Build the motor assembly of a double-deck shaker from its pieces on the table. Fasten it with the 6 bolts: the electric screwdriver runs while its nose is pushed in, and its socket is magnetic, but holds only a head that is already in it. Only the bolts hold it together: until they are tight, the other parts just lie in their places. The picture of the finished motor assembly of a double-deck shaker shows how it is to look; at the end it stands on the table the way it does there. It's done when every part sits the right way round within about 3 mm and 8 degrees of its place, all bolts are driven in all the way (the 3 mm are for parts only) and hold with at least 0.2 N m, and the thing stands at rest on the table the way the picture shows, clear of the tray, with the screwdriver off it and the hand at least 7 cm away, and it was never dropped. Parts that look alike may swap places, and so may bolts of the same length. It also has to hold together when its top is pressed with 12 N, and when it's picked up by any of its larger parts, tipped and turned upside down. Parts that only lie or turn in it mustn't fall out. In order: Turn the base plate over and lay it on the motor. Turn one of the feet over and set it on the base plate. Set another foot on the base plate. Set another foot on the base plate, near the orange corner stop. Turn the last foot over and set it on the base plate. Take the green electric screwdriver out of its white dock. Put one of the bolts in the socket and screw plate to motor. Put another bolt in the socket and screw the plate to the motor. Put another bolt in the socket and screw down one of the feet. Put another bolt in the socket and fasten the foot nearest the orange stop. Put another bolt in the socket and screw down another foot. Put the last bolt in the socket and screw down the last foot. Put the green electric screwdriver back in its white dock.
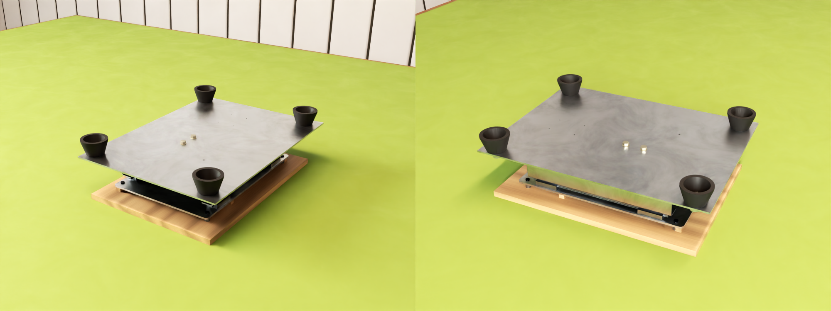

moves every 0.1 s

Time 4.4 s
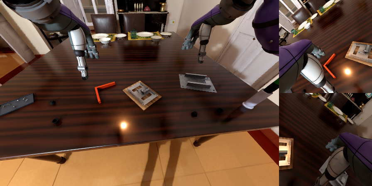C546 R550536339500600500489500599096t515488623i521606624m504606625r487607622e603535285 L464534314500600500511500401096t515512623i521394624m504394625r487393622e399514271 E494546

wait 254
R500499500 L500499500
R500495500e502493498 L500495500e503502503
R500487499e503484496 L500488499
R500479499e503476495 L500480499e506495505
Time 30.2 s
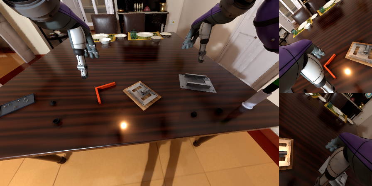C546 R550534339500600500489500599096t515488623i521606624m504606625r487607622e603532284 L464532314500600499511499401096t515512623i521394624m504394625r487393622e399514272 E494546

R500475499501500500500e502472495 L500475500501500500500
R500472500e502468495 L500472500e507487504
R500467500e501464495 L500467500
R500465500e500462495 L500466500
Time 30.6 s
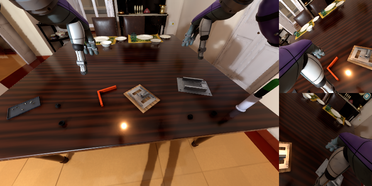C546 R549532342500600501489499599096t515488623i521606624m504606625r487607622e603529286 L463531317500600500511500401096t515512623i521394624m504394625r487393622e401519277 E494546

R500466500e500463494 L500465500
R500467500e499464494 L500467500e508480502
R500471500e499468493 L500472500
R500478501e499474493 L501479500
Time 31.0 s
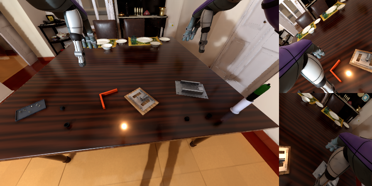C546 R550529341500600501489499599096t515488623i521606624m504606625r487607622e604525283 L464527316501600500510500401096t515512623i521394624m504394625r487393622e405519276 E494546

R500484501e499480494 L500484501e504488497
R500492500499500500500 L500492501
R500500501 L500499501499500500500
hold
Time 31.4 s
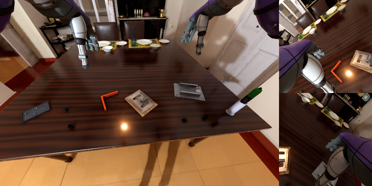C546 R549531347500600500489500599096t515488623i521606624m504606625r487607622e603525288 L463529323500600500510500401096t515512623i521394624m504394625r487393622e404522282 E494546

L500499500
hold
hold
L500499500
B500499499
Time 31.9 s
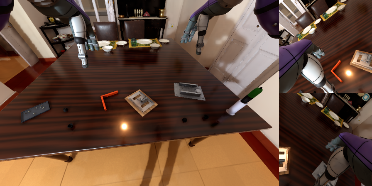C546 R549530347500600500489500599096t515488623i521606624m504606625r487607622e603525288 L463528323500600500510500401096t515512623i521394624m504394625r487393622e405521282 E494546

B500495498
B501490495
B502485492
B502480490
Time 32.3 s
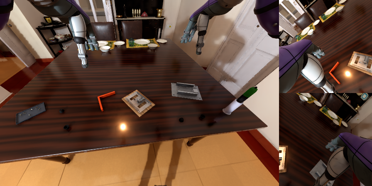C546 R552534344500600500490500599096t515488623i521606624m504606625r487607622e605528285 L466532320501600500510500400096t515512623i521394624m504394625r487393622e406524280 E494546

B502476488
B502472486
B503468484
B503465482
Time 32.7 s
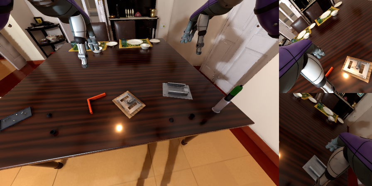C546 R551532346500600500489500599096t515488623i521606624m504606625r487607622e602527288 L465530321501600500511500401096t515512623i521394624m504394625r487393622e404523280 E494546

B503464481
B503462481
B503462481
B503462481
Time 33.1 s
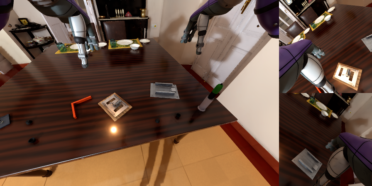C546 R554532344500600500490500600096t515488623i521606624m504606625r487607622e604527284 L468530320500600500509500400096t515512623i521394624m504394625r487393622e406523279 E494546

B503463481
B503465482
B502466482
B502470484
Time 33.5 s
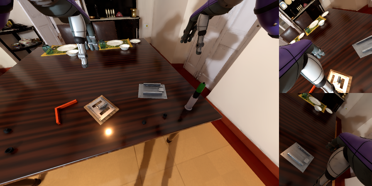C545 R551530344500600500490500599096t515488623i521606624m504606625r487607622e602525285 L465528320500600500510500400096t515512623i521394624m504394625r487393622e404521280 E494546

B502473486
B502478489
B502482491
B501486493
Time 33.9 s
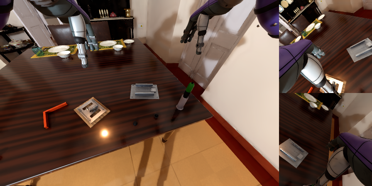C546 R549532346500600500490500599096t515488623i521606624m504606625r487607622e601526286 L463529322500600500510500400096t515512623i521394624m504394625r487393622e403522282 E494546

B501492496
hold
hold
hold
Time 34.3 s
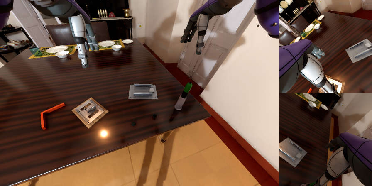C546 R552532343500600500488500599096t515488623i521606624m504606625r487607622e607527284 L467530317501600500512500401096t515512623i521394624m504394625r487393622e409523276 E494546

hold
hold
hold
hold
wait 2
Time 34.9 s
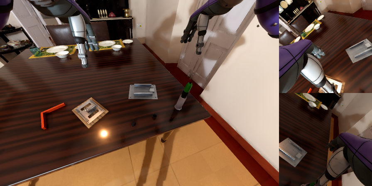C546 R553532343500600500488500599096t515488623i521606624m504606625r487607622e607527284 L467530317500600500511500401096t515512623i521394624m504394625r487393622e409523276 E494546

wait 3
L500501500
L499504501499502499500
L499508501498504498500
L497513502497505498500e496516498
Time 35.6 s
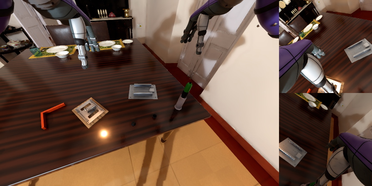C546 R553532343500600500488500599096t515488623i521606624m504606625r487607622e607527284 L467532317502600498509498400096t515512623i521394624m504394625r487393622e408524276 E494546

L497517502497507497500
L496521503496508496500e494526495
L494524503496509495500e493531493
L492528502496510495500e491534489
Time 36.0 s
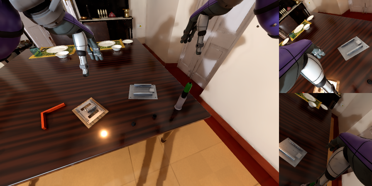C546 R553532343500600500488500599096t515488623i521606624m504606625r487607622e607527284 L465540318507599493497493400096t515512623i521394624m504394625r487393622e405535274 E494546

L490531501497511495500e490535485
L489533501498511494500e489536481
L487536500498511494500e489538477
L485537498499511495500e489536473
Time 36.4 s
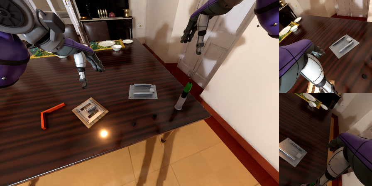C546 R553532343500600500488500599096t515488623i521606624m504606625r487607622e607527284 L461554318513598487481490402096t515512623i521394624m504394625r487393622e401550266 E494546

L482538497501510496500e489535469
L479539495502509496500e489533466
L478539493502509497500e490529464
L477538491503508499500e491524462
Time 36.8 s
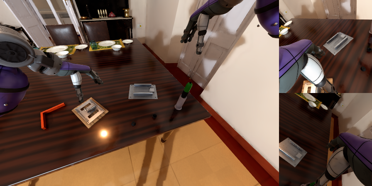C546 R553532343500600500488500599096t515488623i521606624m504606625r487607622e607527284 L453570316517598487466494406096t515512623i521394624m504394625r487393622e397563252 E494546

L476536490504507501500e492519462
L475535489504507502500e492515462
L476532488504506503500e492511463
L477529487504506504500e493507465
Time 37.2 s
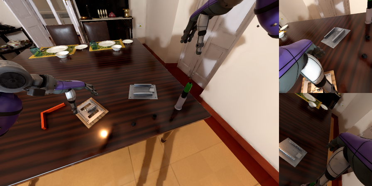C546 R553532343500600500488500599096t515488623i521606624m504606625r487607622e607527284 L443584312514599492457499410096t515512623i521394624m504394625r487393622e394570236 E494546

L478526486504506504500
L479522487504505505500e495501471
L481520488503505505500
L484516490503505505500
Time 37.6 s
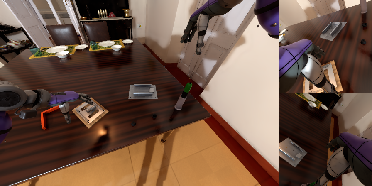C546 R553532343500600500488500599096t515488623i521606624m504606625r487607622e607527284 L434594307507600497450501413096t515512623i521394624m504394625r487393622e391571223 E494546

L486513491502504505500
L489510493502503504500
L491508494501502503500
L495505496501502502500
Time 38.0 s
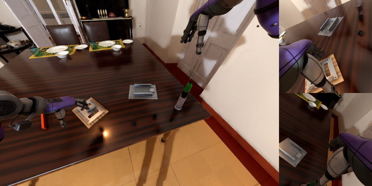C546 R553532343500600500488500599096t515488623i521606624m504606625r487607622e607527284 L428599303502600500446500416096t515512623i521394624m504394625r487393622e390569217 E494546

hold
hold
L500500500
hold
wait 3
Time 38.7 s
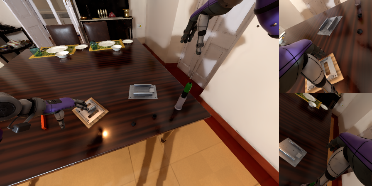C546 R553532343500600500488500599096t515488623i521606624m504606625r487607622e607527284 L428599303501600500445500416096t515512623i521394624m504394625r487393622e390569216 E494546

R497501500499500502500
R493503499498500505500
R488506497496500508500
R483508496494500511500e500503501
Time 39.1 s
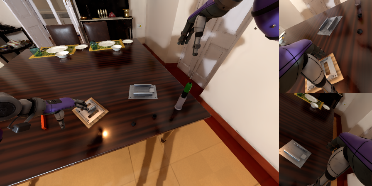C546 R549534342492600496488503599096t515488623i521606624m504606625r487607622e607528285 L428599303501600500445500416096t515512623i521394624m504394625r487393622e390569216 E494546

R479508495492501514500
R475508493490502517500
R471506490488502520500e499506500
R467507488484503523500
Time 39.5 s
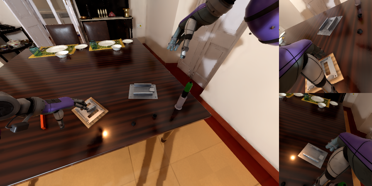C546 R536535337467592481488516598096t515488623i521606624m504606625r487607622e606529285 L428598303501600500445501416096t515512623i521394624m504394625r487393622e390569216 E494546

R465503487481505526500e499508500
R463503485477506528500
R463495484473507530500e499511500
R464489485469509531500
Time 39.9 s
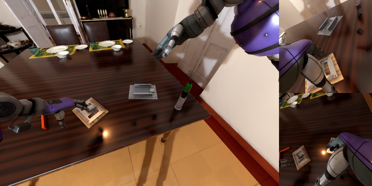C546 R520535330432560458485545588096t515488623i521606624m504606625r487607622e605535286 L428600303501600500445500416096t515512623i521394624m504394625r487393622e390569216 E494546

R467483487464510532500e499512500
R470478490459511533500
R476473495454512533500e499515499
R482469502449512532500
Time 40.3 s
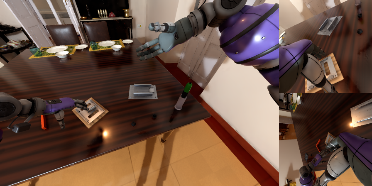C546 R507522327411494454467579552096t515488623i521606624m504606625r487607622e604540286 L428599303501600500445500416096t515512623i521394624m504394625r487393622e390569216 E494546

R490469512443511532500e498516498
R497471522439509532500
R505475532434508532500e498518497
R512484540430505531500
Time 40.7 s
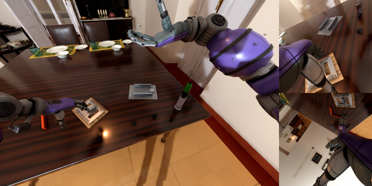C546 R507509339426433503434573483096t515488623i521606624m504606625r487607622e603548285 L428600303501600500445500416096t515512623i521394624m504394625r487393622e390569216 E494546

R518494547429503531500
R522507552428500532500e497519496
R518519559425499534500
R499526563426498533500
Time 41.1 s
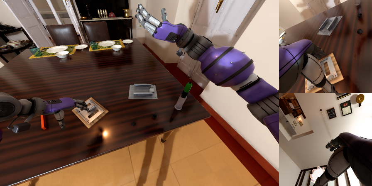C546 R515513364455450574418491444096t515488623i521606624m504606625r487607622e601555284 L428599303501600500445500416096t515512623i521394624m504394625r487393622e390569216 E494546

R473527560431498528500
R452528549438498521500
R441532537440499517500
R438536522443500513500
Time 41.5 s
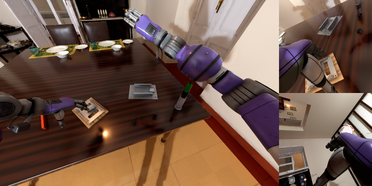C546 R495528384459517590431430481096t515488623i521606624m504606625r487607622e586554294 L428599303501600500445500416096t515512623i521394624m504394625r487393622e390569216 E494546

R437539510445501510500
R445539500449504506500
R466535497455509503500
R493528499463514499500
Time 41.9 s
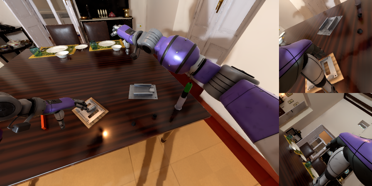C546 R477546384462569562439431539096t515488623i521606624m504606625r487607622e571546302 L428599303501600500445500416096t515512623i521394624m504394625r487393622e390569216 E494546

R516521502470517497500e493488504
R526516501475519497500
R529514499477520497500
R528513496479519496500
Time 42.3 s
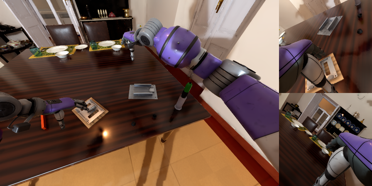C546 R488554383479589540452455575096t515488623i521606624m504606625r487607622e569543303 L428599303501600500445500416096t515512623i521394624m504394625r487393622e390569216 E494546

R527511494480519496500
R526508492482518497500
R524507490484517497500
R524505489486516497500
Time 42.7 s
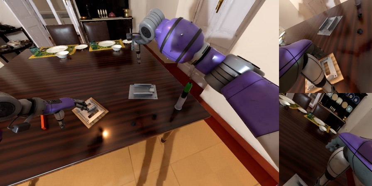C546 R500558379491598520473478594096t515488623i521606624m504606625r487607622e569540303 L428599303501600500445500416096t515512623i521394624m504394625r487393622e390569216 E494546

R521503489488515497500
R518503489489513497500
R515502490490511497500
R513501491492510497500
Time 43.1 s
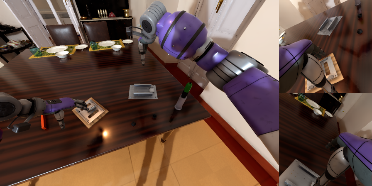C546 R507559374497600506490493599096t515488623i521606624m504606625r487607622e569537304 L428599303501600500445500416096t515512623i521394624m504394625r487393622e390569216 E494546

R511500492494508498500
R508500494495506498500e498501500
R506500496497504499500
R503501498498502499500
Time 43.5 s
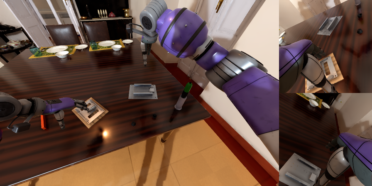C546 R511559371500600500499500600096t515488623i521606624m504606625r487607622e568537304 L428599303501600500445500416096t515512623i521394624m504394625r487393622e390569216 E494546

hold
hold
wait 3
E503501
E515505
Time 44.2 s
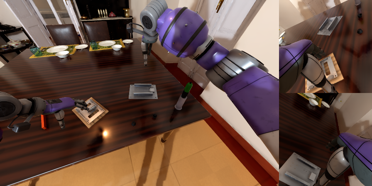C546 R511559371500600500499500600096t515488623i521606624m504606625r487607622e568537304 L428599303501600500445500416096t515512623i521394624m504394625r487393622e390569216 E494546

E526509
E527509
hold
hold
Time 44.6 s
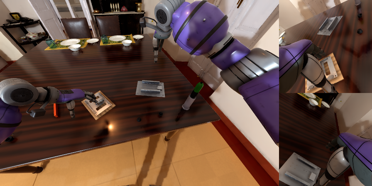C547 R521558374500600500510500599096t515488623i521606624m504606625r487607622e570535300 L431598316501600500436500423096t515512623i521394624m504394625r487393622e383568234 E500548

hold
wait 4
R500501500t500502501i500498501m500498500r500498500
R500506500t500507501i500493501m500492500r500492500
R500513500t500511501i500489501m500488500r500488500
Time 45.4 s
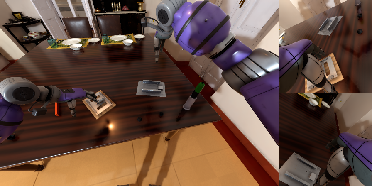C548 R523559374500600500511500599096t515490624i521603625m504604625r488604622e571536300 L432598316501600500435500424096t515512623i521394624m504394625r487393622e383568235 E500548

R500525500t500512500i500487500m500488500r500488500
R499536499t500512500i500489500m500488500r500488500
R500543499t500512500i500488500m500488500r500488500
R500546499t500514500i500488500m500488500r500488500
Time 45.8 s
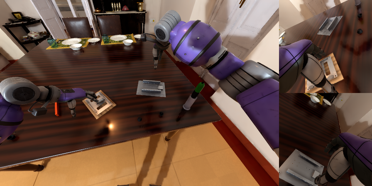C548 R522572373500600500511500599067t515505624i521588625m504588625r488588622e572543298 L432598316501600500435500424096t515512623i521394624m504394625r487393622e383568235 E500548

R500547499t500513500i500488500m500488500r500488500e503521493
R499546500t500511500i500489500m500488500r500489500
R500547501t500502500i500498500m500499500r500494500
R500549500t501514498i500492499m500496499r500496500
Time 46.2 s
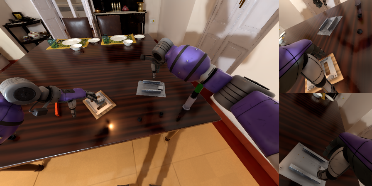C548 R522593374500600500511500599041t515518624i521574625m504575625r488575622e573553295 L432598317501600500435500424096t515512623i521394624m504394625r487393622e383568235 E500548

R499545500t502527493i500484497m500493498r500498500
R499542500t503536488i499478494m500488497e496517495
R500532500t502526490m500488497
R501522500t498480506i500512503m500503502
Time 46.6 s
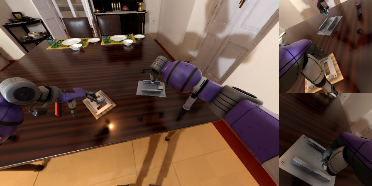C548 R522609373500600500511500599000t517548616i520557621m504566623r488573622e571560293 L432598317501600500435500424096t515512623i521394624m504394625r487393622e383568235 E500548

R501511500
R500504500t498475507
R500500500500501501500
hold
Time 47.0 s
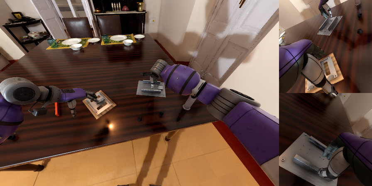C548 R522612374500600500512500599035t515522624i521572626m504572625r488573622e571561293 L432598317501600500435500424096t515512623i521394624m504394625r487393622e383568235 E500548

R500500500500500500500
hold
hold
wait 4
R501503500
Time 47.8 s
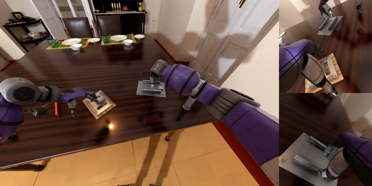C548 R522612374500600500512500599036t515522624i521572626m504572625r488573622e571561293 L432598317501600500435500424096t515512623i521394624m504394625r487393622e383568235 E500548

R502507499
R503514498
R503520497
R503524497500500499500
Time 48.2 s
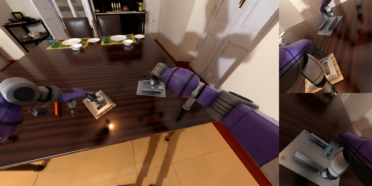C548 R523617373500600500512500599036t515522624i521572626m504572625r488573622e571564291 L432598317501600500435500424096t515512623i521394624m504394625r487393622e383568235 E500548

R502525498
R501523499e497506498
R501519500
R500513501
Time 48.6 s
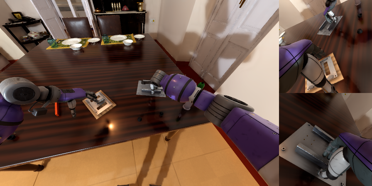C548 R524627372501600500512500599036t515522624i521572626m504572625r488573622e569567290 L432598316501600500435500424096t515512623i521394624m504394625r487393622e383568235 E500548

R500510500
hold
R500502499
Ri500498500m500499500r500499500
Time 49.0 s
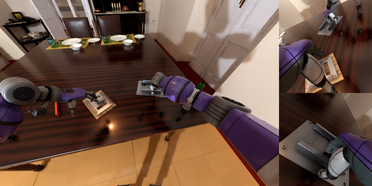C548 R524629372500600500512500599036t515522624i521572626m504572625r488573622e568568290 L432598316501600500435500424096t515512623i521394624m504394625r487393622e383568235 E500548

Rt500505500i500494500m500495500r500495500
hold
Ri500494500m500495500r500495500
Rt500504500i500494500m500494500r500495500
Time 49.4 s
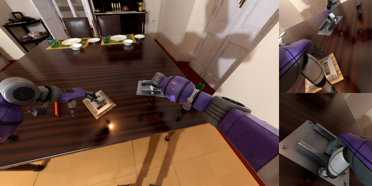C548 R524629372500600500512500599026t515526624i521566626m504567625r488568622e568568290 L432598316501600500435500424096t515512623i521394624m504394625r487393622e383568235 E500548

Rt500503500i500494500r500495500
Rt500504501i500493500m500494500r500495500
Rt500504500i500493499m500494499r500495500
Rt500504500i500493500m500494500r500495500
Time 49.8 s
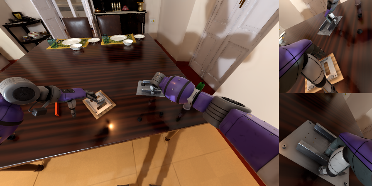C548 R524629372500600500512500599014t515530625i521558626m504560625r488562622e568568290 L432598316501600500435500424096t515512623i521394624m504394625r487393622e383568235 E500548

Rt500506500i500494500m500495500r500495500
Rt500505500i500495500m500495500r500495500
Rt500505500i500495500m500495500r500495500
R500500500t500506500i500498499m500495500r500495500
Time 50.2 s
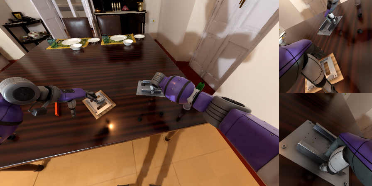C548 R524629372501600500512500599003t515536625i521554626m504554625r488556622e568568290 L432598316501600500435500424096t515512623i521394624m504394625r487393622e383568235 E500548

Rt500506500r500495500
Rt501509497i500491497m500499499r500492500
Rt503523490i499484494m500496497
Rt505534481i498477489m501491494
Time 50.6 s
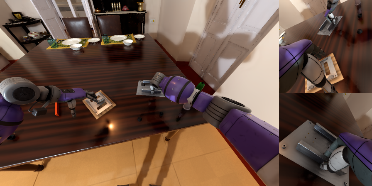C548 R524629372501600500512500599000t515538625i522553626m504551625r487550623e568568290 L432598317501600500435500424096t515512623i521394624m504394625r487393622e383568235 E500548

Rt505536480i497476488r501493497
Rt505536480r502493496
Ri498479490r502492496
hold
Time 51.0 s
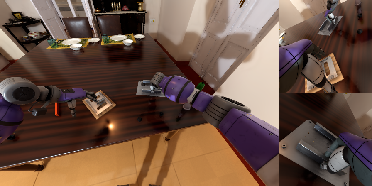C548 R524629372500600499511501599000t515539624i521550625m505549624r487549622e568568290 L432598316501600500435500424096t515512623i521394624m504394625r487393622e383568235 E500548

Rr501493496
hold
Rm500493497
hold
hold
Rr502493496
hold
hold
hold
hold
hold
hold
hold
Rr502492496
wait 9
Ri498480490r502491495
Ri498480491
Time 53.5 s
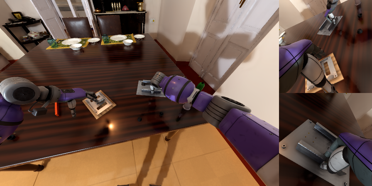C548 R524629372500600499511501599000t515538624i521550625m506549624r486548622e568567290 L432598316501600500435500424096t515512623i521394624m504394625r487393622e383568235 E500548

Rr503491495
hold
Rt505537480
R499498500m499495497r501494496
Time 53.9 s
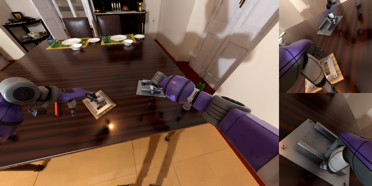C548 R524629372500600499512501599000t515538624i522550625m506548624r488547621e568567290 L432598316501600500435500424096t515512623i521394624m504394625r487393622e383568235 E500548

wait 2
Ri497481491m500496498
hold
Li501500500r500507501
Li502500500m501500500r500533498
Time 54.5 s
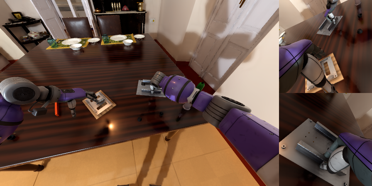C548 R524629372500600499512501599000t515538624i522550625m504548624r488547621e568567290 L432598316501600500435500424096t515512623i521394624m504394625r487394622e383568235 E500548

Lm502500500r502562474
Li502500500r502556453
R500499500 Lr504532449
Lr502508471
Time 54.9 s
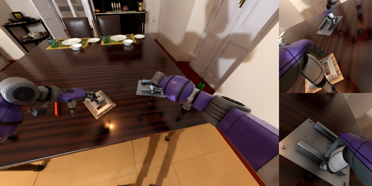C548 R524629372500600499512501599000t515538624i522550625m504548624r488547621e568567290 L432598316501600500435500424096t515512623i524395624m506394625r490459579e383568235 E500548

hold
Lr500500495
hold
R500498500
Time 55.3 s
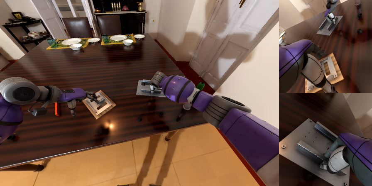C548 R524629372500600499512501599000t515538624i522550625m504548624r488547621e568567290 L432598316501600500435500424096t515512623i524395624m506394625r490460567e383568235 E500548

R499496500
R499492500
R499486500502499500500t505538479
R498479498504498498500
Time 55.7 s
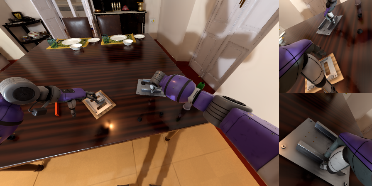C548 R524627372500600499511501599000t515538624i522550625m504548624r488548621e569567290 L432598316501600500435500424096t515512623i524395624m506394625r490460566e383568235 E500548

R495473493506496496500
R491467490507494494500r501495497
R488463487509493492500e511489501
R485464485510491491500
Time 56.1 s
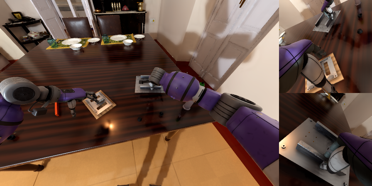C548 R521614369508599509503491600000t515538624i522550625m504548624r487548621e574564290 L432598316501600500435500424096t515512623i524395624m506394625r490460566e383568235 E500548

R484470483510490491500
R484477482511489490500
R483481482512489490500
R484485482511489490500
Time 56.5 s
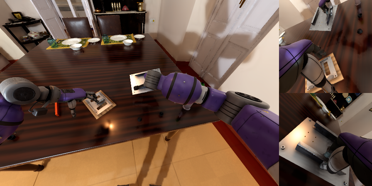C548 R515605362519595525486477596000t515538624i522550625m504549624r487548621e576562290 L432598316501600500435500424096t515512623i524395624m506394625r490460566e383568235 E500548

R482486482511489490500
R483487481512489489500e499497502
R483487481512489490500
R484487481512489490500r502493497
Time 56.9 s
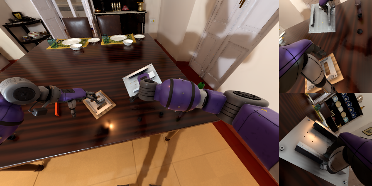C548 R508599355528586543466466588000t515538624i522549625m504549624r487549621e576561290 L432598316501600500435500424096t515512623i524395624m506394625r490460566e383568235 E500548

R484487481511490490500
R484488481511489491500
R484489482512489491500i497483492
R485490482512490491500e497498503
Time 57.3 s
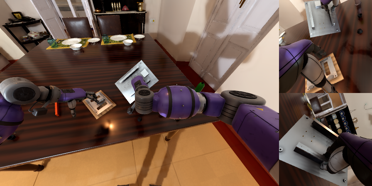C548 R501594348531573561448460575000t515537624i522548625m504549624r488550622e575562291 L432598317501600500435500424096t515512623i524395624m506394625r490460566e383568235 E500548

R485489481512490491500i497484492m501494497
R485490481512489491500r501491495
R485491482512489491500
R486492482512489491500i497486493m500494496
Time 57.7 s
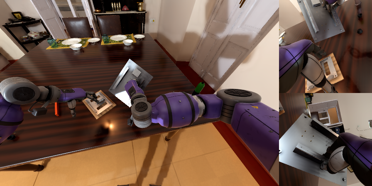C548 R495590341529557576431457559000t515537624i522547624m505549624r487551622e573561292 L432598316501600500435500424096t515512623i524395624m506394625r490460566e383568235 E500548

R486493482512489492500r503489495e496497503
R485494482512489492500
R485495482512489492500r503490495
R485496482512489492500
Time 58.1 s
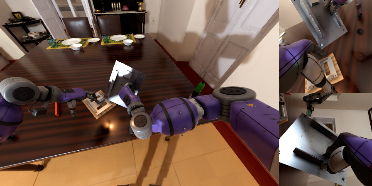C548 R488587334522540589418459539000t515537624i522547624m504550624r488551623e571560293 L432598316501600500435500424096t515512623i524395624m506394625r490460566e383568235 E500548

R487496483512489492500i497487494r501490494
R486497483512488492500
R485498483512488492500e495495503
R485500483512488492500r501490495
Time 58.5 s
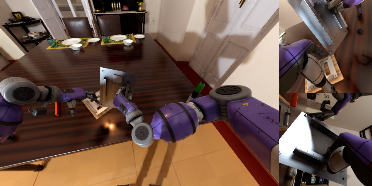C548 R482585327510522597408465518000t515537624i522547624m504550624r488551622e569559294 L432598316501600500435500424096t515512623i524395624m506394625r490460566e383568235 E500548

R486501484512489493500
R488502485511489493500
R487501486511489493500i498488494e494495504
R489501488509491495500r502489494
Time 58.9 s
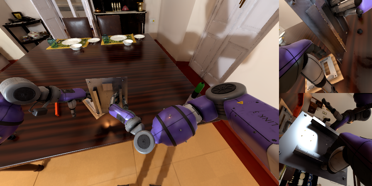C548 R476586321496505600403476497000t515537624i521547624m504550624r487551622e567558296 L432598317501600500435500424096t515512623i524395624m506394625r490460566e383568235 E500548

R492501491506493497500
R496500494504496498500
Rt507539478
hold
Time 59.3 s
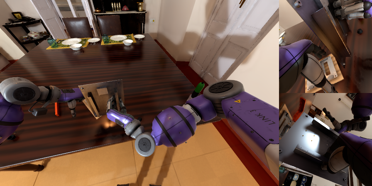C548 R473586318489498599403481489000t514537624i520547624m504550624r486551622e566557296 L432598317501600500435500424096t515512623i524395624m506394625r490460566e383568235 E500548

R500499500499500502500
hold
R500499500
Ri499488495r503489494
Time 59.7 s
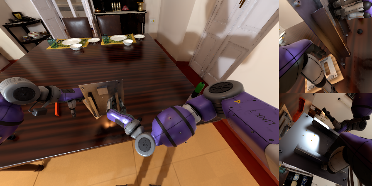C548 R473586319489499599403480489000t515538624i520547624m504550624r486551621e566557296 L432598317501600500435500424096t515512623i524395624m506394625r490460566e383568235 E500548

B500502502
Rt506539478 B499509508
B497517516
Rr503489494 B496524523
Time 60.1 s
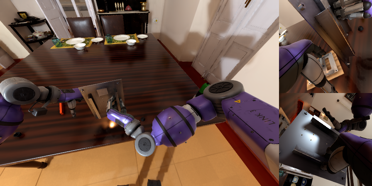C548 R472588319487499599403480487000t516537625i523546624m504550624r487551621e567558298 L431599316501600500437500423096t515512623i524395624m506394625r490460566e385569235 E500548

B496526524
Rr502490495 B497522521
Rr501491495 B498514513
hold
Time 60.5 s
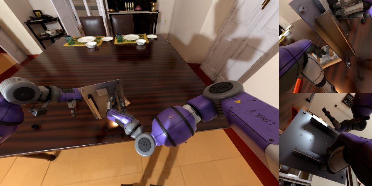C549 R471591314487499599403480487000t516537625i524546624m504551624r488551622e565562293 L430603311501600500437501422096t515512623i524395624m506394625r490460566e384573228 E500548

Rm501492496
Rr501491495
hold
hold
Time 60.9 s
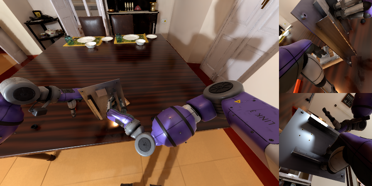C548 R474585319487499599403480487000t515537625i524546624m505551625r489553622e567555298 L432596316501600500436500423096t515512623i524395624m506394625r490460566e385566234 E500548

Rm499491495
Rt506540478
hold
hold
Rr501491495
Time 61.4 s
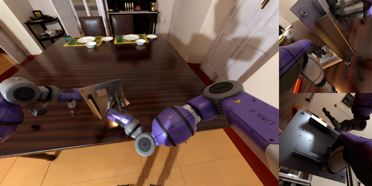C548 R474585319487499599403480487000t515537625i523545624m503551625r489552621e567555298 L432596316501600500436500423096t515512623i524395624m506394625r490460566e385566234 E500548

Rt506540477
R500500500 Lt500498501i500505501m500502500
R500510500i496489494r500492496 L499500500498499498500t500495501m500505500
R500521499500501501500m502490495r500493496 L497501500496498496500t500494501i500506501m500507500
R500527499e493517494 L495502501493497493500t500493501i500506500
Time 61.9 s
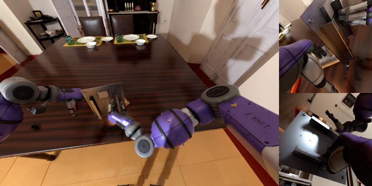C548 R474591319488499599403480488000t515538624i521547624m503551625r488553621e566559296 L432597316505600496438500422092t515507624i524401626m506399625r490460566e385566234 E500548

R500525500i498490495r501491495 L493503501490497490500t500492500i500507500m500506500
R500515500i499490496r501491495 L491503501488496488500t500489500i500509500m500510500
R500506500i500491497m501489494 L490504501487495487500t500494500i500506500m500512500
Ri502492497 L490504501487494487500t500492500i500509500m500512500
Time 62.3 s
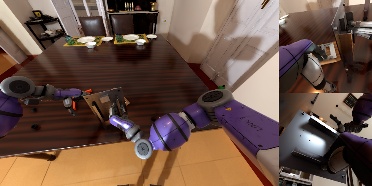C548 R474596319488499599403480488000t515537624i520547624m503552625r488552620e565562295 L429598316523595480443497418071t515497624i524410626m506411625r490460566e386567236 E500548

Ri500491496r501492496 L490504500487494487500t500493500i500506500m500506500
Rr501494497 L491504500488495487500t500488500i500510500m500508500
Ri499491496 L491505501488495487500t500489500i500511500m500507500
Ri500492496 L490505500488495486500t500495500i500506500
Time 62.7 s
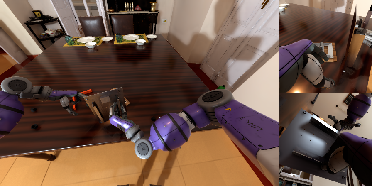C548 R474596319488499599403480488000t515536624i519546624m502551625r488551620e565562295 L426599315543584466448492415049t515485624i524422626m506420625r490460566e388569239 E500548

L489505500489495486500t500492499i500503499m500505499r500500499
Rt506541477m503489494r500496498 L490505500489495485500t501479496i499509498m500511497r500500497
L491505500490495485500t503466490i498517496m500517495
Rm504488493 L493505501490495485500t503467489i498518496m500517495r500500497
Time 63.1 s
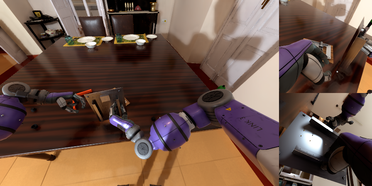C548 R474596319488499599403480488000t515537624i520547624m501551625r488552620e565562295 L422601315563566459452491413010t517460619i522435623m506434622r490460563e390572242 E500548

Rt506541477r501495497 L495504501490495486500t499514503i501494502m501495503r500500503
L500504502490494485500r500500503
L504504503490494485500
Rt505540477r501496498 L506503504491494484500m500496501
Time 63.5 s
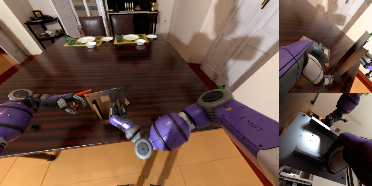C548 R474596319488499599403480488000t515537624i520547624m502552625r488552620e565562295 L423601316579544457457488410038t515479624i524426626m507426626r490460566e394575245 E500548

Rm504487492 L506503504492494484500
L506503504492493484500
Rm504486492 L507503505492493484500
Rr500496498 L508503505493494486500
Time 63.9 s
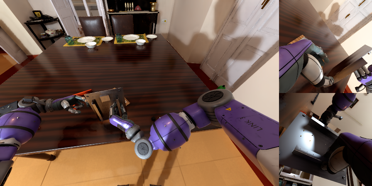C548 R474596319488499599403480488000t515537624i520547624m502552625r488552620e565562295 L426602319590519461463487408040t515481624i524425626m506426626r490460566e399580247 E500548

L510503506495495488500
L511502506496496491500
Rm503486491 L511500506498498495500
L506500503499499498500
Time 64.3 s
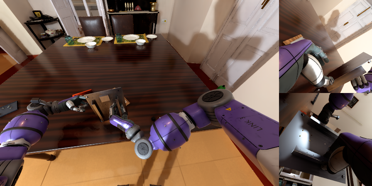C548 R474596319488499599403480488000t515537624i520547624m502552625r488553620e565562295 L430602321593507465466487407040t515481624i524425626m506426626r490460566e402583248 E500548

Rm503485491 L502500501
hold
hold
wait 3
Rr501496498
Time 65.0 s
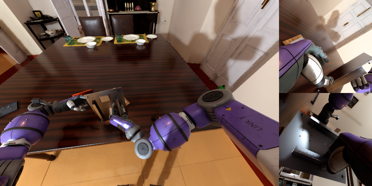C548 R474596319488499599403480488000t515537624i520547624m503552625r488553620e565562295 L430602321593507465466487407040t515481624i524425626m506426626r490460566e403583248 E500548

hold
Rm502485490
hold
hold
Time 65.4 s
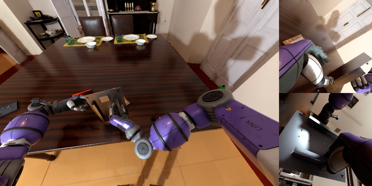C548 R474596319488499599403480488000t515537624i520547624m505551624r488554620e565562295 L430602321593507465466487407040t515481624i524425626m506426626r490460566e403583248 E500548

Rm500486492
Ri500492497
Rr500495498
R499503499500503502500m499487492
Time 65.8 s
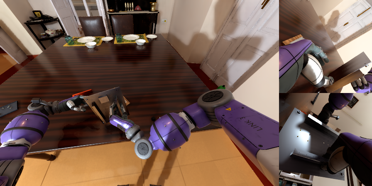C548 R474596319489499599403480489000t515537624i522546624m506551624r488556621e565562295 L430602321593507465466487407040t515481624i524425626m506426626r490460566e403583248 E500548

R499508499501506504500
R498511499501505504500
R499510499i498492496m500485491
R499505499t506541476
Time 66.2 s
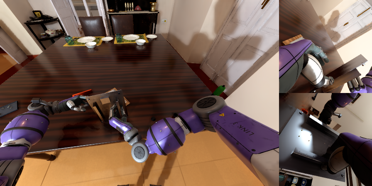C548 R474601318494497600403477494000t515537624i521547624m505551624r488554620e562568292 L430602321593507465466487407040t515481624i524425626m506426626r490460566e403583248 E500548

hold
R500500500
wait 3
R499500500
hold
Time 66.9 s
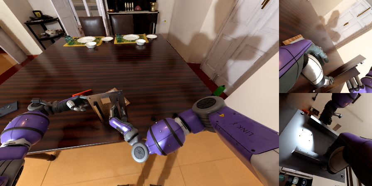C548 R473601319494498600403477494000t515538624i521547624m505551624r488554620e562568292 L430602321593507465466487407040t515481624i524425626m506426626r490460566e403583248 E500548

hold
R500500500
hold
R500501499
hold
hold
Rt507541476
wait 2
Rm500485491
Re524533469
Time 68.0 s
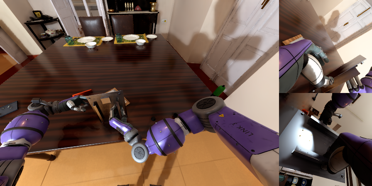C548 R473601318494497600403477494000t514538624i520547624m505551624r488554621e561568292 L430602321593507465466487407040t515481624i524425626m506426626r490460566e403583248 E500548

hold
R503500501501501500500i499492497
Rt508540476i499491496m501484490
hold
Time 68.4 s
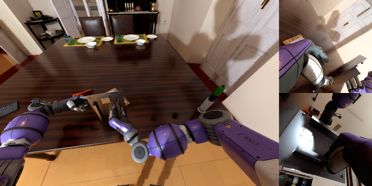C548 R473602318494497600403477494000t514538624i520547625m504552625r488554620e567577285 L430602321593507465466487407040t515481624i524425626m506426626r490460566e403583248 E500548

Rr501496499
hold
hold
Rr500495498
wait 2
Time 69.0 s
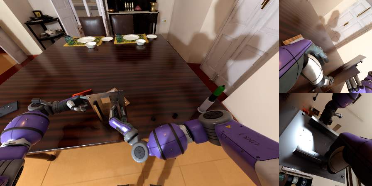C548 R473601319495497600403477494000t514538624i520548624m505551624r488554621e568577285 L430602321593507465466487407040t515481624i524425626m506426626r490460566e403583248 E500548

hold
hold
hold
Rt509540476
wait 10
Rm501484489
hold
hold
Rm502484490
hold
hold
hold
hold
hold
hold
hold
hold
Rt510540476r501496499
hold
hold
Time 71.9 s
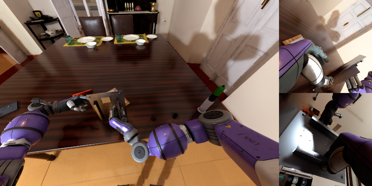C548 R473601319495497600403477494000t514538624i519547624m504552624r488554621e567577285 L430602321593507465466487407040t515481624i524425626m506426626r490460566e403583248 E500548

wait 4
L502500499i500501500
L505500499
L509500497499501501500t500498500i500502500m500502500
L514500495498502501500t500493499i500504499m500504499r500500499
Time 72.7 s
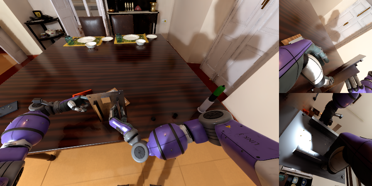C548 R473601319495497600403477494000t514538624i519547624m504552624r488554621e568577285 L432602321593507464466486407039t515480624i524427626m506426626r490460566e403584247 E500548

L517500493t500490499i499505499m500505499r500500497
L518500493498501500500t501489498i499506499m500506498
L516500494t500494499i500503500m500504499r500500497
L515501494t500494499i500504500m500504499r500500497
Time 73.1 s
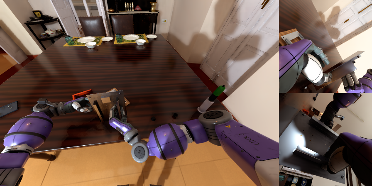C548 R473601319495497600403477494000t514538624i519547624m504552624r488554621e567577285 L439602318592507462464484408022t516469623i523433625m506433624r490460563e404586243 E500548

L512501495t500498500m500502500
Rr500496498 L508500496t500496500i500504500m500503500r500500497
L504500499t500496499i500503499m500503500r500500497
Lt500495499i500504499m500504500
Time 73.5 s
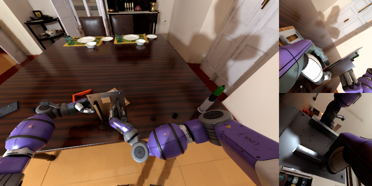C548 R473601319495497600403477494000t514538624i519547624m504552624r488554621e567577285 L443602317592507463464484408014t516466622i523436625m506436624r490460559e405587241 E500548

L501500500t500496499r500499498
Li500502500m500503500r500499498
Lt500500501m500501500
Lt500498500i500502500m500502500r500499499
Rm502483489 Lt500497500i500502500m500502500r500499499
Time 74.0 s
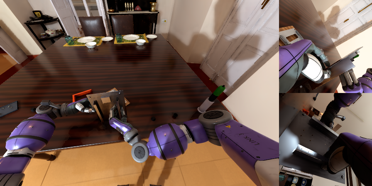C548 R473601319495497600403477494000t514538624i519547624m504552624r488554621e568577285 L443602317592507463464484408006t516461622i523440624m506440624r490458556e405587240 E500548

Ri500490496 Lt500496499i500503500m500503500r499498499
hold
Lt499509503i501497502m500497502r500502510
Lt499510503m500496501
Lt499511503m500496501
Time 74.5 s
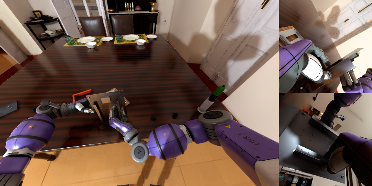C548 R473601318495497600403477494000t514538624i519547624m504551624r488554621e567577285 L443602317593507463464484408015t515468624i524439626m506439625r490460565e405587240 E500548

Rr500497499 Lt500504501i500499500m500499500
Lt500499499
Lt501497499
hold
R500501500500500500500t506526489i500494498m501490494r500498499 Lt500499500
Rt501505499i500499500m500498499r500499500
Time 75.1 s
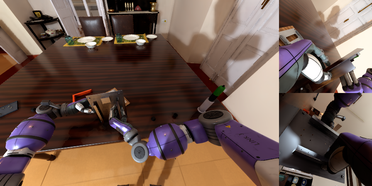C548 R473602318495497600403478494000t514538624i519547625m504551624r487554621e567577285 L443602317592507463464484408016t515469624i524438626m506438625r490459566e405587241 E500548

Rt500499500i500501500m500501500r500501500
Rt500499499i500502500m499502500r500502500
Rt500499499i500505501m500503500r500503500
Rt501499499i500503500m500503500r500503500
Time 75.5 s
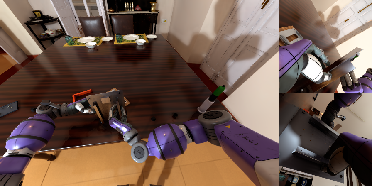C548 R473602318495497600403477494002t514534624i519550625m504554624r487557621e567577285 L443602317592507463464484408016t515469624i524438626m506438625r490459566e405587240 E500548

Rt501497500i500508500m500505501r500504500 Lt500498500
Ri501513500r500502500
Rt501499501i501514499m500504501 L500500500
Rt501502500i501506499r501500500
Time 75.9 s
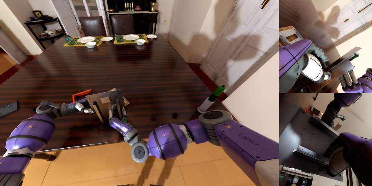C548 R473602319495497600403477494013t515532624i520562625m504558625r487560622e567577284 L443602316592507463464484408015t515468625i524438626m506438625r490459566e405587240 E500548

Rt500498500i501504500m500506500r501505500
Rt500497500r501506500
Rr500506500
Lt500501500
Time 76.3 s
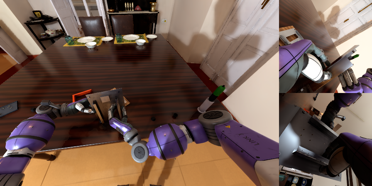C548 R473602318495497600403477494019t515530624i521564625m504564625r488567622e567577284 L443602316592507463464484408014t515468625i524438626m506438625r490459566e405587240 E500548

Rt500495500i500504500m500504500r500505500
Rt500495500i500505500m500505500r500505499
hold
Rr499500500
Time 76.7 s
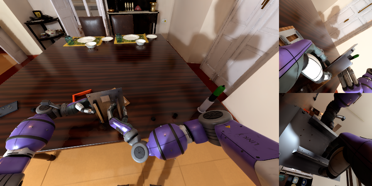C548 R473602318495497600403477494028t515525624i521569625m504568625r488572621e567577284 L443602317593507463464484408016t515469625i524438626m506438625r490459566e405587240 E500548

R500500499t500499500m500501500r500499500
R501500496r500498501
R501500490r500499500 Li500501499
R501501483
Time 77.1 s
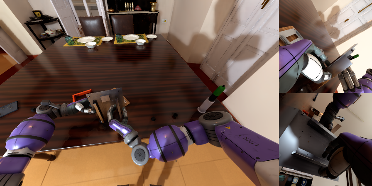C548 R474602316495497600403477494029t514525624i521569625m504569625r487570622e568577284 L443602317593507463464484408016t515469625i524438625m506438625r490459566e405587240 E500548

R503501478498501500500
R507499477493502501500 Li499502500
R512497481487504503500e510503494
R517496486480506504500
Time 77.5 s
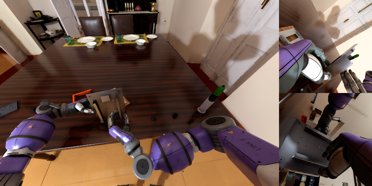C548 R478602307498511599403474501029t514525624i521569625m504569625r487570621e570580281 L443602317593507463464484408015t515469625i523438625m506438625r490459566e405587240 E500548

R520495491476507505500
R521495495473508505500e517496496
R522497499472509505500
R522498503471509505500e517489501
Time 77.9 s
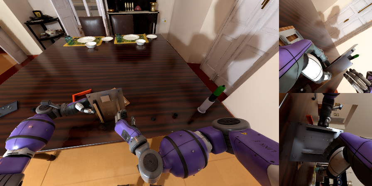C548 R487602305508549587407473524029t515525624i521569625m504569625r487570621e577578279 L443602317593507463464484408015t515469625i523438625m506438625r490459566e405587240 E500548

R522499506471508506500
R521499509472508506500
R520500510472509505500e518480505 Li500502499
R519500511471509505500
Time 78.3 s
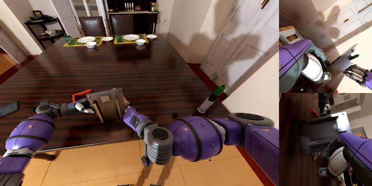C548 R496603308512580558413480545029t515525624i521569625m504569625r487570621e585572280 L443602317593507463464484408015t515469625i523438625m506438625r490459566e405587240 E500548

R517500513471509505500 Li501502500
R514502515471508505500
R511502516471508506500
R509502518470509506500e506480509 Li500501500
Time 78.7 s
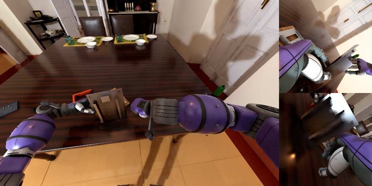C548 R501604313510598519420496560029t515525624i521569625m504569625r487570621e591563282 L443602317592507463464484408015t515469625i524439626m506438625r490459566e405587241 E500548

R507502518471508506500 Li500500499
R506502520472508508500
R504502519473507511500 Li499500499
R502502517475506514500 Li499500500
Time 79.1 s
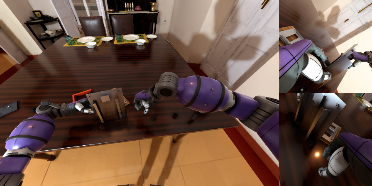C548 R503605319497598478426513566029t515525624i521569625m504569625r487570621e592558285 L443602316593507463464484408015t515468625i524438625m506438625r490459566e405587240 E500548

R500501516477505518500
R499502516478505520500
R499502516478505521500
R496502516478505521500
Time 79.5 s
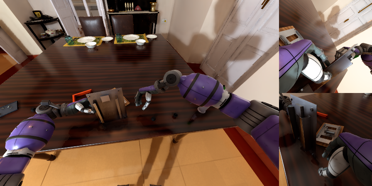C548 R501605325469581450427514567029t515525624i521569625m504569625r487570621e590562284 L443602317593507463464484408015t515468625i524438625m506438625r490459566e405587240 E500548

R494502515478505520500
R492502514478505521500
R490502513478505521500
R486502512478505521500
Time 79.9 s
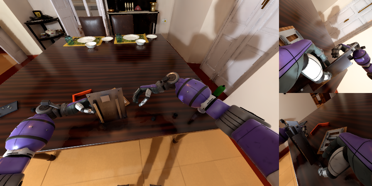C548 R497604330446549432427514567029t515525624i521569625m504569625r487570621e580570284 L443602316593507463464484408015t515468625i524438625m506438625r490459566e405587240 E500548

R482501510479505520500
R480501507479505519500
R482501504482504516500
R486501503487503512500 Li500501501
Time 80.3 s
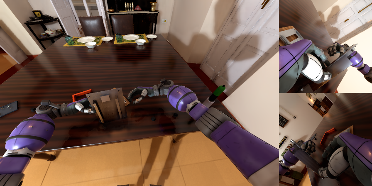C548 R489603333433512427428514568029t515525624i521569625m504569625r487570621e566576286 L443602316592507463464484408015t515468625i524438625m506438625r490459566e405587240 E500548

R490501502491502508500
hold
hold
Li500501499
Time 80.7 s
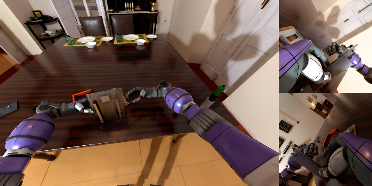C548 R487603333432505427428515568029t515525624i521569625m504569625r487570621e561577286 L443602316592507463464484408015t515468625i524438626m506438625r490459566e405587240 E500548

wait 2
Rt500498501i500503501m500501501
Rt500490502i501512503m500507502r500494497
Rt500477501i502523502m501520502r501478484
Rt501469499i502531499m502529501r503470463
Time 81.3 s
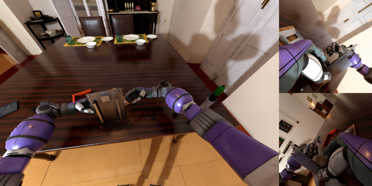C548 R487603333432505427428515568048t514515626i522581628m504576627r487562617e561577286 L443602316593507463464484408015t515468625i524438625m506438625r490459566e405587240 E500548

Rt501472497m502530499r503478453
Ri501515497r502492462
Rm501509498
Rr500501493
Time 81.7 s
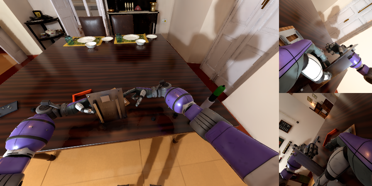C548 R487603333432505427428515568096t515488623i524605624m506606626r490540568e561577286 L443602316593507463464484408015t515468625i524438625m506438625r490459566e405587240 E500548

hold
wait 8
Rt500503501i500493501m500497500
R499500500t500504501i500492501m500495500
R498500500t500508501i500490501m500492500
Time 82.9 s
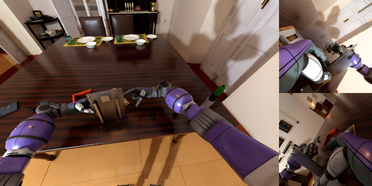C548 R487603333432505427428515568096t515490624i524600625m506604625r490541566e561577286 L443602316592507463464484408015t515468625i524438625m506438625r490459566e405587240 E500548

R496500498t500511501m500489500 Li500501499
R494500497t499513500i500492500m500488500
R494500497t499512500i500489500m500488500
R494500497t499511500i500489500m500488500
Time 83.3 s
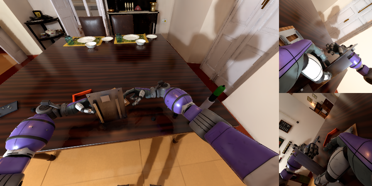C548 R485603333432505427428515568071t515504624i523590625m506590625r490541566e561578285 L443602316592507463464484408015t515468625i524438625m506438625r490459566e405587240 E500548

R493500497t500512500i500488500m500488500
R492500497t500511500i500488500m500488500
R492500495t500510500i500494500m500495500 Li500501500
R492500492t500509500i500495500m500495500
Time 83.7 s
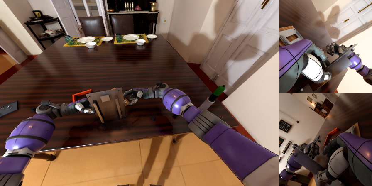C548 R482603331432505427428515568044t515517625i524576626m506576625r490541566e560579285 L443602316592507463464484408015t515468625i524438625m506438625r490459566e405587240 E500548

R491500490t500502500i500495500m500495500
R490500490t500503500e504503496
R491501491t500504500i500495500m500495500
R494501493i500495500m500495500 Li500502500
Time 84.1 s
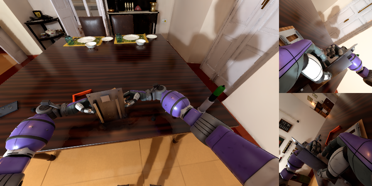C548 R478603327432505427428515568035t515522625i524571626m506571625r490541566e562581283 L443602317593507463464484408016t515468625i524438625m506438625r490459566e405587240 E500548

R497501496t500505500
Rt501510498i500495499m500495499r500500499
Rt502520494i499490497m500491497r500500497
Rt503526491i498486496m500487495
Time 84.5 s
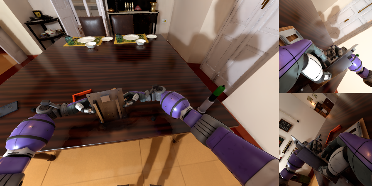C548 R477603326432505427428515568017t516533623i523564624m506565624r490541565e562581282 L443602317592507463464484408015t515468625i524439625m506438625r490459566e405587240 E500548

R499500500t503529487i498484495m499485494r500500497
Rt502520491r500500497
R499500499t501512495i499492498m500494498
Rt501511496i499494498m500496499r500500497
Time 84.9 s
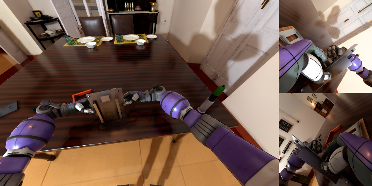C548 R477603326432505427428515568000t516542621i522557623m506557622r490541561e562581282 L443602317593507463464484408015t515468625i524439625m506438625r490459566e405587240 E500548

Rt501510496m500497499r500500497
Rt500508497i500494499m500497500 Li499500500
Rt500504499i500497500m500499501r500501497
Rt499500501i501499501m500501502
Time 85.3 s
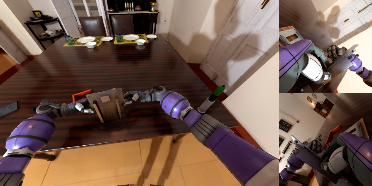C548 R477603326432505427428515568001t517541621i523557624m506556622r490541558e562581282 L443602317592507463464484408015t515468625i523439625m506438625r490459566e405587240 E500548

Rt499499501i500501500m500503502
Rt499497501r499501500 Li501499500
Ri500500501m500500501r500501501
Rt500497501m500500501r500500503
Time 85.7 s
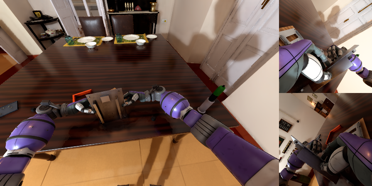C548 R477603326432505427428515568005t516538623i523558624m506559624r490542557e562581282 L443602316592507463464484408015t515468625i524438625m506438625r490459566e405587240 E500548

Rt499494502i501504501m500503501r500499506
Rt499500501i501502500m500497500r500498508 Lt500495500i500504500m500504500
Rt500502501m500496500 Lt500494500i500505500m500505500
Rt500504500 Li499500500m500505500
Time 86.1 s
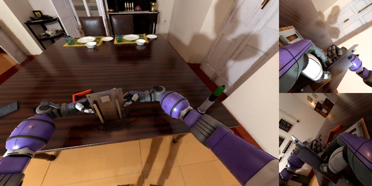C548 R477603326432505427428515568008t515536624i524561625m506558625r490540565e562581282 L443602317592507463464484408010t515465625i524440626m506441625r490459566e405587240 E500548

Rt500504500m501500500 Lt500495500m500505500
Rt500504500m500501500 Lt500499500i499500500m500501500
Rt500504500 Lt501492497i500506499m500503498r500500499
Rt500502499i499498499m500497499 Lt502485494i499510497m499507496r500500497
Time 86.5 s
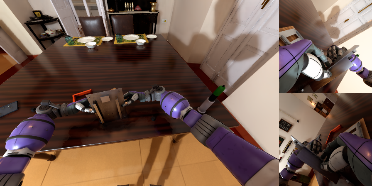C548 R477603326432505427428515568004t515540624i524560625m506558626r490540566e562581282 L443602317593507463464484408007t515464625i523441626m507442626r490459566e405587240 E500548

Rt501508496i499495498m500493497r500500498 Lt502479491i499511496m499510495
Rt502515493i498492497m499489495r500500497 Lr500500497
Rt502517493i499492498m499489495 Lt502482493r500500497
Rr500500497
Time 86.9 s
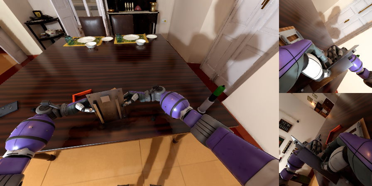C548 R476603326432505427428515568001t515541623i523557624m506557625r490540563e562581282 L443602317593507464465484408004t516461624i524443625m506442625r490459562e405587240 E500548

Rr500500497 Lr500500497
Ri499495498 Lr500499497
Rr500500497 Lm499510495
Lr500499497
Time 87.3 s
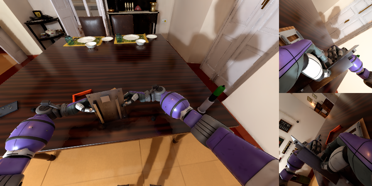C548 R476603326431505427429515568001t515541623i523557624m506557625r490540560e562581282 L443602317593507464465484408004t516461624i524443625m506442625r490459558e405587240 E500548

Rr500501497 Lt501483494r500499498
hold
Rr500501498 Lr500499499
Rr500501499
Rt501516494m499489495r500501499
Rr500501499
Rr500501499
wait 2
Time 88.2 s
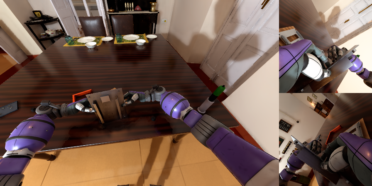C548 R476603326431505427429515569001t515541623i523557624m506557625r490543556e562581282 L443602317593507464465484408004t515461624i524443625m506443625r490457556e405587240 E500548

hold
hold
hold
hold
Lt500483493i498510496
hold
hold
hold
hold
hold
hold
Rt501516493
hold
hold
hold
Rt500515494
hold
Lm500509496
Rm500489494 Li498511496
hold
hold
hold
hold
hold
Lt500484494
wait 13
Rt499515494
hold
R501497500 L500498500i497512495
R501494500 L500495500
R502489500501499501500 L501490501502502500500
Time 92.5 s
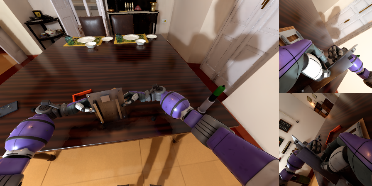C548 R477603326431506427429515569001t515541623i523556624m507556625r490543556e563581281 L443601317593507464465483408004t515461624i523443625m506443625r490457556e405587240 E500548

R503485500504499501500 L501486501504502500500i498511496
R505481500507499501500 L503482503507503500500
R508478499510499501500 L506481504511504500500
R511477499513499501500t500516494 L508481505513505500500
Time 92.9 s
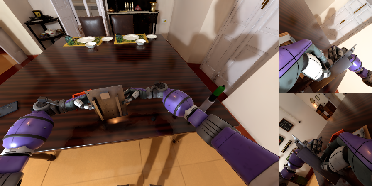C548 R478596326431512428429508570001t514540624i523557624m507557625r490543556e568580281 L445595318592511462463492408003t514461624i522443625m506443625r490457556e404587241 E500548

R514477500514499501500 L510480505514506501500
R515477501514499501500 L512480506515505501500
R517475501515499501500e519490501 L515479506515505501500
R518475501515499501500 L517478506515505501500
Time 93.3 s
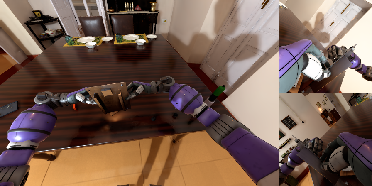C548 R484587326431526433429492570003t515539624i523557624m507557625r490543556e576578280 L450587320589521460457511410003t514462624i522443625m506444625r490457556e406587245 E500548

R519475501514499501500 L518478505515505501500
R520475502514499501500m499489495 L519478506515505501500m500507497
R521474503515499500500 L520477507515505502500
R522476503514498500500t500518493 L521477507514504502500
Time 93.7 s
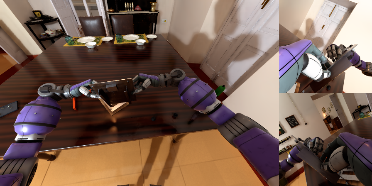C548 R492577328430539441430477568003t515538624i523557624m507557625r490543556e583574279 L458579323586531461452528417004t514463624i522443625m507444624r490457556e409587251 E500548

R524476502514498500500 L523477507515504502500i499510496
R525477501514499500500i499495498 L524477506515504502500
R526477502515499500500 L525477506515505502500
R527479503514499499500e517487497 L525478507514505502500
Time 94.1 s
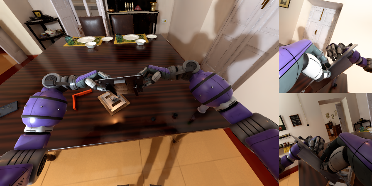C548 R502568329429550450431463562004t515538624i523557624m507557625r490543556e590571277 L468570326584542465447544427005t514463624i522443625m507444624r490457556e413587257 E500548

R528479503514499499500 L526479507515504502500
R528480503514499499500 L526480507514504503500t501481493
R529480503514499499500 L528480507515504503500
R529482503514500499500 L529481507515504503500
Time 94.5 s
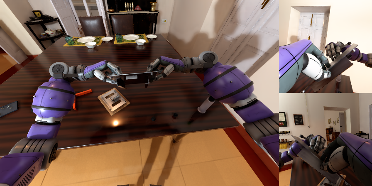C548 R514560331429560463431451553005t515537625i523557624m507557625r490543556e597566275 L479562329581551471443556440005t514464624i522443625m507444625r490457556e419585265 E500548

R530483503514500498500t500520492i500495499 L530481507515504503500
R532483503515500498500m499490495 L531481508515504503500m499506498
R533484503515500498500i500496499 L532483508515504503500
R534487503514500499500e513490493 L532484508514503503500
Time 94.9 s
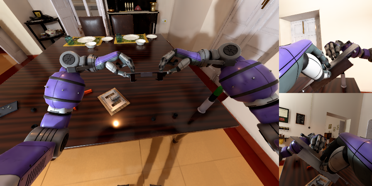C548 R527554333428566479432440543006t515536625i523557625m507557625r490543556e602563271 L492555333578559479438565456006t514464625i522444625m507444625r490457556e426583274 E500548

R534487503514500499500 L533484507515503503500
R535486504514501499500 L534484507515503503500
R534486504514501499500 L534485507515503502500
R535486504514501499500 L535485506515503502500
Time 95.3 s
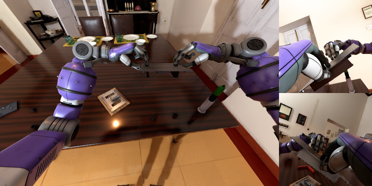C548 R541548336427568494434432531006t515536625i524557624m507557625r490543556e607561268 L506549336576564490436572473006t514465625i522444625m507444625r490457556e434579281 E500548

R535487503515501498500m498490496 L535485505515502502500e517486516
R535487504514501499500 L535484505514502502500e510482517
R534487504513501499500 L534484506514502502500e505478518
R526491503510501498500t501521492 L526489506510502502500e502481514
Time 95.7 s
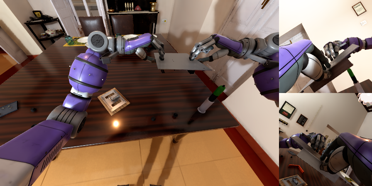C548 R555543338426567510435426518006t515536625i524557624m506557625r490543556e609559266 L520543339575566501434574489006t515465625i522444625m507444625r490457556e439573288 E500548

R518494502507501498500 L518492504508501502500
R508498501503500498500 L508496502
R502499500501500498500
hold
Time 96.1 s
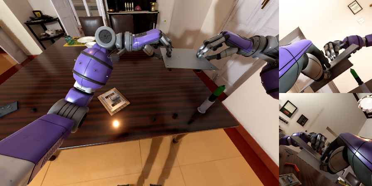C548 R560542339426566515435425514006t515536625i524557624m506557625r490543556e609558265 L525541341574567505434575495006t515465625i522444625m507444625r490457556e440570290 E500548

R500500499500500497500m500491497
L500499499500500502500i499509497
R500499499499500497500 B500500501
Lt501479492 B501498506
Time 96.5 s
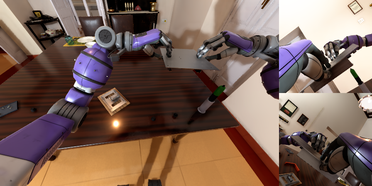C548 R560542339427567515435426514007t515536625i524558625m506557625r490543556e610558265 L525541340574567505433574495006t515465625i523444625m507444625r490457556e440570290 E500548

Rt500522491 B502496516
B504493529
B506491541
R500500501m500492497 L500500501501501502500m499505498 B508489550
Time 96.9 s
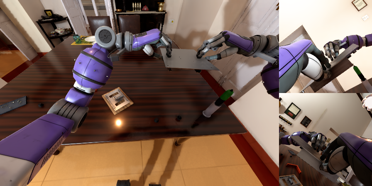C548 R559542340427567514434426513007t515535625i524557624m506556625r490543556e609558268 L524541341574567506433574494006t515465625i523444625m507444625r490457556e440570290 E500548

B509487559
B510485567
B512483574
B512483577
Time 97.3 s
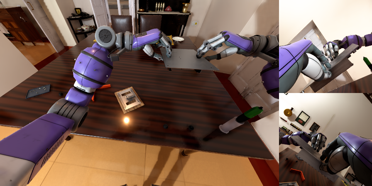C547 R558543342427567513434426512007t515535625i524557624m506557625r490543556e610559270 L524542342574567507433574494006t515465625i523444625m506444625r490457556e440571289 E500548

Rt500523491 B513482580
B513482581
B513482580
Lt500479492 B512483578
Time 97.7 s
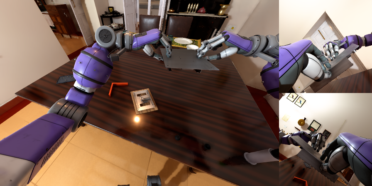C548 R559543339427567514434426513007t515535625i524557624m506557625r490543556e609559266 L524543340574567506433574494006t515465625i523444625m506444625r490457556e440571288 E500548

Lm500504498 B511484575
B510485568
R499499499499500498500 B510486561
R500499499 L500499499501500502500 B508488552
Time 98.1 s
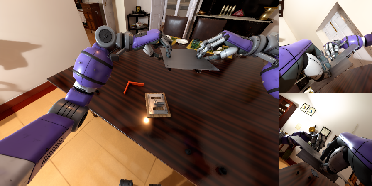C548 R555541335428567515434426514007t515535625i524557624m506557625r490543556e605557262 L521540336574567505433574496006t515465625i523444625m506444625r490457556e436569286 E500548

Rm499493497 B507490544
B505493534
L499498499501500501500 B503495522
Lm500504499 B501498510
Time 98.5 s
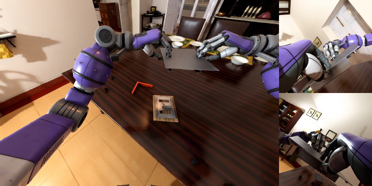C548 R561543338428567516434426515007t515535625i524557624m506557625r490543556e609559263 L526543339574567504433574497006t515465625i523444625m506444624r490457556e440571290 E500548

L500499499
hold
Lt499478492
Rm500493498
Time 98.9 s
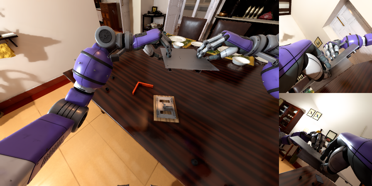C548 R561543337428567516434426516007t515535625i524557624m506557625r490543556e610559263 L527543339574567504433574497006t515465625i523444625m506444625r490457556e441571290 E500548

hold
hold
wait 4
L500499500501500501500m500503499
hold
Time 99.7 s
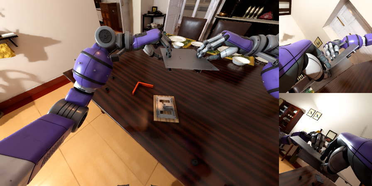C548 R561543337428567516434426516007t515535625i524557625m506557625r490543556e610559263 L527543339574567505433574497006t515465625i523444625m506444625r490457556e441571290 E500548

hold
Rt500524491 L500499499
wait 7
Rm500494498
hold
hold
hold
hold
hold
hold
Rt500524490
hold
hold
hold
Ri499495498 Lt499478491
Rm500494499
Lm500502499
hold
hold
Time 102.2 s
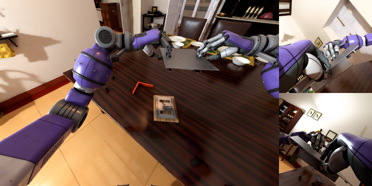C548 R561543337428567516435426516007t515536625i524558624m506557625r490543556e610559263 L527543339575567505434575497006t515465625i523444625m506444625r490457556e441571290 E500548

hold
hold
Lm500502500
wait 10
Lt498478491
Rt500524490
hold
hold
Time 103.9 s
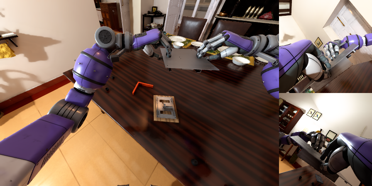C548 R561543337428567516435426516007t515536625i524558624m506557625r490543556e610559263 L527543339575566505434575497006t515465625i523444625m506444625r490457556e441572290 E500548

R500502499 L500502500
R501507499m500495499 L501507500e497500499
R501514499499500498500 L502513500500501502500e494501498
R501520499 L502519499e493503497
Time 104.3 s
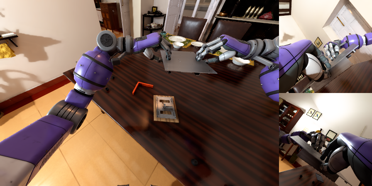C548 R562547337428567516435426516007t515536625i524558624m507557625r490543556e610560262 L527547339574567505433575498006t515465624i523444625m506444625r490457556e440572289 E500548

R501524498 L502523499
R501521498500500498500 L502521499
R501519499 L501520500
R500518500 L501518500
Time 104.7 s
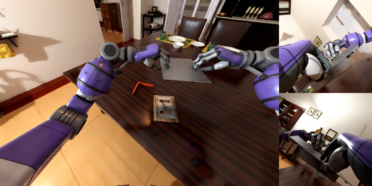C548 R562556337428567517435426516007t515536625i524558624m507557625r490543556e609564259 L528556339574567504433575498006t514465624i523444625m506444625r490457556e439576286 E500548

R499518500 L500517500
R499517499 L500517500
R499517499 L500517500
R500518500 L500518500
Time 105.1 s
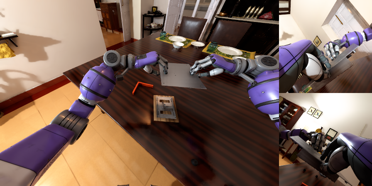C548 R562564337428567517435426516007t515536625i524558624m507557625r490543556e608567258 L528563339574567504433575498006t514465624i523444625m506444625r490457556e440579284 E500548

R500518500 L500518500
R500519499 L500518499t499478491
R500519498t500525490 L500518499
R499517498e499504497 L500518499
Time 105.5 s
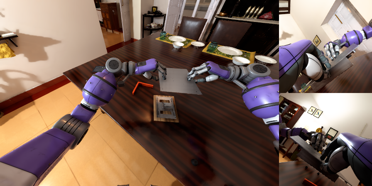C548 R562572336428567517435426517007t515536625i524558624m507558625r490543556e606570257 L528571339574567504433575498006t514465624i523444625m506444625r490457556e440583281 E500548

R498517499 L500518500e499503496
R499518500 L500517500
R500518500 L500517500
R500518500 L500519500t500477492
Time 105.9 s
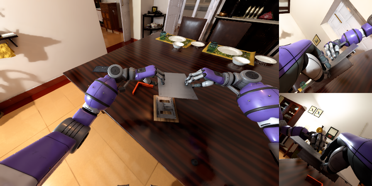C548 R562580337428567517435426516007t515536625i524558624m507558625r490543556e605572256 L528579339574567504433575497006t514465624i523444625m506444625r490457556e441585279 E500548

R500516500 L500517500
R499516499 L500518500
R499517499 L500517500t500477491
R500517499e498503500 L501516500i499508496
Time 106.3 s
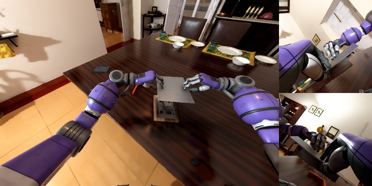C548 R562587337428567517435426516006t516537625i524558624m507558625r490543556e603575256 L527587339574567504433575498006t514465625i523444625m506444625r490457556e442587277 E500548

R500517499t499524490 L501517500
R500517499 L500518500
R499518500 L499517499
R499518500 L499518499i499509497
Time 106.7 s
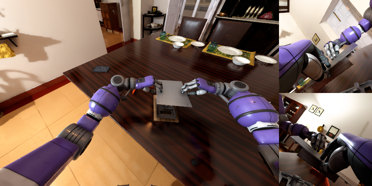C548 R562594336428567517435426517006t515537625i524558624m507558625r490543556e601577256 L527594339574567505433575497006t514465625i523443624m507444625r490457556e443589275 E500548

R500517500 L500517499
R500518500 L501518500
R500518500e496501503 L500518500
R499517500 L500518500
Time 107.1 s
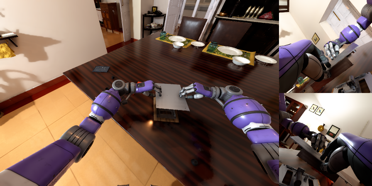C548 R562602336428567517435426517006t515537625i524558624m507558625r490543556e599578258 L527602339574567505433575497006t515465625i523443625m507444625r490457556e445590273 E500548

R499516500 L500517499
R499516500 L501517499
R500514500 L501514499
R500510500 L501510500
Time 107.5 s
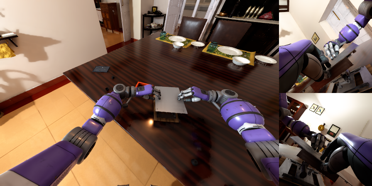C548 R562609336428567517435426517006t515537625i524558624m507558625r490543556e597580259 L527609339574567505433575497006t515465625i523443625m507444625r490457556e447591272 E500548

R499506500 L501505500
L501502500
Lt500477491
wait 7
Ri499496499
hold
hold
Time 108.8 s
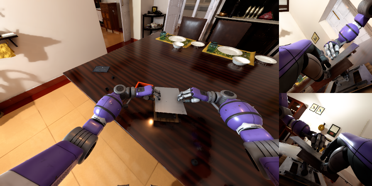C548 R562610336428568517435426517006t515536625i524558625m507558625r490543556e596580260 L527610339574567505433575497006t515465625i523444625m507444625r490457556e448591272 E500548

L501499499501501501500
R499499500501500498500 L501499499502501501500
R499500499502499498500 L501500498503500502500
R499502497504499498500 L500501496504500502500
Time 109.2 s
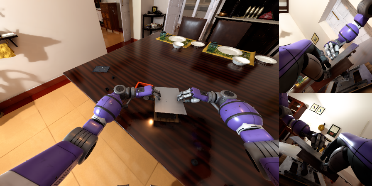C548 R562610336428567518434426515006t515536625i523558625m507558625r490543556e596580259 L527610339575566506434575499006t515465625i523444625m507444625r490457556e447591272 E500548

R499503496505499498500 L500502495505500501500
R499503496505499498500 L500503495506500501500
R499505497505499498500 L500505495506500501500
R499508498504499498500 L500507497505500501500
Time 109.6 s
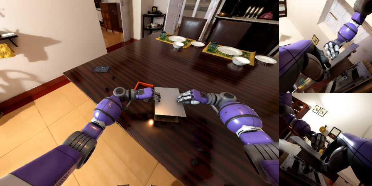C548 R562612335428566522434425509006t515537625i523558625m507558625r490543556e595582258 L527612337575565511434575504006t515465625i523443625m507444625r490457556e447593269 E500548

R499510499503499498500t500524490 L500509498503500501500t500477491
R499510500 L500510498502500502500
R499510500 L500509499
R499507500 L501506500
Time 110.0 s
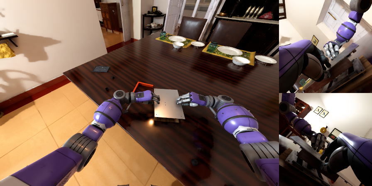C548 R562616335428565524434425506006t515537625i523558625m507558625r490543556e594582259 L527616336575565514434575506006t515465625i523443625m507444625r490457556e448594268 E500548

R500504500 L501503500
hold
hold
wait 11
L500500500
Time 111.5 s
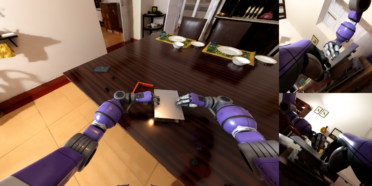C548 R562618334428565524434425506006t515537625i523558625m507558625r490543556e593582260 L527617336575565514434575506006t515465625i523443625m507444625r490457556e448594268 E500548

R500501500 L500501500
L500501500
R500501500 L500501500
R500501501 L500501500
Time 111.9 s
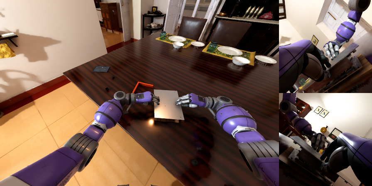C548 R562618334428566524434425506006t515537625i523558625m507558625r490543556e593583260 L527618336575565514434575506006t515465625i524443625m507444625r490457556e448594268 E500548

R500502500 L500501500
R500502500 L500501499
R500502500 L500502499
R500501500 L500502500
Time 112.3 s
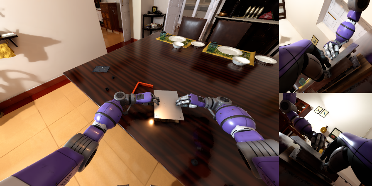C548 R562619334428566524434425506006t515537625i523558625m507558626r490543556e592583260 L527619336575565514434575506006t515465625i524443625m507444625r490457556e448594268 E500548

R500501500 L500502500t500477491
R500502500 L501502500
R500502500 L501502500
R500499500 L500499500501500501500
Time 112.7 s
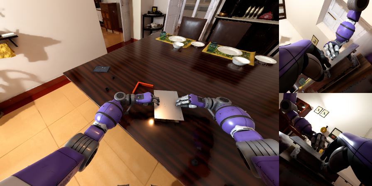C548 R562620335428565524434425506006t515537625i523558625m507558625r490543556e592583261 L527620336575565514434575506006t515465625i524443625m507443625r490457556e449594268 E500548

hold
hold
hold
hold
hold
hold
hold
hold
hold
hold
hold
hold
Rm499494499
hold
hold
Rt500524490
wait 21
Rm500493498
hold
hold
hold
hold
hold
R500500500500500500500t500515495i500498499m500496499 L501500500499500501500t500486495i499505498m500502499
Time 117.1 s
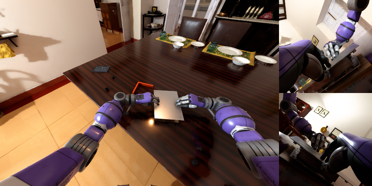C548 R562620334428565524434425506006t515537625i523558625m506558626r490543556e592583260 L527619336575565514434575506006t515465625i524443625m507444625r490457556e449594268 E500548

Rt500503499i500499500m500499500 Lt500498500i500501500m500501500
Rt500499500i500501500m500501500 Lt500501500i500499500m500499500
Rt500499500i500502500m500502500 Lt500501500i500498500m500498500
Rt500499499i500503500m500503500 Lt500501499i500497500m500497500
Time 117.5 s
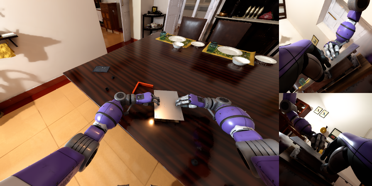C548 R562620335428565524434425506010t515534625i523559625m506559626r490543556e592583261 L527619336575565514434575506010t515468625i523442625m507443625r490457556e449594268 E500548

Ri500503500m500503500 Lt500501499i500497500m500497500
Ri500501500
R500500500i500499500
Rt500495500i500502500m500504500r500499502 Lt500504500i500496500m500494500r500501502
Rt500494500i500503501r500499505 Lt500503500r500501505
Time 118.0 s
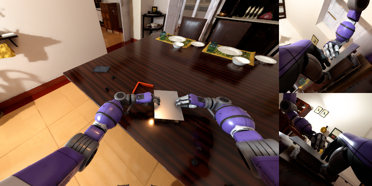C548 R562620335428566524434425506014t515533624i523560625m506562626r490543556e592583261 L527619336575565514434575506015t515469624i524439625m507439625r490457556e449594268 E500548

Ri500504501r500499505 Li500496500r500503506
Rt500499501r500499505 Li500498501m500499500r500502506
Rt500497500i500505500m500504500r500499505 Lt500504500i500495501m500496500r500501505
Rr500499505 Lr500500504
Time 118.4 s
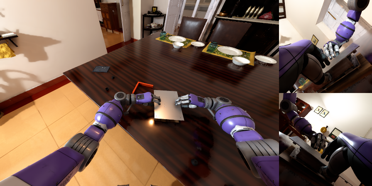C548 R562620335428566524434425506023t515528625i523565625m506566626r490541562e592583261 L527620336575565514434575506022t515472624i524435626m507434625r490460563e449594268 E500548

hold
hold
Rt500499500i500501500 L499499500i500499500
R502498499i500501500 L497498500
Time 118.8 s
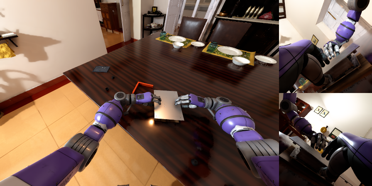C548 R562620335428566524434425506029t515525624i524568625m507569626r490541566e592583261 L527619336574565514434575506029t515475624i524431626m507431625r490460566e449594268 E500548

R505496499 L494495499
R509492497 L489491498
R512488496 L486486498499500500500
R515485495499501499500 L485481498498499501500
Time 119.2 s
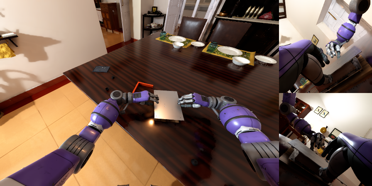C548 R566616333428566524434425507029t515525624i524569625m507569626r490541566e595582259 L522615336574566513433574505029t515475624i524431626m507431625r490460566e445595267 E500548

R514482495498502497500 L486475497497498503500
R510479496496505495500 L487470497494495505500
R505478498494508493500 L484470497491493507500
R501477498492510490500 L475476494490492509500
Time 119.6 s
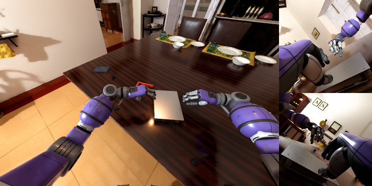C548 R570607332437574525428433518029t515525624i524569625m507569626r490541566e602580251 L515603334567573512427568492029t515475624i524431626m507431625r490460566e435594265 E500548

R499478496491511489500 L465484492489492510500
R497482492492511489500 L457492489489491510500
R497487487492511489500e525477472 L453496489489490510500
R497491482491511489500 L451498488489490511500
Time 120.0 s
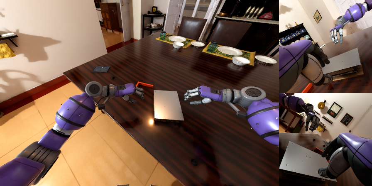C548 R570601328455586523423449538029t515525624i524569625m507569626r490541566e612572239 L496600330554584508420554472029t515475624i524431626m507431625r490460566e419590260 E500548

R498495479491511489500 L453499489490490512500
R498496477491511489500 L454499490491489512500
R497495476491511489500 L454499490492488512500
R497495477491511489500 L455499488492489512500
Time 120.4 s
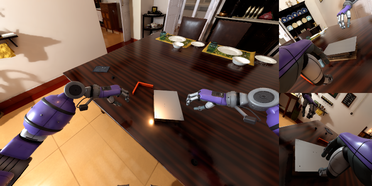C548 R569599318473595517424468556029t515525624i524569625m507569626r490541566e621557229 L476600325537593504419534453029t515475624i524431626m507431625r490460566e404584254 E500548

R497496477491511489500 L454498488492489512500
R495497477491510489500e510456495 L453498489494488512500
R494497478491510489500 L452499490495488512500
R496497479491510490500 L452500490496488512500
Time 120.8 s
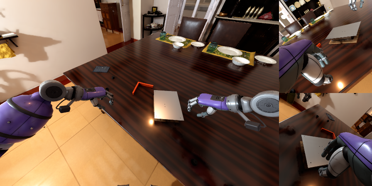C548 R568599308491599507429488570029t515525624i524569625m507569626r490541566e626540226 L456600321520598501424516437029t515475624i524431626m507431625r490460566e391574246 E500548

R498498481492510491500 L453501490497488512500
R499499486494508493500 L454500490497488512500
R500499492497505495500 L460500491497489511500
L471499493498492508500
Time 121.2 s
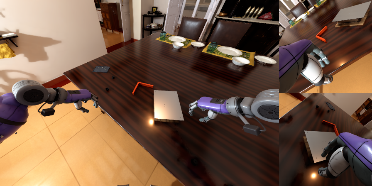C548 R568598303500600501436499577029t515525624i524569625m507569626r490541566e626541224 L437601317504600499434502425029t515475624i524431626m507431625r490460566e382562237 E500548

L483499496499496505500
R500500500499500500500 L492499499
hold
hold
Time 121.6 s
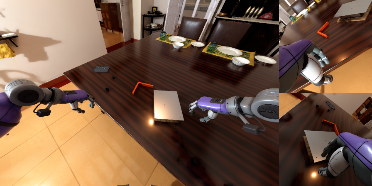C548 R568598303500600500436500577029t515525624i524569625m507569626r490541566e626541224 L434600316501600499436500424029t515475624i524431626m507431625r490460566e380559235 E500548

hold
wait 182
B500503495
B501508487
B502514478
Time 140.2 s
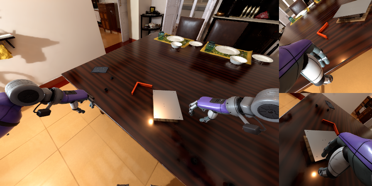C548 R568598302500600500437500578029t515525624i524569625m507569626r490541566e625541224 L434600317501600499435500424029t515475624i524431626m507431625r490460566e380559236 E500548

R498500500 L498501500 B503520470
B504525462
B505529455
B506532449
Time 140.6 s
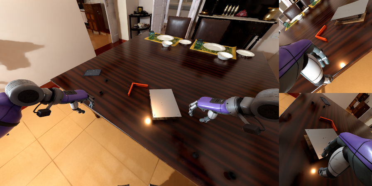C547 R565598302500600500437500578029t515525624i524569625m507569626r490541566e623541225 L431600317501600499434500424029t515475624i524431626m507431625r490460566e378559235 E500548

B506535444
B507537441
B507537441
B507537442
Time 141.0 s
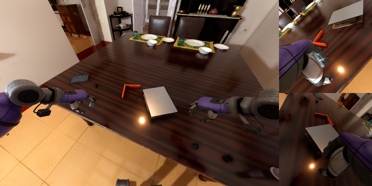C548 R567596300500600500437500578029t515525624i524569625m507569626r490541566e625539223 L433599315501600499435500424029t515475624i524431626m507431625r490460566e380557232 E500548

B506534445
B506533448
B505529454
B504526459
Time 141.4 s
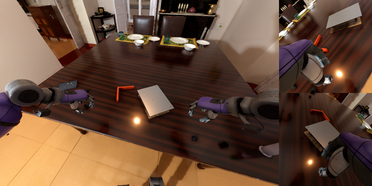C548 R568596302500600500437500578029t515525624i524569625m507569626r490541566e626539225 L434599317501600499435500424029t515475624i524431626m507431625r490460566e381557235 E500548

B503521466
B502516475
B502510484
hold
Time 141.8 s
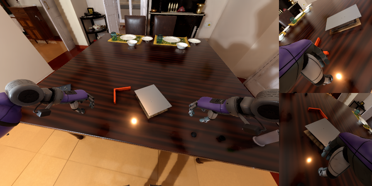C548 R569602298500600500436500577029t515525624i524569625m507569626r490541566e627545219 L434604310501600499436500423029t515475624i524431626m507431625r490460566e382563229 E500548

hold
hold
hold
hold
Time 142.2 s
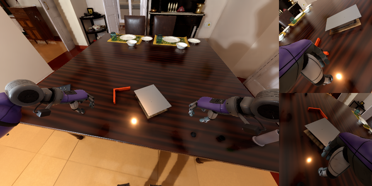C548 R568602298500600500436500577029t515525624i524569625m507569626r490541566e626545220 L434604310501600499436500423029t515475624i524431626m507431625r490460566e381563229 E500548

hold
hold
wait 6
R501501500t500497500i500503500m500503499
R507504499t500494500i500506500m500506499
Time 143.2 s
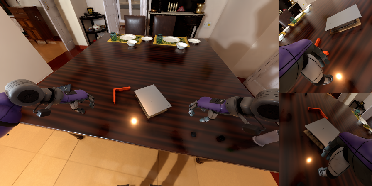C548 R568602298500600500436500577030t515524624i524569625m507569625r490541566e626545219 L434604310501600499436500423029t515475624i524431626m507431625r490460566e381563229 E500548

R514509497500499500500t500497500i500503500m500503500
R526512495t500494500i500506500m500506500
R536515493500498500500
R540519493500498500500
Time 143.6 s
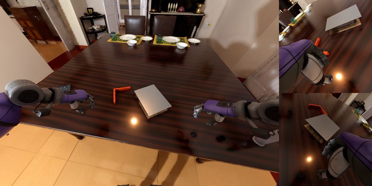C548 R578607296500600500435500576043t514518624i524576625m507576625r490541566e624553211 L434604310501600499436500423029t515475624i524431626m507431625r490460566e381563229 E500548

R539523493500498500500i500501500
R533528495500498500500
R526531496
R518526498500499499500
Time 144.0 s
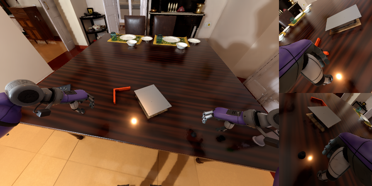C548 R592618293499600500433499574046t514517624i524577625m507577625r490541566e621559206 L434604310501600499436500423029t515475624i524431626m507431625r490460566e381563229 E500548

R512517499
R506508499
hold
hold
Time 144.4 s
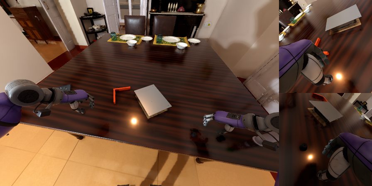C548 R596623293500600500432500573046t514517624i524577625m507577625r490541566e621560205 L434604310501600499436500423029t515475624i524431626m507431625r490460566e381563229 E500548

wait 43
Ri500501500
Rt501495501i499507501m499492497
Rt500485501i496517501m498475482
Rt501476500i494522500m499471467
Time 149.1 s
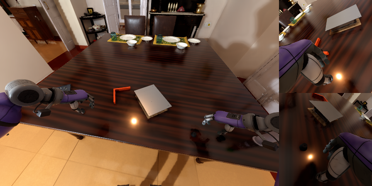C548 R596623293500600500432500573052t515508625i521589627m505560615r490541566e621560205 L434604310501600499436500423029t515475624i524431626m507431625r490460566e381563229 E500548

Rt500476498i494520498m501476455
Ri495512497m501489470
Rm501496483
Rm500499494
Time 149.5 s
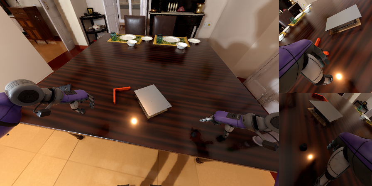C548 R596623293500600500432500573071t515488623i515604624m506543577r490541566e621560205 L434604310501600499436500423029t515475624i524431626m507431625r490460566e381563229 E500548

hold
hold
R500499501499500501500t500505501i500495501
R500497502498501503500t500510501i500489501
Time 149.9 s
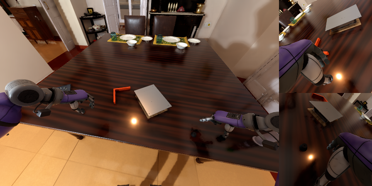C548 R595622293499600499432500574067t515490624i515601625m506543574r490541566e621560206 L434604310501600499436500423029t515475624i524431626m507431625r490460566e381563229 E500548

R499496504496502505500t500513501i500488501
R498495507493503508500t500513500i500492499
R497497512491503511500t500513500i500491499e507490524
R495500515491504512500t500513500i500489500
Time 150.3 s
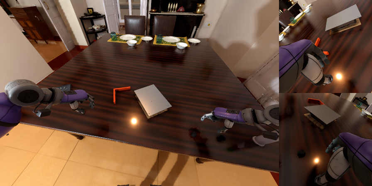C548 R594621296486598489435499576044t515507624i515587625m506543574r490541566e623557212 L434604310501600499436500423029t515475624i524431626m507431625r490460566e381563229 E500548

R495503517491505513500t500503500i500492500
R494503517491505513500t500510500i500491500m500500499
R494504518490504513500t501523497i501480497m500500497r500500497
R493504518490504513500t503537491i503468492
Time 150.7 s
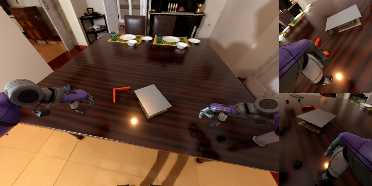C548 R591622303467591477441499581018t515524623i516570624m506543572r490541564e622562224 L434604310501600499436500423029t515475624i524431626m507431625r490460566e381563229 E500548

R493504517491504512500t503536489i504467489m500500497r500500497
R493504516491504512500t499486502i499513502m500500502r500499503
R494503515492504510500i497524506
R495502511494503507500r500500503
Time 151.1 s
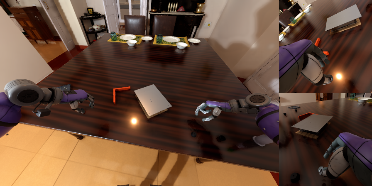C548 R587623309451581468446500584021t515522624i516573625m506543573r490540566e616571233 L434604310501600499436500423029t515475624i524431626m507431625r490460566e381563229 E500548

R497501507497502504500m500501502
hold
hold
R501500500500500500500
hold
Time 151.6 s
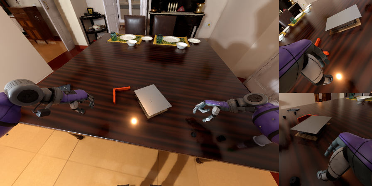C548 R587623310449580468446500584029t515516624i515577625m506544575r490540566e615572236 L434604310501600499436500423029t515475624i524431626m507431625r490460566e381563229 E500548

hold
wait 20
R500501500
R501503500
R503505499
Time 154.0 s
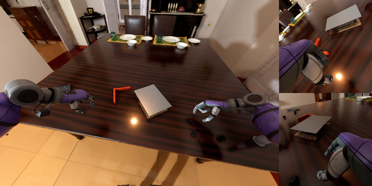C548 R587624310449580468446500584029t515516624i515577625m506544575r490540566e614572236 L434604310501600499436500423029t515475624i524431626m507431625r490460566e381563229 E500548

R505509499
R505513499
R504514499
R502513500
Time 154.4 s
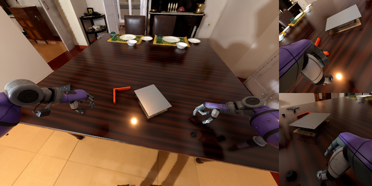C548 R589629310449579467446500584029t515516624i515577625m506544575r490540566e613574237 L434604310501600499436500423029t515475624i524431626m507431625r490460566e381563229 E500548

R501511500
R501510499
R501508499
R501506500
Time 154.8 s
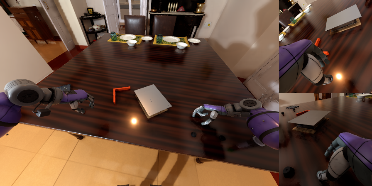C548 R589633310449579468446500584029t515516624i515577625m506544575r490540566e611576238 L434604310501600499436500423029t515475624i524431626m507431625r490460566e381563229 E500548

hold
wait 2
Rt500506500i500495500
hold
hold
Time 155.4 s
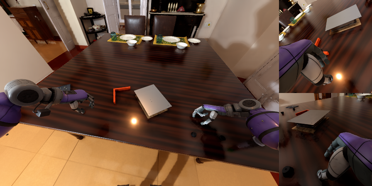C548 R589633310449580468446500584024t515520624i515574625m506544575r490540566e611576238 L434604310501600499436500423029t515475624i524431626m507431625r490460566e381563229 E500548

Rt500504500i500495500
hold
Rt500503500i500496500
Rt500503500i500495500
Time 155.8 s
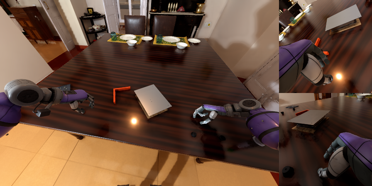C548 R589633310449580468446500584018t515524624i515570625m506544575r490540566e611576238 L434604310501600499436500423029t515475624i524431626m507431625r490460566e381563229 E500548

Rt500503500
Rt500503500i500495500
Rt500503500i500495500
Rt500504500i500495500
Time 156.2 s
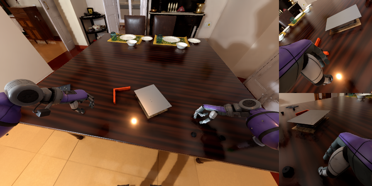C548 R589633310449580468446500584012t515527624i515564625m506544575r490540566e611576238 L434604310501600499436500423029t515475624i524431626m507431625r490460566e381563229 E500548

Ri500495500
Rt500504500i501495500
Rt500504500i501495500
Ri501495500
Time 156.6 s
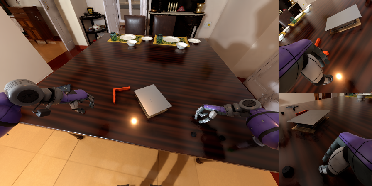C548 R589633310449580468446500584004t515532624i516558626m506544575r490540566e611576238 L434604310501600499436500423029t515475624i524431626m507431625r490460566e381563229 E500548

Rt500504500i500495500
Rt500504500i500495500
Ri500495499
Rt500504500
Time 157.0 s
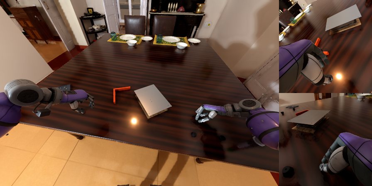C548 R589633310449580468446500584000t515536624i516553626m506544575r490540566e611576238 L434604310501600499436500423029t515475624i524431626m507431625r490460566e381563229 E500548

Rt499504500i500498500
Rt499504500
Rt500505500
Rt500502499i500498499
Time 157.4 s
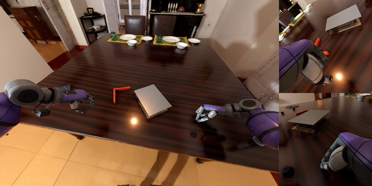C548 R589633310449580468446500584000t515540625i516552626m506544575r490540566e611576238 L434604310501600499436500423029t515475624i524431626m507431625r490460566e381563229 E500548

Rt501506498i501492498m500500498r500500498
Rt501508497i502491497m500500497r500500497
Rr500500497
R500499500m500500497r500500497
R500497500m500500497r500500497
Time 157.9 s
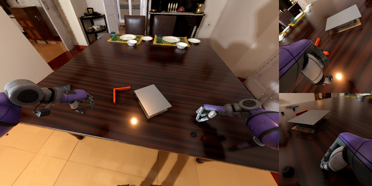C548 R589633310449580468446500584000t515540624i518550625m506544572r490540563e611576238 L434604310501600499436500423029t515475624i524431626m507431625r490460566e381563229 E500548

R500495501500500499500m500500497r500500497
R500492501501500498500m500500497r500500497
R500491500503500495500m500500497r500501497
R499493500506500492500m500500497
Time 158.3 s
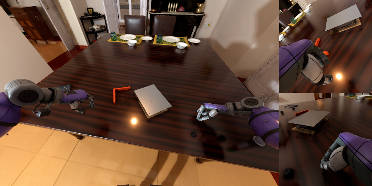C548 R590630310452582469446500584000t515540624i518550625m506544568r490541559e613574236 L434604310501600499436500423029t515475624i524431626m507431625r490460566e381563229 E500548

R498496500508500489500m500500497
R498498499509500486500r500501499
R497499498509500484500e513481482
R497499498510500484500
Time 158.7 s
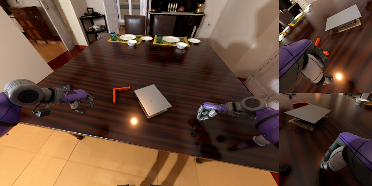C548 R589629310469593480446501584000t515540624i518550625m506544565r490542557e618569229 L434604310501600499436500423029t515475624i524431626m507431625r490460566e381562229 E500548

R497500498511500484500
R497500498510500485500
R497499498510500484500
R497500498510500484500
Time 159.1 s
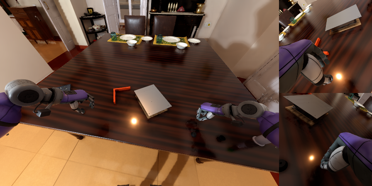C548 R589630310492599494447501585000t515540624i518550625m506544565r490542557e622561224 L434604310501600499436500423029t515475624i524431626m507431625r490460566e381563229 E500548

R497501497510500485500
R497501497510500485500
R496501498511499484500
R496501499511499484500
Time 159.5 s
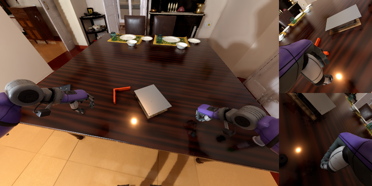C548 R588630309514599509446500584000t515540624i518550625m506544565r490542557e623558221 L434604310501600499436500423029t515475624i524431626m507431625r490460566e381563229 E500548

R497502499510500484500
R498502499510500483500
R498502498511500483500
R497502498511500484500
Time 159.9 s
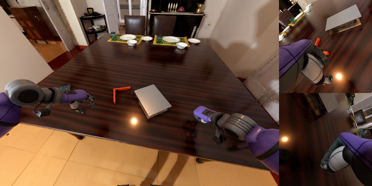C548 R588630309536590524446500584000t515540624i518550625m506544565r490542557e619568215 L434604310501600499436500423029t515475624i524431626m507431625r490460566e381563229 E500548

R498502499509500486500
R499504499507500488500
R499505499505500492500
R499505499502500496500
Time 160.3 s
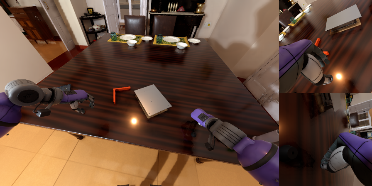C548 R588631309550580533446500584000t515540624i518550625m506544565r490542557e613577210 L434604310501600499436500423029t515475624i524431626m507431625r490460566e381563229 E500548

R499505500
R500504501
hold
hold
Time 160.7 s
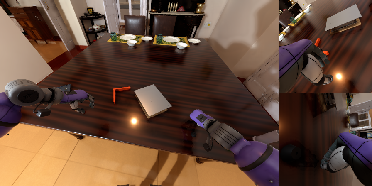C548 R588633309551579533446500584000t515540624i518551625m506544565r490542557e612578210 L434604310501600499436500423029t515475624i524431626m507431625r490460566e381563229 E500548

R500500500
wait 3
Rt500506498i500494498m500500501r500500501
Rt500501499i499500499m500500504r500499504
Rt500496500i498507500m500500506r500498507
Rt500495500i499508500m500500506r500498507
Rm500500502r500499505
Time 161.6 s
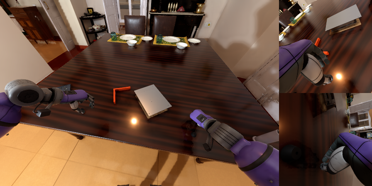C548 R588633309551579533446500584000t515536624i516556625m506544571r490540564e612578210 L434604310501600499436500423029t515475624i524431626m507431625r490460566e381563229 E500548

Rm500500502
Rm500500502
hold
Rt500495500i499506500m500500502
Ri499505500
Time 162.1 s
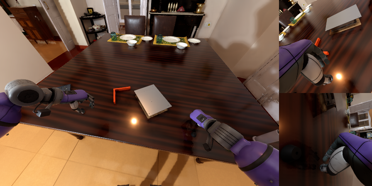C548 R588633309551579533446500584005t515533624i516561625m506544574r490540566e612578210 L434604310501600499436500423029t515475624i524431626m507431625r490460566e381563229 E500548

hold
Rt501499500i500501500
Rt501495500i500505500
Ri500506500
Rt500495500
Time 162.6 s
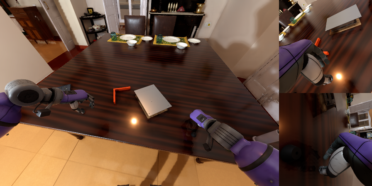C548 R588633309551579533446500584013t515527624i515566625m506544574r490540566e612578210 L434604310501600499436500423029t515475624i524431626m507431625r490460566e381563229 E500548

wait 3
Rt500496500i500504500
R500499500t500499500i500501500
R500494500t500495500i500505500
R500488500t500499500i500501500
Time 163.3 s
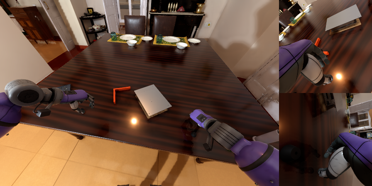C548 R588632309551579533446500584020t515523624i515571625m506544574r490540566e612577210 L434604310501600499436500423029t515475624i524431626m507431625r490460566e381563229 E500548

R500481500t500494500i500505500
R501476499t500499500i499500500
R500473499t500495500i499504500
R500475499
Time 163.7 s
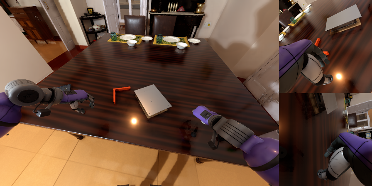C548 R588622309551579533446500584025t515519624i515574625m506544574r490540566e616572211 L434604310501600499436500423029t515475624i524431626m507431625r490460566e381563229 E500548

R500479500i500503500
R500484500
R500491500
hold
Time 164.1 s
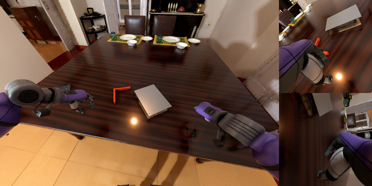C548 R588616309551579533446500584029t515516624i515577625m506544574r490540566e619567212 L434604310501600499436500423029t515475624i524431626m507431625r490460566e381563229 E500548

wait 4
Rt500497501i501504501m500499504
Rt500489501i502511501m499501518
Rt500480501i505521501m498521541
Rt500476498i506521499m500547546
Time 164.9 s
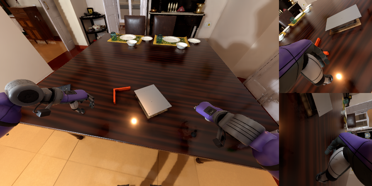C548 R588615309551579533446500584046t515506625i517588627m505545594r490540566e619567212 L434604310501600499436500423029t515475624i524431626m507431625r490460566e381563229 E500548

Rt500481497i506517497m501560532
Ri504508498m502542512
Rm501523500
hold
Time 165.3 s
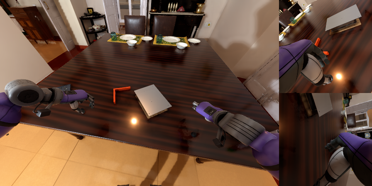C548 R588615309551579533446500584096t515488623i523603625m506603626r490540566e619567212 L434604310501600499436500423029t515475624i524431626m507431625r490460566e381563229 E500548

hold
Rt500508502i501498501m500498500
R501501500498500503500t500514502i501492501m500491500
R503502501496500506500t500517501i500488500m500487500
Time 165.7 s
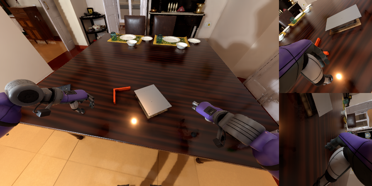C548 R588616309550580532446500584093t515494624i524601626m506603625r490540566e619567213 L434604310501600499436500423029t515475624i524431626m507431625r490460566e381563229 E500548

R505504501492499512500t500513500i500489500m500488500
R506506501489498517500t500511500i500490499m500488500
R508506501487498520500t500508500i500488500m500488500
R508507501486498521500t500509500i500488500m500488500
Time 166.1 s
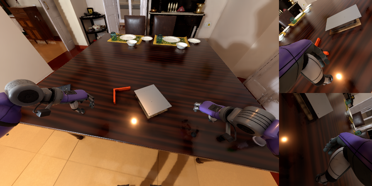C548 R589619309531593520444501583062t515510624i524586625m506587625r490540566e624554217 L434604310501600499436500423029t515475624i524431626m507431625r490460566e381563229 E500548

R508507502486499521500i500495500m500494500
R509507502487500519500i500495500m500495500
R508506502490500515500i500498500m500499500
R504505500494499511500t501513498i499492499m500493498r500500498
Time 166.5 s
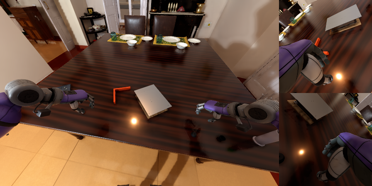C548 R592622309505600503443501582049t515515624i524578625m506580625r490540566e626546223 L434604310501600499436500423029t515475624i524431626m507431625r490460566e381563229 E500548

R500503499497499506500t502527494i499486498m500487497r500500497
Rt502529493i499485498m500485497
Rt499490502i501505501m500503502r500500502
hold
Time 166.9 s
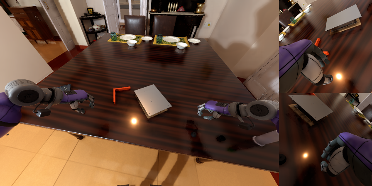C548 R592622309500600500442500582013t516539620i523566624m506567623r490540563e626548223 L434604310501600499436500423029t515475624i524431626m507431625r490460566e381563229 E500548

hold
Rt500491501i500504500
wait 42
Rt500499500i500501501
Rt500493501i498508502m499490495
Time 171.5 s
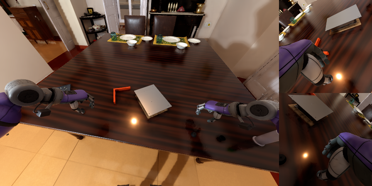C548 R592622309500600500442500582046t515517625i524578625m506577626r490540566e626548223 L434604310501600499436500423029t515475624i524431626m507431625r490460566e381563229 E500548

Rt500483501i495518501m499477480
Rt500476499i495524498m499469462
Rt500478497i494520496m501477458
Ri495511497m501490469
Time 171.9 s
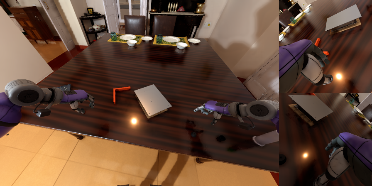C548 R592622309500600500442500582064t515494625i518601625m505546590r490540566e626548223 L434604310501600499436500423029t515475624i524431626m507431625r490460566e381563229 E500548

Rm501497488
Ri499501500m500500495
Rm500500498
Rt500504501i500494502
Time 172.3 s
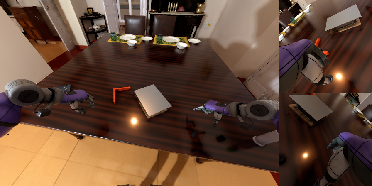C548 R592622309500600500442500582072t515488623i515606624m506544575r490540566e626548223 L434604310501600499436500423029t515475624i524431626m507431625r490460566e381563229 E500548

R500499500499501501500t500511502i500488502
R500497501498501503500t500512501
R500496504496502507500t500514501i500489500
R500496507494504511500t500512500i500490499
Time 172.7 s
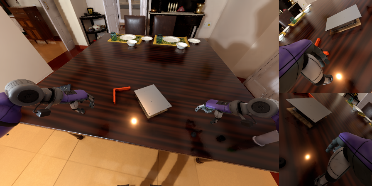C548 R592621309493600496445499583050t515502624i515591626m506544575r490540566e625550224 L434604310501600499436500423029t515475624i524431626m507431625r490460566e381563229 E500548

R499499510493505513500t500513500i500490499
R497501514492505513500t500512500i500489500
R496503516492504514500t500506500i500494500m500500499
R497504517492505514500t501518498i501481498m500500497r500500497
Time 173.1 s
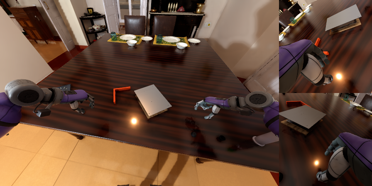C548 R590622315473595486450498587032t515515624i515579625m506544574r490540566e621562228 L434604310501600499436500423029t515475624i524431626m507431625r490460566e381563229 E500548

R497505517493505514500t503531493i503469493
R497504517492505514500t503537489i504465489m500500497r500500497
R497504516492505513500t500489502i499512502m500500502r500500502
R497504515493505512500t498476505
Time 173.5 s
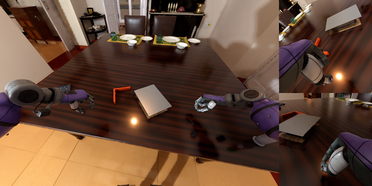C548 R588623322453586478457499590003t516534622i517561623m506544573r490540564e615571238 L434604310501600499436500423029t515475624i524431626m507431625r490460566e381563229 E500548

R497504512495504510500
R497503508496502507500
R498502505498501504500
hold
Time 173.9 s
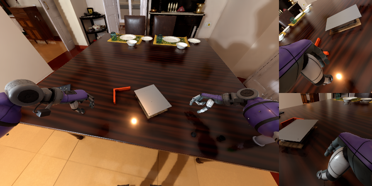C548 R586624324445580476460500592029t515516624i515577625m506544574r490540566e611574244 L434604310501600499436500423029t515475624i524431626m507431625r490460566e381563229 E500548

hold
hold
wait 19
R500501500
R500504500
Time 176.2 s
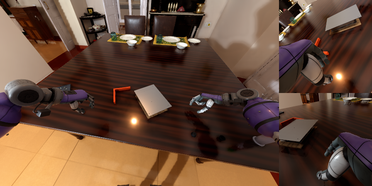C548 R586624325445580476460500592029t515516624i515577625m506544574r490540566e611574244 L434604310501600499436500423029t515475624i524431626m507431625r490460566e381563229 E500548

R500509501
R499513501
R499515500
R499514500
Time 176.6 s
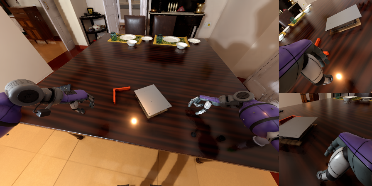C548 R586629325445580476460500592029t515516624i515577625m506544574r490540566e609576245 L434604310501600499436500423029t515475624i524431626m507431625r490460566e381563229 E500548

R500512500
R500508501
R499505501
hold
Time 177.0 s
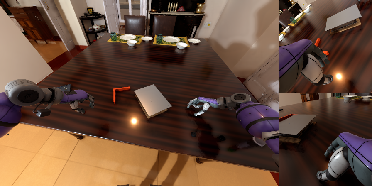C548 R586633325445580476460500592029t515516624i515577625m506544574r490540566e607578246 L434604310501600499436500423029t515475624i524431626m507431625r490460566e381563229 E500548

hold
Rt500502500i500499500
Rt500506500i500495500
hold
Rt500505500i500495500
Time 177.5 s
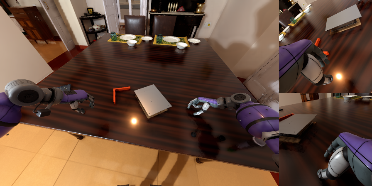C548 R586633325445580476460500592022t515521624i515573625m506544574r490540566e607578246 L434604310501600499436500423029t515475624i524431626m507431625r490460566e381563229 E500548

Rt500504500i500495500
Rt500504500i500495500
Ri500495500
Rt500504500i500495500
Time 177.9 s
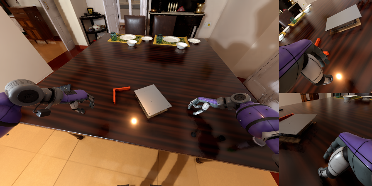C548 R586633325445580476460500592016t515525624i516568625m506544574r490540566e607578246 L434604310501600499436500423029t515475624i524431626m507431625r490460566e381563229 E500548

Rt500504500i500495500
Rt500504500i500495500
Rt500504500i500495500
Rt500504500i500495500
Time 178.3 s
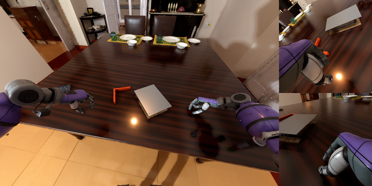C548 R586633325445580476460500592008t515530624i516562626m506544574r490540566e607578246 L434604310501600499436500423029t515475624i524431626m507431625r490460566e381563229 E500548

Rt500504500i500495500
Rt500504500i501495500
Rt500504500i501495500
Rt500504500i501494500
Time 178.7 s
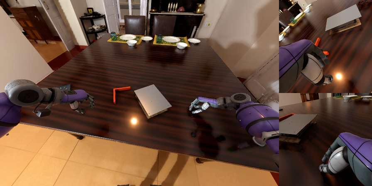C548 R586633325445580476460500592000t515534624i517556626m506544574r490540566e607578246 L434604310501600499436500423029t515475624i524431626m507431625r490460566e381563229 E500548

Rt499505500i500495500
Rt499505500i500495500
Rt500505500
Rt500505500
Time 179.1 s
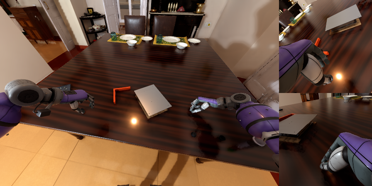C548 R586633325445580476460500592000t515539625i517552626m506544574r490540566e607578246 L434604310501600499436500423029t515475624i524431626m507431625r490460566e381563229 E500548

Rt501503499i501496499
Rt501507497i502491497m500500497r500500498
Rt501507497r500500497
Ri501492497m500500497
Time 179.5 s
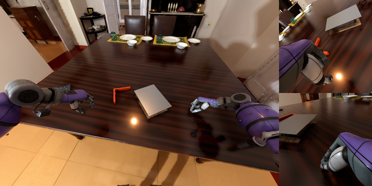C548 R586633325445580476460500592000t515540624i518550625m506544571r490540563e607578246 L434604310501600499436500423029t515475624i524431626m507431625r490460566e381563229 E500548

Rm500500497r500500497
R500499500m500500497r500500497
R501497500m500500497
R501494500500500498500m500500497r500500497
R500492500501500496500m500500497r500501498
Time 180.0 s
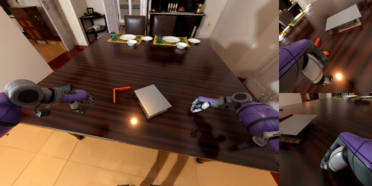C548 R586631325446581476460500592000t515540624i517550625m506544568r490540560e608577246 L434604310501600499436500423029t515475624i524431626m507431625r490460566e381563229 E500548

R499493499503500493500m500500497r500501498
R499495499505501489500m500501498
R498498498506500486500r500501499
R497499499507500484500r500501499
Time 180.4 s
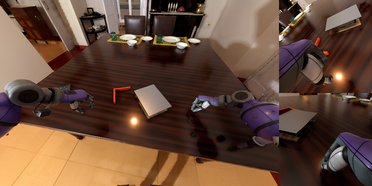C548 R586630325458589482460500592000t515540624i517550625m506545565r490541558e612575240 L434604310501600499436500423029t515475624i524431626m507431625r490460566e381563229 E500548

R497500499508500483500e513486486
R497500499508500483500
R497500498507500483500
R496500498507500483500
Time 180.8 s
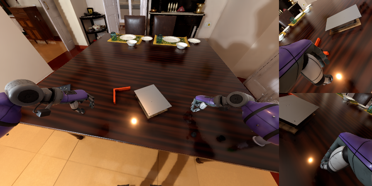C548 R586630325482598492461501592000t515540624i517550625m506545565r490542557e616569235 L434604310501600499436500423029t515475624i524431626m507431625r490460566e381563229 E500548

R496500499508500484500
R496501499508500483500
R496501498507500483500
R497501498507500483500
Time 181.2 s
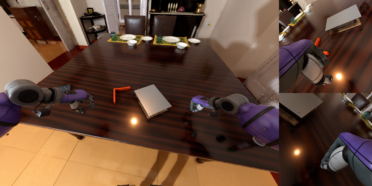C548 R585630324506600503461500592000t515540624i517550625m506545565r490542557e618568233 L434604310501600499436500423029t515475624i524431626m507431625r490460566e381563229 E500548

R497501499508500483500
R497501499508500483500
R497502499507500483500
R498502499507500482500
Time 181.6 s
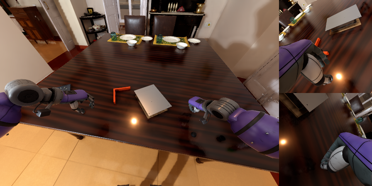C548 R585631324530594513461500592000t515540624i517550625m506545565r490542557e616572231 L434604310501600499436500423029t515475624i524431626m507431625r490460566e381563229 E500548

R498502499507500482500
R498502499507500483500
R498503499506500486500
R498504499505500489500
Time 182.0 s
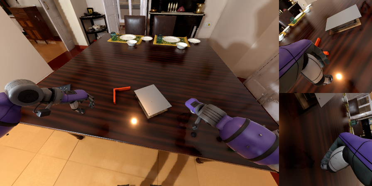C548 R585631324551583522461500592000t515540624i517550625m506545565r490542557e611579230 L434604310501600499436500423029t515475624i524431626m507431625r490460566e381563229 E500548

R499505500503500493500
R499506500
R499505500
R500504500
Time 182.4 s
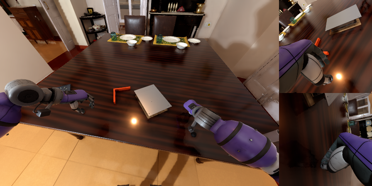C548 R585633324556579524461500592000t515540624i517550625m506545565r490542557e609581230 L434604310501600499436500423029t515475624i524431626m507431625r490460566e381563229 E500548

hold
hold
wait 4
Rt501504499i501497499m500499502r500500502
Rt500499500i499504500m500499505r500499505
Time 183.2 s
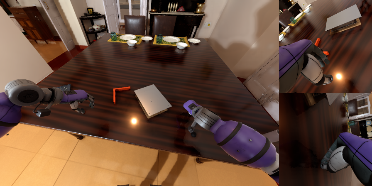C548 R585633324556579524461500592000t515540624i517551625m506544566r490542558e609582230 L434604310501600499436500423029t515475624i524431626m507431625r490460566e381563229 E500548

Rt500495500i499508500m500500506r500500506
Ri499508500m500500506r500499506
Rm500500502r500499504
Rm500500502
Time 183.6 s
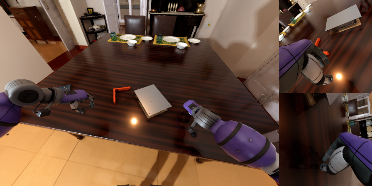C548 R585633324556579524461500592002t515535624i516559625m506544572r490540566e609582230 L434604310501600499436500423029t515475624i524431626m507431625r490460566e381563229 E500548

Rm500500502
Rt500497500i499503500
Rt500495500i499505500
hold
hold
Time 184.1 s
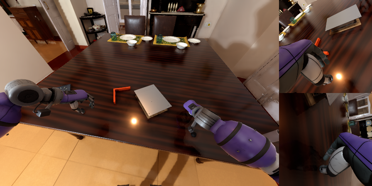C548 R585633324556579524461500592008t515530624i515563625m506544574r490540566e609582230 L434604310501600499436500423029t515475624i524431626m507431625r490460566e381563229 E500548

Rt501497500i500502500
Rt501494500i500505500
Rt500495500
hold
hold
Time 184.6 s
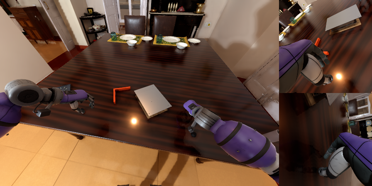C548 R585633324556579524461500592016t515525624i515568625m506544574r490540566e609582230 L434604310501600499436500423029t515475624i524431626m507431625r490460566e381563229 E500548

hold
Rt500497500i500503500
R500499500t500496500i500504500
R500496501t500497500i500503500
R500490501t500496500i499504500
R500484501
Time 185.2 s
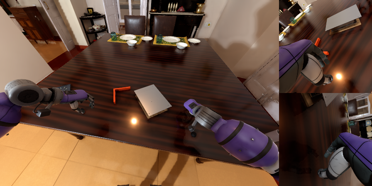C548 R585631324556579524461500592022t515521624i515573625m506544574r490540566e610581230 L434604310501600499436500423029t515475624i524431626m507431625r490460566e381563229 E500548

R500478500t500496500i500504500
R499474500i500502500
R500474500t500497500i500503500
R501476499
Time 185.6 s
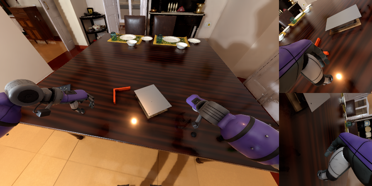C548 R585620324556579524461500592028t515518624i515576625m506544574r490540566e612577231 L434604310501600499436500423029t515475624i524431626m507431625r490460566e381563229 E500548

R501482499
R500488500
R500494500
R500498500
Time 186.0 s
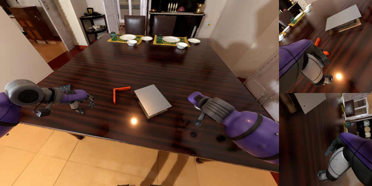C548 R585616324556579524461500592029t515517624i515577625m506544574r490540566e614575232 L434604310501600499436500423029t515475624i524431626m507431625r490460566e381563229 E500548

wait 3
Rt500499500i500501500
Rt500495501i501506501m500499507
Rt500486502i504514502m499505526
Rt500477500i505522500m499529545
Rt501477498i506520499m500552543
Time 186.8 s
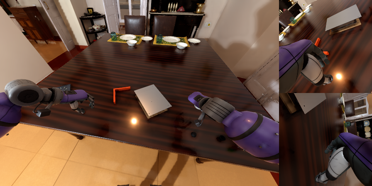C548 R585616324556579524461500592051t515504626i519592627m505548600r490540566e614575232 L434604310501600499436500423029t515475624i524431626m507431625r490460566e381563229 E500548

Rt501484497i504512498m502553526
Ri503507498m500534506
Rt500497499i502503499m500518500
hold
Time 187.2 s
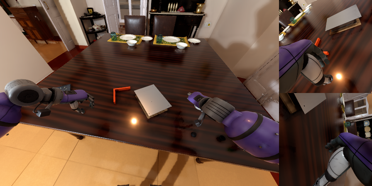C548 R585616324556579524461500592096t515488623i523604625m506601625r490540566e614575232 L434604310501600499436500423029t515475624i524431626m507431625r490460566e381563229 E500548

hold
R500500500500500501500t500509502i500496501m500494500
R501501500499500504500t500515502i500491501m500488500
R503502500497501509500t500516501i500489500m500488500
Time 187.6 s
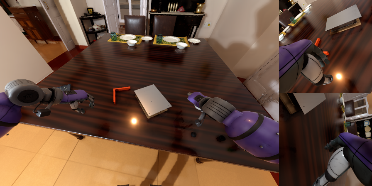C548 R585616324554581523461500592089t515495624i523598627m506600625r490540566e614574232 L434604310501600499436500423029t515475624i524431626m507431625r490460566e381563229 E500548

R504504500494501515500t500512500m500488500
R506506499492501520500t500510500m500488500
R507507499491502523500t500512500i500495499m500488500
R508507499490502524500t500506500i500490500m500489500
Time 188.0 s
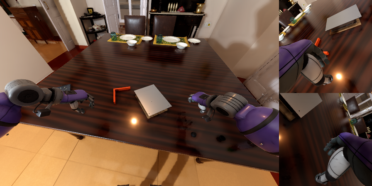C548 R586619323531594513463499593062t515510625i523591625m506584625r490540566e618568230 L434604310501600499436500423029t515475624i524431626m507431625r490460566e381563229 E500548

R507506499491502522500t500503500i500488500m500495500
R507505499492502521500t500502500i500490500m500496500
R505505499495501515500i500495500
R504504499497501510500t500503500
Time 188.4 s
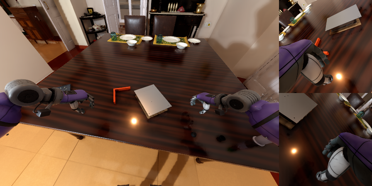C548 R588622323504600502465499594048t515515625i523578626m506578625r490540566e620564230 L434604310501600499436500423029t515475624i524431626m507431625r490460566e381563229 E500548

Rt500505499i500497499m500497499
R501501500499500501500t500512498i500493499m500493498r500500497
Rt499500500i501500500m501500500r500500501
Ri500502501m500502501r500500501
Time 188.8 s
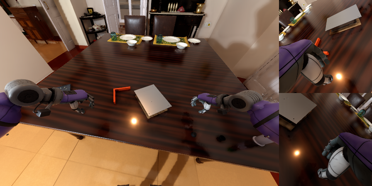C548 R588622322500600500465500594036t515523624i523573625m506573624r490540564e620563230 L434604310501600499436500423029t515475624i524431626m507431625r490460566e381563229 E500548

Rt500494501m500504501
Rt500497500
hold
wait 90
R499498498500499500500
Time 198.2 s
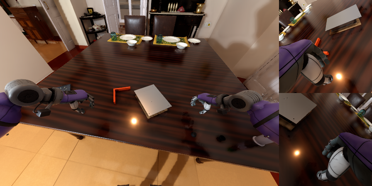C548 R588622322500600500465500594046t515516624i523577626m506577625r490540566e620564230 L434604310501600499436500423029t515475624i524431626m507431625r490460566e381563229 E500548

R498493494500497500500
R497486489500494500500e509478495
R495476481500489500500
R493470473500485500500
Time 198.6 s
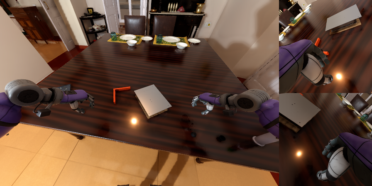C548 R587616318500600500457500590046t515516624i523577626m506577625r490540566e624555228 L434604310501600499436500423029t515475624i524431626m507431625r490460566e381563229 E500548

R490474466500483500500
R487484461499482501500
R486499460499482501500
R489513462499483501500
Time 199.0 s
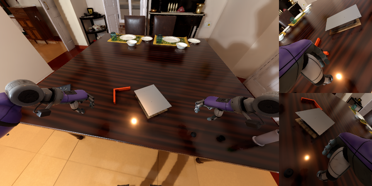C548 R582610303500600501436500577046t515516624i523577626m506577625r490540566e627524228 L434604310501600499436500423029t515475624i524431626m507431625r490460566e381563229 E500548

R491525466500485501500
R493530472500488500500
R495525481499493500500
R497516489499497500500
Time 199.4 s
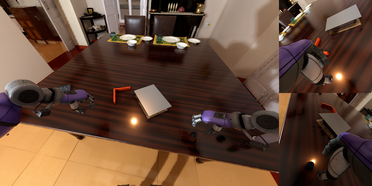C548 R579620291500600501424500565046t515516624i523577626m506577625r490540566e627526227 L434604310501600499436500423029t515475624i524431626m507431625r490460566e381563229 E500548

R499507495
hold
R500500500
hold
hold
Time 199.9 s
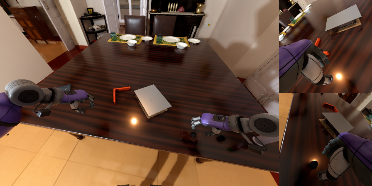C548 R579622290500600500423500564046t515516624i523577626m506577625r490540566e627527227 L434604310501600499436500423029t515475624i524431626m507431625r490460566e381563229 E500548

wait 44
R499501500
R497506499
R495511498
R494516498
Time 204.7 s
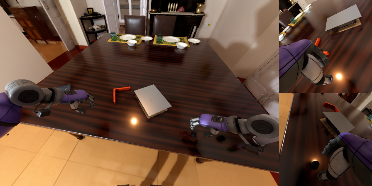C548 R577624289500600500423500564046t515516624i523577626m506577625r490540566e627530226 L434604310501600499436500423029t515475624i524431626m507431625r490460566e381563229 E500548

R494518498
R496517499
R498515499
R498511499
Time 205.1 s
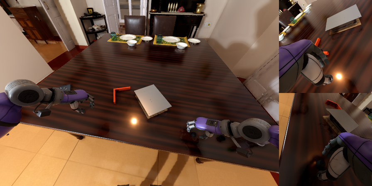C548 R576632289500600500423500564046t515516624i523577626m506577625r490540566e627539225 L434604310501600499436500423029t515475624i524431626m507431625r490460566e381563229 E500548

R499506500
R500502500
hold
hold
Rt500504500i500495500m500496500
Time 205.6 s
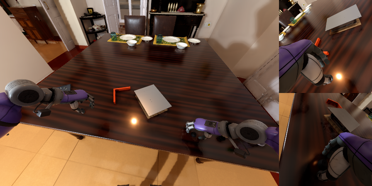C548 R575633289500600500423500564046t515516624i523577626m506577625r490540566e627541224 L434604310501600499436500423029t515475624i524431626m507431625r490460566e381563229 E500548

Rt500506500i500494500m500495500
Ri500494500m500495500
Rt500504500i500494500m500495500
Rt500504500i500494500m500495500
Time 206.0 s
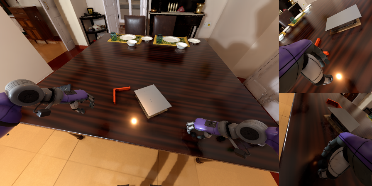C548 R575633289500600500423500564034t515522624i523570626m506571625r490540566e627541224 L434604310501600499436500423029t515475624i524431626m507431625r490460566e381563229 E500548

Rt500504500i500494500m500495500
Rt500504500i500493500m500495500
Rt500504500i500494500m500495500
Rt500504500i500493499m500495500
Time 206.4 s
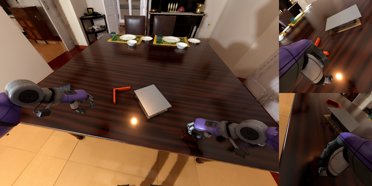C548 R575633289500600500423500564023t515526624i523562626m506565625r490540566e627541224 L434604310501600499436500423029t515475624i524431626m507431625r490460566e381563229 E500548

Rt500504500i500493499m500495500
Rt500505500i500494500m500495500
Rt500500499i500499500m500495500
R500501500m500495500
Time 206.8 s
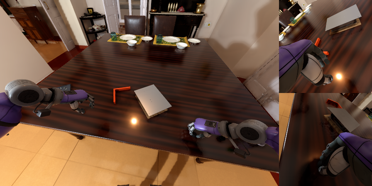C548 R575633289500600500423500564016t515528625i524558626m506560626r490540566e627541224 L434604310501600499436500423029t515475624i524431626m507431625r490460566e381563229 E500548

Rt500506499i499496499m500499499
Rt501512498i499494498m500498498r500500498
Rt501516497i499492498m500497498r500500497
Rm500496498
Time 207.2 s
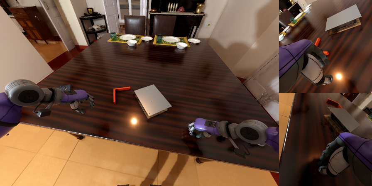C548 R575633289500600500423500564015t515529625i524557626m506560625r490540564e627541224 L434604310501600499436500423029t515475624i524431626m507431625r490460566e381563229 E500548

Rm500495498r500500497
Rr500500497
hold
Rr500500497
hold
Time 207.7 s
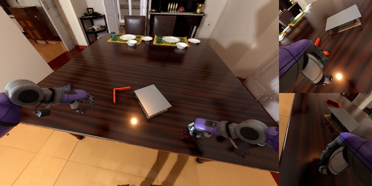C548 R575633289500600500423500564015t514529625i524557626m506560625r490541560e627541224 L434604310501600499436500423029t515475624i524431626m507431625r490460566e381563229 E500548

Rr500501497
Rt502513496
Rr500501498
R500497500r500501498 L502500500500501499500t500502500i500498500m500498500
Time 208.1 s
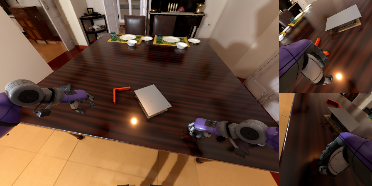C548 R575633289500600500423500564015t514529624i524557626m506560625r490542557e627541224 L434604310501600499436500423029t515475624i524431626m507431625r490460566e381563229 E500548

R500492500499500501500t502513497 L507499499501503497500
R500485501497501504500i498493497r500501499 L515497498502506494500t500504500i500496500m500496500
R499479503493502509500 L523496497503510491500
R497478507489503513500 L529495498504513489500t500504500i500496500m500496500
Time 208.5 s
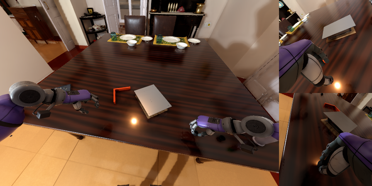C548 R575626289491599493425498566014t515529624i524557626m506560625r490543556e627537225 L442603309511599501428509431037t515479624i524427626m507427625r490460566e382565229 E500548

R492481511486505517500 L533494498505514487500
R488486512485506520500 L534495497505514486500t500504500i500497500m500496500
R486488513484506521500 L534495496505514486500
R484488514483505521500 L535495496506513486500i500498500
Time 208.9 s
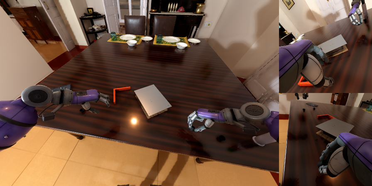C548 R569620293463589474432493573014t515530624i524557626m506560625r490543556e626548226 L457600308531595505419529448044t515483624i524424626m507423625r490460566e387573231 E500548

R483489513483505520500t503512497 L535495497507511486500
R484490512484505519500 L533496497508509485500
R484490512484506520500 L533496497509508485500
R485490512484506520500t502512497 L533496496510507485500
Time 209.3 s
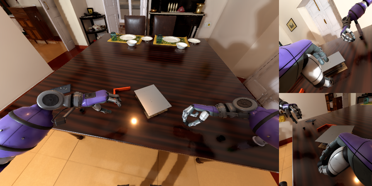C548 R561614298437566459440492579014t515529624i524557626m506559625r490543556e620564230 L472598307551586511422551464045t515483624i524423626m507423625r490460566e394583232 E500548

R484491512484506520500 L534496497510507484500
R484491512484506520500 L534496497510506484500
R484492512484506520500e486520513 L534495497510505484500
R484492512484506520500t501512497 L534495496511503485500
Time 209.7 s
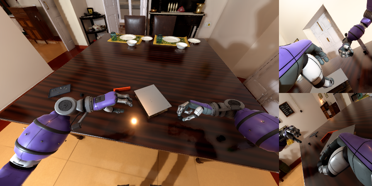C548 R554609303419535453448495585014t515530624i524557626m506559625r490543556e614573235 L487595306570570518434572479045t515483624i524423626m507423625r490460566e406594230 E500548

R483491512484506520500 L535496496511500485500
R481491511483505520500 L536497496511499485500
R482491511484505519500e478526502 L535497496510498485500
R481492511484506520500e473531497 L534498496510498485500
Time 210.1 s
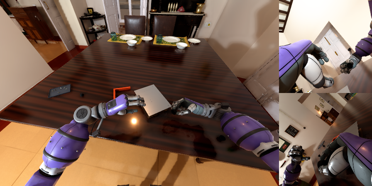C548 R546604308411498455455502589014t515530624i524557626m506559625r490543556e607582238 L502593305582549528451587490045t515483624i524423626m507423625r490460566e421604226 E500548

R481492510484506520500e471531493 L533498497510499486500
R480492506486505518500e473527491 L530500499508499490500
R477492502488504514500e476522487 L526503501505499493500
R477492498492503510500 L520504503
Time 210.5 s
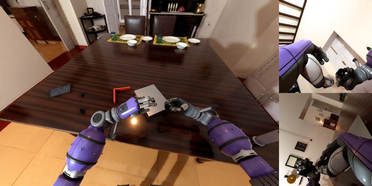C548 R536599310412469464460510591014t515530624i524557626m506559625r490543556e595594234 L514593305588534534464593498045t515483624i524423626m507423625r490460566e437609223 E500548

R481494495496502505500 L513503503501500499500e507501505
R489496496 L507502502
R494498498 L503502501500500500500
hold
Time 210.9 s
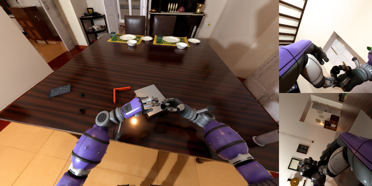C548 R532597309412466466461511591014t515530624i524557626m506559625r490543556e593596232 L517594306588534534464593499045t515483624i524423626m507423625r490460566e439609225 E500548

hold
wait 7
L502500500e496499502
L507500499
L512501499e497499505
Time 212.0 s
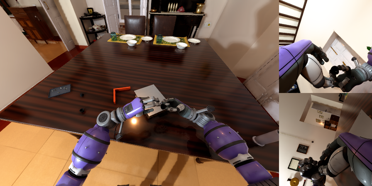C548 R532598309412466466461511591014t515530624i524557626m506559625r490543556e593596232 L519594306588534534464593499045t515483624i524423626m507423625r490460566e439609225 E500548

L517502500
Rm499494497 L518503502e504500508
L517503503
L513504502e502500508
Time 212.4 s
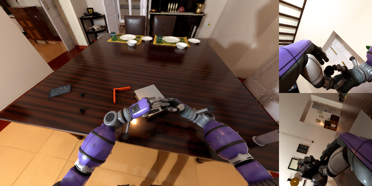C548 R532598309412466466461511591014t515530624i524557626m506559625r490543556e593596232 L526595306588534534464593499045t515483624i524423626m507423625r490460566e440609228 E500548

Rm500495498 L509503502
L504502501e497499505
hold
hold
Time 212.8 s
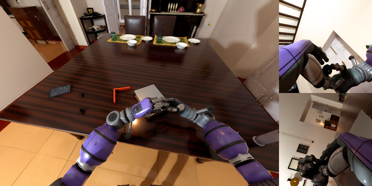C548 R532597309412466466461511591014t515530624i524557626m506559625r490543556e593596232 L528596307588534534464593499045t515483624i524423626m507423625r490460566e440609230 E500548

hold
Lt500495500i500506500m500505500
hold
Lt500495500i500506500m500505500
Lt500496500i500507500m500505500
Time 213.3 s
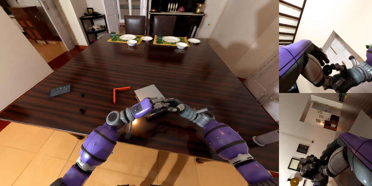C548 R532597309412466466461511591014t515530624i524557626m506559625r490543556e593596232 L528596307588534534464593499035t515478624i524429626m507428625r490460566e440609230 E500548

Lt500496500i500507500m500505500
Li500507499m500505500
Lt500496500i500507499m500505500
Lt500496500i500502500m500505500
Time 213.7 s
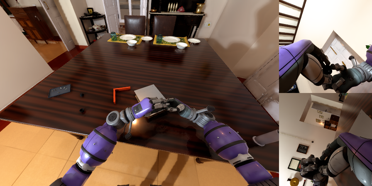C548 R532597309412466466461511591014t515530624i524557626m506559625r490543556e593596232 L528596307588534534464593499024t515474624i524436625m507434625r490460566e440609230 E500548

Lt500496500m500505500
Lt500501500m500505500
Lt500497499i499504499m500502499
Lt501492498i499506498m499503498r500500498
Lt501487497i499507498m499504497r500500497
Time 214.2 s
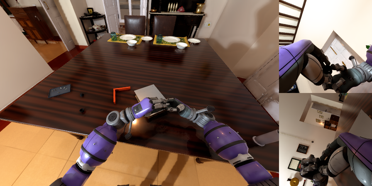C548 R532597309412466466461511591014t515530624i524557626m506559625r490543556e593596232 L528596307588534534464593499022t515473624i524437626m507436625r490460565e440609230 E500548

Lm499505498
Li499507498r500500497
Lr500500497
hold
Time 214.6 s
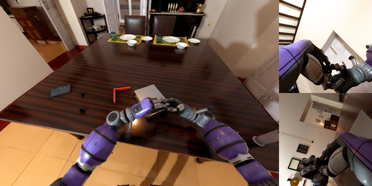C548 R532597309412466466461511591014t515530624i524557626m506559625r490543556e593596232 L528596307588534534464593499020t515472624i524437625m506436625r490460561e440609230 E500548

Rt501509498i499495499m500496499 Lr500500497
Rt500503499i500498499m500499499
Rt500499500i500501500m500501500 Lr500499497
Rt500498500m500501500
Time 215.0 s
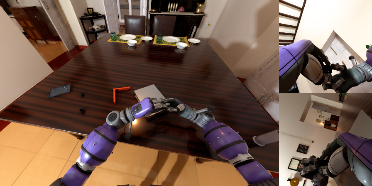C548 R532597309412466466461511591016t515528625i524558626m506560625r490543556e593596232 L528596307588534534464593499020t515472624i524437625m506436625r490459558e440609230 E500548

Rt500498500i500502500m500502500 Lr500499498
Rt500498500i500502500m500502500 Lr500499499
Rt500495500i500507500m500506500r500499502 Lr500499499
Ri500510500m500507500r500499505 Lr500499499
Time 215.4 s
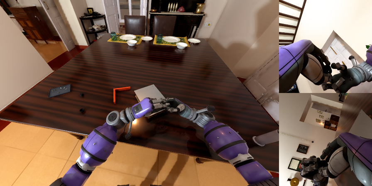C548 R532597309412466466461511591024t514525625i524563626m506564625r490542557e593596232 L528596307588534534464593499020t515472624i524437625m506437625r490458556e440609230 E500548

Rt501498500r500499505 Lr500499499
Ri500504500r500499506
Rr500499505 Lt500490497
Rt500501500r500499504
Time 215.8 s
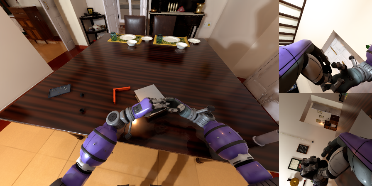C548 R532597309412466466461511591030t515524625i524569626m506569625r490541564e593596232 L528596307588534534464593499020t514472624i524437625m506437625r490457556e440609230 E500548

Rt500499500i500502500m500502500r500499503
Rt500493500i500507500m500508500
Rr500500501
hold
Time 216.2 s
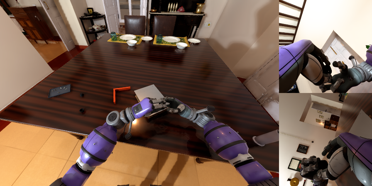C548 R532597309412466466461511591042t515518625i524575626m506576625r490540566e593596232 L528596307588534534464593499020t514472624i524437625m506437625r490457556e440609230 E500548

Rt500498500
hold
R501500500t500499500i500502500m500501500 Lt502489498
R503501501 L499500500
R506502502 L497499499
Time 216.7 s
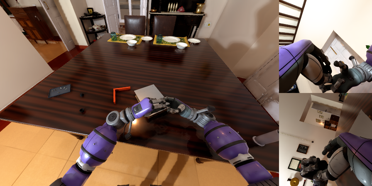C548 R533598309412466466461511591045t515517625i524577626m506577625r490540566e593596232 L527596307588534534464593499020t514472624i524437625m506437625r490457556e440609230 E500548

R513505505 L493497498499500503500
R519507507e496501507 L489495497497500507500t501489497
R524508506501500498500e496501507 L488497498495500514500
R526508504502500494500 L488500501493501519500
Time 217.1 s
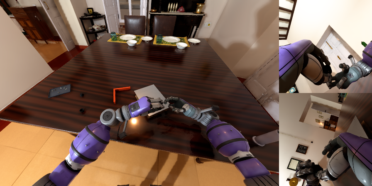C548 R541601312411468466461511591046t515517624i524577626m506577625r490540566e592596234 L523595306582548532451587494020t514472624i524437625m506437625r490457556e430606233 E500548

R530508500504500487500 L489504506491501522500
R531507494507500481500 L492508509490501524500
R532505488508500478500 L494510510490500525500
R531504485509500476500 L494511511491500525500
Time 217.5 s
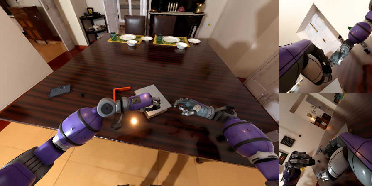C548 R554604308407497465464512593046t515517625i524578626m506577625r490540566e601590232 L519600309560577522424564485020t514472624i524437625m506437625r490457556e416595249 E500548

R531502484510500474500 L494512512490500526500
R531500484510500474500 L494512512490500526500
R533499483510500474500 L494513513490500526500
R532498483509500475500 L495513511491500525500
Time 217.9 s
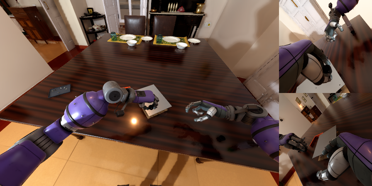C548 R568606302413537467469511595046t515517625i524578626m506577625r490540566e613577223 L515606313528596510407529479020t514472624i524437625m506437625r490457556e420588264 E500548

R533498485509500475500 L494513511491500523500
R533498486509500474500 L494514511492500521500
R532499486509500474500 L495513510495500515500
R530499485510500474500 L496509507497501509500
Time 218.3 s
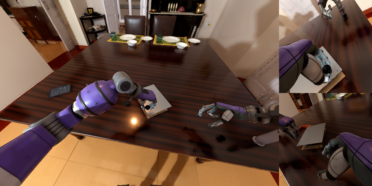C548 R582607296433570475474509596046t515517625i524578626m506577625r490540566e621562213 L512612317502600500403502477020t514472624i524437625m506437625r490457556e427582274 E500548

R529499484510500475500 L497505504
R529501483509500475500
R529504484508500475500
R529509485509500474500
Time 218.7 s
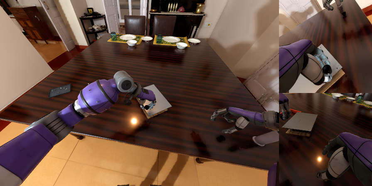C548 R596609290464592487477505597046t515517625i524578626m506577625r490540566e620559201 L511613318500600499402500478020t514472624i524437625m506437625r490457556e428581276 E500548

R526514487509500475500 Lm501505498
R523518488508500476500e490502475
R523522488507500480500
R522523488505500485500
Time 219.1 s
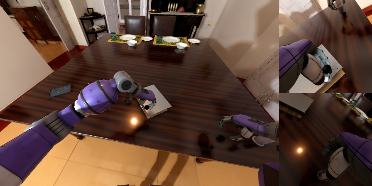C548 R607617285494600498478500598046t515517625i524578626m506577625r490540566e616561191 L511613318501600499402501478020t514472624i524437625m507437625r490457556e428581276 E500548

R519520490503500492500
R514513492501500497500
R507506496
R502502499
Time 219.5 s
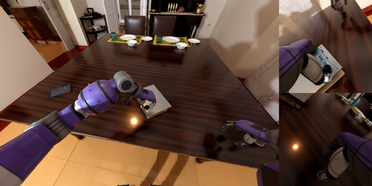C548 R612622283499600500478500598046t515517625i524578626m506577625r490540566e614562187 L511613318501600499402500478020t514472624i524437625m507437625r490457556e428581275 E500548

hold
hold
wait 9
L502501498
L504504497
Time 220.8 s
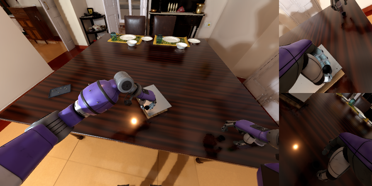C548 R612622283499600500478500598046t515517625i524578626m506577625r490540566e614562187 L512614318501600499402500478020t514472624i524437625m507437625r490457556e428582275 E500548

L506507494
L508509492
L508510492
L506511495t502489497
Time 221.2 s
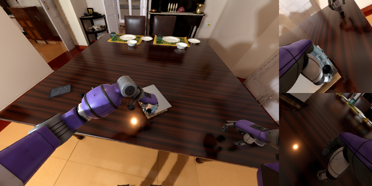C548 R612622283499600500478500598046t515517625i524578626m506577625r490540566e614562187 L515617315500600499402500478020t514472624i524437625m507437625r490457556e429584274 E500548

L503510497
L501508499
L500505500
L500503500
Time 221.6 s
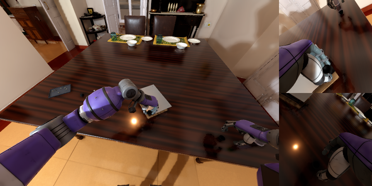C548 R612622283499600500478500598046t515517625i524578626m506577625r490540566e614562187 L515620314501600499402500478020t515472624i524437625m507437625r490457556e430585273 E500548

hold
L500501500
hold
hold
Lm499504499
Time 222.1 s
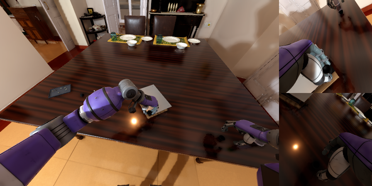C548 R612622283499600500478500598046t515517625i524578626m506577625r490540566e614562187 L515621314501600499402500478020t515472624i524437625m507437625r490457556e430585273 E500548

hold
hold
hold
Lt501492499i499505499m500503499
Lt500497500i500502500m500501500
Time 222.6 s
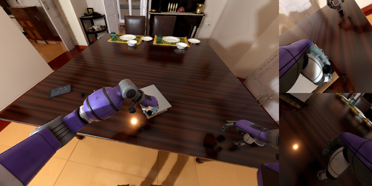C548 R612622283499600500478500598046t515517625i524578626m506577625r490540566e614562187 L515621314501600499402500478020t515472624i524437625m506437625r490457556e430585273 E500548

Lt500501500i500499500m500499500
Lt500502500i500498500m500498500
Lt500503500i500497500m500497500
Lt500503500i500497500m500497500
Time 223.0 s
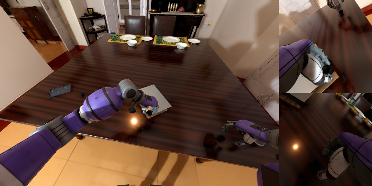C548 R612622283499600500478500598046t515517625i524578626m506577625r490540566e614562187 L515621314501600499402500478023t515474624i524436626m506435625r490457556e430585273 E500548

Li500495500m500496500r500501502
Lt500501500r500501505
Lr500501506
Lm500499500r500501505
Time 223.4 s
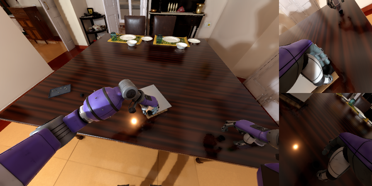C548 R612622283499600500478500598046t515517625i524578626m506577625r490540566e614562187 L515621314501600499402500478029t515476624i524431626m506431625r490458560e430585273 E500548

Lt500502500i500498500m500497500r500501505
Lt500507500i500493500m500492500r500501504
Li500493500r500501503
hold
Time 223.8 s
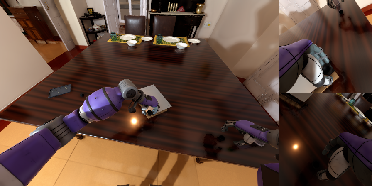C548 R612622283499600500478500598046t515517625i524578626m506577625r490540566e614562187 L515621314501600499402500478040t515480624i524425626m506425625r490460565e430585273 E500548

Lr500500501
hold
L500499500t500502500i500499500m500499500
L501496500
L500492500
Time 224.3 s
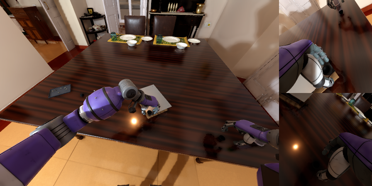C548 R612622283499600500478500598046t515517625i524578626m506577625r490540566e614562187 L516620314501600499402500478046t515483624i524423626m506423625r490460566e430585273 E500548

L497487500
L492482501
L481480502
L470482503
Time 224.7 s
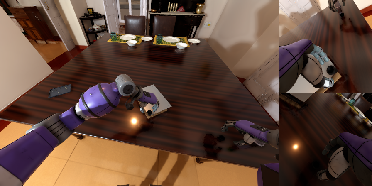C548 R612622283499600500478500598046t515517625i524578626m506577625r490540566e614562187 L512613315501600500402501478046t514484624i524423626m506422625r490460566e427583274 E500548

R500500500 L459486505
L454491505
L451494506
L450496506
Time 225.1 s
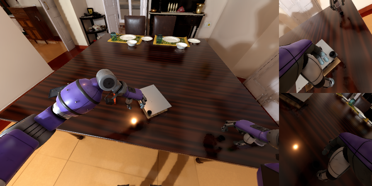C548 R612622283499600500478500598046t515517625i524578626m506577625r490540566e614562187 L493609317501600500402501478046t514484624i524423626m506422625r490460566e413578269 E500548

L450498507
L449499507
L449500507
L449500507
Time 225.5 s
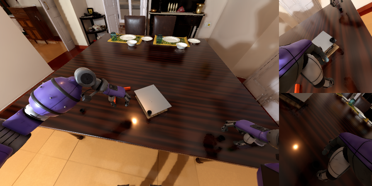C548 R612622283499600500478500598046t515517625i524578626m506577625r490540566e614562187 L472608320501600500402501478046t514484624i524423626m506422625r490460566e401574262 E500548

L449501507
L450502506
L450501506500499501500
L450499506
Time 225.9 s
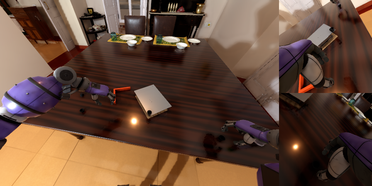C548 R612622283499600500478500598046t515517625i524578626m506577625r490540566e614562187 L451608322501600500403501477046t514484624i524423626m506422625r490460566e393569255 E500548

L450500506
L450502506
L450504506
L451506506
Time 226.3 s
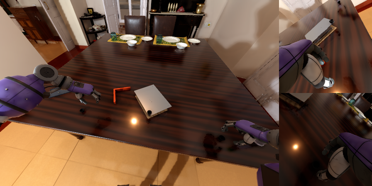C548 R612622283499600500478500598046t515517625i524578626m506577625r490540566e614562187 L430609325501600500403501477046t514484624i524423626m506422625r490460566e389565252 E500548

L454513506
L457520505
L461525505
L465526504
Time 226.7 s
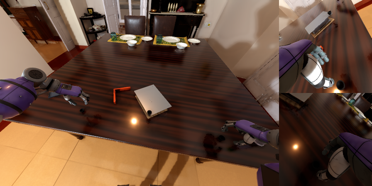C548 R612622283499600500478500598046t515517625i524578626m506577625r490540566e614562187 L412616327501600500403501477046t514484624i524423626m506422625r490460566e390565252 E500548

L474521503
L482514502
L491507501
hold
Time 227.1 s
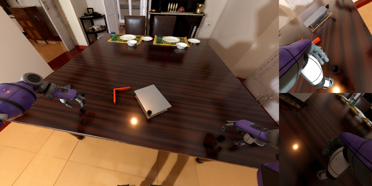C548 R612622283499600500478500598046t515517625i524578626m506577625r490540566e614562187 L403623328501600500403501477046t514484624i524423626m506422625r490460566e392566255 E500548

hold
hold
hold
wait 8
R499502500
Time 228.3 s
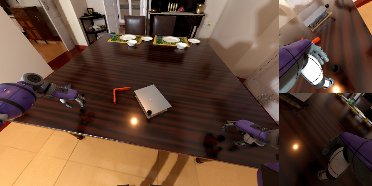C548 R612622283499600500478500598046t515517625i524578626m506577625r490540566e614562187 L403623328500600500403500477046t514484624i524423626m506422625r490460566e391566255 E500548

R498507501
R497513502
R496518502
R497519502
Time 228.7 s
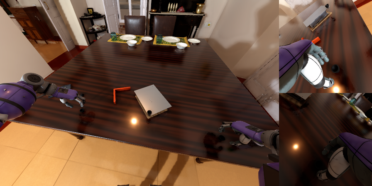C548 R611627283499600500478500598046t515517625i524578626m506577625r490540566e614564188 L403623328500600500403500477046t514484624i524423626m506422625r490460566e391566255 E500548

R498518501
R499514500
R500509500
R500504500
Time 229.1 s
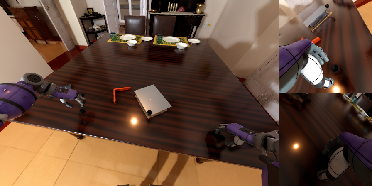C548 R611633284499600500478500598046t515517625i524578626m506577625r490540566e613566190 L403623328500600500403500477046t514484624i524423626m506422625r490460566e391566255 E500548

hold
hold
Rt500506500i500494500m500495500
hold
Ri500494500m500495500
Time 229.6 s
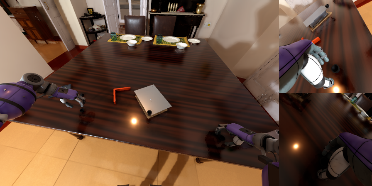C548 R611633283499600500478500598038t515520625i524573626m506574625r490540566e613566190 L403623328500600500403500477046t514484624i524423626m506422625r490460566e392566255 E500548

Rt500505500i500493500m500495500
R500501500t500504500i500493500m500495500
Rt500504500i500493500m500495500
R500500500t500505500i500493500m500495500
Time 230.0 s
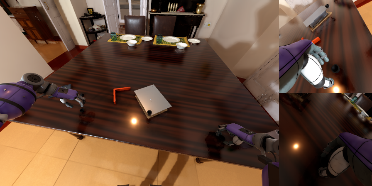C548 R611634283499600500478500598027t515525625i524565626m506568625r490540566e613566190 L403623328500600500403500477046t514484624i524423626m506422625r490460566e392566255 E500548

Rt500505500i500493500m500495500
Rt500505500i500493499m500495500
Rt500500499i499498499m500495500
Rt500500499m500495500
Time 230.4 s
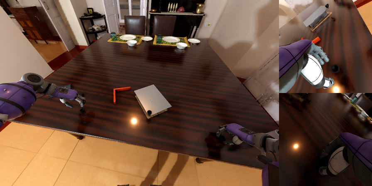C548 R611633283499600500478500598021t515527625i525561626m506563625r490540566e613566190 L403623328500600500403500477046t514484624i524423626m506422625r490460566e392566255 E500548

Rm500497500
Rt501508499i499495499m500500499
Rt501513497i499493498m500499498r500500497
Rt501516497i499492498m500496498
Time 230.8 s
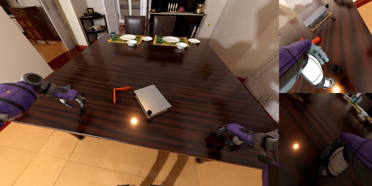C548 R611634283499600500478500598019t515527624i524561626m506562625r490540566e613566190 L403623328500600500403500477046t514484624i524423626m506422625r490460566e392566255 E500548

Rm500495498r500500497
R500499500r500500497
R499493501t502512497r500500497
R497485502
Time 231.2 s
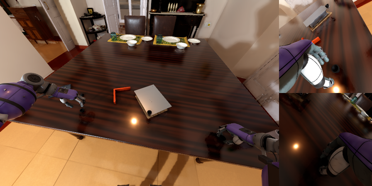C548 R610632284499600500478500598018t514529625i524561626m506562625r490540561e613566189 L403623328500600500403500477046t514484624i524423626m506422625r490460566e392566255 E500548

R491474505r500500497
R485466509
R479462516i499491497r500501497
R474463522
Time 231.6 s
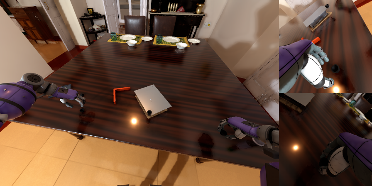C548 R605620287499600500478500598018t514529625i524561626m506562625r490540558e615563191 L403623328500600500403500477046t514484624i524423626m506422625r490460566e392566255 E500548

R472467525r500501498
R469473525r500501499e516487531
R465484526i498492498
R462493526501500500500r500501499
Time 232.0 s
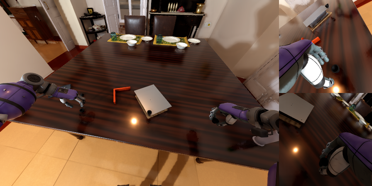C548 R591608298499600499478501598018t514528625i525561626m506562625r490542556e622558204 L404623328500600500403500477046t514484624i524423626m506422625r490460566e391566255 E500548

R470498521r499501499
R478500515
R483501512
R484501512e505480526
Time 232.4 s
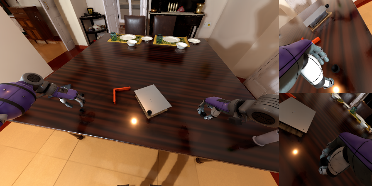C548 R581608305500600500478500598018t514528625i525561626m506562625r489543556e626549218 L404623328500600500403500477046t514484624i524423626m506422625r490460566e391566255 E500548

R485500511500500500500e501493522
R482500514
R474501520
R466501525
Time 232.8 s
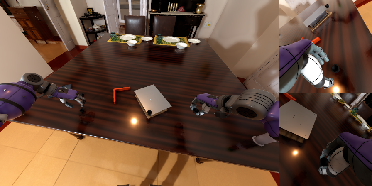C548 R573608311500600500478500598018t514529624i525561626m506562625r489543556e623557227 L404623328500600500403500477046t514484624i524423626m506422625r490460566e391566255 E500548

R460502529
R459504530
R461507529
R467509524
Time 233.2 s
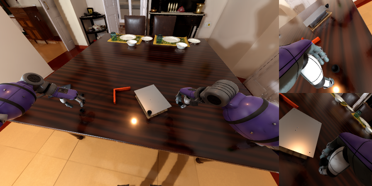C548 R557610323500600500478500598018t514529624i525561626m506562625r489543556e610577242 L403623328500600500403500477046t514484624i524423626m506422625r490460566e391566255 E500548

R473509519
R483506512
R491503506501500500500
hold
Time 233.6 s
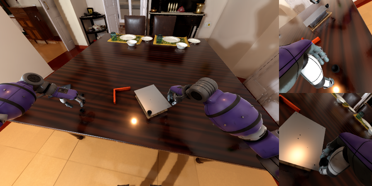C548 R549613329500600500478500598018t514529624i525561626m506562625r489543556e602582249 L403623328500600500403500477046t514484624i524423626m506422625r490460566e391566255 E500548

hold
hold
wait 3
Rt503512497
hold
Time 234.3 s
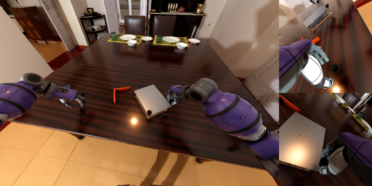C548 R548613329500600500478499598018t515529625i525561626m506562625r489543556e602582249 L403623328500600500403500477046t514484624i524423626m506422625r490460566e391566255 E500548

hold
Rt502512497i498491497
hold
hold
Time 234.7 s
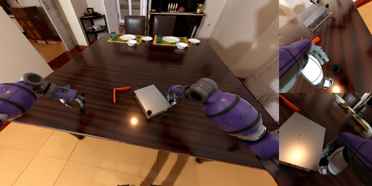C548 R549613329500600500478500598018t515528625i525561626m506561625r489543556e602582249 L403623328500600500403500477046t514484624i524423626m506422625r490460566e391566255 E500548

R500502500
R498504500t501512497
R496508499
R495511499
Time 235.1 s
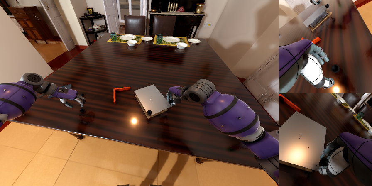C548 R548615329500600500478500598018t515528625i525560626m506561625r489543556e601583249 L403623328500600500403500477046t514484624i524423626m506422625r490460566e391566255 E500548

R496513499
R497513500
R499510500
R499507500
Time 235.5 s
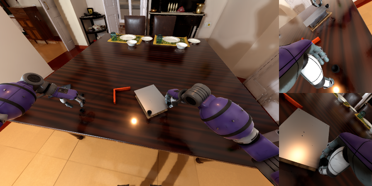C548 R547620329500600500478500598017t515528625i525560626m506561625r489543556e600585248 L403623328500600500403500477046t514484624i524423626m506422625r490460566e391566255 E500548

R500505500
R500504501
hold
R500501500t501513497i498493498
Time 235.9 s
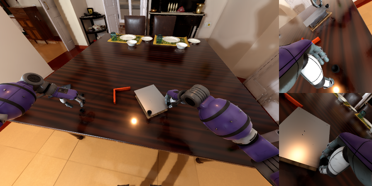C548 R546621329500600500478500598014t515530624i524559625m506560624r489543556e600585248 L403623328500600500403500477046t514484624i524423626m506422625r490460566e391566255 E500548

Ri498494498m500496499
hold
hold
hold
Rt501507498i499496499m500498499
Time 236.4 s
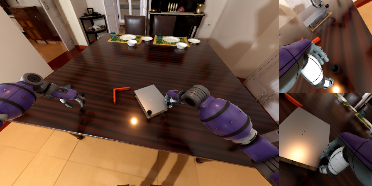C548 R546621329500600500478499598014t514531624i524559626m506560625r489543556e600585248 L403623328500600500403500477046t514484624i524423626m506422625r490460566e391566255 E500548

Rt500501500i500499500m500499500
Rt500499500i500501500m500501500
Rt500498500i500501500m500502500
Rt500498500i500502500m500502500
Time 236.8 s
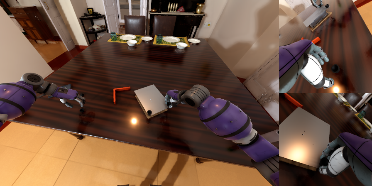C548 R546621329500600500478499598017t514529624i524560626m506561625r489543556e600585248 L403623328500600500403500477046t514484624i524423626m506422625r490460566e391566255 E500548

Rt500498500i500503500m500503500
Rt500495500i500508500m500506500r500499503
Rt501496500r500499505
Rt501498500m500504500r500499506
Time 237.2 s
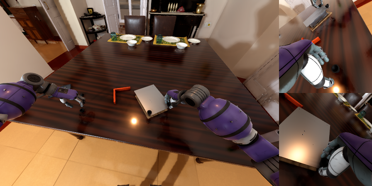C548 R546621329500600500478500598027t514525624i524567626m506567625r489542558e600585248 L403623328500600500403500477046t514484624i524423626m506422625r490460566e391566255 E500548

Rr501499506
Rt500498500i500503499m500504500r501499505
Rt500493500i500507499m500508500r501499504
Ri500507500
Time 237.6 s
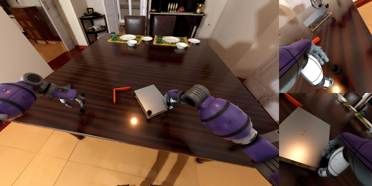C548 R546621329500600500478500598034t515523624i524571625m506571625r490541565e600585248 L403623328500600500403500477046t514484624i524423626m506422625r490460566e391566255 E500548

hold
hold
hold
R500499500t500498500i500501500m500501500
R500497500
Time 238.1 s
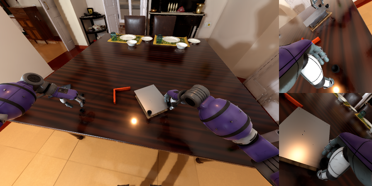C548 R546621329500600500478500598044t515518624i524576626m506576625r490540566e600585248 L403623328500600500403500477046t514484624i524423626m506422625r490460566e391566255 E500548

R500492500m500501500
R501486499500499500500
R505481495500496500500
R513480489500492499500
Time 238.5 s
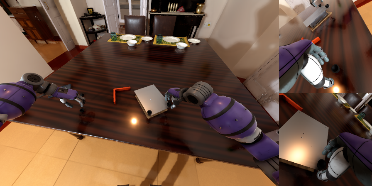C548 R547616328500600501476499597046t515516624i524577626m506577625r490540566e601583248 L403623328500600500403500477046t514484624i524423626m506422625r490460566e391566255 E500548

R522482482500487499500
R529484475499482500500
R532486472499479501500
R533486471499479501500
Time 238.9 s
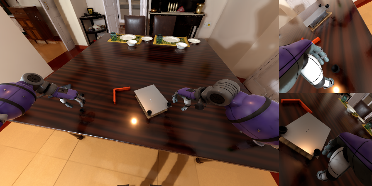C548 R558609319501600500454500589046t515516624i524577626m506577625r490540566e615570239 L403623328500600500403500477046t514484624i524423626m506422625r490460566e391566255 E500548

R530488474500481500500
R521491482500486500500
R514494489499492500500
R507497495499496501500
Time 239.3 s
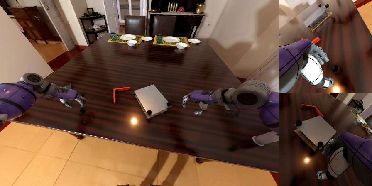C548 R568605311501600501436500577046t515516624i524577626m506577625r490540566e624554230 L403623328500600500403500477046t514484624i524423626m506422625r490460566e391566255 E500548

hold
R500500500500500500500
R500500501
hold
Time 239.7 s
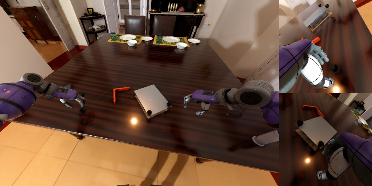C548 R568605310500600500435500576046t515516624i524577626m506577625r490540566e624553230 L403623328500600500403500477046t514484624i524423626m506422625r490460566e391566255 E500548

hold
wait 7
L502503499
L504506497
L506511496
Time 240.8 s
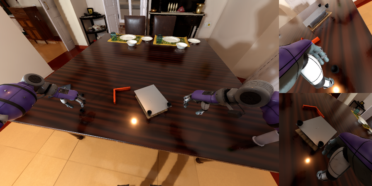C548 R568605310500600500435500576046t515516624i524577626m506577625r490540566e624553230 L404624327500600500403500477046t514484624i524423626m506422625r490460566e391567254 E500548

L507515495
L507517496e500504497
L505515497
R500500500 L502511499
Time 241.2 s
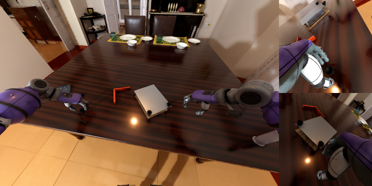C548 R568605310500600500435500576046t515516624i524577626m506577625r490540566e624553230 L407630326500600500403500477046t514484624i524423626m506422625r490460566e392569253 E500548

L501508500
hold
L500502500
Lt501499500i500502500m500501500
Lt501495500i500505500m500505500
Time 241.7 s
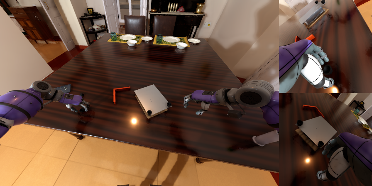C548 R568605310500600500435500576046t515516624i524577626m506577625r490540566e624553230 L407632326500600500403500477046t515484624i524423626m506423625r490460566e392570253 E500548

Li500505500
Lt500495500i500506500m500505500
Lt500496500i500506500m500505500
Lt500496500i500506500m500505500
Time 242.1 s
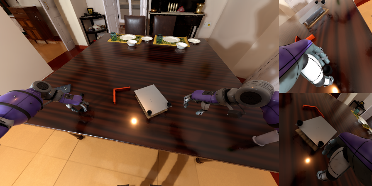C548 R568605310500600500435500576046t515516624i524577626m506577625r490540566e624553230 L407632326500600500403500477034t515478624i524430626m506429625r490460566e392570253 E500548

Lt500496500i500506500m500505500
Lt500496500i500506500m500505500
Lt500496500i500506500m500505500
Lt500496500i500506500m500505500
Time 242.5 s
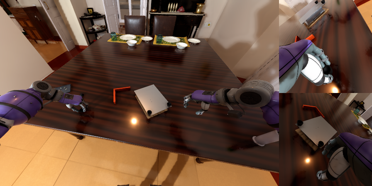C548 R568605310500600500435500576046t515516624i524577626m506577625r490540566e624553230 L407632326500600500403500477024t515475624i524436626m506435625r490460566e392570253 E500548

Lt500501500i500501500m500505500
Lm500502500
Lt500494499i499505499m500501499
Lt501488497i499507498m500502498r500500497
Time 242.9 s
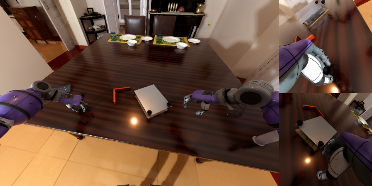C548 R568605310500600500435500576046t515516624i524577626m506577625r490540566e624553230 L407632326500600500403500477023t515476625i524438626m506438626r490460566e392570253 E500548

Lt501485497i499508498m500504498
Lr500500497
Lr500500497
L501498500i498508497m500505498r500500497
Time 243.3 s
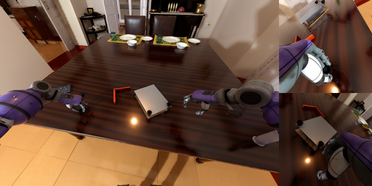C548 R568605310500600500435500576046t515516624i524577626m506577625r490540566e624553230 L407632326500600500403500477020t515473624i525439626m506437625r490460562e392570253 E500548

L502493501
L503485502r500500497
L509476504
L516468507r500499497
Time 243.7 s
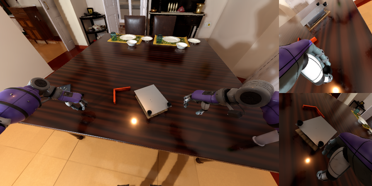C548 R568605310500600500435500576046t515516624i524577626m506577625r490540566e624553230 L409626327500600500403500477020t515474624i524439626m506438625r490460559e391568253 E500548

L523466510
L528467512r500499498
L533472514t502487497i499507498r500499499
L536477515r500499499
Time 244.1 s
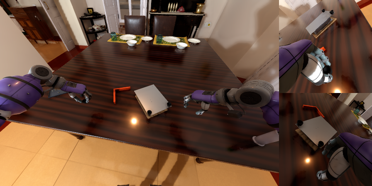C548 R568605310500600500435500576046t515516624i524577626m506577625r490540566e624553230 L420613331500600500403500477020t515474624i524439626m506438625r490458556e392565256 E500548

L540485517500501499500r500498499
L540492517
L542496518
L541498518
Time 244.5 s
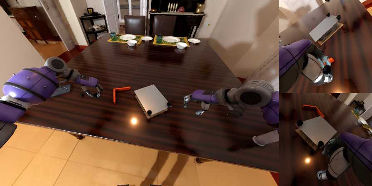C548 R568605310500600500435500576046t515516624i524577626m506577625r490540566e624553230 L437608338501600500402501478020t515473624i524439626m506438625r490456556e399567265 E500548

L545500519e523502523
L546500519
L546500519
L545499519
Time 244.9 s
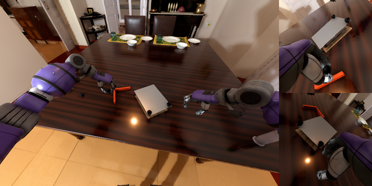C548 R568605310500600500435500576046t515516624i524577626m506577625r490540566e624553230 L456608346501600500402501478020t515473624i524439626m506438625r490456555e410568275 E500548

L545499519t502487497
L545500520
L544503519
L544506518
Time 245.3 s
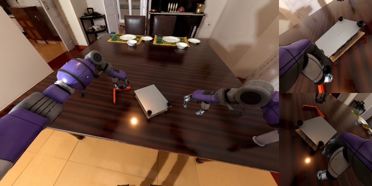C548 R568605310500600500435500576046t515516624i524577626m506577625r490540566e624553230 L475609354501600500402501478020t515473624i524439626m506438625r490456555e425567284 E500548

L540509517i498508498
L535510515
L527508511t502487497
L517506508m499504499
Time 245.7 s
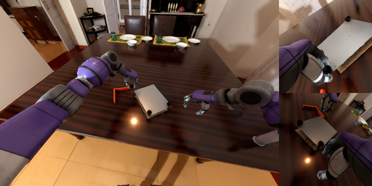C548 R568605310500600500435500576046t515516624i524577626m506577625r490540566e624553230 L490612361501600500402501478020t515473625i524439626m506438625r490456555e440564290 E500548

L508503504
hold
L500500500
hold
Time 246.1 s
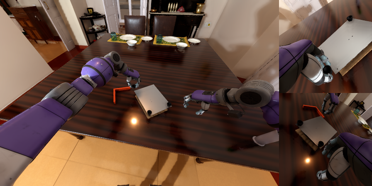C548 R568605310500600500435500576046t515516624i524577626m506577625r490540566e624553230 L492613362501600500402501478020t515473625i524439626m506438625r490456555e442564291 E500548

hold
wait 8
L501500499
L503502498
L505505496
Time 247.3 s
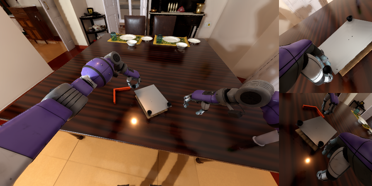C548 R568605310500600500435500576046t515516624i524577626m506577625r490540566e624553230 L492614361501600500402501478020t515473625i524439626m506438625r490456555e442564291 E500548

L507508493
L507510492
L505511494
L503509497
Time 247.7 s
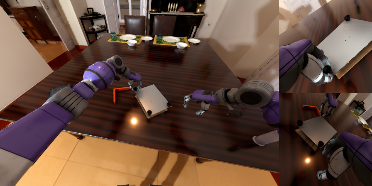C548 R568605310500600500435500576046t515516624i524577626m506577625r490540566e624553230 L495617359501600500402501478020t515473625i524439626m506438625r490456555e442567289 E500548

L502508499
L501506500
Lt501487497
L500501500m501504499
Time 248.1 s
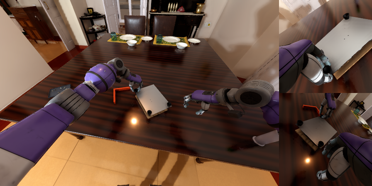C548 R568605310500600500435500576046t515516624i524577626m506577625r490540566e624553230 L495620358501600500403501478020t515473624i524439626m506438625r490456555e443568289 E500548

hold
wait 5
Lt502488497
hold
Lt501494499i499504499m500502499
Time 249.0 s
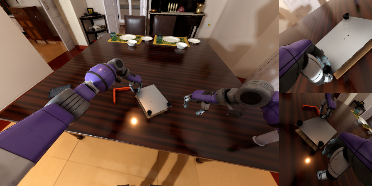C548 R568605310500600500435500576046t515516624i524577626m506577625r490540566e624553230 L495620358501600500402501478020t515473624i524439626m507437625r490456555e443568289 E500548

Lt499500500i500499500m500499500
Lt500501500
Lt500502500i500498500m500498500
Lt500502500i500498500m500498500
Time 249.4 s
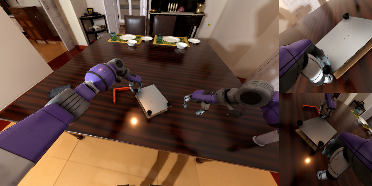C548 R568605310500600500435500576046t515516624i524577626m506577625r490540566e624553230 L495620358501600500402501478024t515475625i524437626m507435626r490456555e443568289 E500548

Lt500503500i500497500m500496500
L500500500t500503500i500493500m500495500r500502504
Lt500501500i500494499r500503506
Lt500499500i500496499r500502507
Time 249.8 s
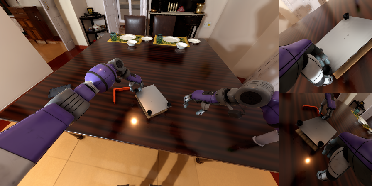C548 R568605310500600500435500576046t515516624i524577626m506577625r490540566e624553230 L495620358501600500402501478032t515478625i524430626m507430626r490459560e443568289 E500548

Lt500498500i500500499m499500500r500501506
Lt500504500i500495500m500495500r500501505
Lt500507500i500493500m500493500
Lm500493500
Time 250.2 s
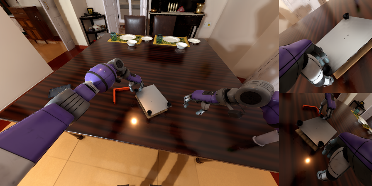C548 R568605310500600500435500576046t515516624i524577626m506577625r490540566e624553230 L495620358501600500402501478041t515481625i524425625m506425626r490460566e443568289 E500548

hold
hold
hold
L500498500
L500494500
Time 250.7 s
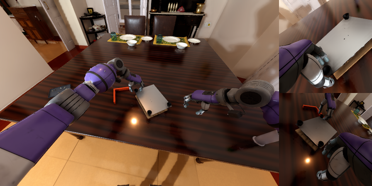C548 R568605310500600500435500576046t515516624i524577626m506577625r490540566e624553230 L495619358501600500402501478046t515483625i524423625m506423626r490460566e443568289 E500548

L498488500500499500500
L493482500499498500500e487494501
L482481500499494500500
L470482501499490499500
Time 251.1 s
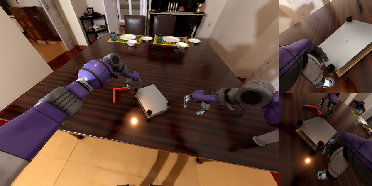C548 R568604310500600500435500576046t515516624i524577626m506577625r490540566e624553230 L490612358501600499404500472046t515483625i524423625m506423626r490460566e437566289 E500548

L460486500498486499500
L452489500498483499500
L449493499498482499500
L447496500498482499500
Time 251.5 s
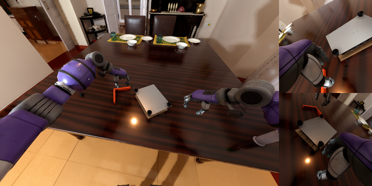C548 R568604310500600500435500576046t515516624i524577626m506577625r490540566e624553230 L470608358503600497414501450046t515483625i524423625m506423626r490460566e422568283 E500548

L447499500498482500500
L449500500499483500500e471497482
L448499501499483500500
L449499501499483500500
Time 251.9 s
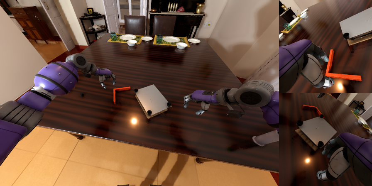C548 R568605310500600500435500576046t515516624i524577626m506577625r490540566e624553230 L449608358504600496429500430046t515483625i524423625m506423626r490460566e410567275 E500548

L448500501499482501500
L448501502500482501500
L449501502500483501500
L448502501501483501500
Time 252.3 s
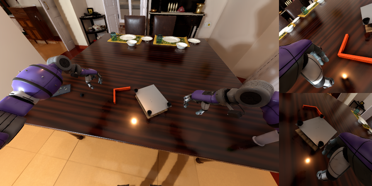C548 R568605310500600500435500576046t515516624i524577626m506577625r490540566e624553230 L427608359504600497449499414046t515483625i524423625m506423626r490460566e402566269 E500548

L450503500501483501500
L449504499501483502500
L452510499501484502500e488496488
L455516500501484502500
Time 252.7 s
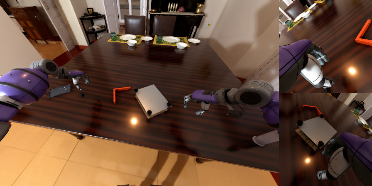C548 R568605310500600500435500576046t515516624i524577626m506577625r490540566e624553230 L406611359502600499471500404046t515483625i524423625m506423626r490460566e396564264 E500548

L458523500501487502500
L461527500501491501500
L469525500501495501500
L478518500
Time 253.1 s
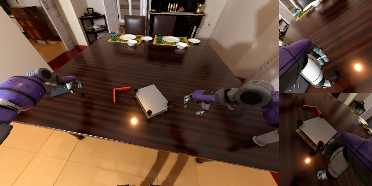C548 R568604310500600500435500576046t515516624i524577626m506577625r490540566e624553230 L391621359501600500483500401046t515483625i524423625m506423626r490460566e397566263 E500548

L488510500
hold
hold
L500500500
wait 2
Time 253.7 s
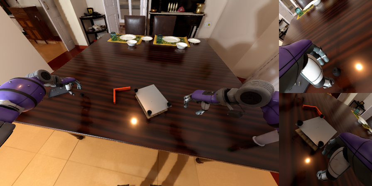C548 R568604310500600500435500576046t515516624i524577626m506577625r490540566e624553230 L389623359501600500483501401046t515483625i524423625m506423626r490460566e398566264 E500548

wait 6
L502503501
L506512503
L509518504
L506517503
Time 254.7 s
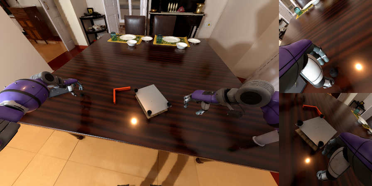C548 R568605310500600500435500576046t515516624i524577626m506577625r490540566e624553230 L391627360501600500483500401046t515483625i524423625m506423626r490460566e400568265 E500548

L502514501
L500512500
L499510500
L499505500
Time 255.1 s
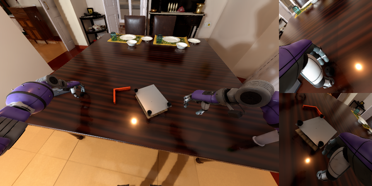C548 R568604310500600500435500576046t515516624i524577626m506577625r490540566e624553230 L391632360501600500483501401046t515483625i524423625m506423626r490460566e402570267 E500548

hold
hold
Lt500494500i500504500m500505500
Lt500493500i500505500
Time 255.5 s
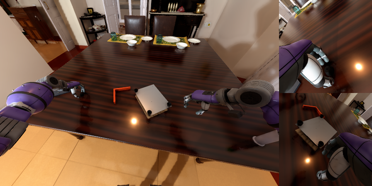C548 R568604310500600500435500576046t515516624i524577626m506577625r490540566e624553230 L391632360501600500483501401041t515481625i524425625m506425626r490460566e402570267 E500548

Lm500506500
Lt500495500i500505500m500506500
Lt500495500i500505500m500506500
Li500505500m500506500
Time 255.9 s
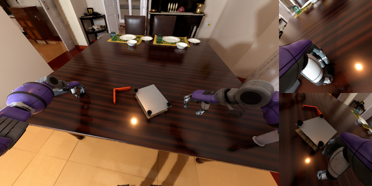C548 R568604310500600500435500576046t515516624i524577626m506577625r490540566e624553230 L391632360501600500483501401028t515474625i524431625m506432626r490460566e402570266 E500548

Lt500495500i500505500m500506500
Lt500495500i500505500m500506500
Lt500495500i500505500m500506500
Lt500495500i500505500m500506500
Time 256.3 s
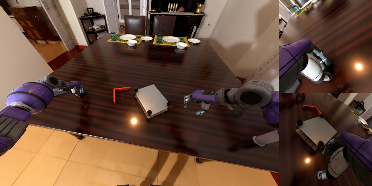C548 R568604310500600500435500576046t515516624i524577626m506577625r490540566e624553230 L391632360501600500483501401016t515469625i524437625m506439626r490460566e402570266 E500548

Lt500495500i500505500m500506500
Lt500499499i500505500m500501499
Lt500494498i499502499m500503498
Lt501490497i499503499m500505497r500499498
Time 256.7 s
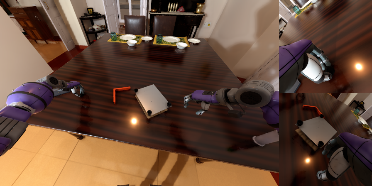C548 R568605310500600500435500576046t515516624i524577626m506577625r490540566e624553230 L391632360501600501483501401014t515469625i524439626m506440626r490460566e402570266 E500548

Lt501485496i498504498m500506497r500500497
Lt501486496
Li499505498m500507497r500500497
Lr500500497
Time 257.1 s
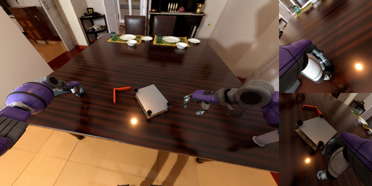C548 R568604310500600500435500576046t515516624i524577626m506577625r490540566e624553230 L391632360501600501483501401013t515467624i524439625m506440626r490460562e402570266 E500548

hold
Lm499508497r500500497
Lt501488497
Lr500499497
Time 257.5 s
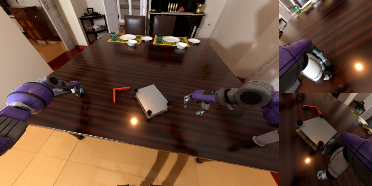C548 R568605310500600500435500576046t515516624i524577626m506577625r490540566e624553230 L391632360501600501483501401013t515467625i524439625m506440626r490460559e402570266 E500548

L500501500
Lr500499498
Lr500499499
Lr500499499
Lr500499499
Lr500499499
hold
R498499501500499502500 L500496500
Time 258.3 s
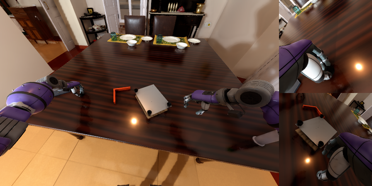C548 R568605310500600500435500576046t515516624i524577626m506577625r490540566e624553230 L391632360501600501483501401013t515468625i524439625m506440626r490457556e402570266 E500548

R495497503501498504500 L501489501
R491495507503496507500 L506480500499499498500
R486493510504494510500 L513474499497499494500t501488496
R483492511505492513500 L524475498494500489500i499506498
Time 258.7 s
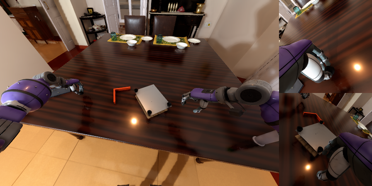C548 R564603313491600503432491573046t515516624i524577626m506577625r490540566e623556231 L394625360504600499484499401012t515467625i524439625m506441626r490457556e400568265 E500548

R481491513505492515500 L534478498491500484500
R482491512505492515500 L539483498489500482500
R482491512506492515500 L542484499489500480500
R483492511507493514500 L543485499488500479500
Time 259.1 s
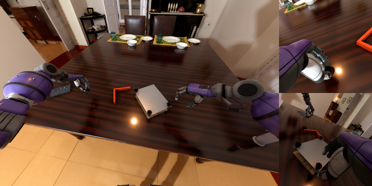C548 R556598318469595509428471562046t515516624i524577626m506577625r490540566e619565233 L410617359528595485482490402012t515467624i524439625m506441626r490457556e403566270 E500548

R483493511508494515500 L544484498488500478500t501489497
R483493512508496515500 L544485498488500479500
R484493512509497515500 L543487497489500479500
R483493511509497515500 L544487497489499479500e515499512
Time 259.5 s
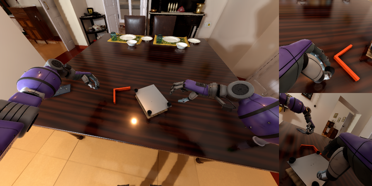C548 R548595323449584517432448552046t515516624i524577626m506577625r490540566e612576236 L430610357556577470477480405012t515467624i524439625m506441626r490457556e410565276 E500548

R482494511509497514500 L543488497488499479500
R481493511509497515500 L544488498488500479500
R483493511509498515500 L543489497488500479500
R483493510510500515500 L543487497488500479500
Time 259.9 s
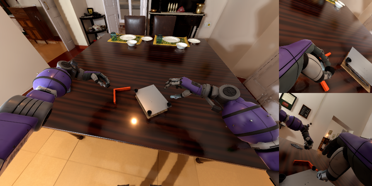C548 R539592328431568524444429542046t515516624i524577626m506577625r490540566e602587238 L450604356576551459470471409012t515467624i524439625m506441626r490457556e418566281 E500548

R483494510510502514500 L542488497489500479500
R482495510509503514500 L543487497489500479500
R482495511509503515500 L545488496488499479500
R483495510509504515500 L545488495488499480500
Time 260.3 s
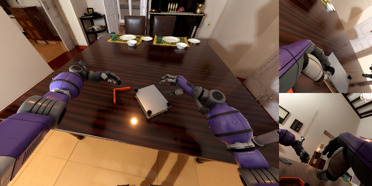C548 R532588333420548535462413532046t515516624i524577626m506577625r490540566e588597240 L468597354587518454461467414011t515467624i524439625m506441626r490457556e426570283 E500548

R483495510509504514500 L545489495488500479500e518519497
R482495510509504513500 L545488495489500480500
R481496511508503512500 L545489496490500482500
R482497510506502509500e474505509 L544487494493499486500
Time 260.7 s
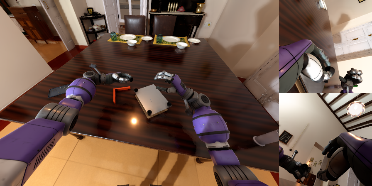C548 R524584337414527544481404522046t515516624i524577626m506577625r490540566e574603242 L487590352587486453451466420011t515467624i524439625m506442626r490457556e435577281 E500548

R484501509503501505500 L541488492496499492500
R487502507 L533489491498500496500
R490503505 L521493492
R494501503 L512497495
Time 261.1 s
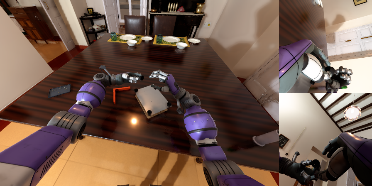C548 R518585341414522545486403519046t515516624i524577626m506577625r490540566e568604245 L501586349586477454449467421011t515466624i524439625m506442626r490457556e439584277 E500548

hold
R500500500
hold
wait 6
R499500501
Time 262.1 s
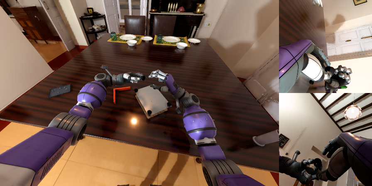C548 R518585341414522545486403520046t515516624i524577626m506577625r490540566e568604245 L502586348586477454449466421011t515466624i524439625m506442626r490457556e439585277 E500548

R496498502
R491496504
R486495506
R482496508
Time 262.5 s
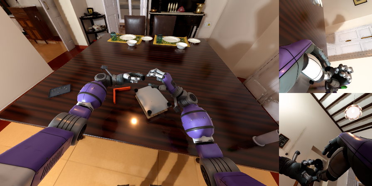C548 R514584343414522545486403520046t515516624i524577626m506577625r490540566e566604247 L502586348586478454449466421011t515466624i524439625m506442626r490457556e439585277 E500548

R482499508
R485501507
R489502505
R493501503
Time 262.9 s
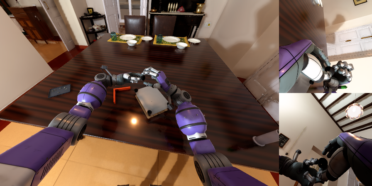C548 R508584346414522545486403520046t515516624i524577626m506577625r490540566e562604250 L502586348586477454449466421011t515466624i524439625m506442626r490457556e439585277 E500548

hold
hold
Rt500503500i500496500m500498500
Rt500506500i500494500m500495500
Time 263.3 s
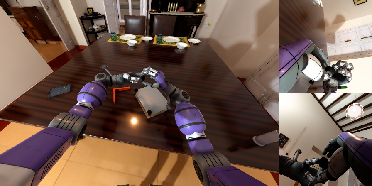C548 R507584346414522545486403520045t515516624i524576626m506577625r490540566e561604250 L502586348586477454449466421011t515466624i524439625m506442626r490457556e439585277 E500548

R500500500
Rt500505500i500494500m500495500
Rt500504500i500494500m500495500
Rt500504500i500494500m500495500
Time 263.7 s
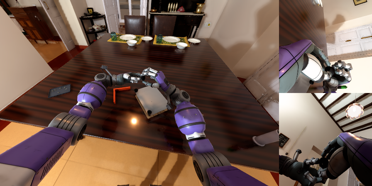C548 R507584346414522545486403520032t515523624i524568626m506571625r490540566e561604250 L502586348586477454449466421011t515466624i524439625m506442626r490457556e439585277 E500548

Rt500504500i500494500m500495500
Rt500505500i500494500m500495500
Rt500505500i500494500m500495500
Rt500506499i500499499m500495500
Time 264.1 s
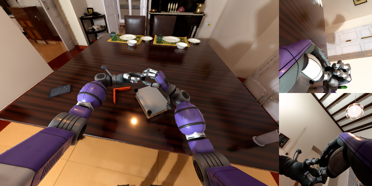C548 R507584346414522545486403520023t515525625i524563626m506564625r490540566e561604250 L502586348586477454449466421011t514466624i524439625m506441626r490457556e439585277 E500548

Rt500507499m500495500
Rt500507499m500495500
Rt500503499i499497499m500499499
Rt500507498i499495499m500498498r500500499 L500500499
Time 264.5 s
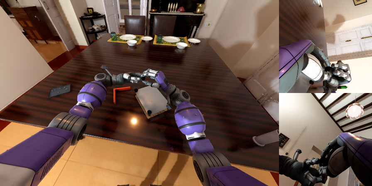C548 R507584346414522545485403520021t515527625i524564625m506562626r490540566e561604250 L502586348586478454449467421011t514466624i524439625m506441626r490457556e439585277 E500548

Rt500511497i499493498m500496497r500500497
Rt500513497i499493499m500495498
Ri499493498r500500497 L500500500
Rr500500497
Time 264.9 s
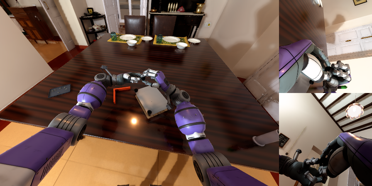C548 R507584346414522545485403520019t516528624i524563626m506561625r490540563e561604250 L502586348586478454449467421011t514466624i524439625m506441626r490457556e439585276 E500548

hold
Rr500500497 Lt502490497
Rr500500497 Lt501495499i499502500m500503499
Lt500501500i500499500m500499500
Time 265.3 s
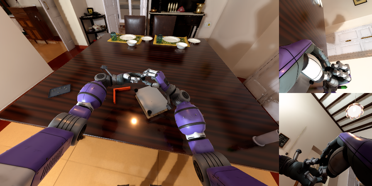C548 R507584346414522545486403520019t516528624i524563625m506561625r490541559e561604250 L502586348586478454449467421011t514466624i524439625m506441626r490457556e439585276 E500548

Rr500501498
Lt500502500i500498500m500498500
Rr499501499 Lt500502500i500498500m500498500
Rr499501499 Lt500503500i500497500m500496500
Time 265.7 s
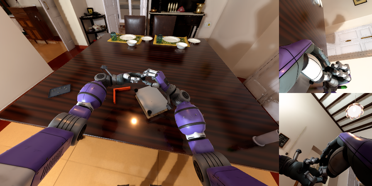C548 R507584346414522545485403520018t515528624i524562625m506561625r490541557e561604250 L502586348586478454449467421016t514468624i524437625m506439626r490457556e439585276 E500548

Lt501507500i500493500m500490499r500502504
Rr500501499 Li500495500m500490499r500501505
Rr500501499 Lm500495499r500500506
Lt500501500i500501500m500501500r500501506
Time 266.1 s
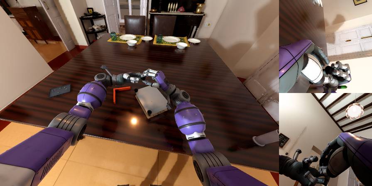C548 R507584346414522545486403520018t515529624i524562625m506561625r490543556e561603250 L502586348586478454449466421030t515475624i524431625m506429625r490458560e439585276 E500548

Lt500505500i500496500m500497500r500501505
Lt500508500i500492500m500493500
hold
Lr500500501
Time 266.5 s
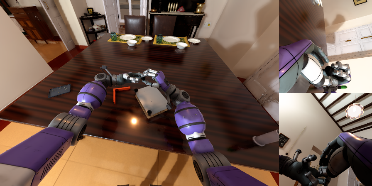C548 R507584346414522545486403520018t515529624i524562625m506561625r490543556e561603250 L502586348586477454449466421042t515481624i524425625m506424625r490459565e439585276 E500548

Rt502511497
Li500501500m500501500
L498501501t500501500i500499500m500499500
R501500499 L495501502
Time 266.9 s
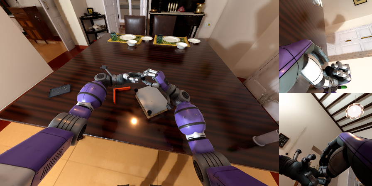C548 R507584346414522545486403520018t515529624i524562625m506561625r490543556e561604250 L502586348586478454449466421044t515483624i524424625m506424625r490459566e439585277 E500548

R506499498t501511497 L489502506
R512499497499501497500 L483504510
R515502501496501492500 L478505509501499501500
R516506507492501487500 L475505505504499504500
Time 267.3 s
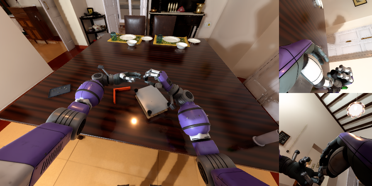C548 R511585345415528545480404522018t515529624i524562625m506561625r490543556e566603249 L495587351586478454450467420046t515483624i524423625m506422625r490459566e439581280 E500548

R513510513489501483500e539482512 L472506497508499508500
R511514518487501479500 L469505489513498513500
R509516520486502477500 L468507481517497517500
R509516520487502476500 L468506477519497518500
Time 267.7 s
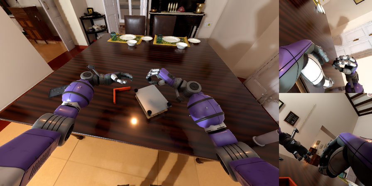C548 R516591352428558539456419539018t515529624i524562625m506561625r490543556e581594256 L483591347590501456457473414046t515483624i524423625m506422625r490459566e427583273 E500548

R509516521487502476500 L468506475519498519500
R509515521486502476500 L468505475519499519500
R508515521486502476500 L469504476518501520500e463495472
R508516522486502476500 L471504476517503521500
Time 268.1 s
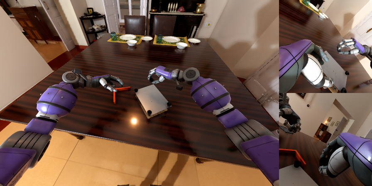C548 R521599360454585526434447553018t515529624i524562625m506561625r490543556e587580269 L470595337585538463465487407046t515483624i524423625m506422625r490459566e411585260 E500548

R507517522486502476500 L472504477517504522500
R507517522486502476500 L472505477516504521500
R508517522488502478500 L473504477516505521500
R508518522490502481500 L474505477515506522500
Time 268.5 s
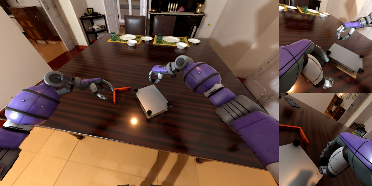C548 R525608369485599508423483562018t515529624i524562625m506561625r490543556e578567283 L457598328565571472462498407046t515483624i524423625m506422625r490459566e398580249 E500548

R507516518493502486500 L475505478515507521500
R505512514496501492500 L476505478514509521500
R503508508498500496500 L477505478513511522500
L477505478512511522500
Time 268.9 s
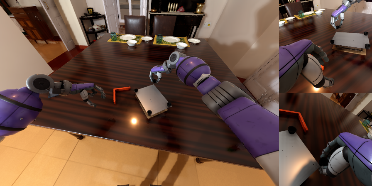C548 R529613375499600500423499564018t515529624i524562625m506561625r490543556e567561290 L446601319536592484451504413046t515483624i524423625m506422625r490459566e389573239 E500548

L478506479512511521500
R500500500 L478506481512510520500
L482506484510509517500
L487504489506506512500
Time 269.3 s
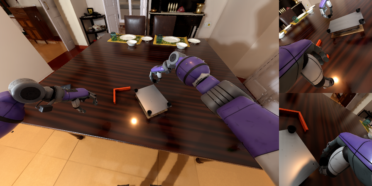C548 R529613375500600500423499564018t515529624i524562625m506561625r490543556e567561290 L436604311507600497438502421046t515483624i524423625m506422625r490459566e382564230 E500548

L493502494503503507500
hold
hold
hold
hold
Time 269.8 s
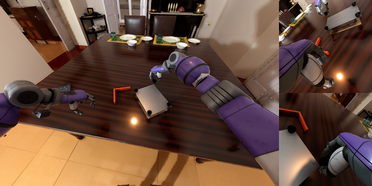C548 R529613375500600501423499564018t515529624i524562625m506561625r490543556e567561290 L434604310501600499436500423046t515483624i524423625m506422625r490459566e380561228 E500548

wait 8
R499501500
R498503499
R497505497
R496508495
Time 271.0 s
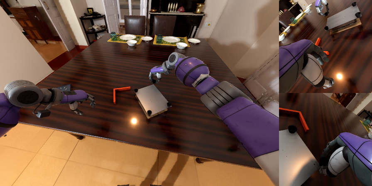C548 R528614374500600501423499564018t515529624i524562625m506561625r490543556e567562290 L434604310501600499436500423046t515483624i524423625m506422625r490459566e380561229 E500548

R495510495
R495511496
R496509498
R498508499
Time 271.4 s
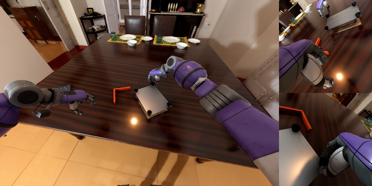C548 R526618373500600501423499564018t515529624i524562625m506561625r490543556e567564289 L434604310501600499436500423046t515483624i524423625m506422625r490459566e380561229 E500548

R499506500
R500504500
hold
hold
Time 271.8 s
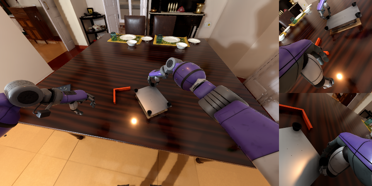C548 R526620373500600501423499564018t515529624i524562625m506561625r490543556e566565289 L434604310501600499436500423046t515483624i524423625m506422625r490459566e380561229 E500548

hold
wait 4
R501500499
hold
hold
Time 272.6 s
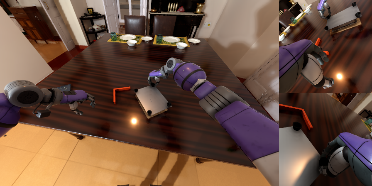C548 R526620372500600501423499564018t515529624i524562625m506561625r490543556e567565289 L434604310501600499436500423046t515483624i524423625m506422625r490459566e380561229 E500548

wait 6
Rt501508498i499496499m500497499
Rt500502500i500499500m500499500
Rt500499500i500501500m500501500
Rt500499500i500501500m500501500
Rt500498500i500502500m500502500
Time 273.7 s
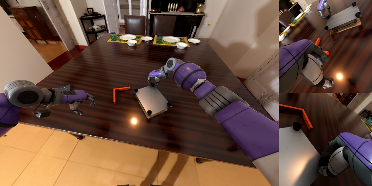C548 R526620372500600501423499564021t515527624i524564625m506562625r490543556e567565289 L434604310501600499436500423046t515483624i524423625m506422625r490459566e380561229 E500548

Rt500498500i500503500m500503500
Rt500496500i500504500m500504500
Rt500498500i500504500m500505500r500499502
Rr500499505
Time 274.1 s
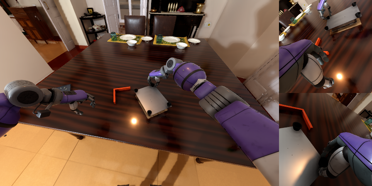C548 R526620372500600501423499564028t515524624i524568625m506566625r490543556e567565289 L434604310501600499436500423046t515483624i524423625m506422625r490459566e380561229 E500548

Ri499501500
Rt500498500i499503500m500503500r500499505
Rt500493500i499508500m500508500r500499505
Rr500499505
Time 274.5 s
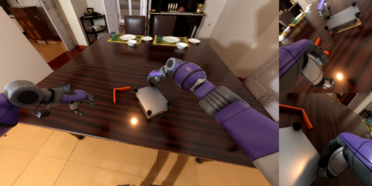C548 R526620372500600501423499564034t515522624i524572626m506571625r490541562e567565289 L434604310501600499436500423046t515483624i524423625m506422625r490459566e380561229 E500548

Ri500505500r500499504
hold
hold
R500499500t500499500i500501500m500501500
R500496500
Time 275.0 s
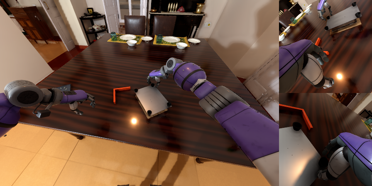C548 R526620372500600501423499564044t515517624i523577626m506576625r490540566e567565289 L434604310501600499436500423046t515483624i524423625m506422625r490459566e380561228 E500548

R500492500
R502487497
R506484493500501500500
R513484483
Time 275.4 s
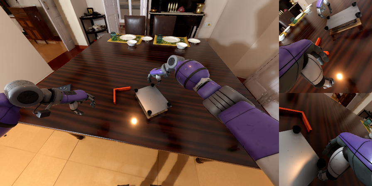C548 R527615371500600501423499564045t515517624i523577626m506577625r490540566e571565288 L434604310501600499436500423046t515483624i524423625m506422625r490459566e381561228 E500548

R519487473500502500500e542505481
R524491464500503500500
R527494458499503500500
R528495457499503501500
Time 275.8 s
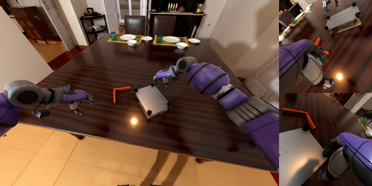C548 R536611357500600501426499567046t515517624i523577626m506577625r490540566e589567277 L434604310501600499436500423046t515483624i524423625m506422625r490459566e380561228 E500548

R529496458499504501500
R528496459499504501500
R527494459499503500500
R527494459499503500500
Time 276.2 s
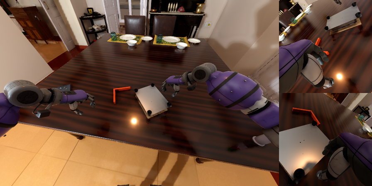C548 R548609340500600501429499571046t515517624i523577626m506577625r490540566e606566262 L434604310501600499436500423046t515483624i524423625m506422625r490459566e380561228 E500548

R528494459499503500500
R529496459499503501500e532475460
R529496458499503500500
R528496460499504500500
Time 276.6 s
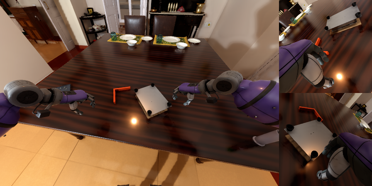C548 R560606323500600501433499574046t515517624i523577626m506577625r490540566e619556245 L434604310501600499436500423046t515483624i524423625m506422625r490459566e380561228 E500548

R525495463499503500500
R519496473499502500500
R512497482
R505499492
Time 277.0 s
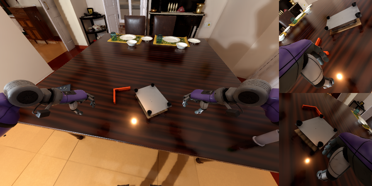C548 R568605311500600501435500576046t515517624i523577626m506577625r490540566e625544233 L434604310501600499436500423046t515483624i524423625m506422625r490459566e380561229 E500548

R502500498
hold
hold
hold
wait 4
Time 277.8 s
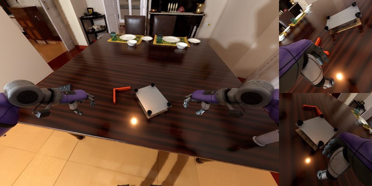C548 R568605310500600500435500576046t515517624i523577626m506577625r490540566e626543232 L434604310501600499436500423046t515483624i524423625m506422625r490459566e380561228 E500548

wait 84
B500496494
B499489482
B498481469
B496475459
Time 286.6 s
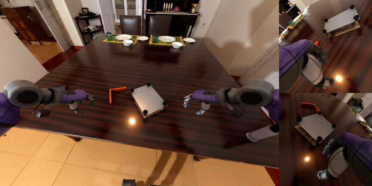C548 R571599314500600500436500577046t515517624i523577626m506577625r490540566e628538236 L436599316501600499435500424046t515483624i524423625m506422625r490459566e382555236 E500548

B496469451
B495467447
B495466445
B495468448
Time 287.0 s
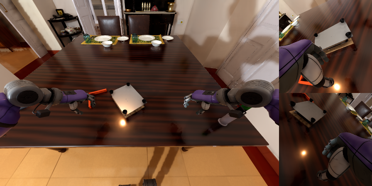C547 R572602315500600500437500578046t515517624i523577626m506577625r490540566e628541235 L438602317501600499435500424046t515483624i524423625m506422625r490459566e383559237 E500548

B496472455
B497478463
R498500500500501500500 B498485473
B499492485
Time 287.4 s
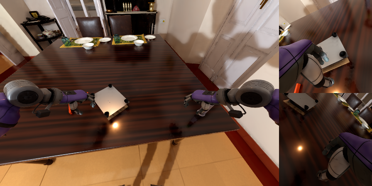C547 R569598314500600500436500577046t515517624i523577626m506577625r490540566e626537236 L435598314501600499436500423046t515483624i524423625m506422625r490459566e381555233 E500548

R499500500500500500500
hold
hold
hold
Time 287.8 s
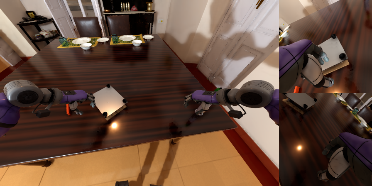C547 R568598315500600500435500576046t515517624i523577626m506577625r490540566e626537237 L433598314501600499437500423046t515483624i524423625m506422625r490459566e381555232 E500548

hold
hold
hold
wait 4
Rt507503501i500500499
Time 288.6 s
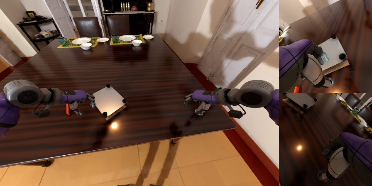C547 R568598315500600500435500576046t515517624i523577626m506577625r490540566e626537237 L433598314501600499437500423046t515483624i524423625m506422625r490459566e381555232 E500548

Rt533519497i500501494m500502497r500501505
Rt551541483i500500487m499506495r499507515
Rt546560466i500504484m499505490r498518529
Rt521561459m499505491r498530532
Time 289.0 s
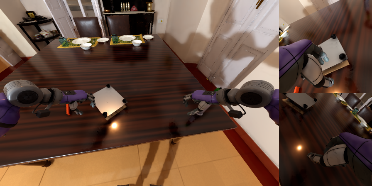C547 R568598315500600500435500576012t565552611i523577613m506581620r489546582e626537237 L433598314501600499437500423046t515483624i524423625m506422625r490459566e381555232 E500548

Rt501543468i500503492m499505494r498529523
Rt495521484i500501496m499502495r499518509
Rt496509492r499511504
Rt497503499r500506502
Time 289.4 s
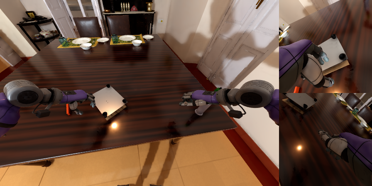C547 R568598315500600500435500576000t567594580i523580605m505584611r487574604e626537237 L433598314501600499437500423046t515483624i524423625m506422625r490459566e381555232 E500548

Rt498502499
Rt498500501
hold
hold
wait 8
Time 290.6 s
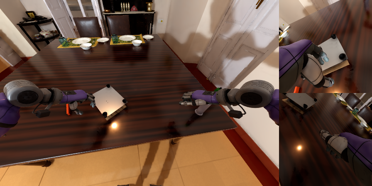C547 R568598315500600500435500576000t564595580i523580605m504584611r487578606e626537237 L433598314501600499437500423046t515483624i524423625m506422625r490459566e381555232 E500548

Re499506498
Re499511497
Re498513497
Re498516497
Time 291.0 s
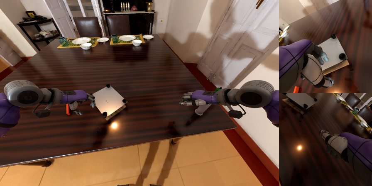C548 R568598315500600500435500576000t564595580i523580605m504584611r487578606e625541236 L433598314501600499437500423046t515483624i524423625m506422625r490459566e381555232 E500548

Re497518496
Re495523496
Re493525495
Re490530495
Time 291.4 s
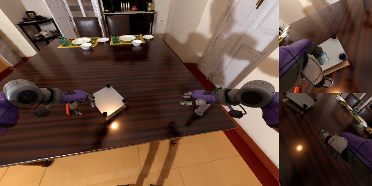C547 R568598315499600500435499576000t564595580i523580605m504584611r487578606e624549234 L433598314501600500437500423046t515483624i524423625m506422625r490459566e381555232 E500548

Re487534496
R500499500e486533497
R500494501499502502500
R501486503498504505500
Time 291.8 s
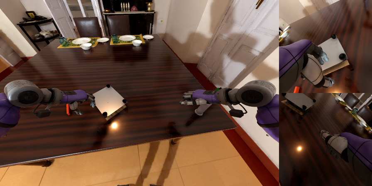C547 R568597315497600499437499577000t564595580i523580605m504584611r487578606e619561233 L433598314501600499437500423046t515483624i524423625m506422625r490459566e381555232 E500548

R502476506497506509500
R502469507496509512500
R503465508496511514500
R503465509495511514500e500499507
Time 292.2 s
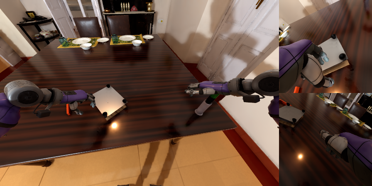C547 R568584318480598496448493585000t564595580i523580605m504584611r487578606e620559235 L433598314501600499437500423046t515483624i524423625m506422625r490459566e381555232 E500548

R504465510495511515500
R505467509495510516500
R506470508496510516500
R507474507496509516500
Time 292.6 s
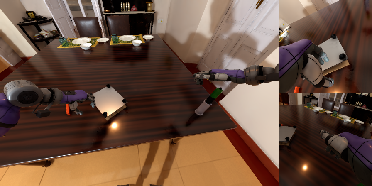C547 R570570322457590494463489592000t564595580i523580605m504584611r487578606e620558237 L433598314501600499437500423046t515483624i524423625m506422625r490459566e381555232 E500548

R508477506496508517500
R509480506497507517500
R510484507497507517500
R511486508497507517500
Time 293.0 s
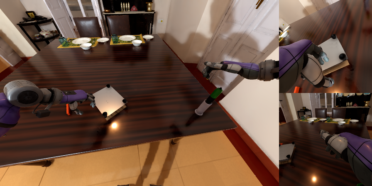C547 R573561325435576495477487596000t564595580i523580605m504584611r487578606e618561238 L433598314501600500437500423046t515483624i524423625m506422625r490459566e381555232 E500548

R512487508497507518500
R513488507497507518500
R515491507496507517500
R516493508497507517500
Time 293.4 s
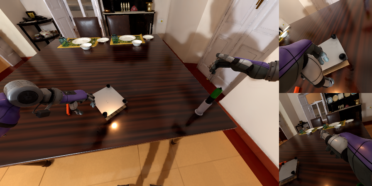C547 R578556328418557499490487599000t564595580i523580605m504584611r487578606e616565238 L433598314501600499437500423046t515483624i524423625m506422625r490459566e381555232 E500548

R516496508498507518500
R517498508499507518500
R518499507499507518500
R518500506500506518500
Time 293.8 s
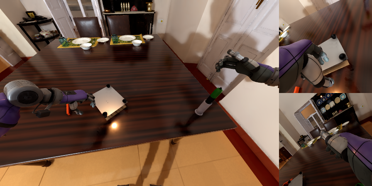C547 R585554331406534507503488599000t564595580i523580605m504584611r487578606e613570238 L433598314501600499437500423046t515483624i524423625m506422625r490459566e381555232 E500548

R518502506500506518500
R519503507500507518500
R521504507500507518500
R522506507500506518500
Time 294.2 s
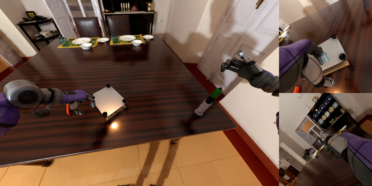C547 R593554335402508516516491598000t564595580i523580605m504584611r487578606e608577239 L433598314501600499437500423046t515483624i524423625m506422625r490459566e381555232 E500548

R522508509500506518500
R521510509500506517500
R520514508500505514500
R517520506500504510500
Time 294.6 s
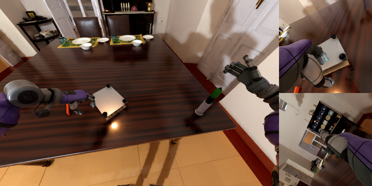C547 R602558338404485524525495597000t564595580i523580605m504584611r487578606e603581242 L433598314501600499437500423046t515483624i524423625m506422625r490459566e381555232 E500548

R511532504
R505541502500501502500
R499545501
R496542499
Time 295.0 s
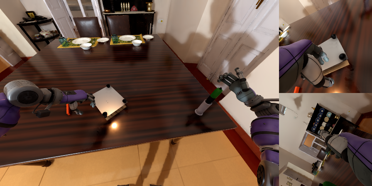C547 R604575339405482525526496596000t564595580i523580605m504584611r487578606e598584245 L433598314501600499437500423046t515483624i524423625m506422625r490459566e381555232 E500548

R497534498
R498522499
R499510500
R500504500
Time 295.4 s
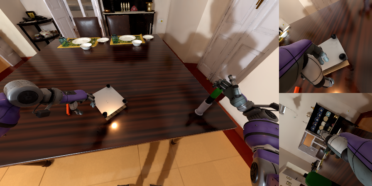C547 R603583339405482525526496596000t564595580i523580605m504584611r487578606e596585247 L433598314501600499437500423046t515483624i524423625m506422625r490459566e381555232 E500548

hold
hold
hold
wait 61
R497500498
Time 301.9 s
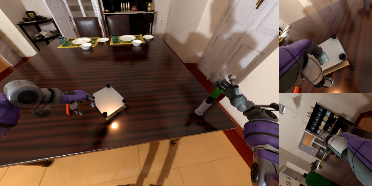C547 R603583339405483525526496596000t564595580i523580605m504584611r487578606e596585247 L433598314501600499437500423046t515483624i524423625m506422625r490459566e381555232 E500548

R494500496
R487501493
R480501491
R475501488e490514476
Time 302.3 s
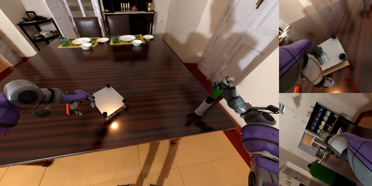C547 R597583336405483525526496596000t564595580i523580605m504584611r487578606e593589241 L433598314501600499437500423046t515483624i524423625m506422625r490459566e381555232 E500548

R475499487
R478500485
R483500485i500499499m500498499r500498499
R488500485i499494495m500494496r500494495
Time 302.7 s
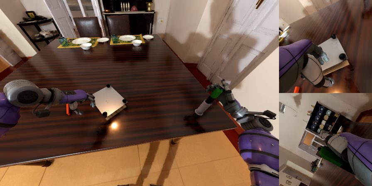C547 R588583329405483525526496596000t564595580i523579605m504583610r487577605e590593231 L433598314501600499437500423046t515483624i524423625m506422625r490459566e381555232 E500548

R493500487t499501500i499494495m500493496r500493495
R497501490t498501500i500494496m500494496r500494496
R499501493t497502499i500495497m500494497r500495497
R499500496t496502499i500494497m500493496r500494497
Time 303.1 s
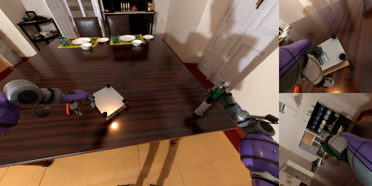C547 R587583326405483525526496596000t562597579i523573600m504574605r487569600e588594227 L433598314501600499437500423046t515483624i524423625m506422625r490459566e381555232 E500548

Rt495502499i500493496m500493496r500494496
Rt495502499m500494496r501495496
Rt496502499i500494496m500494496r501495496
Rt497501499i500494496m500494495r500495496
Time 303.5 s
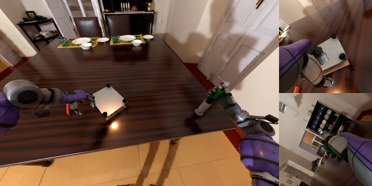C547 R587583325405483525526496597000t557599578i523567597m504566600r488563595e588594226 L433598314501600499437500423046t515483624i524423625m506422625r490459566e381555232 E500548

Ri499494496m500494495r500495496
R501501501i499496497
R501501501i500496497m500496496r500497497
R500501502i500496497m501497496r500497497
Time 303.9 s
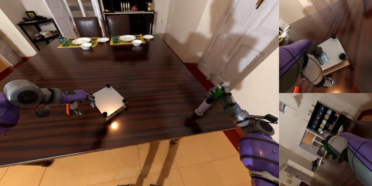C547 R586583326405483525526496597000t556599578i522564595m504560594r488558591e588594227 L433598314501600499437500423046t515483624i524423625m506422625r490459566e381555232 E500548

R500501503m501497496
R500501504t500500501i500496497m500497496r500497497
R500501503t503499501i500496497m500497496r500498497
R499501503t505498502i500497497m500497496r500498497
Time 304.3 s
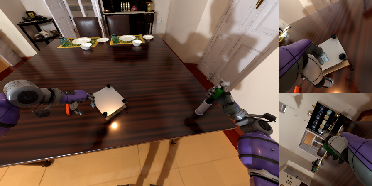C547 R586583327405483525526496596000t558598578i522560593m505557591r488555588e588594228 L433598314501600499437500423046t515483624i524423625m506422625r490459566e381555232 E500548

R499501503t507497502i500497497m500497496r500498497
R500501503i500497497m500497496r500498497
R500501503i500497497r500498497
R500501503i500497496m500498496r501498497
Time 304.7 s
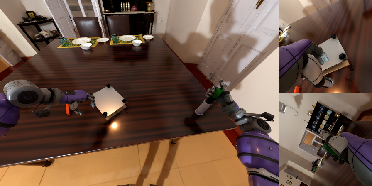C547 R586583328405482525526496596000t565596579i523558591m505554588r488553585e588594229 L433598314501600499437500423046t515483624i524423625m506422625r490459566e381555232 E500548

R500501502i500497496m500498496r500498497
R500501502m500498496r500498497
Ri499497496m500498496r500498497
R501501501m500498496r500498497
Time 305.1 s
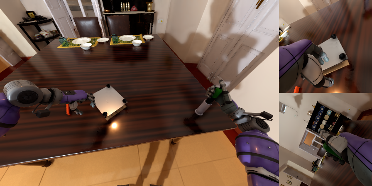C547 R585583329405482525526496596000t566596579i522556589m505552586r488550583e587595229 L433598314501600499437500423046t515483624i524423625m506422625r490459566e381555232 E500548

Ri500497496m500498496r500498497
Rm500498496r500498497
Rm500498496r500498497
Ri501497496m500498496r500498497
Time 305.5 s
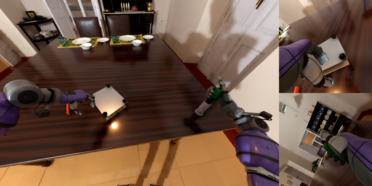C547 R585583329405482525526496596000t566596579i522554589m505550585r488548581e587595230 L433598314501600499437500423046t515483624i524423625m506422625r490459566e381555232 E500548

Rm500498496r500498497
R503499499m500498496r500499497
R503497499i500497496m500498496r500499497
R503494499m500498496r500499497
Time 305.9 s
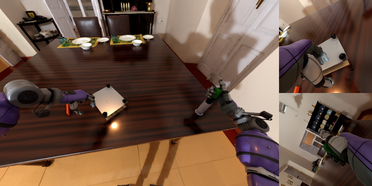C548 R585583329405481525526496597000t565596579i522552587m505548583r488547580e587595229 L433598314501600499437500423046t515483624i524423625m506422625r490459566e381555232 E500548

R504490500m500498496r500499497
R504484500500501499500i500498496m500498496r500499497
R502480501501500500500i500498496m500499496r500499497
R501476501501500501500i500498496m500499496r500499497
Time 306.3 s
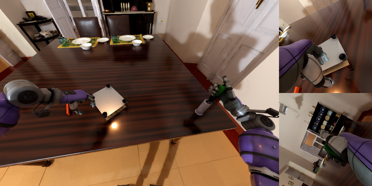C548 R583579331405480525527496596000t566596579i522549585m505545580r488545577e585597231 L430601316501600499436500423046t515483624i524423625m506422625r490459566e377558235 E500548

R500474501501500501500i500498496m500499496r500499497
R500473500501500501500i500498496m500499496r500499497
R500473500501500501500i500498496m500499496r500499497
R500473501501500502500i500498496m500499496r500499497
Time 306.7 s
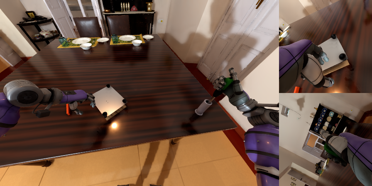C547 R586565330406478525526495596000t566596579i522547583m505543578r488543575e591593229 L433598314501600499437500423046t515483624i524423625m506422625r490459566e381555232 E500548

R499472501501500502500i500498496m500499496r500499497
R499472501501500502500i500498496m500499496r500499497e508494500
R499473501501500502500m500499496r500499497
R500474501502500502500i500498496m500499496r500499497
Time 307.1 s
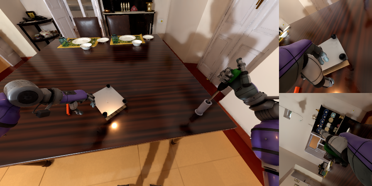C547 R585554330406474524526495596000t566596579i522545582m505542576r488542573e594590230 L433598314501600499437500423046t515483624i524423625m506422625r490459566e381555232 E500548

R500479501m500499495r500499497
R500485501501501501500i500498496r500500497
R500490500r500500496
Ri500499496m500500495r500500496
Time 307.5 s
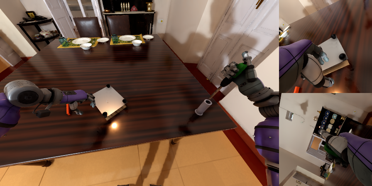C547 R585548330407472525527494596000t566596579i522543580m505540574r488540571e595589231 L433598314501600499437500423046t515483624i524423625m506422625r490459566e381555232 E500548

R500498500i500499496
Rm500500495r500500497
Ri500499496m500500495r500500496
Ri500499496
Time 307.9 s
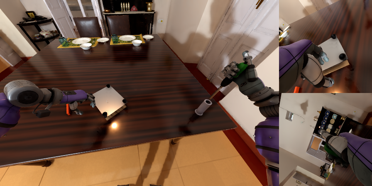C547 R585548330407472525527494596000t566596579i522543580m505539573r489539570e595589231 L433598314501600499437500423046t515483624i524423625m506422625r490459566e381555232 E500548

Rm500500495
Ri500499496m500500495r500500496
hold
Ri500499496m500500495
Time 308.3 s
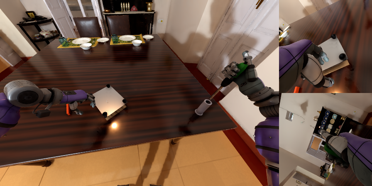C547 R585548330407472525527494596000t566596579i521542579m505538572r489538569e595589231 L433598314501600499437500423046t515483624i524423625m506422625r490459566e381555232 E500548

Ri500499496r500500496
Rm500500495
Ri500499496
Rr500500496
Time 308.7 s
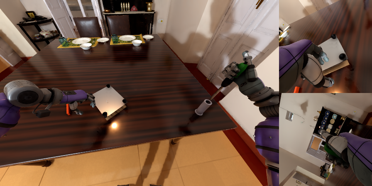C547 R585548330407472525527494596000t566596579i521541578m505537571r489537568e595589231 L433598314501600499437500423046t515483624i524423625m506422625r490459566e381555232 E500548

Ri500499496m500500495
hold
Ri500499496r500500496
Rm500500495
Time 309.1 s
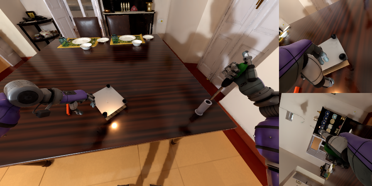C547 R585548330407472525527494596000t566595579i521540578m505537571r489536567e595589231 L433598314501600499437500423046t515483624i524423625m506422625r490459566e381555232 E500548

Ri500499495
hold
Rm500500495r500500496
hold
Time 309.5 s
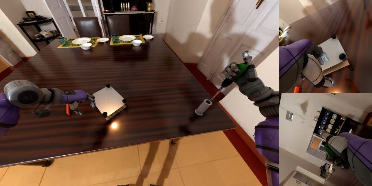C547 R585548330407472525527494596000t566595579i521540577m505536570r489536567e595589231 L433598314501600499437500423046t515483624i524423625m506422625r490459566e381555232 E500548

hold
Ri500499495m500501495r499501496
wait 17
Lt501504501i499495501m500506498
Lt500513501i496486501m499521487
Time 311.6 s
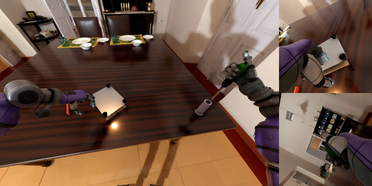C547 R585548330407472525527494596000t566595579i521539577m505536570r488535566e595589231 L433598314501600499437500423048t515486625i524420626m506425624r490459566e381555232 E500548

Lt500522500i494478500m499532467
Lt500524498i493481499m500526458
Li494485497m501513464
Li497493498m501504484
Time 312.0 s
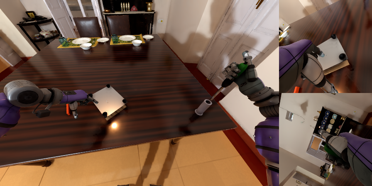C547 R585548330407472525527494596000t566595579i521539577m505536570r488535566e595589231 L433598314501600499437500423070t515511624i516396624m506456579r490459566e381555232 E500548

Lt500503499m501502493
Lm500500497
hold
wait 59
B500501500
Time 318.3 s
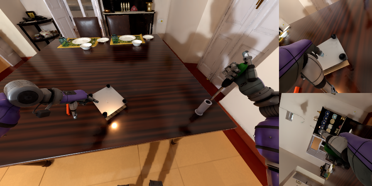C547 R585548330407472525527494596000t566595579i521539577m505536570r488535566e595589231 L433598314501600499437500423072t515512623i515395624m506456575r490459566e381555232 E500548

B500503499
B499506498
B498509497
B498511496
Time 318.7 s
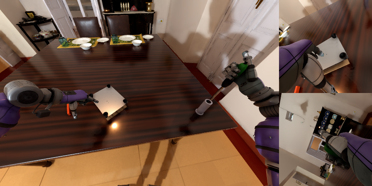C548 R585548330407472525527494596000t566595579i521539577m505536570r488535566e594589230 L433598314501600499437500423072t515512623i515395624m506456575r490459566e380555232 E500548

B498513495
B498515494
B498517494
B497520493
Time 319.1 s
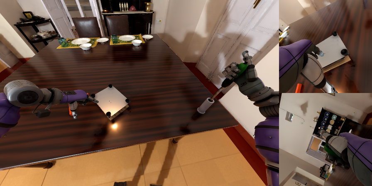C547 R585550333407472524527494596000t566595579i521539577m505536570r488535566e595591233 L433600316501600499437500422072t515512623i515395624m506456575r490459566e380557234 E500548

Rm500501495 B497522492
B496524491
B496525491
R500500500 B496528490
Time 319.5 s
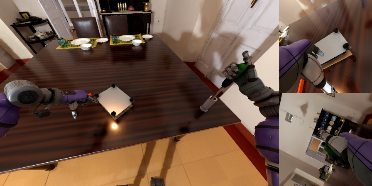C548 R583549329407472524527494596000t566595579i521539577m505536570r488535566e593591229 L431600312501600499437500422072t515512623i515395624m506456575r490459566e378557230 E500548

B496530489
B496532488
B495532488
B495534488
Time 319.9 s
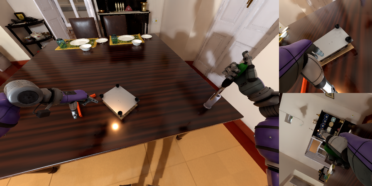C548 R582551329407472526528494596000t566595579i521539577m505536570r488535566e591593229 L430601314501600499436500423072t515512623i515395624m506456575r490459566e376558233 E500548

B495535487
B495537487
B495538486
B494540485
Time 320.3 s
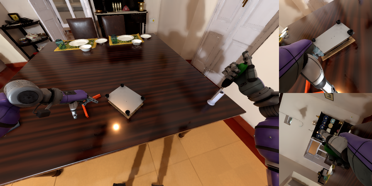C548 R585554325407472526529494596000t566595579i521539577m505536570r488535566e593596225 L432604310501600499436500423072t515512623i515395624m506456575r490459566e378561229 E500548

B494540485
B494540485
B494541485
B494541485
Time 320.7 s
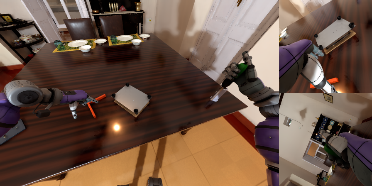C548 R581551328407472526528494596000t566595579i521539577m505536570r488535566e590593228 L429601313501600499436500423072t515512623i515395624m506456575r490459566e376558232 E500548

B494542485
B495542485
B495542485
B494542485
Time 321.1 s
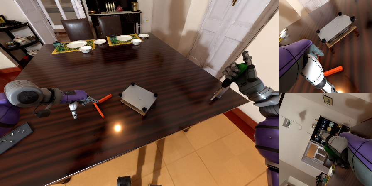C548 R584551328408472526529494595000t566595579i521539577m505536570r488535566e592592229 L432601315501600499435500424072t515512623i515395624m506456575r490459566e378558234 E500548

B494542485
B494540485
B494541485
B494540485
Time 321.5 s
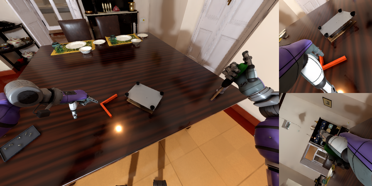C548 R583552330407472526528494596000t566595579i521539577m505536570r488535566e591593230 L431602315501600499436500423072t515512623i515395624m506456575r490459566e377559234 E500548

B495539486
B495538486
B495537486
B495536487
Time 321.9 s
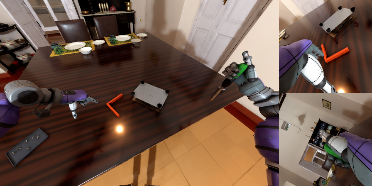C548 R583552328407472526528494596000t566595579i521539577m505536570r488535566e591593228 L430602313501600499436500423072t515512623i515395624m506456575r490459566e377559232 E500548

B495534488
B495533488
B495532488
B496529489
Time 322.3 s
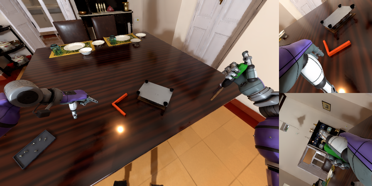C548 R584550330408472527530494595000t566595579i521539577m505536570r488535566e592591230 L432600317501600499435500424072t515512623i515395624m506456575r490459566e377557236 E500548

B496527490
B496526490
B496524491
B497522492
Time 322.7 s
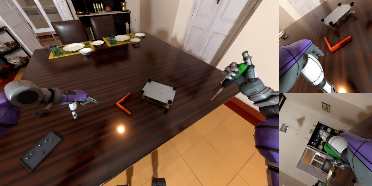C548 R584551325407472526528494596000t566595579i521539577m505536570r488535566e593593225 L432602310501600499436500423072t515512623i515395624m506456575r490459566e378558228 E500548

B497520493
B498518494
B498516495
B498513495
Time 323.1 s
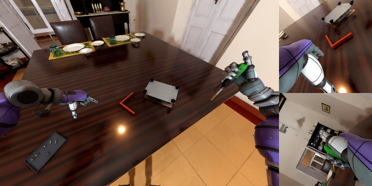C546 R587551331408472526529494596000t566595579i521539577m505536570r488535566e595592231 L435601317501600499435500424072t515512623i515395624m506456575r490459566e381558236 E500548

B498511496
B498508497
B499506498
B500504498
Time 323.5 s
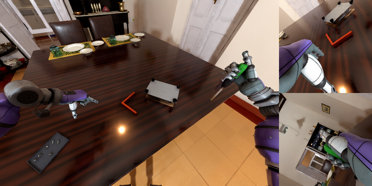C548 R585551331407472526529494596000t566595579i521539577m505536570r488535566e594592231 L433601317501600499436500423072t515512623i515395624m506456575r490459566e379558236 E500548

hold
hold
hold
hold
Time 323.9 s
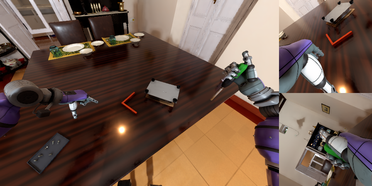C548 R585551331407472526529494596000t566595579i521539577m505536570r488535566e594592231 L433601317501600499436500423072t515512623i515395624m506456575r490459566e379558236 E500548

hold
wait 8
Lt500493502i500501501
R495499501500499500500 L495501496500502500500t500488502i499507502
R488498502500498501500 L489502491500504500500t500485501i499511502
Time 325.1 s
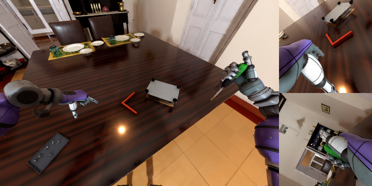C548 R585551331407472525528494596000t566595579i521539577m505536570r488535566e594592232 L432601316501600499435500424066t515507624i515397624m506456575r490459566e379557235 E500548

R477495504499495503500 L479504484500508500500t500488498i500514500e491479482
R469494506499493505500 L471505479500512499500t500491493i500512496e496491474
R462493508499492506500r500501496 L465505475501515499500t500490487i500509491e502506469
R459492508499492507500 L462504474501516499500t501490485i501510484
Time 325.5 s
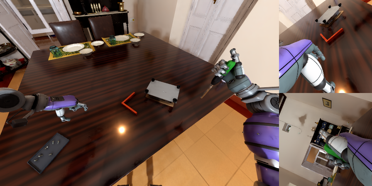C548 R573548334408466517520496598000t566595579i521539577m505536570r488535566e591594235 L421603308502600500424502435041t515491619i515414622m506456575r490459566e377554225 E500548

R458494507499491507500 L460504472500516500500t501491488i501510486
R459493505499491506500m500501495 L460503471500516500500t501489493i501510491
R459493506499491506500 L462510472499517500500t501490497i501510497
R460492506499491505500 L466517476499516500500t501488499i501510499
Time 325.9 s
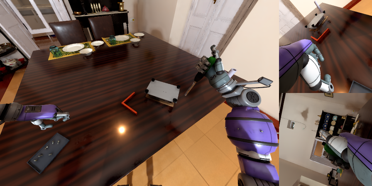C548 R555545336410457506507499600000t566595579i521539577m505536570r489535566e585596241 L405605297503600501411503454022t516479607i516427608m506456575r490459566e380559215 E500548

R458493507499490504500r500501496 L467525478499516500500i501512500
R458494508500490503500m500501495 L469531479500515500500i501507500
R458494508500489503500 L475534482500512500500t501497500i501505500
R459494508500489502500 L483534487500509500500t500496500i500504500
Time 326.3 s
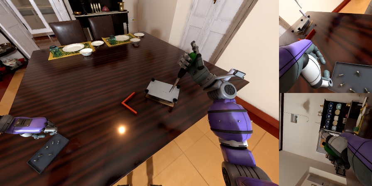C548 R538542339413451492492499600000t566595579i521539577m505535569r489535566e579597249 L392617288504600501404504473009t517470606i518437608m506456574r490459566e381561214 E500548

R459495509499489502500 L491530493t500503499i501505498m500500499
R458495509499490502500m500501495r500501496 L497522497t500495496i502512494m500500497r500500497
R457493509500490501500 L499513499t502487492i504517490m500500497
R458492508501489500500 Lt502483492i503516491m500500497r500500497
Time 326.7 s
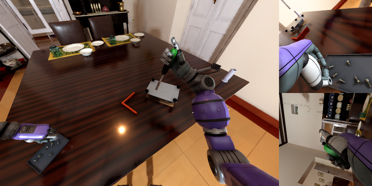C548 R521540342417449479476499597000t566595579i521539576m505535569r489535565e571596259 L390627286504600501403504477000t518465603i520448603m506457572r490459564e382564216 E500548

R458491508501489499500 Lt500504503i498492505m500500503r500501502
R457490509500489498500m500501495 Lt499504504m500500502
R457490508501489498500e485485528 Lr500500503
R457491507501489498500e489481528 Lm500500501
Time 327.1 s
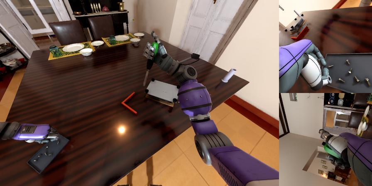C548 R503536345421450465460498592000t566595579i521539576m505535569r489535565e563591272 L390627287503600501403503477002t518466606i518441607m506457573r490460566e382564216 E500548

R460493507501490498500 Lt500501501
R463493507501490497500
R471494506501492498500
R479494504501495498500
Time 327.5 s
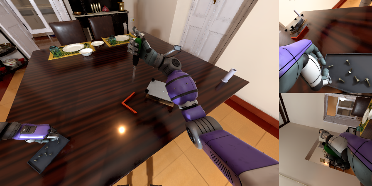C548 R488534347426452453447498585000t566595579i521539576m505535569r489535565e556583282 L390627287503600501403503477003t517466606i518440608m506457574r490460566e382564216 E500548

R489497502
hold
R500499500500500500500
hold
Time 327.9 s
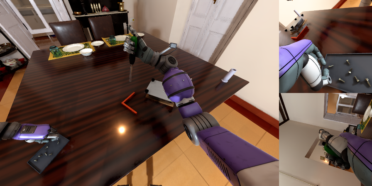C548 R485533348427453451445498584000t566595579i521539576m505535569r489535565e554582283 L390627287503600501403503477003t518466606i518440608m506457574r490460566e382564216 E500548

hold
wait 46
L501501500500501500500
L503503500500503500500
L506506499500505500500
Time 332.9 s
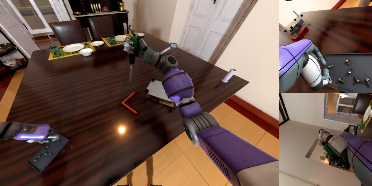C548 R485533348427453451445498584000t566595579i521539576m505535569r489535565e554582283 L391628287503600501402503479003t518466606i518440608m506457574r490460566e382564216 E500548

L509510498500506500500
L510513497500506500500
L507512498500505500500
L504510499500503500500
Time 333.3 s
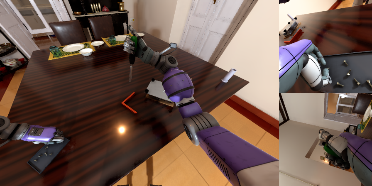C548 R485533348427453451445498584000t566595579i521539576m505535569r489535565e554582283 L394632286503600500401503487003t518466606i518440608m506457574r490460566e383566218 E500548

L502507499
L501505500
L500503500
hold
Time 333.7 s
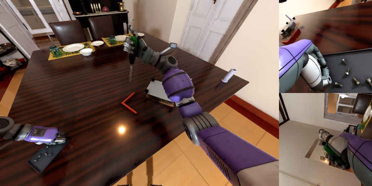C548 R485533348427453451445498584000t566595579i521539576m505535569r489535565e554582283 L394635286503600500401503488003t518466606i518440608m506457574r490460566e383567218 E500548

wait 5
L500501500
L500502500
L500503500
hold
hold
L500503500i500499501
hold
R500500500 L500504499
hold
L500503499
Lt500499500i500501500
Lt500495498i500505498m500500498r500500498
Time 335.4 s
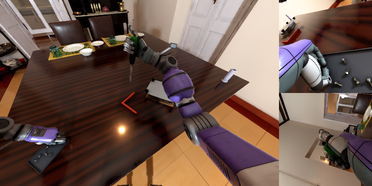C548 R485533348427453451445498584000t566595579i521539576m505535569r489535565e554582283 L394635286503600500401503488002t518466606i518440607m506457574r490460566e383567218 E500548

Lt501491496i501508496m500500497r500500497
L501503500t501491496i502508496m500500497
L500503500t501493498i501506498m500500497r500500497
L500502500m500500497r500500497
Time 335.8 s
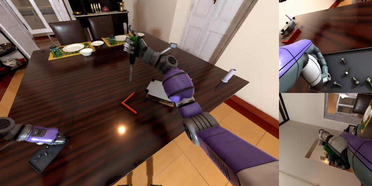C548 R485533348427453451445498584000t566595579i521539576m505535569r489535565e554582283 L394635286503600500401503488000t518460603i520446605m506457570r490460562e384567219 E500548

Lm500500497
L500503500t500494497i501506498m500500497r500500497
Lm500500497
Lm500500497r500499497
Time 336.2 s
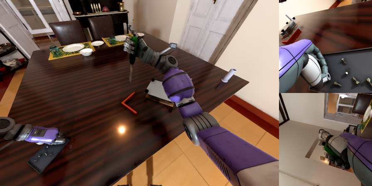C548 R485533348427453451445498584000t566595579i521539576m505535569r489535565e554582283 L394635286504600500401504488000t518459604i520446605m506457567r490459559e383567219 E500548

Lm500500497r500499497
hold
Lm500499498r500499498
hold
Lr500498499
Lm500499499
hold
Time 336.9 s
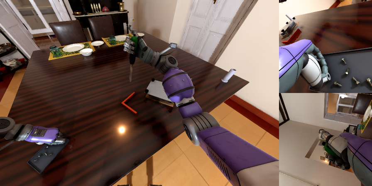C548 R485533348427453451445498584000t566595579i521539576m505535569r489535565e554582283 L394635286504600500401504488000t518459604i520446605m506455563r490456555e383567219 E500548

hold
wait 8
Le511518498
hold
L500501500t500495498
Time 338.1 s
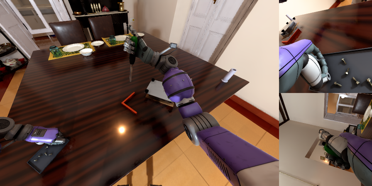C548 R485533348427453451445498584000t566595579i521539576m505535569r489535565e554582283 L394635286504600501401504488000t518460604i520446605m506455563r490456555e386572218 E500548

L500500500i500504498
L500498500
L500497500
Lt501494497i501506497
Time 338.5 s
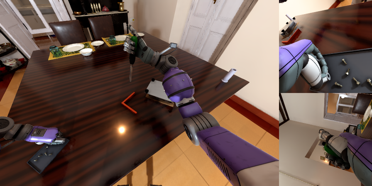C548 R485533348427453451445498584000t566595579i521539576m505535569r489535565e554582283 L395634286503600500401503488000t518459604i519446606m506455563r490456555e386571218 E500548

hold
hold
hold
hold
L500498500t500496498i501504498
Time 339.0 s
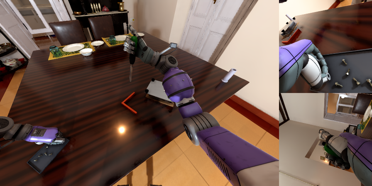C548 R485533348427453451445498584000t566595579i521539576m505535569r489535565e554582283 L395634286503600500401503488000t518459605i519446606m506455563r490456555e386571218 E500548

L500496500t500497499i501503499
L500493500t500498500i500502499
L500490500t500499500m500500501r500501501
L500490500i500501499m500501502r500501502
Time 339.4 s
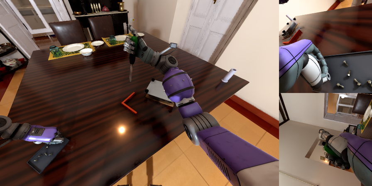C548 R485533348427453451445498584000t566595579i521539576m505535569r489535565e554582283 L395631286503600501401503488000t518460605i519446607m506455563r490457556e385570217 E500548

Lt499500500m500501503r500501503
Lm500501503r500501503
Rm500501495 Li500501500m500500503
Lm500500503r500501502
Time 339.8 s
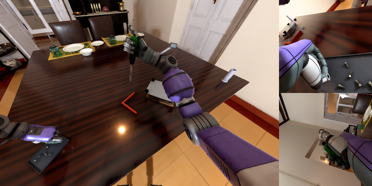C548 R485533348427453451445498584000t566595579i521539576m505535569r489535565e554582283 L395630286503600500401503488000t517460605i519446606m506456566r490458559e385570217 E500548

Lt501500500r500501502
Lm500500502
L500495500
L500488500r500500501
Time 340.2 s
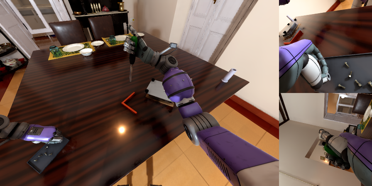C548 R485533348427453451445498584000t566595579i521539576m505535569r489535565e554582283 L395630286503600500401503488000t518460605i519446607m506456568r490459561e385569217 E500548

R499499499 L502480501502502499500m500500501
L507474503504504497500
L515474508508507495500m500500501
R499500500 L522478515512510492500
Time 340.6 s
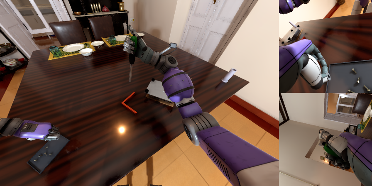C548 R485533348427453451445498584000t566595579i521539576m505535569r489535565e554582283 L398620287507600506400507494000t518460605i519446607m506456569r490459562e384568216 E500548

L530482520515512490500
R499500500 L534486523517513490500
L536488523517513489500r500500501
L537487524517513489500
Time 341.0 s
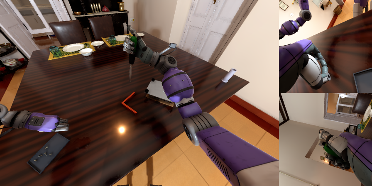C548 R484533348427453451445498584000t566595579i521539576m505535569r489535565e553582283 L412613297524593526403521516000t518460605i519446607m506456569r490459562e387573221 E500548

L538488524517513489500
Ri500499495 L538489524517513489500
L537490523517513489500
Rr500501496 L538491522517513489500
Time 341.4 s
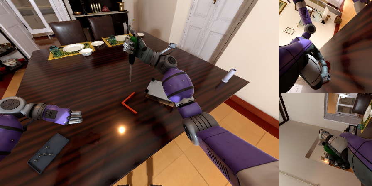C548 R484533348427453451445498584000t566595579i521539576m505535569r489535565e553582283 L429608308544580541413528539000t518460605i519446607m506456569r490459562e392581229 E500548

Rm500501495 L539491523517513489500
L538491524517513490500
L538491525517513489500
Rm500501495 L537491525517513489500
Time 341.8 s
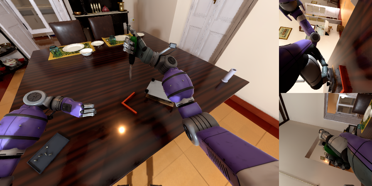C548 R484533348427453451445498584000t566595579i521539576m505535568r489534565e553582283 L446603318564560548427529562000t518460605i519446607m506456569r490459562e401587242 E500548

L538491526517513490500
L537491525517513490500
R500500499 L539491525517513490500
L539492524516512490500
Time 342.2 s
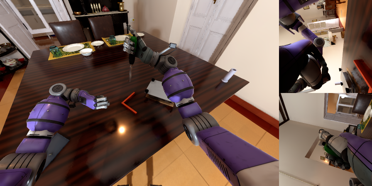C548 R484533348427453451445498584000t566595579i521539576m505535568r489534565e553582283 L462598328581537546445521581000t518460605i519446607m506456569r490459562e413590257 E500548

L540493522513510492500
R500499500501500500500 L539496516510507494500
L531499509506504497500
L524501503
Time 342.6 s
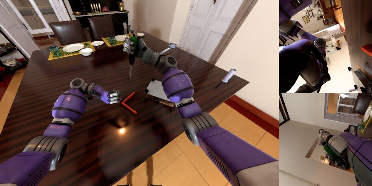C548 R484533348427453451445498584000t566595579i521539576m505535568r489534565e553582283 L478596335589522540457512589000t518460605i519446607m506456569r490459562e424590267 E500548

L514501500
hold
hold
hold
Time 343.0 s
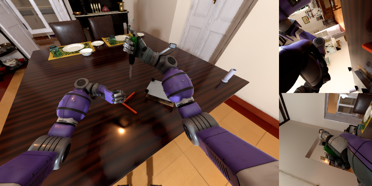C548 R484533348427453451445498584000t566595579i521539576m505535568r489534565e553582283 L482596335589522540457512589000t518460605i519446607m506456569r490459562e426591268 E500548

L500500500
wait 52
R499500499
R497501496500502499500e505503496
R495503491500504499500
R493504486500507499500e513513486
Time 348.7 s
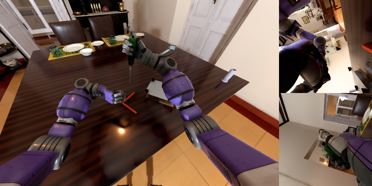C548 R483534345425453454449498586000t566595579i521539576m505535568r489534565e555584281 L482596335589522540457512589000t518460605i519446607m506456569r490459562e426591267 E500548

R490506482500509499500e517514483
R489508480500510498500
R489509481499510498500m500501495
R491511485499507499500
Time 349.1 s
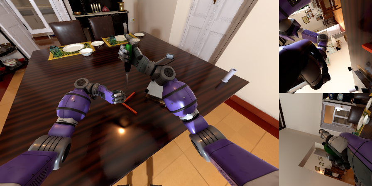C548 R478537338418455465461500592000t566595579i521538576m505535568r489534564e560590274 L482596335589522540457512589000t518460605i519446607m506456569r490459562e426591268 E500548

R494511489500504500500r499501496
R496509494
R498506498m500501495
Rr500501496
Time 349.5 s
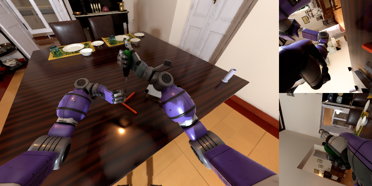C548 R477541336417454467463500593000t566595579i521538576m505535568r488534564e560593270 L482596335589522540457512589000t518460605i519446607m506456569r490459562e426591268 E500548

hold
hold
Rm500501495r500501496
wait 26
R500501500
R499503500
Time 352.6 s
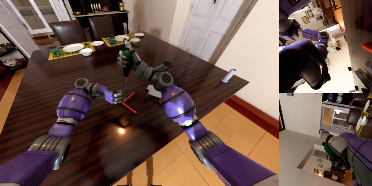C548 R477541336417454467463500593000t566595579i521538576m505534568r489534564e560593270 L482596335589522540457512589000t518460605i519446607m506456569r490459562e426591268 E500548

R498505500
R499505500
hold
R500502499
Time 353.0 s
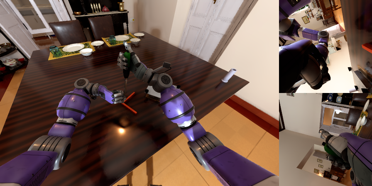C548 R476543336417454467463500593000t566595579i521538576m505534568r489534564e559594269 L482596335589522540457512589000t518460605i519446607m506456569r490459562e426591267 E500548

hold
hold
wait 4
R499500499
hold
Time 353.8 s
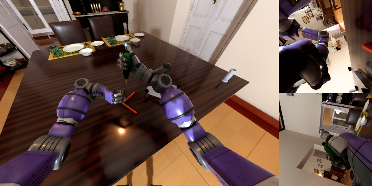C548 R476544336417454467463500593000t566595579i521538576m505534568r489534564e559594268 L482596335589522540457512589000t518460605i519446607m506456569r490459562e426591268 E500548

hold
R499501500
hold
hold
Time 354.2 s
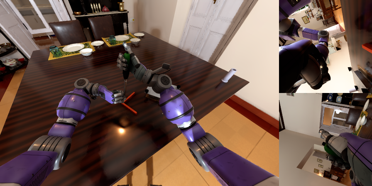C548 R476544336417454467463500593000t566595579i521538576m505534568r489534564e558594268 L482596335589523540457512589000t518460605i519446607m506456569r490459562e426591268 E500548

R500500500
hold
hold
R499500500
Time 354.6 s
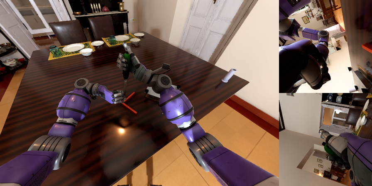C548 R476544336417454467463500593000t566595579i521538576m505534568r489534564e558594268 L482596335589523540457512589000t518460605i519446607m506456569r490459562e426591268 E500548

hold
hold
R500500500m500501495
hold
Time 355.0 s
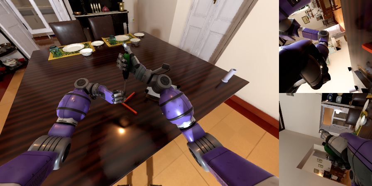C548 R476544336417455467463500593000t566595579i521538576m505534568r489534564e558594268 L482596335589522540457512589000t518460605i519446607m506456569r490459562e426591268 E500548

hold
R500501500r500501496
hold
Lt499499500
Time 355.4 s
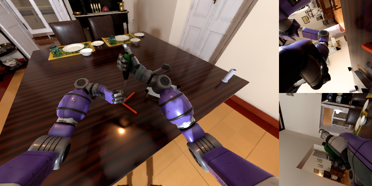C548 R476545336417454467463500593000t566595579i521538576m505534567r489533563e558594268 L482596335589522540457512589000t518461606i519446607m506456569r490459562e426591268 E500548

R500499499
hold
Rm500501495
R499500500i500499495
hold
R500500500
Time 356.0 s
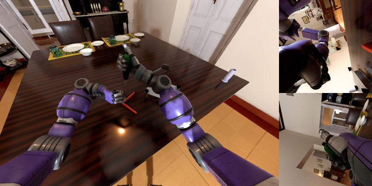C548 R475545336417455467463500593000t566595579i521538575m505534567r489533563e558594268 L482596335589522540457512589000t518460606i519446607m506456569r490459562e426591268 E500548

Rm500501494r500501496
hold
R500500500
hold
Rr499501496
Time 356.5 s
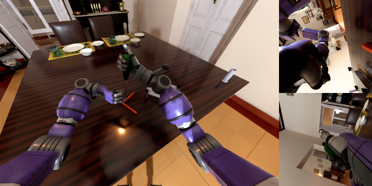C548 R476545336417454467463500593000t566595579i521537575m506534567r489533563e558594268 L482596335589522540457512589000t518460606i519446607m506456569r490459562e426591268 E500548

hold
R500498500
R500496500r500501496
R500494501
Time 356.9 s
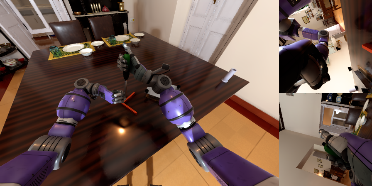C548 R476544336417454467463500593000t566595579i521537575m506534566r489533562e558594268 L482596335589522540457512589000t517460606i519446607m506456569r490459562e426591268 E500548

R500501500
R500503499
Rr500501496
hold
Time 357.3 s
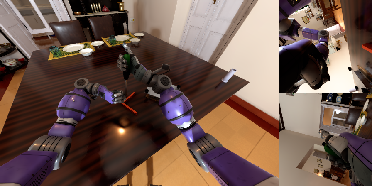C548 R476545336417455467463500593000t566595579i521537575m506533566r489532562e558594268 L482596335589522540457512589000t517460606i519446607m506456569r490459562e426591268 E500548

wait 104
Rr499501496
hold
hold
hold
hold
hold
hold
hold
hold
hold
hold
hold
hold
hold
R501498500 L496500500m500500501
R503496501 L488501499t500501500i500499501m500500502r500501502
R510496504i500500495 L477502496499499500500t500503500i499497501r500501503
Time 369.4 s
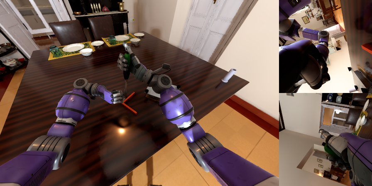C548 R476544336417454467463500593000t566595579i521537575m506533566r488532562e558594268 L480596335589522540457512589000t517460606i519446607m507456570r490459563e425590267 E500548

R518498507501500499500 L466505491497497500500t500502501i499498501m500500502r500501503
R526502509502500498500 L461508483492492501500t500503500i499497500m500500502r500500502
R531506511502500497500 L460510475487486502500t500501500i500499500m500500502
R533508511503499497500 L462508470482481502500t500503500i499497500m500500502
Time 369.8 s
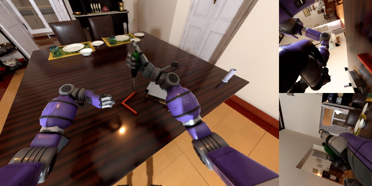C549 R490550338416457467464499593000t566595579i521537575m506533566r488532562e566598266 L468605327584529547447520582000t517463606i518443608m507456573r490460566e419597255 E500548

R535507512503499498500 L461505468479478502500t500501500i500499500
R534507512503500497500r500501496 L462502469478477502500t500503500i499497500
R533508512503500497500 L463500471478477502500i500498500
R534509512504499497500 L462499470478476503500
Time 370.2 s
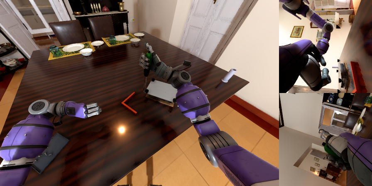C548 R501549345415461465463497593000t566595579i521537574m506533566r489532562e568591270 L447602317564549560423539550002t517465606i518441608m507456574r490460566e407593232 E500548

R534509513503499497500m500501494r500501496 L460498469478476503500
R534508512503500497500 L460498469478477502500
R534508512503500497500 L461498471478477502500
R534509512503499497500i500500495r500502496 L462498472478477503500
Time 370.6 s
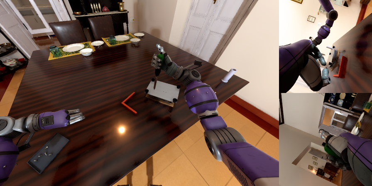C548 R515553350414466462462494592000t566595579i521537574m505533565r489532561e572587273 L429602304540571558411545506003t517466606i518440608m507456574r490460566e400586210 E500548

R534509512504499497500e512485511 L462499471478476503500
R533510512503500497500 L461500471478476502500
R531511512503500497500 L460500472478476502500e493474469
R524514510i501500495 L461501475478477503500
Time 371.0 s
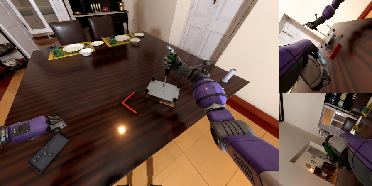C548 R529557355413471461461492592000t566595579i521536574m505533565r489532561e576581278 L412602291519588543415537462003t517466606i518440608m507456574r490460566e398576195 E500548

R517519508 L461504475477476503500
R509521504m500502494 L461509475477476503500
R504517501501500499500 L463514475478477503500
R500510500i500500495r500502496 L465522476482481502500
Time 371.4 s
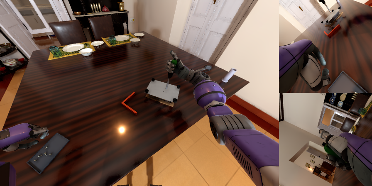C548 R534565357413472460461491592000t566595579i522536574m505532565r489532561e575578281 L395606280505599516433515427003t517466606i518440608m507456574r490460566e395567187 E500548

R499503500 L469528478487486502500
L473534481491491502500
R500500500 L480537486
L489532492
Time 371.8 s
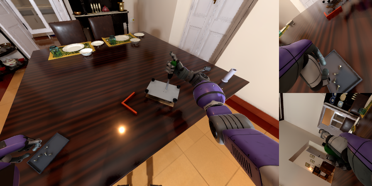C548 R534566357413472460461491592000t566595579i522536573m505532565r489532561e575578281 L384619272502600502444503417003t517466606i518440608m507456574r490460566e396567186 E500548

L496525496
Rr500502496 L499515499
L500506500
hold
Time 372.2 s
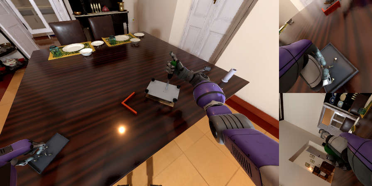C548 R534566357413472460461491592000t566595579i522536573m505532565r489532561e575578281 L383626271502600503444503417003t517466606i518440608m507456574r490460566e397569186 E500548

hold
hold
hold
hold
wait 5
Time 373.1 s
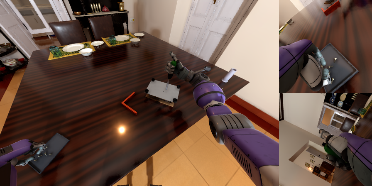C548 R534566357413472460461491592000t566595579i522536573m505532565r489532561e575578281 L383626271502600503444503417003t517466606i518440608m507456574r490460566e398569186 E500548

hold
hold
hold
hold
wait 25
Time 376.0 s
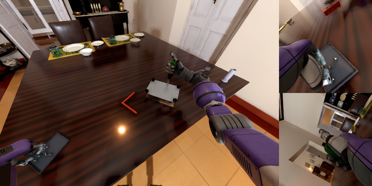C548 R534566357413472460461491592000t566595579i522536573m505532565r489532561e575578281 L383626271502600503444503417003t517466606i518440608m507456574r490460566e398569186 E500548

Ri500500495
hold
hold
hold
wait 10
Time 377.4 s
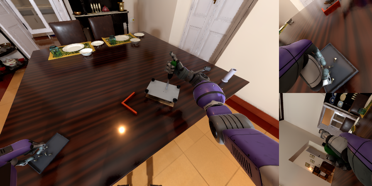C548 R534566357413472460461491592000t566595579i521536573m505532565r489532560e575578281 L383626271502600503444503417003t517466606i518440608m507456574r490460566e398569186 E500548

hold
hold
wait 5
R500500499
R501501496
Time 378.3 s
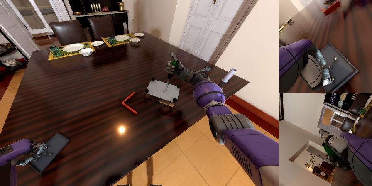C548 R534567357413472460461491592000t566595579i521536573m505532565r489532560e575578281 L383626271502600503444503417003t517466606i518440608m507456574r490460566e398569186 E500548

R502503494
R502504495
R500503498
R500502500
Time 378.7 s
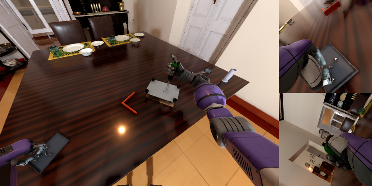C548 R534568355413472460461491592000t566595579i521536573m505532565r489532560e575579279 L383626271502600503444503417003t517466606i518440608m507456574r490460566e397569186 E500548

R500501500
hold
hold
R499500500
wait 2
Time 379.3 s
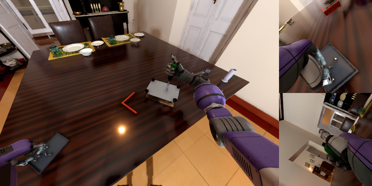C548 R534568355413472460461491592000t566595579i521536573m505532565r489532560e575579279 L383626271502600503444503417003t517466606i518440608m507456574r490460566e398569186 E500548

hold
hold
hold
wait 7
R500500500
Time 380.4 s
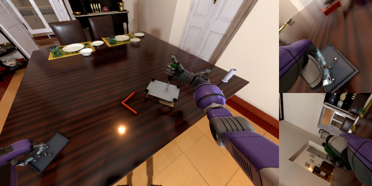C548 R534568355413472460461491592000t566595579i521536573m505532565r489532560e575579279 L383626271502600503444503417003t517466606i518440608m507456574r490460566e398569186 E500548

R500501500
R500502500
R500502500
R500502500
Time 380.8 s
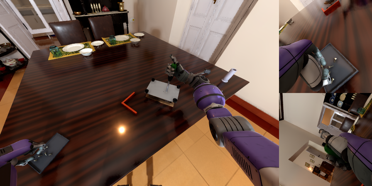C548 R534569355413472460461491592000t566595579i521536573m505532565r489532560e575579280 L383626271502600503444503417003t517466606i518440608m507456574r490460566e398569186 E500548

hold
R500501500
hold
hold
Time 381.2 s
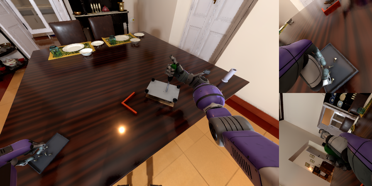C548 R534570355413472460461491592000t566595579i521536573m505532565r489532560e575579280 L383626271502600503444503417003t517466606i518440608m507456574r490460566e398569186 E500548

hold
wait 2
Re491503501
hold
Rm500502494
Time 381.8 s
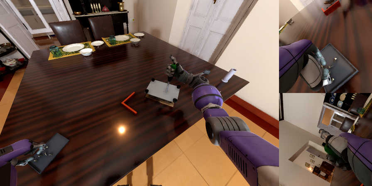C548 R534570355413472460461491592000t566595579i521536573m505532564r489532560e572580280 L383627271502600503444503417003t517466606i518440608m507456574r490460566e398569186 E500548

Rr500502496
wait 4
R500500500500500499500
hold
hold
hold
R500500499
hold
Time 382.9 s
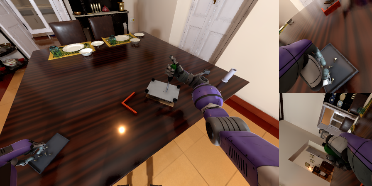C548 R534570355413472460461491592000t566595579i521536573m505532564r489532560e572580280 L383626271502600503444503417003t517466606i518440608m507456574r490460566e398569186 E500548

R500501499
R500501500
R500501500
hold
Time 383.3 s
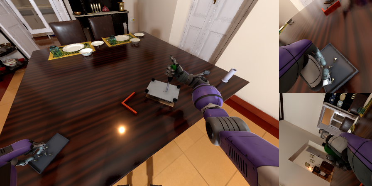C548 R534571355413472460461491592000t566595579i521536573m505532564r489532560e572580280 L383626271502600503444503417003t517466606i518440608m507456574r490460566e398569186 E500548

R500501500
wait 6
R500501500
R500503500
R499504499
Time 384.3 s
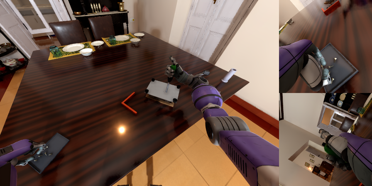C548 R534571355413472460461491592000t566595579i521536573m505532564r489532560e572580280 L383626271502600503444503417003t517466606i518440608m507456574r490460566e398569186 E500548

hold
R499504500
R500504500
R500504500
R500504500
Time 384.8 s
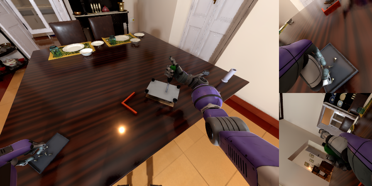C548 R534572355412473460461491592000t566595579i521536573m505532564r489532560e572580280 L383627271502600503444503417003t517466606i518440608m507456574r490460566e398569186 E500548

hold
R500504500
R500504500
hold
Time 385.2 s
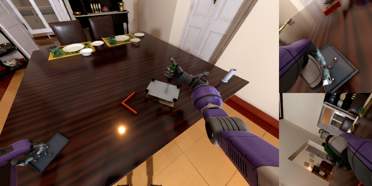C548 R534572355412473460461490592000t566595579i521536573m505532564r489532560e572580280 L383627271502600503444503417003t517466606i518440608m507456574r490460566e398569186 E500548

R500504500
hold
R500505500
hold
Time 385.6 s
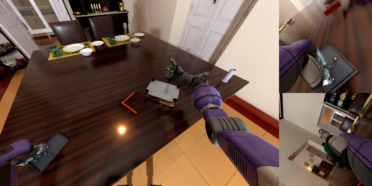C548 R534572355412473460461490592000t566595579i521536573m505532564r489532560e572580280 L383627271502600503444503417003t517466606i518440608m507456574r490460566e398569186 E500548

hold
hold
hold
hold
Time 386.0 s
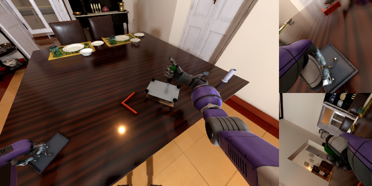C548 R534572355412474460461490592000t566595579i521536573m505532564r489532560e572580280 L383627271502600503444503417003t517466606i518440608m507456574r490460566e398569186 E500548

R500505501
hold
R500504500
Rr499502496
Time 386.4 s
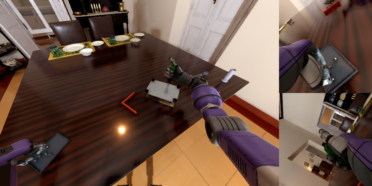C548 R534573355412474460461490592000t566595579i521536573m505532564r489531560e572580281 L383627271502600503444503417003t517466606i518440608m507456574r490460566e398569186 E500548

hold
R500505500
Ri500500495
hold
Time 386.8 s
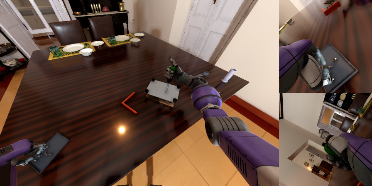C548 R534573355412474460461490592000t566595579i521536573m505532564r488531560e572580280 L383627271502600503444503417003t517466606i518440608m507456574r490460566e398569186 E500548

hold
Rr500502496
hold
R501505501
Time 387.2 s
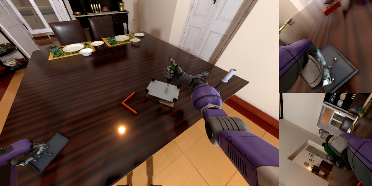C548 R534573355412474460461490592000t566595579i521536573m505532564r489531560e572580280 L383627271502600503444503417003t517466606i518440608m507456574r490460566e398569186 E500548

hold
hold
R500504500
hold
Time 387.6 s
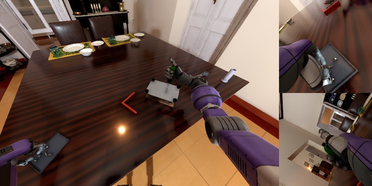C548 R534573355412473460461490592000t567595579i521536573m505532564r489531560e572580281 L383627271502600503444503417003t517466606i518440608m507456574r490460566e398569186 E500548

hold
R500505500
hold
Rr500502496
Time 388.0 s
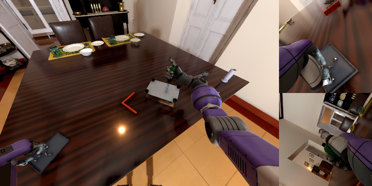C548 R534573355412473460461490591000t567595579i521535572m506531563r489531559e572580281 L383626271502600503444503417003t517466606i518440608m507456574r490460566e398569186 E500548

Ri500500495m500502494r500502496
hold
hold
hold
hold
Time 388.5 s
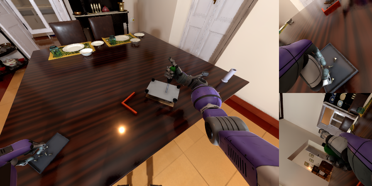C548 R534573355412473460461490592000t567595579i521534572m506531563r489531559e572580281 L383627271502600503444503417003t517466606i518440608m507456574r490460566e398569186 E500548

hold
Ri500500494
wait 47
L501501501
L503504502500502500500
L505507503500505500500
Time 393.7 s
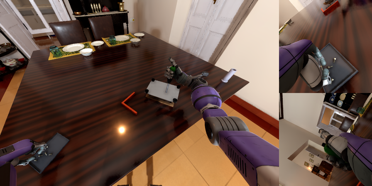C548 R534573355412473460461490592000t567595579i521534572m506531563r489531559e572580281 L384628271502600503442503418003t517466606i518440608m507456574r490460566e398570187 E500548

L507511504500508499500
L507513504500509499500
L505512504499506500500
L504510503499504500500
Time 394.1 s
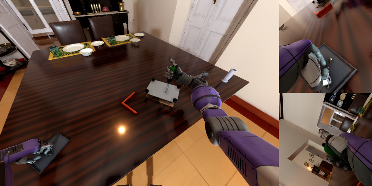C548 R534573355412473460461490592000t567595579i521534572m506531563r489531559e572580281 L386632273503600502434503425003t517466606i518440608m507456574r490460566e396571190 E500548

L502507502
L501505501
L500503501
L500503501
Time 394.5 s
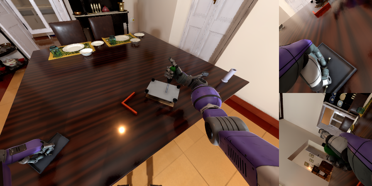C548 R534573355412473460461490592000t567595579i521534572m506531563r489531559e572580281 L387634273503600502433503426003t517466606i518440608m507456574r490460566e396572191 E500548

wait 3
Lt500500501
hold
hold
L501502500
L501503501
Lt501501501
L500503500
hold
L500504500
hold
L501503500i499499501
Lt500500501i499501501
Lt500498500i500502500
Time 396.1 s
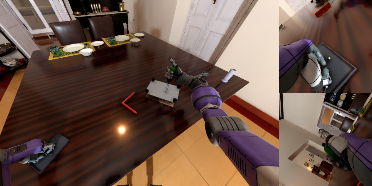C548 R534573355412473460461490592000t567595579i521534572m506531563r489531559e572580281 L387635273503600502433503426002t518466606i518441607m507456574r490460566e396572192 E500548

Lt501494498i501505498m500500497r500500497
L500504500t501490495i502509495
Lm500500497r500500497
Lt501494498i501505498m500500497r500500497
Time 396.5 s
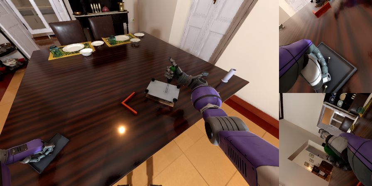C548 R534573355412473460461490592000t567595579i521534572m506531563r489531559e572580281 L387635273503600502433503425000t518460603i520446605m507456571r490460563e396572192 E500548

L500502500m500500497r500500497
L500503500i500505498m500500497
Rr500502495 Lt500495498i500505498m500500497r500500497
Lt500496499i500505499m500500497
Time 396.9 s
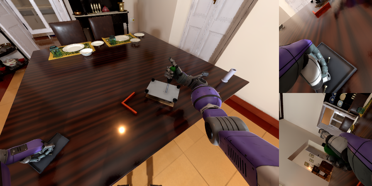C548 R534573355412473460461490592000t567595579i521534572m506531563r489531559e572580281 L387635273503600502433504426000t518459604i519446605m507456568r490460560e396572192 E500548

Lt500496498m500500497r500499497
L500504500t500495498i501506498m500500497
Lm500499498
L500504500500500501500t500497499i500503499r500499499
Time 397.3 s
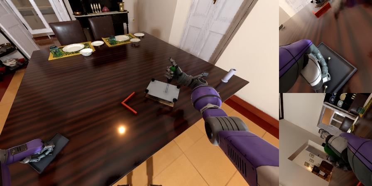C548 R534573355412473460461490592000t567595579i521534572m506531563r489530558e572580281 L387635273503600502433504426000t518459604i519446605m507456564r490459557e396572192 E500548

Lt500498500i500502500m500499500
Lt500500501i500501500m500500502r500499501
Lt500499500m500501503r500500502
hold
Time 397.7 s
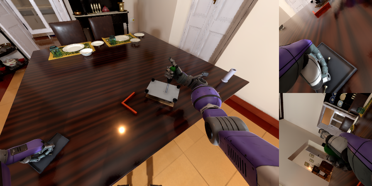C548 R534573355412473460461490592000t567595579i521534572m506531563r489530558e572580281 L387635273503600503433504426000t518460604i519446605m507456566r490458558e396572192 E500548

Lt500498499i500502500
Lt500497499i500503499e507510502
L500503500t500496499i500504499m500499499
L500502500t501495498r500500499
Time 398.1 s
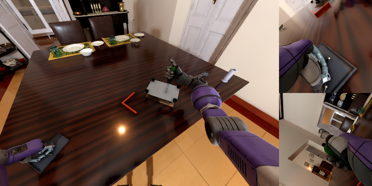C548 R534573355412473460461490592000t567595579i521534572m506531563r489530558e572580281 L387635273503600503433504426000t518460604i519446606m507456566r490458559e398575192 E500548

L500500500t501494498i501505498m500499498
L500499500t501493497i501506497r500499498
L500497500i501506497m500500498
hold
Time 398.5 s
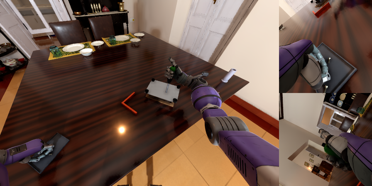C548 R534573355412473460461490592000t567595579i521534572m506531563r489530558e572580281 L387634273502600502433503426000t518459605i519446606m507455564r490457557e398574192 E500548

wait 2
Lr499500499
hold
L500499501t500496498i501505498m500499499
L500497501t500497499i501504499
L501493501t500498499i501503499
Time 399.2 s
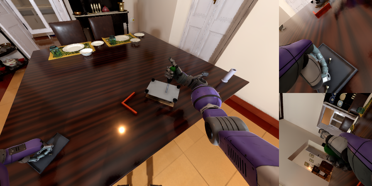C548 R534573355412473460461490592000t567595579i521534572m506531563r489530558e572580281 L387633273502600502433503426000t518460605i519447607m507455562r489457556e398574192 E500548

L501490500t500499499i500502499m500500501r500500501
L501490500i500501499m500501502
Lm500501503r501501502
Lt500499500i500500499m500501503r501501503
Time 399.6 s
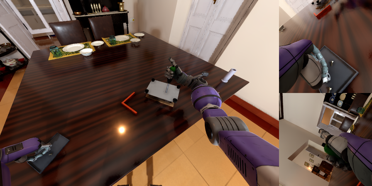C548 R534573355412473460461490592000t567595579i521534572m506531563r489530558e572580281 L387630273502600502433503426000t518460605i519447607m507456565r490458557e397573191 E500548

Lt500500501m500501503
L500500501m500500503r500501503
Li500501500
Lm499500502
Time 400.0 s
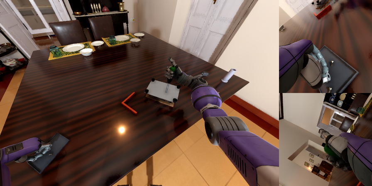C548 R534573355412473460461490592000t567595579i521534572m506531563r489530558e572580281 L387630273502600502433503426000t518460606i519446607m507456568r490459560e397573191 E500548

R501503501 L500498500t500499499r500500501
R502498501 L499491500r500500501
R503492501 L501483501501501500500m500500501
R504484502 L505475504503503499500r500500501
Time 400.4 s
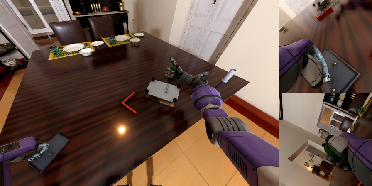C548 R534571355413472460461491592000t567595579i521534572m505531563r489530558e572580280 L387625273502600503433504426000t518460606i519446607m506456569r490459561e397572190 E500548

R502475501 L512472508507507498500
R495473499500499500500 L520476514512512497500m500500501
R487474498499499501500 L528482520516516497500
R478476498498498502500 L534488524518519496500
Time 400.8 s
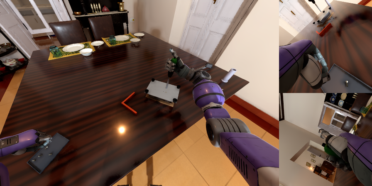C548 R531560355413471459460491591000t567595579i521534572m506531562r489530558e573581279 L397616281508598521421519442000t518460606i519446607m506457570r490459562e397573191 E500548

R472479497498497502500 L536491525519520496500
R468481496498497502500 L538491525519520496500
R467482495497497503500 L538491525519520496500
R468484494497497503500 L537490525519520495500
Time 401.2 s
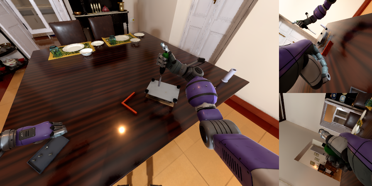C548 R518552353417466457456493590000t567595579i521534572m506531562r489530558e568583279 L413611292523588542410535475000t518460606i519446607m506457570r490459562e399580198 E500548

R468483495498497503500 L537490527520520495500
R467482495498497503500e488502502 L538490528520520496500
R468482496498497503500e494499503 L538491528519519496500
R468482496497497502500 L538491527519520496500
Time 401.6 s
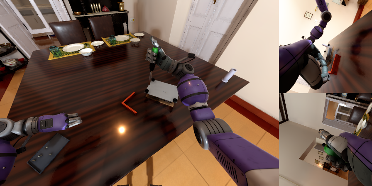C548 R505545351421460454452494588000t567595579i521534572m505531562r489530558e563584279 L430606304542572555410543513000t518460606i519446607m506457570r490459562e401587211 E500548

R468482496497497502500e490498505 L538491527520520496500
R468482496498497503500 L537491527520520496500
R468483495498497503500 L535491526519520496500t500500501
R470482495498497502500 L535492527519520496500
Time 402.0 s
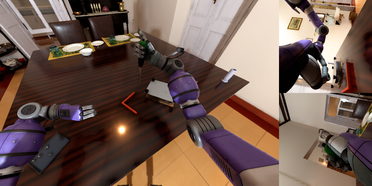C548 R492537349425455452448495585000t567595579i521534572m505531562r489530558e557583282 L446602315563552558422539549000t518460606i519446607m506457570r490459562e405592229 E500548

R474485495498498502500 L534493527519519496500
R480487496498499502500r499502495 L536492529520520496500t500499499
R488493498 L536491529519519496500
R494497499500499500500 L537490529518518497500
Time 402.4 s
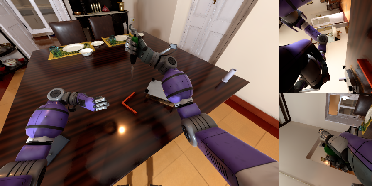C548 R484532348427453451447496584000t567595579i521534571m505531562r488530557e552583283 L462598327581532549443525578000t518460606i519446607m506457570r490459562e413593250 E500548

L538492526516516497500
L539496520512512498500
L538499514508508499500
L528500506
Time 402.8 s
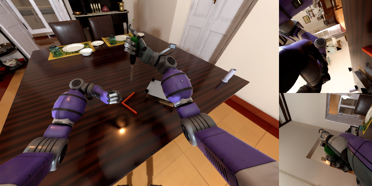C549 R488538346427452451447496585000t567595579i521534571m505531562r488530557e555587280 L482601333589522539458513590000t518460606i519446607m506457570r490459562e426595265 E500548

L518501502
L508501500500500500500
hold
hold
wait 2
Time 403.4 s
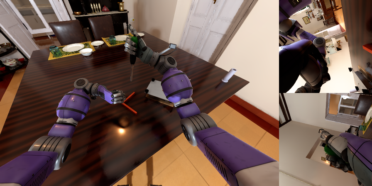C548 R484533348427453451446496584000t567595579i521534571m505531562r488530557e552582283 L481596335589522540457513589000t518460606i519446607m506457570r490459562e426591267 E500548

hold
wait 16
Li500502499
hold
hold
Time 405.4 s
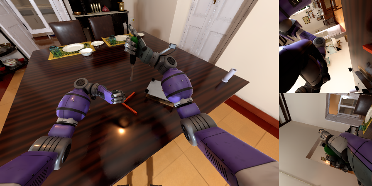C548 R484533348427453451446496584000t567595579i521534571m505531562r488530557e552582283 L481596335589522540457513589000t518460606i519447607m506457570r490459562e426591267 E500548

hold
hold
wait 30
R500499499500500500500
R499500495500497501500
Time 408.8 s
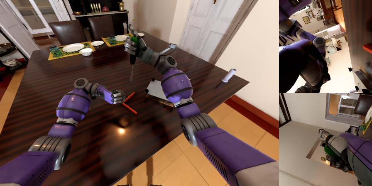C548 R484532348427452451446496584000t567595579i521534571m505531562r488530557e552583283 L481596335589522540457513589000t518460606i519447607m506457570r490459562e426591267 E500548

R498502490500494501500
R495503483501489502500
R494504478501485503500i501500494
R493505474501483503500e494499500
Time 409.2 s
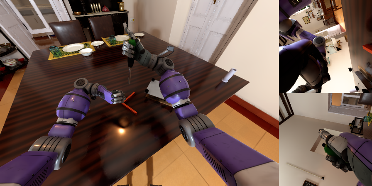C548 R483534341437450441435493575000t567595579i521534571m505531562r488530557e549583283 L481596335589522540457513589000t518460606i519447607m506457570r490459562e426591267 E500548

R493506475501484503500
R494509479501487503500
R495511485501491502500
R497510491
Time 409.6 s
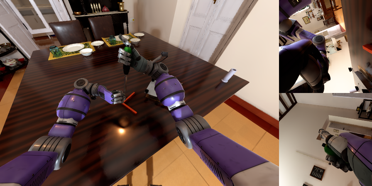C548 R481538332451448430422490562000t567595579i522533571m505530562r488530557e547584282 L481596335589522540457513589000t518460606i519447607m506457570r490459562e426591267 E500548

R498507496501498500500
hold
hold
hold
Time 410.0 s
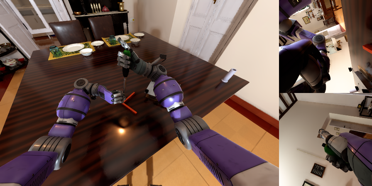C548 R481540331452449429421490561000t567595579i522533571m505530562r488530557e546584281 L481596335589522540457513589000t518460606i519447607m506457570r490459562e426591267 E500548

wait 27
R500501500
R500502500
R500504500
R500504500
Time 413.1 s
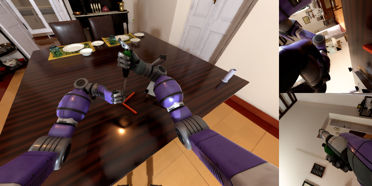C548 R481541331452448429421490561000t567595579i522533571m505530562r488530557e546585281 L481596335589522540457513589000t518460606i519447607m506457570r490459562e426591267 E500548

R500503500
R499502499
R499502499
hold
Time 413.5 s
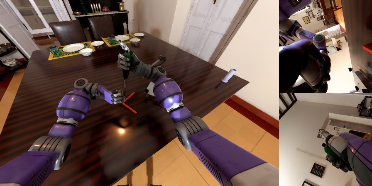C548 R480542331452449429421490561000t567595579i522533571m505530562r488530557e546585281 L481596335589522540457513589000t518460606i519447607m506457570r490459562e426591267 E500548

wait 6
R500500500
R500501500
R499501499
hold
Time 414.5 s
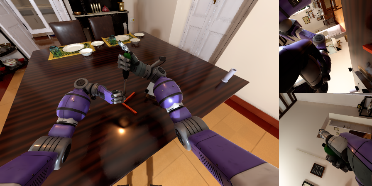C548 R480542331452449429421490561000t567595579i522533571m505530562r488530557e546585281 L481596335589522540457513589000t518460606i519447607m506457570r490459562e426591267 E500548

hold
R500500500
R499500500
R499500501
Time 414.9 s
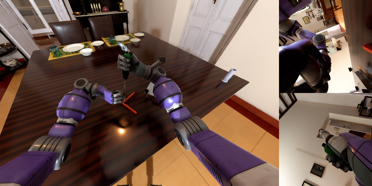C548 R480543331452449429421490561000t567595579i522533571m505530562r488530557e546585281 L481596335589522540457513589000t518460606i519447607m506457570r490459562e426591267 E500548

R499500500
hold
Lt500499500
hold
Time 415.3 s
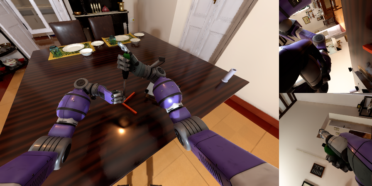C548 R480543331452449429421490561000t567595579i522533571m505530562r488530557e545585281 L481596335589522540457513589000t518460606i519447607m506457570r490459562e426591267 E500548

R500500500
Li500501500
R500500499
R500500499
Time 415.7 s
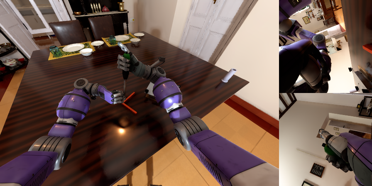C548 R480543331452449429421490561000t567595579i522533571m506530562r488530557e546585281 L481596335589522540457513589000t518460606i519447607m506457570r490459562e426591267 E500548

hold
R500500500
R500500499
hold
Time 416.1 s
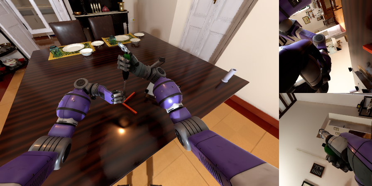C548 R480543331452449429421490561000t567595579i522533571m506530562r488530557e546585281 L481596335589522540457513589000t518460606i519447608m506457570r490459562e426591267 E500548

R499501500
hold
R500500500
R501500499
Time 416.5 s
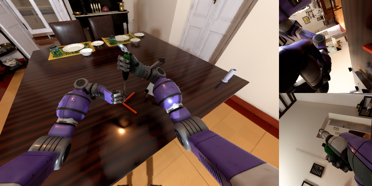C548 R480544331452449429421490561000t567595579i522533571m506530562r488530557e546585281 L481596335589522540457513589000t518460606i519447608m506457570r490459562e426591267 E500548

hold
R500500499
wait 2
R500499500
R500497501
R500495501
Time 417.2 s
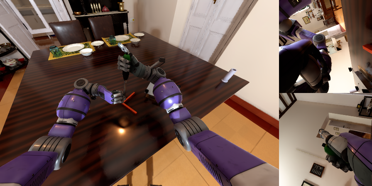C548 R480544331452449429421490561000t567595579i522533571m506530562r488530557e546585281 L481596335589522540457513589000t518460606i519447608m506457570r490459562e426591267 E500548

R501493501
R501492501
R501491501
R501492501
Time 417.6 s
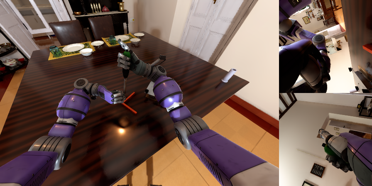C548 R480541332452449429421490561000t567595579i522533571m506530562r488530557e546584281 L481596335589522540457513589000t518460606i519447607m506457570r490459562e426591267 E500548

hold
R500500500
hold
hold
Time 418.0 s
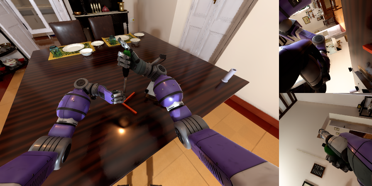C548 R481540332452449429421490561000t567595579i522533571m506530562r488530557e546584282 L481596335589522540457513589000t518460606i519447607m506457570r490459562e426591267 E500548

hold
hold
hold
hold
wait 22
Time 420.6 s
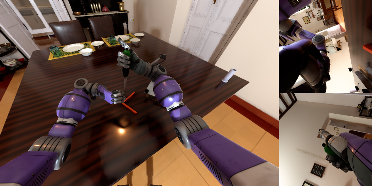C548 R480540332452449429421490561000t567595579i522533571m506530562r488530557e546584282 L481596335589522540457513589000t518460606i519447607m506457570r490459562e426591267 E500548

hold
hold
hold
hold
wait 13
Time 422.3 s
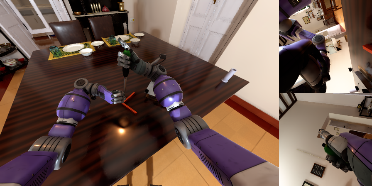C548 R480540332452449429421490561000t567595579i522533571m506530562r488530557e546584282 L481596335589522540457513589000t518460606i519447607m506457570r490459562e426591267 E500548

hold
hold
hold
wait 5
R501498500 L497500500
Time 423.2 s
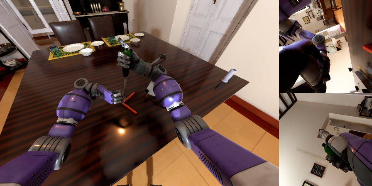C548 R481540332452449429421490561000t567595579i522533571m506530562r488530557e546584282 L481596335589522540457513589000t518460606i519447607m506457570r490459562e426591267 E500548

R503496501 L490501499t500500499i500499500m500500502r500501502
R508496504501501499500 L480502501500499500500t500502500i500497500r500501503
R516499509501503499500 L469505505498498499500t500503500m500500502r500501504
R524504513501506498500 L462507510495494498500t500503501i500497501m500500502
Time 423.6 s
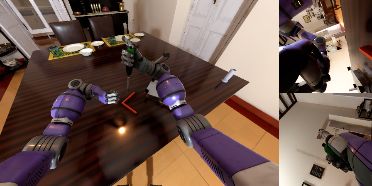C548 R485539334449449430423490563000t567595579i522533571m506530562r488530557e548583282 L471598336588522541455515588000t518462606i519444607m506457572r490460565e423590268 E500548

R530508516502508497500 L459509515491488497500m500500502
R533511518503510496500 L459508518487482495500t499502500i499498500m500500502
R534511518503511496500 L460507518484477493500t500502500
R533512516503511496500 L461505516482475493500t500502500i499498500
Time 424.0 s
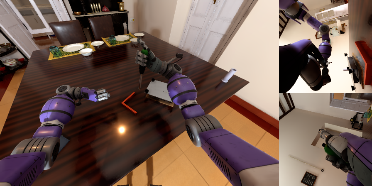C548 R499544342437455437433492573000t567595579i522533571m506530562r488530557e556583282 L454601344576526559436535568000t517464606i518442608m506457574r490460566e418588266 E500548

R534513516503511496500 L460502513481474492500
R533513517503511496500 L461501510481474492500t500502500i500498500
R533513517503511496500 L461501507481473492500
R532512516502511496500 L463501504482473493500e490509467
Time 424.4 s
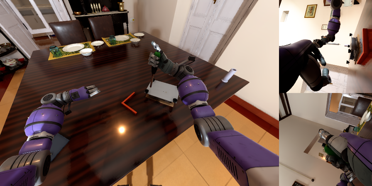C548 R512550349425461447445492583000t567595579i522533571m506530562r488530557e563582281 L437602349554538575423557527002t517466606i518440608m506457574r490460566e414592256 E500548

R532512516502511496500 L464500502482474493500
R532512517503511496500 L466499499482474492500
R532513517503510496500 L467499494481473492500
R528516514502508497500 L468499488481473492500
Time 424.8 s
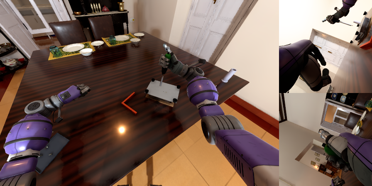C548 R525556357416466457458492590000t567595579i522533571m506530562r488530557e569580281 L421603348530555578428566480003t517466606i518440608m506457574r490460566e411594241 E500548

R520520510501505498500 L469498484481474492500
R511520506501503499500r500502495 L471499480482474492500
R505518503 L472500475482474492500
R501512501 L474500471482474492500
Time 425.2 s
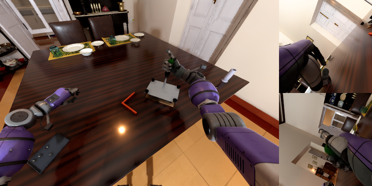C548 R530564359414467461461492592000t567595579i522533571m506530561r488529556e570578283 L408603338509573567450562439003t517466606i518440608m506457574r490460566e404591223 E500548

L476499468482475492500
L476498464482475492500e495488465
L476499461482475492500
L475500459482475492500
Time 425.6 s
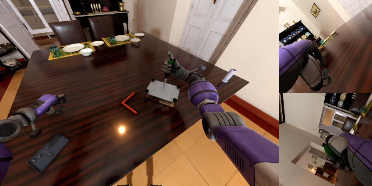C548 R530565359414467460461492592000t567595579i522533571m506530561r488529556e569578284 L398603322497588547483546413003t517466606i518440608m506457574r490460566e400586208 E500548

R500500500500500499500 L476500457483476493500
L479501455483477493500
L482504454483477493500
L484508453483478493500e512503485
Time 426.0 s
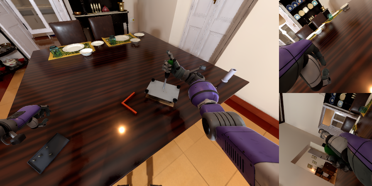C548 R530565359414468461461492592000t567595579i522533571m506530561r488529556e569578284 L389604303495597524517525405003t517466606i518440608m506457574r490460566e406587199 E500548

L486514454483479493500
L488518454485481494500
L489520454488486495500
L490520455492491496500
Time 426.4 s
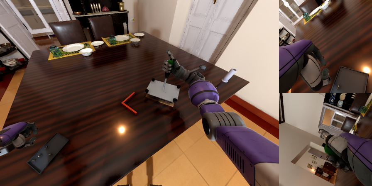C548 R530565359414468461461492592000t567595579i522533571m506530561r488529556e569578283 L384611283499600505541505409003t517466606i518440608m506457574r490460566e412586191 E500548

L491521455
L493522461498498500500
L495526468
L497528478
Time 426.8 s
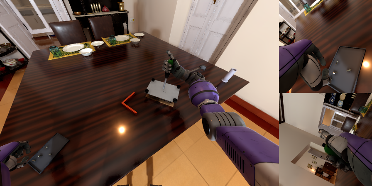C548 R530565359414468461461492592000t567595579i522533571m506530561r488529556e569578283 L381620268499600503544503410003t517466606i518440608m506457574r490460566e422584179 E500548

L499525489
L500517496
L500507499
hold
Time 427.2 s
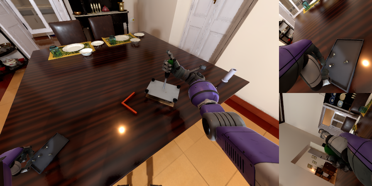C548 R530565359414468461461492592000t567595579i522533571m506530561r488529556e569578283 L381626266499600503543503410003t517466606i518440608m506457574r490460566e425584177 E500548

hold
hold
hold
hold
hold
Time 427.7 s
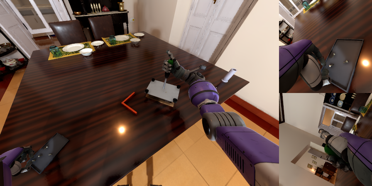C548 R530565359414468461461492592000t567595579i522533571m506530561r488529556e569578283 L381626266499600503544503410003t517466606i518440608m506457574r490460566e425584177 E500548

hold
hold
hold
hold
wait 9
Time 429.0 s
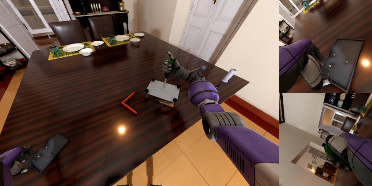C548 R530565359414468461461492592000t567595579i522533571m506530561r488529556e569578283 L381626266499600503544503410003t517466606i518440608m506457574r490460566e425584177 E500548

hold
hold
hold
hold
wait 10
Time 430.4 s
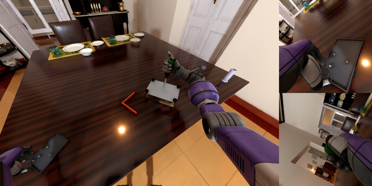C548 R530565359414468461461492592000t567595579i522533571m506530561r488529556e569578283 L381626266499600503544503410003t517466606i518440608m506457574r490460566e425584177 E500548

hold
hold
hold
hold
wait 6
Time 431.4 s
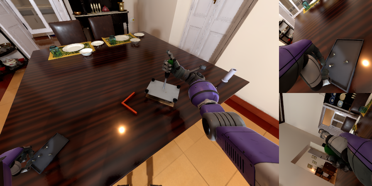C548 R530565359414468461461492592000t567595579i522533571m506530561r488529556e569578283 L381626266499600503544503410003t517466606i518440608m506457574r490460566e425584177 E500548

hold
hold
hold
hold
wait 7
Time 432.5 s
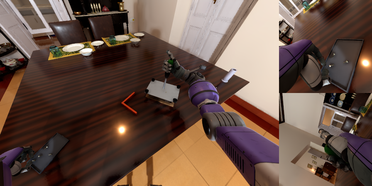C548 R530565359414468461461492592000t567595579i522533571m506530561r488529556e569578283 L381626266499600503544503410003t517466606i518440608m506457574r490460566e425584177 E500548

hold
hold
hold
hold
R501502498
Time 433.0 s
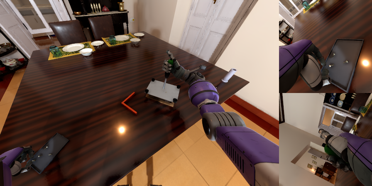C548 R530565359414468461461492592000t567595579i522533571m506530561r488529556e569578283 L381626266499600503544503410003t517466606i518440608m506457574r490460566e425584177 E500548

R503505495
R503506494
R501505496
R500504499
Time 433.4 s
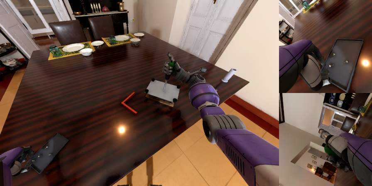C548 R531567358414468461461492592000t567595579i522533571m506530561r488529556e570579282 L381626266499600503544503410003t517466606i518440608m506457574r490460566e425584177 E500548

R500502500
R500501500
hold
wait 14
R501500500
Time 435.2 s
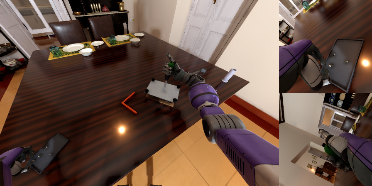C548 R531568358414468461461492592000t567595579i522533571m506530561r488529556e570579282 L381626266499600503544503410003t517466606i518440608m506457574r490460566e425584177 E500548

hold
R500501500
R500501500
R500501500
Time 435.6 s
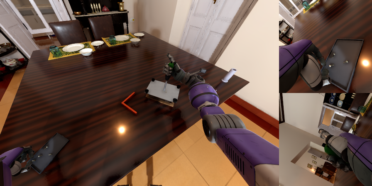C548 R531569358414468461461492592000t567595579i522533571m506530561r488529556e570579282 L381626266499600503544503410003t517466606i518440608m506457574r490460566e425584177 E500548

hold
hold
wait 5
Re493500502
hold
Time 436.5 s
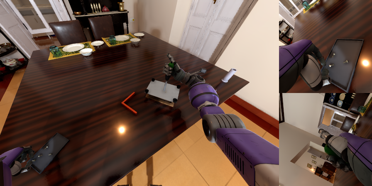C548 R531569358414468461461492592000t567595579i522533571m506530561r489529556e569579282 L381626266499600503544503410003t517466606i518440608m506457574r490460566e425584177 E500548

hold
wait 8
R500500501
hold
R499499501
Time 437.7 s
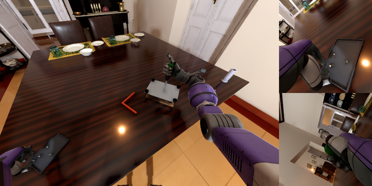C548 R531569358414468461461492592000t567595579i522533571m506530561r489529556e568579283 L381627266499600503544503410003t517466606i518440608m506457574r490460566e426584177 E500548

hold
hold
R500500501
hold
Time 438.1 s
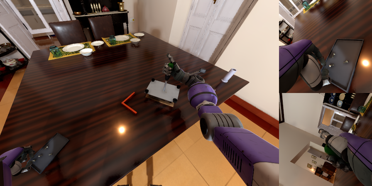C548 R531569358414468461461492592000t567595579i522533571m506530561r489529556e568579283 L381627266499600503544503410003t517466606i518440608m506457574r490460566e425584177 E500548

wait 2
R499499500
hold
R499500499
hold
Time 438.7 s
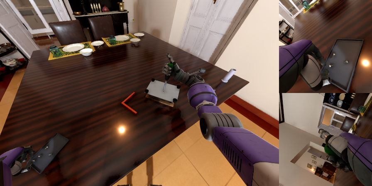C548 R530569358414468461461492592000t567595579i522533571m506530561r489529556e568579283 L381627266499600503544503410003t517466606i518440608m506457574r490460566e425584177 E500548

hold
R500501499
hold
R500501499
hold
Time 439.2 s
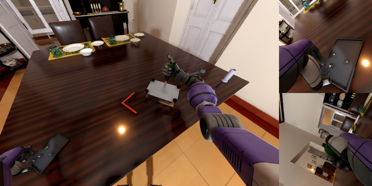C548 R531570358414468461461492592000t567595579i522533571m506530561r489529556e568579283 L381627266499600503544503410003t517466606i518440608m506457574r490460566e425584177 E500548

R501500499
R501501500
hold
R499500501
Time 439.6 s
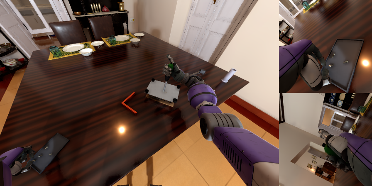C548 R531570358414468460461492592000t567595579i522533570m506530561r488529556e568579283 L381627266499600503544503410003t517466606i518440608m506457574r490460566e425584177 E500548

hold
hold
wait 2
Re484501504
R500500500
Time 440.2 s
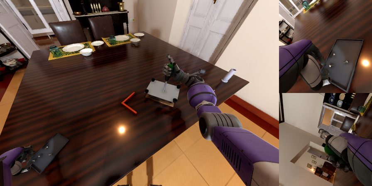C548 R531570358414468461461492592000t567595579i522533570m506530561r488529556e565579284 L381626266499600503544503410003t517466606i518440608m506457574r490460566e425584177 E500548

R498503500
R499504500
R499504499
R499505499
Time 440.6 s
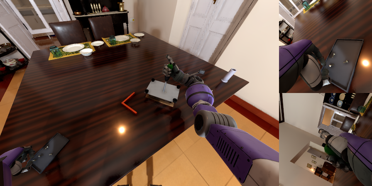C548 R530571358414468460461492592000t567595579i522533571m506530561r489529556e563579285 L381627266499600503544503410003t517466606i518440608m506457574r490460566e425584177 E500548

hold
hold
R500503500
hold
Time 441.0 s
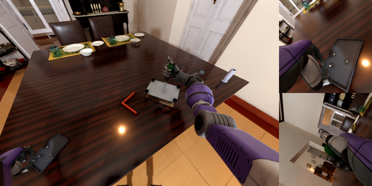C548 R530571358414469460461492592000t567595579i522533571m506530561r489529556e563579285 L381627266499600503544503410003t517466606i518440608m506457574r490460566e426584177 E500548

R500504500
hold
hold
hold
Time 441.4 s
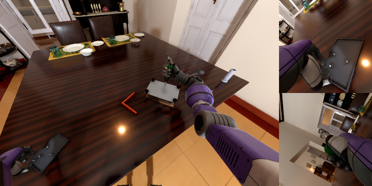C548 R530572358414469460461492592000t567595579i522533571m506530561r489529556e563579285 L381627266499600503544503410003t517466606i518440608m506457574r490460566e426584177 E500548

R500504500
hold
hold
hold
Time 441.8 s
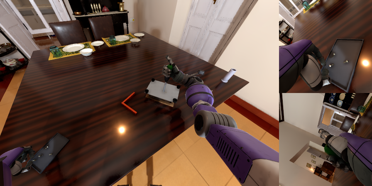C548 R530572358414469460461492592000t567595579i522533571m506530561r489529556e563579285 L381627266499600503544503410003t517466606i518440608m506457574r490460566e426584177 E500548

hold
R500504500
hold
hold
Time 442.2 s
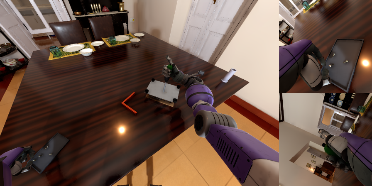C548 R530572358414469460461492592000t567595579i522533571m506530561r489529556e563579285 L381627266499600503544503410003t517466606i518440608m506457574r490460566e426584177 E500548

hold
R500504501
hold
R500504500
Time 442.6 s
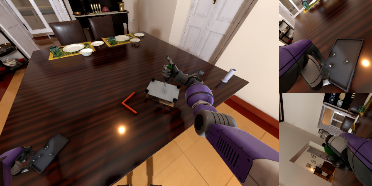C548 R530572358414469460461492592000t567595579i522533571m506530561r489529556e563578285 L381627266499600503544503410003t517466606i518440608m506457574r490460566e426584177 E500548

hold
R500504500
hold
hold
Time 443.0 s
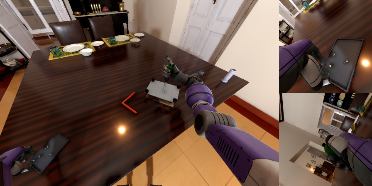C548 R530572358414469460461492592000t567595579i522533571m506530561r489529556e563579285 L381627266499600503544503410003t517466606i518440608m506457574r490460566e426584177 E500548

R500504500
hold
hold
hold
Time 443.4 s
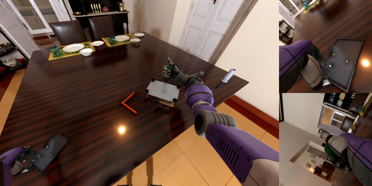C548 R530573358414469460461492592000t567595579i522533571m506530561r489529556e563578285 L381627266499600503544503410003t517466606i518440608m506457574r490460566e426584177 E500548

R500504500
hold
hold
R500504500
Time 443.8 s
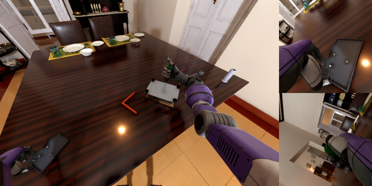C548 R530573358414469460461491592000t567595579i522533570m506530560r489529555e563578285 L381627266499600503544503410003t517466606i518440608m506457574r490460566e426584177 E500548

Ri500501494r500503496
Rr500503495
hold
hold
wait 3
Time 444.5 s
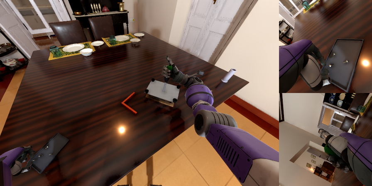C548 R530573358414469460461491592000t568595579i522533570m506530561r489529555e563578285 L381627266499600503544503410003t517466606i518440608m506457574r490460566e426584177 E500548

hold
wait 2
Re486499505
hold
R499505500
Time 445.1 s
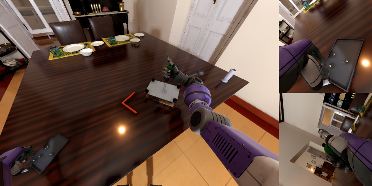C548 R530573358414469460461491592000t568595579i522533570m506530561r489529555e560578286 L381627266499600503544503410003t517466606i518440608m506457574r490460566e426584177 E500548

hold
hold
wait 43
L500501501
L500503503500502500500
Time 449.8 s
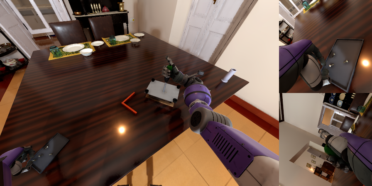C548 R530573358414469460461491592000t568595579i522533570m506530561r489529555e560578286 L381627266499600503543503410003t517466606i518440608m506457574r490460566e426584177 E500548

L500505506500503500500
L501509510500505500500
L502512512500506500500
L502513510500506500500
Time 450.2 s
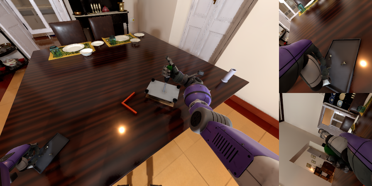C548 R530573358414469460461491592000t568595579i522533570m506530561r489529555e560578286 L381631270499600503537503407003t517466606i518440608m506457574r490460566e423585179 E500548

L501512508500504500500
L501510505
L500507502500501500500
L501505500
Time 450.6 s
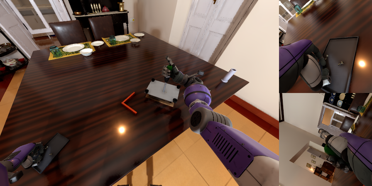C548 R530573358414469460461491592000t568595579i522533570m506530561r489529555e560578286 L382635272500600503534503406003t517466606i518440608m506457574r490460566e422585181 E500548

hold
hold
hold
hold
hold
Lt500501501
L500502501
Li499499501
L500503500
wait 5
Li500500501
Lt501496499i501504499m500500499r500499499
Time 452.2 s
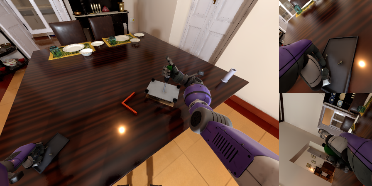C548 R530573358414469460461491592000t568595579i522533570m506530561r489529555e560578286 L382635272500600503534503406003t517466606i518440608m506457574r490460566e422585181 E500548

Lt501492497i501507497m500500497r500500497
L500504500t501490495i501509495
L500503501t501492496m500500497r500500497
Li501505499m500500497r500500497
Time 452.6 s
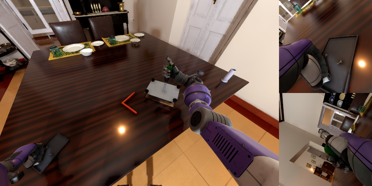C548 R530573358414469460461491592000t568595579i522533570m506530561r489529555e560578286 L382635272500600503534503406000t518460603i519446605m506457571r490460563e422586181 E500548

Li501505499m500500497r500500497
L500503500m500500497r500500497
Lt500494498i501506498m500500497r500499497
Lt500495498i500505498m500500497
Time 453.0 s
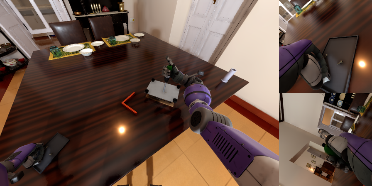C548 R530573358414469460461491592000t568595579i522533570m506530561r489529555e560578286 L381635272500600503534503406000t518460604i520446605m507457567r490459559e422586181 E500548

Lt500494498i501506498m500500497r500499497
Lt500493497i501506497m500500497r500499498
Lm500499498
Lr500499499
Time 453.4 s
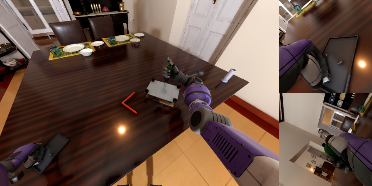C548 R530573358414469460461491592000t568595579i522533570m506530561r489529555e560578286 L382635272500600503534503406000t518460604i519446606m507456563r490458557e422586181 E500548

L500503500m500499499r500499499
hold
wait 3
Le477479491
L500502500
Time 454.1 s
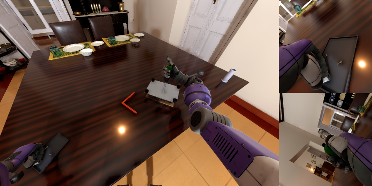C548 R530573358414469460461491592000t568595579i522533570m506530561r489529555e560578286 L382635272500600503534503406000t518460604i519446606m507455563r490457556e419582179 E500548

L500501500t500494497
L500499500i501506497
L500497501
L500497501
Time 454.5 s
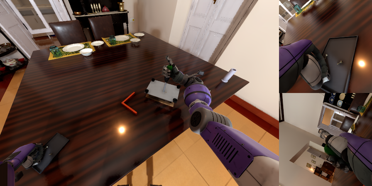C548 R530573358414469460461491592000t568595579i522533570m506530561r489529555e560578286 L382634271500600503534503406000t518459604i519446606m507455563r490457556e416580178 E500548

L500498501
hold
Lt501495498
hold
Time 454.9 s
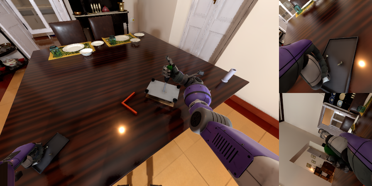C548 R530573358414469460461491592000t568595579i522533570m506530561r489529555e560578286 L382634272500600503534503406000t518459605i519446606m507455563r490457556e416580178 E500548

Lt501496498i501505497
L500498501t500498499i500503498
L500495501t500499500i500502499
L500491500i500501499
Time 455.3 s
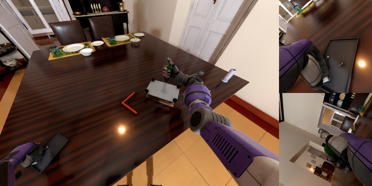C548 R530573358414469460461491592000t568595579i522533570m506530561r489529555e560578286 L382632272500600503534503406000t518460605i519446606m507455563r490457556e416579178 E500548

L500490500t500501500m500500501r500500501
L500493500t500499500m500500502r500500502
Li500501500m500500503r500501503
Lt500499500m500501503r500501503
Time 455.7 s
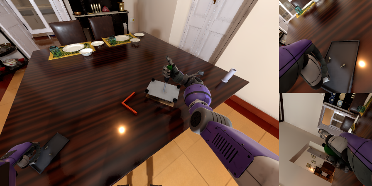C548 R530573358414469460461491592000t568595579i522533570m506530561r489529555e560578286 L382630271500600503534503406000t518460605i519446606m507455565r490458558e415578178 E500548

Lm500501503
Lm500500503r500501502
hold
Lm500500502r500501502
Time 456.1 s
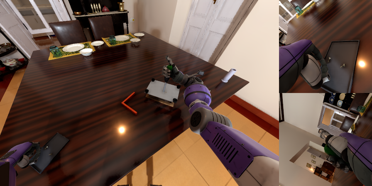C548 R530573358414469460461491592000t568595579i522533570m506530561r489529555e560578286 L382630271500600503534503406000t518460605i519446607m507456568r490459560e415578178 E500548

R501501500 L500495501
R502496501 L500488501
R503489501 L504479502502503501500m500500501
R503482501 L510473504505507502500t499500501
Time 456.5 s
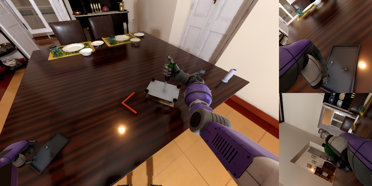C549 R535574356414468461462492592000t568595579i522533570m506530561r489529555e563584283 L386629271499600505530505405000t518460605i519446607m507456569r490459562e416582175 E500548

R499474500e500503497 L518474509511514503500
R493473499499499501500 L527480516516521505500
R485474497499498502500 L535485522520527507500t500499499
R477478495498498502500 L539489524522530507500i500501500e486480494
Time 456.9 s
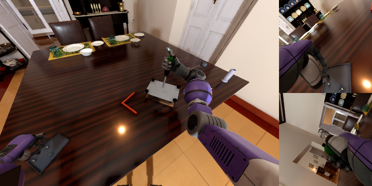C548 R527559358415466459459492591000t568595579i522533570m506530561r489529555e557580284 L395615280496596529499529404000t517460606i519446607m507456569r490459562e413571172 E500548

R473481494498497502500e486510494 L538491523522529507500r500500501
R473484494498497503500e491508494 L535493522521527507500e488498507
R474484495498497503500e496506494 L534493523520526507500e508526514
R473484495497498503500e498506493 L536492525521528507500
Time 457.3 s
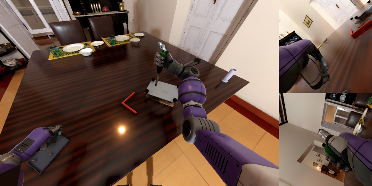C548 R516551355418461457456494589000t568595579i522533570m506530561r489529555e553584282 L410611291504583556460553425000t517460606i519446607m507456569r490459562e410571174 E500548

R472482494497498503500e500505494 L538491525523530507500
R471483493498497503500e501503496 L539491526523531507500
R471483494498497503500e501502498 L539491527523531507500
R470482494498497503500e502500500 L540490528523531508500
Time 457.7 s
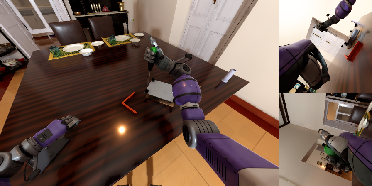C548 R503544353422456455452495588000t568595579i522533570m506530561r489529555e553585280 L427606303526561575430565471000t517460606i519446607m507456569r490459562e415587189 E500548

R470482494497497503500e502499501 L538491526522530508500
R471482493497497503500e503498502 L537492527522530508500
R471482493497497502500e503496504 L536492528523531508500
R473484495498497502500e499496504 L536491529522530508500
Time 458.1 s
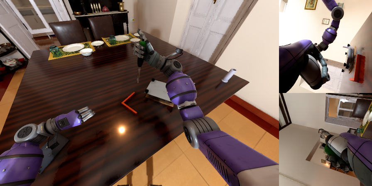C548 R491536350427451453448496585000t568595579i522533570m506530561r489529555e554584281 L444602314553540575422557525000t517460606i519446607m507456569r490459562e411595212 E500548

R475486495498498502500 L538490531523531509500
R481489496498498502500 L538490532522530509500t500500501
R488492497 L538490532522529508500
R494496499 L539491531521528508500t500499500
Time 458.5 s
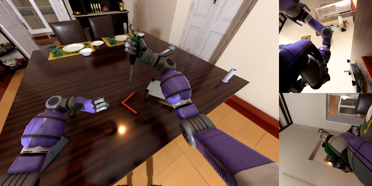C549 R488537346429448453447497585000t568595579i522533570m506530561r489529555e554588280 L465602325579525556439531573000t517460607i519447607m507456569r490459562e414600242 E500548

L540492529519526508500
L539495523513519506500
L537497516509512504500
L530500508
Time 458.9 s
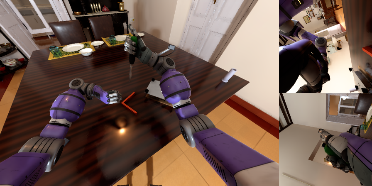C549 R487537346429448453447497585000t568595579i522533570m506530561r489529555e553588280 L482600332589522539458512590000t517460606i519447607m507456569r490459562e424594265 E500548

L520502503501501501500
L509501500
L502500500
hold
hold
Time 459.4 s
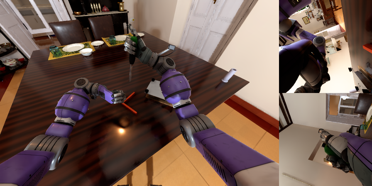C548 R484532348429448453446497584000t568595579i522533570m506530561r489529555e550583282 L482596335589523540457512589000t517460606i519447607m507456569r490459562e424590267 E500548

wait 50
R500499499
R499500496501499500500
R498501492501497500500
R496502485501494501500
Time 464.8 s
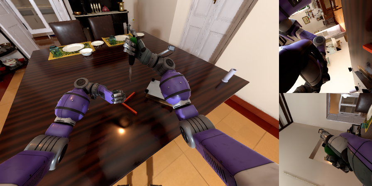C548 R483532346431448450444496583000t568595579i522533570m506530561r489529555e550584282 L482596335589523540457512589000t517460606i519447607m507456569r490459562e424590267 E500548

R494503479501492501500
R493505476502491501500
R493506476502491502500
R494508480502492502500
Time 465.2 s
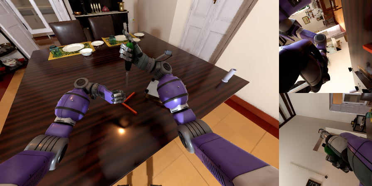C548 R481534336439447441434493575000t568595579i522533570m506530561r489529555e549587279 L482596335589523540457512589000t517460606i519447607m507456569r490459562e424590267 E500548

R495511485502495501500
R496510492501497500500
R497507496
R499504499
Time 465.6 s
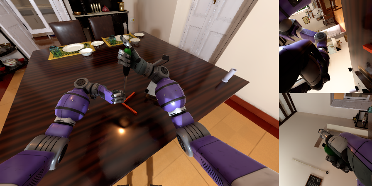C548 R480538333441447439432492573000t568595579i522533570m506530561r489529555e547589277 L482596335589523540457512589000t517460606i519447607m507456569r490459562e424590267 E500548

hold
hold
hold
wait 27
R499502499
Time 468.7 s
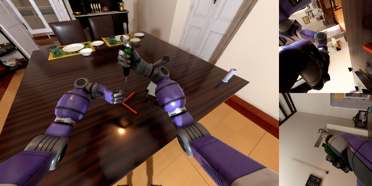C548 R480538333441447439432492573000t568595579i522533570m506530561r489529555e547589277 L482596335589523540457512589000t517460606i519447607m507456569r490459562e424590267 E500548

R499505498
R499506498
R500504498
R500502498
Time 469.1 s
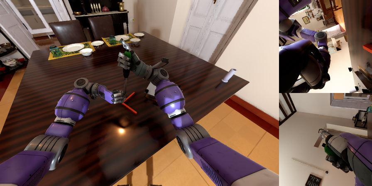C548 R479541332441447439432492573000t568595579i522533570m506530561r489529555e547589276 L482596335589523540457512589000t517460606i519447607m507456569r490459562e424590267 E500548

R500502499
hold
R500500500
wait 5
R499500500
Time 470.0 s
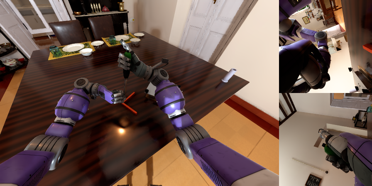C548 R479541332441447439432492573000t568595579i522533570m506530561r489529555e547590275 L482596335589523540457512589000t517460606i519447607m507456569r490459562e424590267 E500548

R499501500
hold
R500501500
hold
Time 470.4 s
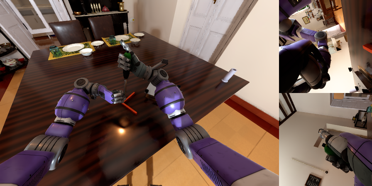C548 R479542332441447439432492573000t568595579i522533570m506530561r489529555e547590275 L482596335589523540457512589000t517460606i519447607m507456569r490459562e424590267 E500548

hold
hold
R499500500
hold
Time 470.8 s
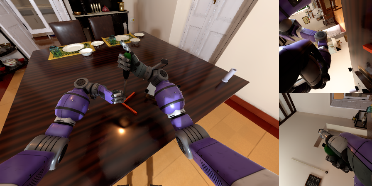C548 R479542332441447439432492573000t568595579i522533570m506530561r489529555e547590275 L482596335589523540457512589000t517460606i519447607m507456569r490459562e424590267 E500548

hold
R499500499
hold
hold
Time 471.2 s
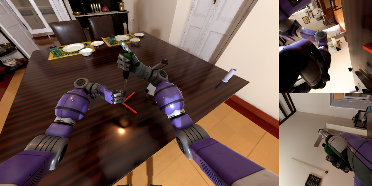C548 R479542332441447439432492573000t568595579i522533570m506530561r489529555e547590275 L482596335589523540457512589000t517460606i519447607m507456569r490459562e424590267 E500548

hold
R501500500
hold
hold
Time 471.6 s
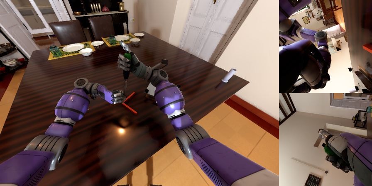C548 R479542332441447439432492573000t568595579i522533570m506530561r489529555e547590275 L482596335589523540457512589000t517460606i519447607m507456569r490459562e424590267 E500548

R500500499
R499501499
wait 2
R500500500
hold
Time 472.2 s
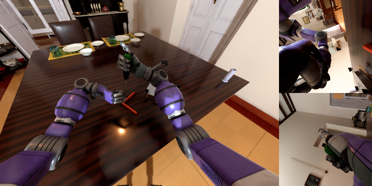C548 R479543332441448439432492573000t568595579i522533570m506530561r489529555e547590275 L482596335589523540457512589000t517460606i519446607m507456569r490459562e424590267 E500548

R500501500
R500501499
R500500499
L500499500
hold
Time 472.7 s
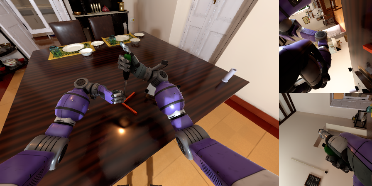C548 R479543332441448439432492573000t568595579i522533570m506530561r489529555e547590275 L482596335589523540457512589000t517460606i519446607m507456569r490459562e424590267 E500548

R500499500
R500498500e503498501
R500496501
R501494501
R501492501
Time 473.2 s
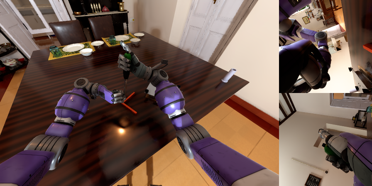C548 R479542332441447439432492573000t568595579i522533570m506530561r489529555e548590276 L482596335589523540457512589000t517460606i519446607m507456570r490459562e424590268 E500548

R501490501
R500491501
hold
R500498500
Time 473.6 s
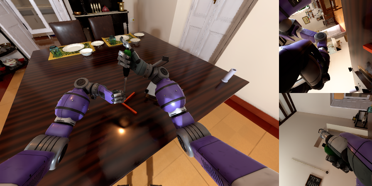C548 R479539333441447439432492573000t568595579i522533570m506530561r489529555e548589277 L482596335589523540457512589000t517460606i519447607m507456570r490459562e424590268 E500548

R500500500
hold
hold
R500500499
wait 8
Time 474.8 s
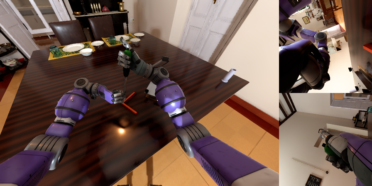C548 R479539333441447439432492573000t568595579i522533570m506530561r489529555e548589277 L482596335589523540457512589000t517460606i519447607m507456570r490459562e424590268 E500548

hold
hold
hold
hold
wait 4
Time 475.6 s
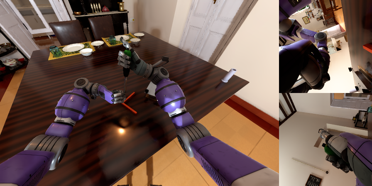C548 R479539333441447439432492573000t568595579i522533570m506530561r489529555e548589277 L482596335589523540457512589000t517460606i519447607m507456569r490459562e424590268 E500548

hold
hold
hold
hold
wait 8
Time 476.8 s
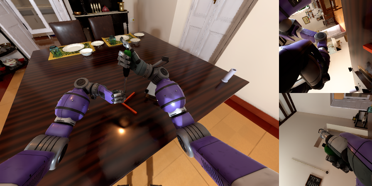C548 R479539333441447439432492573000t568595579i522533570m506530561r489529555e548589277 L482596335589523540457512589000t517460606i519447607m507456569r490459562e424590268 E500548

hold
hold
hold
hold
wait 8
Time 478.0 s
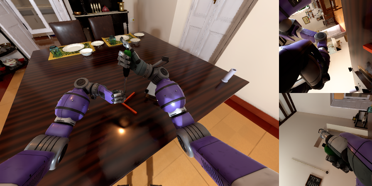C548 R479539333441447439432492573000t568595579i522533570m506530561r489529555e548589277 L482596335589523540457512589000t517460606i519447607m507456569r490459562e424590268 E500548

hold
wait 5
R500499500 L499500500
R502497500 L493501499m500500501
R505496500 L485502498t501502500i500498501m500500502r500500502
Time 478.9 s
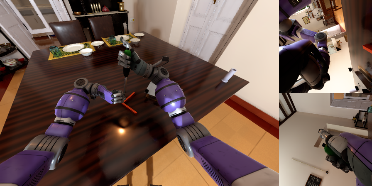C548 R480539333441447439432492573000t568595579i522533570m506530561r489529555e548589277 L481596335589523540457512589000t517460606i519447607m507456570r490459562e423590267 E500548

R514497501501501499500 L474504494499500502500t500503500i499496501m500501503r500500503
R523500501501502498500 L465506489499500505500i499497501m500501503r500500503
R531504502501504498500 L461508482498501510500t500503500i500497500m499500502
R535507501502506498500 L462509476496502515500i500498500m499499502
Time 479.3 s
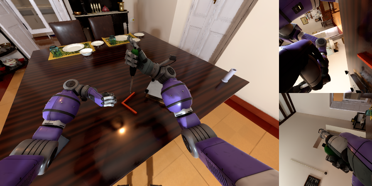C548 R488539333438449440434492575000t568595579i522533570m506530561r489529555e554589275 L468599330587530539456511589000t517463606i518443608m507457573r490459566e416588263 E500548

R539509502503507497500 L461507473495502519500t500503500i500497500
R539508503503506496500 L463505472495503520500e461479481
R538509503503506496500 L462502471494503521500t500502500
R536509502503507497500 L461500471493502521500e461471482
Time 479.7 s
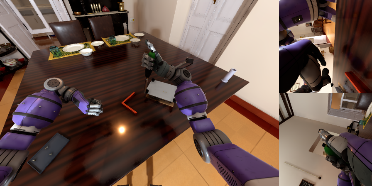C548 R504543335430454445441493581000t568595579i522533570m506530561r489529555e564591271 L451602319576556533457505590002t517465606i519441608m506456574r490459566e400581255 E500548

R537509502502507497500 L461499471493502520500e464468483
R538508503502507497500 L461498472492502520500
R539508503503507496500 L461498472492501520500e471463486
R538511503503507496500 L461500472491501520500
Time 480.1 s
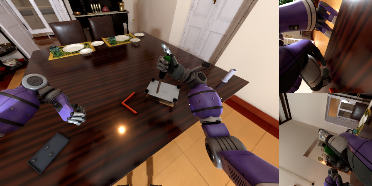C548 R520548336422459452450493586000t568595579i522533570m505530561r489529555e573591267 L434603306556579525458502591002t518466606i519440608m506456574r490459566e386567248 E500548

R537509502503507497500 L461499471491501519500
R537509502503507497500 L461500470490500519500e483470485
R535510502502506497500 L461501471490500518500
R533512501502505497500 L462503472490500518500
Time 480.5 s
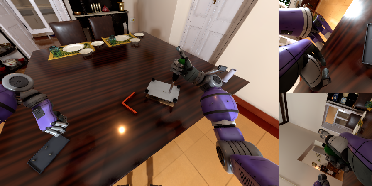C548 R535552337416465459459492591000t568595579i522533570m505530561r489529554e580590263 L416603294532594513458502591002t518466606i519440608m506456574r490459566e379554241 E500548

R525516500501503498500 L465509474489499518500
R518521500 L466517474489498518500
R509520500501500499500 L469525477491499514500
R503515500 L472531481494500510500
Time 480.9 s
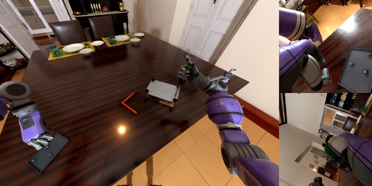C548 R543560337414466461461492592000t568595579i522533570m505530561r489529554e582590261 L401610282509600499455504589002t518466606i519440608m506456574r490459566e376548238 E500548

R500508500 L478534485497500507500
L483535488
L491530493499500501500
L497523497
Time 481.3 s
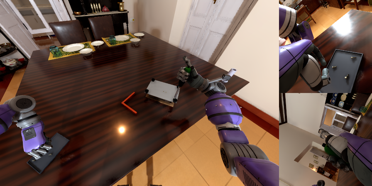C548 R543562337414467461461491592000t568595579i522533570m505530561r489529554e581590261 L393624277503600496455505589002t518466606i519440608m506456574r490459566e377552236 E500548

L500512499
hold
L500500500
L500500500
hold
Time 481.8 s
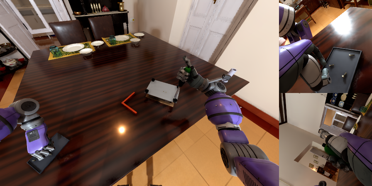C548 R543562337414467461461491592000t568595579i522533570m505530561r489529554e581590261 L393627277503600496455505589002t518466606i519440608m506456574r490459566e378554237 E500548

hold
hold
hold
hold
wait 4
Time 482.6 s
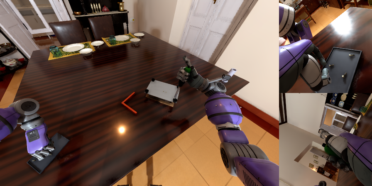C548 R543562337414467461461491592000t568595579i522533570m505530561r489529554e581590261 L393627277502600496455505589002t518466606i519440608m506456574r490459566e378554237 E500548

hold
hold
hold
hold
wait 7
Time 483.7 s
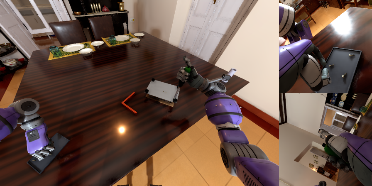C548 R543562337414467461461491592000t568595579i522533570m505530561r489529554e581590261 L393627277502600496455505589002t518466606i519440608m506456574r490459566e378554237 E500548

hold
hold
hold
hold
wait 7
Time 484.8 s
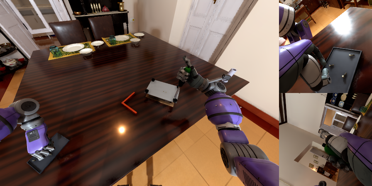C548 R543562337414467461461491592000t568595579i522533570m505530561r489529554e581590261 L393627277502600496455505589002t518466606i519440608m506456574r490459566e378554237 E500548

hold
hold
hold
hold
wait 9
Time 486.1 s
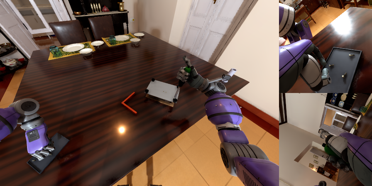C548 R543562337414467461461491592000t568595579i522533570m505530561r489529554e581590261 L393627277502600496455505589002t518466606i519440608m506456574r490459566e378554237 E500548

hold
hold
hold
hold
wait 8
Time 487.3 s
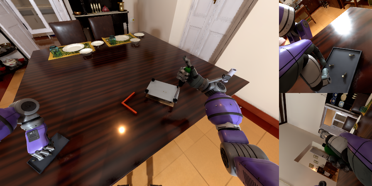C548 R543562337414467461461491592000t568595579i522533570m505530561r489529554e581590261 L393627277502600496455505589002t518466606i519440608m506456574r490459566e378554237 E500548

R501501498e504499497
R503504495
R504506494
R502507496
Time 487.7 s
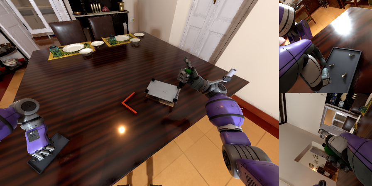C548 R544564336414467461461491592000t568595579i522533570m505530561r489529554e583591260 L393627277502600496455505589002t518466606i519440608m506456574r490459566e378554237 E500548

R500507499
R500505500
R500503500
R500502500
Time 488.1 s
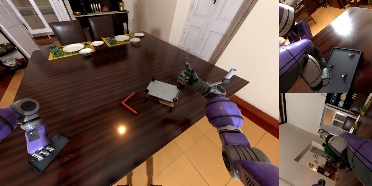C548 R545566335414467461461491592000t568595579i522533570m505530561r489529554e582591259 L393627277502600496455505589002t518466606i519440608m506456574r490459566e378554237 E500548

hold
hold
hold
hold
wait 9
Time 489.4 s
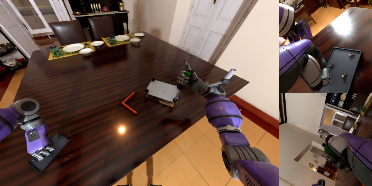C548 R545566335414467461461491592000t568595579i522533570m505530561r489529554e582591259 L393627277502600496455505589002t518466606i519440608m506456574r490459566e378554237 E500548

hold
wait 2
R500500500
R501501500
R501501501
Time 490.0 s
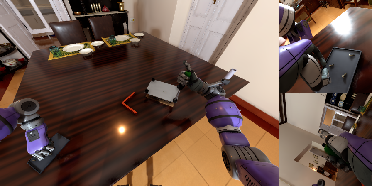C548 R545567336414467461461491592000t568595579i522533570m505530561r489529554e582591259 L393627277502600496455505589002t518466606i519440608m506456574r490459566e378554237 E500548

R501501501
R500501501
R500501501
R500501501
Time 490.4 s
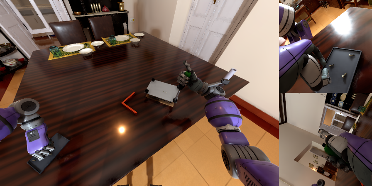C548 R545567336414467461461491592000t568595579i522533570m505530561r489529554e582591260 L393627277502600496455505589002t518466606i519440608m506456574r490459566e378554237 E500548

hold
R501502500
hold
R500502500
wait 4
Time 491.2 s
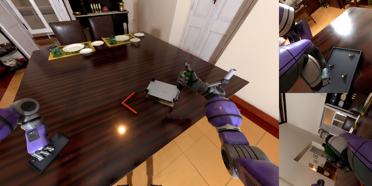C548 R545568336414467460461491592000t568595579i522533570m505530561r489529555e582591260 L393627277503600496455505589002t518466606i519440608m506456574r490459566e378554237 E500548

Re489504502
hold
hold
hold
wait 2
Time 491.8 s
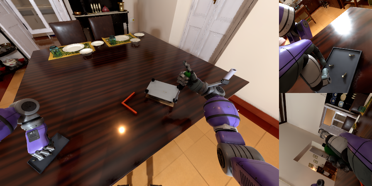C548 R545568336414467460461491592000t568595579i522533570m505530561r489529555e579592261 L393627277503600496455505589002t518466606i519440608m506456574r490459566e378554237 E500548

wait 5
R500500500
R500498500
R501498500
hold
R500498500
hold
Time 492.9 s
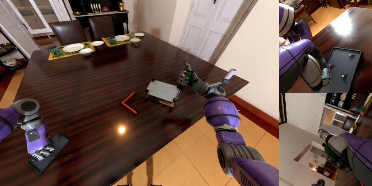C548 R545567336414467461461491592000t568595579i522533570m505530561r489529554e579592261 L393627277502600496455505589002t518466606i519440608m506456574r490459566e378554237 E500548

hold
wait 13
R499500499
hold
R499501499
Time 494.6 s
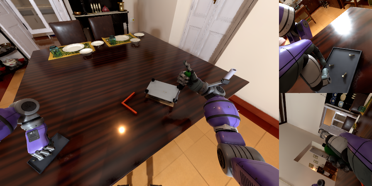C548 R545567336414467461461491592000t568595579i522533570m505530561r489529554e579592260 L393627277502600496455505589002t518466606i519440608m506456574r490459566e378554237 E500548

R499501499
R500502499
R500502500
hold
hold
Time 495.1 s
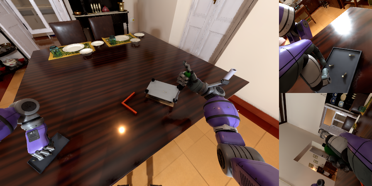C548 R545568336414467460461491592000t568595579i522533570m505530561r489529555e579592261 L393627277502600496455505589002t518466606i519440608m506456574r490459566e378554237 E500548

hold
hold
Re494503500
hold
hold
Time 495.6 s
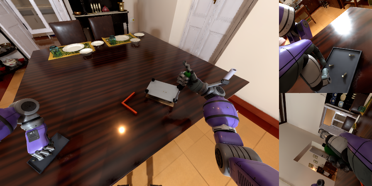C548 R545567336414467461461491592000t568595579i522533570m505530561r489529554e578593261 L393627277502600496455505589002t518466606i519440608m506456574r490459566e378554237 E500548

hold
hold
hold
hold
hold
hold
hold
hold
hold
R500500500
R500498500
hold
R501498500
hold
R500499500
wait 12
R500500501
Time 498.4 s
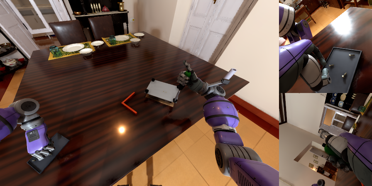C548 R545567336414467461461491592000t568595579i522533570m505530561r489529554e578592261 L393627277502600496455505589002t518466606i519440608m506456574r490459566e378554237 E500548

R501500501
R500501501
R500501500
R500502500
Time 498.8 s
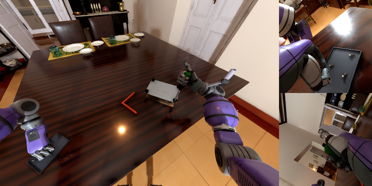C548 R545567336414467461461491592000t568595579i522533570m505530561r489529554e578592261 L393627277502600496455505589002t518466606i519440608m506456574r490459566e378554237 E500548

hold
R500501500
hold
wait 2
Re496501500
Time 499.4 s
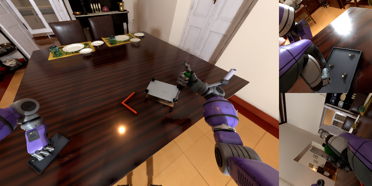C548 R545568336414467461461491592000t568595579i522533570m505530561r489529554e578592261 L393627277502600496455505589002t518466606i519440608m506456574r490459566e378554237 E500548

hold
hold
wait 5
R499501500
R499503500
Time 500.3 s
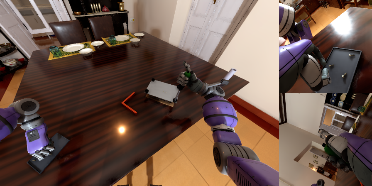C548 R545568336414467461461491592000t568595579i522533570m505530561r489529554e577593261 L393627277502600496455505589002t518466606i519440608m506456574r490459566e378554237 E500548

R498503500
R499502500
R499502500
hold
R499501500
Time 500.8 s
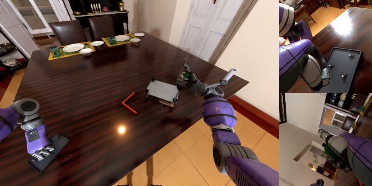C548 R545569336414467460461491592000t568595579i522533570m505530561r489529554e576593262 L393627277502600496455505589002t518466606i519440608m506456574r490459566e378554237 E500548

R500501499
R500500499
R499500499
hold
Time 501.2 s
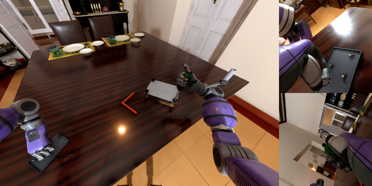C548 R544569336414467460461491592000t568595579i522533570m505530561r489529554e576593261 L393627277503600496455505589002t518466606i519440608m506456574r490459566e378554237 E500548

R500501499
hold
R500500499
R499500499
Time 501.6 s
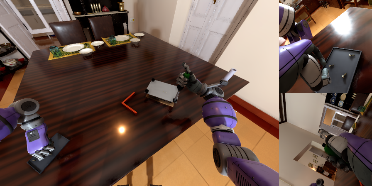C548 R544569336414468460461491592000t568595579i522533570m505530561r489529554e576593261 L393627277502600496455505589002t518466606i519440608m506456574r490459566e378554237 E500548

hold
hold
hold
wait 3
Re490503501
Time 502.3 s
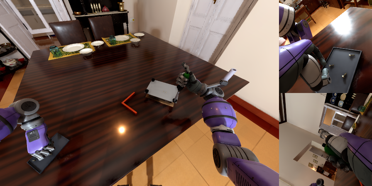C548 R544569335414467460461491592000t568595579i522533570m505530561r489529554e576593261 L393627277502600496455505589002t518466606i519440608m506456574r490459566e378554237 E500548

hold
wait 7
R501501500
hold
R501500501
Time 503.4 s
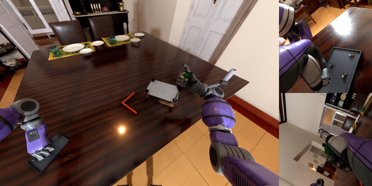C548 R544569335414467460461491592000t568595579i522533570m505530561r489529554e574594261 L393627277502600496455505589002t518466606i519440608m506456574r490459566e378554237 E500548

hold
R501500501
hold
R501501501
R501500502
R501500501
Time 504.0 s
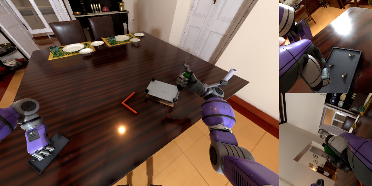C548 R545569336414467461461491592000t568595579i522533570m505530561r489529554e574593262 L393627277502600496455505589002t518466606i519440608m506456574r490459566e378554237 E500548

R501500501
hold
R501500501
hold
R501500501
hold
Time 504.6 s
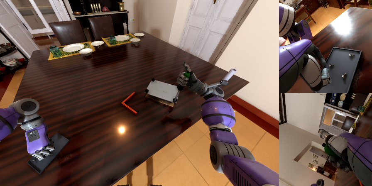C548 R545569336414467461461491592000t568595579i522533570m505530561r489529554e574593262 L393627277502600496455505589002t518466606i519440608m506456574r490459566e378554237 E500548

hold
hold
hold
Re494501502
hold
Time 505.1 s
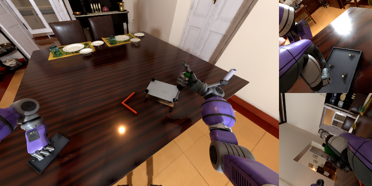C548 R545569336414467461461491592000t568595579i522533570m505530561r489529554e574593263 L393627277502600496455505589002t518466606i519440608m506456574r490459566e378554237 E500548

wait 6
R499501500
hold
R499500499
R499500499
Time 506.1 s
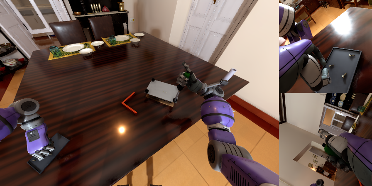C548 R545569336414467461461491592000t568595579i522533570m505530560r489529554e573594263 L393627277502600496455505589002t518466606i519440608m506456574r490459566e378554237 E500548

hold
R500501499
R500500499
R499500499
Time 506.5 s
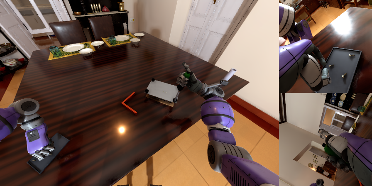C548 R545569336414468460461491592000t568595579i522533570m505530560r489529554e573594263 L393627277502600496455505589002t518466606i519440608m506456574r490459566e378554237 E500548

hold
R500500499
R500500499
R499501499
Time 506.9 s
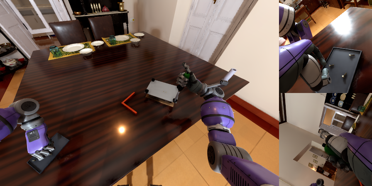C548 R545569336414467460461491592000t568595579i522533570m505530560r489529554e573594262 L393627277502600496455505589002t518466606i519440608m506456574r490459566e378554237 E500548

R499500499
R499500499
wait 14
R500502500
R500503501
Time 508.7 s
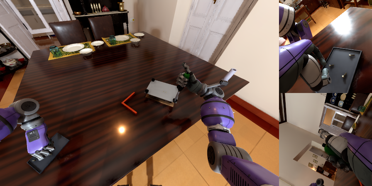C548 R544569335414468460461491592000t568595579i522533570m505530560r489529554e572594262 L393627277502600496455505589002t518466606i519440608m506456574r490459566e378554237 E500548

hold
R500503501
R500503501
hold
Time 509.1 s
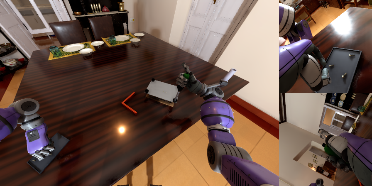C548 R544570336414468460461491592000t568594579i522533570m506530560r489529554e572594262 L393627277502600496455505589002t518466606i519440608m506456574r490459566e378554237 E500548

R499503500
hold
R500504500
hold
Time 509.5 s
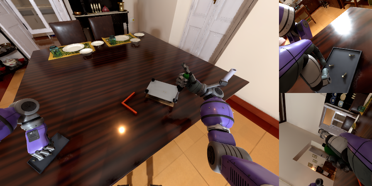C548 R544570336414468460461491592000t568594579i522533570m506530560r489529554e572594262 L393627277503600496455505589002t518466606i519440608m506456574r490459566e378554237 E500548

hold
hold
hold
R500503501
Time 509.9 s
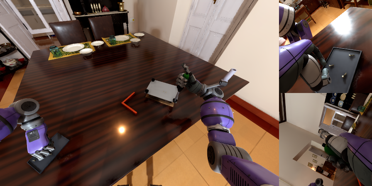C548 R544570336414468460461491592000t568594579i522533570m506530560r489529554e572594262 L393627277503600496455505589002t518466606i519440608m506456574r490459566e378554237 E500548

hold
hold
R500504500
hold
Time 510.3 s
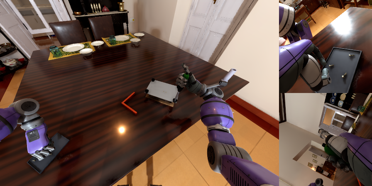C548 R544570336414468460461491592000t568594579i522533570m506530560r489529554e572594262 L393627277503600496455505589002t518466606i519440608m506456574r490459566e378554237 E500548

hold
hold
hold
R500503501
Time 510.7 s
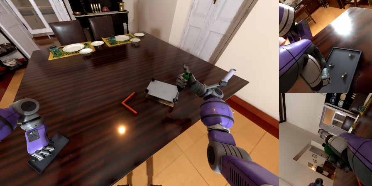C548 R544571336414468460461491592000t568594579i522533570m506530560r489529554e572594262 L393627277502600496455505589002t518466606i519440608m506456574r490459566e378554237 E500548

hold
R500504501
hold
R500503500
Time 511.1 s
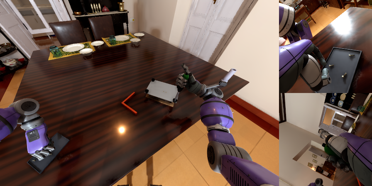C548 R544571336414468460461491592000t568594579i522533570m506530560r489529554e572594262 L393627277502600496455505589002t518466606i519440608m506456574r490459566e378554237 E500548

hold
hold
R500504501
hold
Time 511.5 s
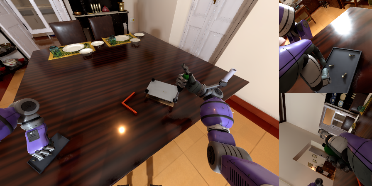C548 R544571336414468460461491592000t568594579i522533570m506530560r489529554e572594262 L393627277502600496455505589002t518466606i519440608m506456574r490459566e378554237 E500548

hold
hold
hold
hold
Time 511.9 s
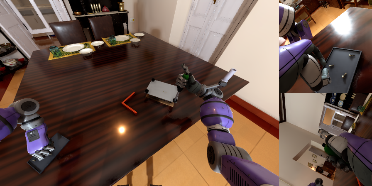C548 R544571336414468460461491592000t568594579i522533570m506530560r489529554e572594262 L393627277502600496455505589002t518466606i519440608m506456574r490459566e378554237 E500548

R500504500
hold
hold
Rr500503496
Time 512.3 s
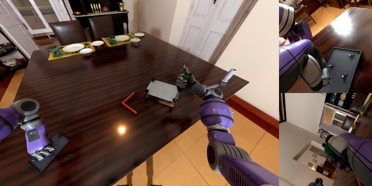C548 R544571336414468460461491591000t568595579i522532570m506530559r489528553e572594262 L393627277502600496455505589002t518466606i519440608m506456574r490459566e378554237 E500548

Ri500501494r499503496
hold
hold
Rr500503495
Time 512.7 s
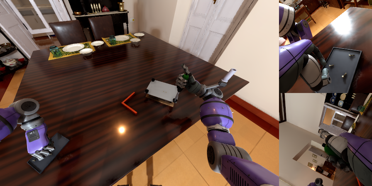C548 R544571336414468460461491592000t568594579i522532570m506530560r488528554e572594262 L393627277503600496455505589002t518466606i519440608m506456574r490459566e378554237 E500548

Re489502502
hold
R500504501
hold
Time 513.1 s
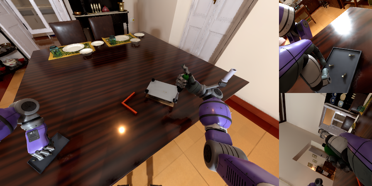C548 R544571336414468460461491592000t568594579i522532570m506530560r489528554e570594263 L393627277503600496455505589002t518466606i519440608m506456574r490459566e378554237 E500548

hold
hold
hold
hold
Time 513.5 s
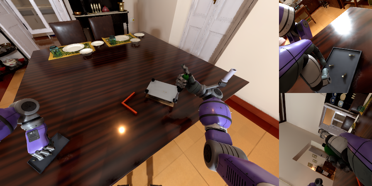C548 R544571336414468460461491592000t568594579i522532570m506530560r489528554e570594263 L393627277503600496455505589002t518466606i519440608m506456574r490459566e378554237 E500548

hold
hold
hold
hold
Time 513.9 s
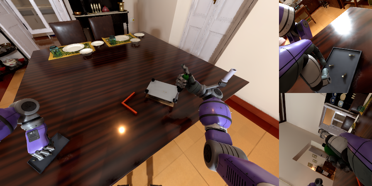C548 R544571336414468460461491592000t568594579i522532570m506530560r489528554e570594263 L393627277503600496455505589002t518466606i519440608m506456574r490459566e378554237 E500548

hold
hold
hold
hold
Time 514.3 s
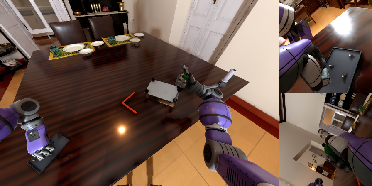C548 R544571336414468460461491592000t568594579i522532570m506530560r489528554e570594263 L393627277503600496455505589002t518466606i519440608m506456574r490459566e378554237 E500548

hold
hold
hold
hold
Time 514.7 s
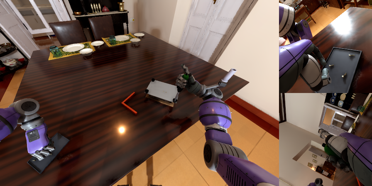C548 R544571336414468460461491592000t568594579i522532570m506530560r489528554e570594263 L393627277503600496455505589002t518466606i519440608m506456574r490459566e378554237 E500548

hold
hold
hold
hold
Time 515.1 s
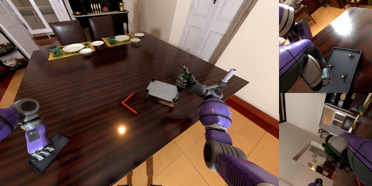C548 R544571336414468460461491592000t568594579i522532570m506530560r489528554e570594263 L393627277503600496455505589002t518466606i519440608m506456574r490459566e378554237 E500548

hold
hold
hold
hold
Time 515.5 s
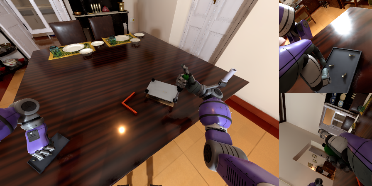C548 R544571336414468460461491592000t568594579i522532570m506530560r489528554e570594263 L393627277503600496455505589002t518466606i519440608m506456574r490459566e378554237 E500548

hold
hold
hold
hold
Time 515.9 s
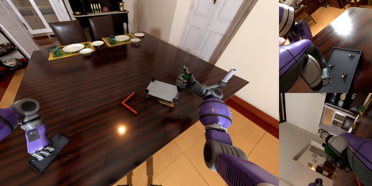C548 R544571336414468460461491592000t568594579i522532570m506530560r489528554e570594263 L393627277503600496455505589002t518466606i519440608m506456574r490459566e378554237 E500548

hold
hold
hold
hold
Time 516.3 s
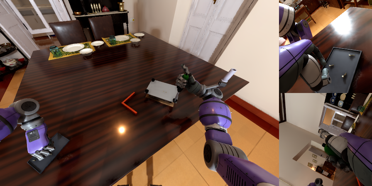C548 R544571336414468460461491592000t568594579i522532570m506530560r489528554e570594263 L393627277503600496455505589002t518466606i519440608m506456574r490459566e378554237 E500548

hold
hold
hold
hold
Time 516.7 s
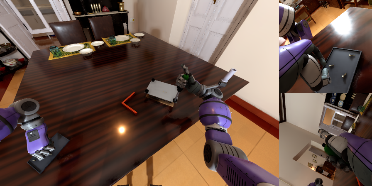C548 R544571336414468460461491592000t568594579i522532570m506530560r489528554e570594263 L393627277503600496455505589002t518466606i519440608m506456574r490459566e378554237 E500548

hold
hold
hold
hold
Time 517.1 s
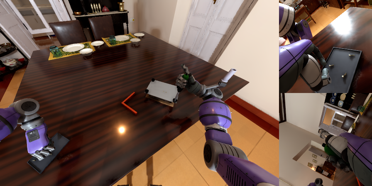C548 R544571336414468460461491592000t568594579i522532570m506530560r489528554e570594263 L393627277503600496455505589002t518466606i519440608m506456574r490459566e378554237 E500548

hold
hold
hold
hold
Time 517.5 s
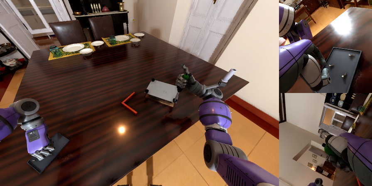C548 R544571336414468460461491592000t568594579i522532570m506530560r489528554e570594263 L393627277503600496455505589002t518466606i519440608m506456574r490459566e378554237 E500548

L500502498500501500500
L499504496500502500500
L499507492500503500500
L499510490501504500500
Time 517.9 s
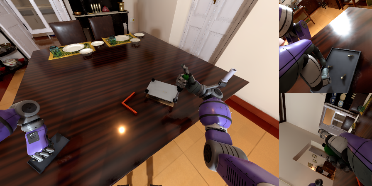C548 R544571336414468460461491592000t568594579i522532570m506530560r489528554e570594263 L393629275502600496457505590002t518466606i519440608m506456574r490459566e378554236 E500548

L499511491500504500500
L499510495500503500500
L500508498
L500506499
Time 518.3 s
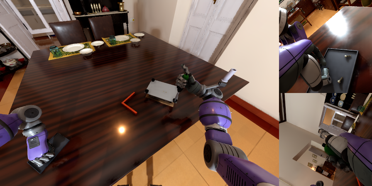C548 R544571336414468460461491592000t568594579i522532570m506530560r489528554e570594263 L393633273502600496461504592002t518466606i519440608m506456574r490459566e378554235 E500548

L500505500
L500503500
hold
hold
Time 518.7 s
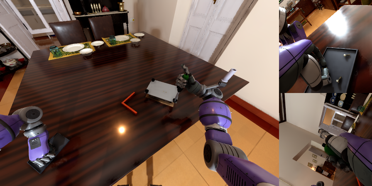C548 R544571336414468460461491592000t568594579i522532570m506530560r489528554e570594263 L392634272502600496461504592002t518466606i519440608m506456574r490459566e378555235 E500548

hold
hold
hold
L500501501
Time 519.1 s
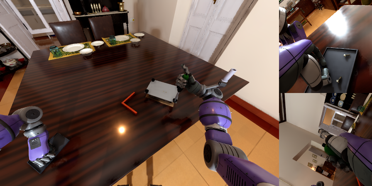C548 R544571336414468460461491592000t568594579i522532570m506530560r489528554e570594263 L392634272502600496461504592002t518466606i519440608m506456574r490459566e378555235 E500548

L500502501
L501503500
L500503500
L500503500i499499500
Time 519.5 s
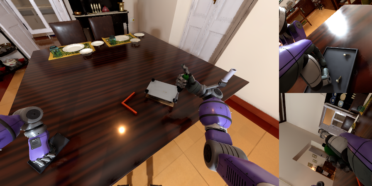C548 R544571336414468460461491592000t568594579i522532570m506530560r489528554e570594263 L392635273502600497461504592002t518466606i519441607m506456574r490459566e378555235 E500548

Lt500501501
L500503500
hold
L501504500i499498501
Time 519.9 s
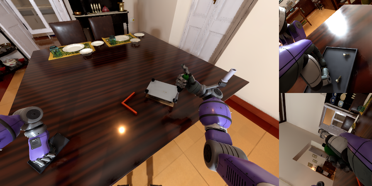C548 R544571336414468460461491592000t568594579i522532570m506530560r489528554e570594263 L392635273502600497461504592002t517465605i518440607m506456574r490459566e378555235 E500548

Lt500502502
L501503500t500499501i500501501
Lt500497500i500502500m500500499
Lt501493498i501506498m500500497r500500497
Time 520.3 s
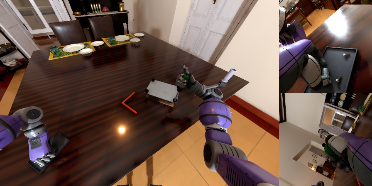C548 R544571336414468460461491592000t568594579i522532570m506530560r489528554e570594263 L392635273502600497461504592001t517465605i518441607m506456574r490459566e378555235 E500548

Lt501491496i501509496
L500503500m500500497r500500497
Lt501495498i501505498m500500497r500500497
L500503501m500500497
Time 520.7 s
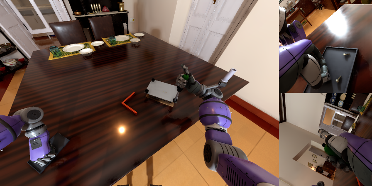C548 R544571336414468460461491592000t568594579i522532570m506530560r489528554e570594263 L393635272502600496461504592000t518459604i519445605m506456570r490459562e378556235 E500548

Lt501494498i501506498m500500497r500500497
Lm500500497r500499497
Lt500495498m500500497
Lm500500497r500499497
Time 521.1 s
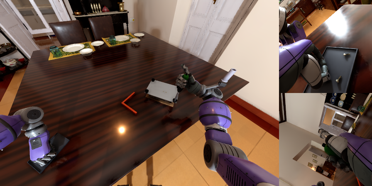C548 R544571336414468460461491592000t568594579i522532570m506530560r489528554e570594263 L393635273502600496461504592000t518459604i519445606m506456566r490459559e378556235 E500548

Lt500494497m500500497
Lm500499498r500499498
Li501507497m500499498
Lr500499499
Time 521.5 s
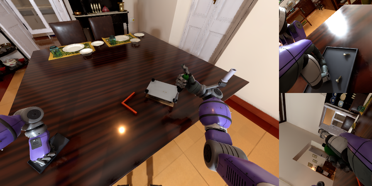C548 R544571336414468460461491592000t568594579i522532570m506530560r489528554e570594263 L392635273502600496461504592000t518459604i519445606m506456563r490458556e378556235 E500548

hold
hold
hold
hold
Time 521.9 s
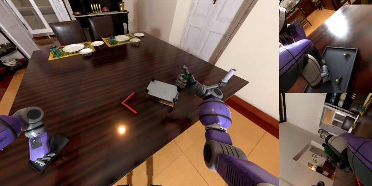C548 R544571336414468460461491592000t568594579i522532570m506530560r489528554e570594263 L392635273502600496461504592000t518459604i519445606m506455563r490457556e378556235 E500548

Le503508496
Li501506497
L500502501t500495497
L500500501i501506498
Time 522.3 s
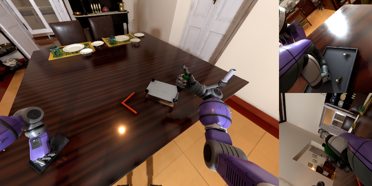C548 R544572336414468460461491592000t568594579i522532570m506530560r489528554e570594263 L393635273502600496461504592000t518459604i519445606m506455563r490457556e379558235 E500548

L500498501t500495498
L500497501
hold
hold
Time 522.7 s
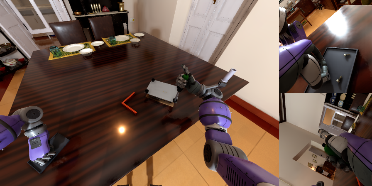C548 R544572336414468460461491592000t568594579i522532570m506530560r489528554e570594263 L393634273502600496461504592000t518459605i519446607m506455563r490457556e379557234 E500548

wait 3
L500499500t501497498i501503498
L500496500t500498499i500502499
L500493500t500499499i500501499
L500490501t500500499i500500499m500500501r500500501
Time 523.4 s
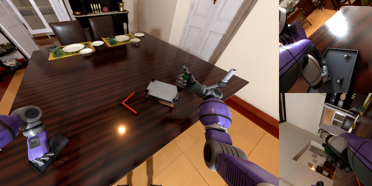C548 R544572336414468460461491592000t568594579i522532570m506530560r489528554e570594263 L393633273502600497461504592000t518459605i519446607m506455563r490457556e378556234 E500548

L500491501t500501500m500500502r500501502
L500495500t500499500i500501500m500500503
Lm500501503r500501503
Lt500499501m500501503
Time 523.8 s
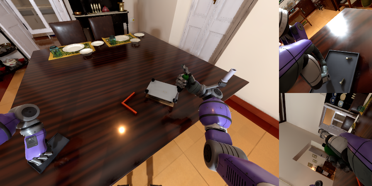C548 R544572336414468460461491592000t568594579i522532570m506530560r489528554e570594263 L392630273502600497461504592000t518459605i519446607m506456565r490458558e377554234 E500548

Lm500500503r500501503
hold
Li500501500m500500502
R501501501 L500497501r500500501
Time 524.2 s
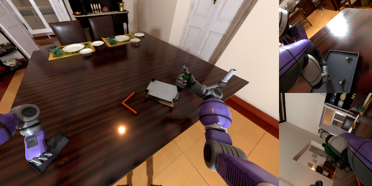C548 R544572336414468460461491592000t568594579i522532570m506530560r489528554e570594263 L392630273502600496461504592000t518459606i519446607m506456568r490459561e377554234 E500548

R502496501 L500490500
R502489502 L502482502500500499500m500500501r500500501
R502480502 L507474506501499496500
R498471503500500501500 L514472512503499493500m500500501
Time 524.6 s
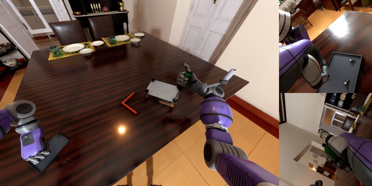C548 R545567336414467460461491592000t568594579i521532570m505530560r489528553e570594263 L394623274505600497461504592000t518459606i519446607m506457569r490459562e376549234 E500548

R490471503499499501500 L522478518505499488500
R479473504498498502500 L530484525506498484500
R470477506498498502500 L535487529506498483500
R465481507498498503500e490501505 L537488529507498483500
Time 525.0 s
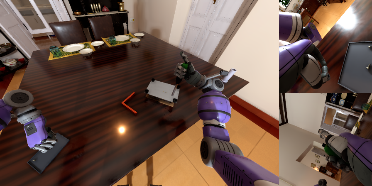C548 R537556338416464459459493591000t568594579i521532570m505530560r489528553e567594266 L406615283524597505460505591000t518459606i519446607m506457569r490459562e377553236 E500548

R463484507498497503500e493500505 L538489529507498482500
R462485507497497503500e495498506 L538489528507498482500
R462484508497497503500e498496507 L538489528507498482500
R462483508498498503500e498494508 L538490529508497482500
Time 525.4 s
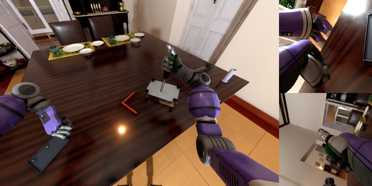C548 R521549341420458457455494589000t568594579i521532570m505530560r489528553e565592269 L423610296548587515459507591000t518459606i519446607m506457569r490459562e382563242 E500548

R463483507498498502500e496494510 L537490530507497482500
R463482506498497502500e496492512 L537489531507497482500
R463482507497497503500e498490513 L538490532507498482500
R463483508497498503500e498488514 L537490531508498482500
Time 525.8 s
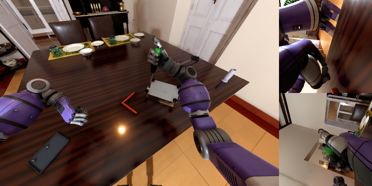C548 R506541344424453455451494587000t568594579i521532570m505530560r489528553e563589274 L440604309567570525457509590000t518459606i519446607m506457569r490459562e390572250 E500548

R462483508497498502500 L538491530508498482500
R462484507497498502500e484491515 L538492530507497482500
R464485506497498502500 L538492530507497482500
R469488506498498502500 L538491530507497483500
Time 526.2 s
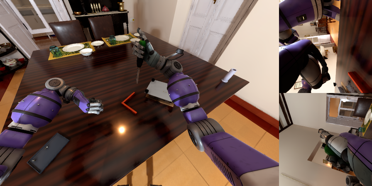C548 R491534347428448454448496585000t568594579i521532570m505530560r489528553e557585280 L456600322582547533457511590000t518459606i519446607m506457569r490459562e401580258 E500548

R477489504 L540491530507498483500
R486494503499500501500 L540493526506498485500
R494496501 L541496520505498489500
L537499513504498493500e521506510
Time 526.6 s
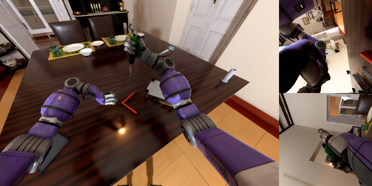C548 R484531349430446454447496585000t568594579i521532570m505530560r489528553e551583282 L473596333589526538457513590000t518459606i519446607m506457569r490459562e415586266 E500548

R500499500500500499500 L528502506
R500500500 L518502502
L508502500
hold
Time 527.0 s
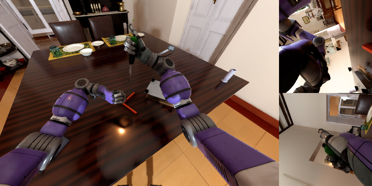C548 R484531349429446454447496585000t568594579i521532570m505530560r489528553e552583283 L482597335589522540457512589000t518459606i519446607m506457569r490459562e419587268 E500548

hold
hold
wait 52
R500500499
R499501496
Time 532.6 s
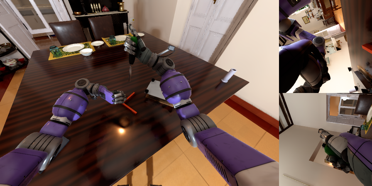C548 R484532349429446454447496585000t568594579i521532570m505530560r489528553e552583282 L482597335589523540457512589000t518459606i519446607m506457569r490459562e419587268 E500548

R498502492501499500500
R495503486501498500500
R493505480501497500500
R492508477501497499500
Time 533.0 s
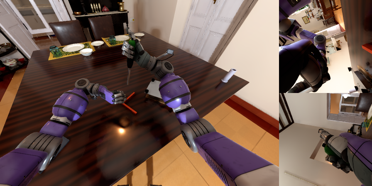C548 R482534342431447451445496583000t568594579i521532570m505530560r489528553e552586279 L482597335589523540457512589000t518459606i519446607m506457569r490459562e419587268 E500548

R492510476501497499500
R493511480501497500500
R495512485
R496510492
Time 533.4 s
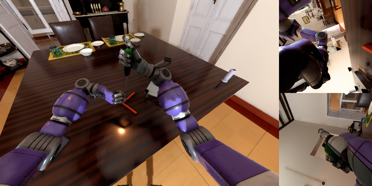C548 R479539334432447449442495582000t568594579i521532570m505530560r489528553e552591274 L482597335589523540457512589000t518459606i519446607m506457569r490459562e419587268 E500548

R498508496
hold
R500501500
hold
hold
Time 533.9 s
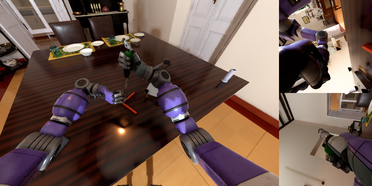C548 R479540334432447449442495581000t568594579i521532570m505530560r489528553e551592273 L482597335589523540457512589000t518459606i519446607m506457569r490459562e419587268 E500548

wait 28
R499501500
R499502499
R498503499
R499503499 L500499500
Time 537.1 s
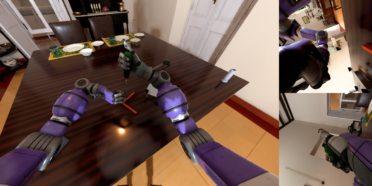C548 R478541334432447449442495581000t568594579i521532570m505530560r489528553e551592272 L482597335589523540457512589000t518459606i519446607m506457569r490459562e419587268 E500548

R499503499
R499502499
hold
hold
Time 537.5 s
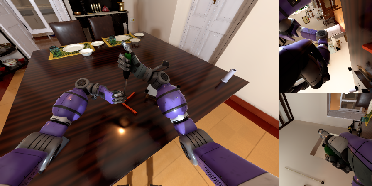C548 R478542334432447449442495581000t568594579i521532570m505530560r489528553e550592272 L482597335589523540457512589000t518459606i519446607m506457569r490459562e419587268 E500548

R500500500
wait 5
R500500500
R500501500
hold
R500501499
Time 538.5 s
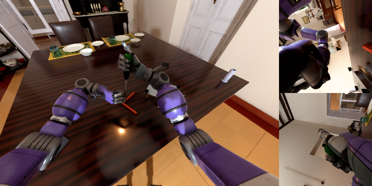C548 R478543334432447449442495581000t568594579i521532570m505530560r489528553e550593272 L482597335589523540457512589000t518459606i519446607m506457569r490459562e419587268 E500548

hold
hold
hold
R499500500
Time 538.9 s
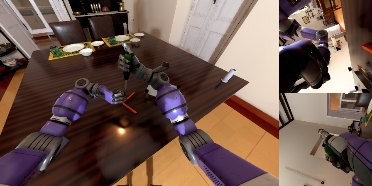C548 R478543333432447449442495581000t568594579i521532570m505530560r489528553e550593272 L482597335589523540457512589000t518459606i519446607m506457569r490459562e419587268 E500548

hold
hold
hold
hold
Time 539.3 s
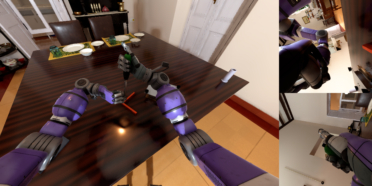C548 R478543333432447449442495581000t568594579i521532570m505530560r489528553e550593272 L482597335589523540457512589000t518459606i519446607m506457569r490459562e419587268 E500548

R499500500
hold
hold
R500500499
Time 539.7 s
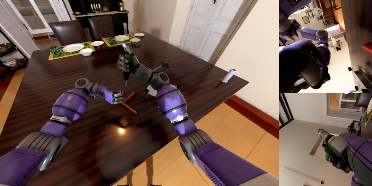C548 R478543334432447449442495581000t568594579i521532570m505530560r489528553e550593272 L482597335589523540457512589000t518459606i519446608m506457569r490459562e419587268 E500548

hold
hold
R500500499
hold
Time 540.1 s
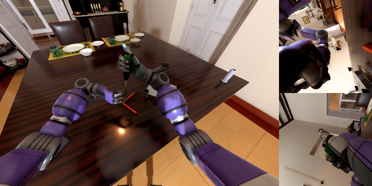C548 R478544333432448449442495581000t568594579i521532570m505530560r489528553e550593271 L482597335589523540457512589000t518459606i519446608m506457569r490459562e419587268 E500548

hold
R499500500
hold
R500500500
R500500500
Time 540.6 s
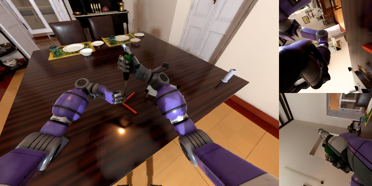C548 R478544333432448449442495581000t568594579i521532570m505530560r489528553e550593271 L482597335589523540457512589000t518459606i519446608m506457569r490459562e419587268 E500548

Re503500501
hold
hold
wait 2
R500499500
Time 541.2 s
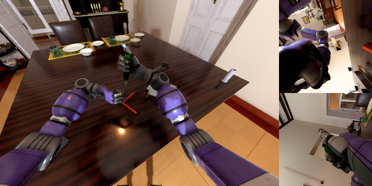C548 R478544333432448449442495581000t568594579i521532570m505530560r489528553e551593272 L482596335589523540457512589000t518459606i519446608m506457569r490459562e419587268 E500548

R501497500
R501494500
R502492501
R501490502
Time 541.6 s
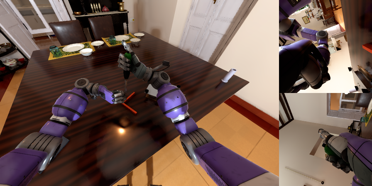C548 R478541334432447449442495581000t568594579i521532570m505530560r489528553e551592272 L482596335589523540457512589000t518459606i519446608m506457569r490459562e419587268 E500548

R501491502
hold
hold
hold
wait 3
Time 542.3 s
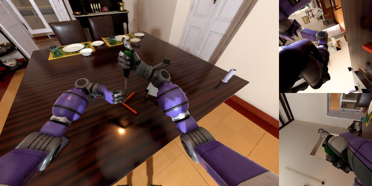C548 R478540334432447449442495581000t568594579i521532570m505530560r489528553e552591273 L482596335589523540457512589000t518459606i519446607m506457569r490459562e419587268 E500548

hold
hold
hold
hold
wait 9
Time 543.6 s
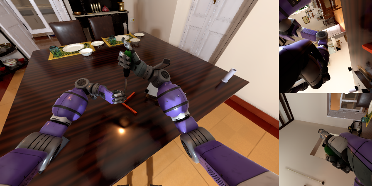C548 R478540334432447449442495581000t568594579i521532570m505530560r489528553e552591273 L482596335589523540457512589000t518459606i519446607m506457569r490459562e419587268 E500548

hold
hold
hold
hold
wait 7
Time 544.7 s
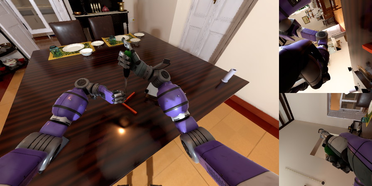C548 R478540334432447449442495581000t568594579i521532570m505530560r489528553e552591273 L482596335589523540457512589000t518459606i519446607m506457569r490459562e419587268 E500548

hold
hold
hold
hold
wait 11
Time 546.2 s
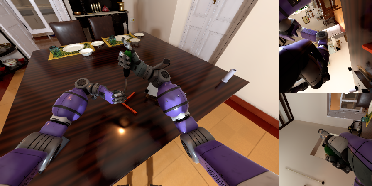C548 R478540334432447449442495581000t568594579i521532570m505530560r489528553e552591273 L482596335589523540457512589000t518459606i519446607m506457569r490459562e419587268 E500548

hold
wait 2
R500498500 L497500500m500500501r500500501
R501497501 L491500500t500501500i500499500m500500502r500500502
R504497504501501499500 L482501498t500503500i500498500r500501503
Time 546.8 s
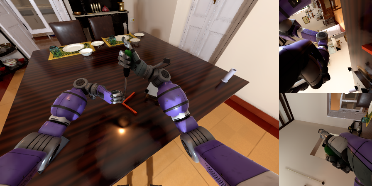C548 R479539334432447449442495581000t568594579i521532570m505530560r489528553e552591273 L479596335589523540457512589000t518459606i519445607m506457571r490459563e418587268 E500548

R509499510502502498500 L472504494499500502500t500504500i500497500m500499503r500501504
R513503515502504497500 L464506488498500505500t500504500i500497500m500500502
R517509519503505496500 L460508482496500509500m500500502
R519514521504506495500 L460508479494500513500t499503500i499498500m500500502
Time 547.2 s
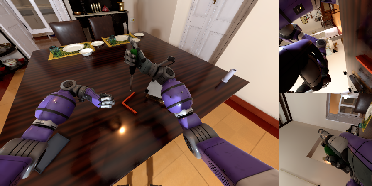C548 R485542341427452451447494585000t568594579i521532570m505530560r489528553e554589276 L464600329586533539455512589000t518464606i519442607m506457573r490460566e410585263 E500548

R520516523504506495500 L459507478492500516500
R520514522504506495500 L460504478492500517500i500498500e470481485
R520514521504507495500 L460502478492500518500i500498500
R521515520504507495500 L460500477492500518500
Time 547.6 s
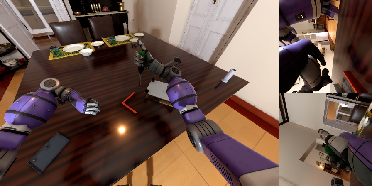C548 R493549351419460456455493589000t568594579i521532570m505530560r489528553e557586279 L447602320574557534452510587002t517465606i518440607m506456574r490460566e398578256 E500548

R520517519504506495500 L459499476491500518500
R517518517503505496500 L459497477491500517500
R512521512502504497500 L461498478492501517500
R507523507502503498500 L460499477492501518500e478472489
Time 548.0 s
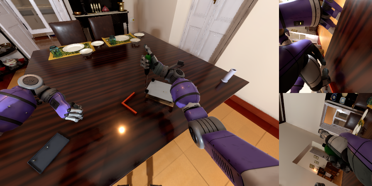C548 R499558357415466460461492592000t568594579i521532570m505530560r489528553e559584281 L429603310557578526450508586003t517465606i518440608m506456574r490460566e388569250 E500548

R502519503 L460500478491500518500e478467489
R500512501 L459499478491500518500
R499504500 L461500477492500518500
R500501500500500499500 L463502476492500518500
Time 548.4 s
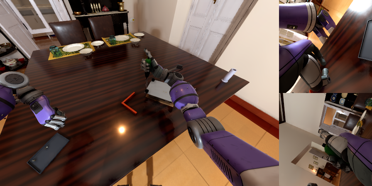C548 R499562358415466461461491592000t568594579i521532570m505530560r489528553e558584281 L411603300535592516448504585003t517465606i518440608m506456574r490460566e380557245 E500548

L462503477491500518500
L463506478491500517500
L465513480492500517500
L467520481493500516500
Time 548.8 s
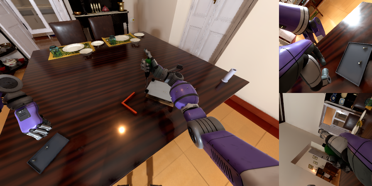C548 R499562358414466461461491592000t568594579i521532570m505530560r489528553e558584281 L395607291511599505447501585003t517465606i518440608m506456574r490460566e377550241 E500548

L469527482494500512500
L473532484496500508500
L478535487
L485532492500500502500
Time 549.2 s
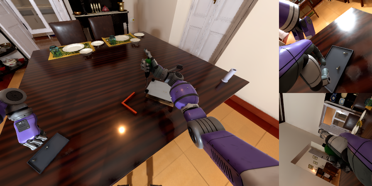C548 R499562358414466461461491592000t568594579i521532570m505530560r489528553e558584281 L384621285501600500447501585003t517465606i518440608m506456574r490460566e377551239 E500548

L492526495
L498517498
L500508499
hold
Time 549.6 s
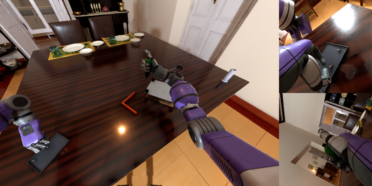C548 R500562358414466461461491592000t568594579i521532570m505530560r489528553e558584281 L383627284501600501447500585003t517465606i518440608m506456574r490460566e379555239 E500548

hold
hold
hold
hold
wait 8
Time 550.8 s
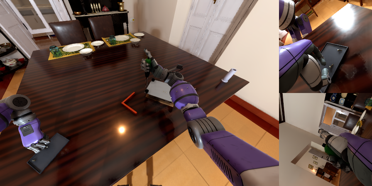C548 R499562358414466461461491592000t568594579i521532570m505530560r489528553e558584281 L383627284500600501447500585003t517465606i518440608m506456574r490460566e379555239 E500548

hold
hold
hold
hold
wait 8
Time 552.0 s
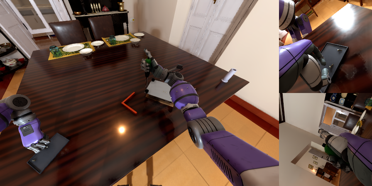C548 R499562358414466461461491592000t568594579i521532570m505530560r489528553e558584281 L383627284501600501447500585003t517465606i518440608m506456574r490460566e379555239 E500548

hold
hold
hold
hold
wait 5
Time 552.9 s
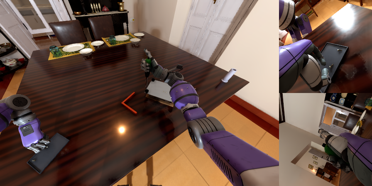C548 R499562358414466461461491592000t568594579i521532570m505530560r489528553e558584281 L383627284500600501447500585003t517465606i518440608m506456574r490460566e379555239 E500548

hold
hold
hold
hold
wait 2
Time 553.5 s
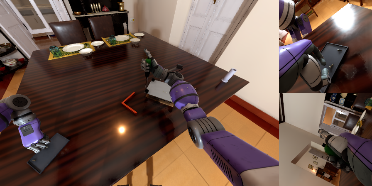C548 R499562358414466461461491592000t568594579i521532570m505530560r489528553e558584281 L383627284500600501447500585003t517465606i518440608m506456574r490460566e379555239 E500548

hold
hold
hold
hold
hold
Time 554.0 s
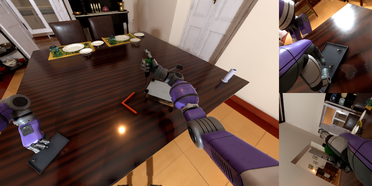C548 R499562358414466461461491592000t568594579i521532570m505530560r489528553e558584281 L383627284500600501447500585003t517465606i518440608m506456574r490460566e379555239 E500548

hold
hold
hold
hold
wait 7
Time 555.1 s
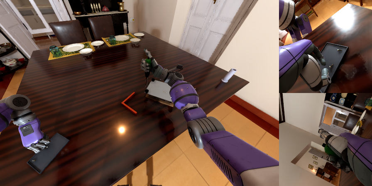C548 R499562358414466461461491592000t568594579i521532570m505530560r489528553e558584281 L383627284500600501447500585003t517465606i518440608m506456574r490460566e379555239 E500548

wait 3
R500500499
R502502497
R504505495
R504507496
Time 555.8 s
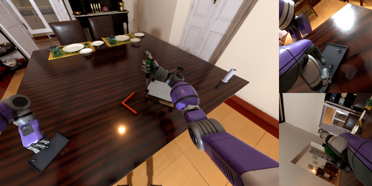C548 R501564356414466461461491592000t568594579i521532570m505530560r489528553e558585280 L383627284501600501447500585003t517465606i518440608m506456574r490460566e379555239 E500548

R502507498
R500506500
R499505500
R500503500
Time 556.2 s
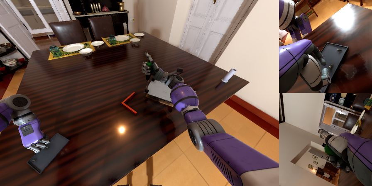C548 R501566356414466461461491592000t568594579i521532570m505530560r489528553e558585279 L383627284501600501447500585003t517465606i518440608m506456574r490460566e379555239 E500548

R500501499
hold
hold
R500500500
hold
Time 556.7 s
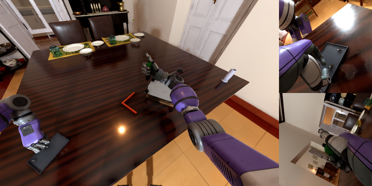C548 R501567356414466461461491592000t568594579i521532570m505530560r489528553e558586279 L383627284500600501447500585003t517465606i518440608m506456574r490460566e379555239 E500548

hold
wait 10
R500500500
R500501501
R500501502
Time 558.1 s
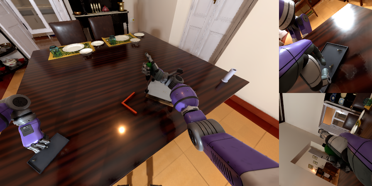C548 R501567356414466461461491592000t568594579i521532570m505530560r489528553e558585279 L383627284500600501447500585003t517465606i518440608m506456574r490460566e379555239 E500548

R500501502
R500501501
R500501501
hold
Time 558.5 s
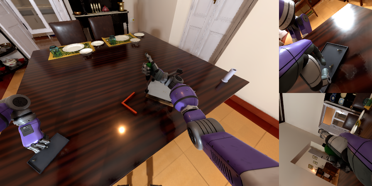C548 R501567357414466461461491592000t568594579i521532570m505530560r489528553e557585280 L383627284500600501447500585003t517465606i518440608m506456574r490460566e379555239 E500548

R500501501
hold
R500501500
hold
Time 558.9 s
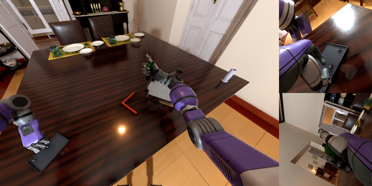C548 R501568357414466461461491592000t568594579i521532570m505530560r489528553e557585280 L383627284500600501447500585003t517465606i518440608m506456574r490460566e379555239 E500548

hold
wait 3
Re489502499
hold
hold
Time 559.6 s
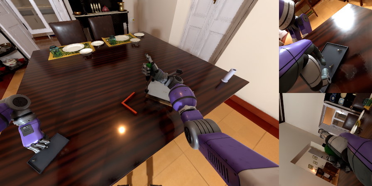C548 R501568357414466461461491592000t568594579i521532570m505530560r489528553e554585280 L383627284500600501447500585003t517465606i518440608m506456574r490460566e378555239 E500548

hold
hold
hold
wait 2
R501501500
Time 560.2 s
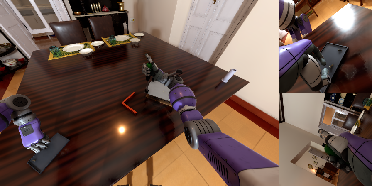C548 R501568357414466461461491592000t568594579i521532570m505530560r489528553e554585280 L383627284501600501447500585003t517465606i518440608m506456574r490460566e379555239 E500548

R501503499
R501503499
hold
R500502499
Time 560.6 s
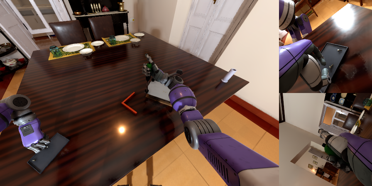C548 R501569357414467460461491592000t568594579i521532570m505530560r489528553e554585280 L383627284501600501447500585003t517465606i518440608m506456574r490460566e379555239 E500548

hold
R500501499
R501501499
R501501499
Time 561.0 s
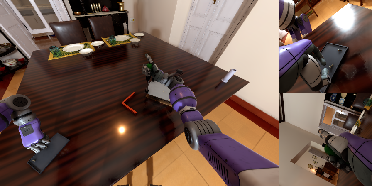C548 R501569357414467460461491592000t568594579i521532570m505530560r489528553e555586280 L383627284501600501447500585003t517465606i518440608m506456574r490460566e379555239 E500548

R500501499
R499501498
R500500498
hold
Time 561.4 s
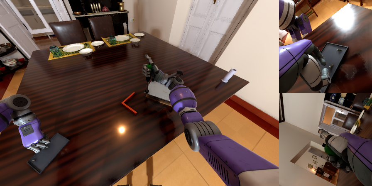C548 R501569356414467461461491592000t568594579i521532570m505530560r489528553e555586279 L383627284501600501447500585003t517465606i518440608m506456574r490460566e379555239 E500548

R500499499
hold
R499500499
R500501499
hold
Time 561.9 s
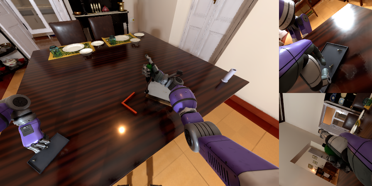C548 R501569355414467461461491592000t568594579i521532570m505530560r489528553e555587278 L383627284500600501447500585003t517465606i518440608m506456574r490460566e379555239 E500548

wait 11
R500500501
hold
R499500501
R499499501
R500500501
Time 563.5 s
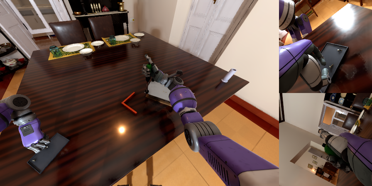C548 R501569356414467461461491592000t568594579i521532570m505530560r489528553e555587279 L383627284501600501447500585003t517465606i518440608m506456574r490460566e379555239 E500548

R501500501
R501499501
R500500501
R500500501
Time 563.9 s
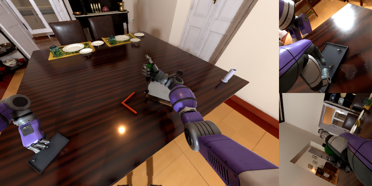C548 R501569356414467461461491592000t568594579i521532570m505530560r489528553e555586279 L383627284500600501447500585003t517465606i518440608m506456574r490460566e379555239 E500548

R500500501
hold
R500500501
R500500501
R500500501
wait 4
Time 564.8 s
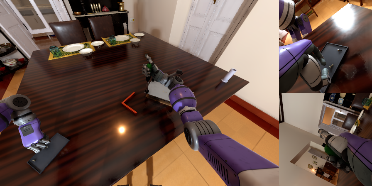C548 R501569357414466461461492592000t568594579i521532570m505530560r489528553e555586279 L383627284500600501447500585003t517465606i518440608m506456574r490460566e379555239 E500548

Re485500501
hold
R499501500
hold
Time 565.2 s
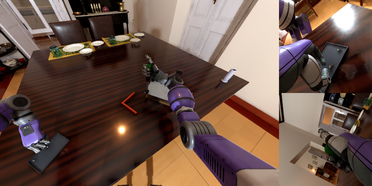C548 R501569357414466461461492592000t568594579i521532570m505530560r489528553e551586279 L383627284501600501447500585003t517465606i518440608m506456574r490460566e379555239 E500548

hold
hold
hold
hold
hold
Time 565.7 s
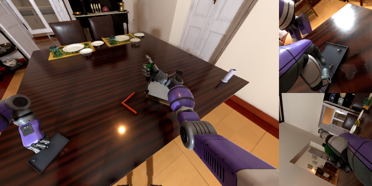C548 R501569357414467461461492592000t568594579i521532570m505530560r489528553e551586279 L383627284501600501447500585003t517465606i518440608m506456574r490460566e379555239 E500548

R500502499
R500503498
R499503498
R499503498
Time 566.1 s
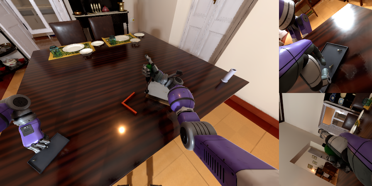C548 R501570356414467461461491592000t568594579i521532570m505530560r489528553e551587279 L383627284501600501447500585003t517465606i518440608m506456574r490460566e379555240 E500548

R499503499
hold
R500503500
R500504500
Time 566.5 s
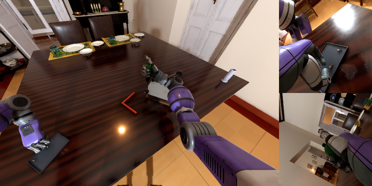C548 R501570356414468461461491592000t568594579i521532570m505530560r489528553e551587279 L383627284501600501447500585003t517465606i518440608m506456574r490460566e379555240 E500548

hold
hold
hold
hold
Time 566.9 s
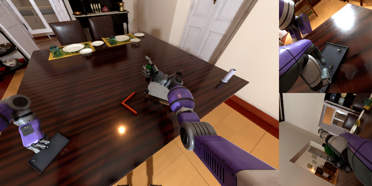C548 R501570356414468460461491592000t568594579i521532570m505530560r489528553e551587279 L383627284501600501447500585003t517465606i518440608m506456574r490460566e379555240 E500548

R500504500
hold
hold
hold
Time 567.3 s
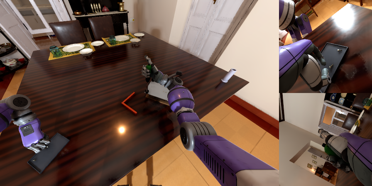C548 R501570356414468460461491592000t568594579i521532570m506530560r489528553e551587279 L383627284501600501447500585003t517465606i518440608m506456574r490460566e379555240 E500548

hold
hold
R500504501
hold
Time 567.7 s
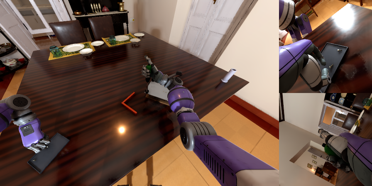C548 R501571356414468460461491592000t568594579i521532570m506530560r489528553e551587279 L383627284501600501447500585003t517465606i518440608m506456574r490460566e379555240 E500548

hold
R500503500
hold
hold
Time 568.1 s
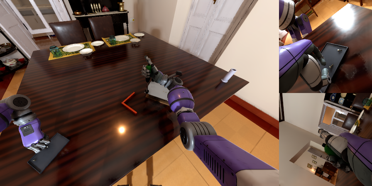C548 R501571356414468460461491592000t568594579i521532570m506530560r489528553e551587279 L383627284501600501447500585003t517465606i518440608m506456574r490460566e379555240 E500548

R500504500
hold
hold
hold
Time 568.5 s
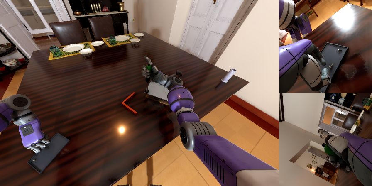C548 R501571356414468460461491592000t568594579i521532570m506530560r489528553e551587279 L383627284501600501447500585003t517465606i518440608m506456574r490460566e379555240 E500548

hold
hold
R500504500
hold
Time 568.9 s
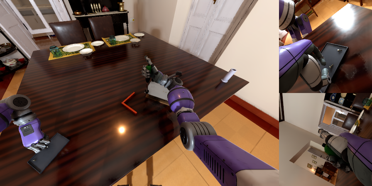C548 R501571356414468460461491592000t568594579i521532570m506530560r489528553e551587279 L383627284501600501447500585003t517465606i518440608m506456574r490460566e379555240 E500548

hold
hold
hold
R500504501
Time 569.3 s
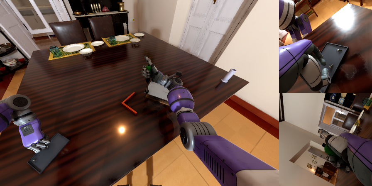C548 R501571356414468460461491592000t568594579i521532570m506530560r489528553e551587279 L383627284501600501447500585003t517465606i518440608m506456574r490460566e379555240 E500548

hold
hold
hold
hold
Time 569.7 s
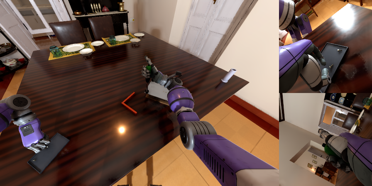C548 R501571356414468460461491592000t568594579i522532570m506530560r489528553e551586279 L383627284501600501447500585003t517465606i518440608m506456574r490460566e379555240 E500548

hold
hold
Re478501500
hold
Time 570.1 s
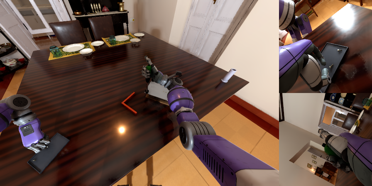C548 R501571356414468461461491592000t568594579i522532570m506530560r489528553e548587279 L383627284500600501447500585003t517465606i518440608m506456574r490460566e379555240 E500548

hold
hold
R500504500
R500504500
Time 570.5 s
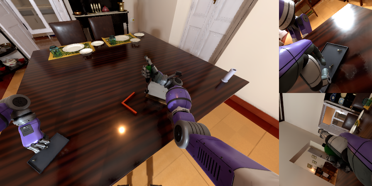C548 R500571356414468460461491592000t568594579i522532570m506530560r489528553e545586279 L383627284500600501447500585003t517465606i518440608m506456574r490460566e378555239 E500548

hold
hold
hold
hold
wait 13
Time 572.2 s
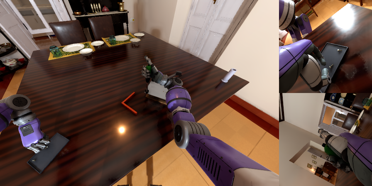C548 R500571356414468460461491592000t568594579i522532570m506530560r489528553e545586279 L383627284501600501447500585003t517465606i518440608m506456574r490460566e379555239 E500548

hold
hold
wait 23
L500501500
L500504497
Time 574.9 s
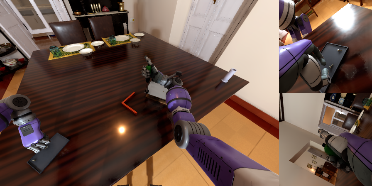C548 R500571356414468460461491592000t568594579i522532570m506530560r489528553e545586279 L383627284501600501447500585003t517465606i518440608m506456574r490460566e379555239 E500548

L500507494
L499510491499500500500
L499512492
L500512494
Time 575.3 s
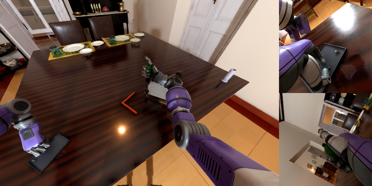C548 R500571356414468460461491592000t568594579i522532570m506530560r489528553e545587279 L383631280500600500447500585003t517465606i518440608m506456574r490460566e378555238 E500548

L500510496
L500507498
L500505500
L500503501
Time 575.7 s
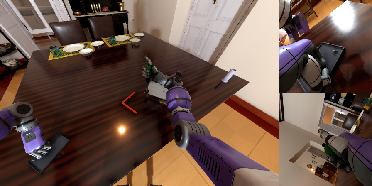C548 R500571356414468460461491592000t568594579i522532570m506530560r489528553e545587279 L383634279501600500447500585003t517465606i518440608m506456574r490460566e379556238 E500548

L500502500
Lt501501501
hold
Lt501502501
hold
Lt501502501
L499502501t501502502
hold
L499503500
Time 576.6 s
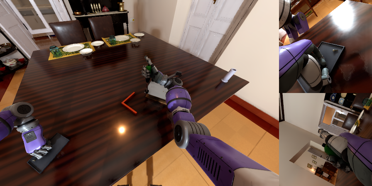C548 R500571356414468460461491592000t568594579i522532570m506530560r489528553e545586279 L383634279500600500447500585002t517465606i518440608m506456574r490460566e379556238 E500548

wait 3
Lt501503502
Lt501502502i500501500
Lt501501501
Lt501497499i501504498m500500498r500500498
Lt501493497i501507496m500500497r500500497
Lt501491496i501509496m500500497r500500497
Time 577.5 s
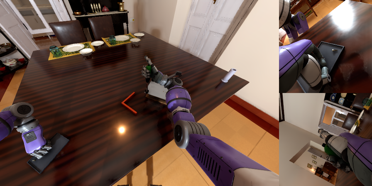C548 R500571356414468460461491592000t568594579i522532570m506530560r489528553e545586279 L383635279500600500447500585000t518461604i519445605m506456572r490460564e379556238 E500548

Lt501493497m500500497r500500497
L500502501t500497499i500502500m500500497r500500497
Lt500500501i500499502m500500497r500500497
L501503500m500500497r500500497
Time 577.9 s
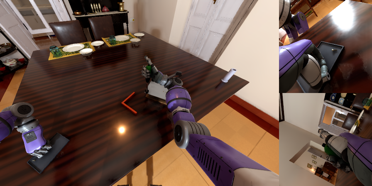C548 R500571356414468460461491592000t568594579i522532570m506530560r489528553e545586279 L383635279500600500447500585000t518459603i520447604m507456569r490460561e379557238 E500548

Lt500502502i499498503m500500497
Lt500500501i499499502r500499498
Lt500499501i499500502m500499498
Lt500498500m500499498
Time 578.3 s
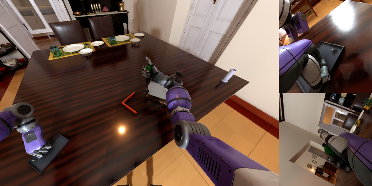C548 R500571356414468460461491592000t568594579i522532570m506530560r489528553e545586279 L383635279500600500447500585000t518460604i519447605m507456566r490459558e379557238 E500548

Lt500497499i500501501r500499499
Li500502501m500501500r500499500
Lt500496498i500502500m500500501
Lt501495498i501503500
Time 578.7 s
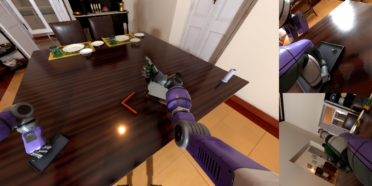C548 R500571356414468460461491592000t568594579i522532570m506530560r489528553e545586279 L383635279500600500447500585000t518460604i519448605m507456565r490458558e379557238 E500548

Lt501494498
Li501504499m500500499r500500499
Lt501493497
Li500505499r500499499
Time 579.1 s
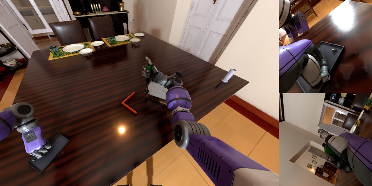C548 R500571356414468460461491592000t568594579i522532570m506530560r489528553e545586279 L383635279500600500447500585000t518459605i520448605m507456565r490458558e379557238 E500548

Lt501492496i500506498m500500499r500499499
Li500505498m500499498r500499499e505514496
L500503501
L501501500t501493497i501505498r500500499
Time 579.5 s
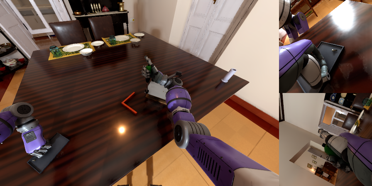C548 R500571356414468460461491592000t568594579i522532570m506530560r489528553e545587279 L383635279501600500447500585000t518459604i519448605m507455563r490457557e380560237 E500548

L501500500
L500498500i501505498
hold
hold
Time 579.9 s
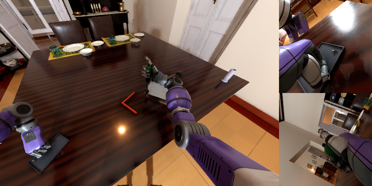C548 R500571356414468460461491592000t568594579i522532570m506530560r489528553e545587279 L383634279500600500447500585000t518458605i520448606m507455563r490457556e380559236 E500548

Li501506498
hold
Li501506497
Lt501492496
hold
Li500506497
hold
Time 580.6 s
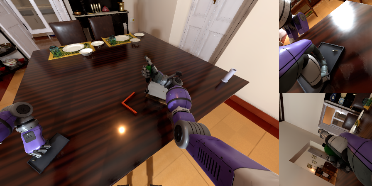C548 R500571356414468460461491592000t568594579i522532570m506530560r489528553e545587279 L383634279500600500447500585000t517458606i519448607m507455563r490457556e380559236 E500548

hold
hold
L500499500
L501497500
hold
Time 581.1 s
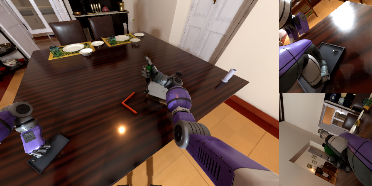C548 R500571356414468460461491592000t568594579i522532570m506530560r489528553e545586279 L383633279500600500447500585000t517458606i519448607m507455563r490457556e380559236 E500548

L500498501
hold
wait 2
Lt501493496
L500498500t501495497i501504498
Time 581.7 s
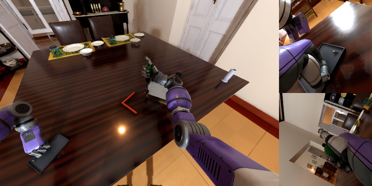C548 R500571356414468460461491592000t568594579i522532570m506530560r489528553e545587279 L383633279500600500447500585000t517458606i519448607m507455563r490457556e379558236 E500548

L500495500t501496498i501503499
L500492501t500497498i500502499
L500491501t500498499m500501501r500500501
R500504500 L500493500i500501500m500501502r500501502
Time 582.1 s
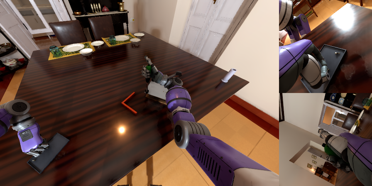C548 R500571356414468460461491592000t568594579i522532570m506530560r489528553e545587279 L383629279500600500447500585000t517459606i519448607m507455563r490457556e379557236 E500548

Lm500501503
Lt501498500m500500503r500501503
Lt501499499m500500503
L500500501m500500503r500501502
Lr500501502
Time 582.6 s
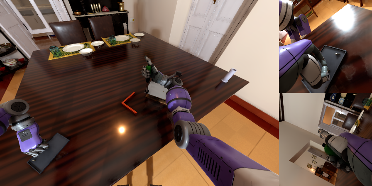C548 R500571356414468460461491592000t568594579i522532570m506530560r489528553e545587279 L383629279500600500447500585000t518459606i519447608m507456568r490459560e378556236 E500548

Lt500498499m500500502
hold
Lr500500501
hold
Lm500500501
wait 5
L500498503t501499500i500501500r500500501
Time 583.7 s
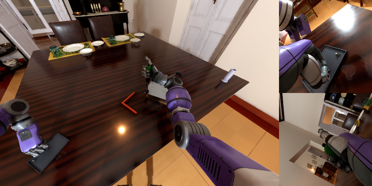C548 R500571356414468460461491592000t568594579i522532570m506530560r489528553e545587279 L383629279500600500447500585000t517459606i519447608m507456570r490459562e378556236 E500548

L501494510t500502500i499498500m500500502r500500502
L501492514t500505500i499494500m500501503r500500503
L500495510t500507500i499493500m500501504r500501503e501500507
Lm499500502
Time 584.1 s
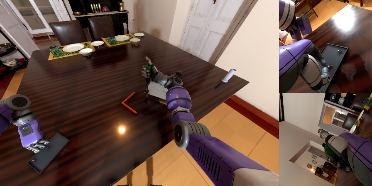C548 R500571356414468460461491592000t568594579i522532570m506530560r489528553e545587279 L383626283500600500447500585000t517464606i518441608m507457573r490460565e379557239 E500548

Lt500503500m499500502
Lr500500501
hold
hold
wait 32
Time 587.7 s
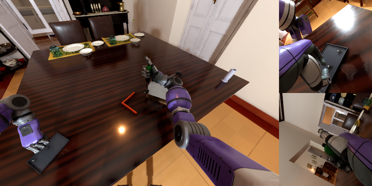C548 R500571356414468460461491592000t568594579i522532570m506530560r489528553e545587279 L383626283500600500447500585003t517466606i518440608m506457575r490460566e379556239 E500548

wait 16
R501499501
R504488502e506500500
R504477502
R504468501e507499501
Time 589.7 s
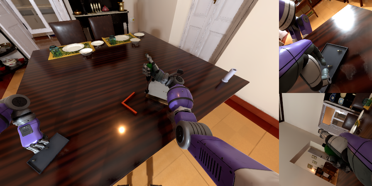C549 R505571354414467462462491592000t568594579i521532570m505530560r489528553e550592276 L386631282500600500448500585003t517466606i518440608m506457575r490460566e382561237 E500548

R500472500
R500485500
Re503500500
R500500500
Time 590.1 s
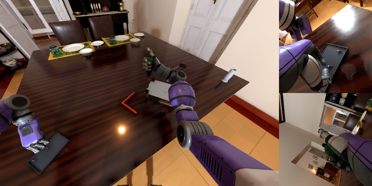C548 R502559356414467461461491592000t568594579i521532570m505530560r489528553e548586279 L383626283501600500447500585003t517466606i518440608m506457575r490460566e379557239 E500548

hold
hold
hold
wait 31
B500498501
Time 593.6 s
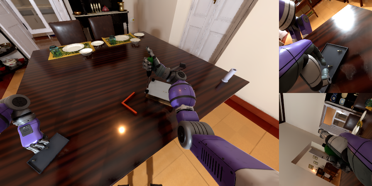C548 R502559356414466461461491592000t568594579i521532570m505530560r489528553e548586279 L383626283501600500447500585003t517466606i518440608m506457575r490460566e379557239 E500548

B501494504
B503489508
B504484511
B505479514
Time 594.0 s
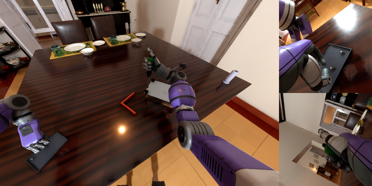C546 R505559357414466461461491592000t568594579i521532570m505530560r489528553e551586279 L386627283501600500447500585003t517466606i518440608m506457575r490460566e382557239 E500548

B506475517
B507472519
B508469521
B508467523
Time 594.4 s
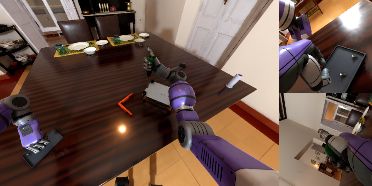C548 R501560355415466459460491591000t568594579i521532570m505530560r489528553e548587278 L384627279501600500445500584003t517466606i518440608m506457575r490460566e379557235 E500548

B509465525
B509463526
B510462527
B510462526
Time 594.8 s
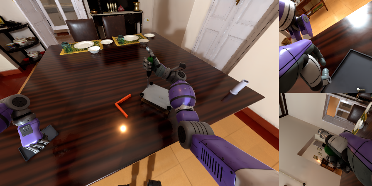C548 R501559356415466460461491591000t568594579i521532570m505530560r489528553e547587279 L383626282500600500446500584003t517466606i518440608m506457575r490460566e377557238 E500548

B510462526
B509462526
B508465524
B508467523
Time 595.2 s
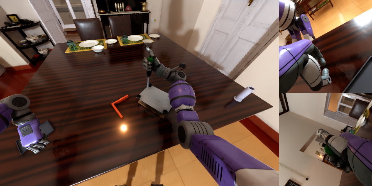C549 R503558353415466460461491591000t568594579i521532570m505530560r489528553e549585275 L385625279500600500446500584003t517466606i518440608m506457575r490460566e380555234 E500548

B508470521
B507473519
B506477516
B504481513
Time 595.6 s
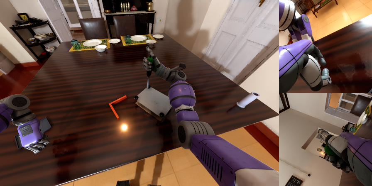C548 R501560356415466460460491591000t568594579i521532570m505530560r489528553e548587278 L383627281500600500446500584003t517466606i518440608m506457575r490460566e379557236 E500548

B503485510
B502490507
B501495504
hold
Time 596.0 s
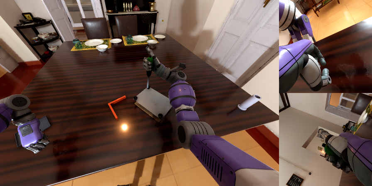C548 R501559355415466460461491592000t568594579i521532570m505530560r489528553e548586278 L382626281500600500447500585003t517466606i518440608m506457575r490460566e378556236 E500548

hold
hold
hold
hold
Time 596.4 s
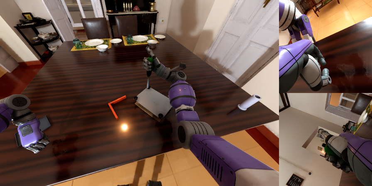C548 R501559355415466461461491592000t568594579i521532570m505530560r489528553e548586278 L382626281500600500447500585003t517466606i518440608m506457575r490460566e379556237 E500548

hold
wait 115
L500498500
L500483499
L500466499
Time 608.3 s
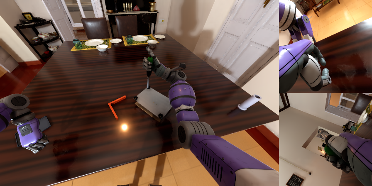C548 R501559355415466461461491592000t568594579i521532570m505530560r489528553e548586278 L383624281501600500447500585003t517466606i518440608m506457575r490460566e378555236 E500548

L499470499
L500487499
hold
hold
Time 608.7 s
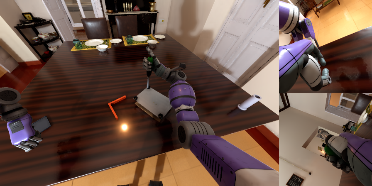C548 R501559355415466461461491592000t568594579i521532570m505530560r489528553e548586278 L382616281500600500447500585003t517466606i518440608m506457575r490460566e376550235 E500548

hold
hold
B499502498
B498506494
B497511490
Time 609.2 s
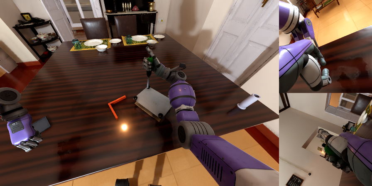C549 R503560354414466461462491592000t568594579i521532570m505530560r489528553e549587276 L384617281500600500447500585003t517466606i518440608m506457575r490460566e378551235 E500548

B495516486
B494520482
B493524477
B492528474
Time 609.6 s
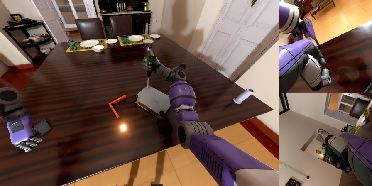C548 R502558359414466462463491592000t568594579i521532570m505530560r489528553e548585282 L382615288500600500448500586003t517466606i518440608m506457575r490460566e376549241 E500548

B490531472
B490533469
B490535467
B489537465
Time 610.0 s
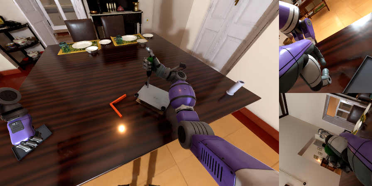C548 R503560355413466464464491593000t568594579i521532570m505530560r489528553e548587278 L382617286500600500450500586003t517466606i518440608m506457575r490460566e376551239 E500548

B488539464
B488540463
B488540463
B489539463
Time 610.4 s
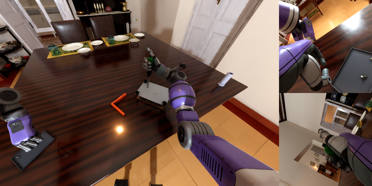C548 R501560355414466461462491592000t568594579i521532570m505530560r489528553e549588279 L382618282501600500448500585003t517466606i518440608m506457575r490460566e377551236 E500548

B489538465
L500500500 B490537466
B490534468
B490532470
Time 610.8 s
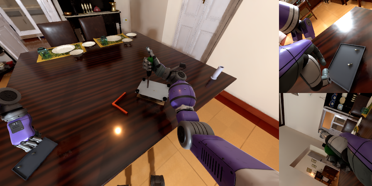C548 R502559354414466461462491592000t568594579i521532570m505530560r489528553e549586278 L383616281501600500448501585003t517466606i518440608m506457575r490460566e378550235 E500548

B491529473
B492525476
B494521480
B495517484
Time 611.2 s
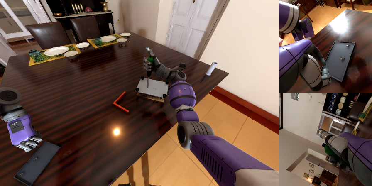C548 R503560354414466461461491592000t568594579i521532570m505530560r489528553e550587277 L384617280501600500447500585003t517466606i518440608m506457575r490460566e379551234 E500548

B496513488
B497509492
hold
hold
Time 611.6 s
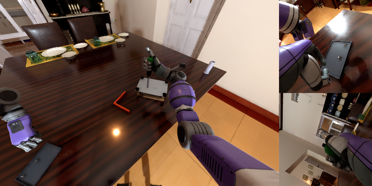C547 R502557360415466460461491592000t568594579i521532570m505530560r489528553e549584283 L384614286501600500446500584003t517466606i518440608m506457575r490460566e378548240 E500548

hold
hold
hold
hold
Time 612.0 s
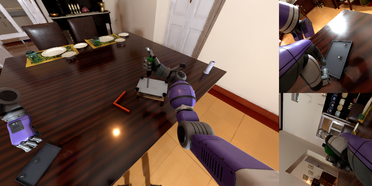C547 R502557360415466460461491592000t568594579i521532570m505530560r489528553e549584283 L384614286501600500447500584003t517466606i518440608m506457575r490460566e378548240 E500548

hold
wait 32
R499499500 L500502498
R497495499500499500500 L498510488
R494490498499498501500e502500500 L495519477499500499500
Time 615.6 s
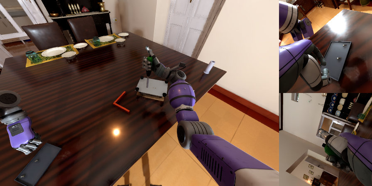C547 R501556360415466460460491591000t568594579i521532570m505530560r489528553e549584283 L383617283500600500447501584003t517466606i518440608m506457575r490460566e377547239 E500548

R489483495498497502500e505501499 L494523472
R485478493497496504500e507500499 L494523473499500499500
R482474492496495504500e507498500 L496514483
R480471492496495505500e507497502
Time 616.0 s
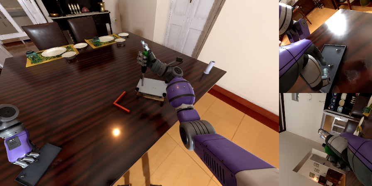C547 R495546357420459456455494589000t568594579i521532570m505530560r489528553e551584283 L381625274502600498446502584003t517466606i518440608m506457575r490460566e376542235 E500548

R480470492496495505500e505496504
R481470492496495505500e503495505
R481470491496495504500e502495505
R482474491496496504500
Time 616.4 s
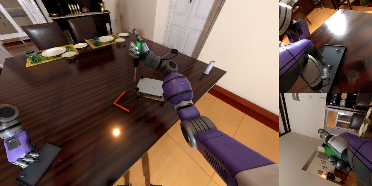C547 R487534353426451453449495586000t568594579i521532570m505530560r489528553e552582285 L381624274502600498446502584003t517466606i518440608m506457575r490460566e376542235 E500548

R486480494497497503500
R490485496499498502500
hold
R499498499500499500500
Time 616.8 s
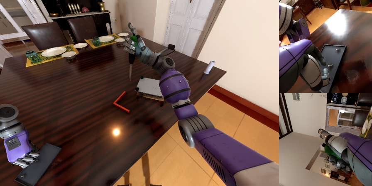C547 R484529352429448453447496585000t568594579i521532570m505530560r489528553e550581286 L381624274502600498446502584003t517466606i518440608m506457575r490460566e376542235 E500548

hold
hold
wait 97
L500502498
L500504496499499500500
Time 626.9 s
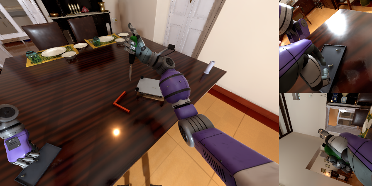C547 R484529352429448452446496584000t568594579i521532570m505530560r489528553e550581286 L381625274502600498446502584003t517466606i518440608m506457575r490460566e376542235 E500548

L500507492499498500500
L501510489500498500500
L501511489500498500500
L500510493
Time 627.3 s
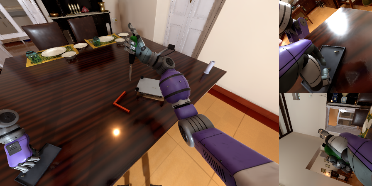C547 R484529352429448452446496584000t568594579i521532570m505530560r489528553e550581286 L381628270502600498444503583003t517466606i518440608m506457575r490460566e376541234 E500548

L500509497
L500507499
L501505500
hold
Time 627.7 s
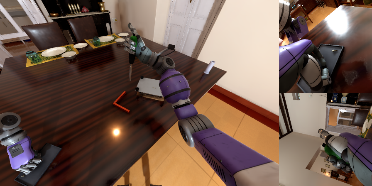C547 R484529352429448452446496584000t568594579i521532570m505530560r489528553e550581286 L381631269502600498444503583003t517466606i518440608m506457575r490460566e376544234 E500548

L500501500
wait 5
L500501500
L500502500
L500503500
hold
hold
Lt501501501
hold
L500503499t501502502
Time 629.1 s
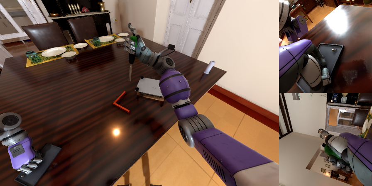C547 R484529352429448452446496584000t568594579i521532570m505530560r489528553e550581286 L381632269501600498444502583002t518465606i518440608m506457575r490460566e376544234 E500548

Lt500502502
Lt500499501i500501500
Lt500497499i500503499m500500499r500500499
Lt501493497i501507497m500500497r500500497
Lt502490495i502509495
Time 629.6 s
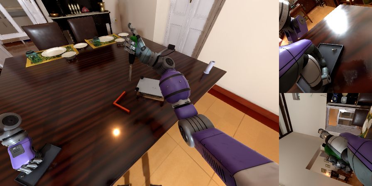C547 R484529352429448452446496584000t568594579i521532570m505530560r489528553e550581286 L381632269501600498444502583000t517463605i519443607m506457573r490460565e376544234 E500548

L500503500t501492496m500500497r500500497
Lt501494498i501505498m500500497r500500497
Lm500500497
Lt501493497i501505498m500500497r500500497
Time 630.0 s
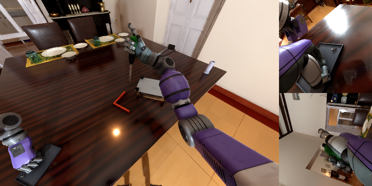C547 R484529352429448452446496584000t568594579i521532570m505530560r489528553e550581286 L381632270501600498444502583000t518460604i520446606m506457569r490460561e376545234 E500548

L501503498i501506498m500500497r500500497
Lt500495499i500504499m500500497
Li500505498m501500497r500499498
L500504499t501493497i500506497m501500497r500499498
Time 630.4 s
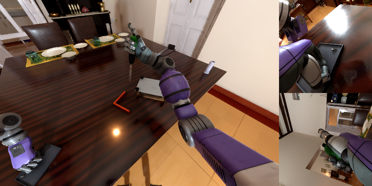C547 R484529352429448452446496584000t568594579i521532570m505530560r489528553e550581286 L381632269501600498444502583000t518460605i519447606m506457566r490460558e376545234 E500548

Lt501492496m500499498
L501504499m500499498r500499499
L501503499
Lm500499499r500499499
Lr500499499
Lr500499499
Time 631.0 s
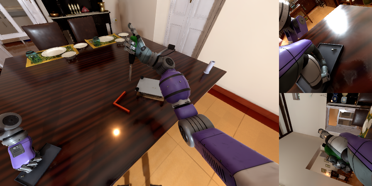C547 R484529352429448452446496584000t568594579i521532570m505530560r489528553e550581286 L381632269501600498444503583000t518460605i519447606m507455563r490458556e376545234 E500548

hold
Le503513494
Lt501493496
L501502499t501493497
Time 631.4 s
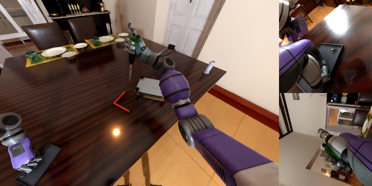C547 R484529352429448452446496584000t568594579i521532570m505530560r489528553e550581286 L381632269502600498444503583000t518460605i519447606m507455563r490457556e377547232 E500548

L500500499
L500498499t501494497
L500497499
hold
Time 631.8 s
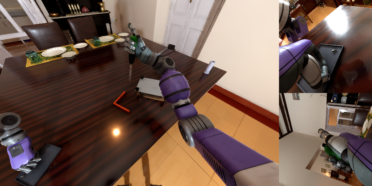C547 R484529352429448452446496584000t568594579i521532570m505530560r489528553e550581286 L381631269502600498444503583000t518459605i519446607m507455563r490457556e377546232 E500548

Li501506496
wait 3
L501499500t501496498i501504497
L501496500t501498499i501503498
L500493500t501499499i501502498
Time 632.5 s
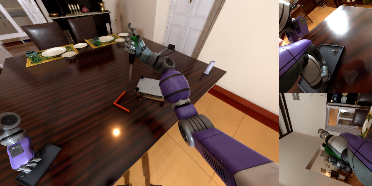C547 R484529352429448452446496584000t568594579i521532570m505530560r489528553e550581286 L382631269502600498444503583000t518459605i519446607m507455563r490457556e376545232 E500548

L499490500i500501499m500500501r500500501
L499491500t500500499m500500502
L500494500t500501500i499500500m500501503r500501502
Lt500500501i500501500m500501503r500501503
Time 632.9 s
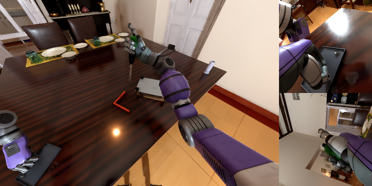C547 R484529352429448452446496584000t568594579i521532570m505530560r489528553e550581286 L381627269502600498444503583000t518460605i519446606m507455564r490457557e375541233 E500548

Lm500501503r500501503
Li500500501
Lm500500502r500500502
Lm500500502
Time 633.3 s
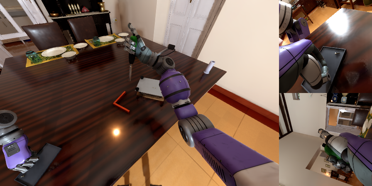C547 R484529352429448452446496584000t568594579i521532570m505530560r489528553e550581286 L381627269502600498444503583000t518460606i519446607m507456567r490458560e375541233 E500548

Li500501500r500501502
hold
L500495500t499499500m500500501
L500488500
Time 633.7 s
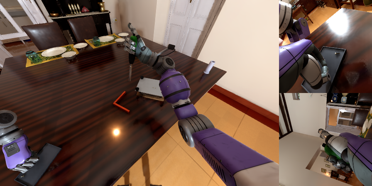C547 R484529352429448452446496584000t568594579i521532570m505530560r489528553e550581286 L381627269502600498444503583000t518460606i519446608m507457569r490459562e375540233 E500548

L503479503501500499500
R501500500 L507473507501500497500
L513474517503500494500
L518481526504500490500e501528492
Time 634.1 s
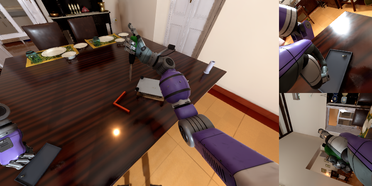C547 R484529352429448452446496584000t568594579i521532570m505530560r489528553e550581286 L384617273505600500444503583000t517460606i519446608m507457569r490459562e375527238 E500548

L522487533505500488500m500500501e505559489
R499499500 L524491537506500487500t501499499
L527491541507500487500
R501502501 L529494539506500487500e512532522
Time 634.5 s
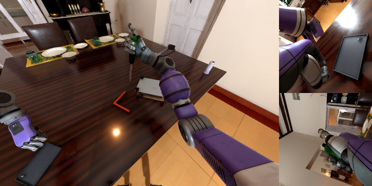C547 R484529352429448452446496584000t568594579i521532570m505530560r489528553e550581287 L395612288524597508445506583000t518460606i519446608m507457570r490459562e378549238 E500548

R501500500 L530493538507500488500t500499500
R501499500 L531492537507500488500e510516524
L532492536507500487500
L532492536507500486500
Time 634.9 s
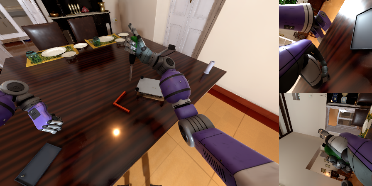C547 R484529352429448452446496584000t568594579i521532570m505530560r489528553e550581286 L409608304541590517447508584000t518459606i519446608m507457570r490459562e383557248 E500548

L535492534507500485500i500501499
L536493531508500486500
R500500500 L536492528508500486500
L537491527508500485500
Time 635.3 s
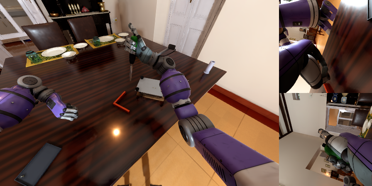C547 R484529352429448452446496584000t568594579i521532570m505530560r489528553e550581286 L424604318559577525449511585000t518459606i519446608m507457570r490459562e390566257 E500548

L537491525508500485500e516512516
L539492524508500484500
L541492522509500484500
R500499500 L542492520509500484500
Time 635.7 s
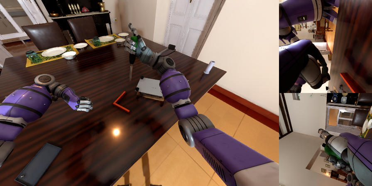C547 R484529352429448452446496584000t568594579i521532570m505530560r489528553e550581286 L441600329574558533452512587000t518459606i519446608m507457570r490459562e398571264 E500548

L543492516508500484500
L546492514508500484500
L548493513508500484500
R501500500 L547493512508500485500
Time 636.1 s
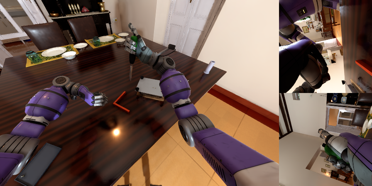C547 R484529352429448452446496584000t568594579i521532570m505530560r489528553e550581287 L461596335585536538455513588000t518459606i519446608m507457570r490459562e408579268 E500548

L546494510506500488500
L545496508504500492500
L536499504502500496500
L525501501
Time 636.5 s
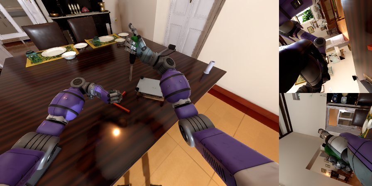C547 R485529352429448452446496584000t568594579i521532570m505530560r489528553e550581286 L479593339589522540457513589000t518459606i519446608m507457570r490459562e419584271 E500548

L513501499
hold
hold
hold
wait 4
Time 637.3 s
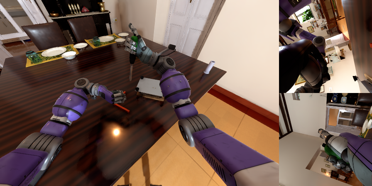C547 R485529352429448452446496584000t568594579i521532570m505530560r489528553e551581287 L482594338589522540457513589000t518459606i519446608m507457570r490459562e420585271 E500548

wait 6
Li500501500
hold
Lt500499499
hold
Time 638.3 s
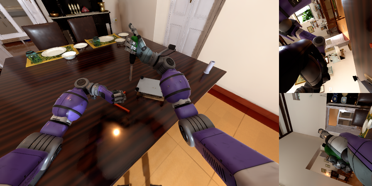C547 R485529352429448452446496584000t568594579i521532570m505530560r489528553e551581287 L482594338589522540457513589000t518459606i519446608m507457570r490459562e420585271 E500548

hold
hold
hold
hold
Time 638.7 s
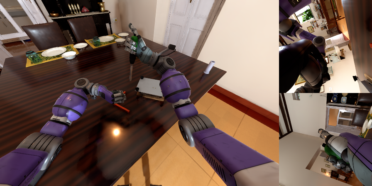C547 R485529352429448452446496584000t568594579i521532570m505530560r489528553e551581287 L482594338589522540457513589000t518459606i519446608m507457570r490459562e420585271 E500548

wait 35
R499500497500499500500
R499500494501496500500
R498502489501492501500 Li500502499
R497503484502488502500
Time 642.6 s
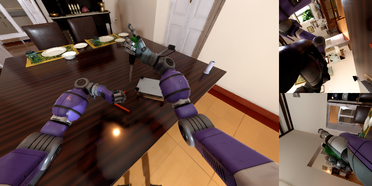C547 R484529350433447448442495581000t568594579i521532570m505530560r489528553e550581287 L482594339589522540457513589000t518459606i519446608m507457570r490459562e420585271 E500548

R496504480502485502500
R496503479503483502500 Li500501499
R497504478503483502500
R497505478503483502500
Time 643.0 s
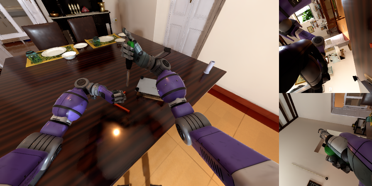C547 R483531341448447433425490565000t568594579i521532570m505530560r489528553e547580288 L482594339589522540457513589000t518459606i519446608m507457570r490459562e420585271 E500548

R497507482502486502500
R497509486502490501500
R497511491502494500500
R498509496
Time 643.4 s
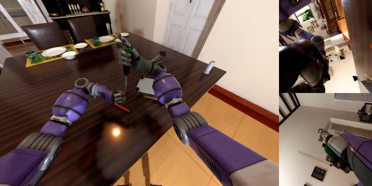C547 R483535334460448425416488553000t568594579i521532570m505530560r489528553e545579288 L482594338589522540457513589000t518459606i519446608m507457570r490459562e420585271 E500548

R499505498
hold
R500500500
hold
hold
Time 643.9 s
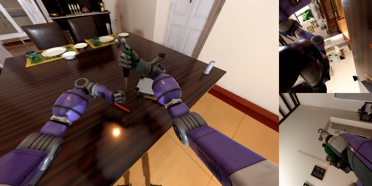C547 R483537334460448424416487553000t568594579i521532570m505530560r489528553e545579288 L482594339589522540457513589000t518459606i519446608m507457570r490459562e420585271 E500548

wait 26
R499501499
R498503499
R498504500
R499504500
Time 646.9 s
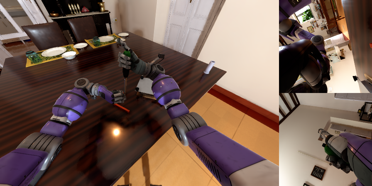C547 R482538334460448424416488553000t568594579i521532570m505530560r489528553e544580287 L482594338589522540457513589000t518459606i519446608m507457570r490459562e420585271 E500548

R499503499
hold
R500501499
R500500500
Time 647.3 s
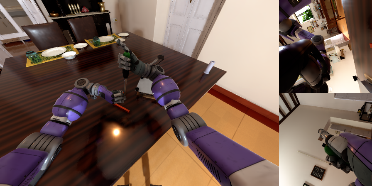C547 R482539334460448424416487553000t568594579i521532570m505530560r489528553e544580287 L482594338589522540457513589000t518459606i519446608m507457570r490459562e420585271 E500548

hold
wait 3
R500500499
R500501499
hold
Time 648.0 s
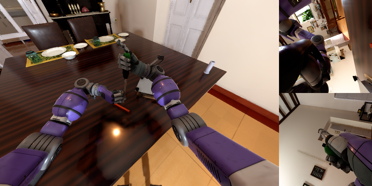C547 R482539334460448424416487553000t568594579i521532570m505530560r489528553e544580287 L482594338589522540457513589000t518459606i519446608m507457570r490459562e420585271 E500548

R500501499
hold
R500501500
R499500500
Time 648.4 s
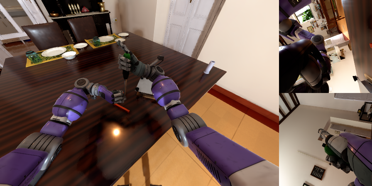C547 R482540334460448424416487553000t568594579i521532570m505530560r489528553e544580287 L482594338589522540457513589000t518459606i519446608m507457570r490459562e420585271 E500548

R499500499
R499500499
hold
hold
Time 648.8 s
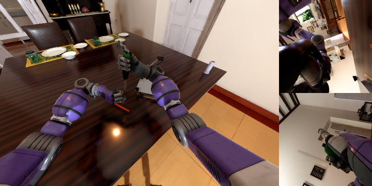C547 R481540333460448424416487553000t568594579i521532570m505530560r489528553e544580287 L482594338589522540457513589000t518459606i519446608m507457570r490459562e420585271 E500548

hold
R499500500
hold
hold
R501500499500500501500
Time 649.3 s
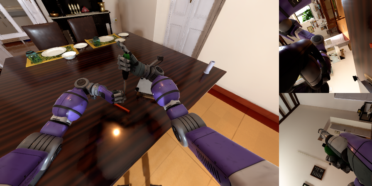C547 R481540333460448424416488553000t568594579i521532570m505530560r489528553e544580287 L482594338589522540457513589000t518459606i519446608m507457570r490459562e420585271 E500548

hold
R500501500
Lt500499500
R500500499
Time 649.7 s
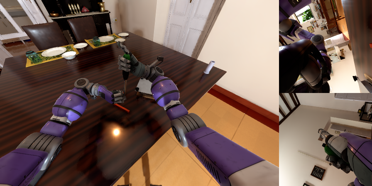C547 R481541334461448424416487553000t568594579i521532570m505530560r489528553e543580287 L482594338589522540457513589000t518459606i519446608m507457570r490459562e420585271 E500548

hold
R499500499
hold
hold
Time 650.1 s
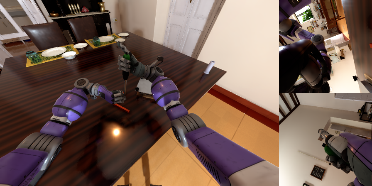C547 R481541333460448424416487553000t568594579i521532570m506530560r489528552e543580287 L482594338589522540457513589000t518459606i519446608m507457570r490459562e420585271 E500548

R501500499
hold
hold
R500500500
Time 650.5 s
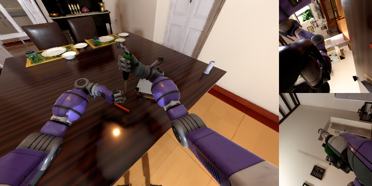C547 R482541333460448424416487553000t568594579i521532570m506530560r489528553e544581286 L482594338589522540457513589000t518459606i519446608m507457570r490459562e420585271 E500548

hold
hold
R500498500
R500497500
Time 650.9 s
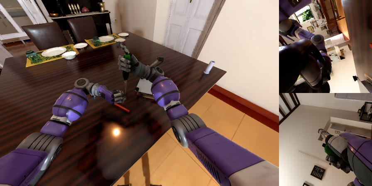C547 R482541333461448424416487553000t568594579i521532570m505530560r489528553e544580287 L482594338589522540457513589000t518459606i519446608m507457570r490459562e420585271 E500548

R500494500e504498502
R501493500
R501491501
R501491501
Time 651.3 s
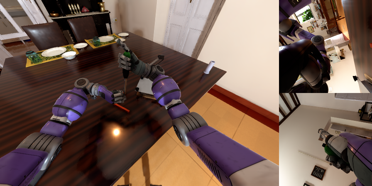C547 R482538334461448424416487553000t568594579i521532570m505530560r489528553e545580287 L482594338589522540457513589000t518459606i519447607m507457570r490459562e420585271 E500548

hold
hold
hold
hold
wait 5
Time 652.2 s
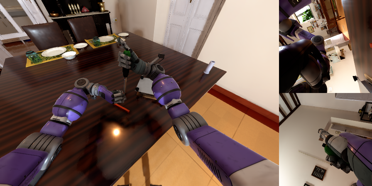C547 R482537334461448424416487553000t568594579i521532570m505530560r489528553e545579288 L482594338589522540457513589000t518459606i519447607m507457570r490459562e420585271 E500548

hold
hold
hold
hold
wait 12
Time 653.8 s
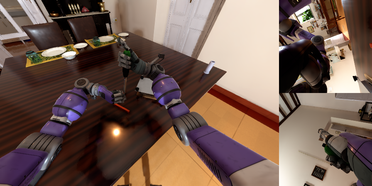C547 R482537334461448424416487553000t568594579i521532570m505530560r489528553e545579288 L482594338589522540457513589000t518459606i519447607m507457570r490459562e420585271 E500548

hold
hold
hold
hold
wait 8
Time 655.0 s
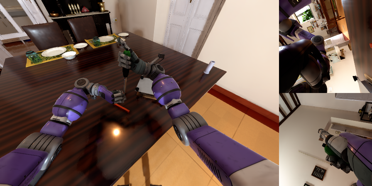C547 R482537334461448424416487553000t568594579i521532570m505530560r489528553e545579288 L482594338589522540457513589000t518459606i519447607m507457570r490459562e420585271 E500548

hold
hold
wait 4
R501497501 L496500500499499500500r500500501
R503495503 L489500500498498500500t500501500i500499500m500500502r500500503
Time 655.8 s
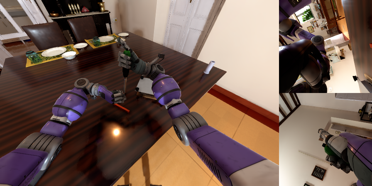C547 R482537334461448424416487553000t568594579i521532570m505530560r489528553e545579288 L482594339589523540456513589000t518459606i519447607m507457570r490459562e420585271 E500548

R508494509501501500500 L481500498494494501500t500505501i500496501r500500504
R514496516500504500500 L476500496489489502500t500502501i500498501
R519500521500508499500 L475500494484483504500t500506500i499495500m499500502
R523503524500513499500 L477500492480478504500t500501500i500499500m499500502
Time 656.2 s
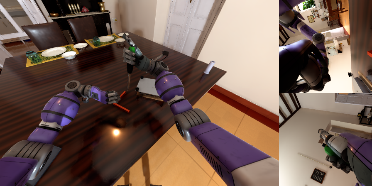C547 R487536340457448427419487557000t568594579i521532570m505530560r489528553e547577290 L473594338581532549443524579000t518462607i519444608m507457572r490459566e413585264 E500548

R526505524501516499500 L479499489478476504500t500504500i499496500
R526506523501518499500 L479498488477476504500
R525507522500519499500 L479498489477476504500e471488465
R524507522500519500500 L479500489477477504500
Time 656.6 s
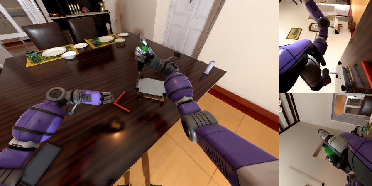C547 R497538351439449440436488576000t568594579i521532570m505530560r489528553e554579288 L463595334559555559419540543002t518466607i518440608m506457574r490459566e402584248 E500548

R524507522500519499500 L479500489478477504500
R524507522500520498500 L480500490478476504500
R525507523500520497500 L479500490477476504500
R524506524500519497500 L479500490477477504500
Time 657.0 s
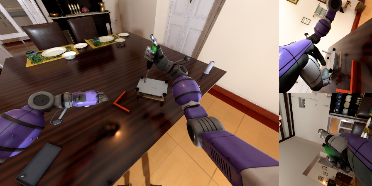C547 R507542361423451459459489590000t568594579i521532570m505530560r489528553e558581285 L453596329535577553409541500003t518466607i518440608m506457574r490459566e390574237 E500548

R524505525500519497500 L478501491477476505500
R523506523500519497500 L479501492477476505500
R524507523500519496500 L479502492477476504500
R524507523500519495500e510502496 L479502493477476504500
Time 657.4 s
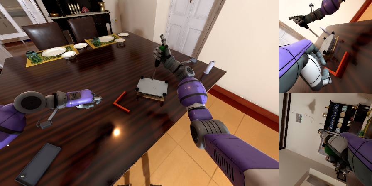C547 R517545372413454481484490598000t568594579i521532570m505530560r489528553e561582283 L443597325514593533414528458003t518466607i518440608m506457574r490459566e381558236 E500548

R525507524499519495500 L479502493477476504500
R525507524499519495500 L480501494478477504500
R524506523499519495500 L483502494483482504500
R523506522499518494500 L488501496488487503500
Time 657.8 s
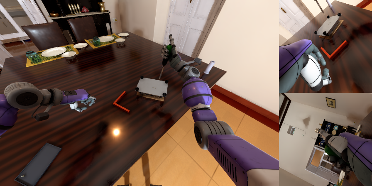C547 R527548383408461506511491599000t568594579i521532570m505530560r489528553e564582283 L435598321502600506431506428003t518466607i518440608m506457574r490459566e379552238 E500548

R522507522499515495500 L494501498493493501500
R522508524499512496500 L498500499497497500500
R518513521499508497500
R512518515
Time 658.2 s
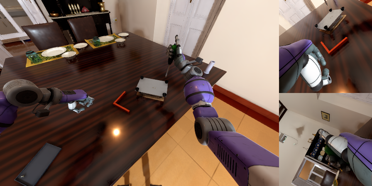C547 R536552393409466523527491596000t568594579i521532570m505530560r489528552e564580285 L433598320501600500436500423003t518466607i518440608m506457574r490459566e379551239 E500548

R507519509 L500500500
R502516504500501500500
R500510500
hold
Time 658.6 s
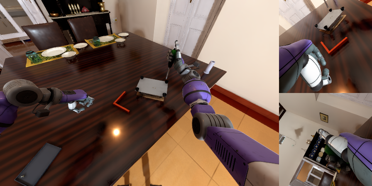C547 R538559395409466524529491595000t568594579i521532570m505530560r489528552e562578288 L433598320501600500436500423003t518466607i518440608m506457574r490459566e379551239 E500548

hold
hold
hold
hold
hold
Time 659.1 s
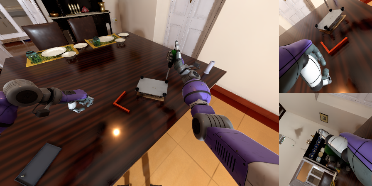C547 R538559395409466524529491595000t568594579i521532570m505530560r489528552e562578287 L433598320501600500436500423003t518466607i518440608m506457574r490459566e379551239 E500548

hold
hold
hold
hold
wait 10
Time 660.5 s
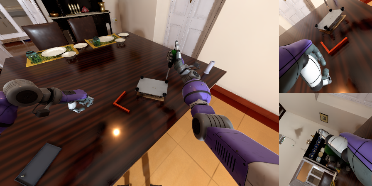C547 R538559395409466524529491595000t568594579i521532570m505530560r489528552e562578287 L433598320501600500436500423003t518466607i518440608m506457574r490459566e379552239 E500548

hold
hold
hold
hold
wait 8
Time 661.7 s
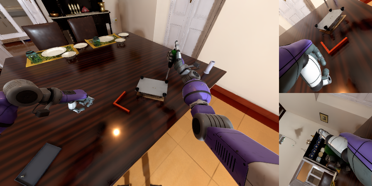C547 R538559395409466524529491595000t568594579i521532570m505530560r489528552e562578287 L433598320501600500436500423003t518466607i518440608m506457574r490459566e379551239 E500548

hold
hold
hold
hold
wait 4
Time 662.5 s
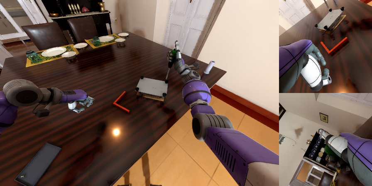C547 R538559395409466524529491595000t568594579i521532570m505530560r489528552e562578287 L433598320501600500436500423003t518466607i518440608m506457574r490459566e379551239 E500548

hold
hold
hold
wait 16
R501502499
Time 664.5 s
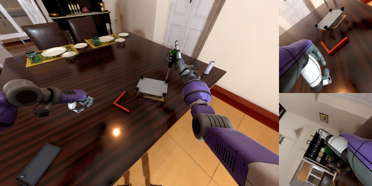C547 R538559395409466524529491595000t568594579i521532570m505530560r489528552e562578287 L433598320501600500436500423003t518466607i518440608m506457574r490459566e379552239 E500548

R503505496
R504508495
R502507497
R500507499
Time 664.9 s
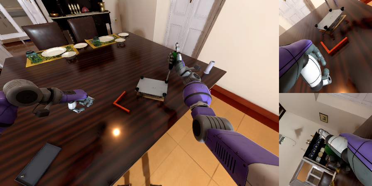C547 R539562394409466525529491595000t568594579i521532570m505530560r489528552e563579286 L433598320501600500436500423003t518466607i518440608m506457574r490459566e379552239 E500548

R500505501
R500503501
R500502500
hold
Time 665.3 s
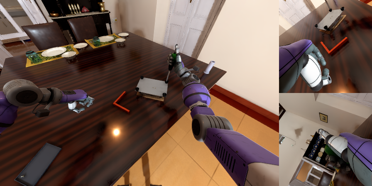C547 R539564394409466524529491595000t568594579i521532570m505530560r489528552e562579287 L433598320501600500436500423003t518466607i518440608m506457574r490459566e379551239 E500548

hold
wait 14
R500500501
hold
R500500501
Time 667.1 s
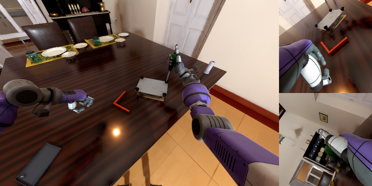C547 R539564394409466524529491595000t568594579i521532570m505530560r489528552e562579287 L433598320501600500436500423003t518466607i518440608m506457574r490459566e379551239 E500548

R501501501
R501501501
R501501502
hold
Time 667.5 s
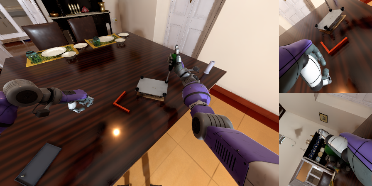C547 R540564395409466524529491595000t568594579i521532570m505530560r489528552e562578288 L433598320501600500436500423003t518466607i518440608m506457574r490459566e379552239 E500548

R500501501
hold
R500502501
hold
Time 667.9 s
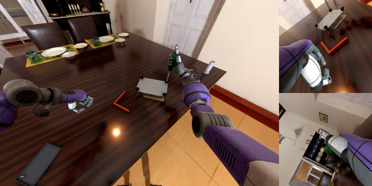C547 R540565395409466524529491595000t568594579i521532570m506530560r489528553e562577288 L433598320501600500436500423003t518466607i518440608m506457574r490459566e379552239 E500548

hold
hold
hold
Re492500501
hold
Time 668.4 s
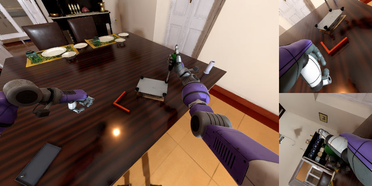C547 R540565395409466525529491595000t568594579i521532569m506530560r489528552e561577289 L433598320501600500436500423003t518466607i518440608m506457574r490459566e379552239 E500548

hold
hold
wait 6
R500500500
R500498500
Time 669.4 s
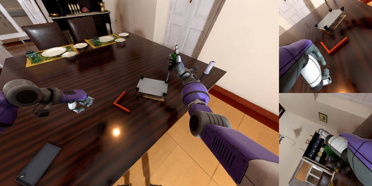C547 R540565395409467525529491595000t568594579i521532569m506530560r489528552e560577289 L433598320501600500436500423003t518466607i518440608m506457574r490459566e379552239 E500548

hold
R500497499
hold
R499499500
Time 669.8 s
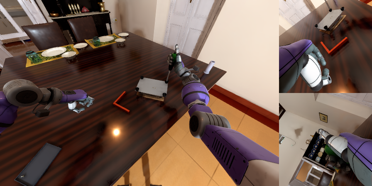C547 R540564395409466525529491595000t568594579i521532569m505530560r489528552e560578288 L433598320501600500436500423003t518466607i518440608m506457574r490459566e379551239 E500548

hold
hold
hold
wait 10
R500500499
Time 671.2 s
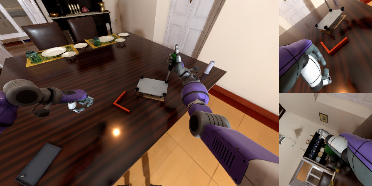C547 R540564395409466524529491595000t568594579i521532569m505530560r489528552e560577289 L433598320501600500436500423003t518466607i518440608m506457574r490459566e379551239 E500548

R501501499
R501502500
R500502500
R499502500
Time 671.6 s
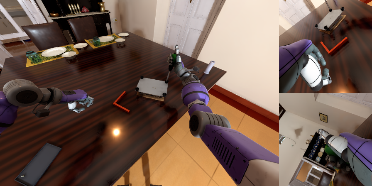C547 R540565395409466524529491595000t568594579i521532569m506530560r489528552e560577289 L433598320501600500436500423003t518466607i518440608m506457574r490459566e379552239 E500548

hold
R500502500
hold
hold
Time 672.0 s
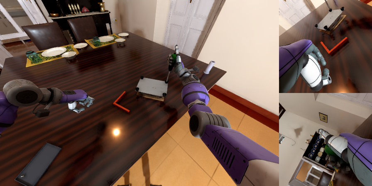C547 R540565395409467524529491595000t568594579i521532569m506530560r489528553e560577289 L433598320501600500436500423003t518466607i518440608m506457574r490459566e379552239 E500548

hold
Re495499502
hold
hold
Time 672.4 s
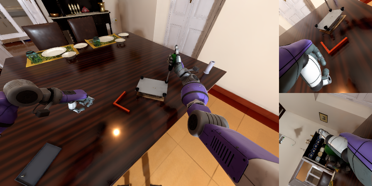C547 R540565395409467524529491595000t568594579i521532569m506530560r489528552e559577289 L433598320501600500436500423003t518466607i518440608m506457574r490459566e379552239 E500548

hold
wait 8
R501500500
R501498500
hold
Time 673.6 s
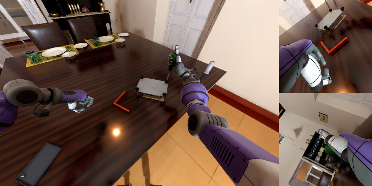C547 R540565395409467525529491595000t568594579i521532569m505530560r489528552e559577289 L433598320501600500436500423003t518466607i518440608m506457574r490459566e379552239 E500548

R500498500500500500500
hold
R500499500
hold
hold
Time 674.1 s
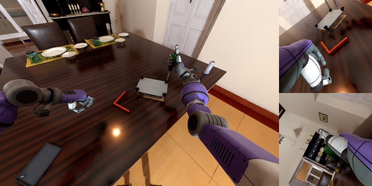C547 R540565395409466524529491595000t568594579i521532569m505530560r489528552e559577289 L433598320501600500436500423003t518466607i518440608m506457574r490459566e379552239 E500548

hold
hold
hold
hold
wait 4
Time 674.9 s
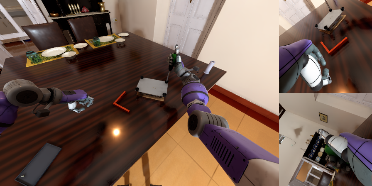C547 R540565395409466524529491595000t568594579i521532569m505530560r489528552e559577289 L433598320501600500436500423003t518466607i518440608m506457574r490459566e379552239 E500548

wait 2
R499500500
R499501500
R499502500
R500502500
hold
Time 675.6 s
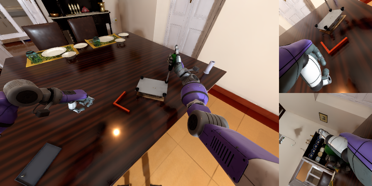C547 R540565395409466524529491595000t568594579i521532569m506530560r489528552e559577289 L433598320501600500436500423003t518466607i518440608m506457574r490459566e379552239 E500548

R500502500
hold
hold
hold
Re495500501
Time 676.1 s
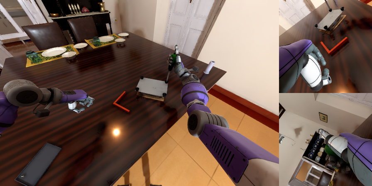C547 R539565395409467524529491595000t568594579i521532569m506530560r489528553e559577289 L433598320501600500436500423003t518466607i518440608m506457574r490459566e379552239 E500548

hold
hold
hold
hold
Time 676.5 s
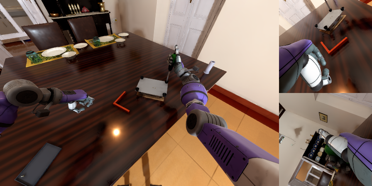C547 R539565395409467524529491595000t568594579i521532569m506530560r489528553e557577289 L433598320501600500436500423003t518466607i518440608m506457574r490459566e379552239 E500548

hold
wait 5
R500500500
R501498500
hold
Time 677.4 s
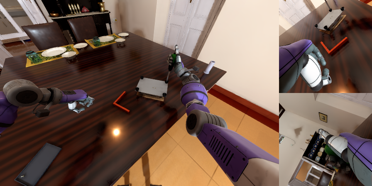C547 R540565395409467525529491595000t568594579i521532569m505530560r489528552e557577289 L433598320501600500436500423003t518466607i518440608m506457574r490459566e379552239 E500548

hold
hold
hold
R499499500
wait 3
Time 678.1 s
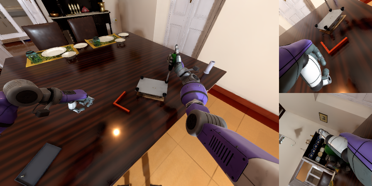C547 R539564395409466524529491595000t568594579i521532569m505530560r489528552e557577289 L433598320501600500436500423003t518466607i518440608m506457574r490459566e379552239 E500548

hold
hold
hold
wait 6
R500500499
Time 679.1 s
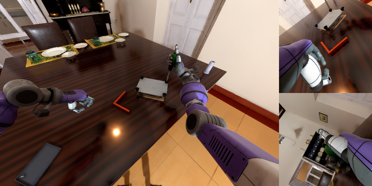C547 R539564395409466524529491595000t568594579i521532569m505530560r489528552e557577289 L433598320501600500436500423003t518466607i518440608m506457574r490459566e379552239 E500548

R500501499
R500502500
R500502500
hold
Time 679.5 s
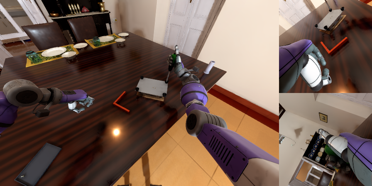C547 R540565395409466524529491595000t568594579i521532569m505530560r489528552e557577289 L433598320501600500436500423003t518466607i518440608m506457574r490459566e379552239 E500548

hold
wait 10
R499500500
R499502500
R498504500
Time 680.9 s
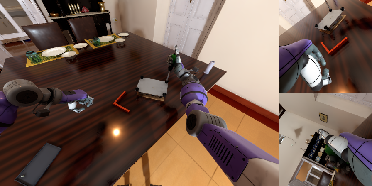C547 R539566394409466525529491595000t568594579i521532569m505530560r489528552e557577289 L433598320501600500436500423003t518466607i518440608m506457574r490459566e379552239 E500548

R498503500
R499503500
R499502500
hold
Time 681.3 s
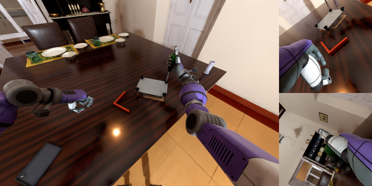C547 R539566395409467524529491595000t568594579i521532569m506530560r489528552e557577289 L433598320501600500436500423003t518466607i518440608m506457574r490459566e379552239 E500548

hold
R500501499
R500501498
hold
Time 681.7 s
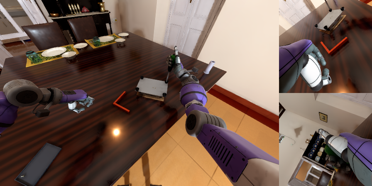C547 R539566394409467524529491595000t568594579i521532569m505530560r489528552e557578289 L433598320501600500436500423003t518466607i518440608m506457574r490459566e379552239 E500548

R500501499
R500500499
hold
R500500499
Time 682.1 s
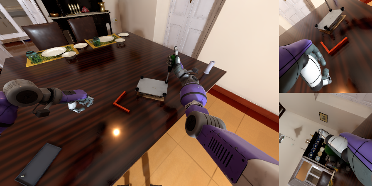C547 R539566394409467524529491595000t568594579i521532569m505530560r489528552e557578288 L433598320501600500436500423003t518466607i518440608m506457574r490459566e379552239 E500548

R499500499
R499500499
hold
hold
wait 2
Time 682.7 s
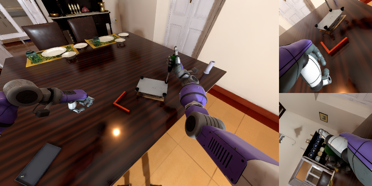C547 R538566393409467524529490595000t568594579i521532569m505530560r489528552e557579288 L433598320501600500436500423003t518466607i518440608m506457574r490459566e379552239 E500548

Re488498503
hold
hold
hold
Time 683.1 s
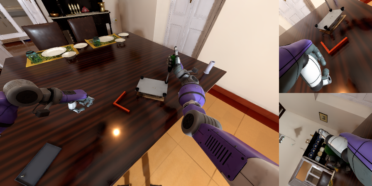C547 R539566393409467524529491595000t568594579i521532569m505530560r489528552e554578289 L433598320501600500436500423003t518466607i518440608m506457574r490459566e379552239 E500548

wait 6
R500501501
hold
R500500501
R500500501
R501500501
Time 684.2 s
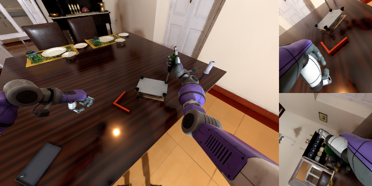C547 R538566394409467525529491595000t568594579i521532569m506530560r489528552e554578289 L433598320501600500436500423003t518466607i518440608m506457574r490459566e379552239 E500548

R501500501
R500500501
R500500501
R501500501
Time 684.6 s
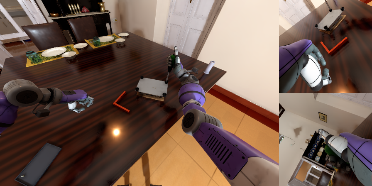C547 R539566394409467525529491595000t568594579i521532569m506530560r489528552e554577289 L433598320501600500436500423003t518466607i518440608m506457574r490459566e379552239 E500548

R501500501
R500499501
hold
R500500501
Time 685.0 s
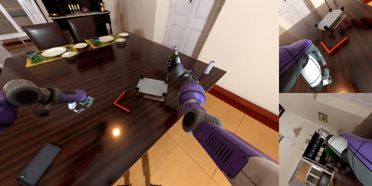C547 R539566395409467525529492595000t568594579i521532569m506530560r489528552e554577290 L433598320501600500436500423003t518466607i518440608m506457574r490459566e379552239 E500548

hold
hold
hold
hold
Re497498502
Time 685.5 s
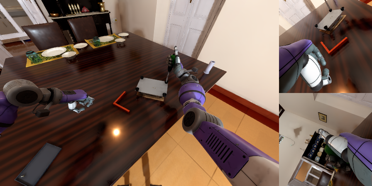C547 R539566395409467525529492595000t568594579i521532570m506530560r489528552e554577290 L433598320501600500436500423003t518466607i518440608m506457574r490459566e379552239 E500548

hold
hold
hold
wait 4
R499502499
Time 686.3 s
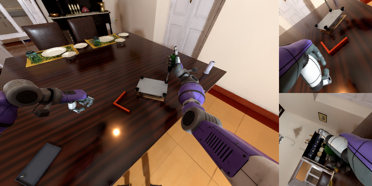C547 R539566395409467525529492595000t568594579i521532570m506530560r489528552e554576290 L433598320501600500436500423003t518466607i518440608m506457574r490459566e379552239 E500548

R499503498
R498504498
hold
R499504499
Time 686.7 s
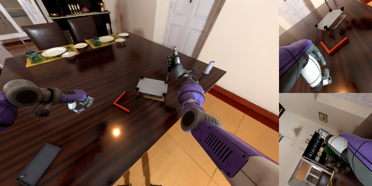C547 R538567394409467525529491595000t568594579i521532570m506530560r489528552e553577290 L433598320501600500436500423003t518466607i518440608m506457574r490459566e379552239 E500548

hold
R499504499
R499504500
R500505500
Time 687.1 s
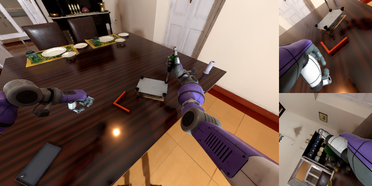C547 R538567394409468525529491595000t568594579i521532570m506530560r489528552e553577290 L433598320501600500436500423003t518466607i518440608m506457574r490459566e379552239 E500548

hold
hold
R499504500
hold
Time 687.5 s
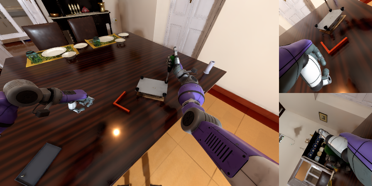C547 R538567394409468525529491595000t568594579i521532570m506530560r489528552e553577290 L433598320501600500436500423003t518466607i518440608m506457574r490459566e379552239 E500548

R500505500
hold
hold
hold
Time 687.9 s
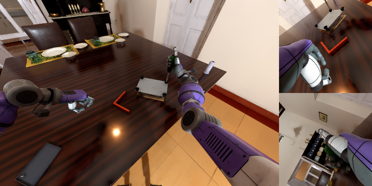C547 R538568395409468525529491595000t568594579i522532570m506530560r489528552e553577290 L433598320501600500436500423003t518466607i518440608m506457574r490459566e379552239 E500548

hold
R500505499
hold
hold
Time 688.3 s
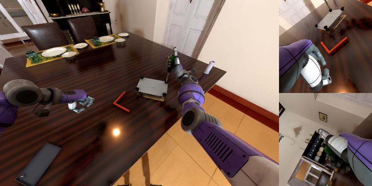C547 R538568394409468525529491595000t568594579i522532570m506530560r489528552e553577290 L433598320501600500436500423003t518466607i518440608m506457574r490459566e379552239 E500548

hold
hold
R500505500
hold
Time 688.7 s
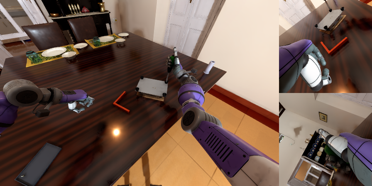C547 R538568394409468525529491595000t568594579i522532570m506530560r489528552e553577290 L433598320501600500436500423003t518466607i518440608m506457574r490459566e379552239 E500548

hold
hold
hold
R500505499
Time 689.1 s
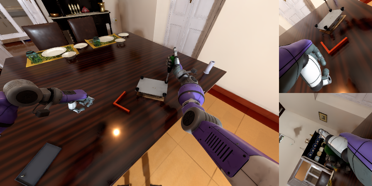C547 R538568395409468525529491595000t568594579i522532570m506530560r489528552e554576290 L433598320501600500436500423003t518466607i518440608m506457574r490459566e379552239 E500548

hold
hold
hold
hold
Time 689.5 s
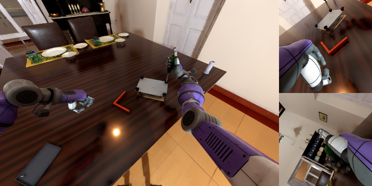C547 R538568394409468525529491595000t568594579i522532570m506530560r489528552e554577290 L433598320501600500436500423003t518466607i518440608m506457574r490459566e379552239 E500548

R500505500
hold
hold
hold
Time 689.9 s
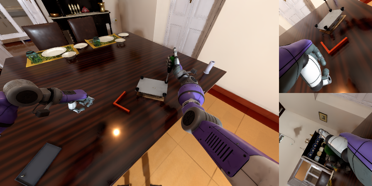C547 R538569394408468524529490595000t568594579i522532569m506530559r489528552e554576290 L433598320501600500436500423003t518466607i518440608m506457574r490459566e379552239 E500548

hold
hold
hold
hold
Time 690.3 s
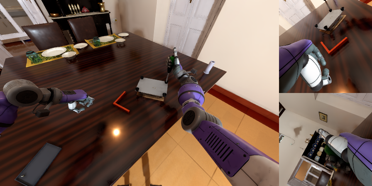C547 R538569394409468524529490595000t569594579i522532570m506530559r489528552e554576291 L433598320501600500436500423003t518466607i518440608m506457574r490459566e379552239 E500548

hold
Re493498502
hold
hold
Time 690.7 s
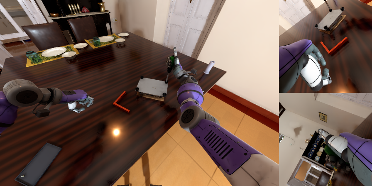C547 R538569395409468525529490595000t569594579i522532570m506530559r489528552e552576291 L433598320501600500436500423003t518466607i518440608m506457574r490459566e379552239 E500548

hold
hold
hold
hold
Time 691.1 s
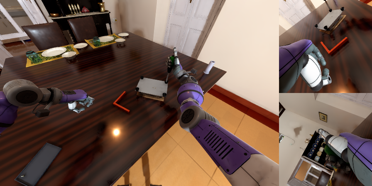C547 R538569395409468525529490595000t569594579i522532570m506530559r489528552e552576291 L433598320501600500436500423003t518466607i518440608m506457574r490459566e379552239 E500548

hold
R500505499
hold
hold
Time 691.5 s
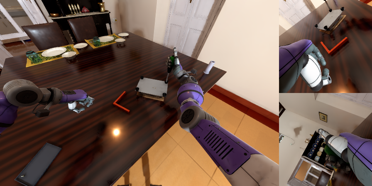C547 R538569394409468525529490595000t569594579i522532570m506530559r489528552e552576291 L433598320501600500436500423003t518466607i518440608m506457574r490459566e379552239 E500548

hold
hold
hold
hold
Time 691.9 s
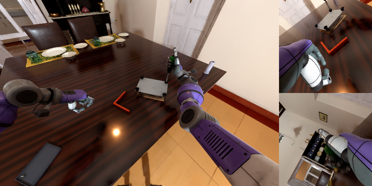C547 R538569394409468525529490595000t569594579i522532570m506530559r489528552e552576291 L433598320501600500436500423003t518466607i518440608m506457574r490459566e379552239 E500548

R500505500
hold
hold
hold
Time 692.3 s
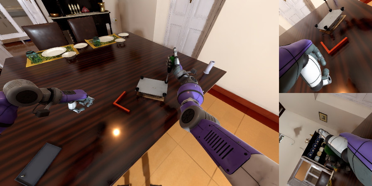C547 R538569395409468525529490595000t569594579i522532570m506530559r489528552e552576291 L433598320501600500436500423003t518466607i518440608m506457574r490459566e379552239 E500548

hold
hold
hold
hold
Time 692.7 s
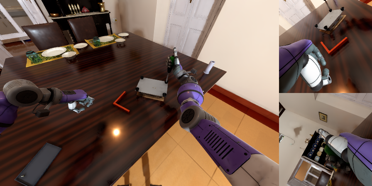C547 R538569395409468525529491595000t569594579i522532570m506530559r489528552e552576291 L433598320501600500436500423003t518466607i518440608m506457574r490459566e379552239 E500548

hold
hold
hold
hold
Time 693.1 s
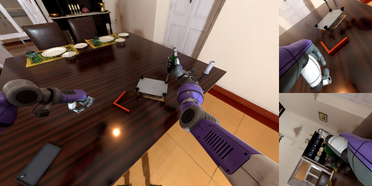C547 R538569395409468525529490595000t569594579i522532570m506530559r489528552e552576291 L433598320501600500436500423003t518466607i518440608m506457574r490459566e379552239 E500548

hold
hold
hold
hold
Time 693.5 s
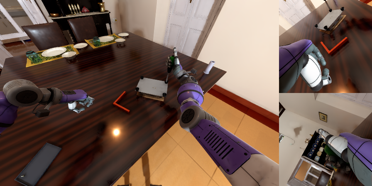C547 R538569395409468525529490595000t569594579i522532570m506530559r489528552e552576291 L433598320501600500436500423003t518466607i518440608m506457574r490459566e379552239 E500548

hold
hold
hold
hold
R500503499
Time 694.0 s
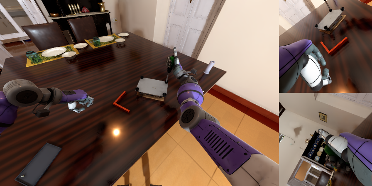C547 R538569395409468525529490595000t569594579i522532570m506530559r489528552e552576291 L433598320501600500436500423003t518466607i518440608m506457574r490459566e379552239 E500548

R502494499
R504483498
R503473499
R501469499
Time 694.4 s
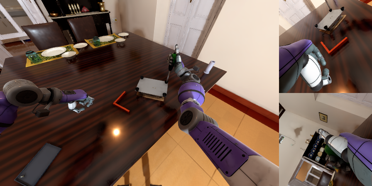C547 R539562394409467525529491595000t569594579i521532570m505530559r489528552e551577290 L433598320501600500436500423003t518466607i518440608m506457574r490459566e379551239 E500548

R499480500
R499493500
hold
L500500500
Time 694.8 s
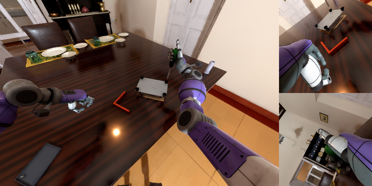C547 R539557394409466525529491595000t569594579i521532570m506530559r489528552e550577290 L433598320501600500436500423003t518466607i518440608m506457574r490459566e379551239 E500548

hold
hold
R500499500 B499502500
B494507499
B487515497
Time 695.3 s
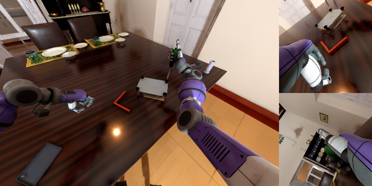C547 R539558393409466525529491595000t569594579i521532570m505530559r489528552e549577289 L432598320500600499436500423003t518466607i518440608m506457574r490459566e378551239 E500548

B480523495
B476529495
B474532495
B474532494
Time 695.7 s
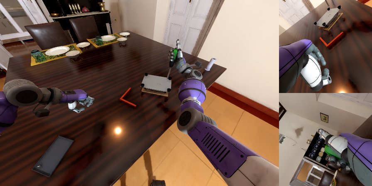C548 R537559388409466525529491595000t569594579i521532570m505530559r489528552e549579286 L431600315501600500435500424003t518466607i518440608m506457574r490459566e378553236 E500548

B475529494
B479525495
B485517497
B492509498
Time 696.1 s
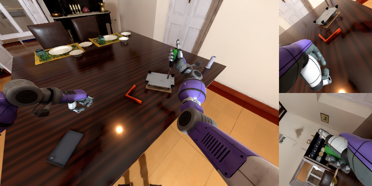C548 R538560389409466524529491595000t569594579i521532570m506530559r489528552e550580286 L432601315501600500436501423003t518466607i518440608m506457574r490459566e379554235 E500548

hold
hold
hold
hold
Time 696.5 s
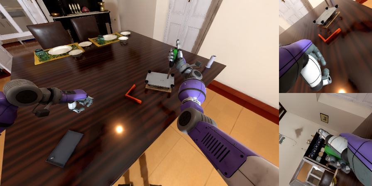C548 R537559385409466524529491595000t569594579i521532570m506530559r489528552e548579281 L431600311501600500436500423003t518466607i518440608m506457574r490459566e377553229 E500548

hold
hold
hold
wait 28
R496497497500499500500 L497500497500504500500
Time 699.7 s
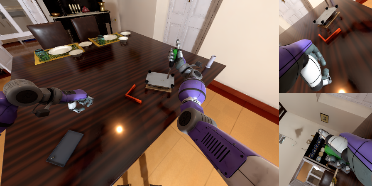C548 R537559385409466524529491595000t569594579i521532570m505530559r489528552e548579281 L431600311501600500436500423003t518466607i518440608m506457574r490459566e377553230 E500548

R491495493501497500500e502506495 L493501492500510499500
R483491487502494501500e504510491 L488503485500518499500
R477488483502491502500 L484505479500525499500
R471485480502490503500e499510490 L481505477500529498500
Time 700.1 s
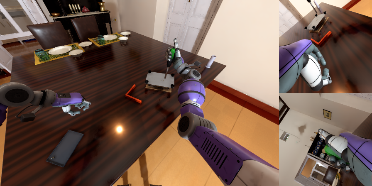C548 R530556380408464516521490597000t569594579i521532570m506530559r489528552e548582278 L427601305502600500420501441003t518466607i518440608m506457574r490459566e375546226 E500548

R469484479503489503500e502510490 L480504476499532498500e499497495
R469484478503488503500e506509491 L480503474499534498500
R470483479502488502500e508506494 L480502474499534498500
R469483479501487502500e509503495 L479500474499533498500
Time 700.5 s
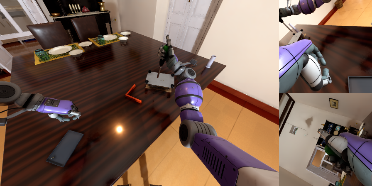C548 R519549375408460500506487599000t569594579i521532570m506530559r489528552e551587279 L420603300504600498402504483003t518466607i518440608m506457574r490459566e376546230 E500548

R469485478500486503500e510502497 L479500474499533498500
R469485477499485503500e511500499 L479501473499534498500
R470485478499485502500e510498501 L480501474499533499500
R469485478499484502500 L481506475499533499500
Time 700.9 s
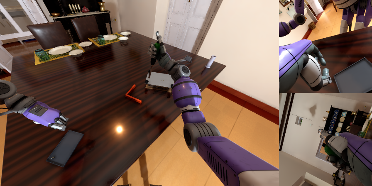C548 R505542360412456482486488598000t569594579i521532570m506530559r489528552e553586273 L410602285507600496405507530003t518466607i518440608m506457574r490459566e375546226 E500548

R468484478498484502500e498496505 L480512476499534499500
R468484479497483502500 L482518477499534499500e503510507
R469484479496483501500 L483521478499534499500e502505507
R470484480495483501500 L485523479499532499500
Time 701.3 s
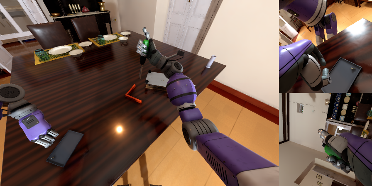C548 R493537355420451464463492593000t569594579i521532569m505530559r489528552e553586280 L405610279507600493430510570003t518466607i518440608m506457574r490459566e377550233 E500548

R472484481496485501500 L485524481499530499500e502503505
R478489486497488501500 L488528484499524500500
R485492490498492501500 L490530489500517500500
R494496495499496500500 L495528493500509500500
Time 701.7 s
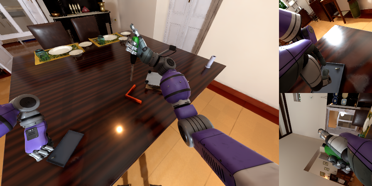C548 R483531344429448453447495585000t569594579i521532569m506530559r489528552e548583277 L398621268505599490458511590003t518466607i518440608m506457574r490459566e377553230 E500548

L498521497
R500499500 L499511499
L500504500
hold
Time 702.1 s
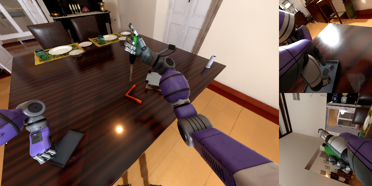C548 R482531344429448452446496584000t569594579i521532569m506530559r489528552e548583277 L397627267505599490461511591003t518466607i518440608m506457574r490459566e378556230 E500548

hold
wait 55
L500501499
L499503496500499500500
L499506493500498500500
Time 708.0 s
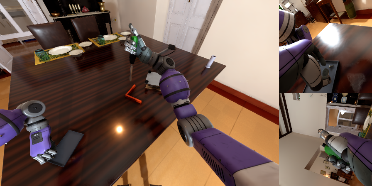C548 R482531344429448452446496584000t569594579i521532569m506530559r489528552e548583277 L397627267505599490460511591003t518466607i518440608m506457574r490459566e378556230 E500548

L499510490500498500500
L499511490500498500500
L499511492
L499509496
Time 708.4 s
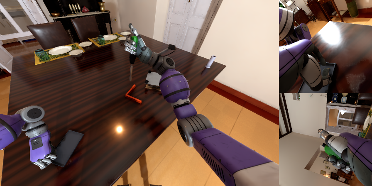C548 R482531344429448452446496584000t569594579i521532569m506530559r489528552e548583277 L397631263505599491458511590003t518466607i518440608m506457574r490459566e378555228 E500548

L500507498
L500505499500499500500
hold
L500502500
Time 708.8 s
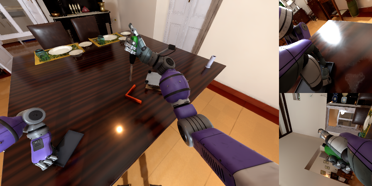C548 R482531343429448452446496584000t569594579i521532569m506530559r489528552e548583277 L397633263505599491457510590002t518466606i518440608m506457574r490459566e378556228 E500548

hold
Lt500501500
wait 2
Lt500501501
hold
L500502499
hold
L500503500
Lt500502501
Lt500501501i500501500
Lt500499500i500502499
Lt501494498i501506497m500500498r500500498
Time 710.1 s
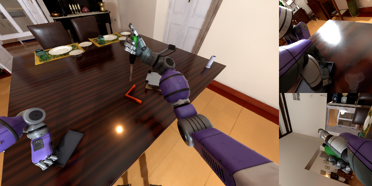C548 R482531344429448452446496584000t569594579i521532569m506530559r489528552e548583278 L396633263505599491457510590002t517465605i518441608m506457574r490459566e378556228 E500548

L500502499t501491496i502509495m500500497r500500497
L501502499m500500497
Lt501495498i501504499m500500497r500500497
Lt500495499i500503500m500500497r500500497
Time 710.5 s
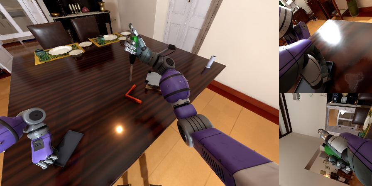C548 R482531344429448452446496584000t569594579i521532569m506530559r489528552e548583277 L397634263505599491457510590000t518459603i520447604m506457570r490459563e378556228 E500548

L500502499i500504500m501500497
L500503499t500495498m501500497r500500497
Lt501494498i501504499m500500497
Lt501492497i501506498m500500497r500499497
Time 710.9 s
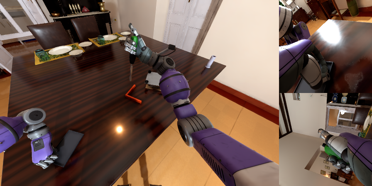C548 R482531344429448452446496584000t569594579i521532569m506530559r489528552e548583277 L396634263505600491457510590000t518459604i519448605m507457566r490459559e378556228 E500548

Lm500500497
Lt501492496i501507497m500499498r500499498
Lm500499498r500499498
Lm500499499
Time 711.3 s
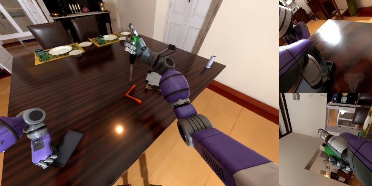C548 R482531344429448452446496584000t569594579i521532569m506530559r489528552e548583277 L396634263505600491457510590000t518459605i519448606m507456563r490458556e378556228 E500548

Lt501491496m500499499r500499499
hold
hold
Lt501493497i501505498e502508497
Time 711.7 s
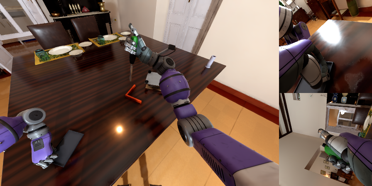C548 R482531344429448452446496584000t569594579i521532569m506530559r489528552e548583277 L396634263505599491457510590000t518458605i519448606m507455563r490457555e378556228 E500548

L501502499t500497498i500502499m500500501r500500501
L501500499t500498499i500502500m500501503r500501503
L501499499m500501504r500501504
L500497500t500497499m500501504
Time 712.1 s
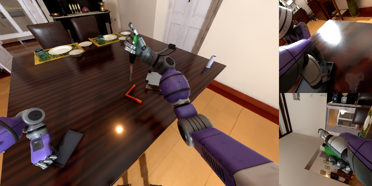C548 R484531348429448452446496584000t569594579i521532569m506530559r489528552e549583282 L398634267505599491457510590000t517459606i519448607m507456566r490458559e380558231 E500548

Lt501496498i501503498
Lt501495498i501504498m500500501
Lt501494497i501505497m500500499r500500499
Lm500499498
Lt501493496i501506497r500500498
L500499500t501494497i501505498m500499498r500499498
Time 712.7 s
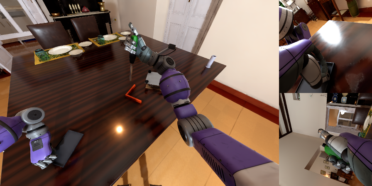C548 R484531348429448452446496584000t569594579i521532569m506530559r489528552e549583282 L398633267505599491457511590000t517458606i520448607m507455565r490458558e379557231 E500548

L500496500t501496498i500504498m500500498
L500493500t501497498i500503499m500500498r500499499
L500490500t501497499i500502499m500500499
L500490500t500498499m500500501
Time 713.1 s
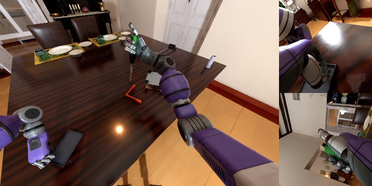C548 R484531348429448452446496584000t569594579i521532569m506530559r489528552e549583282 L398630267505599491457511590000t518459606i519448607m507455563r490457557e379555231 E500548

Lt500498499i500501499m500500502r500501501
Lm500501503r500501502
Lm500501503r500501503
Lr500501503
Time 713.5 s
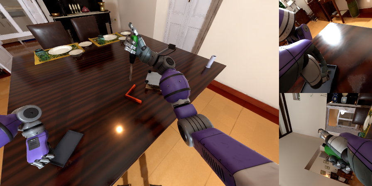C548 R484531348429448452446496584000t569594579i521532569m506530559r489528552e549583282 L398629267505599491457511590000t517459606i519447607m507456567r490458559e378554231 E500548

Li500501500m500500502
Lt500499500m500500502r500501502
hold
hold
Lm500500501
hold
hold
Lr500500501
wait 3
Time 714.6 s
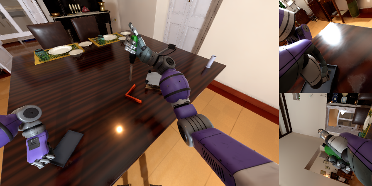C548 R484531348429448452446496584000t569594579i521532569m506530559r489528552e549583282 L398629267505599491457511590000t517459606i519447608m507457569r490459562e378554231 E500548

L500499501500501500500
L501495509500503500500t501501499i500499499m499500502r500500501
L502491516500504500500t500504500i499496500r500500502
L502493513t500507500i499493500m500501503r500501503e503504510
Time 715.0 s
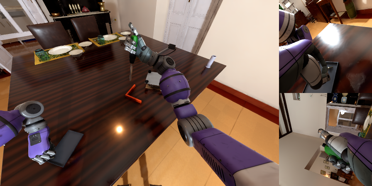C548 R484531348429448452446496584000t569594579i521532569m506530559r489528552e549583282 L399627272505599491461511591000t517461606i519445607m506457571r490459564e379557233 E500548

L501498505m500500502
Lm500500502r500500502
Lm500499502
hold
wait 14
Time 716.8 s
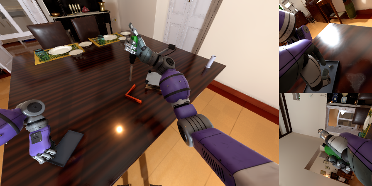C548 R482530343429448452446496584000t569594579i521532569m506530559r489528552e548583277 L397626267505599490461511591003t517466606i518440608m506456574r490460566e378556230 E500548

L500500500500498500500
L499501500500495500500
L499501499501494500500
L500501499501496500500
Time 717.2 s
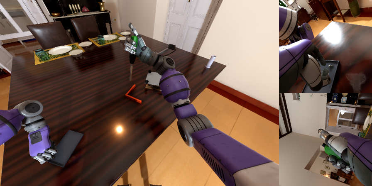C548 R484531348429448452446496584000t569594579i521532569m506530559r489528552e549583282 L398627272505599491455510589003t517466606i518440608m506456574r490460566e379556234 E500548

L500500500
hold
hold
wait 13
L501500498500502501500
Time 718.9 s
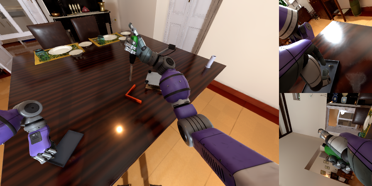C548 R482530343429448452446496584000t569594579i521532569m506530559r489528552e548583277 L397626267505600492455510589003t517466606i518440608m506456574r490460566e378555229 E500548

L502501496501505501500
L503502493503509501500
L504502490506514502500
L504503489506514502500
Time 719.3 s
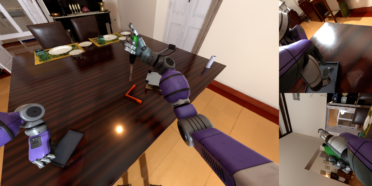C548 R484531348429448452446496584000t569594579i521532569m506530559r489528552e549583282 L400628269501600497469503595003t517466606i518440608m506456574r490460566e378553232 E500548

L504505491504511501500
L503506494502507501500
L501507497
L500506499
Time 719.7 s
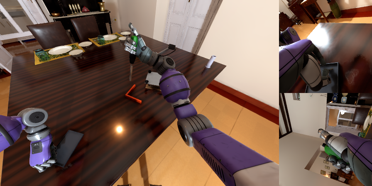C548 R482530343429448452446496584000t569594579i521532569m505530559r489528552e548582277 L399630262500600500477500597003t517466606i518440608m506456574r490460566e376551226 E500548

L500505500
hold
L500501500
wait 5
L500501500
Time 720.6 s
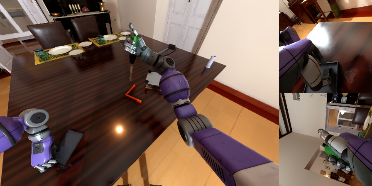C548 R482530343429448452446496584000t569594579i521532569m506530559r489528552e548583277 L399631262500600500477501597003t517466606i518440608m506456574r490460566e376552226 E500548

L500502500
L500502500
L500502500
hold
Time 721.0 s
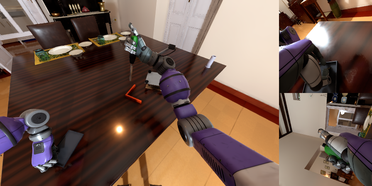C548 R482530343429448452446496584000t569594579i521532569m506530559r489528552e548583277 L399632262500600499477501597003t517466606i518440608m506456574r490460566e377553226 E500548

L500502500
hold
L500502499
hold
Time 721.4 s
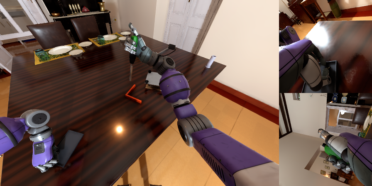C548 R484531348429448452446496584000t569594579i521532569m506530559r489528552e549583282 L400633267500600500477501597003t517466606i518440608m506456574r490460566e378554231 E500548

L500502499
L500502500
L500500500
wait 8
L500500501
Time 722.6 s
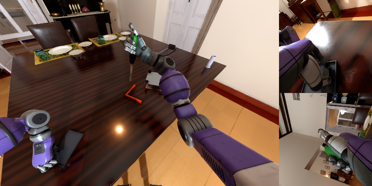C548 R482530343429448452446496584000t569594579i521532569m506530559r489528552e548583277 L399633262500600499477501597003t517466606i518440608m506456574r490460566e377553226 E500548

L499500503
L499500504
L499500504
L499500504
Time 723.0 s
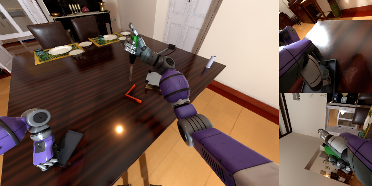C548 R484531348429448452446496584000t569594579i521532569m506530559r489528552e549583282 L400633268500600499477501597003t517466606i518440608m506456574r490460566e379555232 E500548

L498500503
L498500503
L498500503
L497500503
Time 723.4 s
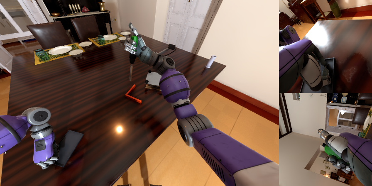C548 R482530343429448452446496584000t569594579i521532569m506530559r489528552e548583277 L398633265500600500477501597003t517466606i518440608m506456574r490460566e378555228 E500548

L497500502
L497500502
L496500502
L496499501
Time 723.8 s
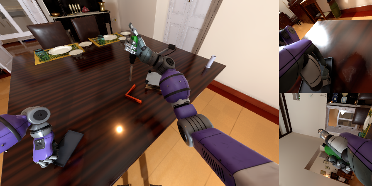C548 R482530343429448452446496584000t569594579i521532569m506530559r489528552e548583277 L397633266500600499477501597003t517466606i518440608m506456574r490460566e378556228 E500548

L498496500
L500491499
L501485500
L500483501
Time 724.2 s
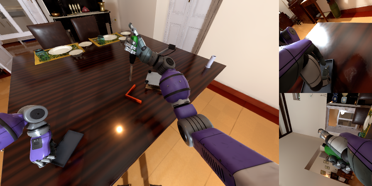C548 R484531348429448452446496584000t569594579i521532569m506530559r489528552e549583282 L398630271500600500477500597003t517466606i518440608m506456574r490460566e378554232 E500548

L500489501
hold
hold
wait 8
L500500500500499500500
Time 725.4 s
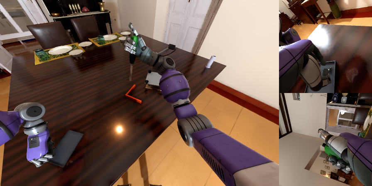C548 R482530343429448452446496584000t569594579i521532569m506530559r489528552e548583277 L396626266500600500477500597003t517466606i518440608m506456574r490460566e376551228 E500548

L499500501500495500500
L498500501500490500500
L498500501500482500500
L497500502501476500500
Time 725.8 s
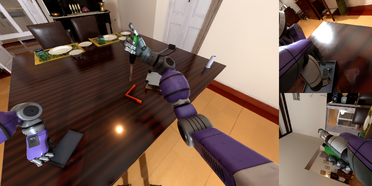C548 R484531348429448452446496584000t569594579i521532569m505530559r489528552e549583282 L397627271500600499462501593003t517466606i518440608m506456574r490460566e377551232 E500548

L497500502501473500500
L496500502501471500500
L496500502500471500500
L496499503500475499500
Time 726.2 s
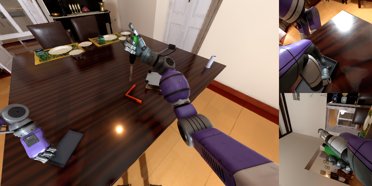C548 R482530343429448452446496584000t569594579i521532569m506530559r489528552e548582277 L394626268500600500429500570003t517466606i518440608m506456574r490460566e374543225 E500548

L497499502500482499500
L498499502501489500500
hold
hold
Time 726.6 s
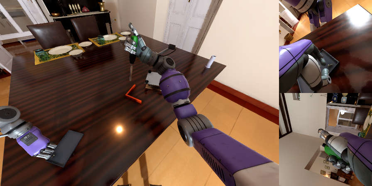C548 R482530343429448452446496584000t569594579i521532569m506530559r489528552e548582277 L393626269500600501417500556003t517466606i518440608m506456574r490460566e373538225 E500548

hold
hold
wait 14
L500501499500502500500
L501502497500506500500
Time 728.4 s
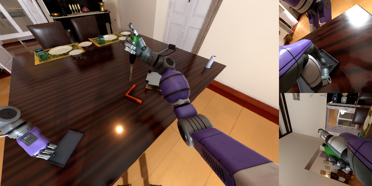C548 R482530343429448452446496584000t569594579i521532569m505530559r489528552e548582277 L393626268500600501418500558003t517466606i518440608m506456574r490460566e373538225 E500548

L503504496500510500500
L504506495500513500500
L504507494499515500500
L504507493499516500500
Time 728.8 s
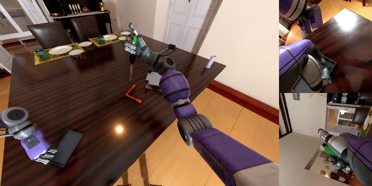C548 R482530343429448452446496584000t569594579i521532569m506530559r489528552e548582277 L395629266501600500431500573003t517466606i518440608m506456574r490460566e374543225 E500548

L504507494500515500500
L503507495500512500500
L502507497500507500500
L501507498500504500500
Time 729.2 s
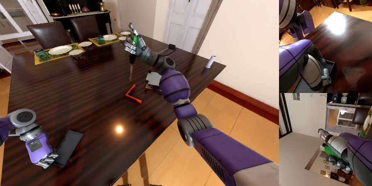C548 R482530343429448452446496584000t569594579i521532569m506530559r489528552e548583277 L396632264501600500443500582003t517466606i518440608m506456574r490460566e375548225 E500548

L501507499
L501505500
L500503500
L500503500
Lt500501501
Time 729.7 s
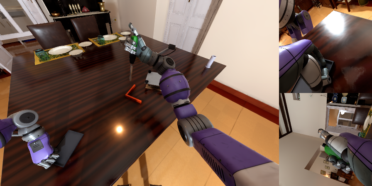C548 R482530343429448452446496584000t569594579i521532569m506530559r489528552e548583277 L396633264500600500444500583003t517465605i518440608m506456574r490460566e376550225 E500548

hold
hold
Lt500502502
Lt500502503
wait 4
Lt500501501i500501500
L500503499t500498499i500504498m500500499r500500499
Lt501494498i502507497m500500497r500500497
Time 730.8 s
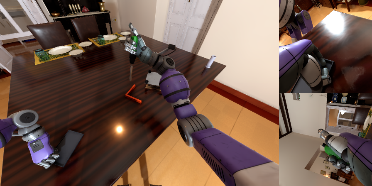C548 R482530343429448452446496584000t569594579i521532569m506530559r489528552e548583277 L396633264500600500444500583001t517465605i518442607m506456574r490459566e376550225 E500548

Lt501491496i502509495
Lt501492497m500500497r500500497
L500502500i500504499m500500497r500500497
Lt500497500i500502501m500500497r500500497
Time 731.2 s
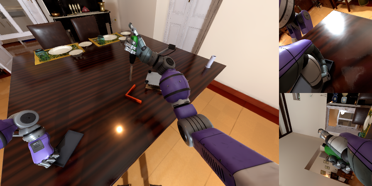C548 R482530343429448452446496584000t569594579i521532569m506530559r489528552e548583277 L396634264501600500444500583000t518459603i520447604m507456570r490459562e376551225 E500548

L500502500t500495499i500504500m500500497r500500497
L500503500t500496499i500503500m500500497r500500497
L500503500t501494498i501505499m500500497
Lt501494497m500500497r500499497
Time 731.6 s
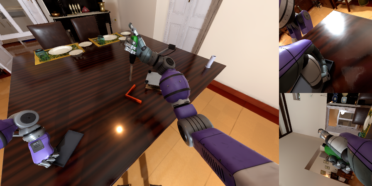C548 R482530343429448452446496584000t569594579i521532569m505530559r489528552e548583278 L396634264501600500444500583000t518458604i520448605m507456566r490459558e376551225 E500548

Li501506498m500500497
Lt501493497m500499498
Lm500499498r500499499
Lr500499499
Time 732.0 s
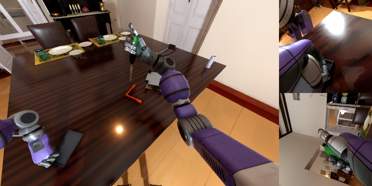C548 R482530343429448452446496584000t569594579i521532569m506530559r489528552e548583278 L396634264501600500444500583000t518458604i519448605m507455563r490458556e376551225 E500548

Lr500498499
hold
Le502507497
L500502500t501494497
L500501500i501505498
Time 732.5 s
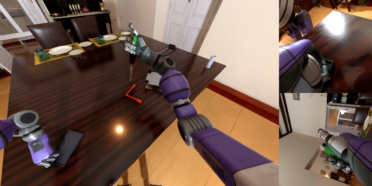C548 R482530343429448452446496584000t569594579i521532569m505530559r489528552e548583278 L396634264501600500444500583000t518458604i519448605m507455563r490456555e376552224 E500548

L500499500
L500497500
L500497500
L500498500
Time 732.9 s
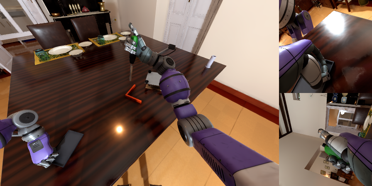C548 R484531348429448452446496584000t569594579i521532569m505530559r489528552e549583282 L398634269501600500444500583000t518458604i520448605m507455563r490456555e377552229 E500548

hold
Li501505498
hold
Lt500495498i500504499
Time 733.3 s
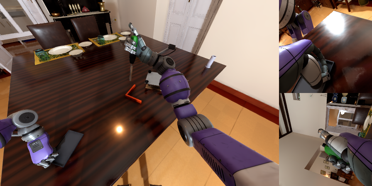C548 R484531348429448452446496584000t569594579i521532569m506530559r489528552e549583282 L398634269501600500444500583000t518459605i520448606m507455563r490456555e377551229 E500548

L500497500t500496498i500503499
L500494500t500497499i500502500
L500491500t500498499r500501501
L500491499t500498500i500501500m500500501
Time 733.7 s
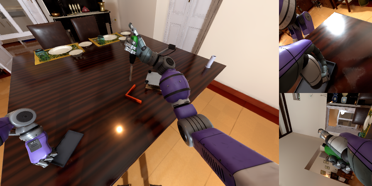C548 R482530343429448452446496584000t569594579i521532569m506530559r489528552e548583277 L396630264501600500444500583000t518459605i520448607m507455563r490457556e375549224 E500548

L500494499t500499500m500500503r500501502
Lm500501503r500501503
Li500501500m500501503
Lm500501503r500501503
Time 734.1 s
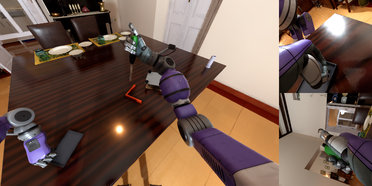C548 R482530343429448452446496584000t569594579i521532569m506530559r489528552e548583277 L396629264501600500444500583000t518459606i519447607m507456566r490458559e375547224 E500548

hold
Lm500500502r500501502
Lm500500502
Lr500500501
hold
Lr500500501
hold
hold
Lm500500501
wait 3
L500499501500499500500t500499500i500500499r500500501
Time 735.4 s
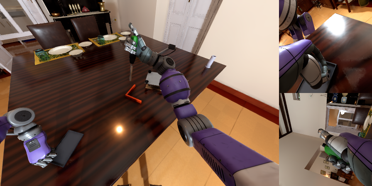C548 R482530343429448452446496584000t569594579i521532569m505530559r489528552e548583277 L396629264501600500444500583000t518459606i519447608m507457570r490459562e375547224 E500548

L499498502500496500500t500501500i499500500m500500502r500500502
L498498503500493500500t500504500i499496500r500501503
L498497504500489500500t500502500i499498500m500500503r500501503
L498496504500487500500t500505500i499495500
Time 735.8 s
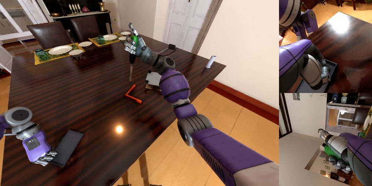C548 R482530343429448452446496584000t569594579i521532569m506530559r489528552e548583277 L396628265501600500436500577000t517462606i519444607m507457572r490460565e375546224 E500548

L497496505500485500500t500501500i500498500m499500502
L497496506500486500500t500504500i499496500
L498496506500486500500
L498496505500488500500
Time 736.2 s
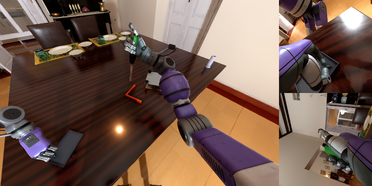C548 R482530343429448452446496584000t569594579i521532569m506530559r489528552e548583277 L395626268500600500422500562001t517465606i518441607m506457574r490460566e374541224 E500548

L499497503500492500500
L499499501501496500500
hold
L500500500
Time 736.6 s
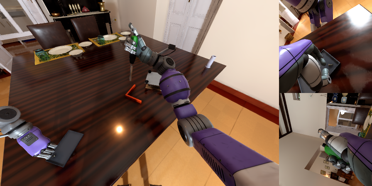C548 R482530343429448452446496584000t569594579i521532569m506530559r489528552e548583277 L394626268500600501417500555003t517466606i518440608m506457574r490460566e373538225 E500548

hold
hold
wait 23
L500500500499501500500
L502500500498509499500
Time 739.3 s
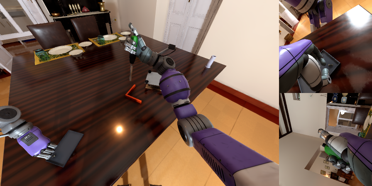C548 R482530343429448452446496584000t569594579i521532569m506530559r489528552e548583277 L394626268500600500418500557003t517466606i518440608m506457574r490460566e373539224 E500548

L503501500498518498500
L504501501497523497500
L504501501497524498500
L505501501497524498500
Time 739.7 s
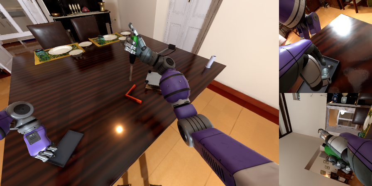C548 R484531348429448452446496584000t569594579i521532569m506530559r489528552e549583282 L397627273504600496441506580003t517466606i518440608m506457574r490460566e378552231 E500548

L505501500497523498500
L503501500498515499500
hold
hold
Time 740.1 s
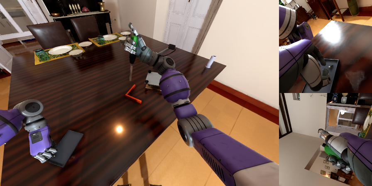C548 R484531348429448452446496584000t569594579i521532569m505530559r489528552e549583282 L398627273504600493456508589003t517466606i518440608m506457574r490460566e380558233 E500548

L501500499
hold
hold
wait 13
L499501499
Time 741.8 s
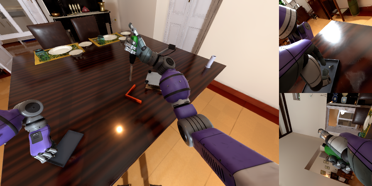C548 R482530343429448452446496584000t569594579i521532569m505530559r489528552e548583277 L397626268504600493456508589003t517466606i518440608m506457574r490460566e378557229 E500548

L499503497
L499507494500498500500
L499511492
L498512492500498500500
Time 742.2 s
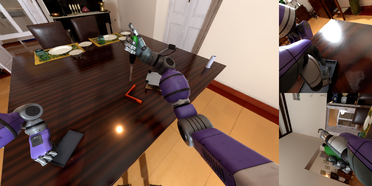C548 R482530343429448452446496584000t569594579i521532569m506530559r489528552e548583277 L397630266504600493454508588003t517466606i518440608m506457574r490460566e378556227 E500548

L499511494
L499508497500499500500
L500506499
L500504500
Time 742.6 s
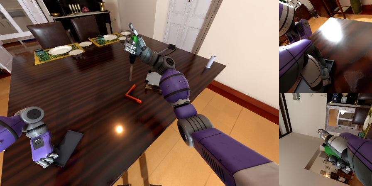C548 R482530343429448452446496584000t569594579i521532569m506530559r489528552e548583277 L396633265504600493453508588002t518466606i518440608m506457574r490460566e378558227 E500548

hold
L501502500t500501501
hold
Lt500501502
L500502499
hold
Lt499502502
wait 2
L501503499t499502503
Lt499503503
hold
Lt499502502i500501500
Lt500500501
Lt500496498i501504498m500500498r500499499
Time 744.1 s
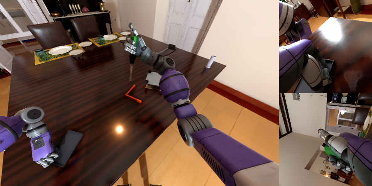C548 R482530343429448452446496584000t569594579i521532569m506530559r489528552e548583277 L396633265504600493453508588002t518465606i518441608m506457574r490460566e378558227 E500548

Lt501492496i502507496m500500497r500500497
Lt501491496i502508496m500500497
Lt501495498i501505498m500500497r500500497
L500500500t500495499i500504499m500500497r500500497
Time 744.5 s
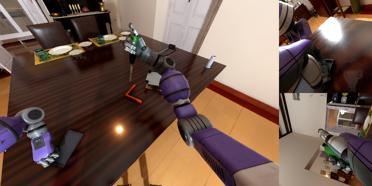C548 R482530343429448452446496584000t569594579i521532569m506530559r489528552e548583277 L397633265504600493453508588000t518459603i520447605m506457571r490460563e379558227 E500548

L500501500i500505499m500500497r500500497
L500502500t500495498m500500497r500500497
L500503500t501495498m500500497r500499497
Lt501493497i501506498m500500497
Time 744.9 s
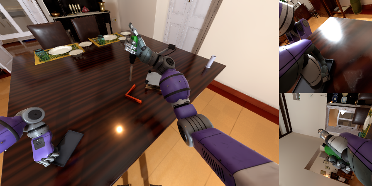C548 R482530343429448452446496584000t569594579i521532569m506530559r489528552e548582277 L396634265504600493453508588000t518459604i519448605m506457567r490460559e379558227 E500548

Lt501494498i501505499m500500497r500499498
Li501505498m500499498r500499498
Lt501493497i501506498m500499498
Lt501492496i501507497r500499499
Lr499499499
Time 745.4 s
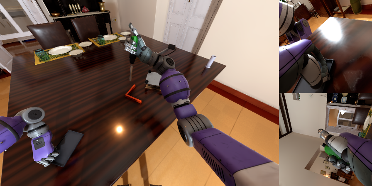C548 R482530343429448452446496584000t569594579i521532569m506530559r489528552e548583278 L396634265504600493453508588000t518459605i520448606m506456563r490458556e379558227 E500548

hold
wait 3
Le502505498
L500502500i501506497
L500500500t501493497
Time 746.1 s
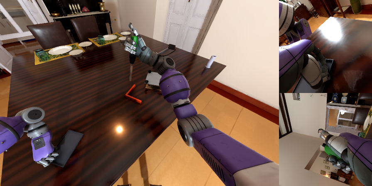C548 R482530343429448452446496584000t569594579i521532569m506530559r489528552e548583277 L396633265504600493453508588000t518458605i521448606m506456563r489457556e379559226 E500548

L500499500i500506498
L500497500
L500497500
Lt501493496i500506497m500499499
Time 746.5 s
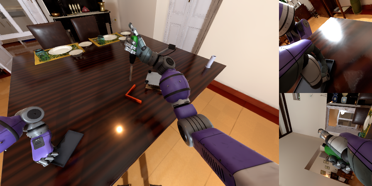C548 R484531348429448452446496584000t569594579i521532569m506530559r489528552e549583282 L398633269504600493453508588000t517458605i520448607m506456563r489457556e380559231 E500548

hold
Lt501492496
Lt502492496
hold
Li502507496
hold
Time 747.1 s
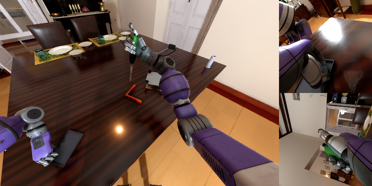C548 R482530343429448452446496584000t569594579i521532569m505530559r489528552e548582277 L396633265504600493453508588000t517458606i520448607m506455562r489457556e379558226 E500548

hold
L500501500i497505497
hold
L500499499
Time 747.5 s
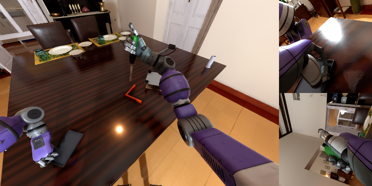C548 R482530343429448452446496584000t569594579i521532569m505530559r489528552e548583277 L396633265504600493453508588000t517458606i522449607m506455562r489457556e379559226 E500548

L500497499i499507496
hold
L500499500
hold
hold
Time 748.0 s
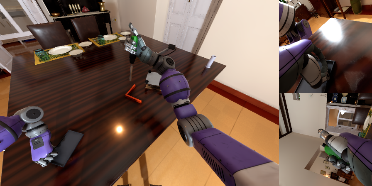C548 R484531348429448452446496584000t569594579i521532569m505530559r489528552e549583282 L398633269504600493453508588000t517458606i521449607m506455562r489457556e380559231 E500548

hold
L500498500t502494497i500505497
L500496500t501496498i499504498
L500492500i499503498m500500501
L500489500t501497499i500503499m500501501r500500501
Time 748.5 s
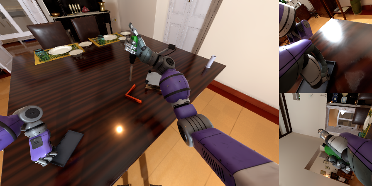C548 R484531348429448452446496584000t569594579i521532569m506530559r489528552e549583282 L398631269504600493453508588000t517458606i519448607m506455562r489457556e379557231 E500548

L500490500t501497499i500502499m500501502r501500502
Lt501498499m500501503r501501503
Li500502499m500501503
Lm500500503r500501502
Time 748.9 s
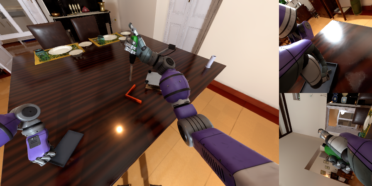C548 R482530343429448452446496584000t569594579i521532569m506530559r489528552e548583277 L396628265504600493453508588000t517459606i519448608m506456565r490458558e377555226 E500548

Lm500500503r500501502
Lt501498499m500500503r500501502
Lr500500502
Li500502499m500500502
Lr500500501
hold
hold
Lr500500501
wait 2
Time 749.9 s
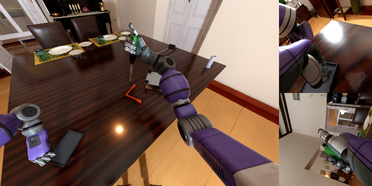C548 R482530343429448452446496584000t569594579i521532569m506530559r489528552e548583277 L396628265504600493453508588000t517459607i519447608m506457569r490459562e377555226 E500548

Lm500500501
hold
L500498503500501500500t500499499i500501499
L500495511500503500500t500502499i500498499m500500502r500501501
L500494515501503500500t500506500i499495500r500501503e503506511
L500496510t500507501i499493500m500501503r500501504
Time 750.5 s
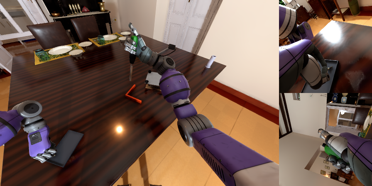C548 R482530343429448452446496584000t569594579i521532569m505530559r489528552e548583278 L397626268504600493455508589000t517461606i519445607m506457571r490460563e378557228 E500548

L500499503t500506500m500500502
Lm500500502
hold
hold
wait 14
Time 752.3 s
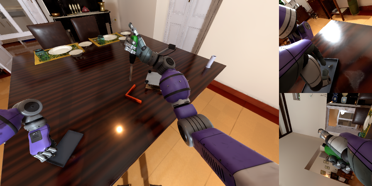C548 R484531348429448452446496584000t569594579i521532569m506530559r489528552e549583282 L398627274504600494456508589003t517466606i518440608m506457574r490460566e380557234 E500548

L501500499502497502500
L502500498504494503500
L502500498503495502500
hold
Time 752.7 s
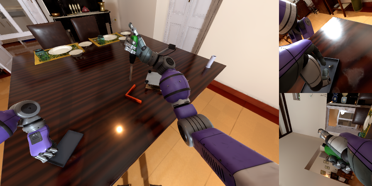C548 R484531348429448452446496584000t569594579i521532569m505530559r489528552e549583282 L398627273501600497450503587003t517466606i518440608m506457574r490460566e378555232 E500548

hold
hold
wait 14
L500502498500499500500
L500505495
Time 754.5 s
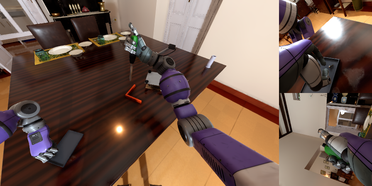C548 R484531348429448452446496584000t569594579i521532569m506530559r489528552e549583282 L399627273502600497450503586003t517466606i518440608m506457574r490460566e378554232 E500548

L499508491501498500500
L499511488501497500500
L500512490
L500511494500499500500
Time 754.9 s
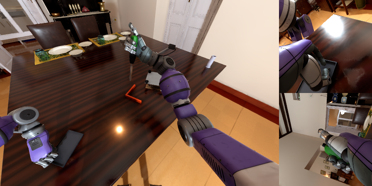C548 R484531348429448452446496584000t569594579i521532569m505530559r489528552e549583282 L398631269502600498447502585003t517466606i518440608m506457574r490460566e378553229 E500548

L500508498
L500506499
L500504500
hold
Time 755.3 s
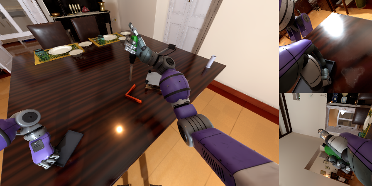C548 R484531348429448452446496584000t569594579i521532569m505530559r489528552e549583282 L398634269502600498447502585003t517466606i518440608m506457574r490460566e378554229 E500548

hold
Lt501500501
L500501500
hold
Lt500501501
hold
L499502500t500501502
hold
L500503500
hold
L500503499t500503502
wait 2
Lt500501501
Lt501497498i501504498m500500499r500500499
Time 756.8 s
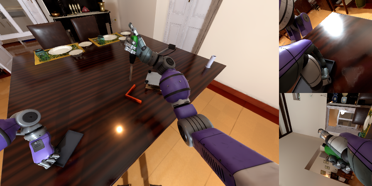C548 R482530343429448452446496584000t569594579i521532569m505530559r489528552e548583278 L397633264501600499447502585002t517465606i518440608m506457574r490460566e377554224 E500548

Lt501493497i501507497m500500497r500500497
Lt501491495i502509495
L499503500i501507497m500500497r500500497
L500500500t501495498m500500497r500500497
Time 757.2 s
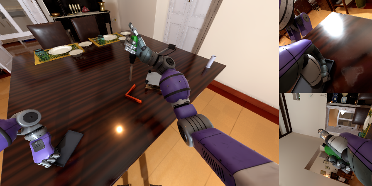C548 R484531348429448452446496584000t569594579i521532569m505530559r489528552e549583282 L398635269501600498447502585000t518459603i519447604m507457570r490460563e378555229 E500548

L500500499t500497500i500502501m500500497r500500497
L500504499t500500501i500500502m500500497r500500497
L500505500t499504503i499497503m500500506r500500505
L500504500i499496504
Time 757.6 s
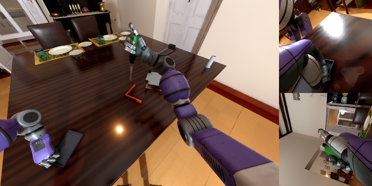C548 R482530343429448452446496584000t569594579i521532569m506530559r489528552e548583278 L397634264501600498447502585000t518460605i520447604m507457571r490460563e377554225 E500548

Lt499500502i499499504
L500503500t500497502i500501504
hold
Li500502503
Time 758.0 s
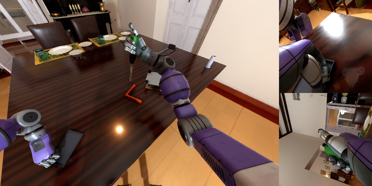C548 R482530343429448452446496584000t569594579i521532569m506530559r489528552e548583278 L397633264501600498447502585000t517460607i520448606m507457574r490460566e377554225 E500548

L499504500t501496497i500501500m500500499r500500499
Lt501492495i500505498m500500497r500500497
Lt502489493i501507496
Li501507497m500500497r500500497
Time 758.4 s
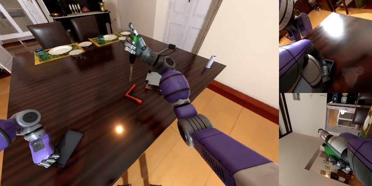C548 R482530343429448452446496584000t569594579i521532569m505530559r489528552e548583278 L397634264501600498447502585000t518459606i519448605m507457572r490460564e377554224 E500548

Lm500500497r500500497
L500501500m500500497r500500497e503507497
L500503500t501492496i501506498m500500497r500500497
L501502500m500500497r500500497
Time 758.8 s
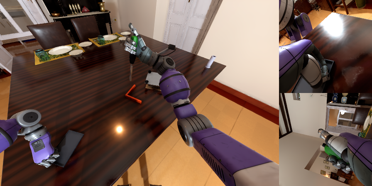C548 R482531344429448452446496584000t569594579i521532569m506530559r489528552e548583278 L397634264502600498447502585000t518458605i519448606m507457568r490460560e378556224 E500548

L501501500m500500497
L501499500m500500497r500499497
L500498500m500500497
L500498500
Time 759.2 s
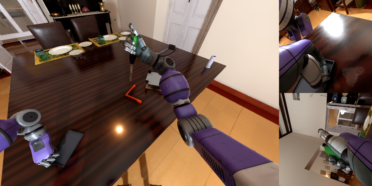C548 R482531344429448452446496584000t569594579i521532569m505530559r489528552e548583277 L397633264501600498447502585000t517458606i519448606m507457565r490459557e377555224 E500548

Lm500499498r500499499
Lr500498499
hold
Lm500499499
L500498499t501494497i501504498
L500495499t501496498i501503499
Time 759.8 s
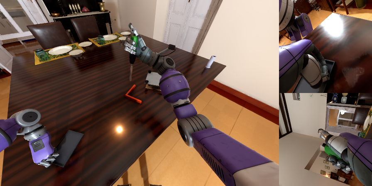C548 R482531344429448452446496584000t569594579i521532569m505530559r489528552e548583277 L397633264502600498447502585000t517458606i519448606m507455563r490457556e377555224 E500548

L500492500t500497498i500502499
L500490500t501497499i500502500m500500501r500500501
L500491500t501498499i500501500m500501502r500501502
Li500501500m500501503
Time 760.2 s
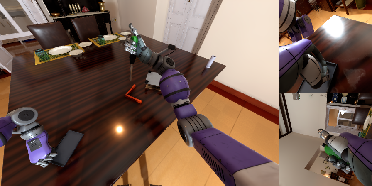C548 R482531344429448452446496584000t569594579i521532569m506530559r489528552e548583277 L397629264501600498447502585000t517459606i519447607m507455563r490457557e376552224 E500548

Lt500498499m500501503r500501503
Lm500500503
Lm499500503r500501503
Li500501500
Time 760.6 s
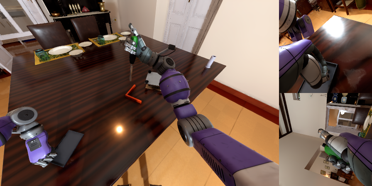C548 R482531344429448452446496584000t569594579i521532569m506530559r489528552e548583277 L397629264502600498447502585000t517459607i519447607m506456567r490459560e376552224 E500548

Lm500500502
Lr500500501
Lm500500502
Lr500500501
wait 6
L500499502t501499499
L500494509500502499500t501501499i500499500m500500502r500500502
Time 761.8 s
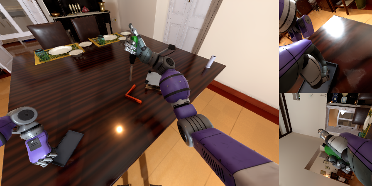C548 R482531344429448452446496584000t569594579i521532569m505530559r489528552e548583277 L397629264502600498447502585000t517459607i519447608m506456570r490459562e376552224 E500548

L501491515500503499500t500505500i499495500r500501503
L501493512t500507500i499493500m500500502r500501504
Lm500500502
Lm500500502
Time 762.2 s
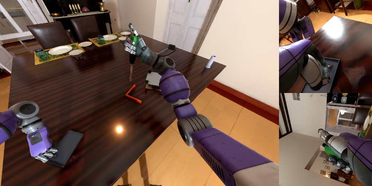C548 R484532348429448452446496584000t569594579i521532569m506530559r489528552e549583282 L399627273502600498449503586001t517465606i518441608m506456572r490460566e379555231 E500548

Lm500500502
hold
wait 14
L500500500500499500500
L499500499500490501500
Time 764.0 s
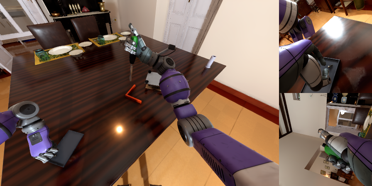C548 R482531344429448452446496584000t569594579i521532569m506530559r489528552e548583277 L397626268502600498447503585003t517466607i518440608m506456574r490460566e377555226 E500548

L499500499501480501500
L498499499501475501500
L498500499501476501500e492474494
L499500499501485501500
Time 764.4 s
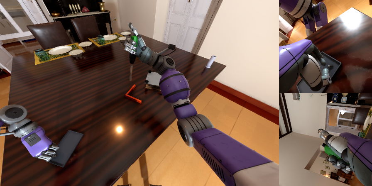C548 R484531348429448452446496584000t569594579i521532569m505530559r489528552e549583282 L398627272500600499423501563003t517466607i518440608m506456574r490460566e376548227 E500548

hold
L500499500500499500500
L500500500
hold
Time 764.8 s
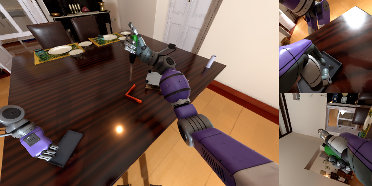C548 R485529345429448453447496585000t569594579i521532569m505530559r489528552e550582279 L398625271500600500421500562003t517466607i518440608m506456574r490460566e375543226 E500548

hold
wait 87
L500500500500501500500
L500500500500503500500
L500500500500506499500
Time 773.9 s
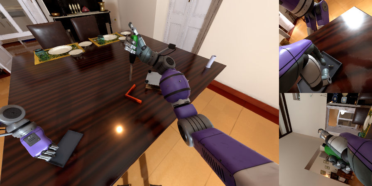C548 R485529345429448453447496585000t569594579i521532569m506530559r489528552e550582279 L398625271501600500424501564003t517466607i518440608m506456574r490460566e376544226 E500548

L501500500499510499500
L502500501499514499500
L502500501499516499500
L502500500499516499500
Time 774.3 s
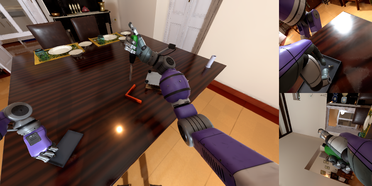C548 R485529345429448453447496585000t569594579i521532569m505530559r489528552e550582279 L399625271502600498438503578003t517466607i518440608m506456574r490460566e377550227 E500548

L502500500499516499500
L502500501499514499500
L502500500499511500500
L501500500499507500500
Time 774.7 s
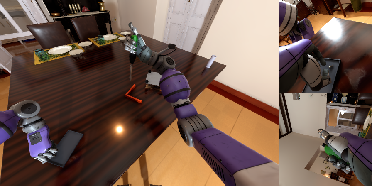C548 R485529345429448453447496585000t569594579i521532569m506530559r489528552e550582279 L400625271503600497454504589003t517466607i518440608m506456574r490460566e379554229 E500548

hold
hold
hold
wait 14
L501502497
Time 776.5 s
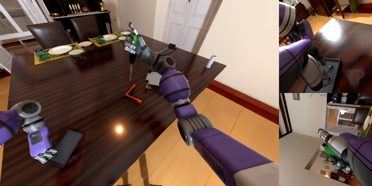C548 R485529346429448453447496585000t569594579i521532569m505530559r489528552e550582279 L400625271503600496455505589003t517466607i518440608m506456574r490460566e379555230 E500548

L501505495
L500508492
L500512490
L501513491
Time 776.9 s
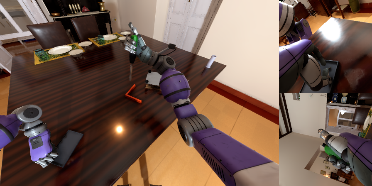C548 R485529345429448453447496585000t569594579i521532569m505530559r489528552e550582279 L400629267503600496455505589003t517466607i518440608m506456574r490460566e379554228 E500548

L501511494
L500508497
L500506499500500501500
L500504500
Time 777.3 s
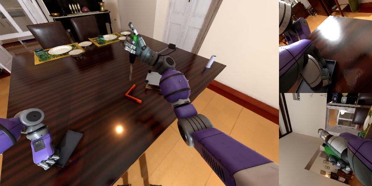C548 R485529345429448453447496585000t569594579i521532569m506530559r489528552e550582279 L400632266502600496455505589003t517466607i518440608m506456574r490460566e379556228 E500548

L500503500
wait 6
L500502500
hold
L500503500
hold
Li500500501
hold
hold
hold
Lt501496498i501504498m500500499r500500499
Lt501492496i501507496m500500497r500500497
Lt501490495i502510495
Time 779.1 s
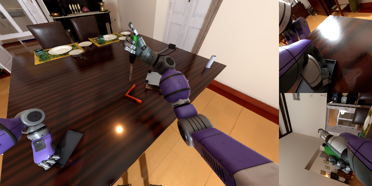C548 R481530348429448453447496585000t569594579i521532569m505530559r489528552e545583282 L396634269502600496455504589000t518463605i519442606m506456573r490460565e375558230 E500548

Lm500500497r500500497
Lm500500497r500500497
Lt501495499m500500497
Li501505498m500500497r500500497
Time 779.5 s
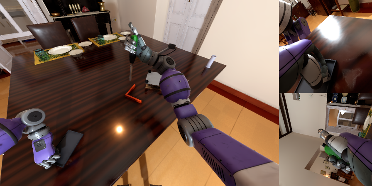C548 R485529345429448453447496585000t569594579i521532569m505530559r489528552e549582279 L400633266502600496455505589000t518459603i519446605m507456569r490460561e380557228 E500548

Lt501494498i501506498m500500497r500500497
L499503499t500495498m500500497
Lm500500497r500499498
Lt500494497m500499498
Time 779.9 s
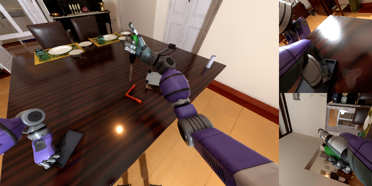C548 R481530348429448453447496585000t569594579i521532569m505530559r489528552e545583282 L396634269502600496455505589000t518459604i519446606m507456565r490460558e375558230 E500548

Li501506497m500499498
Lr500499499
hold
Lr499499499
hold
L499501499r500499500
L499500499r500499500
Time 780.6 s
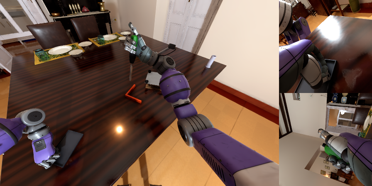C548 R481531348429448453447496585000t569594579i521532569m505530559r489528552e545583282 L396634269502600496455505589000t518459605i520446606m507455563r489458556e375558230 E500548

L499498500
L500497500r500500499
Lt501493497i501507497r500500499
hold
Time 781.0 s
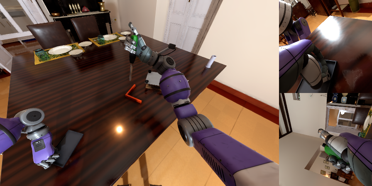C548 R485529345429448453447496585000t569594579i521532569m505530559r489528552e550582279 L400632266502600496455504589000t518459605i520446606m507455563r490457556e379556228 E500548

hold
hold
hold
L500498500t500495497i500505497
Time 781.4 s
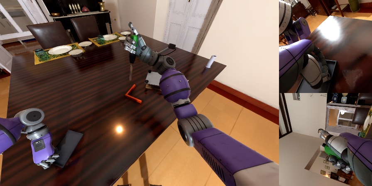C548 R485529345429448453447496585000t569594579i521532569m505530559r489528552e550582279 L400632266502600496455504589000t518459605i520446607m507455563r490457556e379556228 E500548

L500495500t500496498
L500492500t500497499i499503498
L500490500t501498499r500500501
L500492500i500502499m500500501r500501502
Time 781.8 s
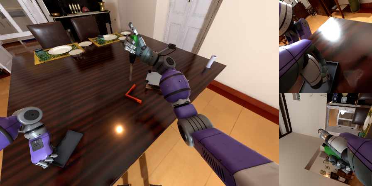C548 R485529345429448453447496585000t569594579i521532569m505530559r489528552e550582279 L400629266502600496455504589000t518459605i519446607m507455563r490457556e378553228 E500548

Lt500499499m500500503r500501503
Li500501499m500501503r500501503
Lm500501503
Lt500499500m500500503r500501502
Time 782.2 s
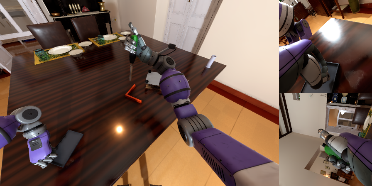C548 R485529345429448453447496585000t569594579i521532569m505530559r489528552e550582279 L400628266502600496455504589000t518459605i519446607m507456566r490458559e378553227 E500548

hold
Lm500500502r500500502
L500496500
L500489500m500500501r500500501
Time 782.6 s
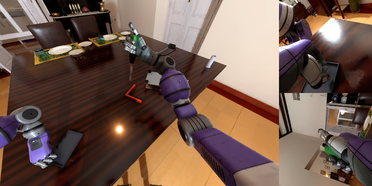C548 R485529346429448453447496585000t569594579i521532569m505530559r489528552e550582279 L400627266502600496455504589000t518459606i519446607m507456569r490459561e378552227 E500548

L502480502501500498500t501500500
L506473506502500495500m500500501
R499499499 L513472513504500491500r500500501
L521479520505499488500t499500500i500501500
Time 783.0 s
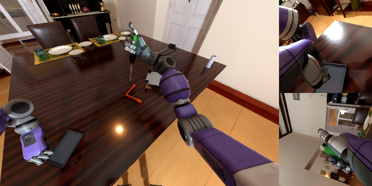C548 R485529345429448453447496585000t569594579i521532569m505530559r489528552e550582279 L403617269509600499455505589000t519459606i519446607m507456569r490459562e376545228 E500548

R500499499 L528484526506499485500t499500500
L532486530507499483500
L533488530508498482500
R500500500 L535489531508498482500
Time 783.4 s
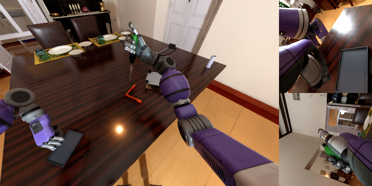C548 R485529345429448453447496585000t569594579i521532569m505530559r489528552e550582279 L417611282532594509455506589000t518459606i519446607m507456570r490459562e379555231 E500548

L535490530508499483500
L534491531508499483500
L534491532508498482500
R500499499 L535491532508498482500
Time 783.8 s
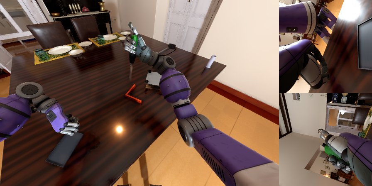C548 R485529345429448453447496585000t569594579i521532569m505530559r489528552e550582279 L432606295554582520455508589000t518459606i519446607m507456570r490459562e386567238 E500548

L535491531508499482500
L536490531508499482500
L535490531508498483500
L535490532508498483500
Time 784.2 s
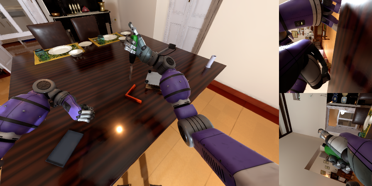C548 R485529345429448453447496585000t569594579i521532569m505530559r489528552e550582279 L448601309572563529455510589000t518459606i519446607m507456570r490459562e396576247 E500548

L534491531508498483500
R499500499 L535492531508498482500
L535492530508498483500e528510521
L536491529507498484500
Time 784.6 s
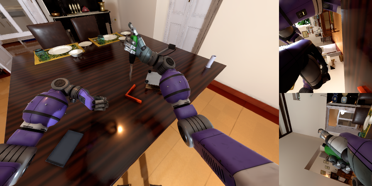C548 R484529345429448453447496585000t569594579i521532569m505530559r489528552e550582279 L463597322585539536456512589000t518459606i519446607m507456570r490459562e407582257 E500548

L537492525506498486500
L537496519505499490500
L533499512503499494500
L524501506
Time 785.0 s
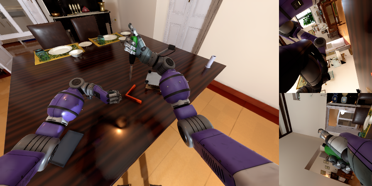C548 R482531343429448452446496584000t569594579i521532569m505530559r489528552e548583277 L476595329589523540456513589000t518459606i519446607m507456570r490459562e417587261 E500548

R500499500 L514502501
L506500500501500500500
hold
hold
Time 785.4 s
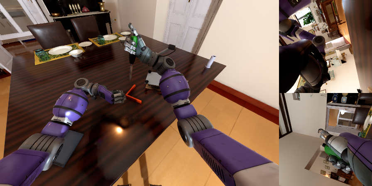C548 R482531343429448452446496584000t569594579i521532569m505530559r489528552e548583277 L480595329589522541456512589000t518459606i519446607m507456570r490459562e419587261 E500548

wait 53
R499500499
R496501498500501498500
R491502497499502497500e507502499
R485504495498503494500e513502498
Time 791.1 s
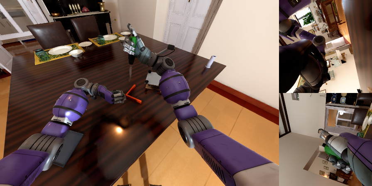C548 R480531342428449454447497585000t569594579i521532569m506530559r489528552e549583277 L480595329589522541456512589000t518459606i519446607m507456570r490459562e419587261 E500548

R479507493497505492500
R476507491496506491500
R476508491496506491500
R476508491496506491500
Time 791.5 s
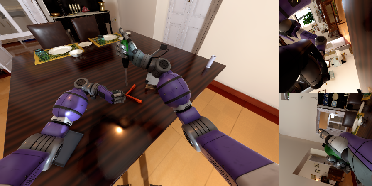C548 R472535344419456462454508589000t569594579i521532569m505530559r489528552e554585280 L482596334589522541456512589000t518459606i519446607m507456570r490459562e421588266 E500548

R479508492497506492500e513496502
R484509493498504494500
R490511494498503495500
R495510496
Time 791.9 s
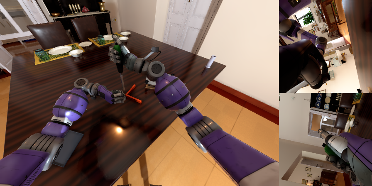C548 R463539337413462469461515591000t569594579i521532569m505530559r489528552e557584275 L480595329589522541456512589000t518459606i519446607m507456570r490459562e419587261 E500548

R499507498 L500500500
hold
R500501500
hold
hold
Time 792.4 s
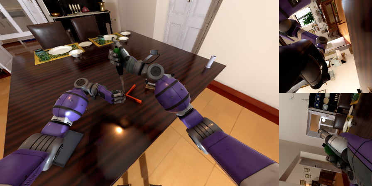C548 R464542341413462470462516591000t569594579i521532569m505530559r489528552e558586279 L482596334589522541456512589000t518459606i519446607m507456570r490459562e421588266 E500548

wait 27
R500501499
R501502498
R501503498
R501503498
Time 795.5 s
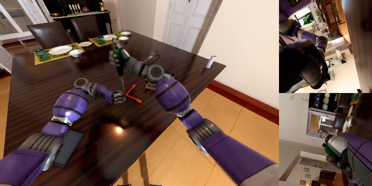C548 R463542336413462470462516591000t569594579i521532569m505530559r489528552e557586273 L480595329589522541456512589000t518459606i519446607m507456570r490459562e419587261 E500548

R500503499
R500502499
hold
hold
R500500500
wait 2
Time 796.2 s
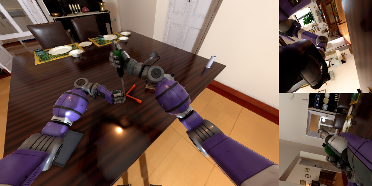C548 R463543335413462470462516591000t569594579i521532569m505530559r489528552e557586273 L480595329589522541456512589000t518459606i519446607m507456570r490459562e419587261 E500548

R500500500
hold
R501501500
R500501500
R500501500
R500501499
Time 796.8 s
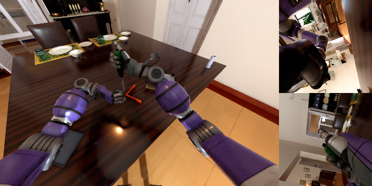C548 R463543335413462470462516591000t569594579i521532569m505530559r489528552e557587272 L480595329589522541456512589000t518459606i519446607m507456570r490459562e419587261 E500548

hold
hold
R500500499
hold
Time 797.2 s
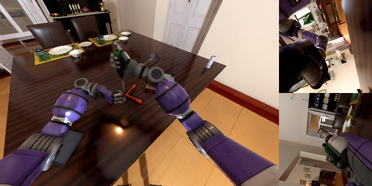C548 R464544335413462470462516591000t569594579i521532569m505530559r489528552e557587272 L480595329589522541456512589000t518459606i519446608m507456570r490459562e419587261 E500548

R499500499
hold
R500500499
hold
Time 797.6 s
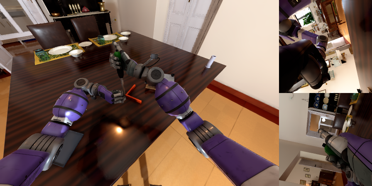C548 R463544335413462469461516591000t569594579i521532569m505530559r489528552e557587272 L480595329589522541456512589000t518460606i519446608m507456570r490459562e419587261 E500548

hold
R500500500
hold
hold
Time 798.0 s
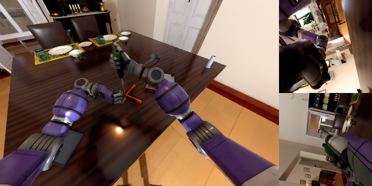C548 R463544335413462470462516591000t569594579i521532569m505530559r489528552e557587272 L480595329589522541456512589000t518460606i519446608m507456570r490459562e419587261 E500548

R500500501
R500501500
hold
R500501499
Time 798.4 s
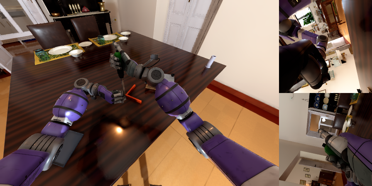C548 R465545339413462469462515591000t569594579i521532569m505530559r489528552e558588276 L482596334589522541456512589000t518460606i519446608m507456570r490459562e421588266 E500548

hold
hold
hold
R500501500
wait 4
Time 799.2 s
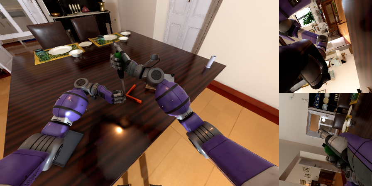C548 R464545335412463469461515591000t569594579i521532569m505530559r489528552e557587271 L480595329589522541456512589000t518460606i519446608m507456570r490459562e419587261 E500548

hold
R500499500
R500497501
R500495501
R500493501
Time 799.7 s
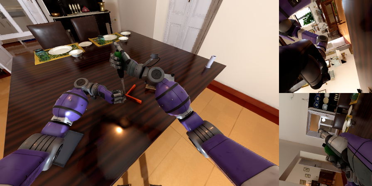C548 R464544335413462469461516591000t569594579i521532569m505530559r489528552e557587272 L480595329589522541456512589000t518460606i519446608m507456570r490459562e419587261 E500548

R500491501
R500491502
R500494501 Lt500499500
R500500500
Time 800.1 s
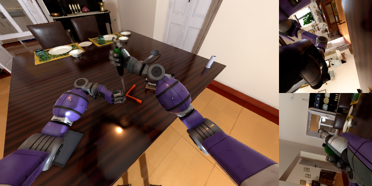C548 R465542340413462469462516591000t569594579i521532569m505530559r489528552e559586278 L482596334589522541456512589000t518459606i519446608m507456570r490459562e421588266 E500548

hold
hold
hold
hold
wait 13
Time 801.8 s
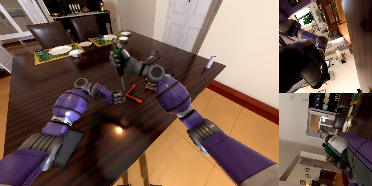C548 R464541335413462470462516591000t569594579i521532569m505530559r489528552e557586273 L480595329589522541456512589000t518459606i519446608m507456570r490459562e419587261 E500548

hold
hold
hold
hold
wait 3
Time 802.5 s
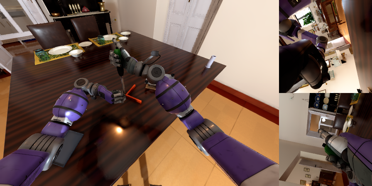C548 R464541335413462470462516591000t569594579i521532569m505530559r489528552e557586273 L480595329589522541456512589000t518459606i519446608m507456570r490459562e419587261 E500548

hold
hold
hold
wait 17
B500499501
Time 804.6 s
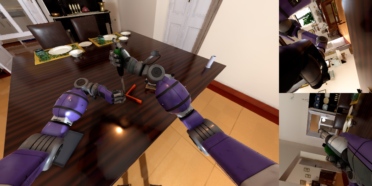C548 R464541335413462470462516591000t569594579i521532569m505530559r489528552e557586273 L480595329589522541456512589000t518459606i519446608m507456570r490459562e419587261 E500548

B501498502
B501497502
B502496503
B502495503
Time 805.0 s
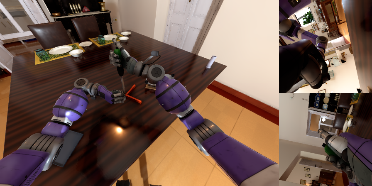C548 R464541335413462469461516591000t569594579i521532569m505530559r489528552e558586273 L480595329589522541456512589000t518459606i519446608m507456570r490459562e419587261 E500548

B502495504
B502494505
B503493506
B503492506
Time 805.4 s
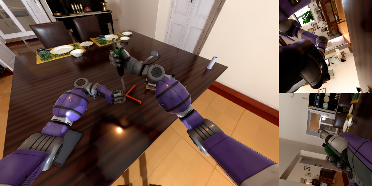C548 R470541339412462471463516592000t569594579i521532569m505530559r489528552e563585275 L486595332589522539458512590000t518459606i519446608m507456570r490459562e424587266 E500548

B504492506
B504491507
B504491508
B504490508
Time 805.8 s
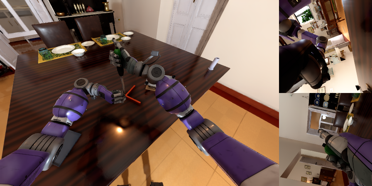C548 R461543337413462469461516591000t569594579i521532569m505530559r489528552e555587275 L477596331589522541456512589000t518459606i519446608m507456570r490459562e417588263 E500548

B504490508
B504489508
B504490508
B504490508
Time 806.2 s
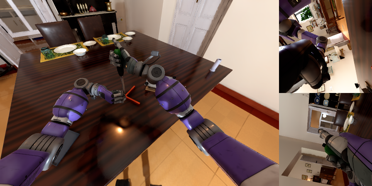C548 R464544339412462470462516591000t569594579i521532569m505530559r489528552e558589277 L481598333589522540457512589000t518459606i519446608m507456570r490459562e420590266 E500548

B504490508
B504490508
B504490507
B504491507
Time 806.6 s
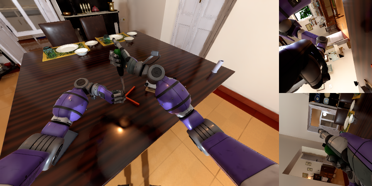C548 R465543339413462468460516590000t569594579i521532569m505530559r489528552e561588278 L482597333588522543454512588000t518459606i519446608m507456570r490459562e423589264 E500548

B504491507
B503492507
B503492506
B503493506
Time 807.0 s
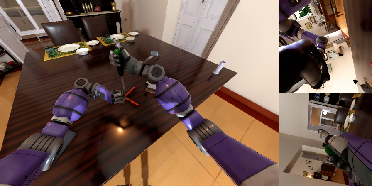C548 R463543340412462470462516591000t569594579i521532569m505530559r489528552e557588277 L480597333589522540457512589000t518459606i519446608m507456570r490459562e419589266 E500548

B503493505
B502494505
B502495504
B502496503
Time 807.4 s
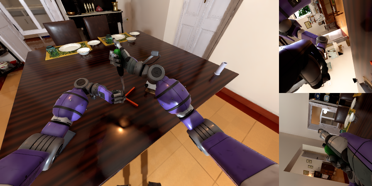C548 R464542338412462471463516592000t569594579i521532569m505530559r489528552e556587274 L480596331589522539458512590000t518459606i519446608m507456570r490459562e418588264 E500548

B501497502
B501498502
hold
hold
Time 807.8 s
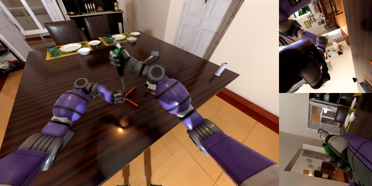C548 R464542338412462471463516592000t569594579i521532569m505530559r489528552e556587274 L480596331589522539458512590000t518459606i519446608m507456570r490459562e418588265 E500548

B500499500
B500498501
B501497502
B502496503
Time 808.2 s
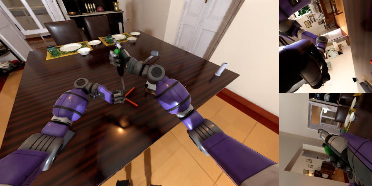C548 R464542338412462471463516592000t569594579i521532569m505530559r489528552e556587274 L480596331589522539458512590000t518459606i519446608m507456570r490459562e418588265 E500548

B502495504
R500500500 B502495504
B502494505
B503493505
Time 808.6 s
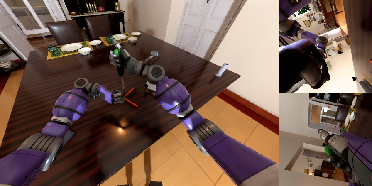C548 R464542341413462469461516591000t569594579i521532569m505530559r489528552e559587280 L481596335588522541456512589000t518459606i519446608m507456570r490459562e420588267 E500548

B503492506
B503492507
B504491507
B504490507
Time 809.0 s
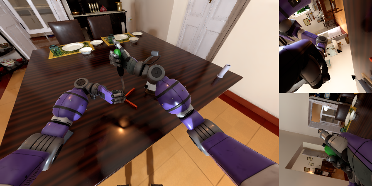C548 R466541342413462469461516591000t569594579i521532569m505530559r489528552e560585281 L483594336589522541456512589000t518459606i519446608m507456570r490459562e422586269 E500548

B504490508
B504490508
B504490508
B504490508
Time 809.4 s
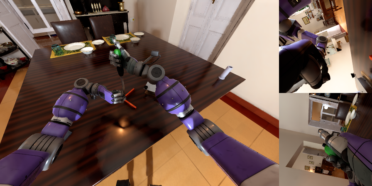C548 R464541337413462469461516591000t569594579i521532569m505530559r489528552e558585275 L481595331589522541456512589000t518459606i519446608m507456570r490459562e420587263 E500548

B504490508
B504490508
B504490508
B504490508
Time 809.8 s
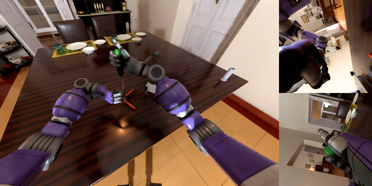C548 R464540334412462470462516591000t569594579i521532569m505530559r489528552e558585272 L481594328589522540457512589000t518459606i519446608m507456570r490459562e420586261 E500548

B504490508
B504491507
B504491506
B503492506
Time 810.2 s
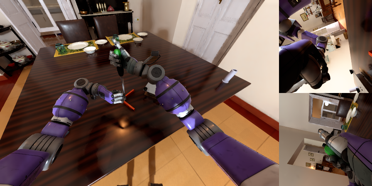C548 R466540339413462470462516591000t569594579i521532569m505530559r489528552e560585277 L483594333589522540456512589000t518459606i519446608m507456570r490459562e422586266 E500548

B503493506
B503494505
B502494505
B502495504
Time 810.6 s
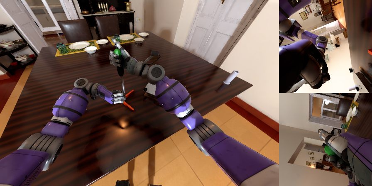C548 R466543339413462469461516591000t569594579i521532569m505530559r489528552e560587277 L482597333589522541456512589000t518459606i519446608m507456570r490459562e422589265 E500548

B502496503
B501497502
B501497502
hold
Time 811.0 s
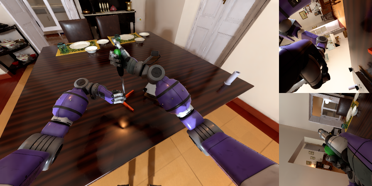C548 R469540342412462470462516591000t569594579i521532569m505530559r489528552e563584280 L485594336589522540457512589000t518459606i519446608m507456570r490459562e424586269 E500548

hold
B500500501
B500499501
B501497502
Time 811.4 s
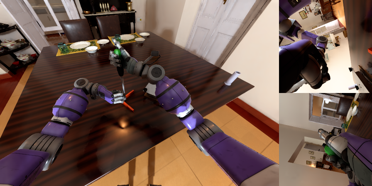C548 R469540342412462470462516591000t569594579i521532569m505530559r489528552e563584280 L485594336589522540457512589000t518459606i519446608m507456570r490459562e424586269 E500548

B502496503
B502495504
B502495504
B502494505
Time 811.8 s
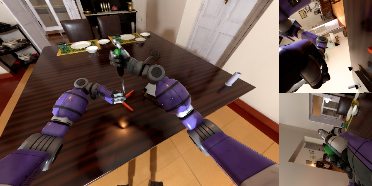C548 R464541339413462469461516591000t569594579i521532569m505530559r489528552e559585278 L481595333588522542455512589000t518459606i519446608m507456570r490459562e421587265 E500548

B503493505
B503492506
B503492506
B504491507
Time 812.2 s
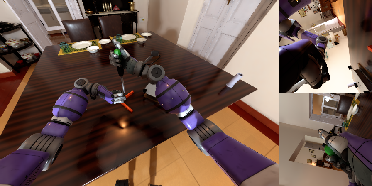C548 R464541341413462469461516591000t569594579i521532569m505530559r489528552e558586279 L481595335589522541456512589000t518459606i519446608m507456570r490459562e420587267 E500548

B504491507
B504491508
B504490508
B504490508
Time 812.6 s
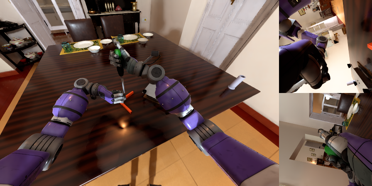C548 R464541338413462469461516591000t569594579i521532569m505530559r489528552e558586277 L480595332588522541455512589000t518459606i519446608m507456570r490459562e420587264 E500548

B504490508
B504490508
B504490508
B504490508
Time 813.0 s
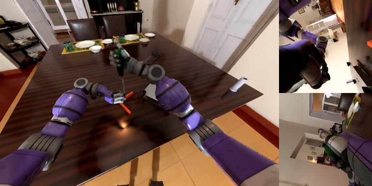C548 R465543338413462469461516591000t569594579i521532569m505530559r489528552e559588277 L481597332588522541455512589000t518459606i519446608m507456570r490459562e421589264 E500548

B504490508
B504490507
B504491507
B504491507
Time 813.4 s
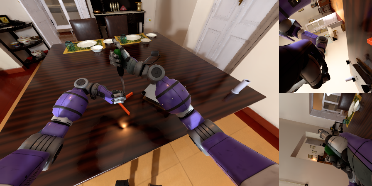C548 R465542339413462470462516591000t569594579i521532569m505530559r489528552e559587277 L481596333589522541456512589000t518459606i519446608m507456570r490459562e420588265 E500548

B503492506
B503492506
B503493505
B502494505
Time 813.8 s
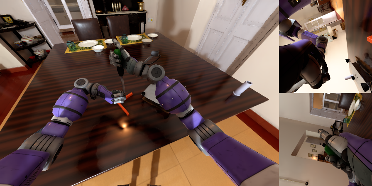C548 R466539341412462470462516591000t569594579i521532569m505530559r489528552e559584278 L482593335589522540457512589000t518459606i519446608m507456570r490459562e421585268 E500548

B502495504
B502496503
B501497502
B501498502
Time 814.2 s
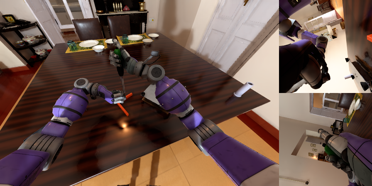C548 R465541338412462470462516591000t569594579i521532569m505530559r489528552e559586276 L482595332589522540457512589000t518459606i519446608m507456570r490459562e420587264 E500548

hold
hold
B500499501
B500498501
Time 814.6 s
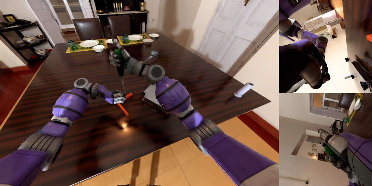C548 R465541338412462470462516591000t569594579i521532569m505530559r489528552e559586275 L481595332589522540457512589000t518459606i519446608m507456570r490459562e420587264 E500548

B501497502
B502497503
B502496504
B502495504
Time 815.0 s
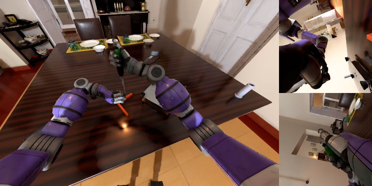C548 R465541338412462470462516591000t569594579i521532569m505530559r489528552e559586276 L481595332589522540456512589000t518459606i519446608m507456570r490459562e420587264 E500548

B502494504
B503493505
B503492506
B503491507
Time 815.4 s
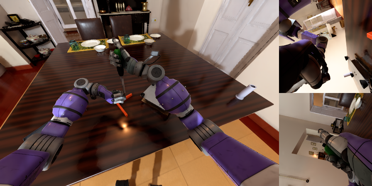C547 R465541340412462470462516591000t569594579i521532569m505530559r489528552e559585277 L482594334589522540457512589000t518459606i519446608m507456570r490459562e420587266 E500548

B503491507
B504491507
B504491507
B504490508
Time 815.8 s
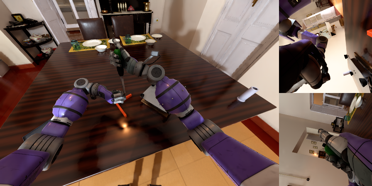C549 R468547336412462470462516591000t569594579i521532569m505530559r489528552e561591273 L484600330589522540457512589000t518459606i519446608m507456570r490459562e423592263 E500548

B504490508
B504490508
B504490508
B504490508
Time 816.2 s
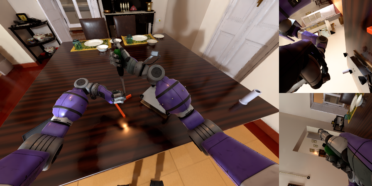C549 R466541337412462470462516591000t569594579i521532569m505530559r489528552e559585274 L482594331589522540457512589000t518459606i519446608m507456570r490459562e421586263 E500548

B505490508
B505490508
B504490508
B503490507
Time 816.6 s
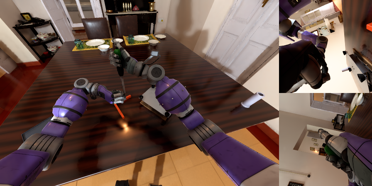C548 R469544338412462471463516591000t569594579i521532569m505530559r489528552e562589274 L485598332589522540457512590000t518459606i519446608m507456570r490459562e424590264 E500548

B503491506
B503492506
B503493506
B503494506
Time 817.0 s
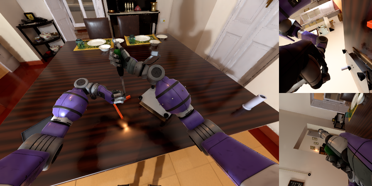C548 R464542340412462470462516591000t569594579i521532569m505530559r489528552e558586278 L481596334589522540457512589000t518459606i519446608m507456570r490459562e420588266 E500548

B503494505
B502495504
B502496503
B501497502
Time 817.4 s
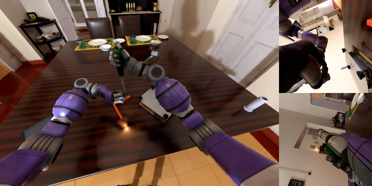C548 R464542340412462470462516591000t569594579i521532569m505530559r489528552e558586277 L481596334589522540457512589000t518459606i519446608m507456570r490459562e419588266 E500548

B501497502
hold
hold
B500499501
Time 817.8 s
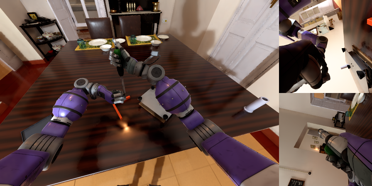C548 R467541338413462468460516590000t569594579i521532569m505530559r489528552e562585277 L484595332588522542455512588000t518459606i519446608m507456570r490459562e424587263 E500548

B501498502
B501497503
B502496503
B502494504
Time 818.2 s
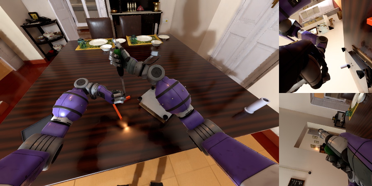C548 R467541338413462468460516590000t569594579i521532569m505530559r489528552e563585277 L484595332588522542455512588000t518459606i519446608m507456570r490459562e425587263 E500548

B503493505
B503492506
B504492507
B504491507
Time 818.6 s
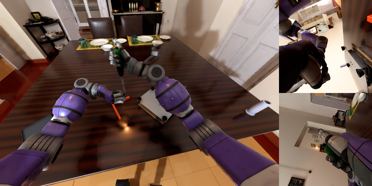C548 R468544340412462470462516591000t569594579i521532569m505530559r489528552e561588277 L484598333589522540457512589000t518459606i519446608m507456570r490459562e423590266 E500548

B504491507
B504490508
B504490508
B504490508
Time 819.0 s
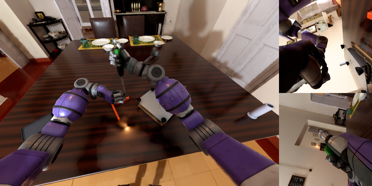C548 R466543339413462470462516591000t569594579i521532569m505530559r489528552e560587277 L483596333589522541456512589000t518459606i519446608m507456570r490459562e422588265 E500548

B504490508
B504490508
B504490507
B503492506
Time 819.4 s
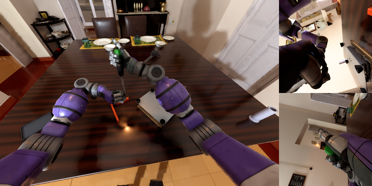C547 R463540339413462469461516591000t569594579i521532569m505530559r489528552e557584277 L479594333588522541456512589000t518459606i519446608m507456570r490459562e419586265 E500548

B503493506
B503493506
B502494505
B502495504
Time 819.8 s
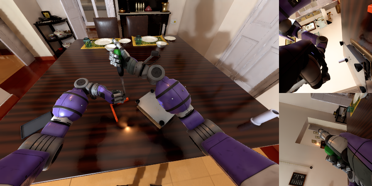C549 R465544338412462470462516591000t569594579i521532569m505530559r489528552e559588275 L482598332589522540457512589000t518459606i519446608m507456570r490459562e421590264 E500548

B501496503
hold
B501499501
hold
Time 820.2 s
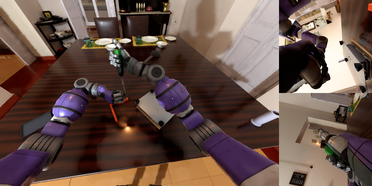C548 R470543339412462470462516591000t569594579i521532569m505530559r489528552e563588277 L486597333589522540457512589000t518459606i519446608m507456570r490459562e425589266 E500548

hold
hold
hold
hold
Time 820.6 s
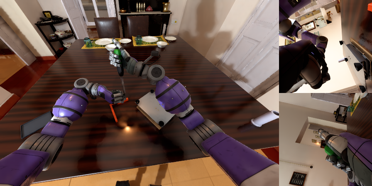C548 R470543339412462470462516591000t569594579i521532569m505530559r489528552e563588277 L486597333589522540457512589000t518459606i519446608m507456570r490459562e425589265 E500548

hold
hold
hold
hold
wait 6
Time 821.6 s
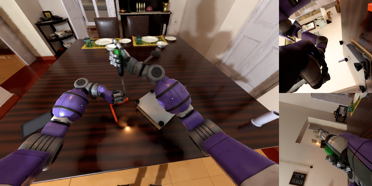C548 R470543339412462470462516591000t569594579i521532569m505530559r489528552e563588277 L486597333589522540457512589000t518459606i519446608m507456570r490459562e425589265 E500548

hold
hold
hold
hold
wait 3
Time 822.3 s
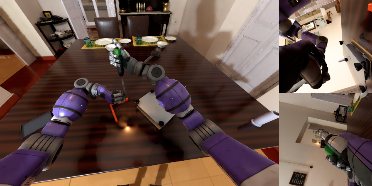C548 R470543339412462470462516591000t569594579i521532569m505530559r489528552e563588277 L486597333589522540457512589000t518459606i519446608m507456570r490459562e425589265 E500548

hold
hold
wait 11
R502498500 L496500499499499500500m500500501
R504496502 L489501499498498500500t500501500i500499500m500500502r500501502
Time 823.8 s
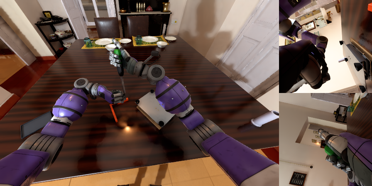C548 R470543339412462470462516591000t569594579i521532569m505530559r489528552e564588277 L486597333589522540456512589000t518459606i519446608m507456570r490459562e425589265 E500548

R511495504501500500500 L481501498494494501500t500504500i500496500m500501503r500501503
R519498507502500500500 L476501497489489502500t500502500i500498500m500501503r500501503
R526503510504500500500 L476501494484483503500t499505500i499495500m499500502
R531507513505500501500 L477500491480479504500t500502500i500499500m499499502
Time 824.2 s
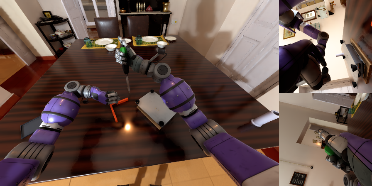C548 R477543342413463469462513592000t569594579i521532569m505530559r489528552e566588276 L477598332581532550443524578000t518462606i519443608m507457573r490460565e419590257 E500548

R533509513506499501500 L478500490478477505500t500504500i499497500
R535509513507499501500 L479500489477476505500
R535510513507500501500 L479499489477476504500
R533511513506500501500 L481499489478476504500e473487467
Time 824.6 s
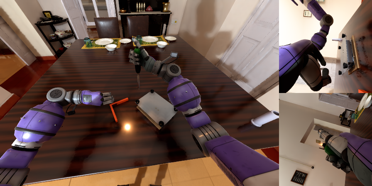C548 R492547347413464465462504592000t569594579i521532569m505530559r489528552e567588275 L467599328559555559419539544002t518466606i518440608m506456574r490460566e408589242 E500548

R533511514506500501500 L480500489477476504500
R533510513506499501500 L479500490477476504500
R532511512506499501500 L479500491477476504500
R531512512506500501500 L480500492478476504500
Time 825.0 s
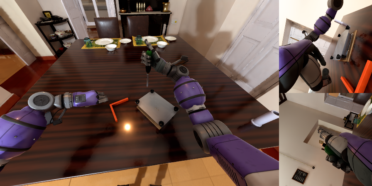C548 R506552353414465462461495592000t569594579i521532569m505530559r489528552e568586277 L457600324534577553409541500003t518466606i518440608m506456574r490460566e397580232 E500548

R524516510504500501500 L480501491477476504500
R516520507503500500500 L479500491477476504500
R508520504 L479501492477476504500
R503517501 L479502493477476504500
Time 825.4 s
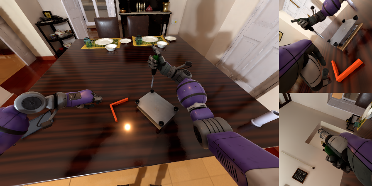C548 R513559356415466461461491592000t569594579i521532569m505530559r489528552e567585279 L448601319514593533414528457003t518466606i518440608m506456574r490460566e388567229 E500548

R500511500 L478502493477476504500
L479501493479478504500
L483501494483482504500
L488501495488487503500
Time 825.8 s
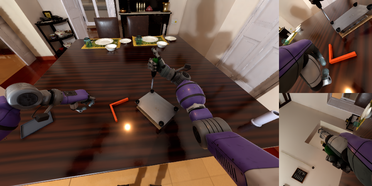C548 R513562356415466461461491592000t569594579i521532569m505530559r489528552e567585279 L439602316502600506431506428003t518466606i518440608m506456574r490460566e385560232 E500548

L493500498493493501500
L498500499497497500500
hold
hold
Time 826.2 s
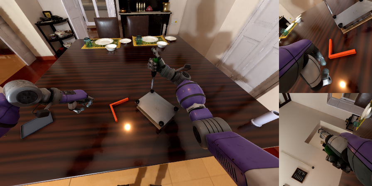C548 R513562356415466461461491592000t569594579i521532569m505530559r489528552e567585279 L437602315501600500436500423003t518466606i518440608m506456574r490460566e385560233 E500548

hold
hold
hold
hold
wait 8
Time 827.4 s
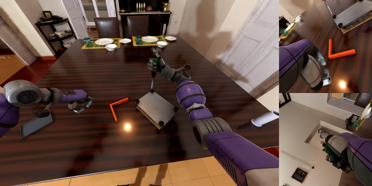C548 R513562356415466461461491592000t569594579i521532569m505530559r489528552e567585279 L437602315501600500436500423003t518466606i518440608m506456574r490460566e385560233 E500548

hold
hold
hold
hold
hold
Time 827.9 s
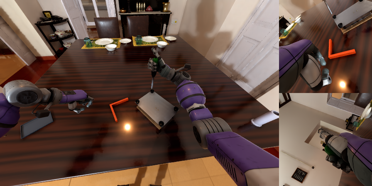C548 R513562356415466461461491592000t569594579i521532569m505530559r489528552e567585279 L437602315501600500436500423003t518466606i518440608m506456574r490460566e385560233 E500548

hold
hold
hold
hold
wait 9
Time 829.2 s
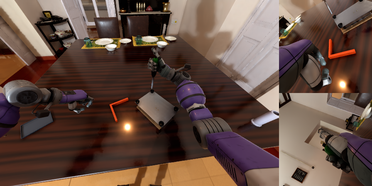C548 R513562356415466461461491592000t569594579i521532569m505530559r489528552e567585279 L437602315501600500436500423003t518466606i518440608m506456574r490460566e385560233 E500548

hold
hold
hold
hold
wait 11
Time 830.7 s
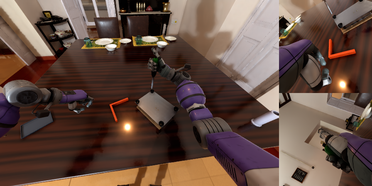C548 R513562356415466461461491592000t569594579i521532569m505530559r489528552e567585279 L437602315501600500436500423003t518466606i518440608m506456574r490460566e385560233 E500548

hold
hold
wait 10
R501502498
R503505494
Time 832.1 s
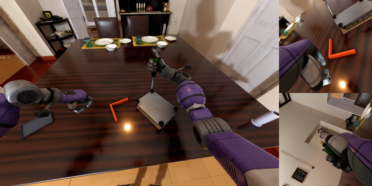C548 R514563355415466461461491592000t569594579i521532569m505530559r489528552e567585278 L437602315501600500436500423003t518466606i518440608m506456574r490460566e385560233 E500548

R504508493
R503508495
R501507498
R500506500
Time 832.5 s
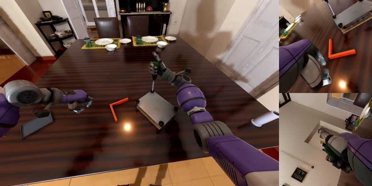C548 R515566354414466461462491592000t569594579i521532569m505530559r489528552e568587276 L437602315501600500436500423003t518466606i518440608m506456574r490460566e384560233 E500548

R499504500
R499503500
R500501500
hold
hold
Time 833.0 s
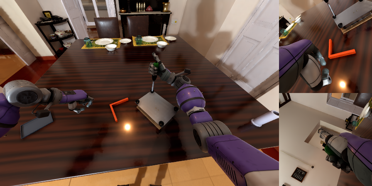C548 R515567354415466461461491592000t569594579i521532569m505530559r489528552e567587277 L437602315501600500436500423003t518466606i518440608m506456574r490460566e385560233 E500548

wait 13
R499500501
hold
R500500501
R500501501
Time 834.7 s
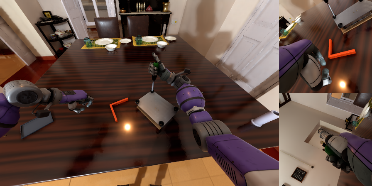C548 R514568354415466461461491592000t569594579i521532569m505530559r489528552e567586277 L437602315501600500436500423003t518466606i518440608m506456574r490460566e385560233 E500548

R500501501
R500501501
hold
R500501501
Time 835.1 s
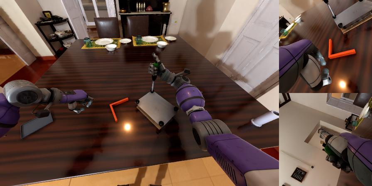C548 R515568355415466461461491592000t569594579i521532569m505530559r489528552e567586277 L437602315501600500436500423003t518466606i518440608m506456574r490460566e385560233 E500548

R500501501
R500501501
R500500500
hold
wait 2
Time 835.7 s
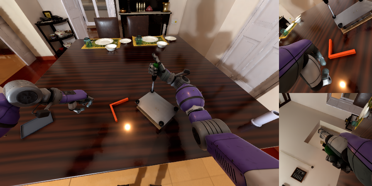C548 R515569355415466461461491592000t569594579i521532569m505530559r489528552e566586278 L437602315501600500436500423003t518466606i518440608m506456574r490460566e385560233 E500548

Re489501501
hold
hold
hold
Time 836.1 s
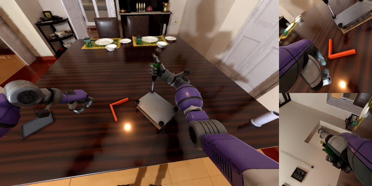C548 R515569355415466461461491592000t569594579i521532569m505530559r489528552e564586278 L437602315501600500436500423003t518466606i518440608m506456574r490460566e385560233 E500548

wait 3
R500500500
R500501499
R500503499
hold
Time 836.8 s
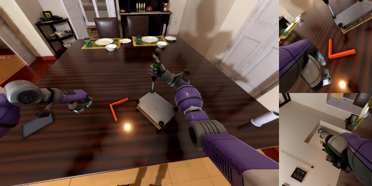C548 R515570355415466461461491592000t569594579i521532569m505530559r489528552e564586278 L437602315501600500436500423003t518466606i518440608m506456574r490460566e385560233 E500548

R500502499
R499502499
R499501499
R500501499
hold
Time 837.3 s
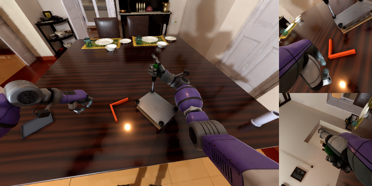C548 R515570355414467460461490592000t569594579i521532569m506530559r489528552e564587278 L437602315501600500436500423003t518466606i518440608m506456574r490460566e385560233 E500548

R500500499
hold
R500500499
hold
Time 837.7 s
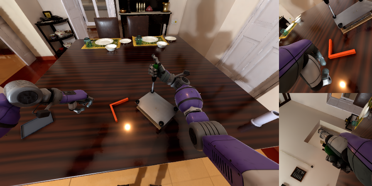C548 R514570354414467460461490592000t569594579i521532569m506530559r489528552e564587277 L437602315501600500436500423003t518466606i518440608m506456574r490460566e385560233 E500548

R500500499
hold
R499500499
R499500499
R500500499
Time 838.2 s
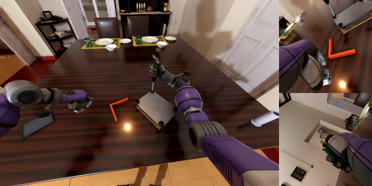C548 R514570354414467460461490592000t569594579i521532569m506530559r489528552e564587277 L437602315501600500436500423003t518466606i518440608m506456574r490460566e385560233 E500548

hold
hold
hold
Re483503500
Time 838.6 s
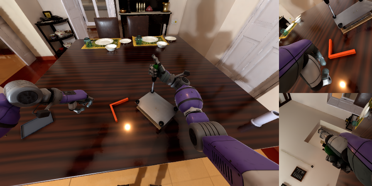C548 R515570354414467460461490592000t569594579i521532569m506530559r489528552e564587277 L437602315501600500436500423003t518466606i518440608m506456574r490460566e385560233 E500548

hold
hold
hold
hold
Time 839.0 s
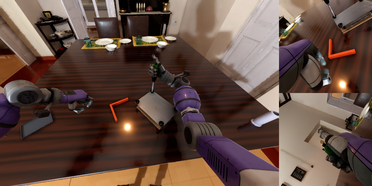C548 R514570354414467460461490592000t569594579i521532569m506530559r489528552e559588277 L437602315501600500436500423003t518466606i518440608m506456574r490460566e385560233 E500548

hold
hold
hold
hold
R500501500
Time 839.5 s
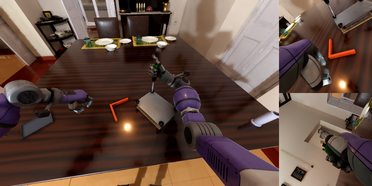C548 R514570354414467460461490592000t569594579i521532569m506530559r489528552e559588277 L437602315501600500436500423003t518466606i518440608m506456574r490460566e385560233 E500548

R500502501
R499503502
R499504502
hold
hold
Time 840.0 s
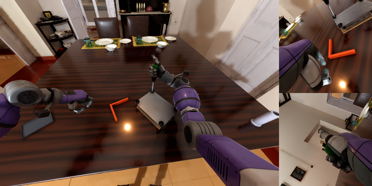C548 R514571354414467460461490592000t569594579i522532569m506530559r489528552e559587278 L437602315501600500436500423003t518466606i518440608m506456574r490460566e385560233 E500548

R500504500
hold
hold
R500504500
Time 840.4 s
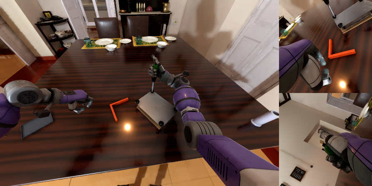C548 R514571354414467460461490592000t569594579i522532569m506530559r489528552e559587278 L437602315501600500436500423003t518466606i518440608m506456574r490460566e385560233 E500548

hold
hold
R500504500
hold
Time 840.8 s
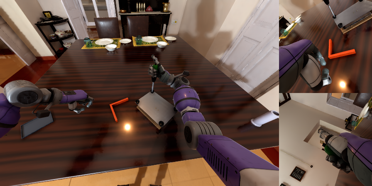C548 R514571354414468460461490592000t569594579i522532569m506530559r489528552e559587278 L437602315501600500436500423003t518466606i518440608m506456574r490460566e385560233 E500548

R500504500
hold
R500504500
hold
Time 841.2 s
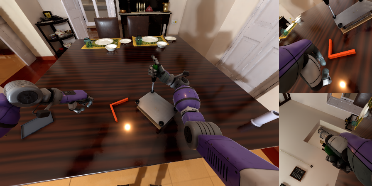C548 R514571354414468460461490592000t569594579i522532569m506530559r489528552e559587278 L437602315501600500436500423003t518466606i518440608m506456574r490460566e385560233 E500548

R500504500
hold
R500504500
hold
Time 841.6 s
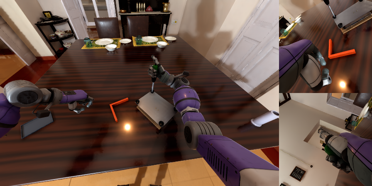C548 R514571354414468460461490592000t569594579i522532569m506530559r489528552e559587278 L437602315501600500436500423003t518466606i518440608m506456574r490460566e385560233 E500548

R500505500
hold
hold
R500503501
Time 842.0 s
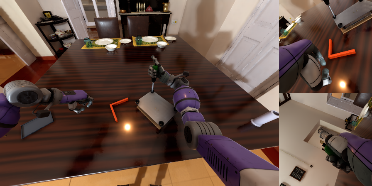C548 R514572354414468460461490592000t569594579i522532569m506530559r489528552e559587278 L437602315501600500436500423003t518466606i518440608m506456574r490460566e385560233 E500548

R500504501
hold
hold
hold
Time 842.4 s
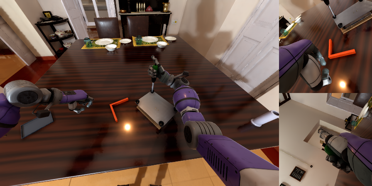C548 R514572354414468460461490592000t569594579i522532569m506530559r489528552e559587278 L437602315501600500436500423003t518466606i518440608m506456574r490460566e385560233 E500548

R500504500
hold
hold
R500504500
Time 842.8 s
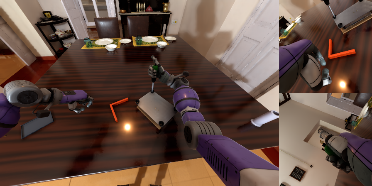C548 R514572354414468460461490592000t569594579i522532569m506530559r489528552e559587278 L437602315501600500436500423003t518466606i518440608m506456574r490460566e385560233 E500548

R500505500
hold
hold
R500503500
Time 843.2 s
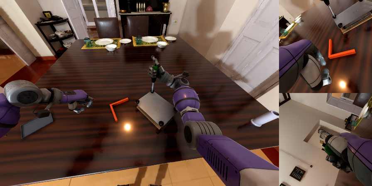C548 R514572354414468460461490592000t569594579i522532569m506530559r489528552e559587278 L437602315501600500436500423003t518466606i518440608m506456574r490460566e385560233 E500548

hold
hold
hold
R500504500499500501500
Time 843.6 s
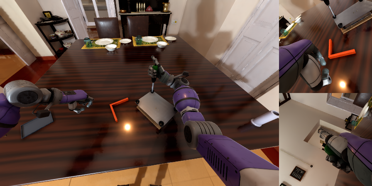C548 R514572354414468460461490592000t569594579i522532569m506530559r489528552e559587278 L437602315501600500436500423003t518466606i518440608m506456574r490460566e385560233 E500548

hold
hold
hold
hold
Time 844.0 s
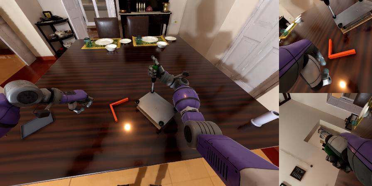C548 R514572354414468460461490592000t569594579i522532569m506530559r489528552e559587278 L437602315501600500436500423003t518466606i518440608m506456574r490460566e385560233 E500548

hold
R500505500
hold
hold
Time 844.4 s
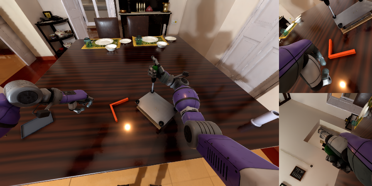C548 R514572354414468460461490592000t569594579i522532569m506530559r489528552e559587278 L437602315501600500436500423003t518466606i518440608m506456574r490460566e385560233 E500548

hold
hold
hold
hold
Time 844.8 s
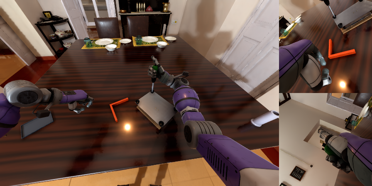C548 R514572354414468460461490592000t569594579i522532569m506530559r489528552e559587278 L437602315501600500436500423003t518466606i518440608m506456574r490460566e385560233 E500548

hold
hold
hold
hold
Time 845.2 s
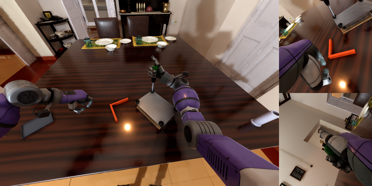C548 R514572354414468460461490592000t569594579i522532569m506530559r489528552e559587278 L437602315501600500436500423003t518466606i518440608m506456574r490460566e385560233 E500548

hold
hold
hold
hold
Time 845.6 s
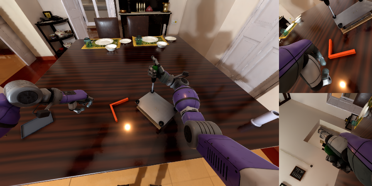C548 R514572354414468460461490592000t569594579i522532569m506530559r489528552e559587278 L437602315501600500436500423003t518466606i518440608m506456574r490460566e385560233 E500548

hold
hold
hold
hold
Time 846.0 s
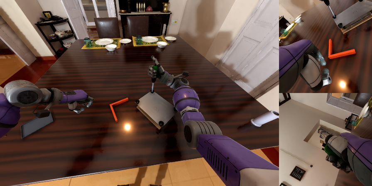C548 R514572354414468460461490592000t569594579i522532569m506530559r489528552e559587278 L437602315501600500436500423003t518466606i518440608m506456574r490460566e385560233 E500548

hold
hold
hold
hold
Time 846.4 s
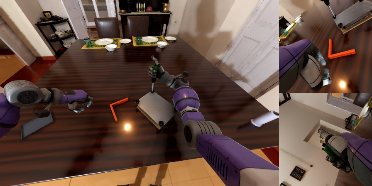C548 R514572354414468460461490592000t569594579i522532569m506530559r489528552e559587278 L437602315501600500436500423003t518466606i518440608m506456574r490460566e385560233 E500548

hold
hold
hold
hold
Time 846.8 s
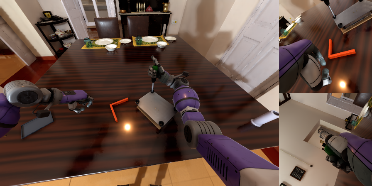C548 R514572354414468460461490592000t569594579i522532569m506530559r489528552e559587278 L437602315501600500436500423003t518466606i518440608m506456574r490460566e385560233 E500548

hold
hold
hold
hold
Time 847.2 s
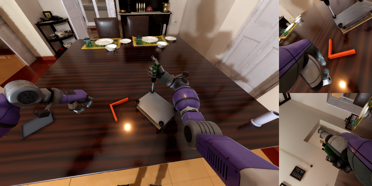C548 R514572354414468460461490592000t569594579i522532569m506530559r489528552e559587278 L437602315501600500436500423003t518466606i518440608m506456574r490460566e385560233 E500548

hold
hold
hold
hold
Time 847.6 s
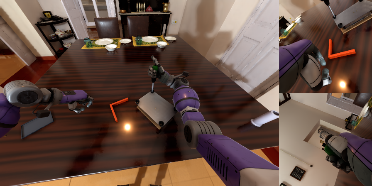C548 R514572354414468460461490592000t569594579i522532569m506530559r489528552e559587278 L437602315501600500436500423003t518466606i518440608m506456574r490460566e385560233 E500548

hold
hold
hold
hold
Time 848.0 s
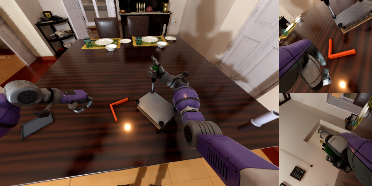C548 R514572354414468460461490592000t569594579i522532569m506530559r489528552e559587278 L437602315501600500436500423003t518466606i518440608m506456574r490460566e385560233 E500548

hold
hold
hold
hold
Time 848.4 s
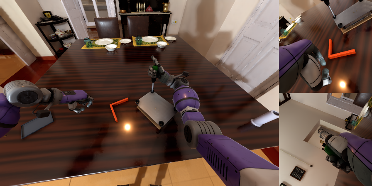C548 R514572354414468460461490592000t569594579i522532569m506530559r489528552e559587278 L437602315501600500436500423003t518466606i518440608m506456574r490460566e385560233 E500548

hold
hold
hold
hold
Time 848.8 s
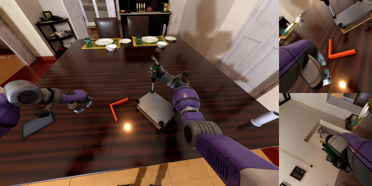C548 R514572354414468460461490592000t569594579i522532569m506530559r489528552e559587278 L437602315501600500436500423003t518466606i518440608m506456574r490460566e385560233 E500548

hold
hold
hold
hold
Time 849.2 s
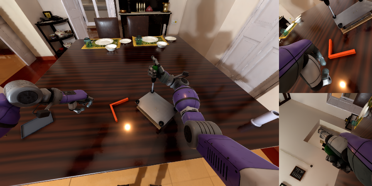C548 R514572354414468460461490592000t569594579i522532569m506530559r489528552e559587278 L437602315501600500436500423003t518466606i518440608m506456574r490460566e385560233 E500548

hold
hold
hold
hold
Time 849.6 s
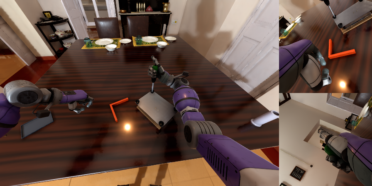C548 R514572354414468460461490592000t569594579i522532569m506530559r489528552e559587278 L437602315501600500436500423003t518466606i518440608m506456574r490460566e385560233 E500548

hold
hold
hold
hold
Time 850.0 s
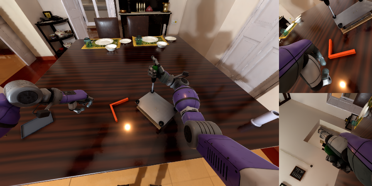C548 R514572354414468460461490592000t569594579i522532569m506530559r489528552e559587278 L437602315501600500436500423003t518466606i518440608m506456574r490460566e385560233 E500548

hold
hold
R501503500
R501498501
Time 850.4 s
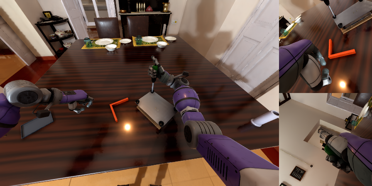C548 R514572354414468460461490592000t569594579i522532569m506530559r489528552e559587278 L437602315501600500436500423003t518466606i518440608m506456574r490460566e385560233 E500548

R502493501
R503487501
R503478501
R501471500
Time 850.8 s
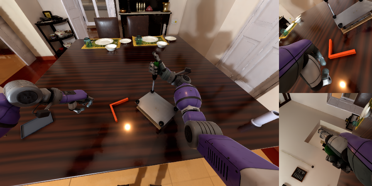C548 R515565355415466460461491592000t569594579i521532569m506530559r489528552e560587278 L437602315501600500436500423003t518466606i518440608m506456574r490460566e385560233 E500548

R500468500
R500468500e509498501
R500470500e515496502
R501477500e515495502
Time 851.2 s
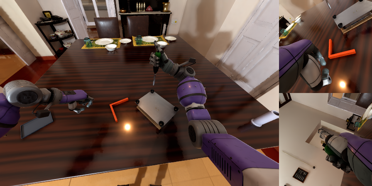C548 R515552355415466460461491592000t569594579i521532569m506530559r489528552e563586278 L437602315501600500436500423003t518466606i518440608m506456574r490460566e385560233 E500548

R501483500
hold
hold
R500500500
hold
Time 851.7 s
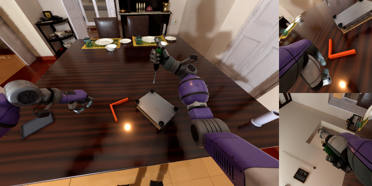C548 R515550355415466460461491592000t569594579i521532569m506530559r489528552e565585279 L437602315501600500436500423003t518466606i518440608m506456574r490460566e385560233 E500548

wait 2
B500497500
B499493499
B498488498
B498484497
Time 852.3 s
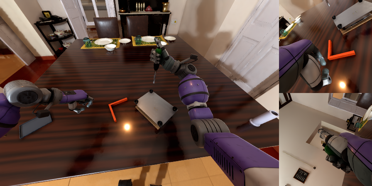C548 R508547352415466460461491591000t569594579i521532569m506530559r489528552e558582276 L430599311501600500436500423003t518466606i518440608m506456574r490460566e378557229 E500548

R501499499 B498480497
B497476497
B497472496
B496469495
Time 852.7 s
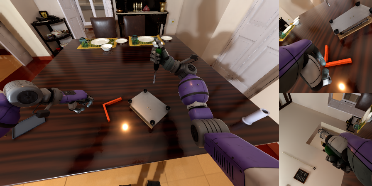C548 R514547354415466460461491592000t569594579i521532569m506530559r489528552e564582278 L436599315501600500436500423003t518466606i518440608m506456574r490460566e384557233 E500548

B496467495
B496464495
B496462494
B495462494
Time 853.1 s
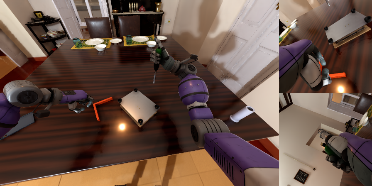C548 R509548352415466461461491592000t569594579i521532569m506530559r489528552e559584275 L431600312501600500436500423003t518466606i518440608m506456574r490460566e379558230 E500548

B495462494
B496461494
B496461494
B496463495
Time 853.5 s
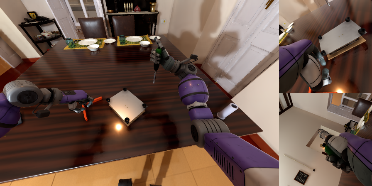C548 R512549354415466460460491591000t569594579i521532569m506530559r489528552e563585278 L435602313501600500436500423003t518466606i518440608m506456574r490460566e382559231 E500548

B495464495
B496466495
B496468495
B497471496
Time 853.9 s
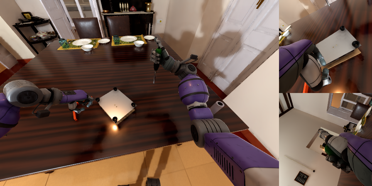C548 R514551357415466461461491592000t569594579i521532569m506530559r489528552e563586281 L435603317501600500436500423003t518466606i518440608m506456574r490460566e382561236 E500548

B497475496
B497479497
B498482497
B499486498
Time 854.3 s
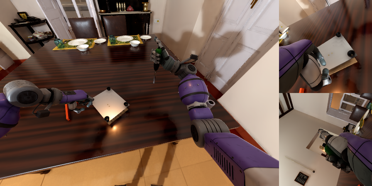C547 R513549354414466462463491593000t569594579i521532569m506530559r489528552e561584277 L434601316501600500434500425003t518466606i518440608m506456574r490460566e379559236 E500548

B499491498
hold
hold
hold
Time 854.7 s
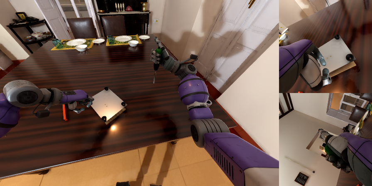C548 R509549356415466460461491592000t569594579i521532569m506530559r489528552e559585281 L431601316501600500436500423003t518466606i518440608m506456574r490460566e379559235 E500548

hold
hold
hold
hold
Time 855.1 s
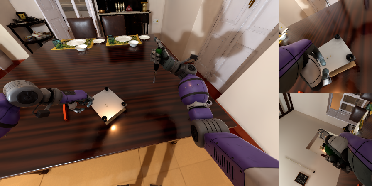C548 R510549357415466460461491592000t569594579i521532569m506530559r489528552e560585281 L432602316501600500436500423003t518466606i518440608m506456574r490460566e379559235 E500548

hold
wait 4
R504500498500501500500
R510500496500503500500e511505492
R521500493500506499500
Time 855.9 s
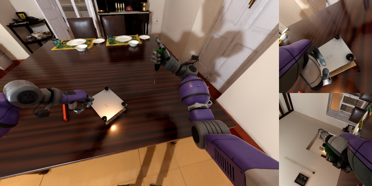C548 R512549356414466462463491592000t569594579i521532569m506530559r489528552e561586279 L432602316501600500436500423003t518466606i518440608m506456574r490460566e379559235 E500548

R532499489501510499500
R541499486501512500500
R546499484500514500500
R547499484500514500500
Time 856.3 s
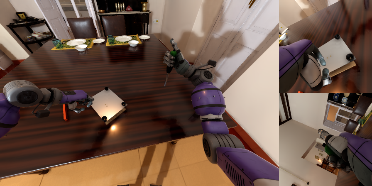C548 R527549351409466477479491597000t569594579i521532569m506530559r489528552e571592268 L432601316501600500436500423003t518466606i518440608m506456574r490460566e379559235 E500548

R547499484500514500500
R547499485501513500500
R547499485501513500500
R547499485500514500500
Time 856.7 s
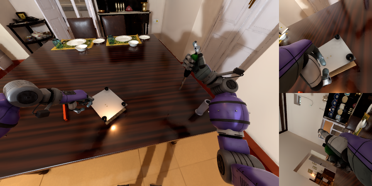C548 R547549345406467496499490600000t569594579i521532569m506530559r489528552e579596255 L432601316501600500436500423003t518466606i518440608m506456574r490460566e379559235 E500548

R547499485500514500500
R547499484501514500500
R546500483501513500500
R544501483500512500500
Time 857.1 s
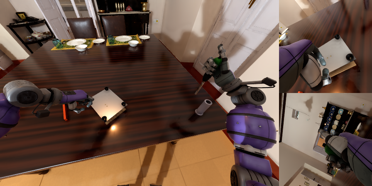C548 R567549340407466515519490598000t569594579i521532569m506530559r489528552e583597243 L432602316501600500436500423003t518466606i518440608m506456574r490460566e379559235 E500548

R541503485500510500500
R532504490500506500500
R521505495
R510503498
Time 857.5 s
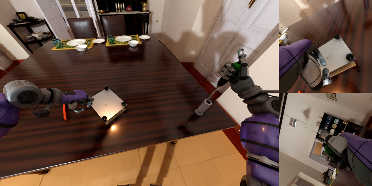C548 R581551335409466524529491595000t569594579i521532569m506530559r489528552e586597238 L432601316501600500436500423003t518466606i518440608m506456574r490460566e379559235 E500548

R504501499500500500500
hold
hold
hold
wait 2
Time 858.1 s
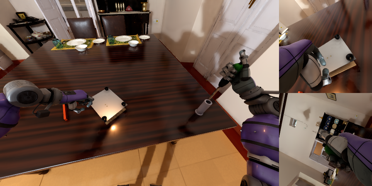C548 R582551335409466524529491595000t569594579i521532569m506530559r489528552e586597238 L432601316501600500436500423003t518466606i518440608m506456574r490460566e379559235 E500548

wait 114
R500500500
R500502499
R501504498
R501505497
R501505497
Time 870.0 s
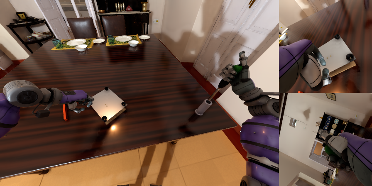C548 R582553334409466524529491595000t569594579i521532569m506530559r489528552e585597237 L432601316501600500436500423003t518466606i518440608m506456574r490460566e379559235 E500548

R501505497
R501505498
R501505499
R500505500
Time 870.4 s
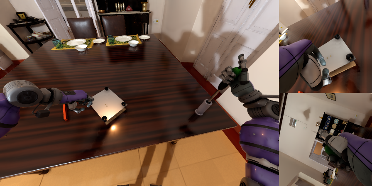C548 R583555334409466524529491595000t569594579i521532569m506530559r489528552e584598237 L432601316501600500436500423003t518466606i518440608m506456574r490460566e379559235 E500548

R500506500
R500506500
R500506500
R500505500
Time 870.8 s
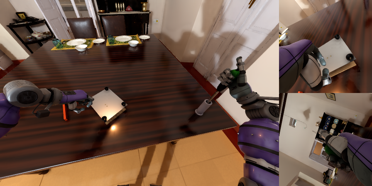C548 R583558334409466524529491595000t569594579i521532569m506530559r489528552e583598237 L432601316501600500436500423003t518466606i518440608m506456574r490460566e379559235 E500548

R500504500
hold
hold
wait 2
R499500500
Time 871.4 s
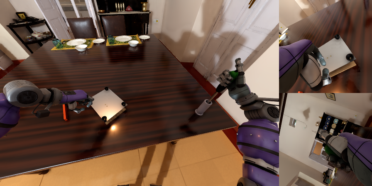C548 R583559334409466524529491595000t569594579i521532569m506530559r489528552e583599237 L432601316501600500436500423003t518466606i518440608m506456574r490460566e379559235 E500548

R499504499
R499510499
R500518499
R500525500
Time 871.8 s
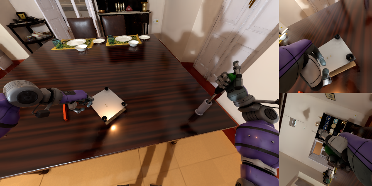C548 R583563333409466524529491595000t569594579i521532569m506530559r489528552e582599236 L432601316501600500436500423003t518466606i518440608m506456574r490460566e379559235 E500548

R500530499
R500530499
R500526499
R500521500
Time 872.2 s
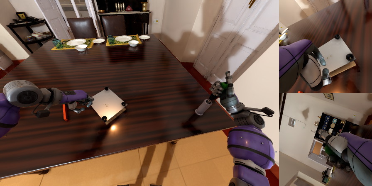C548 R583575333409465525529491595000t569594579i521532569m506530559r489528552e578601237 L432601316501600500436500423003t518466606i518440608m506456574r490460566e379559235 E500548

R500514500
R500507500
hold
hold
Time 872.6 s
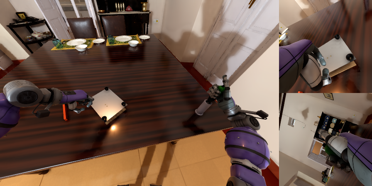C548 R583579333409466524529491595000t569594579i521532569m506530559r489528552e577601237 L432601316501600500436500423003t518466606i518440608m506456574r490460566e379559235 E500548

hold
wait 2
R500501500
R500503500
R500504500
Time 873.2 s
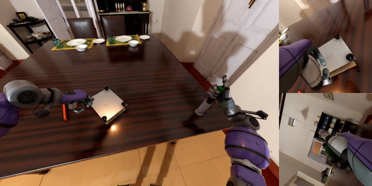C548 R583580333409466524529491595000t569594579i521532569m506530559r489528552e577601237 L432601316501600500436500423003t518466606i518440608m506456574r490460566e379559235 E500548

R500504500
R500504500
R500504500
R499504500
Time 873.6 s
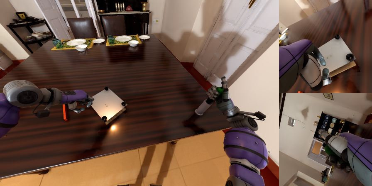C548 R583582333409466524529491595000t569594579i521532569m506530559r489528552e577601238 L432601316501600500436500423003t518466606i518440608m506456574r490460566e379559235 E500548

R499504500
R500504500
R500504499
R500505499
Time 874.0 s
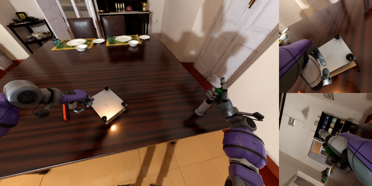C548 R583583333409466524529490595000t569594579i521532569m506530559r489528552e577601238 L432601316501600500436500423003t518466606i518440608m506456574r490460566e379559235 E500548

R500499500
hold
hold
hold
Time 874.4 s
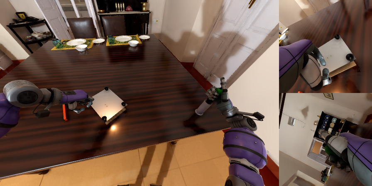C548 R583583333409466524529490595000t569594579i521532569m506530559r489528552e577601238 L432602316501600500436500423003t518466606i518440608m506456574r490460566e379559234 E500548

hold
hold
R500500499m500502494r500502495
Ri500503496m500504500r500504500
Ri501509499m500509507r500508511
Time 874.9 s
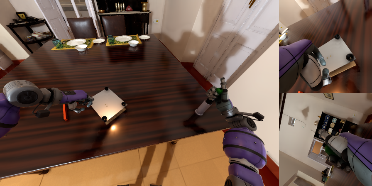C548 R583583333409466524529490595000t569594579i521533570m506530559r489528553e577601238 L432602316501600500436500423003t518466606i518440608m506456574r490460566e379559235 E500548

R501501498i501518510m499522524r499520526
R500500497i501517504m500520515r499518517
R499500496t496502500i501519507m500526520r499524520
R499500496i501512498m500516508r500514508
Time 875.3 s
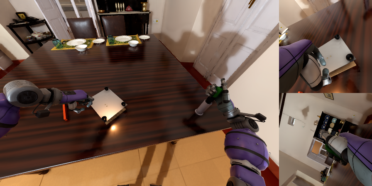C548 R584583332409467524529490595000t566595580i522551583m505554583r488551578e577601237 L432601316501600500436500423003t518466606i518440608m506456574r490460566e379559235 E500548

R499500497t497501500i501516506m500521515r499519516
R499499497t497501500i501512503m500507507r500504506
R499499498i500520511m500508514r500507513
R499499499i499512506m500497504r500497504
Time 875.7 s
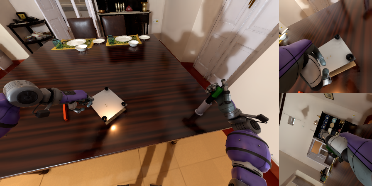C548 R584583331409468524529490595000t563596579i523568592m505567597r488561592e577601236 L432601316501600500436500423003t518466606i518440608m506456574r490460566e379559235 E500548

Ri498524512m500510513r500511513
R499500500t501500500i499520508m500510508r499510508
Ri500516507m500511507
Ri501496503m500506503r500506504
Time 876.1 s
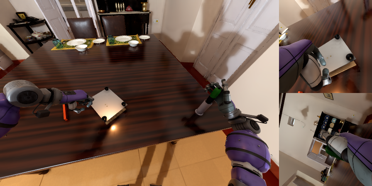C548 R584583330409467524529490595000t564596580i522590602m505577607r487571601e577602236 L432601316501600500436500423003t518466606i518440608m506456574r490460566e379559235 E500548

Ri501493503m500508504r500508505
R501500501i501492502m500507504r500507504
R504500501
R508500502
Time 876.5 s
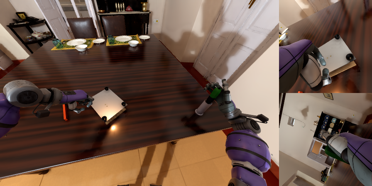C548 R585583331409466524529491595000t564596580i523581605m505584611r487578606e578601236 L432602316501600500436500423003t518466606i518440608m506456574r490460566e379559235 E500548

R515499504
R521499507
R527500509
R532501511
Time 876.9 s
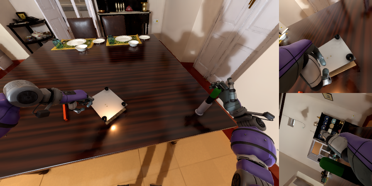C548 R595583334409466524529491595000t564596580i523581605m505584611r487578606e583598242 L432601316501600500436500423003t518466606i518440608m506456574r490460566e379559235 E500548

R533501512
R533500513
R527499510
R519499506
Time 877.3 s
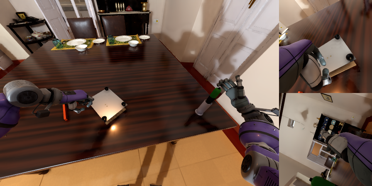C548 R607583338409466524529490595000t564596580i523581605m505584611r487578606e591589252 L432601316501600500436500423003t518466606i518440608m506456574r490460566e379559235 E500548

R509500503
R503500501
hold
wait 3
L500499499
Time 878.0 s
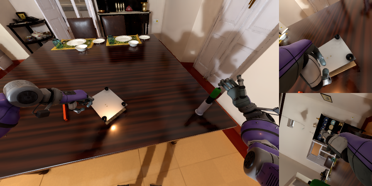C548 R608583339409466524529491595000t564596580i523581605m505584611r487578606e593587254 L432601316501600500436500423003t518466606i518440608m506456574r490460566e379559235 E500548

L498493496
L495486491
L491475483e489471484
L489468478e493480477
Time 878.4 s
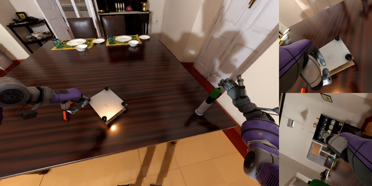C548 R608583339409466524529491595000t564596580i523581605m505584611r487578606e593587254 L429594311501600500436501423003t518466606i518440608m506456574r490460566e376553231 E500548

L488463475
L487464475
L490474481
L493482488
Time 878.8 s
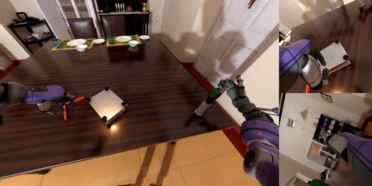C548 R608584339409466524529491595000t564596580i523581605m505584611r487578606e593586255 L425582303501600501436501423003t518466606i518440608m506456574r490460566e377556222 E500548

L497492495
hold
hold
L500500500
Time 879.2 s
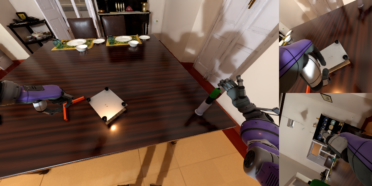C548 R608584339409466524529491595000t564596580i523581605m505584611r487578606e593586255 L424580302501600500436501423003t518466606i518440608m506456574r490460566e378556222 E500548

hold
hold
hold
hold
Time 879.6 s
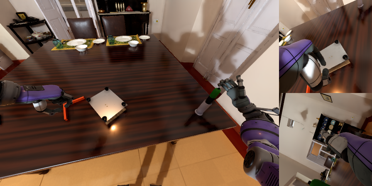C548 R608584339409466524529491595000t564596580i523581605m505584611r487578606e593586255 L424580302501600500436500423003t518466606i518440608m506456574r490460566e378556222 E500548

done
